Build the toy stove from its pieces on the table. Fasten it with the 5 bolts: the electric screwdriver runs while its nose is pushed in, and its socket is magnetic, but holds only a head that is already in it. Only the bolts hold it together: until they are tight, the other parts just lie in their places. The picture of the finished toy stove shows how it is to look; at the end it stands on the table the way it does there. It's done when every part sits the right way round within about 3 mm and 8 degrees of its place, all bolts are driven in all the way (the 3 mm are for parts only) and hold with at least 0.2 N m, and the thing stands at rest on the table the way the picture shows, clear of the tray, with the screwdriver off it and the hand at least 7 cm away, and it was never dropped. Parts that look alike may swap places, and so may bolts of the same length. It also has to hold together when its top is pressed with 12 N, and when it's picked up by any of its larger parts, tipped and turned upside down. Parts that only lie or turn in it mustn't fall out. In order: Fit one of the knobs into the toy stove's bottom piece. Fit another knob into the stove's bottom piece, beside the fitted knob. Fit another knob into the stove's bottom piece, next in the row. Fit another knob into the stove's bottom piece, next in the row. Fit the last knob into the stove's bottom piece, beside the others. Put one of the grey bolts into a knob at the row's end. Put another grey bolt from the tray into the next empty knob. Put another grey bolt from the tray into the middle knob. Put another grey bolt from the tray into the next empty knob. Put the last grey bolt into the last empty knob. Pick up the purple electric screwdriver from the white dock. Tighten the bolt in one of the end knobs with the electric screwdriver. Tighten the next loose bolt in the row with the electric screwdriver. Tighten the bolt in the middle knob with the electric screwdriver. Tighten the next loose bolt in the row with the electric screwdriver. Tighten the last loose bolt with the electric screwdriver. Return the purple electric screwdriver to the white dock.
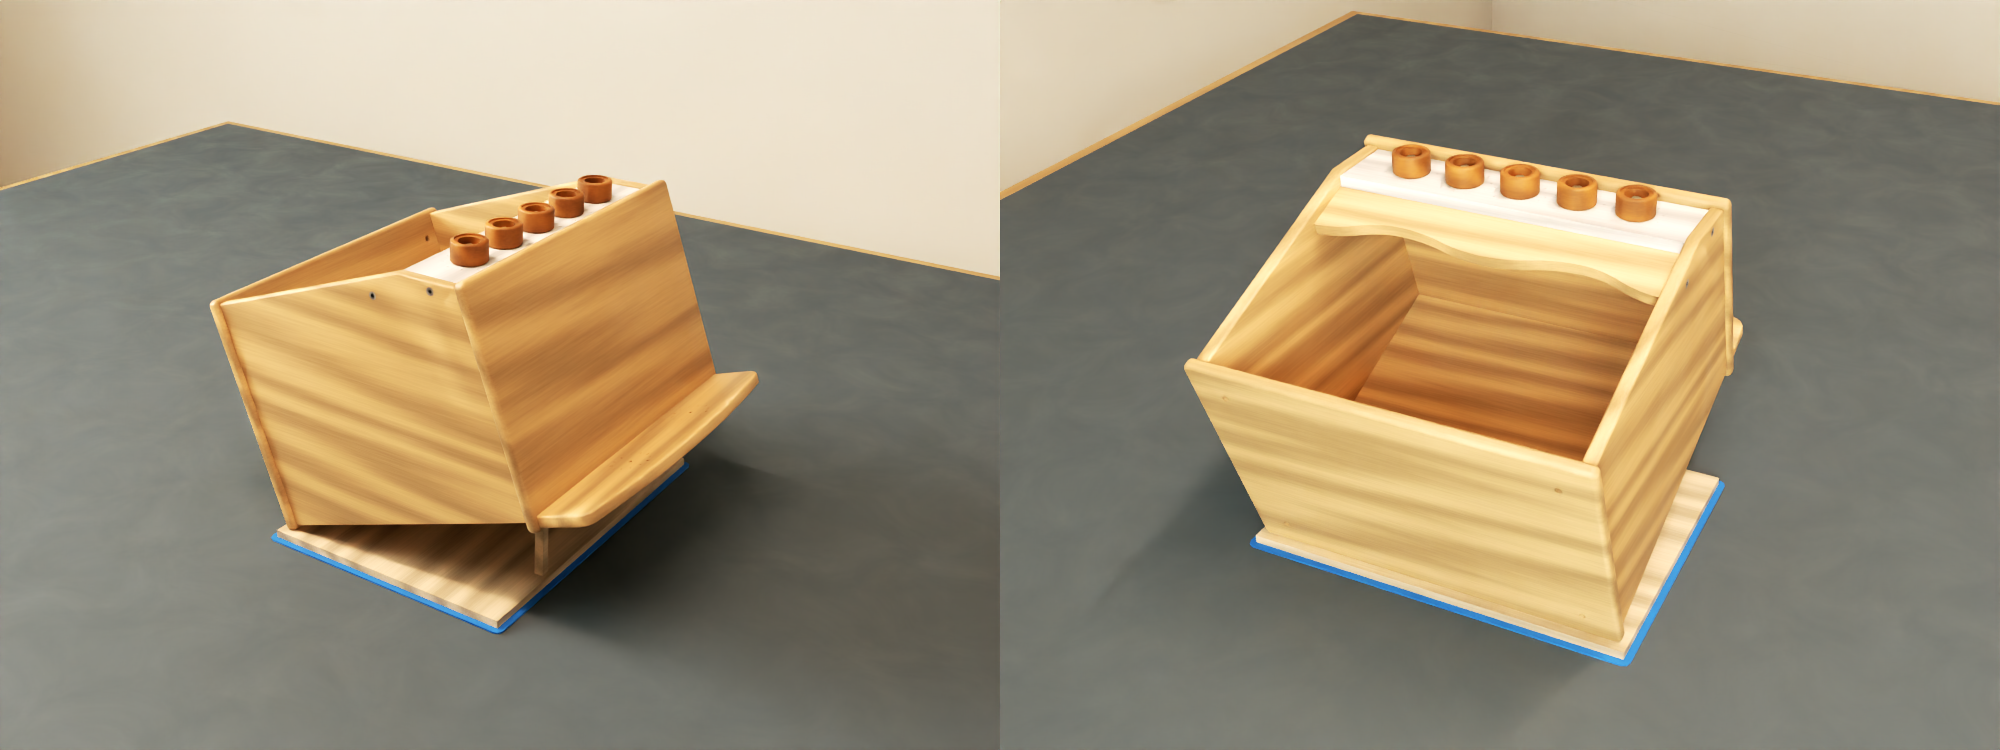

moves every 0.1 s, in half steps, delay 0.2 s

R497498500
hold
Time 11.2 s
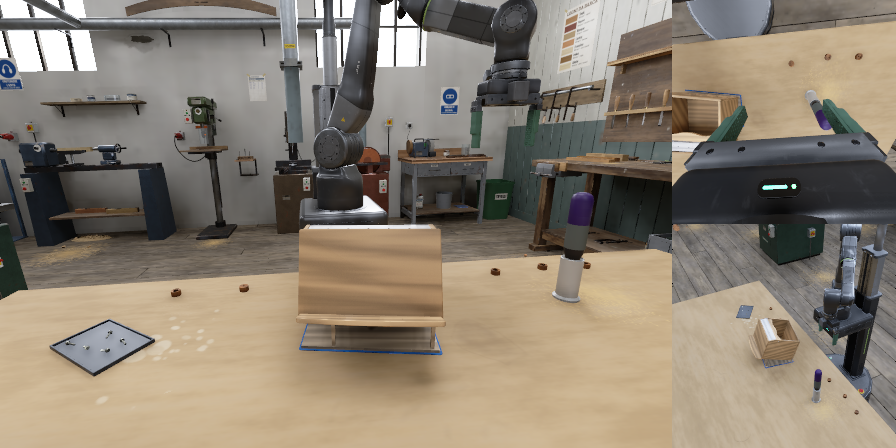C515 R589506425500600500600500509110e529402479

hold
R499500501
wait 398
R497500500500500500460
R499508501500500500460
R500518503500498500460
R503536506500496500500
R504552507500494500460
R508572509500494500463
R512592510499492499500
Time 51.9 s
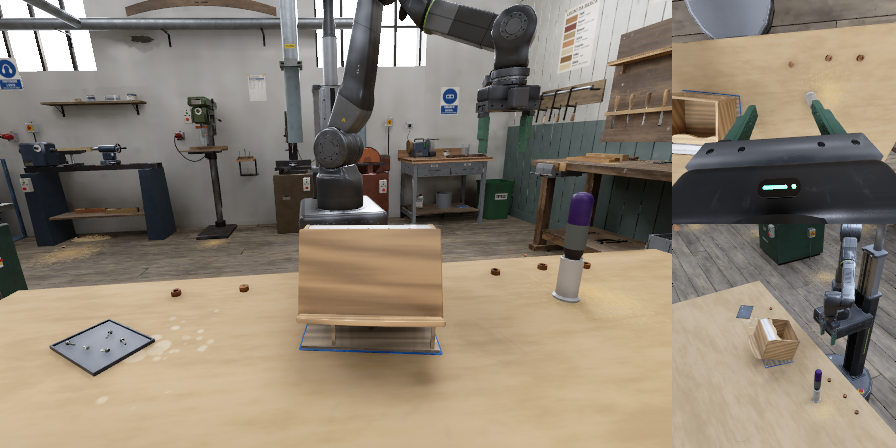C515 R590512426500600500599500511070e533403477

R514600512500488497500
R512600513501488499500
R509600513500488500500
R508600512500486500500
R505602512499486499500
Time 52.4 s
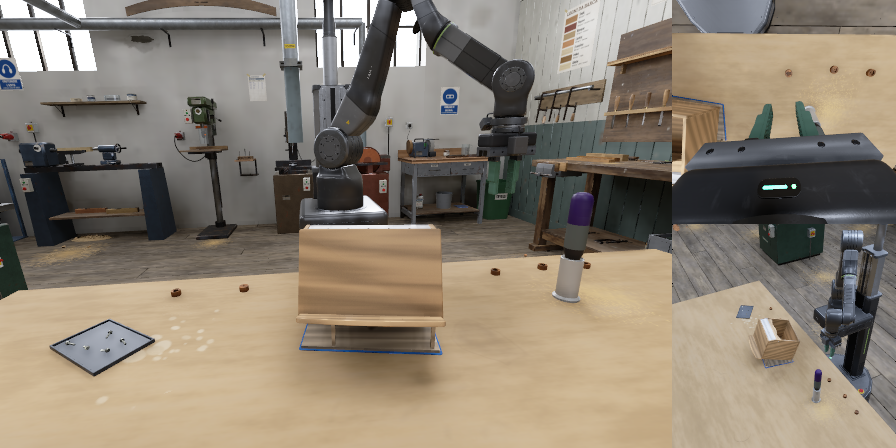C515 R593537429500600500598500520033e549411470

R505602512499488499500
R505596509501490499500
R503588506501492499500
R500570503499494499500
R499552501499496499500
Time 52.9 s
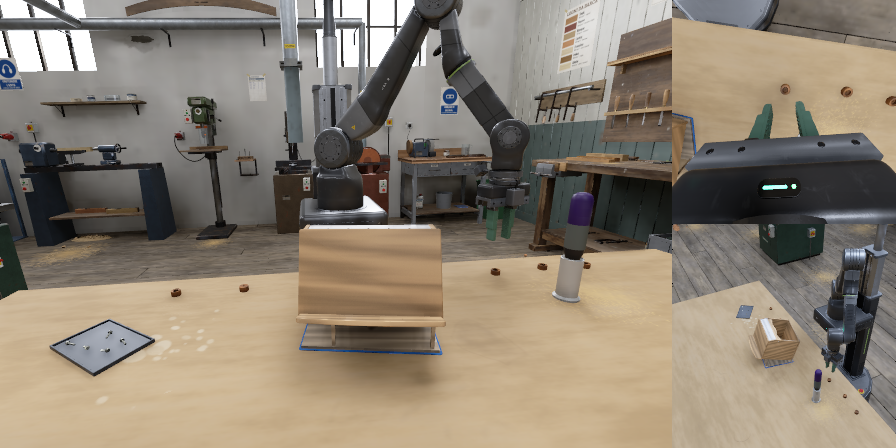C515 R595567432500600501595500532033e567426463

R497534500
R497524500500498500500
R499512501
hold
hold
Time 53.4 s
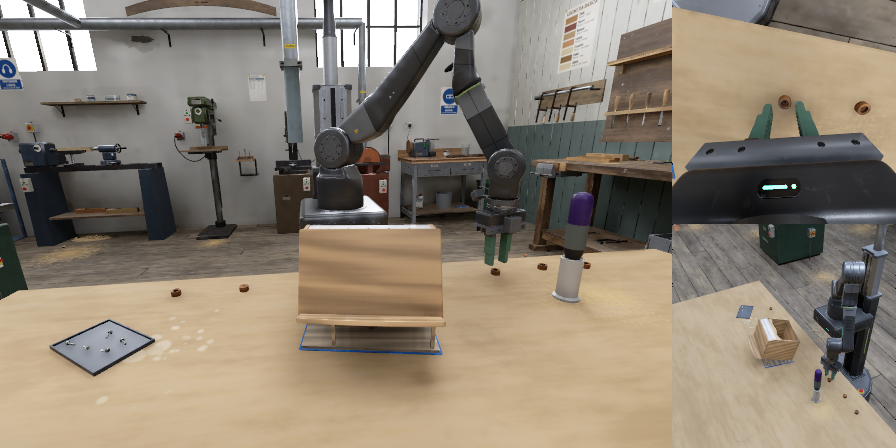C515 R595577432500600500594500534033e573432460

hold
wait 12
R500506500
R500512500
R499514499
R499514499
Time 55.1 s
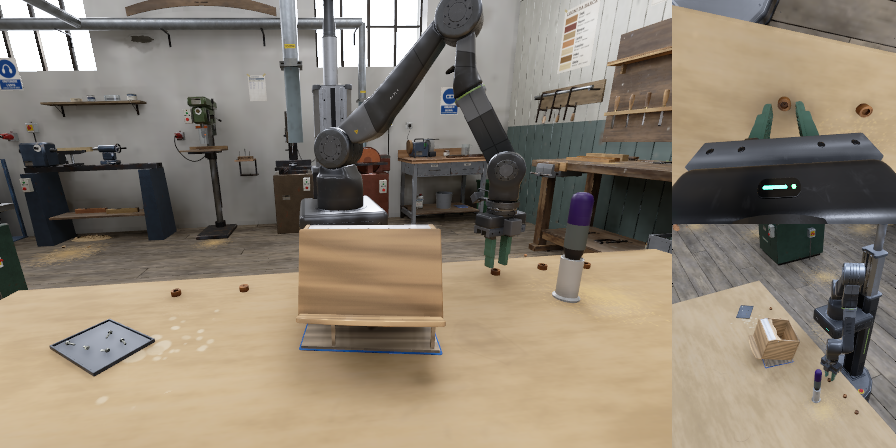C515 R596578432500600500594500534033e574434460

R500512500
R499510501
R499508501
hold
hold
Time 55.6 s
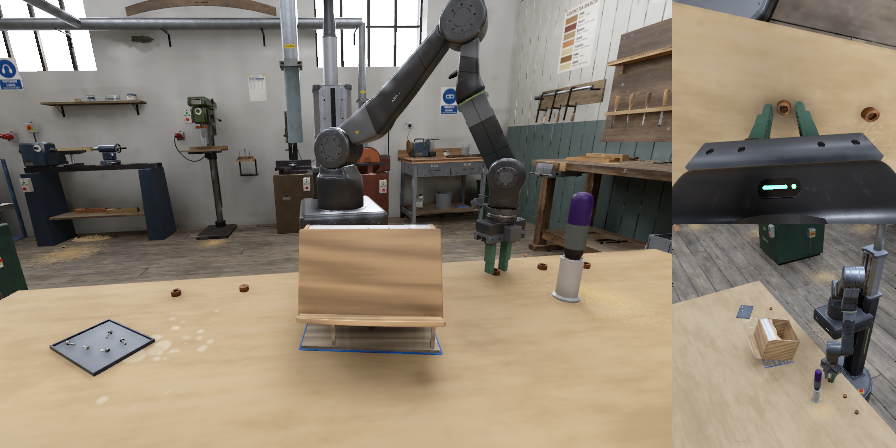C515 R596581431500600500594500534033e576436459

R497498500500500500467
hold
hold
hold
hold
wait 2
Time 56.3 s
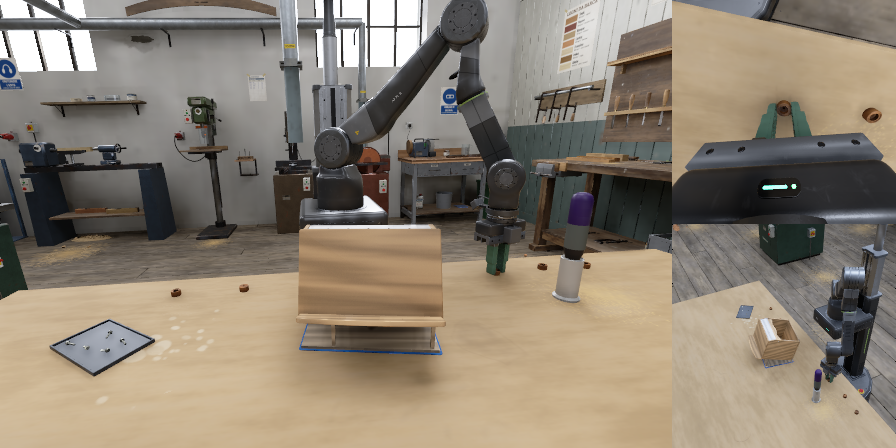C515 R596581431500600500594500534020e576436458

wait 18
R499492501
R497482503
R494468500
R490454495
R475436488500502500500
R458422479500504500500
R443420471500504500500
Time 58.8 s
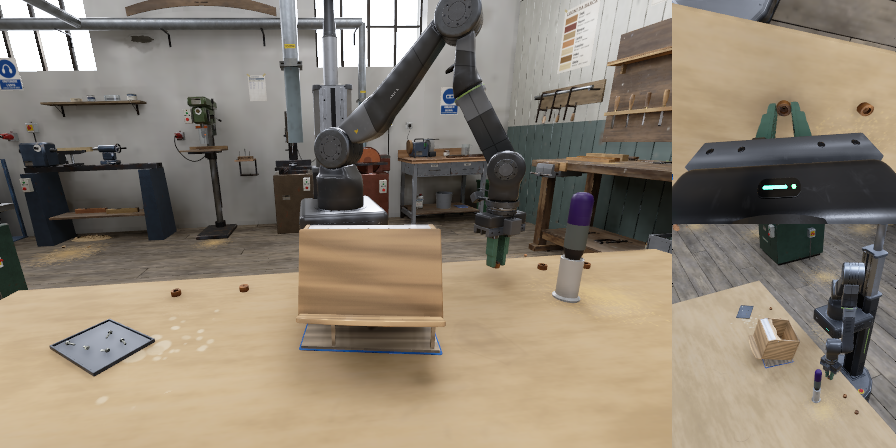C515 R594573431500600500594500534020e569428460

R435426465500504500500
R428434460500506500500
R425440457500506500500
R422446457499508501500
R421448456500508503500
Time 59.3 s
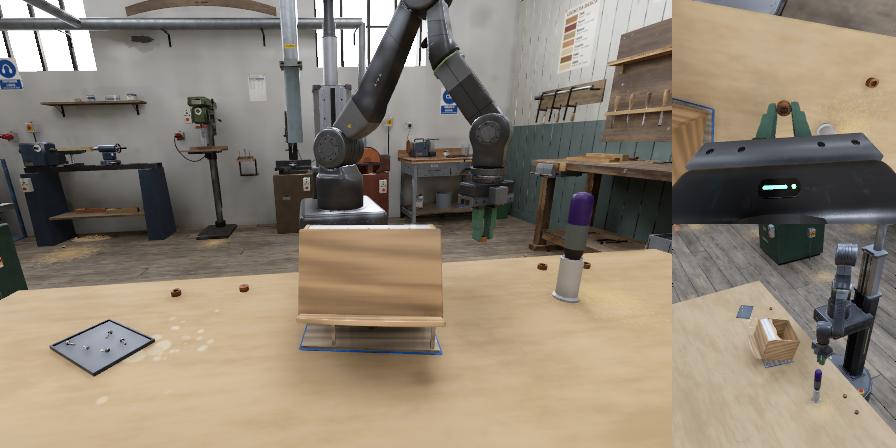C515 R576552420501600500596499529020e548414460

R418452456500510503500
R418456456500510500500
R415458456500510500500
R414460454499512501500
R415464453499512501500
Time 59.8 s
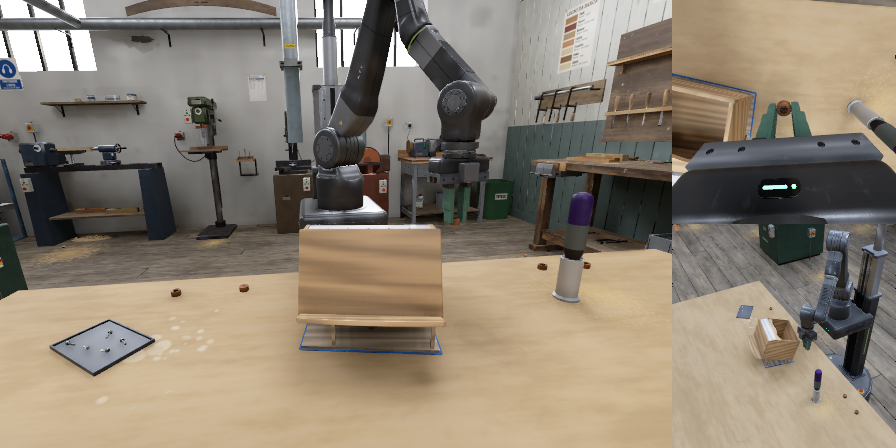C515 R557541409501600500598499521020e531408459

R415466453499510501500
R411468451499510501500
R411468451499510501500
R411472451500510500500
R411476451500510500500
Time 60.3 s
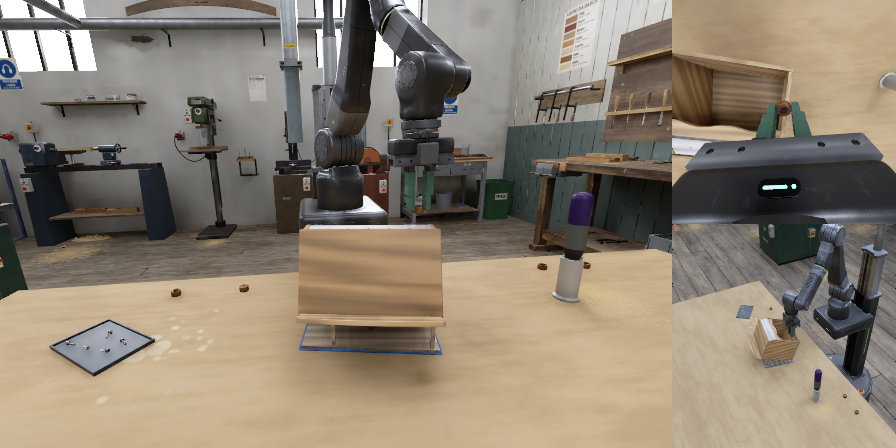C515 R533531396501600500599499511020e519405458

R411482451500508503500
R411486451500508503500
R414492451499506501500
R420498454499506501500
R435506465
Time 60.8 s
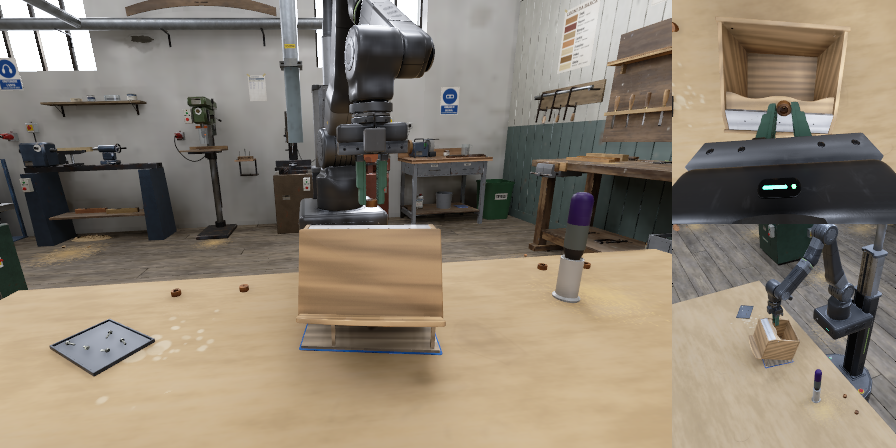C515 R507526381501600500600499503020e510407451

R453512476500502500500
R474516486500502500500
R486518494
R494514500
R499510501
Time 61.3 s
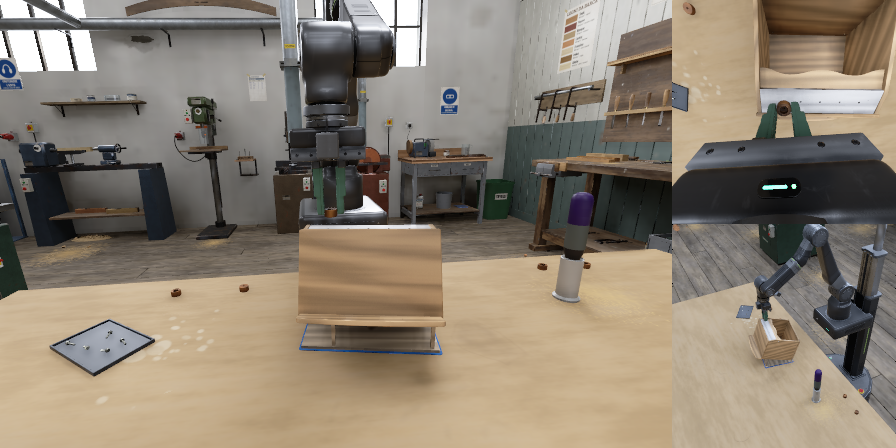C515 R496530374500600500600500500020e506410444

R500506503
hold
hold
hold
hold
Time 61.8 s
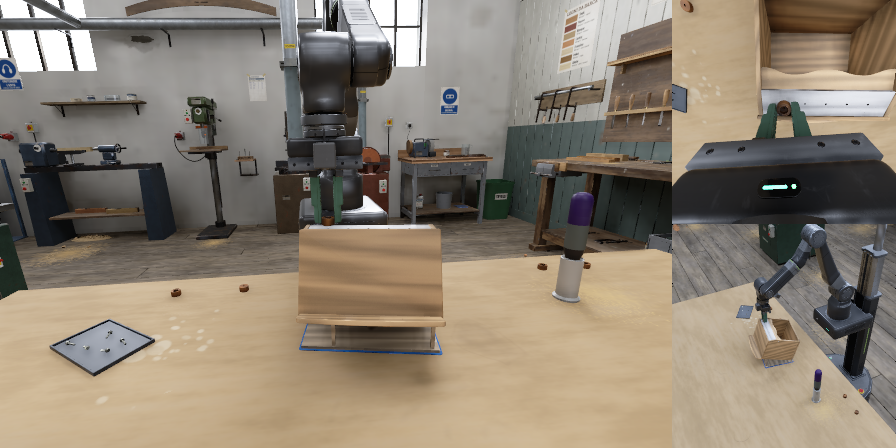C515 R495531375500600500600500500020e505411443

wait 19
R500502503
R500506503
R498506504
R498506504
hold
R501502501500500500514
R501500501500500500506
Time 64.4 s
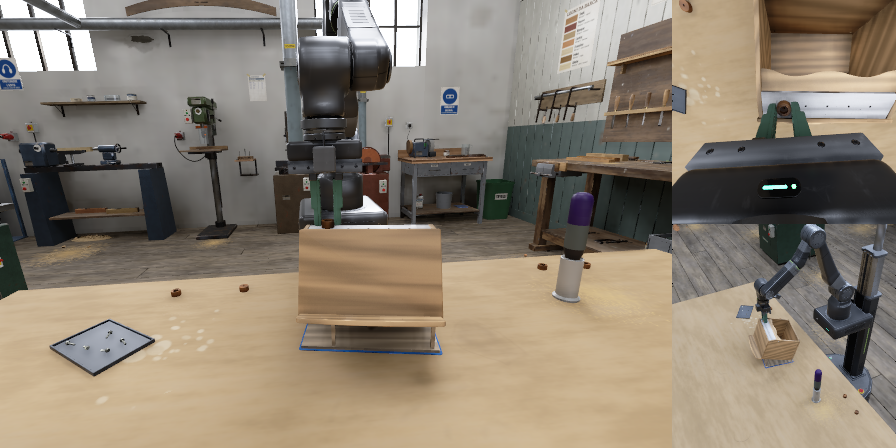C515 R495533375500600500600500500020e505411442

hold
hold
hold
hold
hold
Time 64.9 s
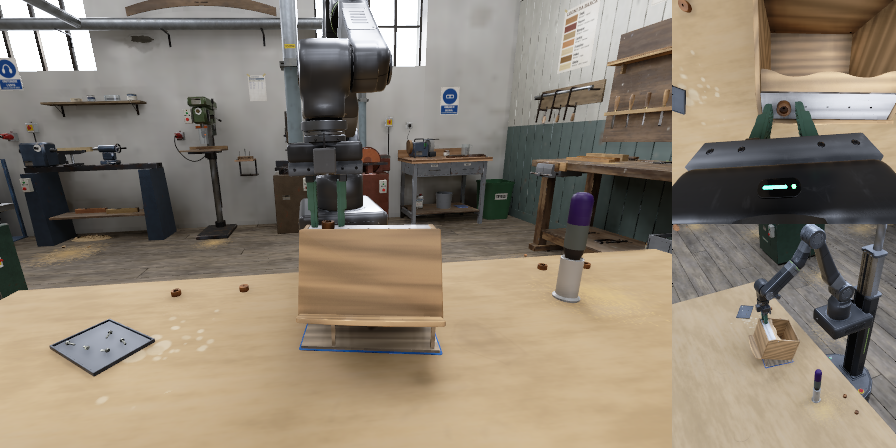C515 R495533375500600500600500500026e506411441

R499498501
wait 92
R500496503
R500488503
R497478506500500500507
R485472516
R466474531503500500500
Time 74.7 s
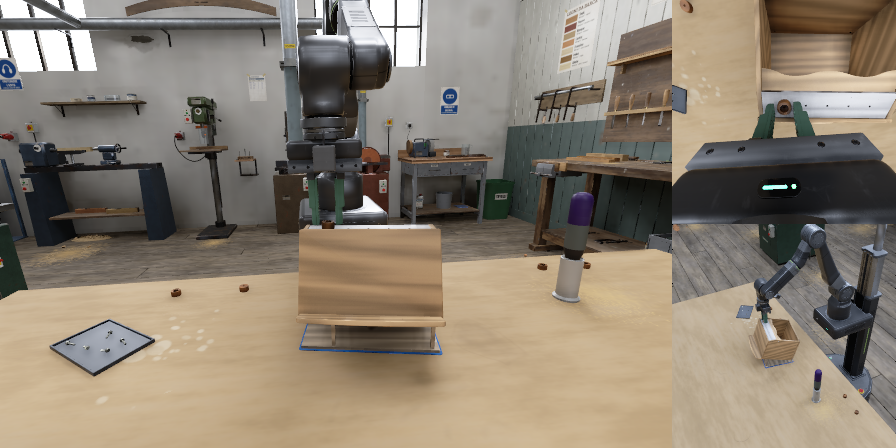C515 R495530375500600500600500500026e505410443

R441488552508500500500
R427504565514500501500
R419518572520498501500
R419524572524496502500
R422530569530496503500
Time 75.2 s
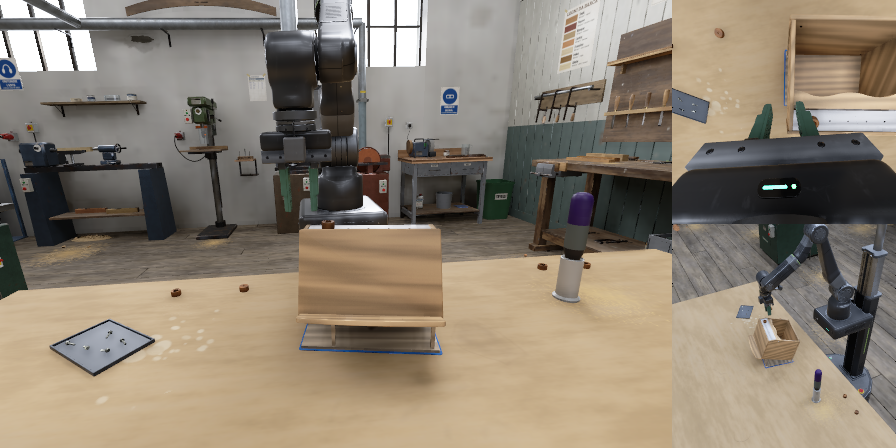C515 R477530390500599512600500501033e499408447

R425536569532496503500
R427546568535496503500
R430552565535496503500
R433560560538496503500
R437568556537496504500
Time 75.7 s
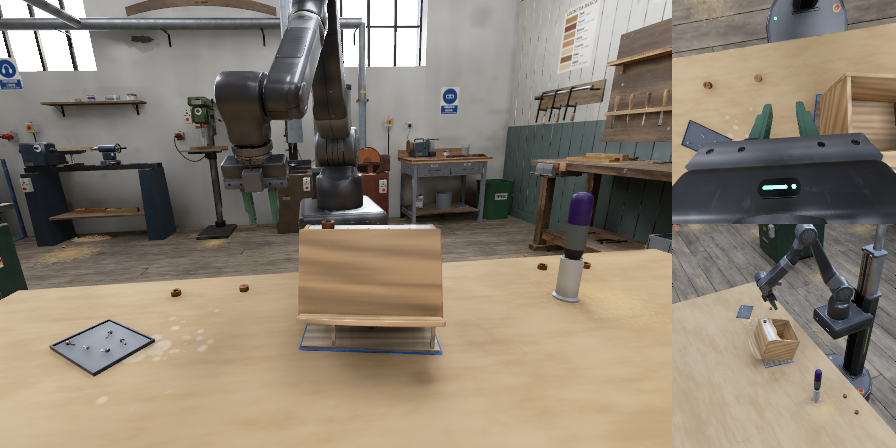C515 R457542408498591541600500505033e488416436

R446580547532496503500
R456586541530496503500
R466588531524498502500
R478584520521498502500
R490570512515498502500
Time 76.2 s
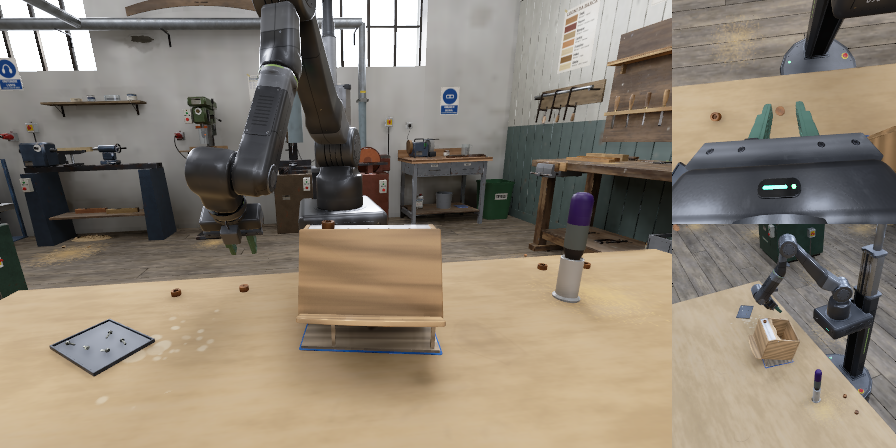C515 R445565418495576565600500507033e476436416

R496552504510498502500
R500534503504498502500
R500522503
R501510501500500500500
hold
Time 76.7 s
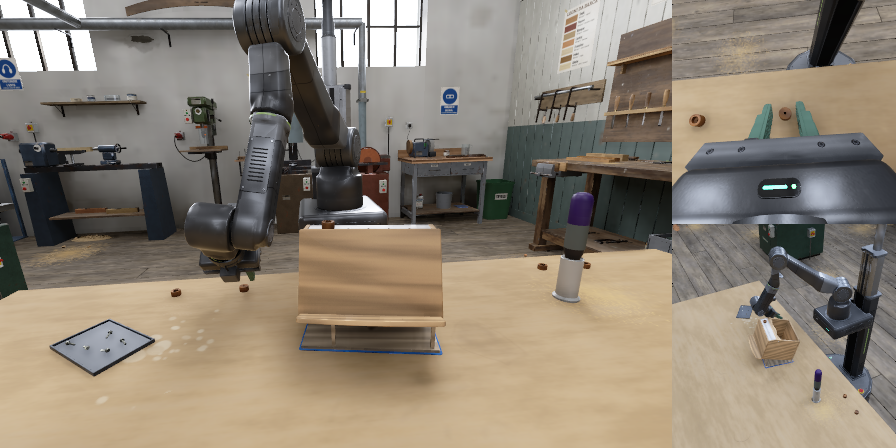C515 R443576419493571570600500509033e472450407

hold
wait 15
R501500501
R501506501
R501510501
R503512503
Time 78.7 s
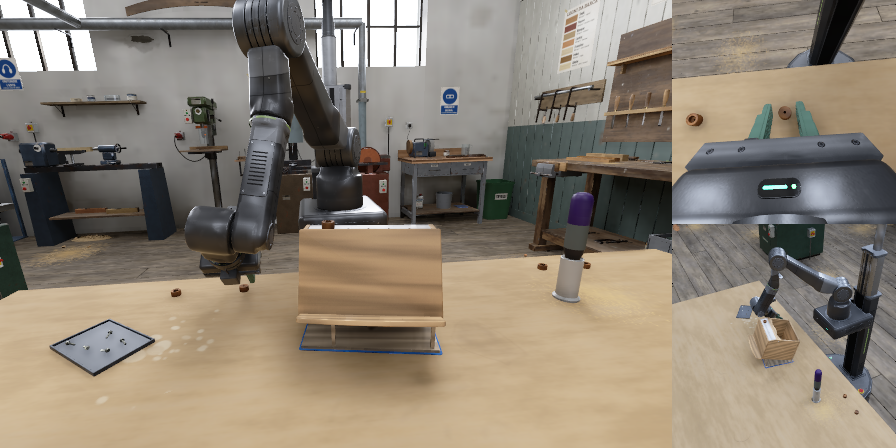C515 R443576419494571570600500509033e472451406

R503514503
R501512501
R501510501
hold
R500502503
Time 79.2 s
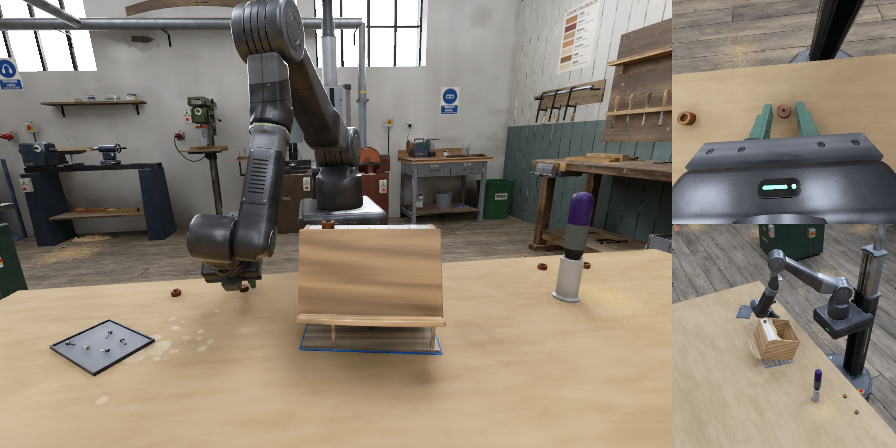C515 R443580419494571570600500509033e472454405

R500500503500500500467
hold
hold
hold
hold
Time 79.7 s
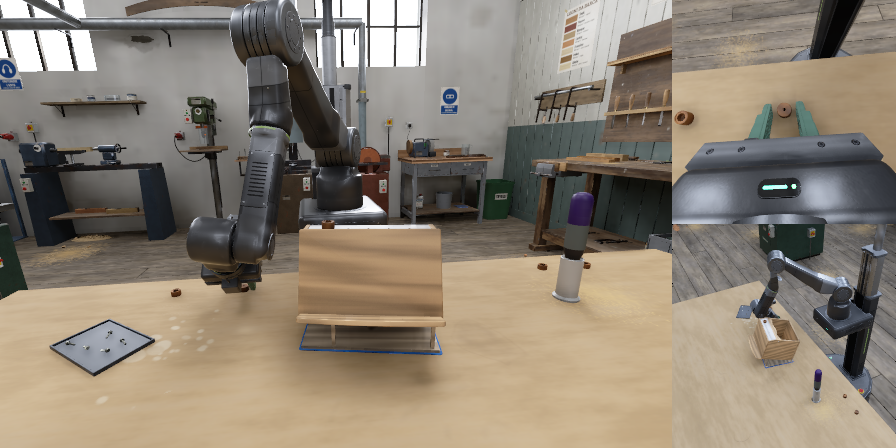C515 R443581419494571570600500509033e472454404

hold
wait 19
R501492501
R501484501
R497478497497498500500
R492478491493498498500
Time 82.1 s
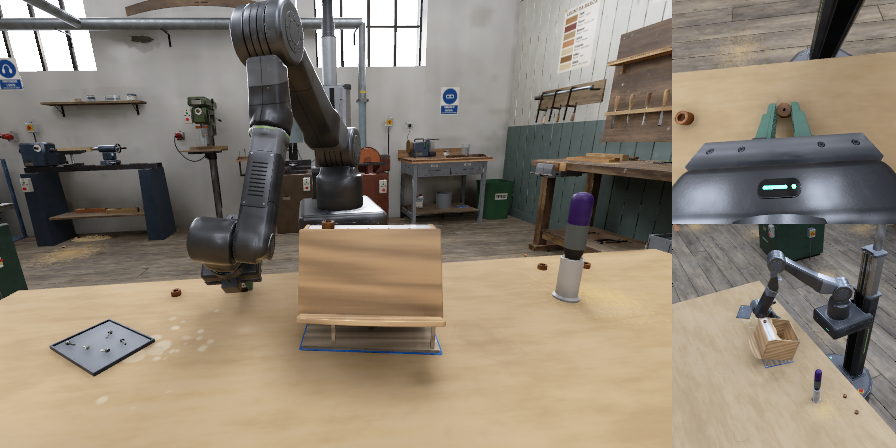C515 R443580419494571570600500509020e472453405

R486482488486496494500
R482488487479494492500
R481492485472494490500
R481494485465492489500
R481494485464490487500
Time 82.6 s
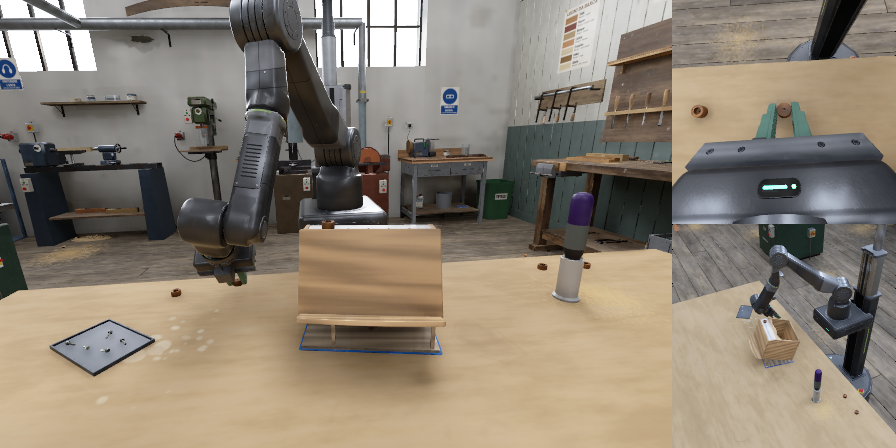C515 R440575416495579561599497513020e469445411

R479494484464490487500
R481496482464492487500
R481498482465492489500
R481498482465490489500
R479498484464490487500
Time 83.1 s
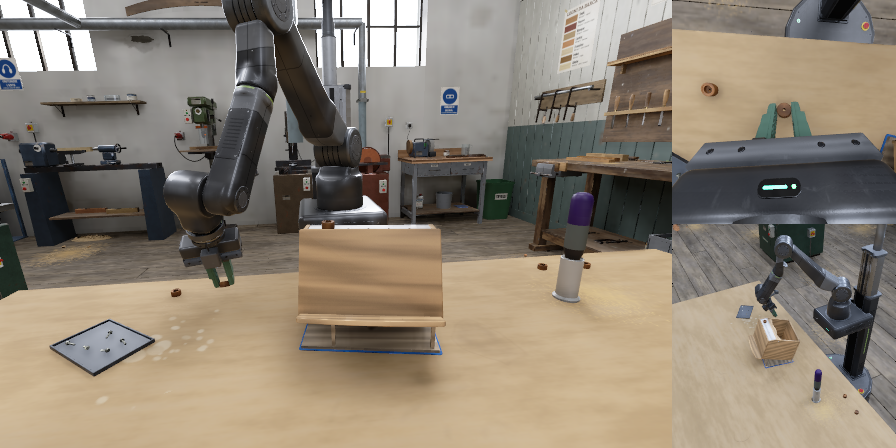C515 R434575411502596528597491524020e464436421

R479498484464490487500
R479496484464490487500
R481498482464490487500
R481498482464490487500
R481500482465490486500
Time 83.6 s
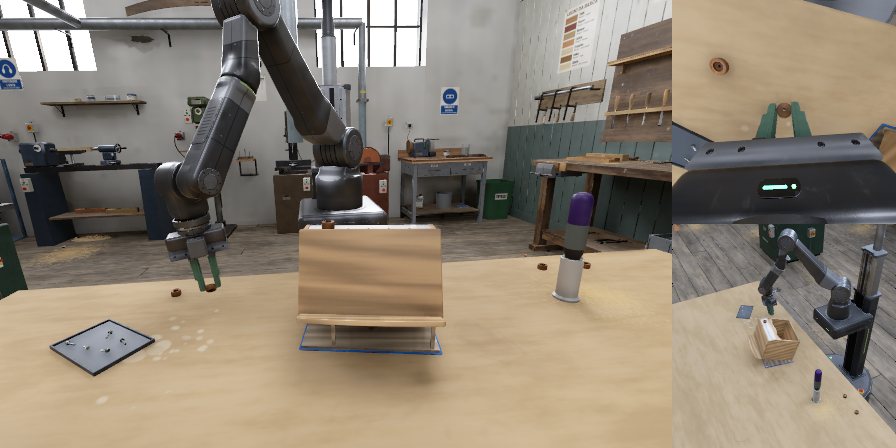C515 R428575406513599496592489536020e455433430

R479500484465490486500
R479500484465490486500
R481500482464492487500
R481502482464492487500
R479502484464490487500
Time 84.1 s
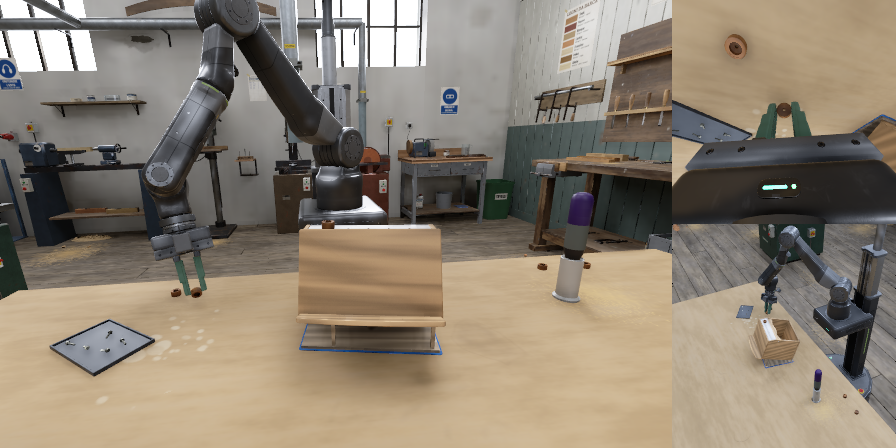C515 R422575401526591467588492547020e441436437

R479504484464490487500
R482506484467490487500
R485508484472492490500
R486510485479494492500
R490512493487498495500
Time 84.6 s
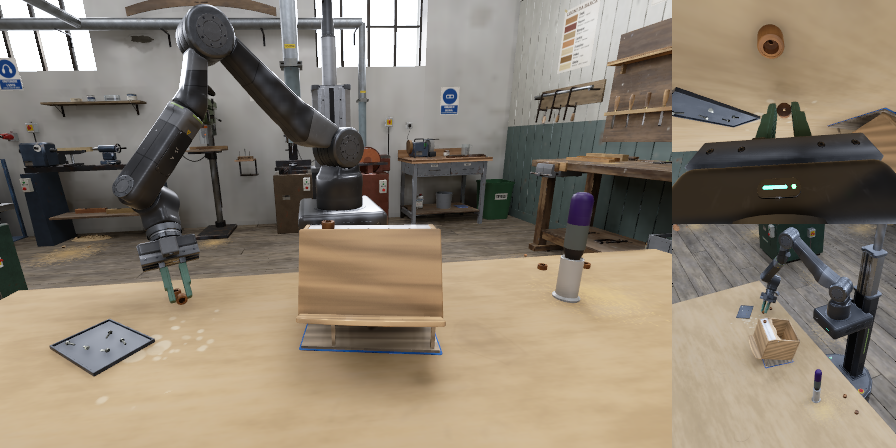C515 R416577396539573445583498556020e427447442

R496512496
R500510500497500500500
R501508501
hold
hold
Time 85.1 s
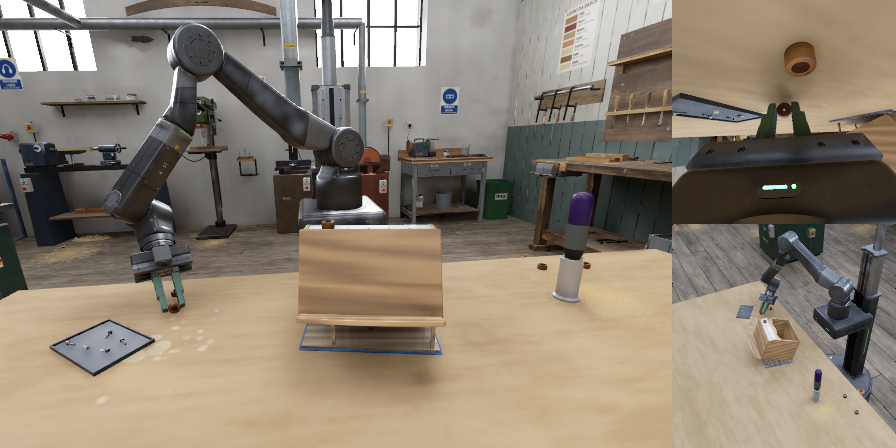C515 R415580395542569441582500557020e423452442

hold
R503500500
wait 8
R501498501500500500514
R501498501500500500510
hold
hold
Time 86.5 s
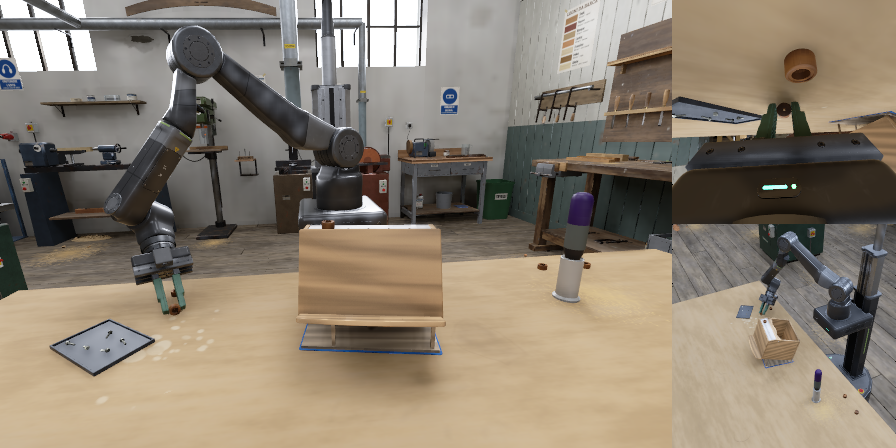C515 R415581395542569441582500557020e423452442

hold
hold
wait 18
R501498501501500501500
R501496501506500503500
R501494501512500508500
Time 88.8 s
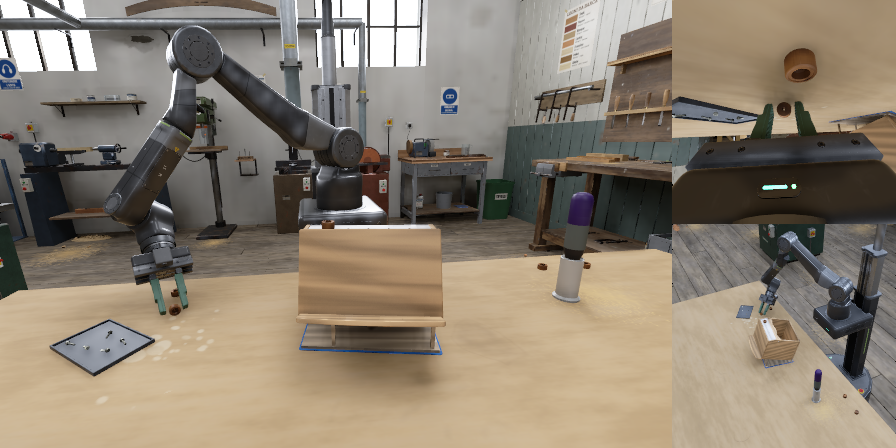C515 R415581395541569441582500557030e423452442

R501494501518500513500
R503494500525500518500
R503496500530500521500
R501496499532500522500
R501496501532500522500
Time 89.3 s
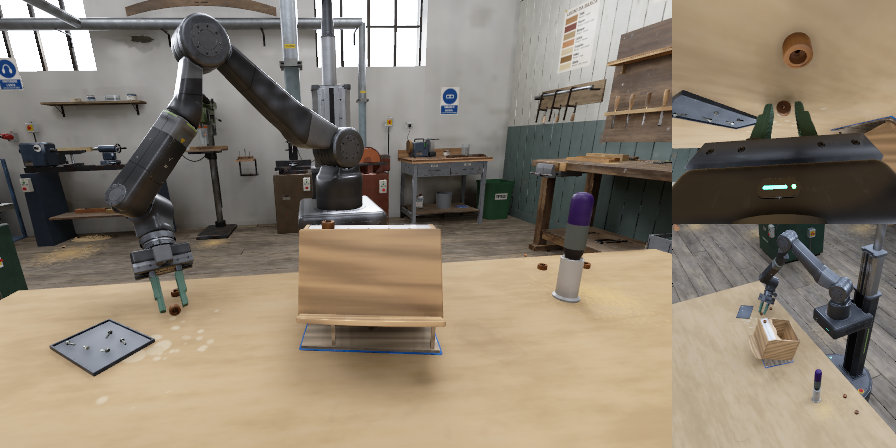C515 R415580395532584455582500557030e433445437

R501496501532500522500
R503496500533500524500
R503498500533500524500
R503498500533500524500
R503498500532500522500
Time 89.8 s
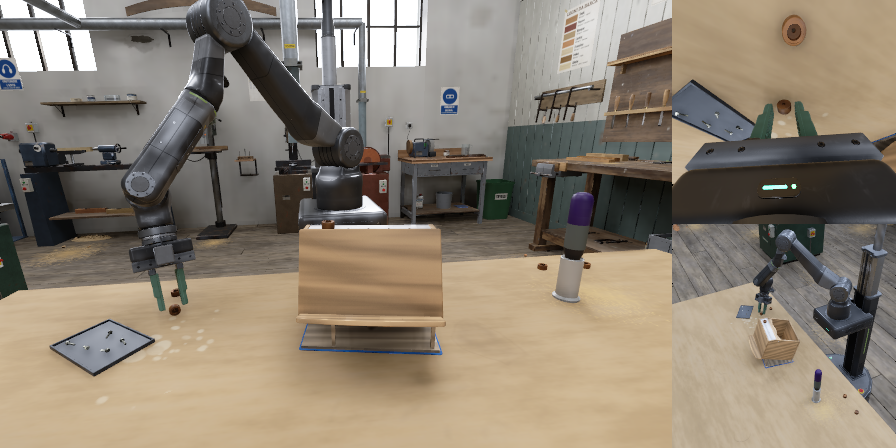C515 R415579394515597479582500557030e447440428

R503498500532500522500
R501498501533500524500
R501500501533500524500
R503500500532500522500
R503500500532502522500
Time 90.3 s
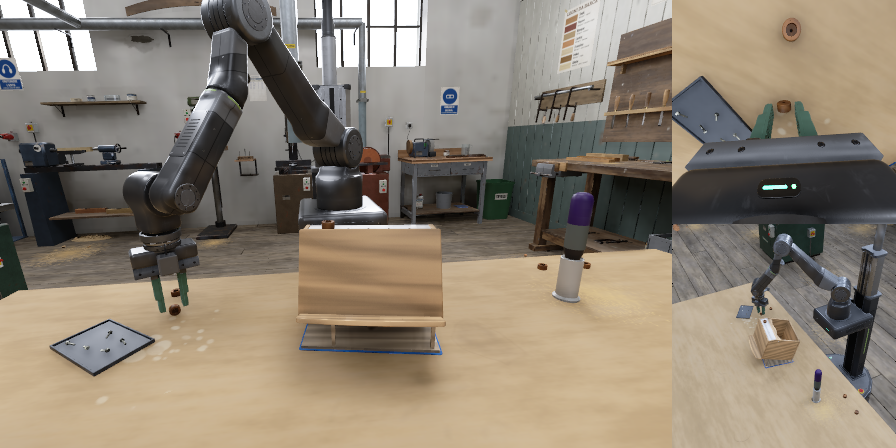C515 R415579394492599512582500557030e457443419

R503502503532500522500
R501502501532500522500
R501502501532500522500
R501502501532500522500
R503502503530500521500
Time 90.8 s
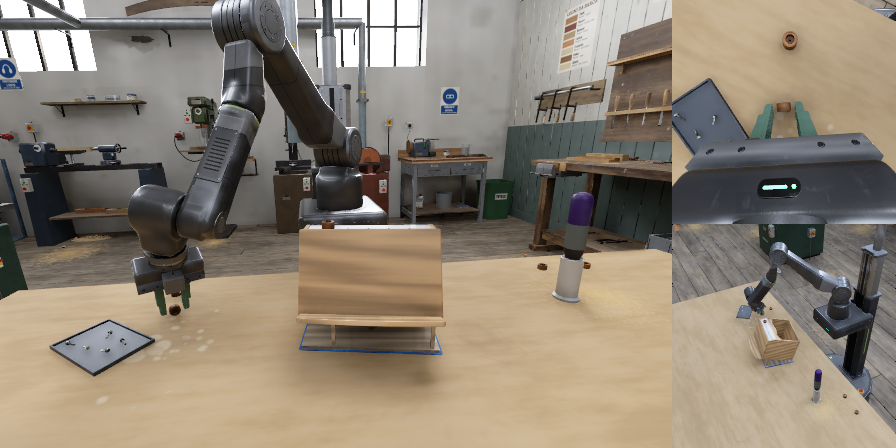C515 R415579394474589538582500557030e464452409

R501502501526500519500
R501502501519500515500
R501504501512500510500
R501502501507500505500
hold
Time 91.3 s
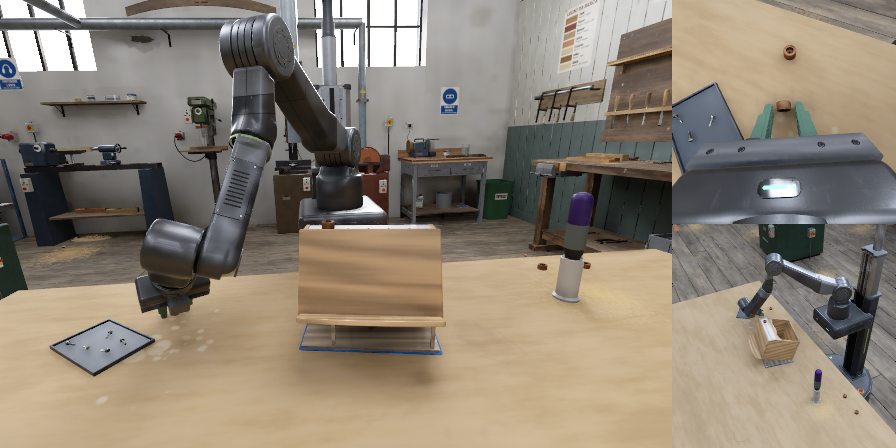C515 R415580394461573557583500557030e467462402

hold
R503498503500500500470
hold
R501498501
hold
hold
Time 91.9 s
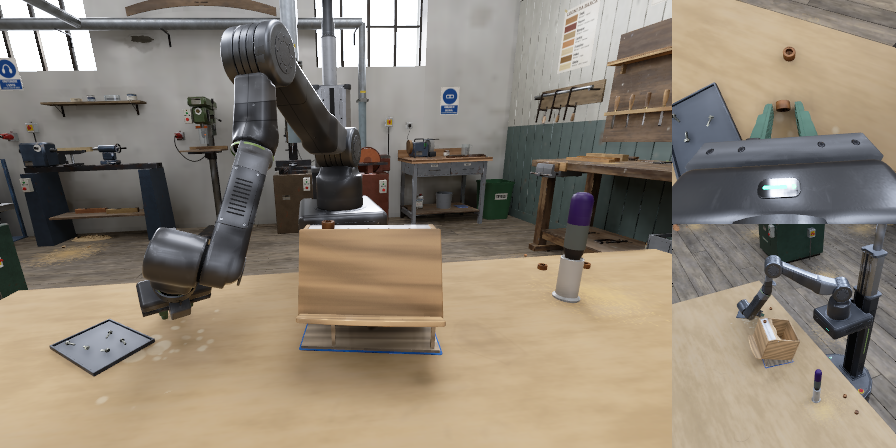C515 R416581394460571558582500557021e468463401

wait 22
R501490501
R501478501
R504462502496500498500
R511446500492498494500
R523428498488496487500
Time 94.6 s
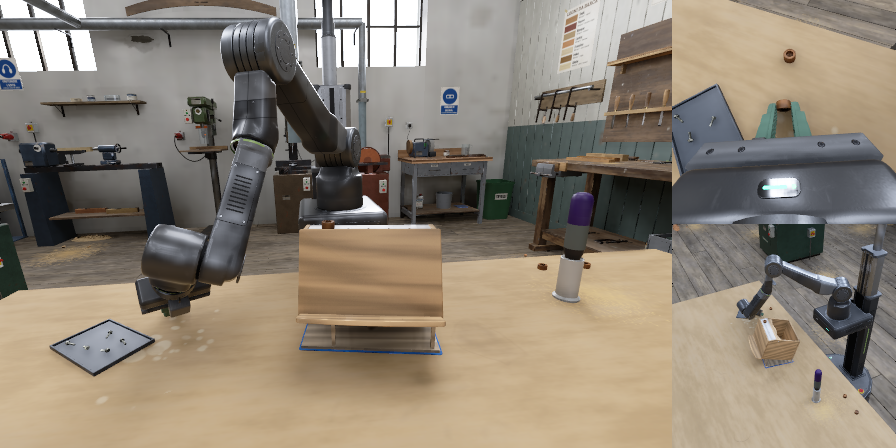C515 R416576394460572557582500557020e468459403

R537418493482496481500
R548416491477496478500
R554418491474494475500
R561422490474494472500
R567426487473494471500
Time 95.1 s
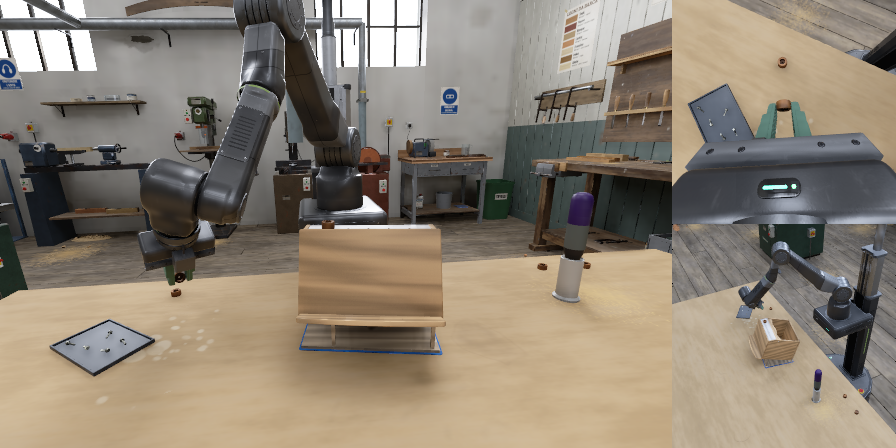C515 R424558392470585544580497560020e475435417

R573432484473494471500
R576436485473494473500
R578442485473494473500
R580444483473494471500
R583448483473492471500
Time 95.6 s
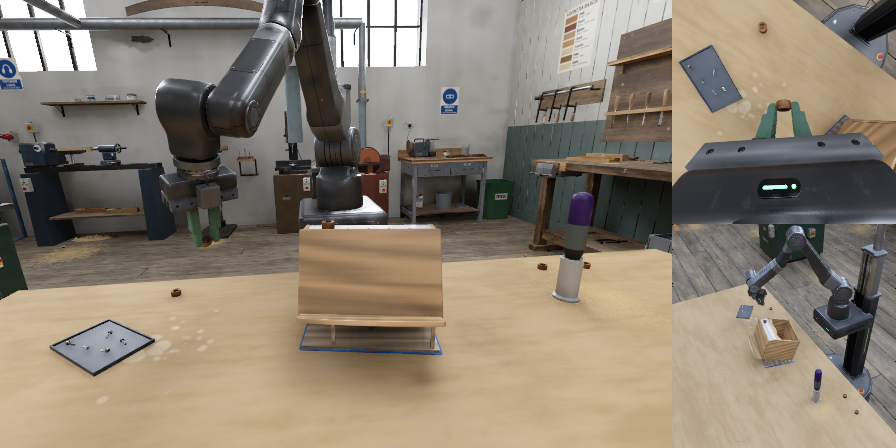C515 R443540388491598519575494566020e483417435

R586452483474492472500
R588456481474494472500
R590462479473494471500
R591470478471494472500
R593476477471494472500
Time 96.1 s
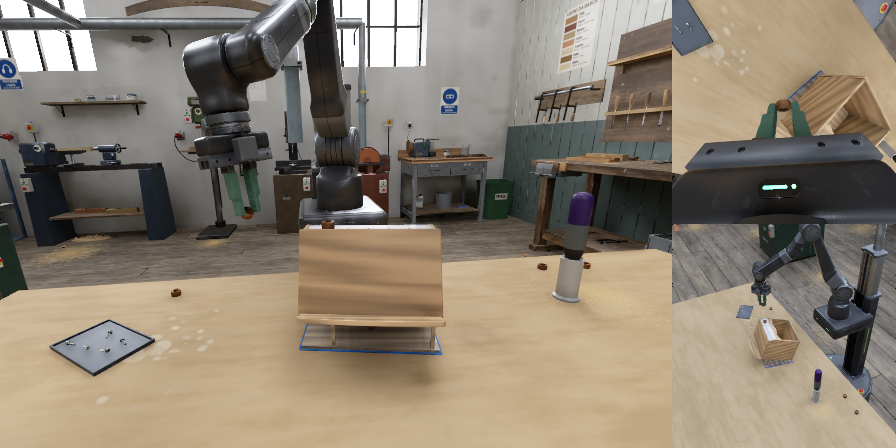C515 R465527383516599495568493573020e489408449

R594484478473492471500
R593492480473492471500
R591502481474494472500
R586510483474494472500
R568520488476494474500
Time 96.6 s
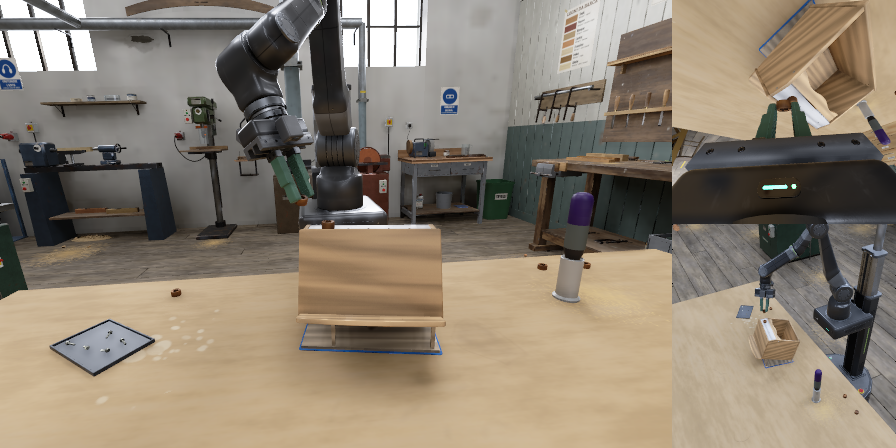C515 R492523376543585471561496579020e492406454

R547524492478494479500
R526524495485496484500
R510522499490498490500
R503518500
R503512503
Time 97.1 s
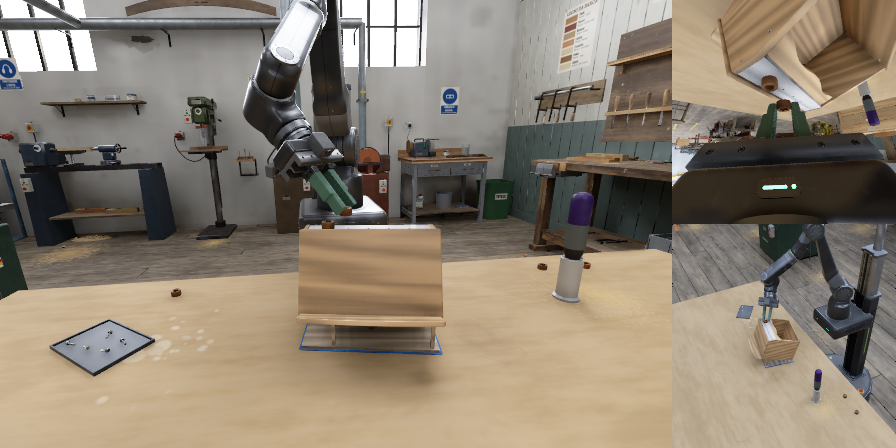C515 R504528374558571460557499582020e490409447

R500506503
R500502503
hold
hold
hold
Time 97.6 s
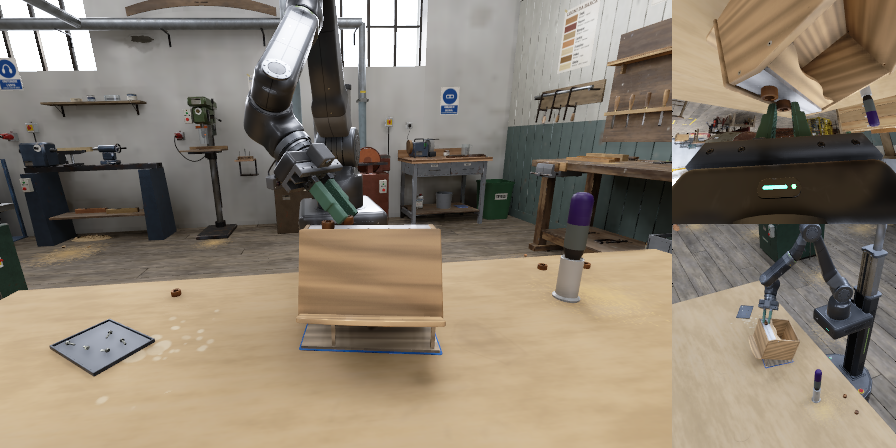C515 R504530374558571460557499582020e489410445

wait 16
R501502501
R501504501
R501506501
R500506503
R500506503
R501502501500500500515
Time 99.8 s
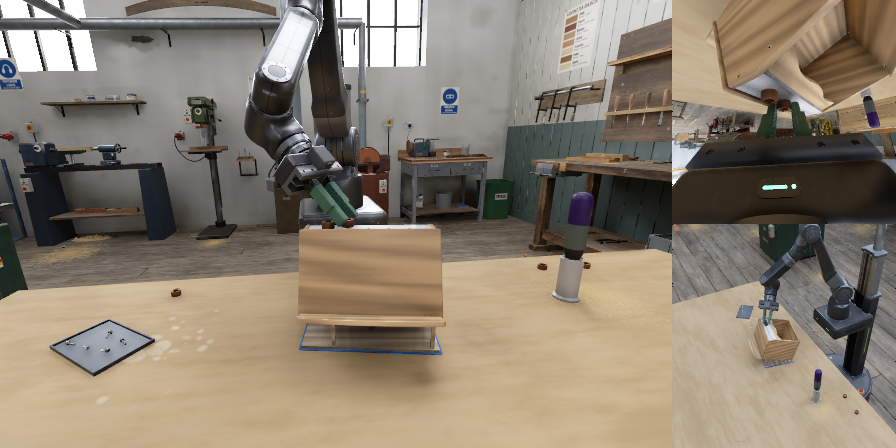C515 R504532374558571460557499582020e489410444

R501500501500500500506
hold
hold
hold
hold
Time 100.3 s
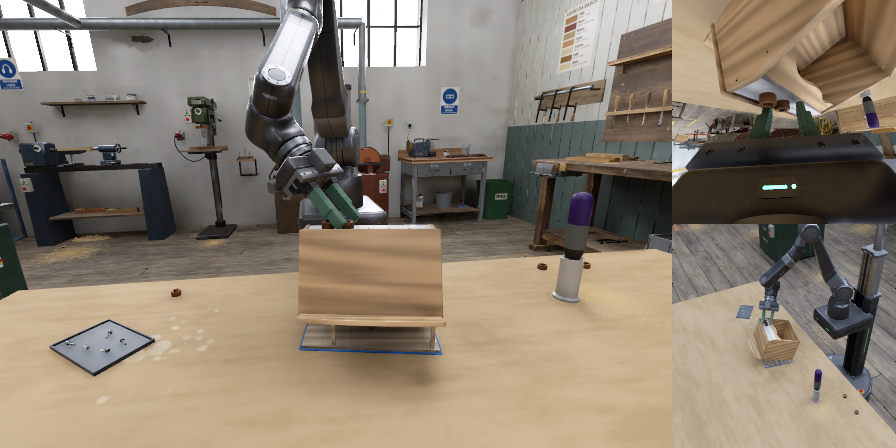C515 R504532375559571460557499582034e489411444

hold
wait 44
R500494503
R500484503
R493474507
R478468512500498503500
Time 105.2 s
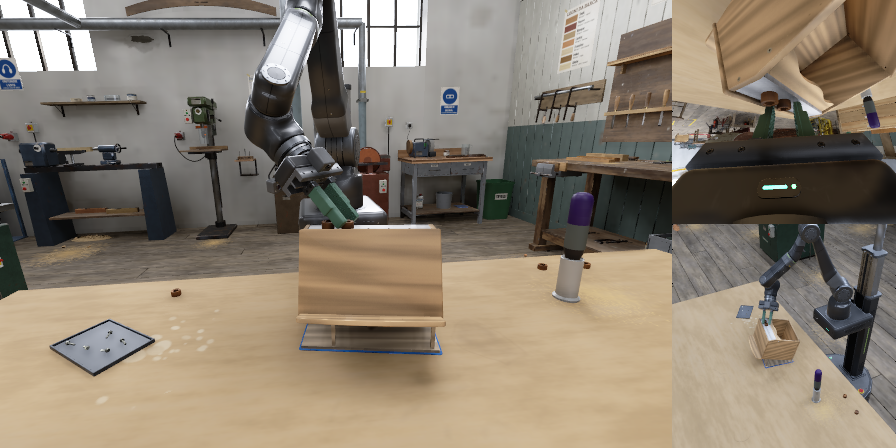C515 R503530374558571460557499582026e489410445

R452472522501496504507
R427482533503494506500
R409496540503492509500
R404506540502490511500
R405516542502488514500
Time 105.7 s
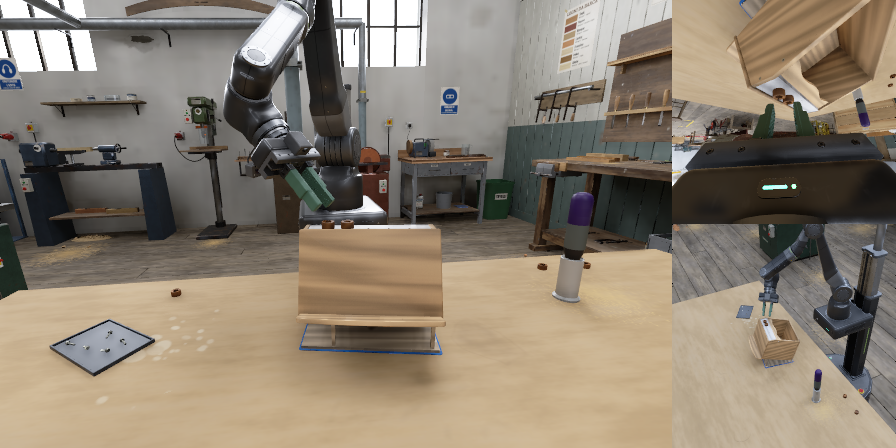C515 R486526382556574464553501585033e484408451

R406522543505486517500
R409526543506484521500
R409530543506480524500
R409534543508478526500
R408538542508478526500
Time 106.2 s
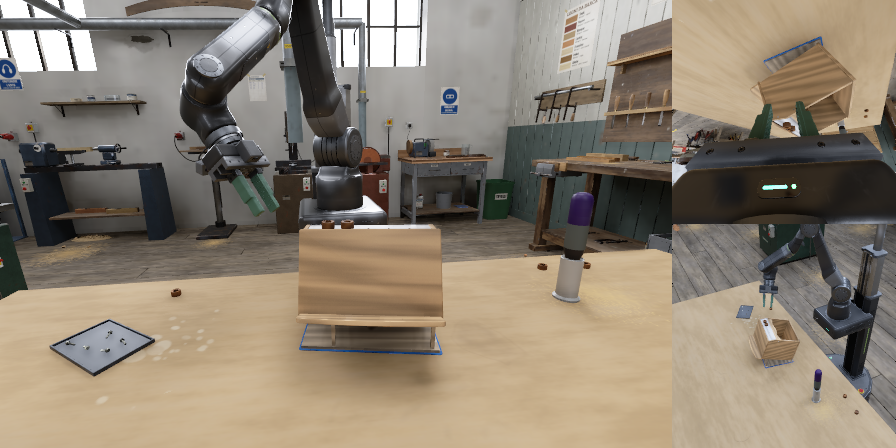C515 R460532393547585475539506592033e475410451

R409540540507476529500
R412542540507476529500
R414544539506476530500
R412548538506476530500
R415552538507478529500
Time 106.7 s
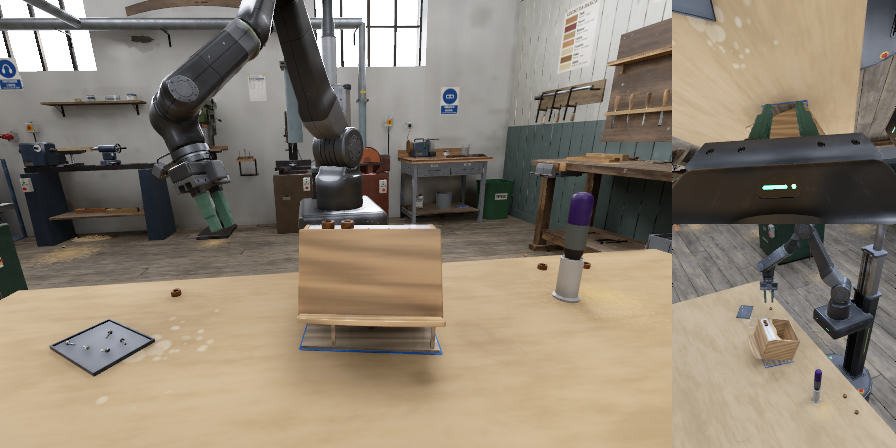C515 R436544403528595489517507598033e466415447

R418558538508480526500
R421562535506482524500
R425566531506482521500
R434570529504486519500
R447576525504488516500
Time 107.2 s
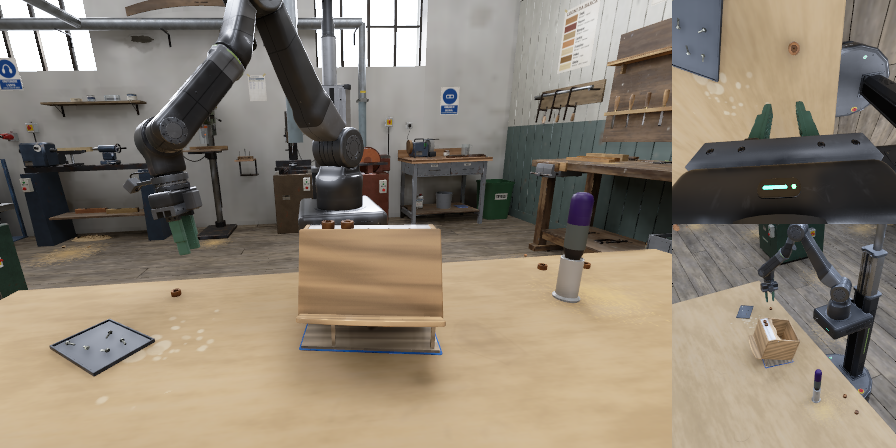C515 R414560412509600498498502600033e455423441

R461570520502490511500
R478556512501492510500
R490540507
R500528503501498504500
R500516503
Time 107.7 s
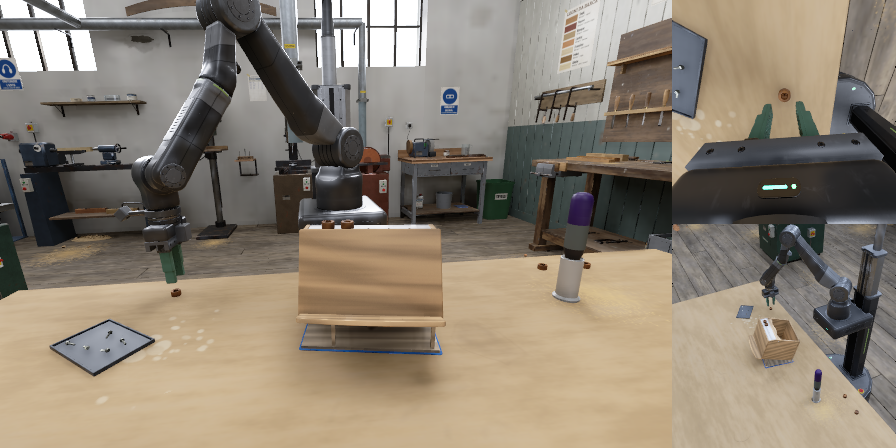C515 R406574416501600500492500600033e446434435

R501506501
hold
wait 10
R501500501
hold
R501500501
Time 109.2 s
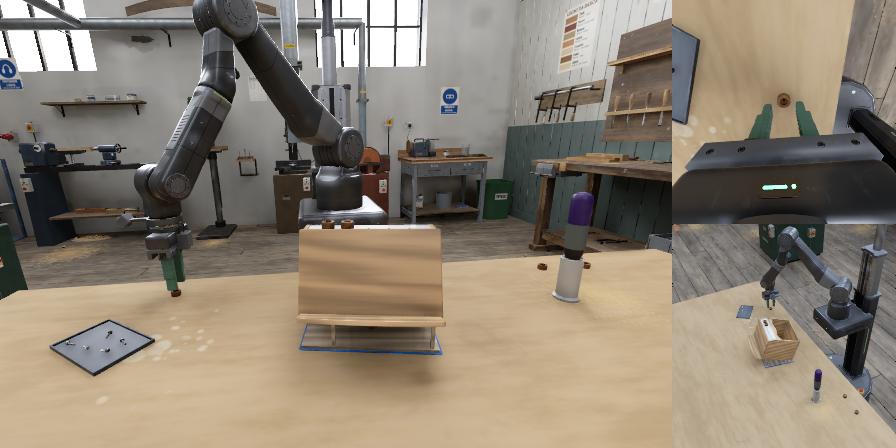C515 R406577416500600500491500600033e445436434

R501504501
R503510503
R503514503
R501514501
R501512501
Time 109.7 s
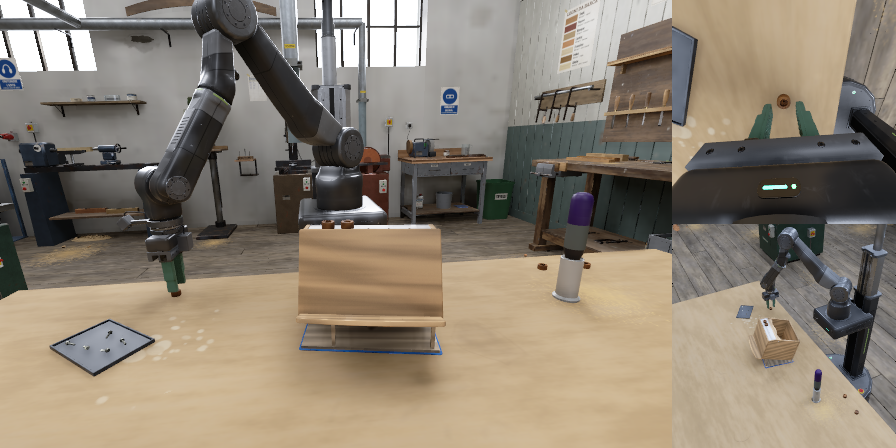C515 R406579416500600500491500600033e444438433

R501510501
R501506501
hold
hold
R501498501499500501467
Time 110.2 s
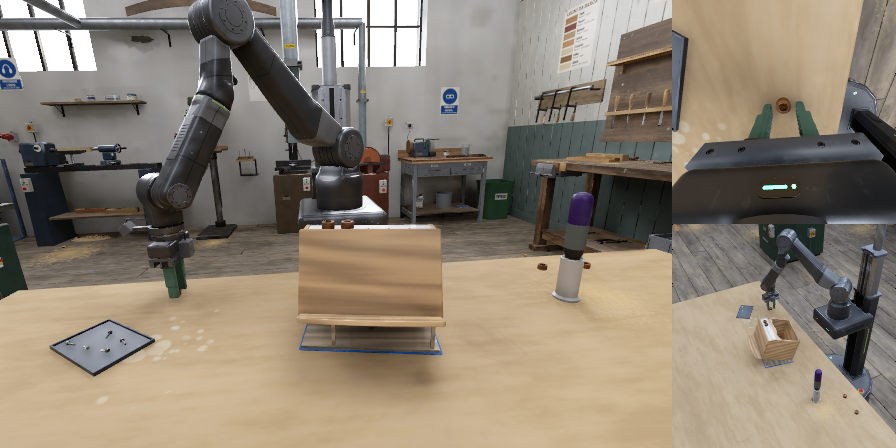C515 R406582416500600500491500600033e443439432

hold
R501498501500500500500
hold
hold
hold
hold
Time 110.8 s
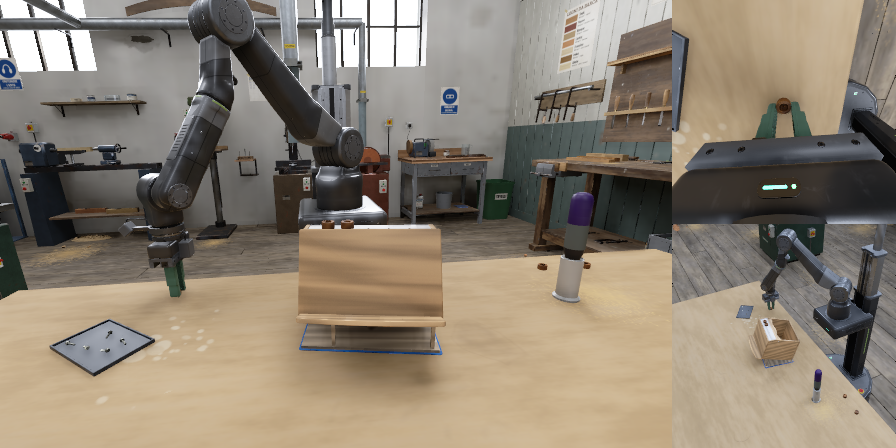C515 R406582416500600500491500600020e443439432

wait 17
R503492500
R504480502
R508464503500498500500
R514450503
R531434501500496500500
R551424502500494500500
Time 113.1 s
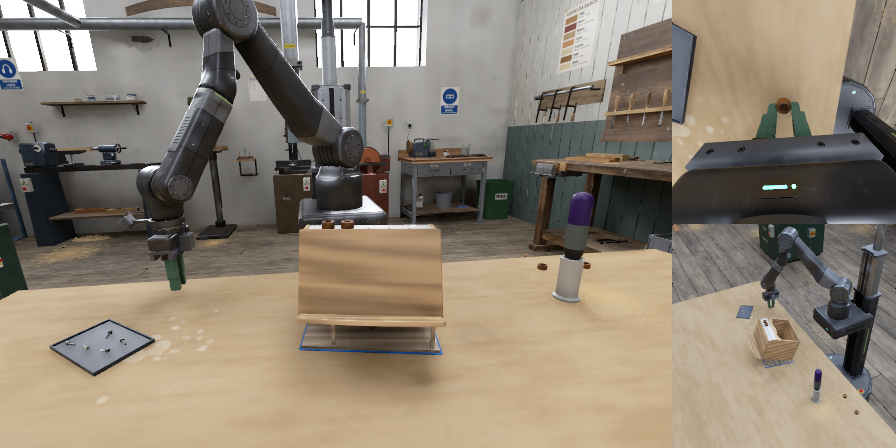C515 R408573416500600500490500600020e447434435

R567422498500492500500
R577428497500490500500
R584436493500486500500
R588440489500484497500
R590444485500482497500
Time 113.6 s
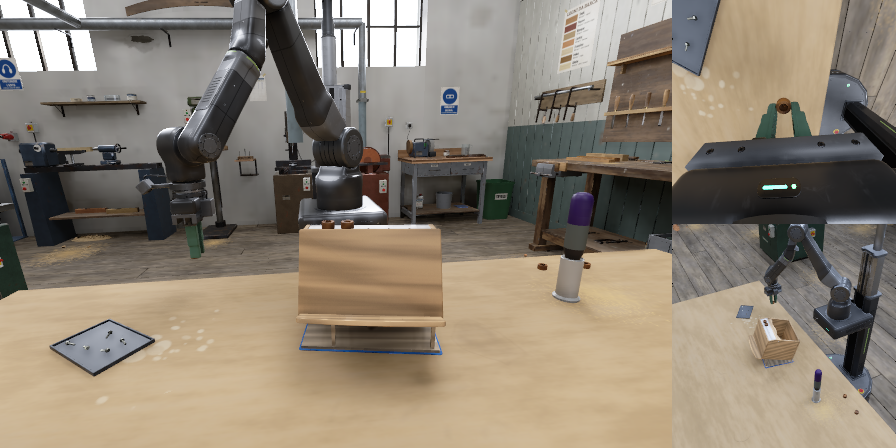C515 R428554415499600500480500598020e465418443

R590446485500482500500
R591450481500480500500
R591452478499476499500
R593456474500474497500
R593460471501476499500
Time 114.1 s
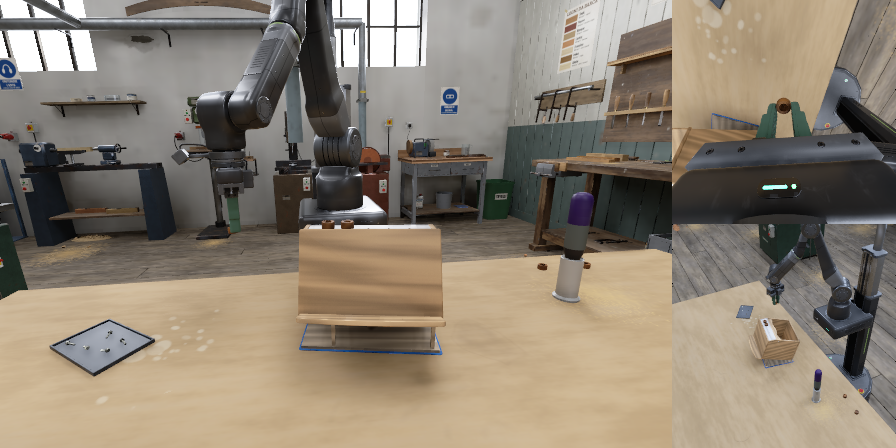C515 R449541410500600500464500593020e484407452

R592464467501476499500
R589466464499476499500
R589468458499476499500
R589470455499476499500
R588474454500476497500
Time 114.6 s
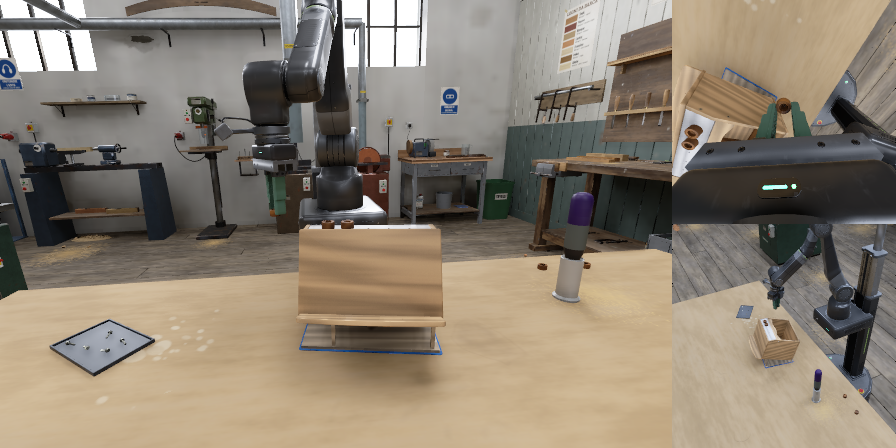C515 R476531400500600500442499581020e497404458

R588478451500480497500
R588484445499482499500
R587486441499484499500
R579492441500486500500
R572500442500488500500
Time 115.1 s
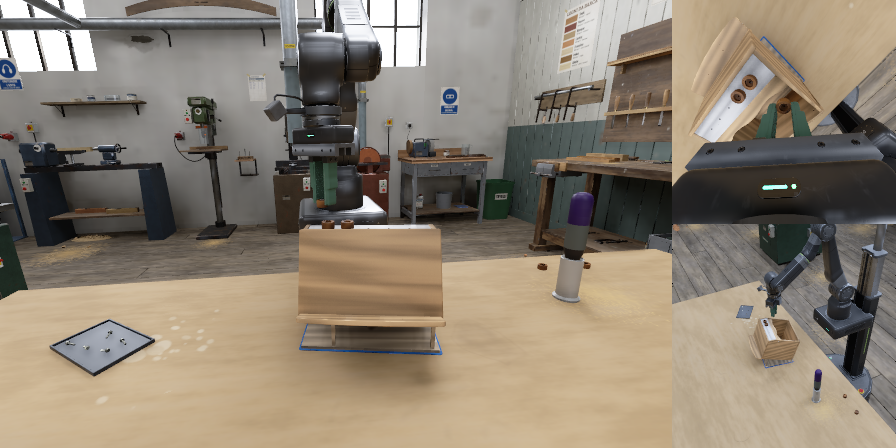C515 R498526387500600500429500571020e506405454

R556508451499490499500
R538514465499494499500
R522516480499496499500
R510518490
R503514497500498500500
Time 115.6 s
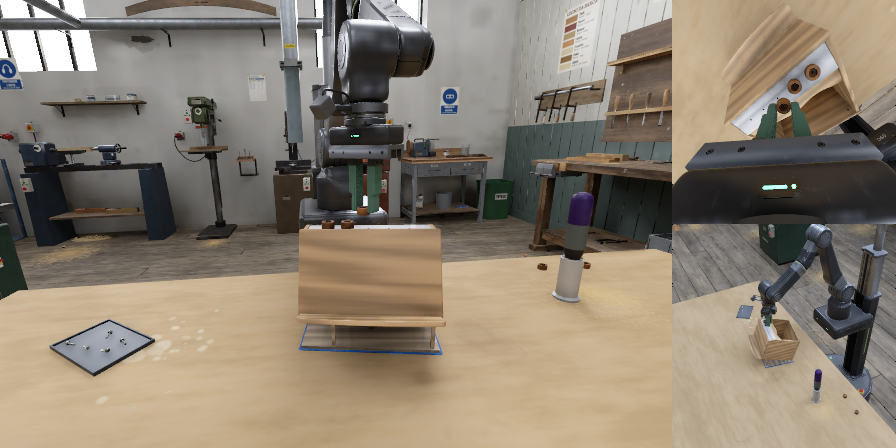C515 R511529375500600500424500565020e512410445

R500512500
hold
hold
hold
hold
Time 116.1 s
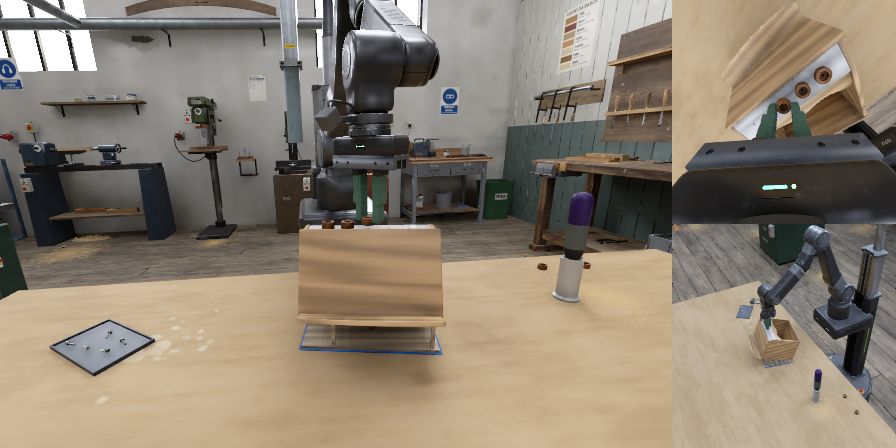C515 R511531375500600500423500564020e513411443

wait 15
R500500503
R500502503
R501506501
R500506500
R499506501
hold
R500500503499500499514
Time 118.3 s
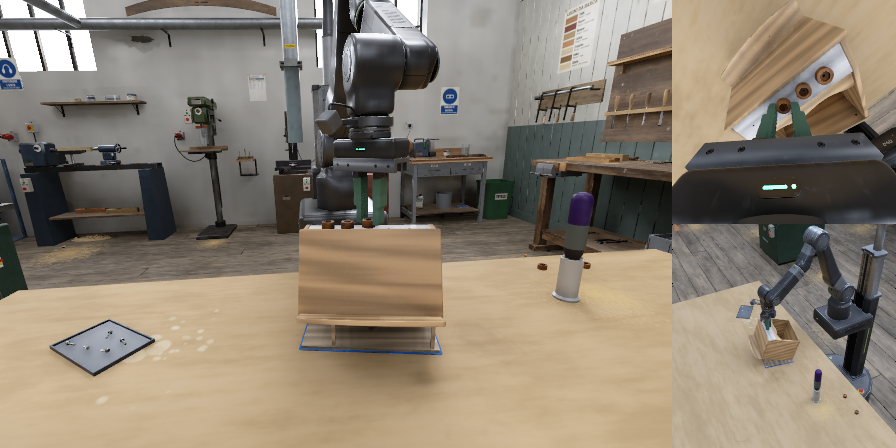C515 R512533374500600500423500564020e513412442

R500500503499500499506
R500500503500500500500
hold
hold
hold
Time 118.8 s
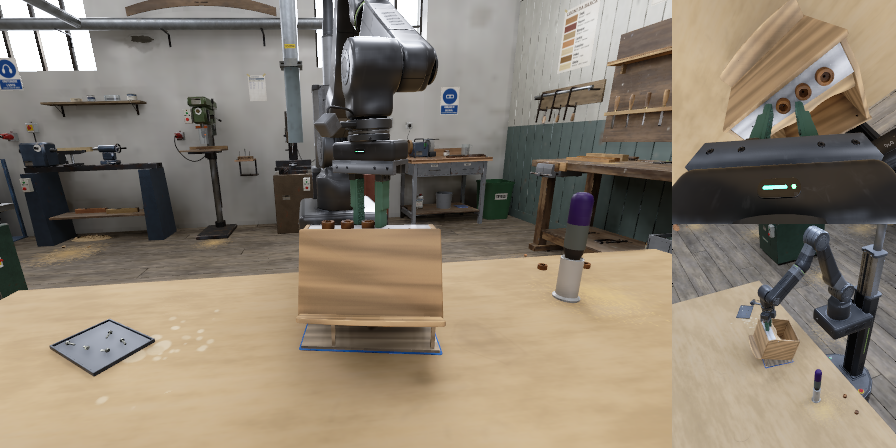C515 R512533375500600500423500564026e513412442

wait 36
R499490501
R500482503500500500507
R508474514
R522472529
R542478548500498500500
R563492565500496500500
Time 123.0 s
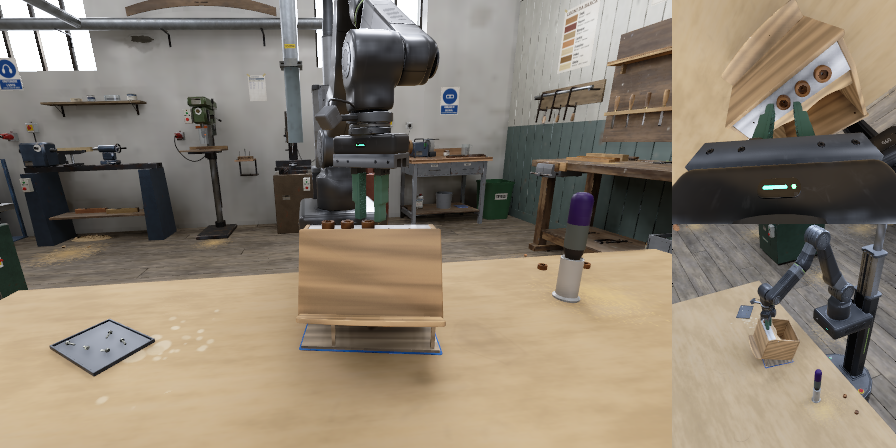C515 R513529376500600500423500564026e513409447

R575504572500494500500
R579508571500494500500
R581514570500494500500
R581518570501492499500
R582520565501490499500
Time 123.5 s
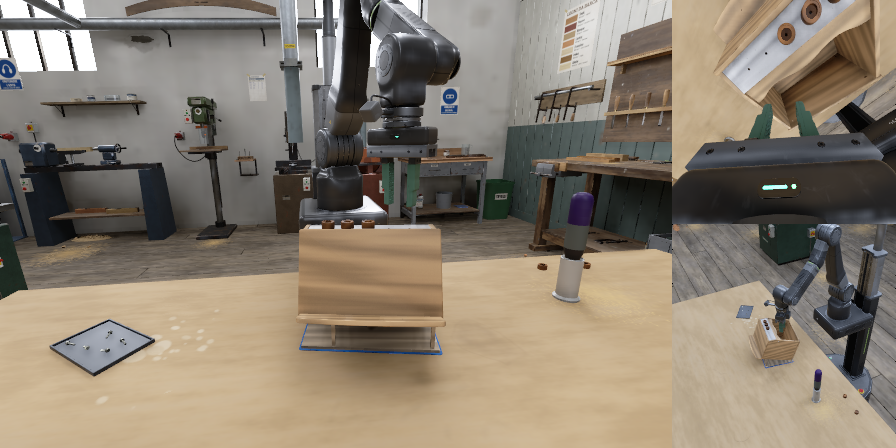C515 R533530395500600500420500560033e520405459

R585522560499488499500
R587524559499486499500
R587526556501486499500
R587528553501486499500
R589530552501484499500
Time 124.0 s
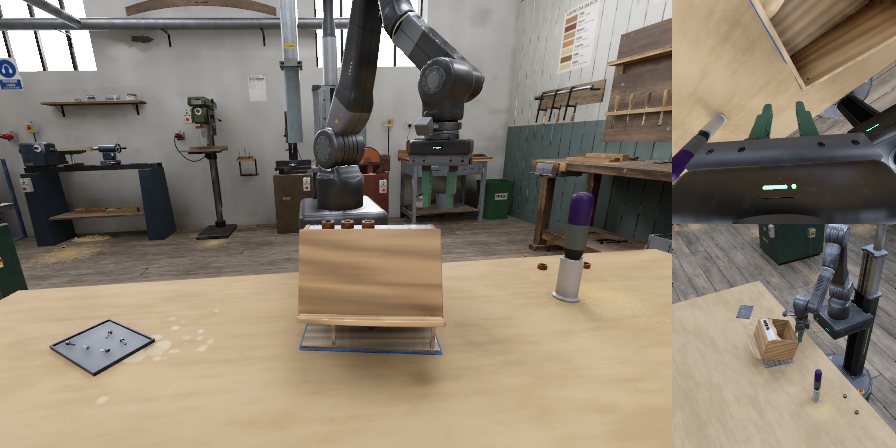C515 R554535410500600499414500552033e530406464

R590528547501484499500
R590530545501484499500
R590532542500484497500
R592532540500484497500
R590534539500484500500
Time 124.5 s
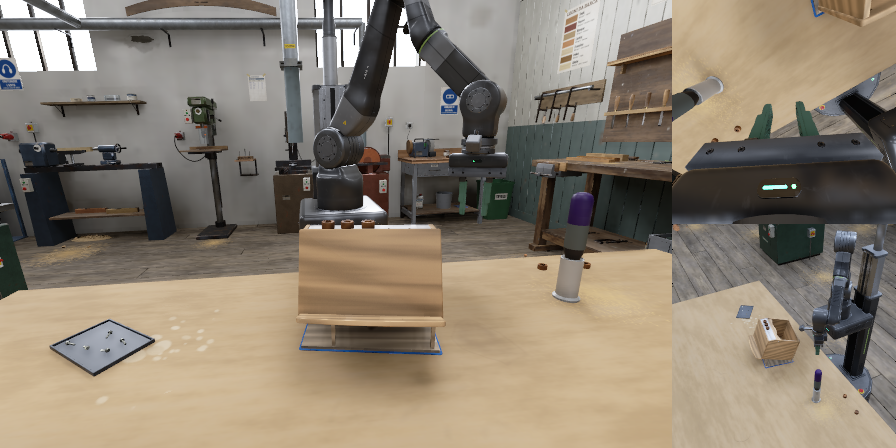C515 R581544424500600500407500537033e546411466

R591538536500486500500
R589540532500488497500
R589542529500488497500
R590546526501488499500
R588552522501490499500
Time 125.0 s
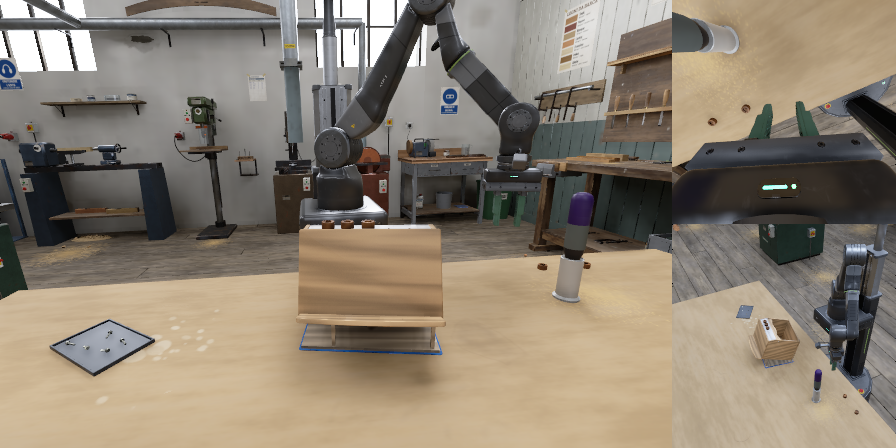C515 R606555434500600500403500525033e564421469

R580558516499492499500
R569560513499494499500
R549554509
R528546504501496499500
R513536502
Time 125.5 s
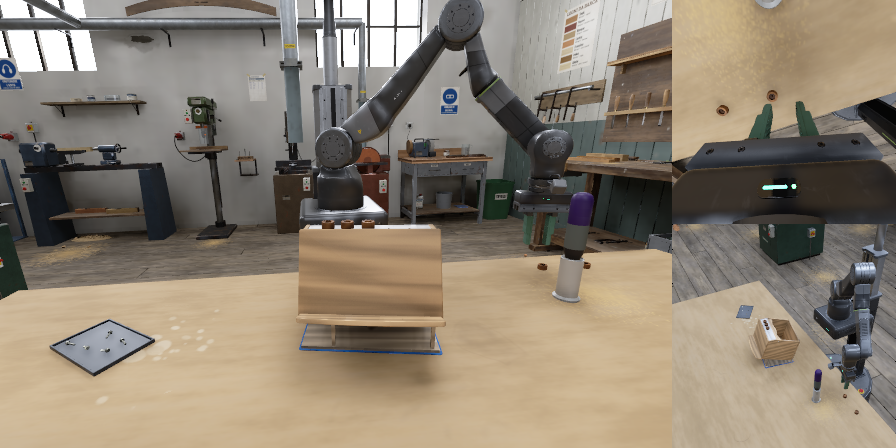C515 R625569438500600500402500519033e581437470

R503526500
R499514501
hold
hold
hold
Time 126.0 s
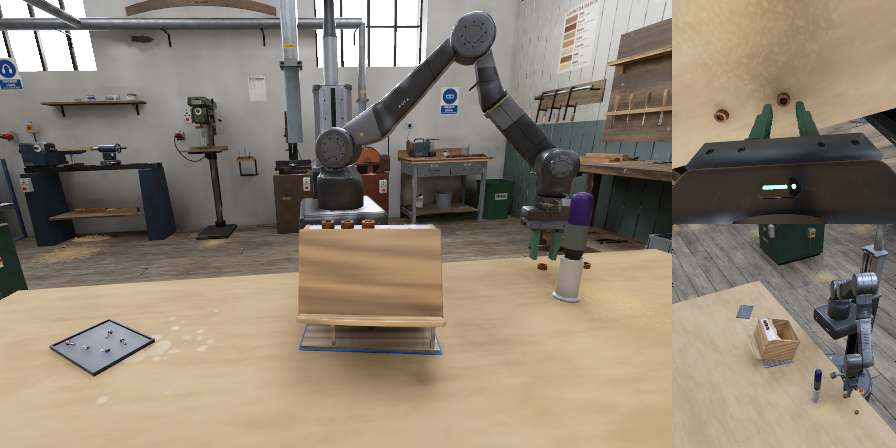C515 R628577438500600500401500517033e585442469

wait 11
R497504500
R497510500
R499514501
R500516500
R499514501
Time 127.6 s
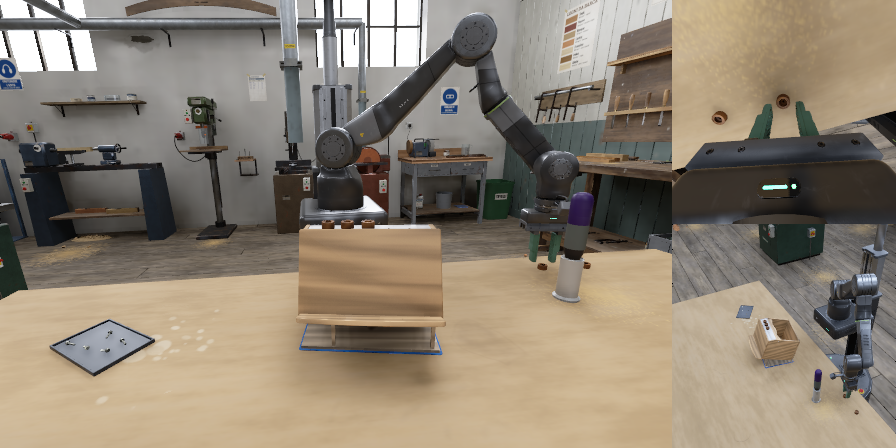C515 R628579438500600500401500517033e586443468

R497510500
R497504500
R500502500
hold
R499500501500500500467
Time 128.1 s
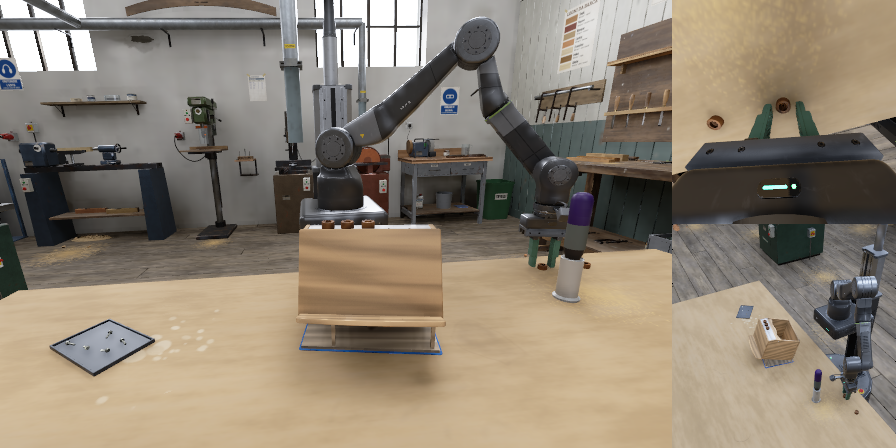C515 R628581438500600500401500517033e587445468

hold
hold
hold
hold
hold
hold
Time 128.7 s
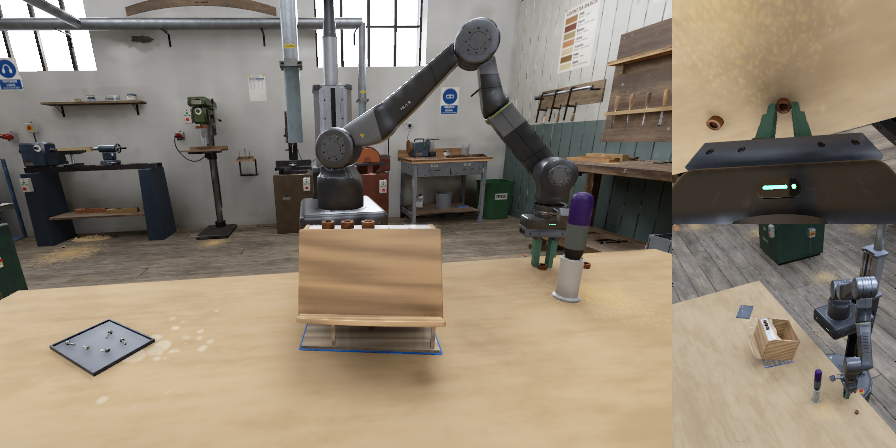C515 R628582438500600500401500517020e587445468

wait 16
R497492500
R497482500
R494466500
R486454499
R466440496500502500500
R447430492500504500500
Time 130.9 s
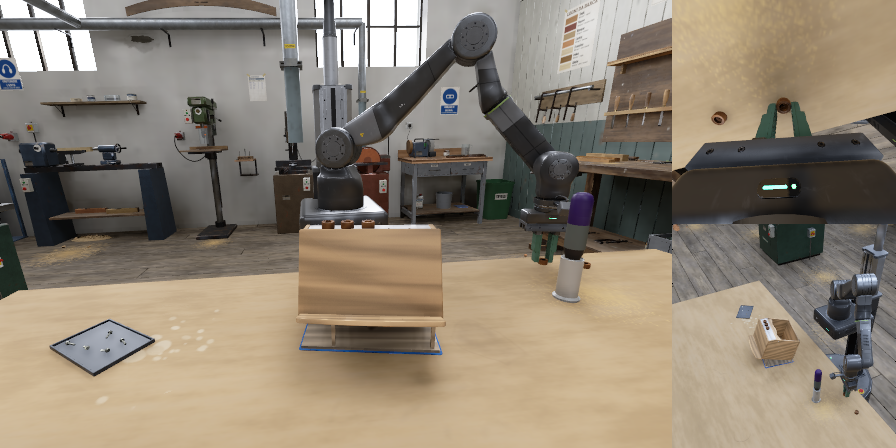C515 R625574438500600500402500517020e584440469

R431430487500506500500
R421436483500506500500
R416444477500508500500
R413450474499508501500
R413454471500510503500
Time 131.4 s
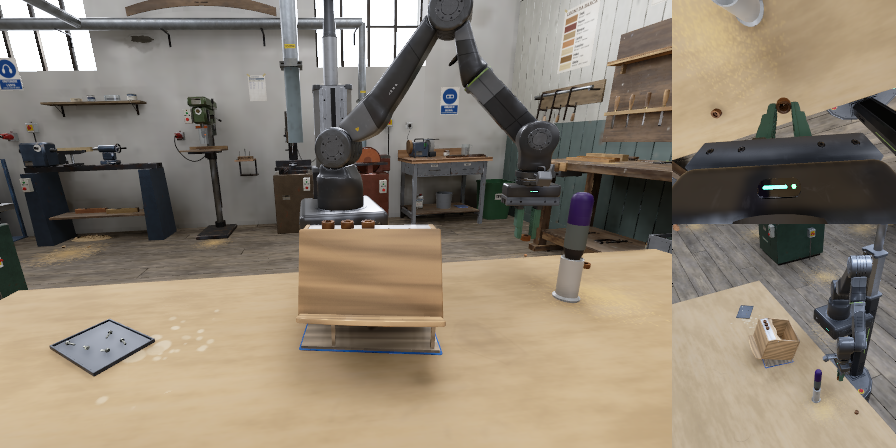C515 R608558434501600500403501523020e567424468

R412456467501510501500
R411458463500512500500
R411460463499514501500
R412462461499514501500
R414464457500516500500
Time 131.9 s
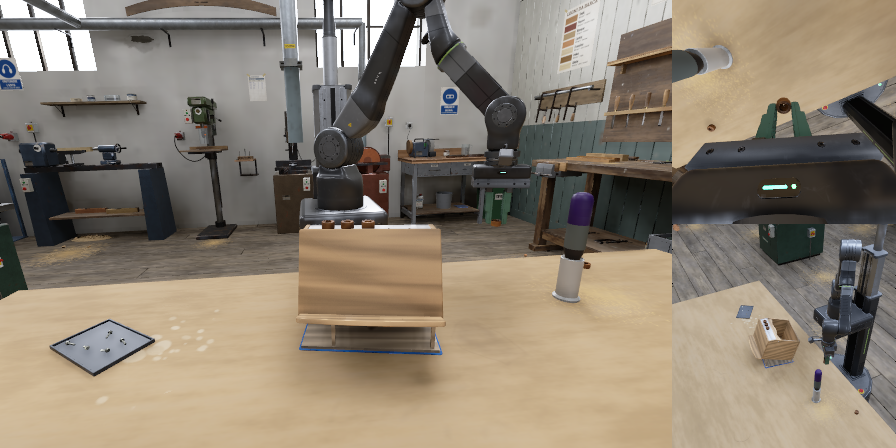C515 R582545424501600500406500534020e549413466

R414466454500516500500
R413466453500516503500
R414466449500514503500
R416468444500514500500
R416470442500516500500
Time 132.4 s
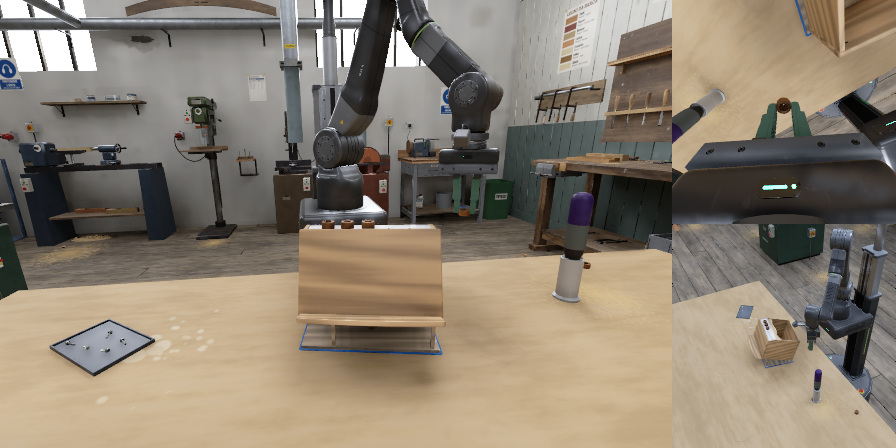C515 R559536410500600501412500547020e533407463

R419472442499514501500
R420474440499512501500
R422476436499512501500
R422478433499512501500
R425480431500510503500
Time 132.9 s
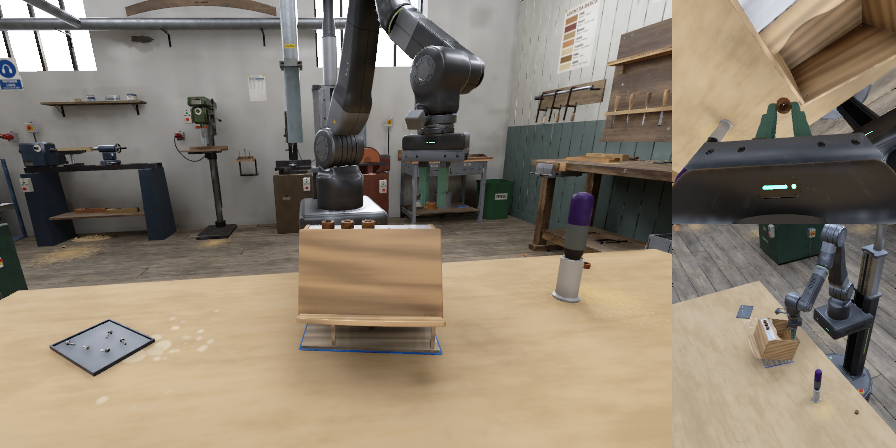C515 R538529394501600500419500558020e522406458

R430486431500508500500
R437492432500506500500
R451500444499506501500
R466506460499504501500
R480512475
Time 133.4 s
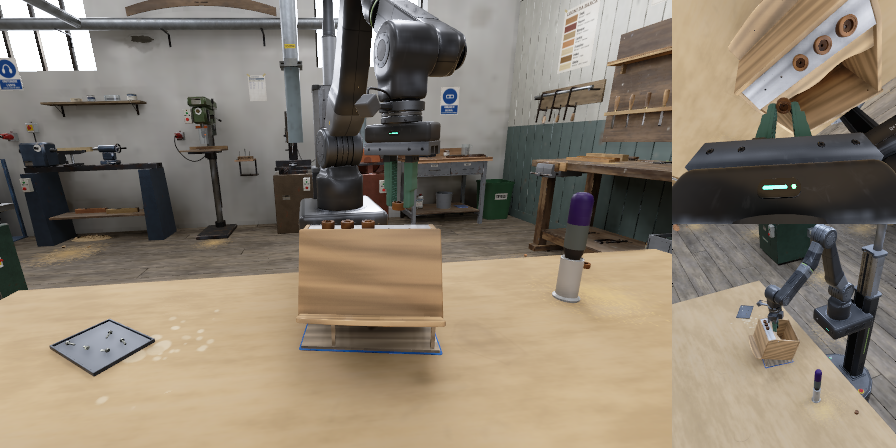C515 R522528376500600501423500563020e517409448

R491516487500502500500
R496516496
R499510501
R500506503
R500502503
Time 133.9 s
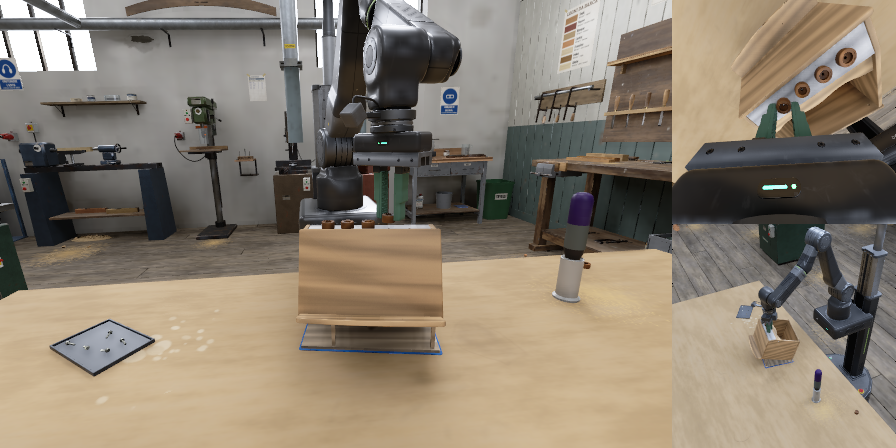C515 R520531374500600501423500564020e516412443

hold
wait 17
R500502503
R500506503
R500506503
R500504503
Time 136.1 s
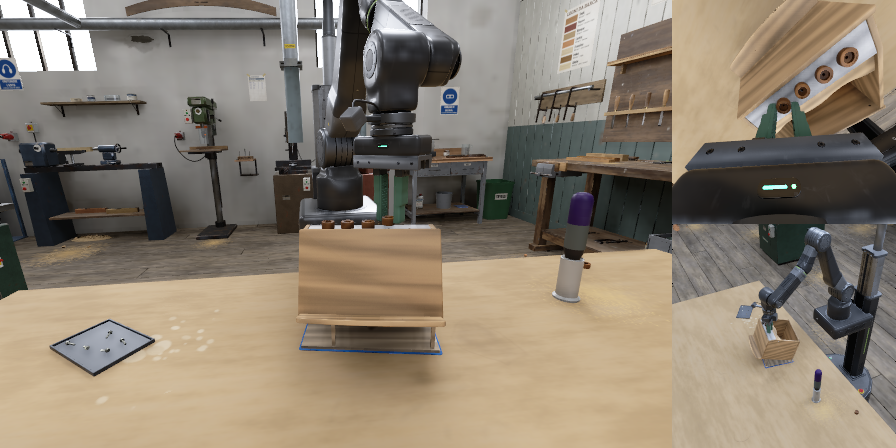C515 R520532374500600501423500564020e517412442

R499504501
R499502501500500500515
R499500501500500500506
hold
hold
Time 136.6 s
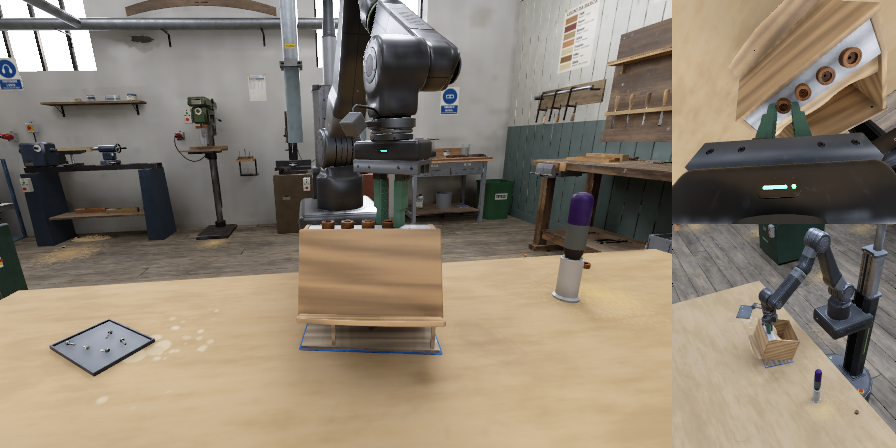C515 R520533374500600501423500564034e517412442

hold
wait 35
R501496501
R501488501
R504478504500500500507
R519470512
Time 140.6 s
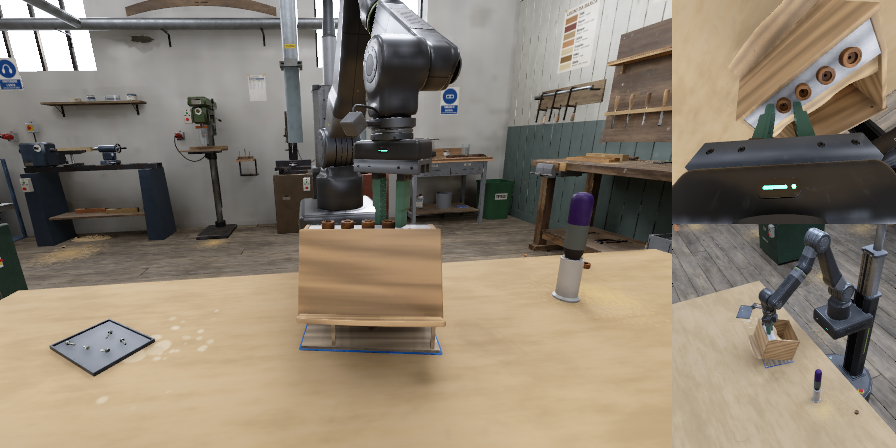C515 R520532374500600501423500564026e517412442

R542470521500498500500
R569478534
R588488542499496499500
R596496548499494499500
R597502549500494500500
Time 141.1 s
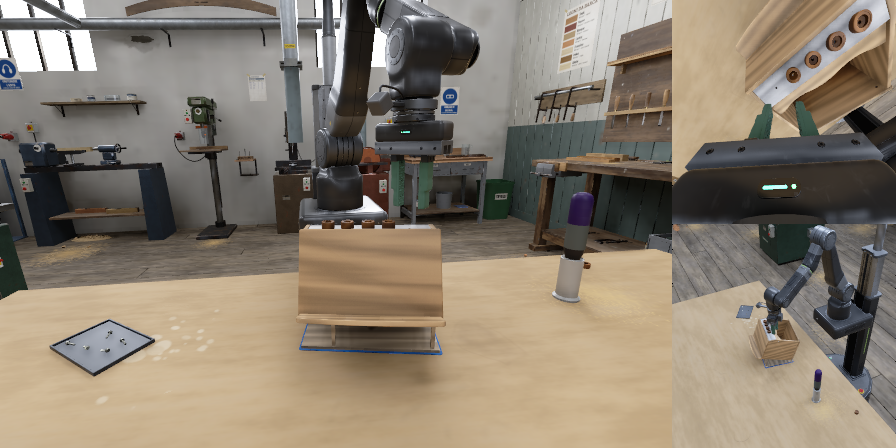C515 R534527380500600500422500563033e521409450

R597508549500494500500
R597510549500492500500
R596512550501490499500
R594514549501490499500
R596518548499488499500
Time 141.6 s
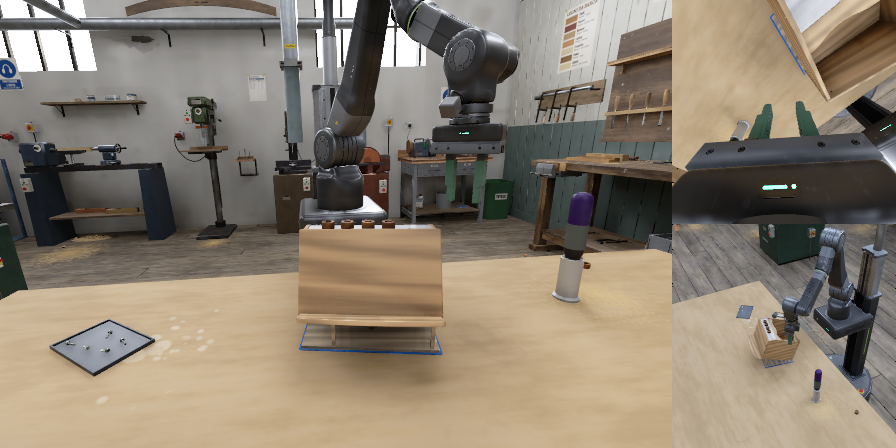C515 R563529395500600500417499556033e532409456

R596520548499488499500
R596522548501486499500
R594522546501486499500
R592526546500486497500
R592526546500484497500
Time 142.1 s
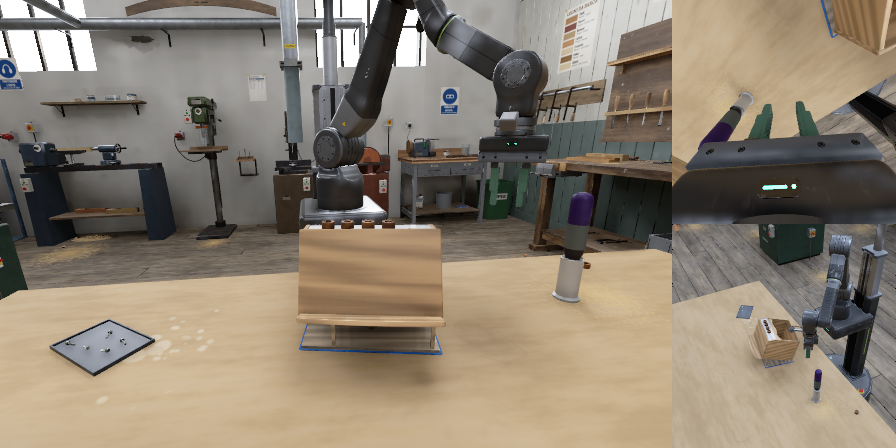C515 R587535406499600500412499547033e546413460

R592528546500484500500
R592532546500486500500
R592534546500486497500
R590536547500486497500
R589538546500486500500
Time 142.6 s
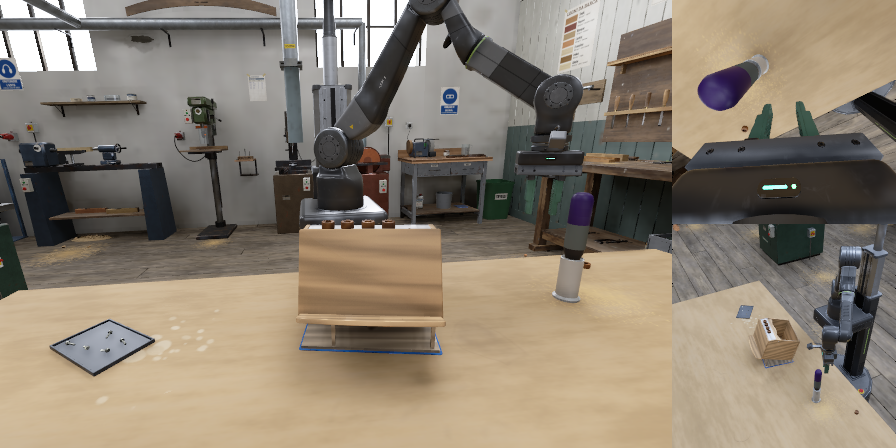C515 R615544419500600500406500533033e562421463

R587540544500488500500
R588544542500490497500
R585546541500490497500
R583550540501490499500
R579556538500492500500
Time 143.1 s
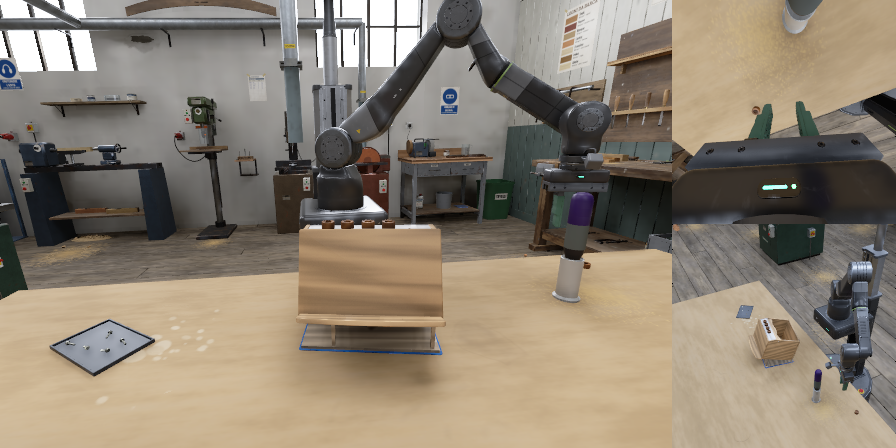C515 R637555430500600500403500523033e579435468

R569562534499494499500
R557564529500496497500
R537556520500496497500
R519544509
R507530505
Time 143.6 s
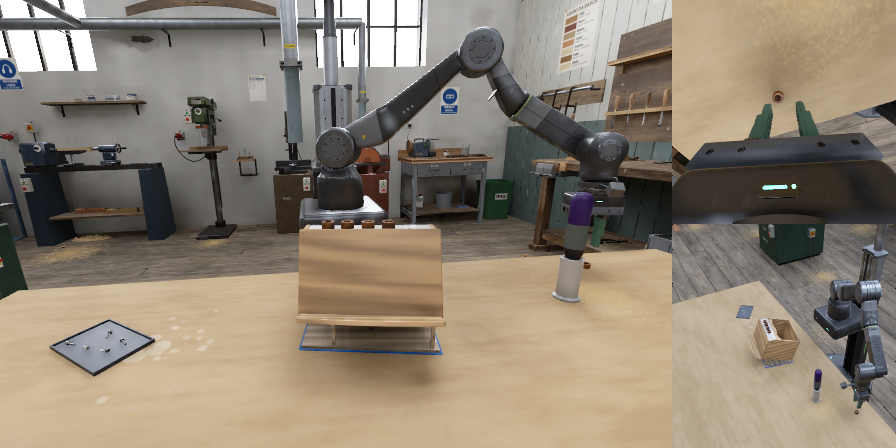C515 R654571438500600500402500518033e592452471

R501522501
R499510501
R499502501
hold
hold
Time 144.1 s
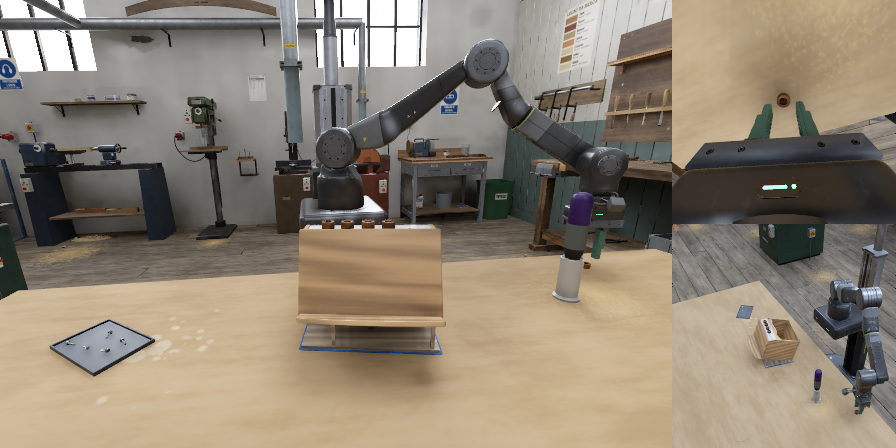C515 R655577439501600500402501518033e594456471

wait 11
R497502500
R497508500
R499514501
R499514501
R499512501
R499510501
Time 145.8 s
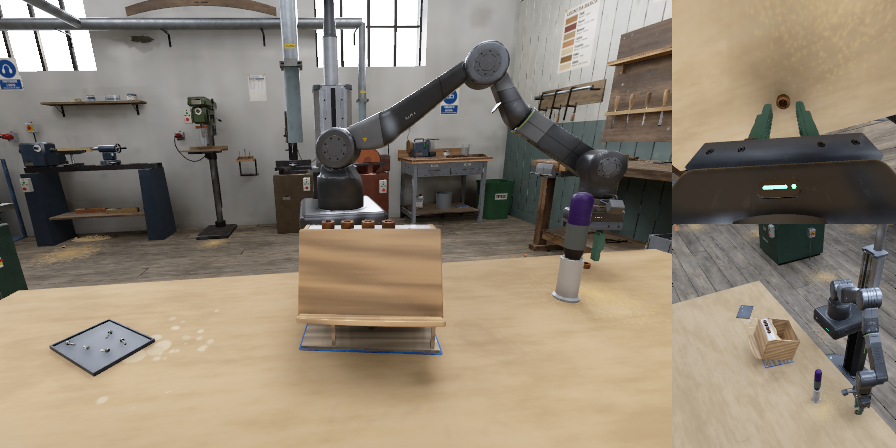C515 R655579439500600500402500518033e595457471

R499508501
R497504500
hold
hold
R499498501500500500467
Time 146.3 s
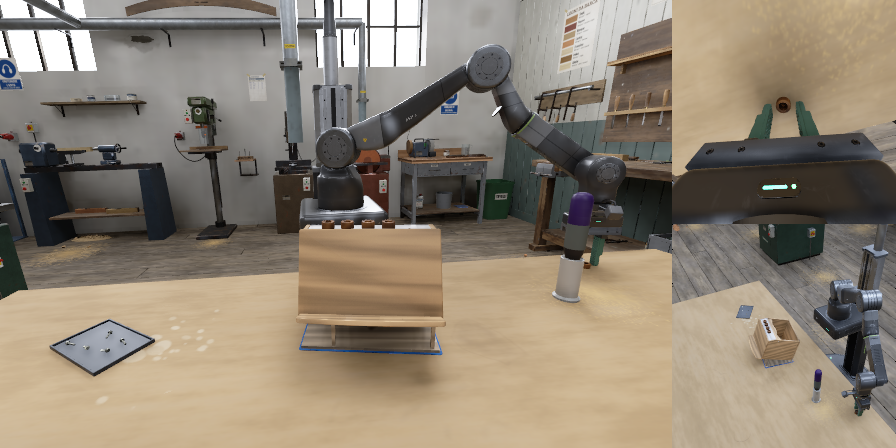C515 R655581439500600500402501518033e596459471

hold
hold
hold
hold
hold
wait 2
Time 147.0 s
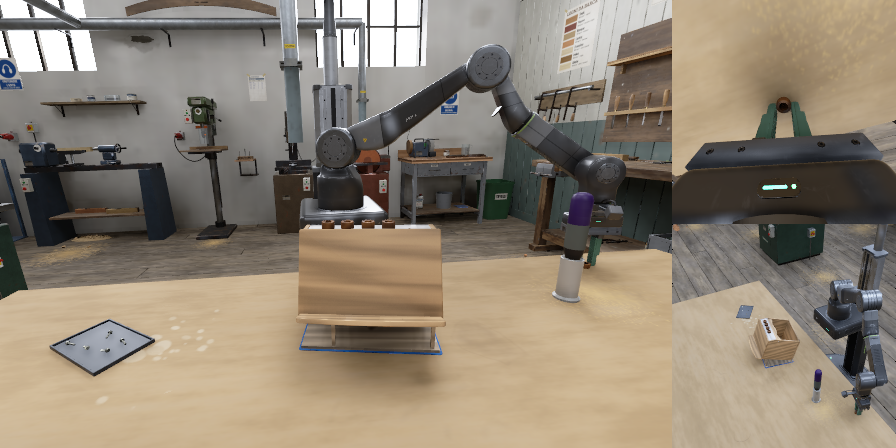C515 R655581439500600500402500518020e596459471

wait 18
R500488500
R497476500
R490458495
R481446491
R464432482500502500500
R446426474500504500500
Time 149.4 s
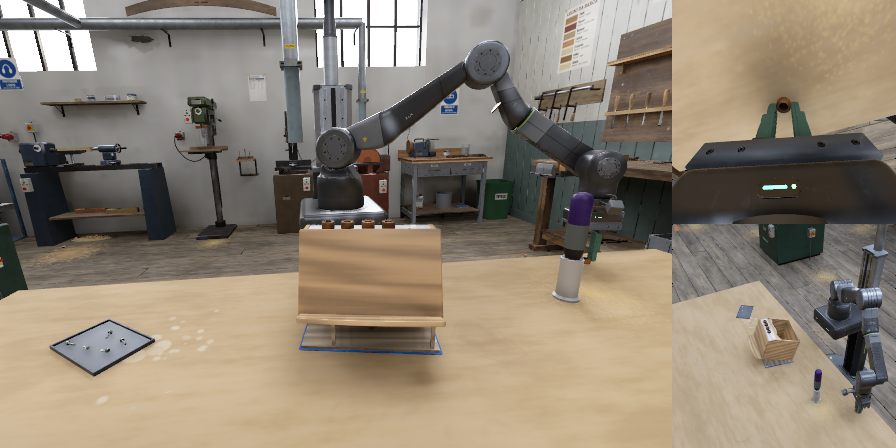C515 R654575438501600500402501518020e592453471

R431426466501504501500
R424434465501506501500
R418442461499508501500
R417446460499508501500
R414450457500508500500
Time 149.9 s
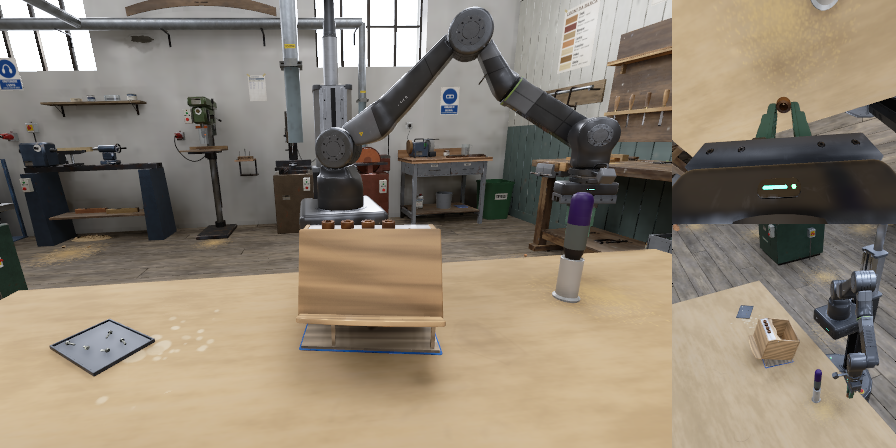C515 R635556429501600500403501523020e578434467

R413452456500510500500
R413454456501512501500
R413458456500512503500
R411462454499514501500
R410462455500514500500
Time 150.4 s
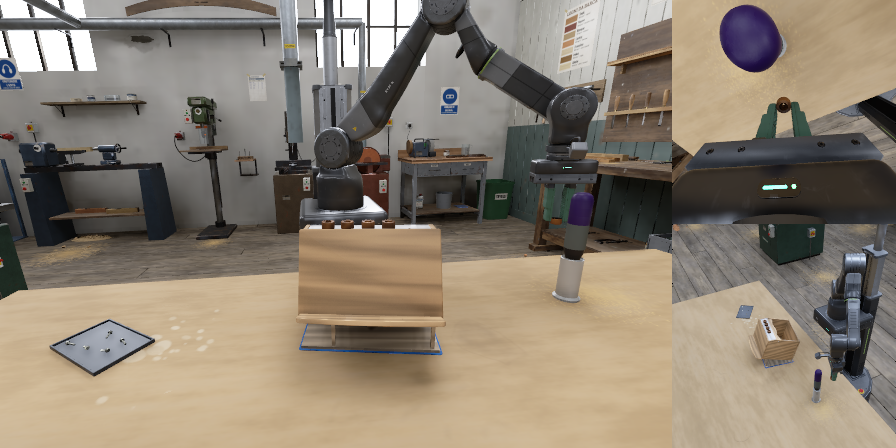C515 R612543417500600500405500532020e562422462

R408464457500514500500
R410468455499514501500
R411472454499514501500
R410474453500514500500
R408474454500514500500
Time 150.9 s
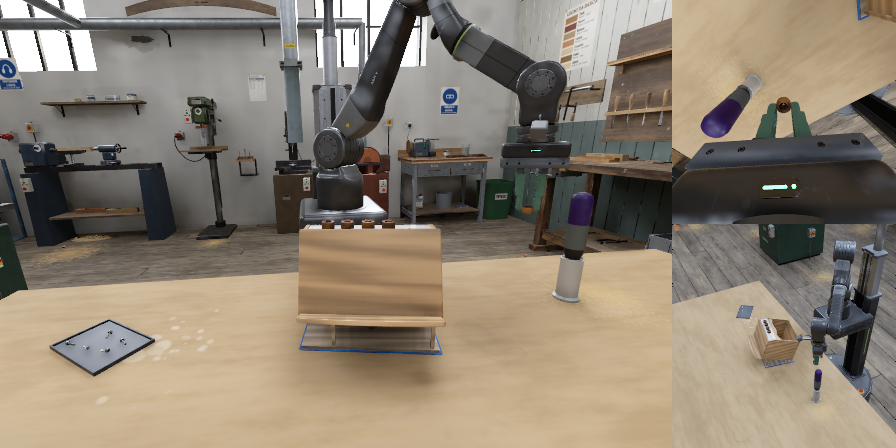C515 R588534404500600500410501544020e546414459

R407476455500514503500
R407478455500514503500
R408480454500512500500
R407480453500512500500
R406484454499510501500
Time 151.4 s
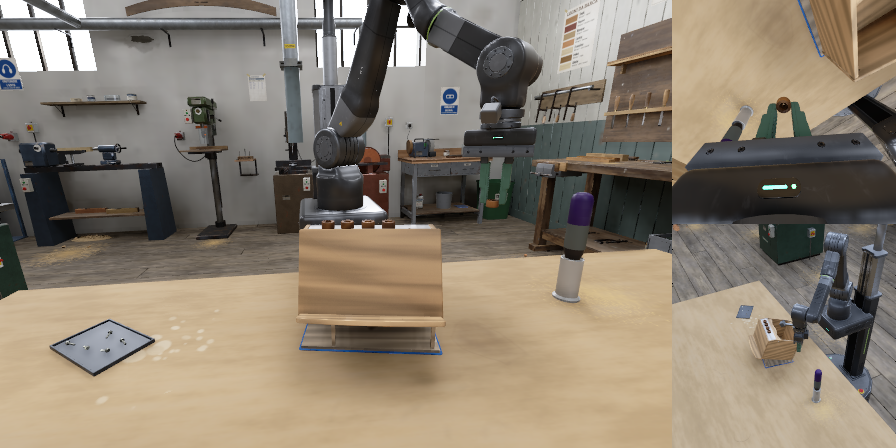C515 R564529391501600500417500555020e533410455

R406488454499508501500
R408492457499508501500
R410496458500506500500
R418502461500506500500
R437508471
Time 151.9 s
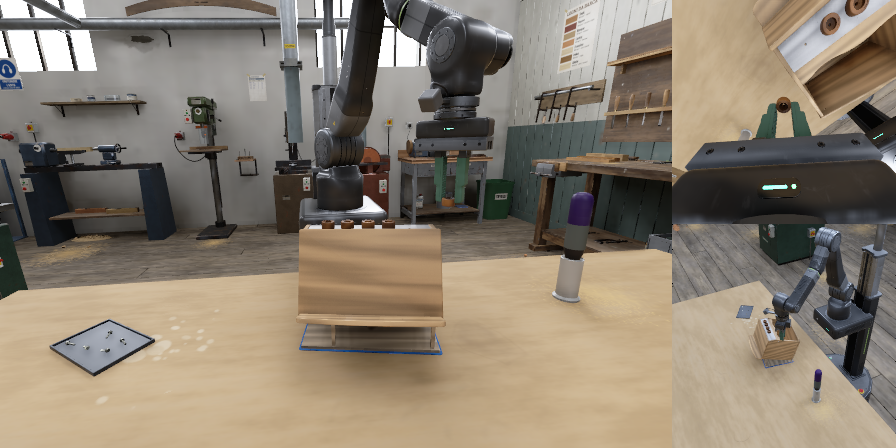C515 R541526380500600500421500562020e523410449

R457514480499504501500
R475516491
R487516495
R494512500
R497510500
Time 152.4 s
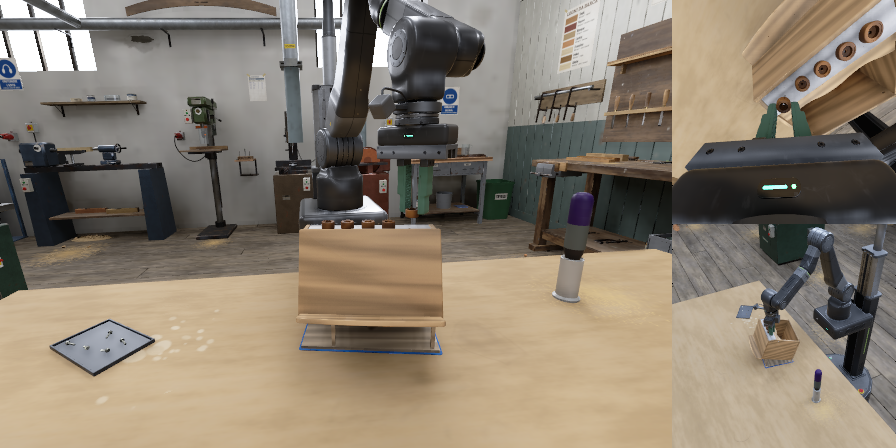C515 R528529373500600500423500564020e520412444

R499504501
hold
hold
hold
hold
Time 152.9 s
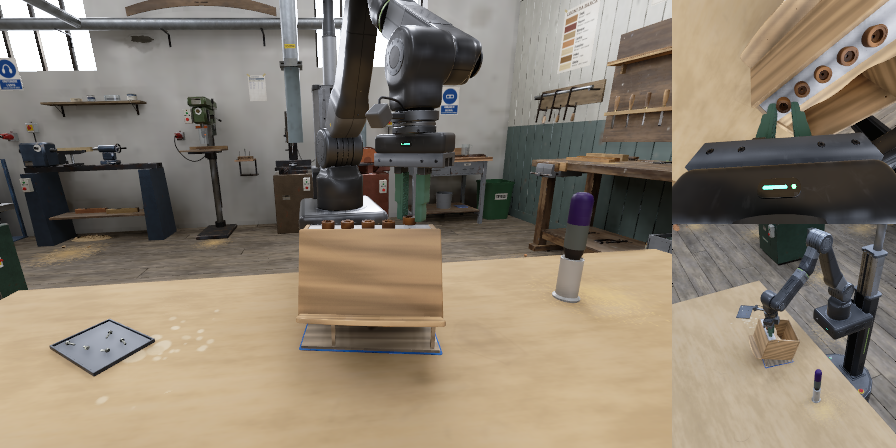C515 R528531373500600500423500564020e520412443

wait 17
R500500503
R500504503
R500506503
R499506501
R499506501
R499504501500500500514
R500500503500500500506
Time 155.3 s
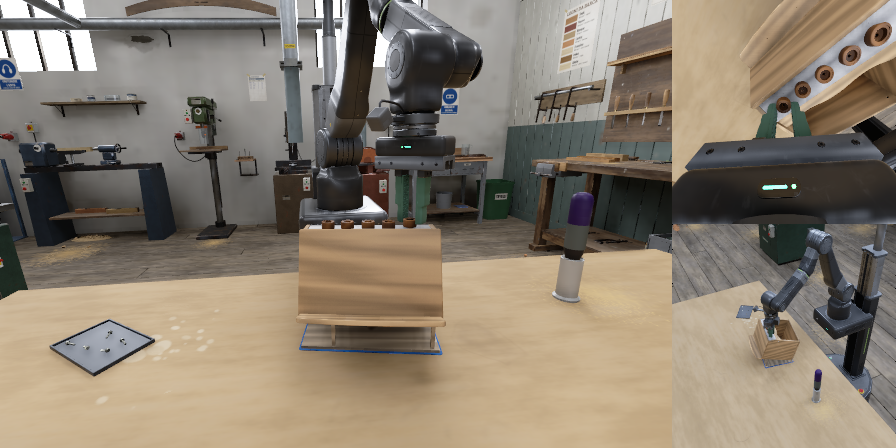C515 R528533373500600500423500564020e520413442

hold
hold
R499500501
hold
hold
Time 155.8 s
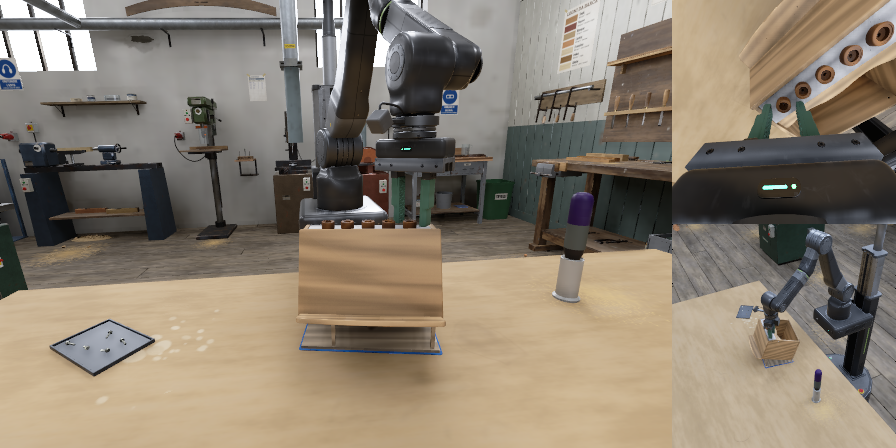C515 R528533373500600500423500564026e521413442

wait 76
R499496501
R500488503
R497478503
R483468502500502500500
R462462500500506500500
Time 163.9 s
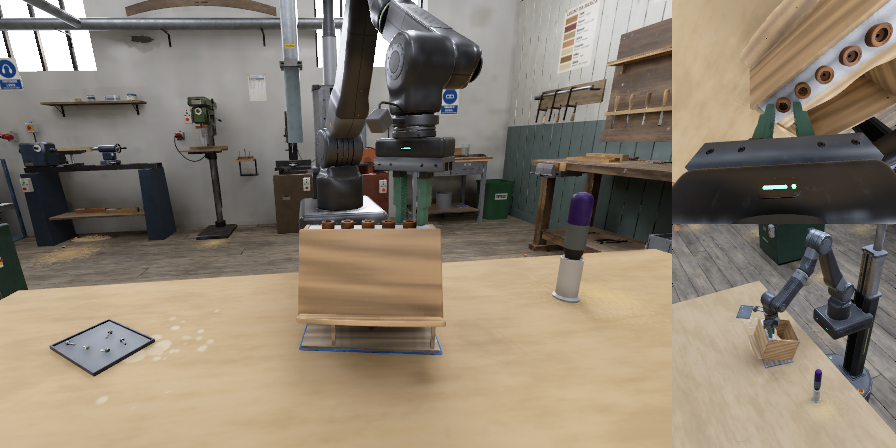C515 R528531373500600500423500564026e520412443

R432466500500510500500
R408474501500514500487
R395484502500518500500
R391492500500524500500
R391500500500530500500
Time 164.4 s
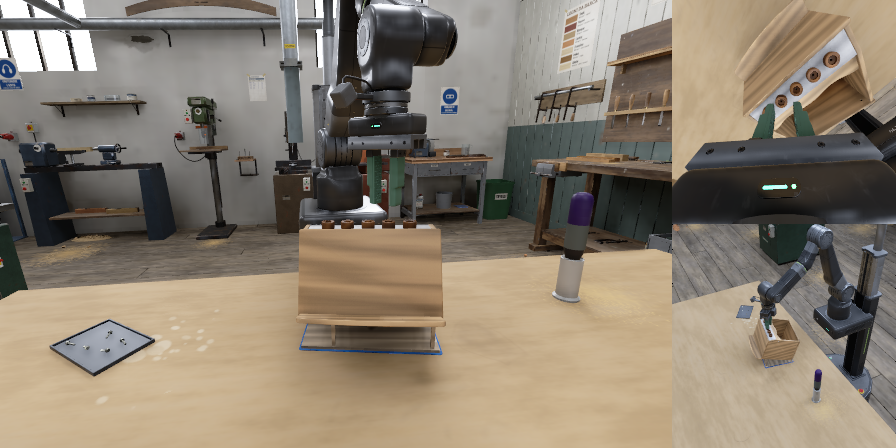C515 R512524373500600500429500571026e511409447

R392508502500534503500
R392514502500536503500
R394516500500538500500
R395522502500538500500
R398526505500538503500
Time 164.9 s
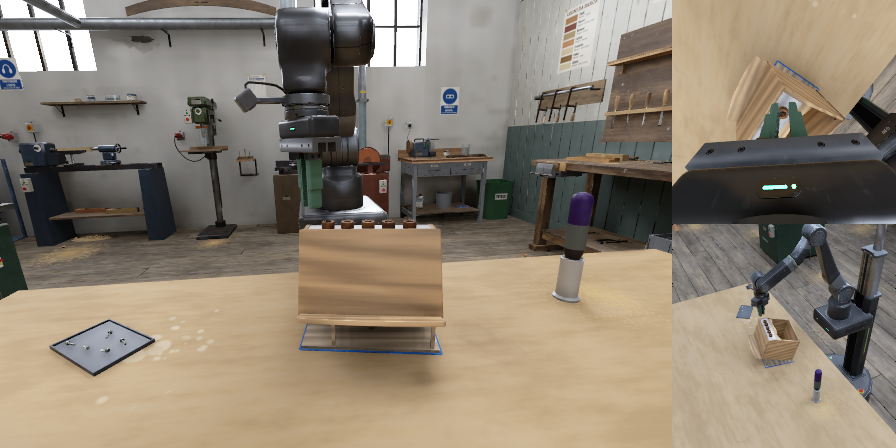C515 R480526372501600500457500590013e499411443

R399528503500538503500
R401530502499540501500
R402534503500540500500
R402538503500538500500
R405542503500538503500
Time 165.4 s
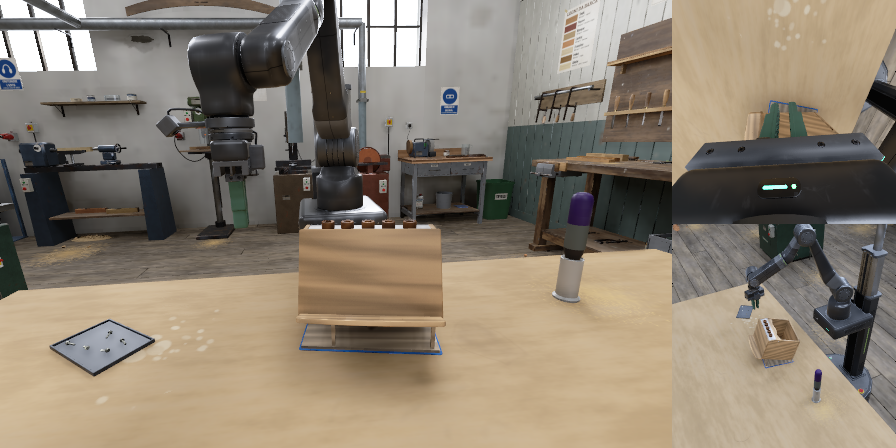C515 R455533373501600500488500599013e485416435

R407546502500538503500
R411548501499538501500
R414554501500538500500
R418558503500538500500
R418562503500538503500
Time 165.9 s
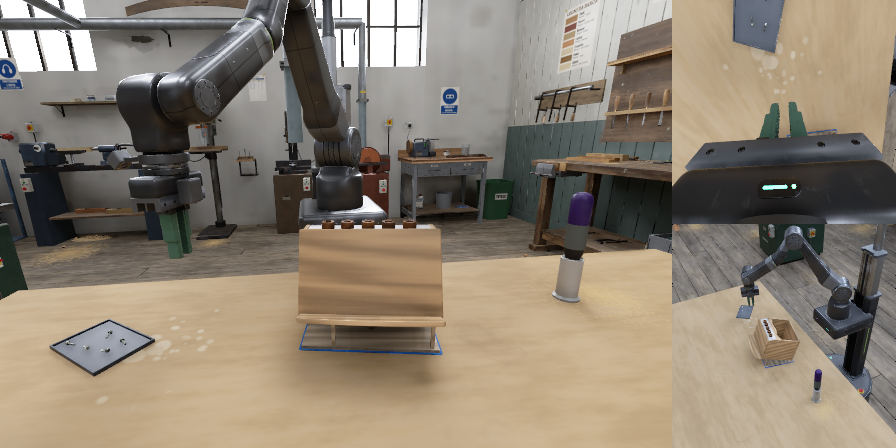C515 R427548373501600500528500596013e470427427

R422566501500536503500
R428570501499532501500
R439574502499526501500
R452572501499522501500
R472560502500518500500
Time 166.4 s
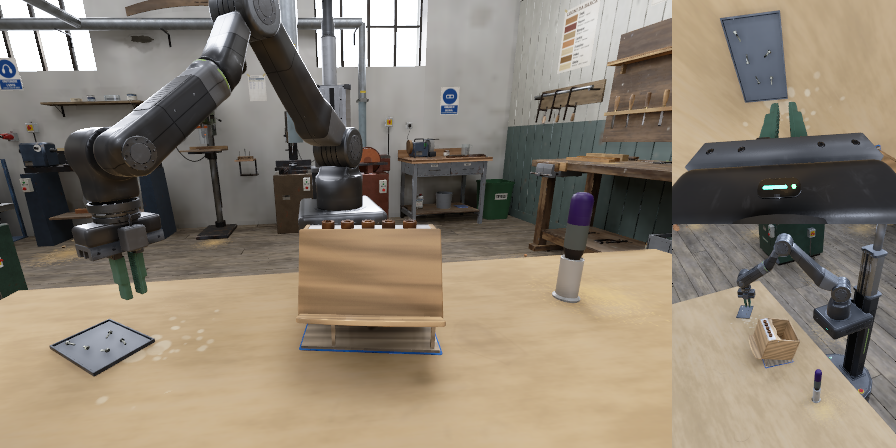C515 R407567373500600500556500583013e454444419

R484546504500512500500
R494532503499506501500
R499520501499504501500
R501510501
hold
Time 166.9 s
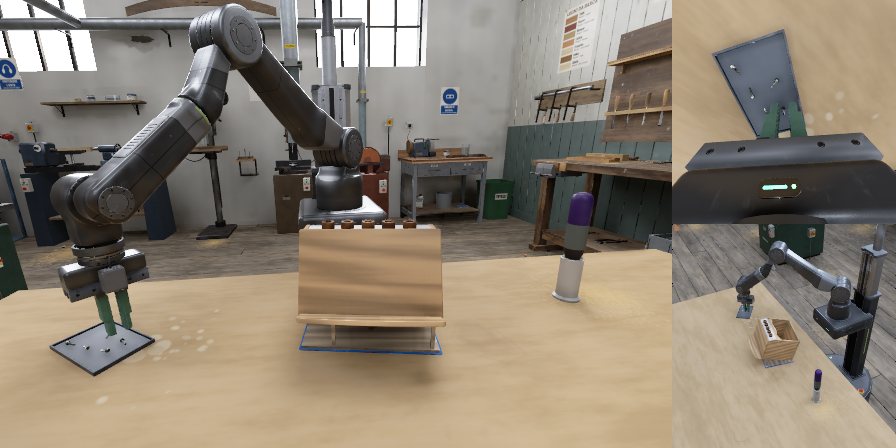C515 R402578373500600500564500577013e449453416

hold
hold
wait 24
R501500501500498500500
R500504500500494500500
R500506500500494500500
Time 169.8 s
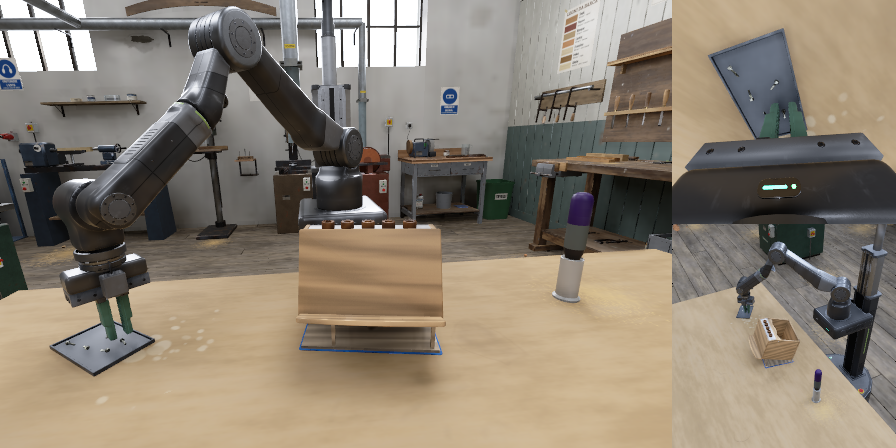C515 R402579373500600500564500577013e449454415

R501508501
R501506501
R501504501
hold
R501500501
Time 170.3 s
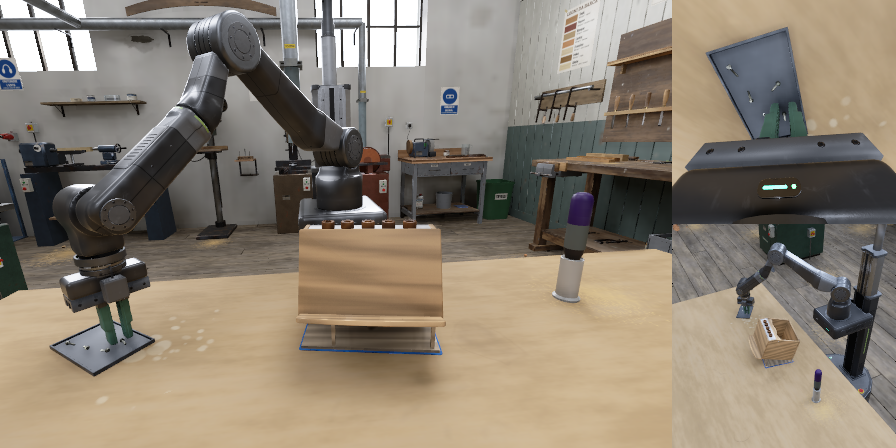C515 R402582372500600500562500578013e449455415

R501498501500500500487
hold
hold
hold
hold
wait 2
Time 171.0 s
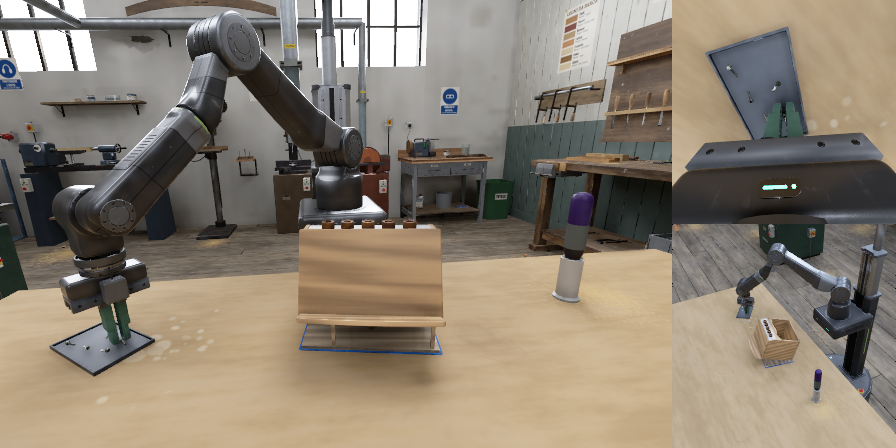C515 R402582372500600500562500578006e449455415

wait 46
R501490501
R500480503
R504468504500502500500
R507460505501506499500
R514456503502512496500
R521458505502520490500
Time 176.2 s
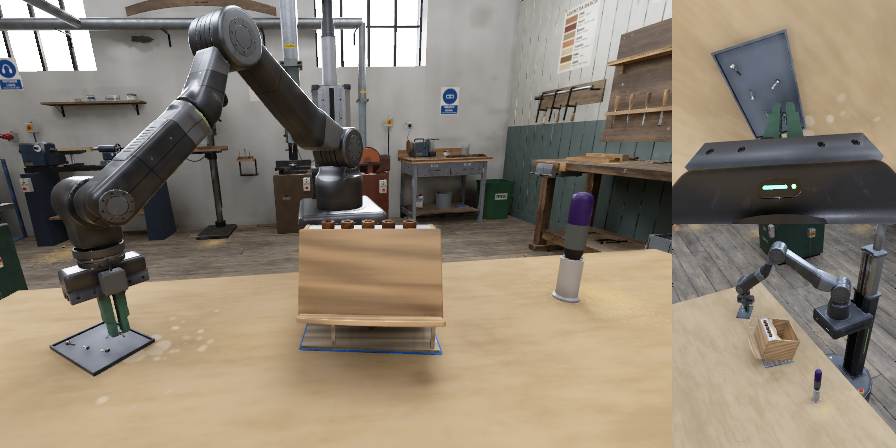C515 R402576373501600500564499577006e450451417

R525460507502526487500
R529462508503530486500
R534462507506534486500
R537464507508534485500
R538466506506534483500
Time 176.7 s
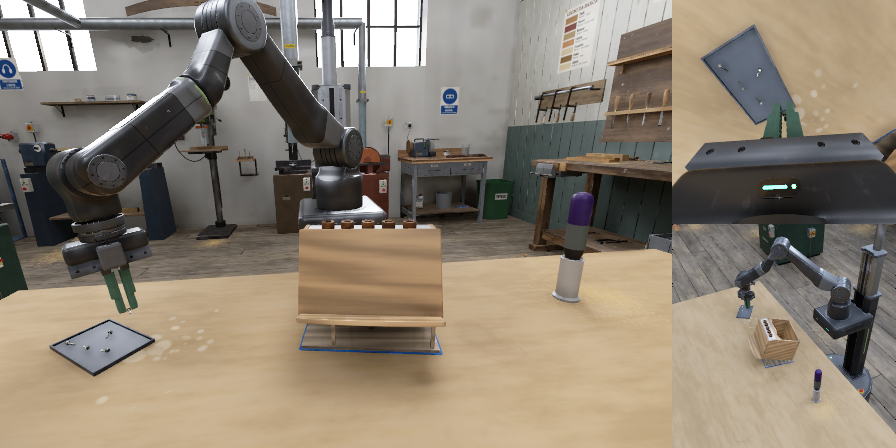C515 R410565374513599502582488556006e452445420

R539468507506534483500
R539468507509534483500
R541468506509534483500
R544470506509534483500
R544472506509534483500
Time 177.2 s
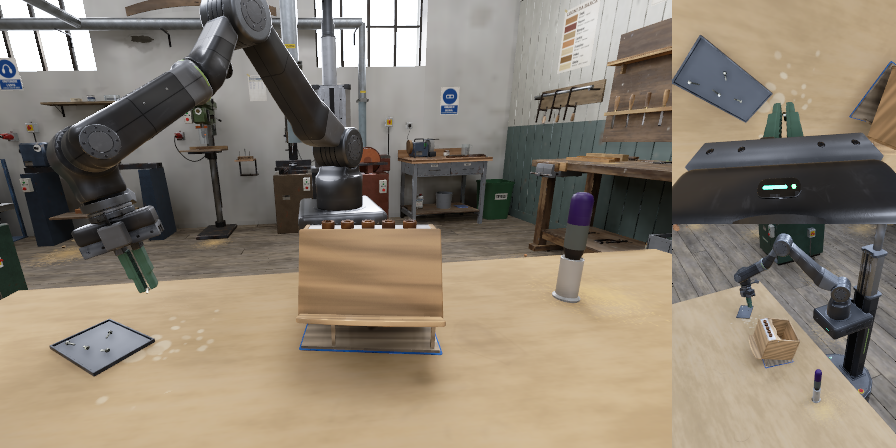C515 R421556375529596502592472526006e454440423

R545470505512532483500
R545470505513532482500
R545472505513532482500
R545472507513532482500
R545472505513532482500
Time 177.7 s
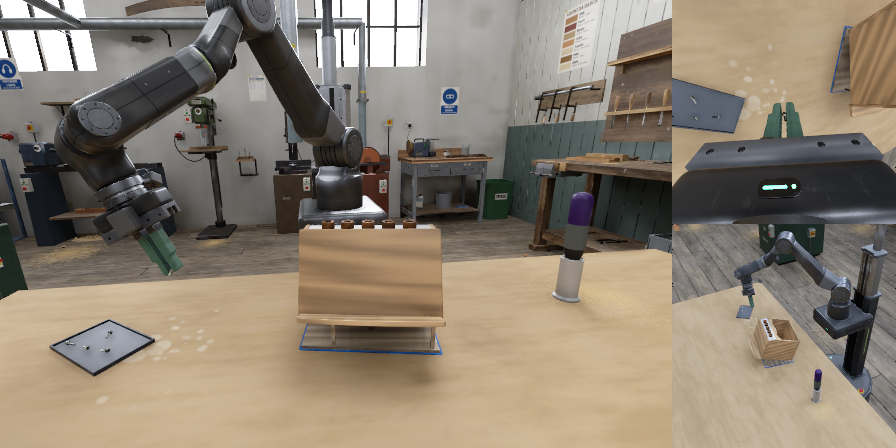C515 R432549376544590502590456493006e456436425

R547474503515530484500
R547474503516530482500
R547474503516530482500
R545474505518528481500
R545474502518528481500
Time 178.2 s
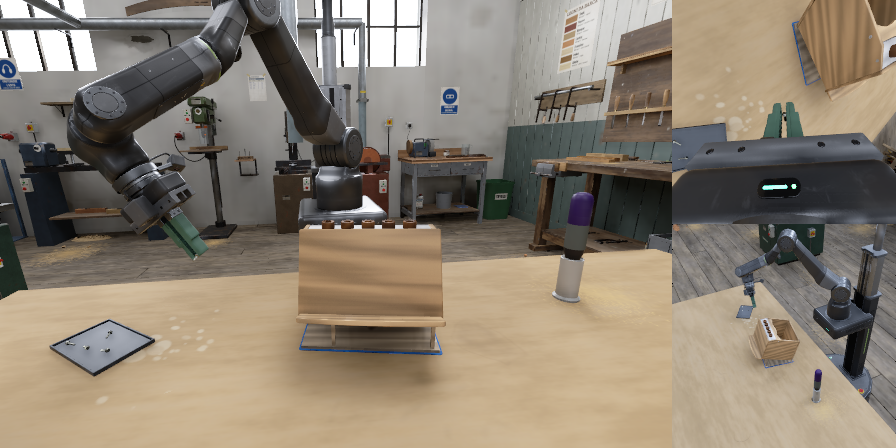C515 R445542376558581500575446461006e458433427

R545472502518528481500
R547472503519528480500
R545474502519526480500
R544476500519524480500
R544476500522524480500
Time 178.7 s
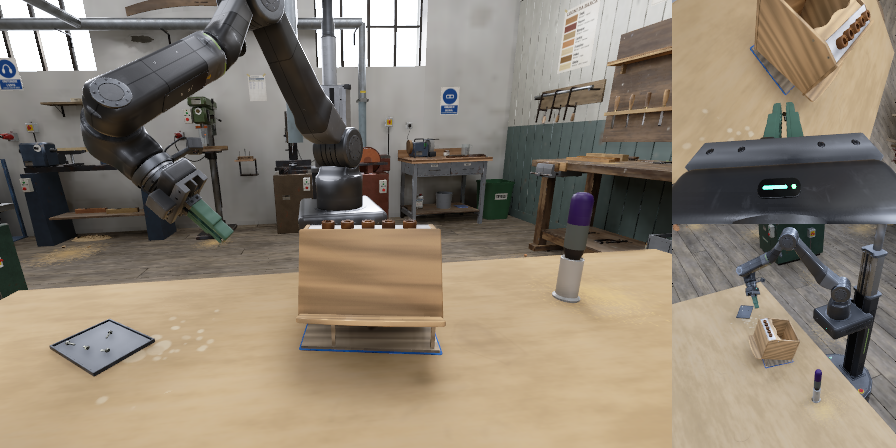C515 R455536376570571497554444437006e460430429

R545476502523524478500
R545476499522524480500
R544476500522522480500
R544478500523522478500
R543478499525520477500
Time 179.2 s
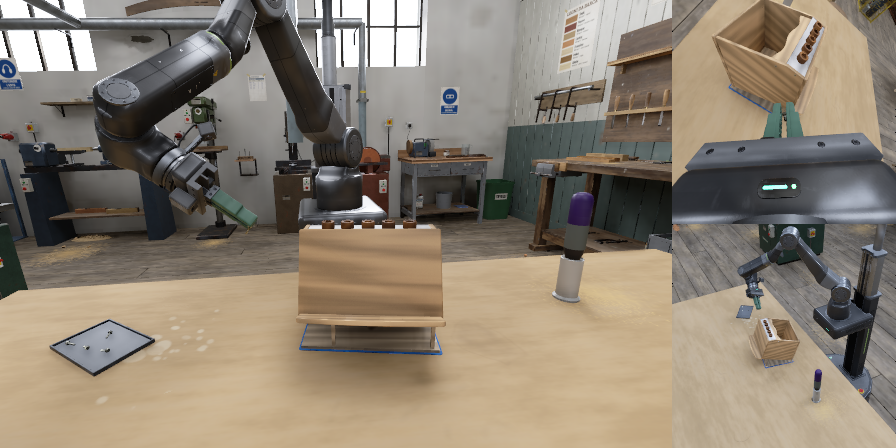C515 R467530376582557494528452417006e462429429

R543478499525520477500
R543480499525518477500
R543480499525516477500
R543482499525516477500
R541484500525516477500
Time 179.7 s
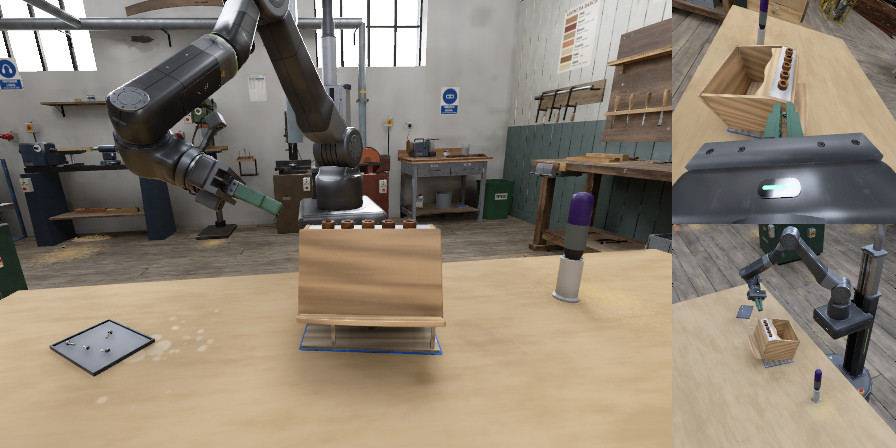C515 R478525375591541490503471404006e463429429

R541486500526514476500
R541486500526512476500
R542490502525512477500
R542496502519510480500
R542502502516506482500
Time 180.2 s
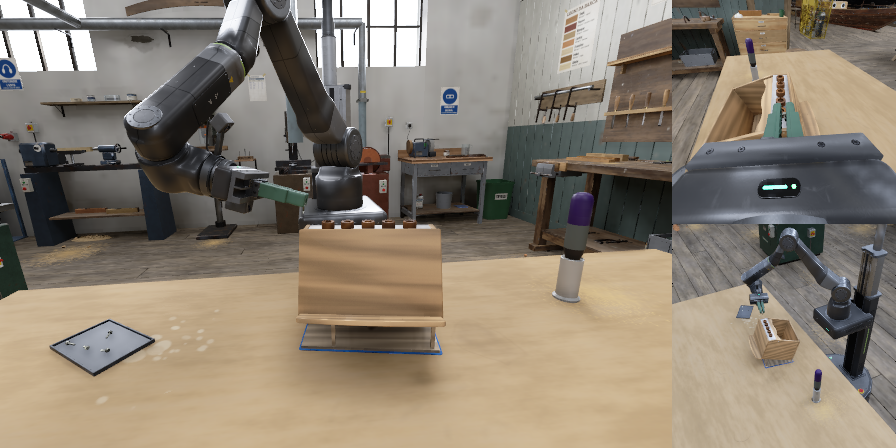C515 R490522374597521485485498401006e464430427

R531510501512504489500
R520518504506502495500
R510518505503500497500
R504514502
R501510501
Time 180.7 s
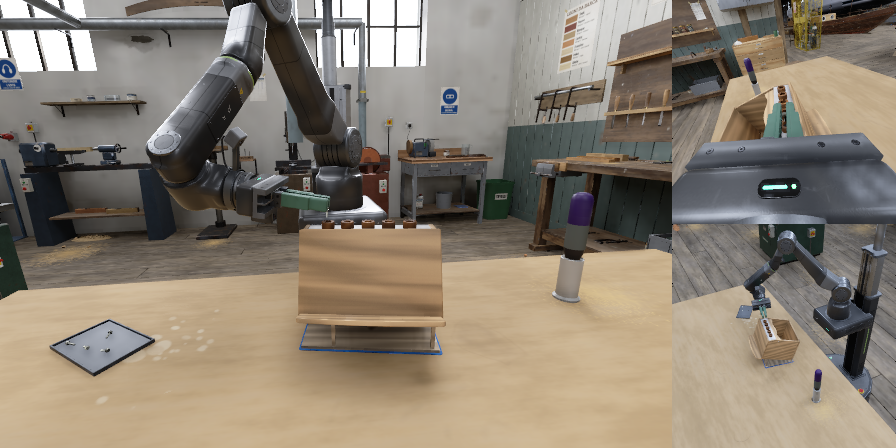C515 R496525374598515485483507402006e464434423

R501506501
hold
R501500501
hold
hold
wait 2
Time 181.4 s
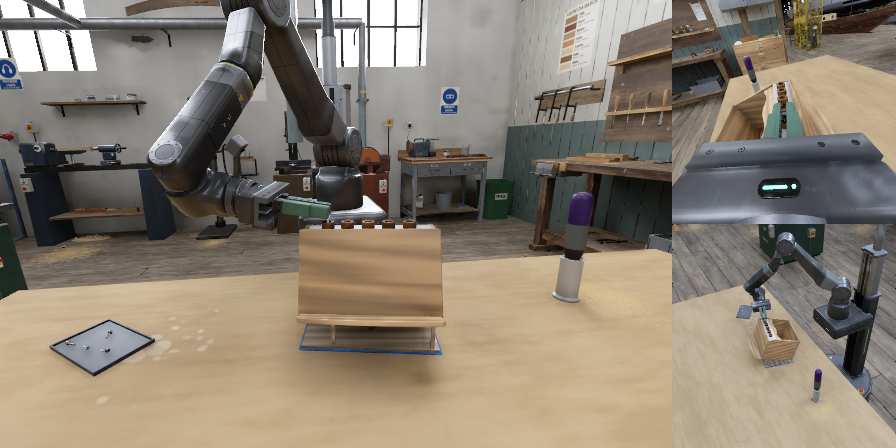C515 R496527374598515485484507402006e464435422

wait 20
R503502503
R503506503
R503506503
R501504501
hold
hold
hold
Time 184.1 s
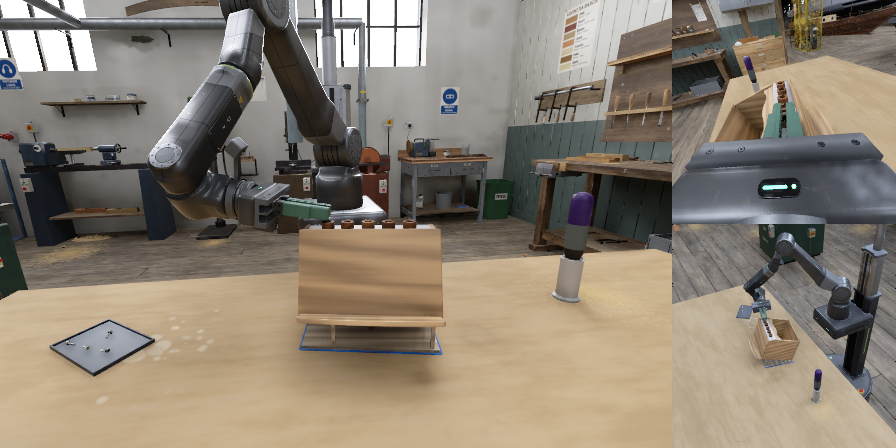C515 R496528374598514485484507402006e463436421

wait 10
R503502503
R501500504
R501498504
R501496504
hold
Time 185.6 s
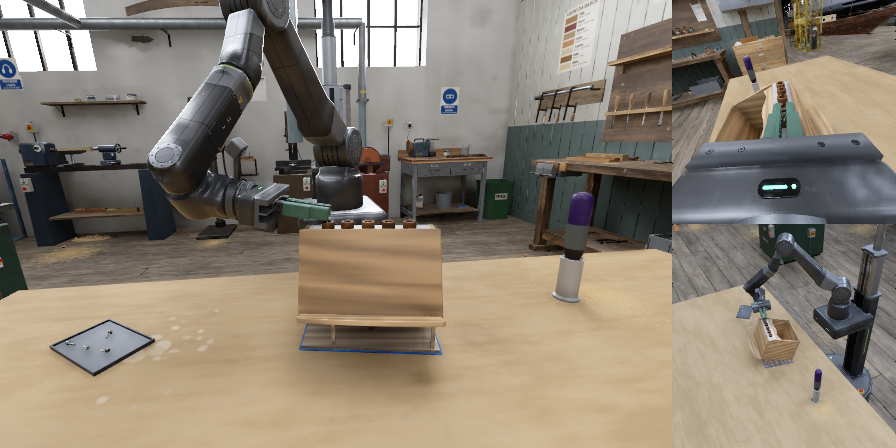C515 R496528374598515485483507402006e463436421

R501496501
hold
hold
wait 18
R503500503499500499500
R503500503497500497500
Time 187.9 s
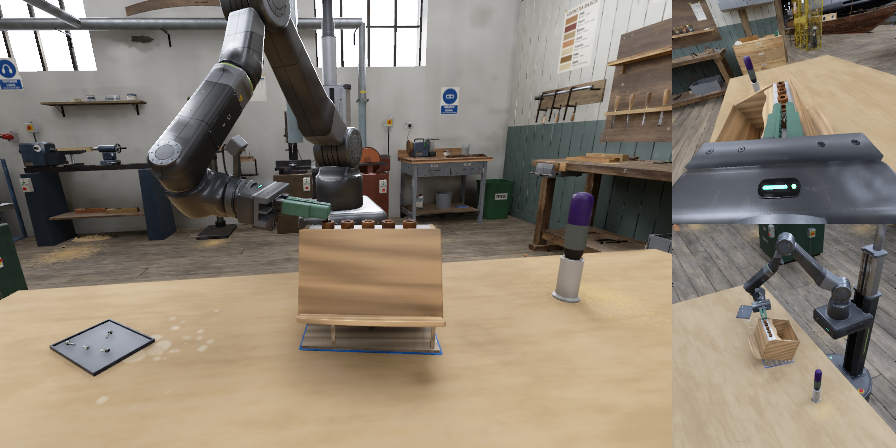C515 R496527374598515485484507402006e464435422

R503502503496500498500
R501504501
R501504501
R501504501
hold
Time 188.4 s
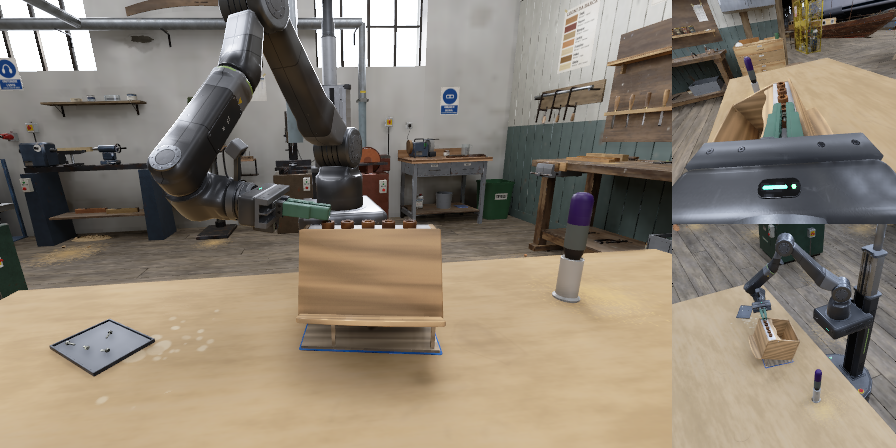C515 R496527374598513485484505401006e463436421

hold
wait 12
R503500503
R501496501
R501490501
R503484503500500500500
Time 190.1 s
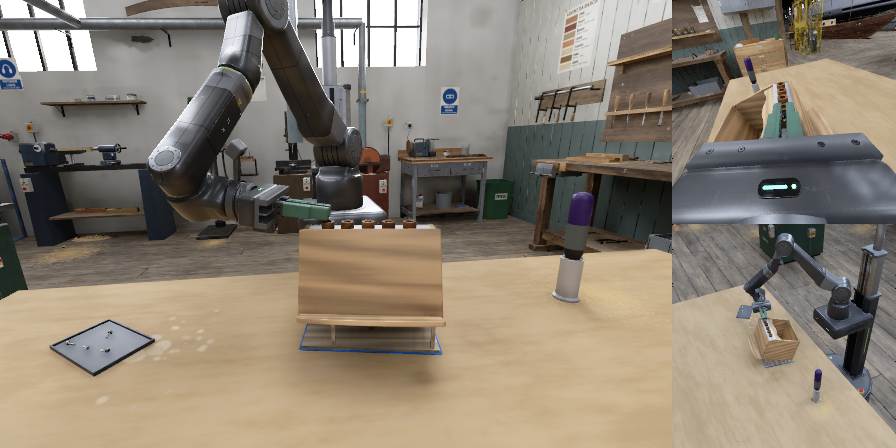C515 R496527374598513484484505402006e463436421

R503486503
R501490501
R497492503
R493494504
R490494504
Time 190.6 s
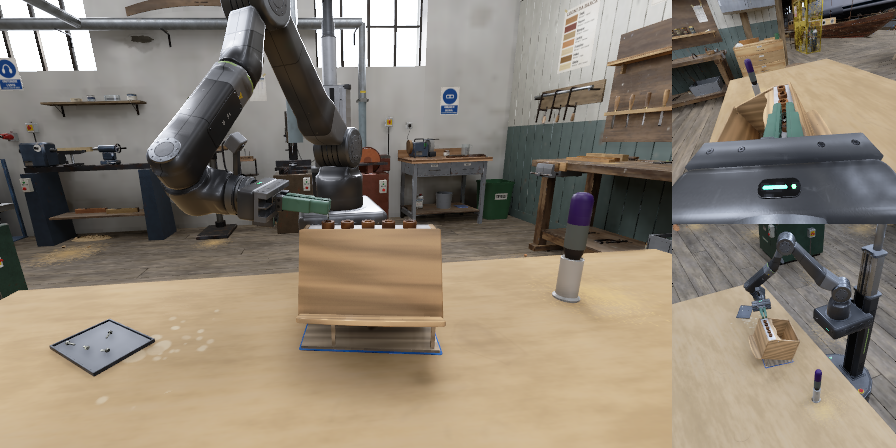C515 R495525374598513484484506402006e464434423

R489494502
R490494504
R493496504
hold
hold
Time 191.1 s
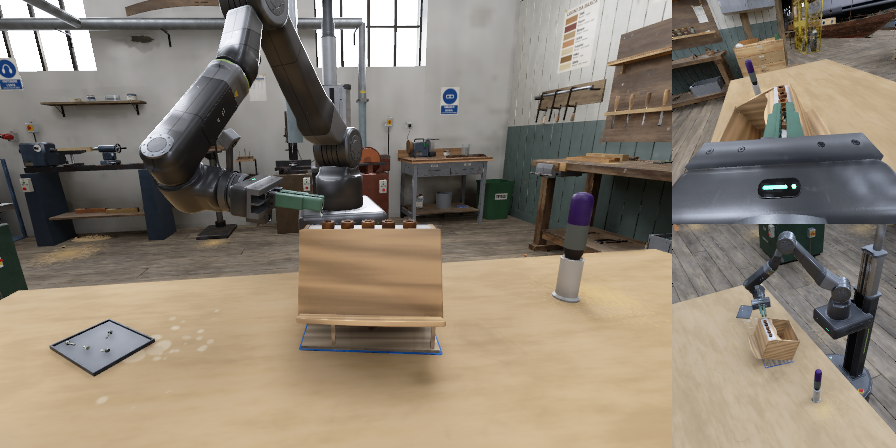C515 R493524375598513484484506402006e462434424

R503498503
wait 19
R504500502
R506502500499500501500
R508504500
R511504500497500503500
R513502502497500503500
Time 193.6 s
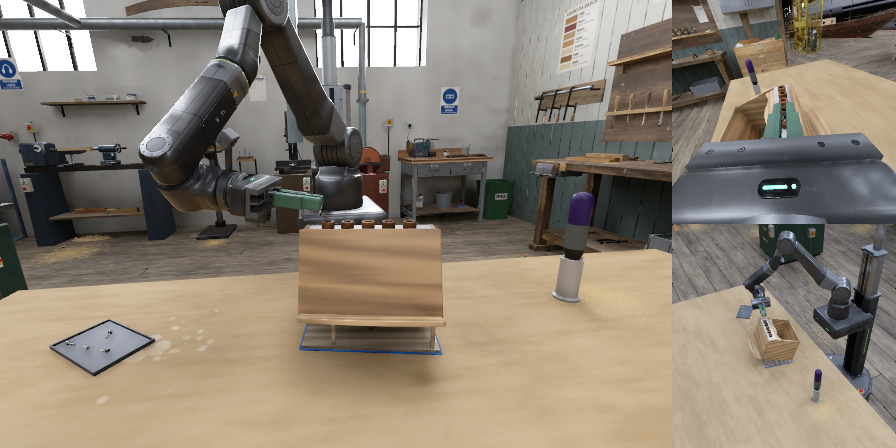C515 R493524375598514484484505401006e463434423

R513502502497500503500
R511504500497500503500
R510506502
R507506502
R503506503
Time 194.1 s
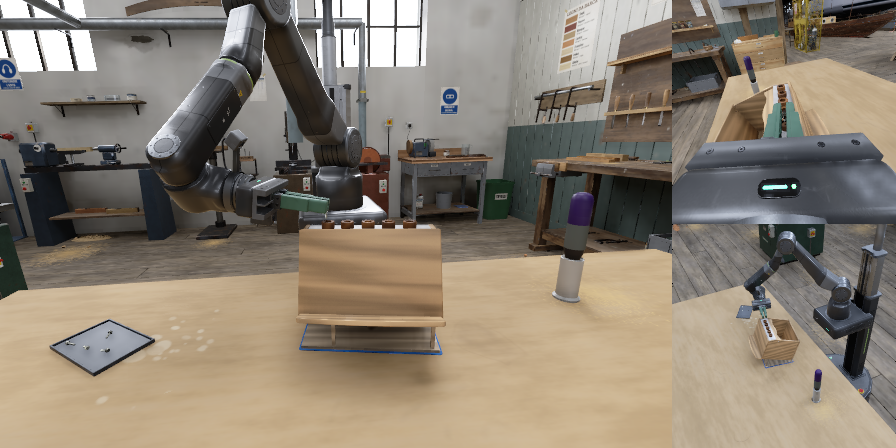C515 R496525374598515484484502401006e464434423

R501504501
R501504501
R501504501
hold
hold
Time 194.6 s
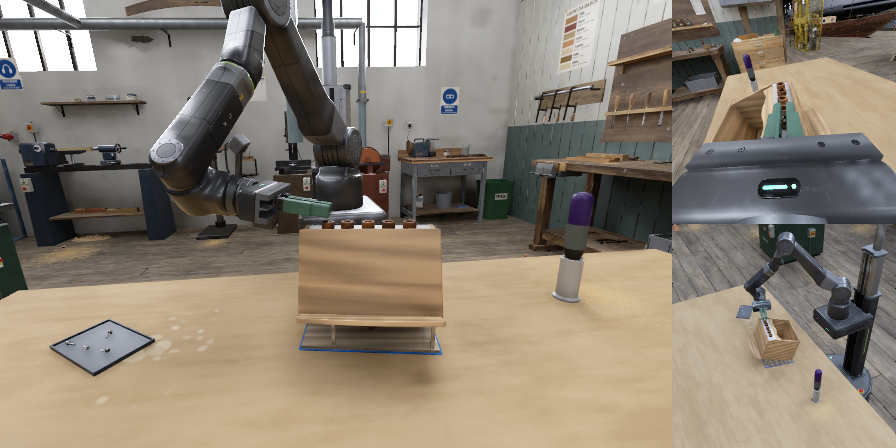C515 R496527374598515484484502401006e464435422

R503500503
R503502503
R501504501
R501504501
R500506500
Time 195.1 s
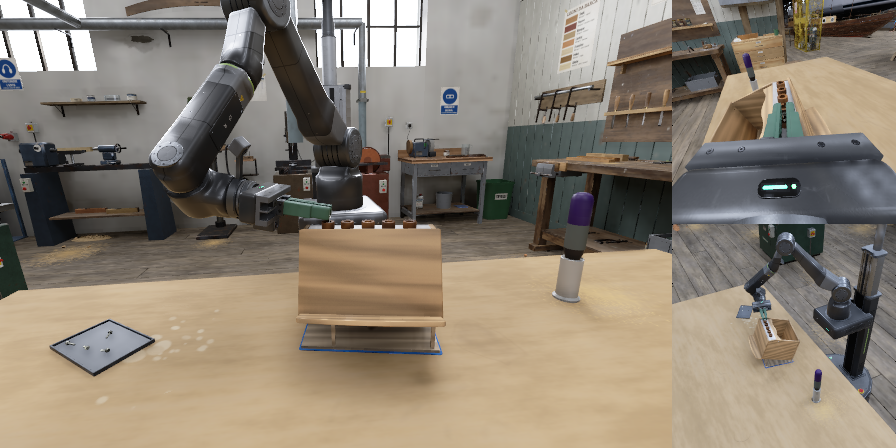C515 R496527374598515484484502401006e464435422

R500506500500500503500
R500506503
hold
hold
hold
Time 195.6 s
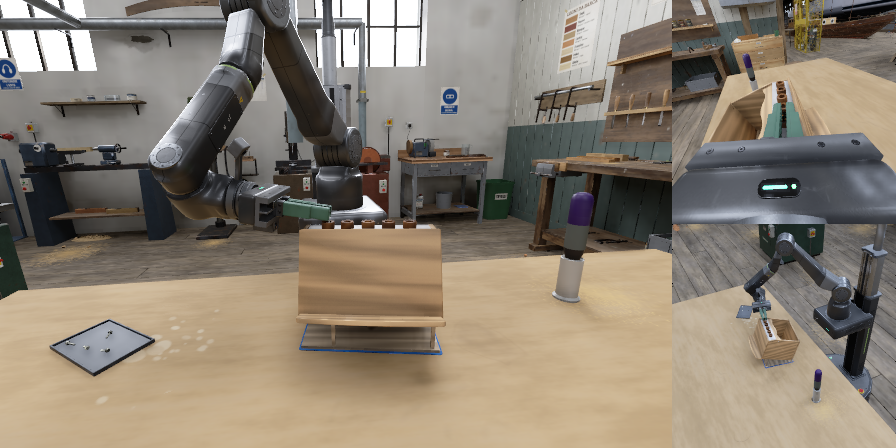C515 R496528374598515484484502401006e463436421

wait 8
R500502503
R500500503
R500498503
R500496503
hold
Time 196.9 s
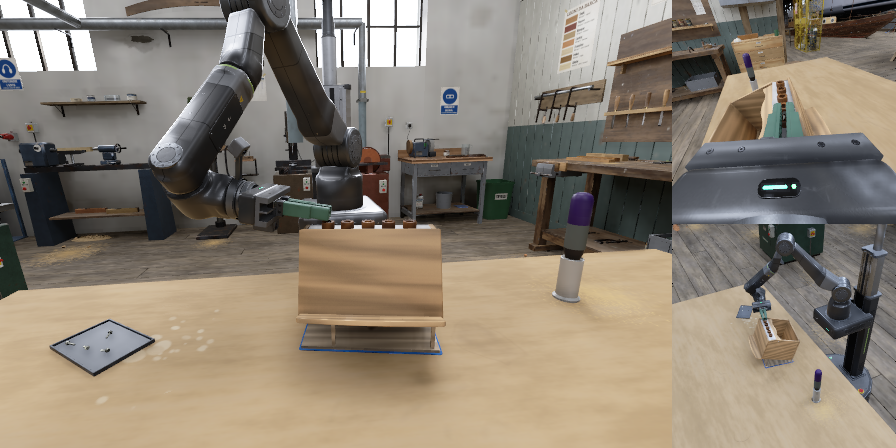C515 R496528374597516484484502401006e464435422

hold
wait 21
R501498501497500500500
R501500504496500501500
R501502504
R503504503
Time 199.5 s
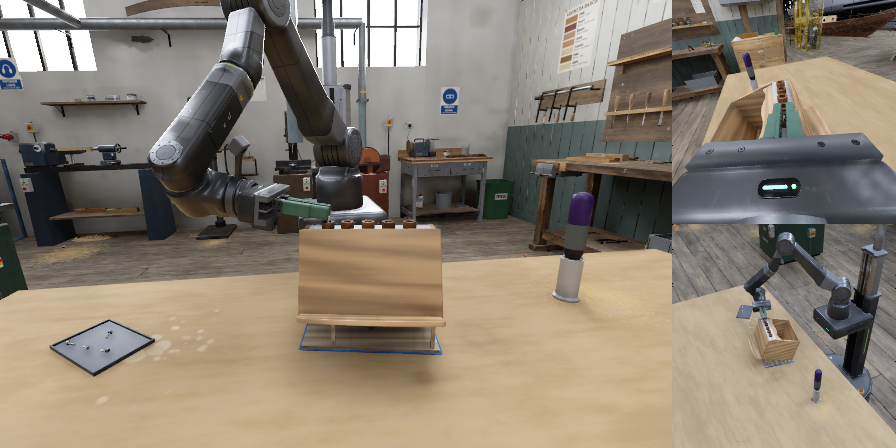C515 R496527374597516484484501401006e464435422

R503504500
hold
R504504499
hold
hold
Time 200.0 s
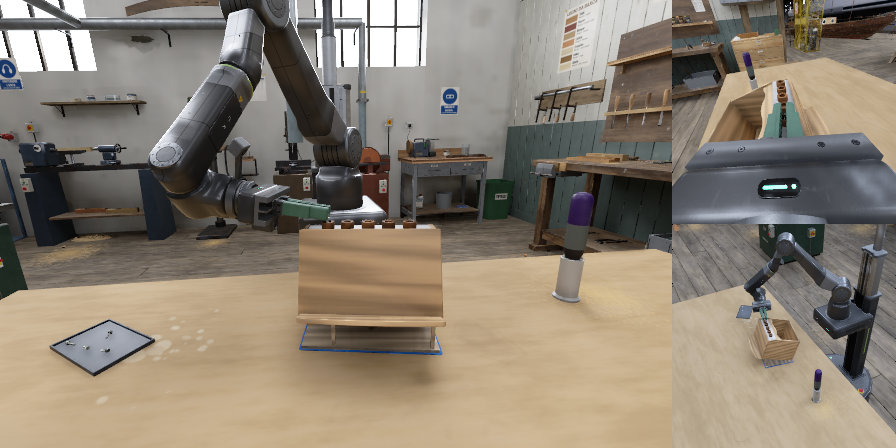C515 R496528374597515484484500401006e463436421

hold
hold
hold
hold
hold
hold
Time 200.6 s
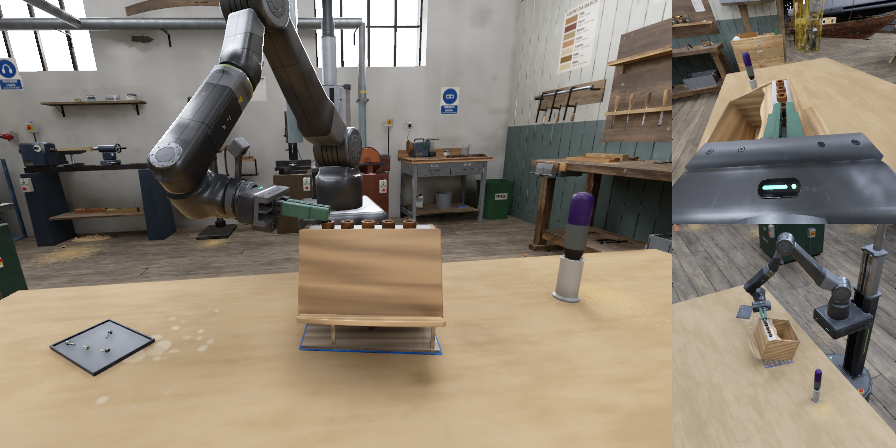C515 R496528374597516484484500401006e463436421

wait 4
R504498502
R503494503
R503488503
R503486503
R503486503
R501488501
R497492503
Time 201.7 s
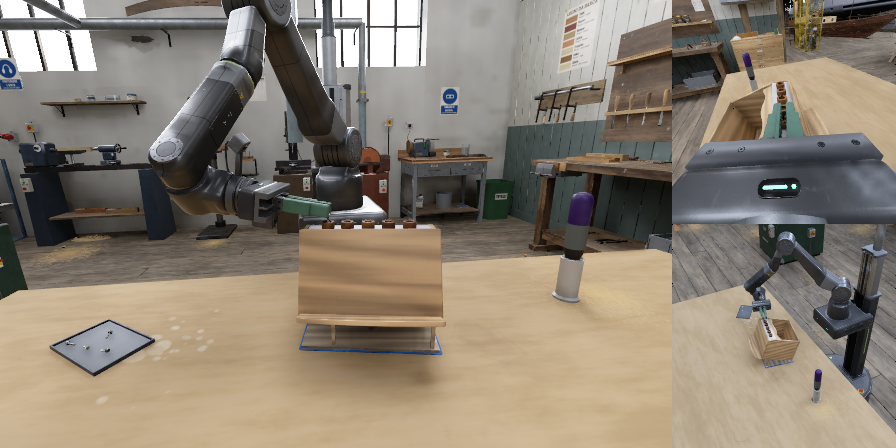C515 R496526374597516484484500401006e464434423

R493494504
R490494504
R490494504
R490494504
R493494504
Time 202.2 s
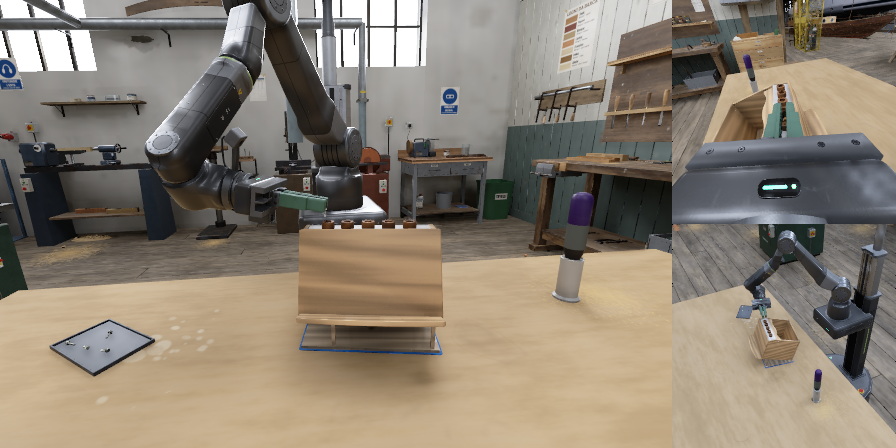C515 R494524375597516484484500401006e463433424

hold
hold
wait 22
R504500502497500500500
R507504502
R510504502496500501500
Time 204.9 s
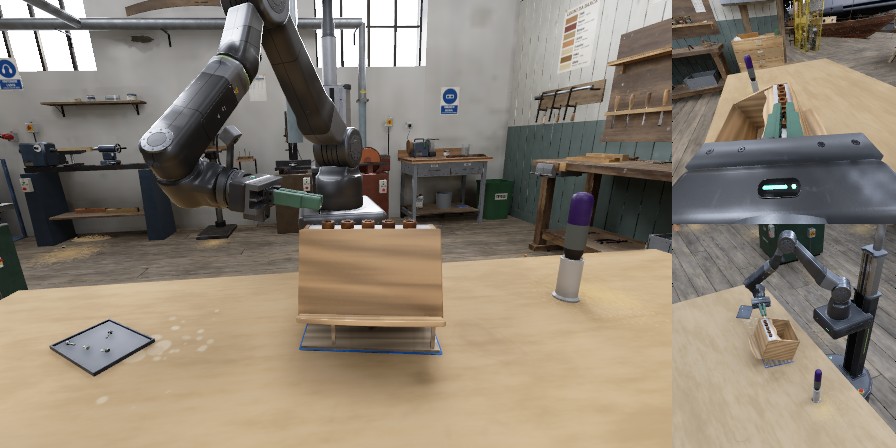C515 R493523375597516484484499401006e463433424

R511504500493500501500
R513504502493500501500
R513504502494500500500
R510504502496500501500
R507506502
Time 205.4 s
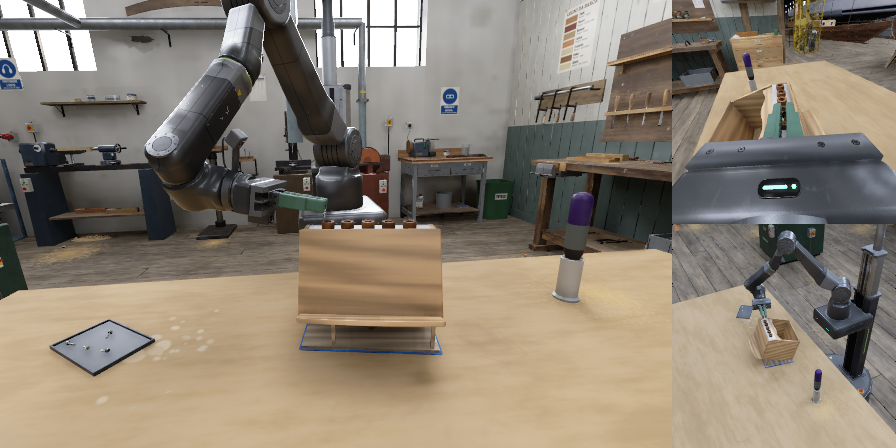C515 R495525375597516483484495401006e464433423

R504506502497500500500
R501506501
R501506501
R501504501
R503502503
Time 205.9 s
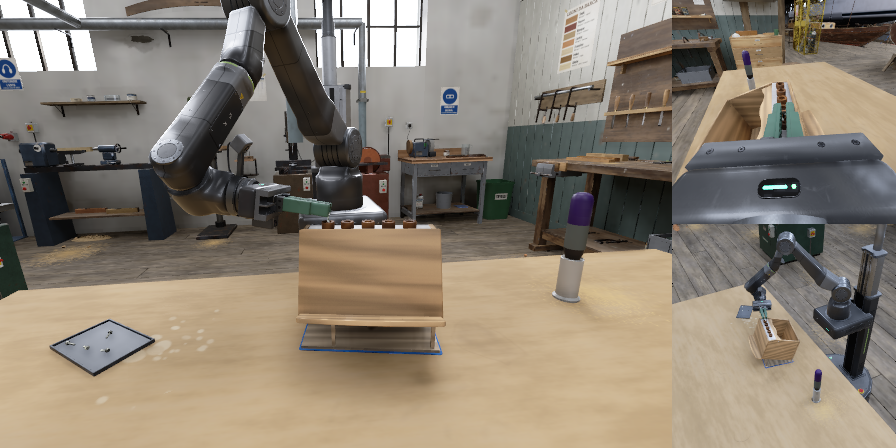C515 R496527375597515483484493402006e463435422

R503502503
hold
R501500501
R501502501
R501504501
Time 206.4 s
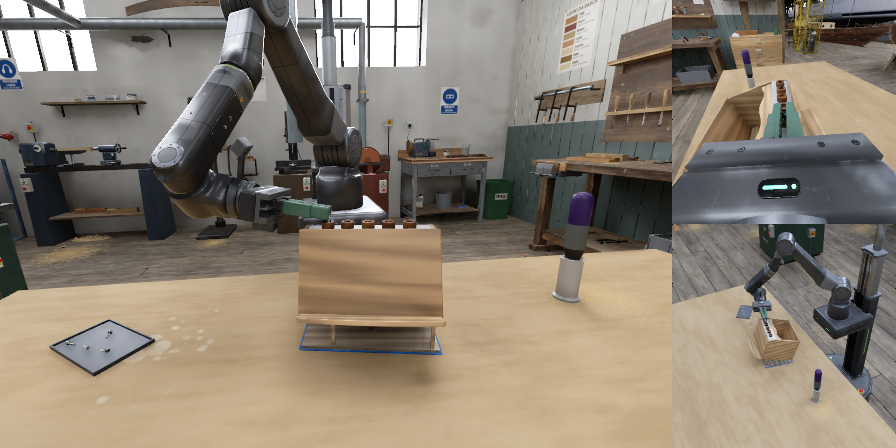C515 R496528375597515483484493402006e463435422

hold
hold
hold
hold
hold
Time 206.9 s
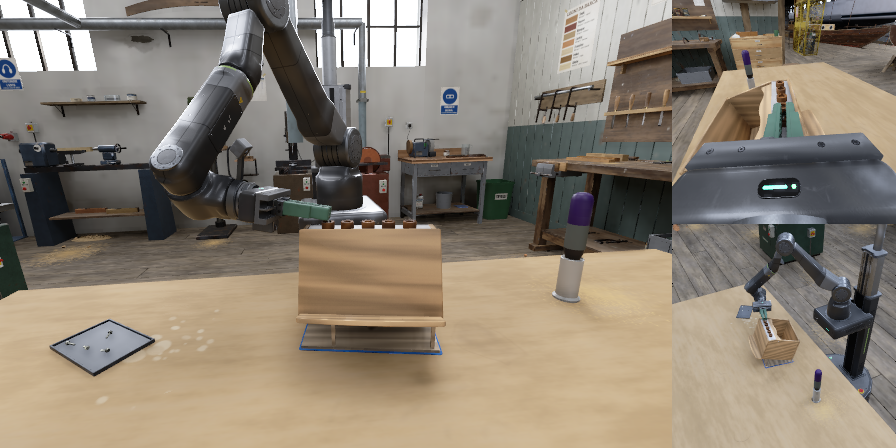C515 R496528374597514483484493402006e463436421

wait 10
R503502503
R503500503
R503498503
R503496503
hold
hold
hold
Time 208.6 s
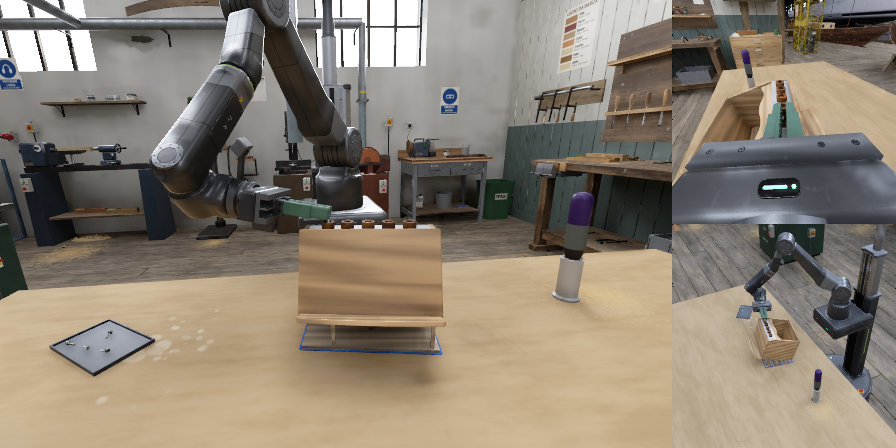C515 R496528375597515483484493402006e463435422

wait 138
R500500500
R500500497
hold
hold
hold
hold
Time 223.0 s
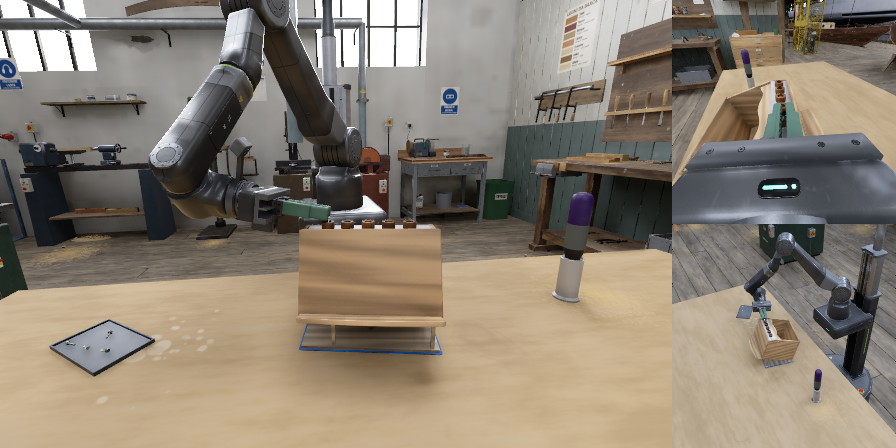C515 R496528374597515483484493402006e463435422

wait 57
R501500501
R503504503
hold
hold
hold
hold
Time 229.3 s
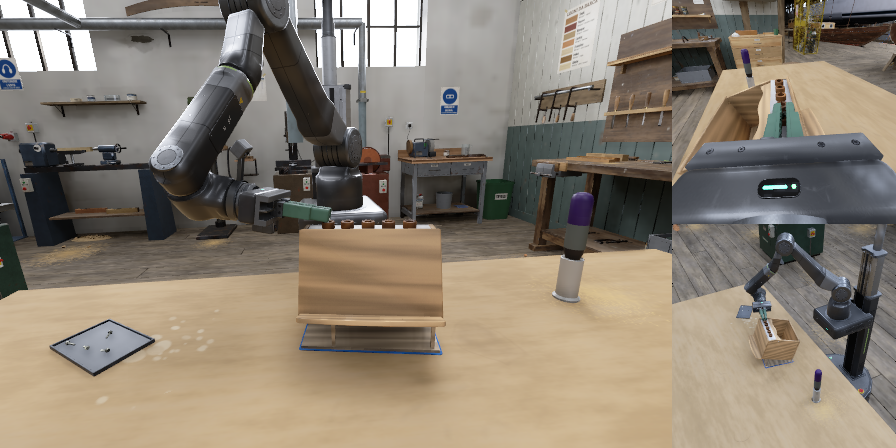C515 R496528374597515483484493402006e463436421

hold
hold
hold
hold
hold
hold
hold
hold
hold
hold
hold
hold
hold
hold
hold
hold
hold
hold
hold
hold
hold
hold
hold
hold
hold
hold
hold
hold
hold
hold
hold
hold
hold
hold
hold
hold
hold
hold
hold
hold
hold
hold
hold
hold
hold
hold
hold
hold
hold
hold
hold
hold
R500498500
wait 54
R501500501500500500514
R501500501500500500506
hold
R503498503
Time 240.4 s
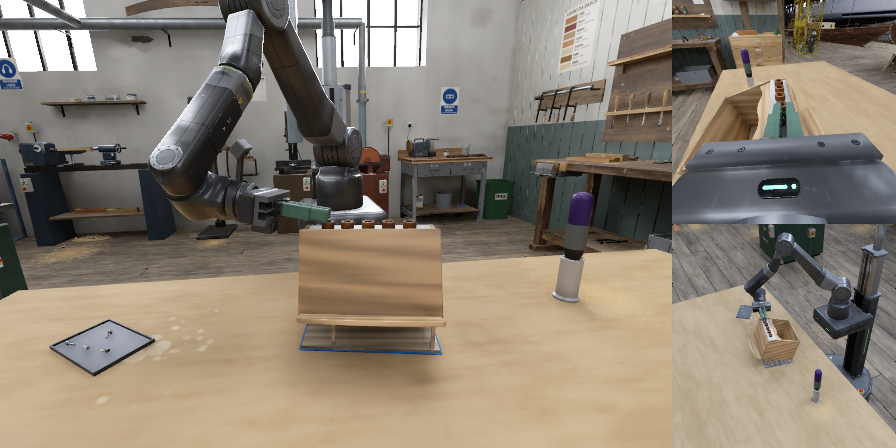C515 R496529374597515483484493402011e463436421

hold
hold
hold
hold
hold
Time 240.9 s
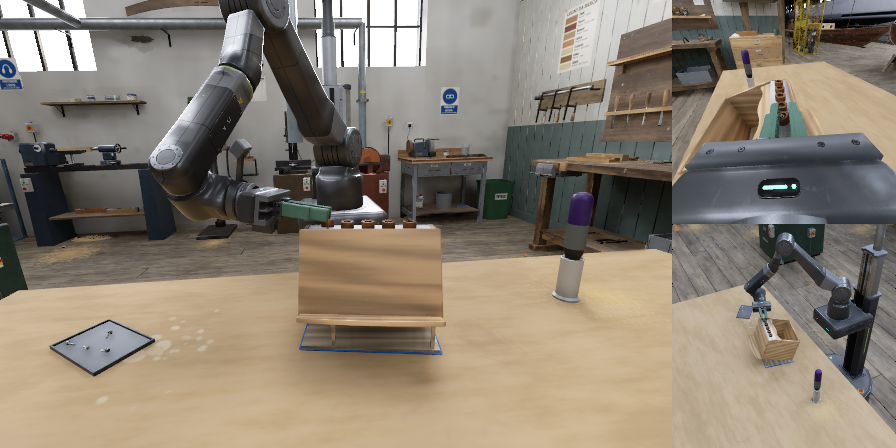C515 R496528374597515483484493402013e463436421

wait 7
R501500501
hold
hold
hold
hold
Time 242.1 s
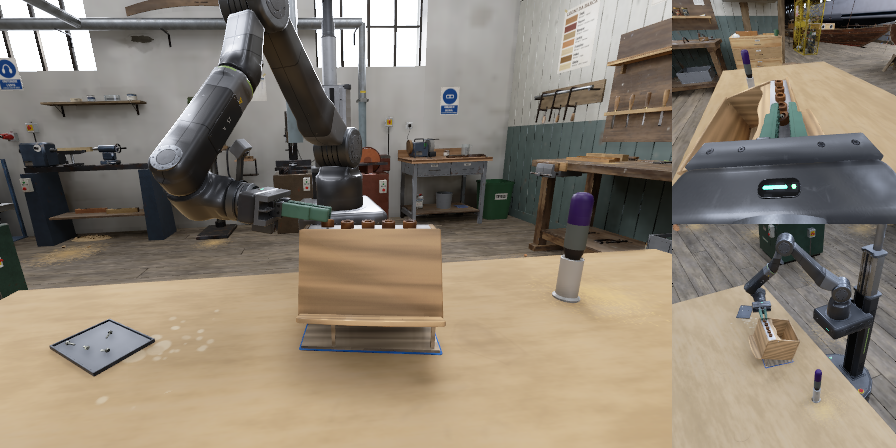C515 R496528374597515483484493402013e463436421

hold
hold
hold
hold
hold
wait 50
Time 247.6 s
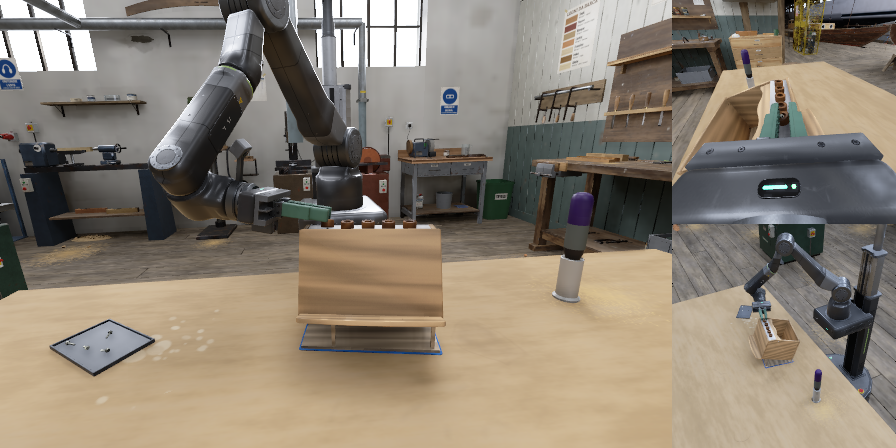C515 R496528374597515483484493402013e463436421

hold
hold
hold
hold
hold
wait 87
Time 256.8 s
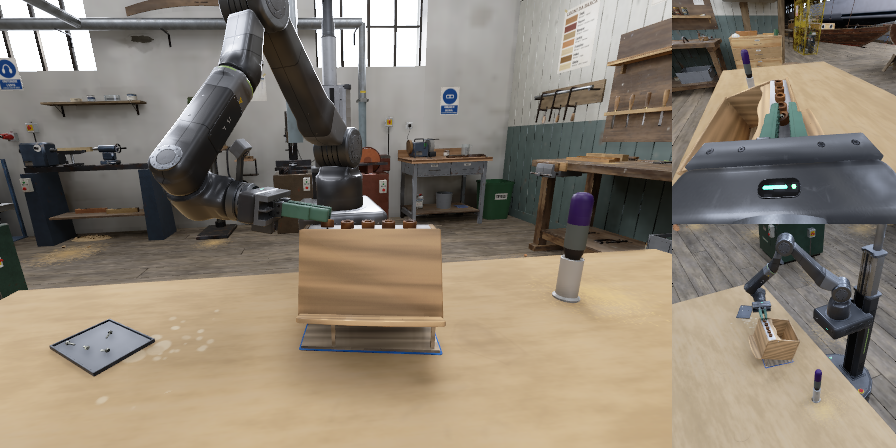C515 R496528374597515483484493402013e463436421

hold
hold
hold
hold
hold
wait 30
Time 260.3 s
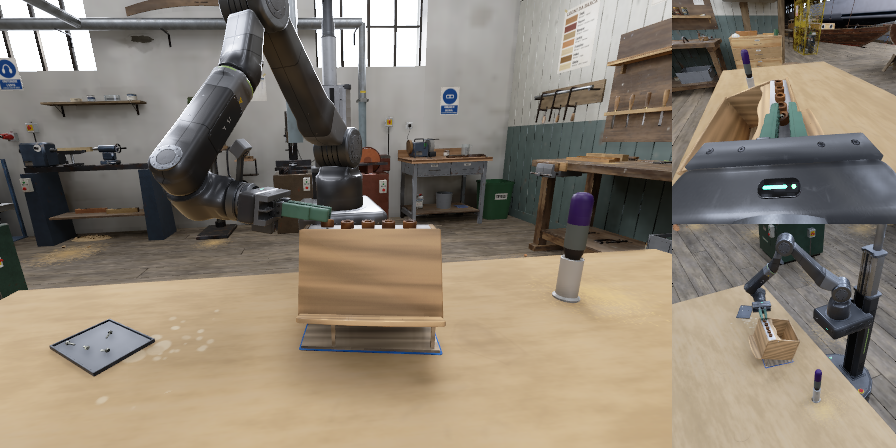C515 R496528374597515483484493402013e463436421

hold
hold
hold
hold
hold
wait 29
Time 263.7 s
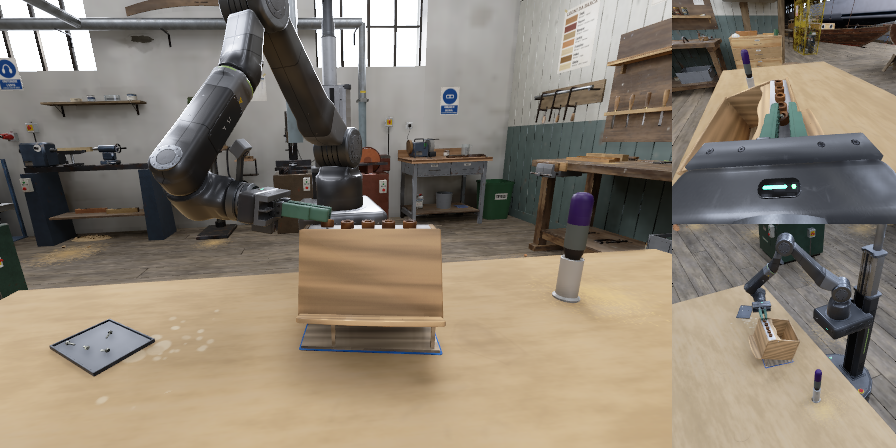C515 R496528374597515483484493402013e463436421

hold
hold
hold
hold
hold
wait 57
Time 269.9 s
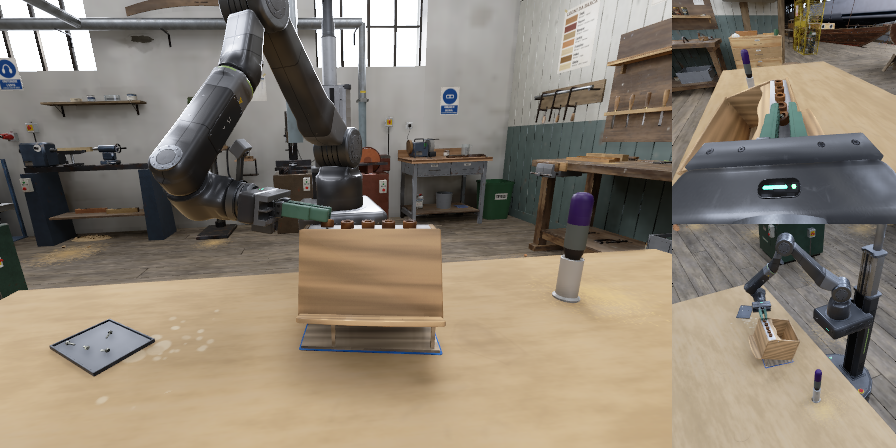C515 R496528374597515483484493402013e463436421

hold
hold
hold
hold
hold
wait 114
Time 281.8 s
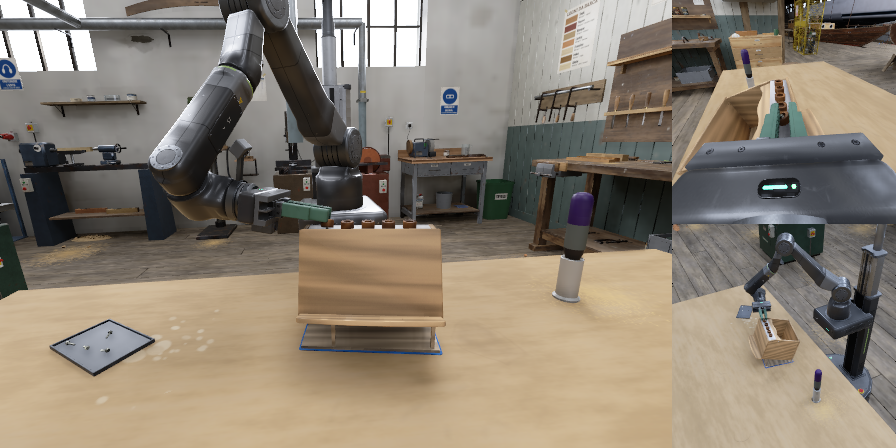C515 R496528374597515483484493402013e463436421

hold
hold
hold
hold
hold
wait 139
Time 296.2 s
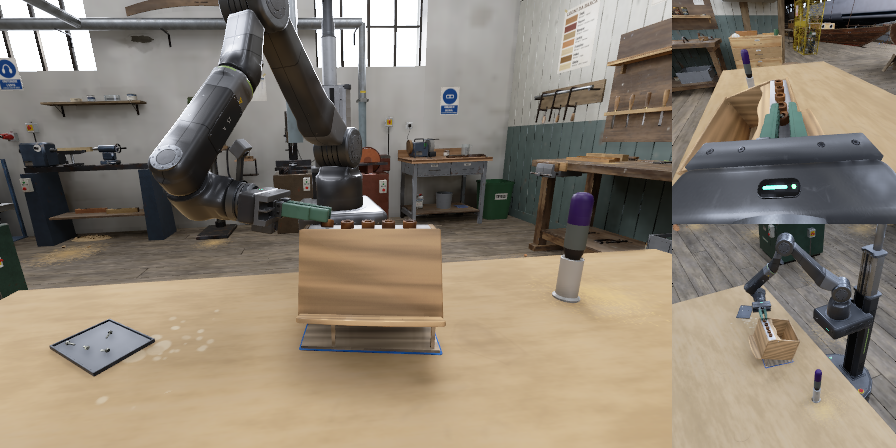C515 R496528374597515483484493402013e463436421

hold
hold
hold
hold
hold
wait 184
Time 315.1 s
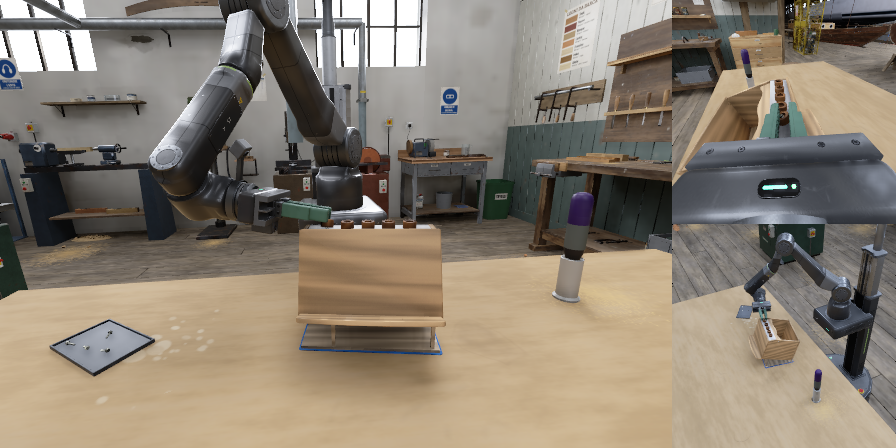C515 R496528374597515483484493402013e463436421

hold
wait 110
R501500501501500501515
R501498501
hold
R503496503
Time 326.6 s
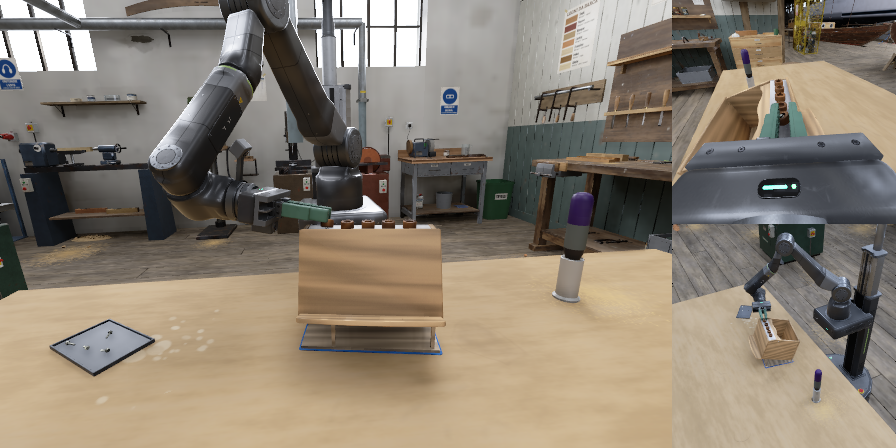C515 R496528374597515483484494402013e463436421

R503494503
hold
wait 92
R501500501
R500504500504500499500
R500506500507502499500
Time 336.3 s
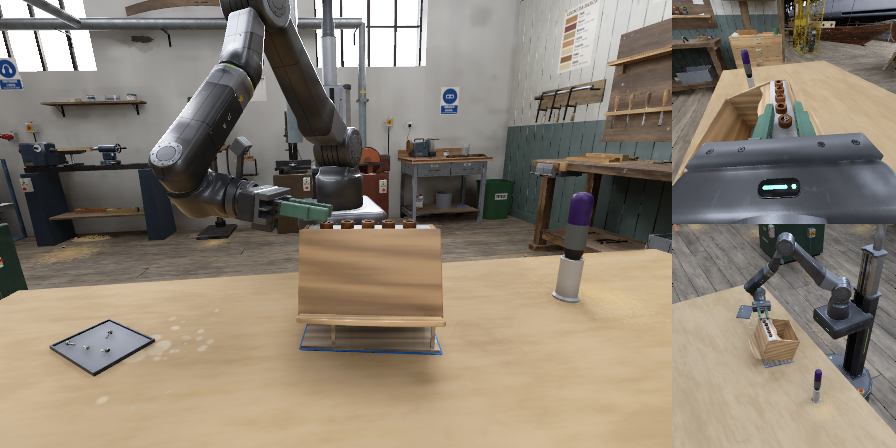C515 R496528374597516483484494402028e464435422

R501508501
R503506503
hold
R501500501
R501500501500500500472
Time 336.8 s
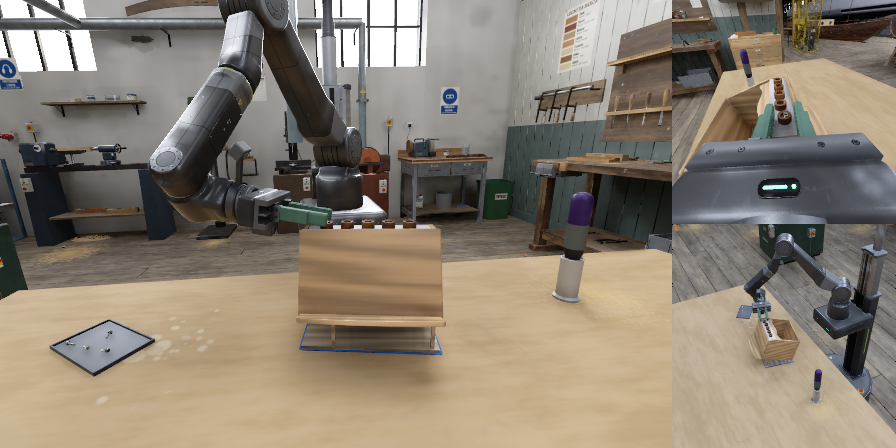C515 R496530373597516482483497402028e463437421

hold
hold
hold
hold
hold
hold
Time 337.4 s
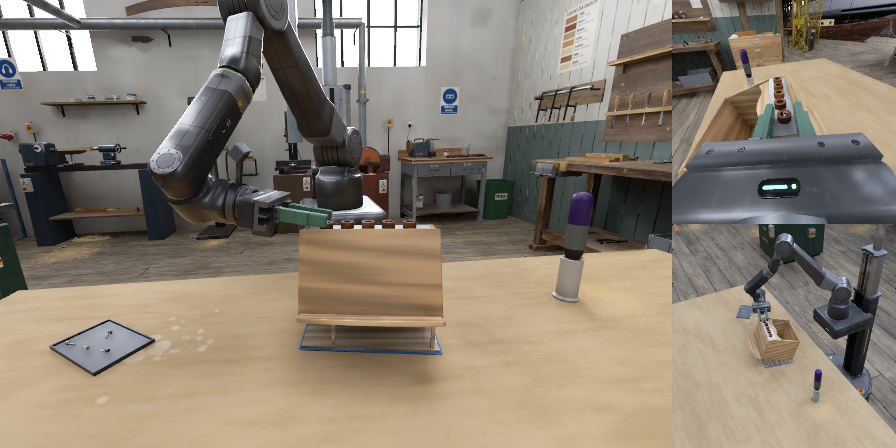C515 R496530373597515482483497402020e463437421

hold
hold
hold
hold
hold
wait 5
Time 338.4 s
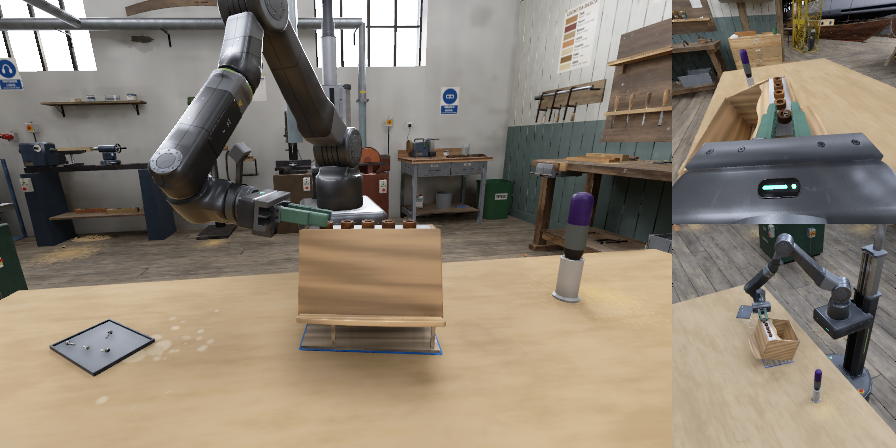C515 R496530373597515482483497402020e463437421

hold
hold
hold
hold
hold
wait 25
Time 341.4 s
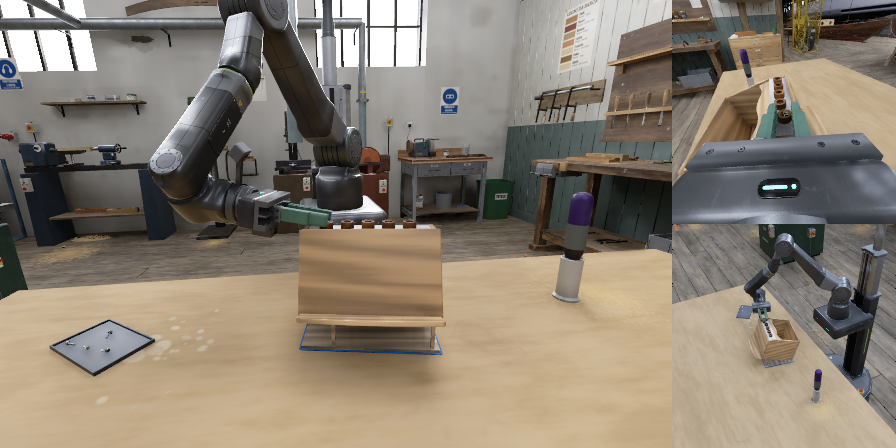C515 R496530373597515482483497402020e463437421

hold
hold
hold
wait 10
R503498503
R503498506
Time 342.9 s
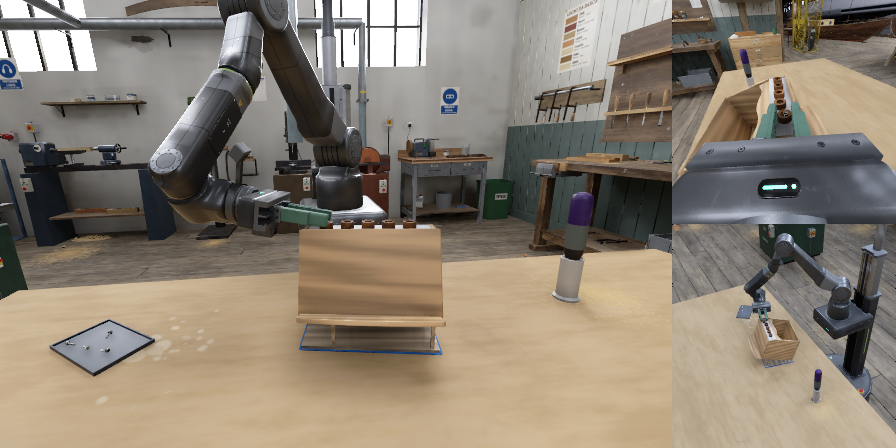C515 R496530373597515482483497402020e463437421

R504498507
R504498507
hold
hold
hold
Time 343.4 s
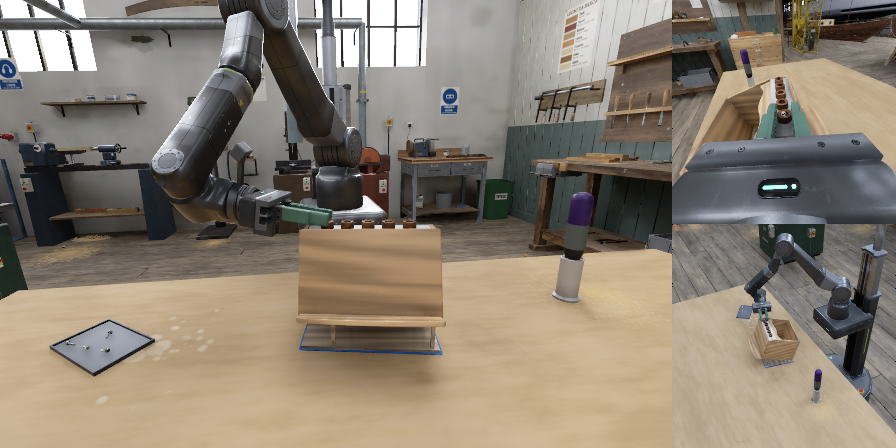C515 R496530374597515482483497402020e463436421

hold
hold
hold
hold
hold
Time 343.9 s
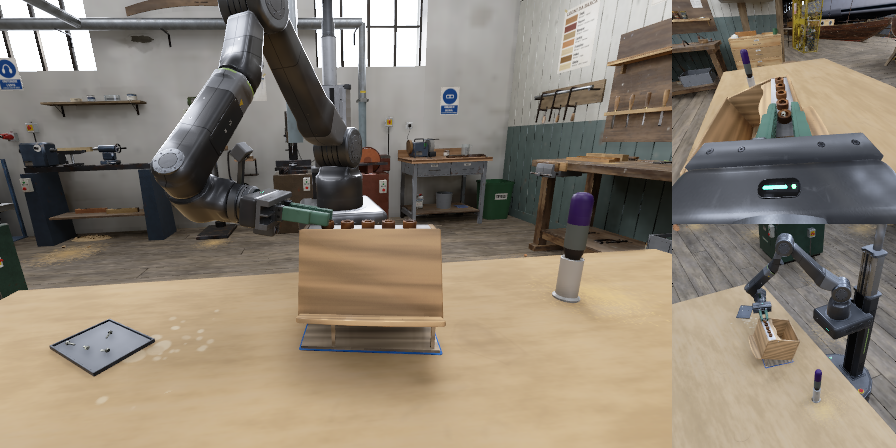C515 R496530374597515483483497402020e463436421

hold
hold
hold
hold
hold
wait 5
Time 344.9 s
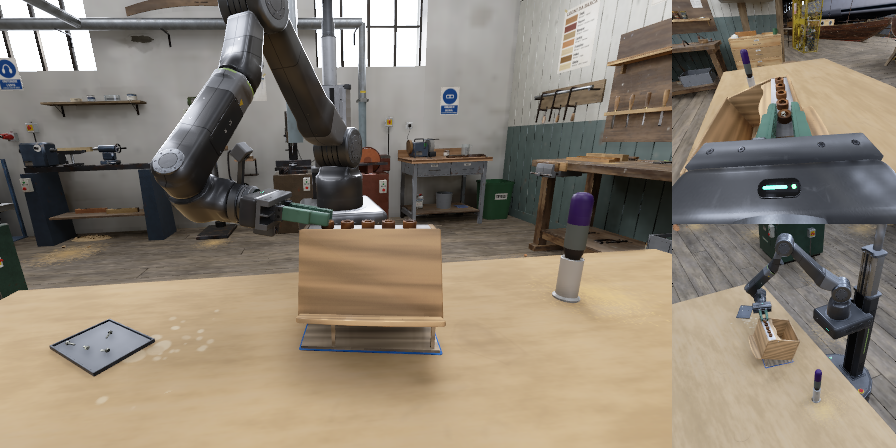C515 R496530374597515483483497402020e463436421

hold
hold
hold
hold
hold
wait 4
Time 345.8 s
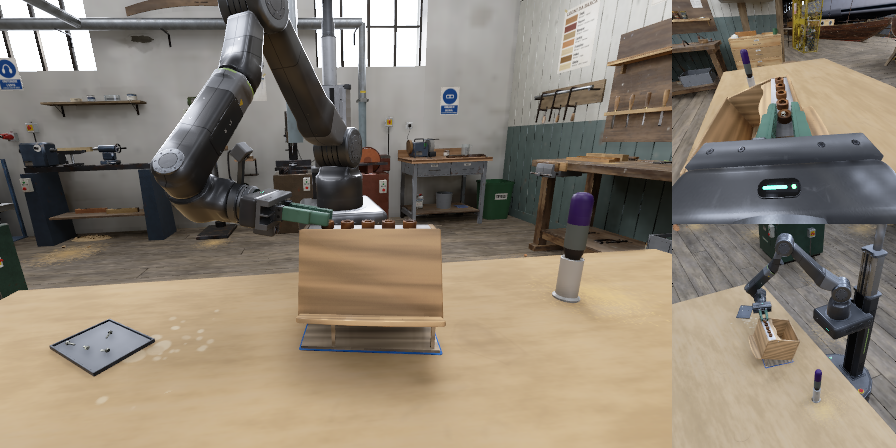C515 R496530374597515483483497402020e463436421

hold
hold
hold
hold
hold
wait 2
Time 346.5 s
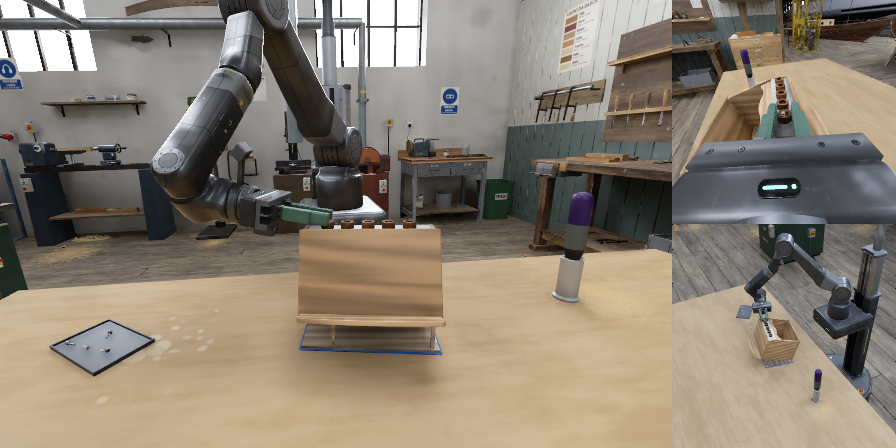C515 R496530374597515483483497402020e463436421

hold
hold
hold
hold
hold
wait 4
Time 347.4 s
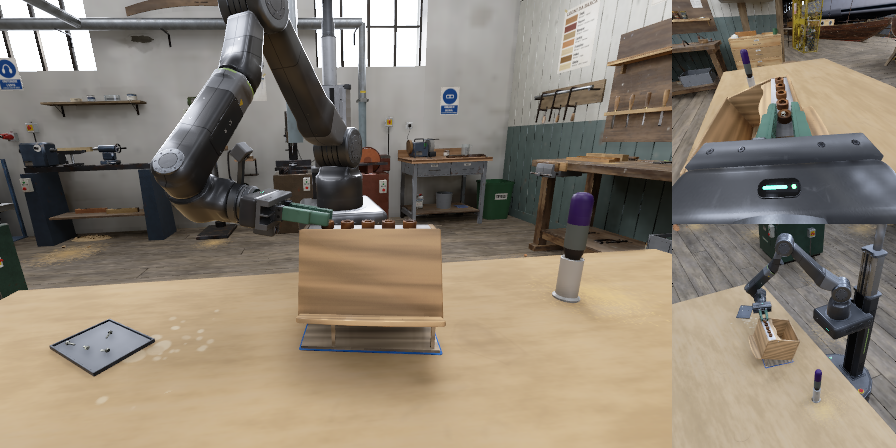C515 R496530374597515482483497402020e463436421

hold
hold
hold
hold
hold
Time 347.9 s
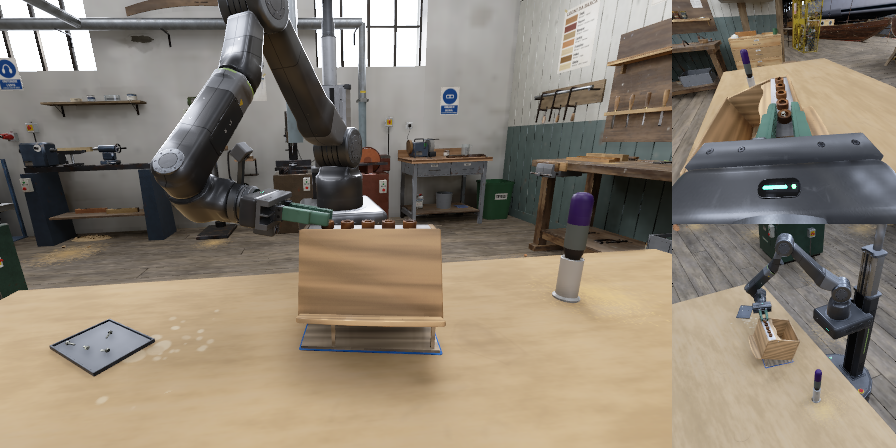C515 R496530374597515483483497402020e463436421

hold
hold
hold
hold
hold
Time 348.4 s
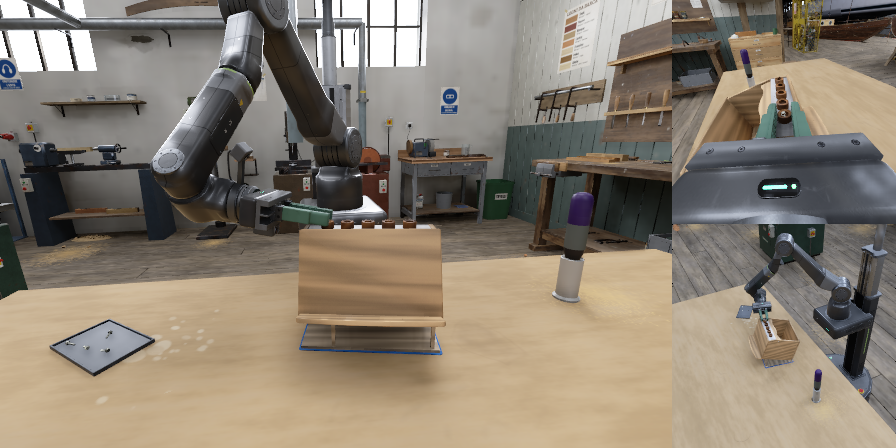C515 R496530374597515482483497402020e463436421

hold
R503500503
hold
R501500504500500500514
R501498504500500500507
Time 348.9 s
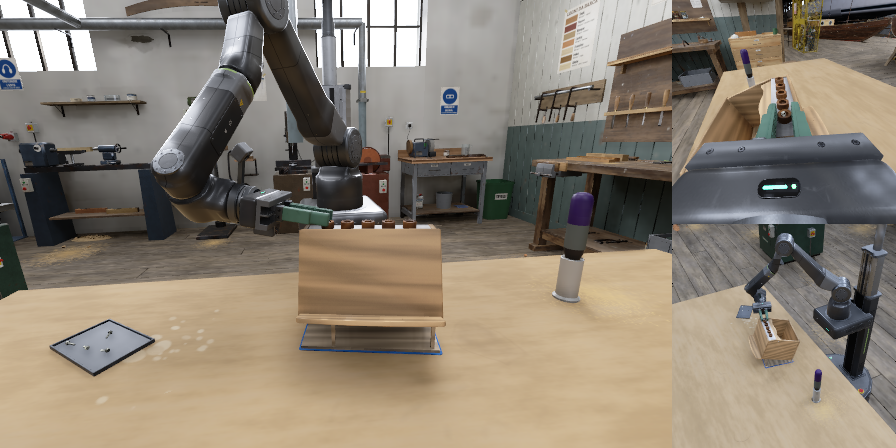C515 R496530374597515482483497402020e463437421

hold
hold
hold
hold
hold
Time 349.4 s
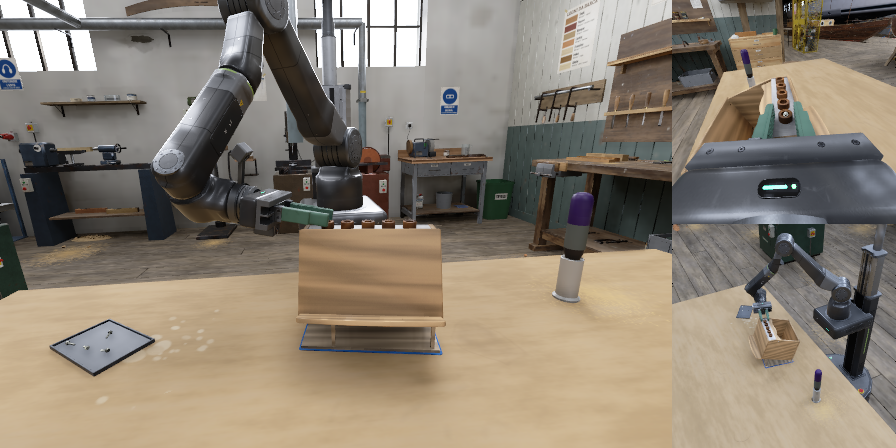C515 R496530375597515482483497402027e463436421

hold
hold
hold
hold
hold
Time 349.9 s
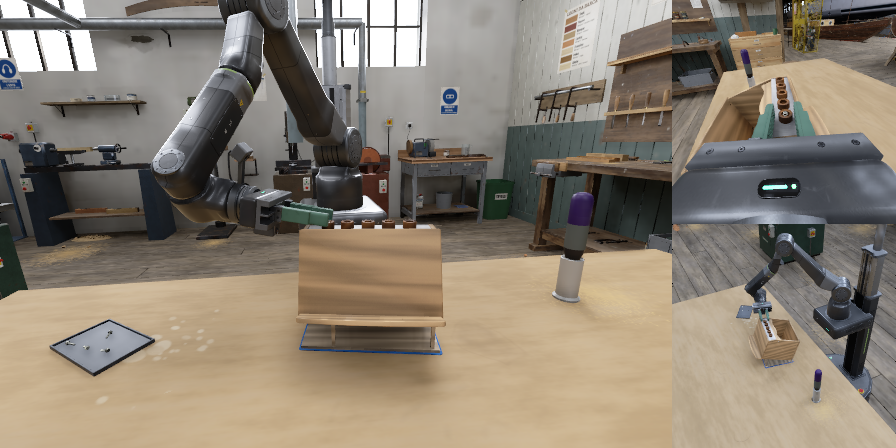C515 R496530375597515482483497402027e463436421

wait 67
R503494503
R503486503
R496476501500500503500
R482470501501500504500
R455476498504502507500
R427490494505502514500
R408506492506504521500
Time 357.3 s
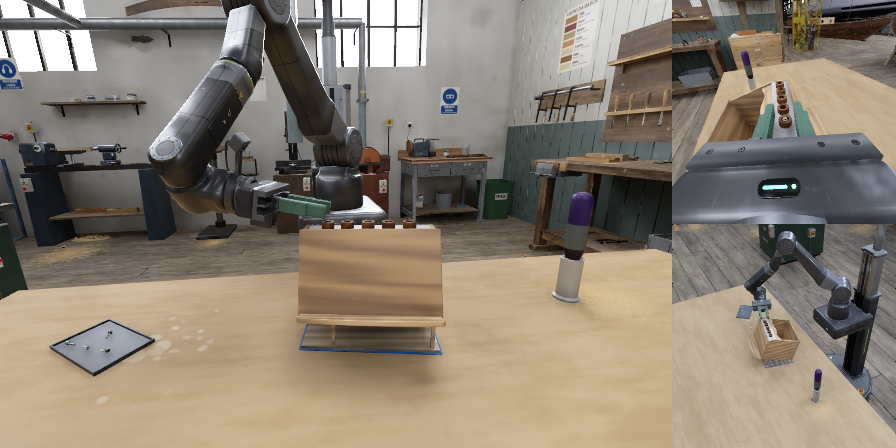C515 R491524374597519482482498402027e463432425

R403518492509506527500
R403526492511508533486
R403528492513508534500
R404532493514508536500
R405536492513508537500
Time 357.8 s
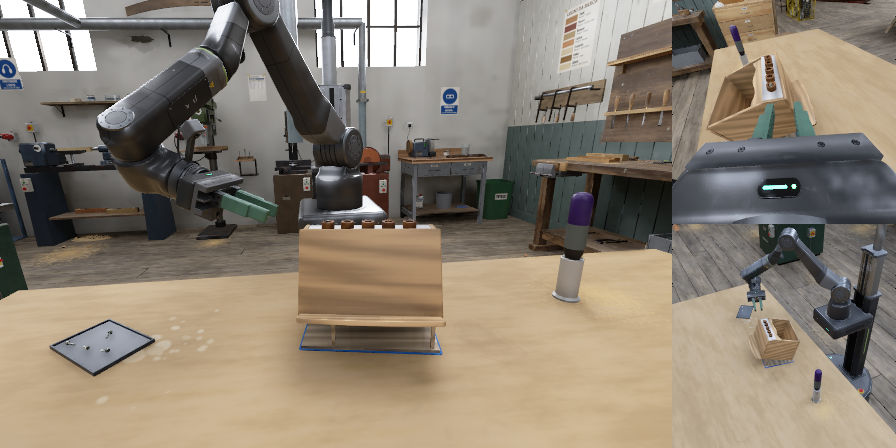C515 R465529372588544480477502403027e456432429

R405538492513508537500
R404540493513506537500
R407542494514506539500
R408544492514508539500
R408548492513508537500
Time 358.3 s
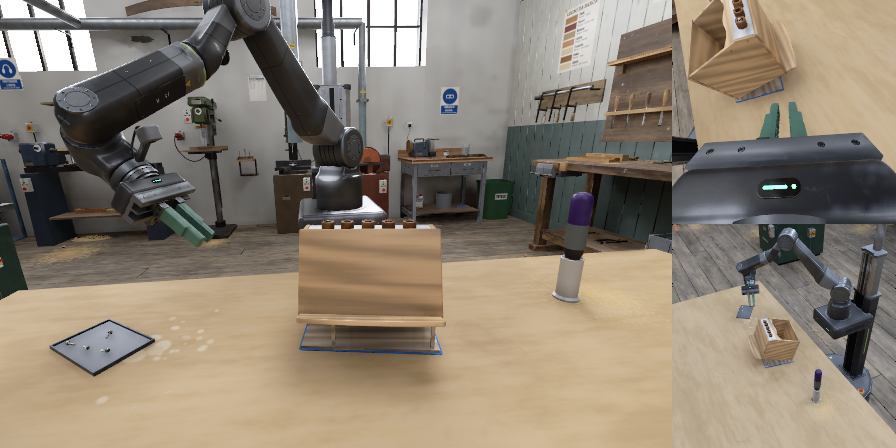C515 R441539369569570482471504405013e451436429

R407550494513508537500
R408552492513508537500
R411556492511508539500
R415562494513506537500
R418566494514506539500
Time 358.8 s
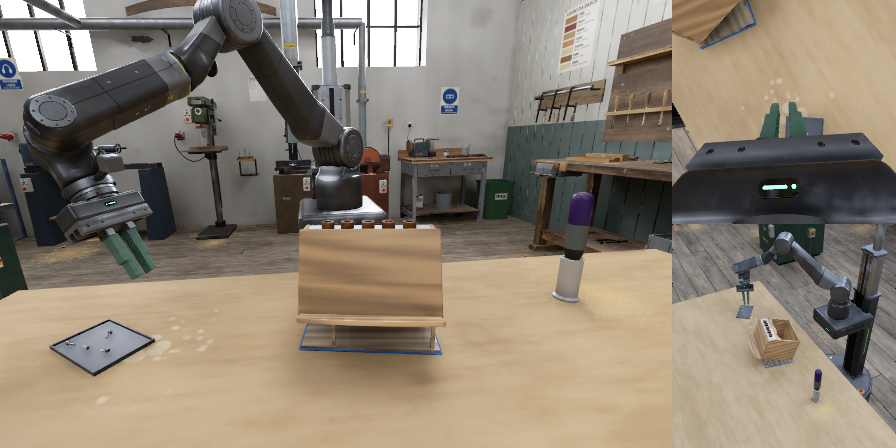C515 R413554367538592488461504408013e448444424

R428572493513508537500
R441574495510506534500
R459568497509504530500
R477554499508504523500
R490540501505504514500
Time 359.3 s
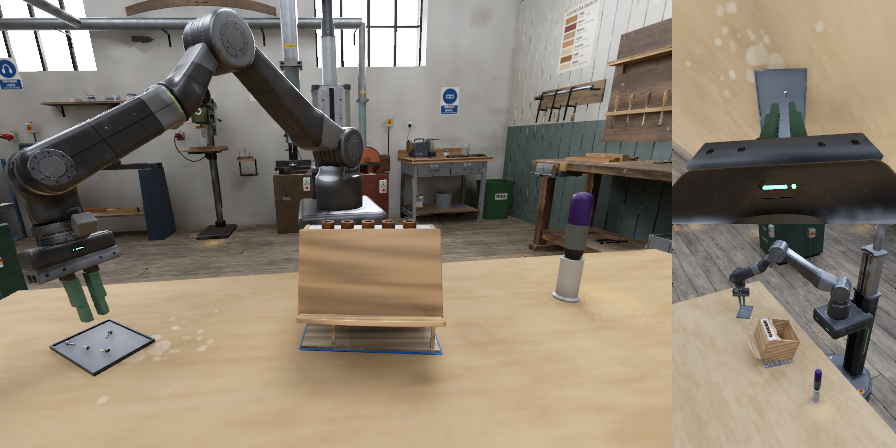C515 R396570365510599497456502410013e445457416

R497530503503502509500
R501518501
R503506500
hold
hold
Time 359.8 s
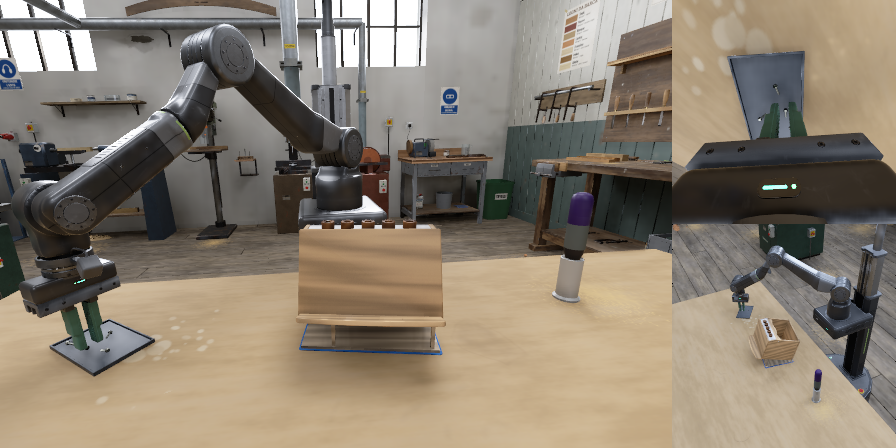C515 R393579365500600500454500411013e446461414

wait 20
R501500501499504501500
R500506500499510501500
R500508500500510500500
R500508500500506500500
R501506501
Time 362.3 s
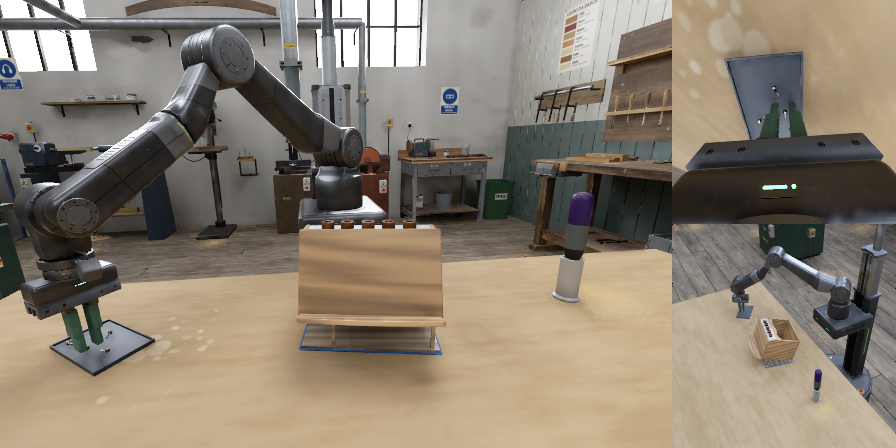C515 R393580364500600500450500414013e445462413

hold
hold
R501498501500500500487
hold
hold
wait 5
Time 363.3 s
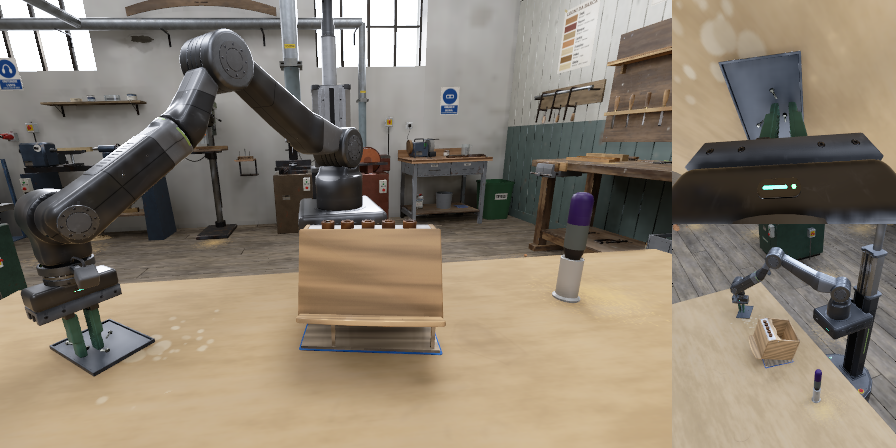C515 R393582364500600500448500414013e445463413

hold
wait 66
R501492501
R501482501
R504466504
R510452507500498497500
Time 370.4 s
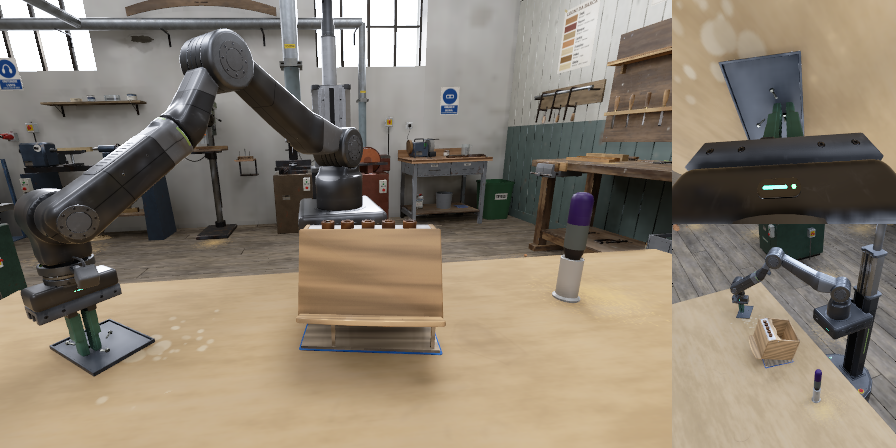C515 R393580364500600500448500414006e446462413

R525436515497498491500
R543424523496496487500
R560418529494496481500
R571422530492494477500
R577428530493492471500
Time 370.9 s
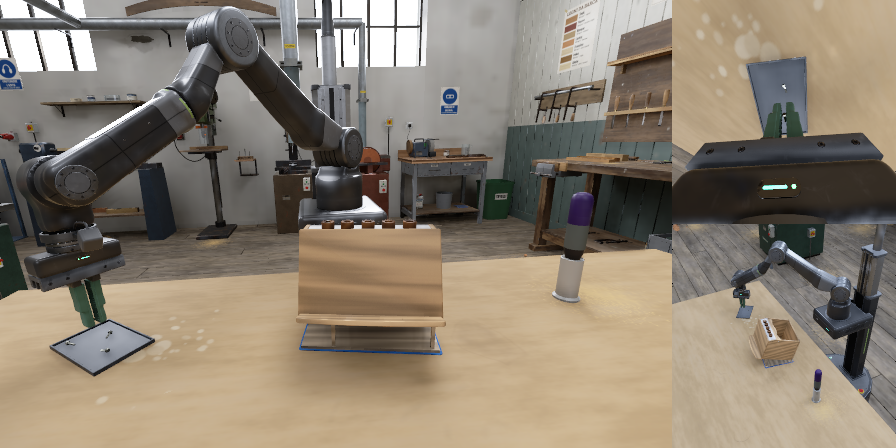C515 R400566368507600498450501413006e450446420

R582432527491492467500
R587436526490490466500
R588438525489490464500
R590442523489490461500
R591446522489490461500
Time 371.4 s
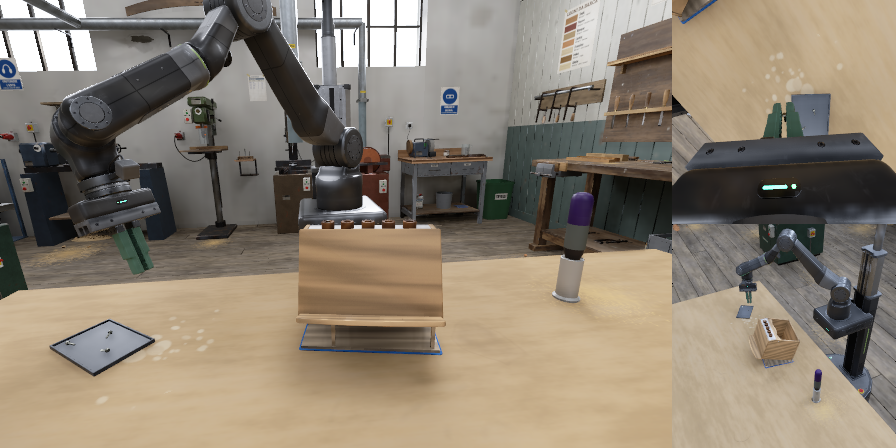C515 R423546376537593490459506409006e455432431

R594450519489490461500
R594452516487490463500
R594456511487490463500
R596458509489490461500
R597462505489490461500
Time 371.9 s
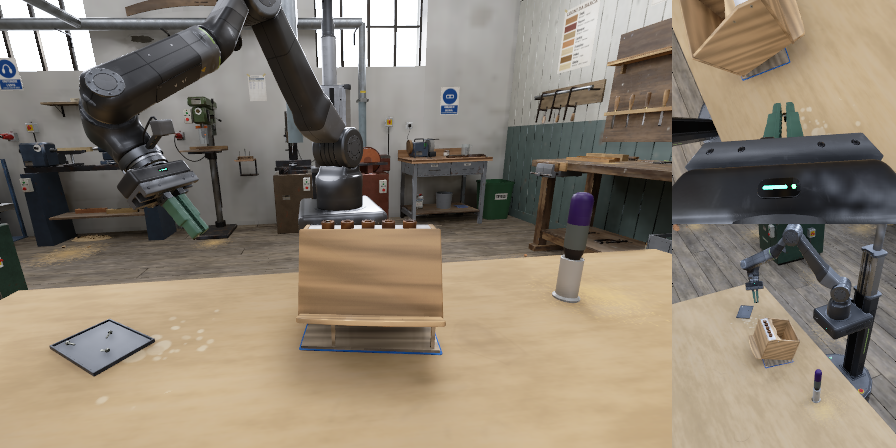C515 R448533380566574486470508405006e459425436

R599462501487490463500
R600466500487490463500
R599470498487490463500
R598476494490490463500
R598480491490490466500
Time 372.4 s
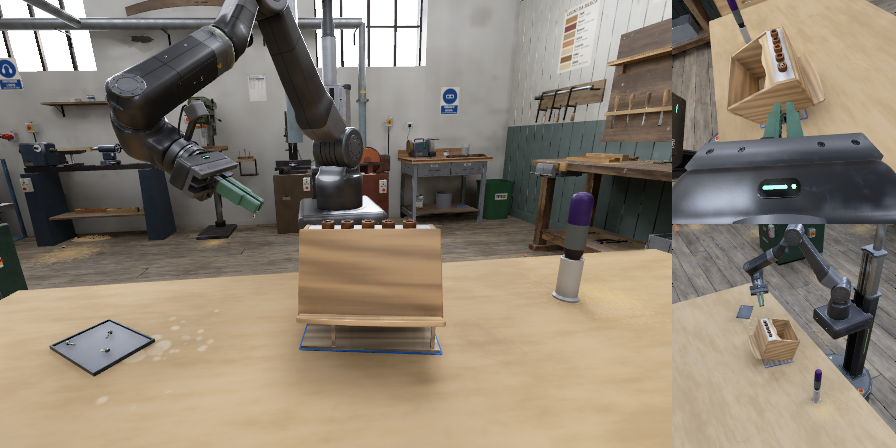C515 R471524380586549486480506402006e462424434

R595486485490492468500
R594494481491492473500
R580504480492494477500
R561512484495496483500
R539516489496498487500
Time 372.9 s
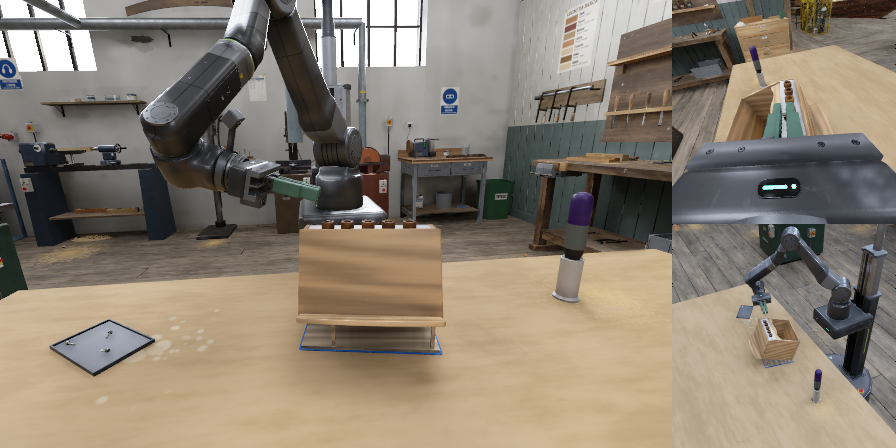C515 R497521376597522491490502401006e468430425

R521520494
R510518499
R504514502499500499500
R501510501
R500506503
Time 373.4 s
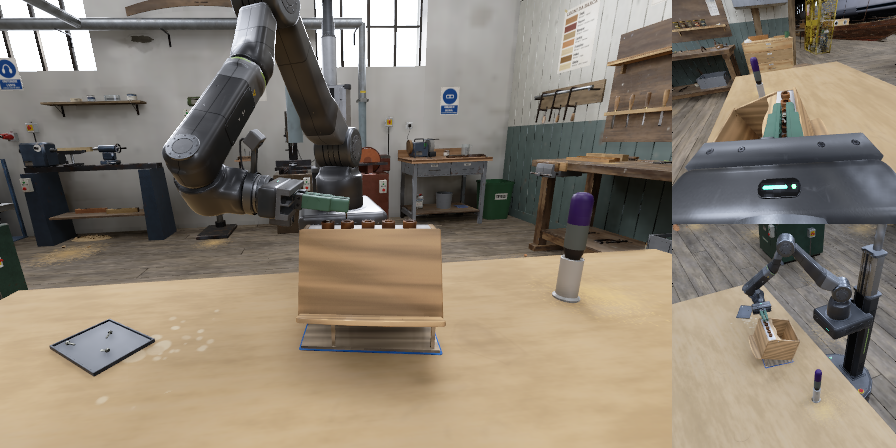C515 R504526374599513492491500400006e469435419

R500502503
R501500501
hold
hold
hold
hold
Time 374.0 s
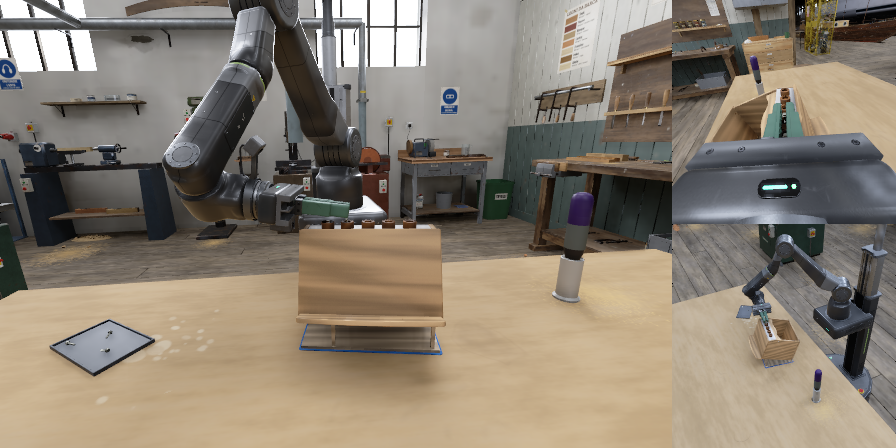C515 R504527374599513492491500400006e468436419

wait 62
R503500503
R503504503
R503508503
R504506502
R504502502
hold
hold
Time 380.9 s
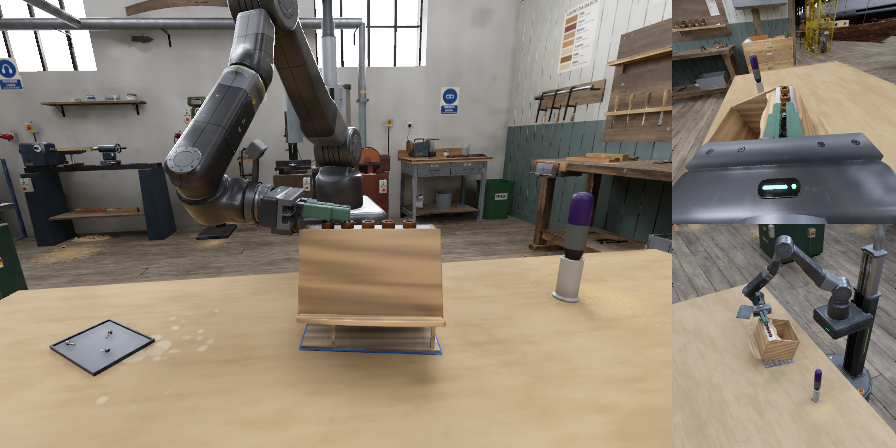C515 R504528374599513492491500400006e468437418

hold
hold
hold
hold
hold
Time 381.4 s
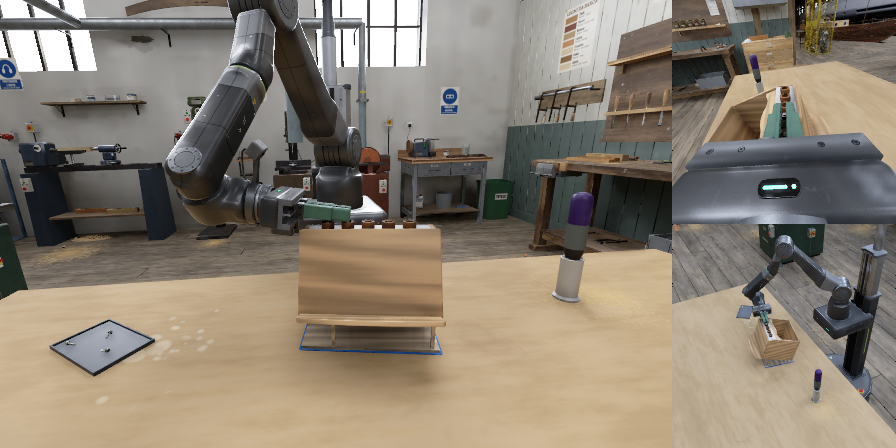C515 R504528374599513492491500400006e468437418

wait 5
R501500501500500500514
R501500501500500500507
hold
hold
hold
hold
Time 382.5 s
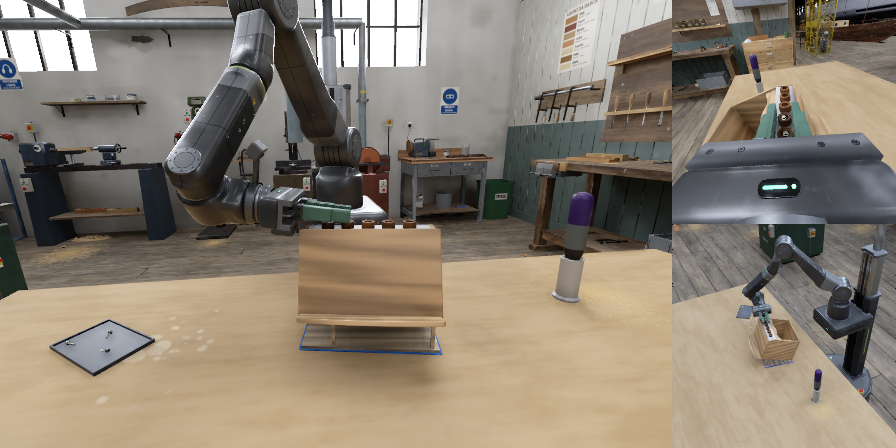C515 R504528374599513492491500400020e468437418

hold
hold
hold
hold
hold
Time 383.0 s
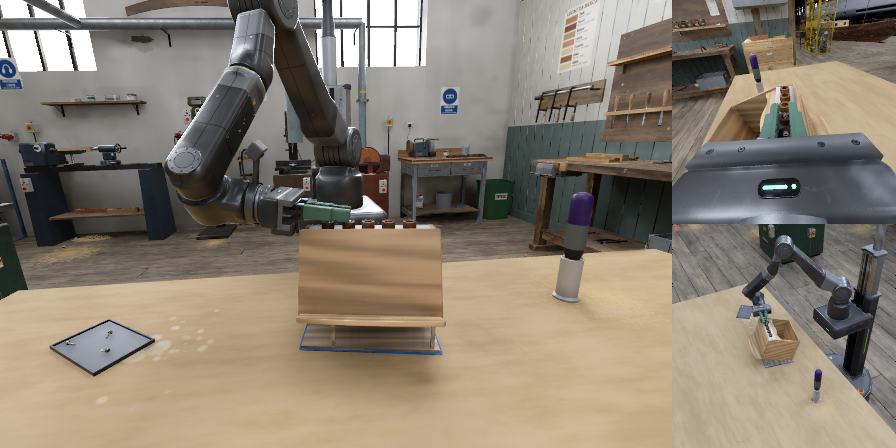C515 R504528374599513492491500400013e468437418

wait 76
R501492501
R501482501
R489476502500500503500
R470474500501500507500
R442484496501500513500
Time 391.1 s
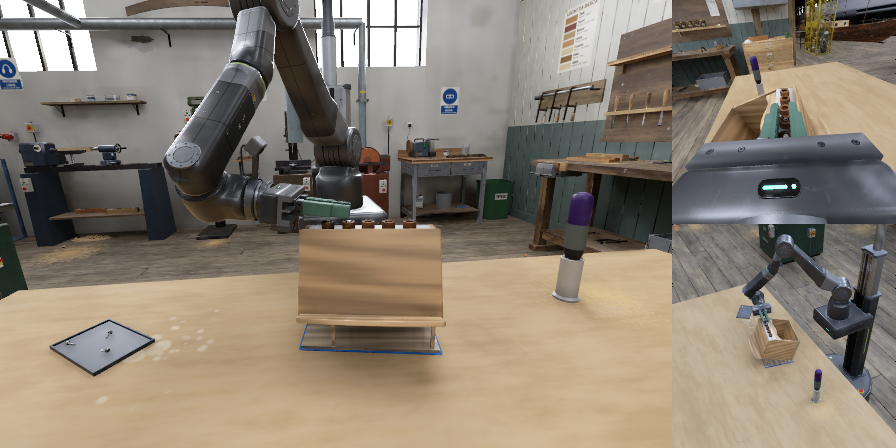C515 R502525374599515492491501400013e468435420

R418500494502500520500
R405514492505502526500
R405522492504502531500
R407528494506502536500
R408532492506504538500
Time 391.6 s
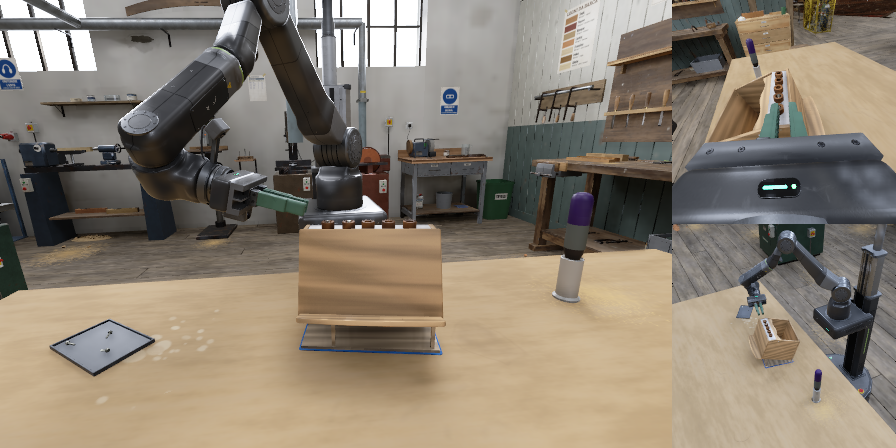C515 R479527371593536491490502401013e462433425

R408534492506504538500
R407536494506502538500
R408538492504502540500
R408540492505502541500
R408542492505502541500
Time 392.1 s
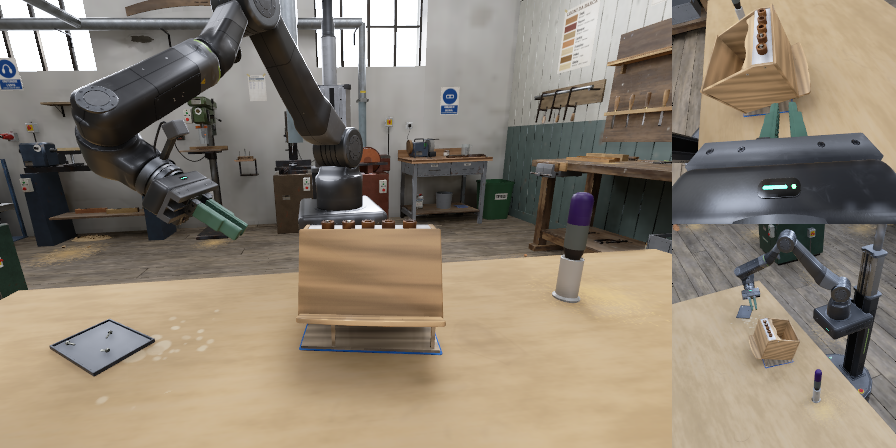C515 R453537369574566491486502401013e457435426

R410546491507504540500
R410548491506504538500
R411550492504502540500
R414554492505502541500
R417558493505502541500
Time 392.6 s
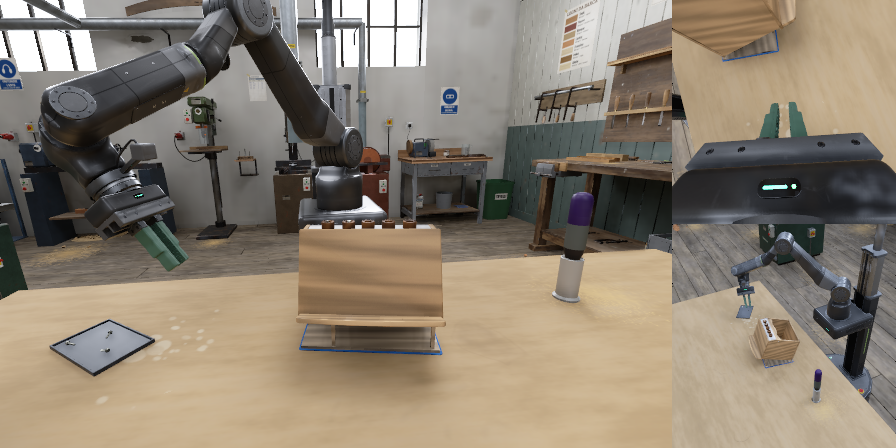C515 R428550366546589494483502401013e454440423

R420564493505502541500
R422568493505502541500
R434572496504502537500
R446572498503502533500
R465564497503502527500
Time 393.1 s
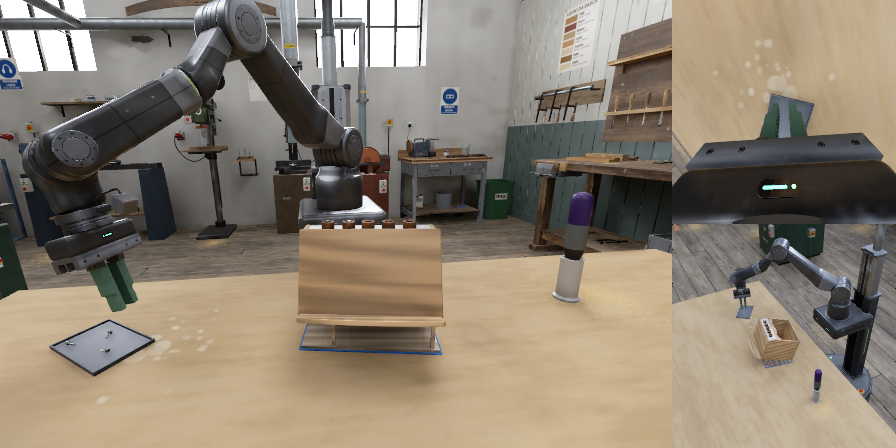C515 R408567364513599498480501402013e451449417

R482552498503502521500
R494538500502500514500
R500526503
R503514503500500503500
hold
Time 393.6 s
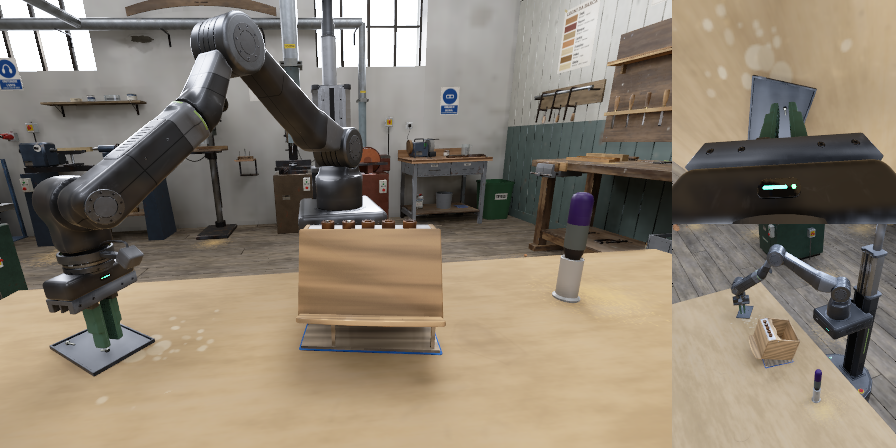C515 R403579363500600500479500402013e451457412

R503500500
hold
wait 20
R501500501
R501504501
R500508500
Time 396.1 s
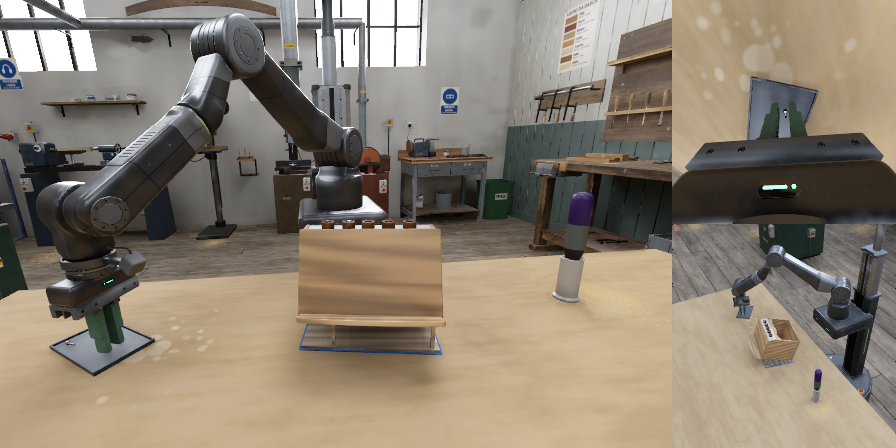C515 R404579363500600500479500402013e451457412

R500508500
R501506501
R503504503
hold
hold
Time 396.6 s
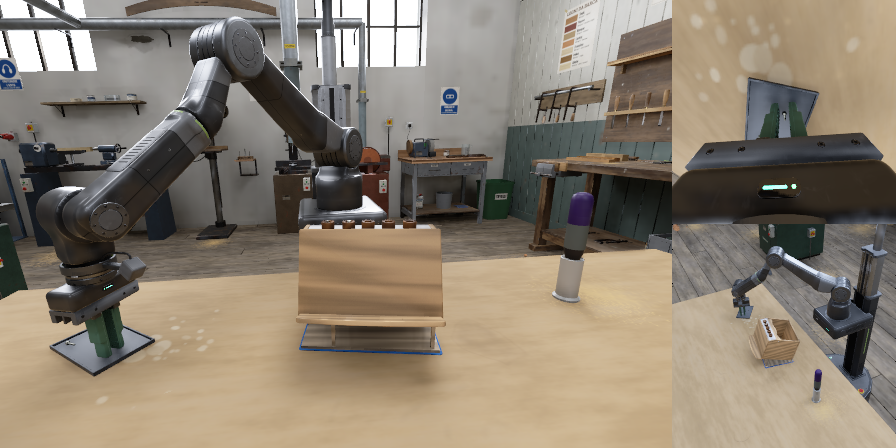C515 R403582363500600500479500402013e451459411

R501498501500500500487
hold
hold
hold
hold
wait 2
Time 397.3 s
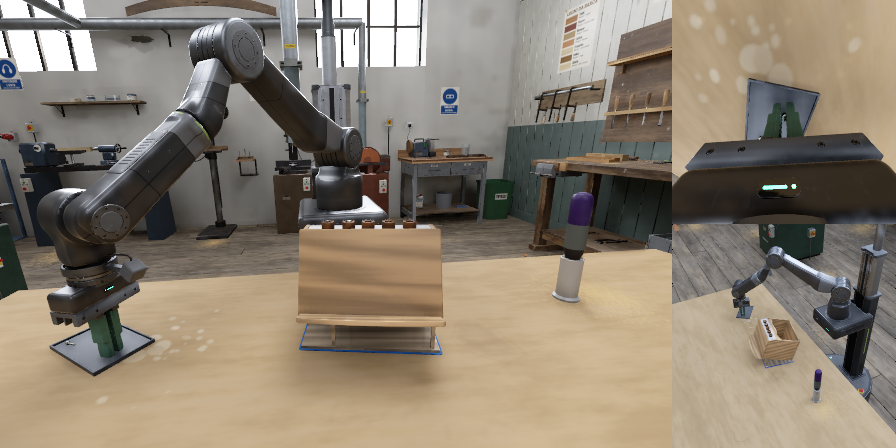C515 R403582363500600500479500402006e451459411

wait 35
R501496501
R501488501
R503476500
R507458505496504498500
R515444508492508494500
R531428515486512488500
R547420522482516481500
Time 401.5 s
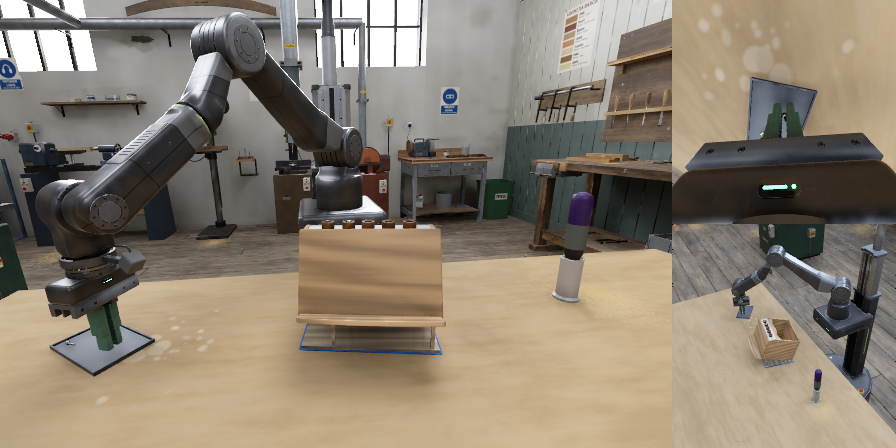C515 R404576363501600498477498403006e452452414

R560420526480518478500
R567426528478520477500
R574430527475522476500
R581434526475522476500
R585438525478520477500
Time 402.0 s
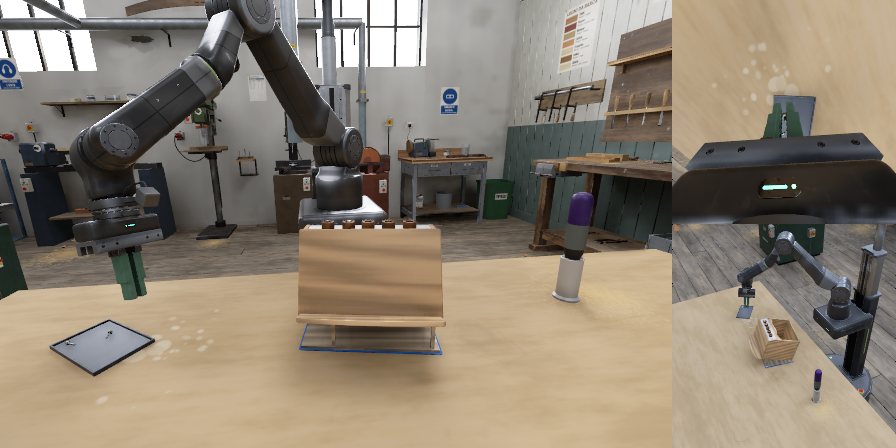C515 R420554370518595476458485410006e458431429

R585442522478520477500
R587446520475520476500
R588448519475520476500
R591450516477522475500
R591454513477522475500
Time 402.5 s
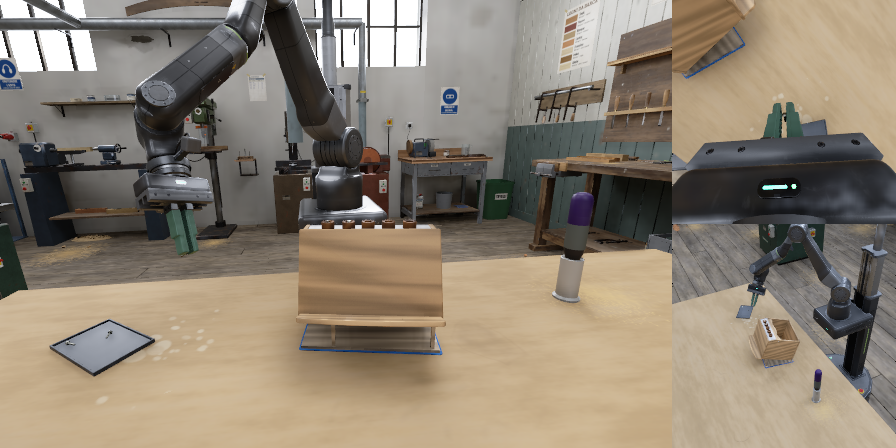C515 R443539375529583452438478425006e467416444

R592458511475520476500
R593460506475520476500
R595462505475520476500
R596466504475520476500
R595470499475520476500
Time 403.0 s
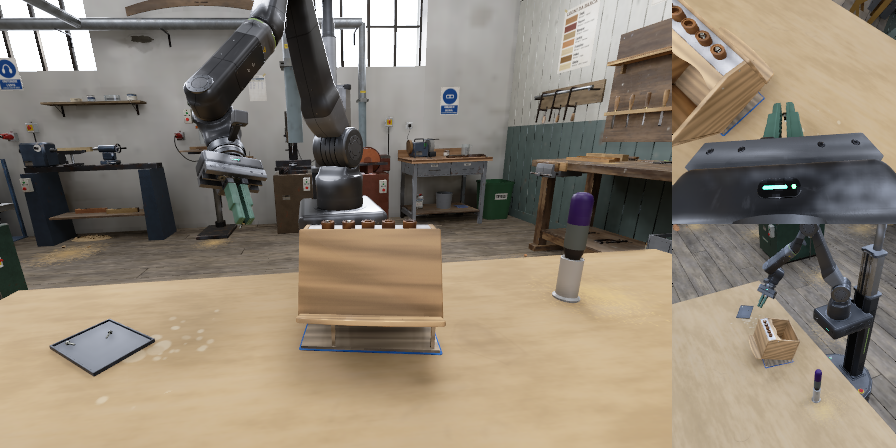C515 R465529378533565432422479442006e476408455

R595472497475520476500
R597476492475520476500
R597482490475520476500
R595488485474520475500
R590494482475520476500
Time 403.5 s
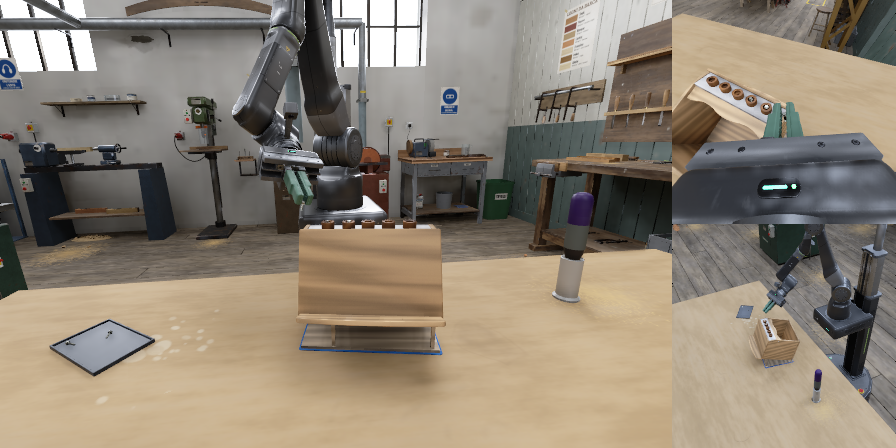C515 R493521376529539413407488464006e480408453

R573504482478520479500
R553512486479516484500
R530520491483512488500
R516522496490506493500
R507520499
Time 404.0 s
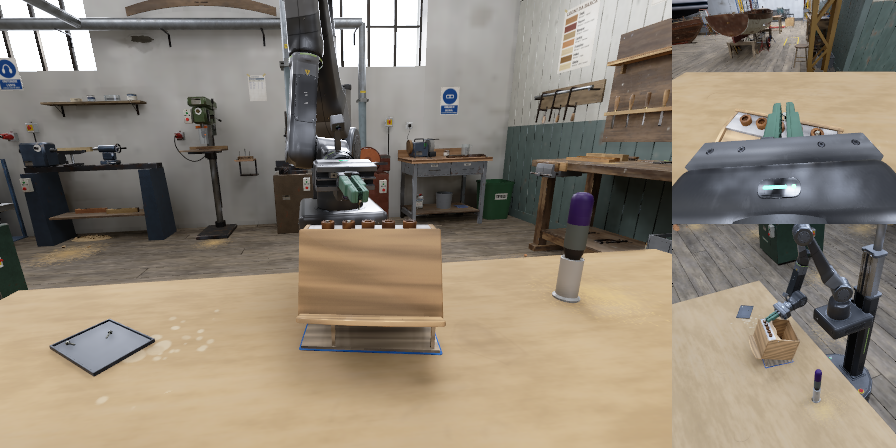C515 R510523372518518403402499481006e485420430

R501514501
R500510503
R501506501
R501502501500502500500
hold
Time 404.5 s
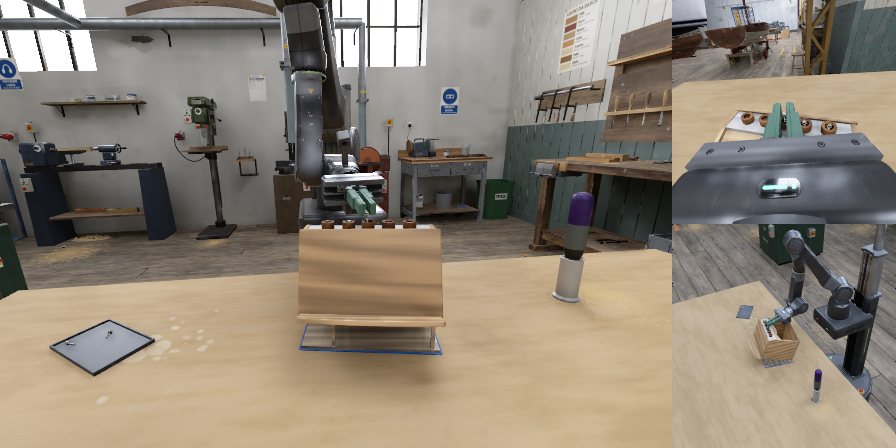C515 R511527372518516403402500482006e484425424

hold
hold
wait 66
R501502501
R504506502
R504506502
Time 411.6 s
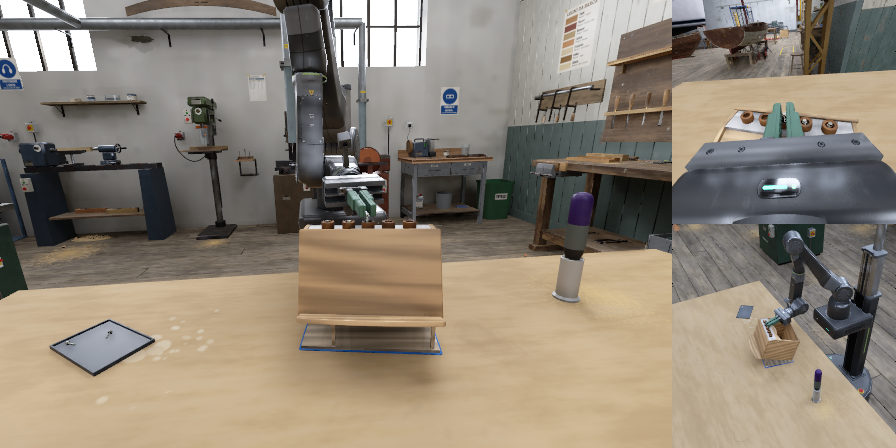C515 R511527372517517403402500483006e484426424

R501504501
hold
hold
hold
hold
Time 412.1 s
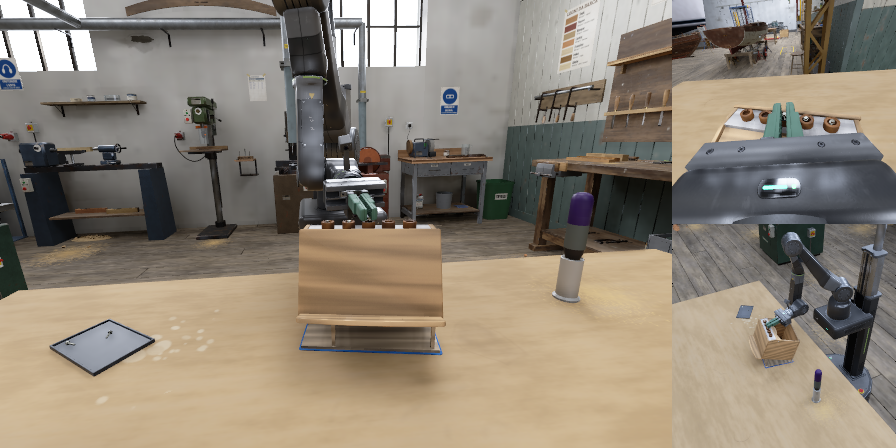C515 R511528372517517403402500483006e484427422

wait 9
R500498503500500500515
R500498503500500500507
hold
hold
hold
hold
hold
hold
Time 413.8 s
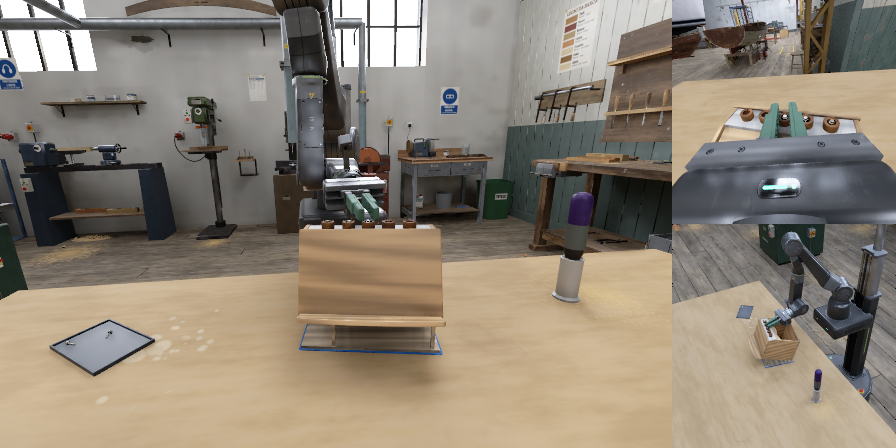C515 R511528372517517403402501483013e484427422

hold
hold
hold
hold
hold
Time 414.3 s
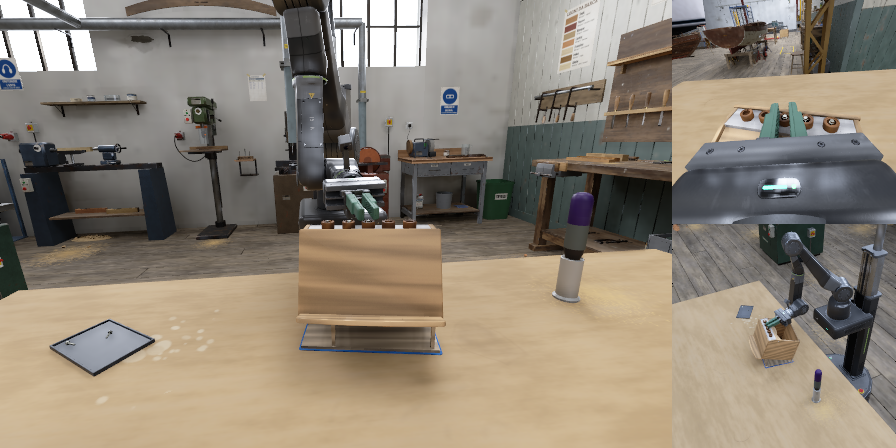C515 R511528372517517403402501483013e484427422

hold
hold
hold
hold
hold
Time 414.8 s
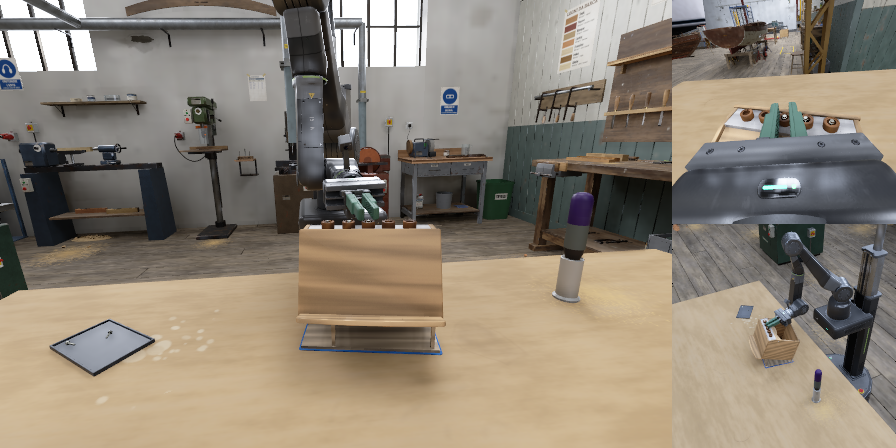C515 R511528372517517403402501483013e484427422

hold
hold
hold
hold
hold
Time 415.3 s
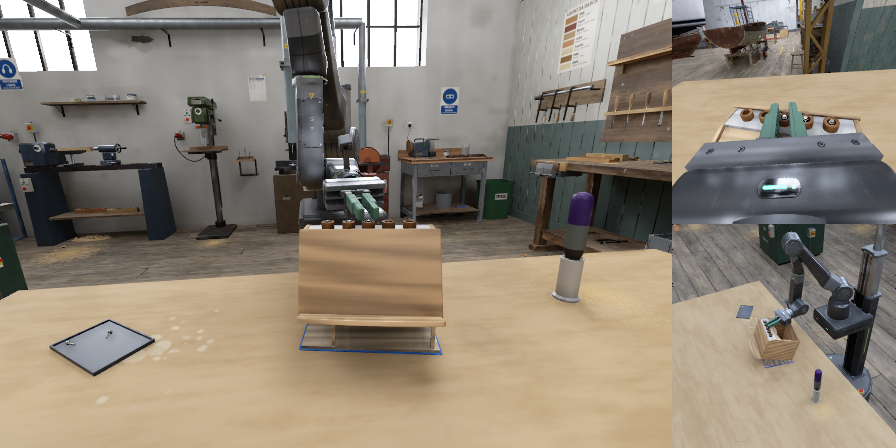C515 R511528372517517403402501483013e484427422

hold
hold
hold
hold
hold
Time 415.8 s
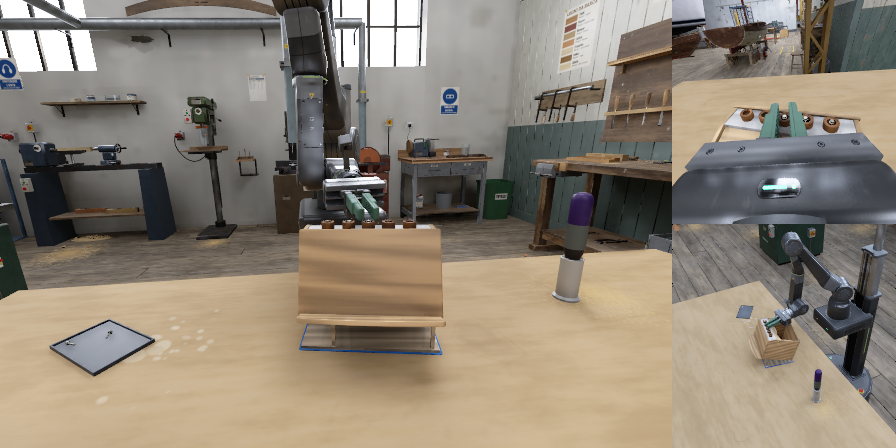C515 R511528372517517403402501483013e484427422

hold
hold
hold
hold
hold
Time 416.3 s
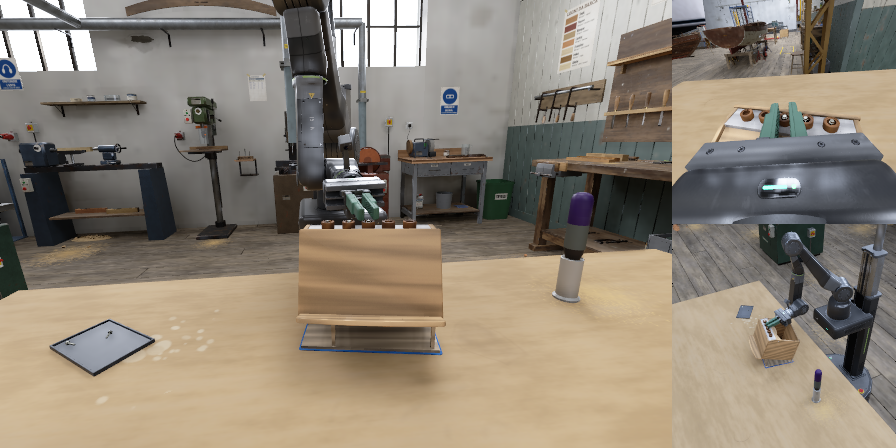C515 R511528372517517403402501483013e484427422

hold
hold
hold
hold
hold
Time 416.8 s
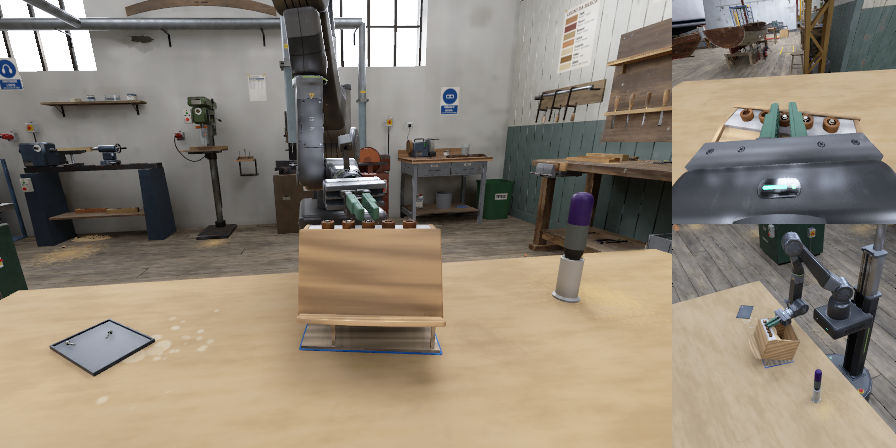C515 R511528372517517403402501483013e484427422

hold
hold
hold
hold
hold
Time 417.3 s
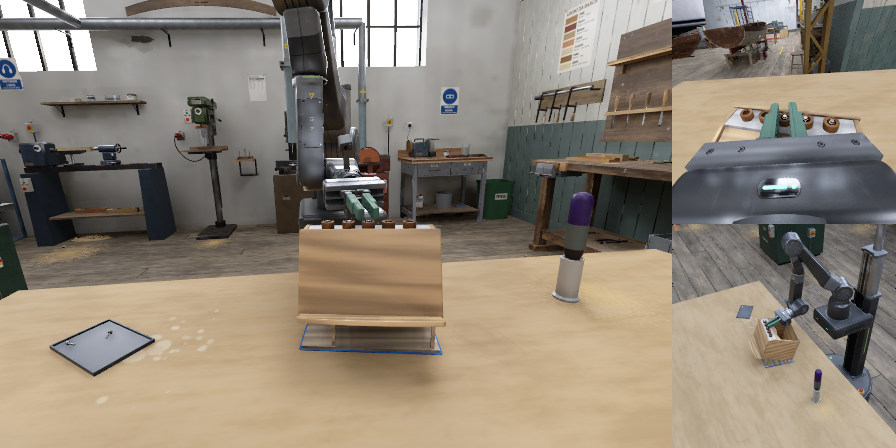C515 R511528372517517403402501483013e484427422

hold
hold
hold
hold
hold
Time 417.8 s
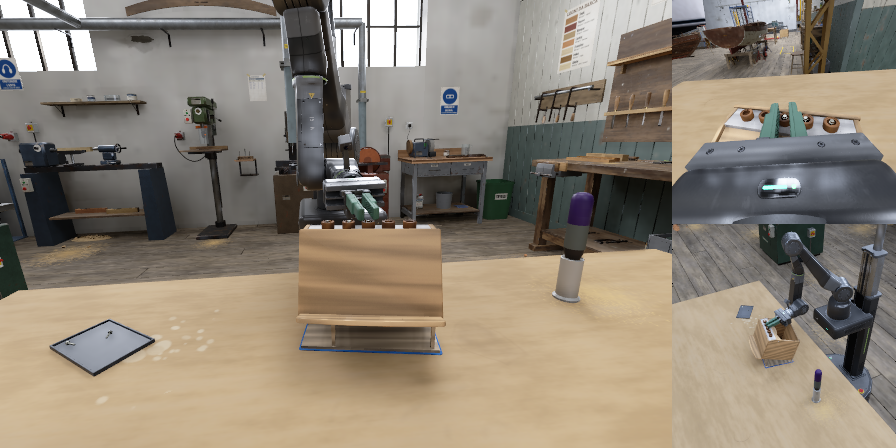C515 R511528372517517403402501483013e484427422

hold
hold
hold
hold
hold
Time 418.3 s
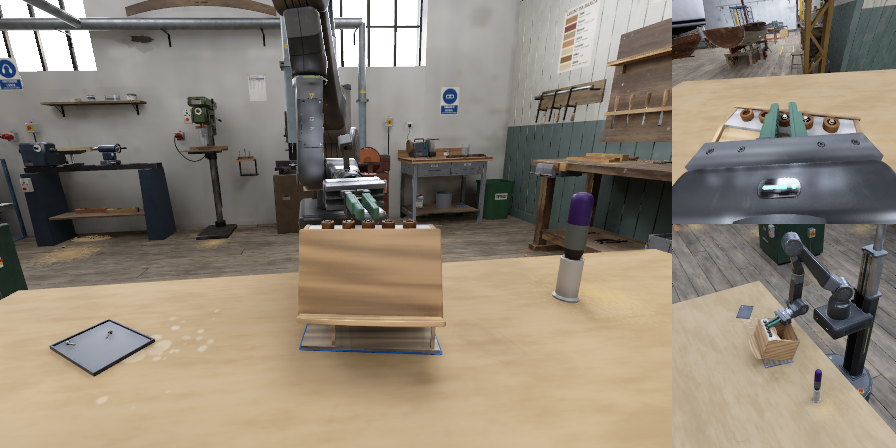C515 R511528372517517403402501483013e484427422

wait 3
R501494501
R501484501
R491476503499498501500
R476472503498494504500
R462476503500488508500
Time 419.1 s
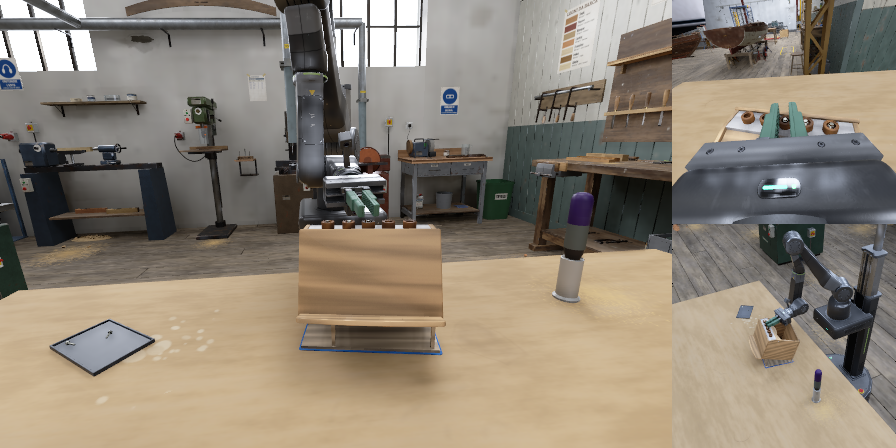C515 R510525372518516403402500482013e484424426

R452484504498484513500
R446494504495478518500
R446498501496474523500
R448502502498472524500
R447502505496470525500
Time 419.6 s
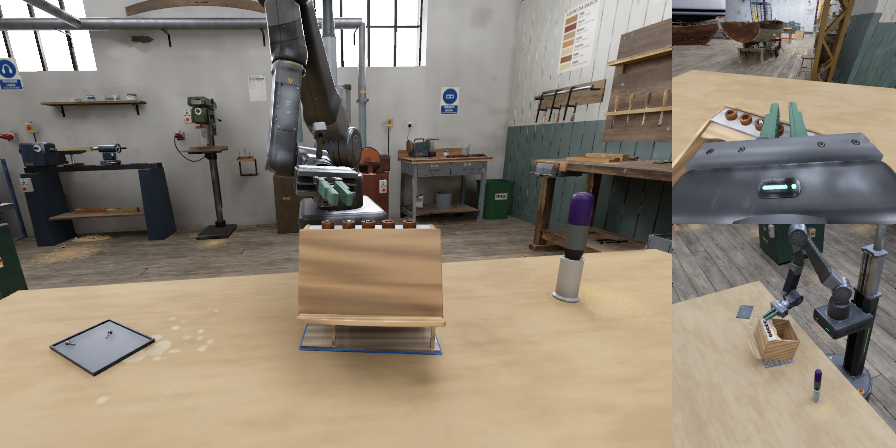C515 R498522372532517407407486466013e472419437

R447504505496470525500
R449508504496472525500
R449510504496472525500
R449512504496470525500
R449512504496470525500
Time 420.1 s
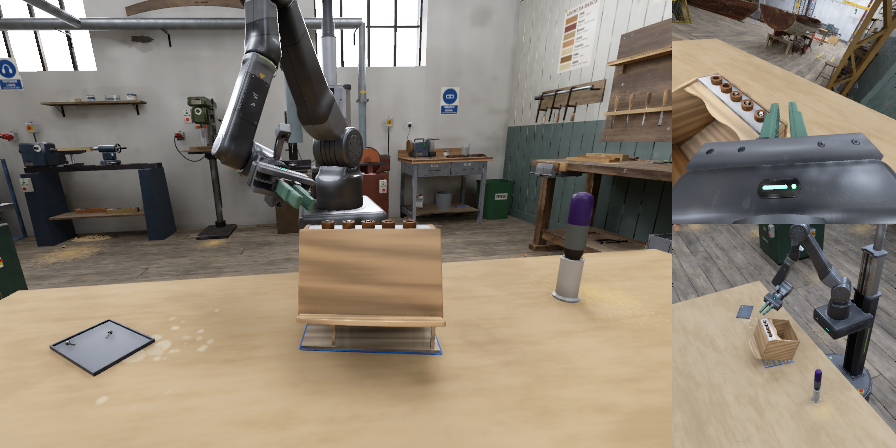C515 R483524373551524417425464444013e463419442

R449514504496472525500
R449512504496472525500
R449512504496470525500
R449514504496470525500
R449516504496472525500
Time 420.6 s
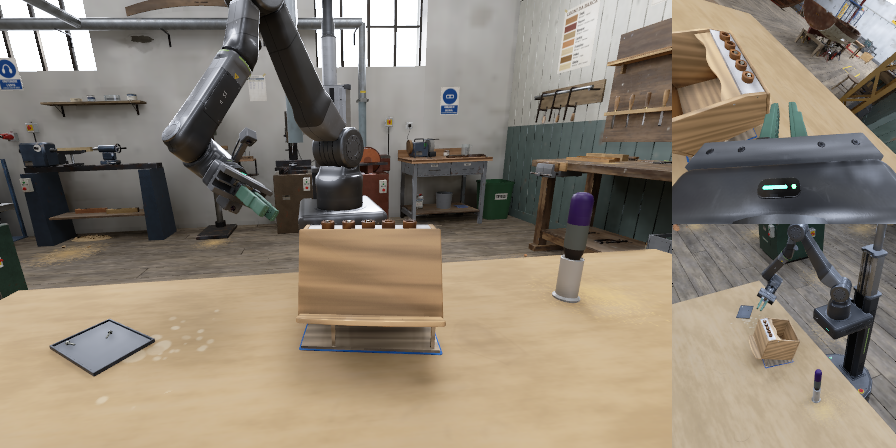C515 R467528374567536435458446427013e457422442

R452516504496472525500
R452516504496470525500
R449518504496470525500
R450518505495472524500
R452520504495472524500
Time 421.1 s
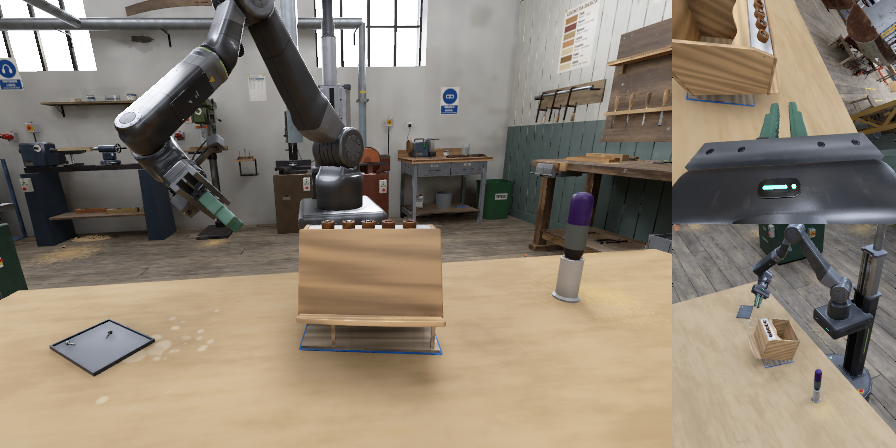C515 R454532374572549451489438422013e452426439

R452520504496470525500
R450520505496470525500
R450520505496472525500
R452520504496472525500
R452522504496470525500
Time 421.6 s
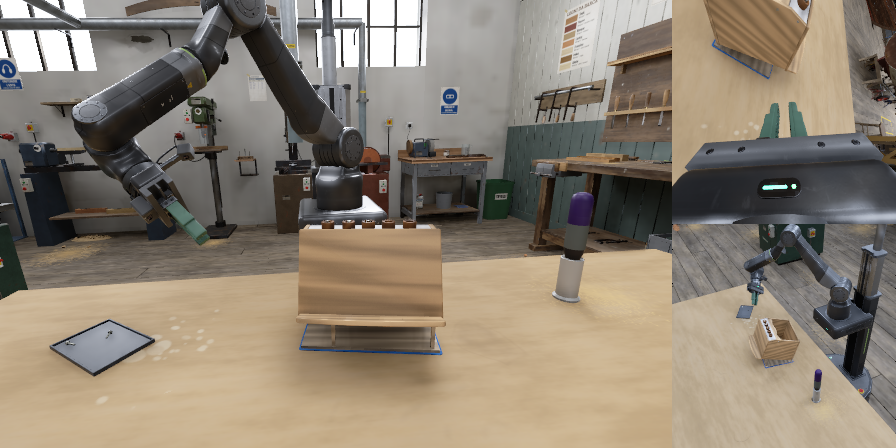C515 R439539375570565470528437428013e449432435

R452524504496470525500
R452524504496472525500
R453524505496472525500
R453526505495470527500
R455528504495470527500
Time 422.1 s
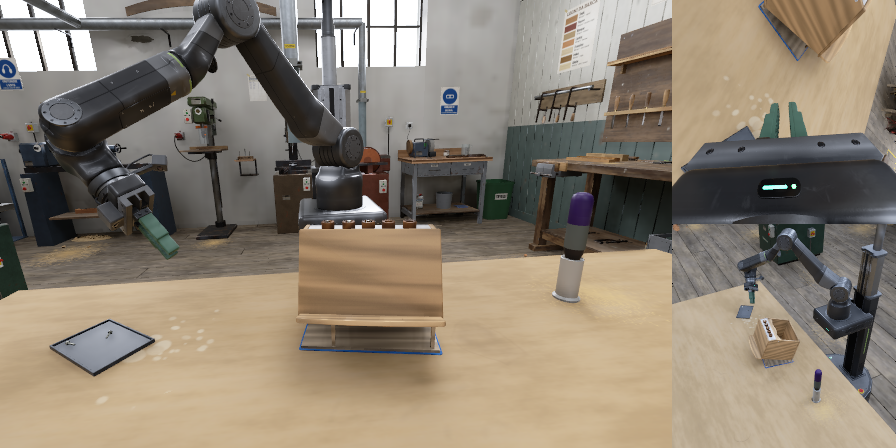C515 R425545376559579485560444442013e446438430

R456528503496472525500
R455528504496472525500
R455530504496470525500
R455530504496470525500
R457532504495470527500
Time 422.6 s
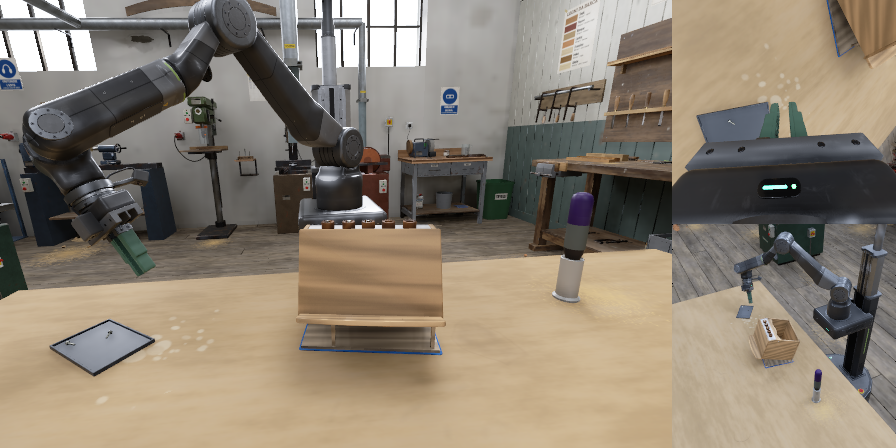C515 R413554376542591496584459465013e445443426

R459534505495472527500
R459534503496472525500
R462538503496470525500
R465540503496470525500
R467540503496472525500
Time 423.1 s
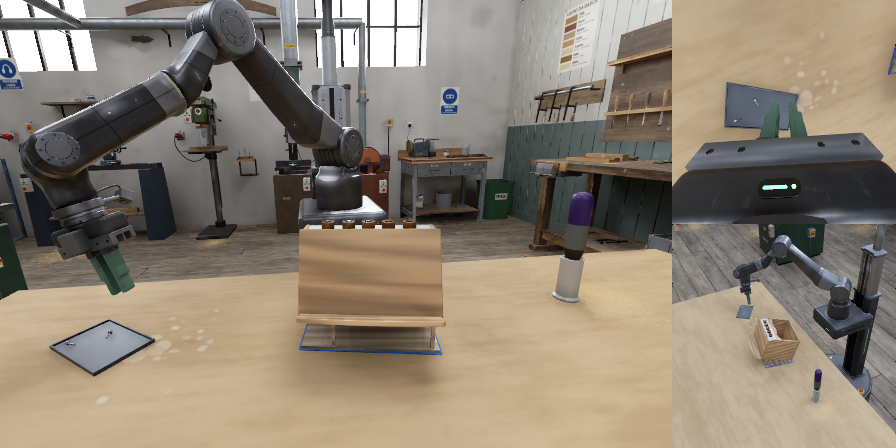C515 R401564377520598501598480492013e445448423

R469542502495474524500
R476544503495476521500
R483542502497482517500
R491536503498488513500
R497528503
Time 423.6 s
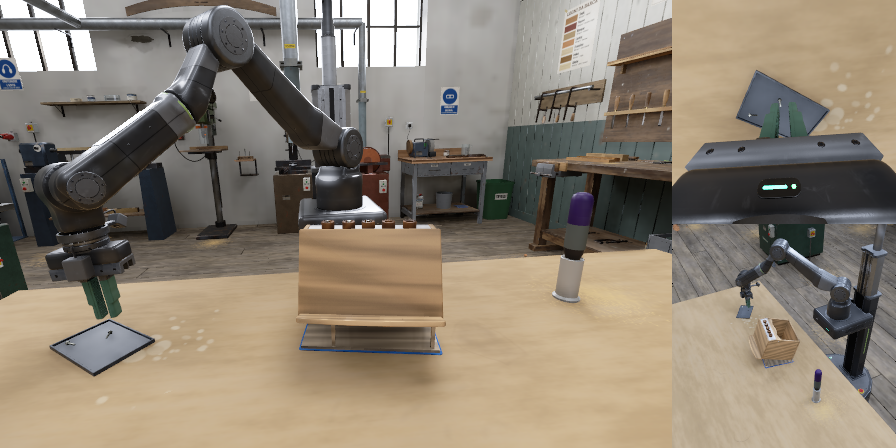C515 R394575377503600500599497512013e445452420

R500516503500498503500
hold
hold
hold
R501498501
hold
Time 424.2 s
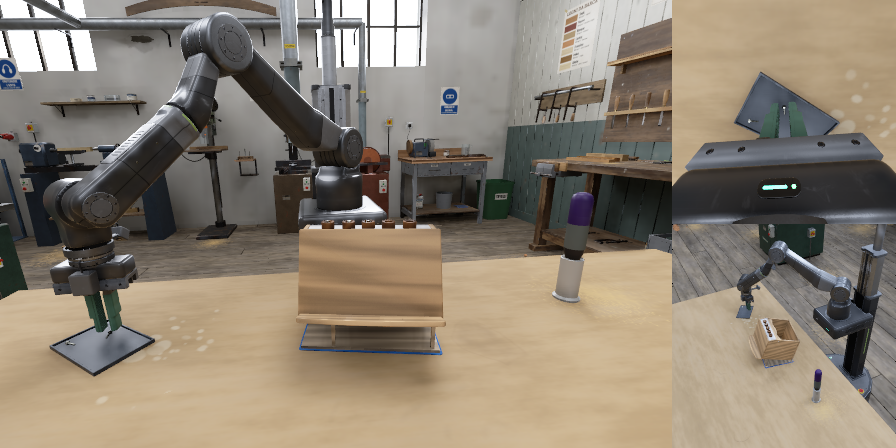C515 R394579377500600500599500515013e444455418

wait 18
R501500501
R501504501
R501508501
R501508501
R501506501
R501504501
hold
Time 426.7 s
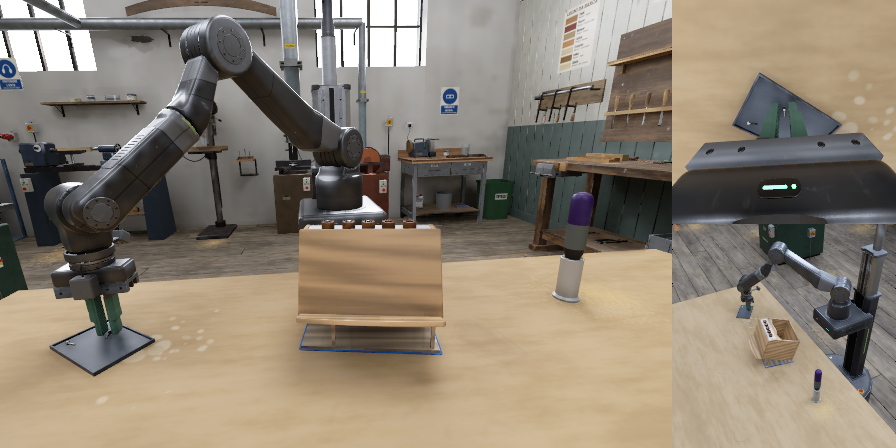C515 R394581377500600500599500515013e444456418

hold
R501498501500500500487
hold
hold
hold
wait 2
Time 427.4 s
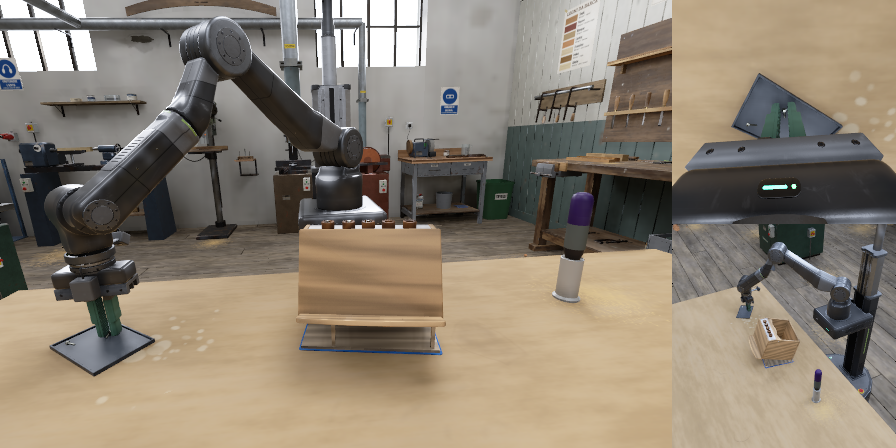C515 R394582377500600500599500515006e444457417

hold
R500496500
R497494497
R496498496
R496500498499500501514
R499500501499500501507
hold
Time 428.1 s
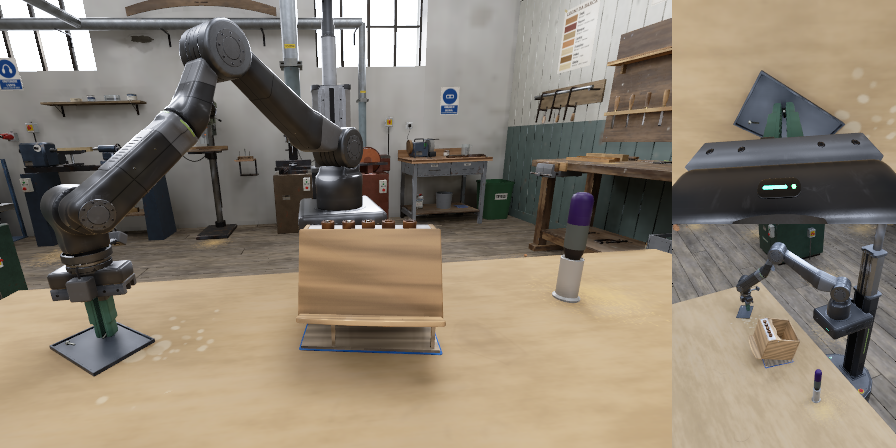C515 R393582376500600500599500515006e443457417

hold
hold
hold
hold
R500496506
R500496508
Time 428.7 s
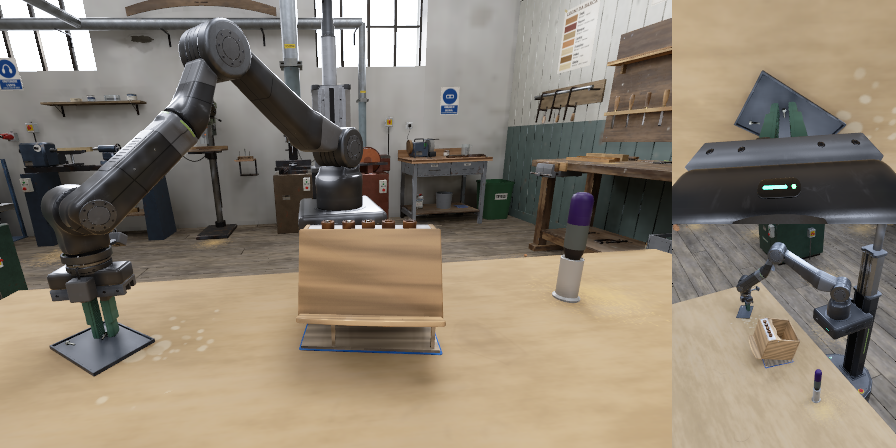C515 R393582376500600500599500515013e443457417

R501498510
R501500510
hold
hold
hold
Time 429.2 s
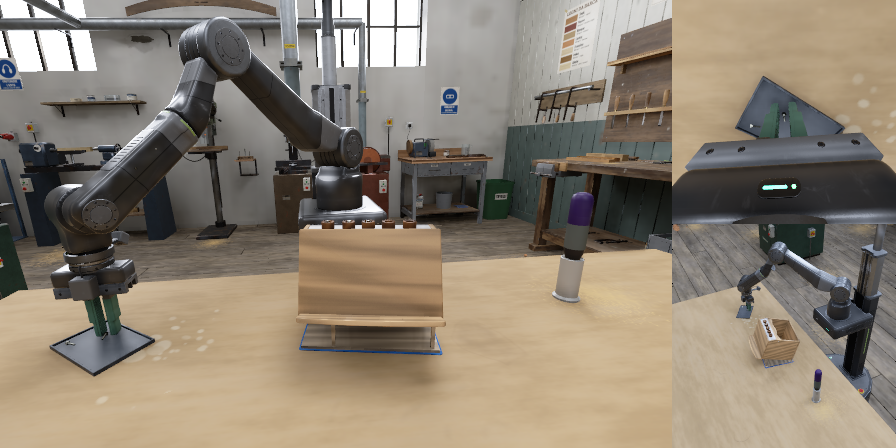C515 R392582378500600500599500515013e443456418

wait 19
R501496501500502500500
hold
R501498501
R501500501500500500487
hold
hold
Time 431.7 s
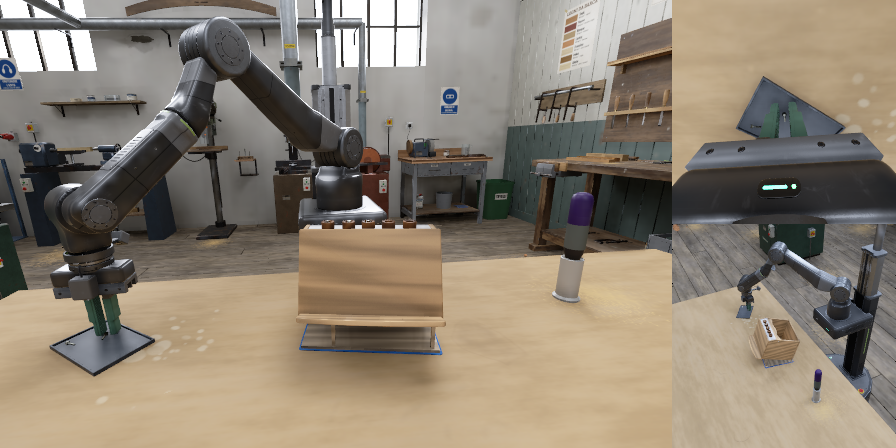C515 R392582378500600500599500514013e443457418

hold
hold
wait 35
R501494501
R501486501
R503472500
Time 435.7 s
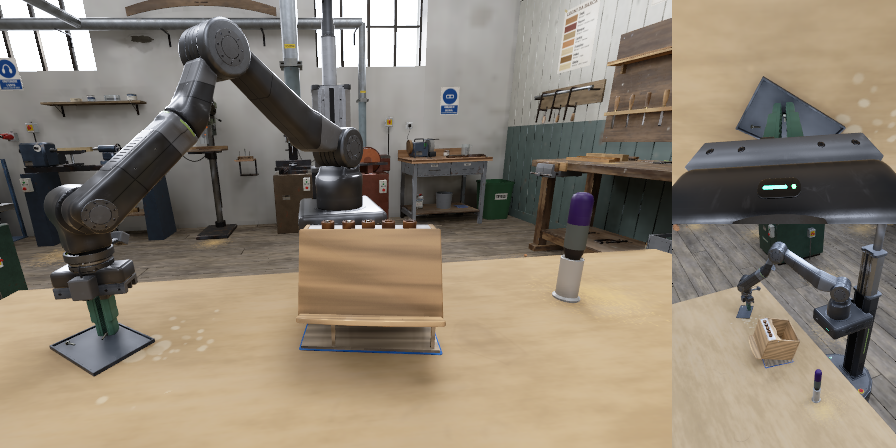C515 R392582378500600500599500514006e443456418

R508456500503498503500
R520440501507494507500
R537424501512488513500
R550414500516484518500
R561414501520480519500
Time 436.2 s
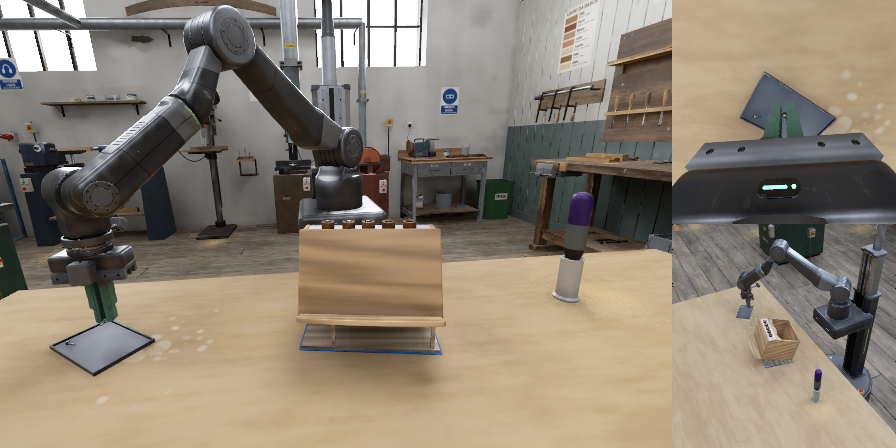C515 R395571378496600503598504517006e450447420

R569420501522478521500
R575426501522478523500
R579432500522478523500
R582436500523478522500
R584440499523478522500
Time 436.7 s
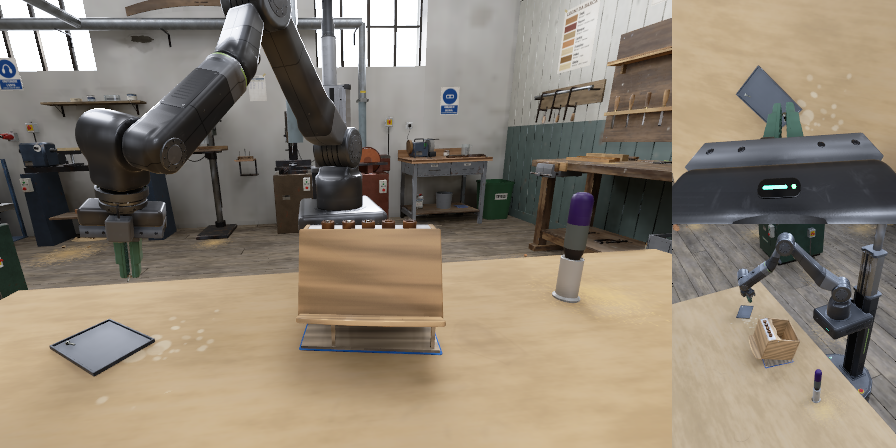C515 R415548378472594520590518540006e471432422

R586444499522478523500
R591448498522478523500
R593450498523478522500
R596452498522478521500
R596456498520478522500
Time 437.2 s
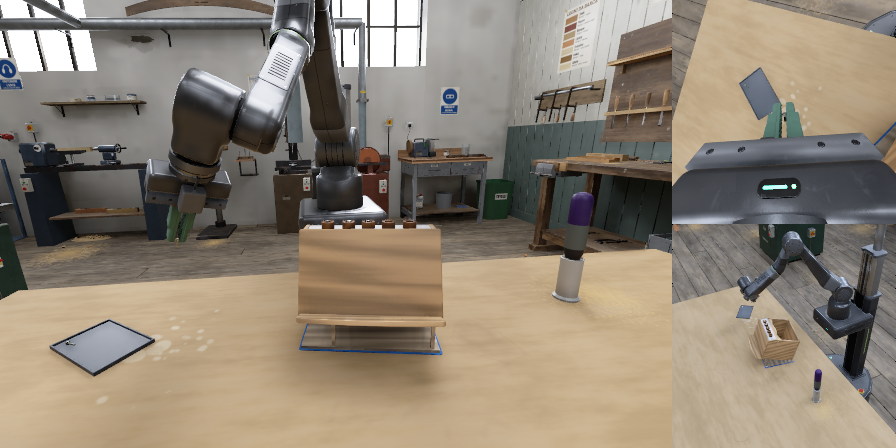C515 R436534377450582529576525560006e491425423

R595460497522478523500
R596464495523478522500
R599468495523478522500
R602472498522478523500
R603476500522478523500
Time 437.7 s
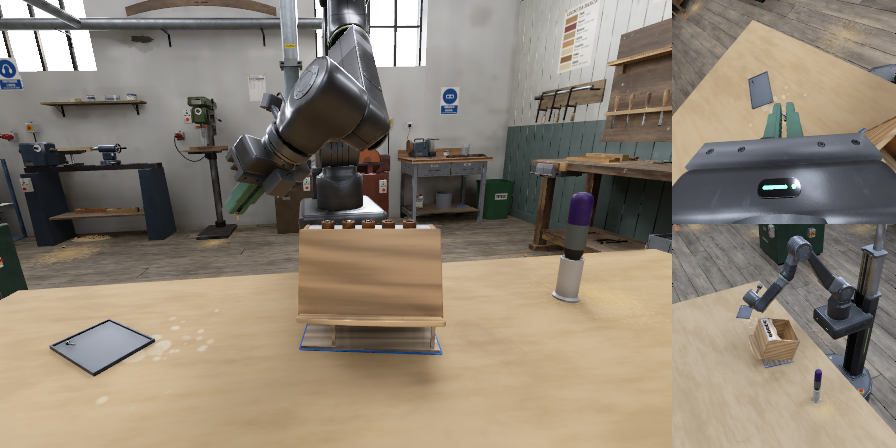C515 R462524376428562531555525580006e511425423

R605482498522478523500
R605486496520478522500
R605490496520478522500
R602496495523478522500
R601506497523480522500
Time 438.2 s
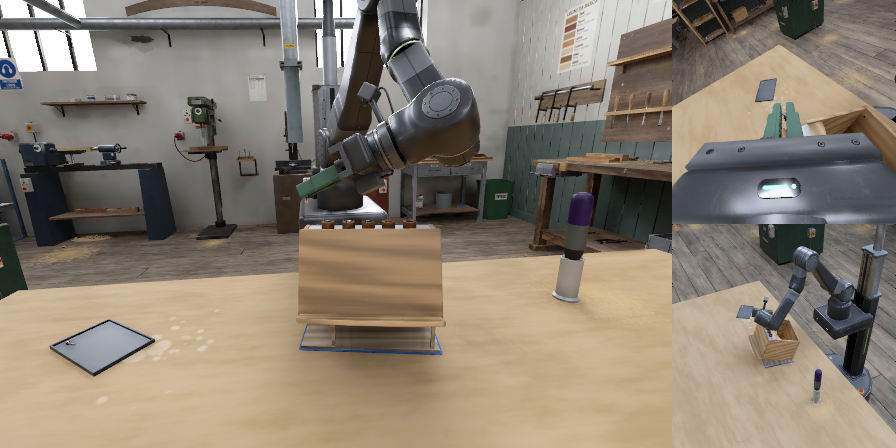C515 R491518375411539523532517593006e532431423

R595514497520480522500
R575520499518482519500
R552524501514486515500
R527524500508490509500
R511522500504494504500
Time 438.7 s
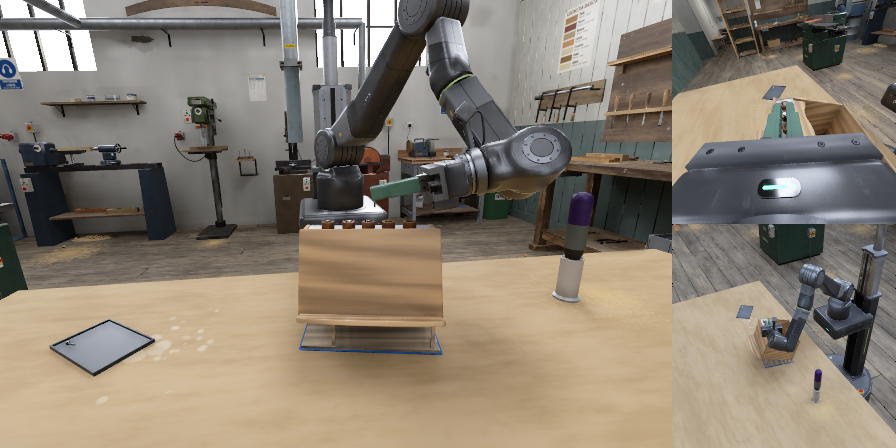C515 R516522373402516510511502599006e550444421

R501516501
R499512501
R496508501500500500500
R496506501
hold
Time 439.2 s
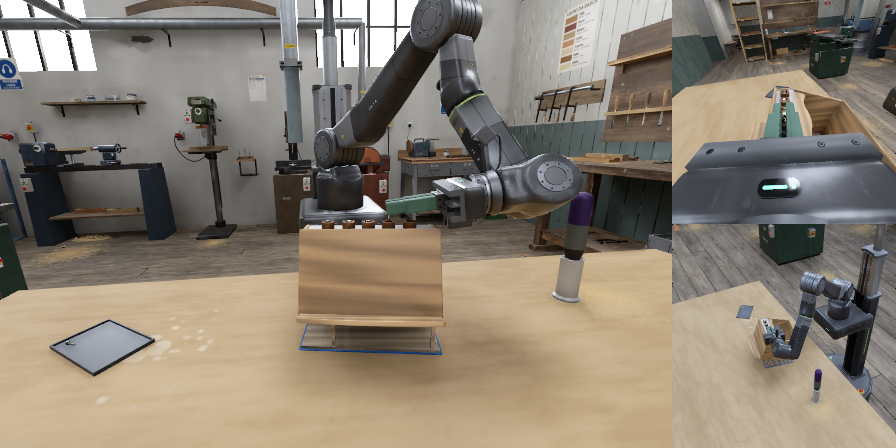C515 R518527373401513508508501600006e553448420

hold
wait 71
R499500501
R499502501
R499506501
hold
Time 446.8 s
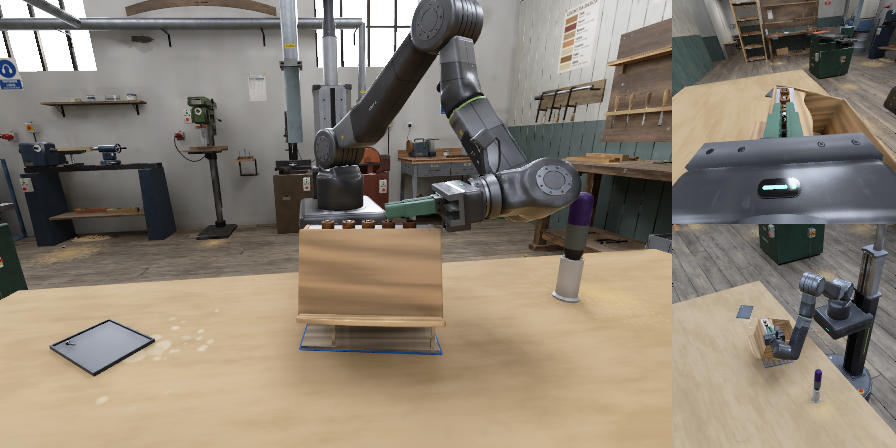C515 R518527373401513508508501600006e553448419

R500502503
hold
hold
hold
hold
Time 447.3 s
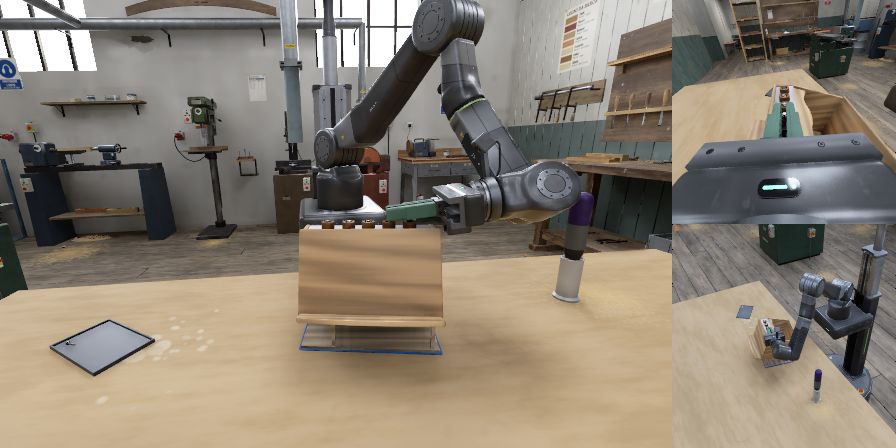C515 R518528373401513508508501600006e553449419

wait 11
R497498503500500500515
R497498503500500500507
hold
hold
hold
hold
hold
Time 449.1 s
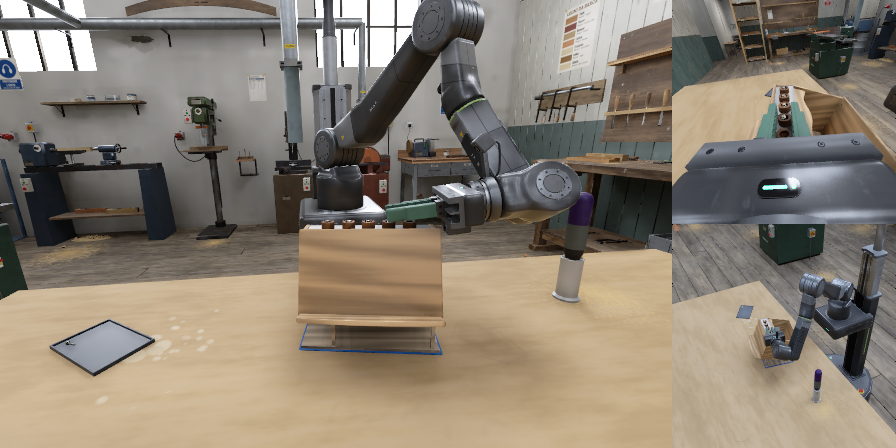C515 R518528373401513508508501600013e553449419

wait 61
R497492500
R496480501
R493464504
R487450507500500497500
R466442513500500494500
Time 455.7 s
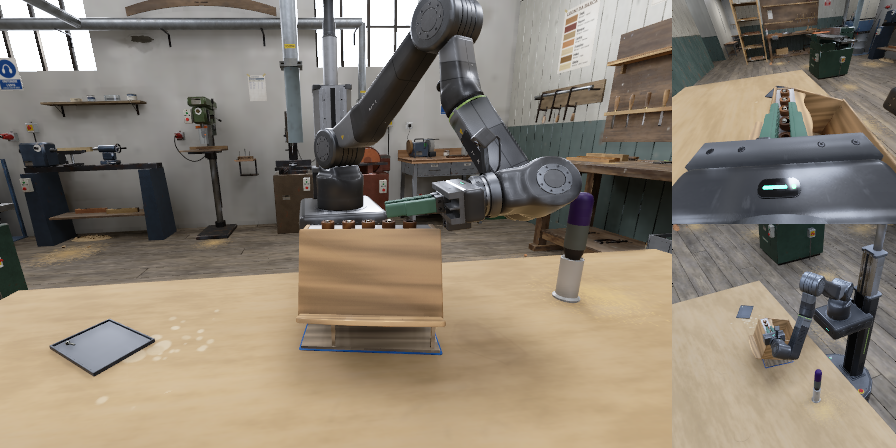C515 R517523373401513508508501600013e552446420

R443436520499500493496
R421448524499502490500
R407466523498502489500
R400482522498500486506
R402492520496500481500
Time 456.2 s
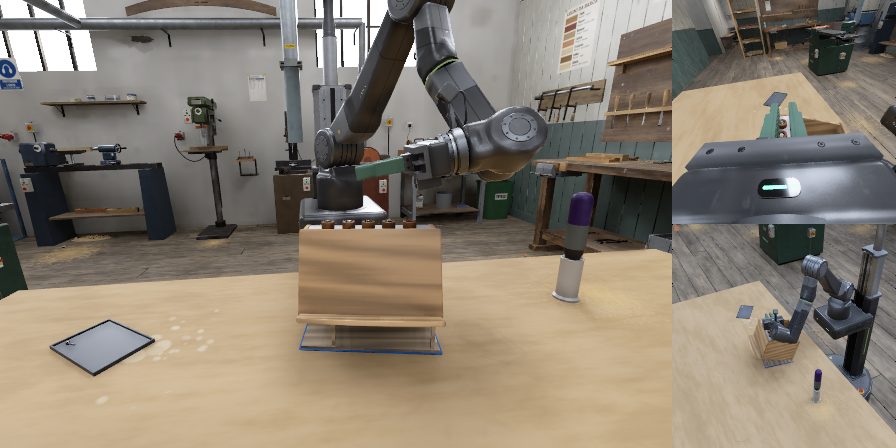C515 R499510378403522508509501600010e539430428

R402500517497502479500
R402506515497502479500
R402512512497500476500
R402516512497500473500
R402520509496502469500
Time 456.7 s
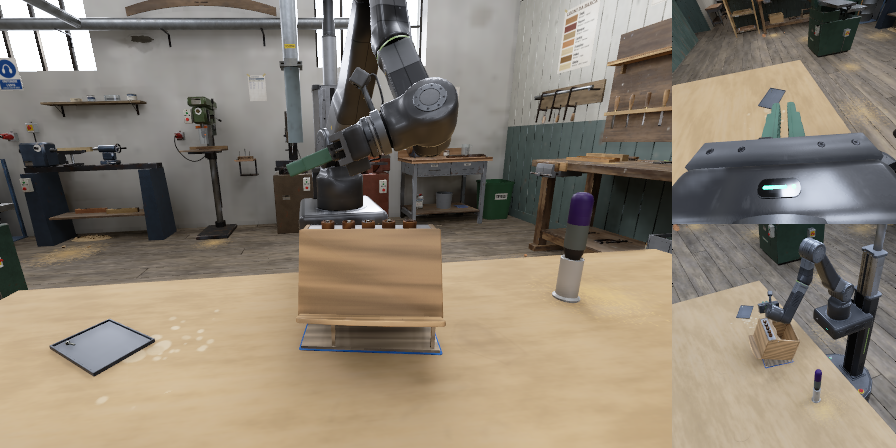C515 R472512382410542509510501599009e520419433

R405524506494502467500
R407526502496500466500
R408528501496500466500
R408530498494502464500
R408534495494502464500
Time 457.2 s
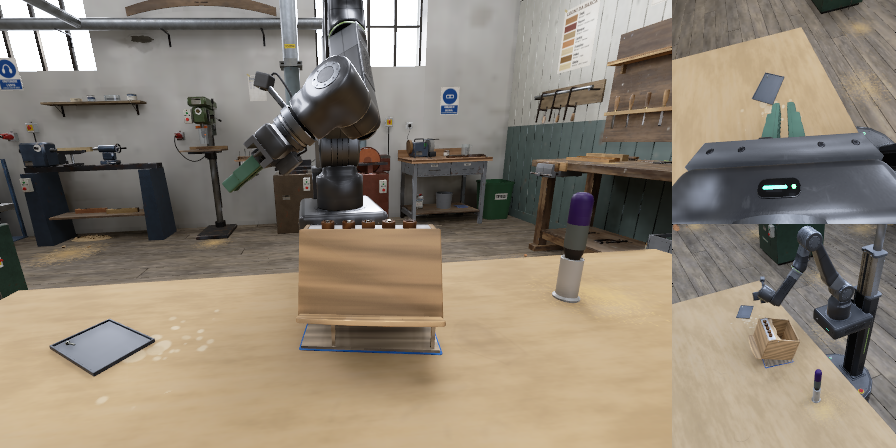C515 R446519382427568508512502599009e501413438

R408536495494500464500
R410538494494500464500
R413540491494502464500
R413542488496502466500
R416546485494502467500
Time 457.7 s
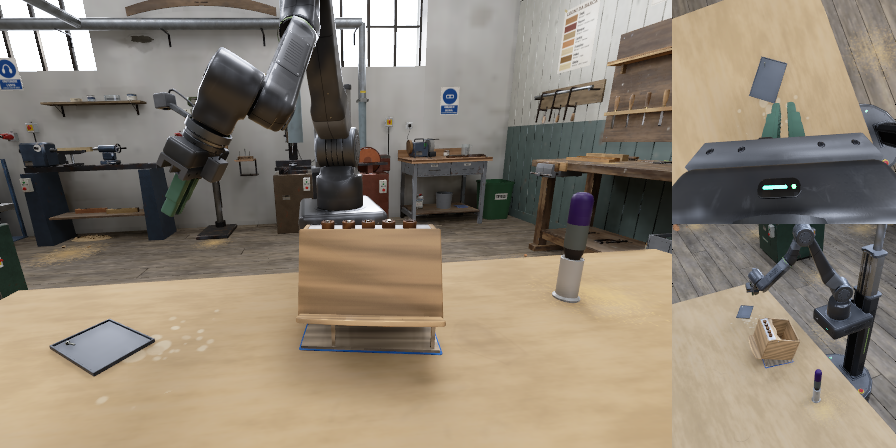C515 R421530380454589505515502599009e483416436

R418550486496502469500
R420554484495500472500
R424556483495500474500
R430562483497502476500
R434570482497502479500
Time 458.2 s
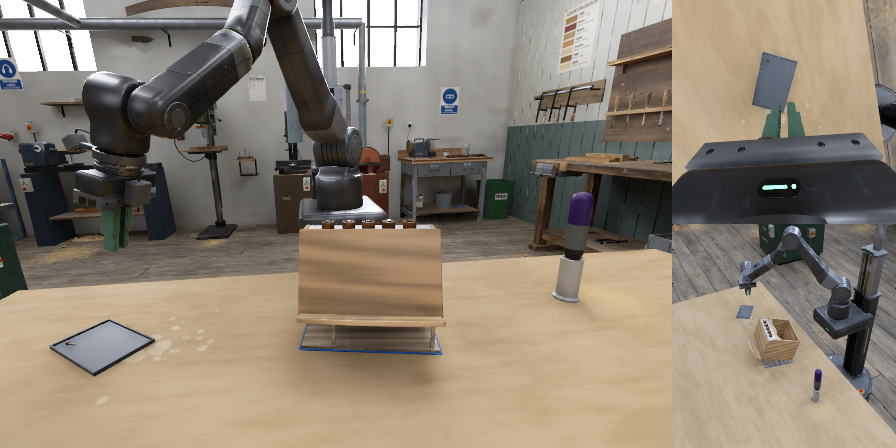C515 R401544375478597503516501599009e463430428

R441578484496500481500
R450582484496500484500
R464582487498500489500
R475580491499500490500
R485568495497500491500
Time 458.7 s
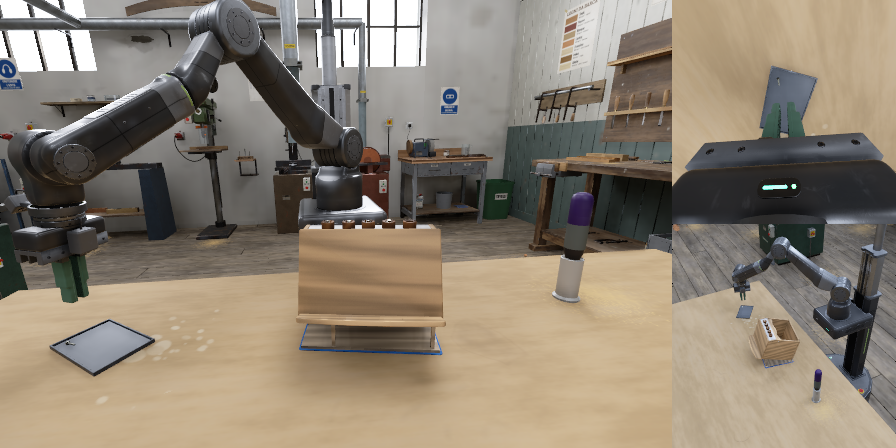C515 R386565370495600501517500599009e446452419

R493552498497500494500
R499534501
R500522503499502499500
R500512503
hold
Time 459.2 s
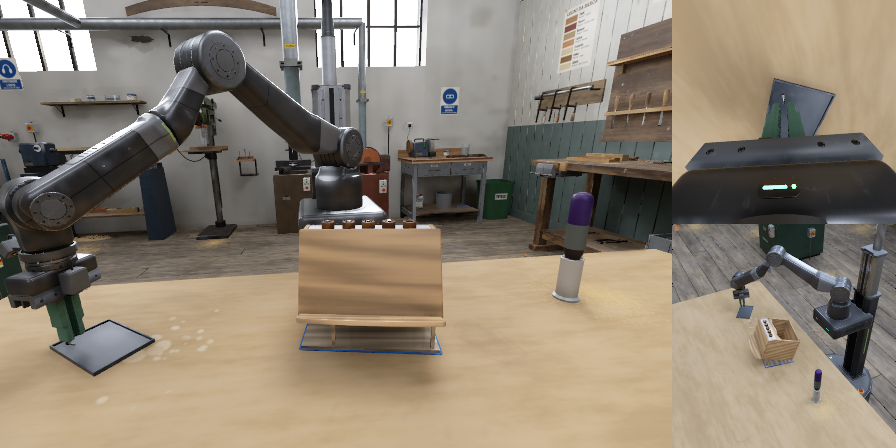C515 R383579370500600500517500598009e440463416

hold
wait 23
R501500501
R501504501
R501508501
R501510501
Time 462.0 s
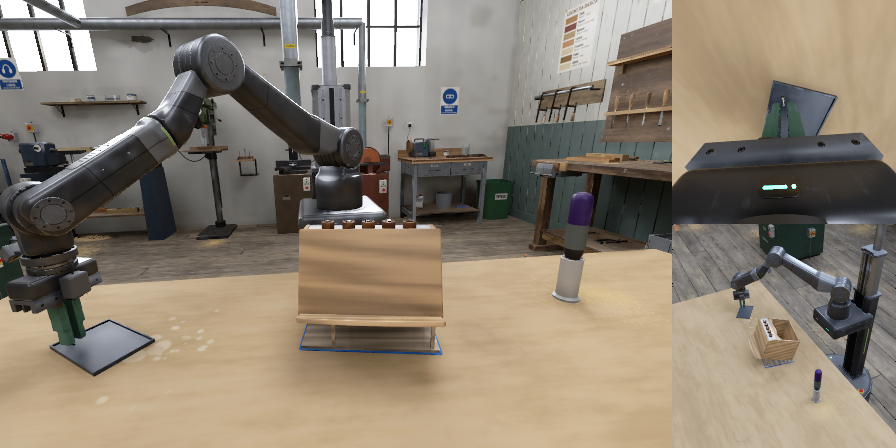C515 R383580370500600500518500598009e440464416

R501506501
R501502501
R501500501500500500491
hold
hold
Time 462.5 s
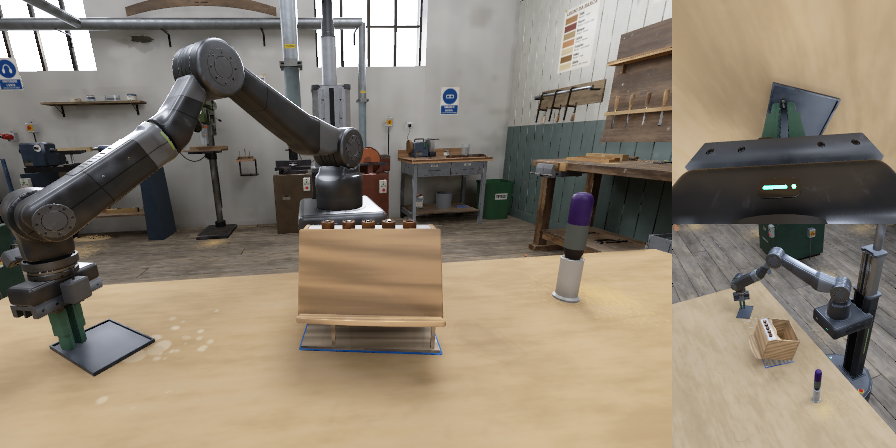C515 R383582369500600500518500598009e440466415

hold
hold
R506496503
R508494503
R514494503
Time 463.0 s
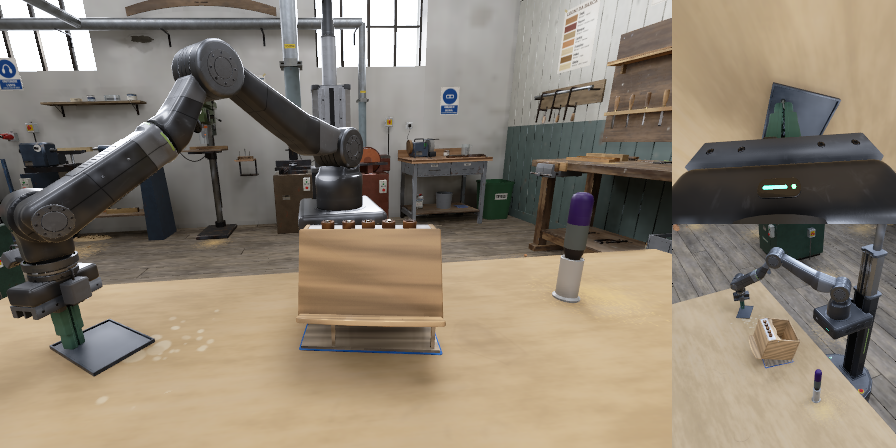C515 R384582370500600500518500598002e440465416

R518496505
R517498503
R511500503500500500514
R507500502500500500512
hold
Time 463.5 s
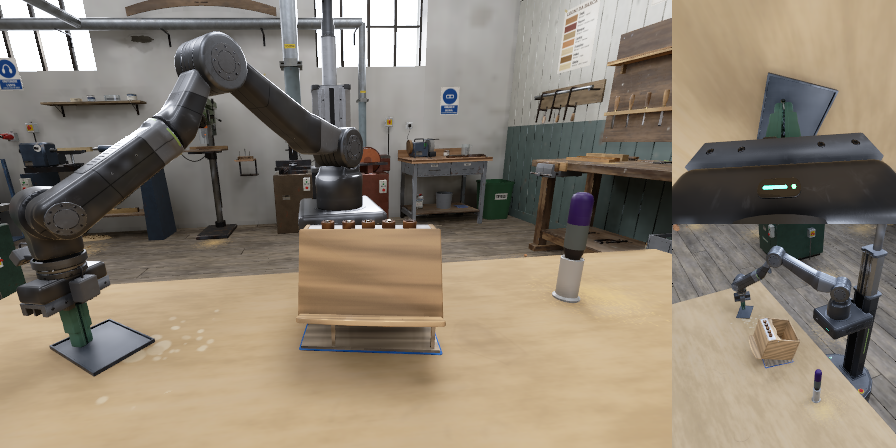C515 R387582370500600500518500598002e441463415

R501498501
hold
hold
hold
R493498504
R483496505
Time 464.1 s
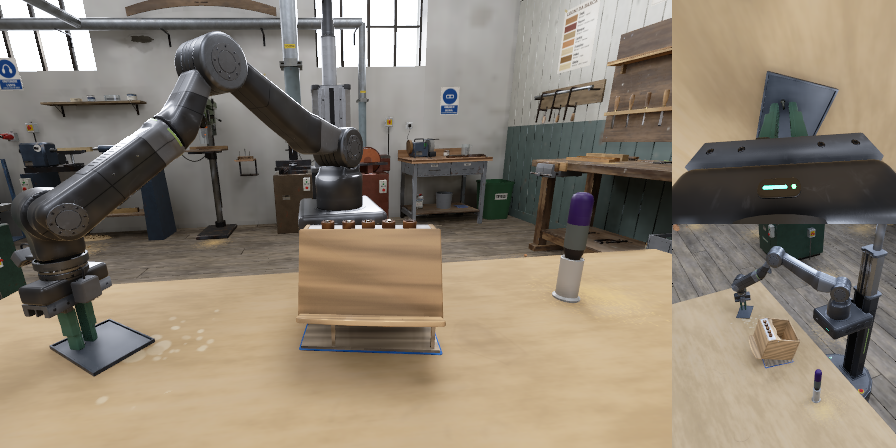C515 R387582370500600500518500598014e442463415

R477498508
R479498506
R486500505
hold
hold
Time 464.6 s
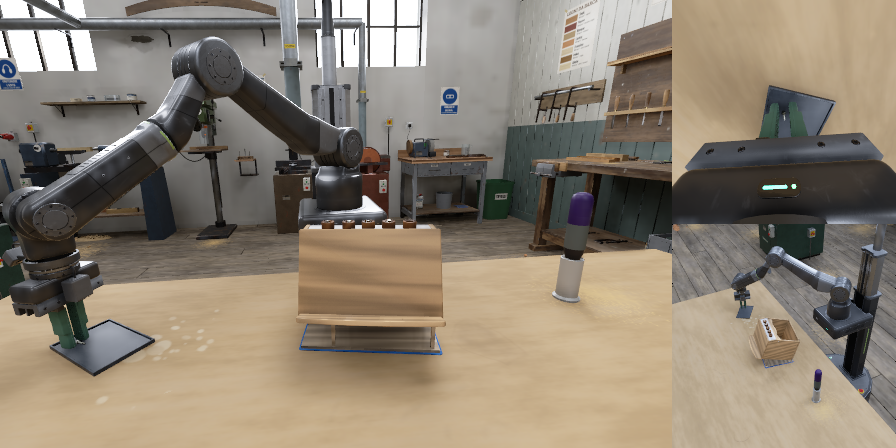C515 R382582371500600500518500598014e439465416

hold
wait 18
R501498501500498500500
hold
R503496500500498500500
R503496500500498500486
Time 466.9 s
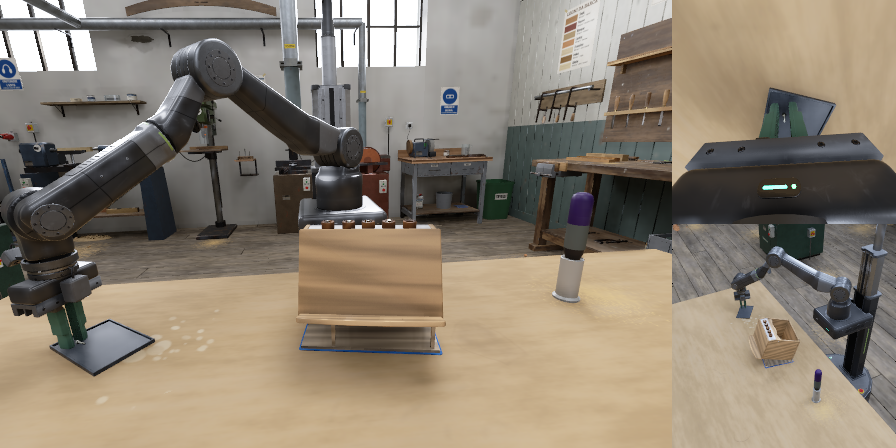C515 R382582371500600500517500599014e439466416

hold
hold
hold
hold
hold
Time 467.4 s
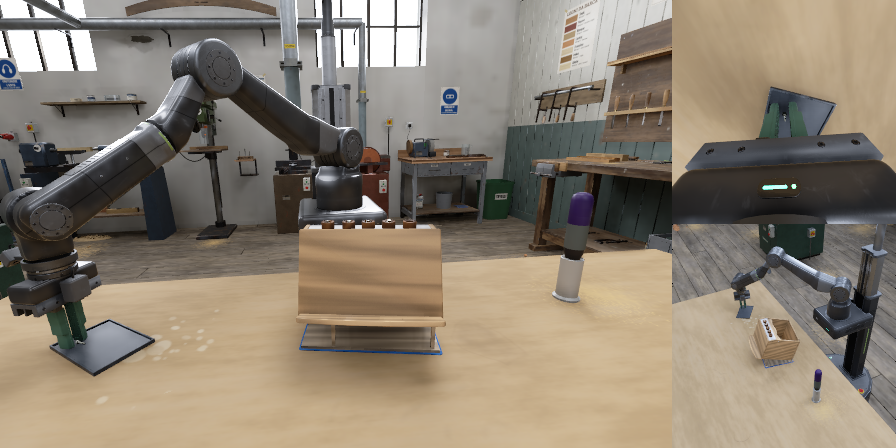C515 R382582371500600500516500599006e439466416

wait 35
R501488501
R503476500
R508460500500500503500
R515446502498500504500
R532430503500498506500
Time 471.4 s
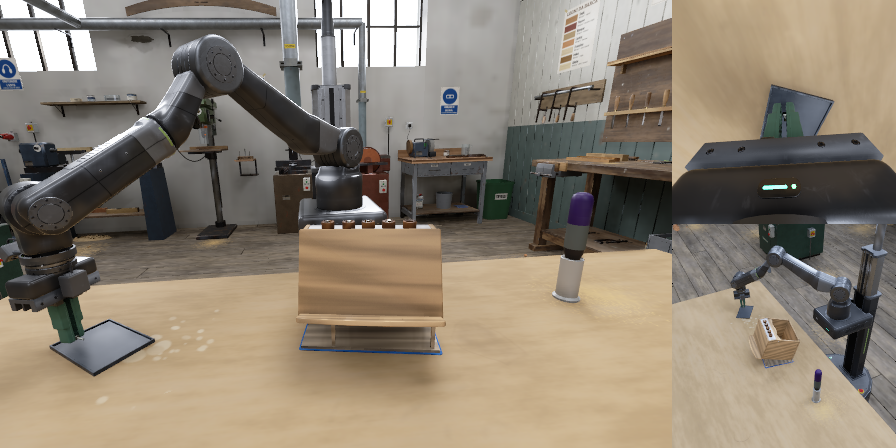C515 R383577371500600500516500599006e440462417

R548422502500498508500
R564422501500498511500
R572428501499496514500
R576434503499496517500
R578438502499496520500
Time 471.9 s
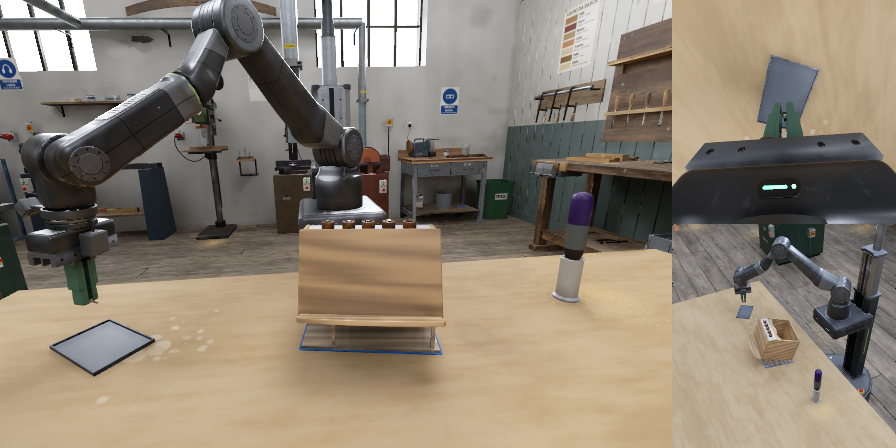C515 R398556371489599499513503599006e454442421

R581440502499494523500
R583442502500494524500
R586446502499494528500
R588448501499492531500
R592450502497492532500
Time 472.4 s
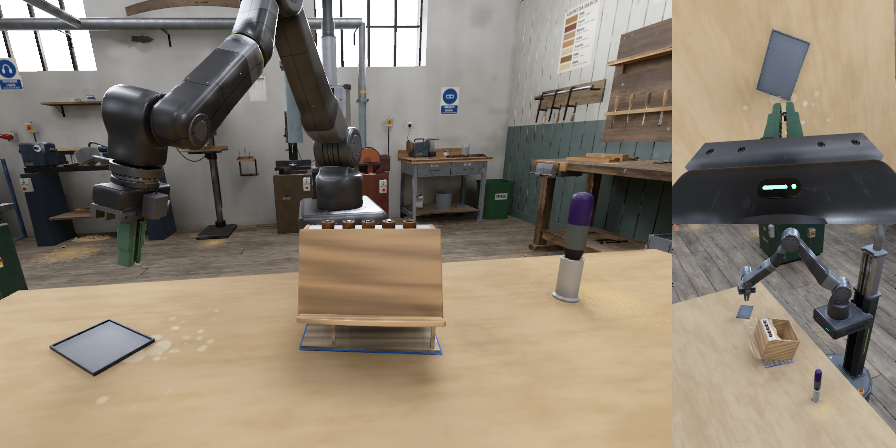C515 R420541371466594497507506600006e474425428

R593454504497492535500
R595456502499492537500
R595458502499492537500
R595460502499490537500
R595464502497490538500
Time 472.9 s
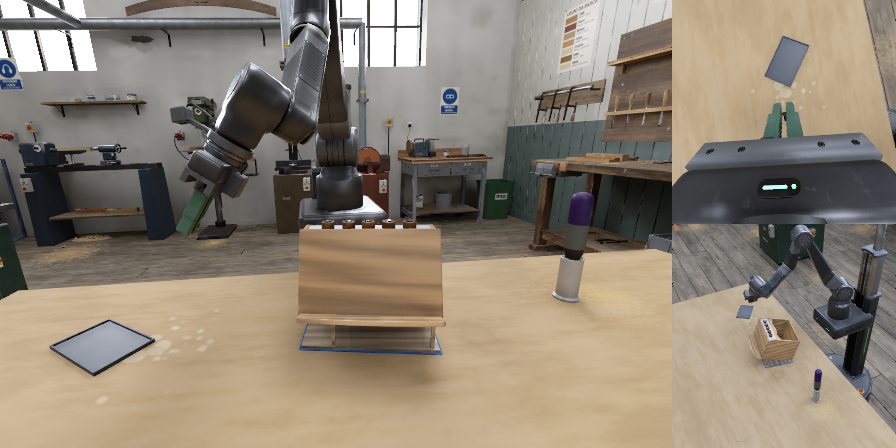C515 R443530371440580492498508600006e494416434

R596468501497492538500
R598470500499492537500
R599472501499492537500
R600476502497492535500
R599480504497492532500
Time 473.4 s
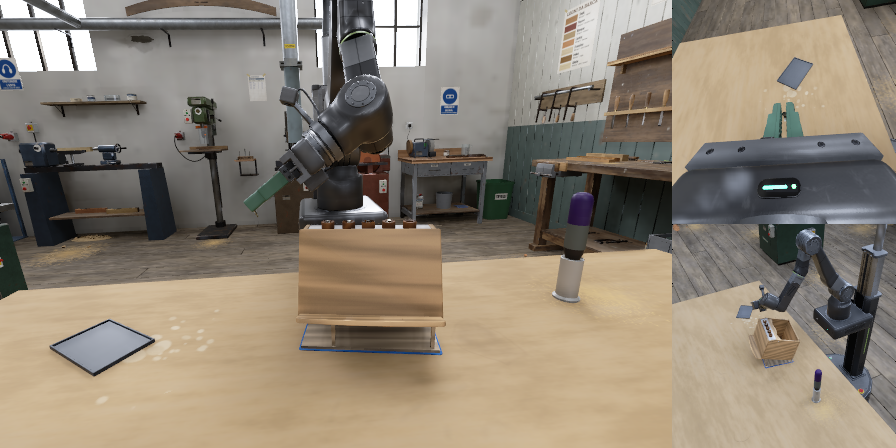C515 R470522371417554484486507599006e514417433

R599482504499494531500
R599488504499494528500
R598492502499494525500
R596496504499496523500
R598500502499496520500
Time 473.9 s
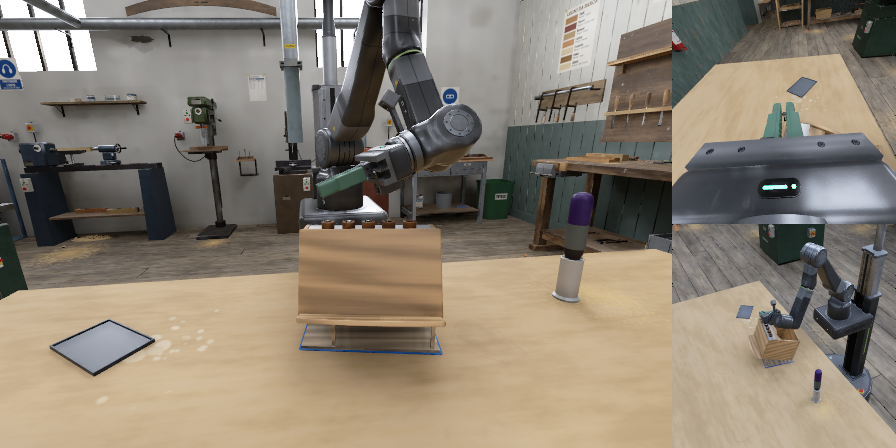C515 R500518372406527477477504597006e534425431

R598508502499496517500
R590514503499496514500
R572518504500498508500
R552522503500498506500
R530522500500498506500
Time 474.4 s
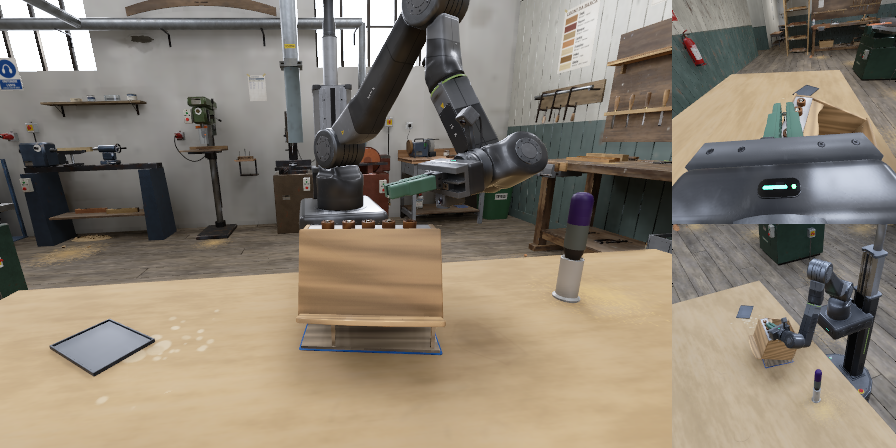C515 R522520372404515474474501597006e553436430

R511522500
R501518501
R500514503
R499508501
R497506500
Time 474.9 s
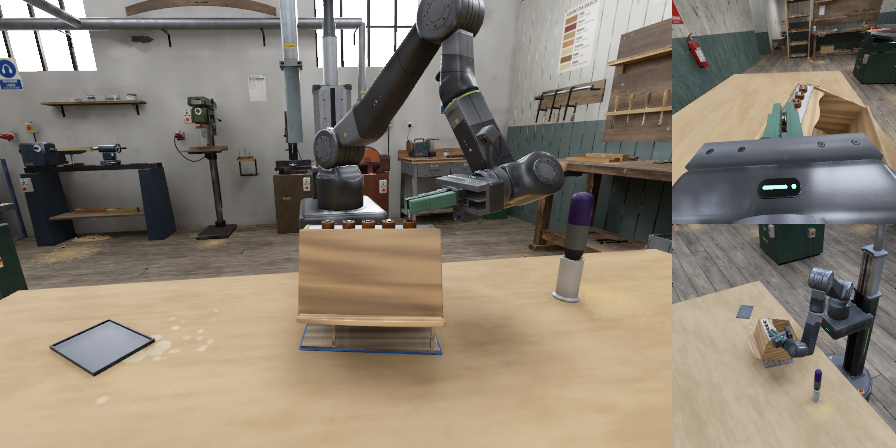C515 R527526372404512474473500596006e558442428

R496502501
R497500503
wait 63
R499500501
R499506501
R499506501
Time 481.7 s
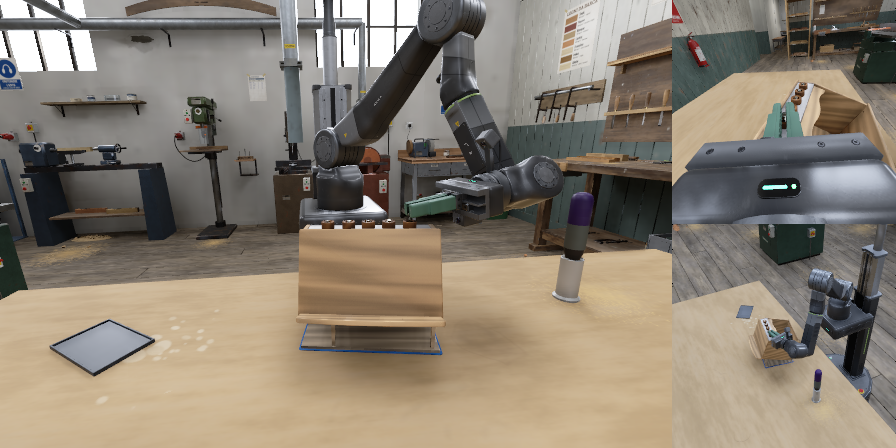C515 R527527372404513474474500596006e558443428

R497504503
hold
hold
hold
hold
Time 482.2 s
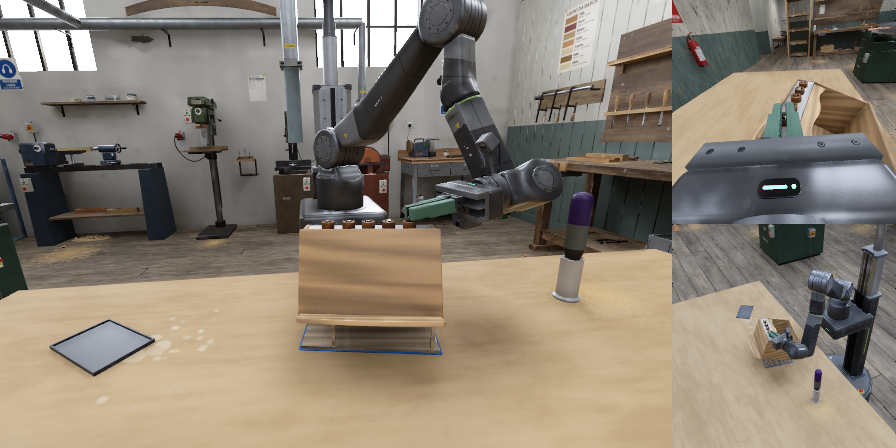C515 R526528372404513474473500596006e558443427

hold
hold
hold
hold
hold
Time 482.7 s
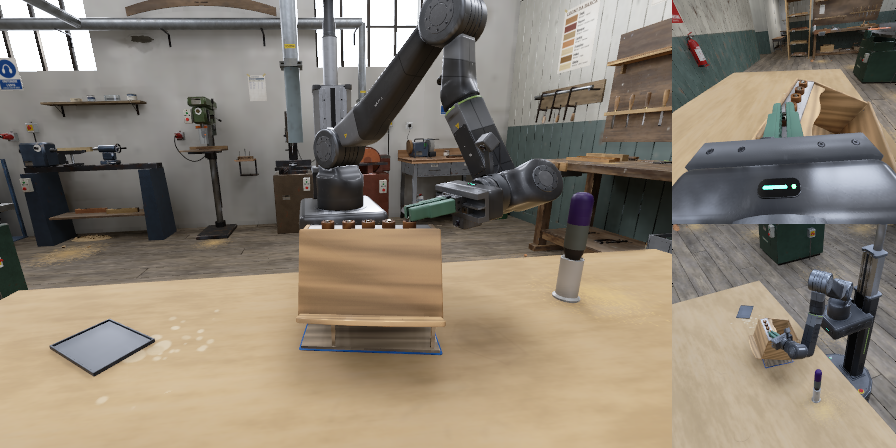C515 R526528372404513474474500596006e558443427

hold
hold
hold
R499498501500500500515
R499498501500500500507
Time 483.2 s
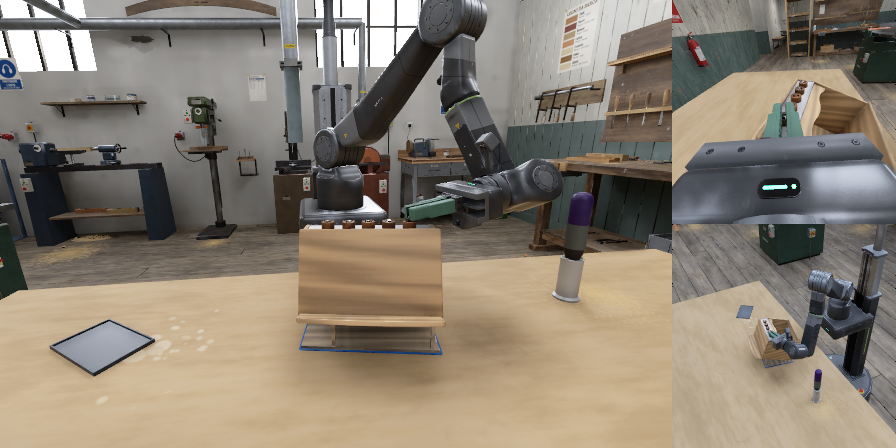C515 R526528372404513474474500596006e558443427

hold
hold
hold
hold
hold
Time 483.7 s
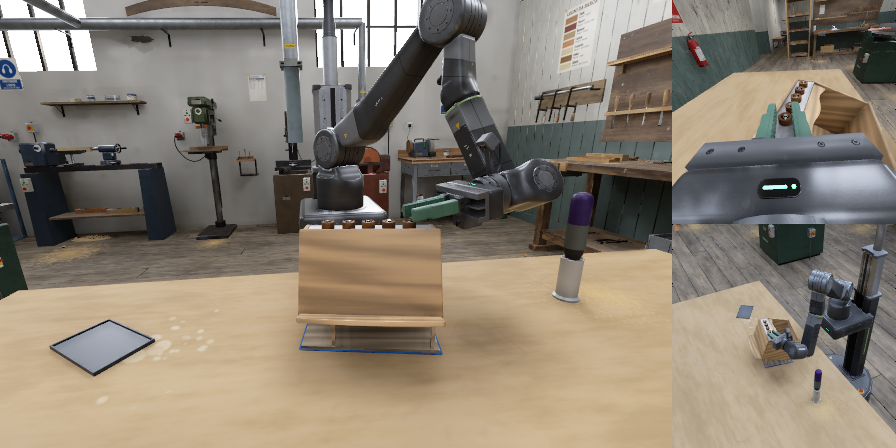C515 R527528372404512474474500596013e558443427

hold
hold
hold
hold
hold
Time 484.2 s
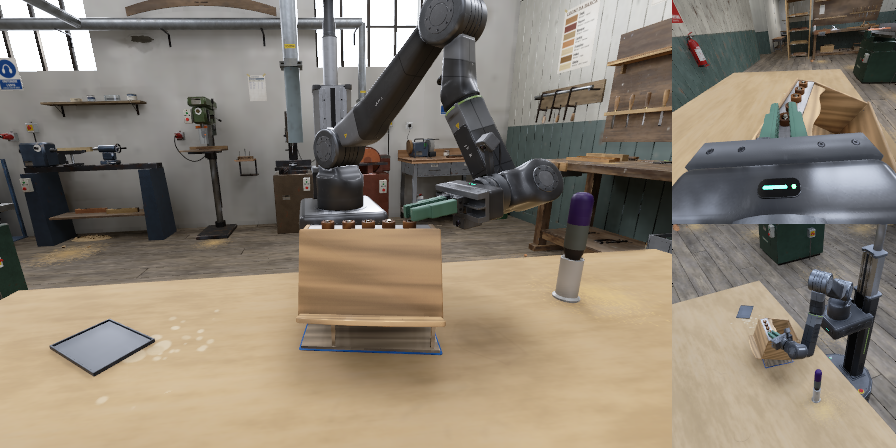C515 R527528372404512474474500596013e558443427

hold
hold
hold
hold
hold
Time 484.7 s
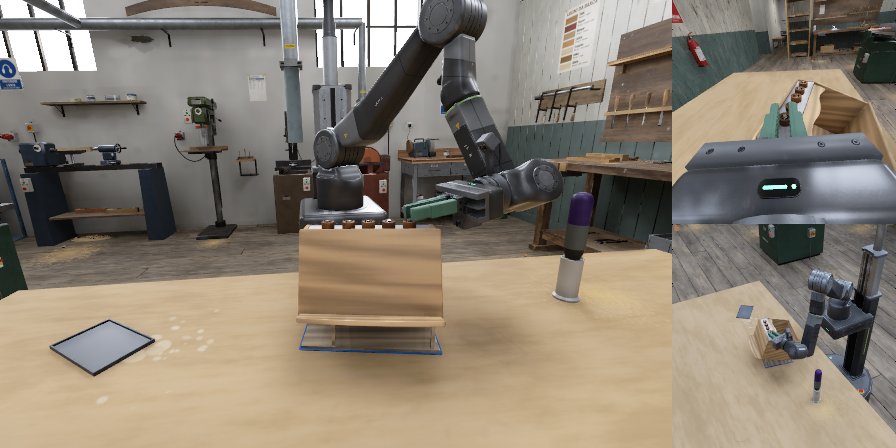C515 R527528372404512474474500596013e558443427

hold
hold
hold
hold
hold
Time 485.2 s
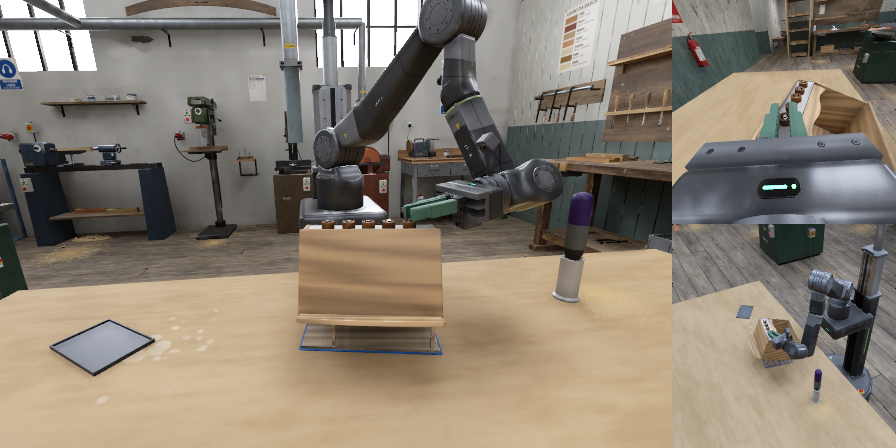C515 R527528372404512474474500596013e558443427

hold
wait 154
R497494503
R497486503500500500540
R507474505500500497540
R521464508503498494540
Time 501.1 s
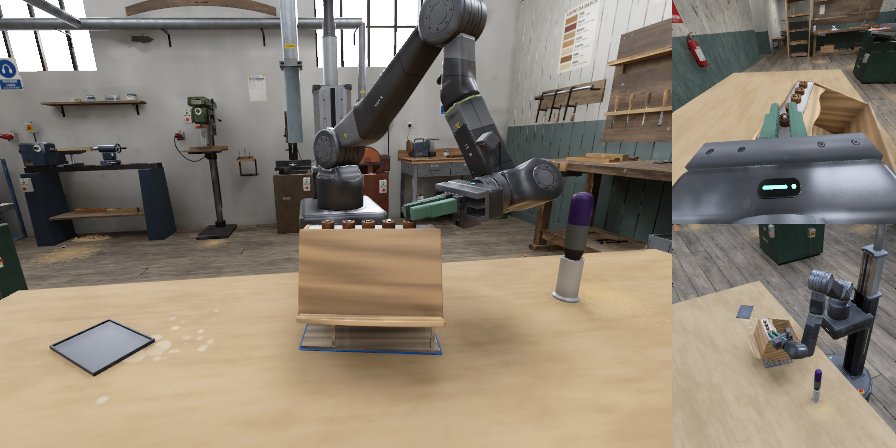C515 R527526372404513474474500596013e558443428

R540460514506496489540
R559466519511494482540
R570474525514492474522
R574482527517490471500
R575486526518490470500
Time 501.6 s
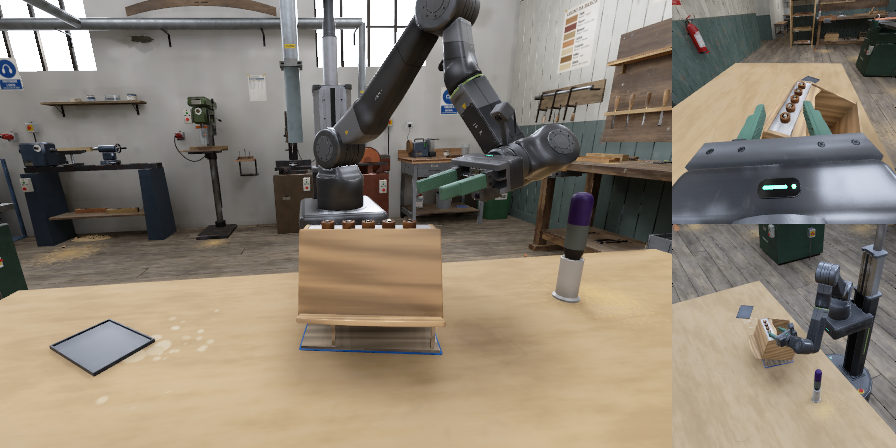C515 R539518376408527471469497595058e558433439

R574490524518490467500
R574492524518490467500
R574492524518488467500
R575494526518488467500
R573496525518490467500
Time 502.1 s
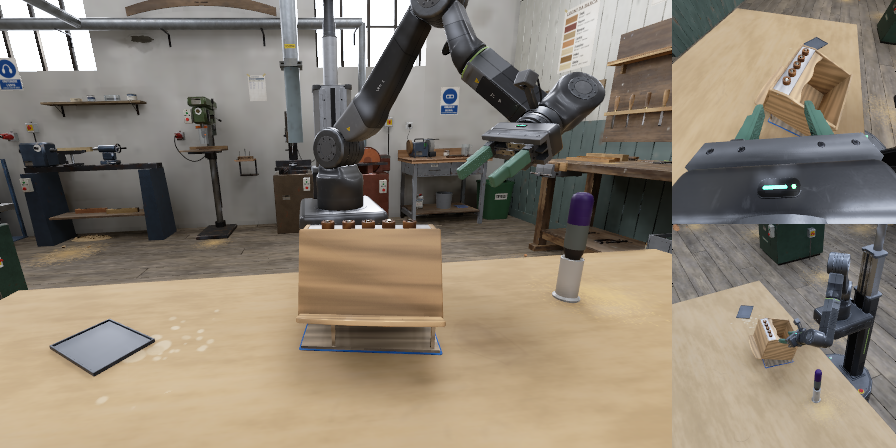C515 R560516382424557470458491590058e558424451

R574498524520490468500
R577498524518490467500
R575498526518490467500
R575500526520490465500
R575502526520488465500
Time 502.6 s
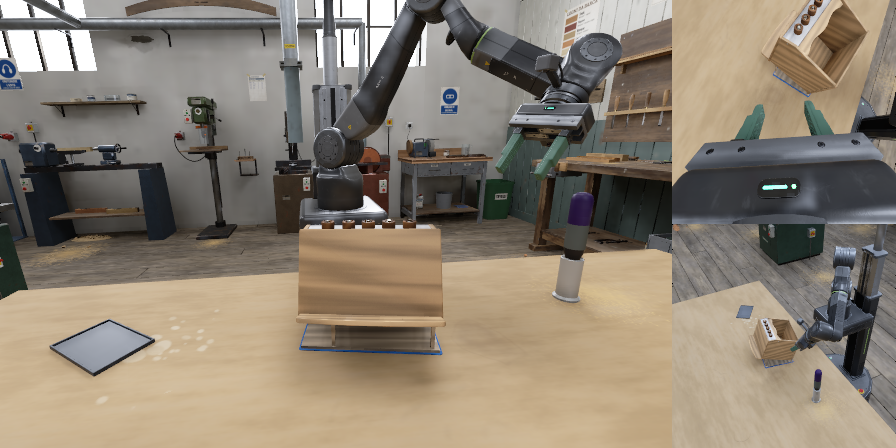C515 R583516390451584477445491583058e556420458

R575504526518488467500
R575506526520490468500
R575508526520490468500
R574514524518490467500
R570518525517490468500
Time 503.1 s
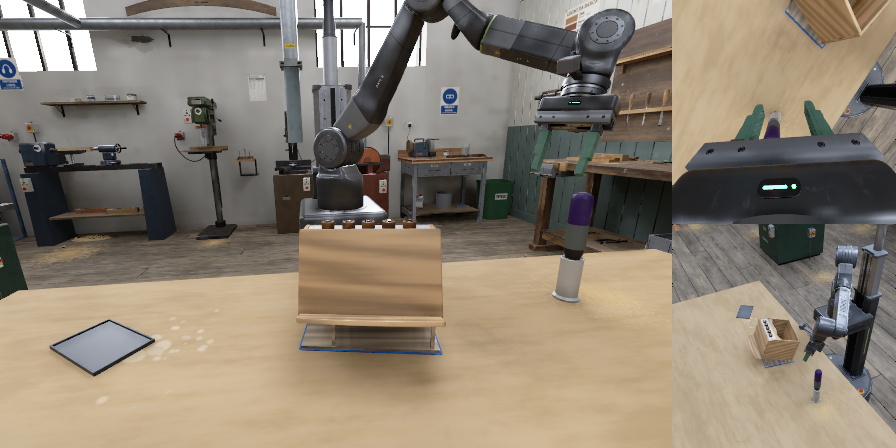C515 R602517396477597488435494576058e557419460

R557522521515492472500
R542524516512494478500
R524524508508496488500
R510522505505498493500
R501514501
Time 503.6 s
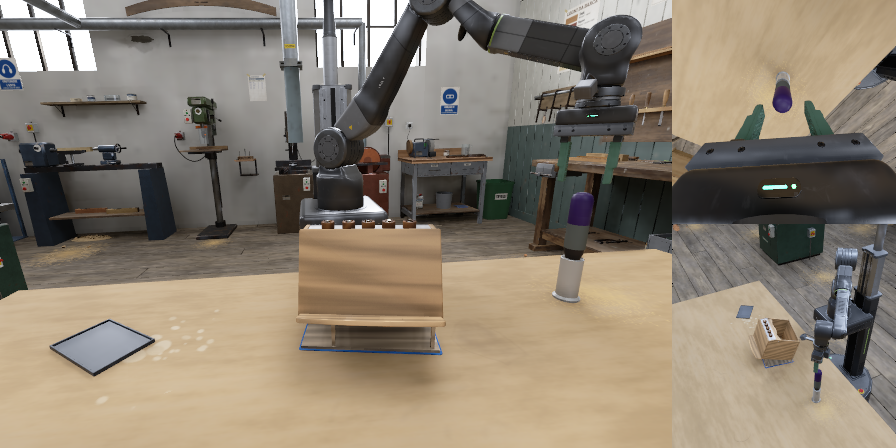C515 R617524400499600500430500571058e559422458

R497504503
hold
hold
hold
hold
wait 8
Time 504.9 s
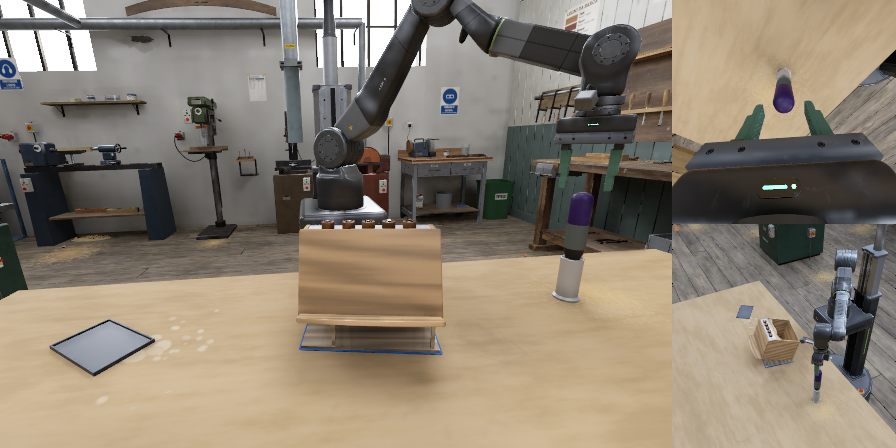C515 R617526400500600500430500571058e559422457

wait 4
R499500501
R499508501
R497518500
R496524501
R497528503
R499532501
R499532501
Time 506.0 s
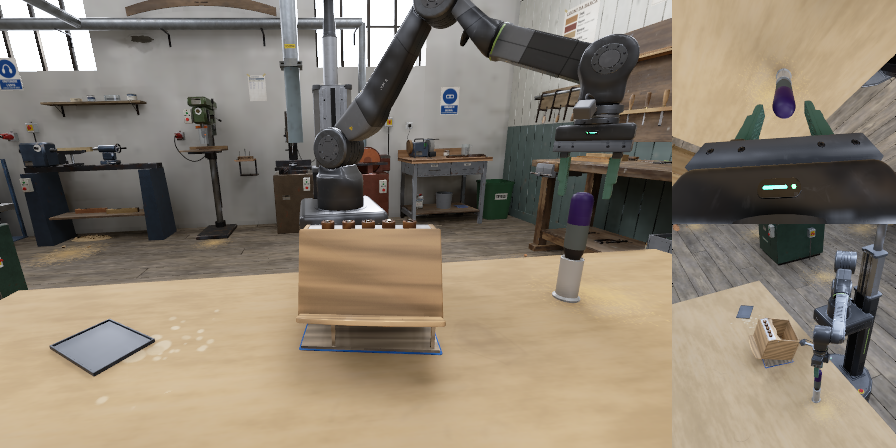C515 R616531400500600500430500571058e561424456

R499532501
R497530503
R497528503
R499526501
R499522501
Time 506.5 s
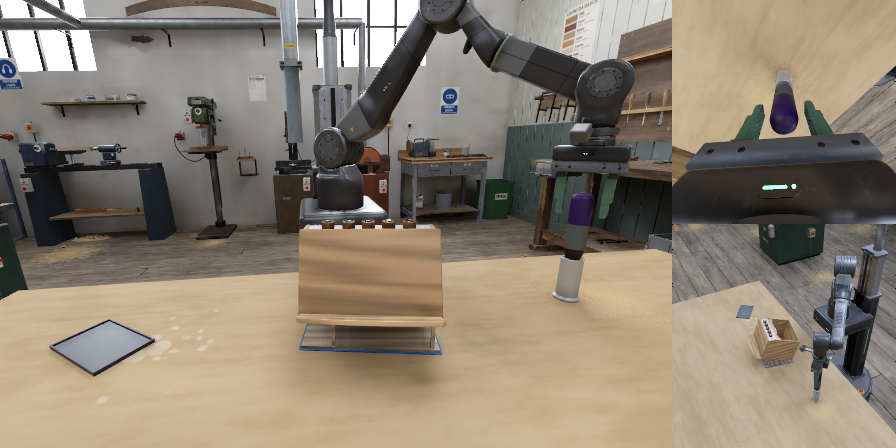C515 R617540400500600500430500571058e564427454

R499518501
R497512503
R499508501
R499504501
hold
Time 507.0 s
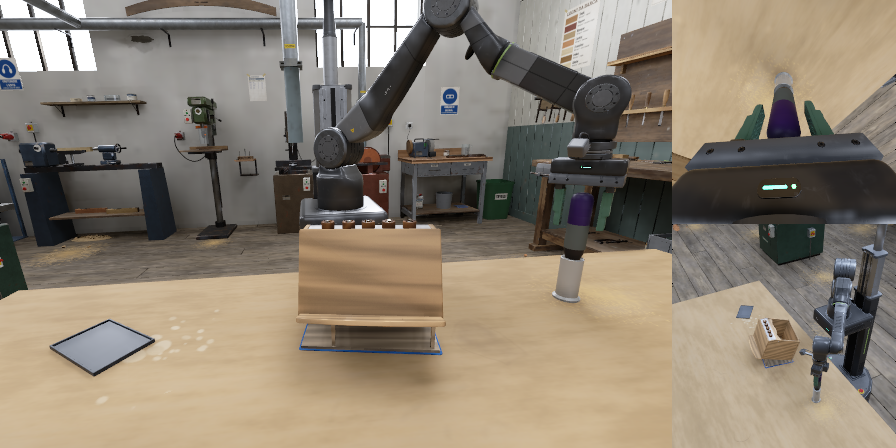C515 R617545400500600500430500571058e566430453

hold
R497498500500498500460
R497498500500498500460
R499498501499500499460
R499498501499500499460
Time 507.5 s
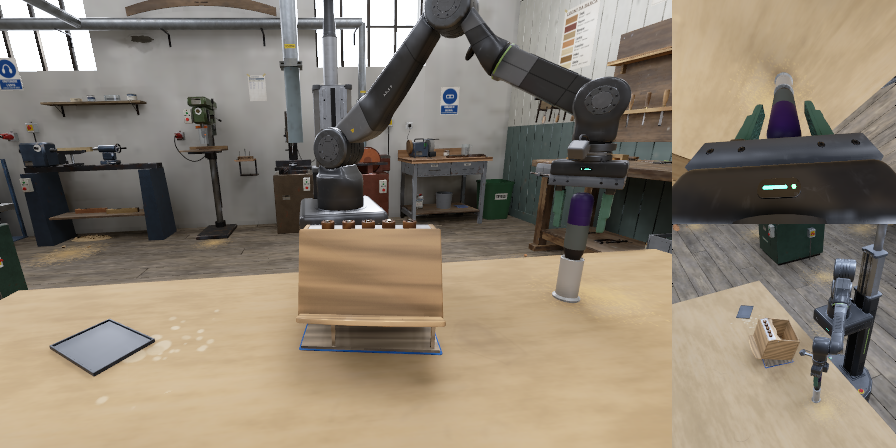C515 R616545400500600500429500570036e566430453

R499498501500500500490
R499498501500500500490
R499498501500500500490
hold
hold
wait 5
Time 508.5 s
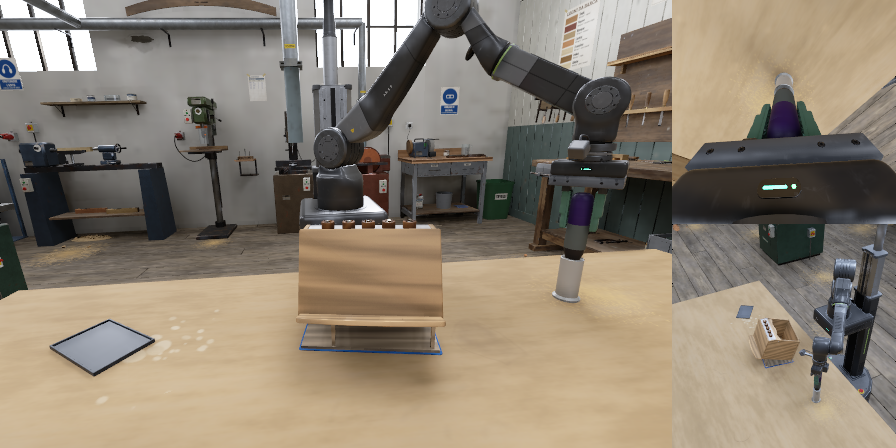C515 R617545400500600500429500570036e566430453

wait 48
R497494503
R497482503
R497464503
R499440501
R499422501
R497404500
R492398500
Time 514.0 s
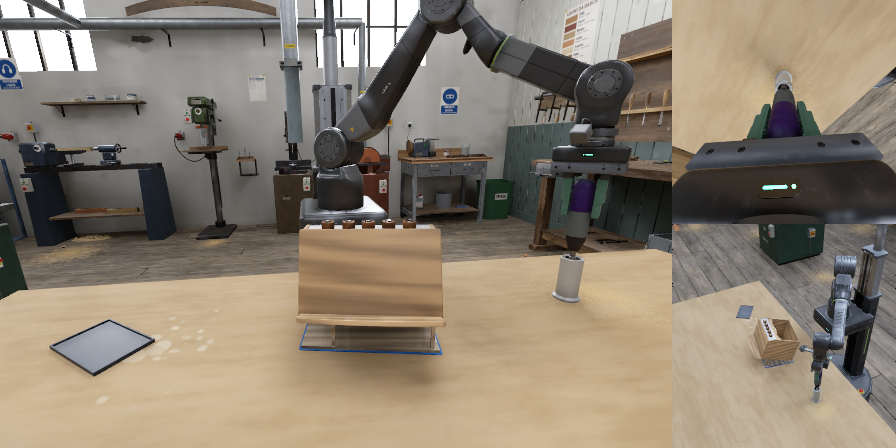C515 R616532400500600500429500570036e562425455

R480398496
R459408491
R437416482
R422428477
R413438477
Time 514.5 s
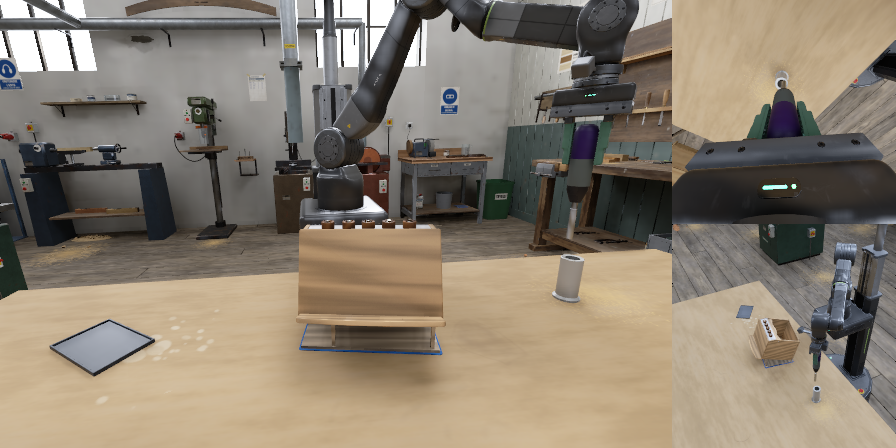C515 R608510398500600500429500570036e550415460

R409448475
R406452475
R405458474
R402460474
R400464475500500500500
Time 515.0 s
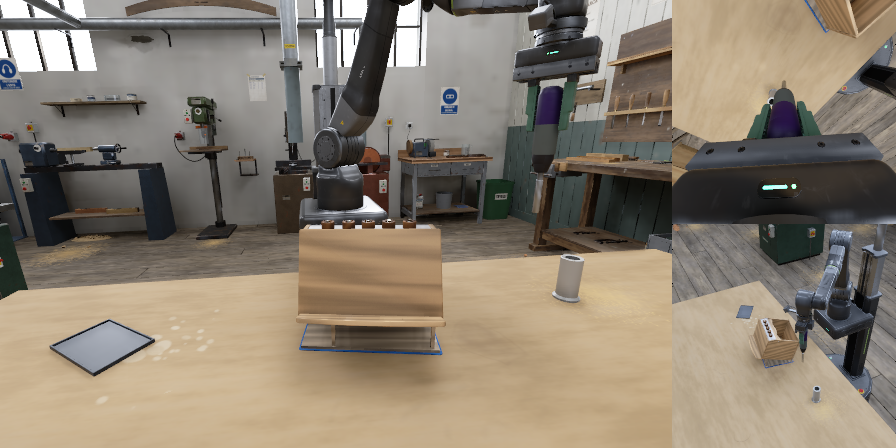C515 R582495390500600500429500570036e535408462

R400468475
R401470472
R398470472
R396472471
R398478469
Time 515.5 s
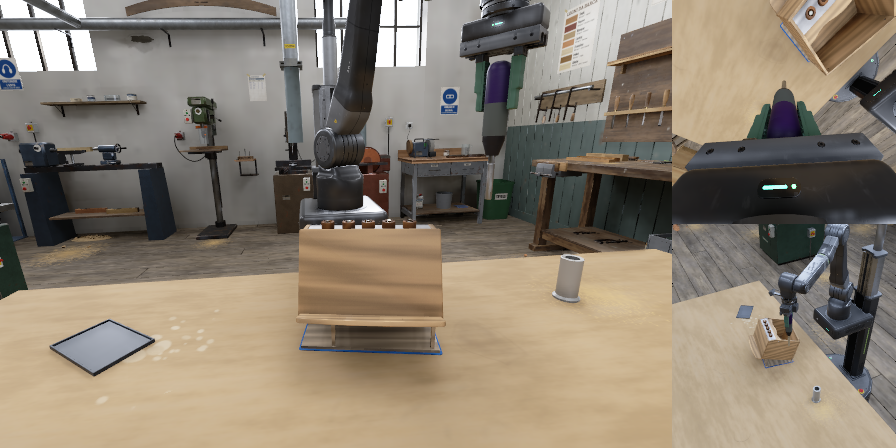C515 R558488382500600500429500570036e522404464

R402484471
R409492475
R424502480
R444510487
R465514492
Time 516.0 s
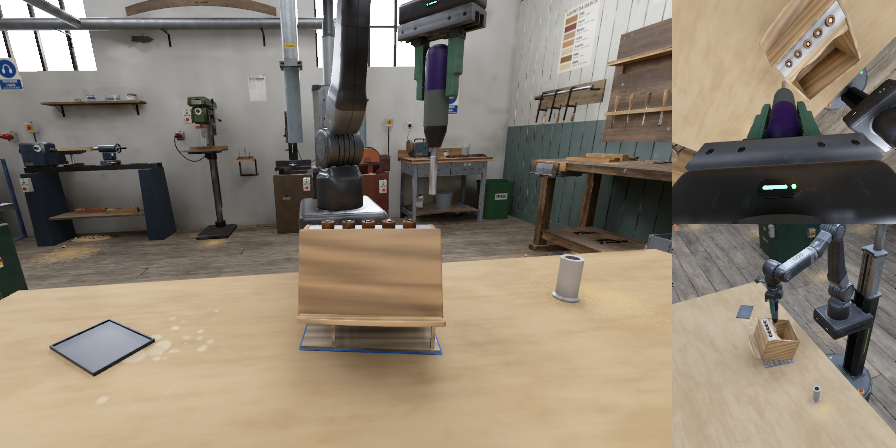C515 R533486375500600500429500571036e515403462

R483514497
R494512500
hold
hold
hold
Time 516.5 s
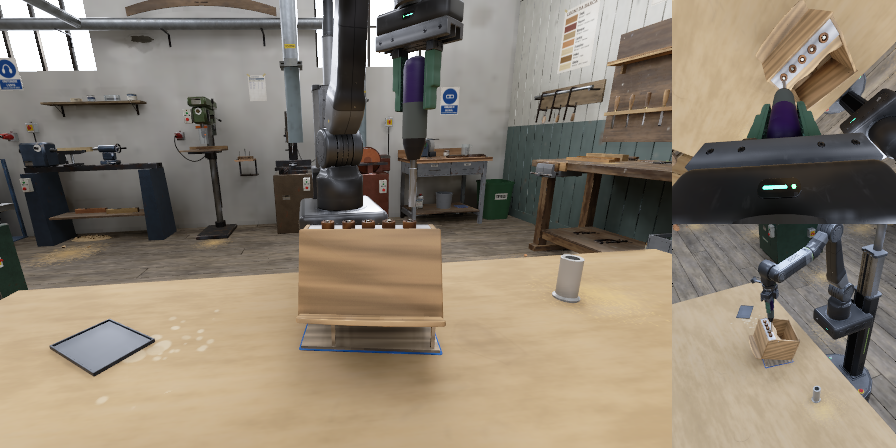C515 R528490373500600500429500570036e514404460

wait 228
R497502503
R496506501
R496510498
R494510497
R496510498
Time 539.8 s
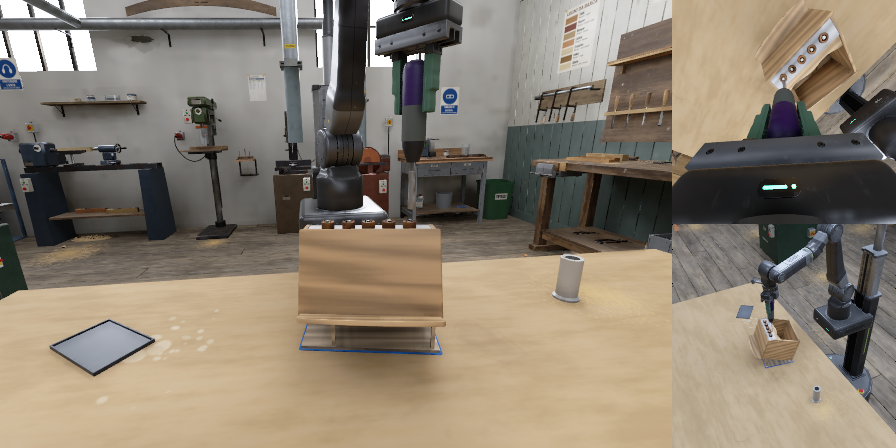C515 R528492373500600500429500570036e514404459

R497508500
R499504501
R499500501
hold
hold
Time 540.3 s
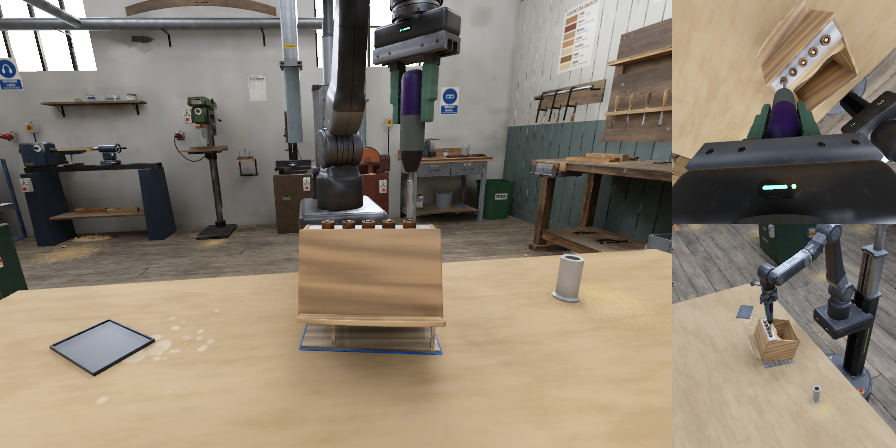C515 R527494372500600500429500570036e514404458

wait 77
R500498503
R500502503
R500504503
hold
R499500501
hold
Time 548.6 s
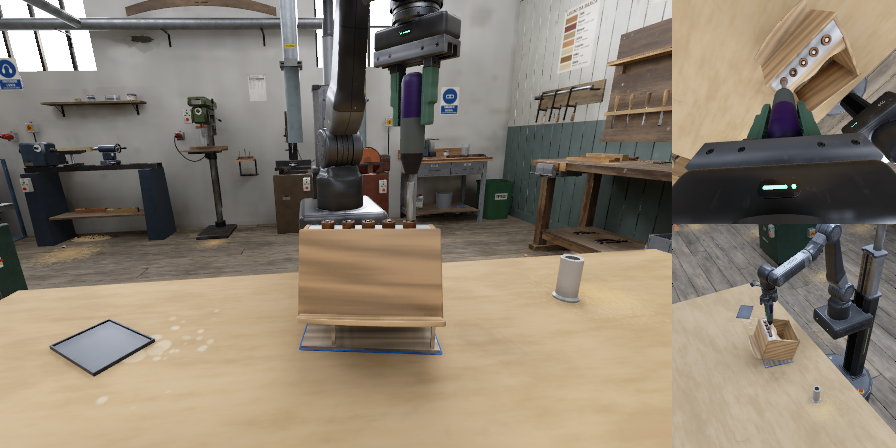C515 R527495372500600500429500570036e514404458

R499502501
hold
hold
hold
hold
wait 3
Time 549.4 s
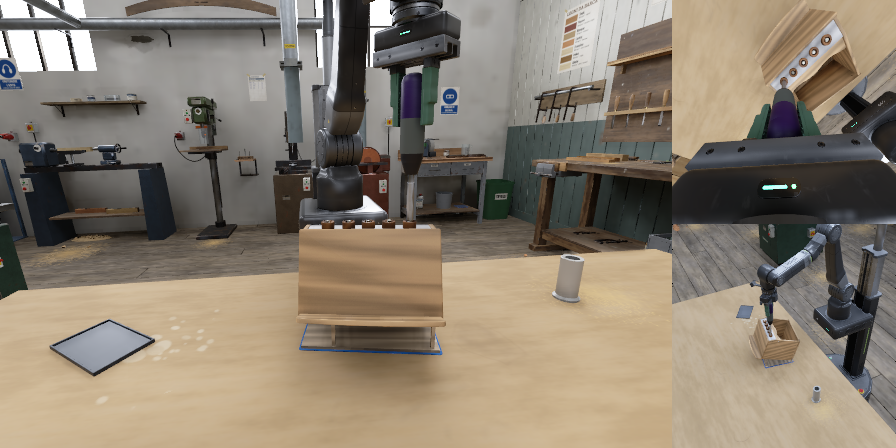C515 R527495372500600500429500570036e514405457

hold
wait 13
R500500500
R499500499
R499500499
hold
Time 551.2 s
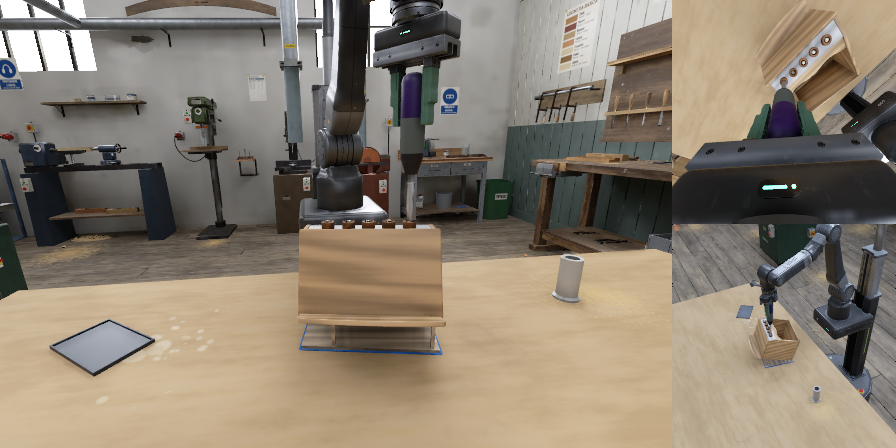C515 R527495372500600501429500570036e514405457

hold
hold
R500498503
R500500503
hold
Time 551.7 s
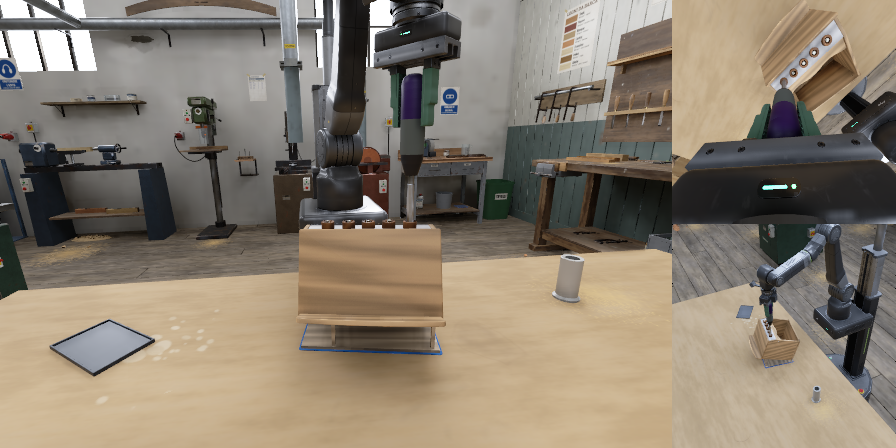C515 R527496372500600501429500570036e515405457

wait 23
R500498503
hold
R498498504
hold
R497498503
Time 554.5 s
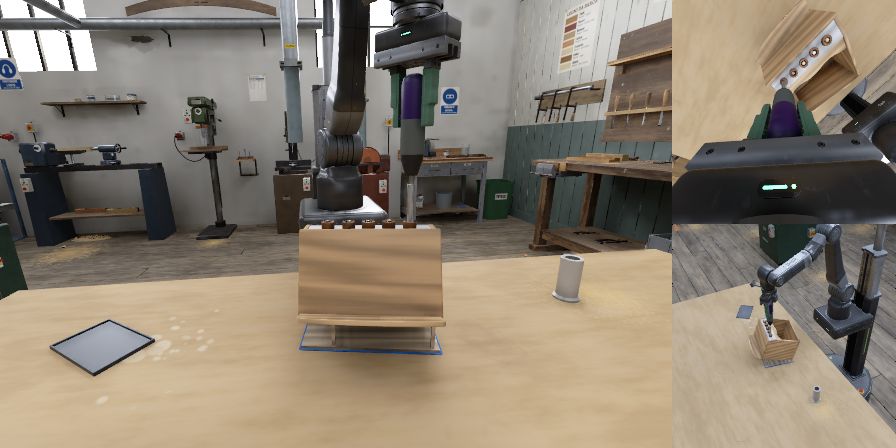C515 R527496372500600500429500570036e514405458

R497498500
R499498501
hold
R500498503
hold
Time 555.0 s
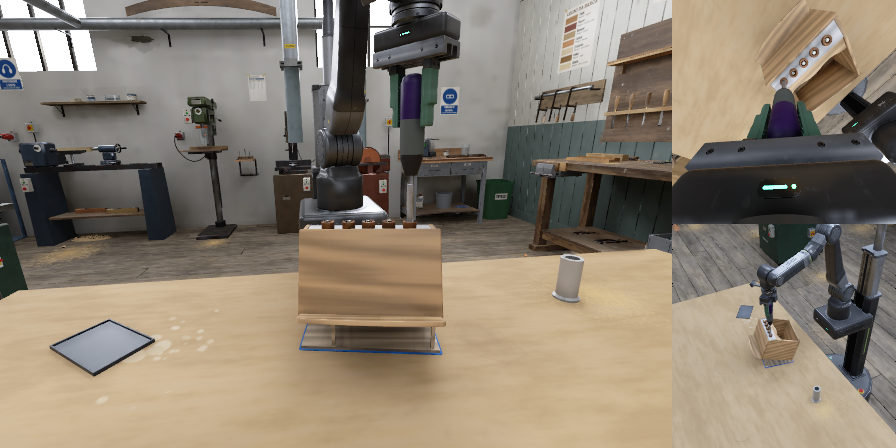C515 R527496372500600500429500570036e514405457

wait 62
R499500501
R500502503
R500504503
R500504503
R499504501
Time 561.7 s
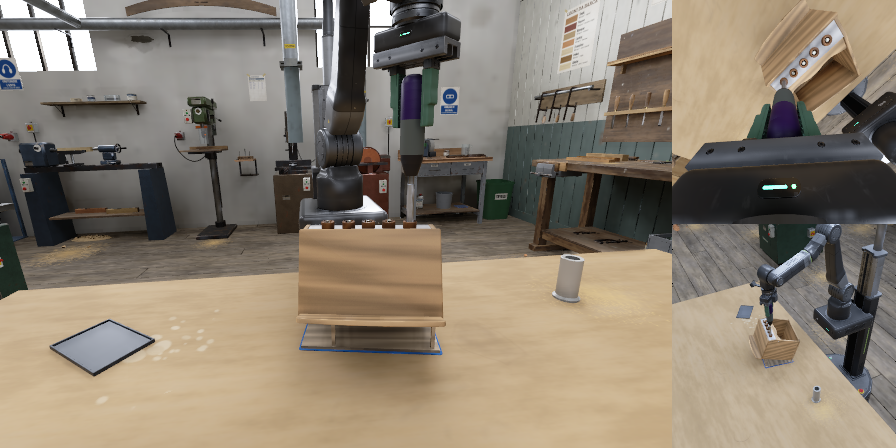C515 R527496372500600500429500570036e514405457

R500504500
R501504501
hold
R498504504
R498504504
hold
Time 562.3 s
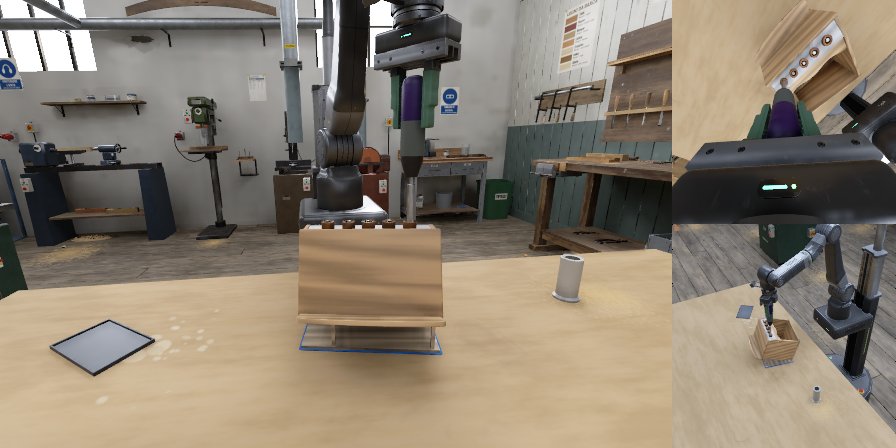C515 R527496372500600500429500570036e515405457

R499504501
hold
hold
R500504503
hold
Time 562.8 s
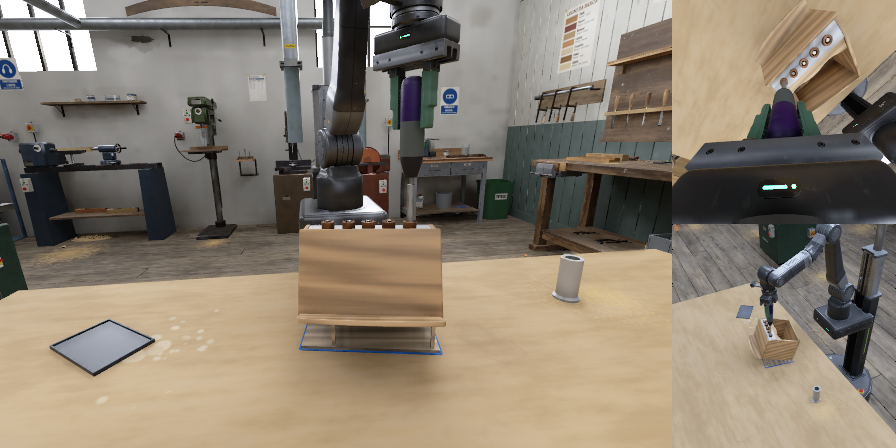C515 R527496372500600500429500570036e514405457

R500504503
hold
hold
R500504500
hold
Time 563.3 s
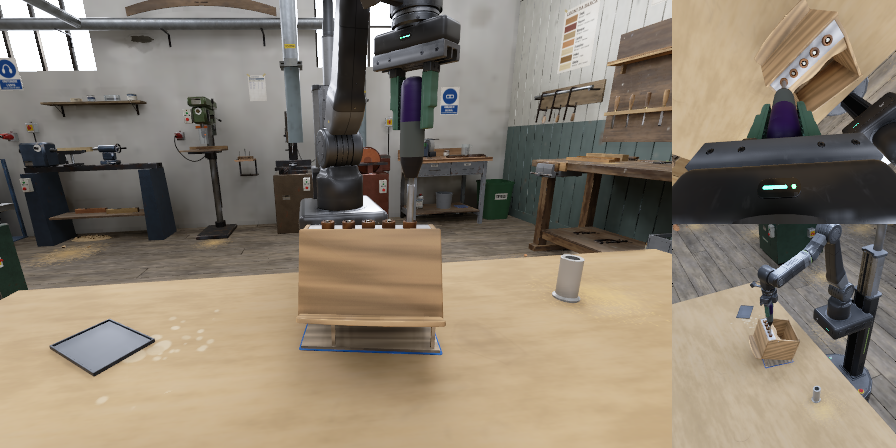C515 R527497372500600500429500570036e515405457

hold
R500504503
hold
R500502503
R499498501
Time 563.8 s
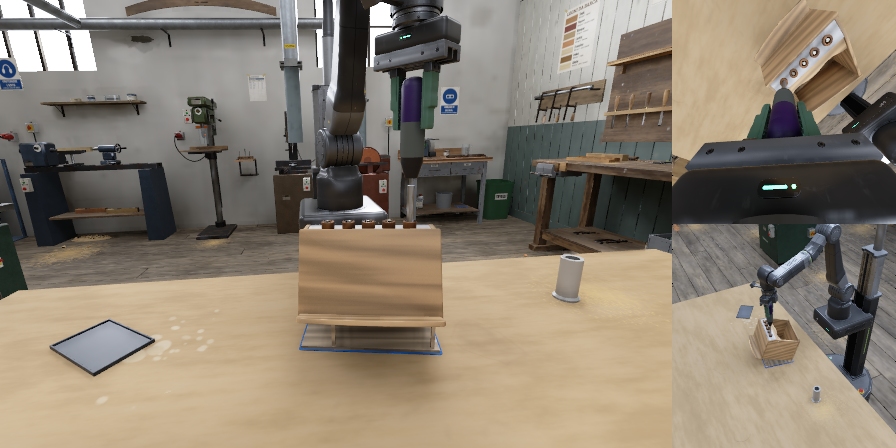C515 R527497372500600500429500570036e515405457

R499496501
R500496503
R500498503
hold
hold
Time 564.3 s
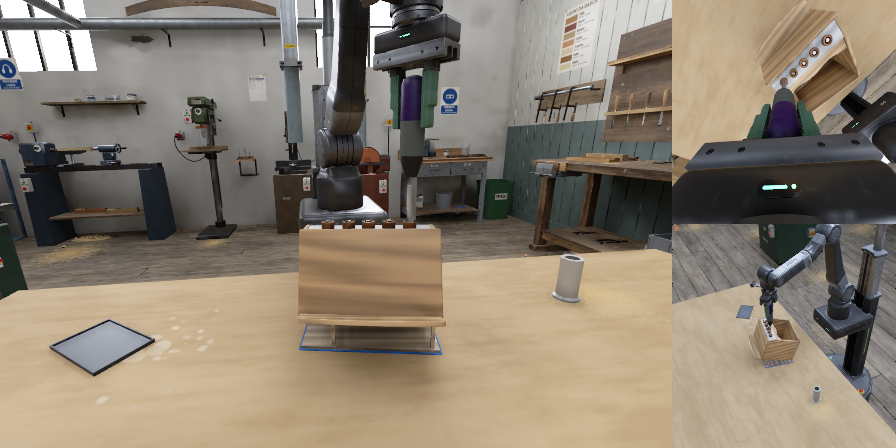C515 R527496372500600500429500570036e515405457

hold
hold
hold
hold
hold
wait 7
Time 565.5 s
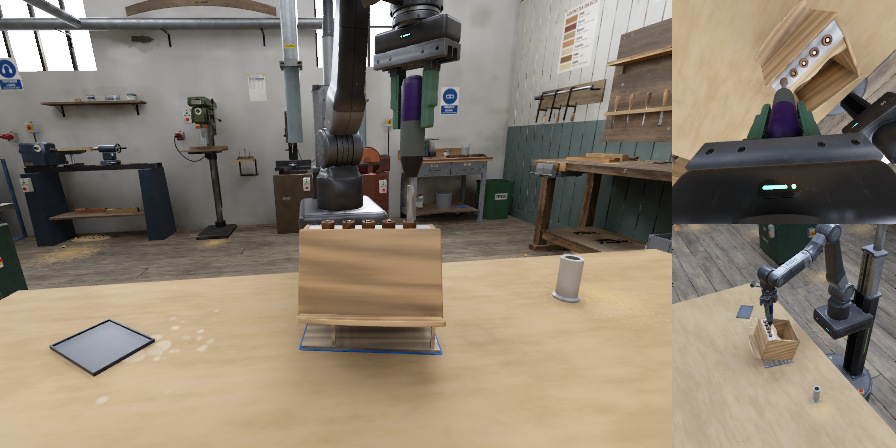C515 R527496372500600500429500570036e515405457

hold
hold
hold
hold
hold
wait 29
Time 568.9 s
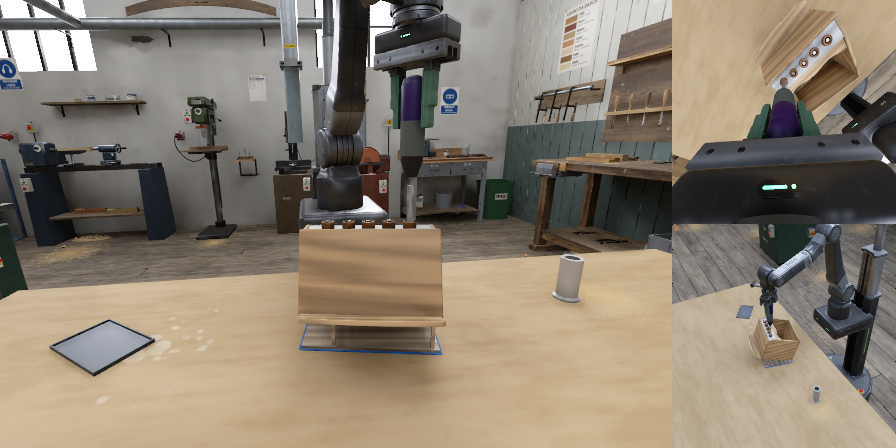C515 R527496372500600500429500570036e515405457

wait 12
R500500503
R500502503
R500504503
hold
R499506501
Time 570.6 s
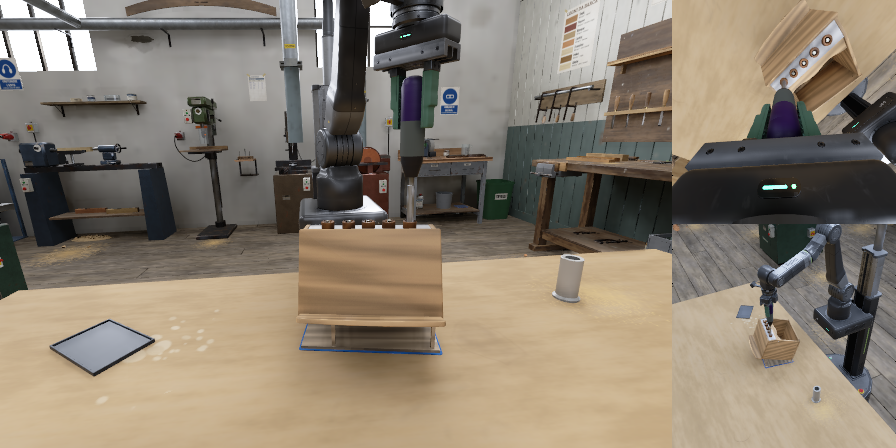C515 R527496372500600500429500570036e515405457

hold
R499508501
hold
hold
R500506503
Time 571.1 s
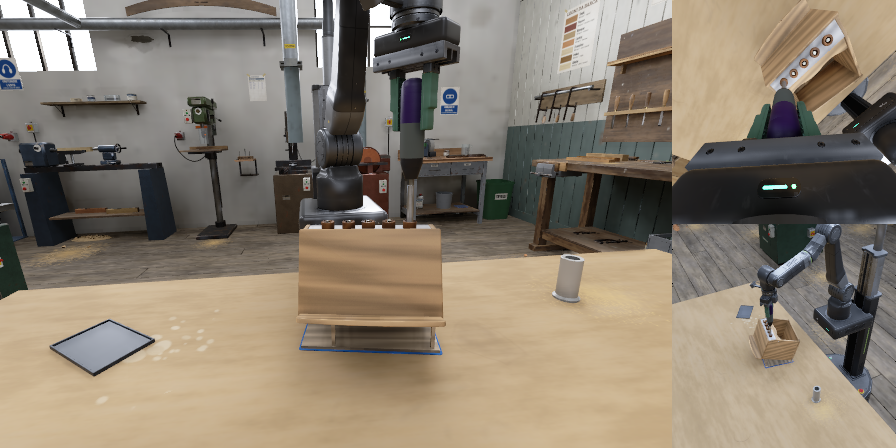C515 R527497372500600500429500570036e515405457

hold
hold
hold
hold
hold
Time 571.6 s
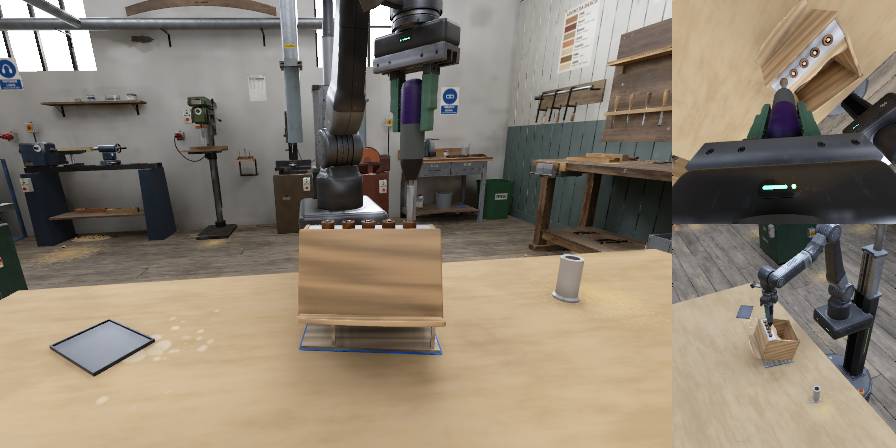C515 R527497372500600500429500570036e515405457

R499506501
hold
hold
hold
hold
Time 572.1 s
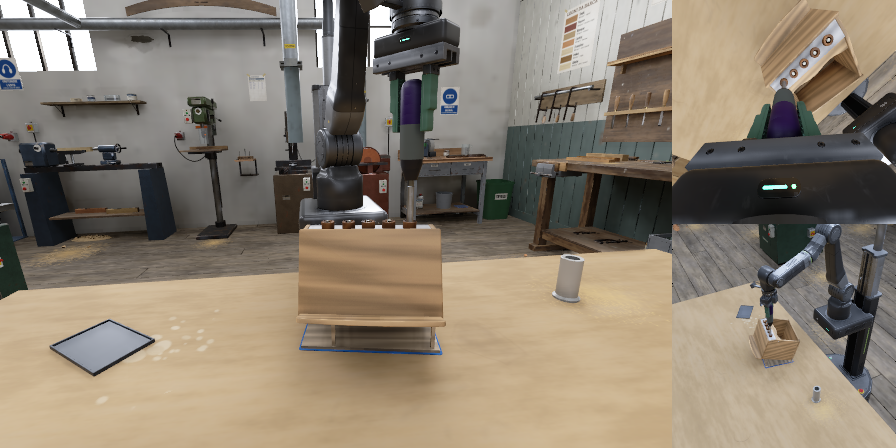C515 R527497372500600500429500570036e515405457

R500506500
hold
hold
R500506503
hold
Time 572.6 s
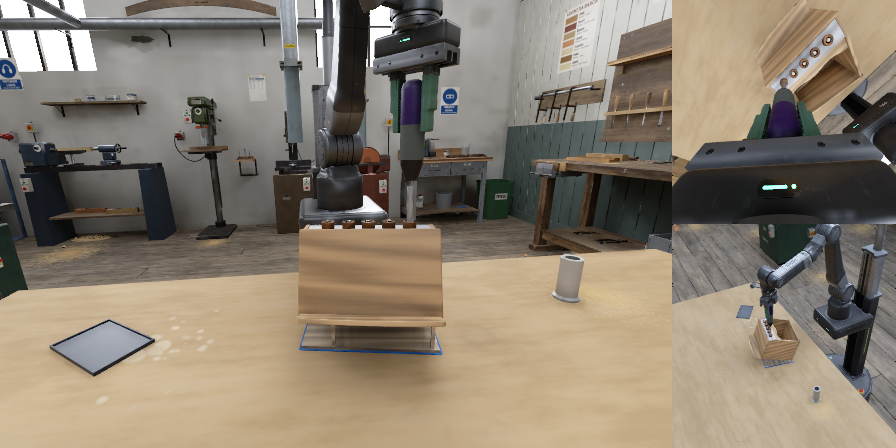C515 R527498372500600500429500570036e515405457

hold
hold
hold
hold
hold
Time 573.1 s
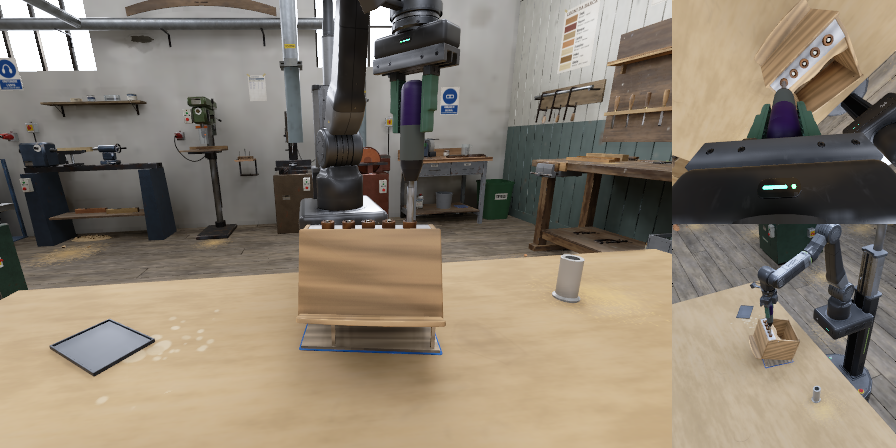C515 R527498372500600500429500570036e515405457

hold
hold
hold
hold
hold
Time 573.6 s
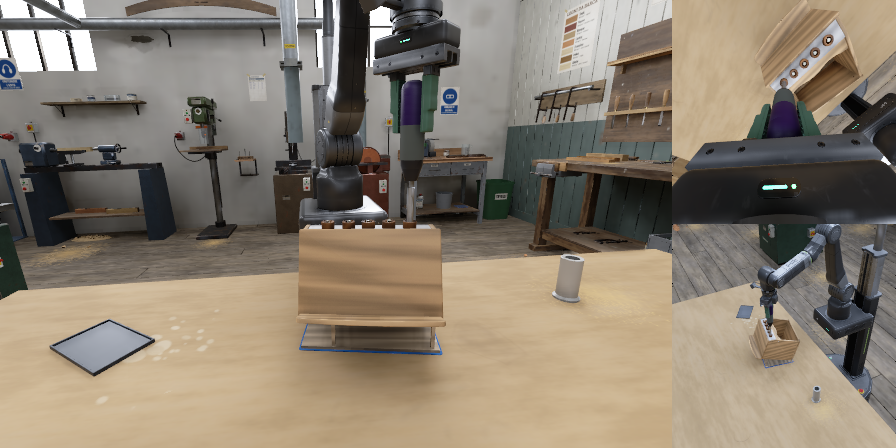C515 R527498372500600500429500570036e515405457

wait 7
R500502503
R500500503
R499498501
R499496501
hold
hold
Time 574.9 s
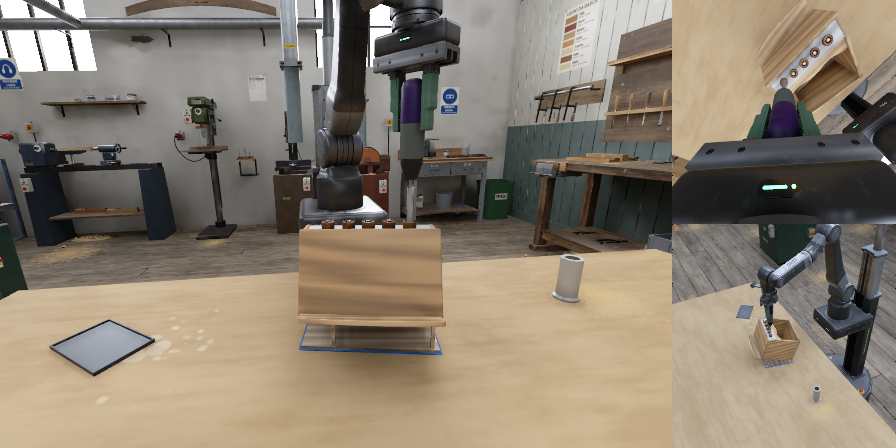C515 R527497372500600500429500570036e515405457

hold
hold
hold
hold
hold
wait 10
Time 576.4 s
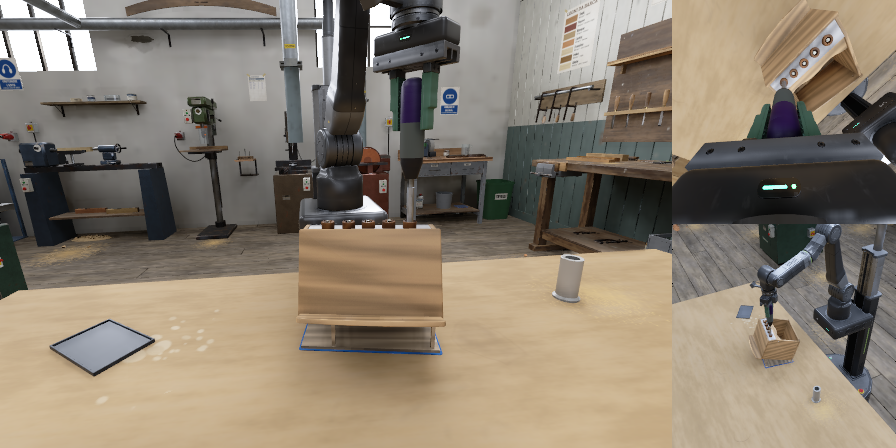C515 R527497372500600500429500570036e515405457

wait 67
R500498503
R500490503
R499484501
R494478503500496500500
R490480504499490499500
R486486502499482499500
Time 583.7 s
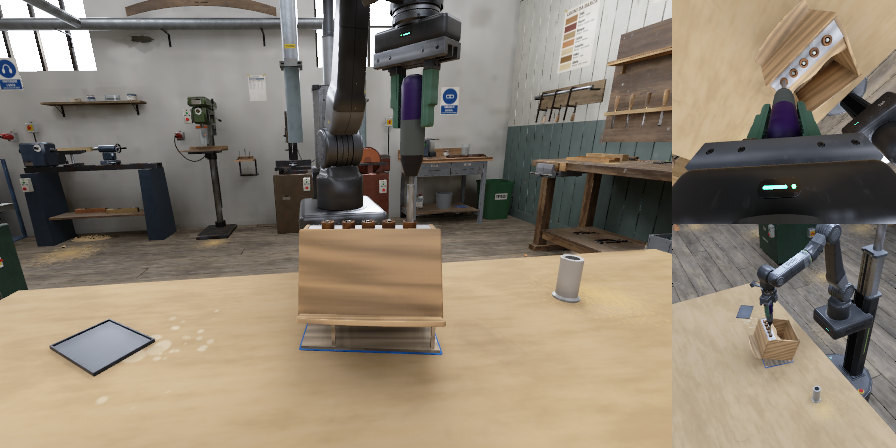C515 R526494372500600500428500569036e514404458

R482492501500474500500
R480494502500466500500
R480494505500464500500
R480494505500466500500
R481498504500470500500
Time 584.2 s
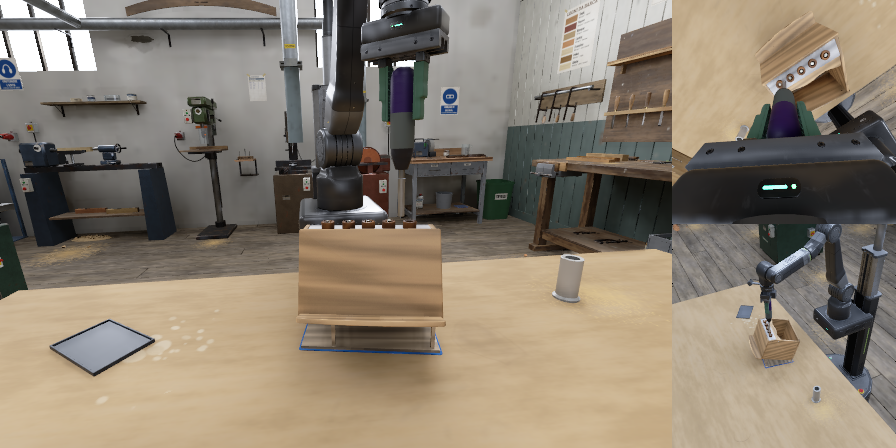C515 R522493372500600500413500549036e512404459

R484500504500480500500
R489502502500488500500
R494502503
R499502501
hold
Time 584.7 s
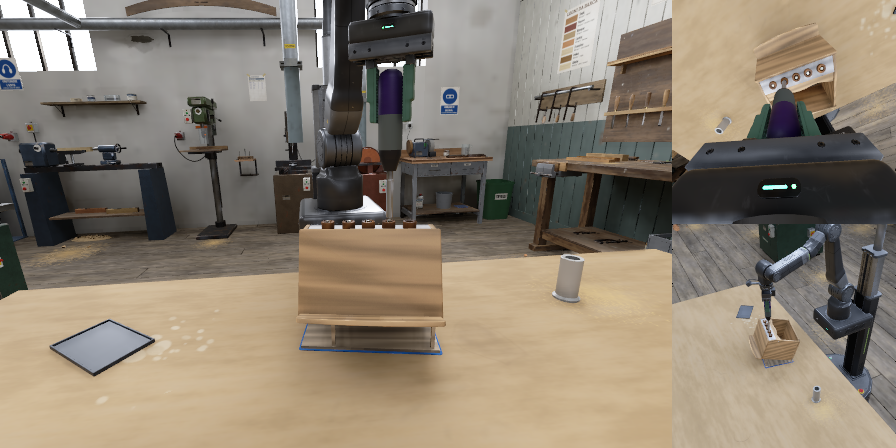C515 R519494372500600500406500534036e511404459

hold
R500496503
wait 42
R500496503500498500500
R500494503500488500500
R500492503500478500500
R500490503500468500500
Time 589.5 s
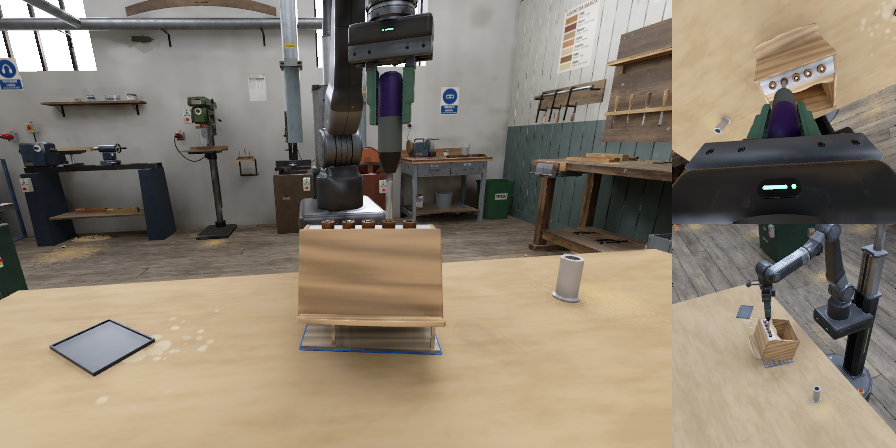C515 R519494372500600500405500530036e512404459

R500490503499466499500
R499496501499472499500
R499500501500480500500
R500502503
R500502503
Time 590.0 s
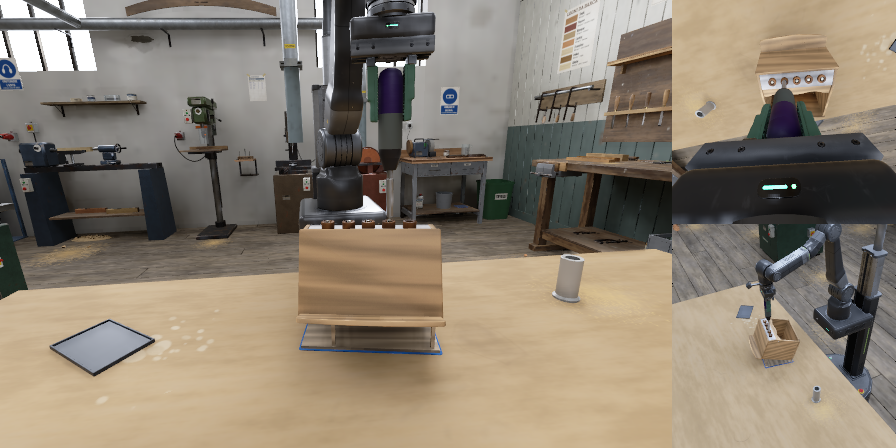C515 R519494372500600500400500505036e511404459

hold
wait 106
R500498503
R501502501
R500502503
hold
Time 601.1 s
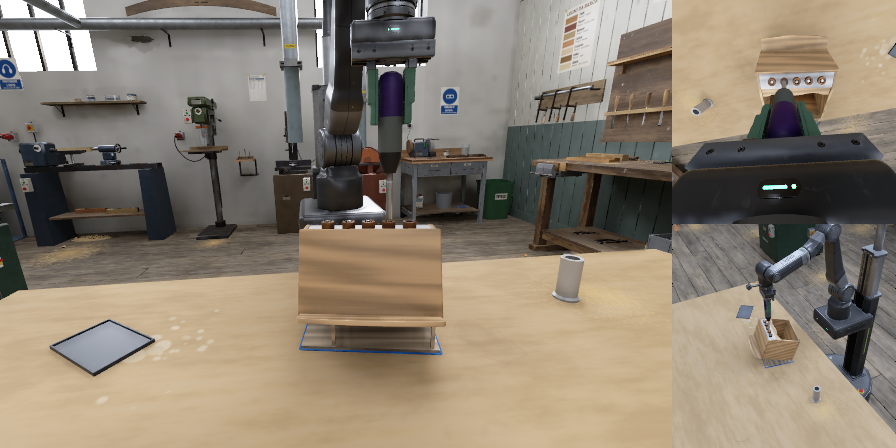C515 R519495372500600500400500504036e512404458

hold
hold
R497498503
hold
R500498503
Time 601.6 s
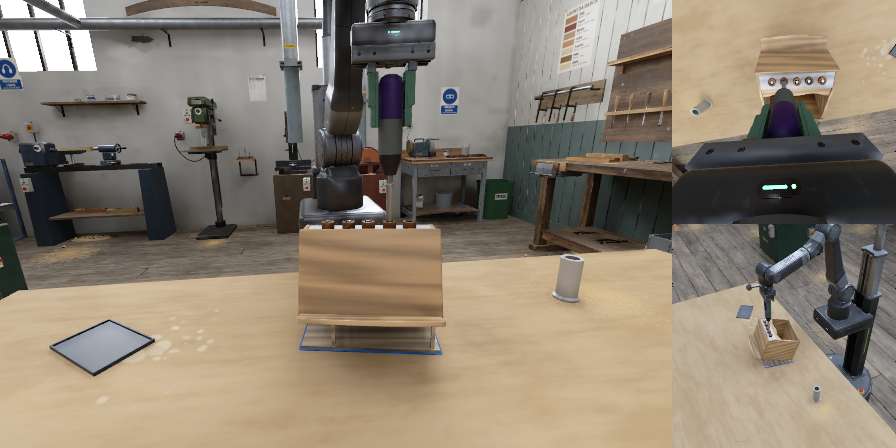C515 R519495372500600500400500504036e512404458

R500498503
hold
hold
hold
hold
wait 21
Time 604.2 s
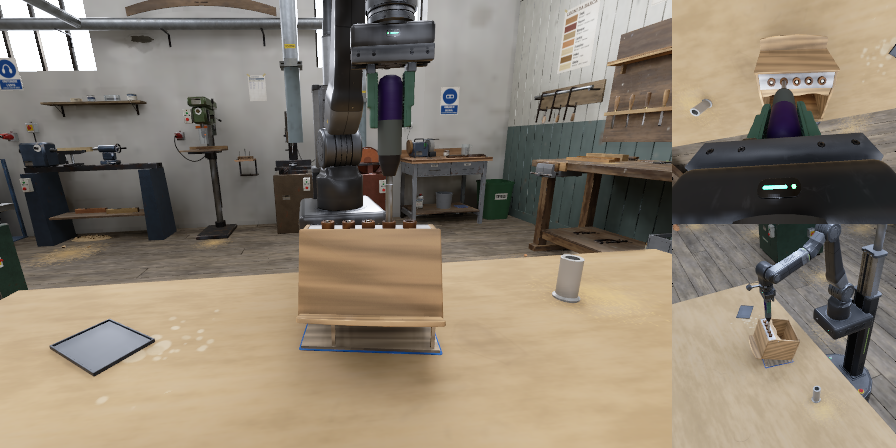C515 R519496372500600500400500504036e512404458

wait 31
R500500503
R500502503
R501504501
R500506500
R499506501
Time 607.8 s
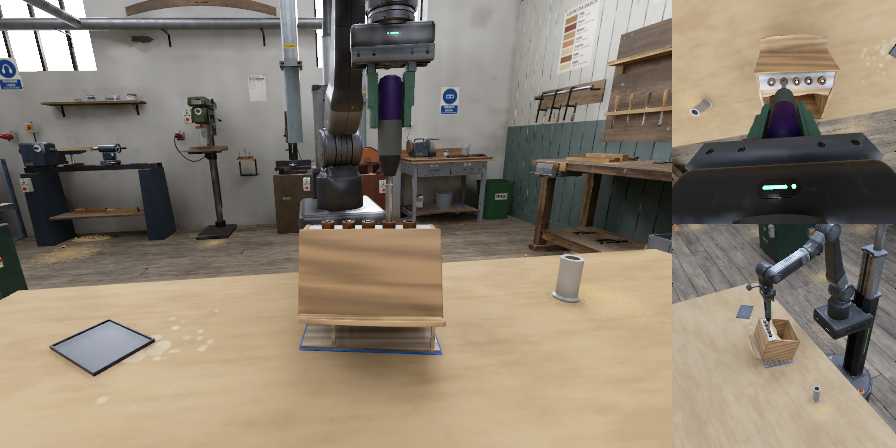C515 R519496372500600500400500504036e512404458

R500506503
R500506503
hold
R499506501
hold
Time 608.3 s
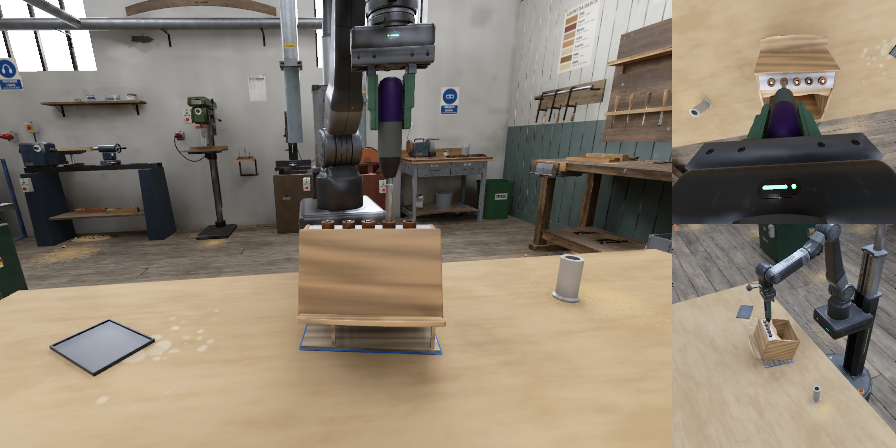C515 R519496372500600500400500504036e512404458

R501506501
R501506501
hold
hold
R499506501
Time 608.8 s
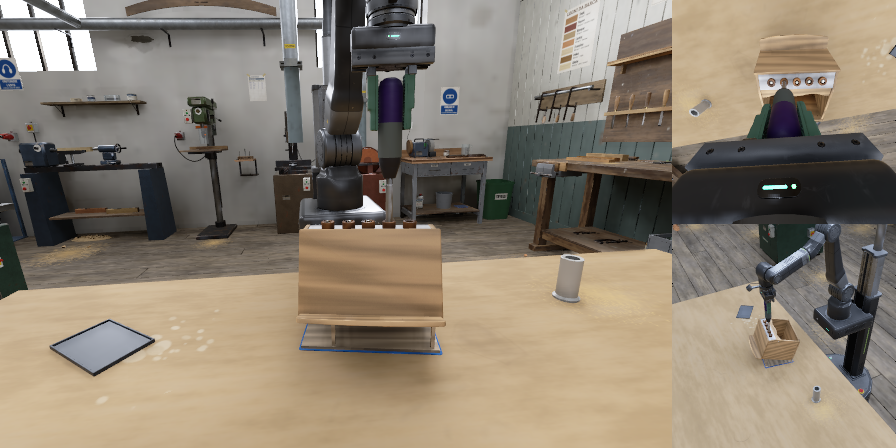C515 R519497372500600500400500504036e512404458

hold
hold
hold
hold
hold
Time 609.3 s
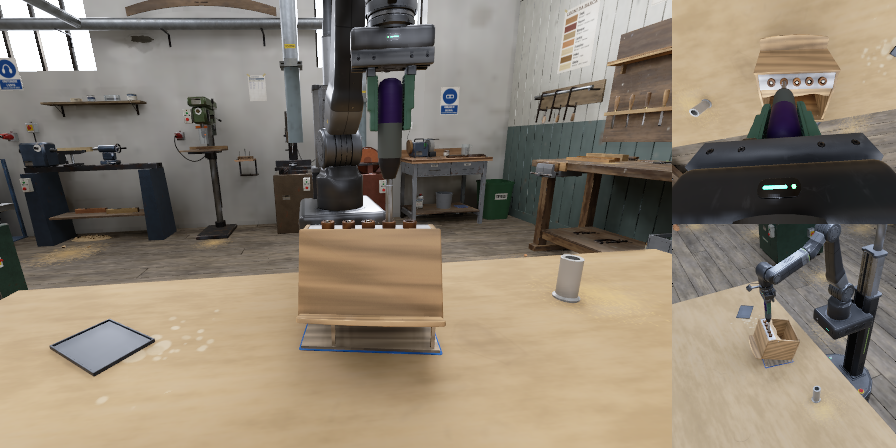C515 R519497372500600500400500504036e512404458

R501506501
hold
hold
R499506501
hold
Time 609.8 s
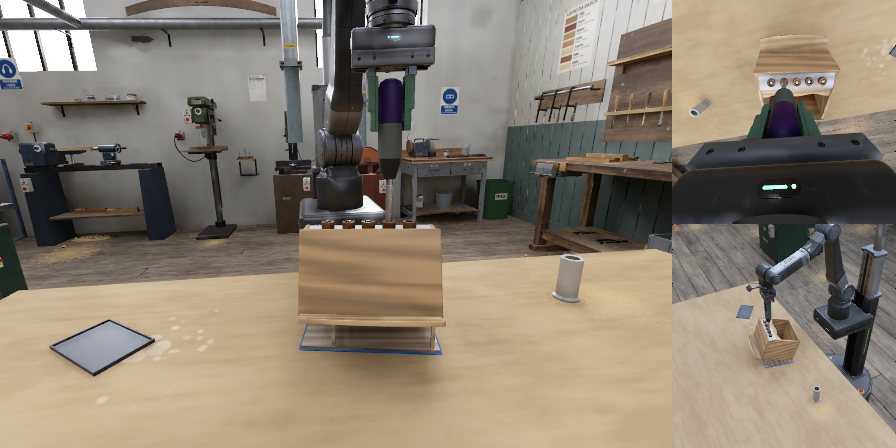C515 R519497372500600500400500504036e512404458

hold
hold
hold
hold
hold
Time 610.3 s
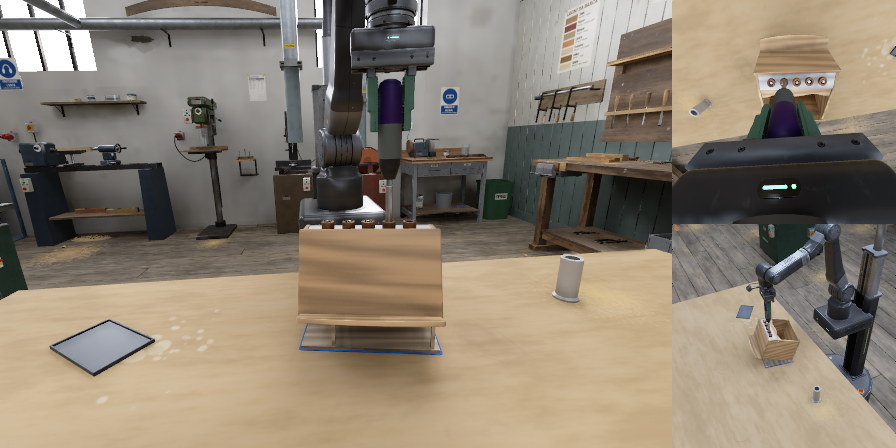C515 R519497372500600500400500504036e512404458

R499506501
hold
R501506501
R501506501
hold
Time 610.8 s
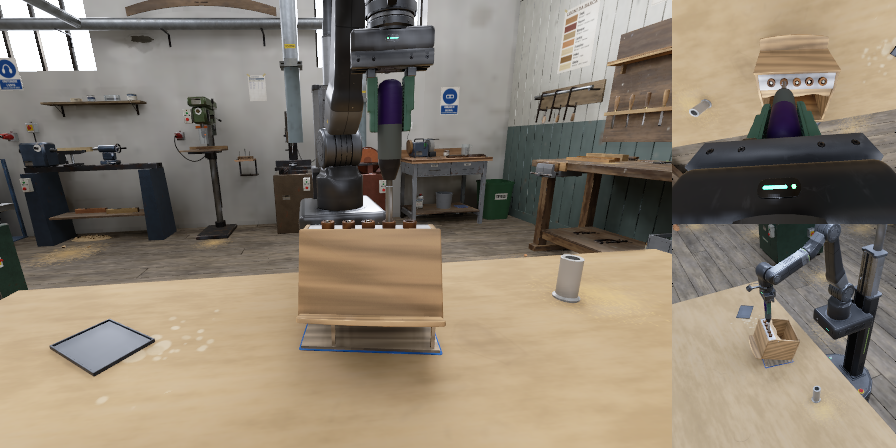C515 R519497372500600500400500504036e512404458

R499506501
hold
hold
R500506503
hold
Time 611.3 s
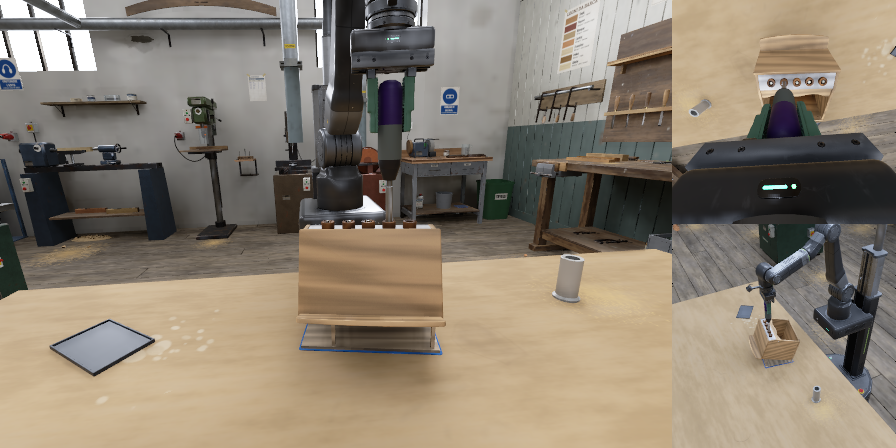C515 R519497372500600500400500504036e512404458

hold
hold
R500506500
hold
hold
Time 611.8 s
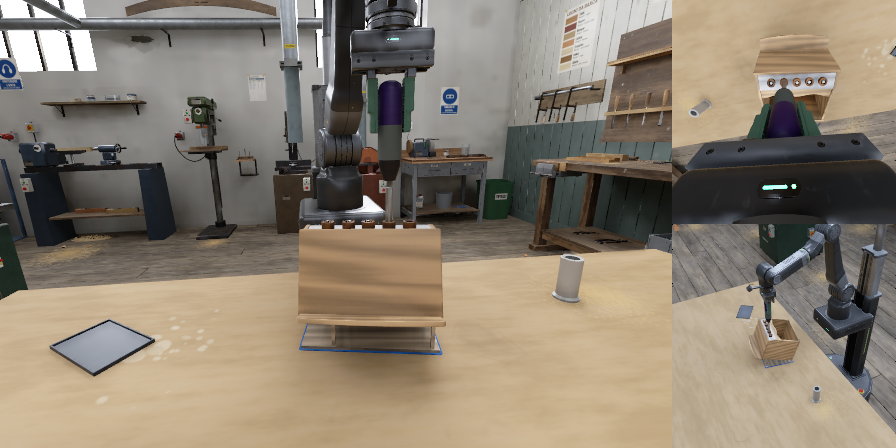C515 R519497372500600500400500504036e512404458

hold
hold
hold
hold
hold
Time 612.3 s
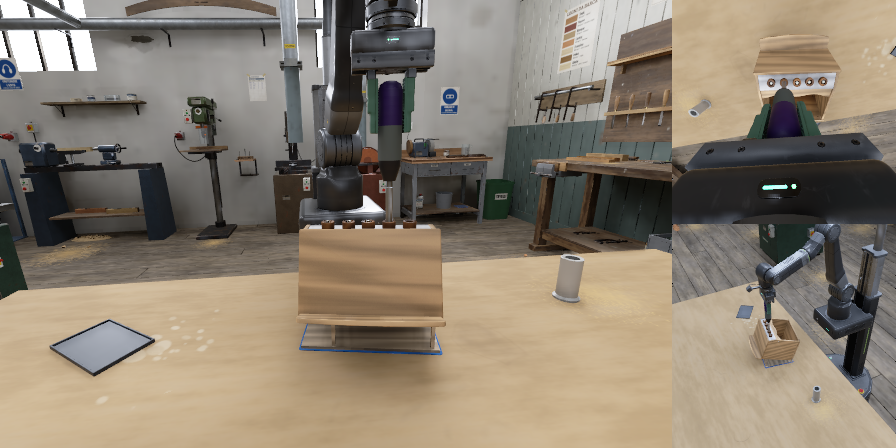C515 R519498372500600500400500504036e512404457

hold
hold
hold
hold
hold
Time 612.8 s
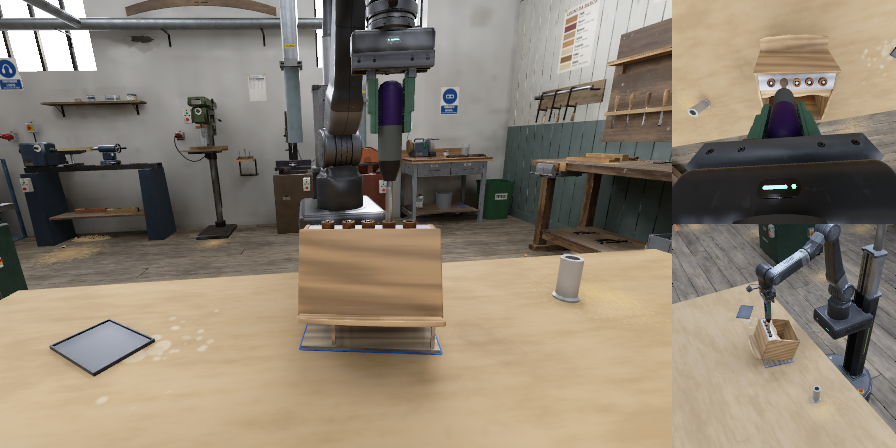C515 R519498372500600500400500504036e512404457

hold
hold
hold
hold
hold
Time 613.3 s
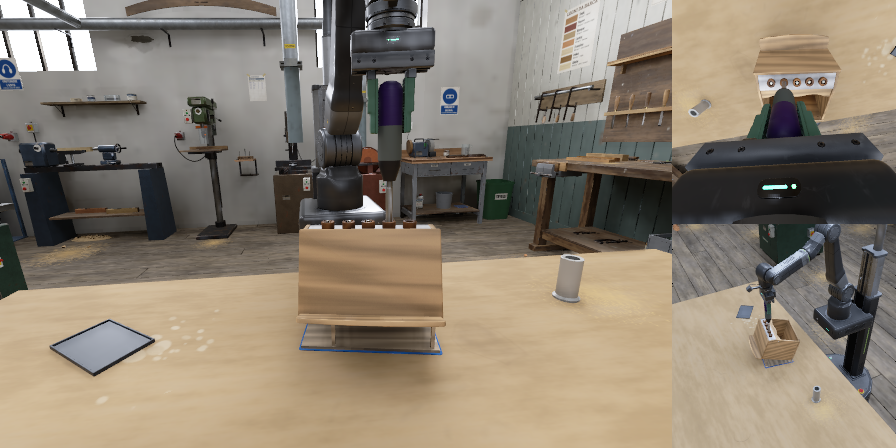C515 R519498372500600500400500504036e512404457

R500502503
R500498503
R499496501
hold
hold
R500500503
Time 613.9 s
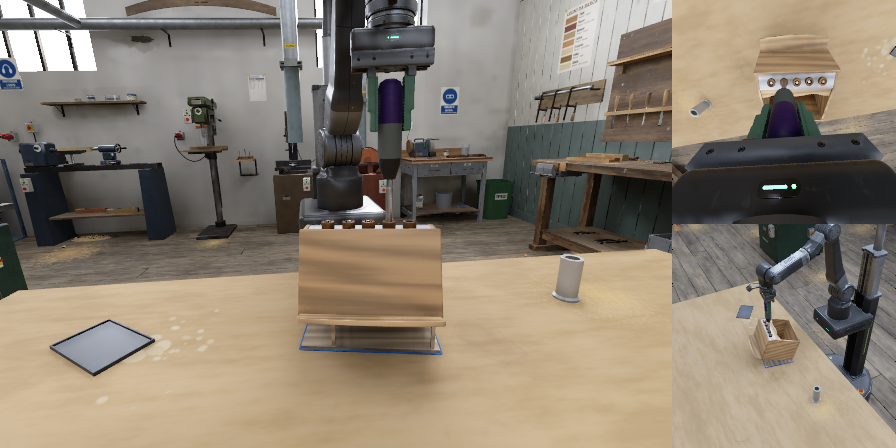C515 R519497372500600500400500504036e512404458

hold
hold
hold
hold
hold
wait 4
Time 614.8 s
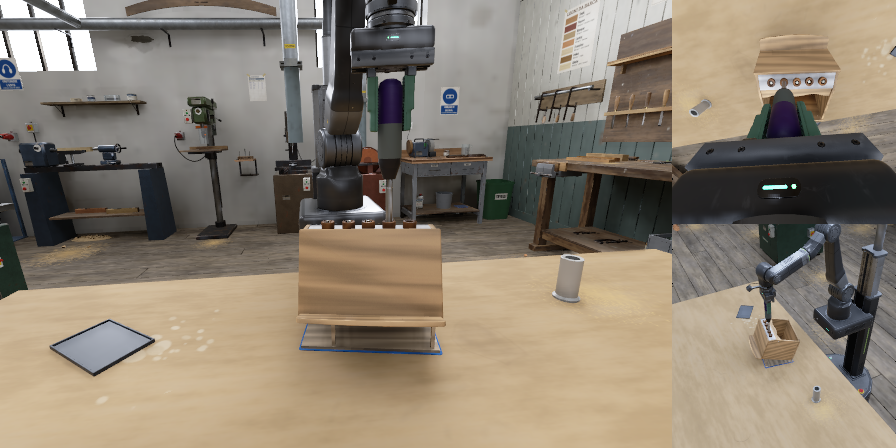C515 R519497372500600500400500504036e512404458

hold
hold
hold
hold
hold
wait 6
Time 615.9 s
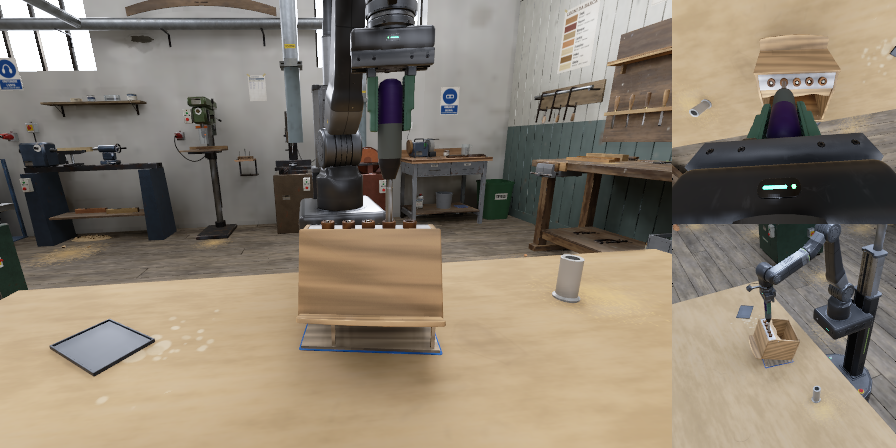C515 R519497372500600500400500504036e512404458

hold
hold
hold
hold
hold
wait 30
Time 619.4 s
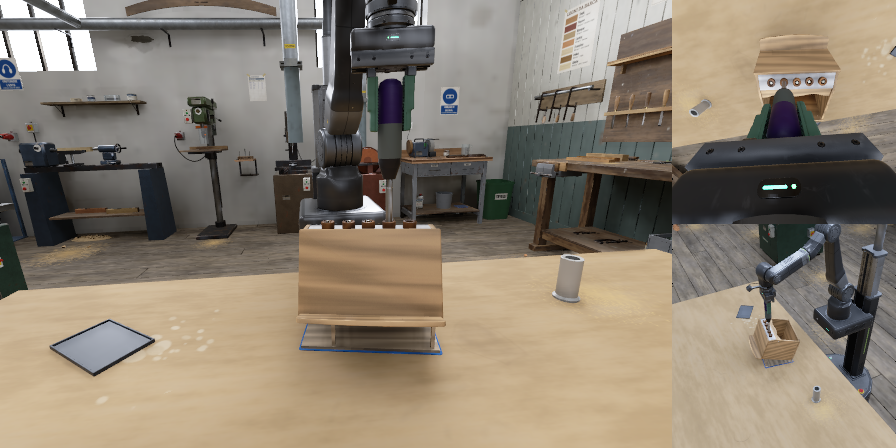C515 R519497372500600500400500504036e512404458

hold
hold
hold
hold
hold
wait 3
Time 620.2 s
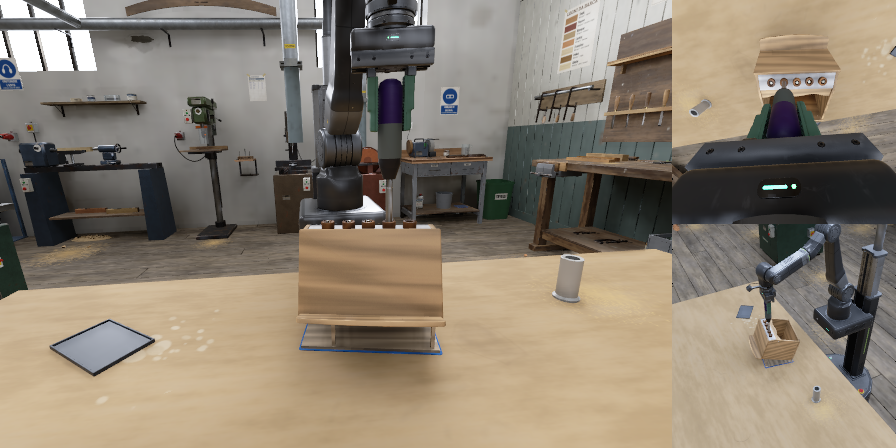C515 R519497372500600500400500504036e512404458

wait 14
R499498501
R499490501
R497480503
R484474504
R470478506499504501500
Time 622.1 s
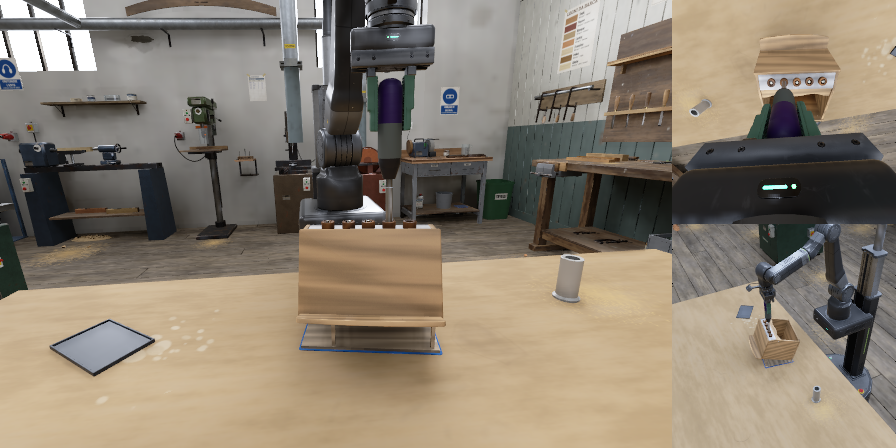C515 R518495372500600501400500504036e511404458

R464486506500508500500
R469494504500508500500
R479500503500508500500
R487502504
R494502503
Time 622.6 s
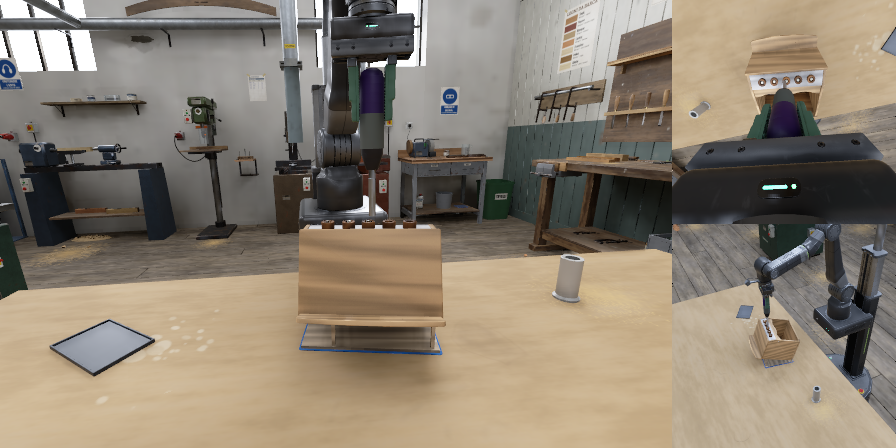C515 R511494373500600501401500511036e509403460

R499502501
R500500503
hold
hold
hold
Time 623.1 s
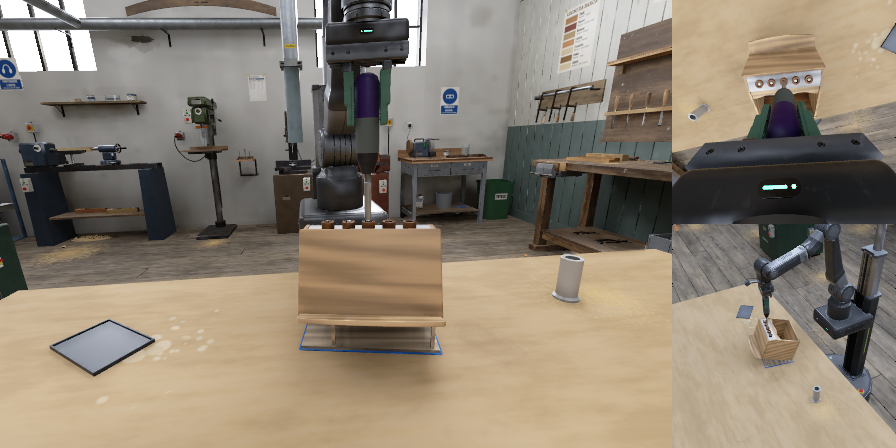C515 R511495373500600501401500511036e509403459

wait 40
R500496503500504500500
R500494503500518500500
R500492503500530500500
R500490503500536500500
R499492501499538501500
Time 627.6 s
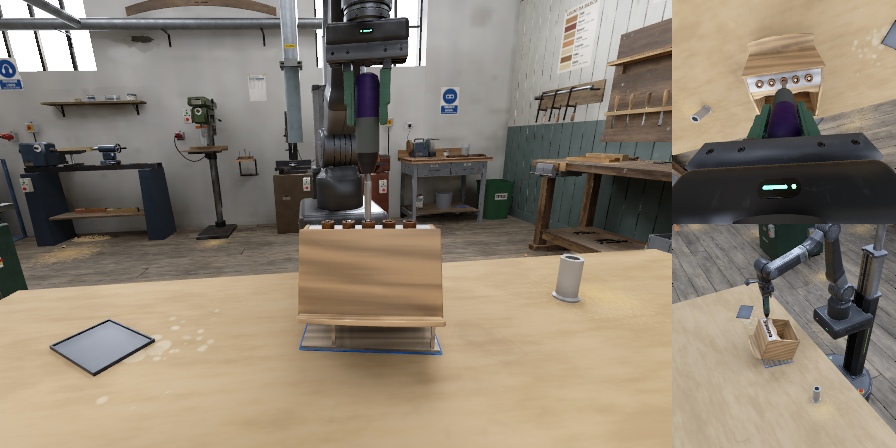C515 R511494373500600501402500519036e509403460

R499496501499534501500
R500502503500526500500
R500502503500516500500
R500502503
hold
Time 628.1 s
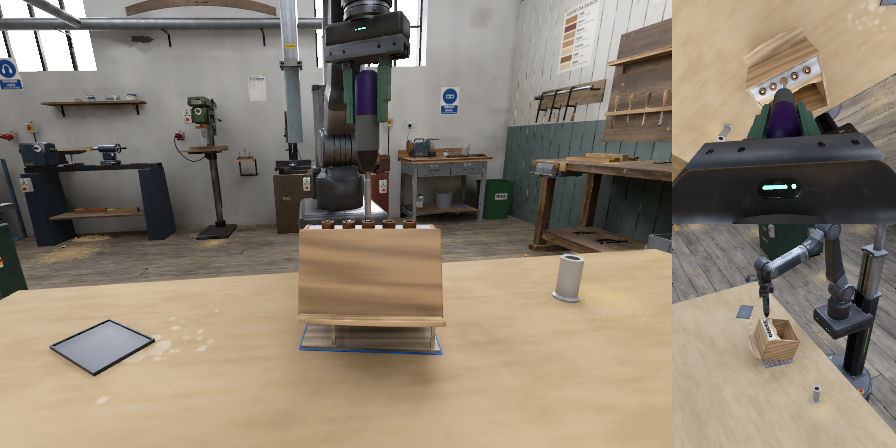C515 R511494373500600500412500547036e509403460

hold
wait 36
R500498503
R500500503
R501500501
R501500501
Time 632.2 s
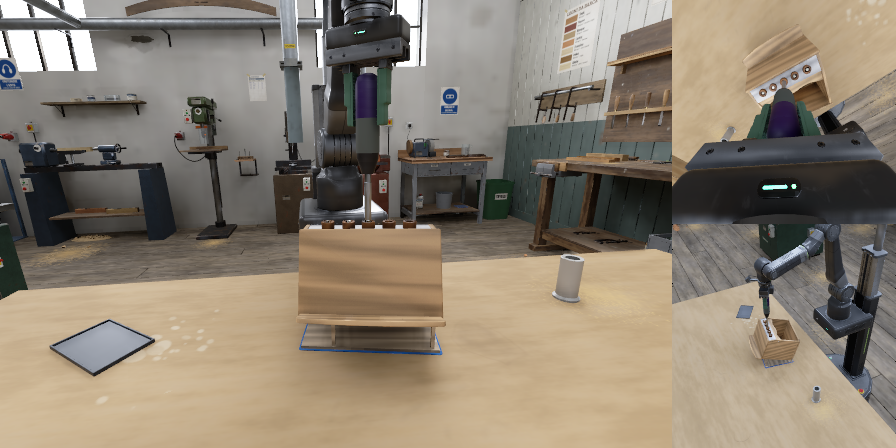C515 R511495373500600500412500548036e509403460

hold
R500496503499500499500
hold
R500496503
hold
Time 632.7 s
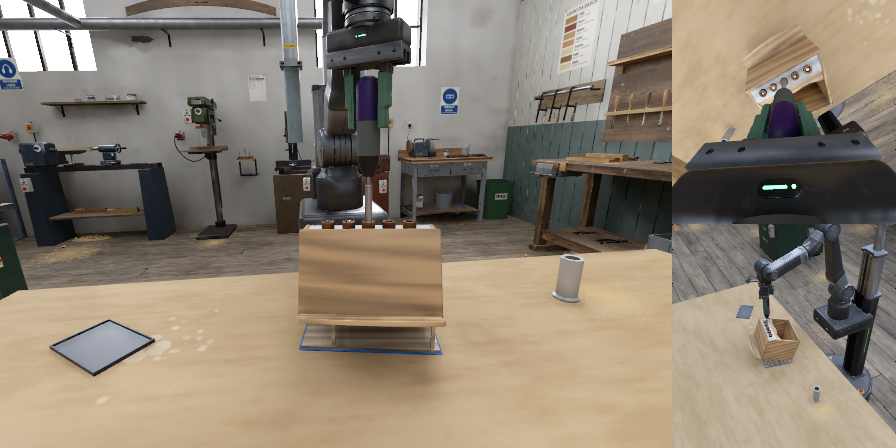C515 R511496373500600500412500548036e509403459

hold
hold
hold
hold
hold
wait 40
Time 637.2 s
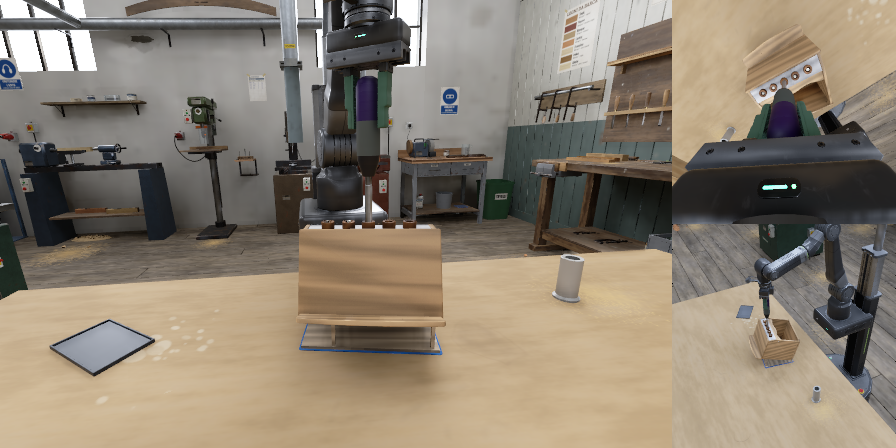C515 R511496373500600500412500548036e509403459

hold
hold
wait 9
R500498503
hold
R501502501
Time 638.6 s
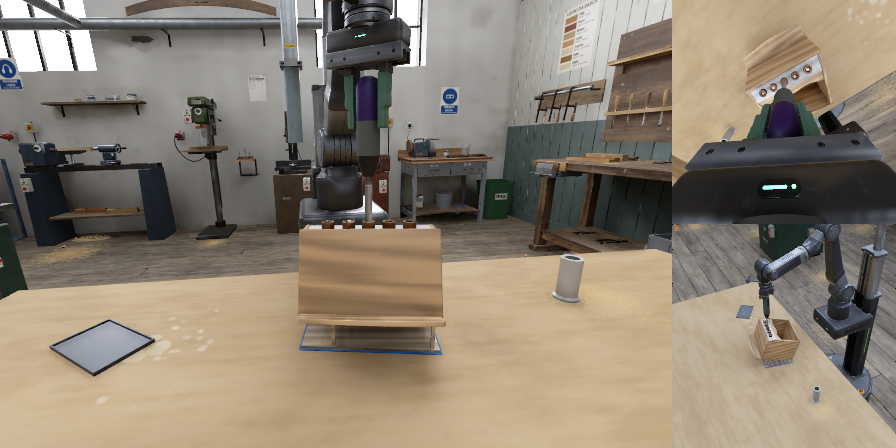C515 R511496373500600500412500548036e509403459

hold
R501504501
R500506503
R500508503
hold
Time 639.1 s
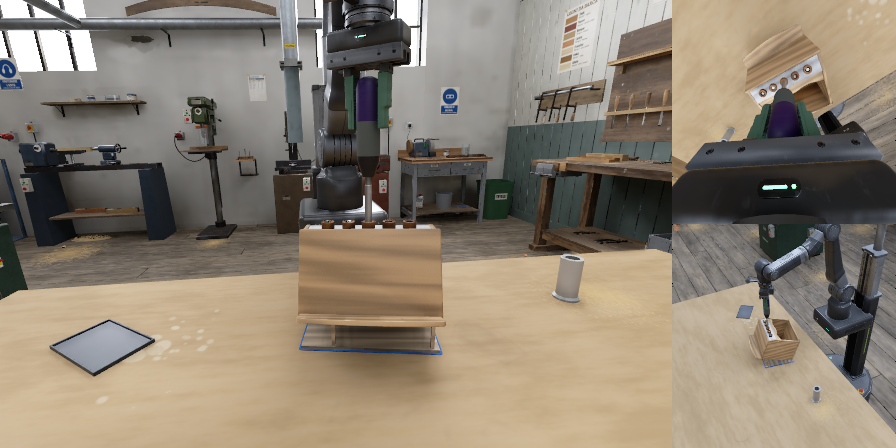C515 R511496373500600500412500548036e509403459

R501508501
hold
hold
hold
hold
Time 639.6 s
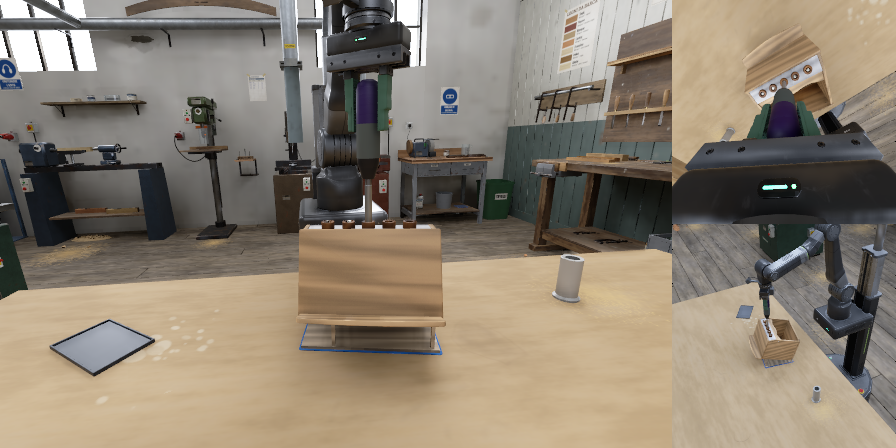C515 R511497373500600500412500548036e509403459

hold
hold
R500506503
hold
hold
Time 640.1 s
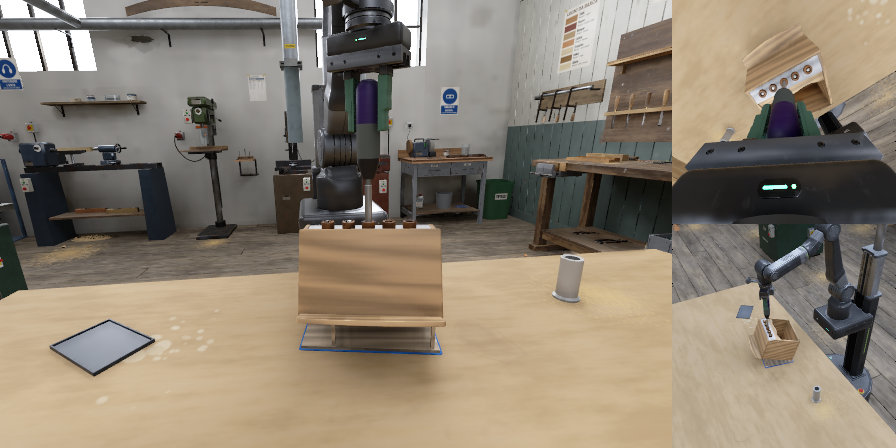C515 R511497373500600500412500548036e509403459

hold
hold
hold
hold
R501506501
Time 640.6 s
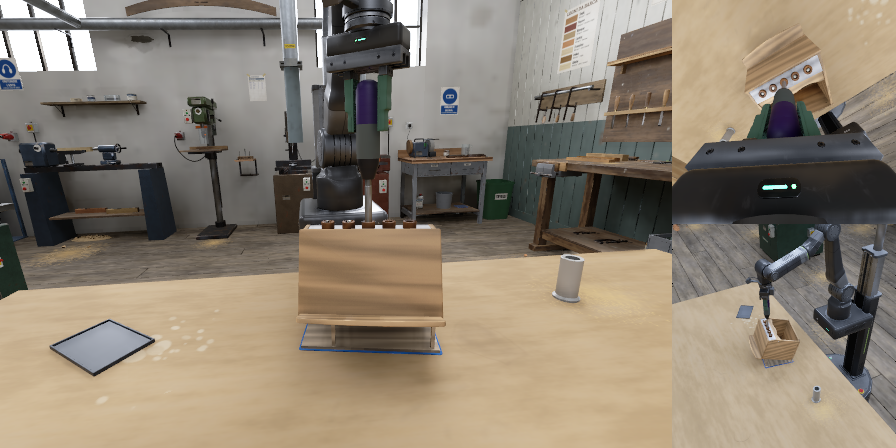C515 R511497373500600500412500548036e509403459

hold
hold
hold
hold
hold
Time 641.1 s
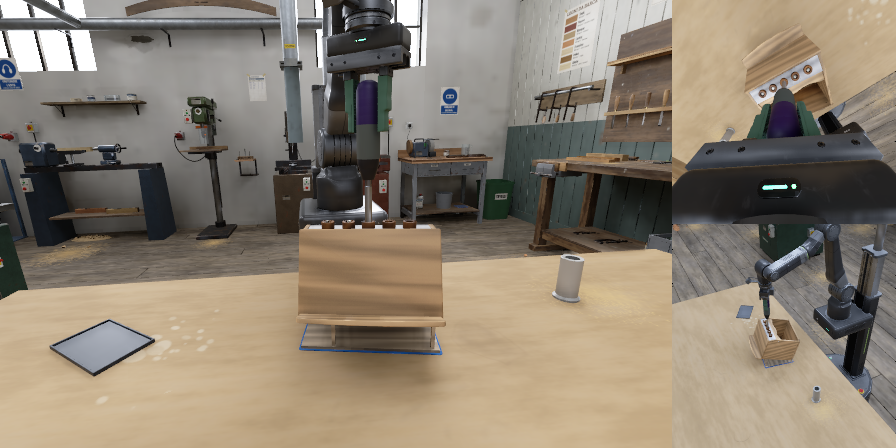C515 R511497373500600500412500548036e509404459

R500506503
hold
hold
R501506501
hold
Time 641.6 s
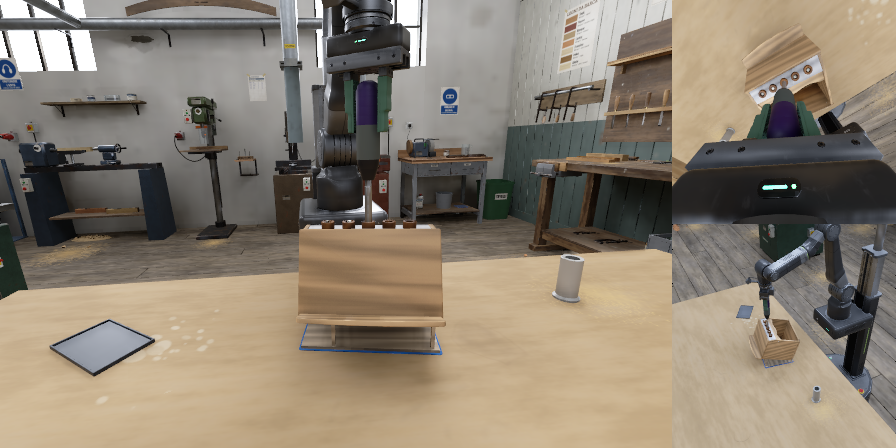C515 R511497373500600500412500548036e509403459

hold
hold
hold
hold
R500506503
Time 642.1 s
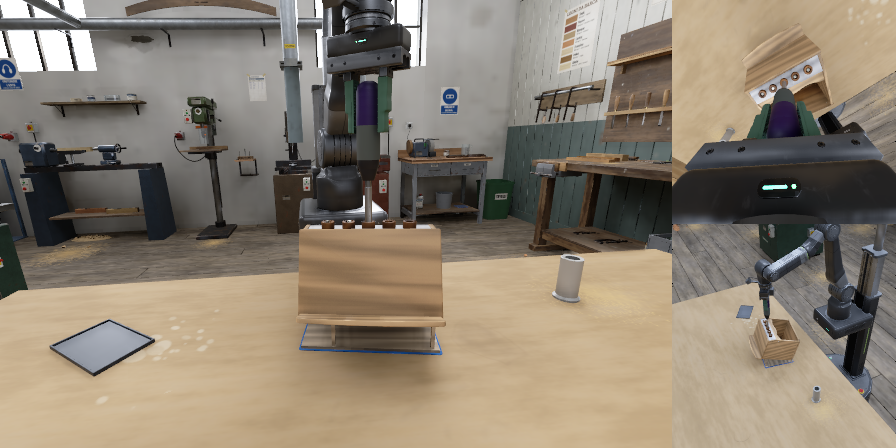C515 R511497373500600500412500548036e509404459

hold
hold
R501506501
hold
hold
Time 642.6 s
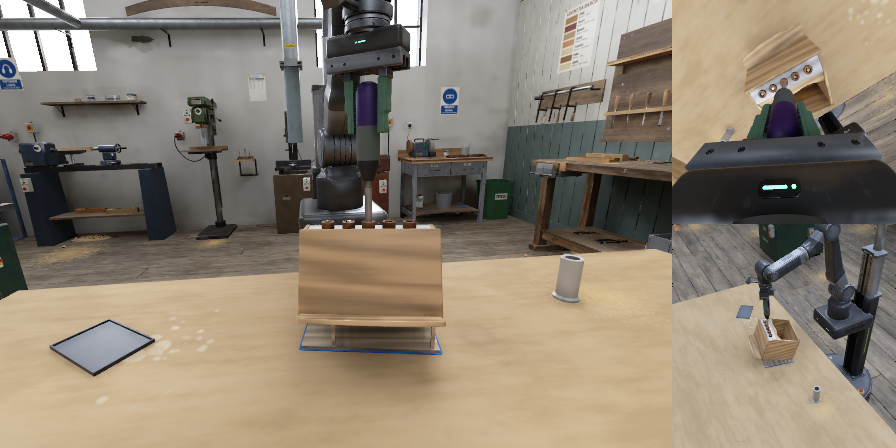C515 R511497373500600500412500548036e509404459

R500506503
hold
hold
R501506501
hold
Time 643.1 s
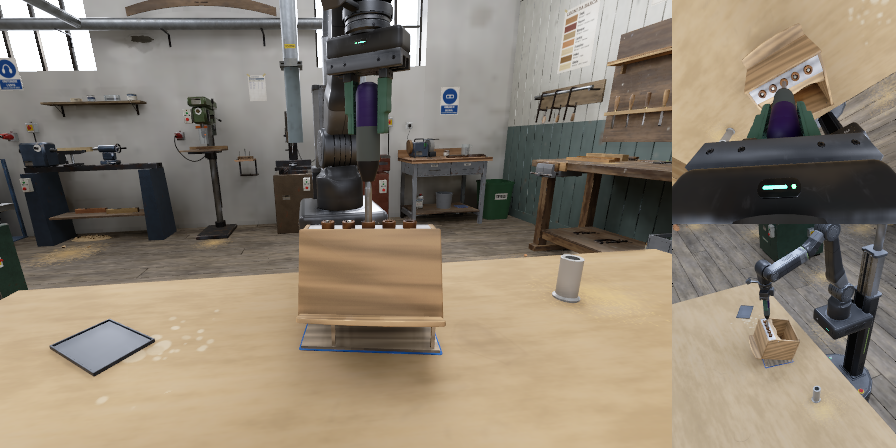C515 R511498373500600500412500548036e509404459

hold
R500496500
hold
R500502503
hold
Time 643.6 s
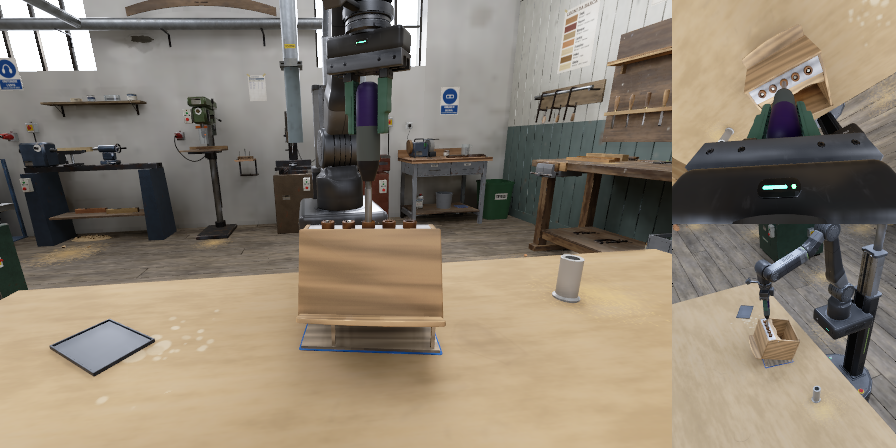C515 R511497373500600500412500548036e509404459

hold
hold
hold
hold
hold
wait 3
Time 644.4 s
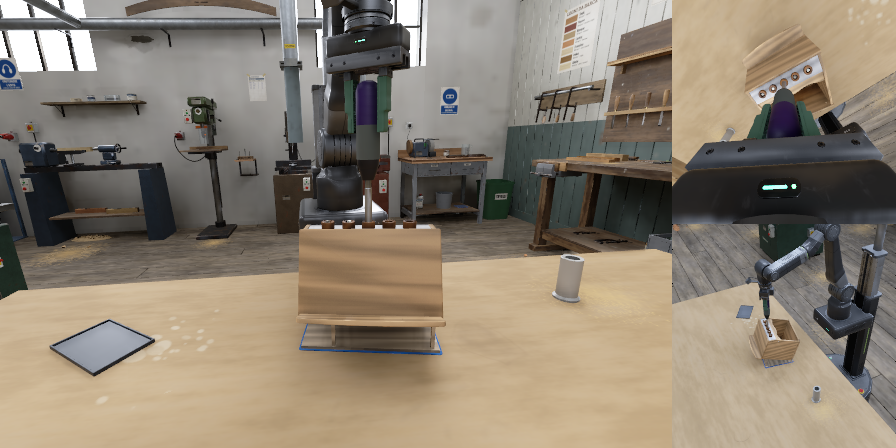C515 R511497373500600500412500548036e509404459

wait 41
R501500501
hold
R501498501
R500494503
R500490503
R500486503
R500484503
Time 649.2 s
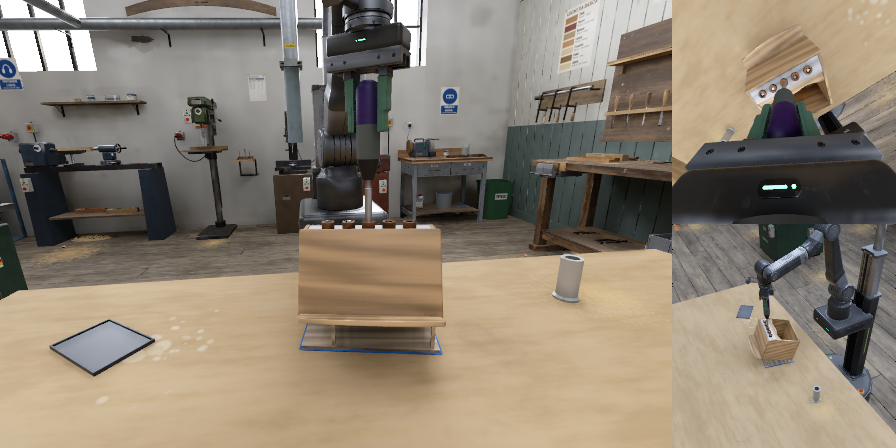C515 R511496373500600500412500548036e509403459

R500488503
hold
hold
R500496503
hold
hold
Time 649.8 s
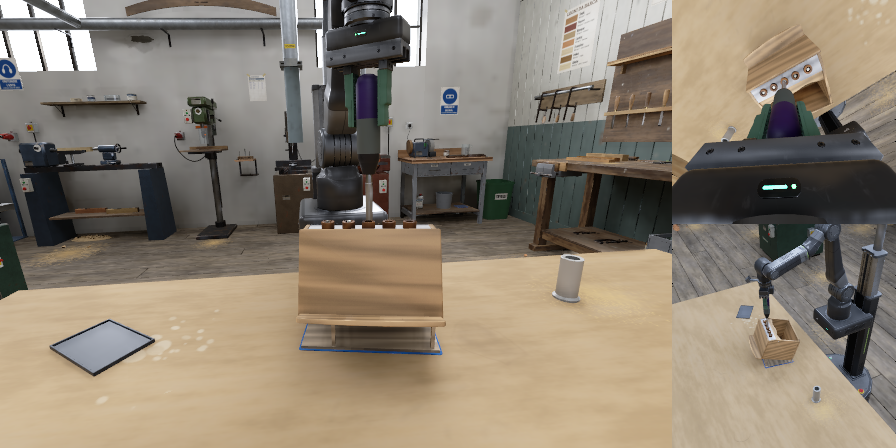C515 R511495373500600500412500548036e509403460

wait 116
R499494501
R496488501500498503500
R490484504
R477486505500496500500
R467490503499492499500
R469496502500490500500
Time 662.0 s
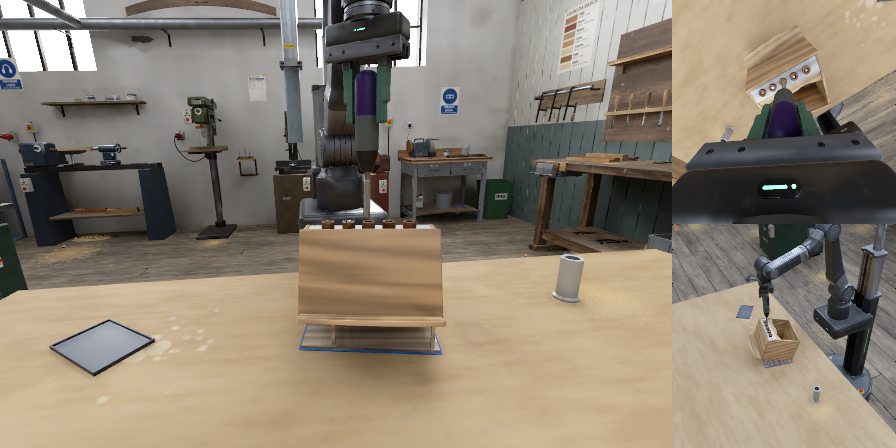C515 R509493373499600500411499546036e508403460

R479500503500490500500
R487502504500494500500
R491502503500496500500
R497502503
R500502503
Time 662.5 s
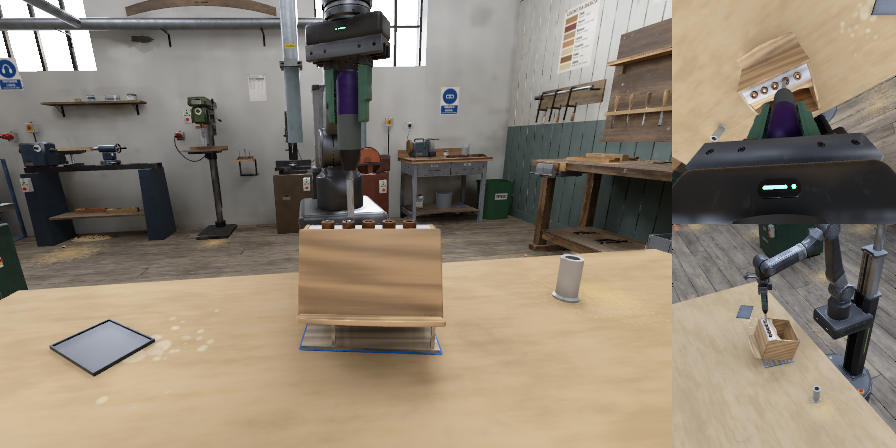C515 R503494373500600500409500540036e507403460

hold
hold
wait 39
R500498503
R501500501
R501502501
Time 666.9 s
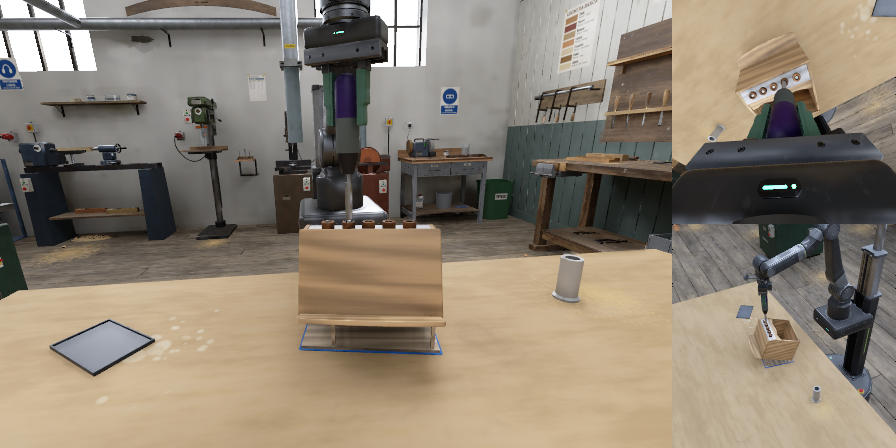C515 R503495373500600500408500540036e507403460

R498500504
R497498506
R497496506
R498496504
R498498504
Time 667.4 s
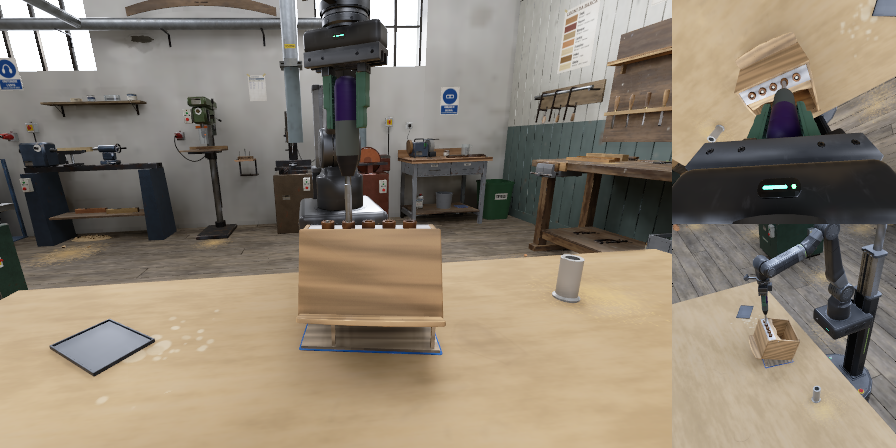C515 R503495374500600500408500540036e507403460

hold
R499498501
hold
hold
R500496503499500501500
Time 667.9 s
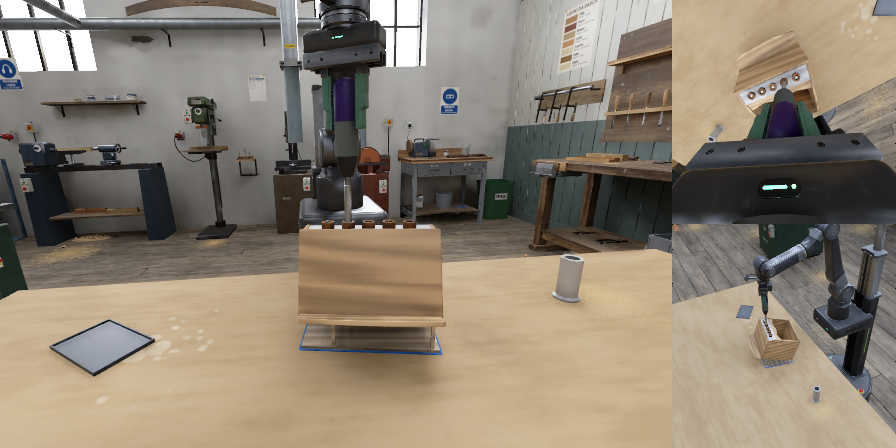C515 R503496374500600500408500540036e506403460

hold
hold
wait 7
R500496503499500501500
hold
hold
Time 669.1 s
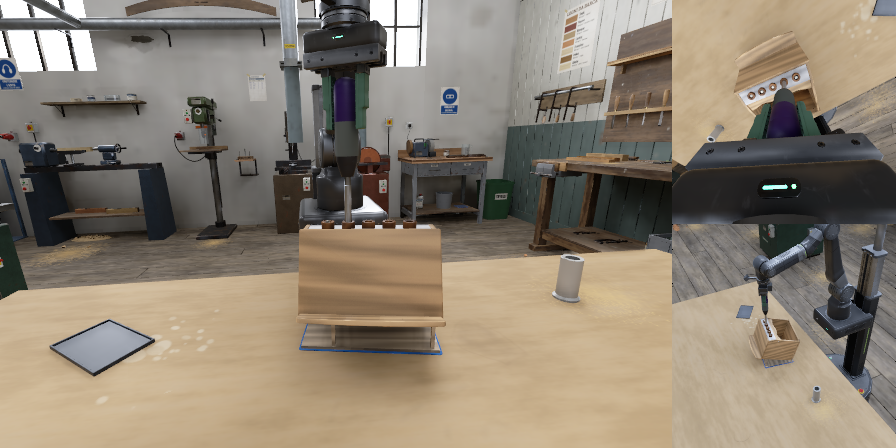C515 R503496374499600500408500540036e507403460

R499496501
hold
hold
hold
hold
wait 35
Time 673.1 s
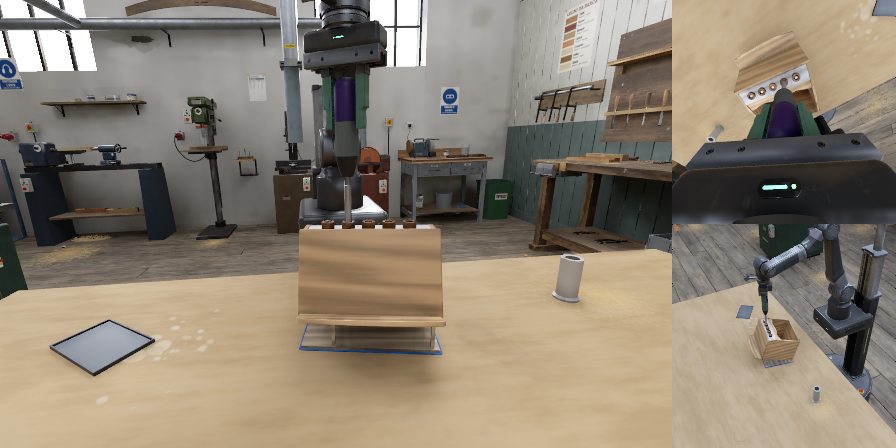C515 R503496374500600500408500540036e507403460

R499498501
R499500501
R499502501
R499504501
hold
R499504501
R500504500
hold
R500504503
R497504503
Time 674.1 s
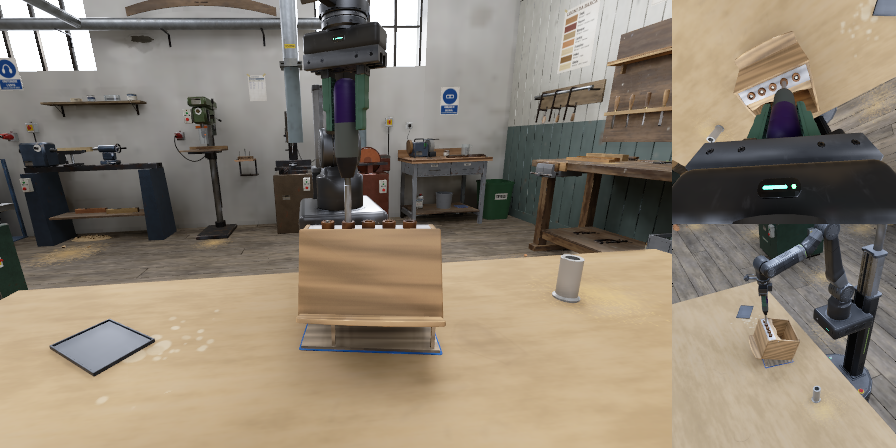C515 R503496374499600500408499540036e507403459

hold
R497504500
hold
R500504500
hold
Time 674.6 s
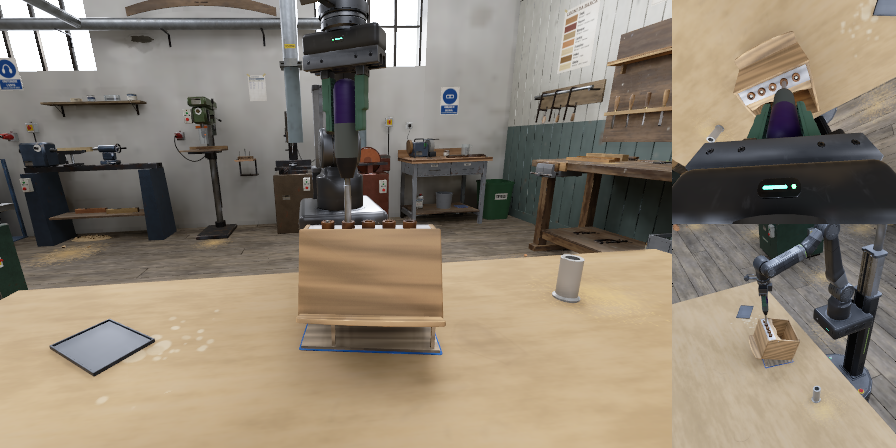C515 R503496374500600500408500540036e506403459

hold
hold
R499504501
hold
hold
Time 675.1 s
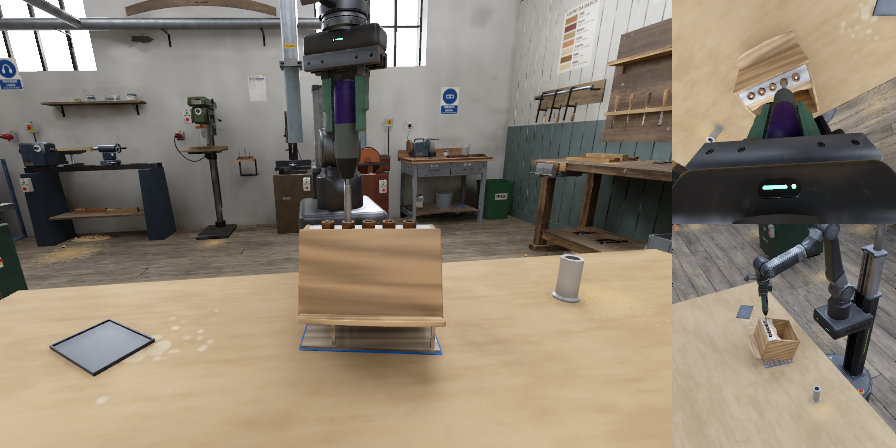C515 R503496374500600500408500540036e507403459

hold
R500504500
hold
hold
R499502501
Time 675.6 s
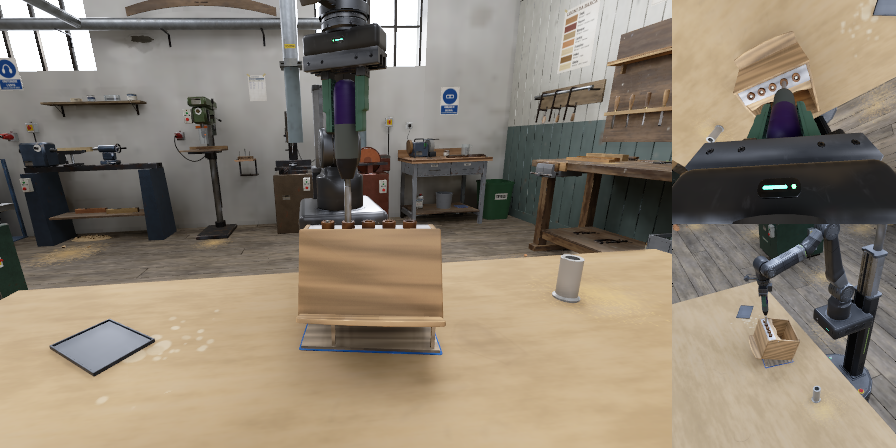C515 R503497374500600500408500540036e507403459

R499500501
R499496501
R499496501
hold
R499496501
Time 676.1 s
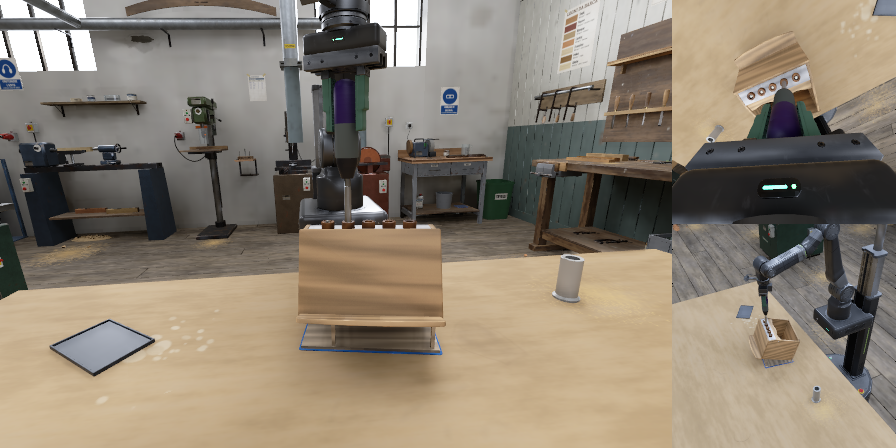C515 R503496374500600500408500540036e507403460

hold
hold
hold
hold
hold
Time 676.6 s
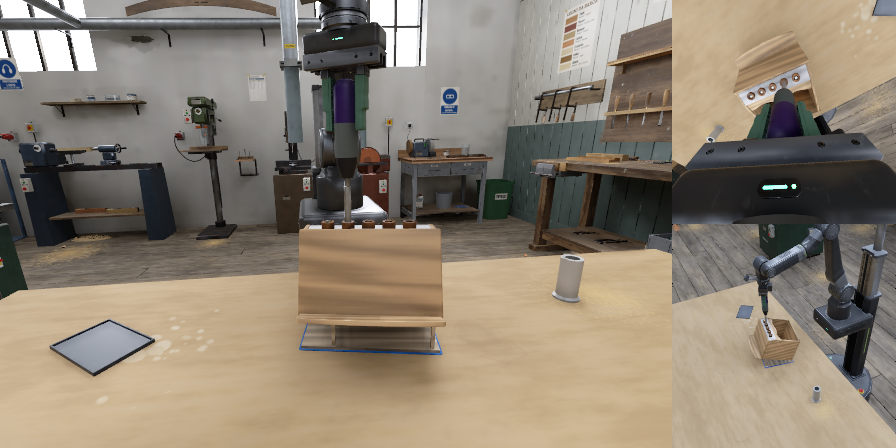C515 R503496374500600500408500540036e507403460

hold
hold
hold
hold
hold
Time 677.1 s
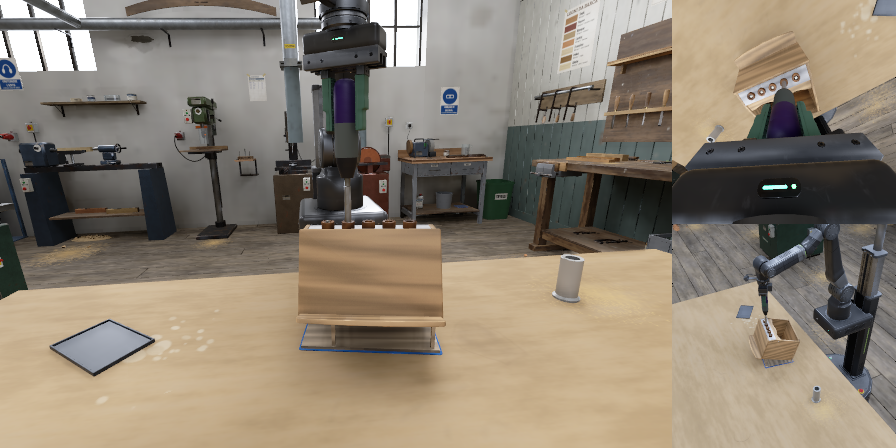C515 R503496374500600500408500540036e507403460

hold
hold
hold
hold
hold
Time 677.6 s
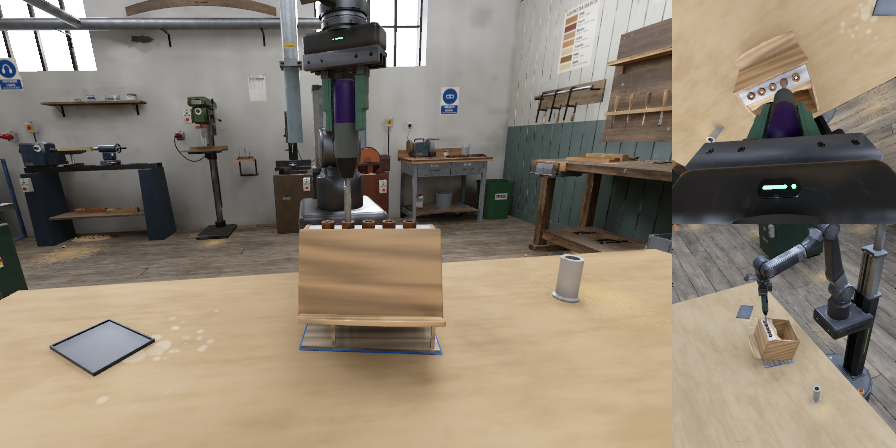C515 R503496374500600500408500540036e507403460

hold
hold
hold
hold
R499498501
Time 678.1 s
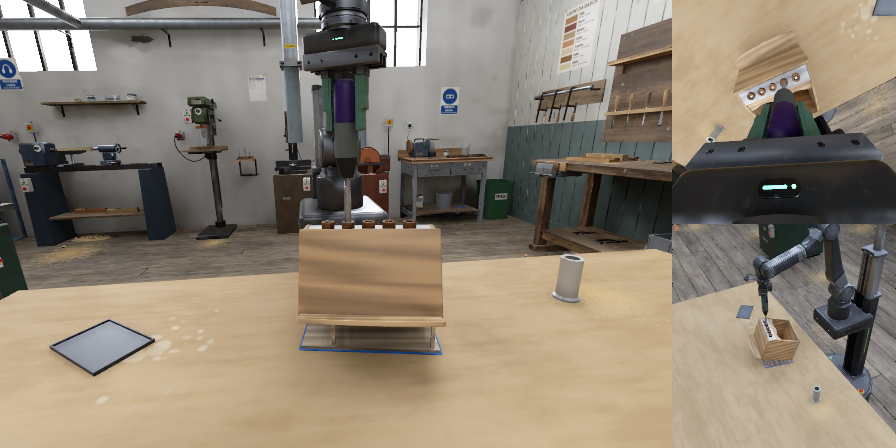C515 R503496374500600500408500540036e507403460

R499500501
R499502501
R499504501
R499506501
R500506500
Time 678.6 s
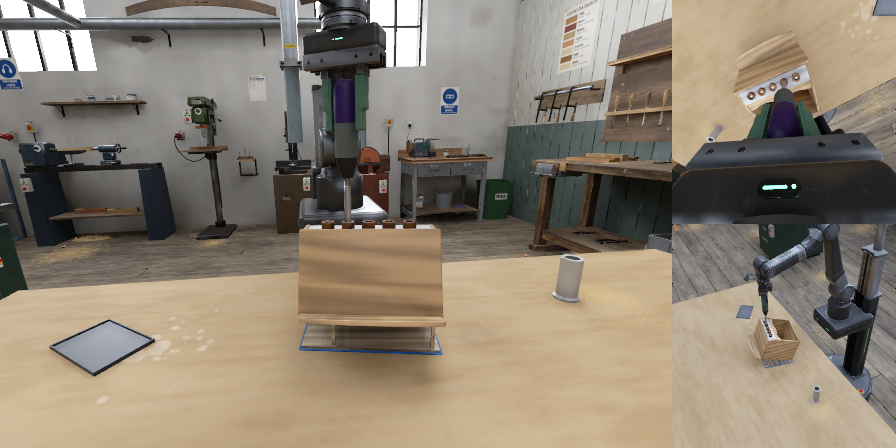C515 R503496374500600500408500540036e507403459

R500506500
R499506501
R499506501
hold
hold
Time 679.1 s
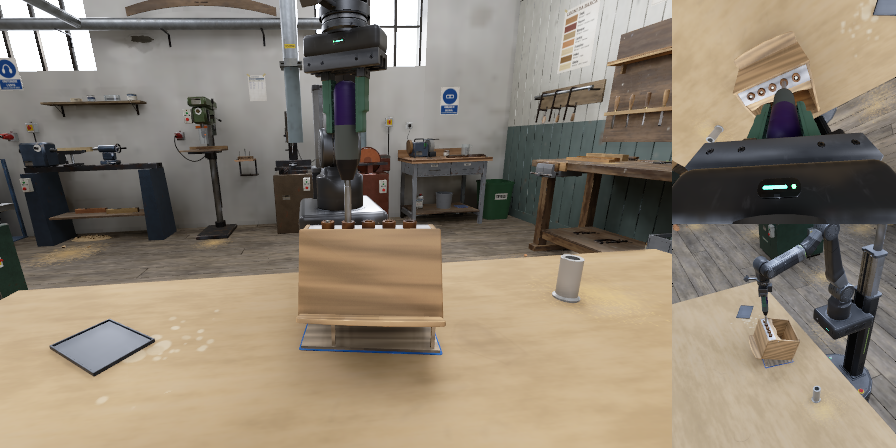C515 R503497374500600500408500540036e507403459

R500506500
hold
hold
R499506501
hold
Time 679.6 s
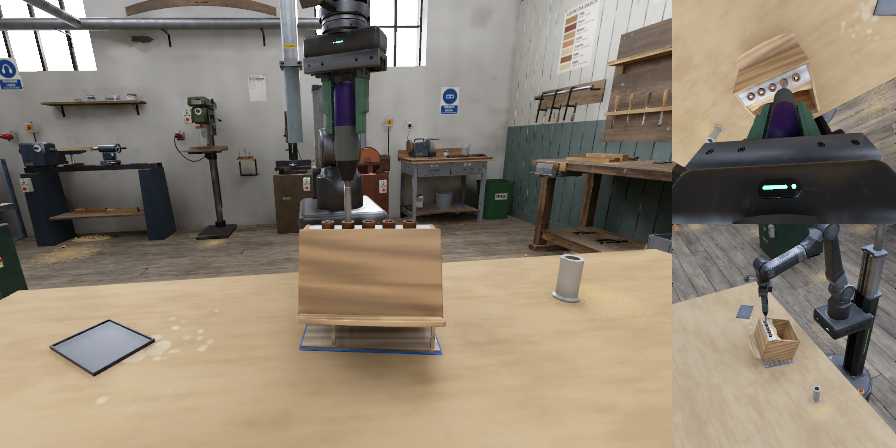C515 R503497374500600500408500540036e507403459

hold
hold
hold
hold
hold
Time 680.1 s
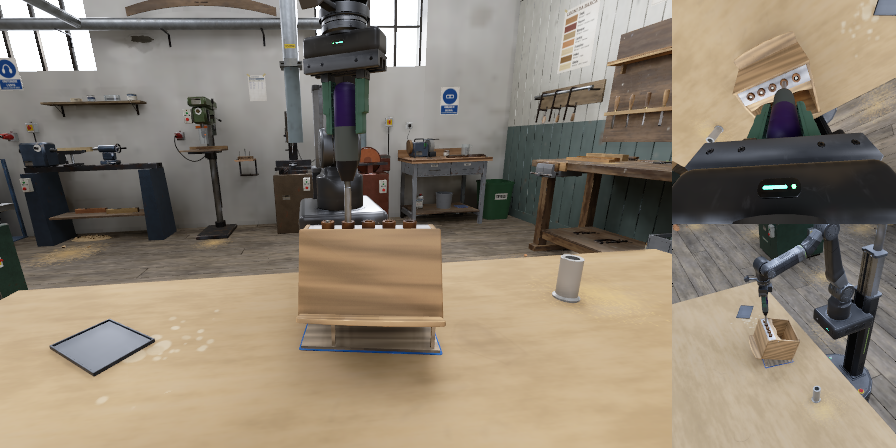C515 R503497374500600500408500540036e507403459

hold
hold
hold
hold
R499506501
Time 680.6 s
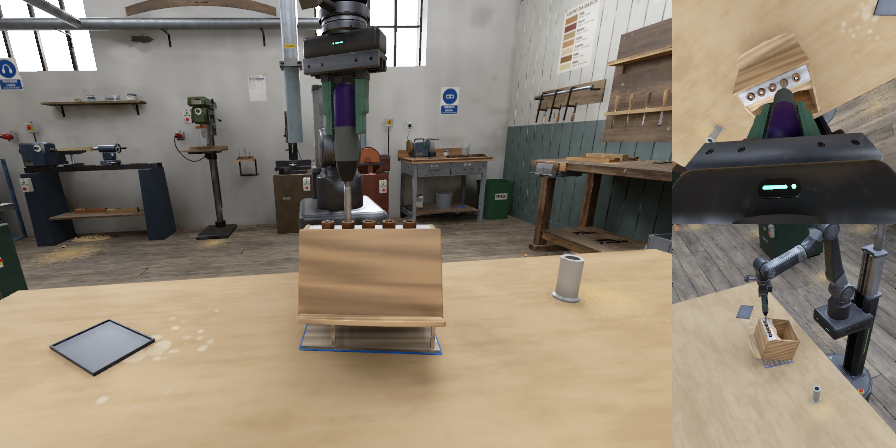C515 R503497374500600500408500540036e507403459

hold
hold
hold
hold
hold
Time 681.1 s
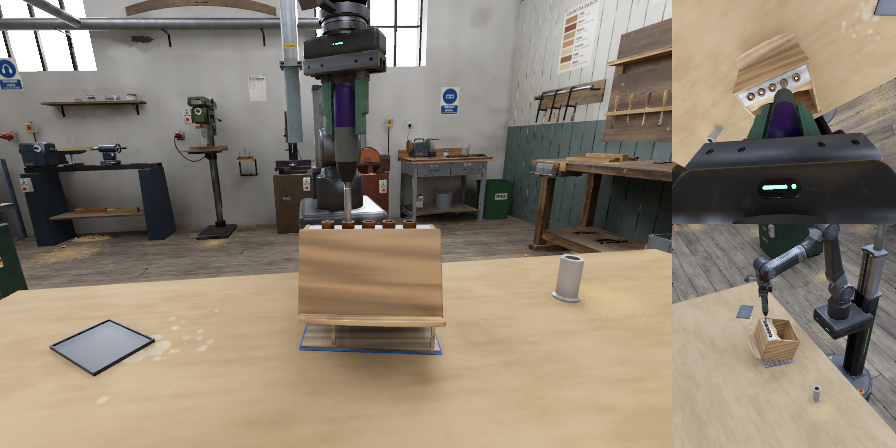C515 R503498374500600500408500540036e507403459

hold
hold
hold
hold
hold
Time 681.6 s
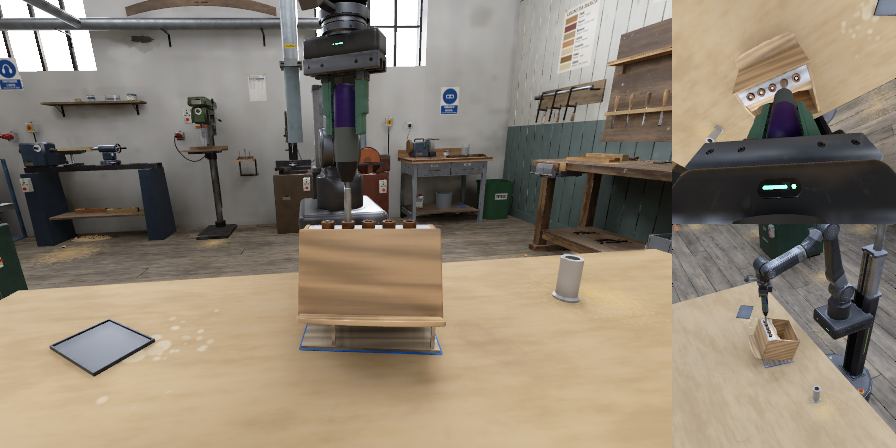C515 R503498374500600500408500539036e507403459

hold
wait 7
R499502501
R499498501
R500496500
R500498500
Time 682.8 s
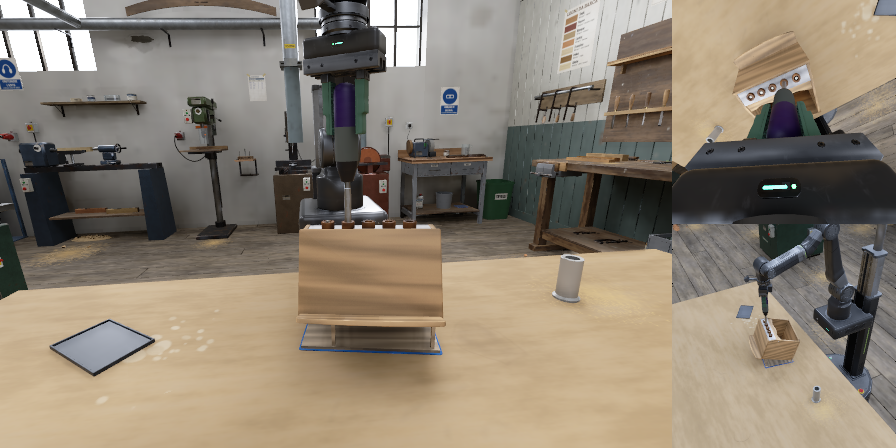C515 R503497374500600500408500540036e507403459

R500498500
R499498501
hold
hold
hold
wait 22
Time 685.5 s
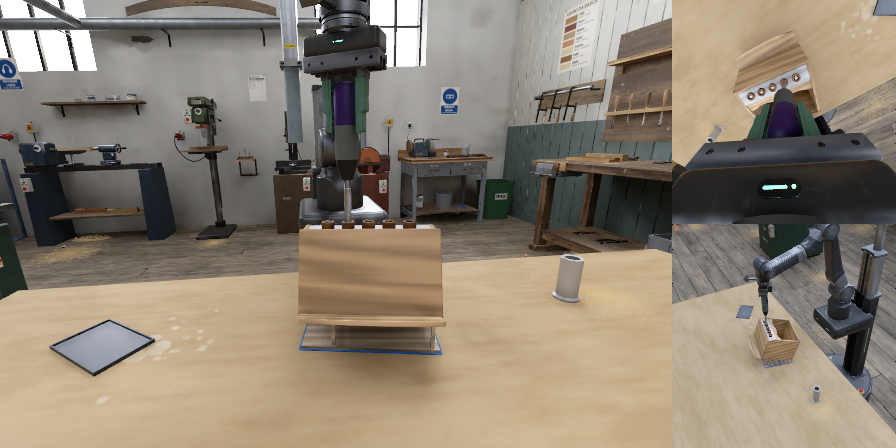C515 R503497374500600500408500540036e507403459

hold
hold
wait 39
R499494501
R499486501
R496478501499502501500
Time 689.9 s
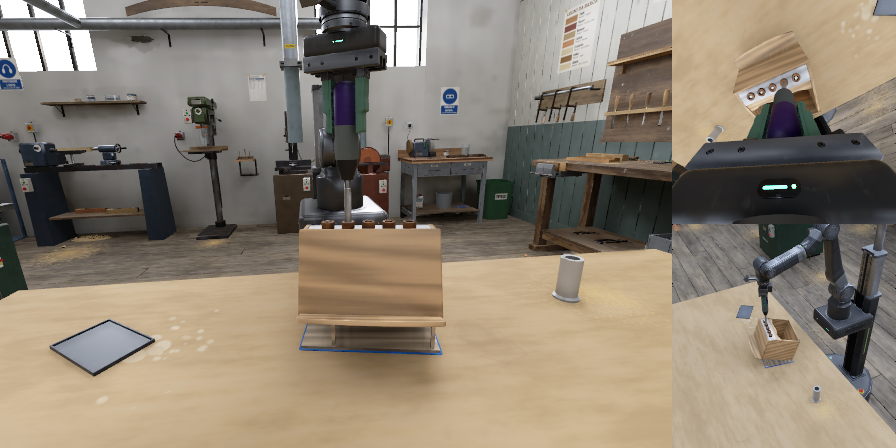C515 R503497374500600500408500540036e507403459

R491476503499506501500
R486484505500512500500
R481490504500518500500
R479492503500526500500
R479494503500532500500
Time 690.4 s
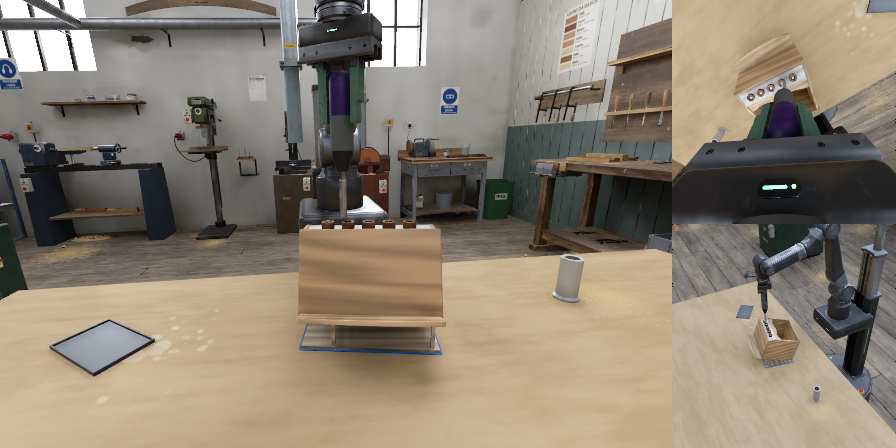C515 R499493374499600500413499550036e506403461

R480496505500532500500
R480498505500528500500
R484500504499518499500
R490502504499510499500
R496502504500506500500
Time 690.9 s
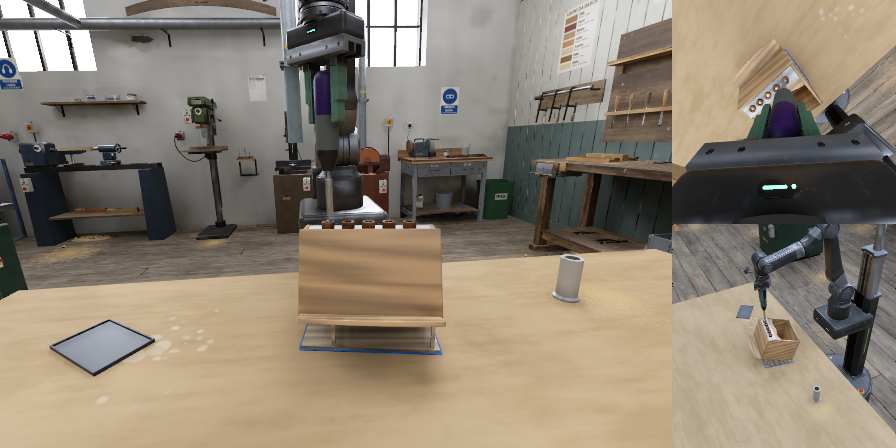C515 R494494374500600500427500568036e504403461

R500502503
hold
hold
hold
hold
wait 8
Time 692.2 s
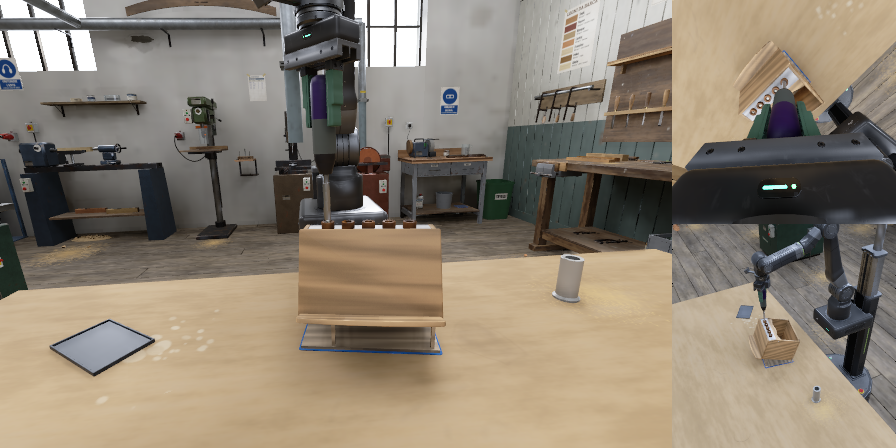C515 R494495374500600500428500570036e504403460

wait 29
R500498503
R500502503
R500504503
R501500504
hold
R500496503
R500498503
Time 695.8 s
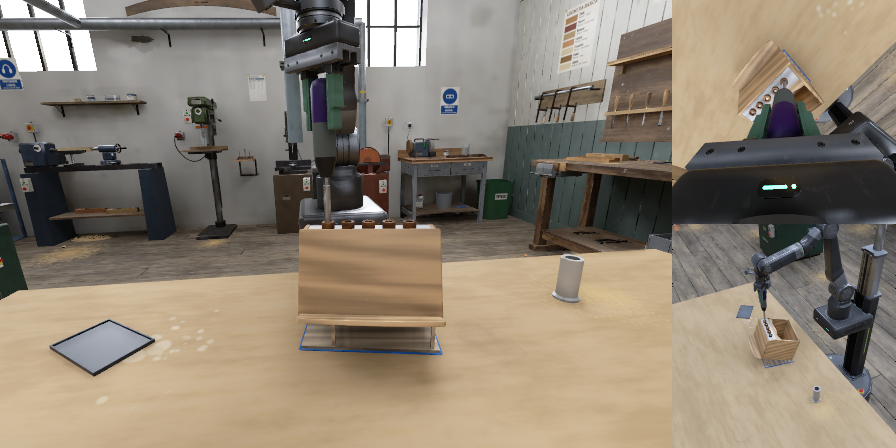C515 R494496375500600500428500570036e504403460

hold
hold
hold
hold
hold
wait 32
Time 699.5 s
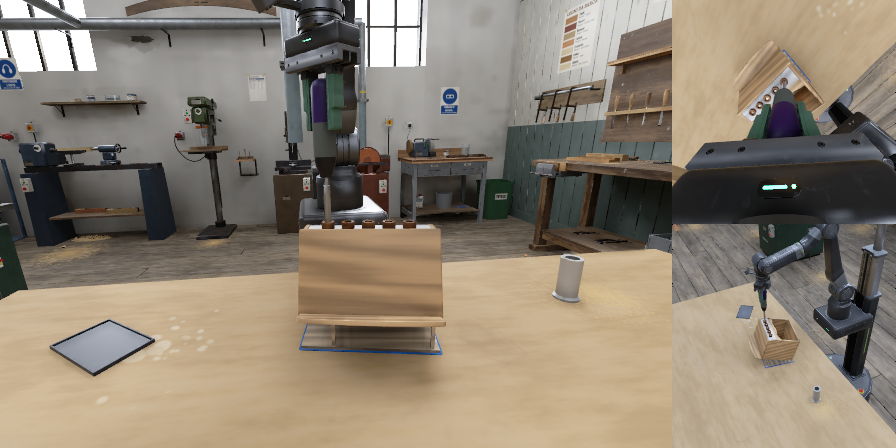C515 R494496375500600500428500570036e504403460

hold
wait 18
R500500503
R500502503
R499504501
R500506500
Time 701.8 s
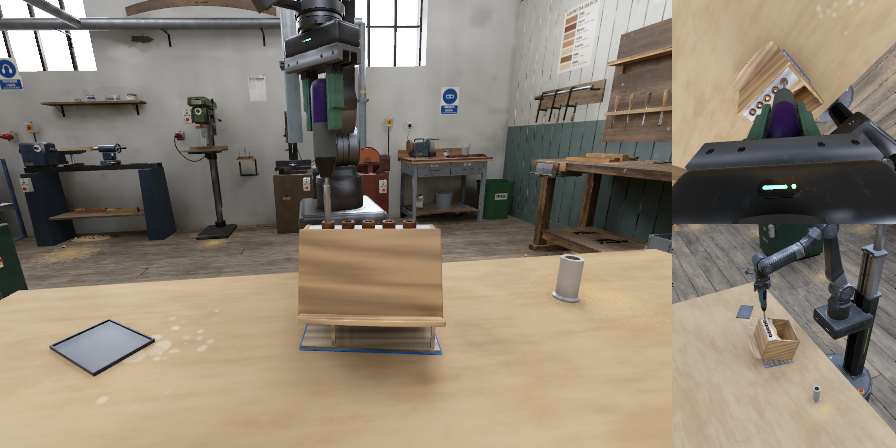C515 R494496375500600500428500570036e504403460

R501506501
R500506503
R500506503
R499506501
R500506500
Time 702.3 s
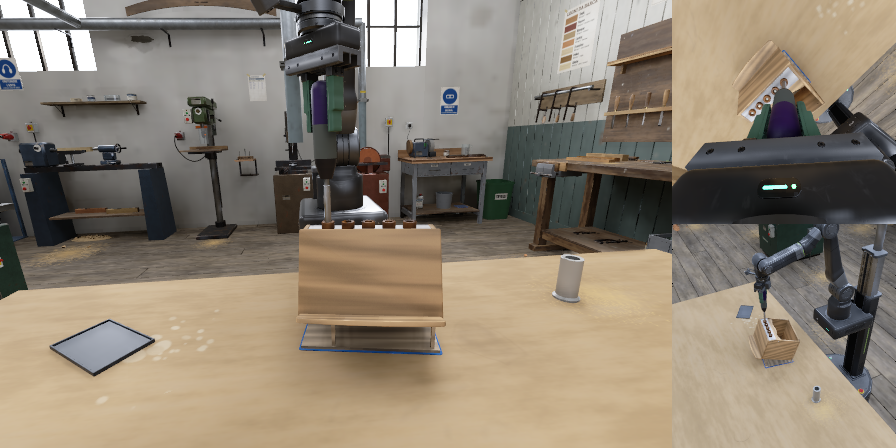C515 R494496375500600500428500570036e504403460

hold
hold
hold
hold
R499506501
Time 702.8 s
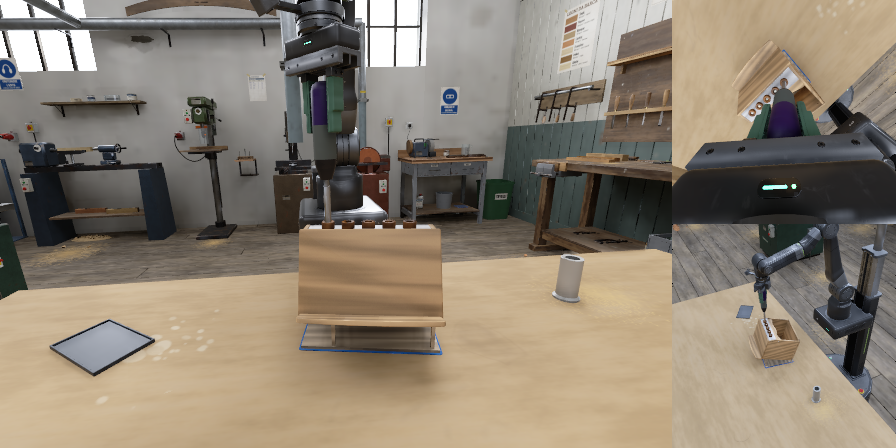C515 R494497375500600500428500570036e504403459

hold
R500506503499500501500
hold
hold
R500506500
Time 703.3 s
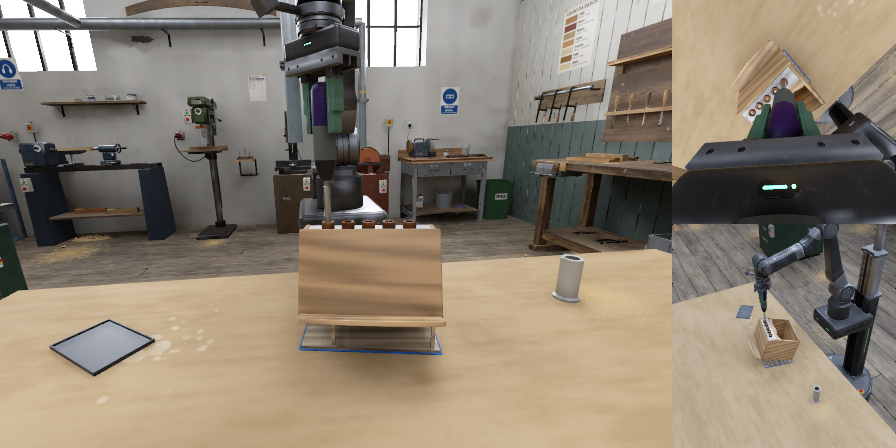C515 R494497375500600500428500570036e504403460

hold
hold
hold
hold
hold
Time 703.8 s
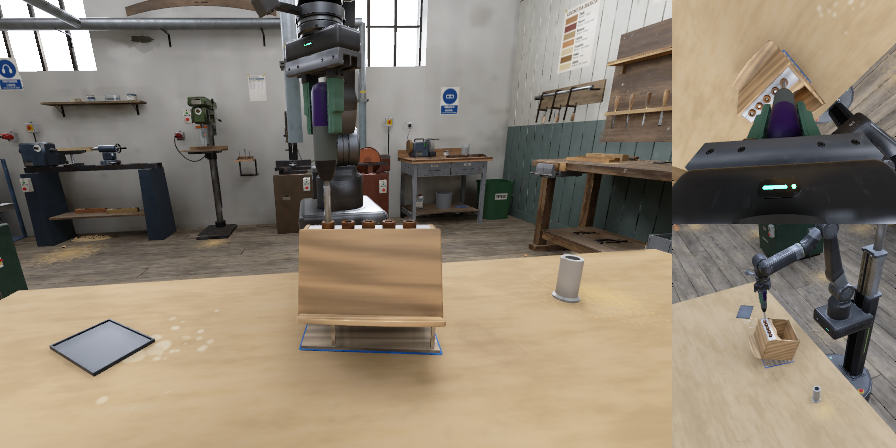C515 R494497375500600500428500570036e504403460

R499506501
hold
R500506500
hold
hold
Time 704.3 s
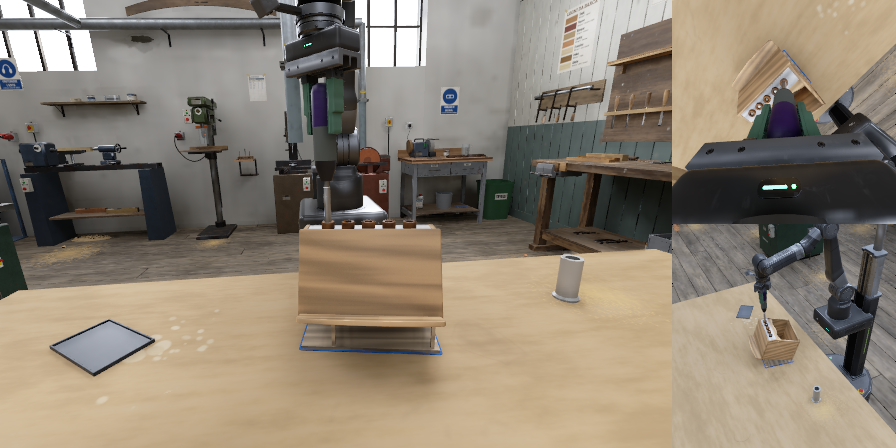C515 R494497375500600500428500570036e504403459

hold
R499506501
hold
hold
hold
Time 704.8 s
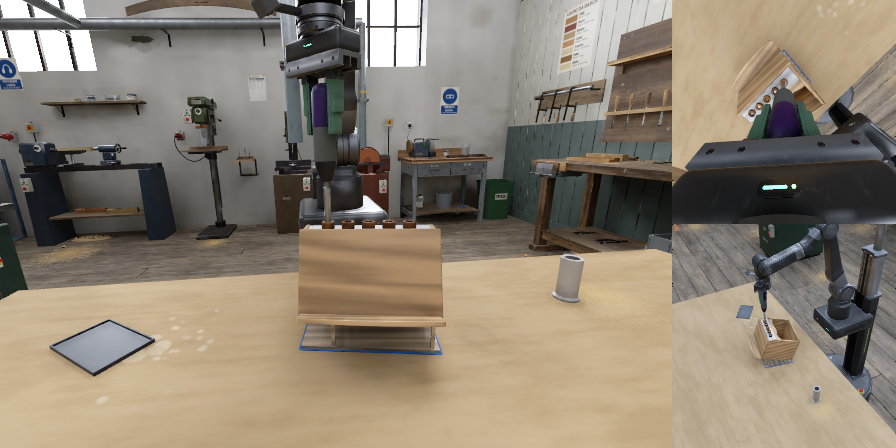C515 R494497375500600500428500570036e504403459

hold
hold
hold
R499506501
hold
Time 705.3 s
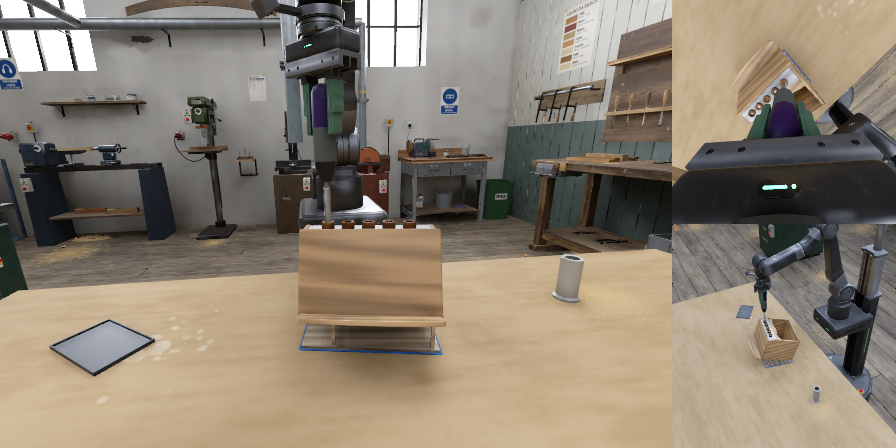C515 R494497375500600500428500570036e504403459

hold
R500506500
hold
hold
hold
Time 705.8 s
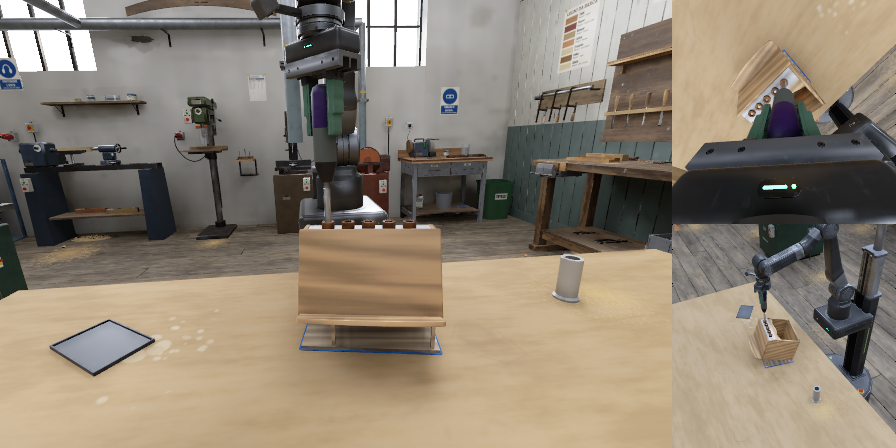C515 R494498375500600500428500570036e504403459

hold
hold
hold
hold
hold
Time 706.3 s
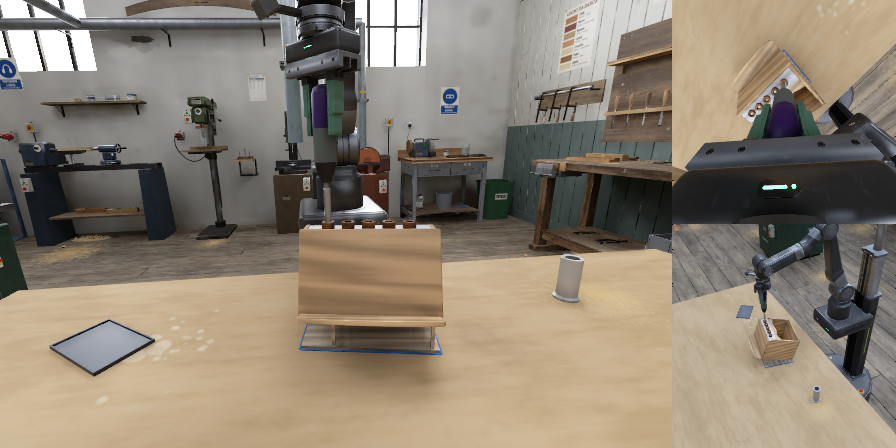C515 R494498375500600500428500570036e504403459

hold
R499506501
hold
hold
hold
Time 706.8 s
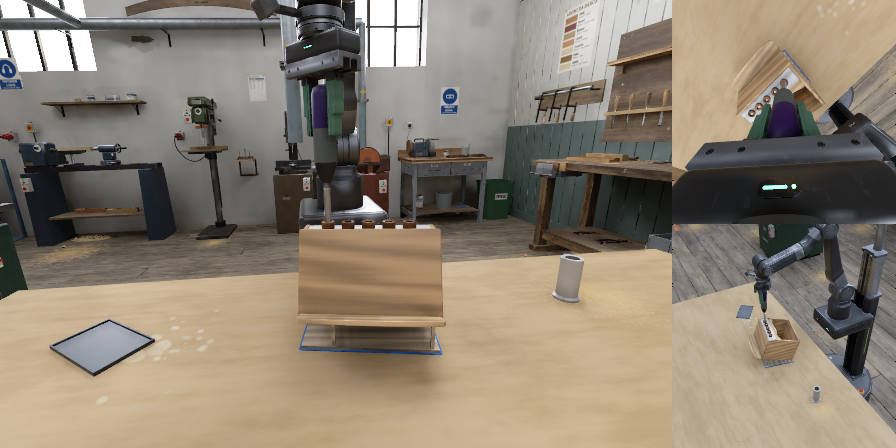C515 R494498375500600500428500570036e504403459

hold
hold
hold
hold
hold
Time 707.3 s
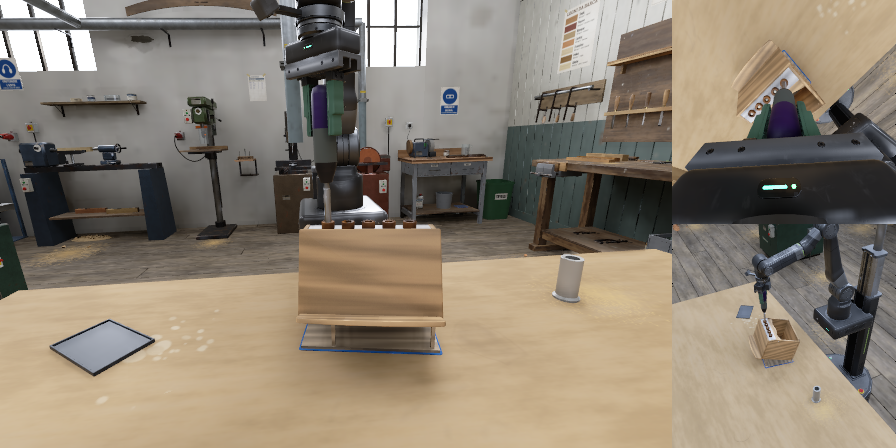C515 R494498375500600500428500570036e504403459

R500502500
R501500501
R501498501
R499496501
hold
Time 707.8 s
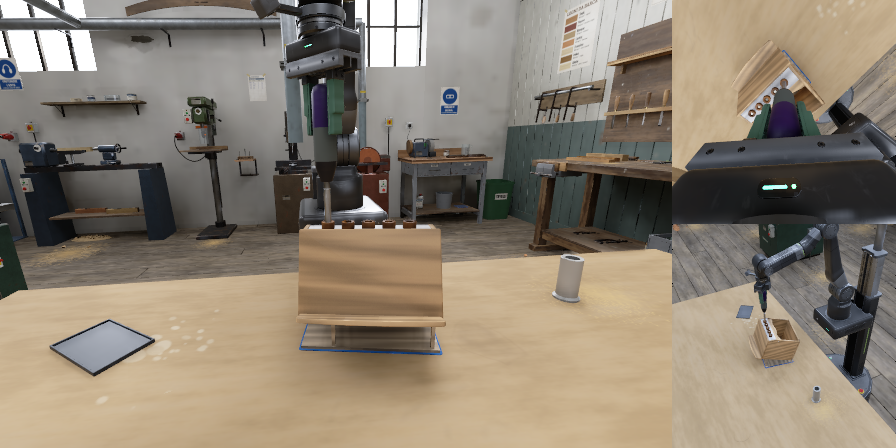C515 R494497375500600500428500570036e504403460

hold
hold
hold
hold
hold
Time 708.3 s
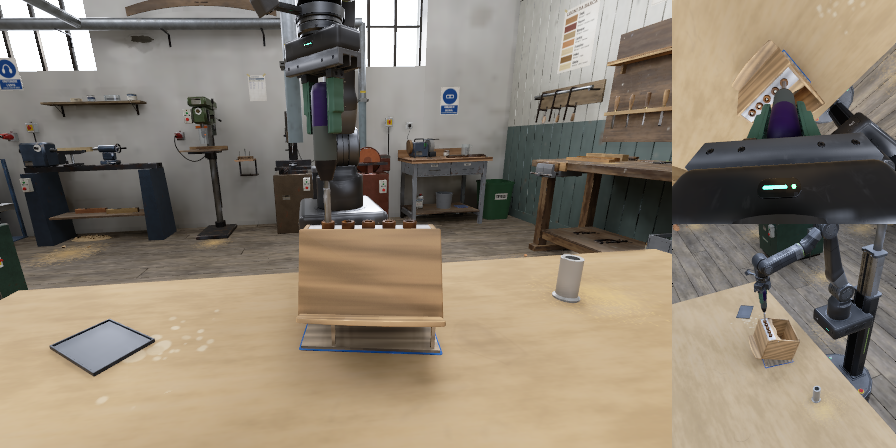C515 R494497375500600500428500570036e504403460

hold
hold
hold
hold
hold
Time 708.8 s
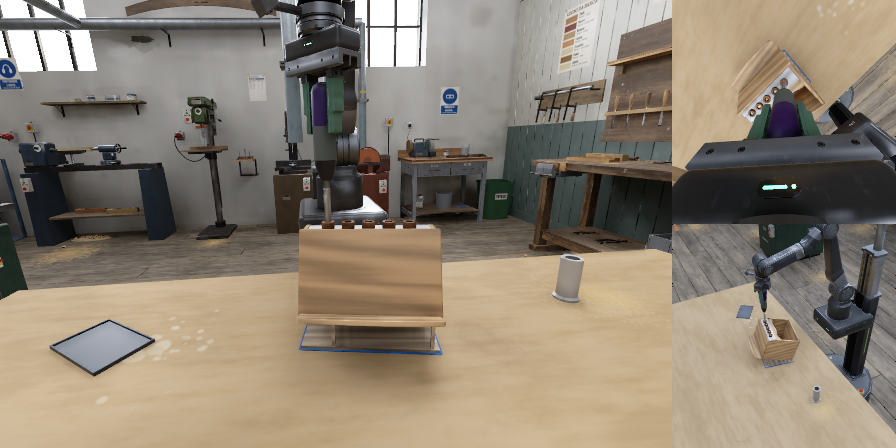C515 R494497375500600500428500570036e504403460

hold
hold
hold
hold
hold
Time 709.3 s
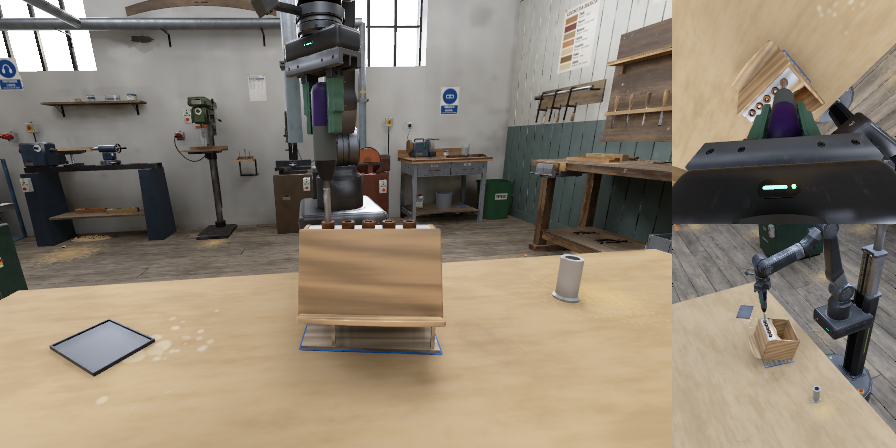C515 R494497375500600500428500570036e504403460

hold
hold
hold
hold
hold
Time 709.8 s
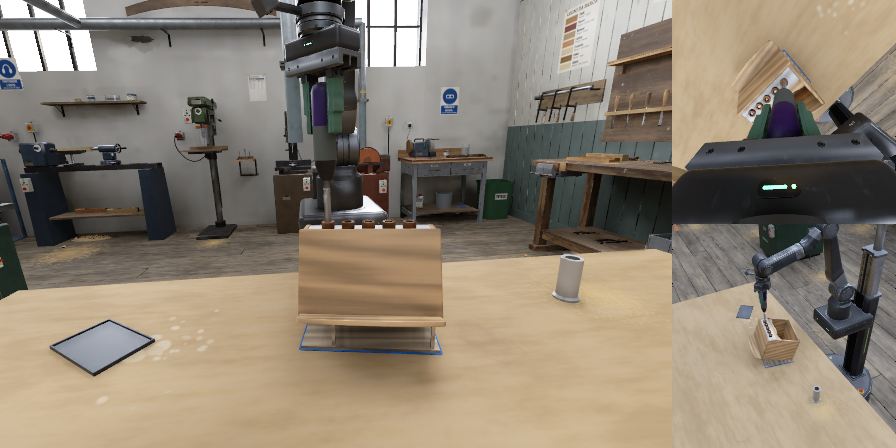C515 R494497375500600500428500570036e504403460

hold
hold
hold
hold
hold
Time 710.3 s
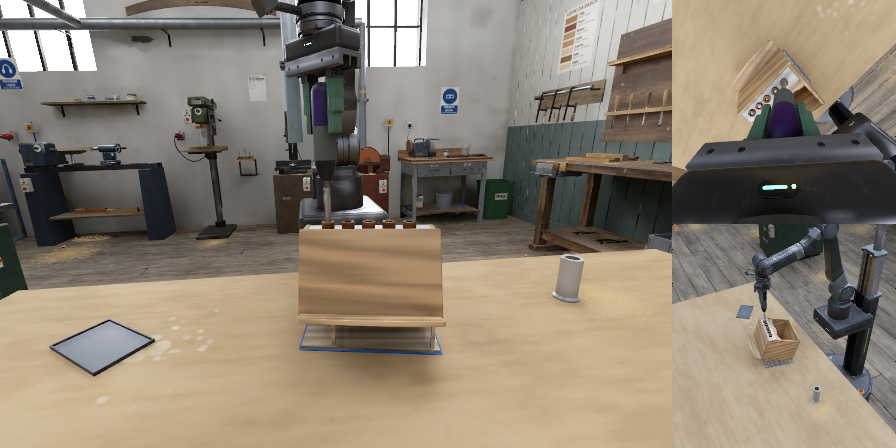C515 R494497375500600500428500570036e504403460

hold
hold
hold
hold
hold
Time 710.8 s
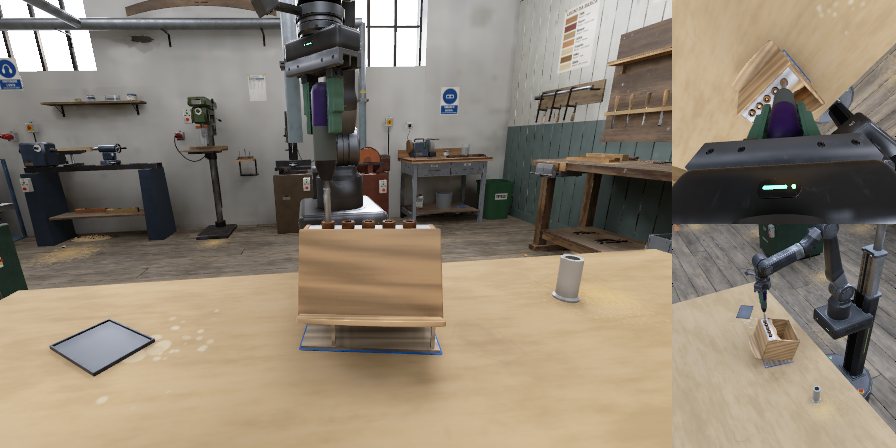C515 R494497375500600500428500570036e504403460

hold
hold
hold
hold
hold
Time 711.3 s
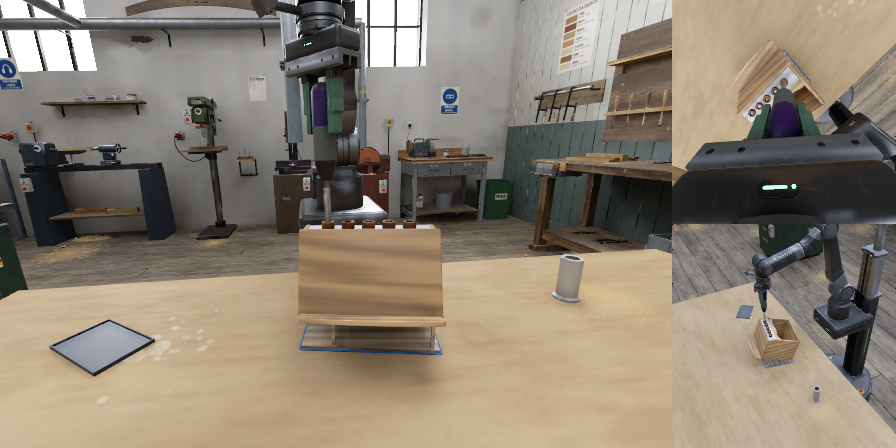C515 R494497375500600500428500570036e504403460

hold
hold
hold
hold
hold
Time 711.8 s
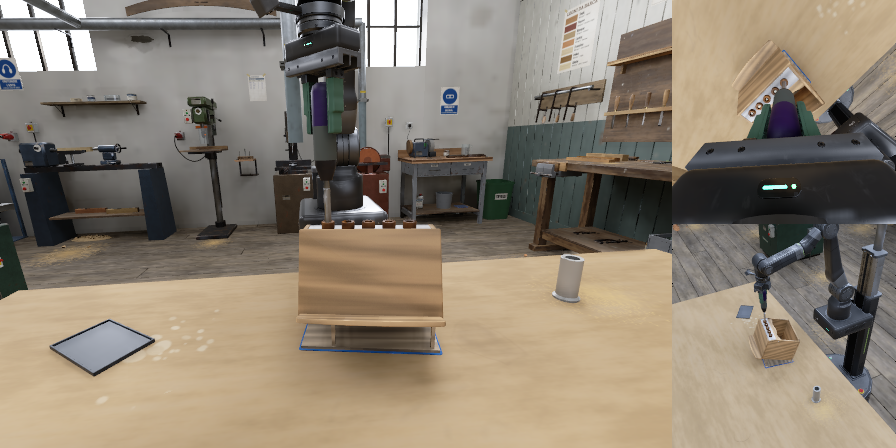C515 R494497375500600500428500570036e504403460

hold
hold
hold
hold
hold
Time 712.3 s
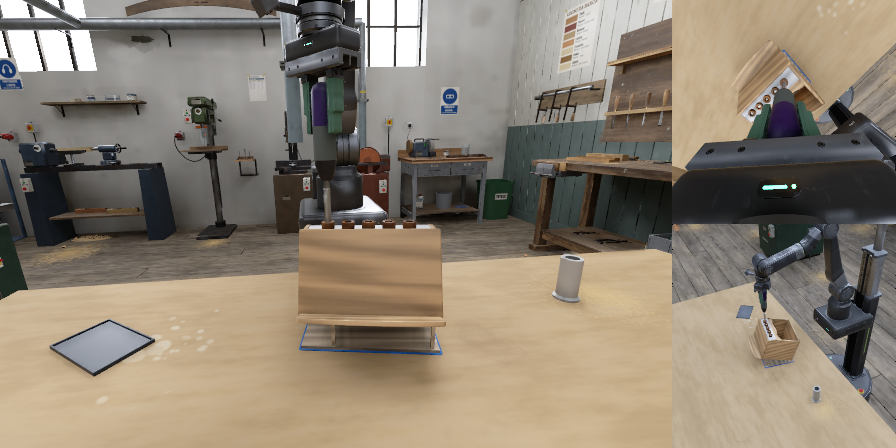C515 R494497375500600500428500570036e504403460

hold
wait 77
R501494501
R500484500
R506468500
R518450499497504500500
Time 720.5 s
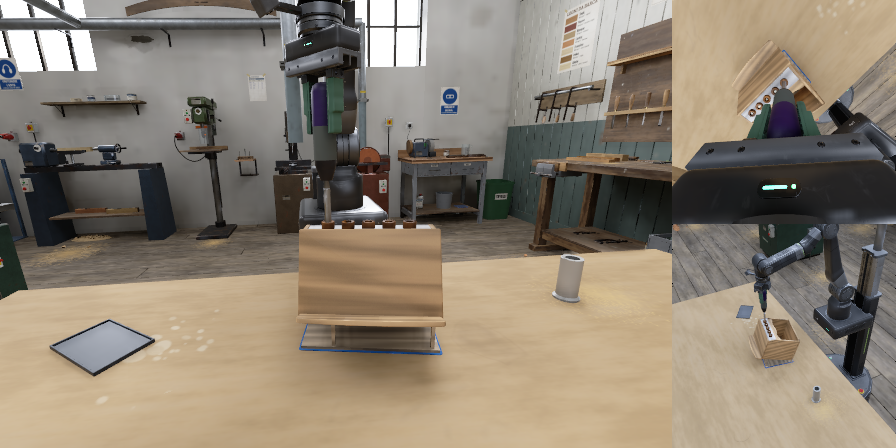C515 R494497375500600500428500570036e504403460

R541446500500508500500
R570450496500512500500
R594468492500516500500
R602492493500522500500
R592512494500524500500
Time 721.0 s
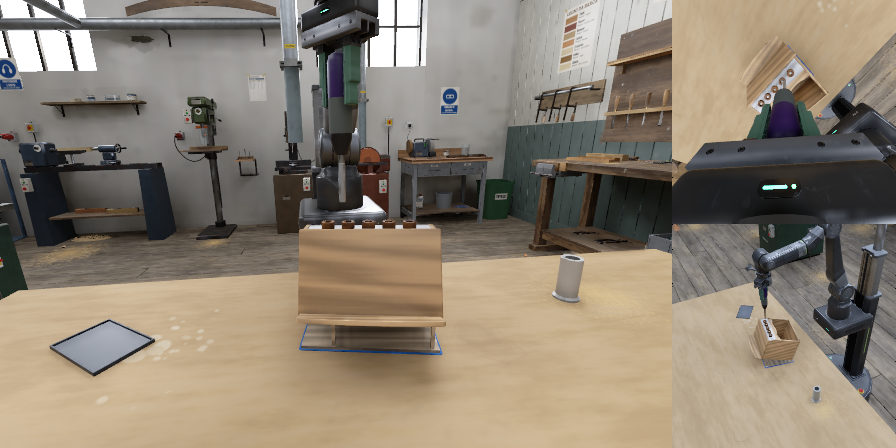C515 R509485373499600500435500576036e508402463

R571526497500524500500
R547530498499522499500
R527528500499518499500
R513520502500514500500
R504514502500510500500
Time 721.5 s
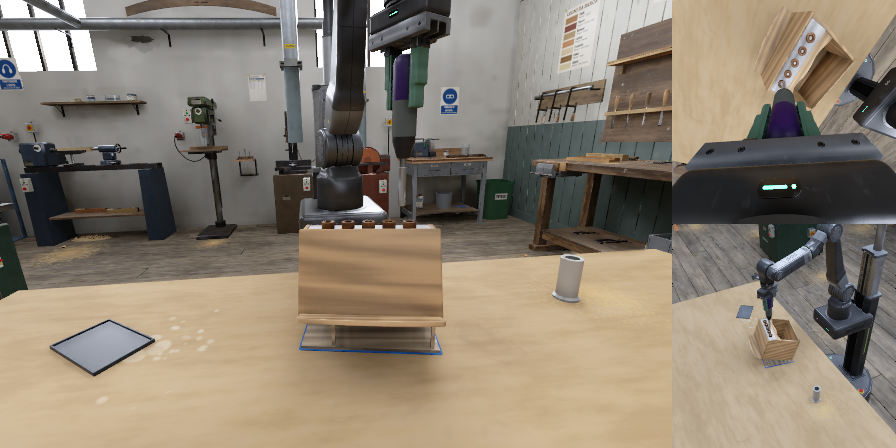C515 R526492372499600499452500588036e514404459

R501508501
R500506503
hold
hold
R499496501
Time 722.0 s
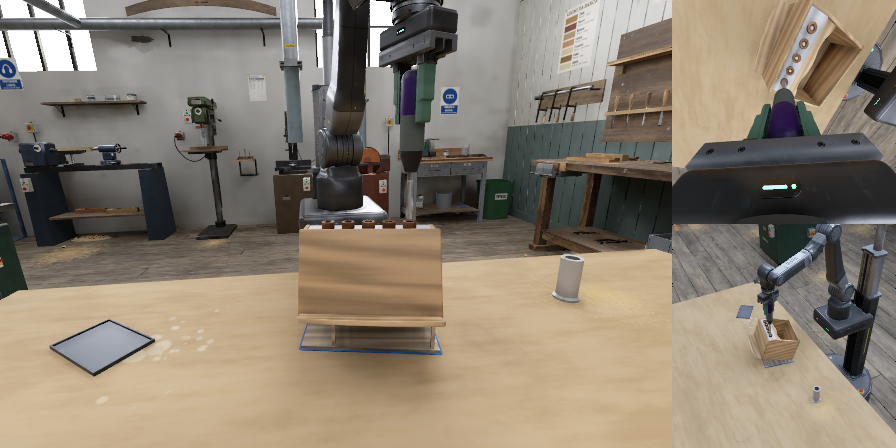C515 R527495372499600500456500590036e514404458

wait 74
R500498503
R501500504
R501502504
hold
R499500501
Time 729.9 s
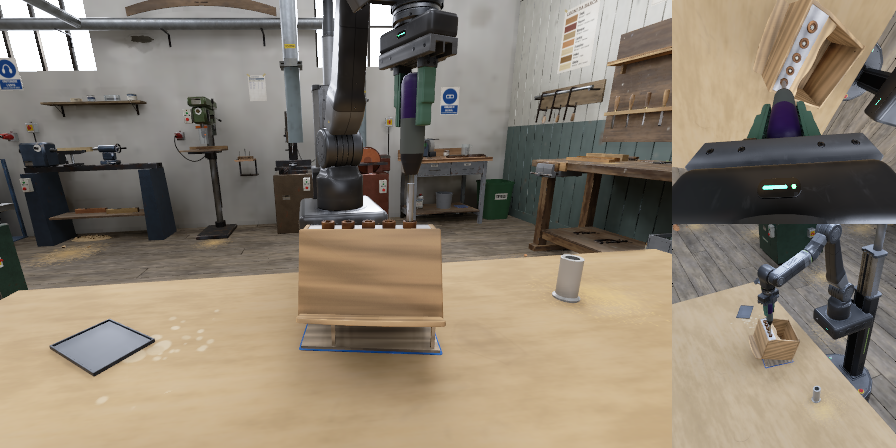C515 R527496372499600500456500590036e515405458

R497500503
R497500503
R500500503
hold
hold
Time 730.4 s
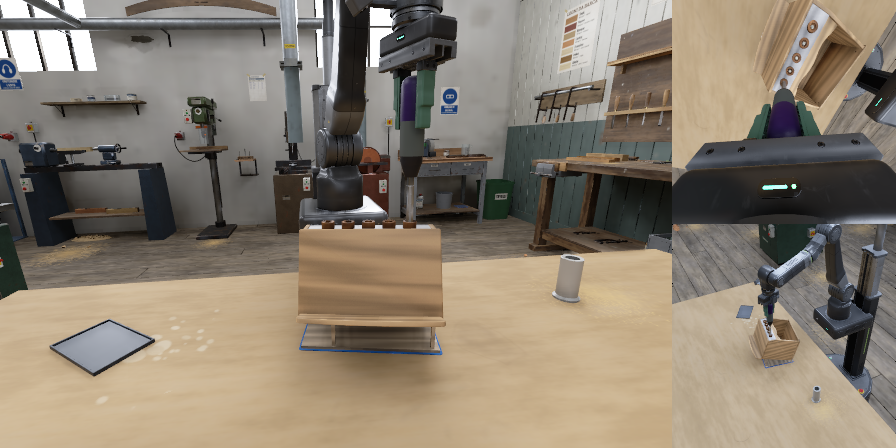C515 R527496372499600500456500590036e515405457

hold
R499502501
hold
hold
hold
hold
hold
hold
hold
R500500503
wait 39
R499502501
R499504501
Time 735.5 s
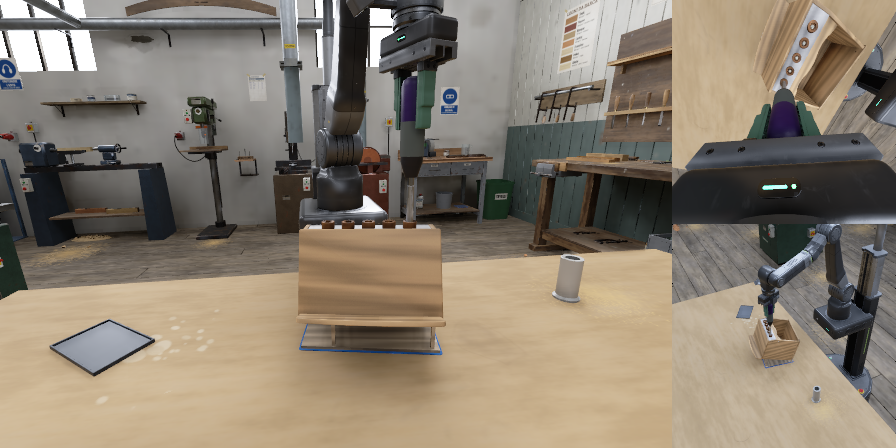C515 R527496372499600500456500590036e515405457

R499502501
R500504503
R500504503
R499504501
hold
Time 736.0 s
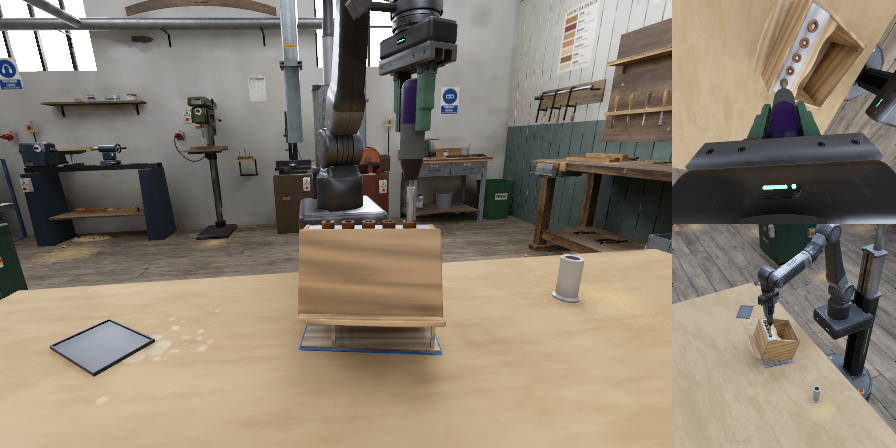C515 R527497372499600499456500590036e515405457

R499504501500502500500
hold
hold
R500504503
hold
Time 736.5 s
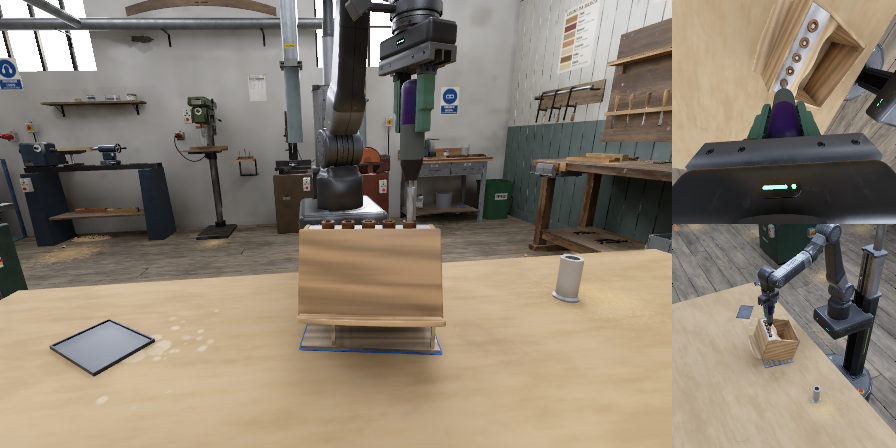C515 R527497372500600500456500590036e515405457

R499506501
hold
hold
hold
R500504500500500500500
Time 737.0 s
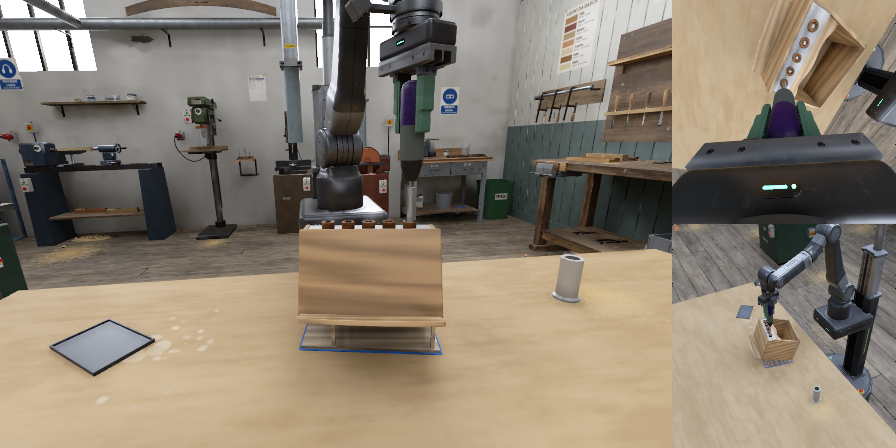C515 R527498372500600500456500590036e515405457

hold
hold
hold
hold
R500504503
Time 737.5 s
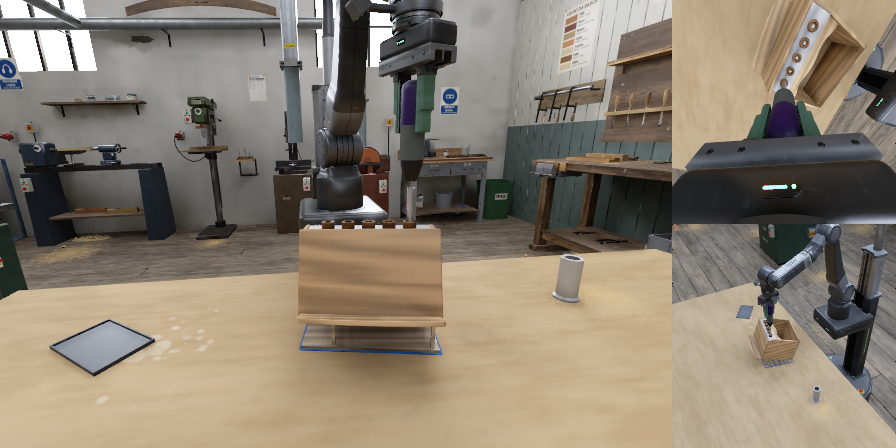C515 R527498372500600500456500590036e515405457

R500502503
R500498503
R500496500
R499496501
hold
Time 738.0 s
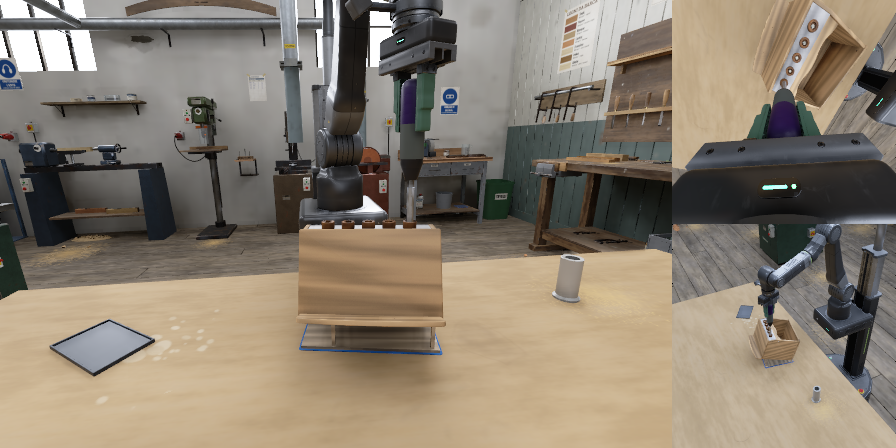C515 R527497372499600500456500590036e515405457

R500498503
hold
hold
hold
hold
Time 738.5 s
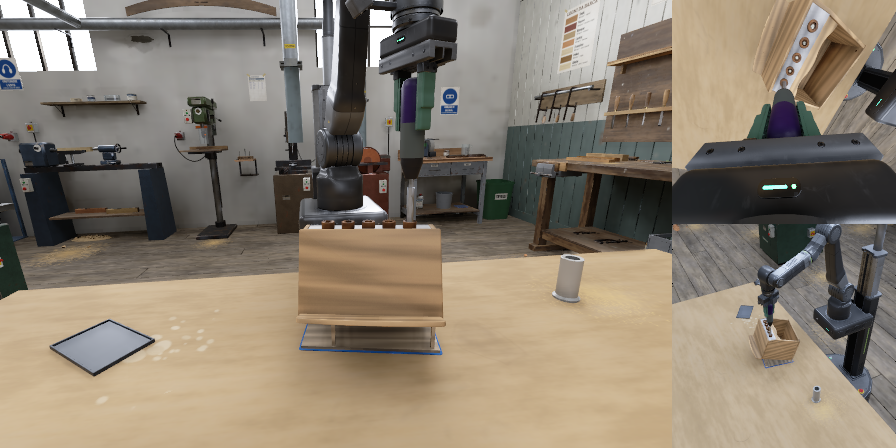C515 R527497372499600500456500590036e515405457

hold
hold
hold
hold
hold
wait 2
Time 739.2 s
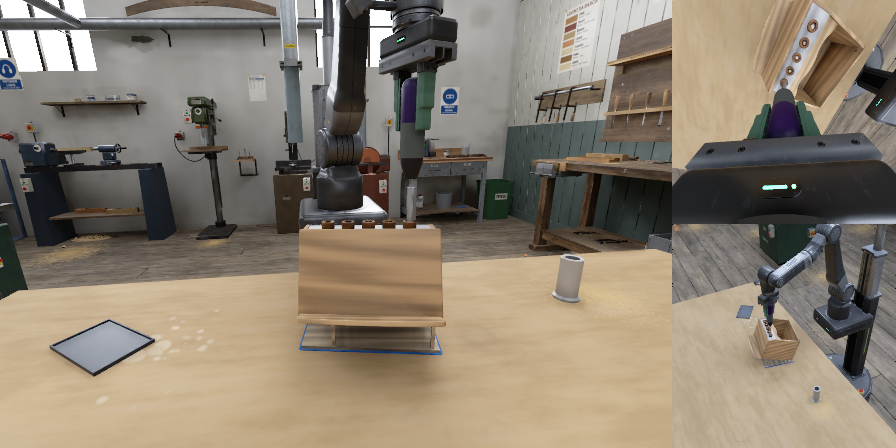C515 R527497372499600500456500590036e515405457

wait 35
R500494503
R500486503
R507472505
R524460511
R547468519
R577482527
R595492532
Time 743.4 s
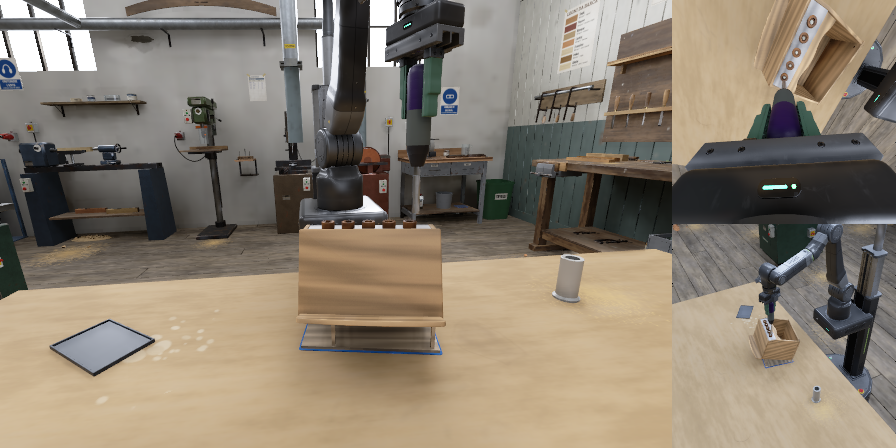C515 R535491375499600500456500590036e515404460

R602500534
R601508532
R599514534
R598516532
R596518533
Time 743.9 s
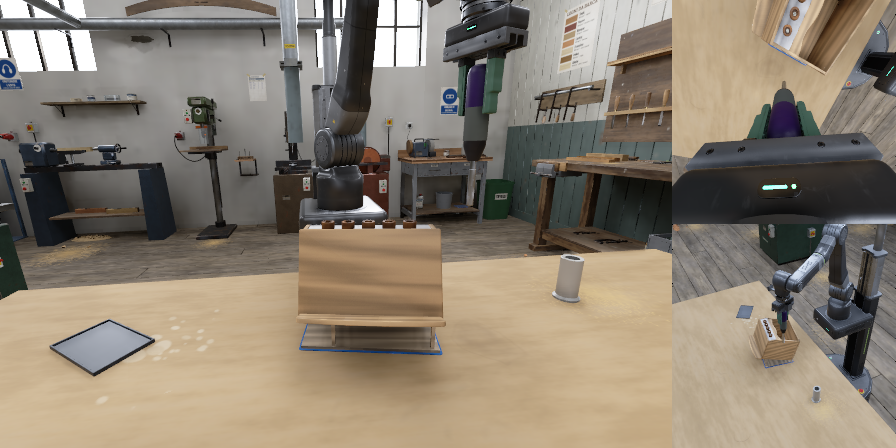C515 R562493383499600500456500590036e524405462

R596520533
R596522533
R596524533
R596526533
R595530532
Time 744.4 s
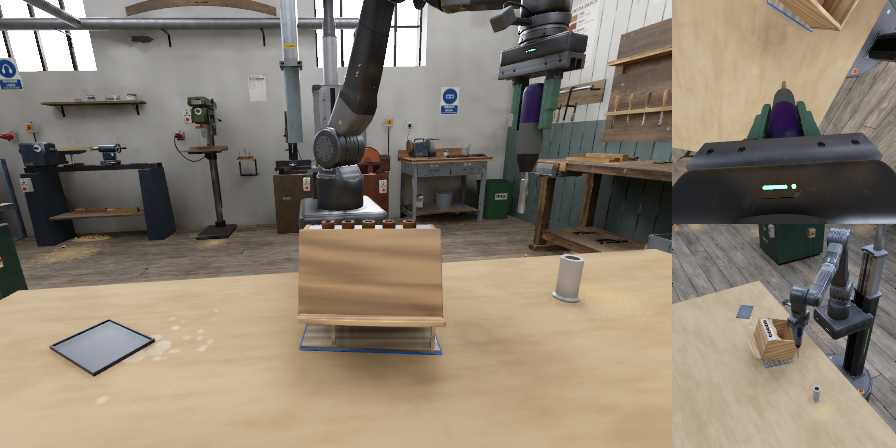C515 R586499391499600500456500590036e536409461

R589536532
R584546532
R580556527
R564568519
R536582510
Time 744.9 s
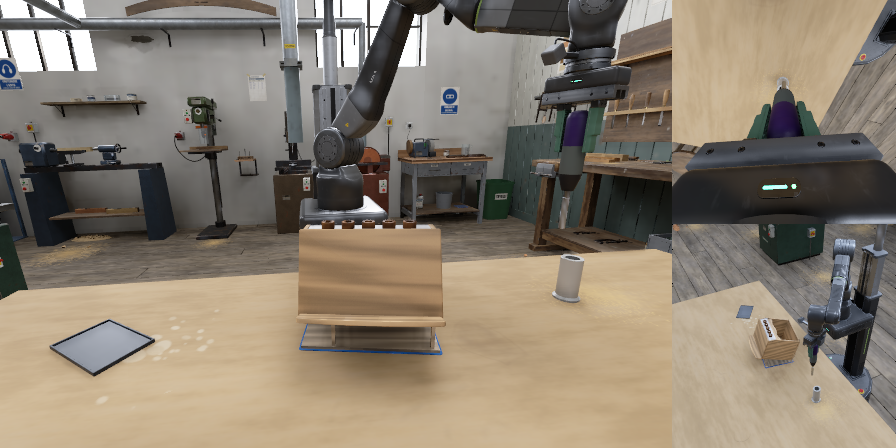C515 R613514399499600500456500590036e552417460

R513586505
R500580503
R496566504
R494548503
R496530501
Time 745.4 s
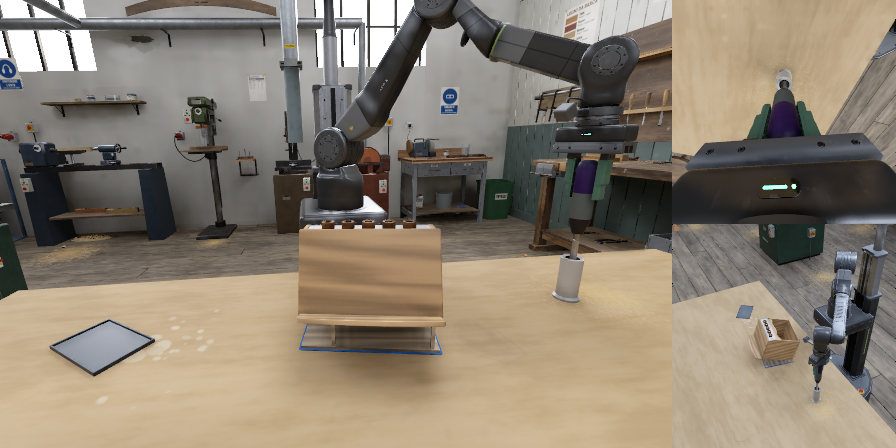C515 R616534400500600500456500590036e562425456

R496520501
R499512501
R499502501
hold
hold
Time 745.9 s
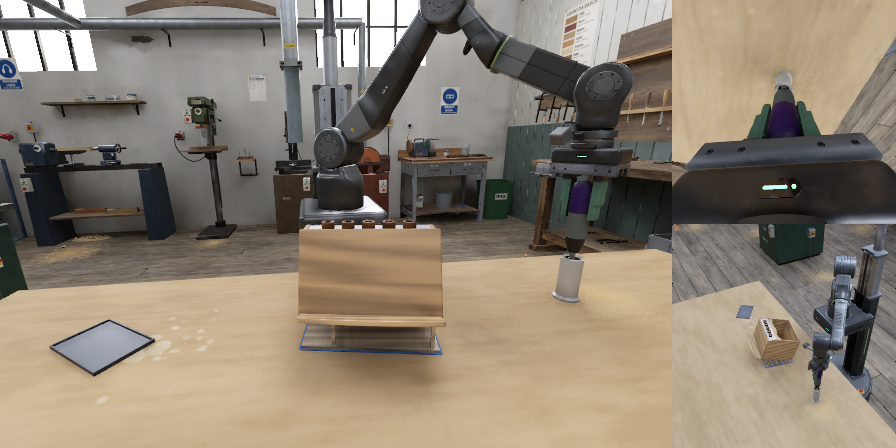C515 R616540400500600500456500590036e564427454

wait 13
R499500501
R499504501
R499506501
R499508501
R497508503
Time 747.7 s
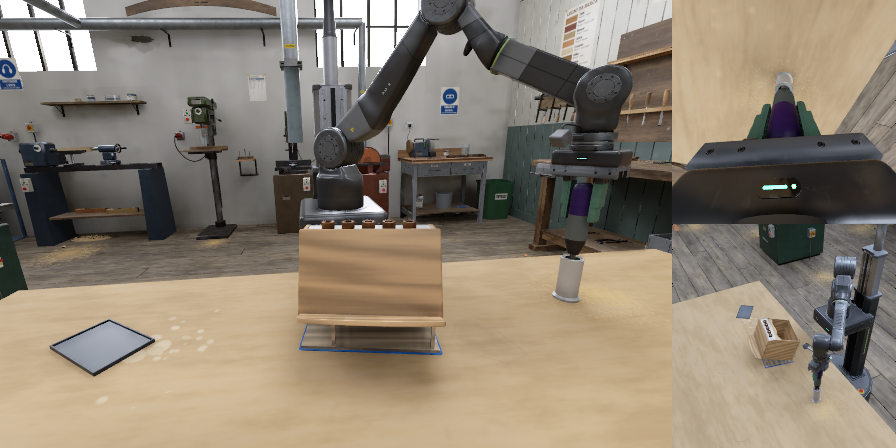C515 R616541400500600500456500590036e564428454

R497508503
R499506501
R499506501
R499504501
R497502503
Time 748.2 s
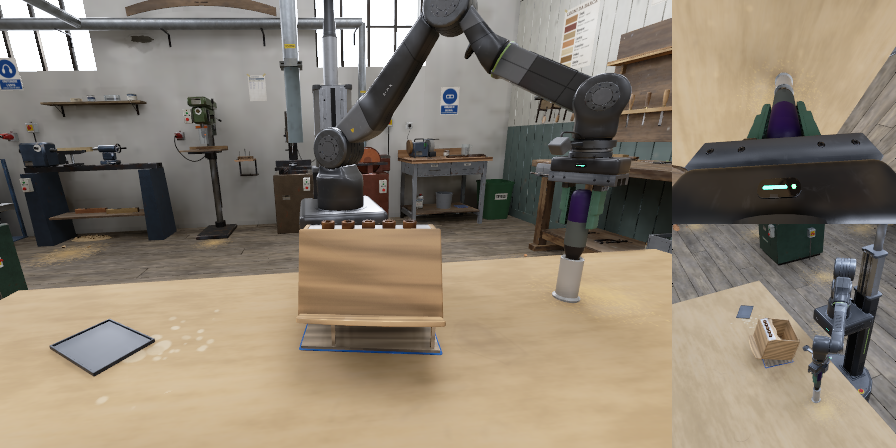C515 R616545400500600500456500590036e566429453

hold
R497498503
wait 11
R497496500500500500526
R497498500
hold
hold
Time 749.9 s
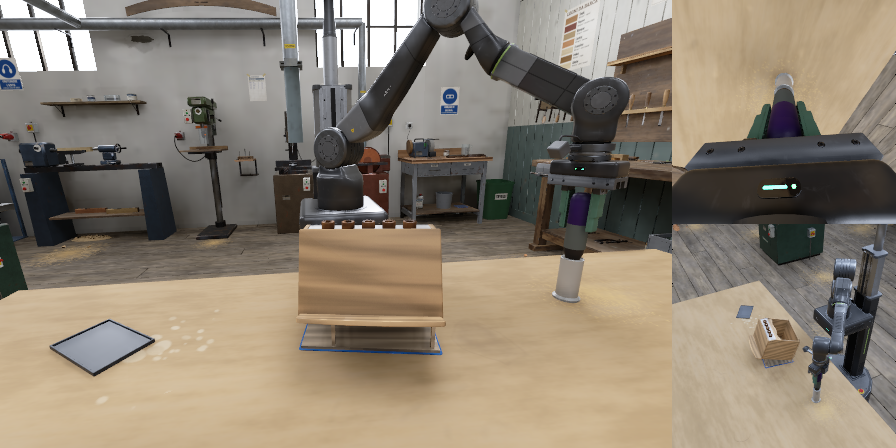C515 R616545400500600500456500590036e566429453

hold
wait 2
R497498503
hold
R499492501
R499480501
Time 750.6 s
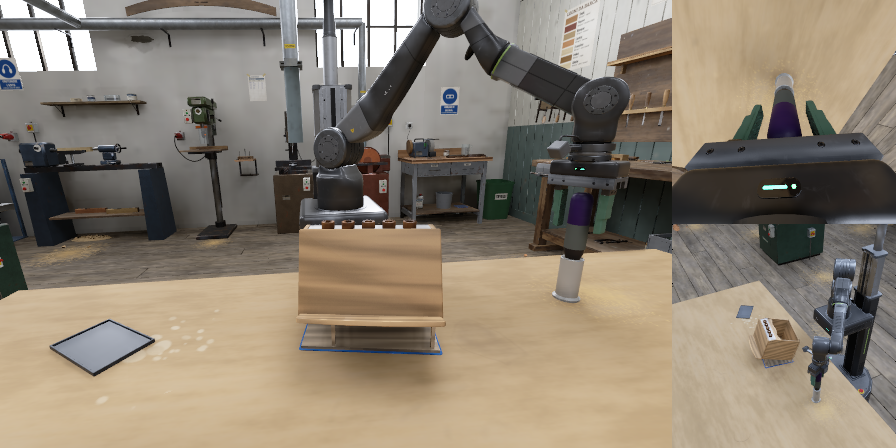C515 R616545400500600500456500590062e566429453

R499464501
R499450501
R499442501
R500436500
R499438501
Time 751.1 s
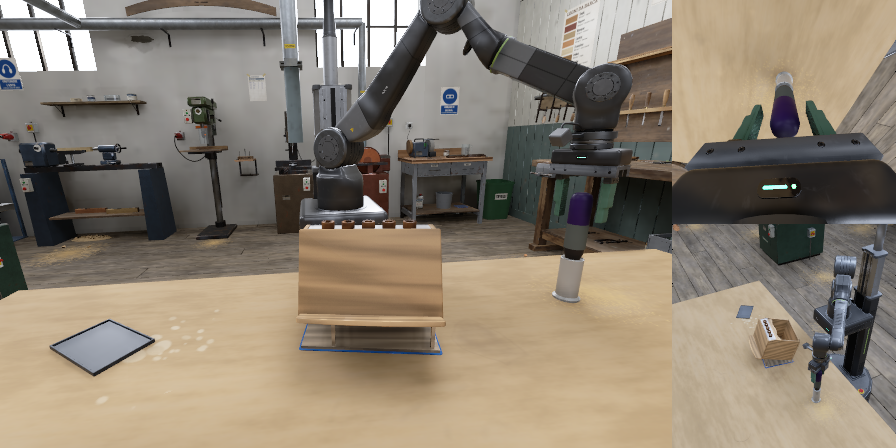C515 R616537400500600500456500590062e562425455

R499440501
R499450501
R499462501
R499476501
hold
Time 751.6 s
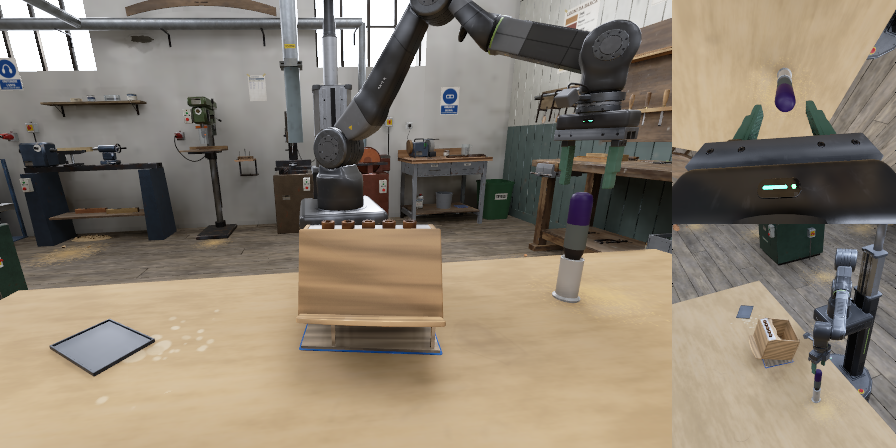C515 R616521400500600500456500590062e558421458

hold
hold
hold
hold
hold
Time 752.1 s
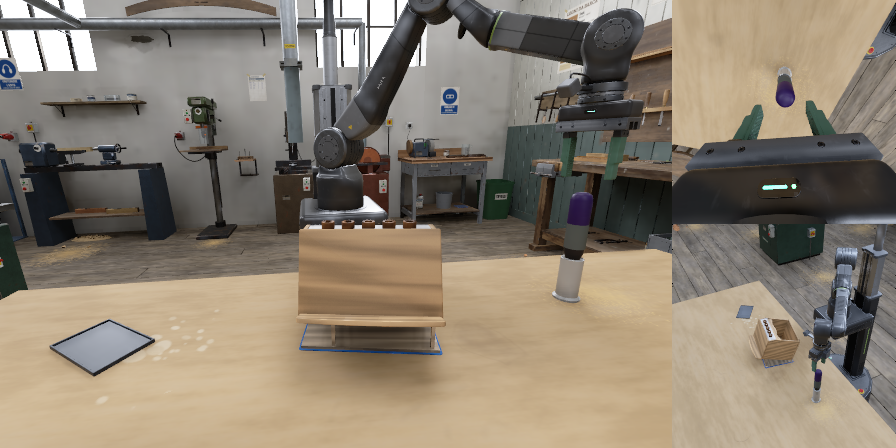C515 R617520400500600500456500590062e558421458

hold
hold
hold
hold
hold
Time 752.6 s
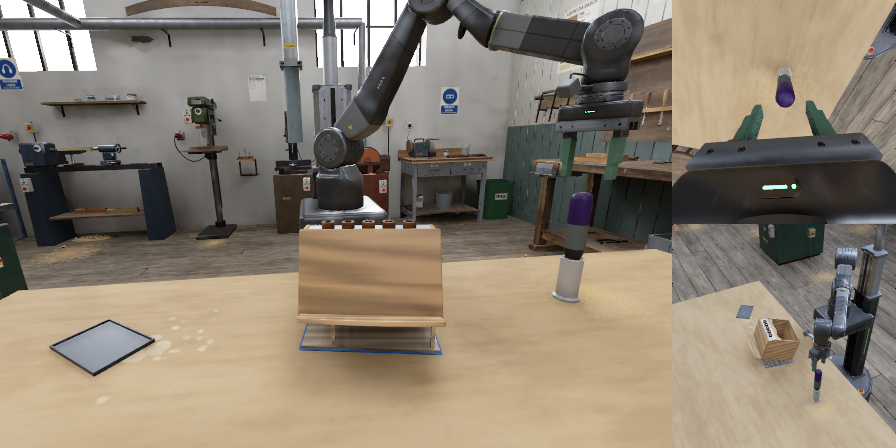C515 R617520400500600500456500590062e558421458

done
